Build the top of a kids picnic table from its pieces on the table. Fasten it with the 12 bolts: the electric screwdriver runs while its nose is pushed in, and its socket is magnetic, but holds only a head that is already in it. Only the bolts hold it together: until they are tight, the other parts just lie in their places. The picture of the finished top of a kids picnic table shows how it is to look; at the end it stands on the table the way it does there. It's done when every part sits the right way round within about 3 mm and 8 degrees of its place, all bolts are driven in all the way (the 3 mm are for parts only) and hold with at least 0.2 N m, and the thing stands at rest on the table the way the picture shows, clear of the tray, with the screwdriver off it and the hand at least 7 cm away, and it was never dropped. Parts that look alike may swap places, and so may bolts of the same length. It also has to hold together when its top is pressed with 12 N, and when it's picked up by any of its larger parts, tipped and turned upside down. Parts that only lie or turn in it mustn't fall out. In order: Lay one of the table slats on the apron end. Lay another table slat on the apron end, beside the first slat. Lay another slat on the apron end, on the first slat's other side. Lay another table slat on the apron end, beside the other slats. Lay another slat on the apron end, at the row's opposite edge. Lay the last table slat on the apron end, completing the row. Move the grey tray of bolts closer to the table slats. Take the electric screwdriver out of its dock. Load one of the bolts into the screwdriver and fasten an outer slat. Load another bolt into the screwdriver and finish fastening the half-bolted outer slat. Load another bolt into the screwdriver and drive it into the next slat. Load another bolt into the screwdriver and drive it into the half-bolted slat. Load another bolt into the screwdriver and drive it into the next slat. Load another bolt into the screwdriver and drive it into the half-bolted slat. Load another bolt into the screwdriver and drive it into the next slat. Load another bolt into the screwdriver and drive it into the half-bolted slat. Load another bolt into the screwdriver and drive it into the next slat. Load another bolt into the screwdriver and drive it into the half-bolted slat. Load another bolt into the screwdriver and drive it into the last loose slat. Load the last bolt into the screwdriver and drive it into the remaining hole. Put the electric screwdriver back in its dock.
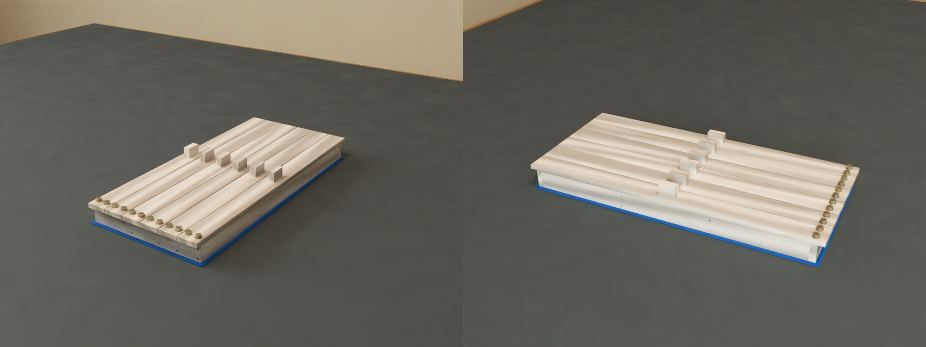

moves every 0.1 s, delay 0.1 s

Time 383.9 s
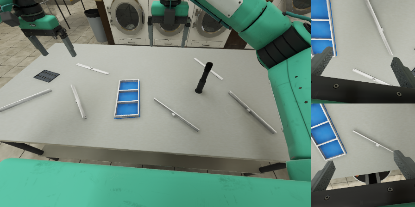C552 R510555369500600500600500493110e586537329 L402564366500600500400500507110e354548297 E504552

R501499499 L501499499
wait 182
R502499498 L502499498
R510501492e512495496 L510503496500501500500e501496501
R521504485e528487490 L521508493500503500500e501491501
R533505479e541481482 L532512490500505500500e503491503
R541506474e548478475 L540516488500507500500
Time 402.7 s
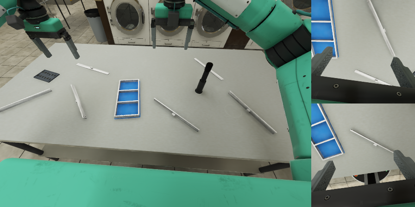C552 R515557366500600500600500493110e593535327 L406567365500600499400500509110e354547297 E504552

R544507472e549476470 L544518487500507500500
R543507472e547480468 L545519487500507500460
R542507472 L543519487500507500500
R542507472 L542519488500507500500
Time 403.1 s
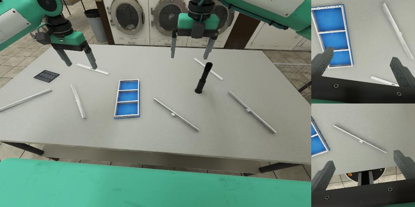C552 R532560354500600501600500493110e614525314 L424575360500600500402500520096e357546302 E504552

R543508473e539510470 L544518489500506499500
R545508473 L545519488500507499500e520505523
R544508472e537512466 L545519487500507500500
R543508472 L545519487500507500500e525505524
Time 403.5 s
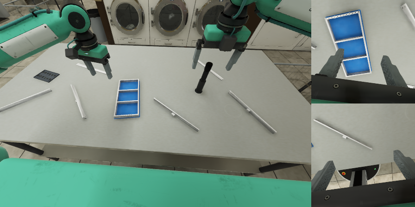C552 R551565343500600500600500493110e633529300 L443584355500600499405500530070e364550311 E504552

R542509473e531517462 L544520488500507500500
R542506474 L543517489501507499500
R542506472 L542518487500507499500
R542509471 L542521487500507500500
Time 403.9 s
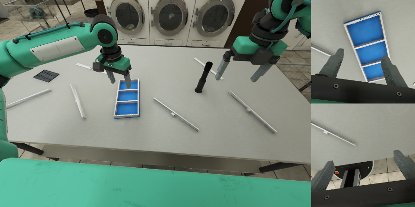C552 R572568329499600500600501493110e650536277 L465593350500600500409500541070e379551324 E504552

R542508472 L543519488500507500500
R542507473 L544519488500507499500
R542506473 L543519487500507499500
R541507472 L542519487500506499500
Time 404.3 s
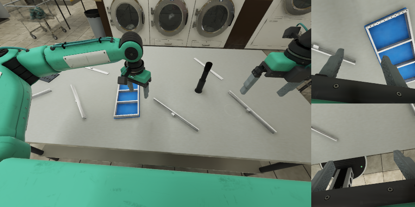C552 R589571319499600500600501493110e657542260 L482601345500600500413500550070e391555332 E504552

R541507472 L542518487500506499500
R541506472 L542519488501507500500
R539506474 L542520488501507500500
R536506476 L542519488500507499500
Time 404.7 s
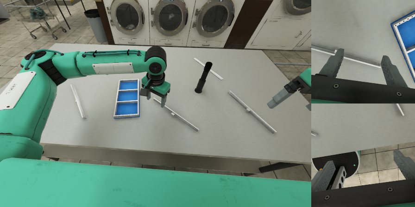C552 R608575307499600500600501493110e661550236 L502610340499600500419500558070e409560339 E504552

R527504481 L539519489500507499500
R517502487 L536516490500506500500e537507504
R508500494e499504491 L527512493500504500500
L518508495501503499500
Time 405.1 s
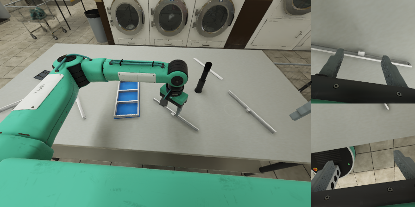C552 R620578299499600500600501493110e660553220 L519619335499600499425500566070e427565342 E504552

L508503497
R498498499
hold
L499499499
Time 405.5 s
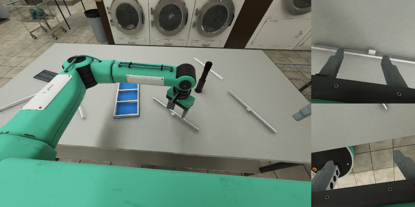C552 R621577298500600500600500493110e660554220 L525620334500600500427500568070e432566342 E504552

hold
hold
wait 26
L499500499500500500466
L497505501504500496500
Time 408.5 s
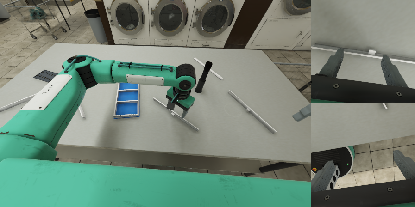C552 R621577298500600500600500493110e660554220 L525620334500600500427500568070e432566342 E504552

L494511504511500490500
L491518506518500484500
L489523507522500479500
L490524508522500479500e458525486
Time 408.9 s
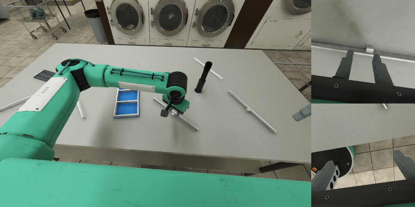C552 R621577298500600500600500493110e660554220 L522625336514598516427499568036e423570340 E504552

L493524508519500482500
L498521507512500488500
L502518506505500495500
L504511505
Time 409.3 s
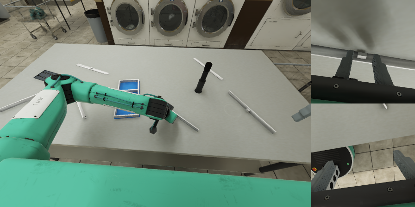C552 R621578298500600500600500493110e661554220 L520637340538583541427500568036e409582334 E504552

L504504504
L502500503
L501499501
hold
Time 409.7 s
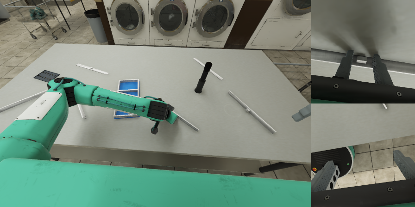C552 R621578298500600500600500493110e660554220 L522640342538582542427500568036e410584334 E504552

hold
L499499500
hold
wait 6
L499499499500500499464
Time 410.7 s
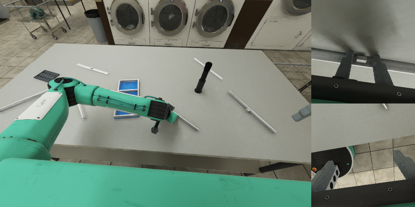C552 R621578298500600500600500493110e660554220 L522640342538582542427500568036e410584334 E504552

hold
hold
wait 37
L499497500
L499486500
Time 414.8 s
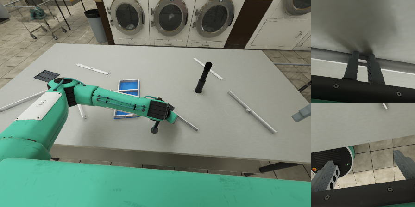C552 R621578298500600500600500493110e660554220 L522640342539582542427501568017e409584334 E504552

L498473500500499500500e501482506
L494462500498496501500
L489460502494491503500
L479472506489483504500
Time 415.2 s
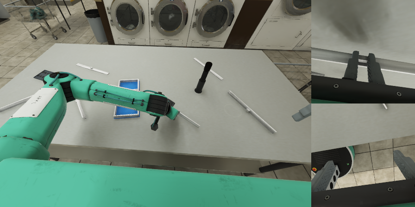C552 R621577298500600500600500493110e660554220 L521629343537583542425501566017e409578336 E504552

L471489509484477506500e495489501
L467498510482474506500
L468501510482473506500
L468501509482473506500
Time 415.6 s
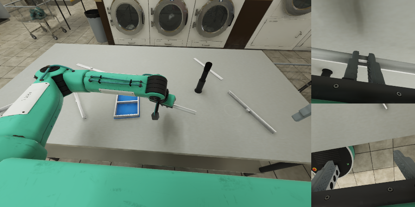C552 R621578298500600500600500493110e660554220 L510622346519593531408506538017e407572336 E504552

L467500509481473505500e490499497
L469500509481474502500
L470499510482473499500
L471500509482474496500
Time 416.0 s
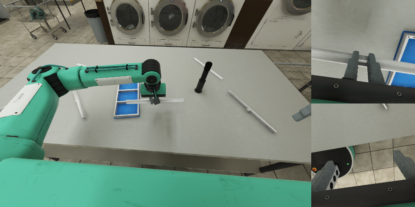C552 R621577298500600500600500493110e660554220 L496622351504600507400505495017e401572334 E504552

L472499509482474494500
L473499509483473493500
L475498510484473492500e474507483
Re500501501 L475498510484474490500
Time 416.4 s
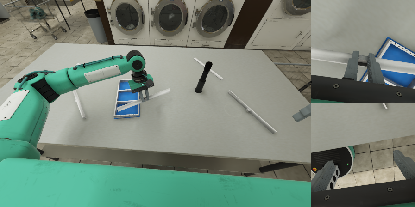C552 R621577298500600500600500493110e660553219 L483622356517597481414505449017e388577326 E504552

L475498511486474488500
L475498512488474487500
L475497514489473485500e469507472
L476498514491473483500
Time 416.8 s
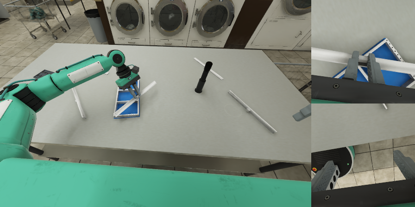C552 R622577298500600500600500493110e661554220 L473621360540587473438504422017e378581319 E504552

L476497515493473482500
L476496515494474482500
L475495516495474482500
L476496515495475483500
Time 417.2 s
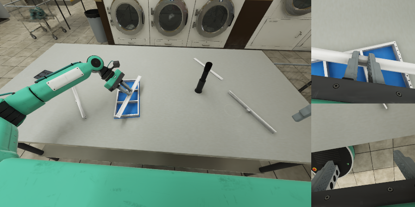C552 R622578298500600500600500493110e661554220 L463620368570570486476505403017e364585304 E504552

L479498513496478485500
L486505509498486490500
L495511503499495496500
L499508500
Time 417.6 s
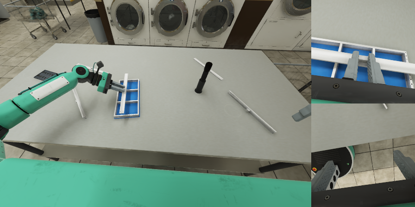C552 R622577299500600500600500493110e661554220 L454621374585552508509500400017e357588292 E504552

L500502499500500500500
hold
hold
hold
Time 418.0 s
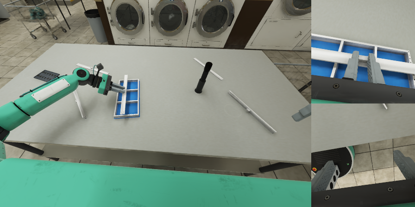C552 R622578298500600500600500493110e661554220 L454623374585552508509500400017e357588291 E504552

hold
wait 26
L499501500
L500508500500500501500
L501515500500500502500
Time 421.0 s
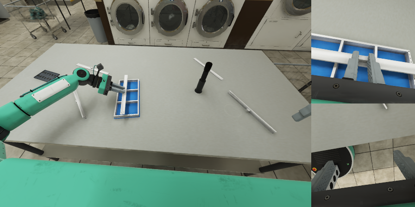C552 R622578298500600500600500493110e661554220 L454624374585552508509500400017e357589291 E504552

L501517500500500503500e504502504
L501516500
L500512499500500501500
L500509499
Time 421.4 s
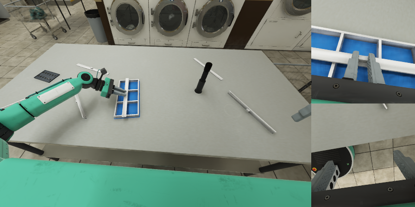C552 R622578298500600500600500493110e661554220 L455631374583555507509500400017e358590292 E504552

L500505499
L500503499
hold
hold
hold
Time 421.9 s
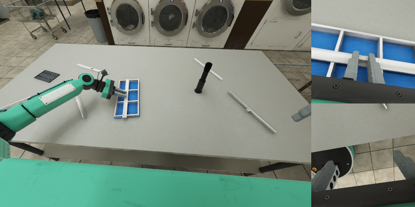C552 R622578299500600500600500493110e661554220 L455633375584554507509500400017e359592293 E504552

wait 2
L500502499
L500500500
L500499500
L501499500
hold
L500500499
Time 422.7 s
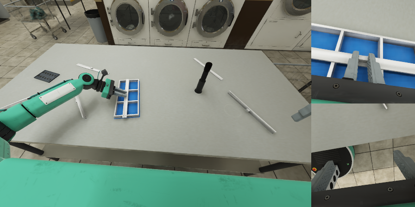C552 R622578299500600500600500493110e661554220 L455633375583555507509500400017e359591293 E504552

L499500499
L498500499
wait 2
L499500499
L500500499
hold
L499501499
hold
L499502499
hold
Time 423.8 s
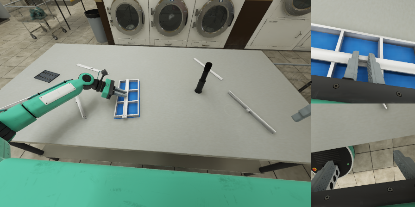C552 R622578299500600500600500493110e661554220 L455633375584554507509500400017e359592293 E504552

L499503499
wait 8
L499497499
L499487499
L500479499
L500480499
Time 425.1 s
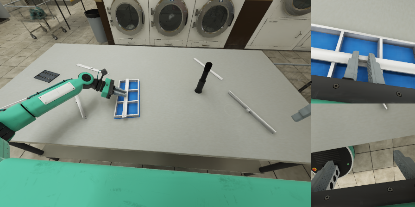C552 R622578299500600500600500493110e661554220 L455631374583555507509500400017e359591292 E504552

L500487499500500500500
hold
hold
hold
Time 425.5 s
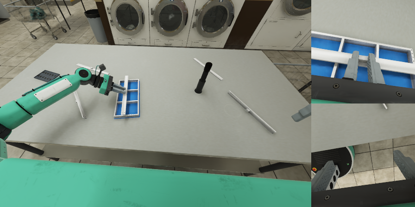C552 R622578298500600500600500493110e661554220 L455625375583555507509500400017e358588293 E504552

hold
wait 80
L499504501
L497512504
L497516505500500501500
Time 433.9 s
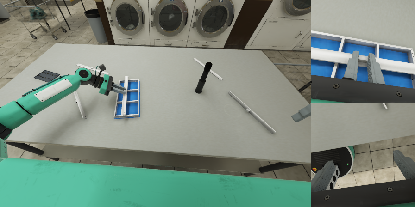C552 R622578298500600500600500493110e661554220 L454626375583555507509500400017e358589293 E504552

L498513503
L499509500
L499504499
L500501499
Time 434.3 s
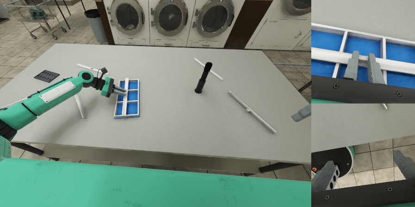C552 R622578298500600500600500493110e661554220 L454632376583556507509500400017e360591293 E504552

hold
hold
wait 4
L499499499500500500515
hold
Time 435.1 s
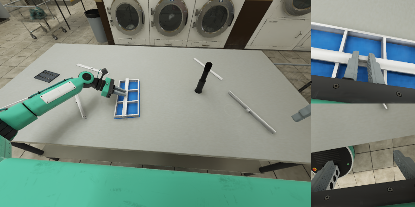C552 R622578298500600500600500493110e661554220 L454633376583556507509500400017e360592294 E504552

hold
hold
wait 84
L500497499
L500486499
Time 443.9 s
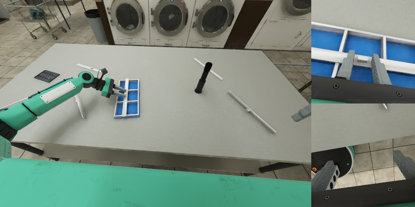C552 R622578298500600500600500493110e661554220 L454632376582556507509500400032e360591293 E504552

L498474499502501500538e495488502
L491469498507506503500
L483470497512511507500
L475482496517516511500
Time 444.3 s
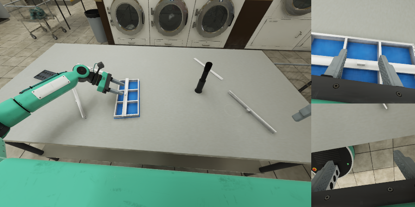C552 R622577298500600500600500493110e661554220 L450620376580560506500510401070e357585293 E504552

L470495495521520513500
L468501494522522513500
L468501494521522513500
L468500495520523512500
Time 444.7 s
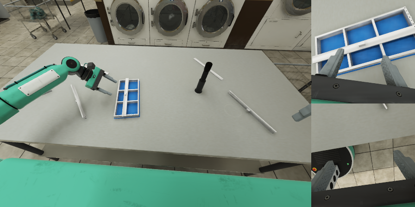C552 R622577298500600500600500493110e661554220 L436619374568573504464538415070e353580290 E504552

L467500495519524512500
L468501494518524513500
L468502494517525513500
L467502494515527513500e495489495
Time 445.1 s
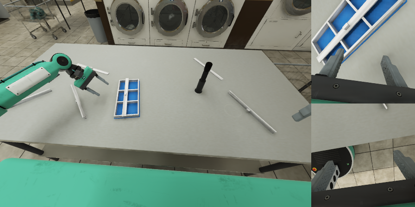C552 R622577298500600500600500493110e661554220 L424620372556583503433548443070e351577287 E504552

L467501495514527513500
L467501495513528512500
L467501494512529512500
L467500494511529512500
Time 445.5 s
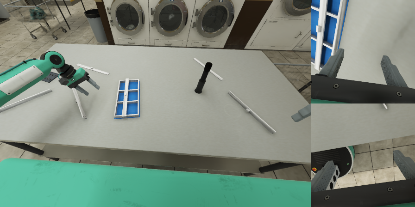C552 R622578298500600500600500493110e661554220 L409621370541591501410541487070e348573285 E504552

L467499494510529512500
L467499494508530512500
L468500494506531512500
L467500494505531512500
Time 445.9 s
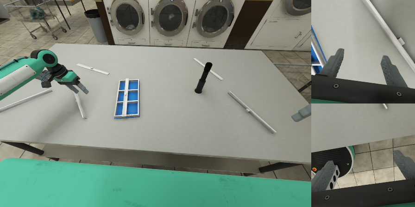C552 R622578299500600500600500493110e661554220 L394621368524597500409522535070e346570282 E504552

L468499494504530512500
L470499495503528511500
L473499495503526510500
L479499496502520507500
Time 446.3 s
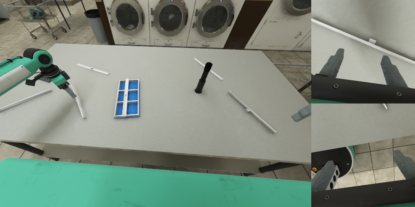C552 R622578299500600500600500493110e661554220 L379621365504600499435503576070e345568278 E504552

L487499497501512505500
L494500499501506503500
hold
L500499499
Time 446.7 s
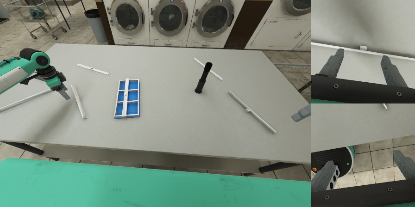C552 R622578299500600500600500493110e661554220 L375621365500600500444500583070e344567277 E504552

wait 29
L500499499500500500466
L499504499503500495500
L498511499508500488500
L497517498512500481500
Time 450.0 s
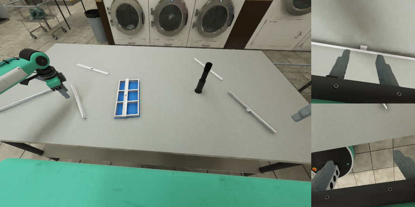C552 R622578299500600500600500493110e661554220 L375622365503600502444500583038e343567275 E504552

L497522498516500475500
L497524499518500474500
L498524501517499476500
L501521503511499484500
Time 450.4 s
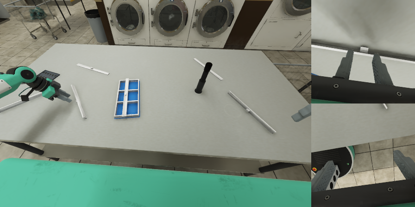C552 R622578299500600500600500493110e661554220 L374633365539588526444501583036e339561261 E504552

L504518504
L506511504502500499500
L506504503
L505500502
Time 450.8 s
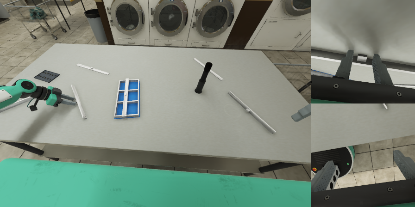C552 R622578299500600500600500493110e661554220 L376640367548582532444501583036e339563262 E504552

L504499502
L503499502
L503499501
L503499501
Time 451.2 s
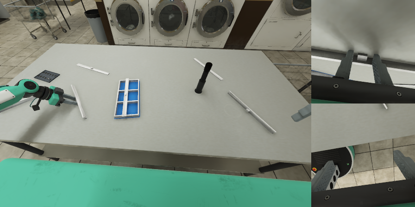C552 R622578299500600500600500493110e661554220 L377640368548582532444500583036e340564263 E504552

hold
L502499500
L502499500
hold
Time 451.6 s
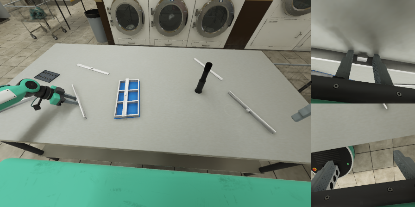C552 R622578299500600500600500493110e661554220 L378640368547582532444500583036e340565263 E504552

hold
hold
hold
hold
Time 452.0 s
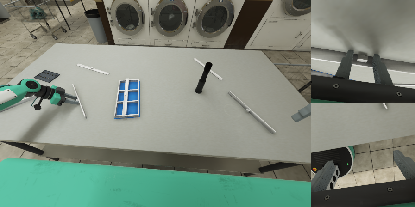C552 R622578299500600500600500493110e661554220 L379640369547582532444500583036e340565263 E504552

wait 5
L500499499500500500464
hold
hold
hold
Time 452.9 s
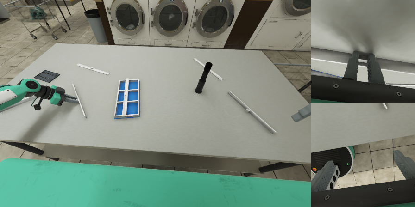C552 R622578299500600500600500493110e661554220 L379640369547582532444500583017e340565263 E504552

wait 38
L501494500
L501482500
L500469499499500501500
L501458498498502504500
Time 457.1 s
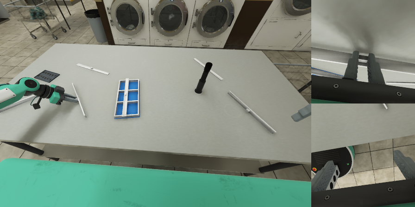C552 R622578299500600500600500493110e661554220 L379637369547582532444500583017e340564263 E504552

L504455498495504509500
L507463498489507518500e505503521
Re500503501 L509473498485509525500
L508480499484510529500
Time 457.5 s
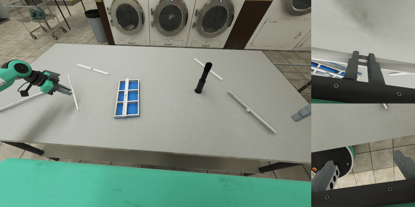C552 R622578299500600500600500493110e661554220 L380620368536591522449500586017e340562266 E504552

L508486498485510530500e518512548
L507490499487510530500
L507494499488510531500
L508499499489510532500e524505543
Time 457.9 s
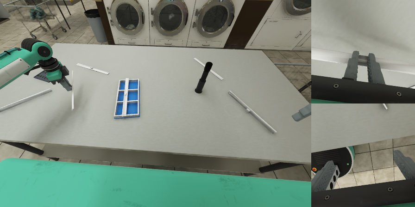C552 R622577299500600500600500493110e661554220 L383612367494600498462500593017e347566284 E504552

L508502501490510531500e523496540
L507505502492509528500e522487536
L507507502494508526500e522477533
Re500499500 L507510501495509526500e525469534
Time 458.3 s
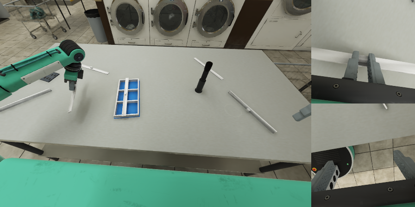C552 R622577298500600500600500493110e661554220 L386613368450586488476500597017e356564301 E504552

L506512501495509526500e530469536
Re500502502 L505510501496507522500e530476532
L504507501498505515500e524484523
Re500504503 L501504499499502508500
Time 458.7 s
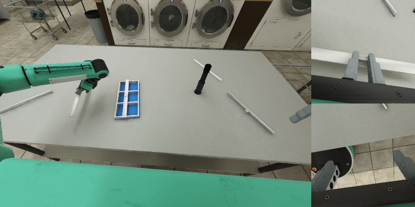C552 R622580298500600500600500493110e660555219 L389620369419557492490500599017e370553317 E504552

Le506497505
Re500503502
L500499500
hold
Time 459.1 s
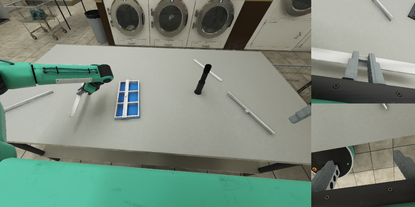C552 R622580298500600500600500493110e661557220 L390622369416554492491500600017e371553318 E504552

hold
B500499500
B498494500
B496485500
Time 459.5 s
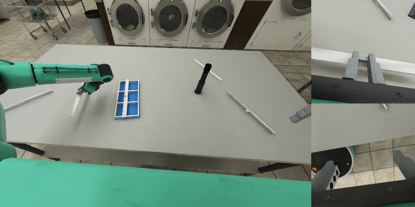C552 R622580298500600500600500493110e661557220 L390621369416554492491500600017e371553318 E504552

B493476500
B491467500
B489459499
B487452499
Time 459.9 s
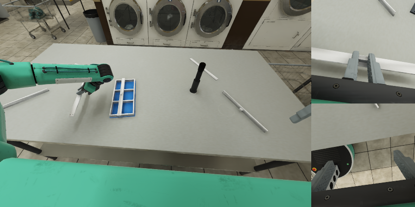C552 R622580298500600500600500493110e661557219 L390622369416554492491500600017e372553318 E504552

B485448499
B484441499
B483439500
B482436500
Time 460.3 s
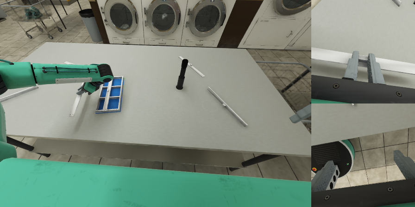C552 R622580298500600500600500493110e661557220 L390622369416554492491500600017e372553318 E504552

B482435499
B483435499
B483438499
B484440499
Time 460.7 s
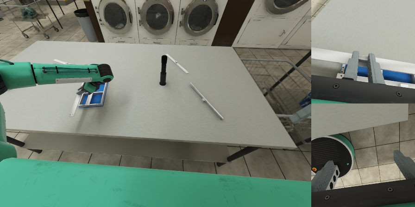C552 R622580298500600500600500493110e660557220 L390621369416554492491500600017e371553319 E504552

B485445499
B487452499
B488458499
B490465500
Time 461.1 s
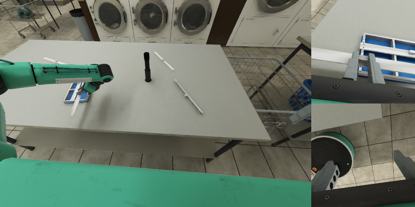C552 R621580299500600500600500493110e660557220 L389621369416554492491500600017e370553319 E504552

L498500499 B493474500
B495482500
B498492500
hold
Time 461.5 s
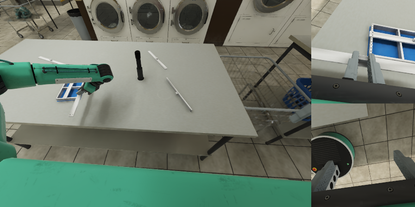C552 R621580299500600500600500493110e660557220 L389621369416554492491500600017e370553318 E504552

hold
hold
hold
hold
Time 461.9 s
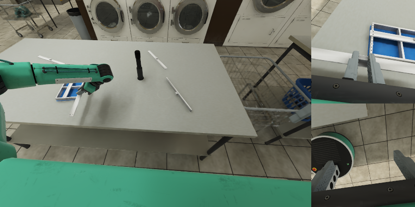C552 R622580298500600500600500493110e661557220 L390622369416554492491500600017e371553318 E504552

hold
hold
hold
hold
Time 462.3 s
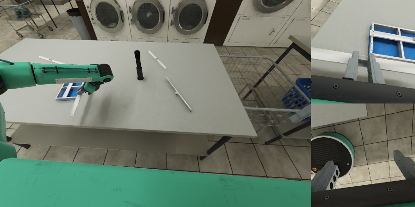C552 R622580298500600500600500493110e661557220 L390621369416554492491500600017e371553318 E504552

hold
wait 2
L498500501
L492501510e506491505
Re500499502 L484501521
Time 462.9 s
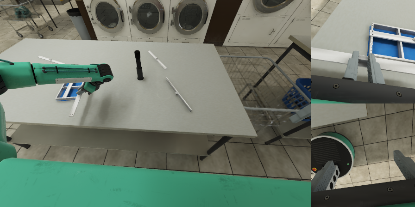C552 R622580298500600500600500493110e661557220 L389622370416554492491500600017e371553318 E504552

L478502530e509496507
L473504535
L472500538
L472502537
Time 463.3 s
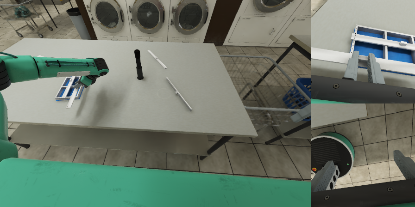C552 R622579298500600500600500493110e661557220 L379622384416554491490501599017e375550321 E504552

L472503538501500500500
L473502537
L474502535
L477502530
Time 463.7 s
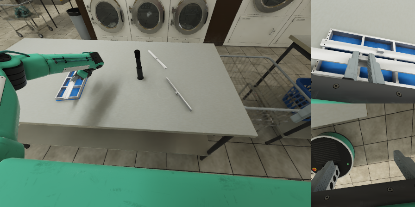C552 R622579298500600500600500493110e661557220 L366623401416554490489500599017e382554326 E504552

L483502522
L490501514
L495500505
hold
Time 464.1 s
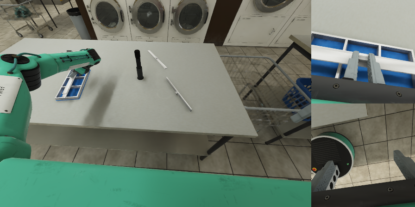C552 R622579298500600500600500493110e661557220 L360624410416554491490500599017e389558330 E504552

hold
L500499499
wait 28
L500502499
L500509499
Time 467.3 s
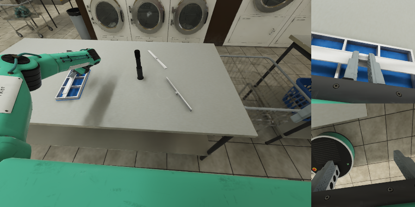C552 R622579298500600500600500493110e661557220 L360624410416554492490500599017e389559330 E504552

L500515499500500499500
L500516499
L499514499500501499500
L500510499
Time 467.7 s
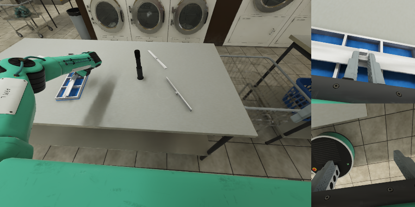C552 R622579298500600500600500493110e661557220 L360631410417555491490500599017e390563331 E504552

L500506499
L499503499
L498501499
L498500499
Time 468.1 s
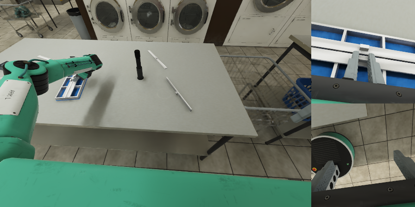C552 R622579298500600500600500493110e661557220 L360634410417555492490500600017e391564331 E504552

L499500499
hold
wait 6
L499499499500500500515
hold
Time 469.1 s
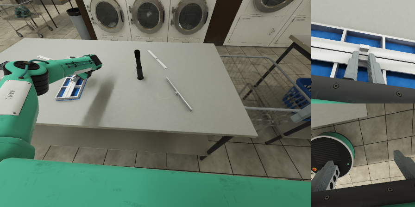C552 R622579298500600500600500493110e661557220 L359634410417555492490500600017e391564331 E504552

hold
hold
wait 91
L500495499
L500483499
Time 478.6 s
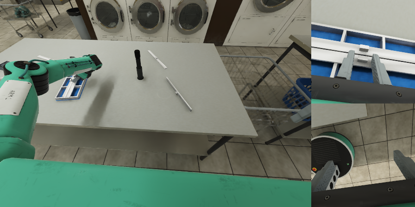C552 R622579298500600500600500493110e661557220 L359634410417555492490500600032e391564331 E504552

L503472498500500499538
L514467495501499497500e493477498
L527471493502498495500
L540485492502498494500
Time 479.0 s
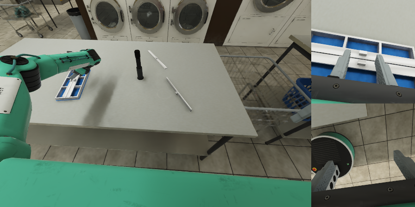C552 R622579298500600500600500493110e661557220 L362624409418557492490500600057e387558329 E504552

L549498490502498492500
L552501490503498492500
L552501490503498491500e508497505
L551501490503498491500
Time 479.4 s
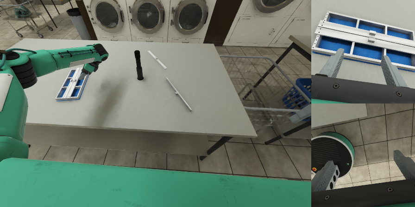C552 R622580298500600500600500493110e661557220 L383621406425566493487497599070e387555329 E504552

L551501490503498491500
L552501490502497491500
L552501490502497491500e516502508
Re500497501 L552502490502498492500
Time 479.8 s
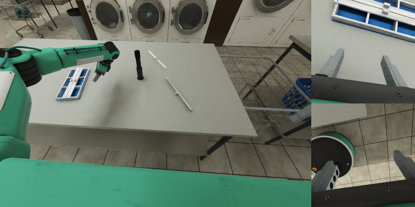C552 R622579298500600500600500493110e661557220 L406621402434575493484494598070e391554331 E504552

L551501490503498492500e516503508
Re501503503 L550502490502498491500
L550498491502497491500
L551500489502497491500
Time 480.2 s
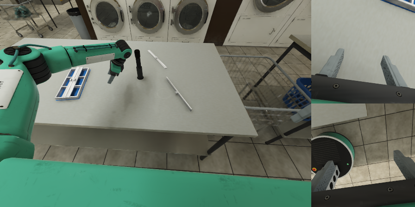C552 R622579298500600500600500493110e660556219 L432622397446584495479493598070e399555335 E504552

L550502488502498491500
L551500489502498491500
L551500490502497491500
L551500491502497491500e524504507
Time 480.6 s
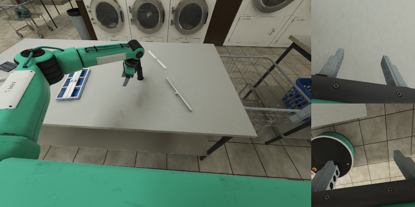C552 R622580298500600500600500493110e660557220 L452623393456590495475493597070e405558337 E504552

L551501491502498491500
L551500491502498491500
L551500490502497491500
L551499490502497491500e527505505
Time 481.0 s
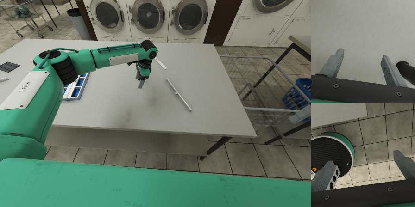C552 R621580298500600500600500493110e660557219 L476624389469595497471494595070e415561340 E504552

L552499490501497491500
L551499490501497491500
L551499490502497491500
L550499490502498491500e529505501
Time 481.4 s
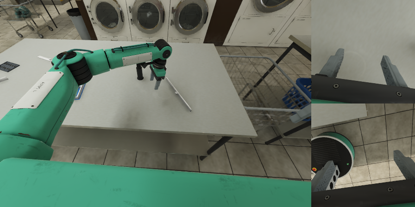C552 R621580298500600500600500493110e660557220 L502623385483599497465497593070e430564342 E504552

L549499490501498491500
L547499491501497492500
L541500492502498493500
L529499495502499494500
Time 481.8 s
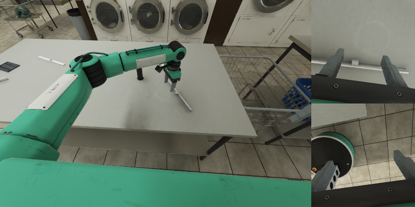C552 R621580298500600500600500493110e660557220 L521623381494600498461499592070e440566342 E504552

L517499496501499496500
L507499498
hold
hold
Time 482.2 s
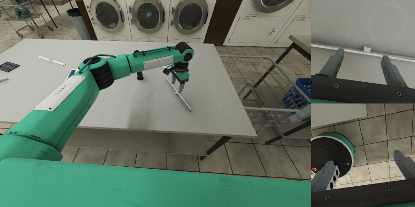C552 R621580298500600500600500493110e660557220 L530623380500600500460500592070e445567341 E504552

hold
hold
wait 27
L498501499501500498466
L497507500504500491500e481507500
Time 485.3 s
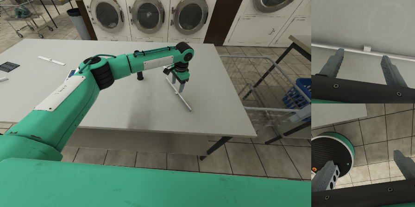C552 R621580298500600500600500493110e660557220 L530624380501600501460500592057e444568341 E504552

L496514502507500483500
L494520504510499475500
L494523505512499471500
L496524505512500473500
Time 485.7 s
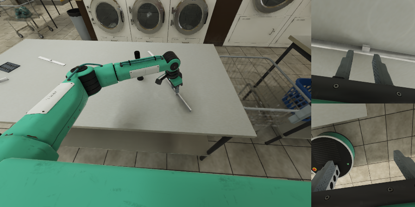C552 R621581298500600500600500493110e660557220 L529633382534593515459501591036e424580338 E504552

L500523504510500478500e467535484
L504520503506500487500
L506515503
L506507503
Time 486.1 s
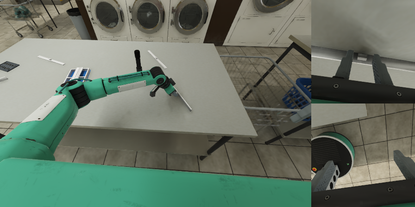C552 R622579298500600500600500493110e660557220 L530640384552582523459500591036e416589334 E504552

L505502502
L504499501
L503499501
L502499501
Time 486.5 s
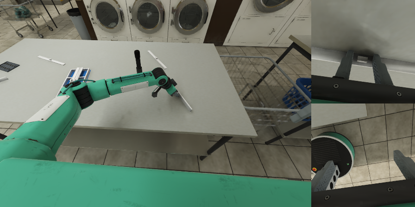C552 R621579298500600500600500493110e660557220 L532641385552582523459500591036e419590334 E504552

hold
L501498500
L502499500
L502499500
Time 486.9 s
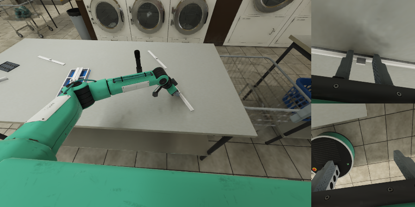C552 R621579298500600500600500493110e660557220 L533641385552582523459500591036e420590334 E504552

L501499500
hold
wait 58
L499495499500500500503
L499484499500500501500
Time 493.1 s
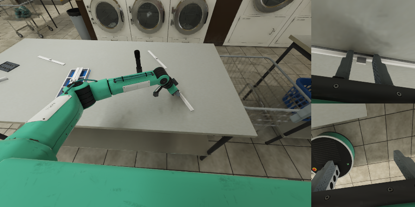C552 R621579298500600500600500493110e660557220 L534641386552582523459500591036e421590334 E504552

L500479500497500506495
L503487501492500516500
L505496501489500525500
L505500501488500528500
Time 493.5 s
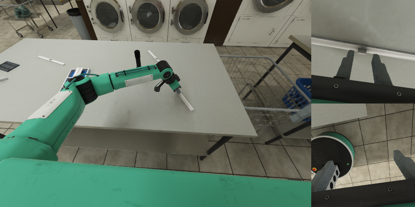C552 R621579298500600500600500493110e661557220 L535636386537591516459501591034e434580339 E504552

L504502500489500526500e565475502
L502507499491500521500
L501511500494500514500
L500513500
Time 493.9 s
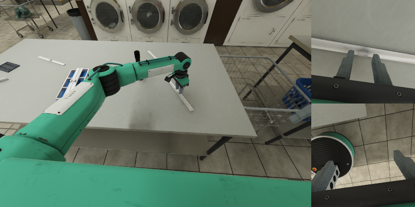C552 R621580298500600500600500493110e660557220 L537638386506600502459501591034e452574339 E504552

L499510499
L498504499
hold
hold
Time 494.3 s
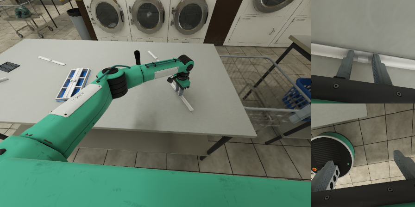C552 R621580298500600500600500493110e660557220 L537643386501600499459501591034e458576338 E504552

hold
hold
hold
hold
L499499499500500500466
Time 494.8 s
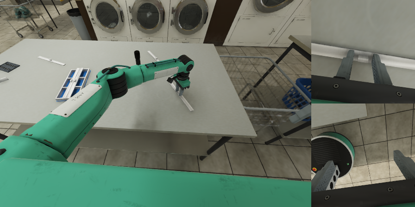C552 R621580298500600500600500493110e660557220 L537643387501600500459501591034e458576338 E504552

hold
hold
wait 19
L499497499
L499487499
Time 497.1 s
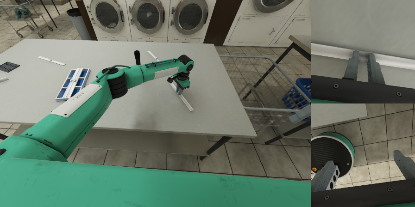C552 R621580298500600500600500493110e660557220 L537643386501600499459501591017e458576338 E504552

L498474499
L491463498500496500500
L483460497500490500500e481480507
L468472496500482500500
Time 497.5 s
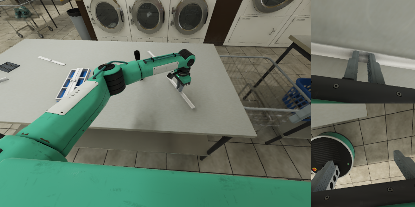C552 R621580298500600500600500493110e660557220 L535633386501600500457500590017e454571339 E504552

L455489494499475500500
L449498494499472500500
L448499494499472500500e451502499
L448499493499471500500
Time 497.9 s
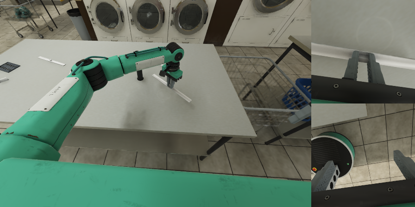C552 R621581298500600500600500493110e660557219 L518626384501600500429500570017e435570341 E504552

L449499492500471500500
L448500493500471501500
L447500493499471500500
L448499493499471500500e456500487
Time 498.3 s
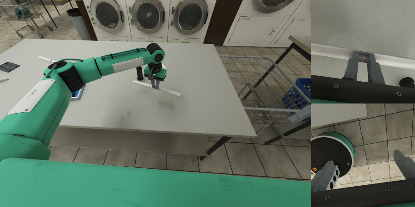C552 R621580298500600500600500493110e660557219 L496625382500600501405500533017e413570338 E504552

L449499493500472500500
L449499493500471500500
L449499493500471500500
L450500493499472501500
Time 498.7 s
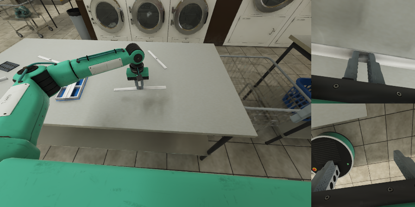C552 R621579298500600500600500493110e660557220 L473624379501600501401501488017e393570331 E504552

L449500494499471500500e465498478
L449500494500471500500
L448500493500471500500
L449500492500472500500
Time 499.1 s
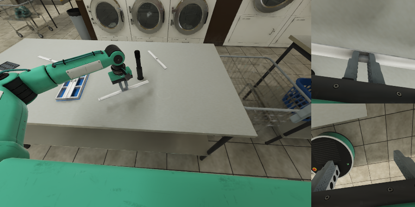C552 R622580298500600500600500493110e661557220 L451625376500600500416500446017e376570320 E504552

L449499492500472501500e471495473
L448499493500471501500
L450500493500472500500
L450500493500472500500
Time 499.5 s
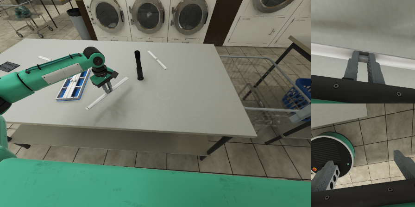C552 R622580298500600500600500493110e661557220 L428625374499600500447500415017e362569308 E504552

L450498494500472500500
L452499493500473500500
L457499493500476501500e485492478
L467499495500482501500
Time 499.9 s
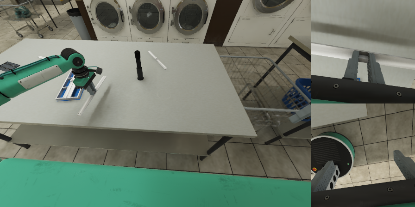C552 R622580298500600500600500493110e661557220 L407625371500600500488500401017e353567295 E504552

L479499497500488500500
L490500498500494500500
L497499499
hold
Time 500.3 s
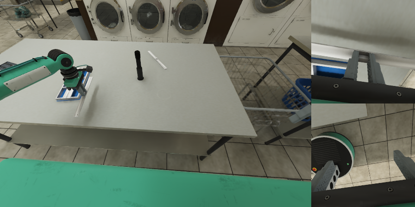C552 R622580299500600500600500493110e661557220 L396625370499600500508500400017e349565290 E504552

hold
L500499499500500500500
B500504500
B500515501
B500530502
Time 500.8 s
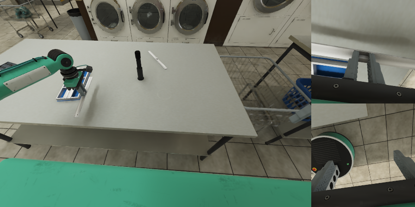C552 R621581299499600500600501493110e659557220 L395625370499600500508500400017e348565290 E504552

B501540502
B501540502
B500531502
B500514501
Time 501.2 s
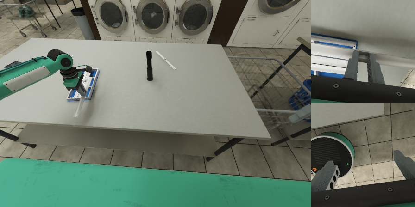C552 R622579298501600500600499493110e664557220 L397626369500600499509499400017e353565289 E504552

hold
hold
hold
hold
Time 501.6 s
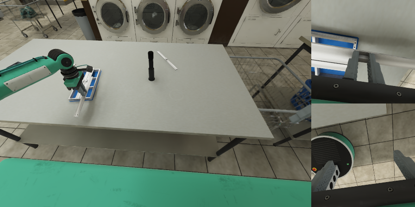C552 R622581298499600500600501493110e660557220 L396625370499600500508500400017e348565290 E504552

hold
hold
hold
hold
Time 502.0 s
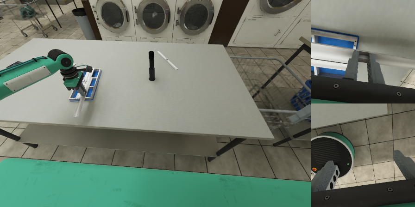C552 R622580298500600500600500493110e661557220 L396625370499600500508500400017e350565290 E504552

hold
hold
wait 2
L496499505
L489500514
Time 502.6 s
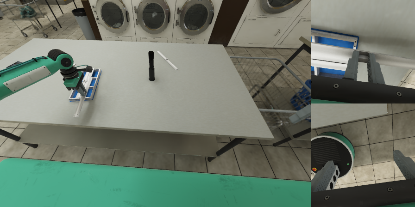C552 R622580298500600500600500493110e661557220 L396625370499600500508500400017e349565290 E504552

L482501524
L478502532
L475501536
L474501537
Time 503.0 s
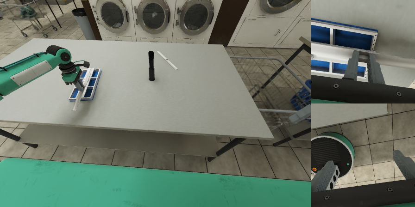C552 R622580298500600500600500493110e661557220 L388626382500600499508499400017e353566295 E504552

L474501536
L474501536
L476501535
L479501531e523498526
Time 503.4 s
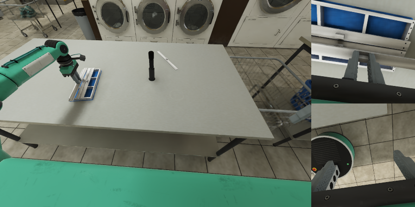C552 R622580298500600500600500493110e661557220 L376627398500600499508499400017e360568305 E504552

L483501524
L488499517
L494499509
L498499503501500500500
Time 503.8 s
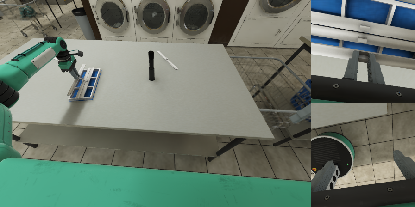C552 R622580298500600500600500493110e661557220 L370627408500600499508499400017e369567314 E504552

L499499500
hold
hold
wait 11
L500505499
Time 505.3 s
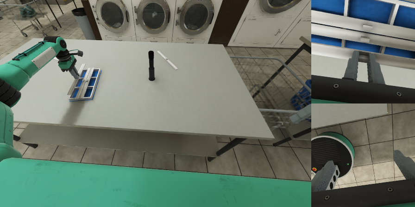C552 R622580298500600500600500493110e661557220 L369627409500600500508500400017e370567315 E504552

L500512499500500501500
L499516499500500502500
L499515500
L500512499
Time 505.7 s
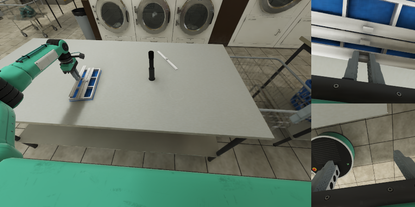C552 R622580298500600500600500493110e661557220 L369633409498600500508500400017e371570316 E504552

L500508499
L500504499
L502502499
hold
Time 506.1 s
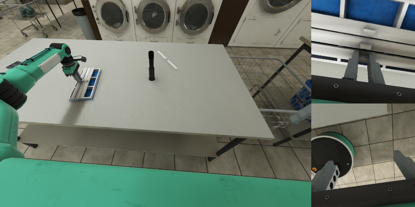C552 R622580298500600500600500493110e661557220 L369637409498600500508500400017e371571316 E504552

L502500499
hold
hold
hold
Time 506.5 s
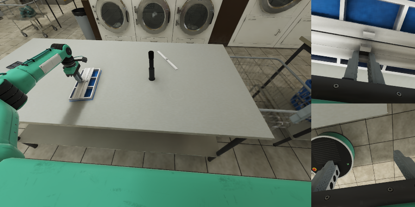C552 R622580298500600500600500493110e661557220 L370637409498600500508500400017e371571316 E504552

hold
hold
hold
hold
L500499499500500500515
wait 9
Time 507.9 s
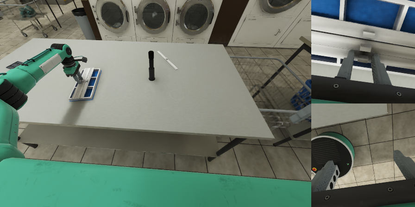C552 R622580298500600500600500493110e661557220 L370637409498600500508500400032e371571316 E504552

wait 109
R500499499500501500500 L500498499
R504500500500507500500 L500488499
R509501501500514500500 L500474498
R514502501500522500500 L501462493e491483495
R517503502500528500500 L503456487
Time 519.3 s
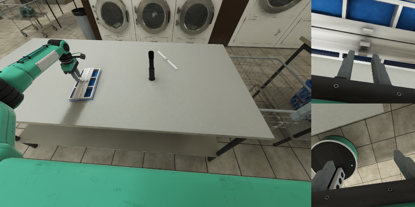C552 R624580299500600500597500478110e661557219 L370630408498600500508500400032e370569315 E504552

R518503502501530500500 L504459475
R518503503501530499500 L506466464
R517502503500530499500 L506469459
R517502503500530500460 L506471458
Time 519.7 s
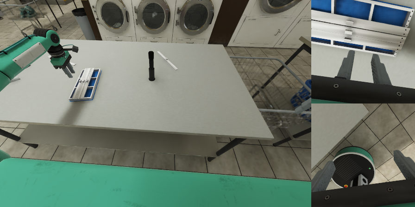C552 R632582301500600500577500436110e660557217 L372613396497600501508501400032e360563306 E504552

R519502504500531500500e500503500 L507472458e478489469
R519503503500531500500 L508472458
R518502503500530499500 L508472458499500499500
R518502503500530499500 L508472458
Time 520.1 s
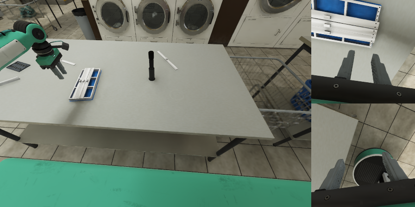C552 R641583302500600499539500408070e660558216 L376600378497600501508501400032e350558291 E504552

R518502503501530500500 L508475456
R518502503501530500500 L508477455499500499500
R518502503500531499500 L508480453
R518502503500530499500 L508484453
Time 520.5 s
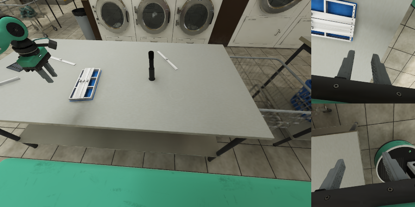C552 R649585304500600500492500400070e660557216 L379590359498600501508501400032e343555278 E504552

R516503503500527500500e500502503 L509487451499500498500
R514502502500524500500 L510489450
R511501501500519499500 L510490450
R507501501500512499500 L509490451
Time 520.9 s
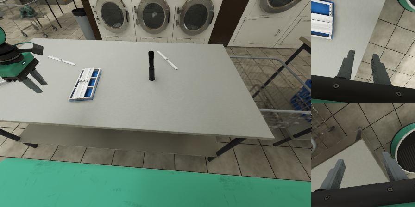C552 R657586306500600499451499413070e660557217 L384584335499600500508500400032e338552257 E504552

R503500500501506500500 L508490455
L507491459
L505493468
L503496479
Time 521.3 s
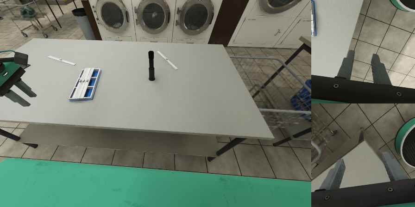C552 R657586306500600500446500416070e660557217 L387580319499600500508500400032e337550246 E504552

L501498490
L500499496500500499500
hold
R500499499
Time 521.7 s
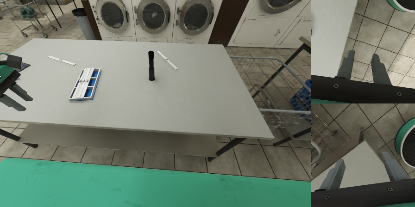C552 R657586306500600500447500415070e660557217 L387580315500600500508500400032e337550241 E504552

hold
B500500502
B501499508
B502497516
B504496526
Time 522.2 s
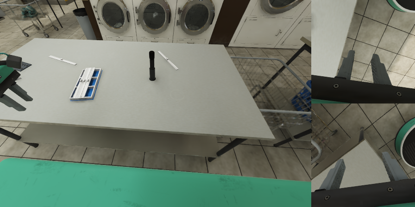C552 R658586306500600500447500415070e660557217 L387580315500600500508500400032e337550241 E504552

B505495535
B506493543
B507492551
B508492557
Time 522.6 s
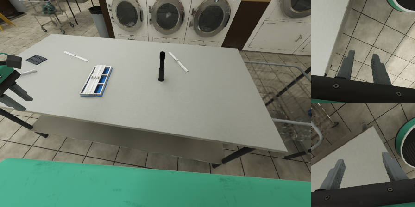C552 R658586306500600500447500415070e660557217 L387580315500600500508500400032e337550241 E504552

B509491563
B510489570
B511489574
B511489576
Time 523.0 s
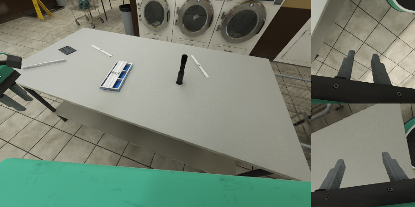C552 R658586306500600500447500415070e660557217 L387580315500600500508500400032e337550241 E504552

B511488577
L499500499 B512488580
B512488579
B511488579
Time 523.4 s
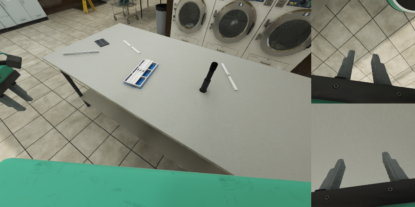C552 R658586306500600500447500415070e660557217 L387580315500600500508500400032e337550241 E504552

B511489576
B511490571
B510490568
B508491562
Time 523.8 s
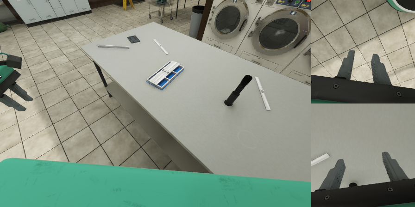C552 R658586306500600500447500415070e660557217 L387580315500600500508500400032e337550241 E504552

B508492555
B507492549
B505494540
B504495532
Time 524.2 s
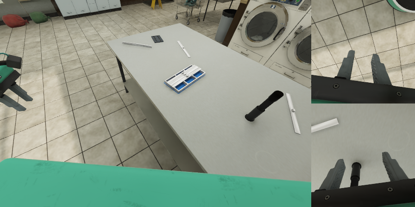C552 R658586306500600500447500415070e660557217 L387580315500600500508500400032e337550241 E504552

B504496523
B502498515
hold
hold
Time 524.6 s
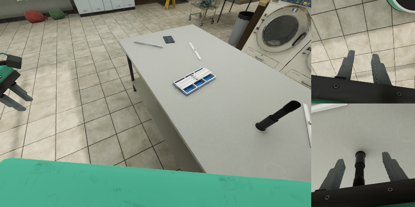C552 R657586306500600500447500415070e660557217 L387580315500600500508500400032e337550241 E504552

hold
hold
hold
hold
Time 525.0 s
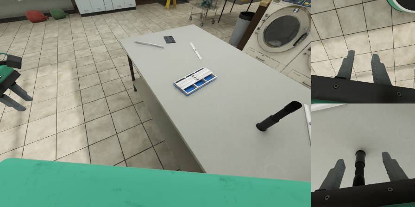C552 R658586306500600500447500415070e660557217 L387580315500600500508500400032e337550241 E504552

hold
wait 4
E498500
E482498
E454494
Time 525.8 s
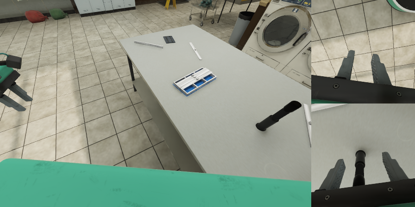C552 R656586309500600500448500414070e661557220 L386580313500600500510500401032e337550238 E503552

E420489
E392486
E376484
E376484
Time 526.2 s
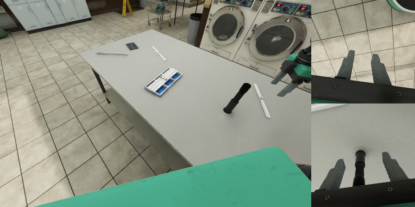C549 R622587356500600500480500402070e656558273 L366581270500600500543500410032e345550183 E484550

E393486
E424490
hold
hold
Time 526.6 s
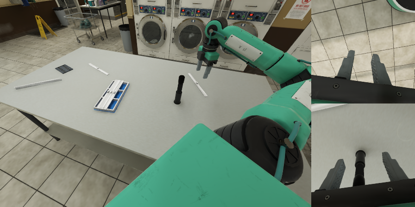C546 R558588396500600500523500403070e624559336 L363582209500600500577500436032e381551121 E458546

hold
hold
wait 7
R500502500
R500513502
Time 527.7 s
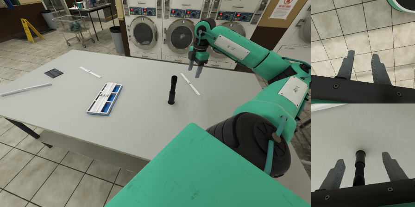C546 R552588398500600500527500404070e620559340 L364582204500600500579500439032e385551117 E456546

R501524505
R501534509
R502538515
R505533524
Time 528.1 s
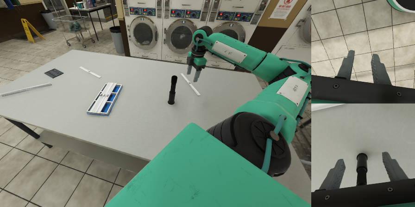C546 R552598401500600500527500404070e620559340 L364582204500600500579500439032e385551117 E456546

R508525533
R510519538
R510514541
R510513542
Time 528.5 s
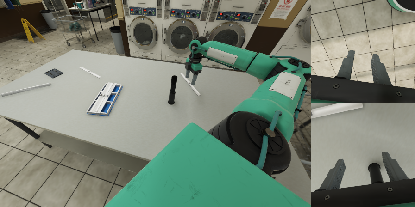C546 R555611415500600499527499404070e616557345 L364582204500600500579500439032e385551117 E456546

R510512542
R511511543501499500500
R511511543
R510511542e470494524
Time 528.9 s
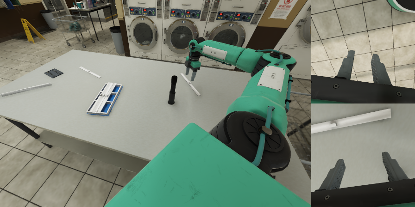C546 R560617434500600499528499404070e607555354 L364582204500600500579500439032e385551117 E456546

R509511541 Le499500501
R509511538e465499523
R508509532 Le498503501
R505505523
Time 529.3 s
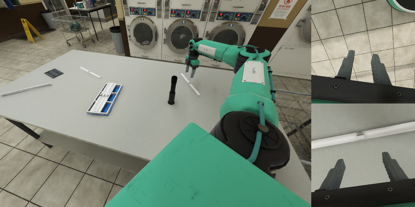C546 R564624452500600499528499404070e592555365 L364582204500600500579500439032e386551116 E456546

R503503513501500500500e482501509
hold
hold
R500499499
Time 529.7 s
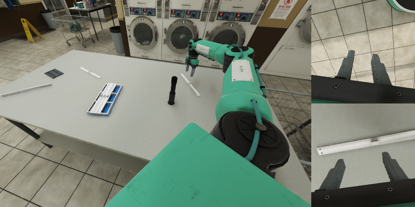C546 R566626459500600500528500404070e584555369 L364583204500600500579500439032e386552116 E456546

R500499500
hold
hold
hold
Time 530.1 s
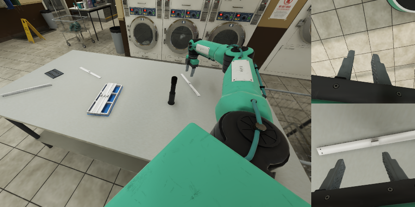C546 R566626459500600500528500404070e584556369 L364583204500600500579500439032e386552116 E456546

hold
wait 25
R501501497500500500464
R503508493
R505517489
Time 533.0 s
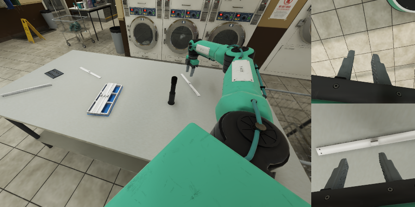C546 R566627459500600500528500404047e584556369 L364583204500600500579500439032e386552116 E456546

R508525485
R508528484
R505526488
R502521494
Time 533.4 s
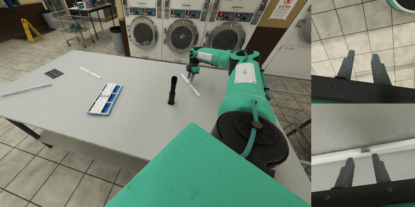C546 R569639453500600500528500404034e590558366 L364583204500600500579500439032e386552116 E456546

R500515498
R500509499
hold
hold
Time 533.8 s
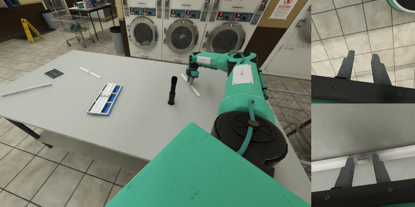C546 R569645452500600500528500404034e589560366 L364583204500600500579500439032e386552116 E456546

hold
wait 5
R500499499500499500466
hold
hold
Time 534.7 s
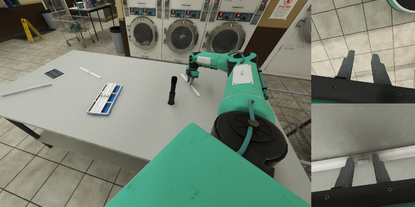C546 R569645452500600500528500404026e589560366 L364583204500600500579500439032e386552116 E456546

hold
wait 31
R501494499
R501482499
R501469499
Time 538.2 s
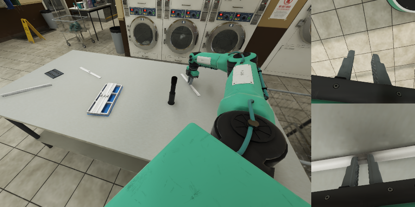C546 R569644452500600500529500404017e590560366 L364583204500600500579500439032e386552116 E456546

R500457498
R500449498
R500447499
R500448499
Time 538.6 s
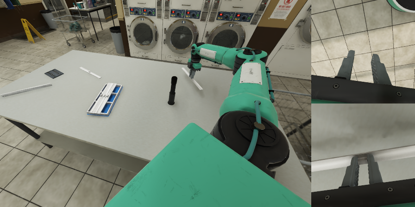C546 R569627452500600500529500404017e594556363 L364583204500600500579500439032e386552116 E456546

R500449499
R499449498500501500500e499487500
R496448499500502500500
R489451499500505500500
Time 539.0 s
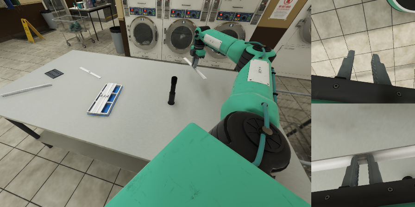C546 R569605452500600500528500404017e596551362 L364583204500600500579500439032e386552116 E456546

R476460498500512499500
R463471497500518499500
R454484497500522500500
R449494497500525500500
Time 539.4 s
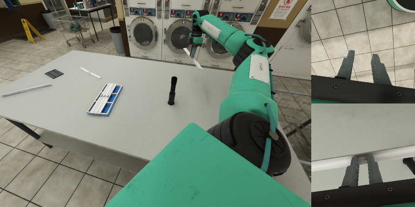C546 R559587452500600500511500401017e591547365 L364583204500600500579500439032e386552116 E456546

R449499497500525500500
R450499496500525500500
R450498494501526501500e476493509
R450498490501526501500 Le498502501
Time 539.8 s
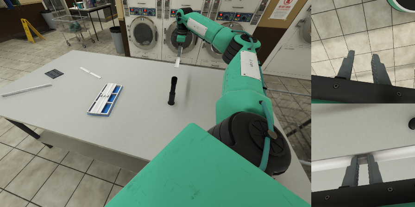C546 R533586450500600500468500405017e578544371 L364583204500600500579500439032e386553116 E456546

R451497485500525500500
R453498480500524500500
R456500475500523500500
R457500472500522501500
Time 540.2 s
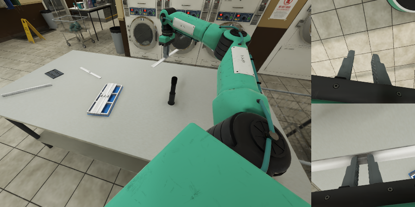C546 R514586445501600500438501421017e573542373 L364583204500600500579500439032e386552116 E456546

R458500471500522501500
R458499471500522500500
R458499471500522500500
R458499470499522500500
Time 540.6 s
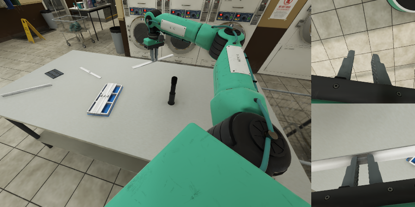C546 R495586432500600501415501447017e567541374 L364583204500600500579500439032e386552116 E456546

R460499469499522500500
R460499467500521501500
R463498465500519501500
R466498463500519500500
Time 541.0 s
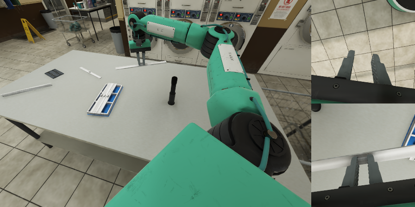C546 R476586419500600500403500477017e559540376 L364583204500600500579500439032e386552116 E456546

R468499461500518500500e481493501
R469499459500516500500
R470498458500516500500
R470499458499517500500
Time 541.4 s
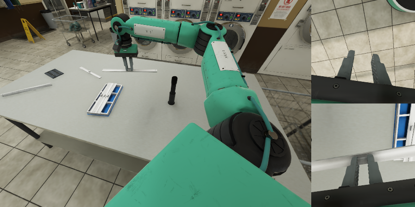C546 R461585401500600500400500504017e551537377 L364583204500600500579500439032e386552116 E456546

R470499459499516501500
R470499459500516501500
R471499459500516500500e471492498
R471500459500516500500
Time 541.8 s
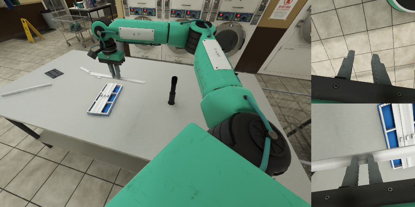C546 R447585383500600500405500530017e540535377 L364583204500600500579500439032e386552116 E456546

R471501459500516500500
R473509461499516500500
R477522468499513501500
R483535476500510501500
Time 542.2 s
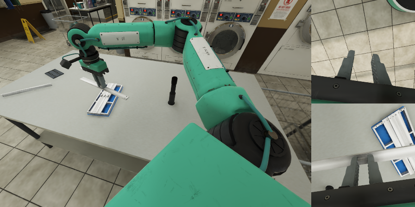C546 R434588365501600500415501552017e527533375 L364583204500600500579500439032e386552116 E456546

R493544487e486516500
R499548495
R501546500
R501540500
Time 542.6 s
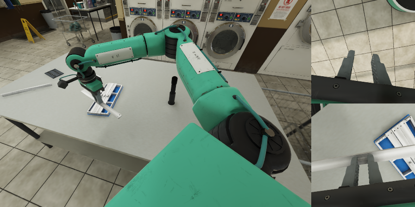C546 R429606358500600500420500560017e520540375 L364583204500600500579500439032e386552116 E456546

R501528500500501500500
R502518500
R501507500
hold
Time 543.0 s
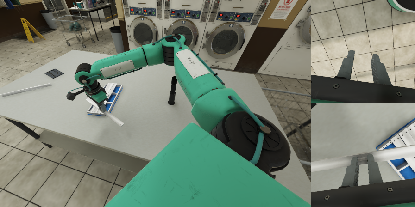C546 R429620358500600500420500560017e519547376 L364583204500600500579500439032e386552116 E456546

hold
R502499500
hold
B503503497
B509508490
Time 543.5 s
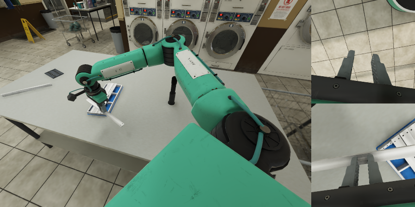C546 R429620358500600500420500560017e519547376 L364583204500600500579500439032e386552116 E456546

B516516480
B524523471
B531529464
B537535457
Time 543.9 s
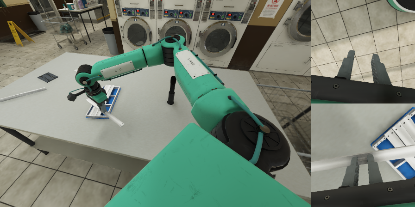C546 R428620359500600500420500560017e518547376 L364583204500600500579500439032e389552115 E456546

B541538451
B546542446
B548543444
B548543444
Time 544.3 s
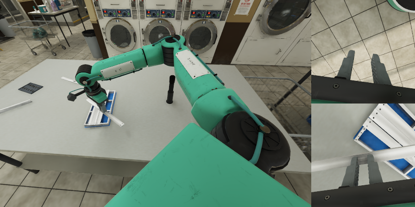C546 R429620358500600500420500560017e519547376 L364583204500600500579500439032e392552114 E456546

B548544444
B545542446
B542538450
B537534457
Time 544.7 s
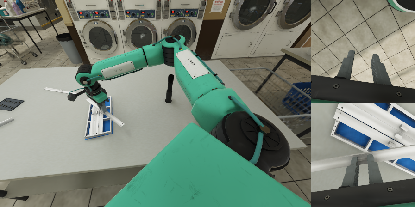C546 R429621358500600500420500560017e520547376 L365583204500600500579500439032e392552114 E456546

B531530463
B525524470
B517516479
B509509488
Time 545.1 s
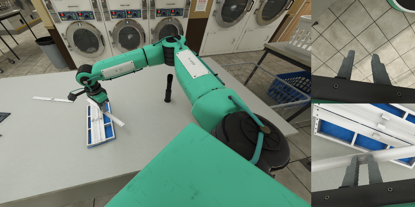C546 R430621358500600500420500560017e520547376 L365583204500600500579500439032e389552115 E456546

B503505495
B503509492
B505518483
B508529474
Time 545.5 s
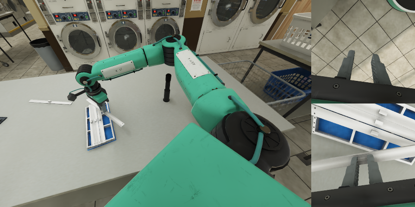C546 R428620358500600500420500560017e517547376 L364582203500600500579500439032e387552115 E456546

B511539466
B514546458
B516552452
B518558447
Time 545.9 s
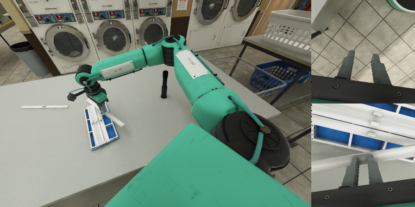C546 R429620358500600500420500560017e518547378 L364583204500600500579500439032e391552116 E456546

B520561444
B520562442
B520562442
B519560445
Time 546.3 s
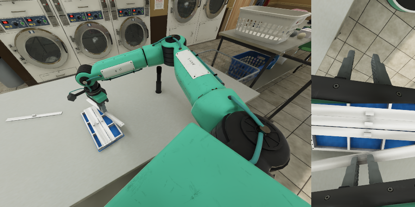C546 R429621358500600500420500560017e518547378 L364583204500600500579500439032e392552116 E456546

B518556448
B516550453
B513543461
B510535468
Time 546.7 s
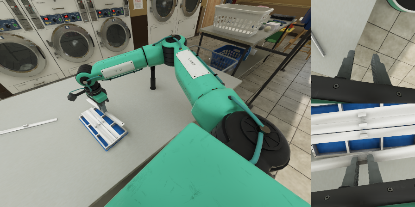C546 R429620358500600500420500560017e519547378 L365583204500600500579500439032e391552116 E456546

B507525477
B504515486
hold
hold
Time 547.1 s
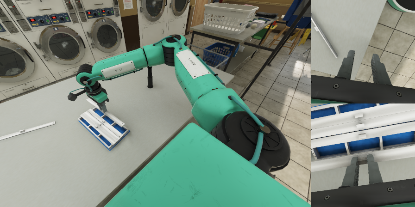C546 R430620358500600500420500560017e520547376 L365583204500600500579500439032e387552117 E456546

hold
hold
hold
hold
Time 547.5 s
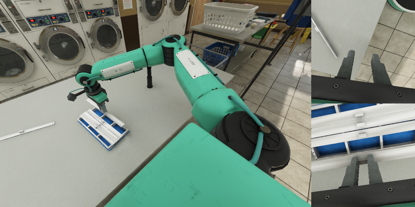C546 R429620358500600500420500560017e519547376 L364583204500600500579500439032e386552116 E456546

hold
hold
hold
hold
hold
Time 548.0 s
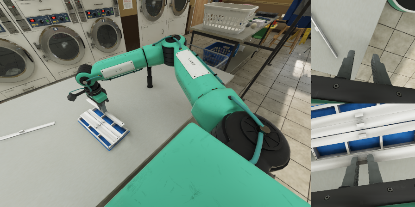C546 R429620358500600500420500560017e519547376 L364583204500600500579500439032e386552116 E456546

hold
R501502500
R500512499
R499521499
R499521499
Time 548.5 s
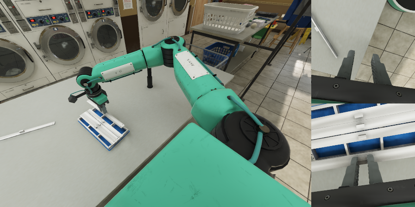C546 R429624358500600500420500560017e518548376 L364583204500600500579500439032e386552116 E456546

R499516499
R501508499
R501501500
hold
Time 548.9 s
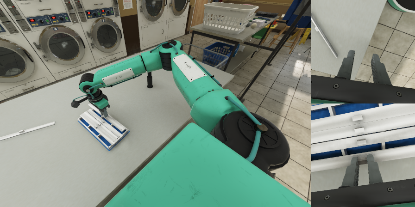C546 R428630358500600500420500560017e517552375 L364583204500600500579500439032e386552116 E456546

hold
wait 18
R502502500
R502510500
R502516500500500501500
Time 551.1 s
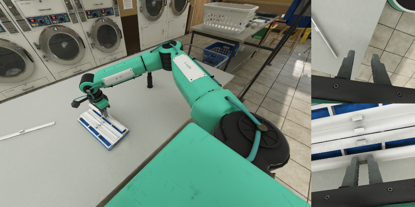C546 R428632358500600500420500560017e516553376 L364583204500600500579500439032e386552116 E456546

R502516501
R502513501
R501510500
R501506499
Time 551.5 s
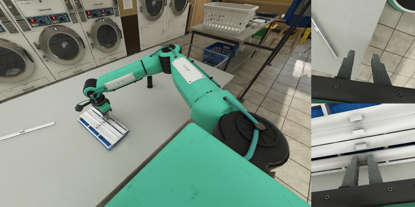C546 R428638358500600500420500560017e516556375 L364583204500600500579500439032e386552116 E456546

R500502499
R500501498
R500500498
hold
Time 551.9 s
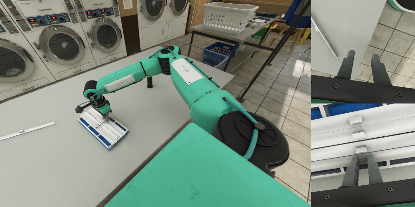C546 R428640358500600500420500560017e516557375 L364583204500600500579500439032e386552116 E456546

hold
hold
hold
R501500500
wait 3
R501499500500500500515
hold
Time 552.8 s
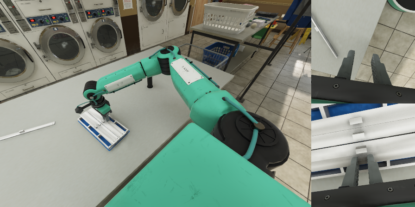C546 R428640357500600500420500560017e515558375 L364583204500600500579500439032e386552116 E456546

hold
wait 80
E506500
E526500
E556500
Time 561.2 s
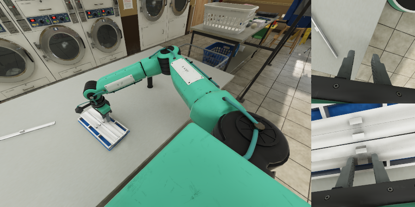C546 R428640358500600500420500561032e516558375 L364583204500600500579500439032e386552117 E457546

E588500
E616500
E637500
R501499499 E649500
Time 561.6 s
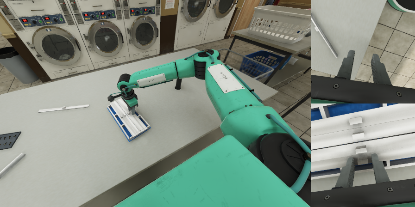C546 R473640374500600500444500583032e561558362 L362583249500600500555500417032e354552160 E475546

E651500
E641500
E622500
E594500
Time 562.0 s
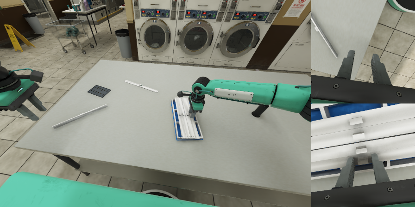C546 R563640361500600500506500600032e627557298 L400583329500600500494500400032e340552262 E513546

E560500
hold
hold
hold
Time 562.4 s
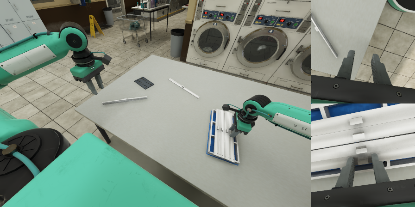C546 R602640333500600500538500593032e641557253 L437583355500600500462500408032e358552312 E532546

hold
hold
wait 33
R500496499 L501500498500502500538
R500485499 L503502496500509500500
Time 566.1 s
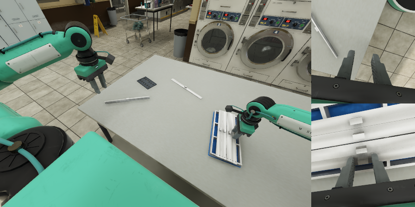C546 R603640332500600500539500592032e642557251 L439583356500600500460500408032e359552314 E532546

R501473497 L506505494500517500500
R503464491 L508508492500524500500
R506460483e508478482 L509510490500530500500
R510466471 L510510490500532500500e502501505
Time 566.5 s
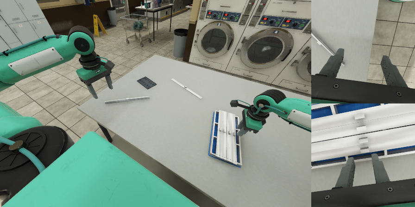C546 R604627330500600501539500592032e643552248 L441586354500600500435500424070e360552314 E532546

R513475461 L510510491500532500500
R514479456 L510510492501532500500
R514483455 L508511494501531500500
R515482456 L507510497500531500500
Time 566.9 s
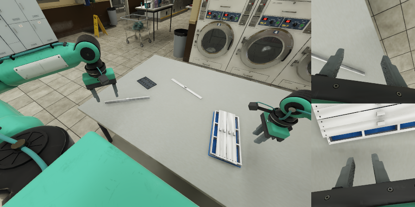C546 R610615311500600501539499592032e651544228 L446592351500600500404500471070e360552316 E532546

R515483456 L507510499500532500500
R515482456 L507510501500532500500
R514482455 L507510502500531500500
R515482455 L506510503500532500500
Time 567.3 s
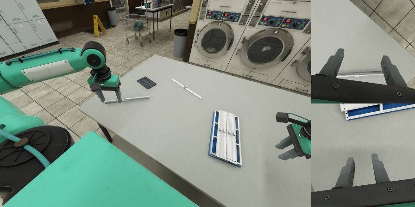C546 R616608294500600501539499592032e653543211 L448596351500600500401500513070e362552318 E532546

R515482456 L505511504500532500500
R515482456 L504511507500531500500
R515482456 L504510510500531500500
R516482456 L504510511500532500500
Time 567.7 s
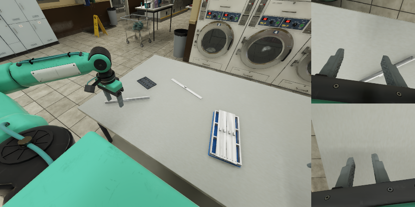C546 R622600275500600501539499592032e653544189 L451602354500600499419500558070e363553322 E532546

R516482455 L503511512501532500500
R515482455 L502511513501532500500
R514481455 L502511515500532500500
R513481455 L501511517500532500500
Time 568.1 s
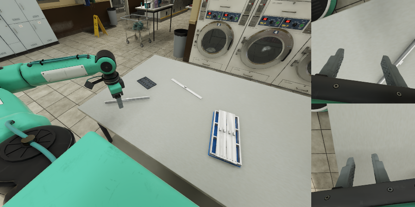C546 R629592255500600501539499592032e647549167 L452607360500600500457500590070e366554325 E532546

R514482456 L501511519501532500500
R513484460 L500510521501531500500
R511486465 L499510523500532500500
R509489474 L499511524500532500500
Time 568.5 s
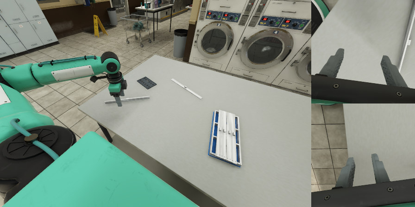C546 R635585237500600501539499592032e639555149 L453612370500600500504500600070e368556329 E532546

R506493483 L499512525500532500500e508501510
R502497492e497505497 L499511527501532500500
R500499497 L498511530501532500500e510503511
Re502503502 L498511531500532500500
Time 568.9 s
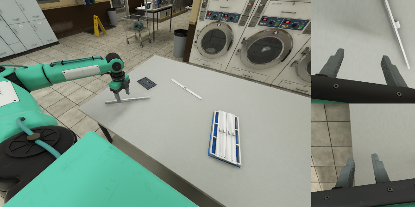C546 R637583231499600501539500592032e635559143 L452618382500600500551501586070e372558334 E532546

L497510533500532499500e512502513
Re501504502 L496511535501532500500
L496509535502531500500e513501514
L496511532501529500500
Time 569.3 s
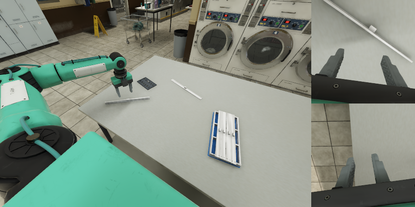C546 R637583231500600500539500592032e635559143 L451624397500600499586501551070e377560339 E532546

L497506528501525500500
L497506519500519500500
L498503512501512500500
L499501506501505500500
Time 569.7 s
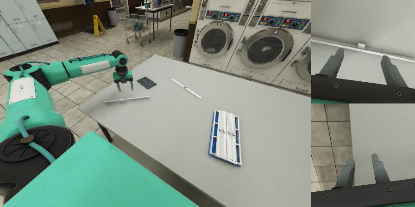C546 R637583231500600500539500592032e635560143 L450626408500600500598500518070e383562344 E532546

hold
hold
hold
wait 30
L499500499499500499466
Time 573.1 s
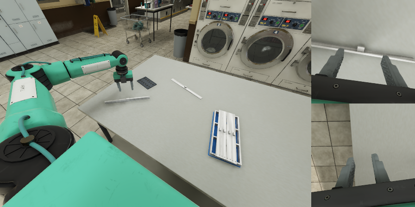C546 R637583231500600500539500592032e635560143 L450626409500600500599500517070e383562345 E532546

L499506500491500498500
L498513501482500497500
L498520502475500496500
L497523501470500495500
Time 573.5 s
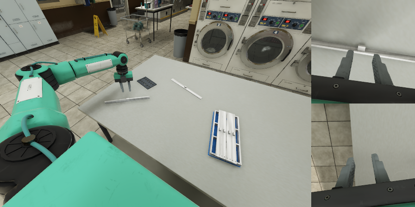C546 R637583231500600500539500592032e635560143 L449631410503598481599500517036e387564348 E532546

L498524499471500495500
L499524497476500495500
L500520494487500497500
L500514492
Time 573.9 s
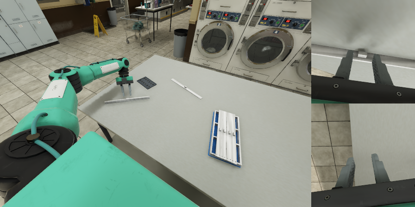C546 R637583231500600500539500592032e635559143 L449642409511582444598499517036e404573357 E532546

L500507492500500501500
L500501494
L501499496
L500499497
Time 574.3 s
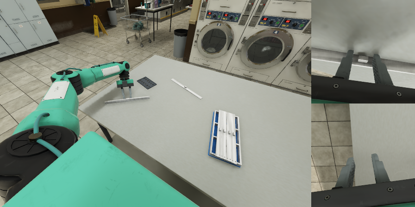C546 R637583231500600500539500592032e635560143 L449645406510582443599500517036e404575357 E532546

hold
hold
L500499499
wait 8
L500499498e501497501
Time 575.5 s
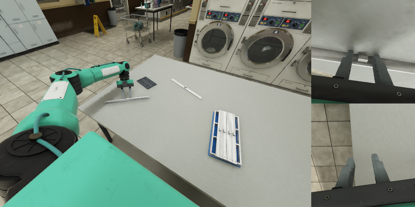C546 R637583231500600500539500592032e635560143 L449645406510582443599500517036e404575356 E532546

L500499497
hold
hold
hold
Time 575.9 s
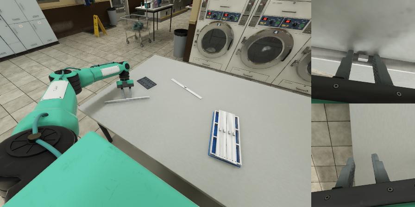C546 R637583231500600500539500592032e635560143 L449645405510582443599500517036e403574356 E532546

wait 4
L500499499500500500464
hold
hold
hold
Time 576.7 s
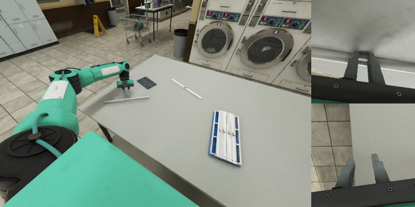C546 R637583231500600500539500592032e635560143 L450645405510582443599500517017e403574356 E532546

hold
hold
hold
L499499499
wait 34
L500492499
L500479499
L501467499502499500500
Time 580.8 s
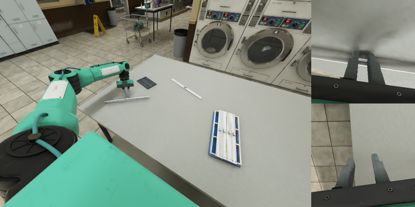C546 R637583231500600500539500592032e635560143 L449643405510582443598500517017e403573356 E532546

L502458499504497501500
L505458499510493503500
L510466500519488506500
L512475500525484508500
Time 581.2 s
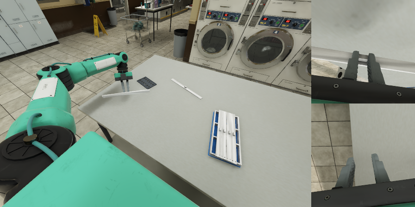C546 R637583231500600500539500592032e635560143 L451627405511587451597501523017e396567353 E532546

L513481500526483510500e479485486
L512487500525483511500
L511491500524484513500
L510494500524484515500
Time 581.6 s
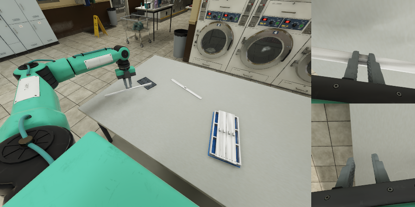C546 R637584231500600500539500592032e635560143 L456620406504599490588501547017e387562348 E532546

L510496500523483516500
L509499499521483518500
L508502497520483520500e529504520
L508506496519483521500
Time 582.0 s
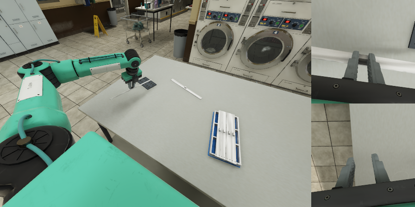C546 R637584231500600500539500592032e635560143 L461618406473593525571502571017e394562353 E532546

L508508496517483522500
L507511495514484521500e546510522
L507511495512487519500e545499520
L506509495510489516500e545482519
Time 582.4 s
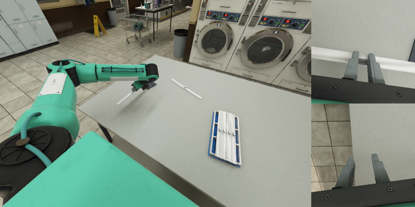C546 R637583231500600500539500592032e634560143 L465623404439571535551502586017e412565362 E532546

Re501499501 L503506496507491513500e540476515
L501502497505494509500e531481509
Re500497500 L500501498502497504500
Le506498502
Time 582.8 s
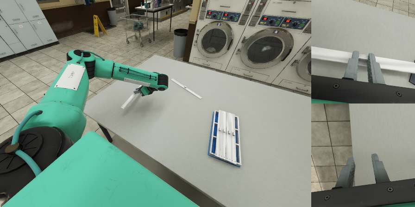C546 R637584231499600500539500592032e634559143 L466626403424555533540501591017e424558366 E532546

Re502503502
hold
hold
hold
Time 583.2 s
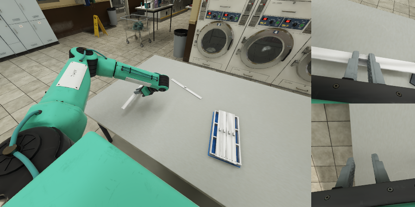C546 R637583231500600500539500592032e634560143 L466625403423555533540501592017e426556367 E532546

B500498500
B499493500
B497487500
L501498498501500500500 B496480500
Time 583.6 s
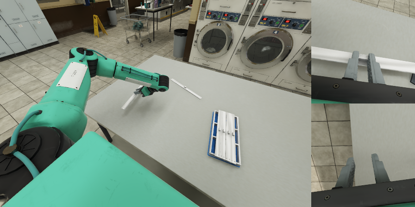C546 R637583231500600500539500592032e635560142 L466625403423555533540501592017e426556366 E532546

B495473500
B494467500
B494461500
B493455500
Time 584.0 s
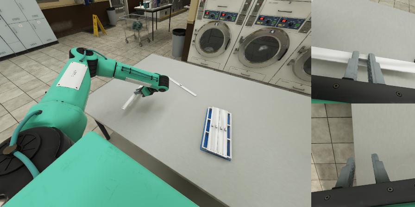C546 R637583231500600500539500592032e635560143 L466625403423555533540500592017e426556367 E532546

B491450500
B490445500
B490442501
B490439500
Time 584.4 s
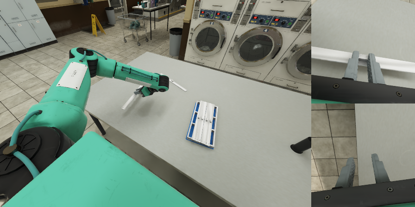C546 R637583231500600500539500592032e634560143 L466625403423555533540500592017e426556367 E532546

B489436500
B488433500
B488431500
B488430500
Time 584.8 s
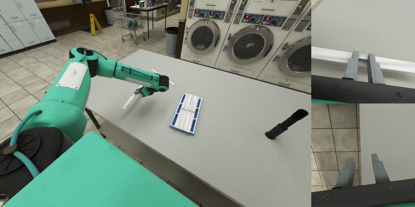C546 R637583231500600500539500592032e634560143 L466625403423555533540500592017e426556366 E532546

B488430500
B488430500
B488432500
B488434500
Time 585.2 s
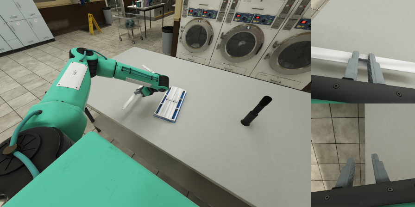C546 R637583231500600500539500592032e634560143 L466625403423555533540500592017e426556367 E532546

B489436500
B489439501
B490443501
B491447500
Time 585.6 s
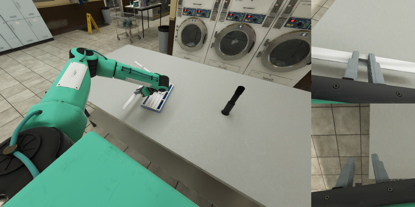C546 R637584231499600500539500592032e634560143 L466625403423555533540500592017e425556367 E532546

B492452500
R498498501500500499500 B492456500
B493462500
B495469500
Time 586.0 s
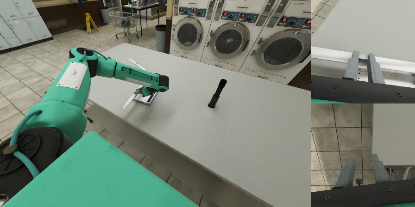C546 R637583231500600500539500592032e634559143 L466625403423555533540500592017e425556367 E532546

B496475500
B497481500
B498488500
B499494500
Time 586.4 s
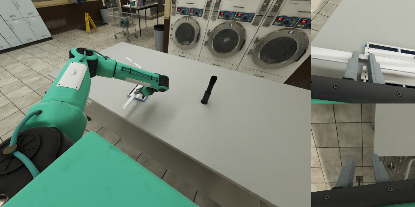C546 R637583231500600501539500592032e634559144 L466625403423555533540500592017e425556367 E532546

hold
hold
hold
hold
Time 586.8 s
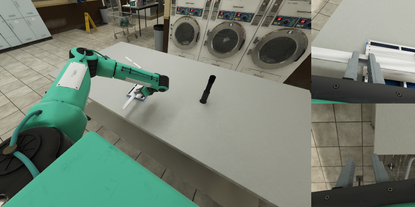C546 R637583231500600500539500592032e635559143 L466625403423555533540500592017e426556367 E532546

hold
hold
hold
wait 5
L499500502
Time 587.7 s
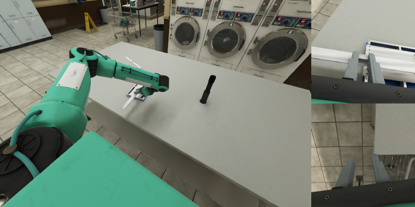C546 R637583231500600500539500592032e634560143 L466625403423555533540500592017e426556367 E532546

L498500512e506494501
Re501499501 L497501523e510490502
L496503533
L496503541
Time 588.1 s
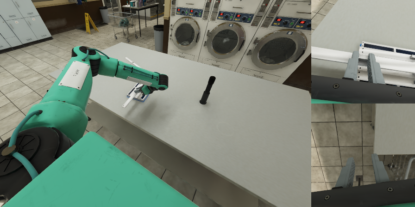C546 R637584231500600500539500592032e634559143 L466627410423555533540501592017e428554367 E532546

L495501544
L494502545e517502503
L495502545
L497502544
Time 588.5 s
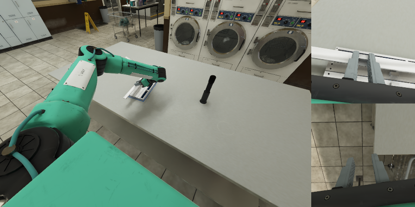C546 R637583231500600500539500592032e634560143 L463627433423555532539501592017e436555369 E532546

L497503539
L497502532
L498500524
L498500515
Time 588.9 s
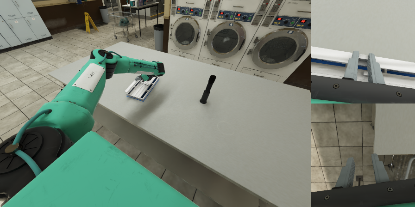C546 R637583231500600500539500592032e634560143 L462629447423555532539501592017e444560369 E532546

L499500506
L499499501
hold
hold
hold
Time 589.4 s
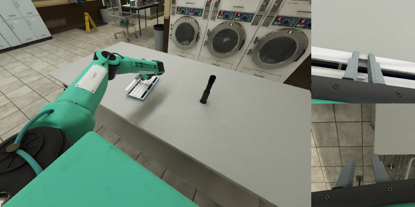C546 R637583231500600500539500592032e634560143 L462629449423555533540500592017e445560369 E532546

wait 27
L499501500
L499508500500501499500
L499515500
L498517501
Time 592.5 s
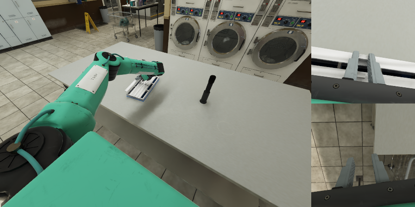C546 R637583231500600500539500592032e634560143 L462631449424555534540500591017e445561369 E532546

L499516501500500499500
L500511500
L499507499
L500503498
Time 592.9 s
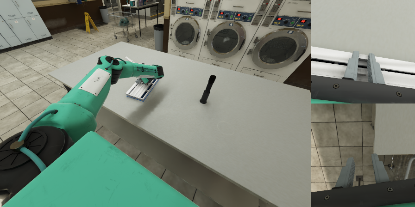C546 R637583231500600500539500592032e634560143 L462638450424556534540500591017e447566369 E532546

L501501498
hold
L500500499
hold
L500500499
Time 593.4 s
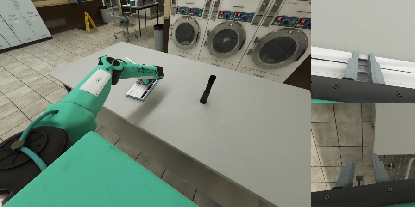C546 R637583231500600500539500592032e634560143 L462639450424556534540500591017e448566369 E532546

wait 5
L500500499500500500515
hold
hold
hold
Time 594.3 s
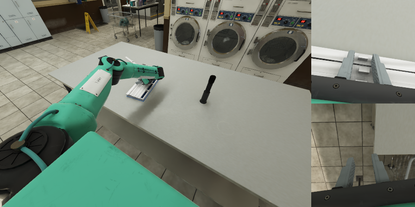C546 R637583231500600500539500592032e634560143 L463639450424556534540500591032e448567369 E532546

hold
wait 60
L503498497
L508497495
L509497495
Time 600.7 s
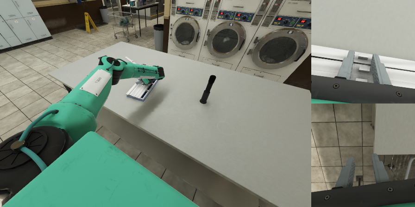C546 R637583231500600500539500592032e634560143 L464638449424556534540500591032e448566369 E532546

L507498496
L504499498
hold
hold
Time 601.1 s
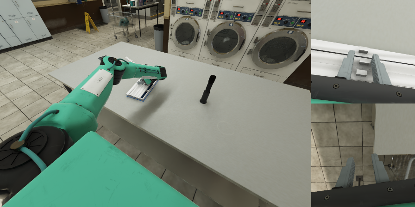C546 R637583231500600500539500592032e634560143 L467638448424556534540500591032e450566369 E532546

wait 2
L499500499500500500497
hold
L499499500500500500497
hold
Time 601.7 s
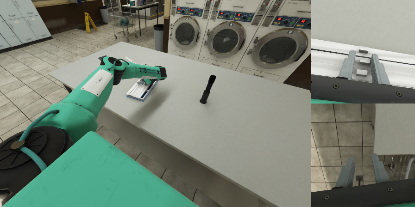C546 R637583231500600500539500592032e634560143 L467638448424556534540500591029e450567369 E532546

L499499499500500499497
hold
L499499499500500500497
hold
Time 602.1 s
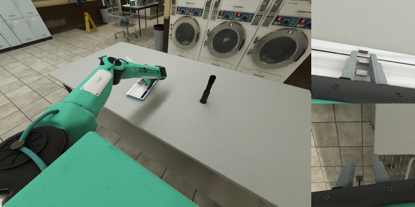C546 R637583231500600500539500592032e634560143 L467638448424556534540500591023e450566369 E532546

L499500500500500500497
hold
L499499499500501500497
hold
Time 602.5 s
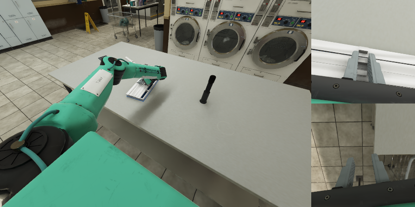C546 R637583231500600500539500592032e634560143 L467638448424556533540500592018e450566369 E532546

hold
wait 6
L498500500
hold
hold
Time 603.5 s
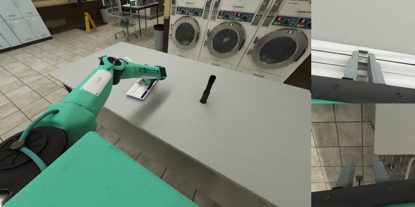C546 R637583231500600500539500592032e634560143 L466638448425556534541500591017e449566369 E532546

hold
hold
hold
L499500499501500500515
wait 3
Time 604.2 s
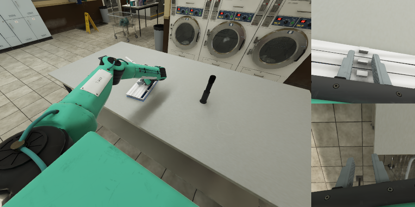C546 R637583231500600500539500592032e634560143 L466638448424556534541499591032e449566369 E532546

hold
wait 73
L499492500
L499481500
L498472495501497497538
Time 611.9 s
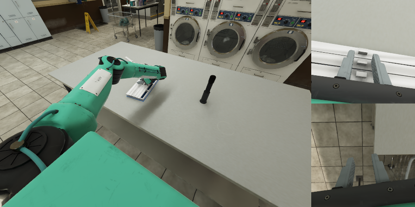C546 R637583231500600500539500592032e634560143 L466636448424556535541499591032e449566369 E532546

L495468487504493491500
L490475480507488485500e465480499
L486490473509484481500
L485500469510481479500
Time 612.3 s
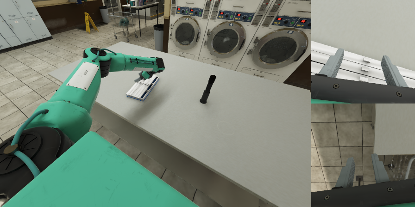C546 R637583231500600500539500592032e634559143 L464624442430565530528486595070e438557369 E532546

L484503468510480478500
L485503468509479479500
L485503468508477479500e457500485
L485503468506477479500
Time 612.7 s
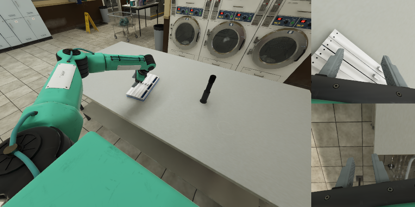C546 R637583231500600500539500592032e635560143 L458626428446581522490468594070e416556364 E532546

L486503468505476480500
L487503468504475481500
L487502468502474481500
L487501469500474482500
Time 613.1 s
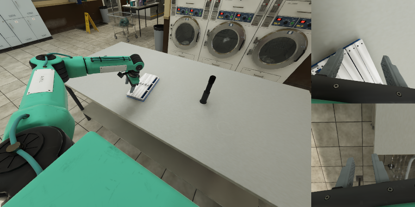C546 R637584231500600500539500592032e634560143 L452628414466593513448470580070e398557356 E532546

L487501468499474482500
L488500470499475483500
L488500473498476485500
L490500477497481488500
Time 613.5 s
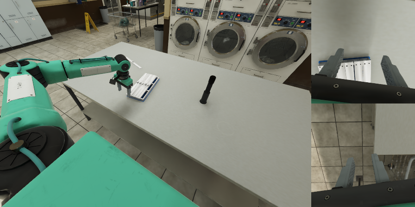C546 R637584231500600500539500592032e635560143 L447628401489599504416489553070e382558344 E532546

L493500484498487492500
L497500491499492495500
L499500496
hold
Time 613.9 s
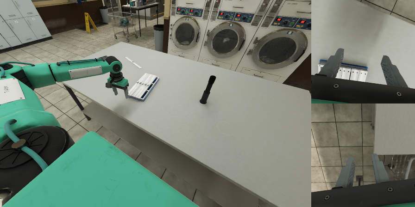C546 R637584231500600500539500592032e635560143 L444628395499600500407499538070e374557337 E532546

hold
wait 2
B500504498
B499510495
B499517492
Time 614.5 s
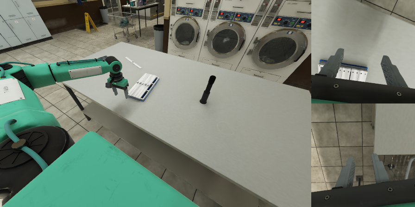C546 R637584231500600500539500592032e634560143 L444628395499600500407499538070e374557337 E532546

B498524488
B498530485
B498537482
B498543479
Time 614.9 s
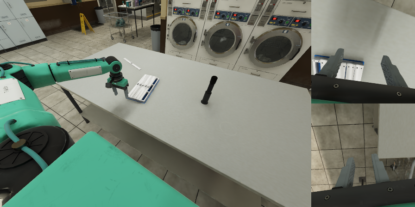C546 R637584231500600501539499592032e632560143 L444628395499600500407499538070e373557339 E532546

B497548476
B497553474
B497557472
B497562469
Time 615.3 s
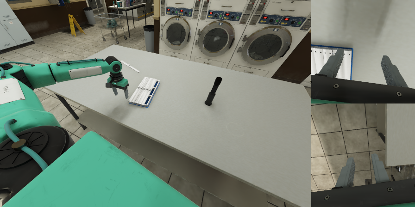C546 R637584231500600501539499592032e630560143 L444628395499600500407499538070e372557340 E532546

B497564468
B497568467
B497570466
B497571465
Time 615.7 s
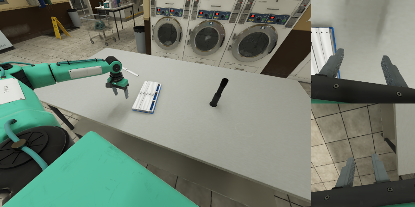C546 R637584231500600501539499592032e634560143 L444628395499600500407499538070e374557337 E532546

B497570465
B497569466
B497568466
B496568466
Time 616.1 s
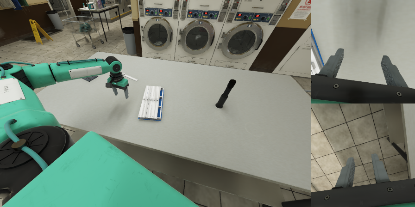C546 R637584231500600500539499592032e635560143 L444628395499600500407500538070e375557336 E532546

L499499499 B496565468
B497561470
B498558472
B497553474
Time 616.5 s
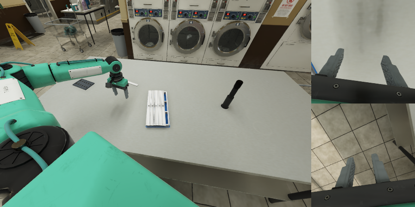C546 R637584231500600500539499592032e635560143 L444628395500600500407500538070e375557336 E532546

B497548476
B498542479
B498537482
B498531485
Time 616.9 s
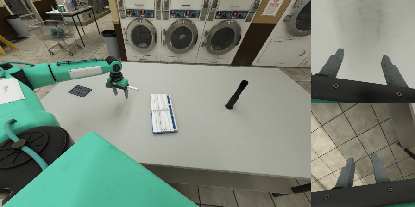C546 R637583231500600500539499592032e635560143 L444628395500600500407500538070e375557336 E532546

B498523488
B499517491
B500510495
hold
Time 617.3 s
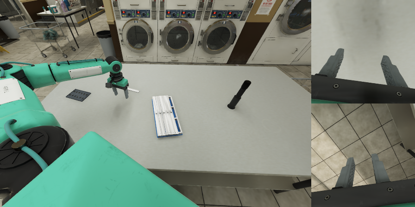C546 R637583231500600500539500592032e635560143 L445628395500600500407500538070e375557336 E532546

hold
hold
hold
hold
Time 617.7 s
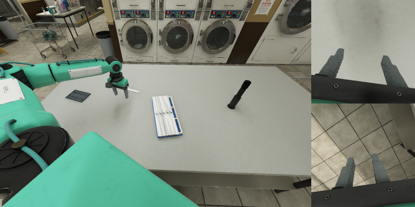C546 R637584231500600500539500592032e634560143 L444628395499600500407499538070e374557336 E532546

hold
hold
hold
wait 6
L499499501
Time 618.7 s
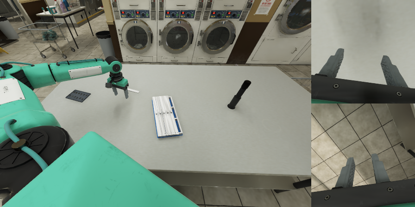C546 R637584231500600500539500592032e635560143 L444628395499600500407499538070e374557336 E532546

L496499510
L493499521
L490499531
L488499537
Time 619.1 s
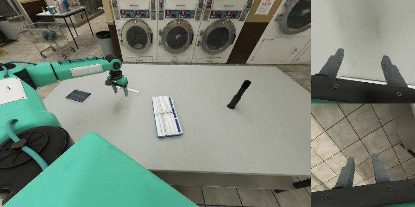C546 R637584231500600500539500592032e635560143 L442628402500600500407500538070e376557338 E532546

L487499540
L487498540
L487498540
L487498539
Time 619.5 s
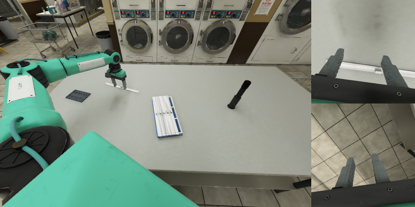C546 R637584231500600500539500592032e635560143 L437628420500600499407500538070e382559344 E532546

L488498535
L490498529501500500500
L493498520e515498511
L495498513
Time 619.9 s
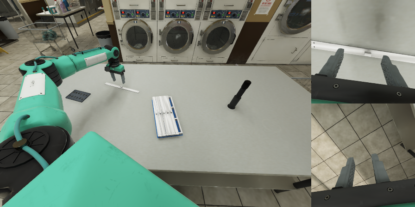C546 R637584231500600500539500592032e634560143 L432628435500600499407500538070e392560352 E532546

L498498506
hold
L500499499
hold
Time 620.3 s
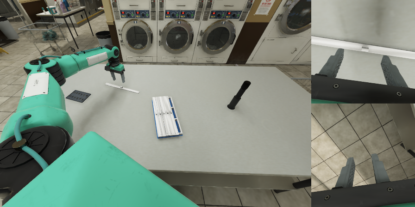C546 R637585231500600500539500592032e634560143 L431628437500600500407500538070e393560353 E532546

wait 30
L500503501500499500464
L499511503
L499520506
L498527509
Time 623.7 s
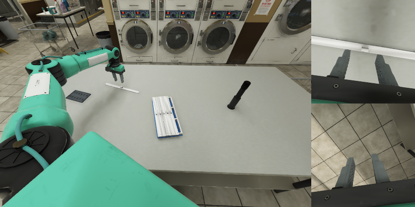C546 R637585231500600500539500592032e634560143 L431631438500600500407500537036e394561353 E532546

L499528508500499499500
L499526504
L500519501
L500513500
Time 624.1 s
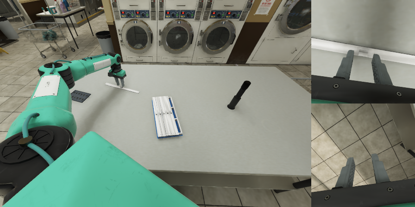C546 R637585231500600500539500592032e634560142 L431643441501600499407501536034e400566356 E532546

L500507499
L500502499
hold
hold
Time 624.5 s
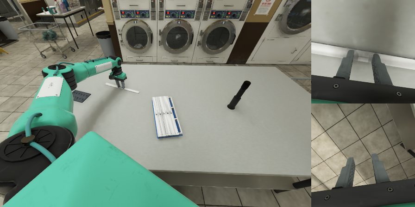C546 R637585231500600500539500592032e634560143 L431647441501600500407501536034e401568356 E532546

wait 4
L500499499500500500466
hold
hold
hold
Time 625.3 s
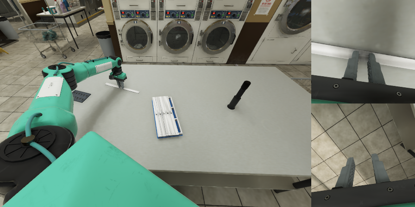C546 R637585231500600500539500592032e634560143 L431647441501600500407501536017e401568356 E532546

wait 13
L499498499
L500489500
L501477500
L504466497500501500500e494485499
Re502502502 L509460492500503500500
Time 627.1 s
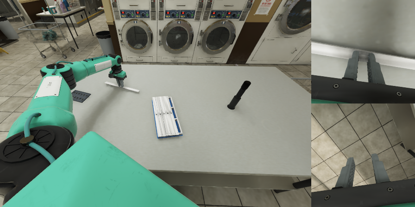C546 R637585231500600500539500592032e634560142 L431642441501600500407501536017e400567356 E532546

L520468484500507500500
L533483476500510500500
L538495472500512500500
L540498473499512500500
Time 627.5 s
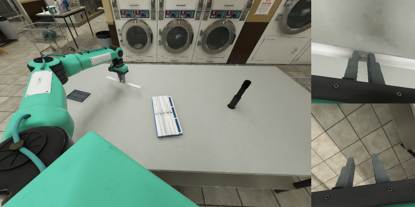C546 R637583231500600500539500592032e635559143 L440629435500600500411500545017e396559354 E532546

L539499473499512500500
L539499472500513500500
L538499472500513500500
L539499472499512499500
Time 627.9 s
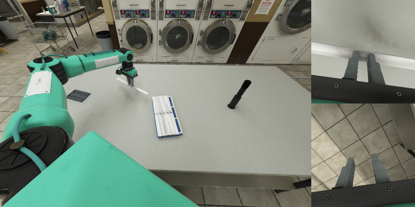C546 R637583231500600500539500592032e635559143 L457628423500600500421500561017e396560354 E532546

L539499471499512499500
L539499471500512500500e513499507
Re501499501 L540499471500512500500
L539499472500512500500e519500510
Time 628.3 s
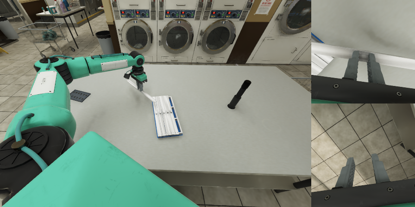C546 R637584231500600500539500592032e634560143 L477629409500600500436500577017e402562358 E532546

L539499473500513500500
L539498473500512499500
L539500472499512500500
L538500473500512500500e527501511
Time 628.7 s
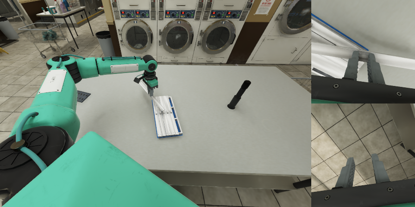C546 R637584231500600500539500592032e634559143 L493629398500600500450500586017e408561361 E532546

L539500472500513499500
L538499473500512499500
L538499473500512500500
L538499473500512500500
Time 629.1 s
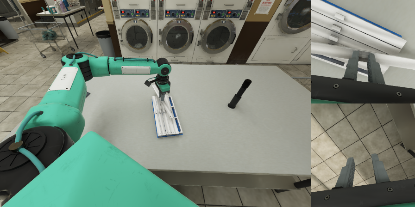C546 R637582231500600500539499592032e634559143 L510627386500600500467500594017e420561365 E532546

L536499474500512500500e534500507
L532499477500510500500
L522502484500507499500
L510507491
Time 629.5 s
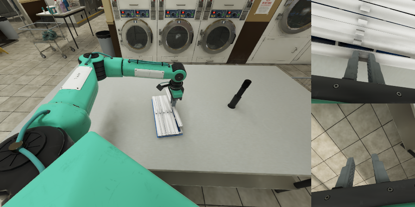C546 R637583231500600500539500592032e634559143 L527628375499600500484500599017e435561368 E532546

L502506496499501500500
L500502499
hold
hold
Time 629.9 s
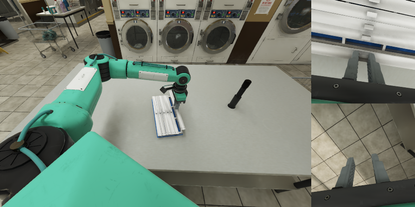C546 R637583231500600500539500592032e634559143 L530630373499600499487501599017e438563368 E532546

hold
hold
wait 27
L498505500
L497513500501500499500
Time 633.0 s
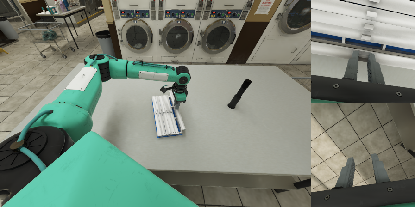C546 R637583231500600500539500592032e634559143 L530630373500600499487501599017e438563369 E532546

L498517500
L498516500500500499500
L499513499
L499509500
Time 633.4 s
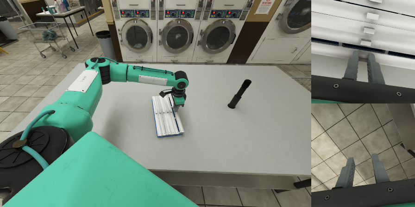C546 R637583231500600500539500592032e634559143 L529637373501600500487500599017e437566368 E532546

L498505500
L497501499
L497500499
hold
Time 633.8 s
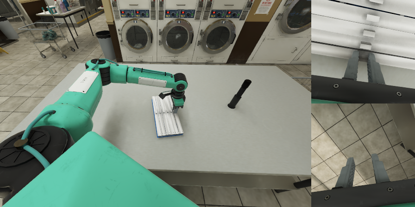C546 R637583231500600500539500592032e634559143 L529640373501600500487500599017e437568368 E532546

L498500500
hold
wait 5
L499499500500500500515
hold
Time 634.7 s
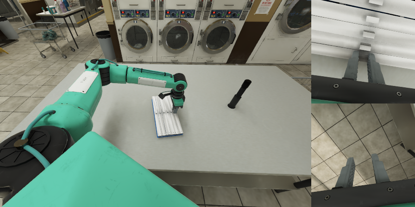C546 R637583231500600500539500592032e634559143 L528640373501600500487501599017e436568368 E532546

hold
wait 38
L499498499
L499488499
L497475500500500500540
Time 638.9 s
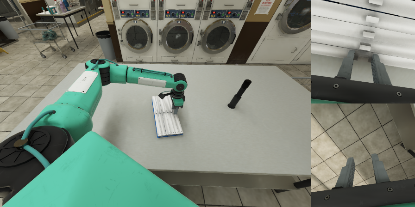C546 R637583231500600500539500592032e634559143 L528639373501600499487501599032e436567368 E532546

L487469503501495500540
L474472506500488500540e475485497
Re501499501 L462482510500483500540
L454493512500480500530e459494491
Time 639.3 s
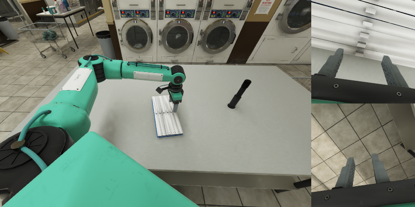C546 R637584231500600500539500592032e634560143 L521628375501600500475500597090e426563367 E532546

L451500513500478500500
L452499514500477500500
L451500513499477500500
L452500513500478500500
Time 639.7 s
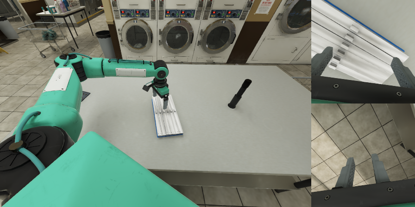C546 R637582231500600500539499592032e635559143 L502626380501600501448500585110e411560362 E532546

L451500513500478500500e464495481
L451499513500479500500
L450500513500478501500
L451500513500478501500
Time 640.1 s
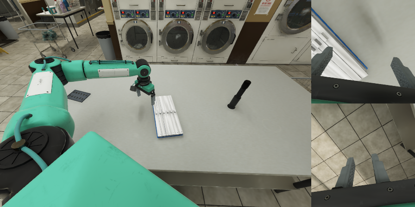C546 R637584231500600500539500592032e634559143 L481628387501600501422500563110e394560353 E532546

L452498513500478500500
L451498512500478500500
L450499512500478500500
L451500513500478500500
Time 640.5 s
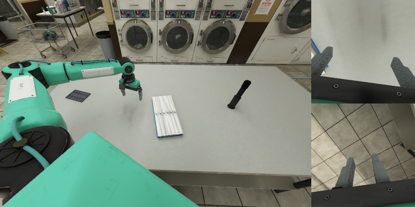C546 R637584231500600500539500592032e634559143 L459627392500600500405500533110e381559343 E532546

L452499513500478500500
L452499512500478501500
L452499512500478501500
L452499512500478500500
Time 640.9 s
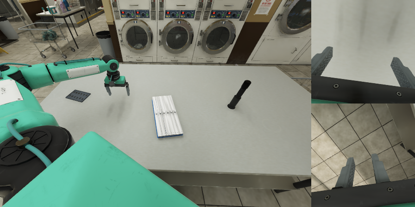C546 R637584231500600500539500592032e635559143 L438628398500600500400500498110e372557334 E532546

L451499512500478500500
L452499512500478500500
L452499512501478500500e492502489
L453498512501478501500
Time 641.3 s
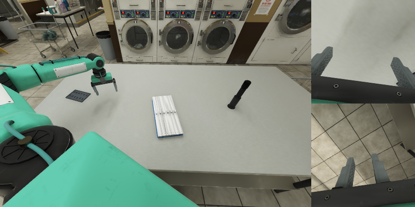C546 R637584231500600500539500592032e635559143 L416628404500600500407500464110e367556327 E532546

L453498513500478501500
L452499513500478500500
L452500512500478500500
L452499512500478501500
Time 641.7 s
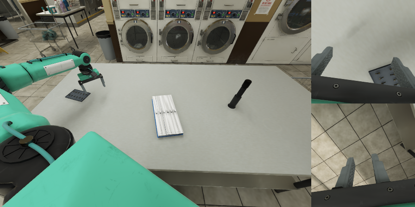C546 R637582231500600500539500592032e635559143 L395626410500600500424500435110e365555324 E532546

L452498513500478501500
L452498513501478500500
L455499511501479500500
L460499509500482501500
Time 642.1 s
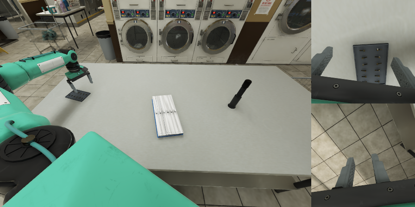C546 R637582231500600500539500592032e635559143 L374626416500600500451500413110e366555325 E532546

L470498507500486501500
L482498505501491501500
L490498502
L497499500500499500500
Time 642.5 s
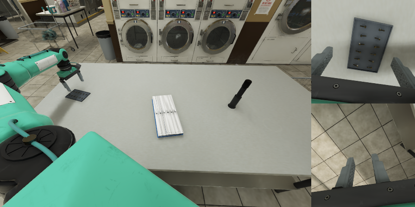C546 R637582231500600500539500592032e635559143 L360626420500600500471500404110e368556328 E532546

hold
hold
hold
hold
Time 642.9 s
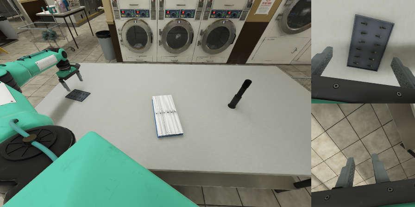C546 R637582231500600500539500592032e635559143 L359626420500600499472499404110e368557329 E532546

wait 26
L500499499
L498507497
L495517495501501500500
L492526493501502500500
L491532492500503500500
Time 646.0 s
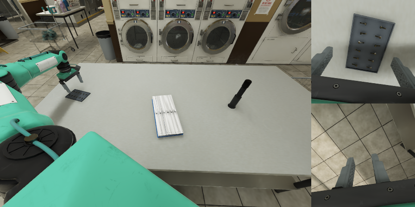C546 R637582231500600500539500592032e635559143 L358630419500600500471500404110e368557329 E532546

L493529494
L497523497
L499515499
L499510499
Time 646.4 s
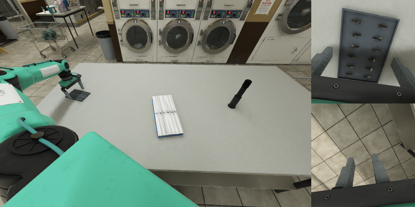C546 R637582231500600500539500592032e635559143 L355643417500600500469500405110e369559330 E532546

L500504499
hold
hold
hold
hold
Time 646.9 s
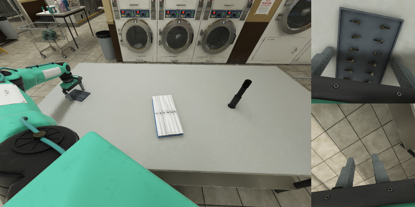C546 R637582231500600500539500592032e635559143 L355646417500600500469500405110e370560331 E532546

L500499499501500500460
L500499499501500500460
L500498499500500500460
L501498499500500500490
L501498499500500500490
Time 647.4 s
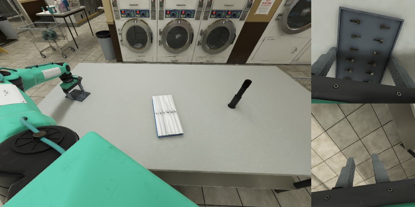C546 R637582231500600500539500592032e635559143 L355646417500600501469500405096e370560331 E532546

L501498499500500500490
hold
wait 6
L500492499
L500480500
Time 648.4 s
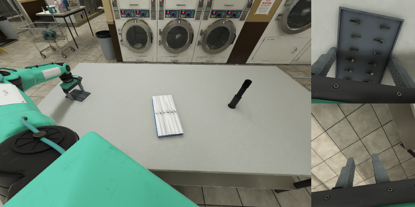C546 R637582231500600500539500592032e635559143 L355646417500600501469500405096e370559331 E532546

L501466499
L503457497
L509459493
L517466490
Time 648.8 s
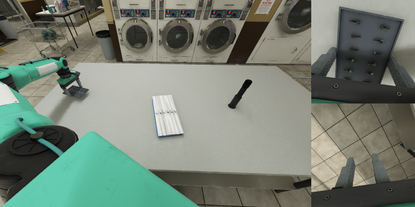C546 R637582231500600500539500592032e635559143 L356635417500600500469500405096e368557327 E532546

L524475486
L529483483
L531487481
L532488480
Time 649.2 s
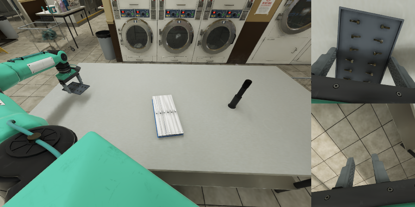C546 R637582231500600500539500592032e635559143 L365625412500600501469500405096e363553319 E532546

L532488480e494498488
Re501499501 L532489480500499499500
L532489481e495499491
L533488481
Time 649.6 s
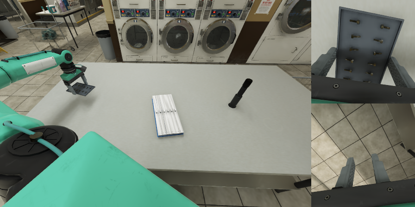C546 R637581231500600500539500592032e635558143 L379621403500600500470500405096e359549313 E532546

L532490481
L532490480
L533491480
L533493480500499500500
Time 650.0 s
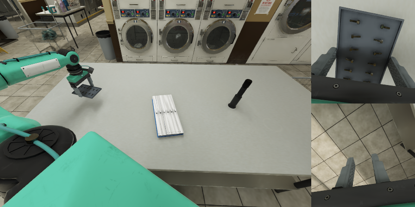C546 R637582231500600500539500592032e635558143 L393618395500600501470501405096e358549310 E532546

L533495480
L533497480
L532499480
L532501481
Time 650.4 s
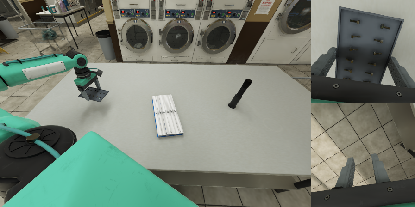C546 R637582231500600500539500592032e635558143 L407618387500600501471501404096e358548310 E532546

L531502481
L531503480
L532503480
L532503480500499500500
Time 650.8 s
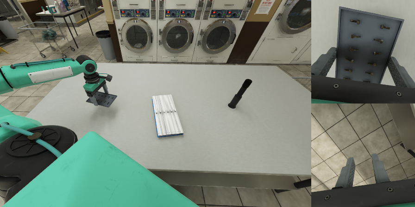C546 R637582231500600500539500592032e635558143 L421620379500600501471500404096e359549312 E532546

L531503480
L531503480
L531503480
L531504480
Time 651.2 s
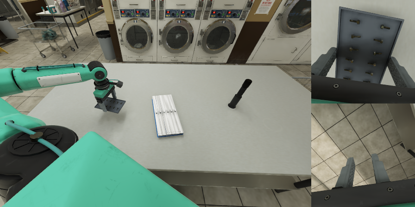C546 R637582231500600500539500592032e635558143 L435623371499600501472500404096e361551317 E532546

L528508483
L524516485
L517523489
L508529494
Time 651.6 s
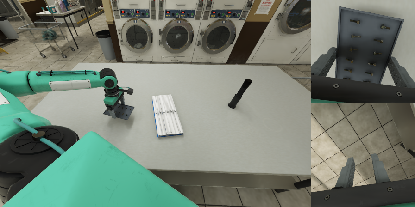C546 R637582231500600500539500592032e635558143 L448629363499600501472500404096e365555325 E532546

L501526498
L499519499
L499509499
L500501499
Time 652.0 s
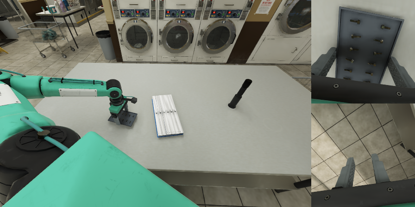C546 R637582231500600500539500592032e635558143 L450642362500600500472500404096e368558328 E532546

hold
hold
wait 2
L500499499
L500501499
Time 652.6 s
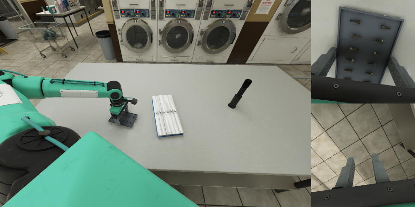C546 R637582231500600500539500592032e635558143 L450643362500600500472500404096e368558329 E532546

L500501499
L500500499
L500500499
hold
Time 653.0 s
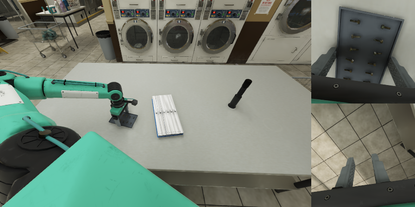C546 R637582231500600500539500592032e635558143 L450645362500600500472500404096e369559329 E532546

L499497499
hold
hold
L500497499
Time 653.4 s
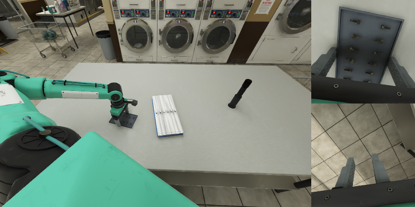C546 R637582231500600500539500592032e635558143 L450646362500600501472500404096e369559329 E532546

hold
L500500499500500500514
hold
hold
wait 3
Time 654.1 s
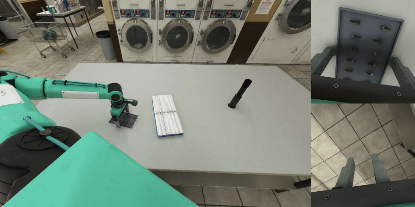C546 R637582231500600500539500592032e635558144 L450646362500600501472500404110e369559330 E532546

hold
hold
hold
hold
hold
hold
hold
hold
hold
L500499499
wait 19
L499496499
L499484500
L500474500500503500500
L501474498500514500500
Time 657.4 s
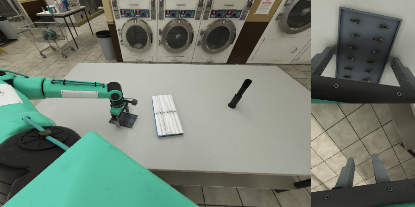C546 R637582231500600500539500592032e635558143 L450643362500600500472500404110e368558329 E532546

L501478496500525500500
L501485495500531500500
L500490495500533500500
L500492495499533500500
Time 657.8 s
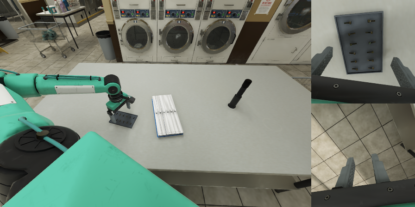C546 R637582231500600500539500592032e635558144 L450633361500600501442501419110e367556327 E532546

L501492494499533500500
L501492494500533500500
L500492495500533500500
L500492495500533500500
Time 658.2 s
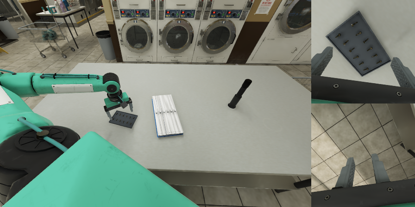C546 R637582231500600500539500592032e635558144 L451630359500600500409500458110e366555326 E532546

L500492495500533500500
L501492495500531500500
L501493496500527500500
L500495497500520500500
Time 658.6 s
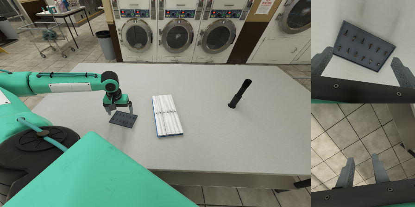C546 R637582231500600500539500592032e635558144 L451627357500600500400500506110e365554325 E532546

L499497498500512500500
L500498498500506500500
hold
hold
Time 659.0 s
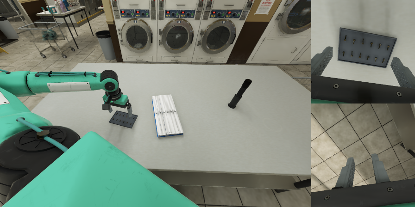C546 R637582231500600500539500592032e635558144 L451625356500600500404500528110e365554325 E532546

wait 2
L500499500
L502499500 B500500502
L504500501500501500500 B500500505
L506500502 B500500507
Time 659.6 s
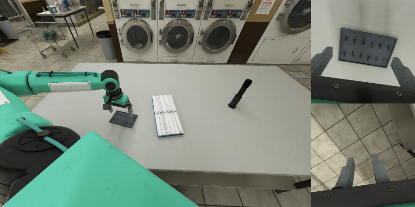C546 R637582231500600500539500592032e635558143 L452625357500600500404500528110e366554326 E532546

L508499502500502500500 B500500509
L511499502500503500500 B500500512
L513499503500503500500 B500500514
L514500504500503500500 B500500515
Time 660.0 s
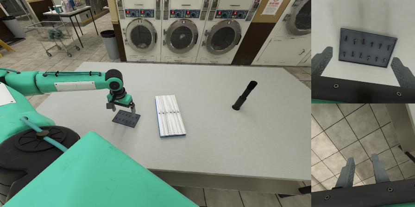C546 R637582231500600500539500592032e635558143 L456625358500600500405500532110e369557330 E532546

L515500503500503500500 B500500517
L517499503501503500500 B500500519
L519499504501504499500e515506516 B500500520
L520499503500505499500 B500500521
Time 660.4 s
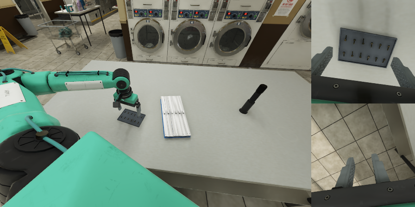C546 R637582231500600500539500592032e634558142 L464625360500600500407500536110e374562336 E532546

L520499503500504500500 B500500521
L521500502500504500500 B500500522
L522500503500505500500 B500500523
L522499502500505500500 B500500523
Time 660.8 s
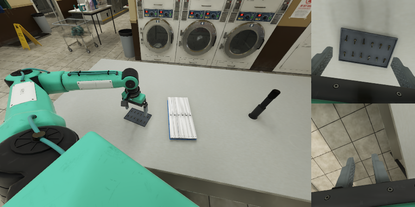C546 R637582231500600500539500592032e635558143 L474626361500600500410500544110e383567344 E532546

L522499502500505500500 B500500523
L521499502500504500500 B500500523
L521499501500504500500 B500500523
L521499500501504499500e520504513 B500500522
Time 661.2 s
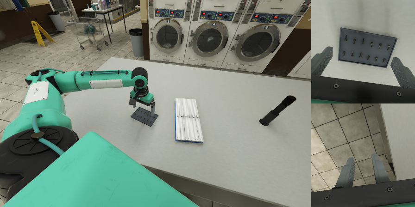C546 R637582231500600500539500592032e634558142 L483626362500600500413500549110e391570350 E532546

L520500500501504499500 B500500521
L518499499500504500500 B500500519
L516499499500504500500 B500500518
L515499500500503500500 B500500516
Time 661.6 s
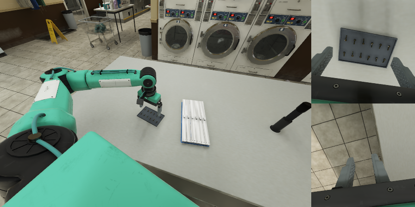C546 R637582231500600500539500592032e635558143 L493625362500600500416500555110e400572355 E532546

L514499499500503500500 B500500515
L512500499500503500500 B500500513
L509500499500502500500 B500500510
L507499499 B500500508
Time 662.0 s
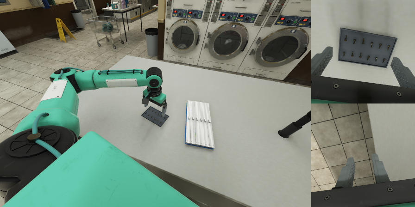C546 R637582231500600500539500592032e635558143 L498625362500600500419500558110e406574358 E532546

L505499499500501499500 B500500507
L502499499
L500500499500501500500 B500500501
hold
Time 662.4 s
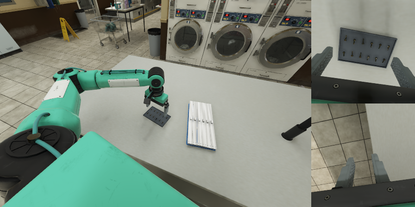C546 R637582231500600500539500592032e635558143 L500625362501600500419501559110e407574358 E532546

hold
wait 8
E493501
E470503
E438506
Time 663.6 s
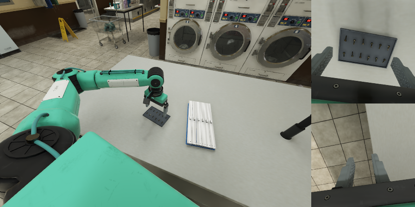C546 R637582234500600500538500593032e636558146 L498625362500600500419500558110e405574357 E531546

E410508
E397509
E406508
E435506
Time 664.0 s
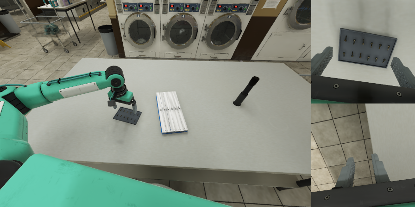C548 R627581284500600500501500600032e658558202 L450625353500600500403500524110e366573314 E510548

hold
hold
hold
hold
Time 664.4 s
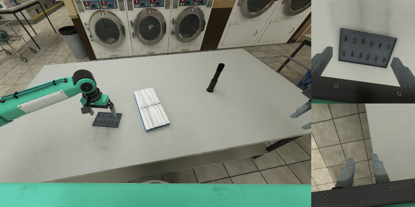C549 R617581305500600500484500599032e661558230 L431625344500600500400500508110e354573291 E500549

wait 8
R499499503500501500538
R498499515500502500500
R496500529500503500500
R495501540500505500500
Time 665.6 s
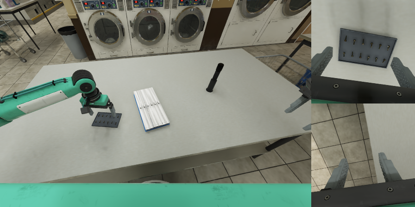C549 R616581309500600500486500599068e661556233 L431624344500600500400500508110e354573291 E500549

R494500546500507500500
R494499549501507500500
R493499550501507500500
R493499550501507500500e490483545
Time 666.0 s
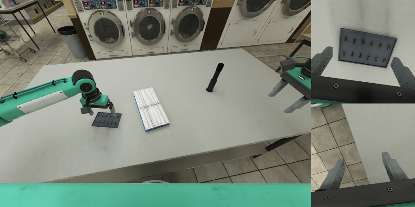C549 R614582328500600500495500600070e660549251 L431625343500600500400500508110e354573291 E500549

R492499550501507499500
R492499549501507499500
R493500548501506500500
R494499548501506500500e481489541
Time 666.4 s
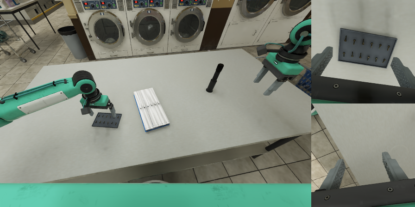C549 R611583351500600500505500600070e655543271 L431625343500600500400500508110e354573291 E500549

R494498550501507500500
R494498549501507500500
R494498549501507500500
R494498550501507499500
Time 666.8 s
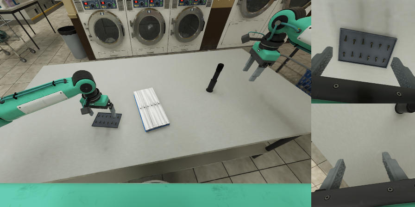C549 R608582373500600499515501599070e646539288 L431625343500600500400500508110e354573290 E500549

R494498550501507499500e465493541
R494499550501507500500
R495498548501507500500
R496498545501506499500
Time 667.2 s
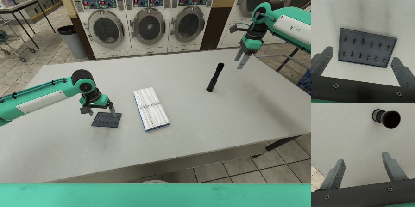C549 R606581396500600499526501597070e631536306 L431624343500600500400500508110e354573290 E500549

R496499539501505499500
R497499527502504500500
R498499516
R500498506501501499500
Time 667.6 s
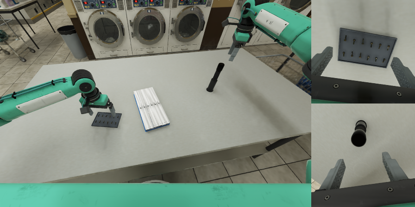C549 R604582413500600500534500594070e614536320 L431624343500600500400500508110e354573290 E500549

hold
hold
R501499499
hold
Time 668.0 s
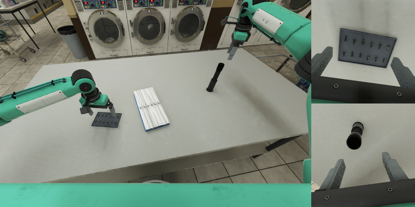C549 R604582415501600500534499594070e612536322 L431624343500600500400500508110e354573290 E500549

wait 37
R499500498
R495506496
R490514494500500501500
R487521494
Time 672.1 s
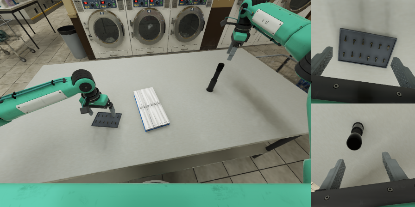C549 R602584414501600501534499594070e613538321 L431624343500600500400500508110e354573290 E500549

R487526493
R490528495
R494530496
R498530497
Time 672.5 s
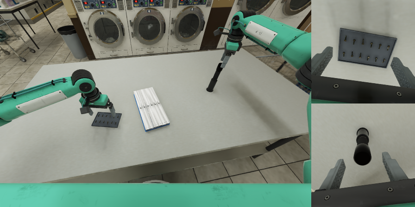C549 R598594412500600500534500594070e615542320 L431624343500600500400500508110e354573290 E500549

R500528498
R500522498
R499516499
R500507499
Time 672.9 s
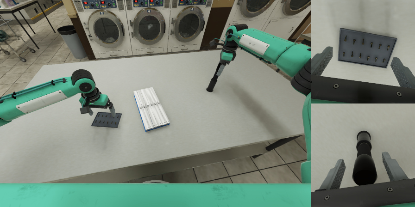C549 R597608412500600500534500594070e616548320 L431624343500600500400500508110e354573290 E500549

R500502499
hold
hold
hold
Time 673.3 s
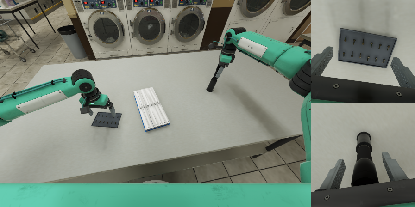C549 R597609412500600500534500594070e617549320 L431624343500600500400500508110e354573290 E500549

R500498499500500500460
R500498498500500500460
R500499498500500500460
R500499499500500500460
R500499499500500500490
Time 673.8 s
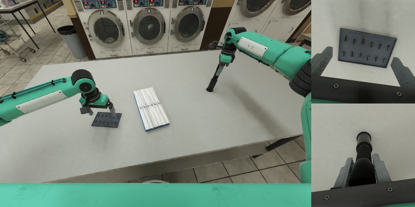C549 R597609412500600500534500594035e617549320 L431624343500600500400500508110e354573290 E500549

R500499498500500500490
R500499498500500500490
hold
hold
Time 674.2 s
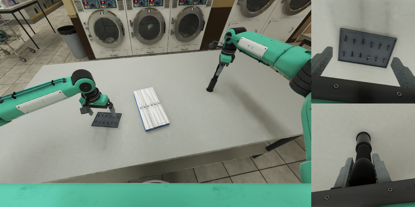C549 R597609412500600501534499594035e617549320 L431624343500600500400500508110e354573290 E500549

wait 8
R499491498
R499480498
R499469498
R499463498
R499462499
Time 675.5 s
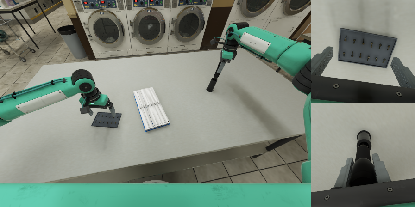C549 R597602412500600500534500594034e616545320 L431624343500600500400500508110e354573290 E500549

R500462499
R500464499
R500466499
R500472499
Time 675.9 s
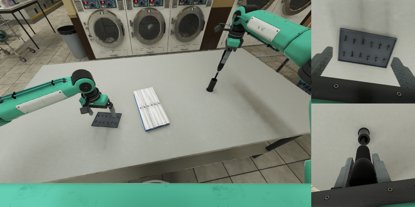C549 R597584412500600500534500594034e614537320 L431624343500600500400500508110e354573290 E500549

R499480498
R499489498
hold
R500498499
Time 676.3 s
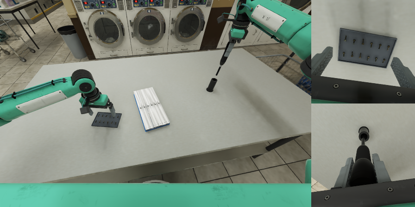C549 R597578412500600500534500594034e613535320 L431624343500600500400500508110e354573290 E500549

hold
hold
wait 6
R499498497500498500500e497497502
R495498495500490500500
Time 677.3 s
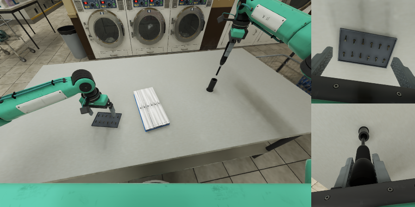C549 R597578412500600500534500594034e613535320 L431624343500600500400500508110e354573290 E500549

R490498491500481500500
R486499488500474500500
R484498487500470500500
R483498487500468500500
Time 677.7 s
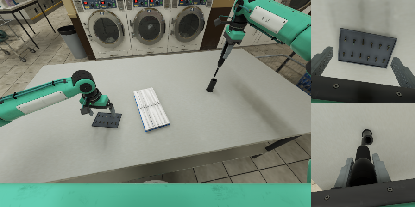C549 R592579408500600500502500600034e616535319 L431625343500600500400500508110e354573290 E500549

R483499487500468500500
R483499486500468501500
R483499486500467501500
R483499487500468500500
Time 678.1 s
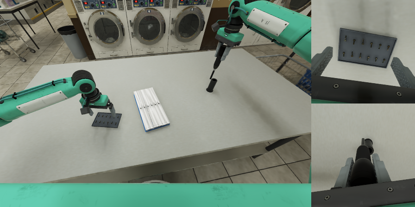C549 R584579403500600500454500589034e619535317 L431625343500600500400500508110e354573290 E500549

R482499486500468500500
R482499486500468500500
R483499486500468500500
R483499487500468500500
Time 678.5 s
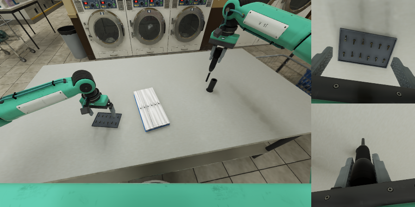C549 R575579397500600500413500550034e621536315 L431625343500600500400500508110e354573290 E500549

R483499487500468500500e498499501
R483499487500468500500
R483498487500467500500
R483498487500468501500
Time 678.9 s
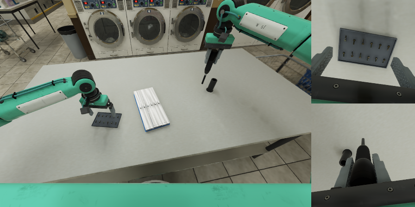C549 R569579392500600500400500508034e621536315 L431625343500600500400500508110e354573290 E500549

R483499486500468501500
R483499486500468500500
R483499486500468500500
R483499487500468500500
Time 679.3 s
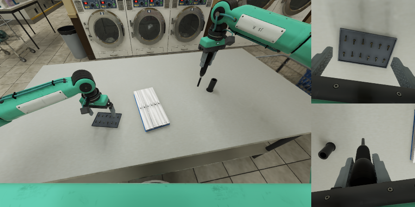C549 R561580387500600500409500459034e621537315 L431625343500600500400500508110e354573290 E500549

R483499487500467500500e495499504
R483499487500468500500
R483499487500468500500
R483499487499468500500
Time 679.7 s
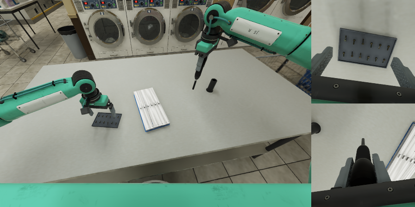C549 R553580381500600501440500420034e620537316 L431625343500600500400500508110e354573290 E500549

R483499487499468500500
R483499486500468500500
R483499486500468500500
R483499486500468501500
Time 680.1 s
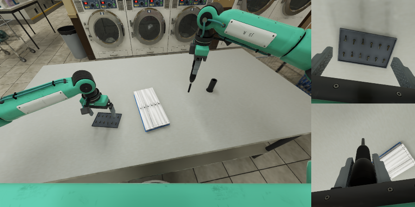C549 R545581376500600500486500401034e618538318 L431625343500600500400500508110e354573290 E500549

R483499487500468501500e493500504
R483499487500468500500
R483499486500468500500
R483499486500467500500
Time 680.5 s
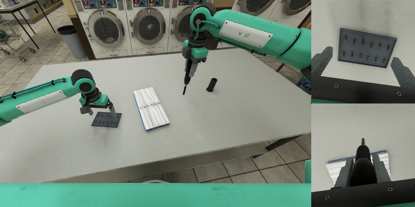C549 R536580370500600500541500409034e615538320 L431624343500600500400500508110e354573290 E500549

R483499487500467500500
R483499488500468500500
R483500488500468500500
R483500487500468500500
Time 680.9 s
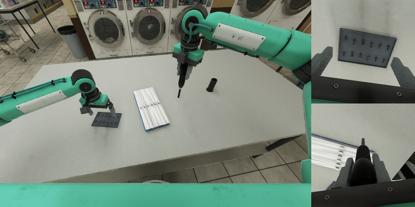C549 R529581365500600500577500436034e612539322 L431624343500600500400500508110e354573290 E500549

R484499486500468500500e490500506
R484499486500468500500
R484499487500469500500
R485500488500470500500
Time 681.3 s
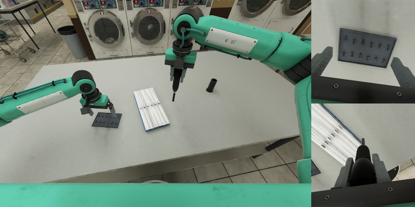C549 R522582359500600501598500480034e608540324 L431625343500600500400500508110e354573290 E500549

R487499489500474500500
R491498491500482500500
R495498494500489500500
R499499497500495501500
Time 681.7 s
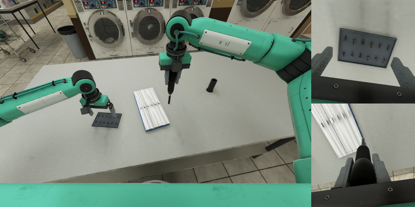C549 R517582356500600501599500514034e604541326 L431625343500600500400500508110e354573290 E500549

hold
R501498499500500500500
hold
hold
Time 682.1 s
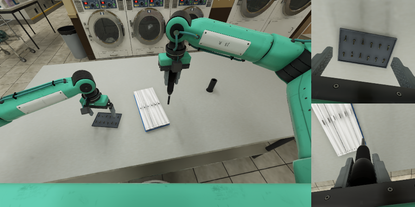C549 R516582355500600500599500517034e604542327 L431625343500600500400500508110e354573290 E500549

hold
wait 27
L502500499
L506506501500501500500
L511513503500502500500
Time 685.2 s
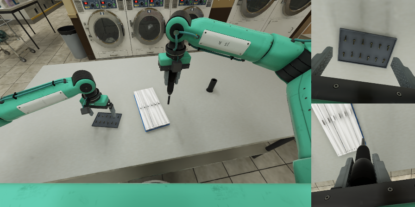C549 R516582355500600500599500517034e604542327 L431625343500600500400500508110e354573290 E500549

L513517504500502500500
L513517503500502500460
L510515501500502500460
L505511500501501500460
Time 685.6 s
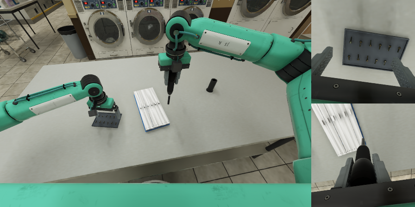C549 R516582355500600500599500517034e604542327 L437633345500600499401501511091e359578295 E500549

L502504500501500500460
L501500500500500500460
L501499500500500500470
L501499499
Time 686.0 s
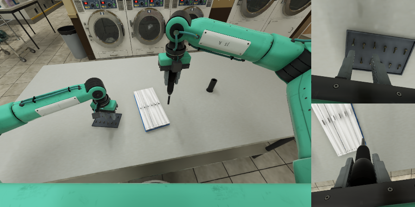C549 R516582355500600500599500517034e604542327 L437636345500600500401500511022e359579295 E500549

hold
hold
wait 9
L501501499
L501510499500501501500
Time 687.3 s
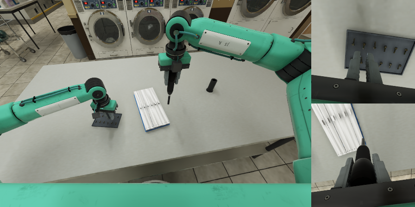C549 R516582355500600500599500517034e604542327 L437636345500600500401500511011e359579295 E500549

L500518499500502501500
L500517500
L500512499500501500500
L501506499
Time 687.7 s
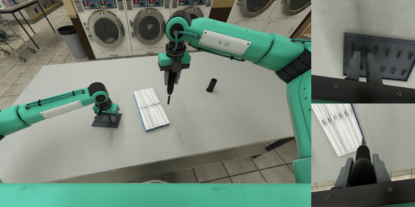C549 R516582355500600500599500517034e604542327 L438642345500600499401500513011e360581295 E500549

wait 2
L500498499
hold
L500499499
L500500499
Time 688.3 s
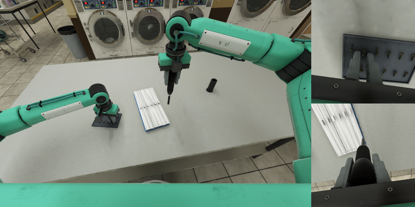C549 R516582355500600500599500517034e604542327 L437643345500600499401500514011e360582295 E500549

L501501499
L501501499
L501501499
L501501499
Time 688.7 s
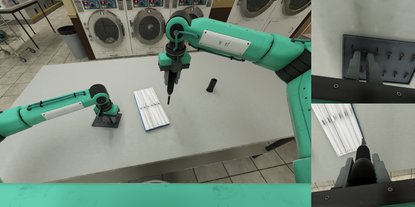C549 R516582355500600500599500517034e604542327 L438644345500600500401500514011e360582295 E500549

L501501499
L500501499
L500499499
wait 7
L501499499500500500489
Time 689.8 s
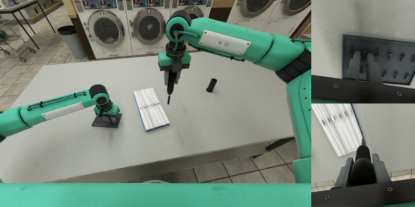C549 R516582355500600500599500517034e604542327 L438645345500600500401500514011e360583294 E500549

hold
hold
hold
hold
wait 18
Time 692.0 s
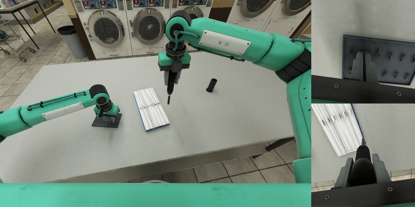C549 R516582355500600500599500517034e604542327 L438645345500600499401500514002e360583295 E500549

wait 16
L500491500
L501479500
L506470500503507499500
L513466500507519498500
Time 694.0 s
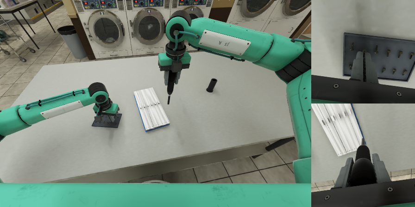C549 R516582355500600500599500517034e604542327 L438640345500600500401500514002e360581295 E500549

L520470501511529496500
L525479501513535496500
L527485501514537496500
L528487502515538497500e501496502
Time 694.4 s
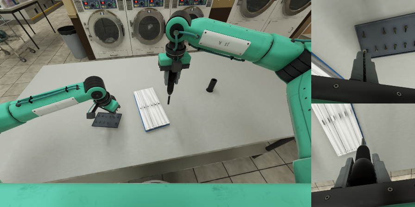C549 R516582355500600500599500517034e604542327 L447628346509598515419499558002e359578296 E500549

L528488502517537499500
L527489501518536501500
L527490500520536502500
L527490501521535503500
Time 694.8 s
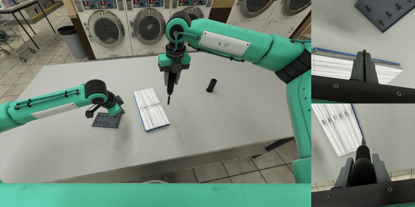C549 R516583355500600500599500517034e604542327 L458624347521593529456482588002e360577297 E500549

L527492501522533505500
L527493501523533506500e504499507
L527494501524532508500
L527495501526531509500
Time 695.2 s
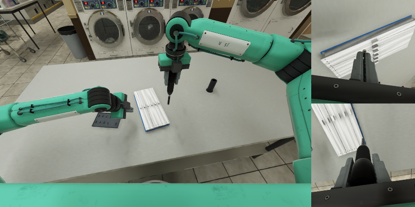C549 R516582355500600500599500517034e604542327 L471619348536581546513447584002e362576300 E500549

L527496500527529510500
L527498499528527511500
L527499500529525513500
L526500501529524514500
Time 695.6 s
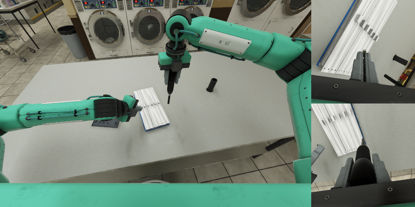C549 R516581355500600500599500517034e604541327 L482618349546568557549427547002e365578302 E500549

L526501500530523514500
L526502500532521515500
L526503500532519517500e518508512
L525504500532517517500
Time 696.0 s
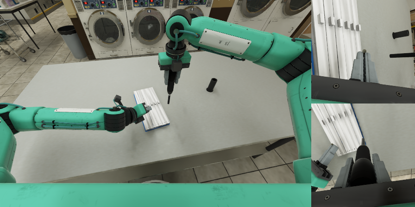C549 R516581355500600500599500517034e604541327 L493619349555550567573432490002e371582307 E500549

L525505500533515517500
L525507499534513518500e523512514
L525506502532511517500
L525505505527510514500
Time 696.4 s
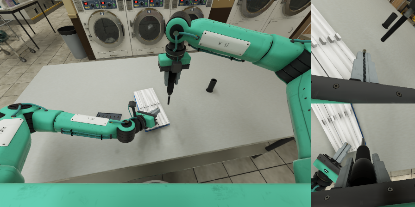C549 R516582355500600500599500517034e604542327 L505623350561530574579471446002e381588313 E500549

L521503508518507510500
L515501510
L509499507
L503499502
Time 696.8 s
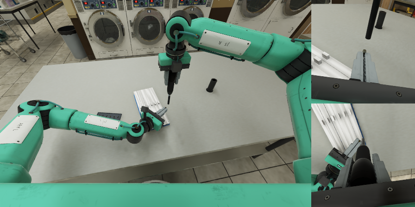C549 R516582355500600500599500517034e604542327 L514625353565518574575500434002e389589317 E500549

L500499500
hold
hold
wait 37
R498502498
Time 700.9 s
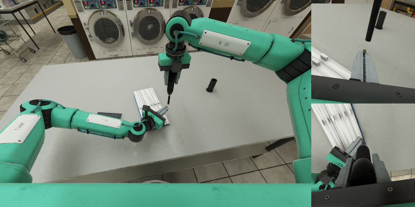C549 R516582355500600500599500517034e604542327 L514625354565518574575500434002e390589318 E500549

R495507496
R495508496
R497505497 L500498499
R499502497
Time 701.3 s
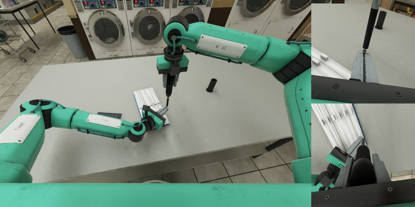C549 R515585354500600500599500517034e603543327 L514625354565518574575500434002e390589318 E500549

R500501497 L500499499
hold
R501499500 L500499499501500500500
R500499500
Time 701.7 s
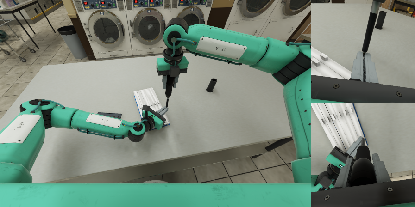C549 R514586354499600501599500517034e603544327 L514625354565519574575500434002e390589318 E500549

R499500500
R499499499500505500500
R499499499500513500500
R499499498501519500500
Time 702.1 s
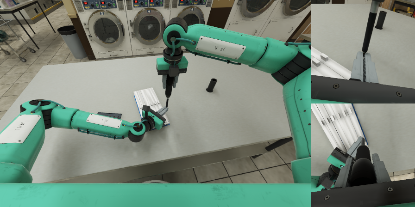C549 R514586354500600500599500511034e603544327 L514625354565518574575500434002e390589318 E500549

R500499497501523500500
R501499498500524500500
R501500499500524501500
R501500499500524500500
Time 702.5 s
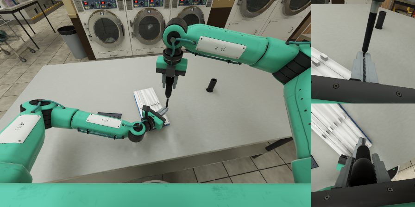C549 R514586354500600500597500476034e603543327 L514625354565518574575500434002e390589318 E500549

R501500499500524500500
R500499499500524500500
R500500499500523500500
R499500499500523500500e498496500
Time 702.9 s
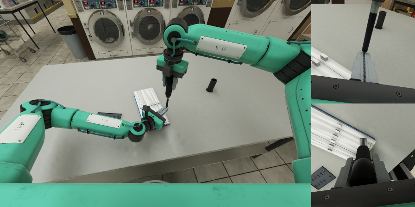C549 R514586354500600500582500443034e603543327 L514625354565518574575500434001e390589318 E500549

R499500498500524500500
R500499498500524500500
R500499498500523500500
R500500498500514500500
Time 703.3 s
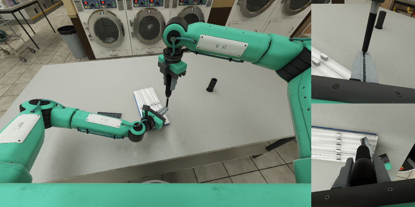C549 R514586354500600500556500417034e603540327 L514624354565518574575500434002e390589318 E500549

R500500499500499500500
R501499499500492500500
R501499499500491500500
R500499499500493500500
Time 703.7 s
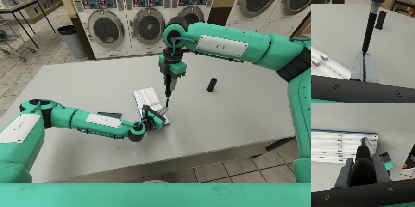C549 R514586354500600501555501417034e603540327 L514624354565518574575500434002e390589318 E500549

R500497499
hold
hold
hold
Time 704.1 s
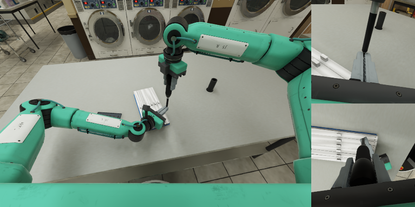C549 R514586354500600500559501419034e603540327 L514624354565518574575500434002e390589318 E500549

hold
hold
hold
R500497499
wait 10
R500498499500501500500
R500499499500508500500
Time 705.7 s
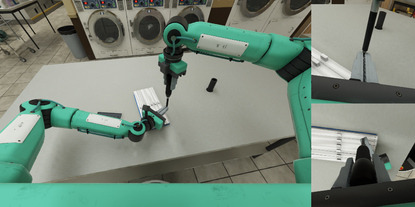C549 R514585354500600500559500419034e603540327 L514624354565518574575500434002e390589318 E500549

R499500499500514500500
R499500499500510500500
R500499500
R500499500
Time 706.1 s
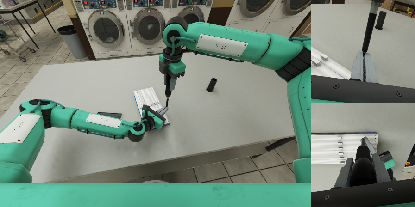C549 R514586354500600500547500412034e603540327 L514624354565518574575500434002e390589318 E500549

R499499499
R499499498
R499498497501499500500
R500498497501493501500
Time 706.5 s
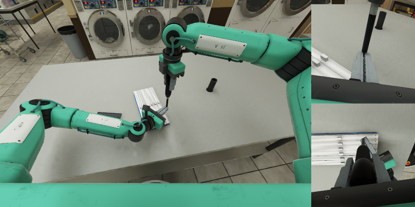C549 R514586354500600500547500412034e602540327 L514624354565518574575500434002e390589318 E500549

R501498498500485501500
R502499499499480501500
R501499500499477500500
R500499500500476500500e498500501
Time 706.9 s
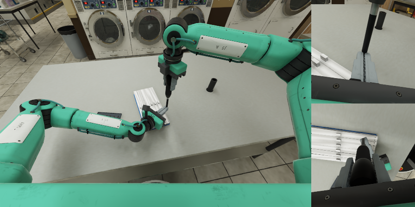C549 R514586354499600500563501423034e603541327 L514624354565518574575500434001e390589318 E500549

R499499500500476500500
R499498499500476500500
R499499498500476500500
R499499498501476500500
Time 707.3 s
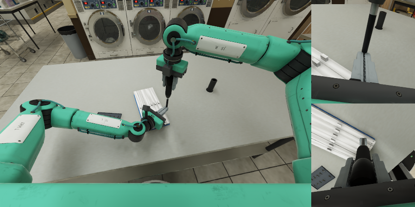C549 R514587354500600500587500451034e603542327 L514624354565518574575500434001e390589318 E500549

R499498498500476500500
R500498498500476500500
R500498498500477501500
R501499499500477501500
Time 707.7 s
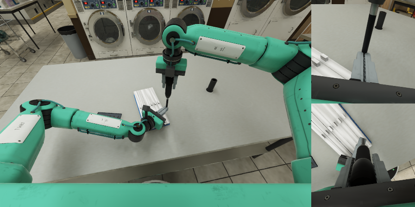C549 R514587354500600500599500487034e603543327 L514624354565518574575500434001e390589318 E500549

R500499499500478500500
R500499499500490500500
R499498499500504500500
R500498499500509500500
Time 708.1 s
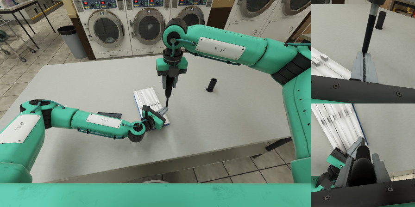C549 R514587354500600501599500514034e603544327 L514624354565518574575500434002e390589318 E500549

R500498499500509501500
R500497499500506501500
hold
hold
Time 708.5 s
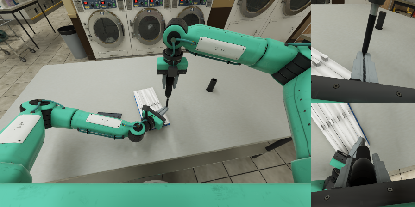C549 R514586354500600500600500502034e603544327 L514624354565518574575500434002e390589318 E500549

R500497499
hold
hold
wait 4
L500500499500500500514
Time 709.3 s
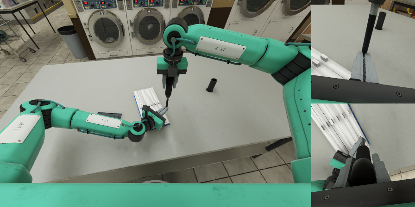C549 R514586354500600500600500502034e603544327 L514624354565518574575500434002e390589318 E500549

L500500499500500500513
hold
R500498498
hold
hold
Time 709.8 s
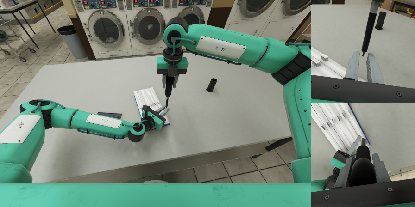C549 R514586354499600500600501502034e603544327 L514624354565518574575500434015e390589318 E500549

hold
hold
hold
hold
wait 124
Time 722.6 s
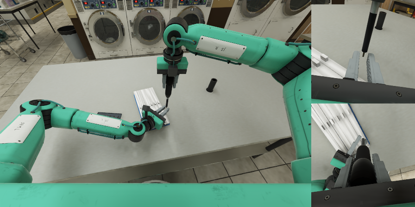C549 R514586354499600500600501502034e603544327 L514624354565518574575500434015e390589318 E500549

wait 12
R500498499 L499499497
R500497499 L496499494
R500496499 L492499490
R500496499 L488500486
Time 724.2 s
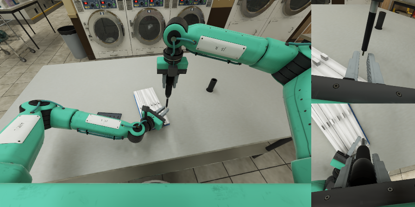C549 R514586354499600500600501502034e603544327 L514624353565518574575500434015e389589317 E500549

R500496498 L484501492495497502500
L480502507488491505500e496480505
R500498499 L475504520480484509500
L469507526473479512500
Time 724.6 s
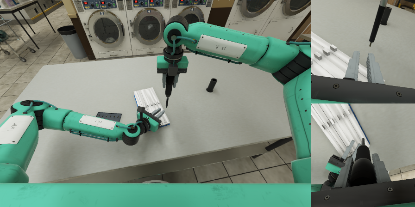C549 R514585354499600500600501502034e603544327 L507625352559527576579497439015e385586316 E500549

R501504495500498500500 L464508527470477513500
R503511487500495500500 L462507527469477513500
R505519479500492500500 L465506525467476512497
R506523476500490500500 L472504523466475510500
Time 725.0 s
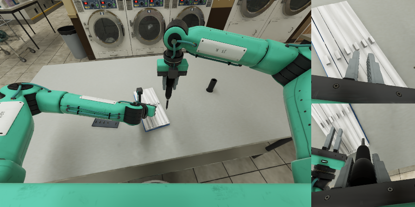C549 R515588351499600500600501506034e604545327 L491629364525567569596494471015e387570322 E500549

R505522480500492500500e508510497 L482503521466476506500
R503518489500496500500 L493502519466476501500e527496513
R501511495e501506499 L509501514469477498500
R500505499 L530502506475482497500e546511516
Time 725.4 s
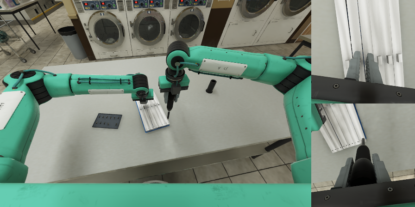C549 R516600344499600501599501517034e608552326 L482633374499595530599498510012e396564328 E500549

Re499498501 L542498502484488498500
L544499497491493498500
L534505495496496499500
L518509497499498499500
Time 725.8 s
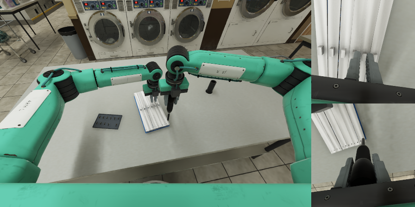C549 R516603343499600500599501517034e608554325 L498635376499600502595500531012e416568334 E500549

R499497499 L506508499500499499500
hold
hold
hold
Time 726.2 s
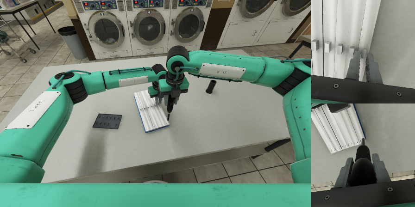C549 R517603343499600500599501517034e608553325 L504638375500600500595500533012e421570334 E500549

hold
hold
hold
hold
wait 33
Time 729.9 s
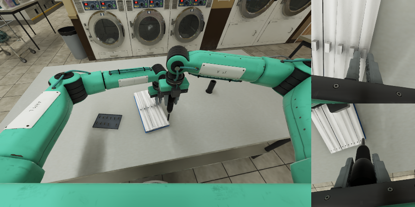C549 R516603343499600500599501517034e608553325 L504638375500600500595500533012e420570334 E500549

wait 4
R499499498
R499500498
R500501498
hold
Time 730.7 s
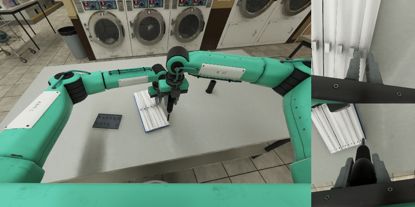C549 R516603343499600500599501517034e608554325 L504638375500600500595500533012e420570334 E500549

R500499499
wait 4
R499499499
hold
R500499499
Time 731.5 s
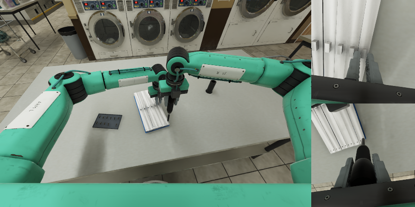C549 R516604343499600500599501517034e608554325 L504638375500600500595500533012e420570334 E500549

R500500499
hold
hold
R499499499
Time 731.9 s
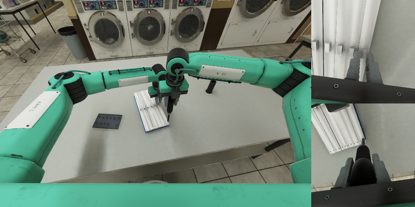C549 R517604343499600500599501517034e608554325 L504638375500600500595500533012e420570334 E500549

hold
R500500498
hold
R500498499
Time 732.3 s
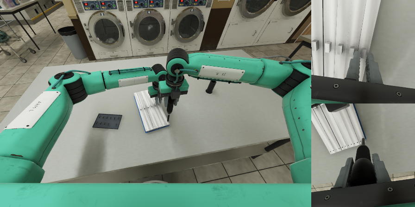C549 R517605343499600501599501517034e608555325 L504638375500600500595500533012e420570334 E500549

hold
hold
hold
hold
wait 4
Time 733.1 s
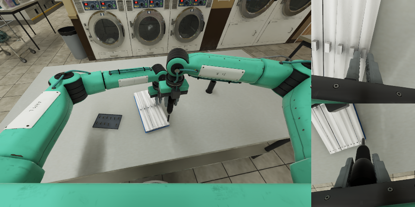C549 R517605343499600500599501517034e608554325 L504638375500600500595500533012e420570334 E500549

R499499499
hold
hold
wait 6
R500498498 L500500499
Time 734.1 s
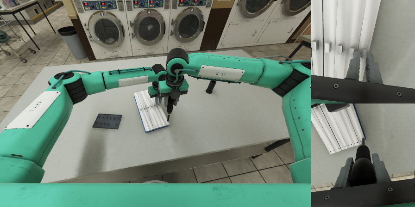C549 R516605343499600500599501517034e608554325 L504638375500600500595500533012e420570334 E500549

R500497497 L500501499
R500497497 L499503500
R500498496 L499504500
L499505499
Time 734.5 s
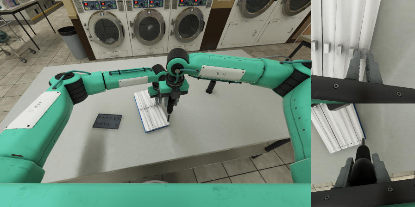C549 R517604343499600500599501517034e608554325 L503639375500600500595500533012e420571334 E500549

R500499498 L499504498
L499503498
R499499498
hold
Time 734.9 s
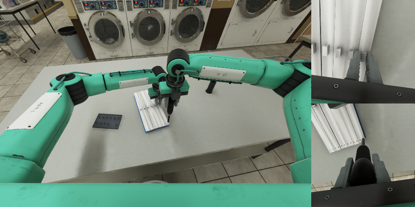C549 R517605342499600500599501517034e608555325 L503641375500600500595500533012e421572334 E500549

R501499498
R501499499
R500499500
R498499500
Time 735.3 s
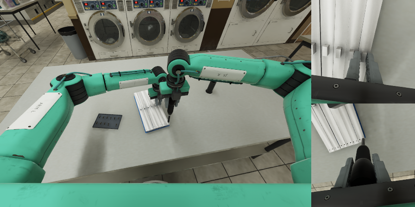C549 R517605342499600500599501517034e609555325 L503641375500600500595500533012e421572334 E500549

hold
R499498498
R501498498 L500499499
hold
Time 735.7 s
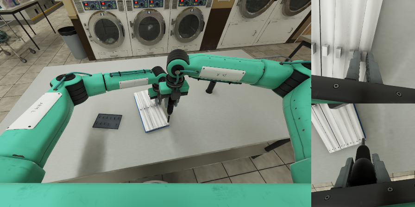C549 R517605342499600500599501517034e608555325 L503641375500600500595500533012e421572334 E500549

R500499499
R499499499
hold
hold
hold
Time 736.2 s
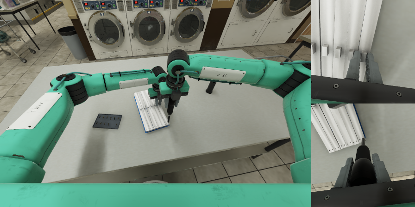C549 R517605342499600500599501517034e609555325 L503641375500600500595500533012e421572334 E500549

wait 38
R499500499
R499501499 L500500499500500500497
R498501499
R498500499
R499500498
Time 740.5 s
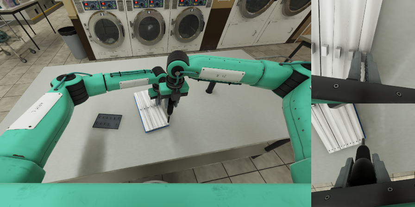C549 R517606342499600500599501517034e608555325 L504641375500600500595500533008e421572334 E500549

R500499497
R501499498
R501499500
R500499500
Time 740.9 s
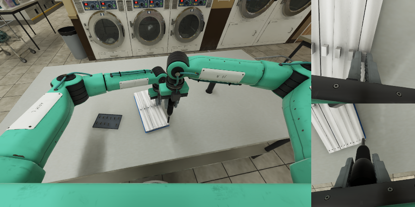C549 R517606342499600501599501517034e609555325 L504641375500600500595500533008e421572334 E500549

R498498500
R498498498
R499499497
R500499498
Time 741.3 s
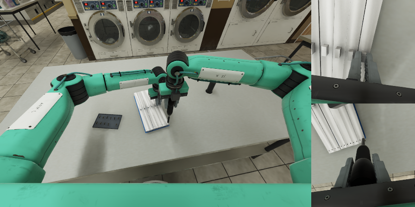C549 R517606342500600500599500517034e608555325 L504641375500600500595500533008e421572334 E500549

R501499500
R500498501
R498498500
R498498498
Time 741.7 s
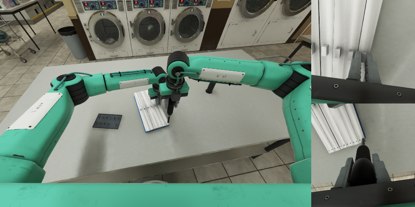C549 R517606342499600500599501517034e609556325 L504641375500600500595500533008e421572334 E500549

R499499497 L499499499
R500499498
R501499500
hold
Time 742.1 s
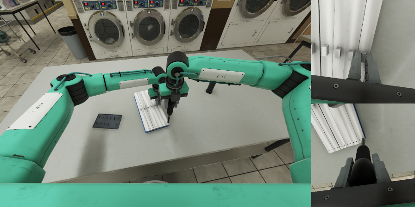C549 R517606341500600501599500517034e608555325 L503641375500600500595500533008e421572334 E500549

R499499500
hold
R499499499
hold
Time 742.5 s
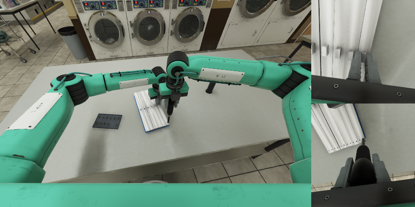C549 R517606342499600500599501517034e608556325 L503641375500600500595500533008e421572334 E500549

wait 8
R499498499
R499497499
hold
hold
hold
hold
hold
hold
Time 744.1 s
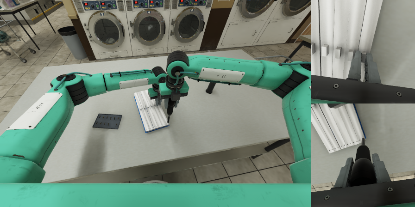C549 R517606342499600500599501517034e608555325 L503641375500600500595500533008e421572334 E500549

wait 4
R500498499
hold
R499497500
R499498501500500499500
hold
R499500499501500500500
hold
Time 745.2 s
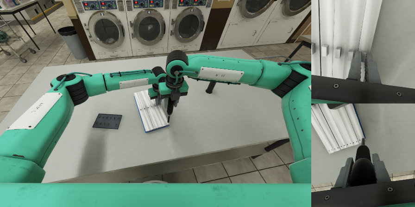C549 R517606342500600500599500517034e608555325 L504641375500600500595500533008e421572334 E500549

R500499499
hold
hold
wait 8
R500497498
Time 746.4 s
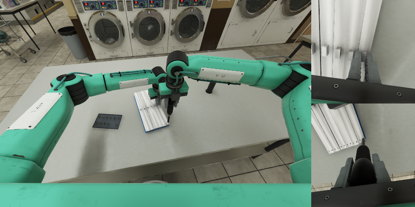C549 R517606342500600500599500517034e608555325 L503641375500600500595500533008e421572334 E500549

hold
R500497498
hold
hold
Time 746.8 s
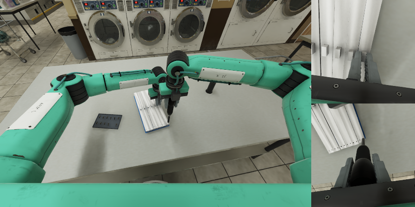C549 R517606342500600501599500517034e608555325 L504641375500600500595500533008e421572334 E500549

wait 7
R499499498
hold
R499499498
R500499499499500500500
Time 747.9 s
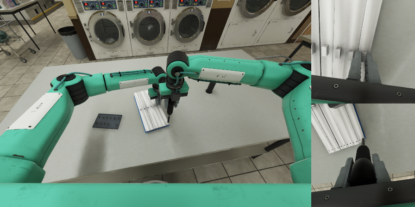C549 R517606342500600501599500517034e608555325 L503641375500600500595500533008e421572334 E500549

R500499500
R499499500
R498499499
R499498497
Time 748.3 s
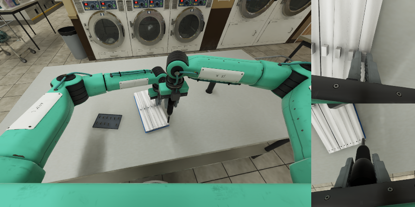C549 R517606342500600500599500517034e608556325 L503641375500600500595500533008e421572334 E500549

R500498497
R501499499
R501499500
R499498500
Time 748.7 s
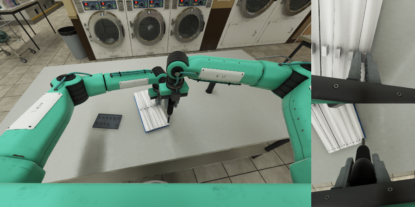C549 R517606342500600500599500517034e608556325 L503641375500600500595500533008e421572334 E500549

R498498499
R499498498
R500498497
R501499498
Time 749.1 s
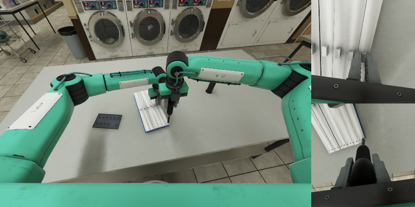C549 R517606342500600500599500517034e608556325 L504641375500600500595500533008e421572334 E500549

R501499500
R499499500
R498499500
R498499499
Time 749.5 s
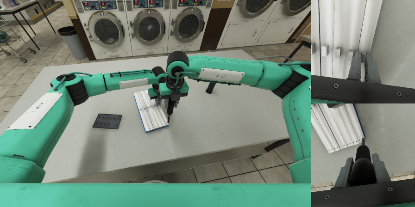C549 R517606342500600500599500517034e608556325 L503641375500600500595500533008e421572334 E500549

R500499498
hold
hold
hold
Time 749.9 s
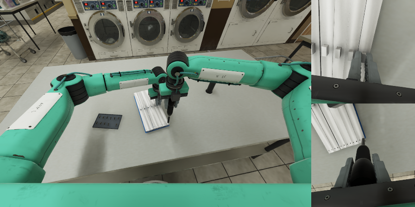C549 R517606342499600500599500517034e608556325 L503641375500600500595500533008e421572334 E500549

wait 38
L500500499
L500501499
L499502499
L499502499
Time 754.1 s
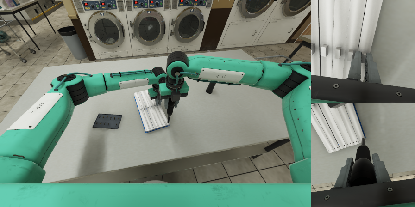C549 R517606342500600500599500517034e608556325 L504642375500600500595500533008e421572334 E500549

L499502499
L500499499
hold
hold
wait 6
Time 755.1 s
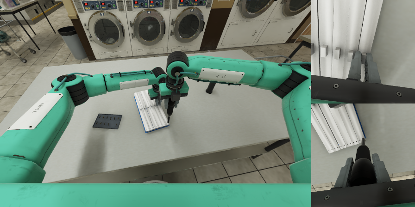C549 R517606342500600500599500517034e608556325 L504642375500600500595500533008e421573334 E500549

R500500499
R500501498 L499499500
R500502498 L499500500
R499504499 L499501499
R499505499
L500502499
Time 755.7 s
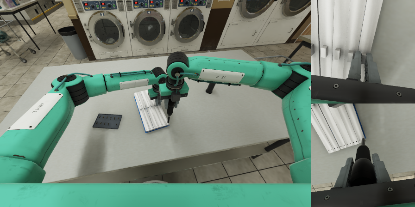C549 R517607342500600500599500517034e608556325 L503642376500600500595500533008e421573334 E500549

R500503499
hold
hold
hold
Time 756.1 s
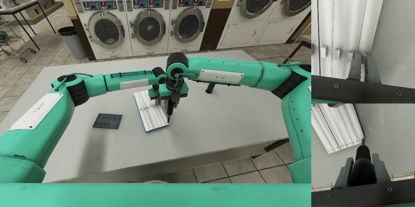C549 R517607342500600500599500517034e608556325 L504642376500600500595500533008e421573334 E500549

hold
R500503499
hold
hold
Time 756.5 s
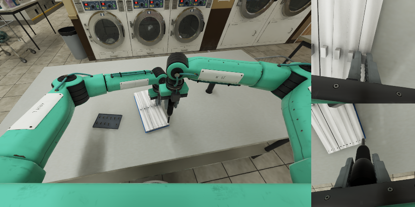C549 R517607342500600500599500517034e608556325 L504642376500600500595500533008e421573334 E500549

R500503499
hold
hold
R500503499
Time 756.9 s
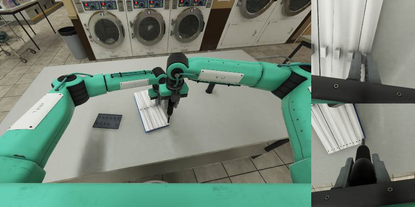C549 R517607342499600500599500517034e609557325 L504642376500600500595500533008e421573334 E500549

hold
hold
hold
R500503499
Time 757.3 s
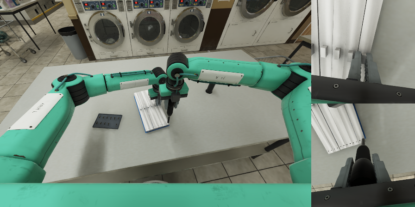C549 R517608342499600500599500517034e609557325 L504642376500600500595500533008e421573334 E500549

L499502499
hold
hold
R499503499
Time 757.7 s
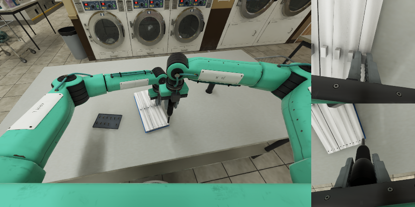C549 R517608342499600500599501517034e609557325 L504642376500600500595500533008e421573334 E500549

hold
R500503499
R500503499
hold
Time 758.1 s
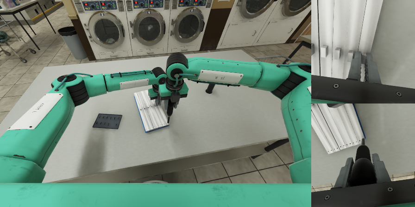C549 R517608342500600500599500517034e608557325 L504642376500600500595500533008e421573334 E500549

hold
hold
hold
hold
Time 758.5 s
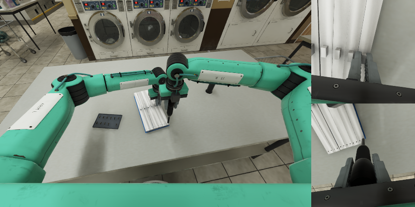C549 R517608342500600500599500517034e608557325 L503642376500600500595500533008e421573334 E500549

R500503499
hold
R500503499
hold
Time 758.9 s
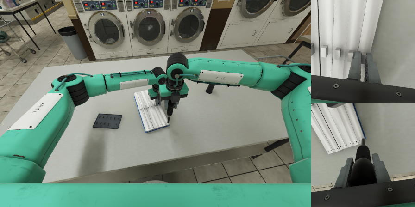C549 R517608342499600500599500517034e608557325 L503642376500600500595500533008e421573334 E500549

hold
R500503499
hold
hold
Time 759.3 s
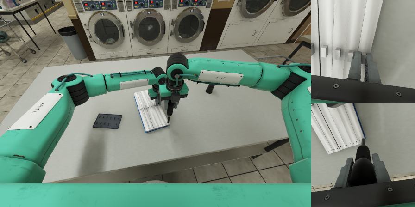C549 R517608342499600500599500517034e608557325 L503642376500600500595500533008e421573334 E500549

R500503499
hold
hold
hold
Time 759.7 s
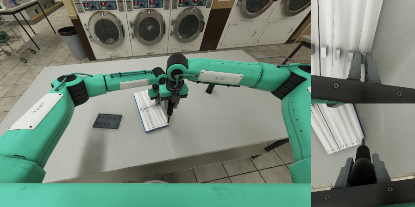C549 R517608342499600500599500517034e608557325 L503642376500600500595500533008e421573334 E500549

hold
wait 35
R500499500 L500502500
R500496500 L501502501
R500495500
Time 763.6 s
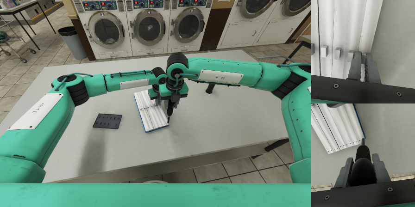C549 R517608342500600500599500517034e609557325 L504642376500600500595500533008e422573334 E500549

R500494500
R500490500
R500489499 L500500501
R500489499 L500499501
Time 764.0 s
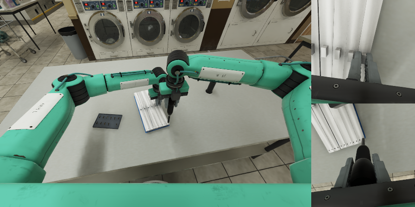C549 R517605342500600500599500517034e608555325 L504642376500600500595500533008e421573334 E500549

R500489499 L500498501500500500506
R499488499 L500497501
R499488499 L501496500
R499489499 L500494498
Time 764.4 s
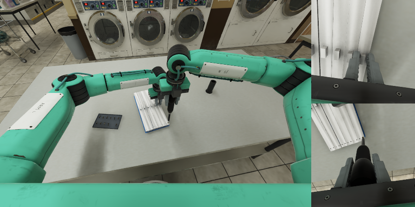C549 R517601342500600500599500517034e608553325 L503642376500600499595501533014e421573334 E500549

R499489499 L499492498
R499488499 L499490499
R499487500 L499487499
R500484506 L496482497
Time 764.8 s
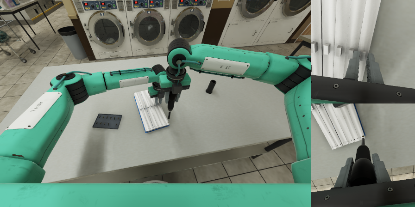C549 R517595342500600500599500517034e608550325 L503637376500600500595500533014e421571334 E500549

R500482514 L489479494500502500500
R499480522 L473488489500504500500
R498480527 L459499484500505500500e459498490
R497485523 L453504482500506499500
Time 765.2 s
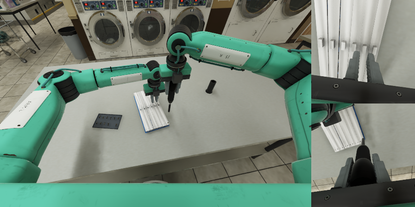C549 R517588350499600500599501517034e606548326 L495632372500600500596500529014e413568333 E500549

R498490515 L452503481500507500497
R500494506 L453503480500506500507
L454503480500506500500e458498479
L453504480499506500500
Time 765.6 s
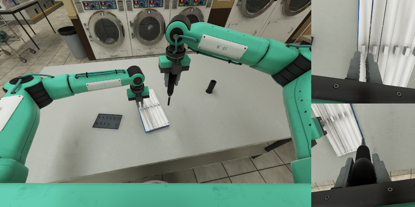C549 R517585356500600500599500517034e604545327 L474634364501600501598499520011e393568325 E500549

R500499499 L452503481499506500500
L452504481500506501500
L454503482500507501500
L457503483499506500500
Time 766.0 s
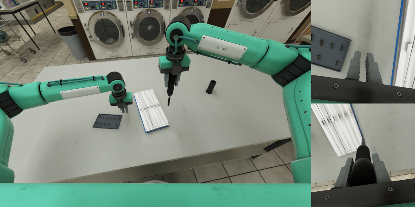C549 R517586356500600500599500517034e604546327 L453637356500600501600500510011e374567313 E500549

L463503484499505500500e473495474
L474505488500504500500
L486505493
L494504497
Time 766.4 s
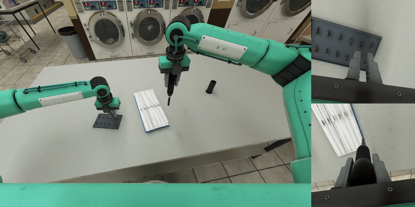C549 R517586356500600500599500517034e604546327 L439639351501600500600499503011e362566302 E500549

hold
hold
hold
hold
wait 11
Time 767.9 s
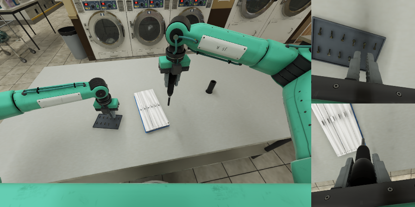C549 R517586356500600500599500517034e604546327 L438639350501600500600499503011e361566301 E500549

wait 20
L501505499
L501514499500500501500
L501517500
L501513500
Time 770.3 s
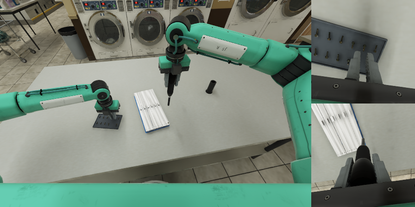C549 R517586356500600500599500517034e604546327 L438644350500600500600500503011e361568301 E500549

L500509499
L501505499
L501503499
L500502499
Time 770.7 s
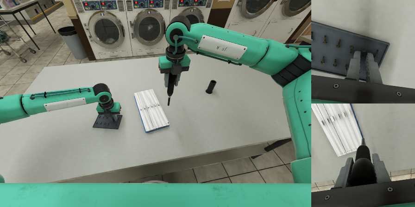C549 R517586356500600500599500517034e604546327 L438648350500600500600500503011e362570302 E500549

L500501499
hold
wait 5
L501500499500500500489
hold
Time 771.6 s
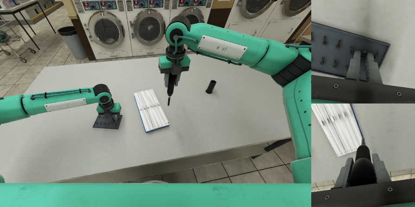C549 R517586356500600500599500517034e604546327 L438648350500600500600500503011e362570302 E500549

L500500499
hold
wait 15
L501499499
L501489499
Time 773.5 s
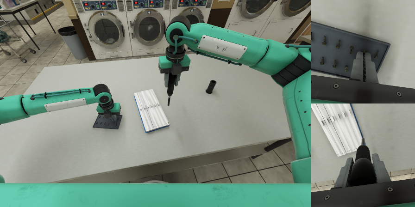C549 R517586356500600500599500517034e604546327 L438648350500600500600500503002e362570302 E500549

L502477499501501500500
L513471499507504500500
L527473500515508499500
L539482502522512498500e508497510
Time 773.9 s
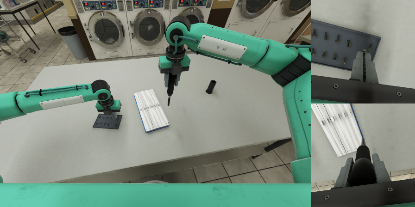C549 R517586356500600500599500517034e604546327 L442639350500600508600500498002e362568301 E500549

L547490502527514497500
L552494502529515496500
L553494501528515494500
L553494500528515492500
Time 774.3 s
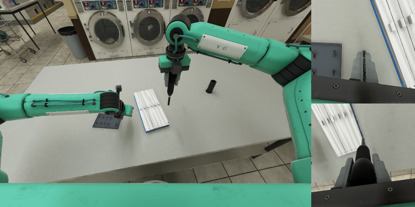C549 R517585356500600500599500517034e604545327 L463634352511588545597500477002e366569307 E500549

L553493499528515490500
L554493498527515488500
L553493497526515487500
L554492496526516485500
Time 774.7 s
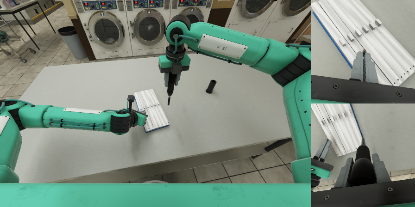C549 R517585356500600500599500517034e604545327 L486631352536560571589499455002e374581310 E500549

L553492495525515484500
L548493497521513486500
L540494502516510489500
L527497507509506494500
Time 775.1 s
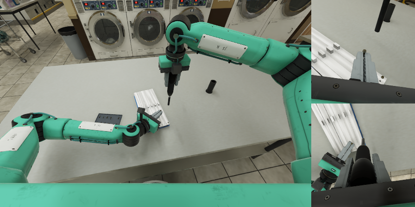C549 R517585356500600500599500517034e604545327 L510627351562522575577500436002e385601308 E500549

L515500510
L506500507501501500500
L502500502
hold
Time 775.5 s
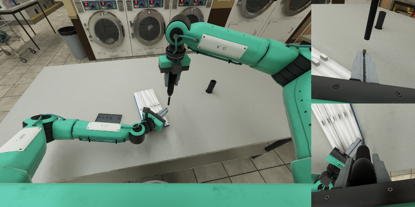C549 R516585356500600500599500517034e604545327 L514627354565518574575500434002e388602309 E500549

hold
R500498499
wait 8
R498502497
R494507493
R494508493
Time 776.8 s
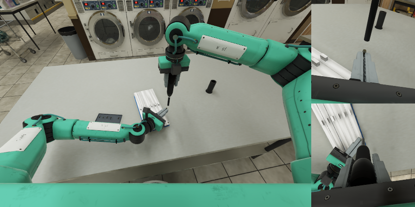C549 R515587355500600500599500517034e603546327 L514628354564518574575500434002e388602310 E500549

R497504495
R499501497 L500498499
hold
L500499499
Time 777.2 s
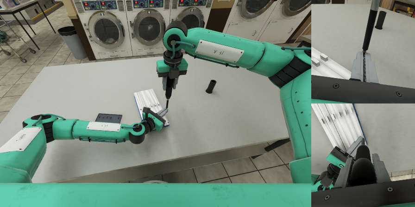C549 R514588354500600500599500517034e603547328 L514627354564518574575500434002e388602310 E500549

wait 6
R500499499
R499500499
R500500498
R501500498
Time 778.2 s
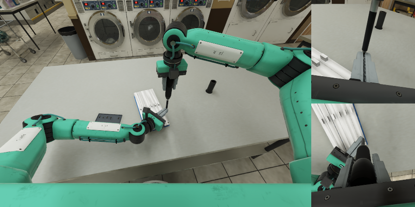C549 R514589354500600500599500517034e603547328 L514628354564518574575500434002e388602310 E500549

hold
R500499500
hold
R499499499
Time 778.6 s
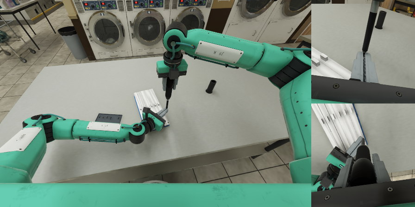C549 R514589354500600500599500517034e603548328 L514628354564518574575500434002e388602310 E500549

R498499499501506500500
R498499498501514500500
R499499498500519500500e500497500
R500499498500523501500
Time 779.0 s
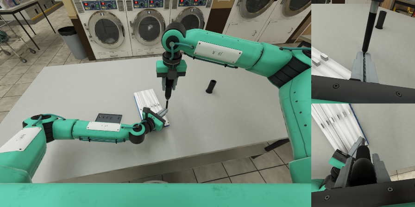C549 R514589354501600500600499503034e602547328 L514628354564519574576500434002e388602310 E500549

R501499498500524501500
R501499498500524501500
R501499499500524500500
R500500499500523500500
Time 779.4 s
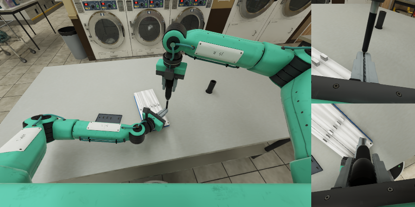C549 R514590354500600500594500466034e603546328 L514628354564518574575500434002e388602309 E500549

R499499499500523500500
R499498499500524500500
R499498499500524501500
R500498498500524501500
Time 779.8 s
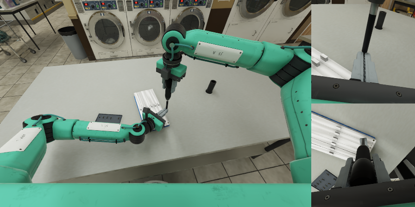C549 R514590354500600500576500434034e603546328 L514628354564518574575500434001e388602309 E500549

R500498498500524501500
R500498498500523500500e500496500
R500498498500512500500
R500499499500498500500
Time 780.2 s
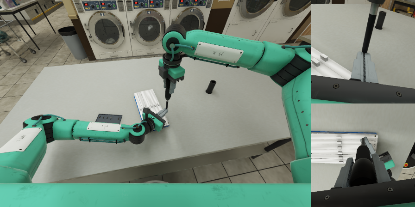C549 R514591354500600500549500413034e603546327 L514628354565518574575500434001e388603309 E500549

R500499499500491500500
R500498499500490500500
R500497499500494500500
R500496499
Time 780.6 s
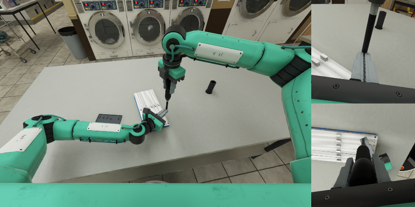C549 R514591354500600500559500419034e603546327 L514629354564518574575500434001e388603309 E500549

R500496499
hold
hold
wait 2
L500501499500500500514
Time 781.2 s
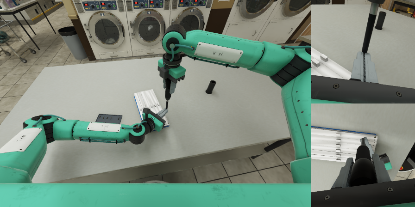C549 R514591354500600500559500419034e603546328 L514628354565518574575500434001e388603309 E500549

hold
hold
hold
hold
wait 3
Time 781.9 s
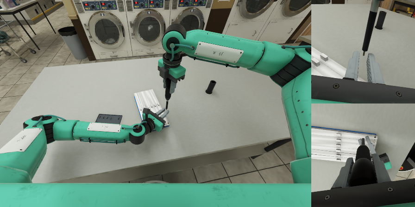C549 R514590354500600500559500419034e603546328 L514629354565518574575500434015e388603309 E500549

hold
hold
hold
hold
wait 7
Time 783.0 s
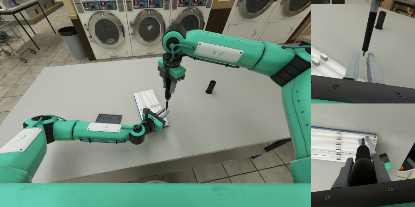C549 R514590354500600500559500419034e603546328 L514629354565518574575500434015e388603309 E500549

hold
hold
hold
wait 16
L500499498
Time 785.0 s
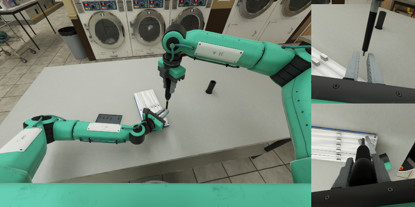C549 R514590354500600500559500419034e603546328 L514629354565518574575500434015e388603309 E500549

R500497499 L497499496
R500496499 L494499492
R500496499 L490499488e491499497
R500496499 L487499487499499500500
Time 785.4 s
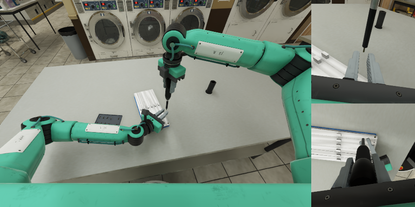C549 R514590354500600500559500419034e603545328 L513629352565518574575500434015e386603308 E500549

L482501500492493503500
L478503514484487507500
L471506524476482511500
R500499498500498500500 L465507528471478513500
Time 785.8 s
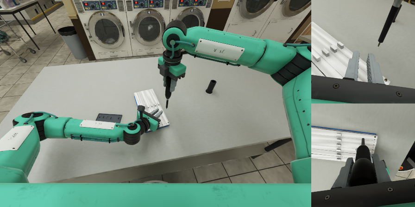C549 R514588354500600500559500419034e603544328 L504629354552536578584496446015e383598309 E500549

R500502495500489500500 L462507528469476514500
R500506491500479500500 L463506526468476513496
R501509487500469500500e504506499 L468505525467476511500
R501511485500462500500 L475504523466476508500
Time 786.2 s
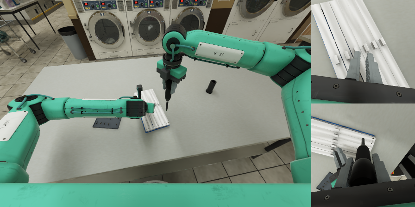C549 R514591351500600500576500435034e603546327 L487633367515577562598496481011e387584318 E500549

R501512484500460500500 L487503520466476503500
R501512485499461500500 L500502516467476499500
R500511486499463500500 L520500510472479498500
R500511487500467500500 L538500504479484497500
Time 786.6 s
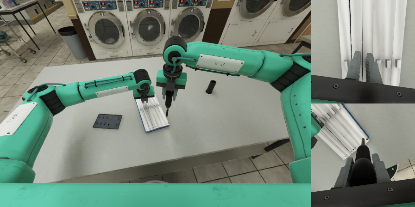C549 R514597345500600500600500490034e605550327 L484635376498598518598499519011e398579326 E500549

R501512491500479500500 L544500499488490498500
R500512495500492500500 L540500496494495499500
R499508497500498500500 L527505497497497499500
L512510498
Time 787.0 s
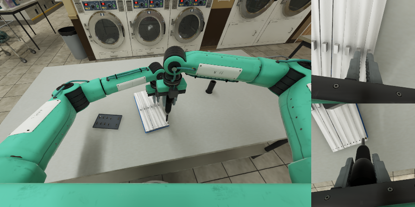C549 R514603342500600500599500517034e605554326 L502636375499600500595501532011e418581331 E500549

L503507499
hold
hold
hold
L499499499
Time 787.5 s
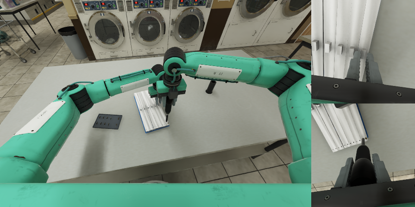C549 R514603342500600500599500517034e606555326 L503638375499600500594501533011e422583331 E500549

hold
hold
R500498499
hold
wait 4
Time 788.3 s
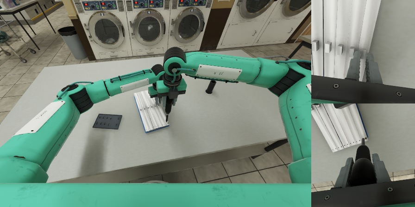C549 R514603342500600500599500517034e606555326 L503638375499600500594501533011e421583331 E500549

hold
R499499497 L500500499500500499500
R498500495 L500502499
R498501496 L499503499
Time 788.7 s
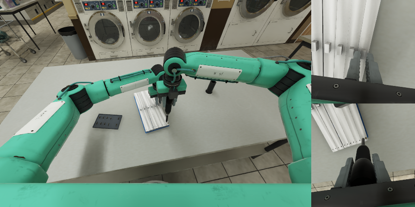C549 R514604342500600500599500517034e606555326 L504639375500600500594500533011e421583331 E500549

R499502497 L499504499
L500504499
R500500499 L500504499
R499499499
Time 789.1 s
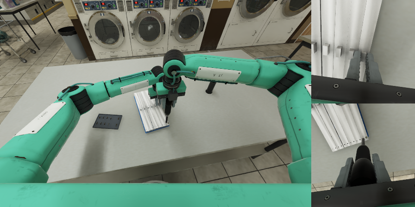C549 R514605341500600500599500517034e606556326 L503641375500600500594500533011e421584331 E500549

R498499498
R499499497
R501499498
R501498500 L500499499
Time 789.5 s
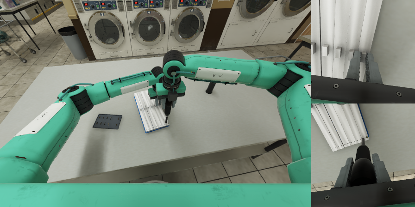C549 R514605340500600500599500517034e605556326 L503641375500600500594500533011e421584331 E500549

R500498501
R499498500
R498498498
R499498497
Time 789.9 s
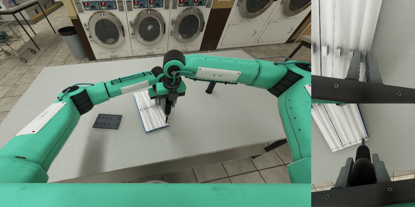C549 R514605341500600500599500517034e606556326 L503641375500600500594500533011e421584331 E500549

R501499498
hold
R499499500
hold
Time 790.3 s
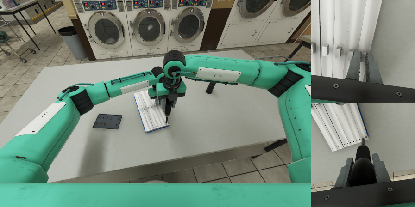C549 R514605341500600500599500517034e606556326 L503641375500600500594500533011e421584331 E500549

R499499499
hold
hold
hold
hold
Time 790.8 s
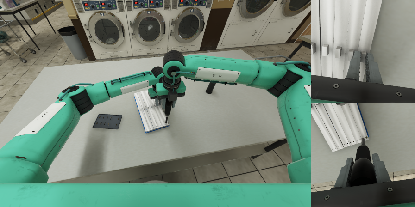C549 R514605341500600500599500517034e605556326 L504641375500600500594500533011e421584331 E500549

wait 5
R500499499
R500500499e501498500 L499500499500500500503
R499501499 Le501499501
R499500499 L500500499500500500495
L500499499
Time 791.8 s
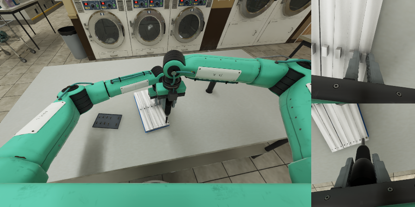C549 R514606341500600500599500517034e606555326 L503641375500600500594500533014e421584331 E500549

R500500498
R500499499
hold
hold
R499498499
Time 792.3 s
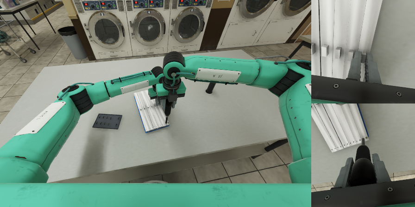C549 R514606341500600500599500517034e606555326 L503641375500600500594500533008e421584331 E500549

hold
R499499499
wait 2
R500498499
hold
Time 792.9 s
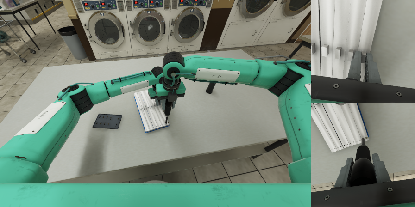C549 R514606341500600500599500517034e605555326 L503641375500600500594500533008e421584331 E500549

hold
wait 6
R499499499
hold
hold
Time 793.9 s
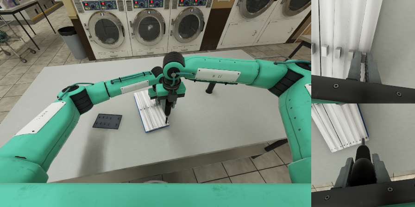C549 R514606341500600500599500517034e605555326 L503641375500600500594500533008e421584331 E500549

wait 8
R500499499
hold
R499500499 L499500499
R499502499 L499502499
R499503499 L499503499
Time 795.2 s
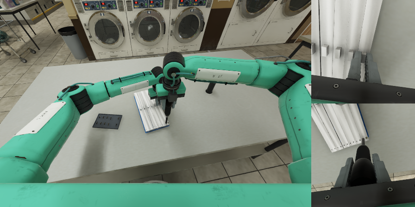C549 R514606341500600500599500517034e605555327 L503642375500600500594500533008e421584331 E500549

R500504499 L500502500
R500505499 L500501500
hold
hold
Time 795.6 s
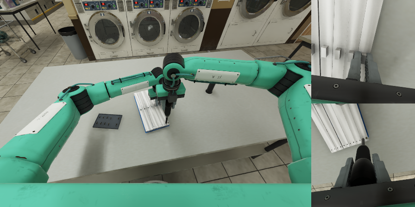C549 R514607341500600500599500517034e606556327 L503642376500600500594500533009e422584331 E500549

hold
hold
hold
R500504499
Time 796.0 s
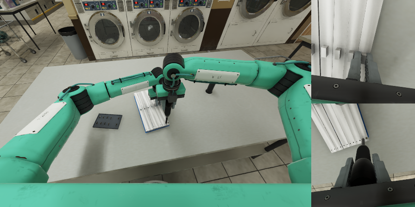C549 R514607341500600500599500517034e606556327 L503642376500600500594500533009e422584331 E500549

hold
hold
hold
hold
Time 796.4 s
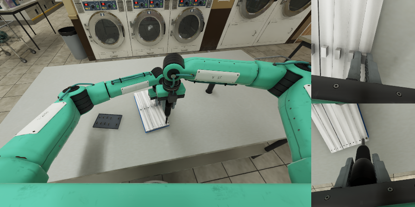C549 R514608341500600500599500517034e606556327 L503642376500600500594500533009e422584332 E500549

hold
hold
hold
hold
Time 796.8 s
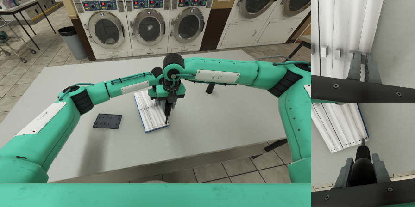C549 R514608341500600500599500517034e606556327 L503642376500600500594500533009e422584331 E500549

R499503500
hold
hold
R500504499501500501500
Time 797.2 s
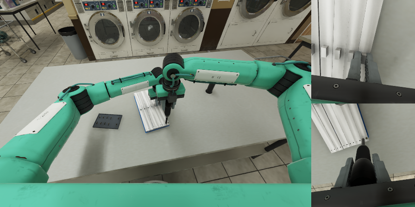C549 R514608341500600500599500517034e605556327 L503642376500600500594500533009e422584331 E500549

hold
hold
hold
hold
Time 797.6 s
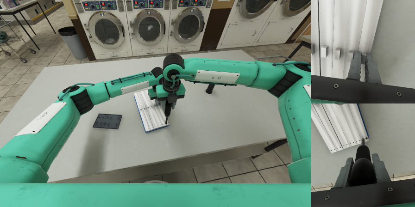C549 R514608341500600500599500517034e606556327 L503642376500600500594500533009e422584332 E500549

hold
hold
hold
hold
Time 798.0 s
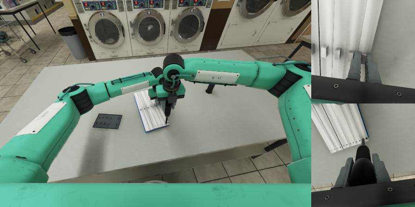C549 R514608341500600500599500517034e606556327 L503642376500600500594500533009e422584332 E500549

hold
hold
hold
R499504500
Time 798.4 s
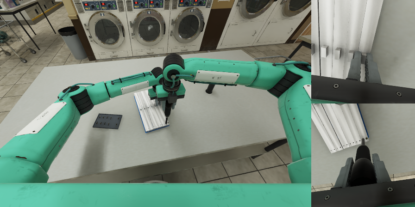C549 R514608341500600500599500517034e606556327 L503642376500600500594500533009e422584331 E500549

hold
hold
hold
hold
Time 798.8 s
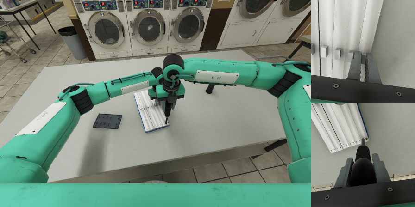C549 R514608341500600500599500517034e605556327 L503642376500600500594500533009e422584331 E500549

hold
hold
R499504499
hold
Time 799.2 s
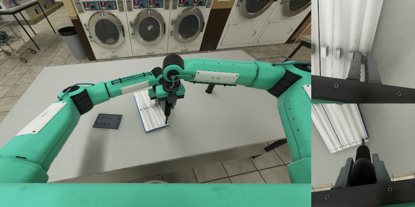C549 R514609341500600500598500518034e605556327 L503642376500600500594500533009e422584332 E500549

R500503500500500501500
hold
hold
R499503499
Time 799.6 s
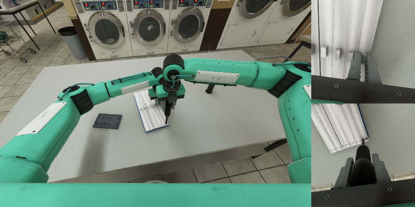C549 R514609341500600500598500517034e606556327 L503642376500600500594500533009e422584332 E500549

hold
hold
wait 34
R499501500 L499502500
R499497501 L499505500
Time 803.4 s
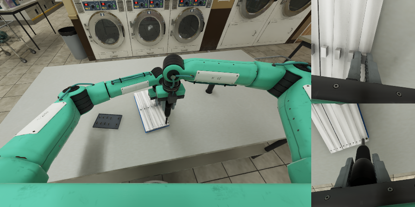C549 R514609341500600500599500517034e606556327 L503642376500600500594500533009e422584331 E500549

R499495501
R499495500 L499506500
R499492500 L499504500
R499489500 L499501500500500500505
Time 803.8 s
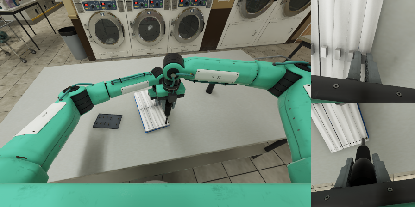C549 R514607341500600500599500517034e605556327 L503642376500600500594500533009e422584332 E500549

R500489500 L499500500
R500489499 L499498500
R500489499
R500488499 L499497499
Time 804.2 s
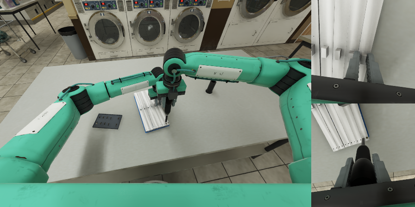C549 R514603341499600500599501517034e606554326 L503642376500600500594500533014e421584331 E500549

R500488498 L499496499
R500488498 L500493499
R500489499 L500491499
R500489499 L500488499
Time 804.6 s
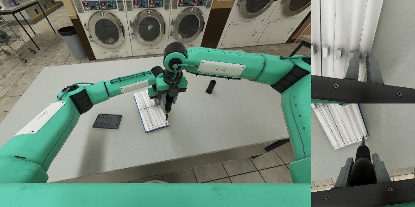C549 R514598341499600500599501517034e606551326 L503641376500600500594500533014e421583331 E500549

R500486504 L498484498
R500482511 L494479497500501499500
R501480520 L482483493500503500500
R503480527 L467494487500505500500
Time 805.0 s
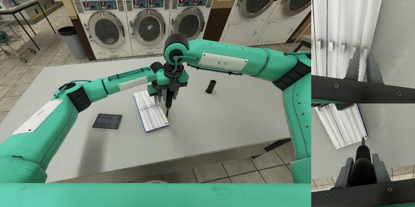C549 R514593344499600500599501517034e605548326 L502634375501600500595500532014e419580332 E500549

R503483526 L457501484500506500500
R501487519 L455503484500507500503
R501492511 L455503483500507500500e458498484
R501496503 L455503483499507500494
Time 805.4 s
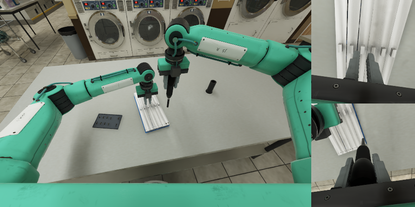C549 R515586355499600500599501517034e604545327 L485633369500600500597499523017e402581327 E500549

L455503484499507500500
L455503484500507500500
L456503484500507500500
L455503484500507500500
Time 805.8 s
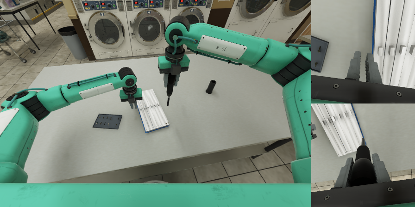C549 R516586356499600500599501517034e604545327 L465635362501600500599499513011e383580317 E500549

L456503484500507501500
L455503484499507501500
L458503484499506500500
L462502485500505500500
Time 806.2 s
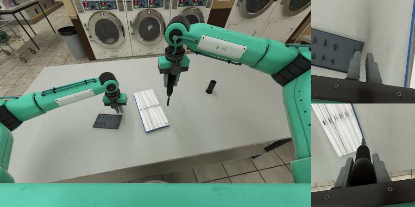C549 R516586356499600500599501517034e604545327 L443637355500600500600500501011e364577301 E500549

L473503489500504500500
L484505493500503500500
L493504496
hold
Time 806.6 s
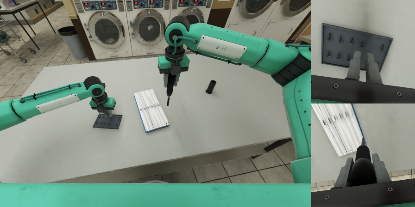C549 R516586356500600500599500517034e604545327 L433639351501600500600499495011e359576295 E500549

L500500499
hold
hold
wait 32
L501503499
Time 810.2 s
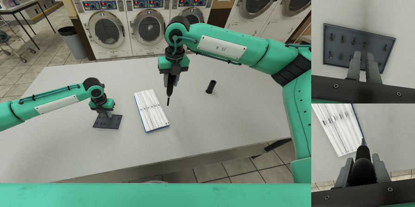C549 R516586356500600500599500517034e604545327 L432640351501600500600499495011e358577294 E500549

L501512499500499501500
L501517499e504504504
L501515499
L501509500
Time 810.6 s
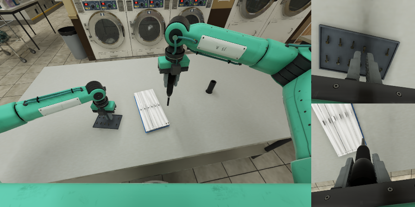C549 R516586356500600500599500517034e604545327 L432645351500600500600500496011e359578295 E500549

L500506499
L500503499
L501502499
L501501499
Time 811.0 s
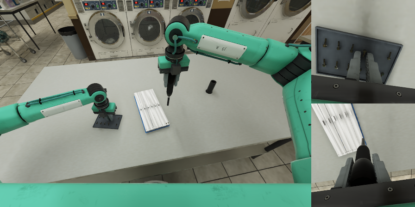C549 R516585356500600500599500517034e604545327 L432648351500600500600500496011e359579295 E500549

hold
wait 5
L501500499500500500489
hold
hold
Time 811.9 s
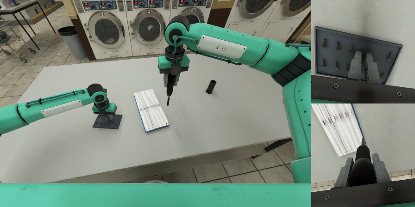C549 R516586356499600500599500517034e604545327 L432648351500600500600500496002e359579295 E500549

hold
hold
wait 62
L500499499
L501489499
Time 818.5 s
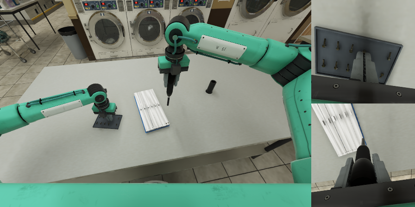C549 R516585356499600500599500517034e604545327 L432648351500600500600500496002e359579295 E500549

L502477499501500500500
L511471501510501500500
L523472502521502499500
L533480504530502499500
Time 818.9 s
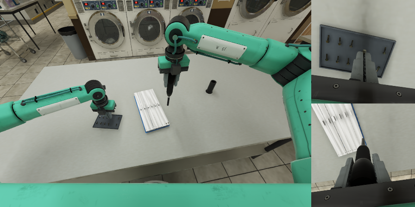C549 R516586356500600500599500517034e604545327 L434641351500600506600500495002e358576294 E500549

L539490505536503498500
L546494504538505496500
L550494502537506495500
L552492501534508495500
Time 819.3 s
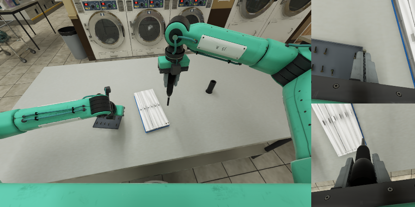C549 R516585356499600500599500517034e604545327 L450635354505584554600500491002e360582295 E500549

L552492500531510495500
L551492498527512494500
L551493496524514494500
L551494495519516494500e520521506
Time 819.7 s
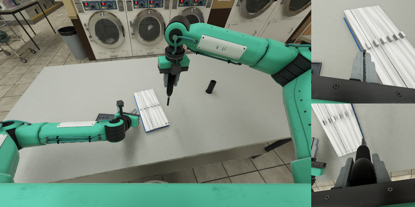C549 R516586356499600500599500517034e604545327 L473631354521550584597499476002e370597297 E500549

L552496494515517494500
L551496494512519495500
L551496494509520496500
L545497498506518497500e517499515
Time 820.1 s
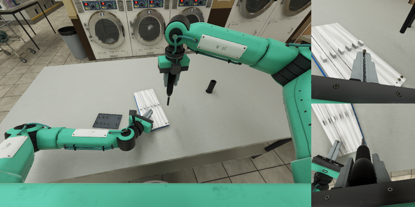C549 R516585356499600500599500517034e604545327 L496628352546525585588499452002e378605300 E500549

L539499503504515498500
L527500507501509499500
L515500509500503500500
L506499506
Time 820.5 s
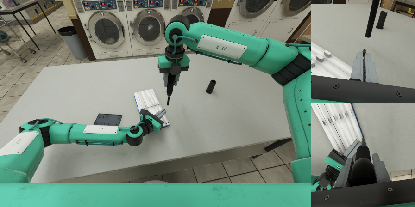C549 R516585356499600500599500517034e603545327 L513628353564518574576500435002e386605306 E500549

L502499502
L500500500
hold
hold
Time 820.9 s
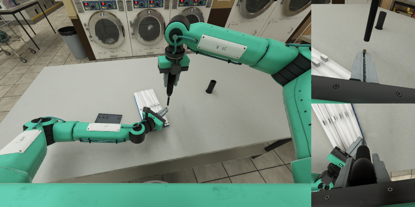C549 R516585356499600500599500517034e603545327 L515628355564518574575500434002e387605308 E500549

hold
hold
hold
R500498499
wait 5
R499502497
R496507495
R496508495
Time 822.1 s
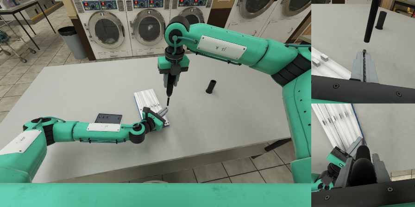C549 R515586355499600500599501517034e603545327 L514628355564518574576500435002e387605308 E500549

R498504497
R499500498 L500498499
hold
hold
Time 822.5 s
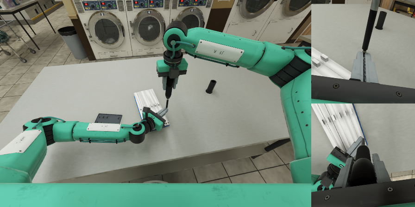C549 R514589355499600500599500517034e603547328 L514627355564518574576500434002e387605308 E500549

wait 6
R500499498
R500500498
R500501498
R501501498
hold
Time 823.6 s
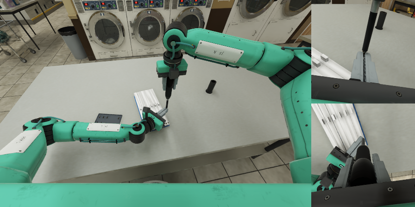C549 R514589354499600500599500517034e603547328 L514628355564518574576500435002e387605308 E500549

R501499500
R500499500
R499499500
R498499499500506499500
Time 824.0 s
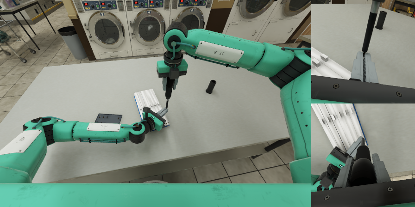C549 R514589355499600500599501517034e603547328 L514628355564519574576500435002e387605308 E500549

R499499498500513500500
R499500497500519500500
R500500497500522500500
R500499498500523500500
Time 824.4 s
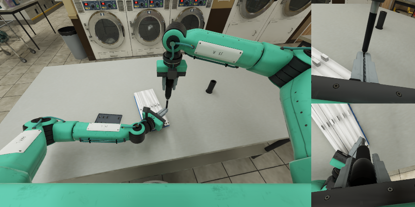C549 R514589354500600500600500499034e603547328 L514628355564519574576500434002e387605308 E500549

R501499498500524501500e502497499
R501500499499524501500
R501499499499524500500
R500499499500524500500
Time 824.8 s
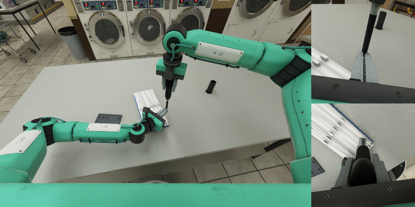C549 R514590354500600500593501463034e603546328 L514628355564518574575500434002e387605308 E500549

R499498499500524500500
R499498498500524500500
R499498498500524500500
R500499498500523500500
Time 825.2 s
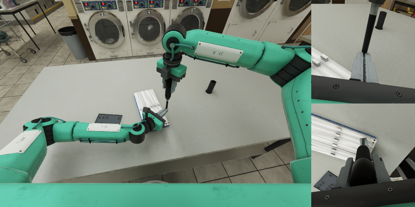C549 R514590354500600500573500432034e603546328 L514628355564518574576500434002e387605308 E500549

R500499498500523500500
hold
R501499499499500500500
R501499499499492500500
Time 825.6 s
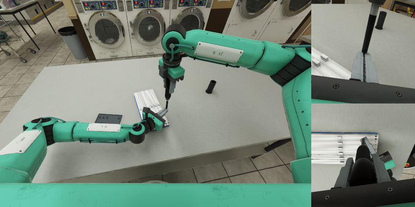C549 R514590354500600501550500413034e603545328 L514628355564518574576500434002e387605307 E500549

R500499499500490500500
R500498498500493500500
R500496498
hold
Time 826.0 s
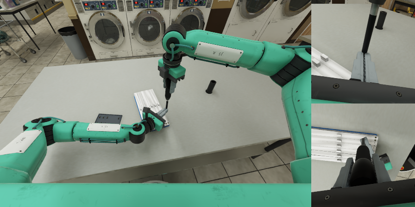C549 R514590354500600501559500419034e603546327 L514628355564518574576500434001e387605308 E500549

R500497499
hold
hold
hold
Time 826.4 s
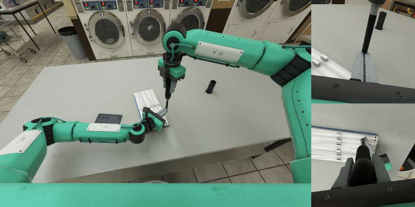C549 R514590354500600500559500420034e603545327 L514628355564518574576500434001e387605307 E500549

L500500499500500500514
L500500499500500500513
hold
hold
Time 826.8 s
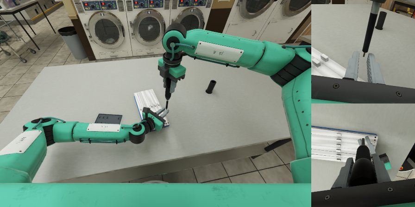C549 R514590354500600500559500420034e603545328 L514628355564518574576500435015e387605307 E500549

hold
hold
hold
hold
hold
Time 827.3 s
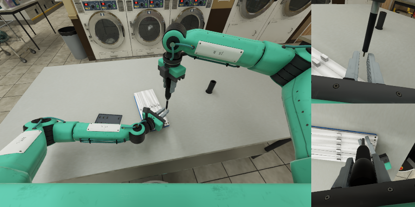C549 R514590354500600500559500420034e603545328 L514628355564518574576500434015e387605307 E500549

hold
hold
hold
hold
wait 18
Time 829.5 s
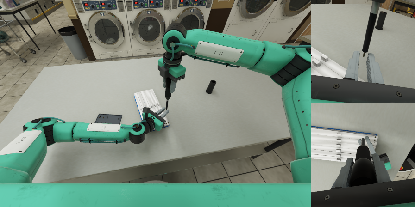C549 R514590354500600500559500420034e603545328 L514628355564518574576500434015e387605307 E500549

hold
hold
hold
hold
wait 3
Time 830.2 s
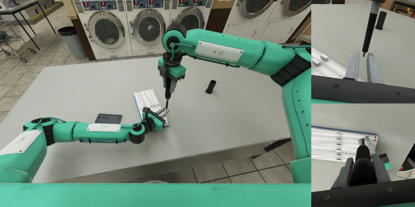C549 R514590354500600500559500420034e603545328 L514628355564518574576500434015e387605307 E500549

hold
R500497499 L497499496
R500496499 L494499492
R500495499 L490500487
R500497498500498500500 L487500487499500501500
R499501494500489500500 L482502498493499506500
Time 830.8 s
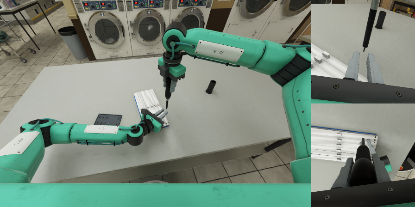C549 R514589354500600500559500420034e603545327 L512628351564518574576500434015e385605305 E500549

R498505490500479500500 L478504512485498512500
R498508488500472500500e501504500 L473506521479498517500
R498510486500467500500 L469507523476497520500
R498510485500465500500 L468506523474496521500
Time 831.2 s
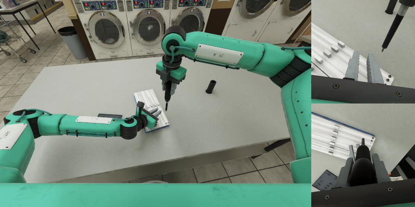C549 R514592351500600500580500440034e603546327 L502630355558543570577499436015e380590311 E500549

R498510484500466500500 L470506522473494520500
R498510484500467500500 L471505522472491520497
R498510485500467500500 L473504522470487520507
R499511487499471500500 L479503520469482517500
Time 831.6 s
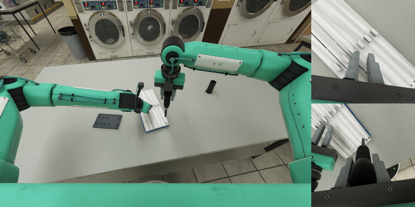C549 R512597344500600501599500489034e604550328 L488634366533581548583499444012e383561321 E500549

R500513492499483500500 L490502517470477513500
R500512497500495500500 L504501511474472509500
R500506499500499500500 L518500506480466505500
L528499501487464503500
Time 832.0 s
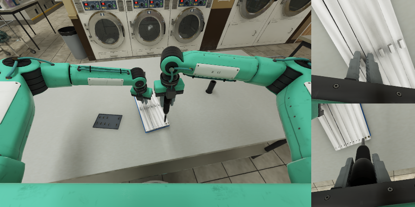C549 R512603341500600500599500517034e604554327 L484635374505599513597498476012e399554330 E500549

L532500497493466501500
L529502496497471500500e530505508
Re500498500 L517508497499483500500
L507509499500494500500
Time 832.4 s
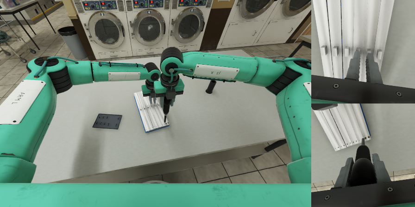C549 R512602341500600500599500517034e603553327 L496634374500600500596500527012e415555335 E500549

R499497499501500500500 L502504499501498500500
hold
hold
hold
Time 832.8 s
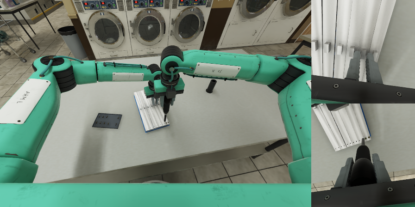C549 R512602341500600500599500517034e604552327 L498637373500600500594500533012e417556335 E500549

L499499499
hold
hold
hold
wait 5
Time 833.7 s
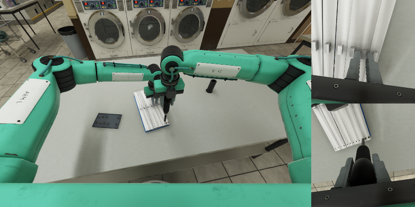C549 R512602341500600500599500517034e604552327 L498637373500600500594500533012e417556335 E500549

hold
R499499497 L500500499
R498500495 L499501499500501500500
R498501496 L499503499
R499502497 L499504500
L500504499
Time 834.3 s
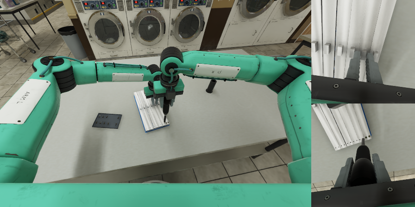C549 R511602340500600500599500517034e603552327 L498638373500600500595500532012e417556335 E500549

R500500499 L500503499
R499499499 L500502499
R499499498
R500499498
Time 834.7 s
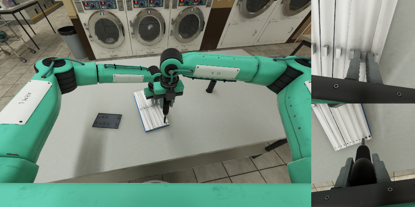C549 R511603340500600500599500517034e603553327 L498639374500600500595500532012e417557335 E500549

R501499499
hold
R499498500
hold
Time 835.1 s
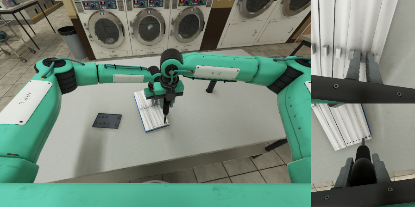C549 R511603340500600500599500517034e603553327 L498640374500600500595500532012e417558335 E500549

R499499498
R500499497
R501499498
hold
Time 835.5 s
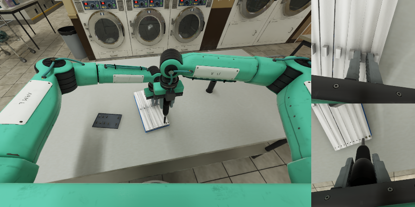C549 R511603339500600500599500517034e603553327 L498640374500600500595500532012e417558335 E500549

hold
R499499499
hold
hold
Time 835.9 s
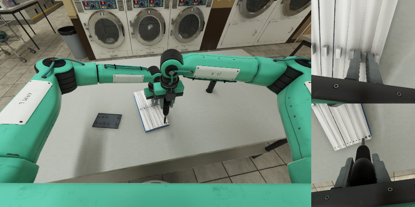C549 R511604340500600500599500517034e603553327 L498640374500600500595500532012e417558335 E500549

R500498499
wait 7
R499500499
R499501499 L499500499500500500497
R499501500
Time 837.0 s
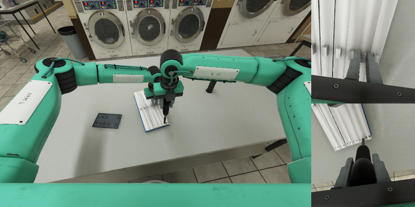C549 R511604340500600500599500517034e603553327 L498640374500600500595500532010e417558335 E500549

R499500500 L499500499
R499499498 L500500499
R500499497
R501498499
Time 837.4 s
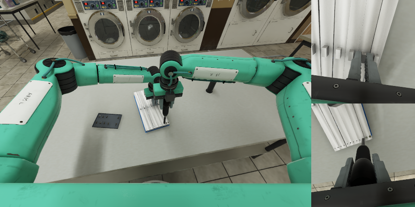C549 R511605339500600500599500517034e603554328 L498640374500600500595500532008e417558335 E500549

R501498501
R499499501
R498499499
R499498498
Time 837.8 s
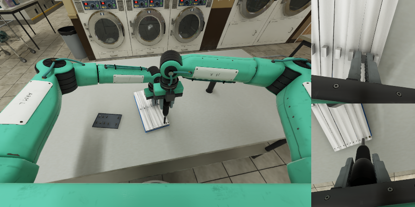C549 R511605340500600500599500517034e603554327 L498640374500600500595500532008e417558335 E500549

R500498497
R501498499
hold
R499499500
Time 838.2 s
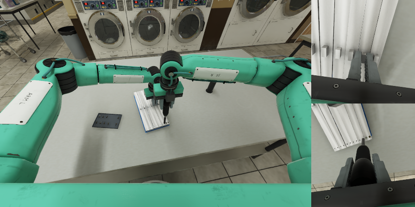C549 R511605340500600500599500517034e603554327 L498640374500600500595500532008e417558335 E500549

R498499499
R499498498
R500498497
R501498499
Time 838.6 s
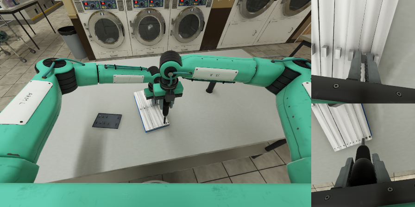C549 R511605340500600500599500517034e603554328 L498640374500600500595500532008e417558335 E500549

hold
hold
R499499499
hold
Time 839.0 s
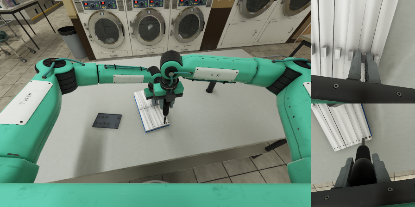C549 R511605340500600500599500517034e604554327 L498640374500600500595500532008e417558335 E500549

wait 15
R500500499 L499499498
R500501499 L499501498
R500502499 L499503499
R499504499 L500503499
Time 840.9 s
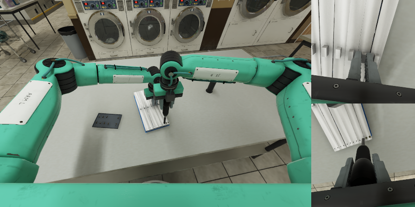C549 R511605340500600500599500517034e603554328 L498640374500600500595500532008e417558335 E500549

R499505499 L500503499
R500504499
R500503499
hold
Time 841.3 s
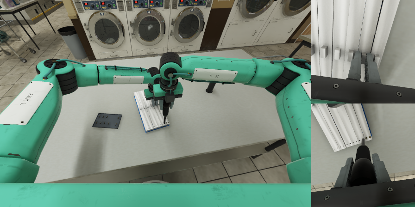C549 R511606340500600500599500517034e603555328 L498641374500600500595500532008e418559335 E500549

hold
R500503499
hold
hold
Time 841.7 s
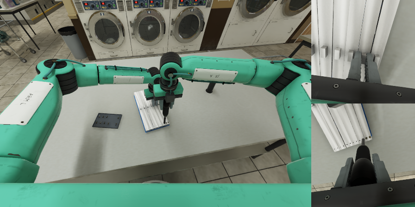C549 R511606340500600500599500517034e603555328 L498641374500600500595500532008e418559335 E500549

hold
R500503499
hold
hold
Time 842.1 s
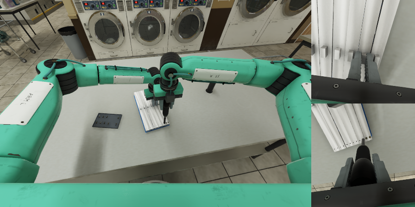C549 R511606340500600500599500517034e603555328 L498641374500600500595500532008e418559335 E500549

R500503499
hold
hold
R500503499
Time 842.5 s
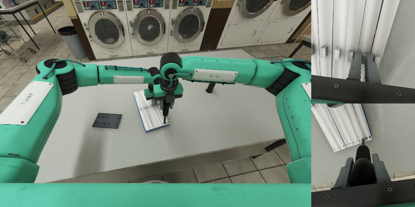C549 R511606340500600500599500517034e603555328 L498641374500600500595500532008e418559335 E500549

hold
hold
R500503499
hold
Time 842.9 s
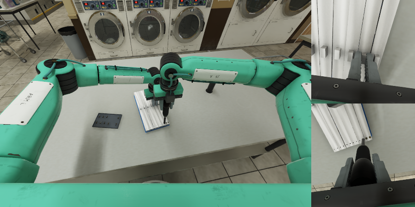C549 R511606340500600500599500517034e603555328 L498641374500600500595500532008e418559335 E500549

hold
hold
R500503499
hold
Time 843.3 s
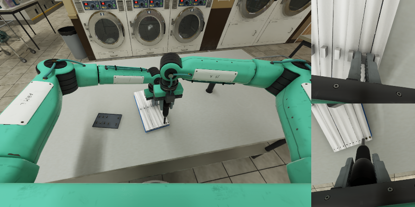C549 R511607340500600500599500517034e603555328 L498641374500600500595500532008e418559335 E500549

hold
hold
R500503500
hold
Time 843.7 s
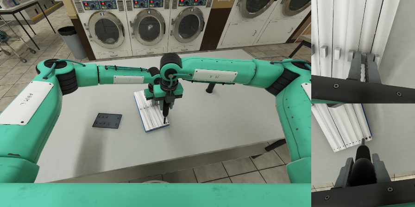C549 R511607340500600500599500517034e603555328 L498641374500600500595500532008e418559335 E500549

R500503499
hold
R500503499
hold
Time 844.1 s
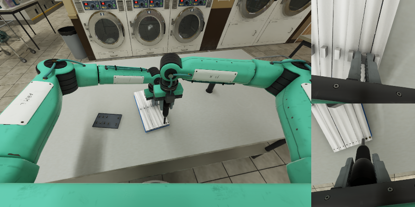C549 R511607340500600500599500517034e603555328 L498641374500600500595500532008e418559335 E500549

R500503499
hold
hold
R500503499
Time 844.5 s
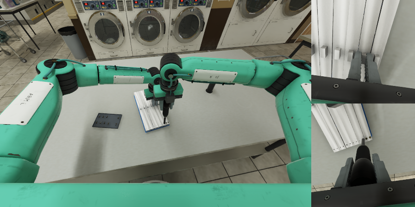C549 R511607340500600500599500517034e603555328 L498641374500600500595500532008e418559335 E500549

hold
hold
R500503499
hold
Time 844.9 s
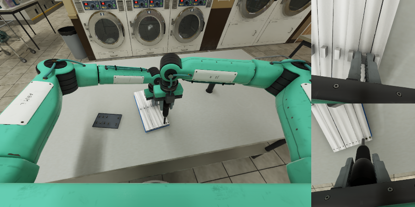C549 R511607340500600501598500518034e603555328 L498641374500600500595500532008e418559335 E500549

hold
hold
hold
hold
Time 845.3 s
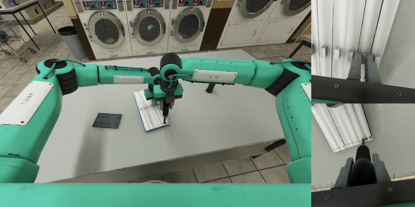C549 R511607340500600500599500517034e603555328 L498641374500600500595500532008e418559335 E500549

hold
hold
hold
hold
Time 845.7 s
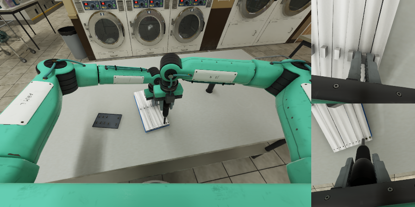C549 R511607340500600500599500517034e603555328 L498641374500600500595500532008e418559335 E500549

hold
hold
hold
hold
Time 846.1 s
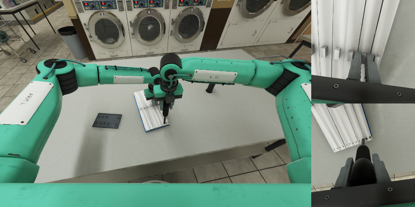C549 R511607340500600500599500517034e603555328 L498641374500600500595500532008e418559335 E500549

hold
hold
hold
hold
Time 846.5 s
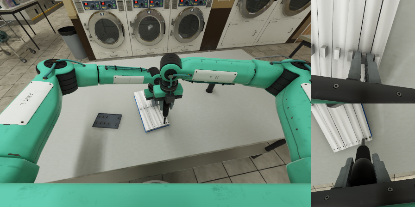C549 R511607340500600500599500517034e603555328 L498641374500600500595500532008e418559335 E500549

hold
hold
hold
hold
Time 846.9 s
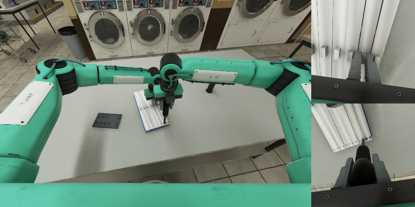C549 R511607340500600500599500517034e603555328 L498641374500600500595500532008e418559335 E500549

hold
hold
hold
hold
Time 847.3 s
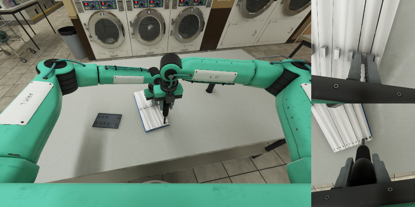C549 R511607340500600500599500517034e603555328 L498641374500600500595500532008e418559335 E500549

hold
hold
hold
hold
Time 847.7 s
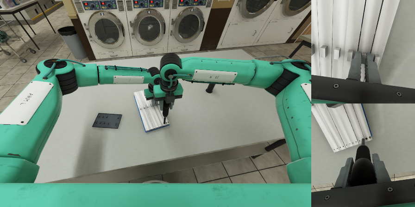C549 R511607340500600500599500517034e603555328 L498641374500600500595500532008e418559335 E500549

hold
hold
hold
hold
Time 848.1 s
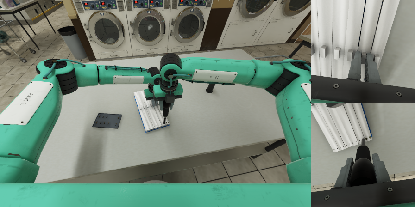C549 R511607340500600500599500517034e603555328 L498641374500600500595500532008e418559335 E500549

hold
hold
hold
hold
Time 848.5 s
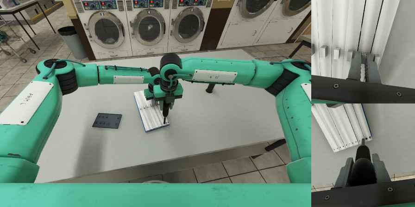C549 R511607340500600500599500517034e603555328 L498641374500600500595500532008e418559335 E500549

hold
hold
hold
R500501500 L499502500
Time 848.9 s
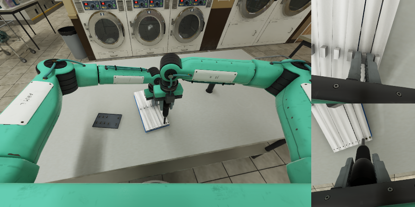C549 R511607340500600500599500517034e603555328 L498641374500600500595500532008e418559335 E500549

R499498500 L499504500
R499496500 L499505501
R499495500
R500492500 L499504501
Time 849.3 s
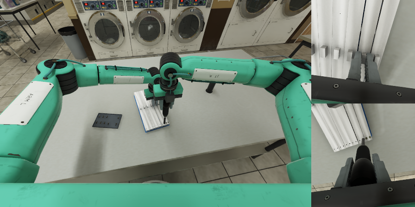C549 R511606340500600500599500517034e603555328 L498641374500600500595500532008e418559336 E500549

R500489500 L500502501
R500489500 L500499501
R500489499 L500498500
R500489499 L500497500500500499506
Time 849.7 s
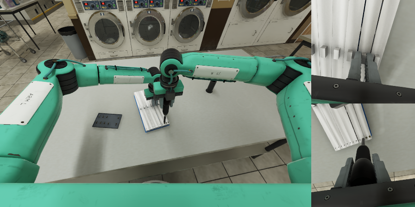C549 R511603340500600500599500517034e603553328 L498641374500600499595500532008e418559335 E500549

R500489499
R499488499 L500495499501500500500
R499488498 L500493499
R500488498 L500491499
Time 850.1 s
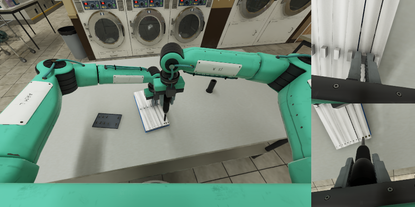C549 R511598340500600500599500517034e603551327 L498640373500600500595500532008e417558335 E500549

R500489499 L500489499
R501487503 L499485499
R503483511 L495480497500501500500e496488499
R506480520 L486482492500502500500
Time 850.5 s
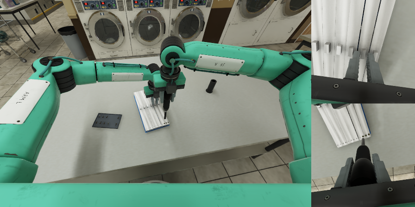C549 R512593341500600500599500517034e603547327 L497635373500600500595500532014e415554334 E500549

R508481527 L472492485500505500500
R509484529 L461501480500507500500
R506487522 L458502479500507500500e460497486
R504491513e498500500 L457503477500507500497
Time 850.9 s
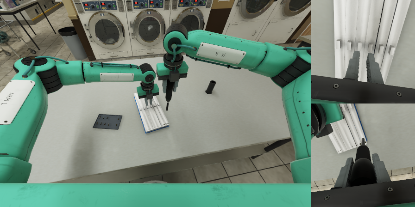C549 R515589352500600500599500517034e604546327 L487634368500600500597500526014e404555331 E500549

R502496504 L458503477499507500500e461499482
L457504478499507500500
L458501480500507500500
L457504478500507501500
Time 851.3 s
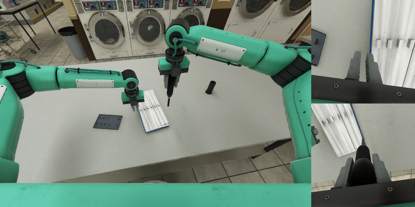C549 R516587356500600500599500517034e604546327 L468636359501600500599499515011e386554323 E500549

R500498499 L458502478500507501500
L458502477499507500500
L458503477499507500500e467498469
Re498503500 L460503478500507500500
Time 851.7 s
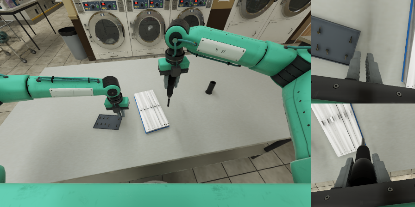C549 R516588356500600500599500517034e604546327 L449638349500600500600500504011e369554310 E500549

L464502481500506500500e474500471
L472503485500505501500
L484503491500503501500
L492505495
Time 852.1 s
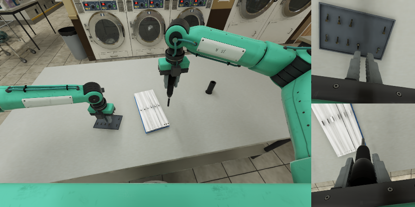C549 R516587356500600500599500517034e604547327 L433639341500600500600500494011e356554296 E500549

L497502498
L500500499500500500500
hold
hold
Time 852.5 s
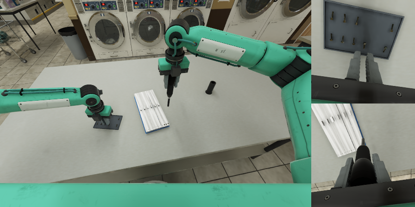C549 R516587356500600500599500517034e604547327 L431641340500600500600500493011e356555295 E500549

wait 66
L501499499500500500503
L501505499500499500500
L502514499500498500497
L502517499500498500500
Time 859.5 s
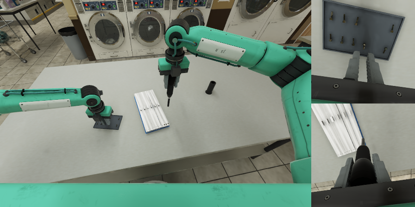C549 R516587356500600500599500517034e604547327 L431643340500600500600500494014e356555296 E500549

L501514499
L501510499501499500500
L501506499
L500503499
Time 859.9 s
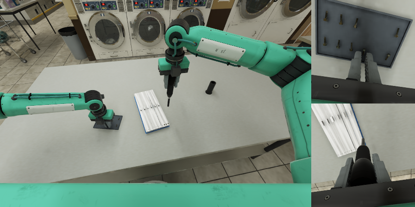C549 R516587356500600500599500517034e604547327 L432649340500600500600500497008e357558297 E500549

L500502499
L501501499
L501500499
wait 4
L501500499500500500492
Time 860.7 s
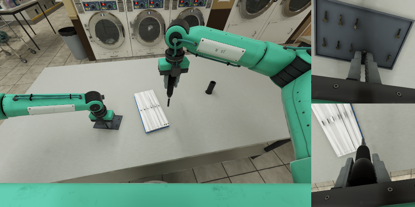C549 R516587356500600500599500517034e604547327 L431650340500600500600500497008e357559297 E500549

hold
hold
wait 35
L500499499
L500490499
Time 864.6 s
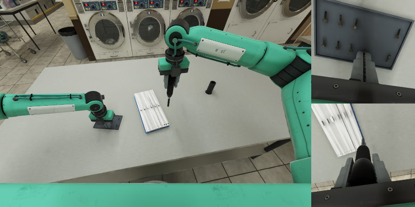C549 R516587356500600500599500517034e604547327 L431650340500600500600500497002e357559297 E500549

L502478500
L513471502506503500500
L525472504513507499500e504489506
L537481506519509498500
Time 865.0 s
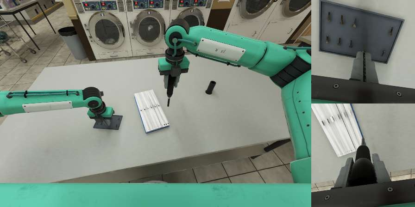C549 R516587356500600500599500517034e604547327 L434642341501600504600500495002e357556296 E500549

L545491507523511497500
L549496507524512495500
L550496506524512494500
L551495506525512493500
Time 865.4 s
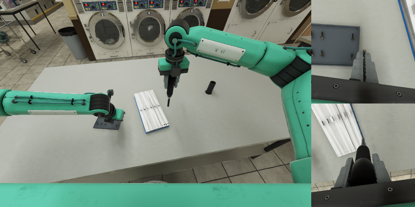C549 R516588356500600500599500517034e604547327 L452637344508593535598500479002e362558303 E500549

L551494506525512491500
L551493505524512490500
L550493503524512490500
L550493503523513489500
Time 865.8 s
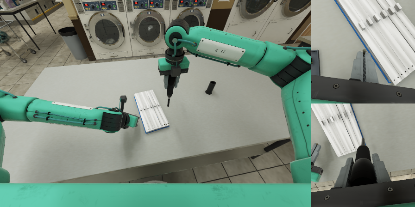C549 R516588356500600500599500517034e604547327 L474635347527573563592499461002e370569310 E500549

L551493503523513487500e520535506
L551494503522512486500
L550494502521512486500
L544494505518510488500
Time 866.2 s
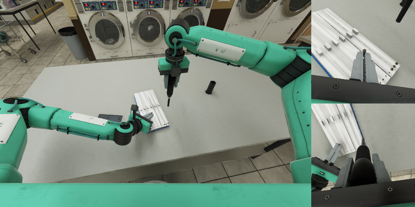C549 R516587356500600500599500517034e604547327 L497632349551542575583499444002e380584313 E500549

L536496508513508490500
L524498510507505495500
L513499510
L506499507501500500500
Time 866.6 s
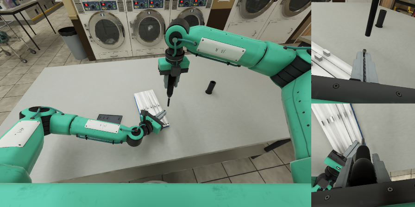C549 R516587356500600500599500517034e604547327 L513630352565519574575500434002e388595314 E500549

hold
hold
hold
hold
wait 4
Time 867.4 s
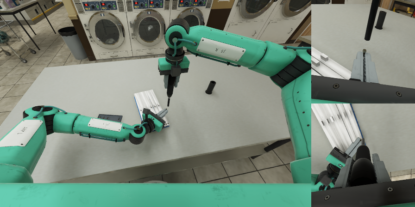C549 R516587356500600500599500517034e604547327 L514630354565518574575500434002e389595315 E500549

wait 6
R498501497
R495505494
R494507493
R496504495
R498500498
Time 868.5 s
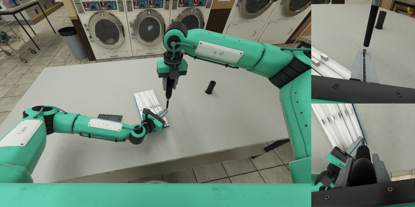C549 R514590354500600500599500517034e603548328 L514630354565518574575500434002e389595315 E500549

R499499499
hold
hold
hold
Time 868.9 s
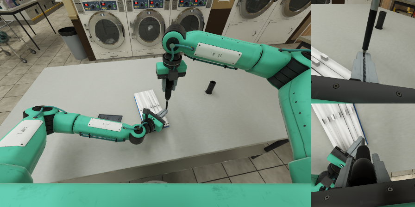C549 R514590354500600500599500517034e602548328 L514630354565518574575500434002e389595315 E500549

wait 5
R500500499
R501501499
R501501498
hold
R501499499
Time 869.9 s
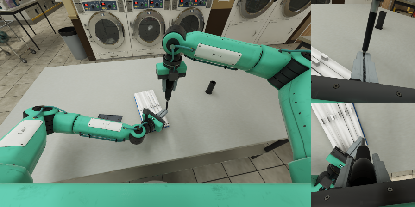C549 R514591354500600500599500517034e603549328 L514630354565518574575500434002e389595315 E500549

R500499500
hold
R499499500500504500500
R499499499500511500500
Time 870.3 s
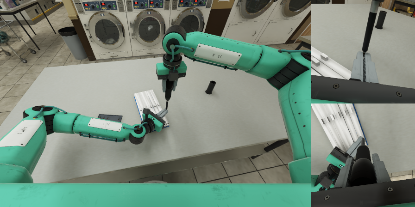C549 R514591354500600500599500517034e603549328 L514630354564518574575500434002e389595315 E500549

R499499498500517500500
R499499497500521500500
R500498497500524501500
R501498498500524501500
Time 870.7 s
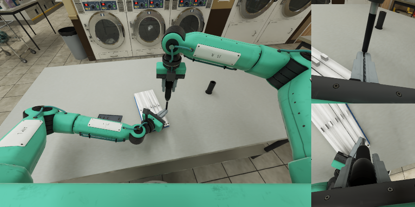C549 R514592354500600500600500493034e602549328 L514630354565518574575500434002e389595315 E500549

R501498499500524501500
R500499500500524500500
R500498500500524500500
R499498499500523500500
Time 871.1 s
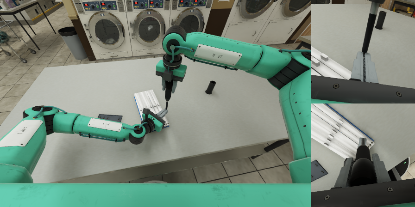C549 R514592354500600500590500456034e603549328 L514630354565518574575500434002e389595315 E500549

R499498499500524500500
R499498499500524500500
R499498498501524501500
R500498498501524501500e501496499
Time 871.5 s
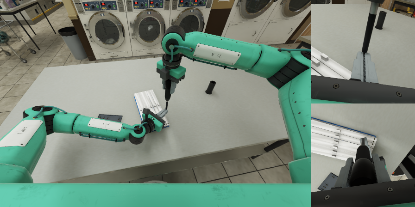C549 R514592354500600499568499427034e602548328 L514630354565518574575500434002e389595315 E500549

R500498498500516501500
R500498499500502501500
R500498499500492501500
R500498499500490501500
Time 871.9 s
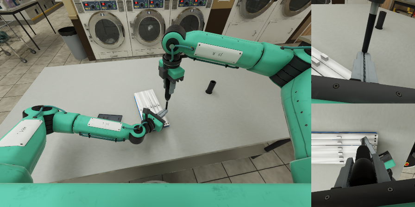C549 R514591354500600500551500414034e603546328 L514629354564518574575500434001e389595315 E500549

R500498499500493500500
R500496499500497500500
hold
hold
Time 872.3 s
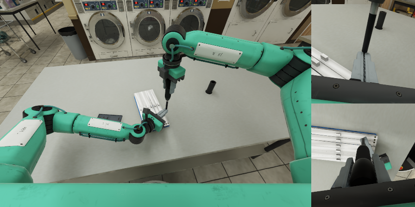C549 R514591354500600500559500420034e603546328 L514629354565518574575500434001e389595315 E500549

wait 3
L500501499500500500515
L500501499500500500513
hold
hold
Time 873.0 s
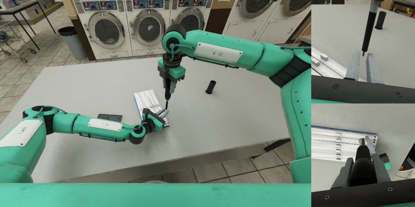C549 R514590354500600500559500420034e603546328 L514629354565518574575500434015e389595315 E500549

hold
hold
hold
hold
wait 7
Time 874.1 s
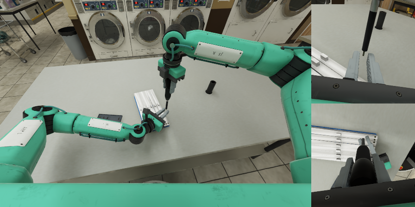C549 R514590354500600500559500420034e603546328 L514629354565518574575500434015e389595315 E500549

hold
hold
hold
hold
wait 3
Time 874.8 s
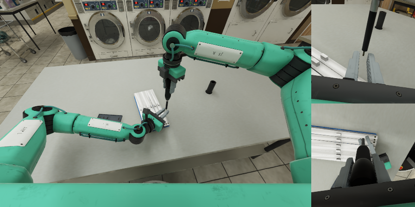C549 R514590354500600500559500420034e603546328 L514629354565518574575500434015e389595315 E500549

hold
hold
hold
hold
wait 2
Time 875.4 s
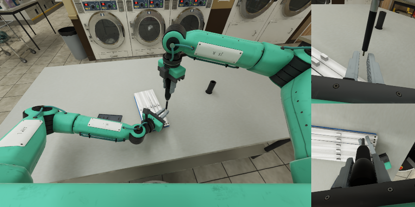C549 R514590354500600500559500420034e603546328 L514629354565518574575500434015e389595315 E500549

hold
hold
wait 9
R500497499 L498499496e499496500
R500496499 L495499493
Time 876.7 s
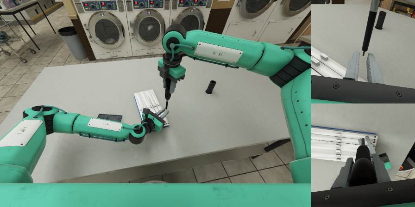C549 R514591354500600500559500420034e603546328 L514630354565518574575500434015e389595315 E500549

R499496498 L491499489
R499497498 L487500486499499500500
L482501497494497504500
R500497499 L478503512487493509500
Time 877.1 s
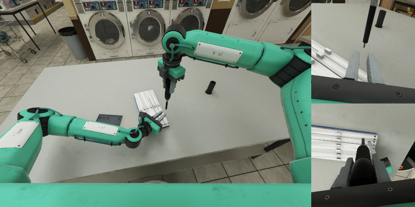C549 R514590354500600500559500420034e603546328 L510630350564520575576500435015e386595313 E500549

L471505522480489513500
L464507527474487517500
R500501496500493500500 L461507527471486518500
R498504492500483500500 L461506526471485517500
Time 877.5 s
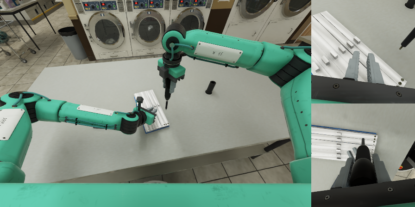C549 R514590354500600500560500420034e603546328 L496633360543555571586498449015e383579318 E500549

R497507488500475500500 L464505525469483515497
R495509484500468500500 L469504523468481513507
R494510483500463500500 L477503520467479510500
R493511482500460500500 L488501517467476507500
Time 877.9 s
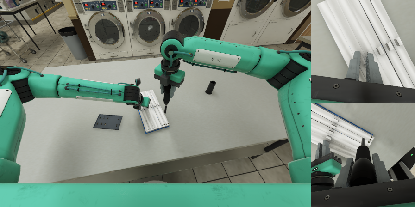C549 R511595348500600500592500460034e602550328 L479636372509592537598499480012e390556326 E500549

R494512483500461500500 L505500511471475503500
R495511484500463500500 L525500504476473500500
R496511487500472500500 L538500498484475500500e547509516
R498513492500485500500 L541500494492480500500
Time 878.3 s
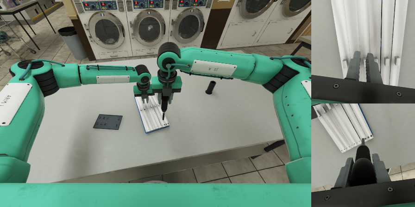C549 R509600341500600500600500509034e601553328 L486636375500600505599499515012e403557331 E500549

R500511496500495500500 L533502493497486500500
L519507495499492499500
R499499499 L507508498
L501505499
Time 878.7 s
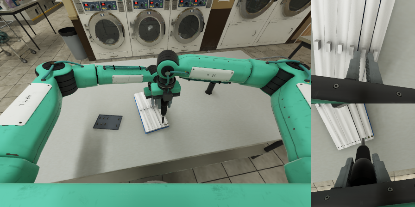C549 R509605340500600500599500517034e601556329 L498639374500600499594500533012e416560334 E500549

L500500499501500500500
hold
L500499499
hold
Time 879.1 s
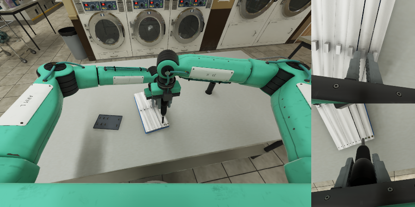C549 R509605340500600500599500517034e601556329 L498640374500600500594500533012e416561335 E500549

hold
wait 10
R499500498 L499500499
R499501495 L499502499
R499502495 L499504498
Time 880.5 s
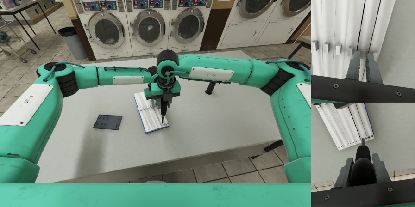C549 R509605340500600500599500517034e601556329 L498640374500600500594500533012e416561335 E500549

R499502496 L500504499e503501501
R499501498e500501500 L500504499
R499500499 L500503499e503503500
L500502499
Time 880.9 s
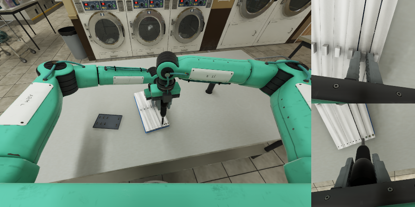C549 R508606339500600500599500517034e600557329 L498642373500600500594500533012e417561335 E500549

R499500498
R500498498 L500498499500500500500
R501498498
R501498500 L500499499
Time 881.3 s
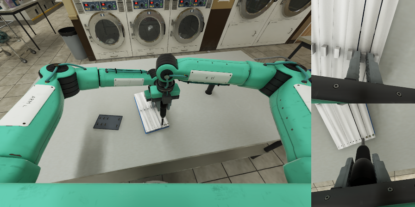C549 R508607339500600500599500517034e600557329 L498643373500600500594500533012e417562334 E500549

R500499501
R499499500
R498499498
R499499498
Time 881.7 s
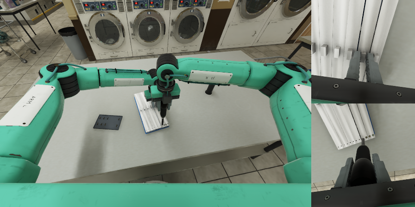C549 R508607339500600500599500517034e600557329 L498643373500600500594500533012e417563335 E500549

R501498498
R501498499500499501500
R500499499
hold
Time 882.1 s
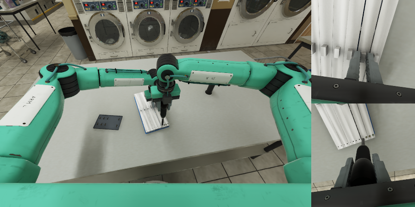C549 R508607339500600500598500518034e601558328 L498643373500600500594500533012e417563335 E500549

R499499499 L499499499
hold
hold
hold
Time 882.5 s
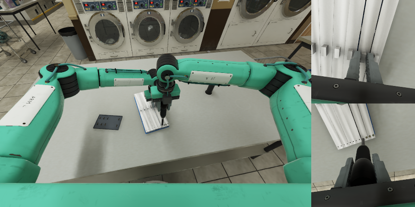C549 R508608339500600500598500518034e601558329 L498643373500600500594500533012e417563335 E500549

hold
hold
hold
hold
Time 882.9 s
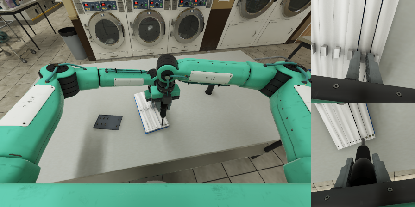C549 R508608339500600500598500518034e601558329 L498643373500600500594500533012e417563335 E500549

hold
hold
R500500499 L500499499
R499501499 L501500499500500500497
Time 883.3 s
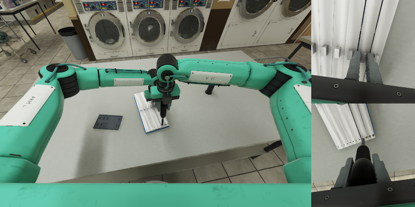C549 R508608339500600500598500518034e601558329 L498643373500600500594500533012e417563335 E500549

R499501499 L501500499500500500506
R499500499 L500500499
L500500499500500500514
R500499498
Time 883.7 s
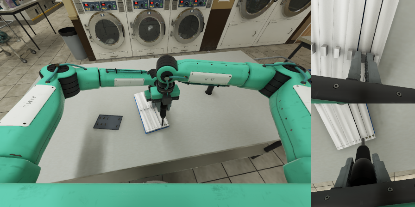C549 R508609339500600500598500518034e600558329 L498644373500600500594500533018e418563335 E500549

R500499499 L501500500500500499488
hold
hold
R499499499
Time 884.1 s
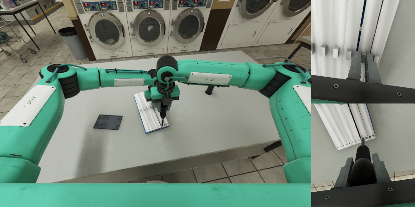C549 R508609339500600500598500518034e601558329 L498644374500600499594500533008e417563335 E500549

hold
hold
R500499499
hold
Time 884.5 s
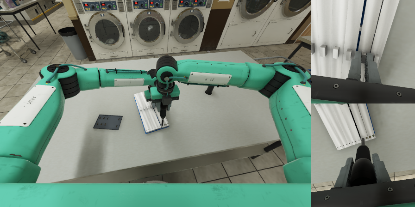C549 R508609339500600500598500518034e600558329 L498644374500600499594500533008e417563335 E500549

hold
hold
hold
hold
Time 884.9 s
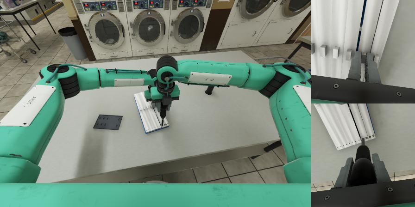C549 R508609339500600500598500518034e601558329 L498644374500600499594500533008e417563335 E500549

hold
hold
hold
hold
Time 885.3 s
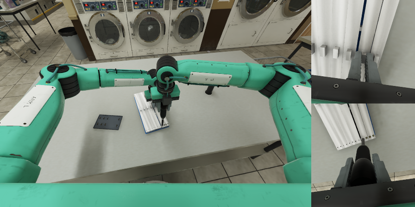C549 R508609339500600500598500518034e601558329 L498644374500600499594500533008e417563335 E500549

hold
R499500499
R499501499
R500502499 L500501499
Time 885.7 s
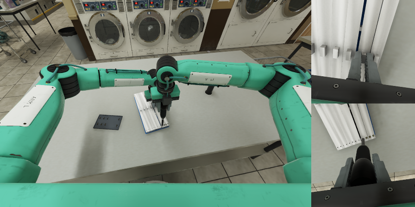C549 R508609339500600500598500518034e600558329 L498644374500600499594500533008e417563335 E500549

R500503499 L500503499
R500505499 L500504499
R500505499 L500503500
L500503500
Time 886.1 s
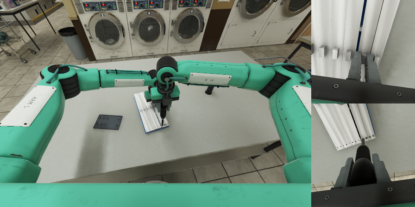C549 R508610339500600500598500518034e601559329 L498645374500600500594500533008e417564335 E500549

hold
R499504500
hold
hold
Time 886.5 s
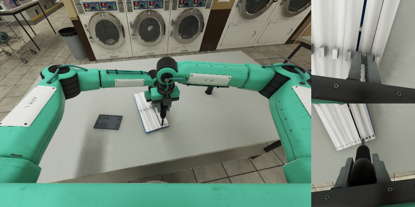C549 R508610339500600500598500518034e601559329 L498645374500600500594500533008e418564335 E500549

hold
hold
hold
hold
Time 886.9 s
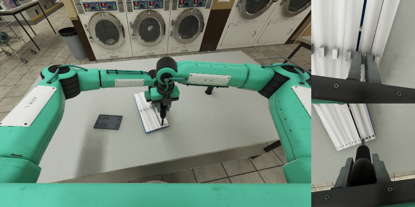C549 R508610339500600500598500518034e600559329 L498645374500600500594500533008e418564335 E500549

hold
R500504500
hold
hold
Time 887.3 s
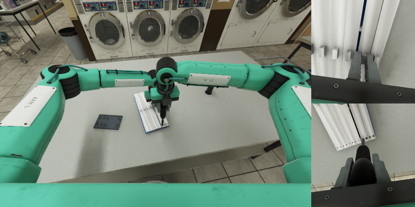C549 R508610340500600500598500518034e600559329 L498645374500600500594500533008e418564335 E500549

hold
hold
hold
hold
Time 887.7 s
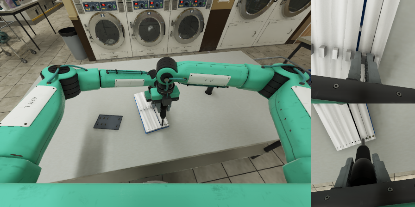C549 R508610340500600500598500518034e601559329 L498645374500600500594500533008e418564335 E500549

hold
hold
hold
hold
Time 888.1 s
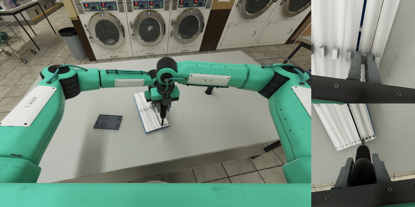C549 R508610340500600500598500518034e601559329 L498645374500600500594500533008e418564335 E500549

R500504499
hold
hold
hold
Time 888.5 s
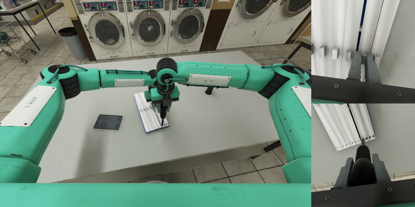C549 R508611339500600500598500518034e601559329 L498645374500600500594500533008e418564335 E500549

hold
R499504500
hold
hold
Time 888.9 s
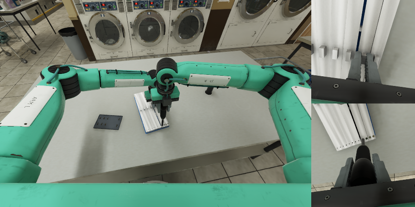C549 R508611339500600500598500518034e601560329 L498645374500600500594500533008e418564335 E500549

hold
hold
hold
hold
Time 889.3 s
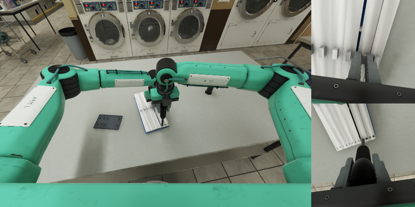C549 R508611340500600500598500518034e600560329 L498645374500600500594500533008e418564335 E500549

R500504499
hold
hold
hold
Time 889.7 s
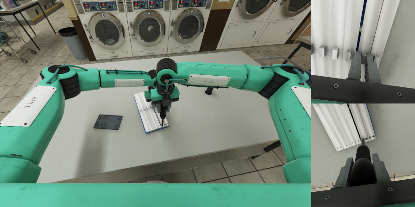C549 R508611339500600500598500518034e601560329 L498645374500600500594500533008e418564335 E500549

hold
hold
hold
hold
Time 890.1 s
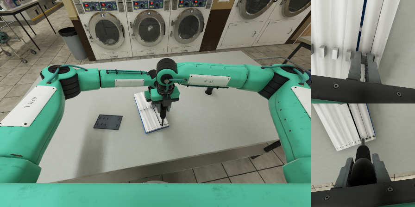C549 R508611339500600500598500518034e601560329 L498645374500600500594500533008e418564335 E500549

hold
hold
hold
hold
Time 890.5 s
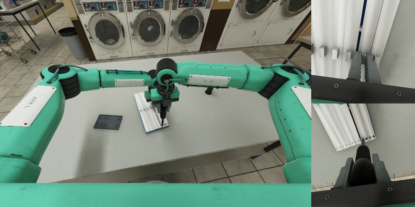C549 R508611339500600500598500518034e601560329 L498645374500600500594500533008e418564335 E500549

hold
hold
hold
hold
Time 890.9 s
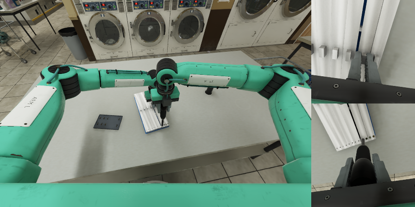C549 R508611339500600500598500518034e601560329 L498645374500600500594500533008e418564335 E500549

hold
hold
hold
hold
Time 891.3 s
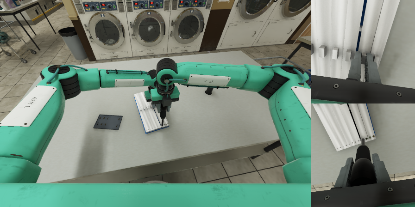C549 R508611339500600500598500518034e601560329 L498645374500600500594500533008e418564335 E500549

hold
hold
hold
hold
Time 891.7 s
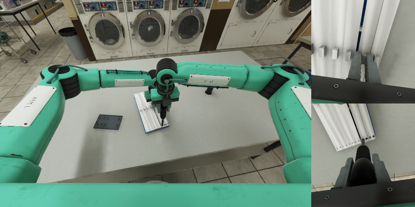C549 R508611339500600500598500518034e601560329 L498645374500600500594500533008e418564335 E500549

hold
hold
hold
hold
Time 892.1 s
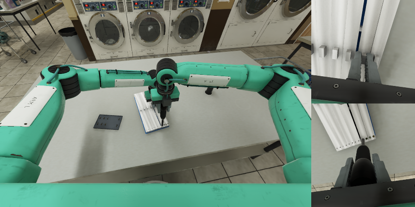C549 R508611339500600500598500518034e601560329 L498645374500600500594500533008e418564335 E500549

hold
hold
hold
hold
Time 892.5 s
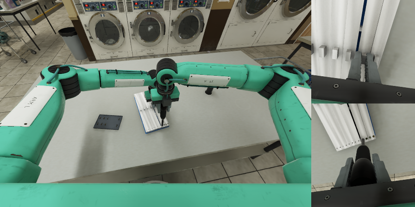C549 R508611339500600500598500518034e601560329 L498645374500600500594500533008e418564335 E500549

hold
hold
hold
hold
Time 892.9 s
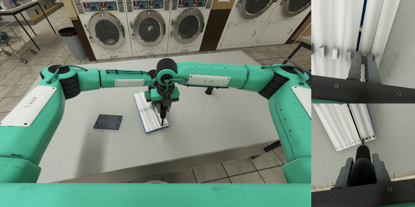C549 R508611339500600500598500518034e601560329 L498645374500600500594500533008e418564335 E500549

hold
hold
hold
hold
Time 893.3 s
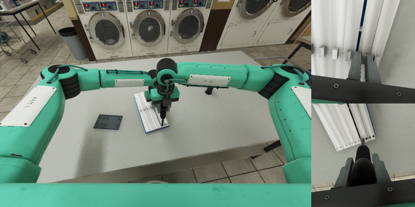C549 R508611339500600500598500518034e601560329 L498645374500600500594500533008e418564335 E500549

hold
hold
hold
hold
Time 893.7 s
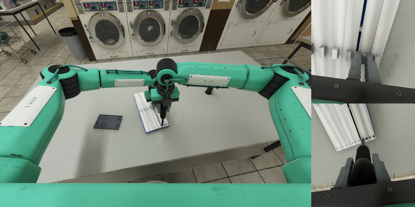C549 R508611339500600500598500518034e601560329 L498645374500600500594500533008e418564335 E500549

hold
hold
hold
hold
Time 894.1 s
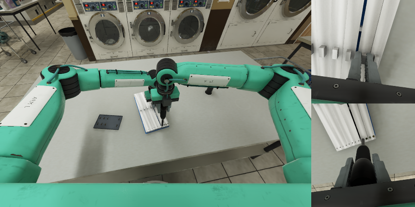C549 R508611339500600500598500518034e601560329 L498645374500600500594500533008e418564335 E500549

hold
hold
R500502500
R500498501 L499505500
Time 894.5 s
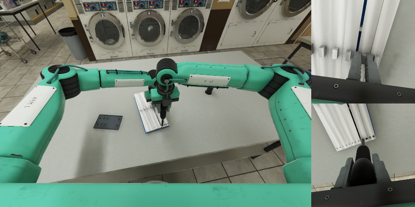C549 R508611339500600500598500518034e601560329 L498645374500600500594500533008e418564335 E500549

R500496501 L499506500
R499496501
R499493501 L499505500
R499489500 L499502500
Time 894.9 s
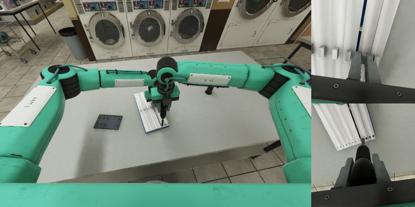C549 R508610340500600500598500518034e601559329 L498645374500600500594500533008e417564335 E500549

R500488499 L499501500500500500506
R500488499 L499499501
R500488499
R500489499 L499498499
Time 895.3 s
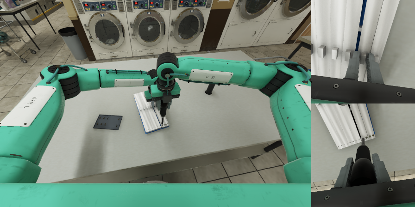C549 R508606339500600500598501518034e601557329 L498645374500600499594500533014e417564335 E500549

R500489499 L499496499
R499489499 L500494499
R499489499 L500491499
R500488499 L500488499
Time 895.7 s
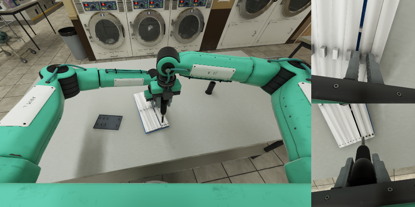C549 R508601339500600500598500518034e600555329 L498644374500600499594500533014e417563334 E500549

R501487501 L498485498500498500500
R503486505 L494480496500494500500
R506485513 L485481493500485500500e485487497
R510484522 L470491489500471500500
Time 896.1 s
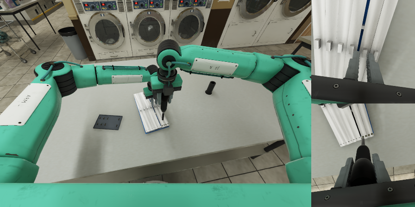C549 R509596341499600500598501518034e601552329 L497637373500600500593500537014e415560334 E500549

R512484527 L460500486500461500500
R511486525 L457504484500458500500e461500487
R508488519e501496499 L457502485500458501497
R507492513 L458501485499458500507
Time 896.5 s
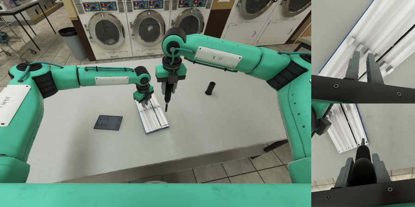C549 R514589353499600500598501518034e603548327 L479635367501600501554499584014e395556328 E500549

R504493508 L458501485499457500500
R501498502 L458503484499458500500
L458503484500458501500
L458503484500457501500e468500477
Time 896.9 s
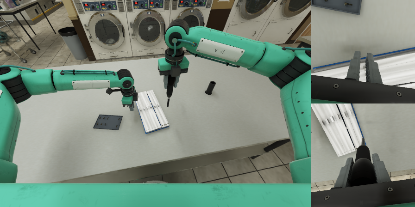C549 R516588356500600500598500518034e604548327 L460637361501600500492500600011e378557318 E500549

Re499500500 L459503484500458500500
R501498499 L459502485500458500500
L459502485499457500500
L459503485499458500500e473501471
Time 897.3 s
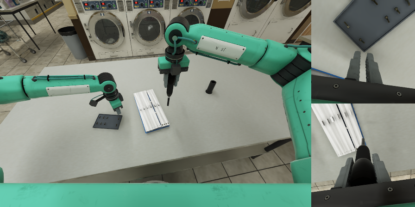C549 R516586356500600500598500518034e604546327 L443637355500600501438500579011e367555308 E500549

L460502485500459500500
L462501486500461500500
L469502488500469500500
L481504492500480501500
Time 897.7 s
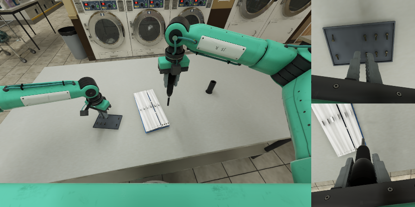C549 R516586356500600500598500518034e604546327 L426638349501600500404501527011e355556294 E500549

L491505496500490501500
hold
hold
L501499499500500500500
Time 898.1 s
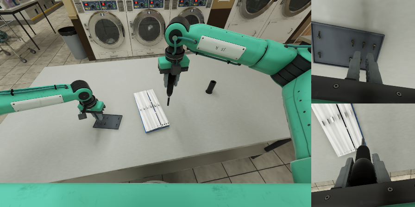C549 R516586356500600500598500518034e604546327 L420640347500600500400500508011e352557289 E500549

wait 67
L501500499
L501508498
L501516498
L501516499
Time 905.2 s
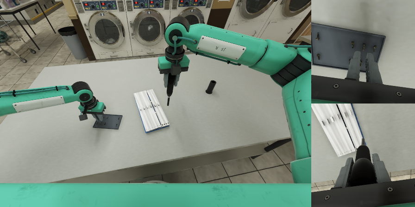C549 R516586356500600500598500518034e604546327 L420643347500600500400500508011e352558290 E500549

L501512499500499500500
L501507499
L501504499500500500500
L501502499
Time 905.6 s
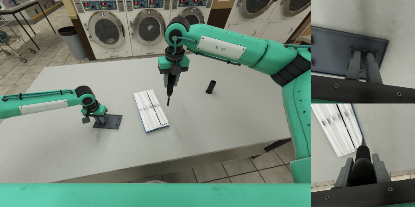C549 R516586356500600500598500518034e604546327 L420648347500600500400500507011e353560291 E500549

L501502499
hold
hold
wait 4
L500500499500500500489
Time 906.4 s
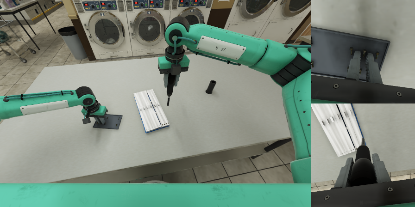C549 R516586356500600500598500518034e604546327 L420649347500600500400500507011e353561291 E500549

hold
hold
hold
hold
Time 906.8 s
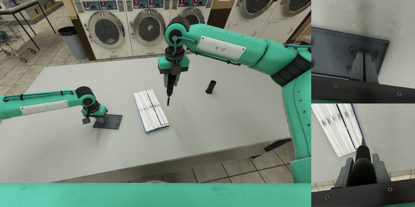C549 R516586356500600500598500518034e604546327 L420649347500600500400500507002e353561291 E500549

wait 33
L501496499
L501484499
L504473499500505500500
R501498498 L511472498499518501500e504488507
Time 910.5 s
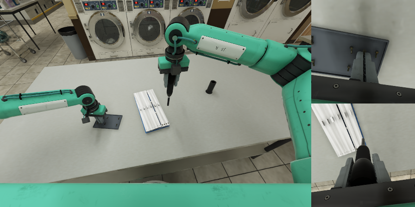C549 R516586356500600500598500518034e604546327 L420646347500600500400500507002e353560290 E500549

L519477498498530501500
L524488499498537501500
L525496498498541502500e516498522
Re498503501 L526498498498542502500
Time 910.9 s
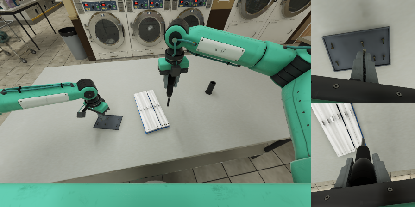C549 R516588356500600500598500518034e604546327 L427638347499600498411500547002e355558295 E500549

L526499498498543503500e520496525
L526499498498543504500
L527496499499542505500
L527499498499541507500e528496527
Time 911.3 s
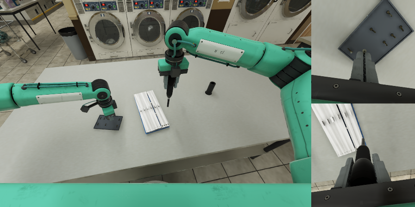C549 R516589356500600500598500518034e604548327 L438639346493600497459499591002e364558305 E500549

Re498504500 L527498500500542508500
L526498501501541509500e531492526
L527498501503541510500
L529495503506541510500
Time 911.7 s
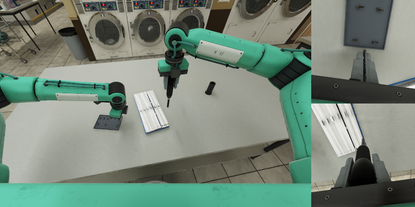C549 R516589356500600500598500518034e604548327 L450639346481598505522499598002e376555317 E500549

L530498501507540511500e535491521
Re499501500 L532497503510539511500
L533496504513539510500
L535495504515539508500
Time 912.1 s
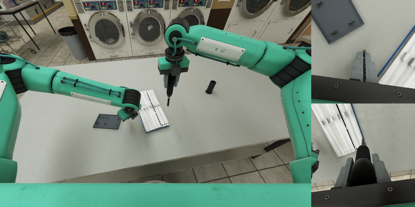C549 R516587356500600500598500518034e603546327 L463636348476592530575498566002e392548326 E500549

L536496503517537507500
L537495503521536504500
L540494503523536502500
L542494502524535499500
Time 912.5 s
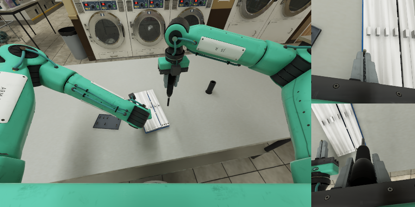C549 R516587356500600500598500518034e603546327 L482634350498574567600498505002e406546332 E500549

L543494501525533495500e495530500
Re499501500 L543493500527532490500e474557491
L541492501527530487500e472556488
L538491502524526487500e479546487
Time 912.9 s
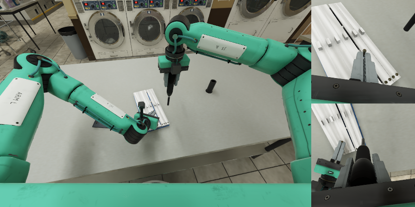C549 R516585356499600500598501518034e603545327 L499630351536547581592497461002e403557331 E500549

L533495503519520490500e488536490
L522497508510511494500
L512499510503504498500
L505500506
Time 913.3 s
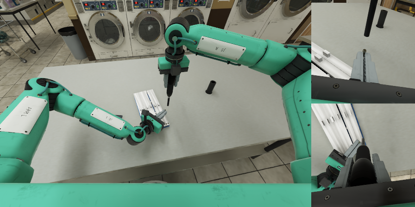C549 R516587356500600500598500518034e604546327 L513629353564518575576500435002e400573328 E500549

L501499502
hold
hold
hold
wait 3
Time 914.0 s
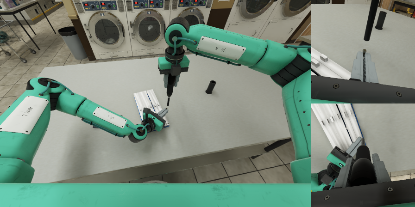C549 R516587356500600500598500518034e603546327 L515629355565518574575500434002e400573328 E500549

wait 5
R498502497
R496507494
R496508494
R497504496500501500500
hold
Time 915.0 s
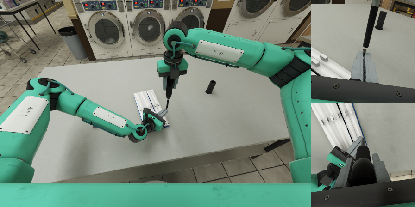C549 R515589355500600500598500518034e603547327 L515629355565518574575500434002e400573328 E500549

hold
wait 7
R500499499
R501501499
R501501499
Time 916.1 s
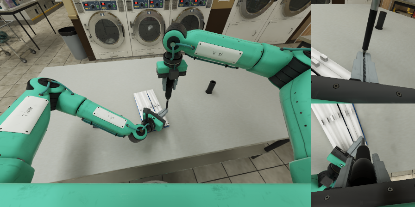C549 R515590355500600500599500517034e603548328 L515629355565518574575500434002e400573328 E500549

R501501498
R501500499
hold
R500499500
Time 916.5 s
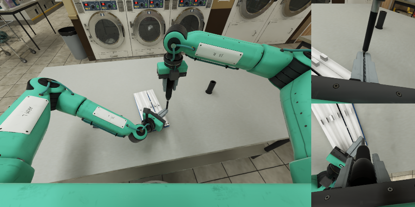C549 R515591355499600500599501517034e603548327 L515630355565518574575500434002e400573328 E500549

R499500500
R498500499501506499500
R498499498501514499500
R499499498500519500500
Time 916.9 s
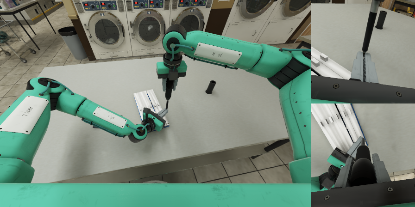C549 R514591355500600500599500510034e603548328 L515629355564518574576500434002e400573328 E500549

R500500498500522501500
R501500498500524501500
R501500498500524500500 L500498499
R501499499500523500500
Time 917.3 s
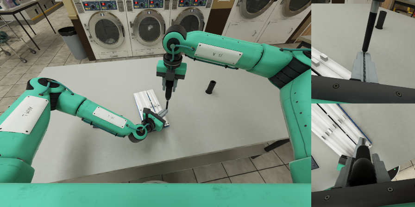C549 R515591355500600500597500475034e603548328 L515629355565518574575500434001e400573328 E500549

R500499499500524500500
R500499499500524500500
R499499499500524500500
R499499499500524500500
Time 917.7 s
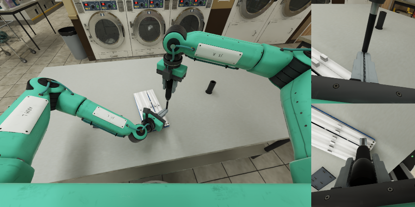C549 R515591355500600500581500442034e603548327 L515629355565518574575500434002e400573328 E500549

R499498499500524500500
R500498498500524500500
R500499498500523500500
hold
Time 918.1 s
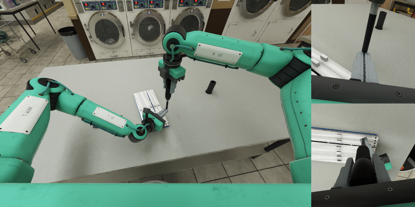C549 R514591355500600500555500416034e603547328 L515629355565518574575500434001e400573328 E500549

R500499499500498500500e500498500
R500498499500491500500
R500498499500490500500
R500498499500493500500
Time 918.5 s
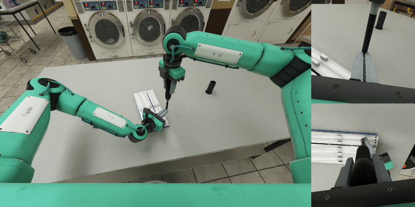C549 R515592355500600500558500418034e603547327 L515630355564518574576500434002e400573328 E500549

R500497499
R500496498
hold
hold
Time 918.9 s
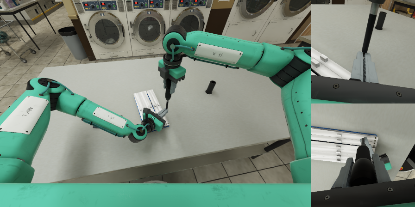C549 R515591355500600500560500420034e603547327 L515629355565518574575500434002e400573328 E500549

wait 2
L500501499500500500514
L500501499500500500513
R500498499
hold
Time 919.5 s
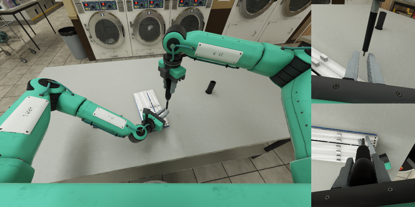C549 R515591354500600500560500420034e603546327 L515630355565518574575500434015e400573328 E500549

hold
hold
hold
hold
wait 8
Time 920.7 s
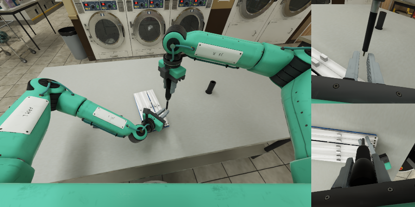C549 R515591355500600500560500420034e603547327 L515630355565518574575500434015e400573328 E500549

hold
hold
hold
hold
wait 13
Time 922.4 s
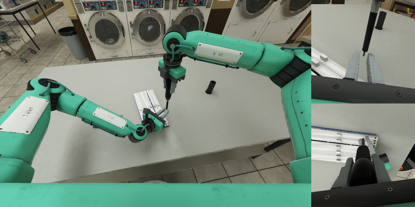C549 R515591355500600500560500420034e603547327 L515630355565518574575500434015e400573328 E500549

hold
hold
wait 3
L499499498
R500497499 L497498495
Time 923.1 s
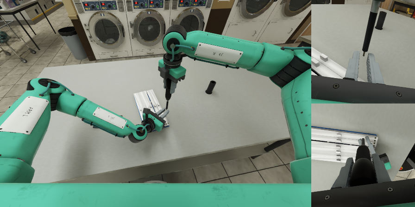C549 R515591355500600500560500420034e603547327 L515630355565518574575500434015e400573328 E500549

R500496499 L493498492
R500495499 L489499487
L486500488498498501500
R500497499 L481502500492494505500
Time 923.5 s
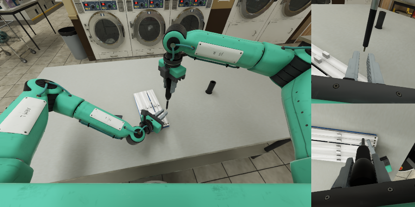C549 R515590355500600500560500420034e603546327 L512629351565518574575500434015e397573327 E500549

L474504514485489509500
R500498499 L466505523477484513500e495456504
R499499497500498500500 L460507526472481515500
R497501493500490500500 L459506525471481515500
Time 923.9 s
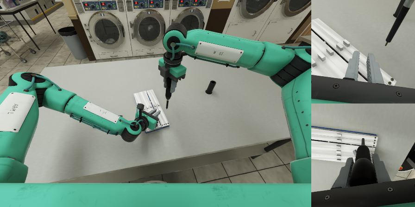C549 R515590355500600500560500420034e603546327 L500631356549542577585497448015e394563327 E500549

R494504489500481500500 L460505523471480514497
R492507486500472500500 L464504521470479511500e508461500
R490510483500466500500e495507503 L469503519469479508500e499489498
R489511481500463500500 L475501518468478505500e500504501
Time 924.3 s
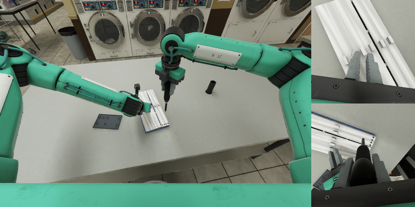C549 R512592351500600500579500439034e602547328 L483634367516580559597498477012e395541327 E500549

R488511480500461500500 L482502515467477503500
R489512481500462500500 L502502508470477500500
R491511482500465500500 L524501501475477497500
R494511487500475500500 L535500496483482498500
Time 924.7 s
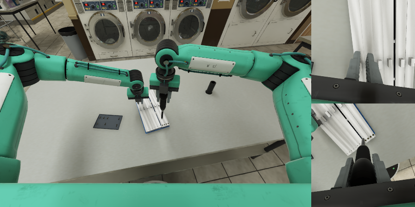C549 R507599342500600500600500500034e598552330 L478636374499599512599499516012e403546331 E500549

R497513493500488500500 L539500493492488499500
R499509497 L530503493498493499500
R500502498 L515509495e515506504
L504508498500499500500
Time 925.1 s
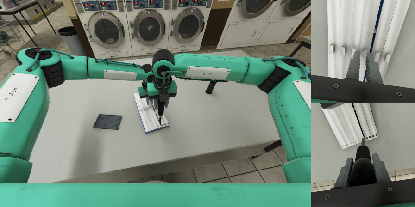C549 R505604339500600500599500517034e597555330 L492637372500600500595500532012e413550334 E500549

R499498499500500500500
hold
R500498499
hold
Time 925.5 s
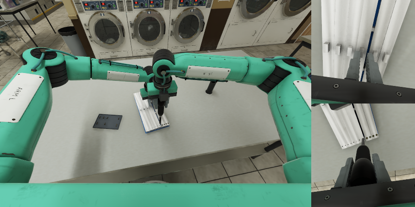C549 R505603339500600500599500517034e598554330 L493638372500600500594500533012e414549334 E500549

hold
hold
hold
hold
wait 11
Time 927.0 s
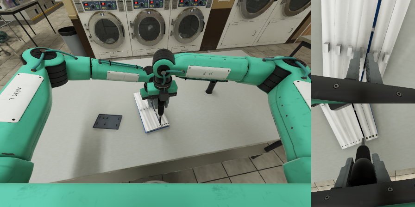C549 R505603339500600500599500517034e598554330 L493639372500600500594500533012e414550334 E500549

hold
hold
hold
hold
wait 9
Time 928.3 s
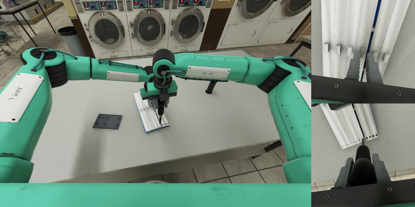C549 R505603339500600500599500517034e598554330 L493639372500600500594500533012e414550334 E500549

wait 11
L499500499
R499500497 L498501498
R498502496 L497503497
R498503496 L498504497
R499502498 L499505498
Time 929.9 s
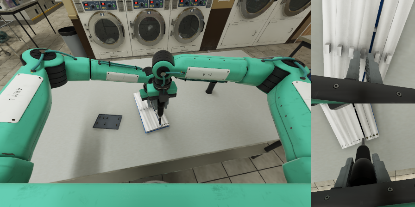C549 R505605338500600500599500517034e597555330 L492640371500600500594500533012e414550334 E500549

L500504499
R500500500 L500503499
R499499499
R499499497 L500500499
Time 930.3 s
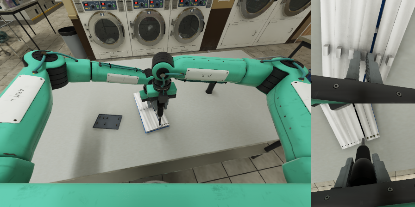C549 R505605339500600500599500517034e597555330 L492642371500600500594500533012e414551334 E500549

R501499497
R502498499
R501499500
R499499501
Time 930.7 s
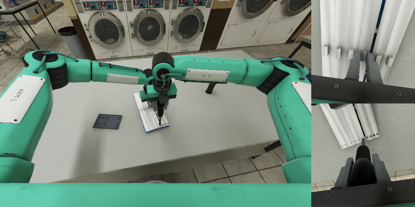C549 R505605338500600500599500517034e597555330 L492642371500600500594500533012e414552334 E500549

R498498499
R499498497
R501499498
R502499499
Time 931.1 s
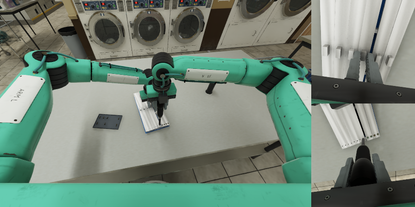C549 R505606338500600500599500517034e597555330 L492642371500600500594500533012e414552334 E500549

R501499499
R499499499
hold
hold
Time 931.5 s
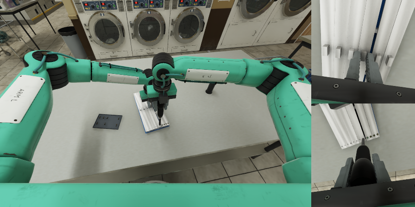C549 R505606338500600500599500517034e597556330 L492642371500600500594500533012e414551334 E500549

hold
hold
hold
hold
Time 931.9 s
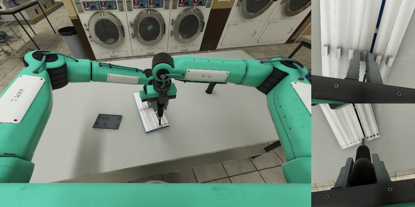C549 R505606338500600500599500517034e597556330 L492642371500600500594500533012e414552334 E500549

hold
hold
hold
hold
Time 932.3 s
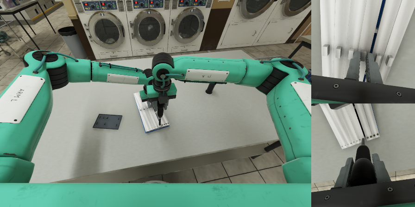C549 R505606338500600500599500517034e597556330 L492642371500600500594500533012e414552334 E500549

hold
R501499499 L502499499
R502500499 L503500500500501500497
R503500498 L502501500500501500506
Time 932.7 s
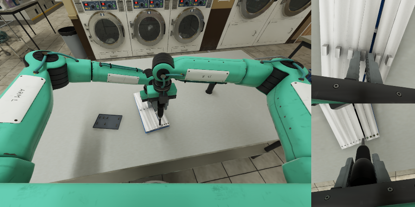C549 R505606338500600500599500517034e597556330 L492642371500600500595500533011e414552334 E500549

hold
R501499498
hold
R499500499
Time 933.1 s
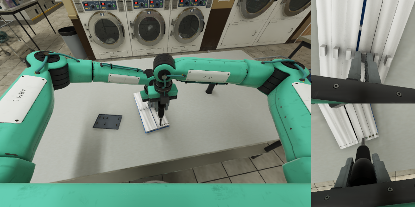C549 R506607338500600500599500517034e598556330 L493642371500600500595500532008e415552334 E500549

hold
R500500498
R501499498
R502499499
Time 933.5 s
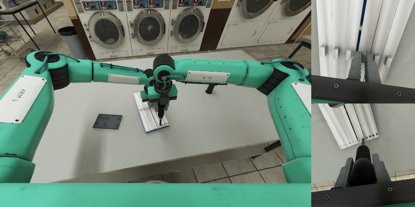C549 R506607338500600500599500517034e598556330 L493642371500600500595500532008e415552334 E500549

R501499501
R499499500
hold
R499499498
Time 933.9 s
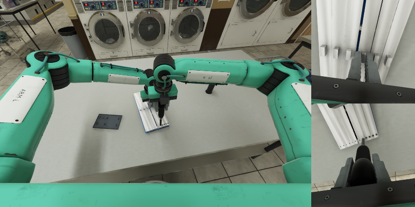C549 R506607338500600500599500517034e598556330 L493642371500600500595500532008e415552334 E500549

R501498497
R501499499
R501499501
R499499500
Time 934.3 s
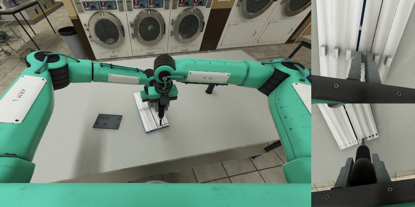C549 R506607338500600500599500517034e599556330 L493642371500600500595500532008e415552334 E500549

hold
R499499498
R501499498
R501499499
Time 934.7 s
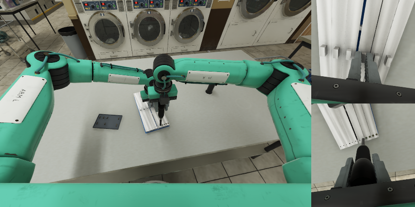C549 R506607338500600500599500517034e598556330 L493642371500600500595500532008e415552334 E500549

R501499500
hold
R500499499
hold
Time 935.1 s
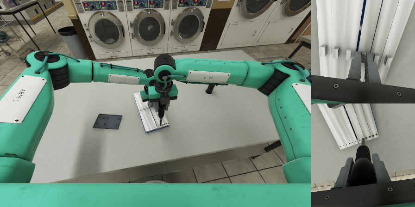C549 R506607338499600500599501517034e599557329 L493642371500600500595500532008e415552334 E500549

hold
hold
hold
hold
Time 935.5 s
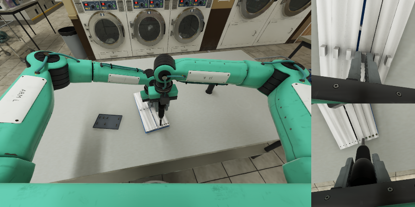C549 R506607338500600500599500517034e599557330 L493642371500600500595500532008e415552334 E500549

hold
hold
hold
hold
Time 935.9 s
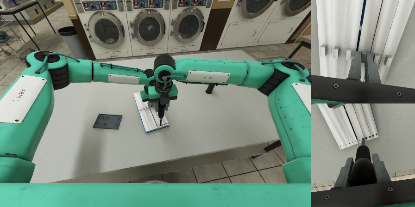C549 R506607338500600500599500517034e599557330 L493642371500600500595500532008e415552334 E500549

hold
hold
hold
hold
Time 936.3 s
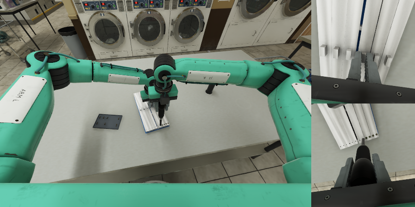C549 R506607338500600500599500517034e599557330 L493642371500600500595500532008e415552334 E500549

hold
hold
hold
hold
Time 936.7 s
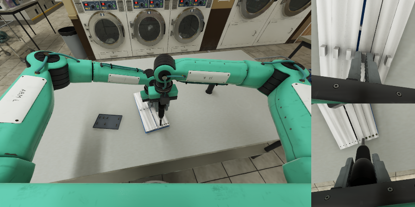C549 R506607338500600500599500517034e599557330 L493642371500600500595500532008e415552334 E500549

hold
hold
hold
hold
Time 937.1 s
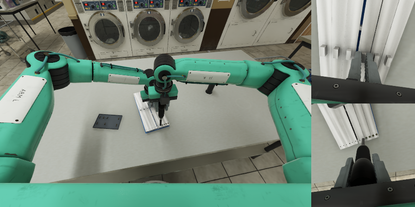C549 R506607338500600500599500517034e599557330 L493642371500600500595500532008e415552334 E500549

hold
hold
hold
hold
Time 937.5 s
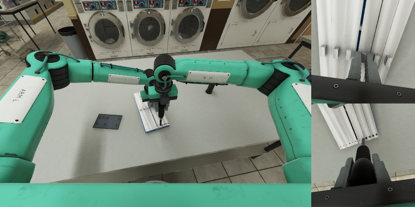C549 R506607338500600500599500517034e599557330 L493642371500600500595500532008e415552334 E500549

hold
hold
hold
hold
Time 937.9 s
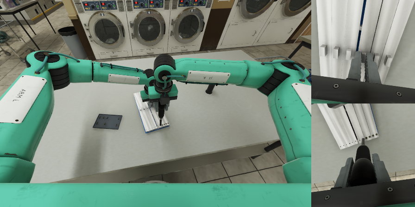C549 R506607338500600500599500517034e599557330 L493642371500600500595500532008e415552334 E500549

hold
hold
hold
hold
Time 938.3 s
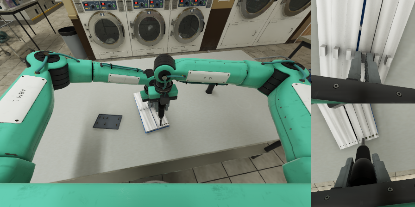C549 R506607338500600500599500517034e599557330 L493642371500600500595500532008e415552334 E500549

hold
hold
hold
hold
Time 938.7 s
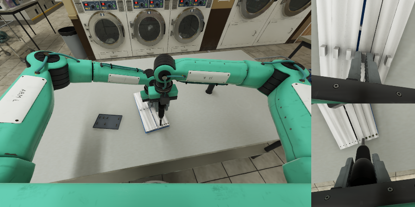C549 R506607338500600500599500517034e599557330 L493642371500600500595500532008e415552334 E500549

hold
hold
hold
hold
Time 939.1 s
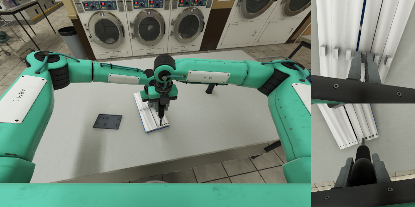C549 R506607338500600500599500517034e599557330 L493642371500600500595500532008e415552334 E500549

hold
hold
hold
hold
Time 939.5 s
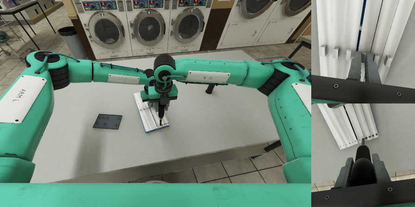C549 R506607338500600500599500517034e599557330 L493642371500600500595500532008e415552334 E500549

hold
hold
hold
hold
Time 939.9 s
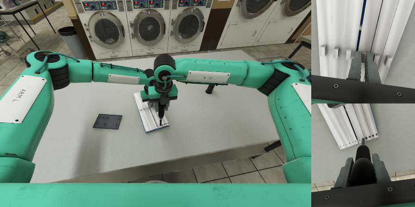C549 R506607338500600500599500517034e599557330 L493642371500600500595500532008e415552334 E500549

hold
hold
hold
hold
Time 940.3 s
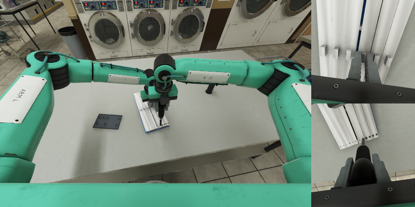C549 R506607338500600500599500517034e599557330 L493642371500600500595500532008e415552334 E500549

hold
hold
hold
hold
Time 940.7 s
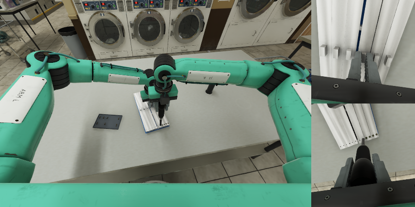C549 R506607338500600500599500517034e599557330 L493642371500600500595500532008e415552334 E500549

hold
hold
hold
hold
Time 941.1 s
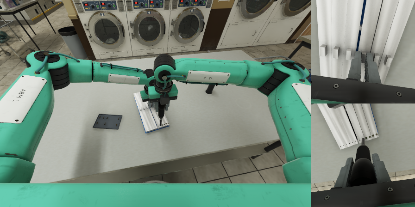C549 R506607338500600500599500517034e599557330 L493642371500600500595500532008e415552334 E500549

hold
hold
hold
hold
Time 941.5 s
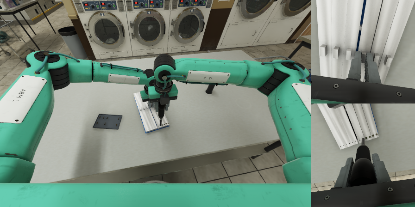C549 R506607338500600500599500517034e599557330 L493642371500600500595500532008e415552334 E500549

hold
hold
hold
hold
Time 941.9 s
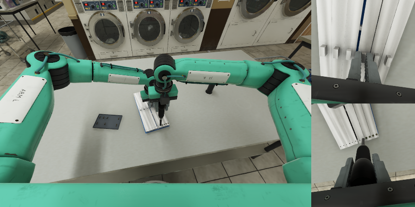C549 R506607338500600500599500517034e599557330 L493642371500600500595500532008e415552334 E500549

hold
hold
R500500499
hold
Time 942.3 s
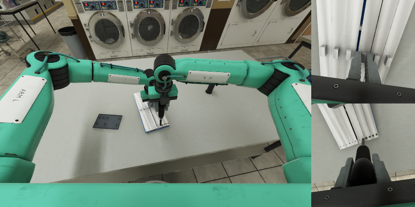C549 R506607338500600500599500517034e599557330 L493642371500600500595500532008e415552334 E500549

R500501499 L500500499
R500502499 L500502499
R500503499 L500503499
R500505499 L500503500
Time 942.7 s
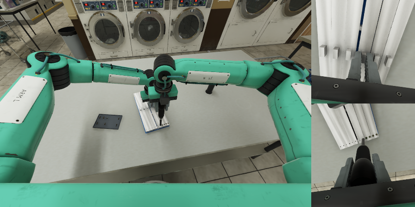C549 R506608338500600500599500517034e599557330 L493643371500600500595500532008e415552335 E500549

R500505499 L499503500
R500504499 L499503499
hold
hold
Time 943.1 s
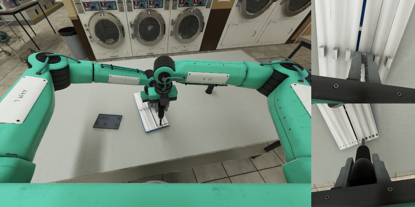C549 R506608338500600500599500517034e598557330 L493643372500600500595500532008e415553335 E500549

hold
R500503499
hold
hold
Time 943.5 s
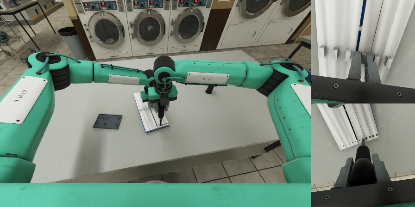C549 R506609338500600500599500517034e598557330 L493643372500600500595500532008e415553335 E500549

R500503499
hold
hold
R500503499
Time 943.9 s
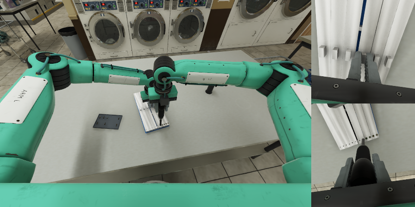C549 R506609338500600500599500517034e598557330 L493643372500600500595500532008e415553335 E500549

hold
hold
R500503499
hold
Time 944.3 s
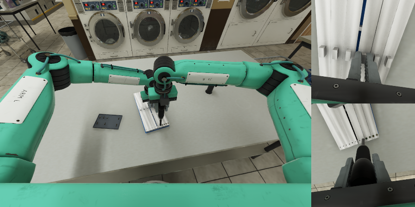C549 R506609338500600500599500517034e598557330 L493643372500600500595500532008e415553335 E500549

hold
R500503499
hold
hold
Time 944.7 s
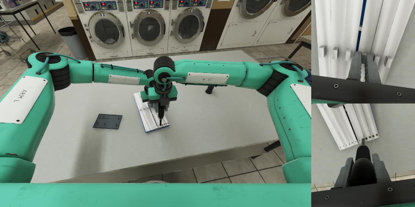C549 R506609338500600500599500517034e598557330 L493643372500600500595500532008e415553335 E500549

R500503499
hold
R500504499
hold
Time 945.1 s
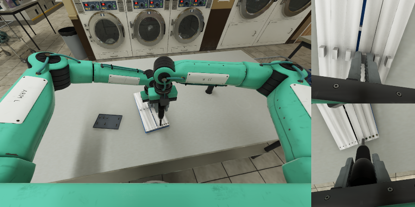C549 R506609338500600500599500517034e598558330 L493643372500600500595500532008e415553335 E500549

hold
hold
hold
hold
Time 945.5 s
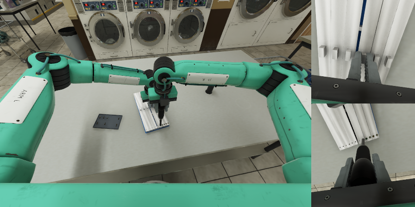C549 R506609338500600500599500517034e598558330 L493643372500600500595500532008e415553335 E500549

hold
R500503499
hold
hold
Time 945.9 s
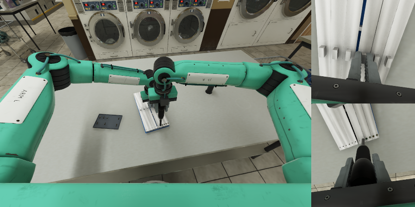C549 R506609338500600500599500517034e598558330 L493643372500600500595500532008e415553335 E500549

R500503499
hold
hold
R500503499
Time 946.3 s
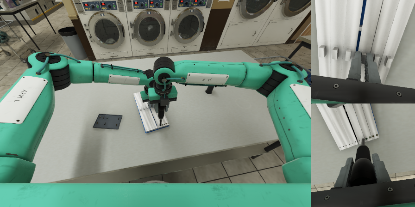C549 R506609338500600500599500517034e598558330 L493643372500600500595500532008e415553335 E500549

hold
R500504499
hold
hold
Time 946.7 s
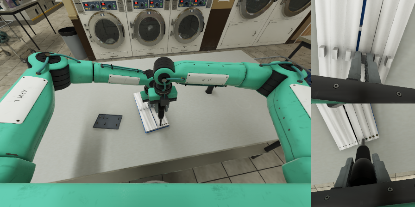C549 R506610338500600500599500517034e598558330 L493643372500600500595500532008e415553335 E500549

hold
hold
hold
hold
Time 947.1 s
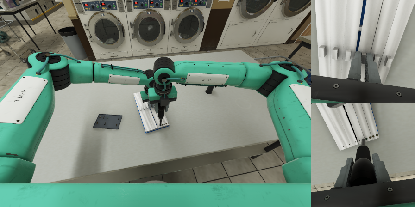C549 R506610338500600500599500517034e598558330 L493643372500600500595500532008e415553335 E500549

hold
hold
hold
hold
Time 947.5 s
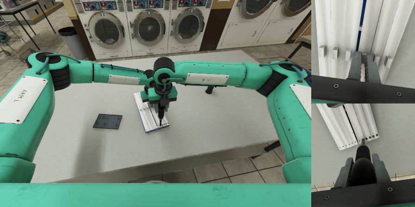C549 R506610338500600500599500517034e598558330 L493643372500600500595500532008e415553335 E500549

hold
hold
hold
hold
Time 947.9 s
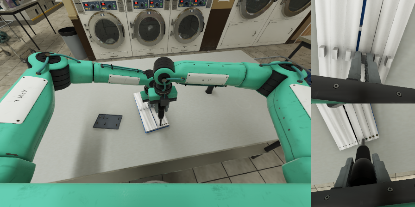C549 R506610338500600500599500517034e598558330 L493643372500600500595500532008e415553335 E500549

hold
hold
hold
hold
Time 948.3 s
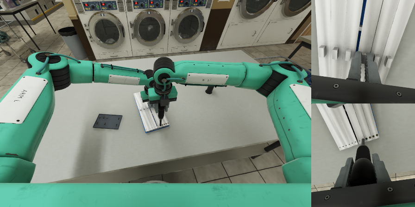C549 R506610338500600500599500517034e598558330 L493643372500600500595500532008e415553335 E500549

hold
hold
hold
hold
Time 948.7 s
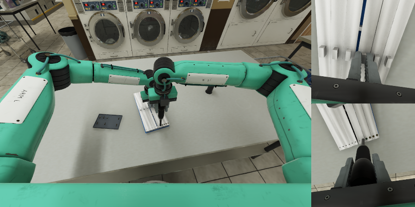C549 R506610338500600500599500517034e598558330 L493643372500600500595500532008e415553335 E500549

hold
hold
hold
hold
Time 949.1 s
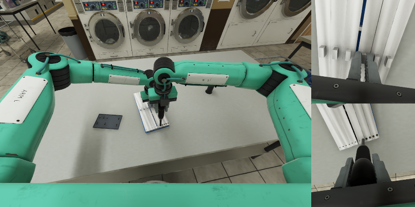C549 R506610338500600500599500517034e598558330 L493643372500600500595500532008e415553335 E500549

hold
hold
hold
hold
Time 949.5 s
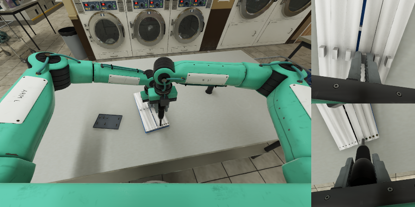C549 R506610338500600500599500517034e598558330 L493643372500600500595500532008e415553335 E500549

hold
hold
hold
hold
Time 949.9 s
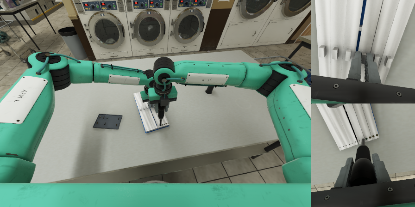C549 R506610338500600500599500517034e598558330 L493643372500600500595500532008e415553335 E500549

hold
hold
hold
hold
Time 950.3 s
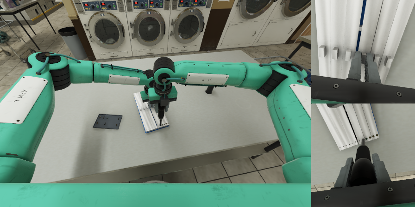C549 R506610338500600500599500517034e598558330 L493643372500600500595500532008e415553335 E500549

hold
hold
R500502499
R500499500 L499505500
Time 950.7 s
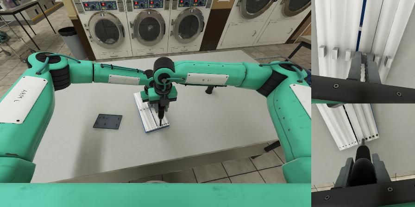C549 R506609338500600500599500517034e598558330 L493643372500600500595500532008e415553335 E500549

R500496500
R500495500
R500494501
R500490500 L499503500
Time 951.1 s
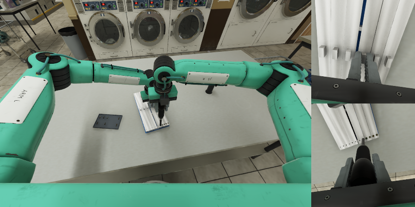C549 R506608339500600500599500517034e598557330 L493643372500600500595500532008e415553335 E500549

R499489499 L499501500
R499489499 L499500500
R500488499 L499499500500499500506
R500488499 L499498500
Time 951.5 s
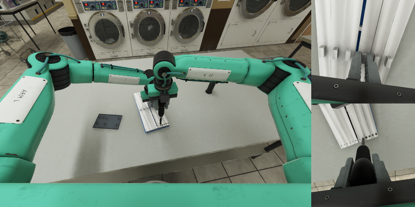C549 R506604338500600500599500517034e598555330 L493643372500600500595500532008e415553335 E500549

R500488499 L499497500501500500500
R499489499 L500494499
R499489499 L500491498
R500489499 L500489498
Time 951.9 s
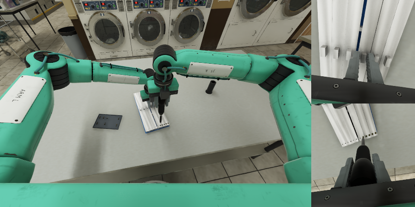C549 R506599338500600500599500517034e598552330 L492641372500600500595500532014e414552334 E500549

R501488500 L499486499500499500500e499492500
R504486504 L496481498500496500500
R508485511 L491481496500489500500
R513485521 L480491491500476500500e482492494
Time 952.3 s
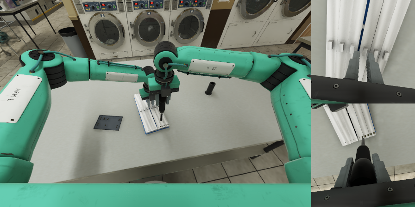C549 R507597340500600500599500517034e598551330 L491637371500600500593500537014e413551334 E500549

R516484528 L471498488500465500500
R516485527 L467501486500461500500
R512487522 L467501487500461500497e473495489
R509492514e503495498 L467503487500461500500
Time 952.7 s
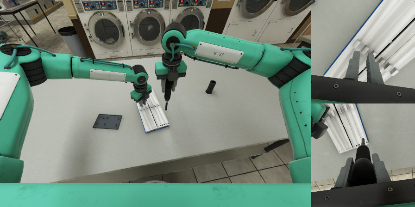C549 R514588352500600500599500517034e602547328 L479634366500600501561500579014e402545330 E500549

R506494509 L468502487499460500500
L468501487499460500500
L467503486500460500507e474498486
R500499499 L467503486500460500500
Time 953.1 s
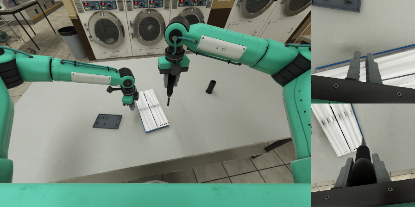C549 R516586356500600500599500517034e603545327 L464635361500600500504500600011e389542324 E500549

L469502487500461500500
L468503487500461500500e476500483
L467502487500460500500
L468502486499460500500
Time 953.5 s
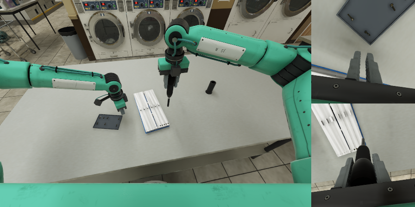C549 R516587356500600500599500517034e604546327 L450637355500600501446500584011e377542316 E500549

L467502486499460501500e477502480
L468501487500461501500
L470501487500462500500
L471502488500464500500e481502479
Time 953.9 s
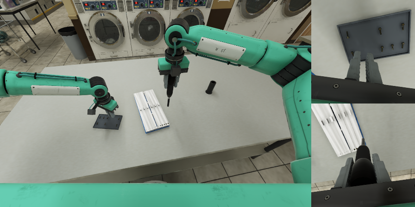C549 R516587356500600500599500517034e604546327 L435638350500600500407500537011e365543306 E500549

L476502490500470500500
R501498499 L485503493500481500500
L492505496500490500500
L498503498500496501500
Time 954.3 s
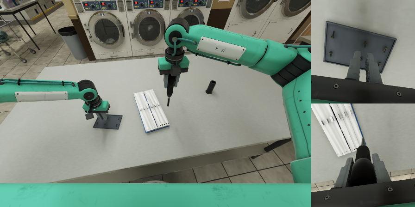C549 R516587356500600500599500517034e604546327 L426640346500600500400500499011e358544297 E500549

hold
L501499499500500500500
hold
hold
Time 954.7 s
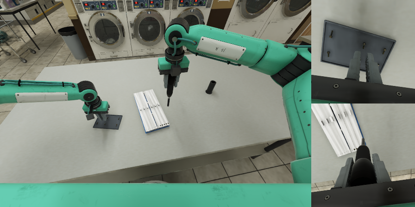C549 R516587356500600500599500517034e604546327 L425640346500600500400500497011e358544297 E500549

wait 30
L500501499
L501509499e501510503
L501515498e501517503
L500515498
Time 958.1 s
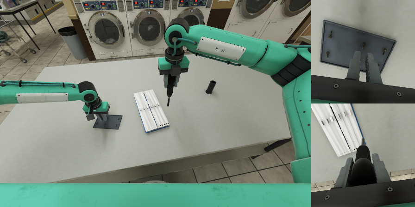C549 R516587356500600500599500517034e604546327 L425643346500600500400500497011e358546298 E500549

L500512499
L501507500
L501504499
L501502499
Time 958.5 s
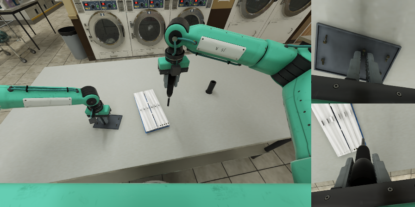C549 R516587356500600500599500517034e604546327 L425648346500600500400500497011e358550298 E500549

L501502499
hold
hold
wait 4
L500500499500500500489
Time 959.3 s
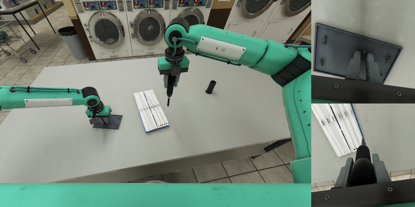C549 R516587356500600500599500517034e604546327 L425649346500600500400500497011e358551299 E500549

hold
hold
hold
hold
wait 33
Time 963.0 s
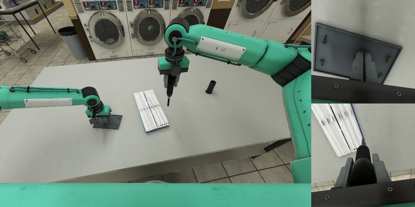C549 R516587356500600500599500517034e604546327 L425649346500600500400500497002e358551299 E500549

L501495498
L501484498
L503474499500505500500
L508471499499518501500
L513477498498530501500
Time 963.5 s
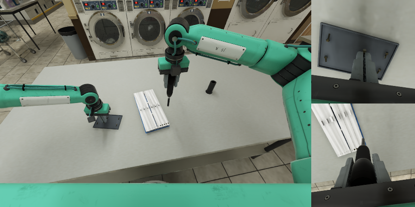C549 R516587356500600500599500517034e604546327 L426643346500600500400500501002e357548297 E500549

L517488499497537502500e514491516
L518496499497539502500
L517498499497540502500
L517499498498541502500e518496519
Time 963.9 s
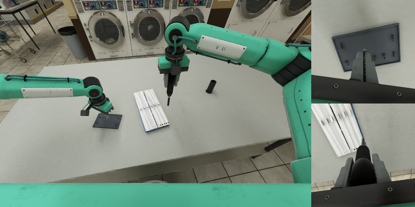C549 R516586356500600500599500517034e604545327 L432636346497600497414499551002e362544302 E500549

L518499498498541503500
L519498499498541504500
L519499499499540505500e523495520
L519498500500540506500
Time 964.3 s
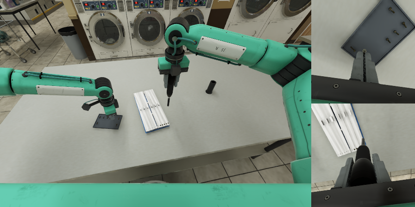C549 R516586356500600500599500517034e604545327 L440636346490599497462499592002e369543310 E500549

L520498501500540507500
L521498500501541507500e526493518
L521498500502540507500
L522498501504540508500
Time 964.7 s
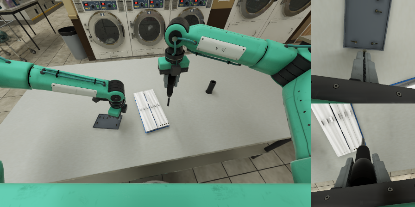C549 R516587356500600500599500517034e604545327 L449636346481598507524498597002e380539318 E500549

L524497502506540508500e528491515
L526497502507539508500
L528497502509539508500
L530497503512538506500
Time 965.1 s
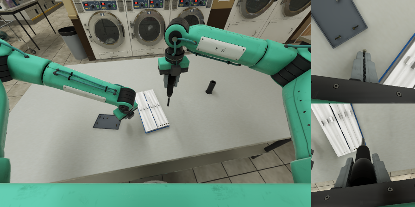C549 R516587356500600500599500517034e604546327 L459636347479594527576498565002e392536325 E500549

L531497502514538505500e514505507
L534496502517538504500e509513506
L536496502519536501500e505517505
L539495502522535498500e498526503
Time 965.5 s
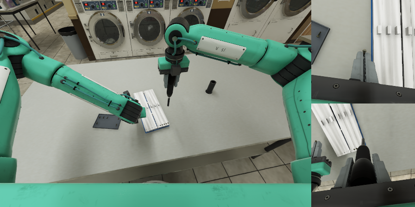C549 R516586356500600500599500517034e603545327 L474634349495584555599499511002e400537328 E500549

L543494502524533495500e489541500
L546493501526530491500e488547498
Re499501500 L546492501528527487500e487554495
L546491501528523484500e489557492
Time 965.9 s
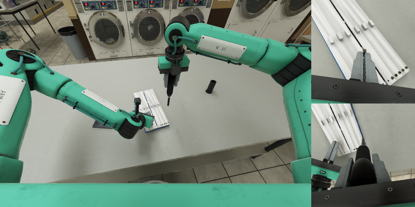C549 R516585356500600500599500517034e603545327 L493630350533559574592499460002e398550329 E500549

Re500498501 L543490503525518484500
L535495505519513487500
L523499509509506493500
L511499510
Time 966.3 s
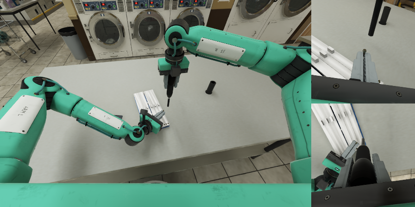C549 R516587356500600500599500517034e604546327 L512629352563520575576500436002e398572328 E500549

L504499505500500500500
L500499501
hold
hold
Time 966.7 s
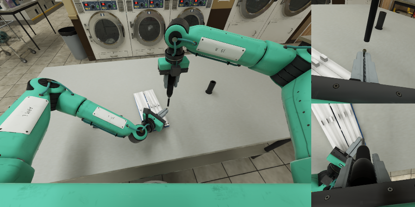C549 R516587356500600500599500517034e603546327 L515629354564518574576500435002e400573328 E500549

hold
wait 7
R499501498
R496505496
R495506495
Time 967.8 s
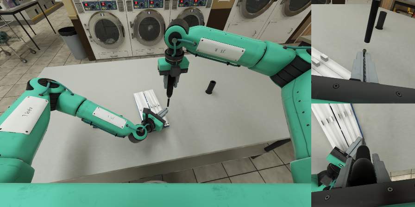C549 R516588355500600500599500517034e603546327 L514629354564518574576500435002e400573328 E500549

R497504496
hold
hold
R499498499
hold
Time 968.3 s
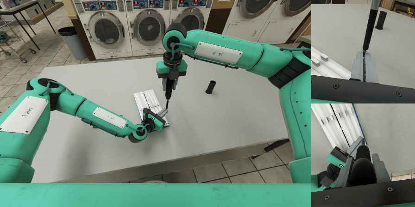C549 R514590354500600500599500517034e603548328 L514629354564518574576500435002e400573328 E500549

hold
hold
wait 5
R501500499
R501501498
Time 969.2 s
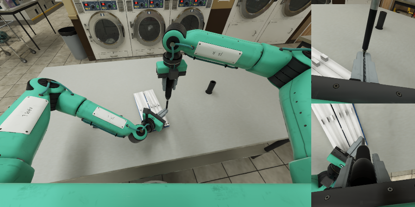C549 R514590355500600500599500517034e603548328 L514629354564518574576500435002e400573328 E500549

R500501498
R500500498
hold
R500499500
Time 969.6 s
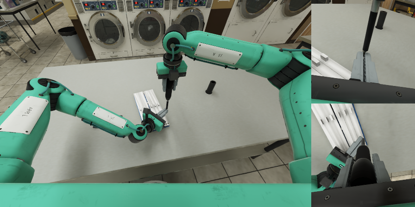C549 R514591354500600500599500517034e603548328 L514629354564518574576500435002e400573328 E500549

hold
R499500500500501500500
R498500499501507500500
R499499498501515500500
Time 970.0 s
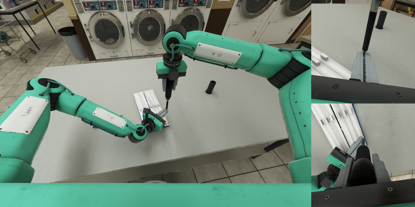C549 R514591355500600500599500515034e603548328 L514629354564518574576500435002e400573328 E500549

R499499497501520500500
R500500497500523501500
R501500498500524501500
R501499499500524501500
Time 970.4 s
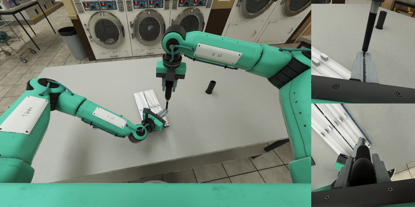C549 R514591354500600501598500479034e603548328 L514629354564518574576500435002e400573328 E500549

R501499499500524500500
R500499499500523500500
R499499499500524500500
R499499499500524500500e498496500
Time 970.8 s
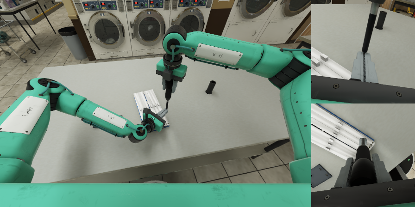C549 R514591354500600501586500449034e603548327 L515629354564518574576500435002e400573328 E500549

R499499499500524500500
R499498499500524500500
R500498499500523500500
R500499498500521501500
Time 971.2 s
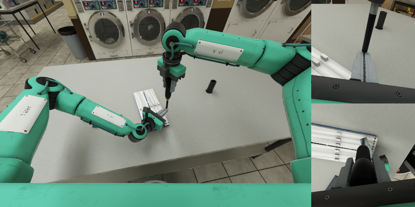C549 R514590354501600500561500421034e602544327 L514627354564518574576500435001e400572328 E500549

R500499498500509501500
R500499499500497500500
R500499499500491500500
R500499499500490500500
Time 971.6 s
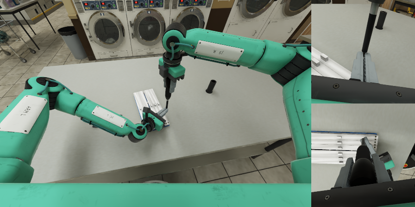C549 R514590354500600500553500415034e603544327 L514628354564518574576500435002e400572328 E500549

R500497498
R500496499
hold
hold
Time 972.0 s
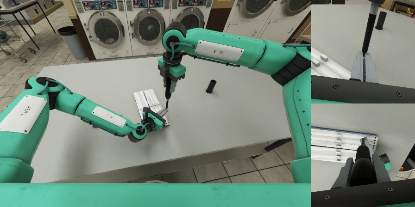C549 R514589354500600500559500419034e603545327 L515627354564518575576500435002e400572328 E500549

hold
hold
L500500499500500500514
L500500499500500500513
hold
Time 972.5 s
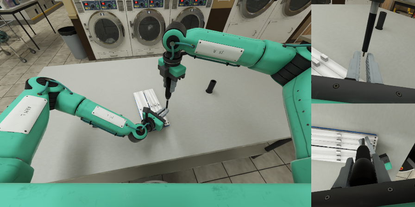C549 R514589354500600500559500419034e603545327 L514628354564518575576500435016e400572328 E500549

hold
hold
hold
hold
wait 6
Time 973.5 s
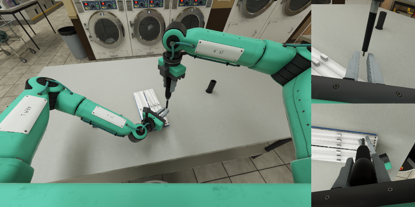C549 R514589354500600500559500419034e603545327 L515628354564518574576500435015e400572328 E500549

hold
hold
hold
hold
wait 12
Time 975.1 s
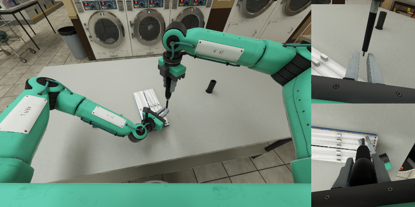C549 R514589354500600500559500419034e603545327 L515628354564518574576500435015e400572328 E500549

hold
hold
hold
hold
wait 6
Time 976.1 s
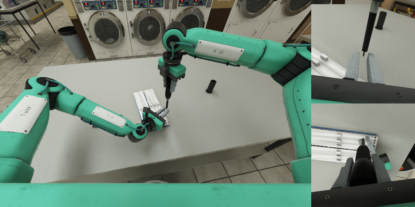C549 R514589354500600500559500419034e603545327 L515628354564518574576500435015e400572328 E500549

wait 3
L499499498
R500497498 L496499495
R500496498 L493499491
R500495499 L490499487
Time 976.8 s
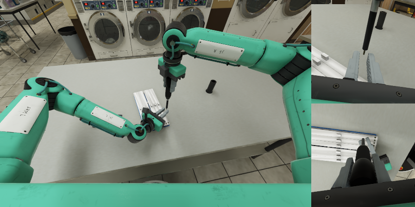C549 R514589354500600500559500419034e603544327 L513628353564518574576500435015e399572328 E500549

R500496499 L485500488498499501500
L480502501491494505500
L473504516483488509500e493469502
R500498499 L466506524477484513500
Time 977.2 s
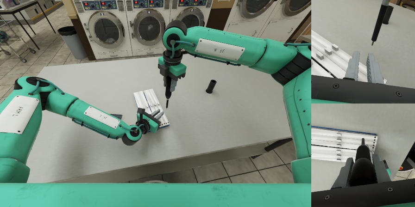C549 R514588354500600500559500419034e603544327 L506628352558528576580498440015e395570326 E500549

R499499498500497500500 L459507527472481516500
R496502493500488500500 L459506525471481515500
R493505488500479500500 L460505523470480513497
R490508485500472500500 L464504521470479511500e508464500
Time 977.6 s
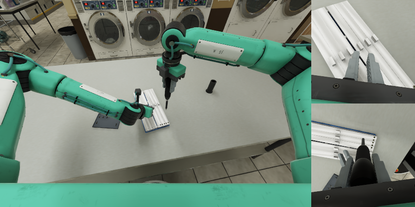C549 R513589353500600500569500428034e602544328 L488632364527568568594497465014e393549327 E500549

R488510483500466500500 L470503520470479508500e500492499
R487511481500462500500 L477503517468478505500e503507502
R486512480500461500500 L485503514467477502500
R487511481500462501500 L505501507470476499500
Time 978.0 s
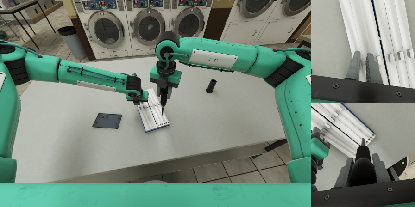C549 R508594345500600500596500473034e600548329 L476633373502595533600498499012e395541327 E500549

R489511482500465501500 L526501500475477497500
R494512487500477500500 L537500494485483498500
R498512493500490500500e497505501 L538500491493489499500e534507511
R499508497 L528504493498494499500
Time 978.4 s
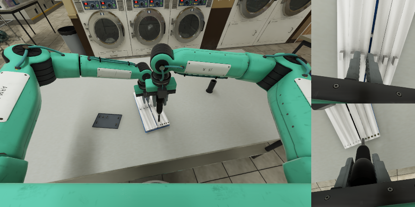C549 R504600339500600500599500516034e596552330 L487634372500600501596500529012e407546332 E500549

L513509496500497500500
L503507498500499500500
L501502499
hold
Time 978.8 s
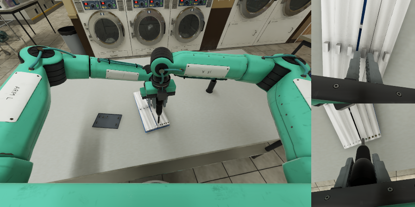C549 R503602339499600500599501517034e596553330 L493637371500600500594500533012e414548334 E500549

hold
hold
hold
hold
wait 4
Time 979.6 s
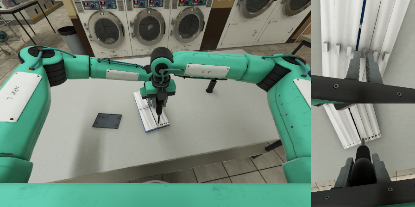C549 R503602339499600500599501517034e596552330 L493637371500600500595500533012e414548334 E500549

hold
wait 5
R500499497 L500500499
R500500495 L499502499
R499502494 L499503499
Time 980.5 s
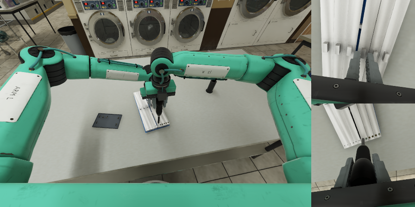C549 R503602338499600500599501517034e596553330 L493637371500600500595500533012e414548334 E500549

R499502496 L499504499
R499501498 L500505499
R500500499 L500504499
R500500499 L500502499
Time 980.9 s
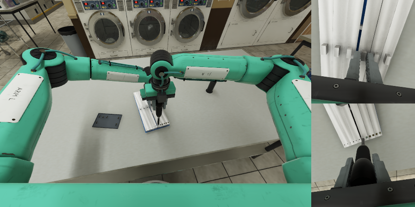C549 R503603337499600500599501517034e596553331 L493639371500600500595500533012e414550334 E500549

R500499498
hold
R501499498
R501499499
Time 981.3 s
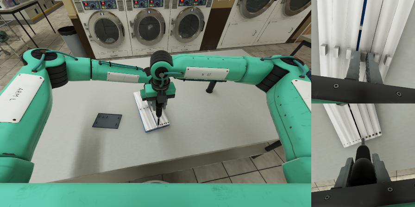C549 R503603337499600500599501517034e596553331 L493640371500600500594500533012e414550334 E500549

R500499500
R499499500
R499499498
hold
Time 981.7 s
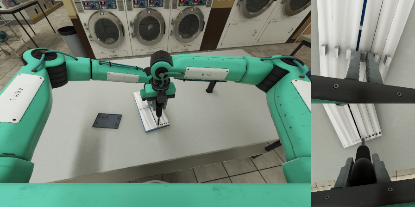C549 R503604337499600500599500517034e596554330 L493640371500600500594500533012e414550334 E500549

R501498498
R501498499
R500499500
R499499499
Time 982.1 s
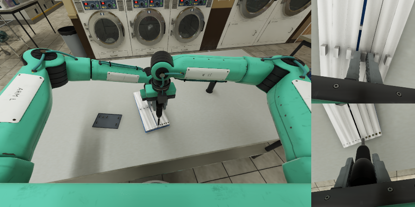C549 R503604337499600500599501517034e596554330 L493640371500600500595500533012e414550334 E500549

hold
hold
hold
hold
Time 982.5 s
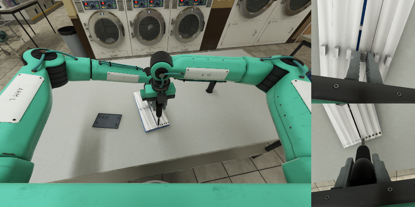C549 R503604337499600500599500517034e596554330 L493640371500600500594500533012e414550334 E500549

hold
hold
hold
hold
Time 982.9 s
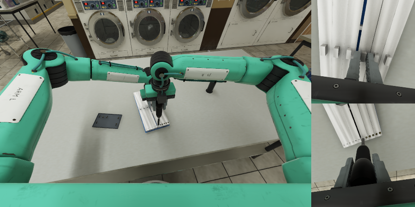C549 R503604337499600500599500517034e596554330 L493640371500600500594500533012e414550334 E500549

hold
R500499499
R500500499 L500500499
R500501499 L500501500500500500503
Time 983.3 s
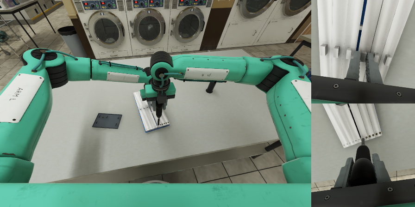C549 R503604337499600500599501517034e596554330 L493640371500600500594500533012e414550334 E500549

R499501499
L499500499500500500497
hold
R500498498
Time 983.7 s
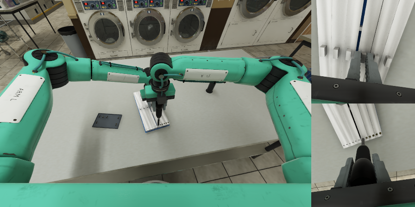C549 R503605337500600500599500517034e596554331 L493640372500600500594500533010e414551334 E500549

R501499498
R501499499
R500499499
R499499499
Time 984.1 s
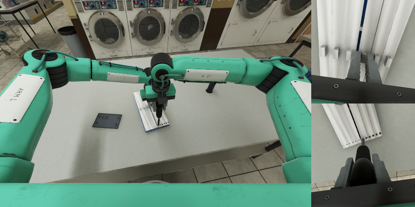C549 R503605337499600500599501517034e596554330 L493640372500600500595500533010e414551334 E500549

L500499499
hold
hold
hold
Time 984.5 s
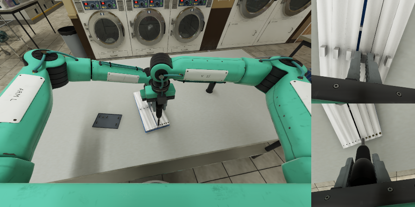C549 R503605337500600500599500517034e596554331 L493640372500600500594500533010e414551334 E500549

hold
hold
hold
hold
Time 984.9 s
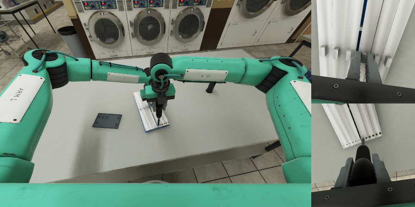C549 R503605337500600500599500517034e596554331 L493640372500600500594500533010e414551334 E500549

hold
hold
hold
hold
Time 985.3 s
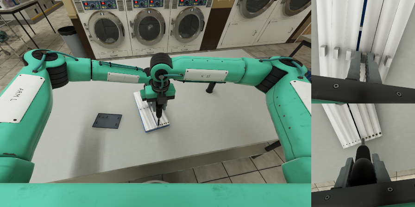C549 R503605337500600500599500517034e596554331 L493640372500600500595500533010e414551334 E500549

R500500499
hold
R500501499 L500500499
R499502499 L500502499
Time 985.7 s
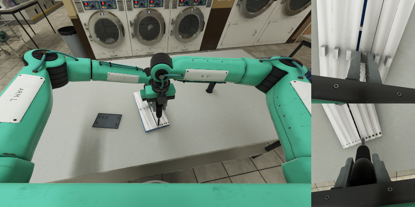C549 R503605337499600500599500517034e596555331 L493640372500600500594500533010e414551334 E500549

R499504499 L499503499
R500505499 L499503499
R500504499 L499503499
hold
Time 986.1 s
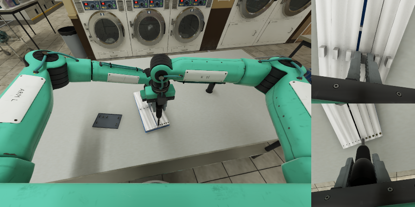C549 R503606337499600501599500517034e596555331 L493641372500600500595499533010e414551335 E500549

hold
hold
R500504499
hold
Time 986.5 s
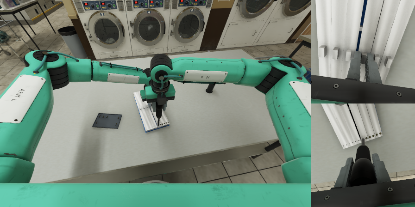C549 R503606337499600501599500517034e596555331 L493641372500600500595500533010e414551335 E500549

hold
hold
hold
hold
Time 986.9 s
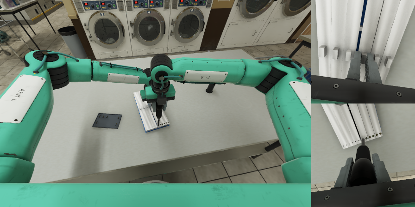C549 R503607337499600501599501517034e596555331 L493641372500600500595500533010e414551335 E500549

hold
hold
R499503499
hold
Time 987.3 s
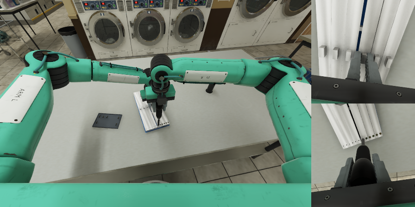C549 R503607337499600501599501517034e596555331 L493641372500600500595500533010e414551335 E500549

hold
R500503499499500500500
hold
R500503499
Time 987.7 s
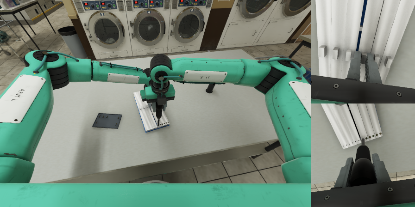C549 R503607337500600501599500517034e596555331 L493641372500600500595500533010e414551335 E500549

hold
hold
R500503499
R500504499
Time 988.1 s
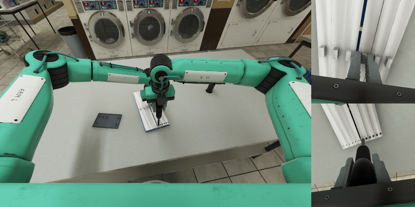C549 R503607337500600500599500517034e596555331 L493641372500600500595500533010e414551335 E500549

hold
hold
hold
hold
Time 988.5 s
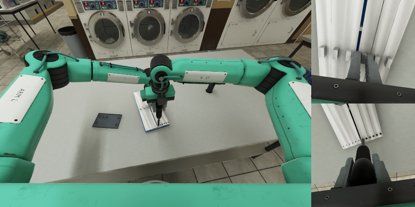C549 R503607337500600500599500517034e596556331 L493641372500600500595500533010e414551335 E500549

hold
hold
hold
R500504499
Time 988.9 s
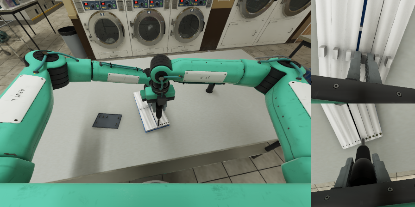C549 R503607337500600500599500517034e596556331 L493641372500600500595500533010e414551335 E500549

hold
hold
hold
hold
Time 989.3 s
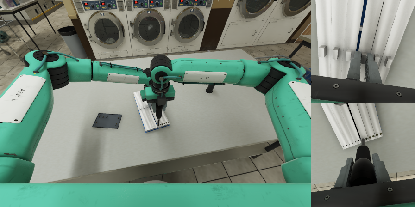C549 R503607337500600500599500517034e596556331 L493641372500600500595500533010e414551335 E500549

hold
hold
R500504499
hold
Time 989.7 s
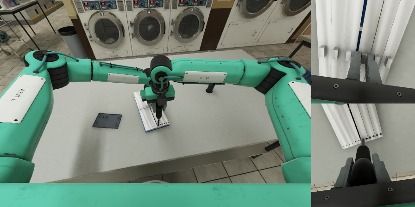C549 R503607337500600500598500518034e596556331 L493641372500600500595499533010e414551335 E500549

hold
hold
hold
hold
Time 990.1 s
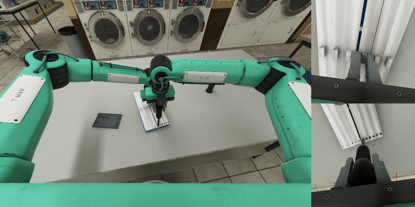C549 R503608337500600500599500517034e596556331 L493641372500600500595499533010e414551335 E500549

hold
hold
hold
hold
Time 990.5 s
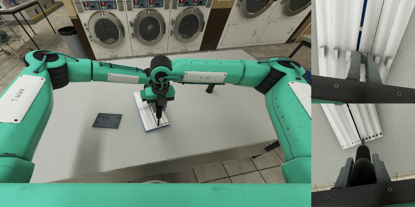C549 R503607337500600500599500517034e596556331 L493641372500600500595499533010e414551335 E500549

hold
hold
hold
hold
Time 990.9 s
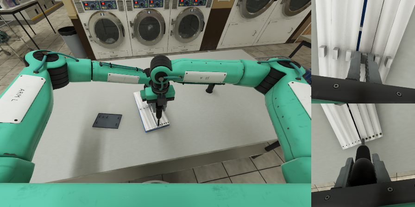C549 R503607337500600500599500517034e596556331 L493641372500600500595500533010e414551335 E500549

hold
hold
hold
hold
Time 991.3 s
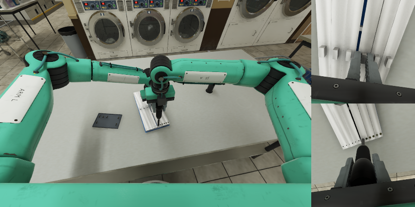C549 R503607337500600500599500517034e596556331 L493641372500600500595499533010e414551335 E500549

hold
hold
hold
hold
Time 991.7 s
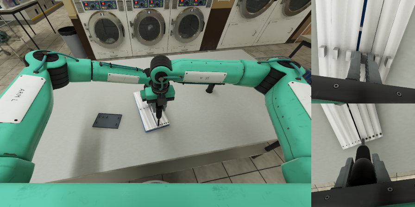C549 R503607337500600500599500517034e596556331 L493641372500600500595499533010e414551335 E500549

hold
hold
hold
hold
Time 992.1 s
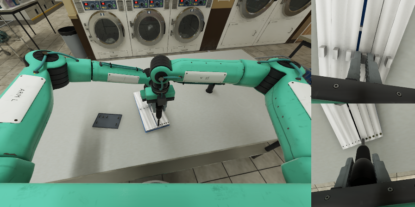C549 R503607337500600500599500517034e596556331 L493641372500600500595499533010e414551335 E500549

hold
hold
hold
hold
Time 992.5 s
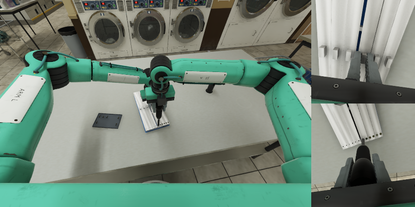C549 R503607337500600500599500517034e596556331 L493641372500600500595499533010e414551335 E500549

hold
hold
hold
hold
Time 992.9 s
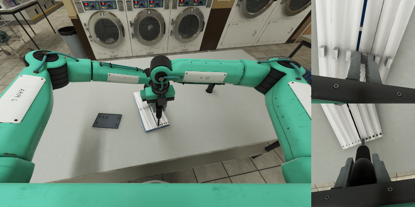C549 R503607337500600500599500517034e596556331 L493641372500600500595499533010e414551335 E500549

hold
hold
hold
hold
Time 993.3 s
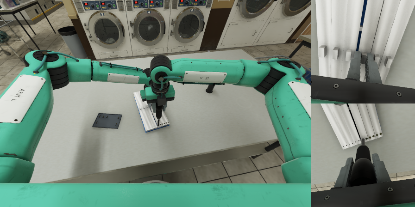C549 R503607337500600500599500517034e596556331 L493641372500600500595499533010e414551335 E500549

hold
hold
hold
hold
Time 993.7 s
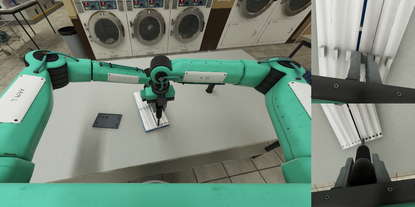C549 R503607337500600500599500517034e596556331 L493641372500600500595499533010e414551335 E500549

hold
hold
R500501499 L499504500
R500498500 L499505500
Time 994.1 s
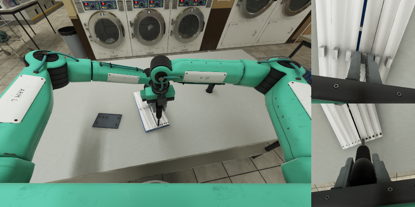C549 R503607337500600500599500517034e596556331 L493641372500600500595500533010e414551335 E500549

R500496500
R500495500 L499506500
R500493500 L499505500
R500489500 L499502500
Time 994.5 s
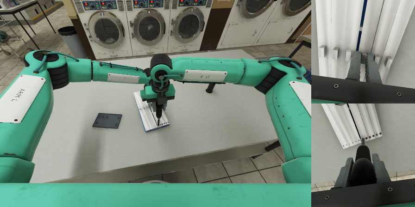C549 R503605338500600500599500517034e596555331 L493641372500600500595500533010e414551335 E500549

R500489500 L499500500500500500504
R500489499 L499499500
R500489498 L500498500
R499488498
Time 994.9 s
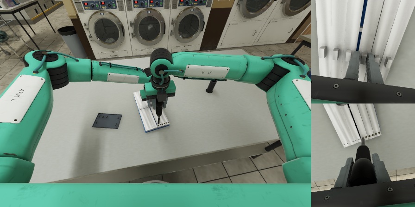C549 R503602337500600500599500517034e596553330 L492641372500600500595500533014e414551334 E500549

R499488499 L500496499
R500489500 L500494499
R500489499 L500491499e502494500
R500489498e499494500 L500488499
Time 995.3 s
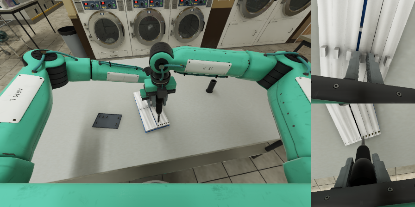C549 R503597337500600500599500517034e596550331 L492639372500600500594500533014e414551334 E500549

R502487502 L499484498500498500500
R506485508 L495479498500494500500
R513485516 L486484496500483500500
R519484525 L474494493500469500500
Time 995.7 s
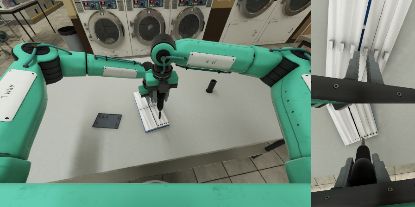C549 R505592340500600500599500517034e596548330 L491632372501600500592499540014e412545334 E500549

R521485528 L466501491500460500500
R519487527 L464503491500458500500e472496490
R515489521 L464502491500458500497
R512491514 L465502490500458500500
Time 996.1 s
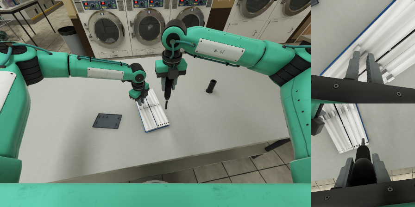C549 R514587352499600500599501517034e602546328 L476633368500600501553499585012e400543329 E500549

R507494508 L464503490499458500500e474497487
L464502491499457500500
L465502492500458500500
L464502491500458501500e475499484
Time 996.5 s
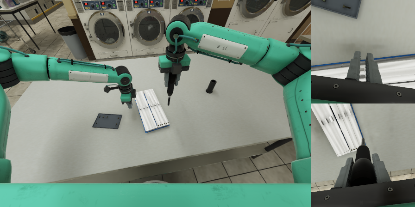C549 R516585356500600500599500517034e604545327 L460634364500600500490500600011e387541323 E500549

L464502490499458501500
L465502490500458500500e476499483
L465502491500458500500
L465502491500457500500
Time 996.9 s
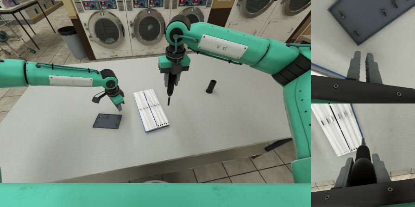C549 R516586356500600500599500517034e604546327 L444636361500600500432500573011e375542315 E500549

L466503491500459500500e480502481
L469501493500463500500
L475502494499470500500
L484504495500481500500
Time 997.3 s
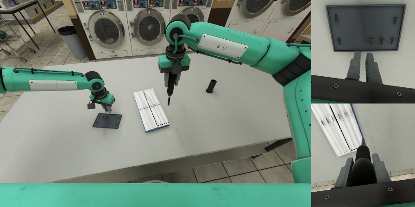C549 R516585356500600500599500517034e604545327 L430636358500600500402500522011e365541305 E500549

R501499499 L493505497500491501500
L499502498500497501500
hold
hold
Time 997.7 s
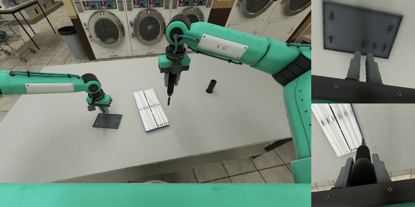C549 R516585356500600500599500517034e604545327 L427638357500600500400500508011e363542303 E500549

hold
hold
hold
hold
hold
hold
hold
hold
hold
hold
L500499499
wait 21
L501501499
L501509499
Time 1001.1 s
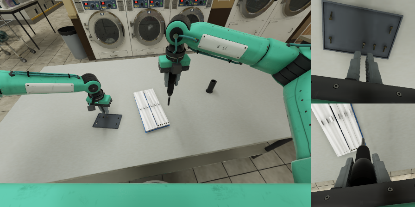C549 R516585356500600500599500517034e604545327 L427638357500600500400500509011e362542303 E500549

L501516499
L501515499
L501511499500500499500
L500507498e500511501
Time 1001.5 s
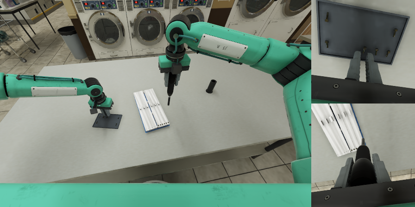C549 R516585356500600500599500517034e604545327 L427645357500600500400500509011e363545304 E500549

L500504498
L500503499
L501502499
L501501499
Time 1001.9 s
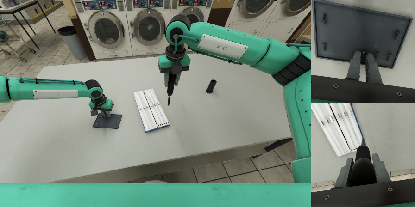C549 R516585356500600500599500517034e604545327 L427647357501600500400501509011e363548304 E500549

hold
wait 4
L501500499500500500489
hold
hold
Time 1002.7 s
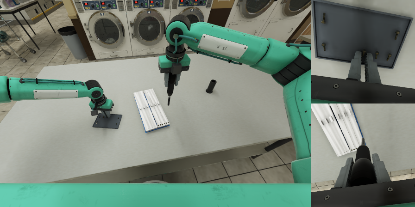C549 R516585356500600500599500517034e604545327 L427647357500600500400500508002e363548304 E500549

hold
hold
hold
hold
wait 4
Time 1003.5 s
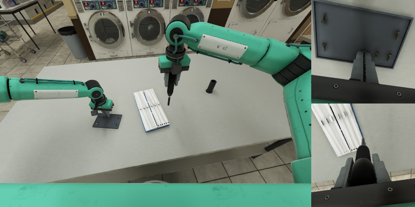C549 R516585356500600500599500517034e604545327 L427647357500600500400500509002e363548304 E500549

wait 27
L501499499
L501488499
L502475498500502500500
L508471497499514501500
L515474496499527501500
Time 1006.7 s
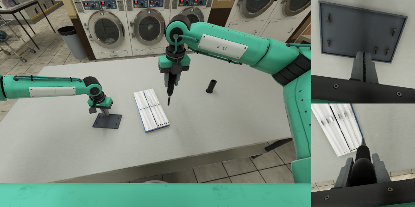C549 R516585356500600500599500517034e604545327 L427641356500600500401500513002e362546303 E500549

L521484496498536501500
L523494496498541501500
L523499495498542502500e518497518
L523499495498542503500
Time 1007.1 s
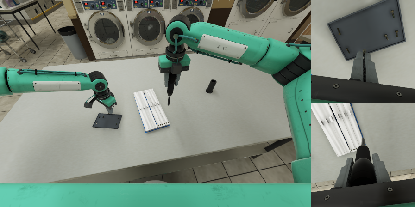C549 R516585356500600500599500517034e604545327 L436635355498600497423500564002e366544307 E500549

L524498495498542504500
L524498495498542505500e525496520
L524498496499542506500
L525498496500541507500
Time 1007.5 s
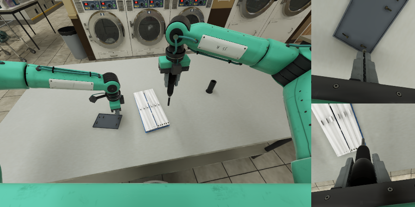C549 R516585356500600500599500517034e604545327 L447635353489599498478499598002e375542315 E500549

L525498496501540509500e532492520
L525498497503541510500
L526498498505541510500
L527498499506540510500e534490515
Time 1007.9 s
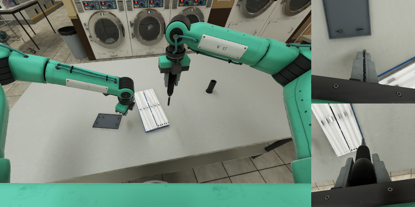C549 R516585356500600500599500517034e604545327 L457635352478597512541498591002e388539323 E500549

L528497500509540511500
L530496500512539510500
L532496500515538509500
L533495500517538507500
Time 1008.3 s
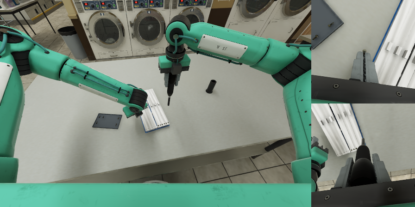C549 R516585356500600500599500517034e604545327 L470634353478589540586498551002e403534329 E500549

L535495499520537505500e519506507
L536495498522535503500e505524506
L537495498524534499500e493537504
L538494498526534496500e480550500
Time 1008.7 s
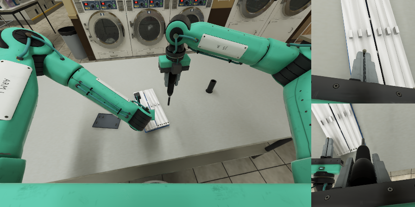C549 R516585356500600500599500517034e604545327 L486631352505570571600498495002e412536332 E500549

L539493497527532492500e469561494
Re500499500 L540492496527531488500e467563488
L538491498525527487500e475552487
L534492500521522489500
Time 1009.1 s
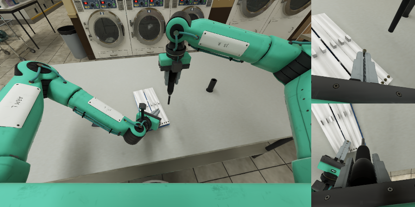C549 R516584356500600500599500517034e604545327 L505628351548536580586498449002e402560330 E500549

L526498504513514493500
L515499509505506497500
L506499508
hold
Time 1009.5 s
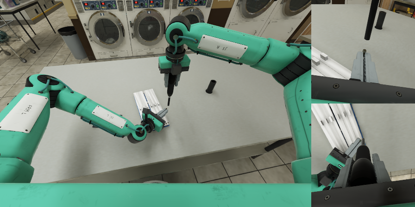C549 R516586356500600500599500517034e604545327 L514628354565518574575500434002e401570329 E500549

hold
hold
hold
hold
L500499499
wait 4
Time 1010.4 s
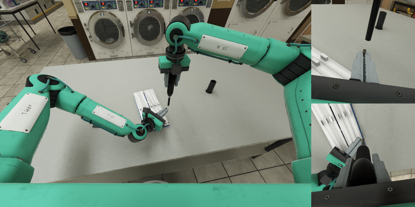C549 R516585356500600500599500517034e604545327 L514628354564518574576500435002e401570329 E500549

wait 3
R497502497
R494507495
R494507495
R496503496
hold
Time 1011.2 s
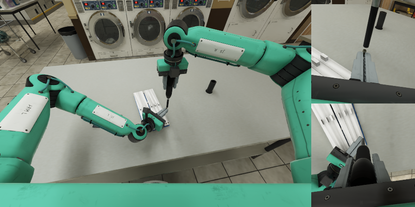C549 R515588355500600500599500517034e603546327 L514628354564518574576500435002e401570329 E500549

hold
hold
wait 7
R500500499
R500501499
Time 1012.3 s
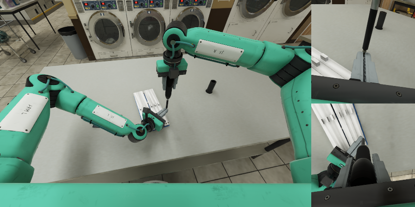C549 R514589354500600500599500517034e603546328 L514628354564518574576500435002e401570329 E500549

R500501498
R501501498
hold
hold
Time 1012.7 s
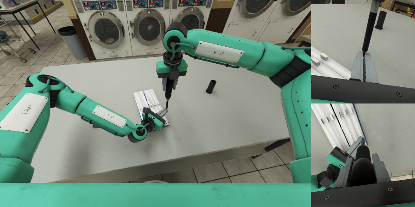C549 R514590354499600500599501517034e603547327 L514628354564518574576500434002e401570329 E500549

R500499500
R499500500
R498500500501504499500 L500498499
R498500499501512499500
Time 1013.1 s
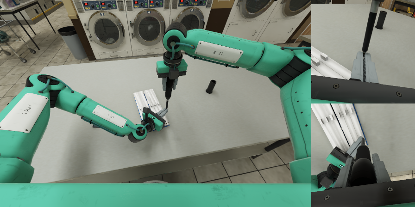C549 R514590354500600500599500516034e603547328 L514628354564518574576500435002e401570329 E500549

R499499498501519500500
R500500497501522501500
R501500498501523501500
R501500498500524501500
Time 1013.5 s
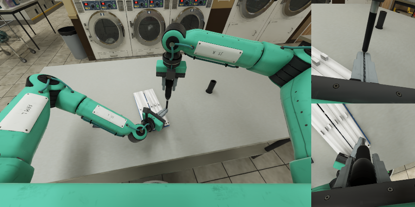C549 R514590354500600500599500487034e602546328 L514628354564518574576500435001e401570329 E500549

R500500499500524500500
R500500499500524500500
R499500500500524500500
R499500500500524500500
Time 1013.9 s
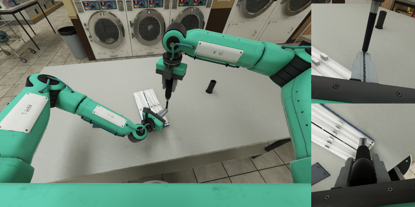C549 R514590354500600500588500452034e603546328 L514628354564518574576500435001e402570329 E500549

R499500499500524500500
R499500498501524501500
R499500498501524501500
R499500498500524501500
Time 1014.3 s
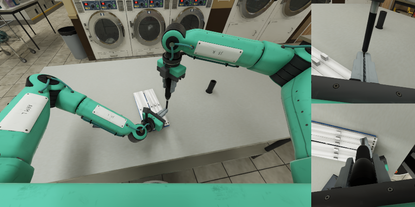C549 R514590354500600500564500423034e602545328 L514628354564518574576500435001e401570329 E500549

R500500498500515501500
R500500499500501501500
R500500499500492500500
R499500499500489500500
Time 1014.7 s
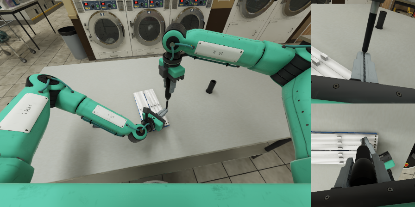C549 R514590354500600500552500415034e603545327 L514628354564518574576500435001e401570329 E500549

R499499499500492501500
R500498499
hold
hold
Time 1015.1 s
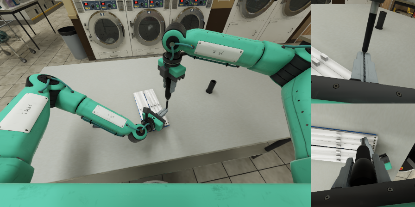C549 R514590354500600500559500420034e603545328 L514628354564518574576500435001e401570329 E500549

hold
hold
R499498499
hold
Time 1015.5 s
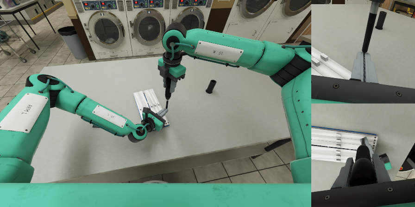C549 R514590354500600500560500420034e603546327 L514628354564518574576500435001e401570329 E500549

hold
R500497499
hold
hold
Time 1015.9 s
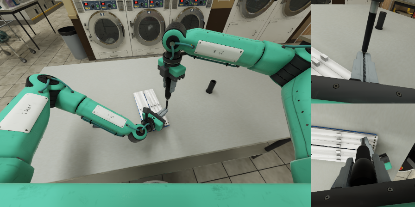C549 R514589354500600500560500420034e603545328 L514628354564518574576500435002e401570329 E500549

hold
hold
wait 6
R500498499500506499500
R500499499500514499500
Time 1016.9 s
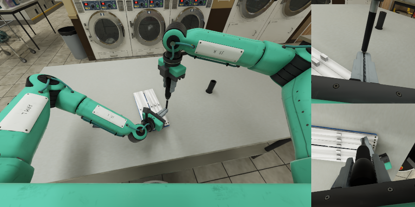C549 R514589354500600500558500419034e603545327 L514628354564518574576500435002e401570329 E500549

R500499499500512500500
R500499500
R500499499
R499499498
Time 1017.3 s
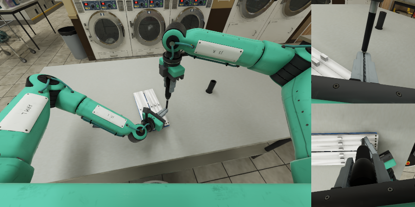C549 R514590355500600500547500412034e603545328 L514628354564518574576500435002e401570329 E500549

R498499498
R499499497
R500499497500495500500
R502499498500487500500
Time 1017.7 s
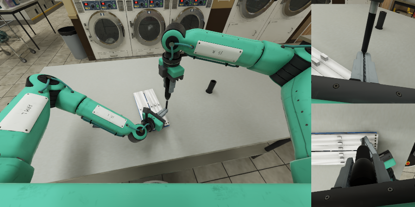C549 R514590354500600500548500413034e602545328 L514628354564518574576500435002e401570329 E500549

R502499499500481500500
R501499500500478500500
R500499500500477500500e500500500
R499500500500476500500
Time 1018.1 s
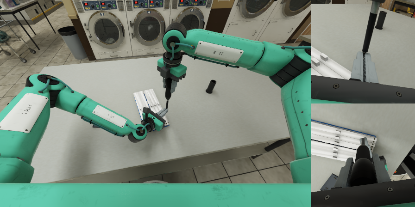C549 R514590354500600500572500431034e603546328 L514628354564518574576500435002e401570329 E500549

R499499499500476500500
R499498499501476500500
R499498498501477500500
R499498498500477500500
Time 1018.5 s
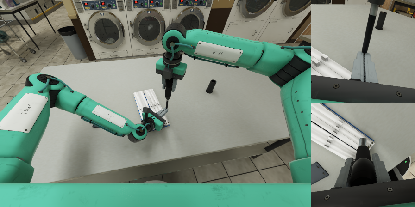C549 R514590354500600500592500462034e603546328 L514627354564518574576500435001e401569329 E500549

R500498498500476501500
R500498498500476501500
R500498499500476500500
R500498499500476500500
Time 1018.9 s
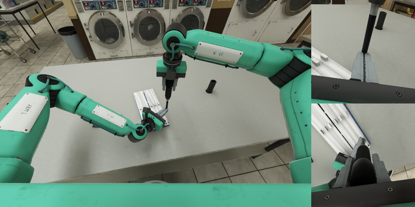C549 R514590354500600501600500498034e603547328 L514627354564518574576500435001e401570329 E500549

hold
R500498499500501500500
R500498499500508500500
R500498499500510500500
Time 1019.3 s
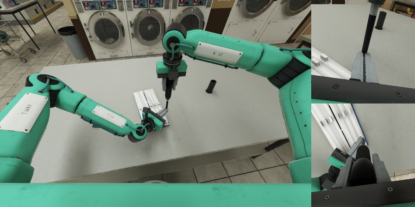C549 R514590354500600500599500511034e603548328 L514627354564518574576500435002e401570329 E500549

R500497499500507500500
R500496499
hold
hold
hold
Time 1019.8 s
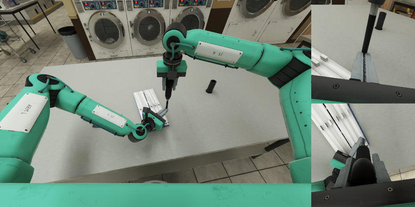C549 R514589354500600500600500502034e603548328 L514627354564517574576500435002e401569329 E500549

hold
hold
L500501499500500500515
L500501499500500500513
hold
R500498499
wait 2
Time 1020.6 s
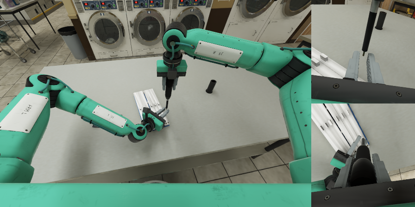C549 R514589354500600500600500502034e603547328 L515628354564518574576500435015e401570329 E500549

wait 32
L499499499
R500497499 L497499496
R500496499 L495499493
R499496498 L491499489
R499496498 L487499486499499501500e485506492
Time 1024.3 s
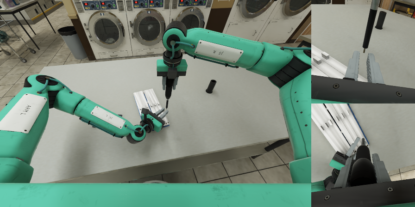C549 R514589354500600500600500502034e603547328 L513628352564518574576500435015e400570329 E500549

L483501496493495504500e482502492
L479503510485490508500
L474505519478485513500
L470506521473481515500
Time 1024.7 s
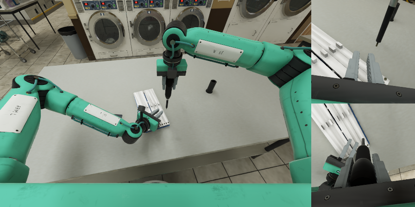C549 R514588354500600500600500502034e603547328 L503629355550541576584497447015e395564327 E500549

L469506520471480515500
L468505519470480514500
L469504519468479512497e503477501
L471504518466477509507e500495499
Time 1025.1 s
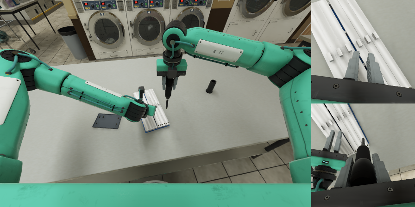C549 R514589354500600500600500502034e602547328 L490632363520575563596498472014e397549329 E500549

R496502495500499500500 L474505515466476505500
R490507488500497500500 L482503512466475502500
R482509480500495500500e489502505 L496499508470475499500
R477515472500493500500 L513501501476476497500
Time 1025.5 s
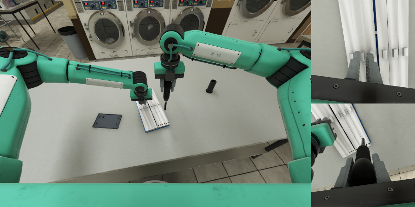C549 R511591351500600500600500506034e601548328 L481634370499598519599499510012e398546329 E500549

R475517470500492500500 L519503499485481497500
R478517473500493500500 L514508498494490499500
R483515480500495500500 L507509498
R492513490 L502504498500499500500
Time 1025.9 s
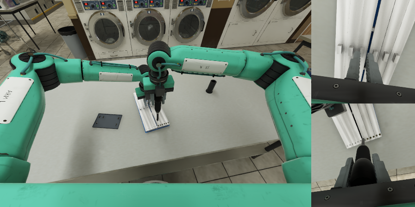C549 R501599339500600500599500516034e594551331 L487636370500600500595500532012e407552332 E500549

R498509496
R500503498 L500499499
hold
hold
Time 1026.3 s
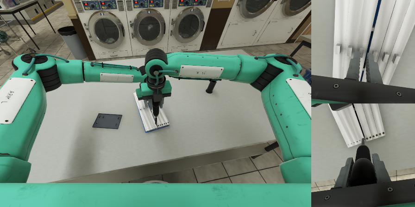C549 R500602337500600500598500517034e592553332 L487637370500600500594500533012e407553332 E500549

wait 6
R501499499
hold
hold
hold
hold
hold
R500499498 L499500499
R499500496 L498501498
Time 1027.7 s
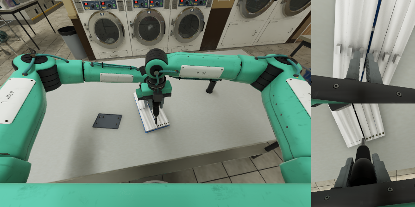C549 R500603338500600500598500517034e592553332 L487637370500600500594500533012e407553332 E500549

R499501495 L498503498500501500500
R500502496 L498504499
L499505499
R500500499 L500504499
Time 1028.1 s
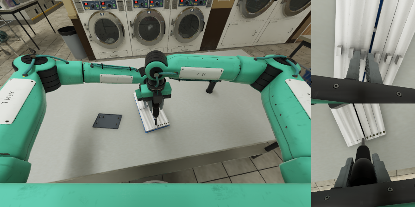C549 R500604336500600500599500517034e592554332 L487639370500600500595500532012e407554332 E500549

R500500500 L500503499
R500499498
hold
hold
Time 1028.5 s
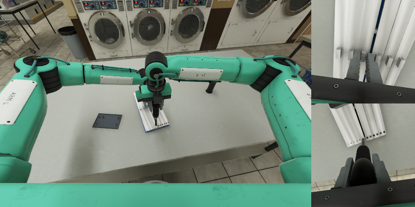C549 R499604336500600500599500517034e592554332 L486640370500600500595500532012e407555332 E500549

R501499499
R501499500
R500499500
R499498499
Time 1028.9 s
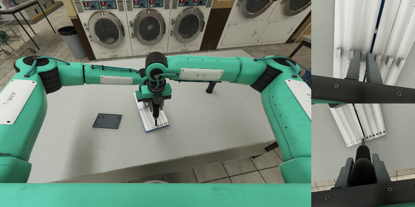C549 R500604336500600500598500517034e592554332 L486640370500600500595500532012e407555332 E500549

R499498498
R500499498
R501499499
hold
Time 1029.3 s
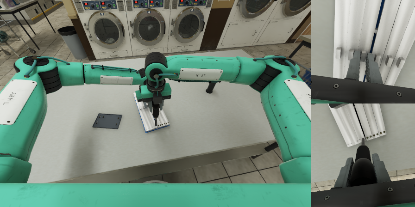C549 R499604336500600500598500517034e592554332 L486640370500600500595500532012e407555332 E500549

R500499499
hold
hold
hold
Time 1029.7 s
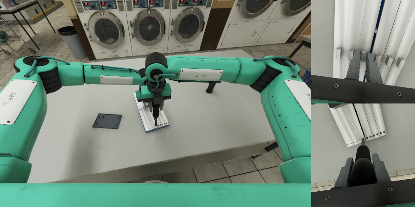C549 R500605336500600500598500517034e592555332 L486640370500600500595500532012e407555332 E500549

hold
hold
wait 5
L502500499
R501499499 L503500500500500500497
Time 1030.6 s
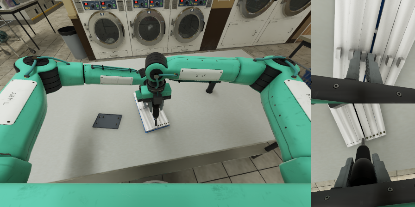C549 R500605336500600500598500517034e592555332 L486640370500600500595500532012e407555332 E500549

R502499499 L503500500500500500506
R502499498
R501499498 L500500499
hold
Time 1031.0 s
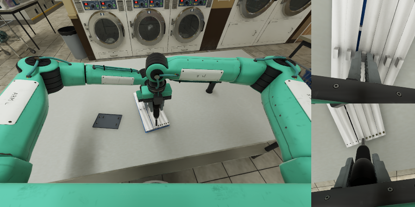C549 R500605336500600501598500517034e593555332 L487641370500600500595500532008e408555333 E500549

R500500499
R499500499
R500500498
R501499497
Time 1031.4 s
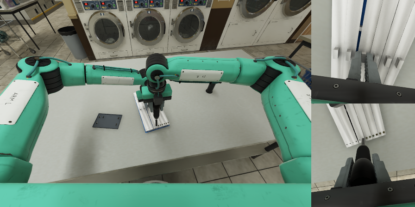C549 R500606336500600500599500517034e593555332 L487641370500600500595500532008e408555333 E500549

hold
R501499500
R500499501499500500500
R499498500
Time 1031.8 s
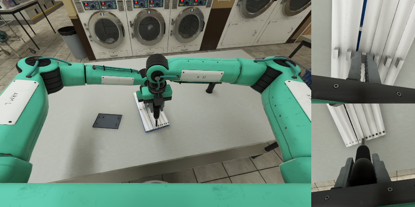C549 R500606336500600500598500517034e593555332 L487641370500600500595500532008e408555333 E500549

R499498498
R500498497
R501499498
R501499500
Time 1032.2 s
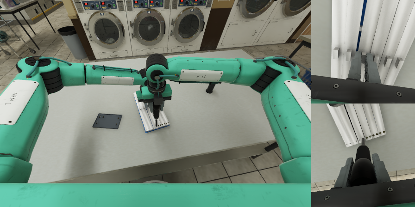C549 R500606336500600500598500517034e593555332 L487641370500600500595500532008e408555332 E500549

hold
R499499499
hold
R500498497
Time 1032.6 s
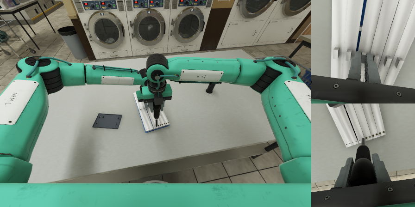C549 R500606336500600500598500517034e593555332 L487641370500600500595500532008e408555333 E500549

R501498498
R501498500500500501500
hold
R499499499
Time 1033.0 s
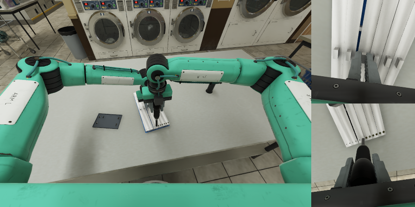C549 R500606336500600500598500517034e593555331 L487641370500600500595500532008e408555333 E500549

hold
hold
hold
hold
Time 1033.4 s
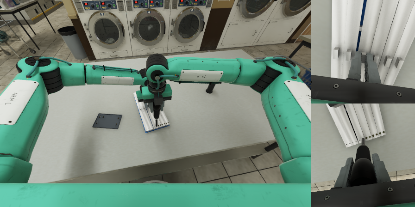C549 R500606336500600500598500517034e593555332 L487641370500600500595500532008e408555333 E500549

hold
hold
hold
hold
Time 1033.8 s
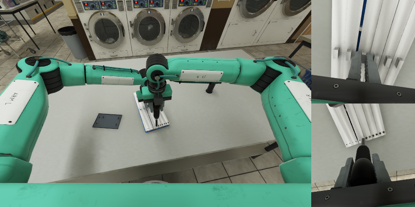C549 R500606336500600500598500517034e593555332 L487641370500600500595500532008e408555333 E500549

hold
hold
hold
hold
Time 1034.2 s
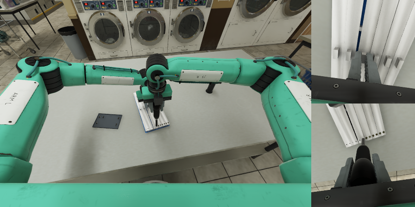C549 R500606336500600500598500517034e593555332 L487641370500600500595500532008e408555333 E500549

hold
hold
hold
hold
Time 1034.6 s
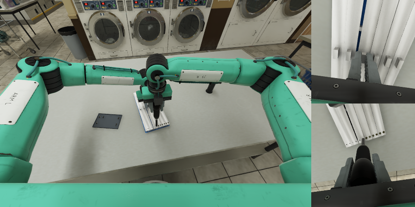C549 R500606336500600500598500517034e593555332 L487641370500600500595500532008e408555333 E500549

R500500499
R500501499 L500501499
R500502499 L500503499
R500504499 L500503499
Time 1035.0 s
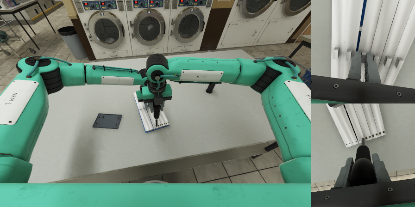C549 R500606336500600500598500517034e593556332 L487641370500600500595500532008e408555333 E500549

R500505499 L500502500
L500503499
R500504499
hold
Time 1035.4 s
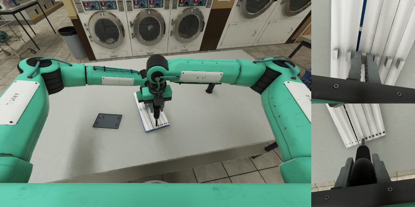C549 R500607337500600500598500517034e593556332 L487642370500600500595500532008e408556333 E500549

hold
hold
hold
hold
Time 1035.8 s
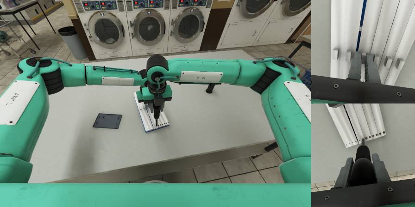C549 R500607337500600500598500517034e593556332 L487642370500600500595500532008e408556333 E500549

hold
hold
R500503500
hold
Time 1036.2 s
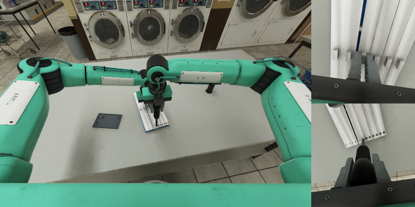C549 R500607337500600500598500517034e593556332 L487642370500600500595500532008e408556333 E500549

R500503499
hold
hold
R500503499
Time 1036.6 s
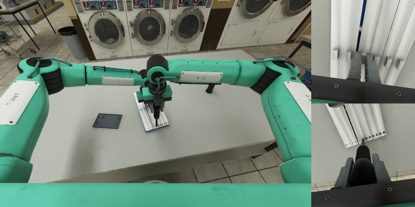C549 R500607337500600500598500517034e593556332 L487642370500600500595500532008e408556333 E500549

hold
R500504499
hold
hold
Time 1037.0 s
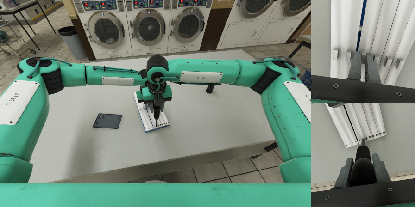C549 R500607337500600500598500517034e593556332 L487642370500600500595500532008e408556333 E500549

hold
hold
hold
hold
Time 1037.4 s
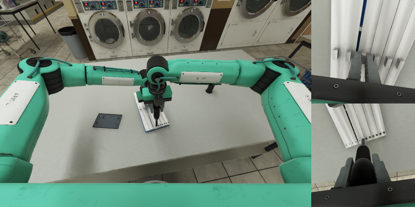C549 R500607337500600500598500517034e593556332 L487642370500600500595500532008e408556333 E500549

hold
R500504499
hold
hold
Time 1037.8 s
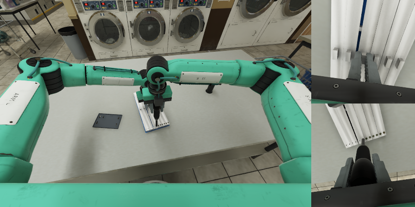C549 R500608337500600500598500517034e593557332 L487642370500600500595500532008e408556333 E500549

hold
hold
hold
hold
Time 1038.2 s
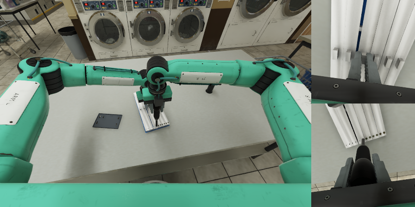C549 R500608337500600500598500517034e593557332 L487642370500600500595500532008e408556333 E500549

hold
hold
hold
R500503500
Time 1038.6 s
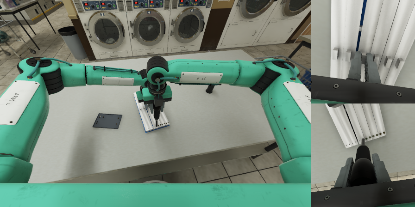C549 R500608337500600500598500517034e593557332 L487642370500600500595500532008e408556333 E500549

hold
R499504499
hold
hold
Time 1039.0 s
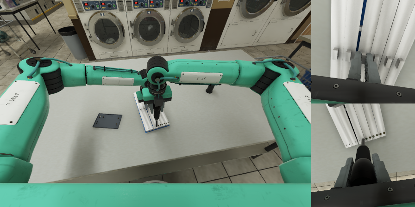C549 R500608337500600500598500518034e593557332 L487642370500600500595500532008e408556333 E500549

hold
hold
hold
hold
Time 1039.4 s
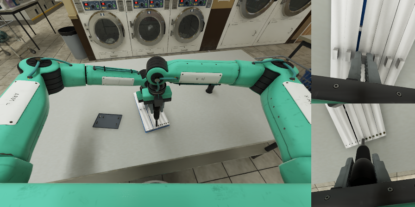C549 R500608337500600500598500517034e593557332 L487642370500600500595500532008e408556333 E500549

hold
hold
hold
hold
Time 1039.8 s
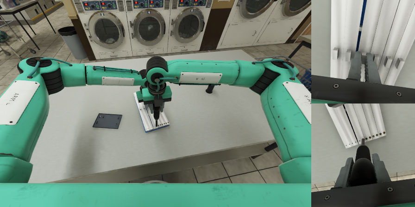C549 R500608337500600500598500517034e593557332 L487642370500600500595500532008e408556333 E500549

hold
hold
hold
hold
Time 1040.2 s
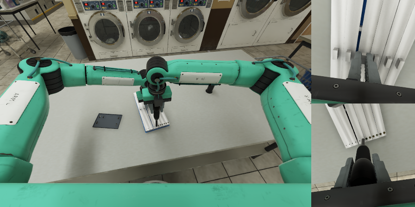C549 R500608337500600500598500517034e593557332 L487642370500600500595500532008e408556333 E500549

hold
hold
hold
hold
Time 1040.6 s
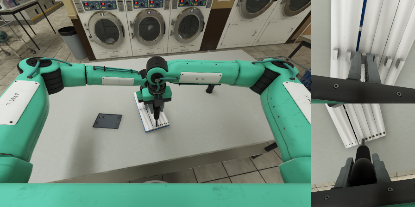C549 R500608337500600500598500517034e593557332 L487642370500600500595500532008e408556333 E500549

hold
hold
hold
hold
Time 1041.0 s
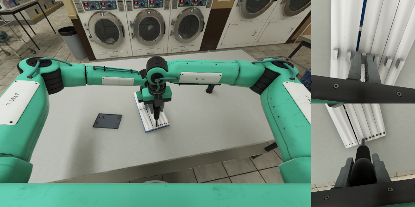C549 R500608337500600500598500517034e593557332 L487642370500600500595500532008e408556333 E500549

hold
hold
hold
hold
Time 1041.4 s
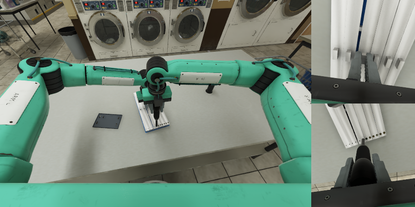C549 R500608337500600500598500517034e593557332 L487642370500600500595500532008e408556333 E500549

hold
hold
hold
hold
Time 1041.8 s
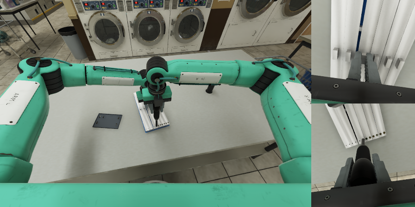C549 R500608337500600500598500517034e593557332 L487642370500600500595500532008e408556333 E500549

hold
hold
hold
hold
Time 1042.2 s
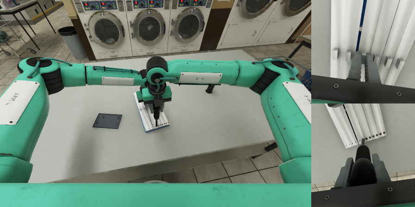C549 R500608337500600500598500517034e593557332 L487642370500600500595500532008e408556333 E500549

hold
hold
hold
hold
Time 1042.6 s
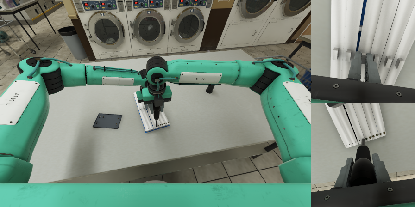C549 R500608337500600500598500517034e593557332 L487642370500600500595500532008e408556333 E500549

hold
hold
hold
hold
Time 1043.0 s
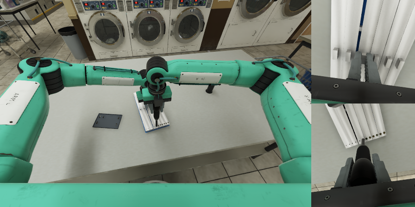C549 R500608337500600500598500517034e593557332 L487642370500600500595500532008e408556333 E500549

R500501500 L499503500
R500498500 L499505500
R500496500
R500495500
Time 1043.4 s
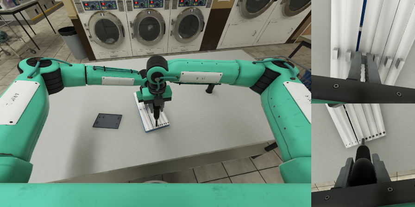C549 R500607337500600500598500517034e593556332 L487642370500600500595500532008e408556333 E500549

R499492500 L499504500
R499489500 L499502500
R500489500 L499500500
R500489500 L499499500
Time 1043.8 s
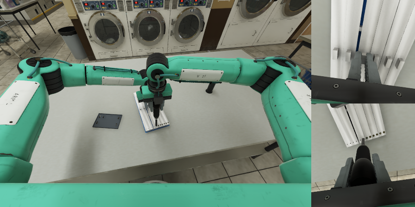C549 R500605337500600500598500517034e593555332 L487642370500600500595500532008e408556333 E500549

R500489499 L499498500500500500506
R500489498
R500488498 L499496499
R500488499 L500494499
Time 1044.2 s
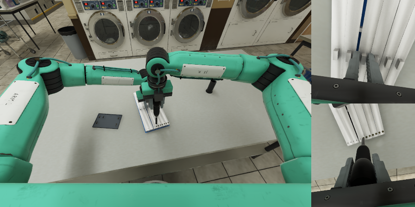C549 R500600337500600500598500517034e593553332 L487642370500600499595500532014e407556332 E500549

R500488499 L500491499e501494500
R500489499 L500489498
R503488502 L498485498501497500500
R508486508 L495481498500493500500
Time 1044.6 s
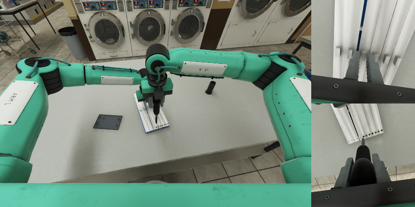C549 R500598337500600500598500517034e593552332 L487641370500600500595500532014e407556332 E500549

R515483517 L486482497500483500500
R522484525 L473493494500469500500e477493491
R525485529 L466500493500461500500
R523486528 L465501492500458500500
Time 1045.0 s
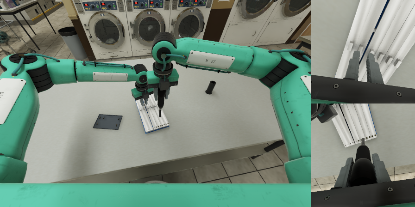C549 R507591344499600500598501517034e598548330 L480633369500600500582500557014e400550330 E500549

R518488523 L465501492500458500497e472498487
R513492515 L464504492500457500507
R508495508 L463504492500457500500
L464504492499458500500e475501483
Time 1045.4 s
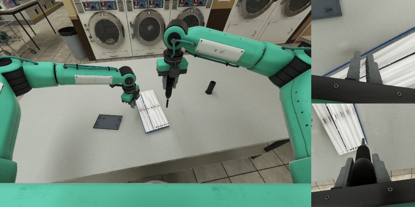C549 R515588355499600500598501517034e603547327 L462636365500600500522499597011e383552321 E500549

R501498500501500500500 L464502492500457500500
L465501493500458501500
L465501493500458500500e478500482
Re499497500 L465503492500458500500
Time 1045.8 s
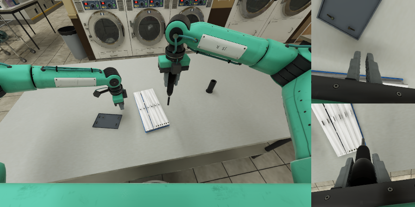C549 R516585356500600500598500517034e604546327 L448635363500600500466500594011e374548315 E500549

L465502492500457500500
L465501492500457500500
L466502492499460500500
L468502493499462500500e484501482
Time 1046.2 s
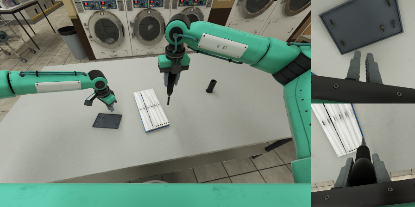C549 R516584356500600501598500517034e604544327 L432636360500600501415500553011e364548305 E500549

L475503494500469500500
L485505496500481501500
L493505497500491501500
hold
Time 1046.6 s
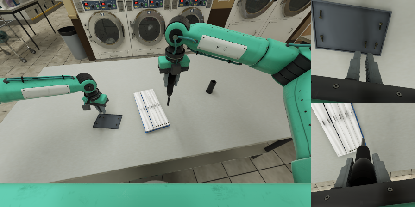C549 R516585356500600501598500517034e604545327 L421639358500600500401500510011e358550298 E500549

hold
L501499499500500500500
L501499499
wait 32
L501505499500501500500
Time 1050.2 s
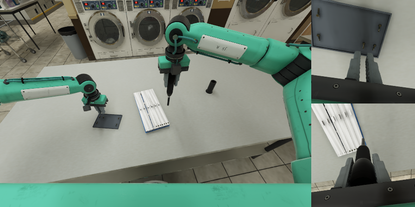C549 R516585356500600501598500517034e604545327 L421639357500600500400500507011e357550298 E500549

L501513498500502500500
L501516498
L501514499
L501508499
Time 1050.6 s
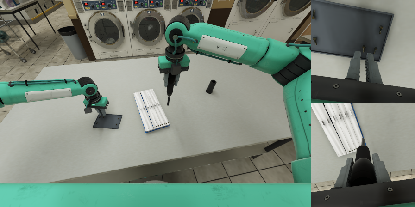C549 R516585356500600501598500517034e604545327 L421644357500600500400500509011e358553299 E500549

L501504499
L501503499
L501503499
hold
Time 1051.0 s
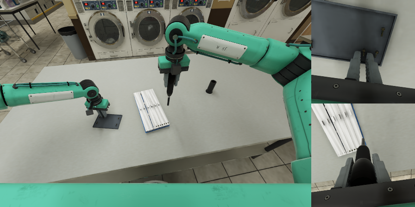C549 R516585356500600501598500517034e604545327 L421647357500600500400500509011e359554299 E500549

L500500499
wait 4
L501500499500500500489
hold
hold
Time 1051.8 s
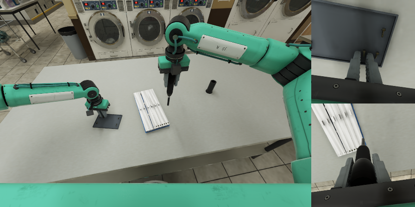C549 R516585356500600501598500517034e604545327 L421648357500600500400500509003e359554299 E500549

hold
hold
hold
hold
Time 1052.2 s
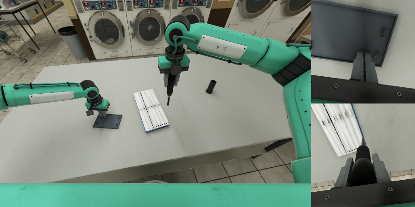C549 R516585356500600501598500517034e604545327 L421648357500600500400500509001e359554299 E500549

hold
hold
hold
hold
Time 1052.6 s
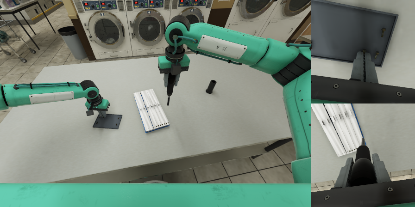C549 R516585356500600501598500517034e604545327 L421648357500600500400500509001e359554299 E500549

hold
hold
hold
hold
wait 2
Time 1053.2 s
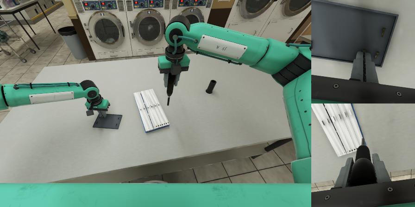C549 R516585356500600501598500517034e604545327 L421648357500600500400500509002e359554299 E500549

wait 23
L500499499
L500491499
L501479499500501500500e499490499
Re498502501 L505472498500510501500
L510473497499522501500e505488505
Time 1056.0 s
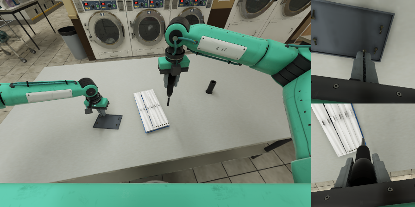C549 R516586356500600501598500517034e604546327 L421643357500600500401500512002e358554298 E500549

L515481497498531501500
L518490496497537502500
L519498495497540503500
L519500496497540503500e516497518
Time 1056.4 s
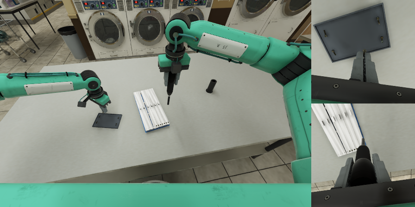C549 R516584356500600501598500517034e604545327 L428634356497600497419499558002e360547301 E500549

L520499496498540503500
L520498496498540503500
L520498496499540504500e519495518
L521498497500540505500
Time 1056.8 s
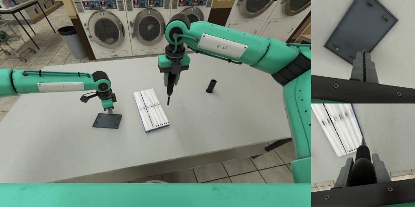C549 R516585356500600500598500517034e604545327 L436635355490600498467499595002e367547308 E500549

L521498497500540506500
L521499497500540507500e522495517
L523497498502540508500
L524497498504539508500
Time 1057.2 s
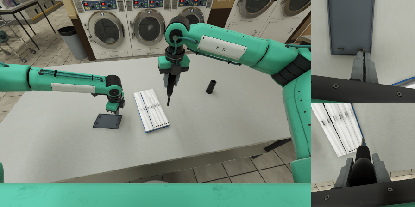C549 R516585356500600500598500517034e604545327 L445635354482598507529499596002e376544316 E500549

L525497498506539507500e522492514
L526498498507538507500
L528498499509538507500
L530498499511538507500
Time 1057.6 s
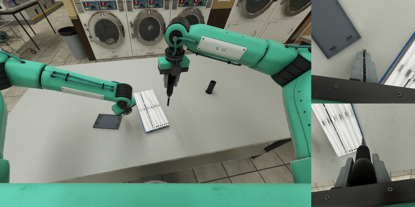C549 R516586356500600501598500517034e604546327 L458636353481593531583498556002e387541323 E500549

L532496500513537506500
L535495499516537504500e518495508
L538495498518536502500
L541495497520535500500
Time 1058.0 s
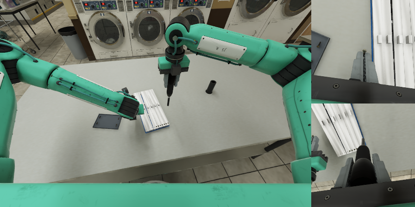C549 R516586356500600500598500517034e604545327 L472634354497583555600498508002e394539326 E500549

L544495497523533497500e502524504
L546494496525531493500e493540501
L547493496527528489500
L549491494528525485500e493557497
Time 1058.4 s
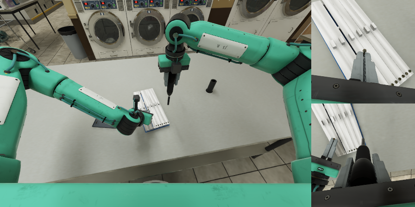C549 R516584356500600501598500517034e603545327 L492630352534559574591499459002e396547328 E500549

Re499500501 L547492496526520484500e495562494
L541492501522515485500
L530494505514509490500
L517499508506503495500
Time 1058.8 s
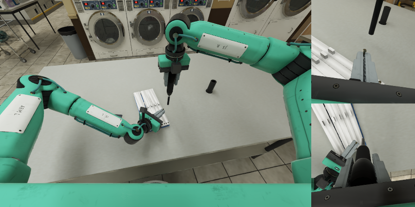C549 R516584356500600501598500517034e604544327 L511627352563522574576500435002e397569327 E500549

L508499508
hold
hold
hold
hold
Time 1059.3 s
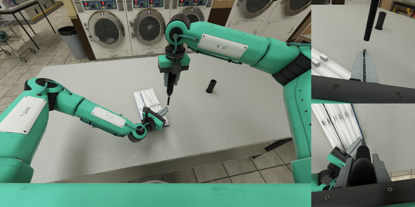C549 R516584356500600501598500517034e604545327 L515627354565518574575500434002e399573328 E500549

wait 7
R497502497
R495506494
R496505495
R498502497
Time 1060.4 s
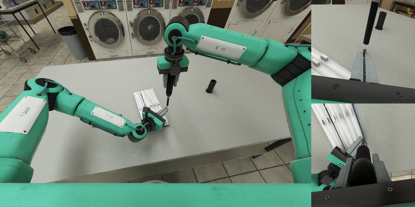C549 R515586355500600500598500517034e603545327 L514627354564518574576500435002e399573328 E500549

hold
hold
hold
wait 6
R499500499
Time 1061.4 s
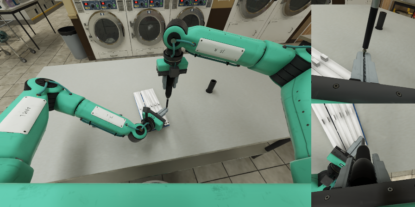C549 R514587354500600501598500517034e603546327 L514627354564518574576500435002e399573328 E500549

R499501499
R500501498
hold
R501499499
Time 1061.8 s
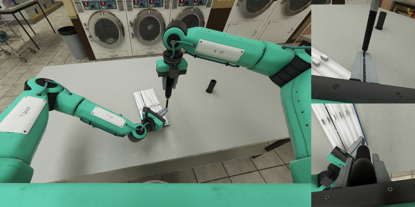C549 R514588354500600501598500517034e603546328 L514627354564518574576500435002e399573328 E500549

R500499500
hold
R499498500500502500500
R499498499500509500500
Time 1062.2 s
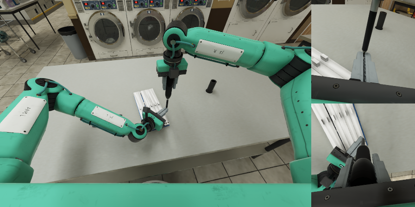C549 R514588354500600500599500517034e603547328 L514627354564518574576500435002e399573328 E500549

R499499498501516500500
R499499497500521500500
R500499497500524500500 L500498499500500500500
R501499498500524500500
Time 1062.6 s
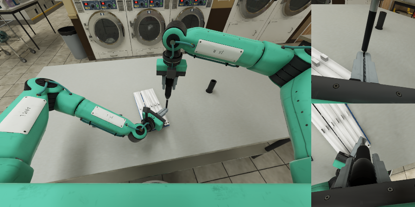C549 R514588354500600500600500491034e602546328 L514627354564518574576500435002e399573328 E500549

R502499499500524500500
R501499499500524500500
R500499499500524500500
R499499499500523500500
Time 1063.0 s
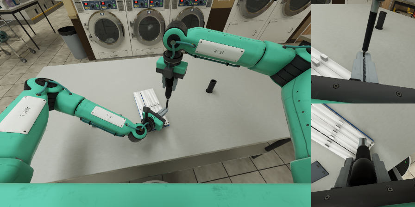C549 R514588354500600501589500455034e603546327 L514627354564518574576500434002e399572328 E500549

R499499499500524500500
R499499499500524500500
R499499498500524500500e499496500
R499499498500524500500
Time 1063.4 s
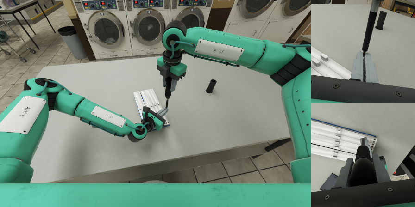C549 R514588354500600500567500426034e602545328 L514627354564518574576500435002e399572328 E500549

R499499498500519501500
R500499498500506501500
R500499499500495501500
R500499499499491501500
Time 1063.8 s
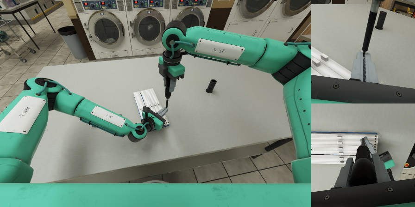C549 R514588354500600501553500415034e603544327 L514627354564518574576500435002e399572328 E500549

R500499499499491500500
R499498498
R500497498
R500497498500500501500
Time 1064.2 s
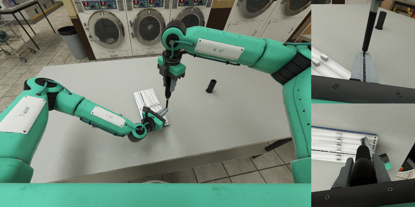C549 R514588354501600500560500420034e602544327 L514627354564518574576500434002e399572328 E500549

hold
hold
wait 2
R500497499
hold
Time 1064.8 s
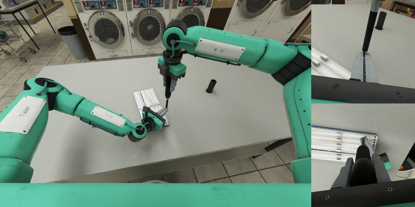C549 R514588354500600500559500420034e603544327 L514627354564518574576500435002e399572328 E500549

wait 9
R500498499
hold
R500498499500504500500
R500499499500512500500
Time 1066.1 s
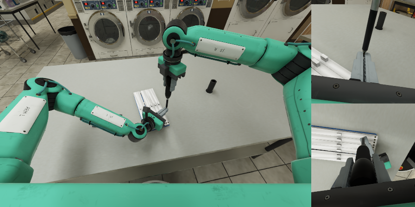C549 R514587354500600500559500419034e603544327 L514627354564518574576500435002e399572328 E500549

R500500500500513500500
R500500500500507500500
R500500500
R499499499
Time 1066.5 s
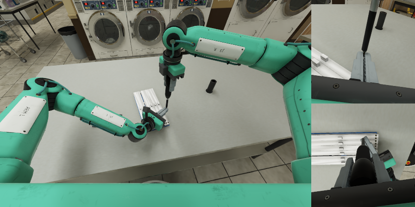C549 R514588355500600500547500412034e603544327 L514627354564518574576500435002e399572328 E500549

R498499498
R499499497
R500499497500496500500
R501499498500489500500
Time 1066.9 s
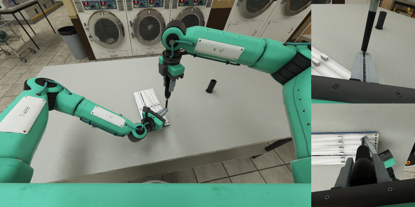C549 R514588354500600500548500412034e602544328 L514627354564518574576500435002e399572328 E500549

R502499498500482500500
R502500499500478500500
R501500500500477500500
R500499501500476500500
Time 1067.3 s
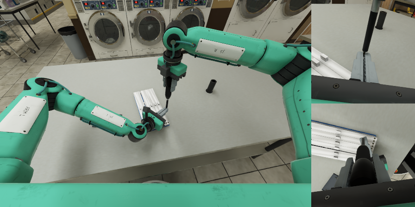C549 R514588354500600500571500429034e603545327 L514627354564518574576500435002e399572328 E500549

R499499500500476500500
R498500499501476500500e498500501
R498500498501476500500
R499499498500476500500
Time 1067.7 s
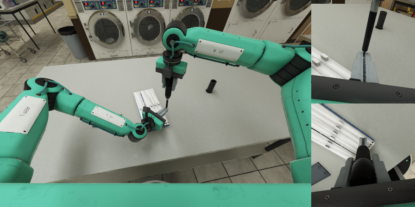C549 R514588354500600500592500460034e602546328 L514627354564518574576500435002e399572328 E500549

R500500498500476500500
R500500498500476501500
R501499498500477501500
R501499499500477500500
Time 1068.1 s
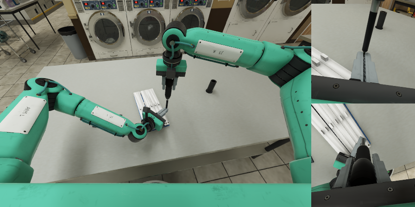C549 R514589354500600500600500496034e602546328 L514627354564518574576500435002e399572328 E500549

R500499500500484500500
R499500499500497500500
R500500499500507500500
R500499499500510500500
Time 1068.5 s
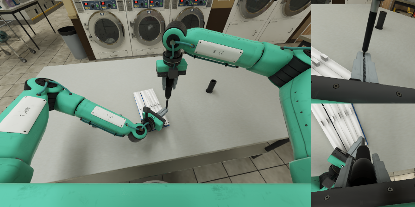C549 R514589354500600500599500512034e602547328 L514627354564518574576500435002e399572328 E500549

R500498499500508500500
R500498499
R500497499
hold
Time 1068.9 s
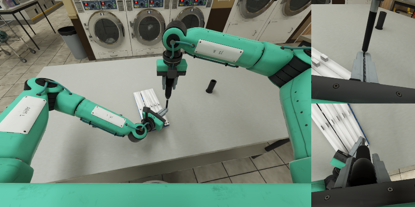C549 R514588354500600500600500503034e602547328 L515627354564518574576500435002e399572328 E500549

hold
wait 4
R500497498
hold
R500498499
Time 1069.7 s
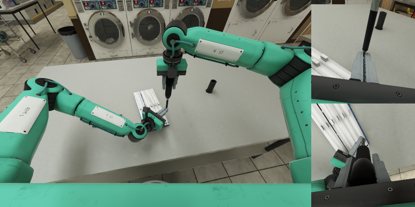C549 R514588354500600500600500503034e602547328 L514627354564518574576500435002e399572328 E500549

hold
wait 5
R500498499500495500500
R500499499500487500500
R501500499500487500500
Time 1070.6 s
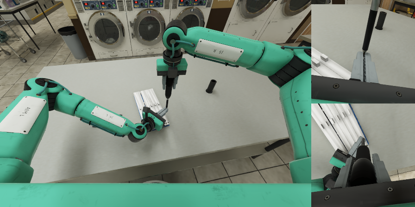C549 R514588354500600500599500512034e602547328 L514627354564518574576500435002e399572328 E500549

R502500499
R501500500
hold
R499499500
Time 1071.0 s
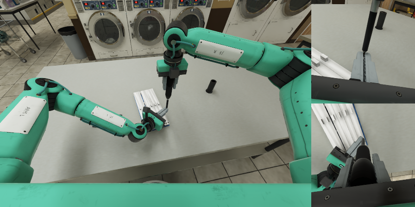C549 R514589355499600500599501517034e603548328 L514627354564518574576500435002e399572328 E500549

R497499499
hold
R498499497
R500499497501505501500
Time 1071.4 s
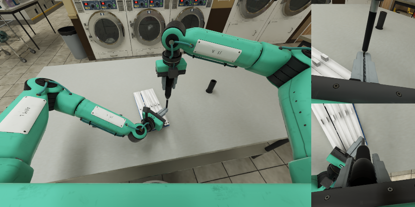C549 R514589355501600500599499517034e602547328 L514627354564518574576500435002e399572328 E500549

R501499497500512501500
R502499498500517501500e503498499
R501500499500518500500
R501500500499518500500
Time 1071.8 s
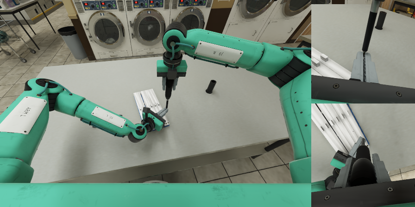C549 R514590354500600501600500498034e603548328 L514628354565518574575500434002e399573328 E500549

R500500500500518500500
R499499500500518500500
R498499499500518500500
R498498498500518500500
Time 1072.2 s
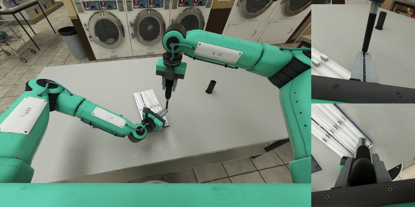C549 R514590355500600500595500470034e603547328 L514628355564518574576500435002e399573328 E500549

R499498497500517500500
R500499497500517501500
R501499498500518501500
R501498499500518500500
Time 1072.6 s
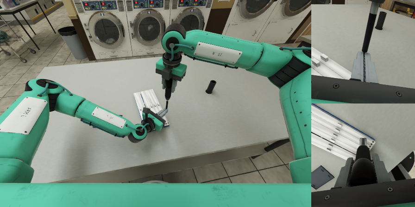C549 R514590354500600500584500445034e602547328 L514628354564518574576500434001e399573328 E500549

R500498499500518500500
R500498499500518500500
R500498499500518500500e500497500
R500499499500518500500
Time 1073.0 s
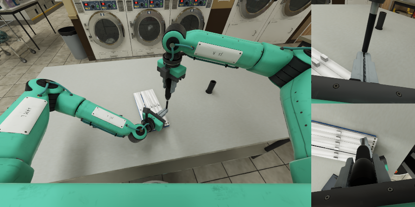C549 R514590354500600500565500424034e603547328 L514628354564518574576500434002e399573328 E500549

R499499499500517500500
R499499499500510500500
R500498499500499500500
R500498498500492500500
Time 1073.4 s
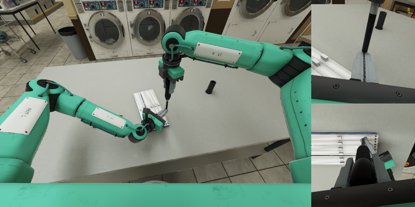C549 R514591354500600500550500413034e602546328 L514629354564518574576500435001e399574328 E500549

R500498498500490500500
R500497499500493500500
R500496499500497501500
hold
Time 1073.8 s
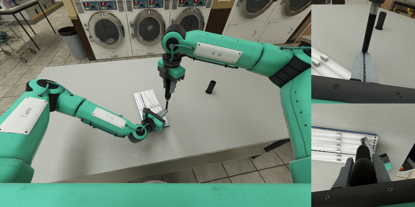C549 R514591354500600500559500419034e602547328 L514629354564518574576500435001e399574328 E500549

R499497499500500500500
R499497499
hold
hold
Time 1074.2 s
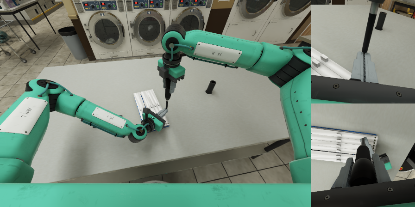C549 R514591354501600500560500420034e602547328 L514629354564518574576500435001e399574328 E500549

L500501499500500500515
L500501499500500500513
hold
hold
hold
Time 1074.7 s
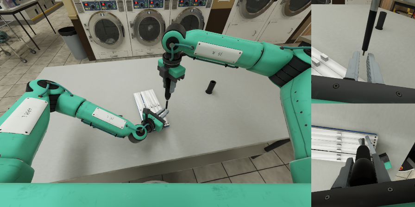C549 R514590354500600500560500420034e602546328 L514629354564518574576500435014e399574327 E500549

hold
hold
hold
hold
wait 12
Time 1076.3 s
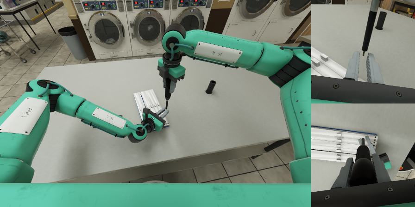C549 R514590354500600500560500420034e602546328 L514629354564518574576500435014e399574328 E500549

hold
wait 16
L499499498
R500497498 L497499495
R500496498 L494499492
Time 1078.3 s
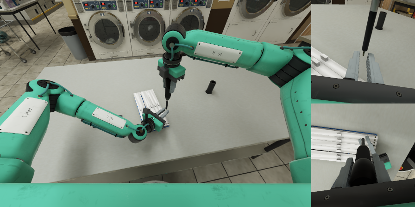C549 R514590354500600500560500420034e602546328 L514629354564518574576500435014e399574327 E500549

R500496499 L490499488
R500496499 L486499487498499501500
L480501499492495505500
L474504513485490509500e493472502
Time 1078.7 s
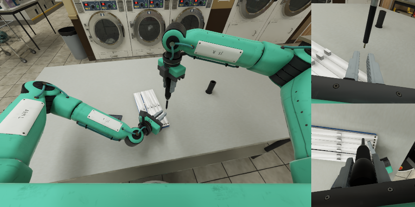C549 R514589354500600500560500420034e603546328 L510629350564519575576500435014e395574326 E500549

L466506521478485512500
R499499498500498500500 L459507525473481515500
R494501493500489500500 L457506524471480515500
R490506488500479500500 L457506523470480514497
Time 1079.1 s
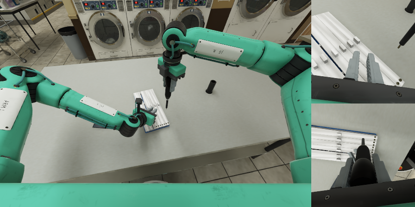C549 R514589354500600500560500420034e602546328 L495631359541552575588497453014e392557326 E500549

R486509483500470500500 L460505521469479512507e504462499
R482510479500464500500 L464503520468478509500e497489498
R479511477500461500500 L471502517467478505500e500502501
R479511477500460500500 L479503513467477502500
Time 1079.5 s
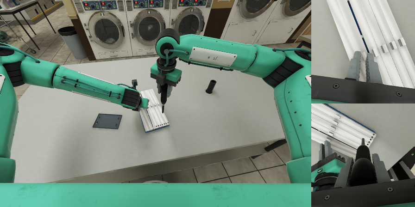C549 R506594346500600500592500460034e596550330 L476635370506590544599498489011e392544326 E500549

R481512478500463500500 L499502506470476500500
R483511481500467501500 L519500500474476498500
R490511487499478501500 L532499494484482498500
R497512493500490500500 L536501490493489498500
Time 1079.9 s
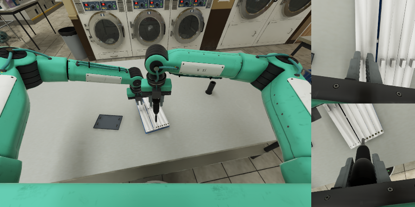C549 R499600338500600500600500508034e592553332 L476637372499600507598499521011e400547329 E500549

R500507497 L526505492498494499500
R500501498 L512510495499497500500e514506504
Re500502500 L503507498
hold
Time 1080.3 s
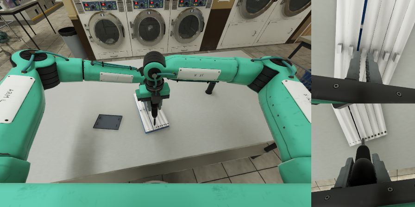C549 R498603337500600500598500517034e590555332 L487638370500600499595500533011e408549333 E500549

hold
L500500499
R500499499
hold
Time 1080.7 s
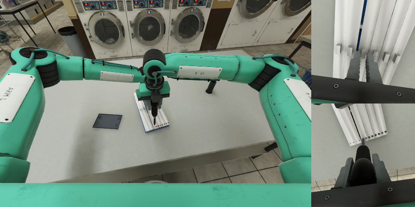C549 R498602337500600500599500517034e591554332 L487638370501600499594500533011e409548333 E500549

hold
hold
hold
hold
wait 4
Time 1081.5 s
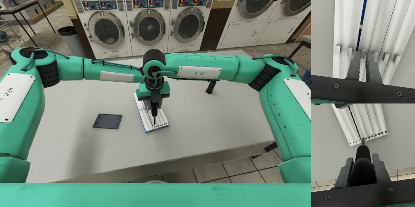C549 R498602337500600500599500517034e591554332 L487638370501600499595500533011e409548333 E500549

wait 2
R500499497 L500500499
R500501495 L500502499501500500500
R500503495 L500503499
R500503496 L500504499
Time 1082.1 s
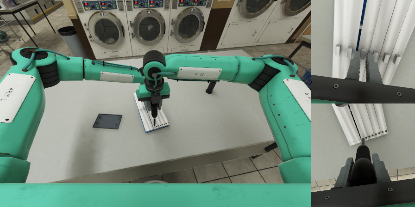C549 R498603336500600500599500517034e591554332 L487639370501600500595499533011e409549333 E500549

R499502498 L500504499
L500504499
R500499499 L500502499
R500499498
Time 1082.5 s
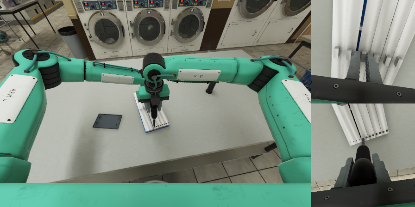C549 R497605335500600500599500517034e590555332 L487641370500600500595500533011e409550333 E500549

hold
R501499498
L500499499
R500499500
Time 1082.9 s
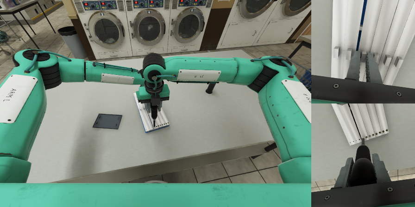C549 R498605335500600500599500517034e591555332 L487641370501600500595499533011e409550333 E500549

hold
R499498498
R500498498
R501498499
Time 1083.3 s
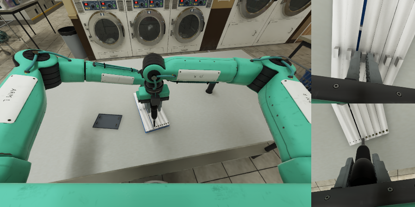C549 R498605335500600500599500517034e590555332 L487641370501600500595499533011e409550333 E500549

R501499499
hold
R500499499
hold
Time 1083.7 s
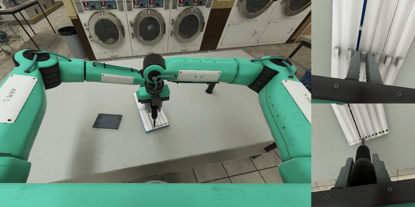C549 R498605335500600500599500517034e591555332 L487641370501600500595499533011e409550333 E500549

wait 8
R500499499
R500500499 L500500499
R500501499 L500500499500500500503
R500501499 L500501499
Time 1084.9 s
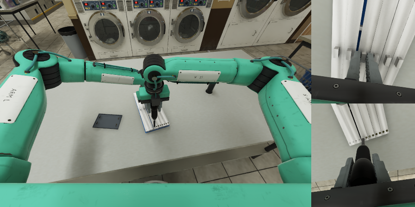C549 R498606335500600500599500517034e591556332 L487641370501600500595499533011e409550333 E500549

R499500499 L500500499500500500495
R500500498
L500499499
R501499499
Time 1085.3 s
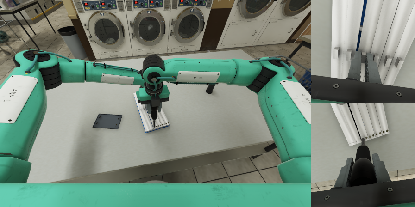C549 R498606335500600501599500517034e590556332 L487642370501600500595500533009e409551333 E500549

R501499500
R500499500
hold
hold
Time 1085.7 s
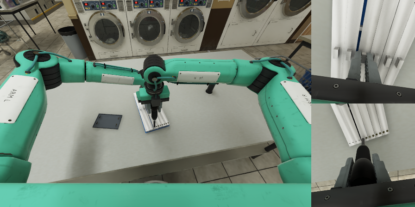C549 R498607335500600500599500517034e591556332 L487642370501600500595500533009e409551333 E500549

R500499498500500500500
hold
hold
hold
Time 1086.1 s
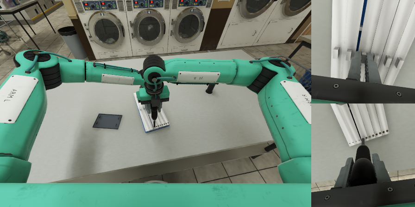C549 R498607335500600500599500517034e591556332 L487642370501600500595500533009e409551333 E500549

hold
hold
hold
hold
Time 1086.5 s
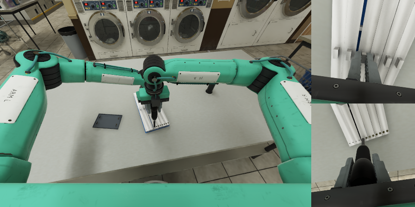C549 R498607335500600500599500517034e591556332 L487642370501600500595500533009e409551333 E500549

hold
hold
hold
hold
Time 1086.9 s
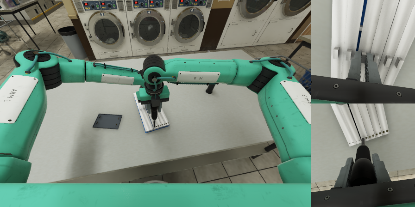C549 R498607335500600500599500517034e591556332 L487642370501600500595500533009e409551333 E500549

R500500499
L500500499
R500502499 L500502499
R500503499 L500503499
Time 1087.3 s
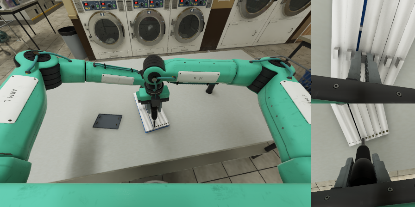C549 R498607335500600500599500517034e590556332 L487642370501600500595499533009e409551333 E500549

R500504499 L500503499
R500505499
hold
hold
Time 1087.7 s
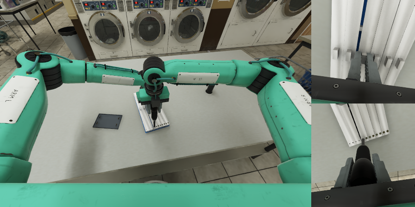C549 R498608335500600500599500517034e590557333 L487643370500600500595500533009e409551333 E500549

hold
R500503499
hold
hold
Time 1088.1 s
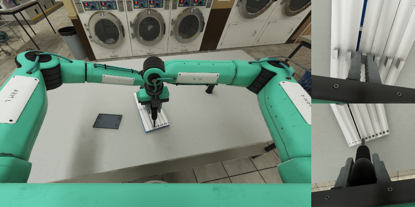C549 R498608335500600500599500517034e590557333 L487642370500600500595500533009e409551333 E500549

hold
hold
R500503499
hold
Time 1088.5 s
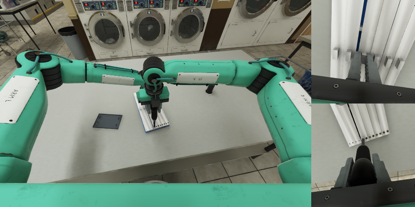C549 R498608335500600500599500517034e590557333 L487642370500600500595500533009e409551333 E500549

hold
R500503499
hold
hold
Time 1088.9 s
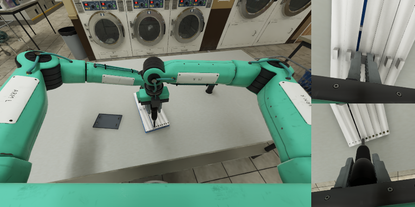C549 R498608335500600500599500517034e590557333 L487642370500600500595500533009e409551333 E500549

R500503499
hold
hold
R500503499
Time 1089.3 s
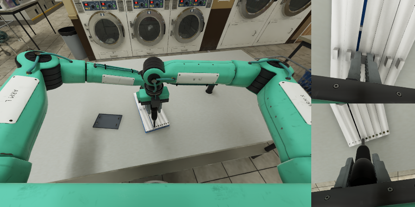C549 R498608335500600500599500517034e590557333 L487642370500600500595500533009e409551333 E500549

hold
hold
R500503499
hold
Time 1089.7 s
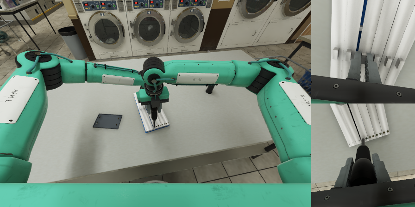C549 R498608335500600500599500517034e590557333 L487642370500600500595500533009e409551333 E500549

hold
hold
R500503499
hold
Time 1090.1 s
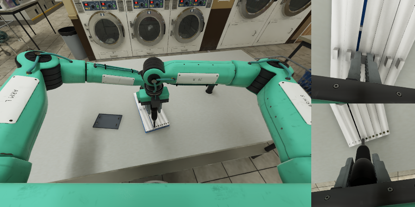C549 R498608335500600500599500517034e590557333 L487642370500600500595500533009e409551333 E500549

hold
R500503499
hold
hold
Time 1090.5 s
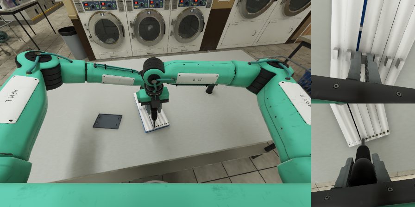C549 R498608335500600500599500517034e590557333 L487642370500600500595500533009e409551333 E500549

hold
R500503499
hold
hold
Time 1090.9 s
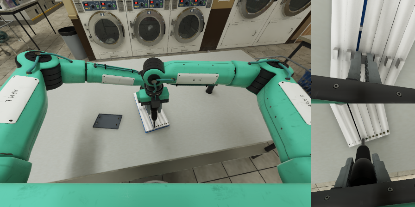C549 R498609335500600500599500517034e590557333 L487642370500600500595500533009e409551333 E500549

R500503499
hold
hold
L500503499
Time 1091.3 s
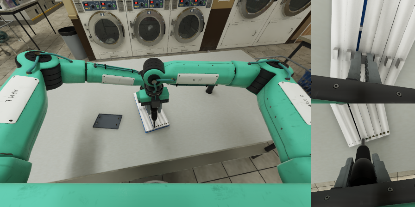C549 R498609335500600500598500518034e590557333 L487642370500600500595500533009e409551333 E500549

R500503499
hold
hold
hold
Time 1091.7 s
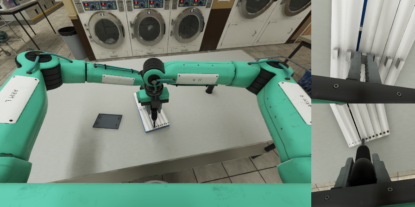C549 R498609336500600500598500517034e590558333 L487642370500600500595500533009e409551334 E500549

hold
hold
hold
hold
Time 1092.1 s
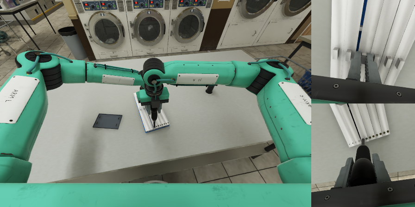C549 R498609336500600500599500517034e590557333 L487642370500600500595500533009e409551334 E500549

hold
hold
hold
hold
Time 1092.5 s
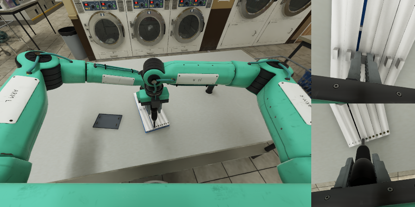C549 R498609336500600500599500517034e590557333 L487642370500600500595500533009e409551334 E500549

hold
hold
hold
hold
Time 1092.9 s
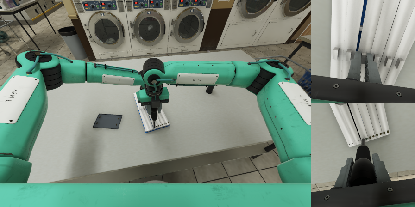C549 R498609336500600500599500517034e590557333 L487642370500600500595500533009e409551334 E500549

hold
hold
hold
hold
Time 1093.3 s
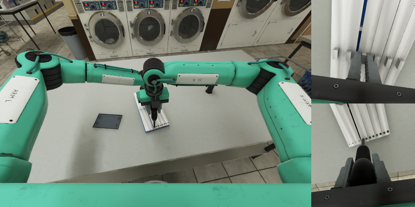C549 R498609336500600500599500517034e590557333 L487642370500600500595500533009e409551334 E500549

hold
hold
hold
hold
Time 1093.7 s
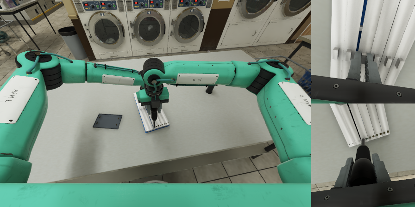C549 R498609336500600500599500517034e590557333 L487642370500600500595500533009e409551334 E500549

hold
hold
hold
hold
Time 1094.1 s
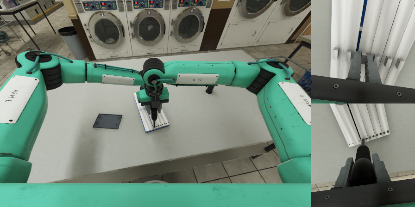C549 R498609336500600500599500517034e590557333 L487642370500600500595500533009e409551334 E500549

hold
hold
hold
hold
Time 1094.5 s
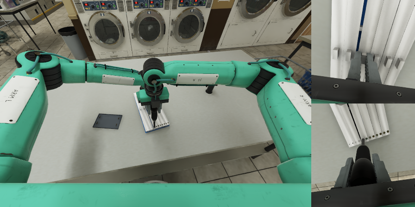C549 R498609336500600500599500517034e590557333 L487642370500600500595500533009e409551334 E500549

hold
hold
hold
hold
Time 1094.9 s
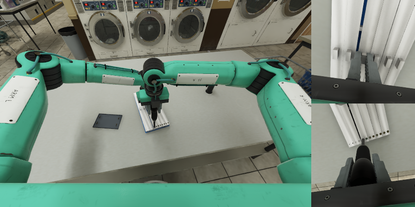C549 R498609336500600500599500517034e590557333 L487642370500600500595500533009e409551334 E500549

hold
hold
hold
hold
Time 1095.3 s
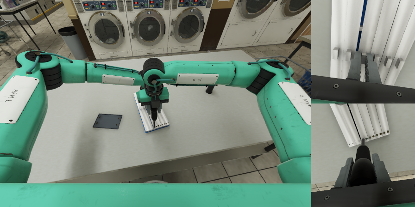C549 R498609336500600500599500517034e590557333 L487642370500600500595500533009e409551334 E500549

hold
R500501500
R500497500 L500505500500500500500
R500495500
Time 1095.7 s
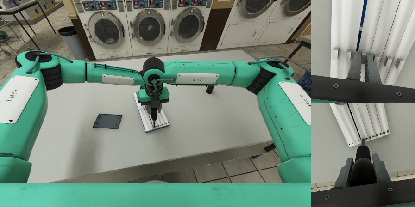C549 R498608336500600500599500517034e590557333 L487642370500600500595500533009e409551334 E500549

R500495500
R500492500
R500489500 L500502500
R500490499 L500501500500500500505
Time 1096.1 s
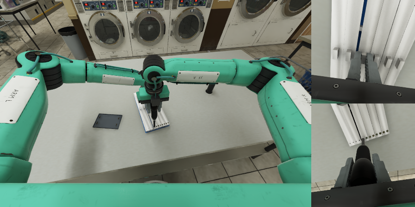C549 R498606336500600500599500517034e590556333 L487642370500600500595500533009e410551334 E500549

R500489499 L500499500
R500488499
R500488499 L500498499
R500488498 L500496499
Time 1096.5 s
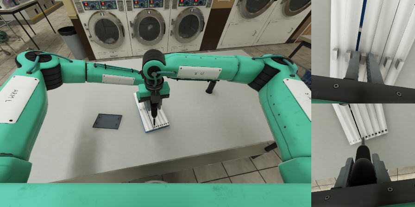C549 R498601335500600500599500517034e590554332 L487642370500600500595500533014e410551333 E500549

R500488498 L500493499
R500489499 L500491499
R500489499 L500489499
R504488503 L498485498500498500500
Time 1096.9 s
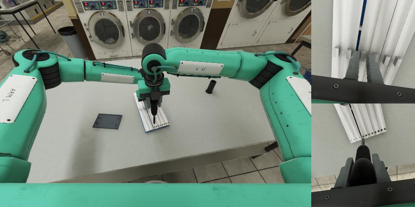C549 R498597335500600500599500517034e590551332 L487639370500600500595500533014e409550333 E500549

R509485509 L494479497500494500500
R517484518 L485482497500483500500e486488495
R526484527 L472493495500469500500
R530485531 L463501493500461500500e472496489
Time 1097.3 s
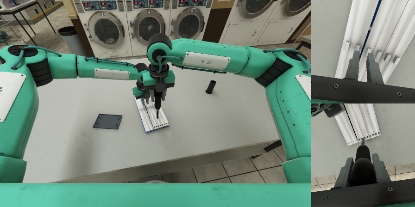C549 R503592342500600500599500517034e594550331 L482633369500600500586500551014e405547331 E500549

R528487530 L461503492500459500500
R523488525 L462501492500458500495
R515491517 L462502492500458500500e473498486
R508495509 L461502492500458501500
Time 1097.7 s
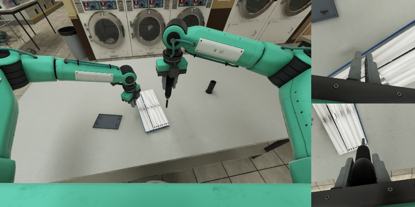C549 R515587354500600500599500517034e602547328 L465634366500600500539499592008e390544325 E500549

R503497502 L461502493499457500500
R501499499 L461503492499457500500e474500482
L462503492500458500500
L462502492500458500500
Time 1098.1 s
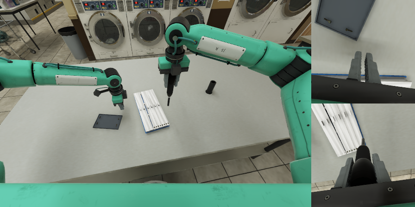C549 R516586356500600500599500517034e604547327 L448636363500600500474500597008e378543317 E500549

L461502491500458501500e477501480
R500498499 L461502491500458501500
L462502492500457500500e479501479
L464502492499459500500
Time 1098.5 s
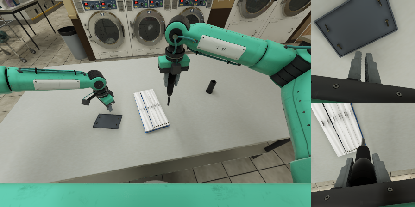C549 R516585356500600500599500517034e604547327 L430636360500600500420500561008e366543307 E500549

L467502493500463500500
L473504495500470500500
L484505496500481500500
L493504498500491501500
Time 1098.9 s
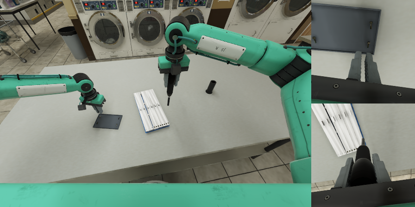C549 R516586356500600500599500517034e604547327 L417639358501600500401501514008e358545297 E500549

L498502499500497501500
hold
hold
hold
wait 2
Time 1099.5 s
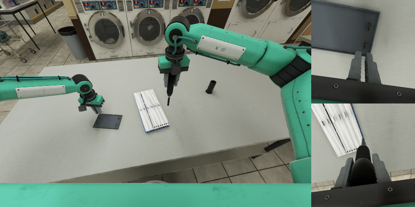C549 R516586356500600500599500517034e604547327 L416640357500600500400500509008e357546296 E500549

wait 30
L500504499e503499504
L501512499
L501515499
L500514499
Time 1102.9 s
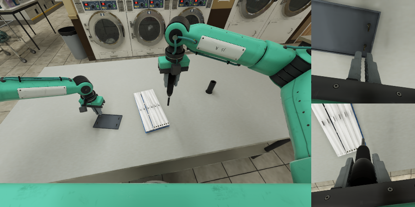C549 R516586356500600500599500517034e604547327 L416643358500600500400500509008e358546298 E500549

L501509499
L501504499
L501503499
L500503499
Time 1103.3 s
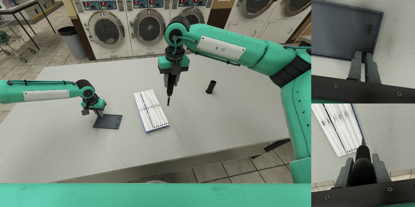C549 R516586356500600500599500517034e604547327 L416648357500600500400500509008e358548299 E500549

L500502499
hold
hold
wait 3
L501499499500500500492
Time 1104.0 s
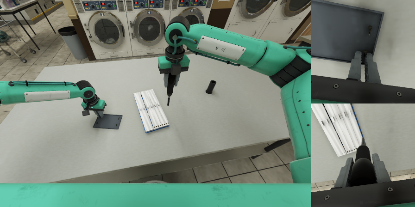C549 R516586356500600500599500517034e604547327 L415649358500600500400500509008e358549299 E500549

hold
hold
hold
hold
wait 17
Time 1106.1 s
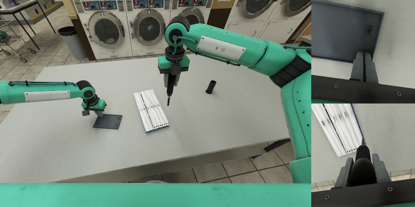C549 R516586356500600500599500517034e604547327 L416649358500600500400500509002e358549299 E500549

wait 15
L501489499
L501477500500501500500
L505472499499511500500e501488500
L512472497499523501500
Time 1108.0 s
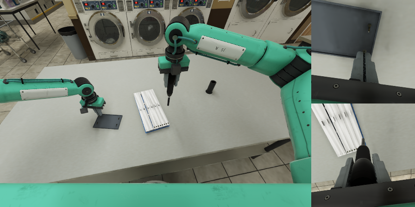C549 R516586356500600500599500517034e604547327 L416641358500600499401500516002e358546298 E500549

L517482496498532502500
L519493496497537502500e513496515
L520498496497540502500
L520498495498541502500
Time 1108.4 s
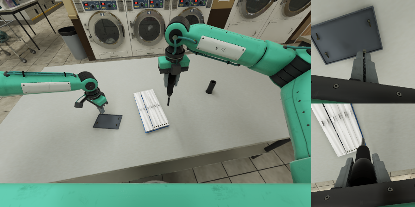C549 R516586356500600500599500517034e604547327 L423636356497600497419499559002e360543301 E500549

L521498495498541503500e517496518
L521499496498540504500
L522499497499540505500
L522499497499540505500e521495518
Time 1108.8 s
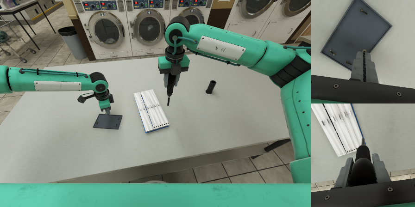C549 R516586356500600500599500517034e603547327 L432637355490599498469499595002e367542308 E500549

L523498497500540506500
L523498497501539507500
L524498497503539507500e523493517
L525498498504540508500
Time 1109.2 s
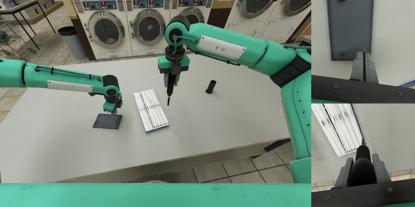C549 R516586356500600500599500517034e603547327 L442636354481598507530499595002e376539315 E500549

L526498499505539508500
L528498499507539508500e524493513
L530497499509538507500e519500511
L532497499511538506500e513509509
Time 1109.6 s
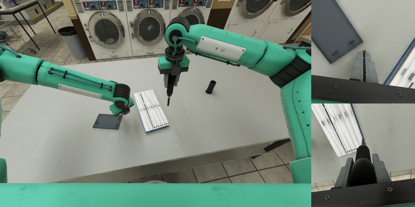C549 R516586356500600500599500517034e603547327 L456636354481593532584499554002e388536322 E500549

L535496499514537505500
L537496498516536504500
L541496497519536502500e509514507
L544495497521535499500e501526504
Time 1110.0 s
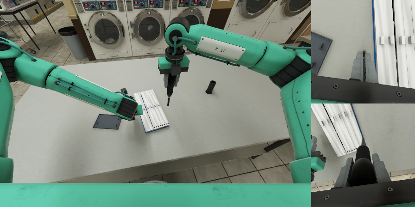C549 R516586356500600500599500517034e603547327 L470635354497583556600499507002e393538326 E500549

L546494496523533496500
L549493495525531493500e497540502
L552492495527527489500e495553499
Re500500500 L552492495529524484500
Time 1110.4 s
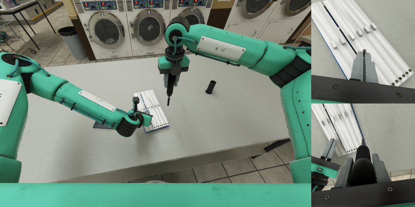C549 R516586356500600500599500517034e603547327 L491633352534558574591499458002e394551328 E500549

L548492497526520484500
L543491500521515486500
L530495505513508490500
L516497510
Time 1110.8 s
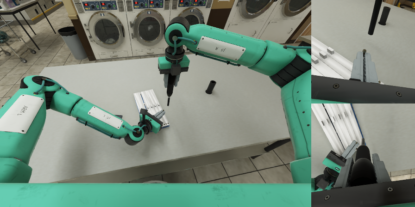C549 R516586356500600500599500517034e603546327 L512629352563521575576500436002e398570328 E500549

L507499508
L502499503500500500500
hold
hold
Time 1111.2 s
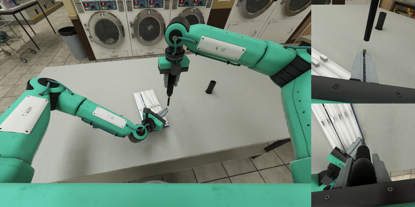C549 R516586356500600500599500517034e603547327 L515628354564518575576500435002e400573328 E500549

hold
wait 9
R499501497
R496505495
R495507494
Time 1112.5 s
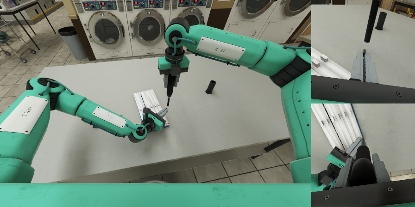C549 R516587356500600500599500517034e603547327 L515629355564518575576500435002e400572328 E500549

R497505495
R499501497
hold
hold
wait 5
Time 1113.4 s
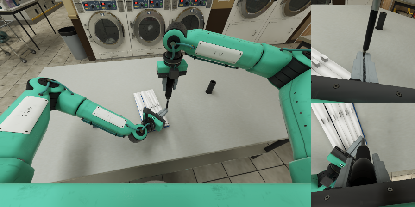C549 R514589354500600500599500517034e603548328 L515629355564518575576500435002e400572328 E500549

hold
R499499499
R499501500
R500501499
R501500498
R501499499
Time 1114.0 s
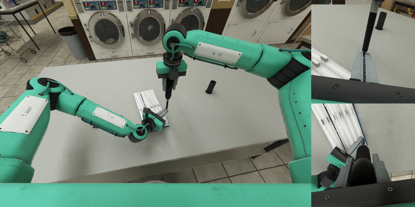C549 R514590354500600500599500517034e603548328 L515629355564518575576500435002e400572328 E500549

hold
R500499500
R499500500
R499499499500505499500
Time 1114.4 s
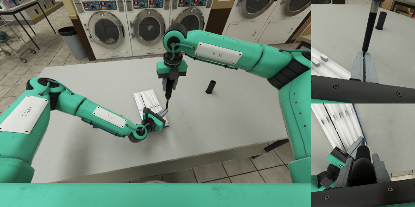C549 R514590355500600500599501517034e603549328 L515629355564518575576500435002e400572328 E500549

R499499498501513500500
R499499498501519500500
R500499498500522500500
R500500498500524500500
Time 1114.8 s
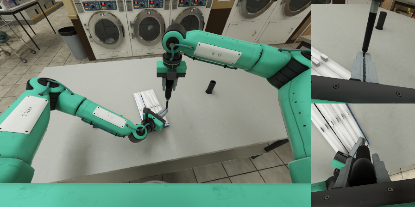C549 R514590355500600500600500495034e602548328 L515629355564518575576500435002e400572328 E500549

R501500498500524501500
R501499499500524500500
R500499499500524500500
R499500499500524500500
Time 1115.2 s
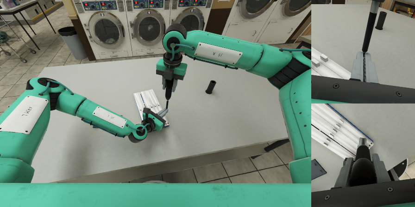C549 R514590355500600500591500459034e603548328 L515629355564518575576500435002e400572328 E500549

R499500499500523500500
R499499499500524500500
R499499498500524500500
R499498498500524500500
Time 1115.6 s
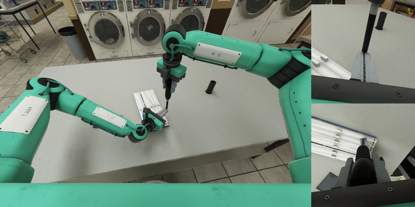C549 R514591355501600500570500429034e602548328 L515629355564518575576500435001e400572328 E500549

R500498498500523501500e501497499
R500499498500513501500
R500498499500500501500
R500498499500492500500
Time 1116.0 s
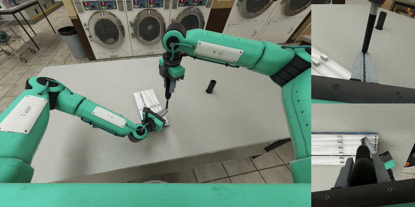C549 R514590354500600500550500413034e603546328 L515628354564518575576500435001e400572328 E500549

R499499499500490500500
R499498499500493500500
R500496499500497501500
hold
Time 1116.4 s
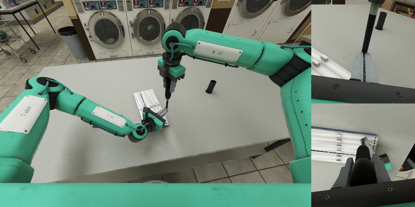C549 R514590355501600500559500420034e602546328 L515628355564518575576500435002e400572328 E500549

hold
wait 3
L500500499500500500514
L500500499500500500513
L500500499
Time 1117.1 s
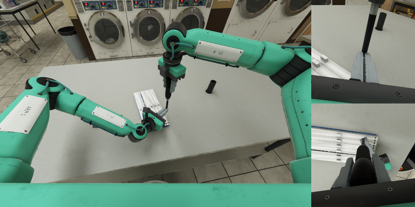C549 R514589354500600500560500420034e603546328 L515627355564517575576500435010e400572328 E500549

hold
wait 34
L499499498
R500497498 L497499495
R500496498 L494500492
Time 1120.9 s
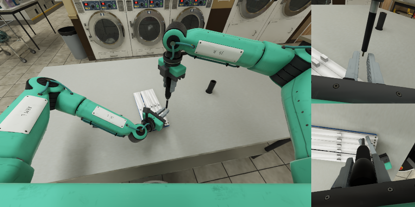C549 R514589355500600500560500420034e603546327 L514628354564518575576500435015e400572328 E500549

R500495499 L490499488
L485499487498499501500
L479501498492495505500
R500498499 L473504511485490508500e490473500
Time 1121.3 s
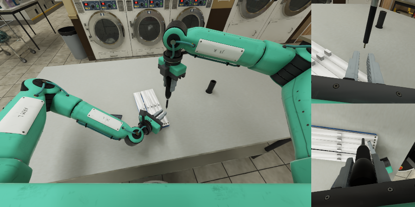C549 R514588354500600500560500420034e603545327 L510628350564519575576500435015e396572326 E500549

R500498499 L466505520479486511500
R499499498500498500500 L458507524475483515500
R493502492500489500500 L454507523472481515500
R486506485500478500500 L455506521470480514497
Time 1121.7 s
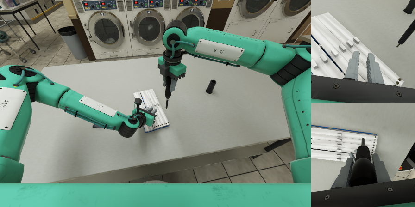C549 R514588354500600500561500420034e603545328 L495631358543551575588497453015e392556326 E500549

R481509481500470500500 L458505520469479512507e507454499
R479510479500465500500 L463504518470479509500e499481497
R477511477500462500500 L468503515468478506500e495501498
R475512476500461500500 L473503512467477503500
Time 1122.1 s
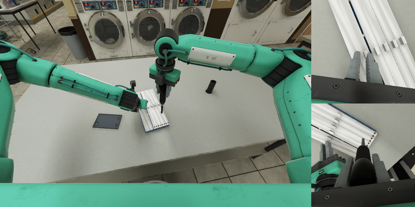C549 R506592347500600500589500454034e597548330 L476633368510585552599498483012e391540325 E500549

R476512477500462500500 L490502507469476500500
R479512478500466500500 L509502500472476498500
R488511486500478500500 L525501493481481497500
R496512494500491500500 L533500489492487498500
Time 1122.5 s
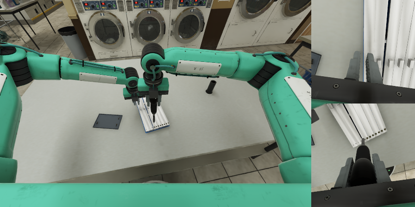C549 R496599337500600500600500509034e589552333 L472635371499600508598499520012e396543328 E500549

R499507497 L525504491497493500500
R500501498 L512509495e513506505
L503507498500499500500
L501502499
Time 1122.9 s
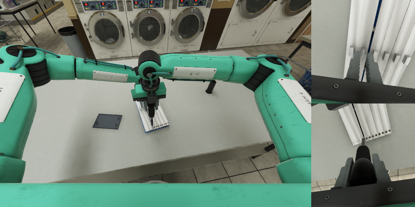C549 R494603336500600500599500517034e587554333 L481637368500600500595500532012e404546331 E500549

hold
hold
hold
hold
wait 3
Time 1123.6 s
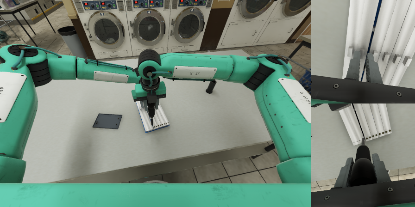C549 R494602336500600500599500517034e587554333 L482638368500600500594500533012e404546331 E500549

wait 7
R500499498 L499500498
R500501496 L498501498
R500502494 L498503498
R500502495 L499504498
R500502498 L500504499
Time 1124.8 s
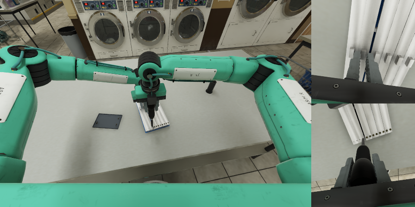C549 R494603334500600500599500517034e587555333 L481639368500600500594500533012e404546331 E500549

R500501500 L500504499
L500503499
R500499498
R500499497
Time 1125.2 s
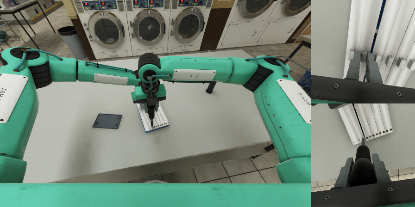C549 R494604334500600500599500517034e587555333 L481641368500600500594500533012e404548331 E500549

R501499498
hold
R501498500
R500498500
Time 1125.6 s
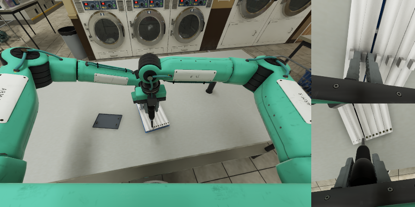C549 R494605334500600500599500517034e587555333 L481641368500600500594500533012e404548331 E500549

R499499499
R499499498
R501499498
R502498499
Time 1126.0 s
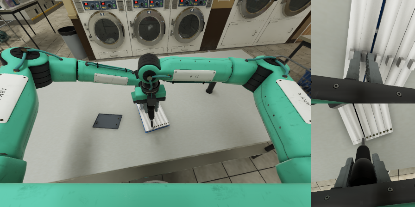C549 R494605334500600500599500517034e587555333 L481641368500600500594500533012e404548331 E500549

R501499500
hold
hold
hold
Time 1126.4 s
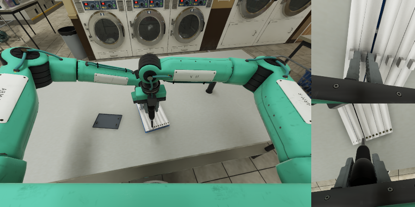C549 R495605334500600500599500517034e587556333 L481641368500600500594500533012e404548331 E500549

hold
hold
hold
hold
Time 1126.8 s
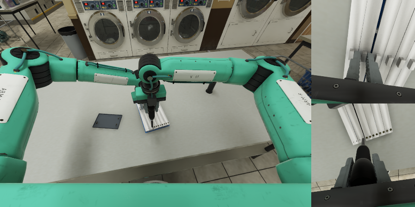C549 R495605334500600500599500517034e587556333 L481641368500600500594500533012e404548331 E500549

hold
hold
hold
hold
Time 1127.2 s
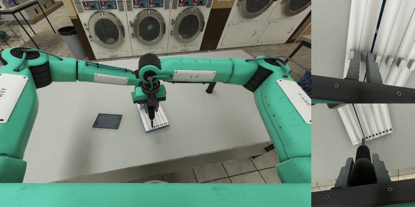C549 R495605334500600500599500517034e587556333 L481641368500600500594500533012e404548331 E500549

R501500499 L501499499
R502501498 L503500500500501500497
R501501499 L503500500500501500506
R500500499 L501500499
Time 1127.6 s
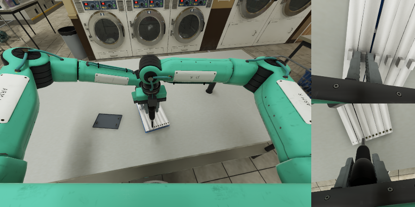C549 R495606334500600500599500517034e588556333 L482641368500600500595500532008e404548331 E500549

hold
R501499497
hold
R501499500
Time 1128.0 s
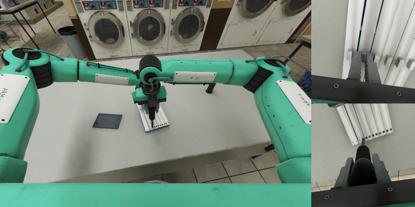C549 R495606334500600500599500517034e588556333 L482641368500600500595500532008e405548331 E500549

hold
R499498499
R499498498
R500498497
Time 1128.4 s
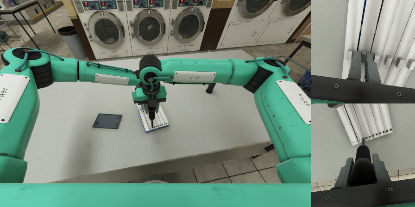C549 R495606334500600500599500517034e588556333 L482641368500600500595500532008e405548331 E500549

R501499498
R502499500
R501499500
R499499499
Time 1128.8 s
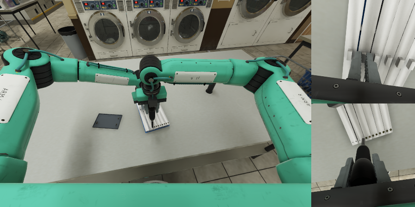C549 R495606334500600500599500517034e588556333 L482641368500600500595500532008e405548331 E500549

hold
R500499497
R501499498
R502499500
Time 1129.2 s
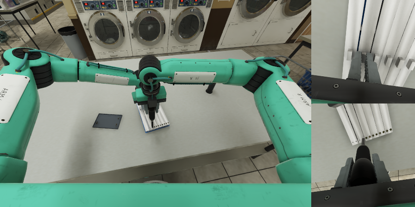C549 R495606334500600501599500517034e587556333 L482641368500600500595500532008e405548331 E500549

R501499500
R500499499
hold
hold
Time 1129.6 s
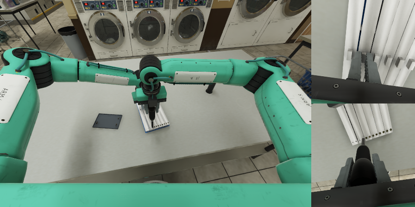C549 R495606334500600500599500517034e588556333 L482641368500600500595500532008e405548331 E500549

hold
hold
hold
hold
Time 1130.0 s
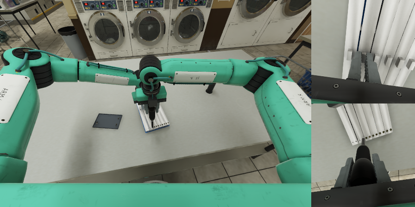C549 R495606334500600500599500517034e588556333 L482641368500600500595500532008e405548331 E500549

hold
hold
hold
hold
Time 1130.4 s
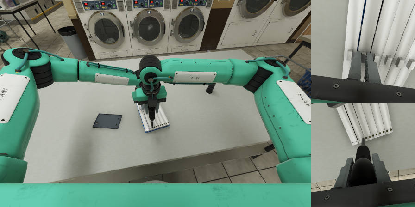C549 R495606334500600500599500517034e588556333 L482641368500600500595500532008e405548331 E500549

hold
hold
hold
hold
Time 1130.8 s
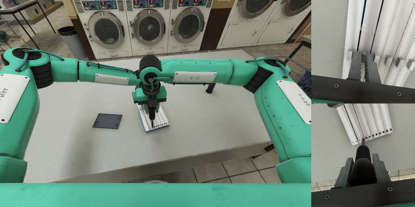C549 R495606334500600500599500517034e588556333 L482641368500600500595500532008e405548331 E500549

R500500499
hold
R500501499 L500500500
R500502499 L500502500
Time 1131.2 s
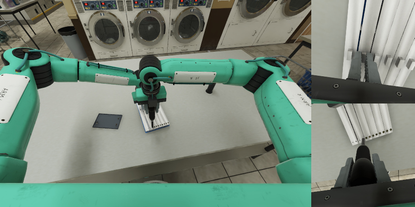C549 R495606334500600500599500517034e588556333 L482641368500600500595500532008e405548332 E500549

R500503499 L500503499
R500504499 L500503499
R500505499 L500503499
hold
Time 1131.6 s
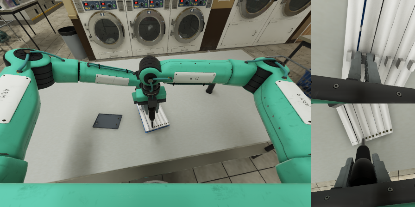C549 R495607334500600501599500517034e587557334 L482642368500600500595500532008e405549332 E500549

hold
hold
hold
R500503499
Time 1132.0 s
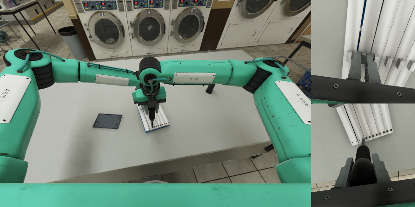C549 R495607335500600500599500517034e587557334 L482642368500600500595500532008e405549332 E500549

hold
hold
hold
R500503499
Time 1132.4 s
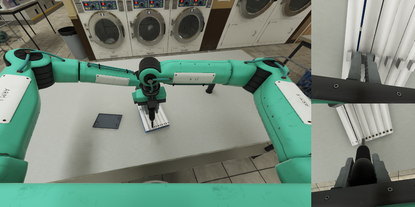C549 R495607335500600501599499517034e587557334 L482642368500600500595500532008e405549332 E500549

hold
hold
R501503499
hold
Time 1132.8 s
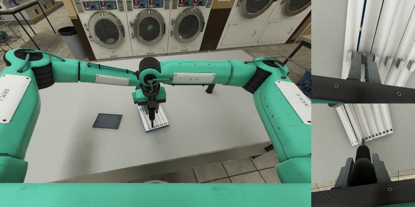C549 R495607335500600501599500517034e587557334 L482642368500600500595500532008e405549332 E500549

hold
R500503499
hold
hold
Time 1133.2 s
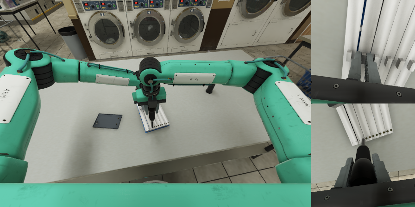C549 R495608335500600501599500517034e588557334 L482642368500600500595500532008e405549332 E500549

hold
R500503500
hold
R500503499
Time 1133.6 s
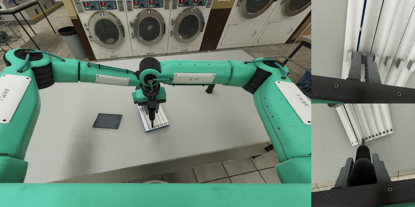C549 R495608335500600500599500517034e587557334 L482642368500600500595500532008e405549332 E500549

hold
R501503499
hold
hold
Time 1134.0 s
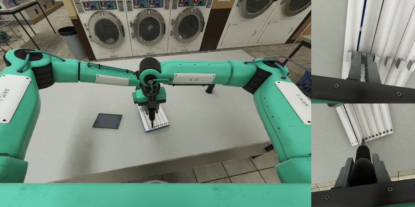C549 R495608335500600500599500517034e587557334 L482642368500600500595500532008e405549332 E500549

R500503499
hold
hold
R501503499
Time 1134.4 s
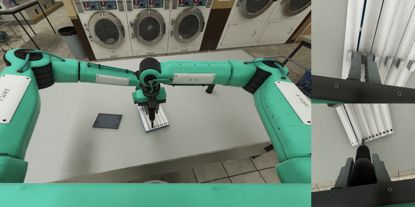C549 R495608335500600500599500517034e587557334 L482642368500600500595500532008e405549332 E500549

R501504499
hold
R500503499
hold
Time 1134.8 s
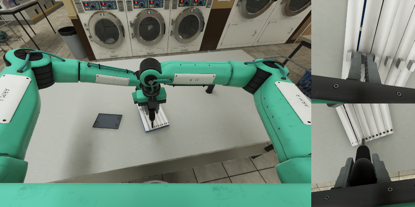C549 R495608335500600500599500517034e588558334 L482642368500600500595500532008e405549332 E500549

hold
hold
hold
hold
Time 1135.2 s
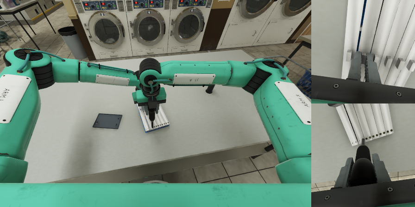C549 R495608335500600501598500518034e587558334 L482642368500600500595500532008e405549332 E500549

hold
R500504499
hold
hold
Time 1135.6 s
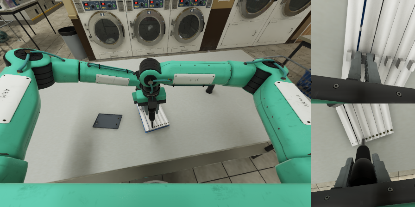C549 R495608335500600501599500517034e587558334 L482642368500600500595500532008e405549332 E500549

hold
hold
hold
hold
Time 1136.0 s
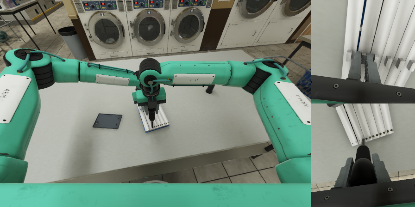C549 R495608335500600501599500517034e587558334 L482642368500600500595500532008e405549332 E500549

hold
hold
hold
hold
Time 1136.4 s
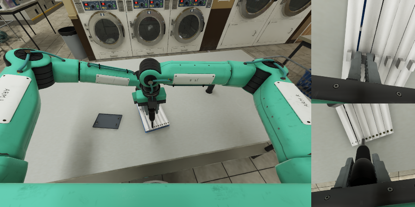C549 R495608335500600501599500517034e587558334 L482642368500600500595500532008e405549332 E500549

hold
hold
hold
hold
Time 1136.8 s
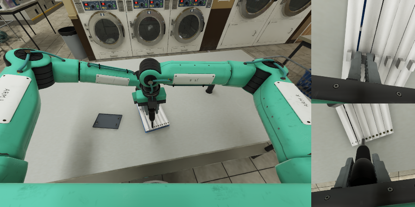C549 R495608335500600501599500517034e587558334 L482642368500600500595500532008e405549332 E500549

hold
hold
hold
hold
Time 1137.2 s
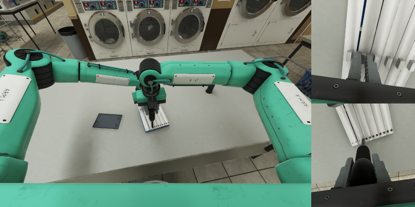C549 R495608335500600501599500517034e587558334 L482642368500600500595500532008e405549332 E500549

hold
hold
hold
hold
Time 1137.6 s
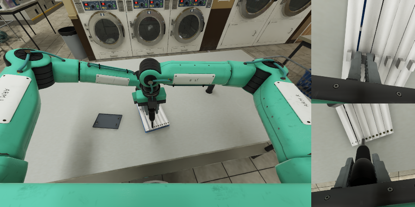C549 R495608335500600501599500517034e587558334 L482642368500600500595500532008e405549332 E500549

hold
hold
hold
hold
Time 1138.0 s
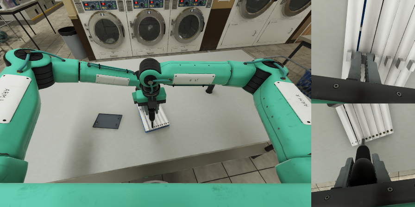C549 R495608335500600501599500517034e587558334 L482642368500600500595500532008e405549332 E500549

hold
hold
hold
hold
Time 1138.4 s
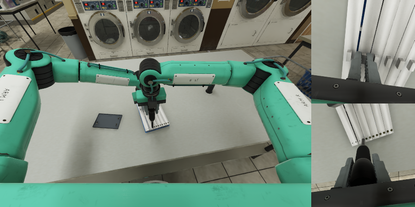C549 R495608335500600501599500517034e587558334 L482642368500600500595500532008e405549332 E500549

hold
hold
R500502500 L500503499
R500498500 L500505500
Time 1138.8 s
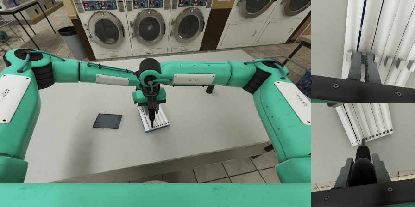C549 R495608335500600500599500517034e587558334 L482642368500600500595500532008e405549332 E500549

R500495501 L500506500
R500495501
R500493500 L500505500
R500490500 L499503500
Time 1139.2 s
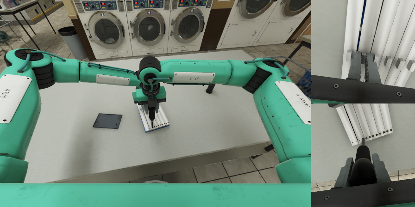C549 R495607335500600500599500517034e587557334 L482642368500600500595500532008e405549332 E500549

R500489499 L499501500
R500489499 L500499500
R500489499 L500498500501500500506
R500488499
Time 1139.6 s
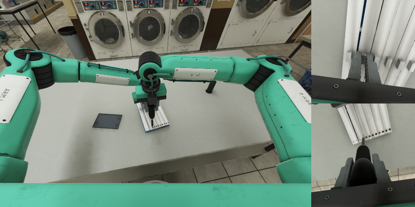C549 R495603335500600500599500517034e587555333 L482642368500600500595500532008e405549332 E500549

R500488498 L500497499
R501489498 L500494499
R500489499 L500492499e501495500
R500488500 L500489499
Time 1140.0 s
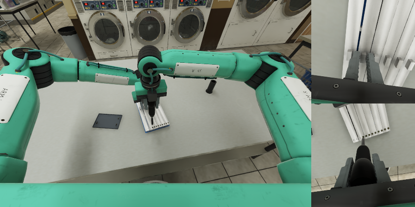C549 R495598334500600500599500517034e587552333 L482640368500600500595500532014e405548331 E500549

R502488501 L500486498
R506487505 L498481496
R513487511e512492496 L492482492500502500500
R521488519 L479491484500506500500e478493491
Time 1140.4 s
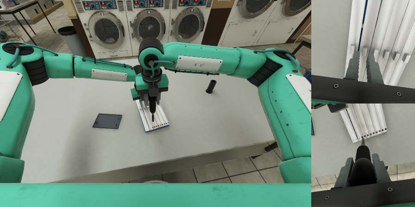C549 R497593337500600500599500517034e588549333 L481633367500600500595500532014e403544331 E500549

R526488526 L469500476500509500500
R528488528 L465503474500510500500
R527489526 L464506473499511500495e466501482
R524489523 L464505474500510500500
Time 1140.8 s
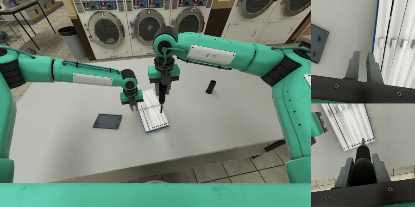C549 R508589348500600500599500517034e597547330 L467635357500600500598500518012e390543325 E500549

R520491517 L464505473500510500500
R513493511 L465504473499510500500
R508495507 L466503474499510500500e471499477
L470503477500509501500
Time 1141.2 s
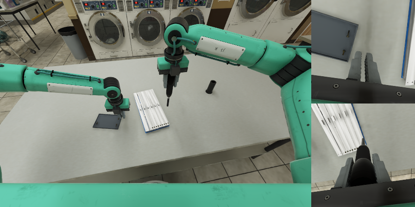C549 R516586356500600500599500517034e603546327 L451637346501600500600499503008e374543314 E500549

R502498500 L476504481500507501500
R501499499 L485506487500504500500
L493505494
L498503497
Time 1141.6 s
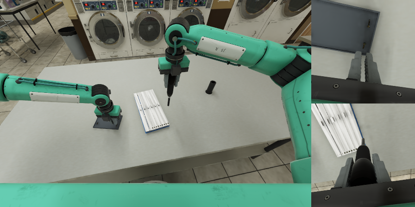C549 R516587356500600500599500517034e604546327 L442640339501600500600499494008e365544306 E500549

hold
hold
hold
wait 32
L500504500500501500500
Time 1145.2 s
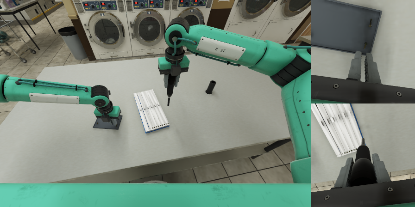C549 R516587356500600500599500517034e604546327 L442640339501600500600499494008e365545306 E500549

L501513500
L501517499
L501514499
L501509499
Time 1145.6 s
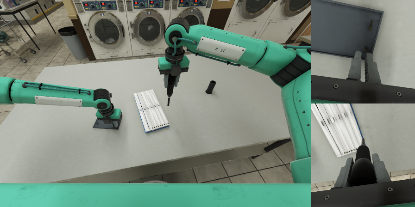C549 R516587356500600500599500517034e604546327 L442646339501600500600499493008e366547307 E500549

L500505500
L500503500
L501503499
L501502499
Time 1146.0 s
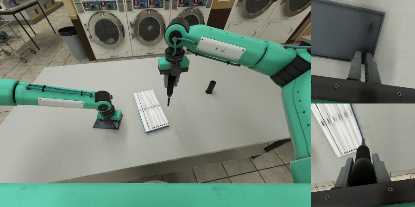C549 R516587356500600500599500517034e604546327 L442649339501600500600499493008e367549308 E500549

hold
L500500499
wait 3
L500500499500500501492
hold
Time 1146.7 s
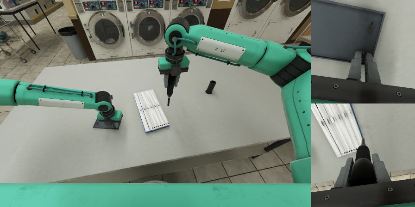C549 R516587356500600500599500517034e604546327 L442649340500600500600500493008e366549308 E500549

L500500499500500500500
hold
hold
hold
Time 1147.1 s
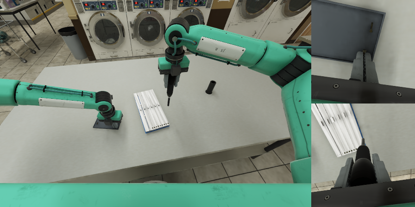C549 R516587356500600500599500517034e604546327 L442649340500600500600500493002e367549308 E500549

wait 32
L501498499
L501488499
L503477499501501500500
L514471501503507499500e505484503
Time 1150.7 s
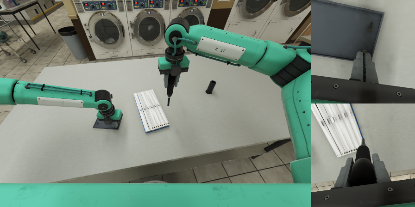C549 R516587356500600500599500517034e604546327 L442646339500600500600500493002e366548308 E500549

L527473503506512499500
L540483505511517498500
L547493507514519496500
L550496507517519493500
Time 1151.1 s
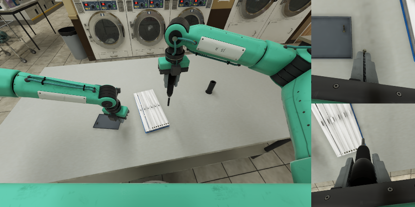C549 R516587356500600500599500517034e603546327 L458637342505599515595500469002e373543314 E500549

L551496508521517491500
L552495508525515488500
L552494508527514485500
L552493507529512481500
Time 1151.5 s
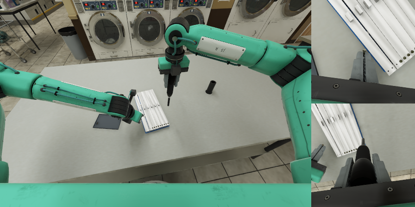C549 R516587356500600500599500517034e603546327 L478635346524588541586500448002e379548319 E500549

R500498499 L550492506530509479500
L546490506530507477500
L542489505530506477500
L537491506526504479500
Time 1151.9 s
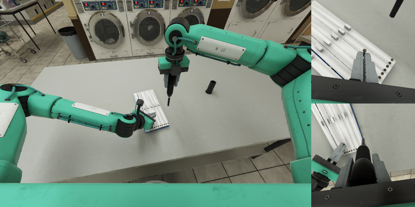C549 R516587356500600500599500517034e604546327 L502631349556545569577500437002e383579318 E500549

L534493508522503481500
L526495510515502488500e516532495
L516499510
L507500507
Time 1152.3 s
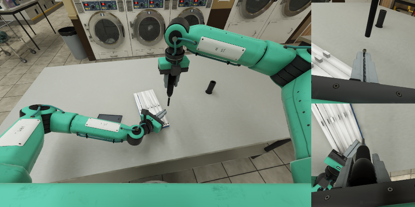C549 R516587356500600500599500517034e604546327 L513629353564518574575501434002e388593315 E500549

L501500502
hold
hold
hold
hold
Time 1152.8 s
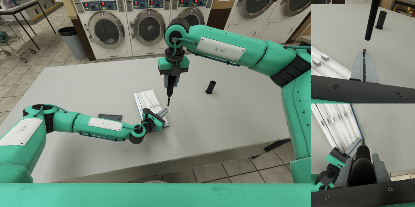C549 R516587356500600500599500517034e603546327 L514629354564518574576501434002e390594316 E500549

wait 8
R499500498
R495505495
R493507493
R495505494500499500500
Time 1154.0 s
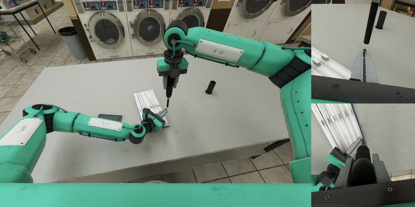C549 R515589355500600500599500517034e603547328 L514629354564518574576501434002e390594316 E500549

hold
hold
R500498499
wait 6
R500499499
R500500499
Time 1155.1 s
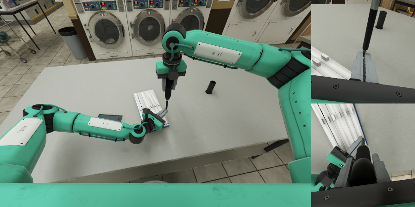C549 R514590354500600500598500518034e602548328 L514629354564518574576501434002e390594316 E500549

R500501499
R501500498
R501499498
R501499500
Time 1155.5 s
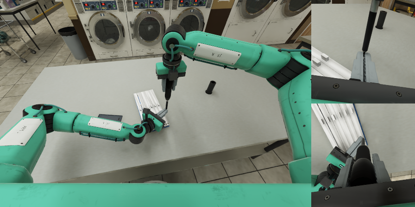C549 R514591354500600500598500518034e603548328 L514630354564519574575501434002e390594316 E500549

hold
R499499500
R498499499501505500500 L500498499
R498499498501513500500
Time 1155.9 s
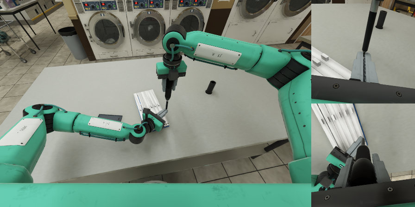C549 R514591355500600500598500518034e602549328 L514630354564519574576501434002e390594316 E500549

R499499498500519500500
R500499498500522501500
R501500498500523501500
R501500498500524501500
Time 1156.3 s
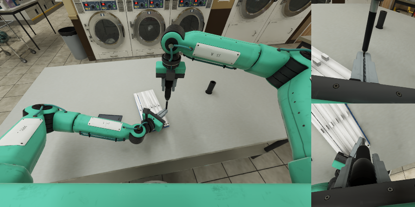C549 R514591354501600500600499491034e602548328 L514630354564519574576501435002e390594316 E500549

R501500498500524501500
R500499499500524500500
R499499500500524500500
R499499499500523500500
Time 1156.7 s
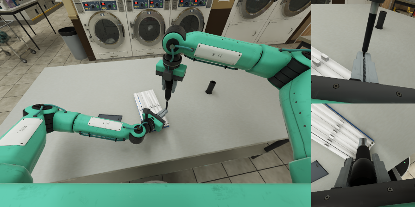C549 R514591354500600500590500455034e603548328 L514629354564518574575501434002e390594316 E500549

R499499499500524500500
R499499498500524500500
R500499498500523501500
R500498498500524501500
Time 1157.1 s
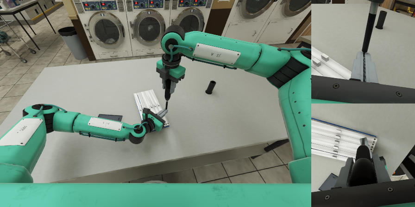C549 R514591354501600500567499426034e602548328 L514629354564519574576501434002e390594316 E500549

R500498498500515501500
R500499499500501500500
R500499499500492500500
R500499499500490501500e500499500
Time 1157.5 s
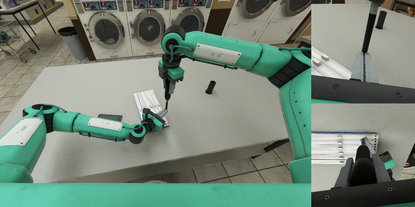C549 R514591354500600500551500414034e602547328 L514629354564519574576501434001e390594316 E500549

R500498499500493501500
R500496499500497500500
hold
hold
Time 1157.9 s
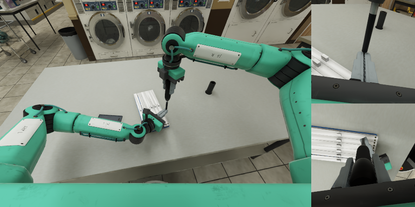C549 R514592354500600500560500420034e602547328 L514630354564518574576501434001e390594316 E500549

R500497499
hold
hold
L500501499500500500514
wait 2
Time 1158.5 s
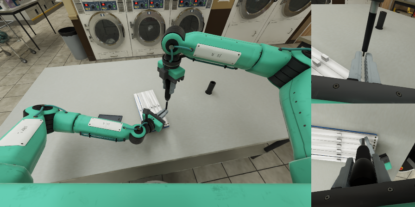C549 R514592354500600500559500420034e602547328 L514630354564518574576500435015e390594316 E500549

hold
hold
hold
hold
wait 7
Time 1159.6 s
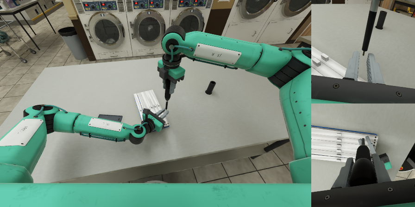C549 R514592354500600500559500420034e602547328 L514630354564518574576501434015e390594316 E500549

hold
hold
hold
hold
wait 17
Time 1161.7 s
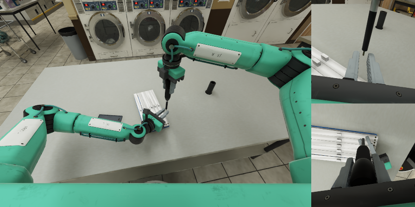C549 R514592354500600500559500420034e602547328 L514630354564518574576501434015e390594316 E500549

hold
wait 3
R500497499 L497499496
R500496499 L494498492
R500496498 L491499488
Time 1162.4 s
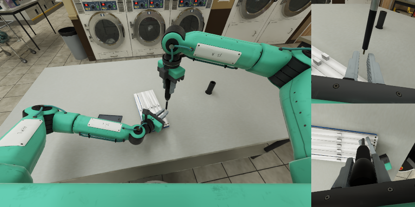C549 R514591354500600500559500420034e602547328 L513630353564518574576500434015e389594315 E500549

R500496498 L487500487
L481501496494497504500
L475503510487493508500
L468505520481490513500
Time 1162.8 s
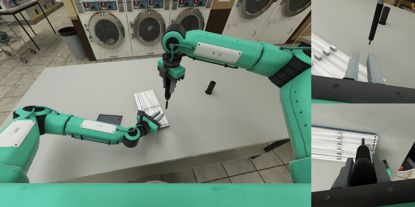C549 R514590354500600500559500420034e603547328 L505631352559529575579499438015e383590314 E500549

R500499499500499500500 L459507524476488516500
R494501493500490500500 L455507523473486517500
R486505486500480500500 L454506522471485517496
R480508481500471500500 L456505521470484515500
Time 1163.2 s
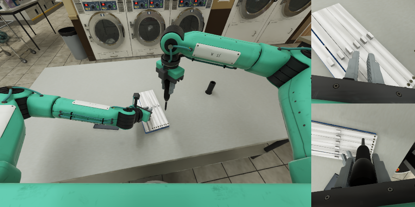C549 R512591352500600500568500427034e602547328 L488634361536564567589499454015e380573317 E500549

R476510477500464500500 L459504520468482513500
R473512475500461501500 L466503518467479510500
R473512475500460501500 L474502514467477508500
R475511477500462500500 L490501507470474504500
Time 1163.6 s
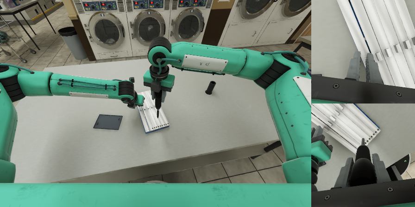C549 R501597343500600500596500473034e594551331 L472637370508594534598498482011e384554322 E500549

R476511478500465500500 L508499500473470501500
R484512484500477500500 L523500493482472500500e533506516
R494512492500490500500 L532500489492478499500
R500508496 L527505490497486499500
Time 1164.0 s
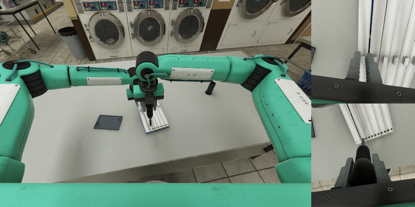C549 R492605335500600500599500516034e586556334 L477639370500600502597499523011e396557328 E500549

L513511495499494500500
R500498500 L504507499500498500500
L501502499
hold
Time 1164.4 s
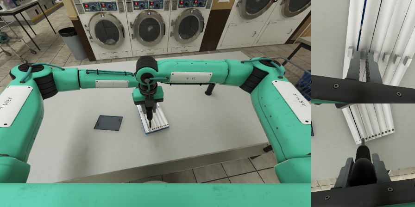C549 R492607335500600500598500517034e585557334 L482643368500600500595500533011e401560330 E500549

hold
hold
hold
hold
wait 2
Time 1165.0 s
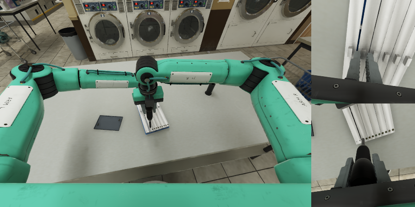C549 R492607335500600500598500517034e585557334 L482643368500600500595500532011e401560330 E500549

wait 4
L500499499
hold
hold
R500499498
R501501495 L500501499
R501502494 L500502499
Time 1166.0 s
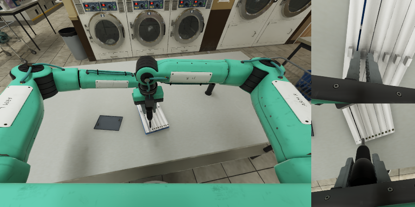C549 R492607335500600500599500517034e585557334 L482643368500600500595500532011e401560330 E500549

R501502496 L500503498
R501502498 L501504499
R500501499 L501504499
L500503499
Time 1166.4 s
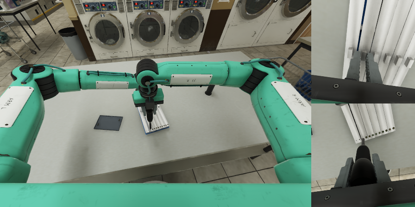C549 R492609333500600500598500517034e585558334 L482644368500600500595500532011e401561330 E500549

L500501499
R500499498
R501499498
R502498499
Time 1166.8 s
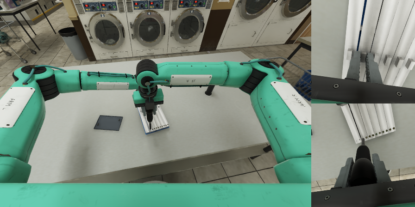C549 R492609333500600500599500517034e585558334 L482645368500600500595500532011e402561330 E500549

R501498500
R499499500
R499499499
R500499498
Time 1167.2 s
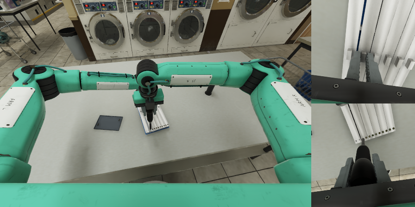C549 R492609334500600500599500517034e585558334 L482645368500600500595500532011e401561330 E500549

R501499498
R502500499
R501499499
R500499499
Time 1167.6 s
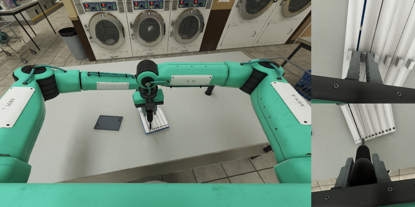C549 R492609333500600500598500517034e586558334 L482645368500600500595500532011e402561330 E500549

hold
hold
hold
hold
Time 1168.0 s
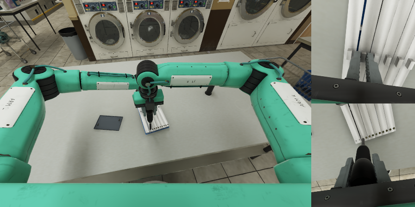C549 R492610333500600500599500517034e585559334 L482645368500600500595500532011e402561330 E500549

hold
hold
hold
hold
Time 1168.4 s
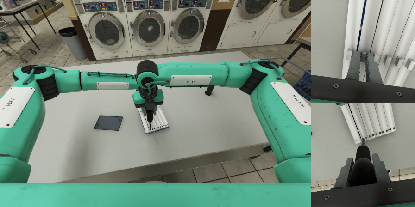C549 R492610333500600500599500517034e585559334 L482645368500600500595500532011e402561330 E500549

hold
hold
R500499499
R500501499 L500500499500500500503
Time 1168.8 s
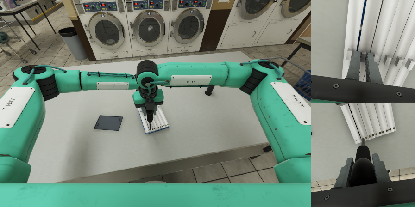C549 R492610333500600500599500517034e585559334 L482645368500600500595500532011e402561330 E500549

R500501499
R500500499 L500500499500500500495
R500500499
R501499498
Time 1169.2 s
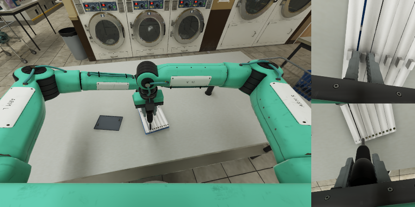C549 R492611333500600500599500517034e585559334 L482646368500600500595500532008e402562330 E500549

hold
R501498500
R500499500
hold
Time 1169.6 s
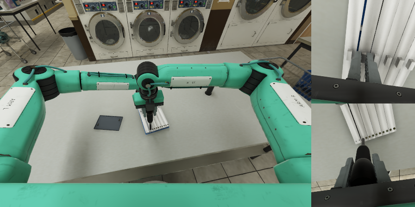C549 R492611333500600500598500517034e585559334 L482646368500600500595500532009e402562330 E500549

hold
hold
hold
hold
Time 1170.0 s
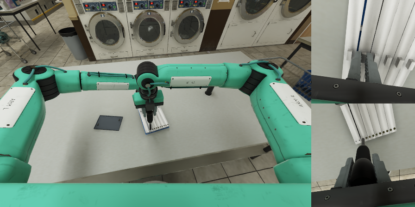C549 R492611333500600500599500517034e585559334 L482646368500600500595500532009e402562330 E500549

R500499499
hold
hold
hold
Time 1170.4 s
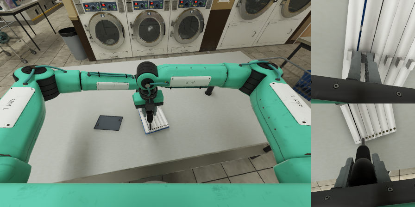C549 R492611333500600500599500517034e585559334 L482646368500600500595500532009e402562330 E500549

hold
hold
hold
hold
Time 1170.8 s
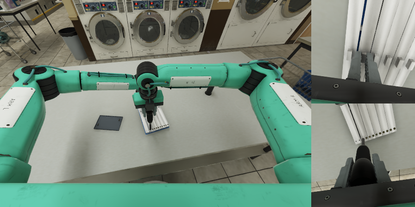C549 R492611333500600500599500517034e585559334 L482646368500600500595500532009e402562330 E500549

hold
hold
R500500499
R500501499 L500501499
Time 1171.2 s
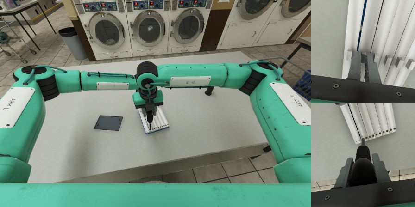C549 R492611333500600500599500517034e585559334 L482646368500600500595500532009e402562330 E500549

R500502499 L500503499
R500504499 L500503500
R500505499 L500503500
hold
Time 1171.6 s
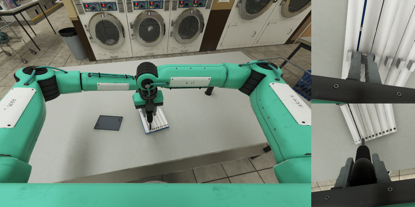C549 R492612334500600500599500517034e585560334 L482647368500600500595500532009e402562331 E500549

hold
hold
R501504499
hold
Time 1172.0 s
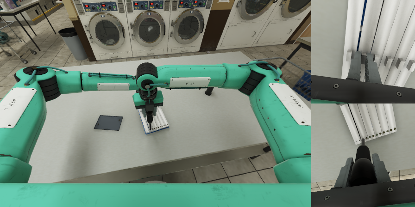C549 R492612334500600500599500517034e585560334 L482647368500600500595500532009e402562331 E500549

hold
hold
hold
hold
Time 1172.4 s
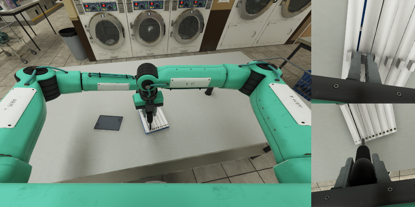C549 R492612334500600500598500517034e585560334 L482647368500600500595500532009e402562331 E500549

R500503500
hold
hold
hold
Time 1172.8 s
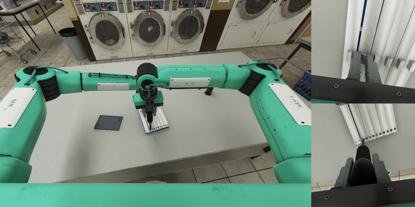C549 R492612334500600500599500517034e585560334 L482647368500600500595500532009e402562331 E500549

R500503499
hold
hold
hold
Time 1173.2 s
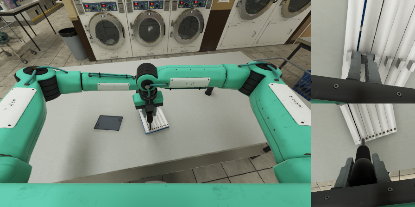C549 R492612334500600500599500517034e585560334 L482647368500600500595500532009e402562331 E500549

R500503499
hold
hold
hold
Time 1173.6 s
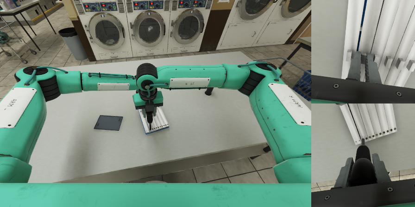C549 R492612334500600500599500517034e585560334 L482647368500600500595500532009e402562331 E500549

hold
R501503499
hold
hold
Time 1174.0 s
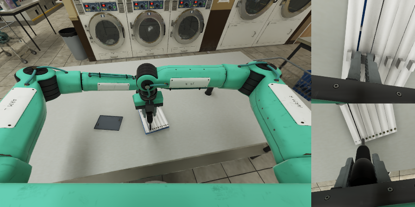C549 R492612334500600500598500517034e585560334 L482647368500600500595500532009e402562331 E500549

R500503499
hold
hold
hold
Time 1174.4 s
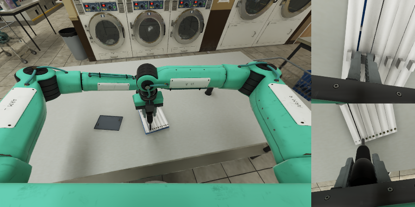C549 R492613334500600500598500517034e585560334 L482647368500600500595500532009e402562331 E500549

hold
R500503500
hold
R500503499
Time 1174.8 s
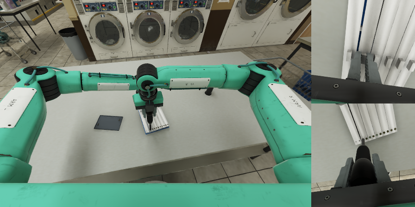C549 R492613334500600500599500517034e585560334 L482647368500600500595500532009e402562331 E500549

R501503499
hold
hold
R500503499
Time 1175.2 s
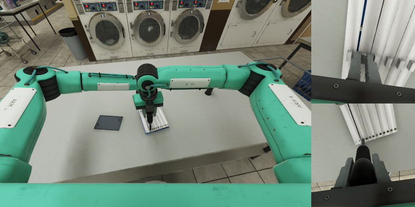C549 R492613334500600500598500518034e585561334 L482647368500600500595500532009e402562331 E500549

hold
hold
hold
hold
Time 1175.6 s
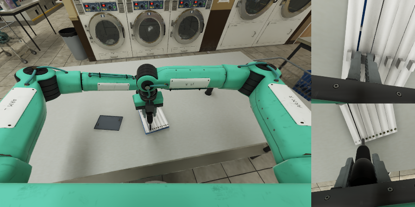C549 R492613334500600500598500517034e585561334 L482647368500600500595500532009e402562331 E500549

hold
hold
hold
hold
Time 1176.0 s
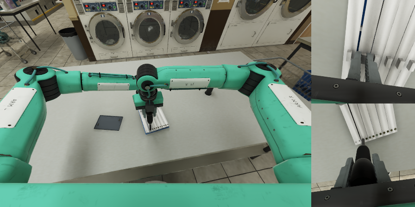C549 R492613334500600500598500517034e585561334 L482647368500600500595500532009e402562331 E500549

hold
hold
hold
hold
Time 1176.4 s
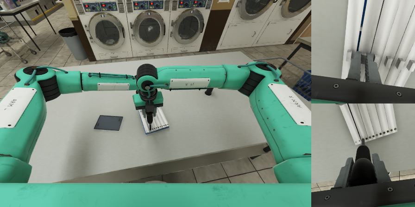C549 R492613334500600500598500517034e585561334 L482647368500600500595500532009e402562331 E500549

hold
hold
hold
hold
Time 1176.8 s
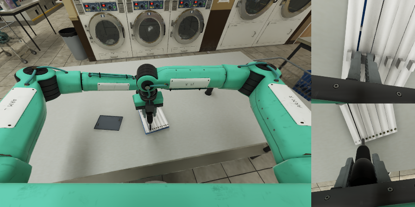C549 R492613334500600500598500517034e585561334 L482647368500600500595500532009e402562331 E500549

hold
hold
hold
hold
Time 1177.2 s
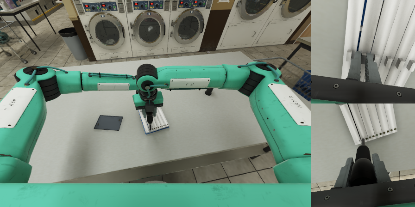C549 R492613334500600500598500517034e585561334 L482647368500600500595500532009e402562331 E500549

hold
hold
hold
hold
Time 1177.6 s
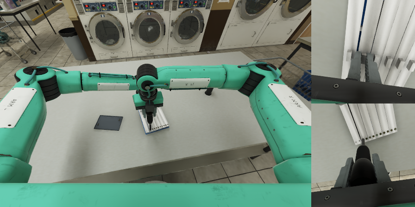C549 R492613334500600500598500517034e585561334 L482647368500600500595500532009e402562331 E500549

hold
hold
hold
hold
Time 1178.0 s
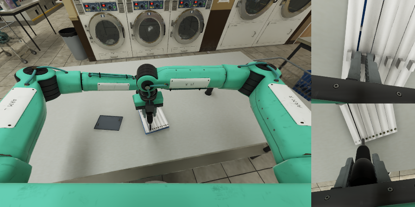C549 R492613334500600500598500517034e585561334 L482647368500600500595500532009e402562331 E500549

hold
hold
hold
hold
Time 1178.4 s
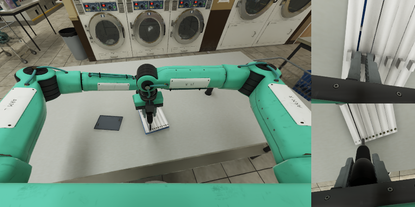C549 R492613334500600500598500517034e585561334 L482647368500600500595500532009e402562331 E500549

hold
hold
hold
hold
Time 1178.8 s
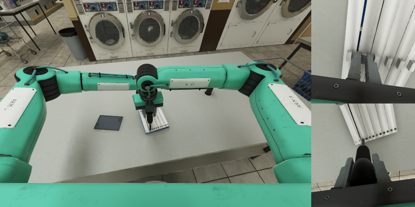C549 R492613334500600500599500517034e585561334 L482647368500600500595500532009e402562331 E500549

hold
hold
hold
hold
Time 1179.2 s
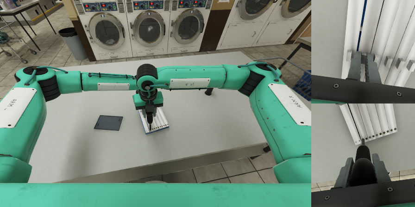C549 R492613334500600500599500517034e585561334 L482647368500600500595500532009e402562331 E500549

hold
hold
R500500500 L500504500
R500497501 L499505500
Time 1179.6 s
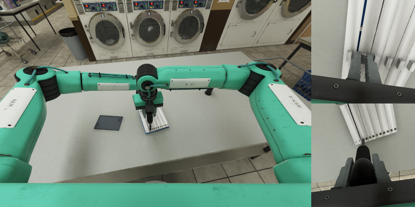C549 R492613334500600500599500517034e585561334 L482647368500600500595500532009e402562331 E500549

R500495501
R500494500
R500491500 L499503501
R500489500 L499501501500500500505
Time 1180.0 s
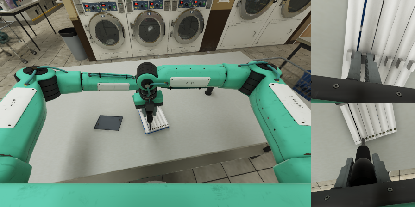C549 R492612334500600500599500517034e585560334 L482647368500600500595500532009e402562331 E500549

R500489499 L499499501
R501488499 L500498500
R501488498 L500498499
R500488498 L500497498
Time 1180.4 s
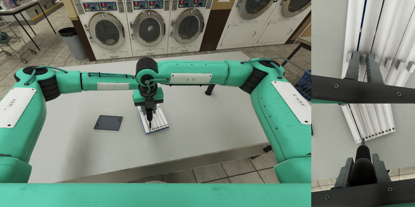C549 R492607334500600500598500517034e585557334 L482647368500600500595500532014e402562330 E500549

R500489499 L500495498
R500489499 L500493499
R500489499 L501490499
R501488499 L500487499500499500500
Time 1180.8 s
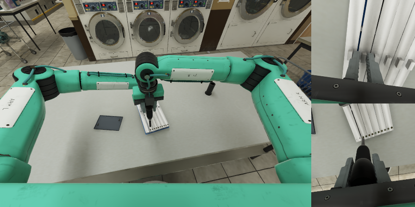C549 R492603334500600500599500517034e585555334 L482645368500600500595500532014e401561330 E500549

R505487503 L498483498500495500500
R510486509 L496480497500490500500e496488499
R519487517 L490486496500478500500
R527488524 L483496494500465501500
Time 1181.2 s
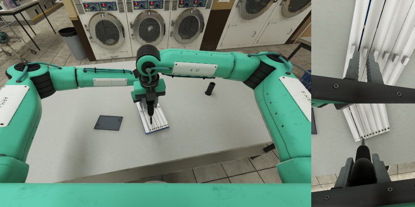C549 R494598336500600500598500517034e587552333 L481638368500600500592500540014e400558330 E500549

R531488527 L480503492500459500500
R531487528 L479503492500457500500e483501492
R528488525 L478502491500457500500
R524490520 L480501492500458500495
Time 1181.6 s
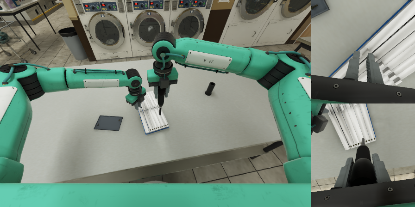C549 R507593348500600500599500517034e598550330 L472638365500600500553500585014e391557326 E500549

R518492515 L480502492500457500500
R512495510 L479503492500457500500e485502491
R506497505e503498499 L479503492499458500500
L480502492499457500500
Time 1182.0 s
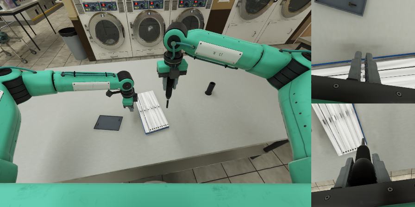C549 R516589356500600500599500517034e604548327 L462639362500600500482500598008e381556320 E500549

R500498498 L480502492500457500500
L479504492500457500500
L479502493500458500500
L479502492500458500500
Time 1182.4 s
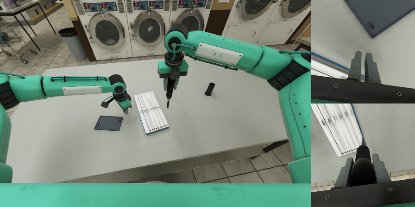C549 R516591356500600500598500517034e604550327 L454642359500600500431500573008e376559316 E500549

L481501492500460500500
L483501494500464500500e489501490
R501498499 L488504495500474500500
L493506496500485500500
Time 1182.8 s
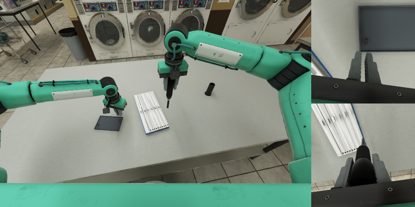C549 R516591356500600500599500517034e604550327 L445643356500600500402500520008e369561310 E500549

L497504498500493500500
hold
hold
hold
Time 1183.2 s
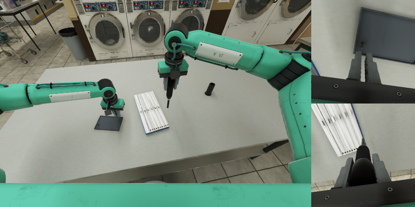C549 R516591356500600500599500517034e604550327 L443645355501600500400501506008e367562308 E500549

hold
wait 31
L501504498500500501500
L501513498
L501516498
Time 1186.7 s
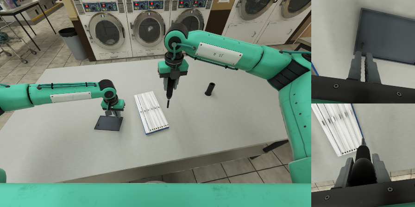C549 R516591356500600500599500517034e604550327 L443647355500600500400500506008e368562309 E500549

L501514499
L501510499500500500500
L501505499
L501503499
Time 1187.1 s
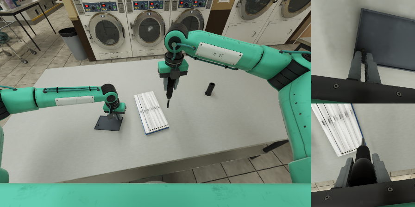C549 R516591356500600500599500517034e604550327 L443653355500600500400500506008e369565309 E500549

L500503499
hold
hold
L501500499
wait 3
L501500499500500500492
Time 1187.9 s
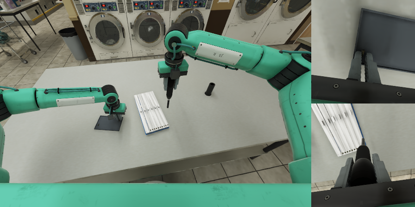C549 R516591356500600500599500517034e604550327 L443654355500600500400500506008e369566310 E500549

hold
L500500499
hold
hold
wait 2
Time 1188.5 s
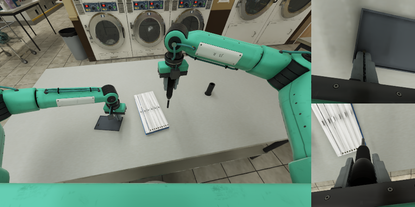C549 R516591356500600500599500517034e604550327 L443654355500600500400500506002e369566310 E500549

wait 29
L500498499
L500488499
L501475499500502500500
L506470497499514500500e502485504
L513474496499527501500
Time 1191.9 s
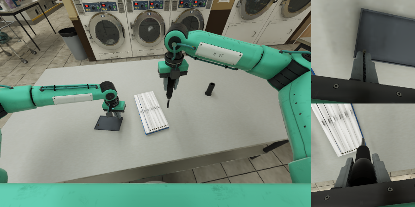C549 R516590356500600500599500517034e604550327 L444647355500600500401500510002e368564309 E500549

L517485496499536501500
L518494497498540501500e516495514
L518499496498542502500
L518499496498543503500
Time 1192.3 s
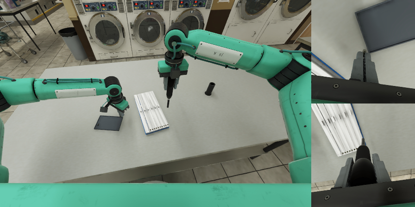C549 R516590356500600500599500517034e604550327 L451641354498600498422500562002e372559313 E500549

L518499495498542504500
L518498496498542505500e524494517
L519498496499542507500
L519498497500542508500
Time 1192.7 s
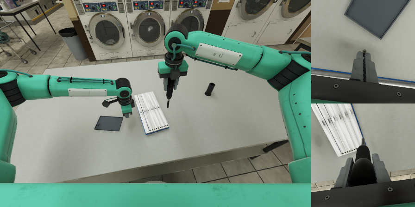C549 R516591356500600500599500517034e604551327 L459642352489599499476499597002e381559320 E500549

L519499497501542509500e528492516
Re499503501 L520497498502541509500
L520498498504540510500
L521499499506540511500
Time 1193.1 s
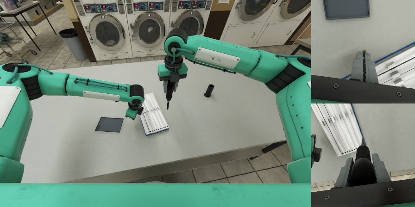C549 R516595356500600500599500517034e604553327 L468645352478597511539498592002e393557327 E500549

L523497500509540511500
L524496500512540510500e528486510
L525496500515538509500
L526495500517538508500
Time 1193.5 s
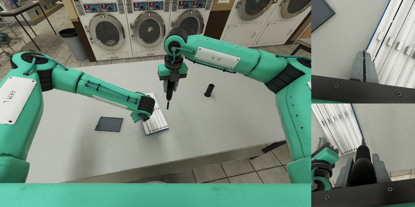C549 R516593356500600500599500517034e603553327 L478643352478589540586497552002e406551332 E500549

L528495500519537506500
L530495500522536503500
L531494499524536499500e502512501
L532493498525534496500e480536496
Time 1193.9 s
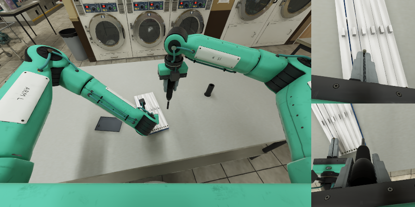C549 R516593356500600500599500517034e603553327 L491641352505570572600498496002e415548335 E500549

Re499500500 L533493497526532492500e465557489
L533492497527531488500e457565482
L531490498526528487500e465553481
L528492500522523488500
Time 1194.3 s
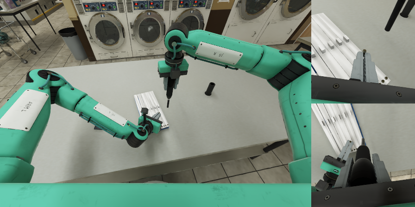C549 R516590356500600500599500517034e604549327 L506635351548536580586497449002e404566330 E500549

L522495505513514493500
L515499510505505498500
L507499508501501499500
L501499503
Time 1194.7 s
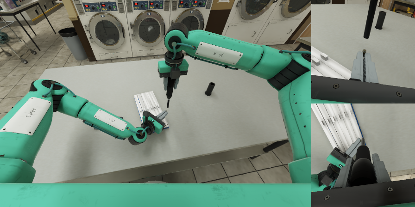C549 R516590356500600500599500517034e603550327 L515633354565518574575501434002e401575328 E500549

hold
hold
hold
hold
L500499499
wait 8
R498503497
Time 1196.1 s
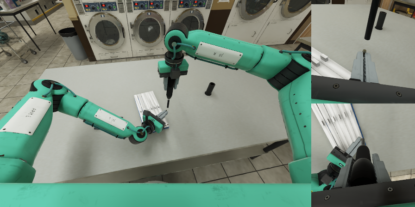C549 R516590356500600500599500517034e603550327 L514633354565518574575500434002e401575328 E500549

R495509494
R495509494
R497504497
R499500498
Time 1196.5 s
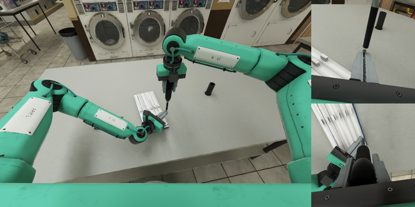C549 R514594354500600500599500517034e603552328 L514633354565518574575500434002e401575328 E500549

hold
hold
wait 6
R500499499
R501500499
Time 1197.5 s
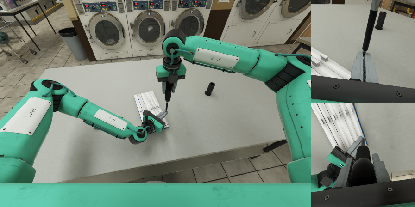C549 R514594354500600500599500517034e603552328 L514633354565518574575500434002e401575328 E500549

R501501499
R500501498
R500500498
R501500499
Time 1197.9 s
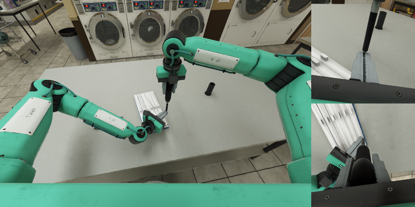C549 R514595354500600500599500517034e603552328 L514633354565518574575500434002e401575328 E500549

R500500500
R499500500
R498500499500505500500
R498500499500513500500
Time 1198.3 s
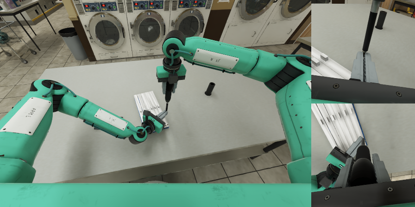C549 R514595355500600500599500516034e603552328 L514634354564518574576500434002e401575328 E500549

R499500498500519500500
R500499497501522500500
R501499497501524501500
R501499498500524501500
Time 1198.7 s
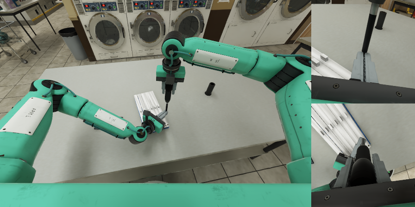C549 R514595354500600501599500486034e603552328 L514633354565518574575500434001e401575328 E500549

R501499499499524500500
R500499500499524500500
R499499499500524500500
R499499499500524500500e499497501
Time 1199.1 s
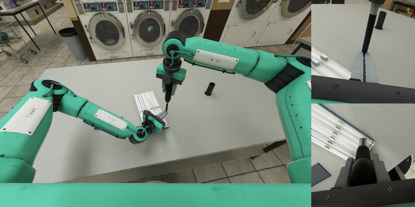C549 R514596354500600500587500451034e603552328 L514633354565518574575500434001e401575328 E500549

R499499499500524500500
R499499498500524500500
R499500498500523500500
R500499498500523500500
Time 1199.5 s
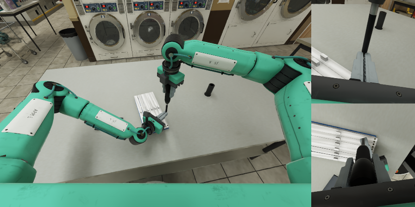C549 R514598354500600500563500422034e603553328 L514635354565518574575500434001e402576328 E500549

R500499498500514501500
R500499498500500501500
R500499499500492500500
R500499499500490500500
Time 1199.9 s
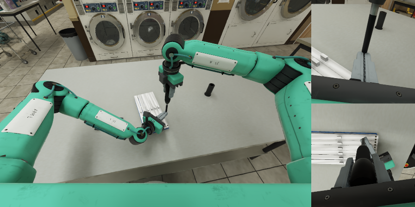C549 R514598354500600500553500415034e603553328 L514635354565518574575500434001e402576328 E500549

R500498499500493500500
R500496499500497500500
hold
hold
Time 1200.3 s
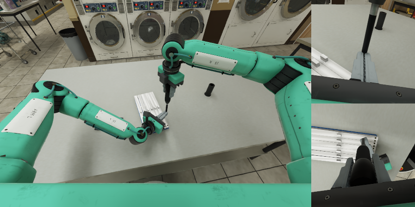C549 R514597354500600500560500420034e603553328 L515635354565518574575500434001e402576328 E500549

hold
hold
hold
L500500499500500500514
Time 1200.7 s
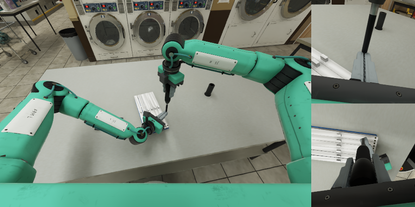C549 R514597354500600500559500420034e603553328 L514635354565518574575500434001e402576328 E500549

hold
hold
hold
hold
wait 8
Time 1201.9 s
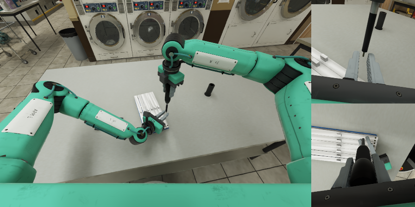C549 R514597354500600500559500420034e603553328 L515635354565518574575500434015e402576328 E500549

hold
hold
hold
hold
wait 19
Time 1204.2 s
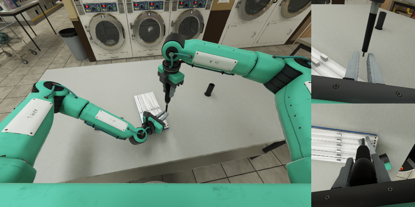C549 R514597354500600500559500420034e603553328 L515635354565518574575500434015e402576328 E500549

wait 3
R500497499 L497499496
R500496499 L494499492
R500496498 L491499487e487507493
R500496498 L488499485499500501500e480512488
L481501496494497504500
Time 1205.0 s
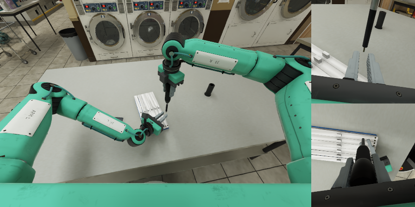C549 R514597354500600500559500420034e603553328 L512635351565518574575500434015e399578326 E500549

L475503509488494507500
L467505518482491512500
R499499499500499500500 L459506522477488516500
R492501493500490500500 L455506522474486516500
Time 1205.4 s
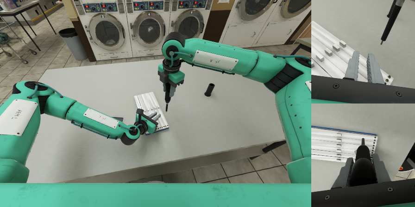C549 R514596354500600500559500420034e603553328 L501637354555538575581498441015e391570324 E500549

R485505486500480500500 L453506521472485516496e497446501
R479508481500473500500e485506506 L456506519472485514500
R475509480500469500500 L461505516472484512500e511455502
R473511478500466500500e478510508 L465504515472483510500e506476500
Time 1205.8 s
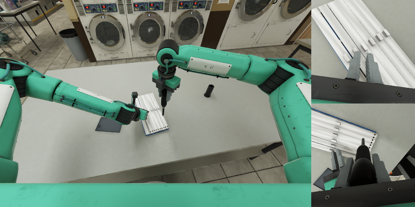C549 R508602349500600500579500439034e599557330 L481643364527575560592498461011e389550325 E500549

R472509477500464500500 L468501514471481508500e500496499
R471508476500463500500 L475500509470478506500
R472511476500465500500 L490502501471474503500
R478511480500471501500 L508500496476472500500
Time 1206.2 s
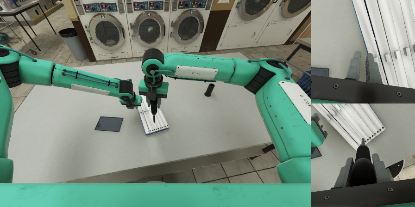C549 R496604340500600500599500489034e588558333 L467642370504597525600498491011e391542325 E500549

R489512489499484501500 L525500490485475499500
R497511496500495500500 L529502488493480500500
R500505498500499500500 L519507491497488500500
R500499498 L508508495499495500500
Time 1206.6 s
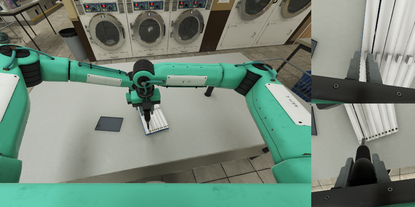C549 R489610334500600500599500517034e582561334 L475643367500600501596500528011e400545329 E500549

L502505498
hold
hold
L500499499
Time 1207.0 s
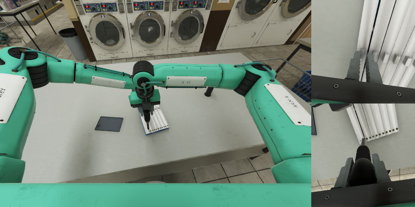C549 R489611334500600500598500517034e582561334 L477646366500600500595500533011e402547330 E500549

hold
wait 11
R501499497 L499500498
R501501494 L498501498
R500502494 L498503498
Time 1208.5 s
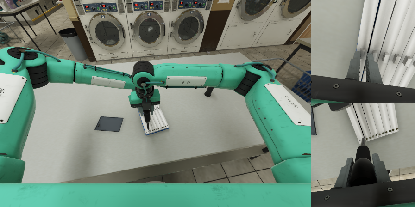C549 R489611334500600500598500517034e582561334 L476646366500600500595500533011e402548330 E500549

R500502496 L500504498
R500501498 L501504499
R501500499 L501503500
R500500499 L500502499
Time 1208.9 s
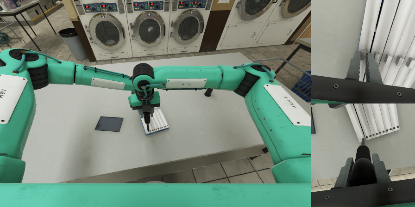C549 R489612333500600500598500517034e582562334 L476648366500600500595500533011e402549330 E500549

R499499497 L500500499
R500499497
R502499498
R502499500
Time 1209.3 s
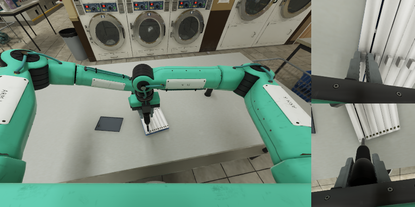C549 R489612332500600500598500517034e582562334 L476649366500600500595500533011e402549330 E500549

hold
R500499499
R499499498
R500498498
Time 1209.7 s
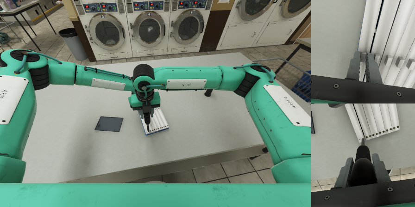C549 R489613332500600500598500517034e582562334 L476649366500600500595500533011e402549330 E500549

R502498499
hold
R500499499
hold
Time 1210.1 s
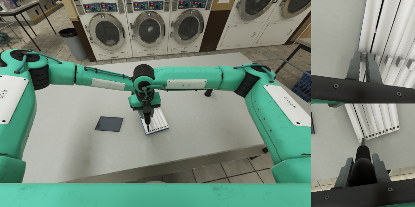C549 R489613332500600500598500517034e582562334 L476649366500600500595500533011e402549330 E500549

hold
hold
hold
hold
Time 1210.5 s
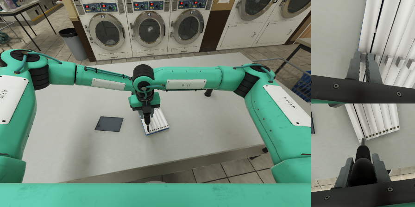C549 R489613332500600500598500517034e582562334 L476649366500600500595500533011e402549330 E500549

hold
hold
hold
hold
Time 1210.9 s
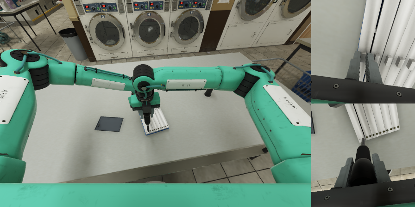C549 R489613332500600500598500517034e582562334 L476649366500600500595500533011e402549330 E500549

hold
R501499499
R502500499 L501500499
R502501499 L502500499501500500503
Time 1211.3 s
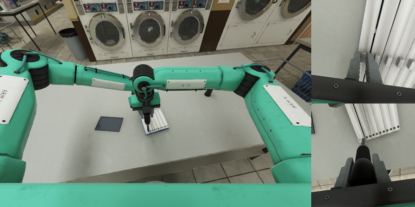C549 R489613332500600500598500517034e582562334 L476649366500600500595500533011e402549330 E500549

R500501500 L502500499e505499502
R499500499 L501500499500500500495
R501499498
hold
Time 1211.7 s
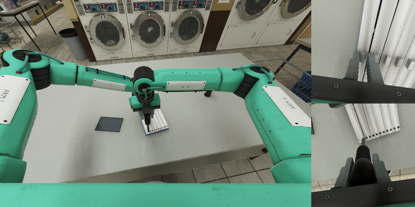C549 R489615332500600500598500517034e582564334 L477650366500600500595500533011e403549331 E500549

R502499499
R501499500
R500499500
R499499499
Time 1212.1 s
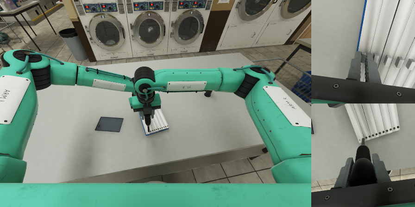C549 R490615332500600500598500517034e583564334 L477650366500600500595500533008e403550331 E500549

R500499498
R501499497
R502499499 L500499499
hold
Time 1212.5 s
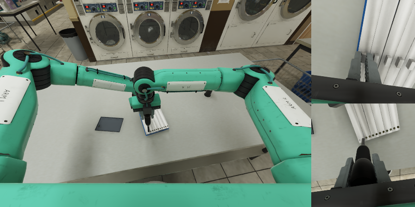C549 R490615332500600500598500517034e583563334 L477650366500600500595500533008e403549331 E500549

R500499500
R499499499
R499499498
R501499498
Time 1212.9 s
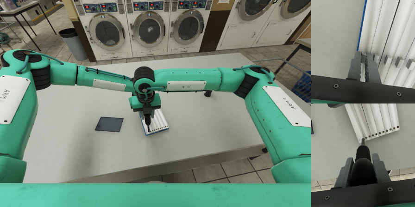C549 R490615332500600500598500517034e582564334 L476650366500600500595500533008e403550331 E500549

R502499499
R501500500
hold
hold
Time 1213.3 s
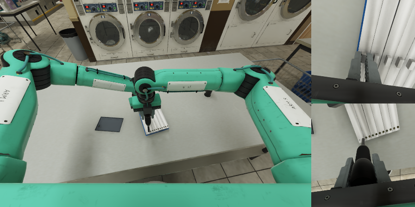C549 R490615332500600500598500517034e583564334 L476650366500600500595500533008e403550331 E500549

R500500499
hold
hold
hold
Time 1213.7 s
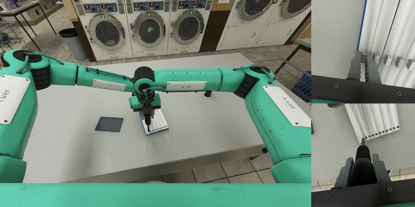C549 R490615332500600500598500517034e583564334 L476650366500600500595500533008e403550331 E500549

hold
hold
hold
hold
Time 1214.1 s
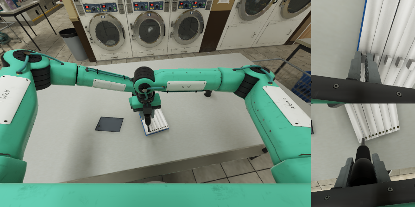C549 R490615332500600500598500517034e583564334 L476650366500600500595500533008e403550331 E500549

hold
hold
R500499499
R500497499501500500500
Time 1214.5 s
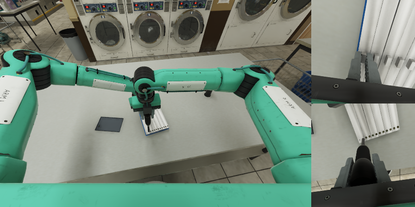C549 R490615332500600500598500517034e583564334 L476650366500600500595500533008e403550331 E500549

hold
R500497499
hold
hold
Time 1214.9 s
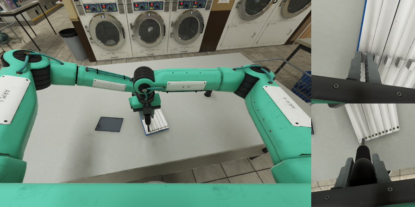C549 R490615332500600500598500517034e582563334 L476650366500600500595500533008e403549331 E500549

hold
hold
hold
hold
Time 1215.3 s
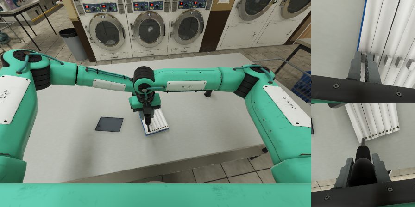C549 R490614332500600500598500517034e582563334 L476650366500600500595500533008e403549331 E500549

hold
hold
hold
R500499499
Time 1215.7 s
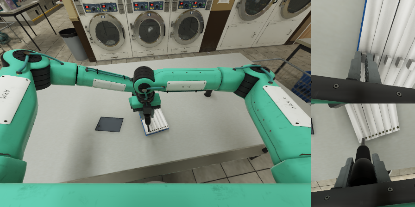C549 R490614332500600500598500517034e582563334 L476650366500600500595500533008e403549331 E500549

R500500498
hold
R501499498
R502498499
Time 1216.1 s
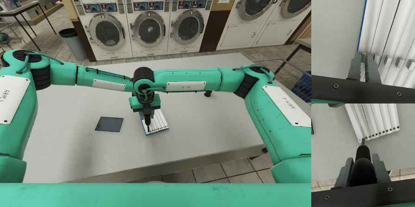C549 R489615332500600500598500517034e582563334 L476650366500600500595500533008e403549331 E500549

R501499500
R500499501
R499499499
hold
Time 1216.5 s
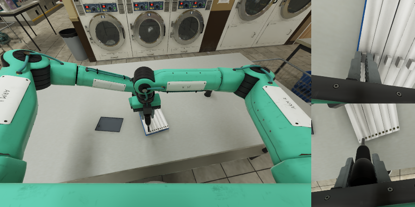C549 R490615333500600500598500517034e582563334 L476650366500600500595500533008e403549331 E500549

R501499498
hold
hold
R500499500
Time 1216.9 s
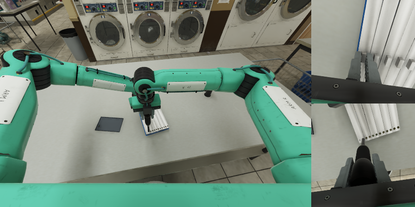C549 R490615332500600501598500517034e583564334 L476650366500600500595500533008e403549331 E500549

R500499499
R500499498
R501499498500500500500
R502499499
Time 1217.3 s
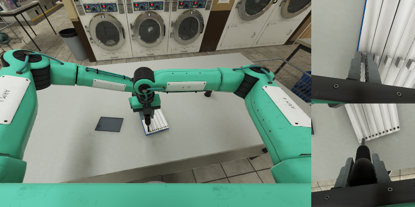C549 R490615332500600501598500517034e583564334 L476650366500600500595500533008e403549331 E500549

R501499500
R500499500
hold
R500499498
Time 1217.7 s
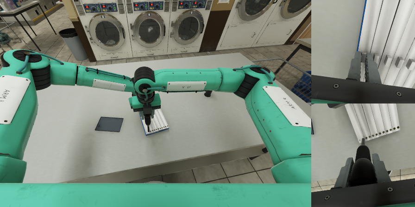C549 R490615333500600500598500517034e583564334 L476650366500600500595500533008e403550331 E500549

hold
hold
hold
hold
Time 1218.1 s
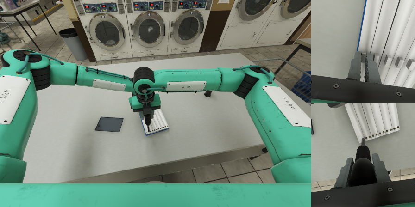C549 R490615332500600500598500517034e582564334 L476650366500600500595500533008e403550331 E500549

hold
hold
hold
hold
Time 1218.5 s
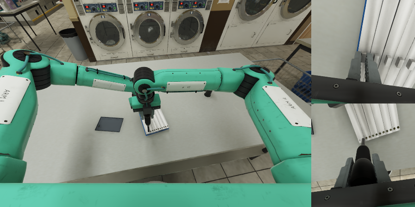C549 R490615332500600500598500517034e582564334 L476650366500600500595500533008e403550331 E500549

hold
hold
hold
hold
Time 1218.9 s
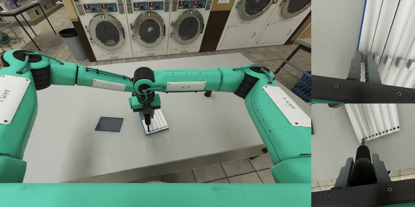C549 R490615332500600500598500517034e582564334 L476650366500600500595500533008e403550331 E500549

hold
hold
hold
hold
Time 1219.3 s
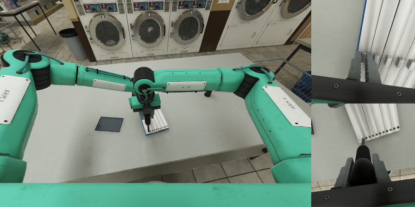C549 R490615332500600500598500517034e582564334 L476650366500600500595500533008e403550331 E500549

R500500499 L500499499
R500501499 L500501499
R500502499 L500503499
R500504499 L500503499
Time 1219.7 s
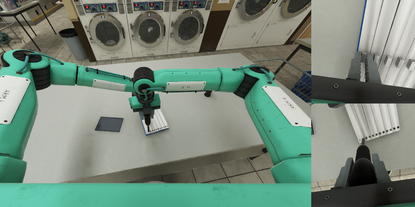C549 R489615332500600500598500517034e582564334 L476650366500600500595500533008e403550331 E500549

R501505499 L500503499
hold
hold
R500504500
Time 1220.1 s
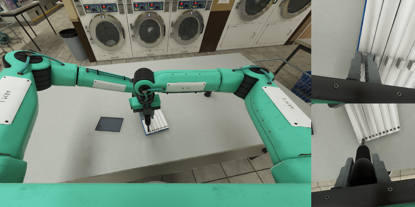C549 R490616333500600501598500517034e582564334 L476651366501600501595499533008e403550331 E500549

hold
hold
hold
hold
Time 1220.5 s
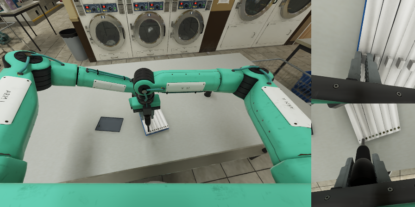C549 R489616333500600500598500517034e582564334 L476651366501600500595499533008e403550331 E500549

R501503499
hold
hold
hold
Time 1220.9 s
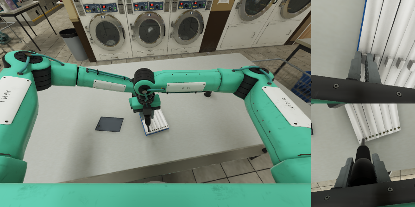C549 R490616333500600501598500517034e582564334 L476651366501600500595499533008e403550331 E500549

hold
hold
R500504499
hold
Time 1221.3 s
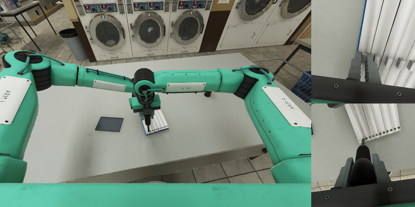C549 R490616333500600500598500517034e583564334 L476651366501600500595499533008e403550331 E500549

hold
hold
hold
hold
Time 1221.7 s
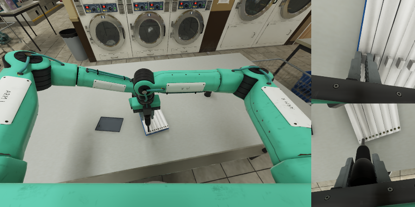C549 R489617333500600501598500517034e582564334 L476651366501600500595499533008e403550331 E500549

hold
hold
hold
hold
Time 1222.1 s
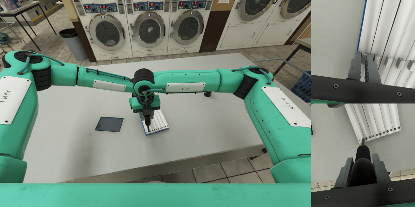C549 R489617333500600501598500517034e582564334 L476651366501600500595499533008e403550331 E500549

R501504499
hold
hold
hold
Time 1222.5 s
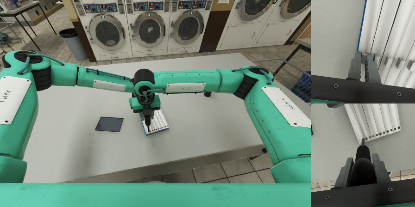C549 R489617333500600501598500517034e582565334 L476651366501600500595499533008e403550331 E500549

hold
hold
hold
R500504500
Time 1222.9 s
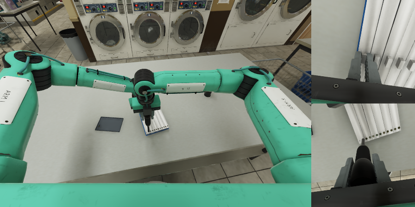C549 R489617333500600501598500517034e583565334 L476651366501600500595499533008e403550331 E500549

hold
hold
hold
hold
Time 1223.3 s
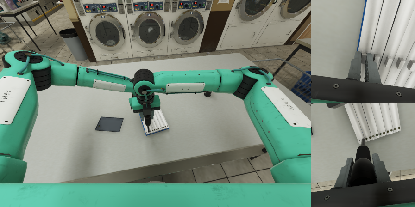C549 R489617333500600500598500517034e582565334 L476651366501600500595499533008e403550331 E500549

hold
R501503499
hold
R500504499
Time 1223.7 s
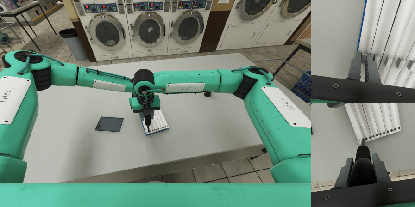C549 R489617333500600500598500518034e582565334 L476651366501600500595499532008e403550331 E500549

hold
hold
hold
hold
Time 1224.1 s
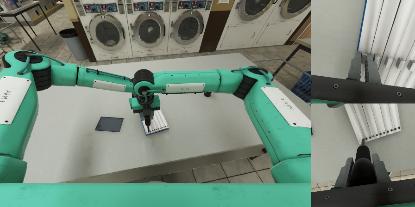C549 R489617333500600501598500517034e582565334 L476651366501600500595499532008e403550331 E500549

hold
hold
hold
hold
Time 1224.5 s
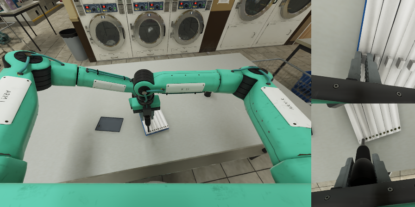C549 R489617333500600501598500517034e582565334 L476651366501600500595499532008e403550331 E500549

hold
hold
hold
hold
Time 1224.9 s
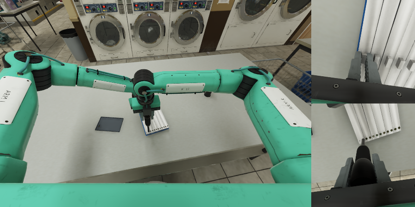C549 R489617333500600501598500517034e582565334 L476651366501600500595499532008e403550331 E500549

hold
hold
hold
hold
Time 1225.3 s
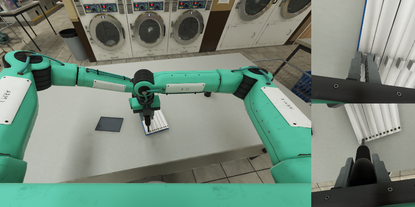C549 R489617333500600501598500517034e582565334 L476651366501600500595499532008e403550331 E500549

hold
hold
hold
hold
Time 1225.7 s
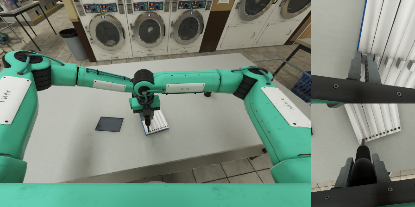C549 R489617333500600501598500517034e582565334 L476651366501600500595499532008e403550331 E500549

hold
hold
hold
hold
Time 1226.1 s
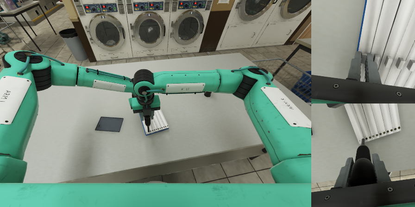C549 R489617333500600501598500517034e582565334 L476651366501600500595499532008e403550331 E500549

hold
hold
hold
hold
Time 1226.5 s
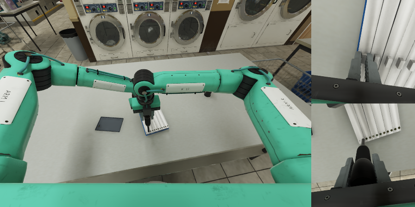C549 R489617333500600501598500517034e582565334 L476651366501600500595499532008e403550331 E500549

hold
hold
hold
hold
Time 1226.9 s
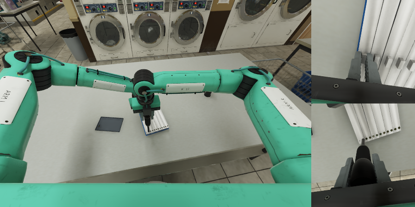C549 R489617333500600501598500517034e582565334 L476651366501600500595499532008e403550331 E500549

hold
hold
hold
hold
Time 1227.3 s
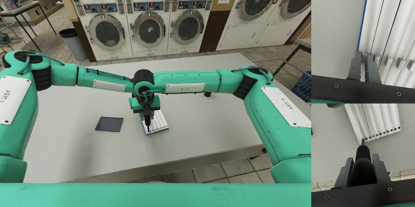C549 R489617333500600501598500517034e582565334 L476651366501600500595499532008e403550331 E500549

hold
hold
hold
hold
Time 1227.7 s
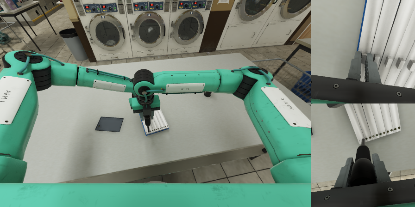C549 R489617333500600501598500517034e582565334 L476651366501600500595499532008e403550331 E500549

R501500500 L500504500
R500497500 L500505500
R500496500
R500495500
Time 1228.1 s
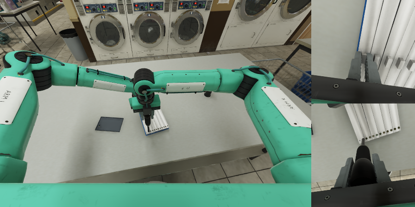C549 R489616333500600500598500517034e582564335 L476651367501600500595499532008e403551332 E500549

R501492500 L499503500
R500489500 L499501500
R500489500 L500499500
R500489499 L500498500500500501505
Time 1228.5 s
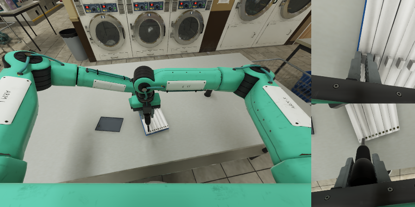C549 R489614333500600500598500517034e582563334 L476651366501600500595499532008e402550331 E500549

R501489499
R501488498 L500497498
R500488498 L500495498
R500488499 L500493499
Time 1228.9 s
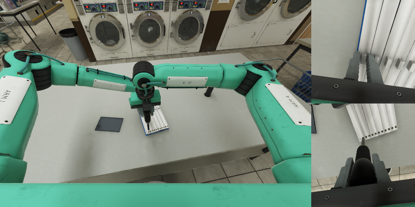C549 R490609333500600500598500517034e582560334 L476650366500600500595500532013e403550331 E500549

R500489499 L501491500
R501489499 L501488499
R506487503 L498482498500496500500
R512486509 L493478497500491500500e492486496
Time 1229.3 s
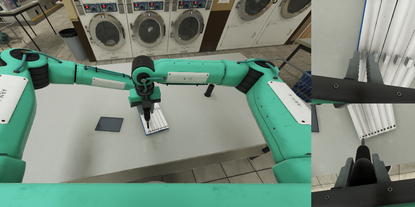C549 R489605333500600500598500517034e582558334 L476647366500600500595500532013e402548330 E500549

R521486517 L483485494500479500500
R530488524 L473496491500466500500
R533489528 L469503489500460500500e475497488
R534488529 L467503489500458500496
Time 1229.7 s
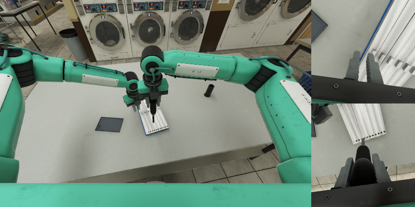C549 R500600342500600500598500517034e594555331 L467642363500600500574500567013e392543326 E500549

R532489526 L466502489500457500500
R528490522 L467502488500458500500e476498485
R521491517 L467502488500458501500
R515494511 L468502489500458501500
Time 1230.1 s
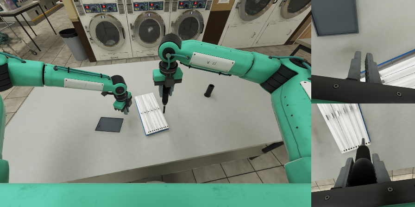C549 R512596352500600500598500517034e602554328 L454643359500600500526499597009e382542320 E500549

R508497505 L467502489500457500500e471514479
R502498501 L467502489500457500500
L466503488499458500500
L467502489500458500500
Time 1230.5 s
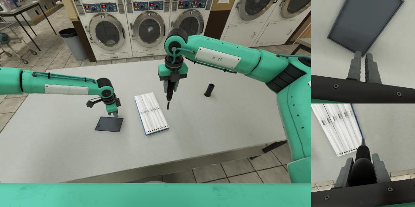C549 R516594356500600500598500517034e604553327 L439643355500600500461500592009e370545310 E500549

L468502488500457500500e479502478
L469502489500458500500
L470503490500461500500e479514475
L472503490499463500500
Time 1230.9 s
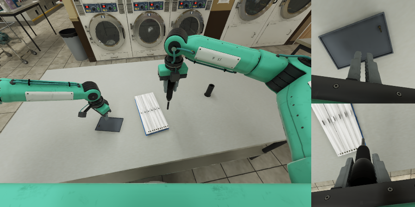C549 R516594356500600500598500517034e604553327 L425645350500600500413500550009e359546300 E500549

L479503492500473500500
L489505495500485501500
L496504497500493501500
L499501499500498500500
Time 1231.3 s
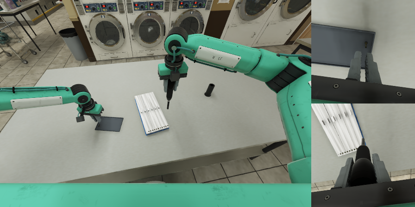C549 R516593356500600500598500517034e604552328 L415646347500600500401500510009e353550292 E500549

hold
hold
hold
hold
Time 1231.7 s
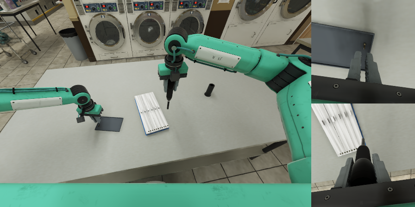C549 R516593356500600500598500517034e604552327 L415647347500600499400500508009e353550291 E500549

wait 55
L501500499
L501507499500499500500
L501514499500498500500
L501516499500498500500
L501513499
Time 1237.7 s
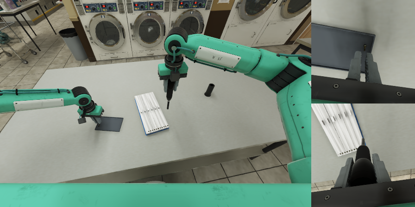C549 R516593356500600500598500517034e604552328 L415650347500600499400500507009e353552292 E500549

L500508498
L501504498
L501503499
L501503499
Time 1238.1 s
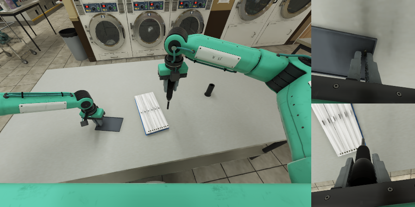C549 R516593356500600500598500517034e604552327 L415655347500600499400500506009e354554293 E500549

L501503499
hold
hold
hold
hold
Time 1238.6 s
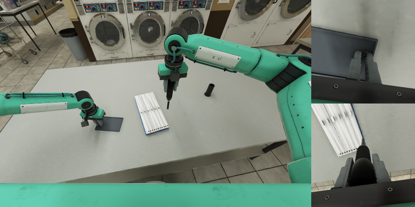C549 R516593356500600500598500517034e604552328 L415656347500600499400500506009e354554294 E500549

hold
L501500499501500500491
hold
L501500499500500500500
hold
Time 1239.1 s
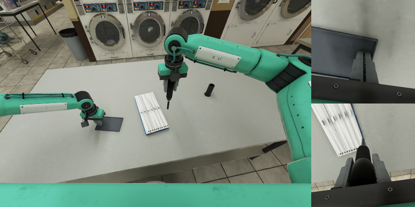C549 R516593356500600500598500517034e604552328 L415656347500600500400500506002e354554293 E500549

hold
hold
hold
hold
hold
hold
hold
hold
hold
hold
hold
hold
hold
L500500499
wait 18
L500493499
L500480499e499490499
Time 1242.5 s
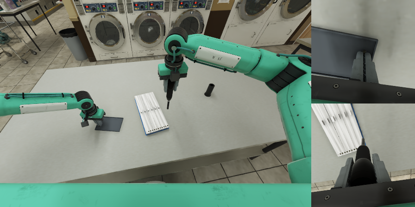C549 R516593356500600500598500517034e604552327 L415656347500600500400500506002e354554293 E500549

L505471499500508501500
L515472499499522501500
L523481498498533501500
L525490499498540501500e515494520
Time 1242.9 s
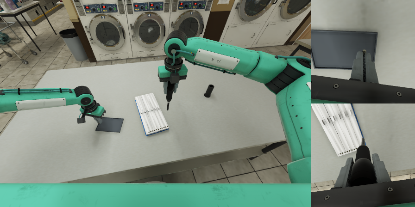C549 R516595356500600500598500517034e604554328 L419647347499600499404500528002e354552293 E500549

L527497498498542502500
L528499497498542502500
L528498498498542503500e523495526
L528497498498543505500
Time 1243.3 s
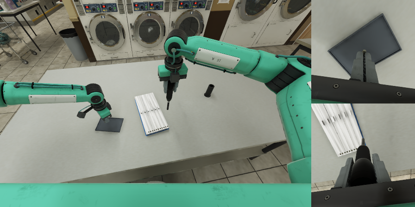C549 R516595356500600500598500517034e604553327 L430645346495600497440499580002e361549302 E500549

L528497499499542506500
L528498499499541507500e531493527
L528498499500541508500
R501498499 L529497500502542509500
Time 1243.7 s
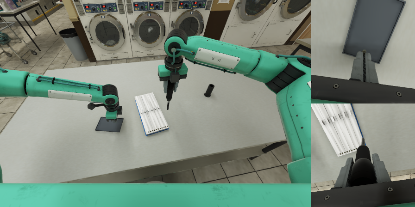C549 R516594356500600500598500517034e604553327 L443644346485599502501498600002e373546314 E500549

L531497501504542510500e539491525
L532498502505541511500
L533497502508540511500
L534497502511540510500e535499516
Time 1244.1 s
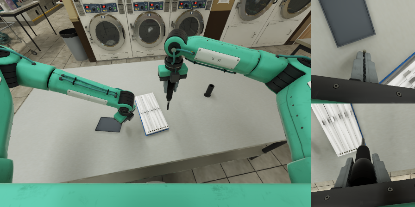C549 R516595356500600500598500517034e604553327 L458644347476594525567498574002e394541326 E500549

L535496503514539509500e529507513
L536495504516538508500
L539495504519537506500e521515509
L542496503521537504500e512527506
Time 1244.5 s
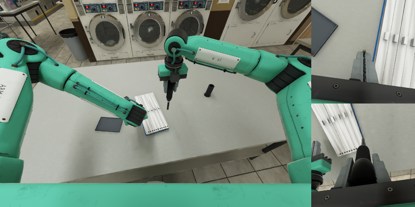C549 R516594356500600500598500517034e604553327 L472642349486583554596497529002e404542331 E500549

L543495503524535501500e503533503
L544494502526534497500e490543497
Re499500500 L544493501527533494500e476556490
L544490500528532490500e473555484
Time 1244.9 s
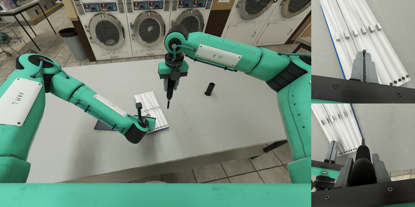C549 R516591356500600500598500517034e603551327 L492636350522558578597497475002e406553332 E500549

L542491499526529488500e480545484
L540494500523526488500
L532496505516518491500
L520499510507508495500
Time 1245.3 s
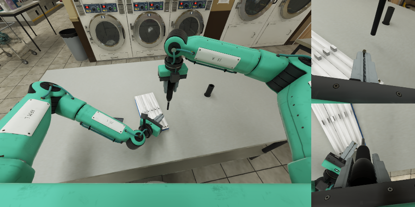C549 R516594356500600500598500517034e604552327 L511636351561522576578500438002e400576327 E500549

L510500509
L503499504500501500500
hold
hold
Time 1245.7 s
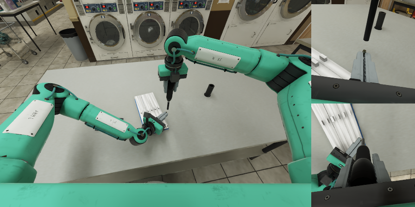C549 R516594356500600500598500517034e604552327 L515636354565518574575500434002e402578327 E500549

hold
hold
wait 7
R498502497
R495507494
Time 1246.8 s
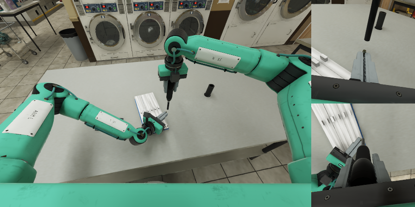C549 R516594356500600500599500517034e604552327 L515637354565518574575500434002e401578327 E500549

R495507494
R497503496
R499500497
hold
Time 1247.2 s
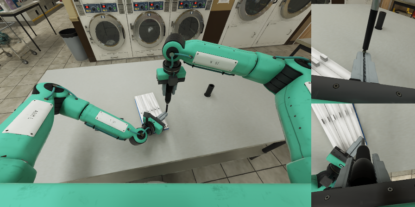C549 R514597354500600500599500517034e603554328 L515637354565518574575500434002e401578327 E500549

R500498499
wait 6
R500499499
R500501499
R500501498
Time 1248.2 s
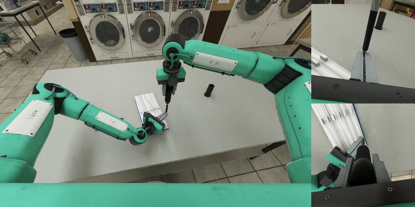C549 R514598354500600500598500517034e603554328 L515637354565518574575500434002e401578327 E500549

R500500498
hold
R501499499
R500499500
R499499500500501500500
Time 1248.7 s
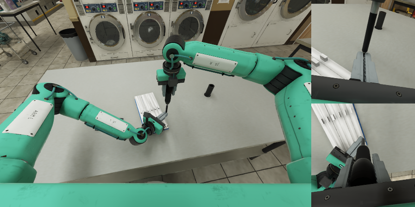C549 R514598354500600500598500517034e603554328 L515637354565518574575500434002e401578327 E500549

R498499499500507500500
R498499498501514500500
R499499498501520500500
R500499498500523500500
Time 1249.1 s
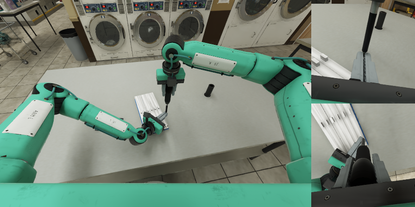C549 R514598354500600500600500506034e603554328 L514637354565518574575500434002e401578327 E500549

R501499498500524501500
R501500498500524501500
R501499499500523501500
R500499499500523500500
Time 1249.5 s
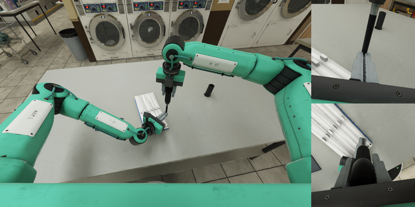C549 R514599354500600501595500470034e603555328 L515637354565518574575500434002e401578327 E500549

R499499499500524500500
R499499499500524500500
R499498499500524500500
R499498499500524500500
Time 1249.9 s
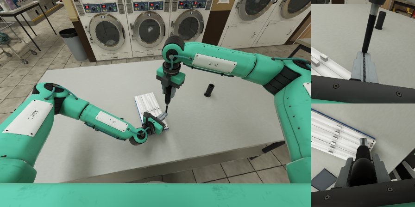C549 R514599354500600500575500434034e603555328 L515637354565518574575500434002e401578327 E500549

R499498498500524500500
R500499498500522501500
R500499498500511501500
R500498499500497501500
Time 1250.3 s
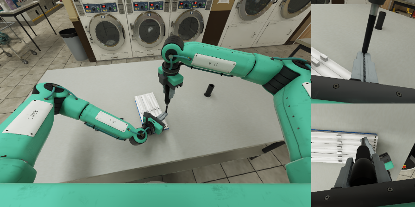C549 R514599354500600500549500413034e603555328 L515637354565518574575500434002e401578327 E500549

R500498499500491500500
R500499499500490500500
R500498499
R500496499500498500500
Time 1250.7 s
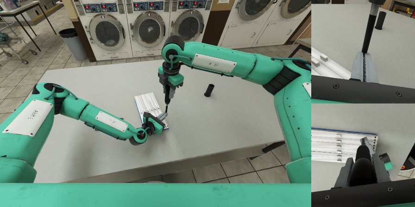C549 R514599354500600500559500419034e603555328 L515637354565518574575500434002e401578327 E500549

hold
hold
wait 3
L500500499500500500515
L500500499500500500513
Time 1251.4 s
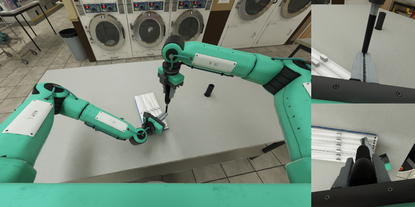C549 R514599354500600500560500420034e603555328 L515636354565518574575500434002e401578327 E500549

hold
hold
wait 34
L499499497
R500497498 L496499494
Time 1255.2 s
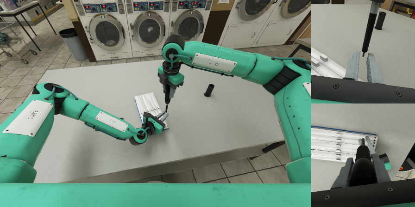C549 R514598354500600500560500420034e603555328 L515636354565518574575500434015e401578327 E500549

R499496498 L492499491
R499495499 L489499487
L485500489497498502500e484505492
L480503501490492506500e484497494
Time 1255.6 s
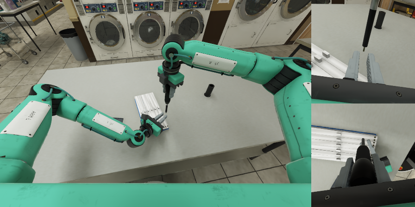C549 R514598354500600500560500420034e603554328 L512636351565518574575500434015e398578326 E500549

R500498499 L475505513482487510500
L470506519476484513500
L464508520472481515500
L461506518470479515500
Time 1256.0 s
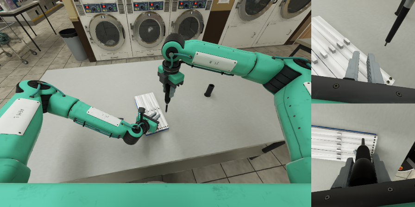C549 R514597354500600500560500420034e603554328 L500639355547545576586496449015e394571326 E500549

L461505516469479514497
L463504516467478511507e500473501
R498499497500498500500 L466503515466477507500
R490502491500489500500 L470504511465476504500
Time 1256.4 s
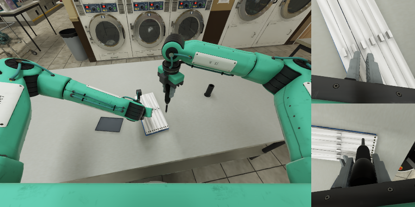C549 R514599354500600500560500420034e602555328 L481644364509587549599498485012e394554327 E500549

R481507484500478500500 L478503508467475501500
R473509478500468500500 L492501502472475498500
R467511473500461500500 L503502496479477497500
R465512471500460500500 L506506495489486498500
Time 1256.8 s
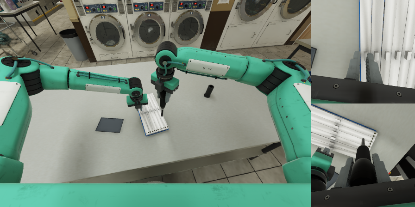C549 R506602348500600500582500442034e597557330 L474645367499599510598499519012e396554328 E500549

R466512472500460500500 L505509496496494499500
R468511474500463500500 L503506497
R473511478500469500500 L501501499
R484512486500481501500
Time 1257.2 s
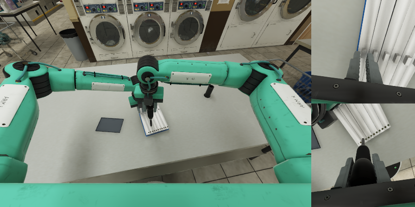C549 R491608336500600500600500499034e584560334 L477648366501600500595500532012e399558329 E500549

R495511494500493501500
R501506498
R501501499
hold
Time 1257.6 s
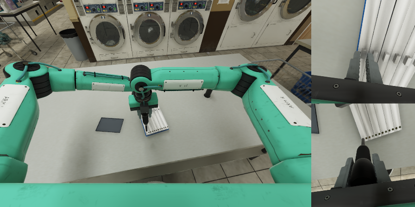C549 R487613333500600500598500517034e580563334 L477648366500600500595500532012e399558329 E500549

hold
hold
hold
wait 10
R501500497 L500501499
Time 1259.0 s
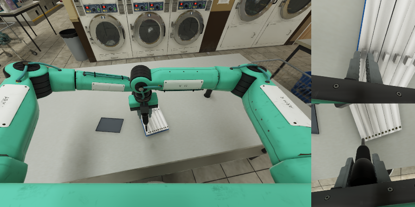C549 R487614333500600500599500517034e580563335 L477648366500600500595500532012e399558329 E500549

R501501496 L500503498500499501500
R501501496 L500504498
R500501497 L501504499
R500501499 L501504499
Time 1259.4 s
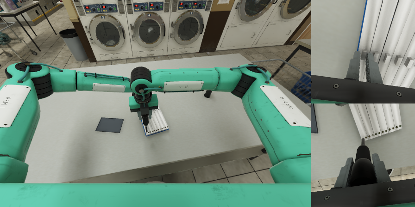C549 R487615332500600500599500517034e580563334 L476650366500600500594501533012e399558329 E500549

R500500500 L500503499
L500502499
R500498498
hold
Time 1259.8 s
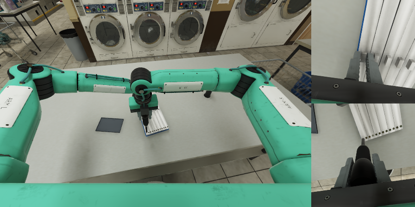C549 R487615332500600500599500517034e580564334 L476652366500600500594501533012e399559329 E500549

R502498498
R501499499
R500499501
R499499500
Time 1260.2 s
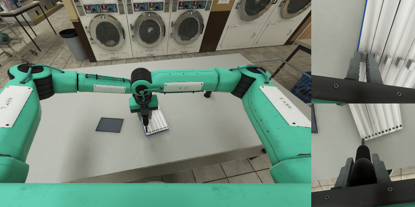C549 R487615332500600500599500517034e580564334 L476652366500600500594500533012e399560329 E500549

R499499498
R500499498
R502498499
R502498499
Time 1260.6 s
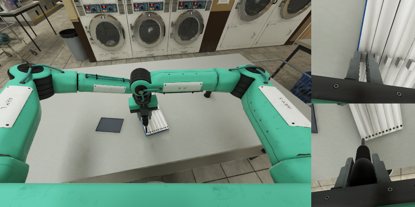C549 R487616331500600500599500517034e580564334 L476652366500600500594500533012e399560329 E500549

R500499499
hold
hold
hold
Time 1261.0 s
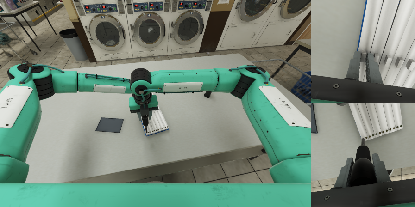C549 R487616331500600500599500517034e580564334 L476652366500600500594500533012e399560329 E500549

hold
hold
hold
hold
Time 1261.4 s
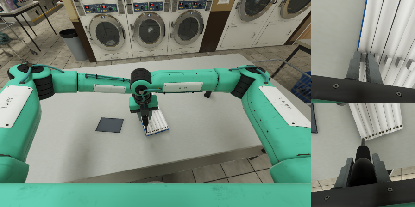C549 R487616331500600500599500517034e580564334 L476652366500600500594500533012e399560329 E500549

hold
hold
hold
R501499499
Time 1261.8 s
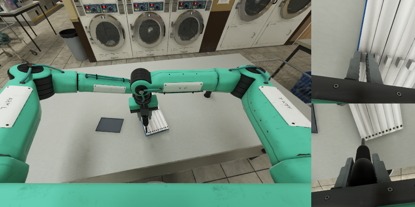C549 R487616331500600500599500517034e580564334 L476652366500600500594500533012e399560329 E500549

R501500499
R501501499 L501500499500500500503
R500501499
R500500499 L500500499501500500495
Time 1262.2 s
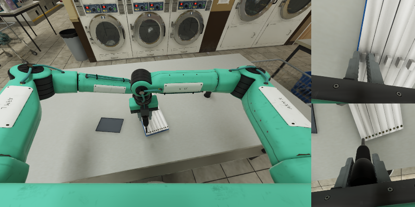C549 R487617331499600500599500517034e580564334 L477652366500600500594500533015e400560329 E500549

R501499498
R501499498
R501499499
R501499500
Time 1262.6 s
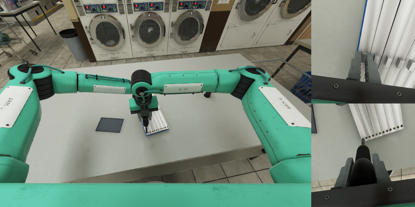C549 R487617331499600501599500517034e580565334 L476652366500600500594500533008e399560329 E500549

R500499500
R500499499500500499500
hold
hold
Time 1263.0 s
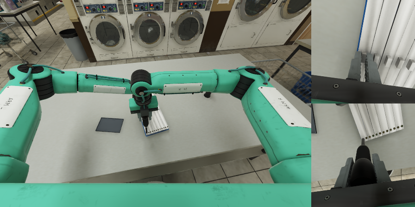C549 R487617331500600500599500517034e580565334 L476652366500600500594500533008e399560329 E500549

hold
hold
hold
hold
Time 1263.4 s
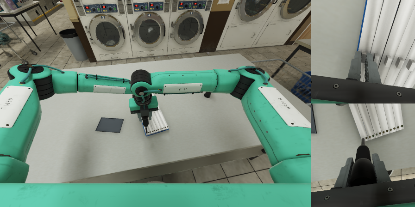C549 R487617331500600500599500517034e580565334 L476652366500600500594500533008e399560329 E500549

hold
hold
hold
hold
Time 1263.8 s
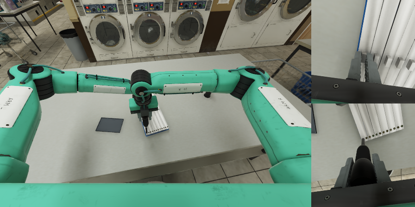C549 R487617331500600500599500517034e580565334 L476652366500600500594500533008e399560329 E500549

hold
hold
R501499499
hold
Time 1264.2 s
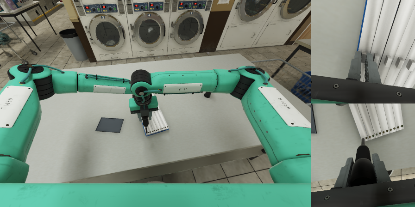C549 R487617331500600500599500517034e580565334 L476652366500600500594500533008e399560329 E500549

R501500499 L500500499
R501502499 L500502499
R501503499 L501504499
R501504499 L501504499
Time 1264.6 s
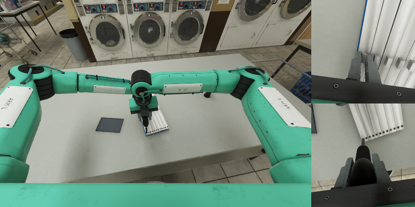C549 R487618332500600500599500517034e580565335 L477653366500600500594500533008e400560330 E500549

R501505499
hold
R501503500
hold
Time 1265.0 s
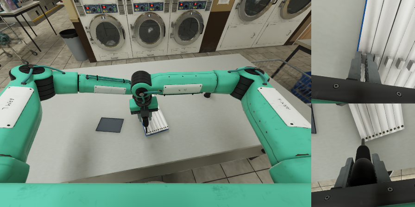C549 R487618332500600500599500517034e580566335 L477653366500600501594500533008e400560330 E500549

hold
R501503499
hold
hold
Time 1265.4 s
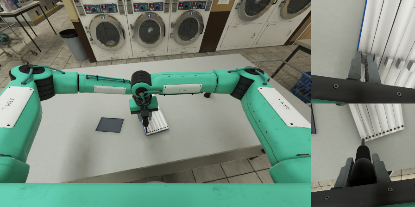C549 R487618332500600500599500517034e580566335 L477653366500600500594500533008e400560330 E500549

R501503499
hold
hold
hold
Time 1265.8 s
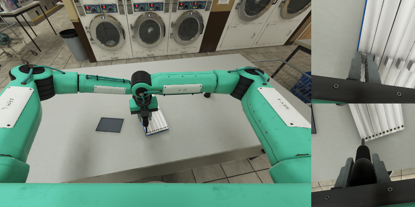C549 R487618332500600500599500517034e580566335 L477653366500600500594500533008e400560330 E500549

R501503499
hold
hold
R501503499
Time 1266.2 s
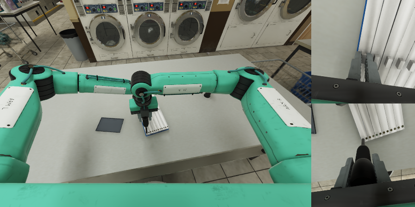C549 R487618332500600500599500517034e580566335 L477653366500600500594500533008e400560330 E500549

hold
R501504499
hold
hold
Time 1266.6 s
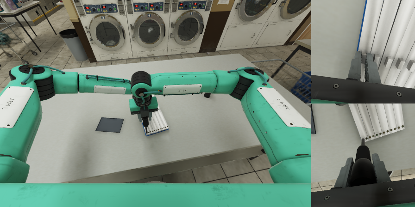C549 R487619332500600500599500517034e580566335 L477653366500600500594500533008e400560330 E500549

hold
hold
hold
hold
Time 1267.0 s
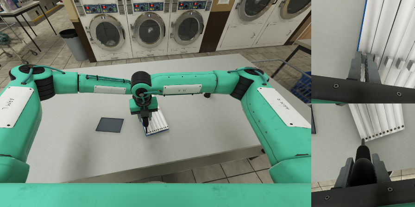C549 R487619332500600500599500517034e580566335 L477653366500600500594500533008e400560330 E500549

hold
hold
R501504500
hold
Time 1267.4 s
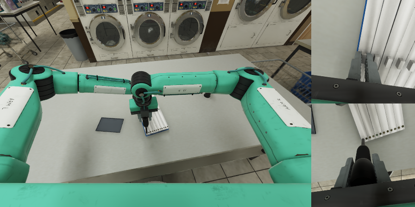C549 R487619332500600500599500517034e580566335 L477653366500600500594500533008e400560330 E500549

hold
hold
R501503499
hold
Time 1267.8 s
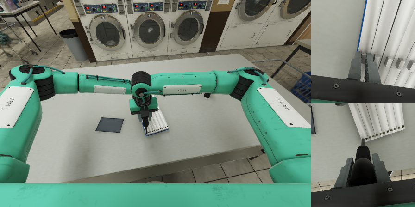C549 R487619332500600500599500517034e580566335 L477653366500600500594500533008e400560330 E500549

hold
hold
R501503499
hold
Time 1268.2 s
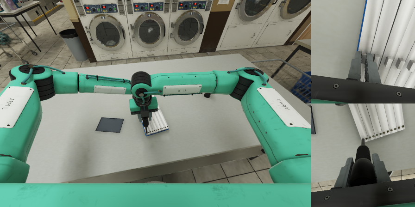C549 R487619332500600500599500517034e580566335 L477653366500600500594500533008e400560330 E500549

hold
R501503499
hold
hold
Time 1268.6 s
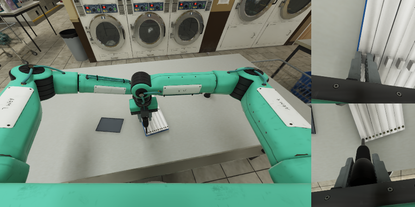C549 R487619332500600500598500517034e580566335 L477653366500600500594500533008e400560330 E500549

R501504499
hold
hold
hold
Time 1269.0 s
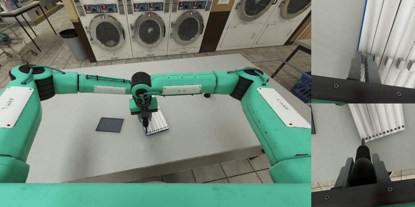C549 R487619332500600500599500517034e580566335 L477653366500600500594500533008e400560330 E500549

hold
hold
hold
hold
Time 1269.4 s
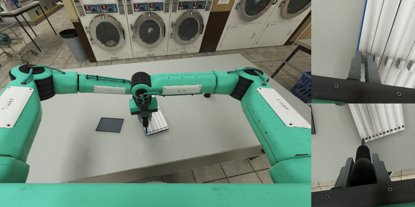C549 R487619332500600500599500517034e580566335 L477653366500600500594500533008e400560330 E500549

hold
hold
hold
hold
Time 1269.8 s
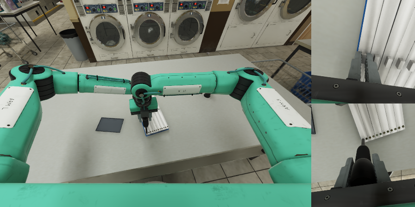C549 R487619332500600500599500517034e580566335 L477653366500600500594500533008e400560330 E500549

hold
hold
hold
hold
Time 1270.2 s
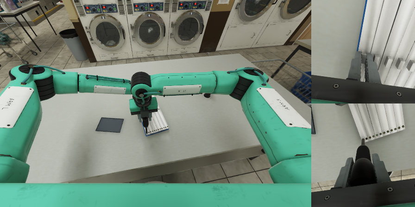C549 R487619332500600500599500517034e580566335 L477653366500600500594500533008e400560330 E500549

hold
hold
hold
hold
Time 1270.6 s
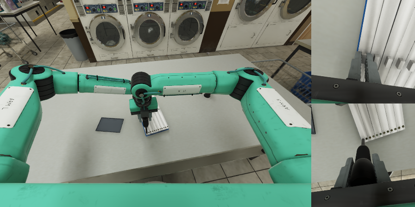C549 R487619332500600500599500517034e580566335 L477653366500600500594500533008e400560330 E500549

hold
hold
hold
hold
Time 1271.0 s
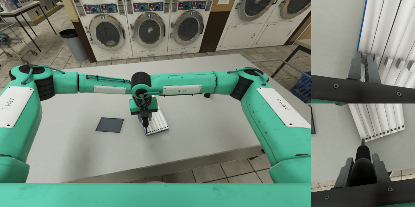C549 R487619332500600500599500517034e580566335 L477653366500600500594500533008e400560330 E500549

hold
hold
hold
hold
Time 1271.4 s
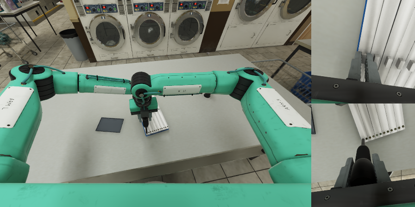C549 R487619332500600500599500517034e580566335 L477653366500600500594500533008e400560330 E500549

hold
hold
hold
hold
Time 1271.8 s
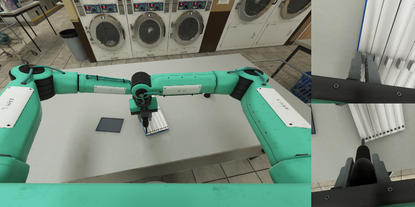C549 R487619332500600500599500517034e580566335 L477653366500600500594500533008e400560330 E500549

R501500500 L500504500
R501496501 L500506500
R501495501
R501495500
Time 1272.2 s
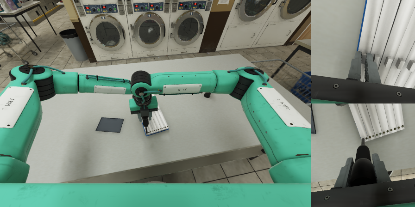C549 R487618332500600500599500517034e580566335 L477653367500600500594500533008e400561330 E500549

R501491500 L499504500
R501489500 L499502500500500501506
R500489499 L499500500
R500489499 L501499500500500500500
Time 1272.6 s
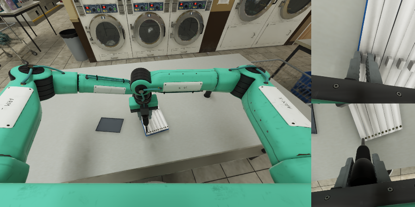C549 R487615332500600500599500517034e580564335 L476653366500600500594500533013e399560330 E500549

R500488499 L501498500
R501488498
R501489498 L500496498
R500489499 L500493498
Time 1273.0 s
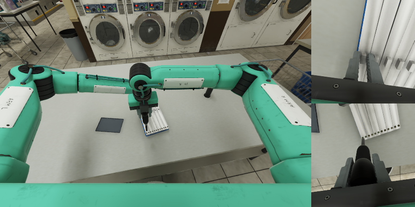C549 R487611332500600500599500517034e580561335 L476653366500600500594500533014e399560329 E500549

R500488499 L500490499
R501488499 L500488499
R501485499 L501484500
R501481499 L501480500499500500540e501489501
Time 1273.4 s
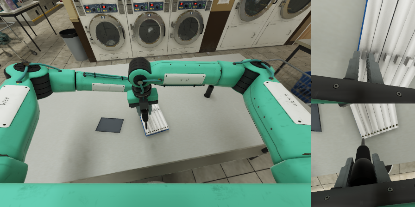C549 R487606332500600500599500517034e580559335 L476648366500600500594500533014e398558329 E500549

R500476498 L505475506495500498540
R500473498 L510470513489500496540
R501477499 L512471516487500496540
R501484499 L511475515488500496540
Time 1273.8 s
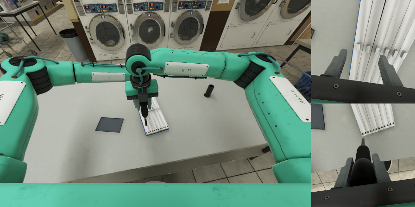C549 R487595332500600500599500517034e579553335 L479636370504599489594500533070e400554330 E500549

R501491499 L509481511490500496530
R500495498 L506487507493500497500
L503493503
hold
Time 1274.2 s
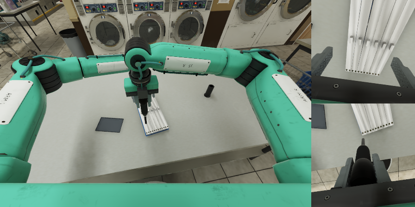C549 R487592331500600500599500517034e579551335 L482629375508597476594500533110e406555332 E500549

L500499499500500500500
hold
hold
hold
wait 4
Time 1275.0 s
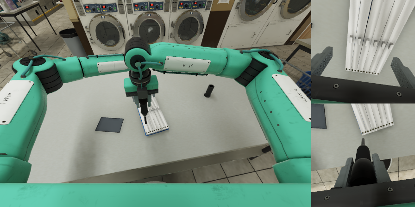C549 R487592332500600500599500517034e579551335 L482629375509597476594500533110e406555332 E500549

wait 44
R506497504500502500500 L494497495e496496499
R515495511500506500500 L485494488501500501500
R526495518500510501500 L475490481502500501500
R535497525500514500500 L467488476503500501500
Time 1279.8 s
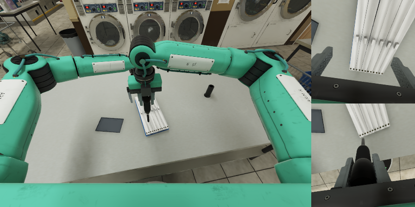C549 R493591336500600500600500509034e585551334 L476627371508597477595500533110e398552329 E500549

R540498530500516500500 L462486474503500501500e459488480
R540498531500516500500 L462486473502500501500
R541498531501516500500 L461486472502500501500
R541499530501516500500 L462488472502500501500e463492473
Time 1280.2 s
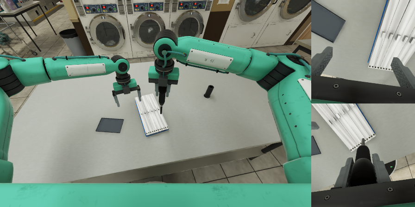C549 R509592349500600500599500487034e597552330 L461623361507598481594500533110e384549322 E500549

R541498530500517500500 L463486472502500501500
R541498530500517499500 L464485472502500501500
R540498530500516499500 L463486472502500501500
R541498531500516500500 L461487472502500502500e468495464
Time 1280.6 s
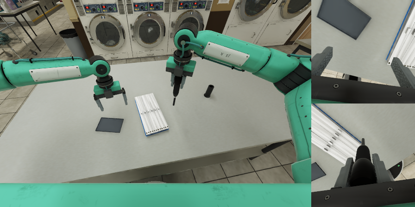C549 R527592363500600500593500462034e609552325 L444616349506599485594500533110e367545308 E500549

R541498531501516500500 L462486472502500502500
R541498530501516500500 L463485472502500501500
R541498531500517500500 L461485472502500501500
R541499531500516500500 L461486472502501501500e475501454
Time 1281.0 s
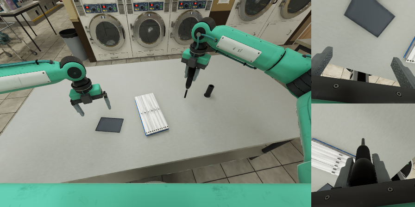C549 R545591377499600500580500440034e617552320 L427610337504599489594500533110e352543290 E500549

R541499531501516499500e505496497 L461486472502500501500
R541499530501516499500 L462486473502500502500e480507452
R540498530501516500500e499497501 L462487473503500502500
R540499530500516500500 L462488473502500501500e487516450
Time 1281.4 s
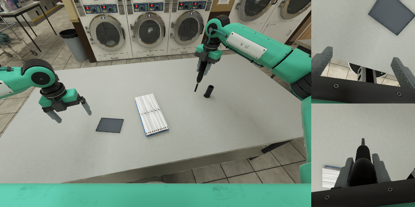C549 R564592392500600500562500422034e620552319 L410605325502600494594500533110e342545267 E500549

R539497530501516500500 L462486473502500501500
R539500530501516500500 L462487473502500502500
R539497531501516499500 L464486474502500502500
R539497531500516499500 L467488476502500501500
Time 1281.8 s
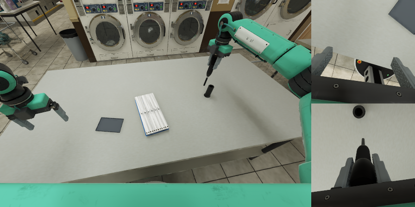C549 R582592406500600500541500409034e618551320 L393599314501600498594500533110e337553243 E500549

R537498530501515500500 L473491481502500501500
R534500527501514500500 L482494487
R525506519501510499500 L490495492
R510512508501504499500
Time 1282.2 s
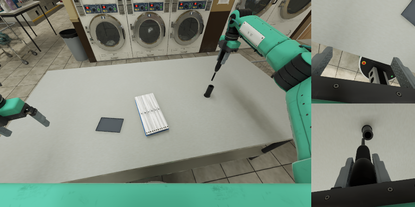C549 R599593419500600500518500402034e606549326 L382596306500600500594500533110e337559226 E500549

R503510501
R500503498
R499499498500500500500
hold
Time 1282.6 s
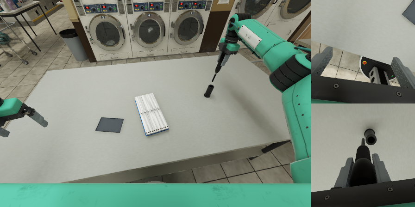C549 R599596420500600500518500402034e606550326 L382596306500600500594500533110e337559226 E500549

hold
hold
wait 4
R500498497
R498500489
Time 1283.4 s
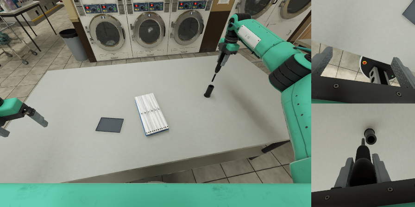C549 R599596420500600500517500402034e606550327 L382596306500600500594500533110e337559226 E500549

R497503479
R498514480
R499525488
R500529496
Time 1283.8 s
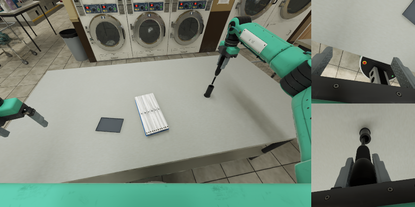C549 R598599414501600501517500402034e615553322 L382596306500600500594500533110e337559226 E500549

R500525499
R500520499
R501516498
R501514497
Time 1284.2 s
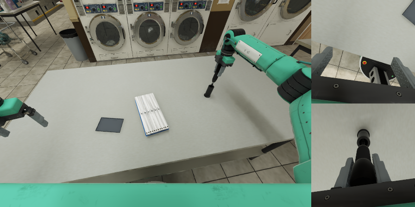C549 R598612413500600500517500402034e616559321 L382596306500600500594500533110e337559226 E500549

R500514498
R500512499
R500509499
R501505498
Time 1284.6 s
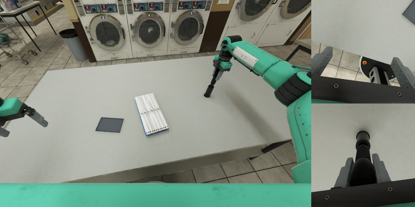C549 R597619413500600500517500402034e615562321 L382596306500600500594500533110e337559226 E500549

R501504498
R500504498
R500504498
R500502499
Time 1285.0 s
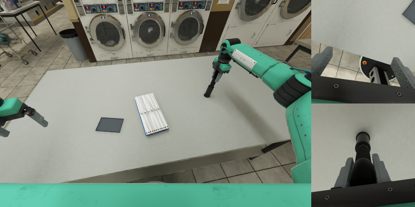C549 R598622413500600500517500402034e616564321 L382596306500600500594500533110e337559226 E500549

R500501499
R500500498
R501499498
hold
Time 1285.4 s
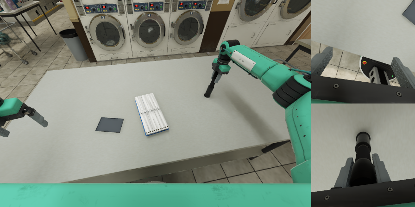C549 R597623413500600500517500402034e616564320 L382596306500600500594500533110e337559226 E500549

hold
hold
R501500498500500500526
hold
hold
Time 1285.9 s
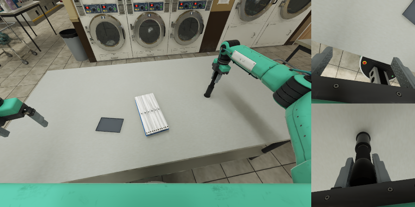C549 R598623413500600501517501402042e616564320 L382596306500600500594500533110e337559226 E500549

hold
hold
R500499499
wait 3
R500496499
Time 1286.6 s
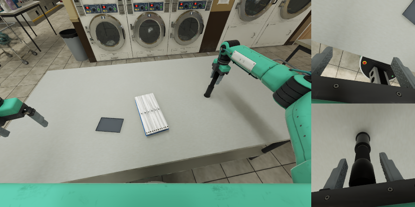C549 R598623413500600500517500402060e616565321 L382596306500600500594500533110e337559227 E500549

R500487499
R501477499
R501466499
R500461499
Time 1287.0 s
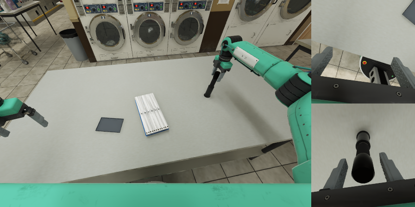C549 R598616413500600500517500402060e616562321 L382596306500600500594500533110e337559226 E500549

R500462498
R500468498
R501477499
R501485499
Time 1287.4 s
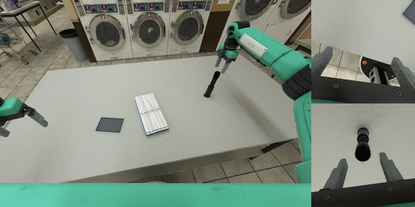C549 R598601413500600501517501402060e617555321 L382596306500600500594500533110e337559227 E500549

R500492499
hold
hold
hold
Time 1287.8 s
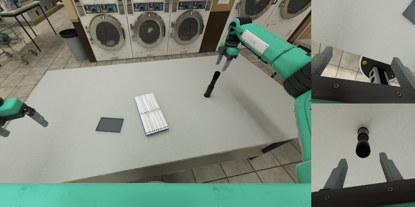C549 R597598413500600500517500402060e616553321 L382596306500600500594500533110e337559227 E500549

hold
hold
hold
hold
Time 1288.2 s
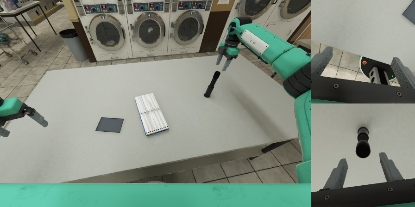C549 R598598413500600500517500402060e616553321 L382596306500600500594500533110e337559227 E500549

hold
hold
hold
hold
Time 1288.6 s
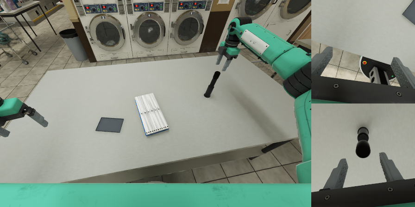C549 R598598413500600500517500402060e616553321 L382596306500600500594500533110e337559227 E500549

done
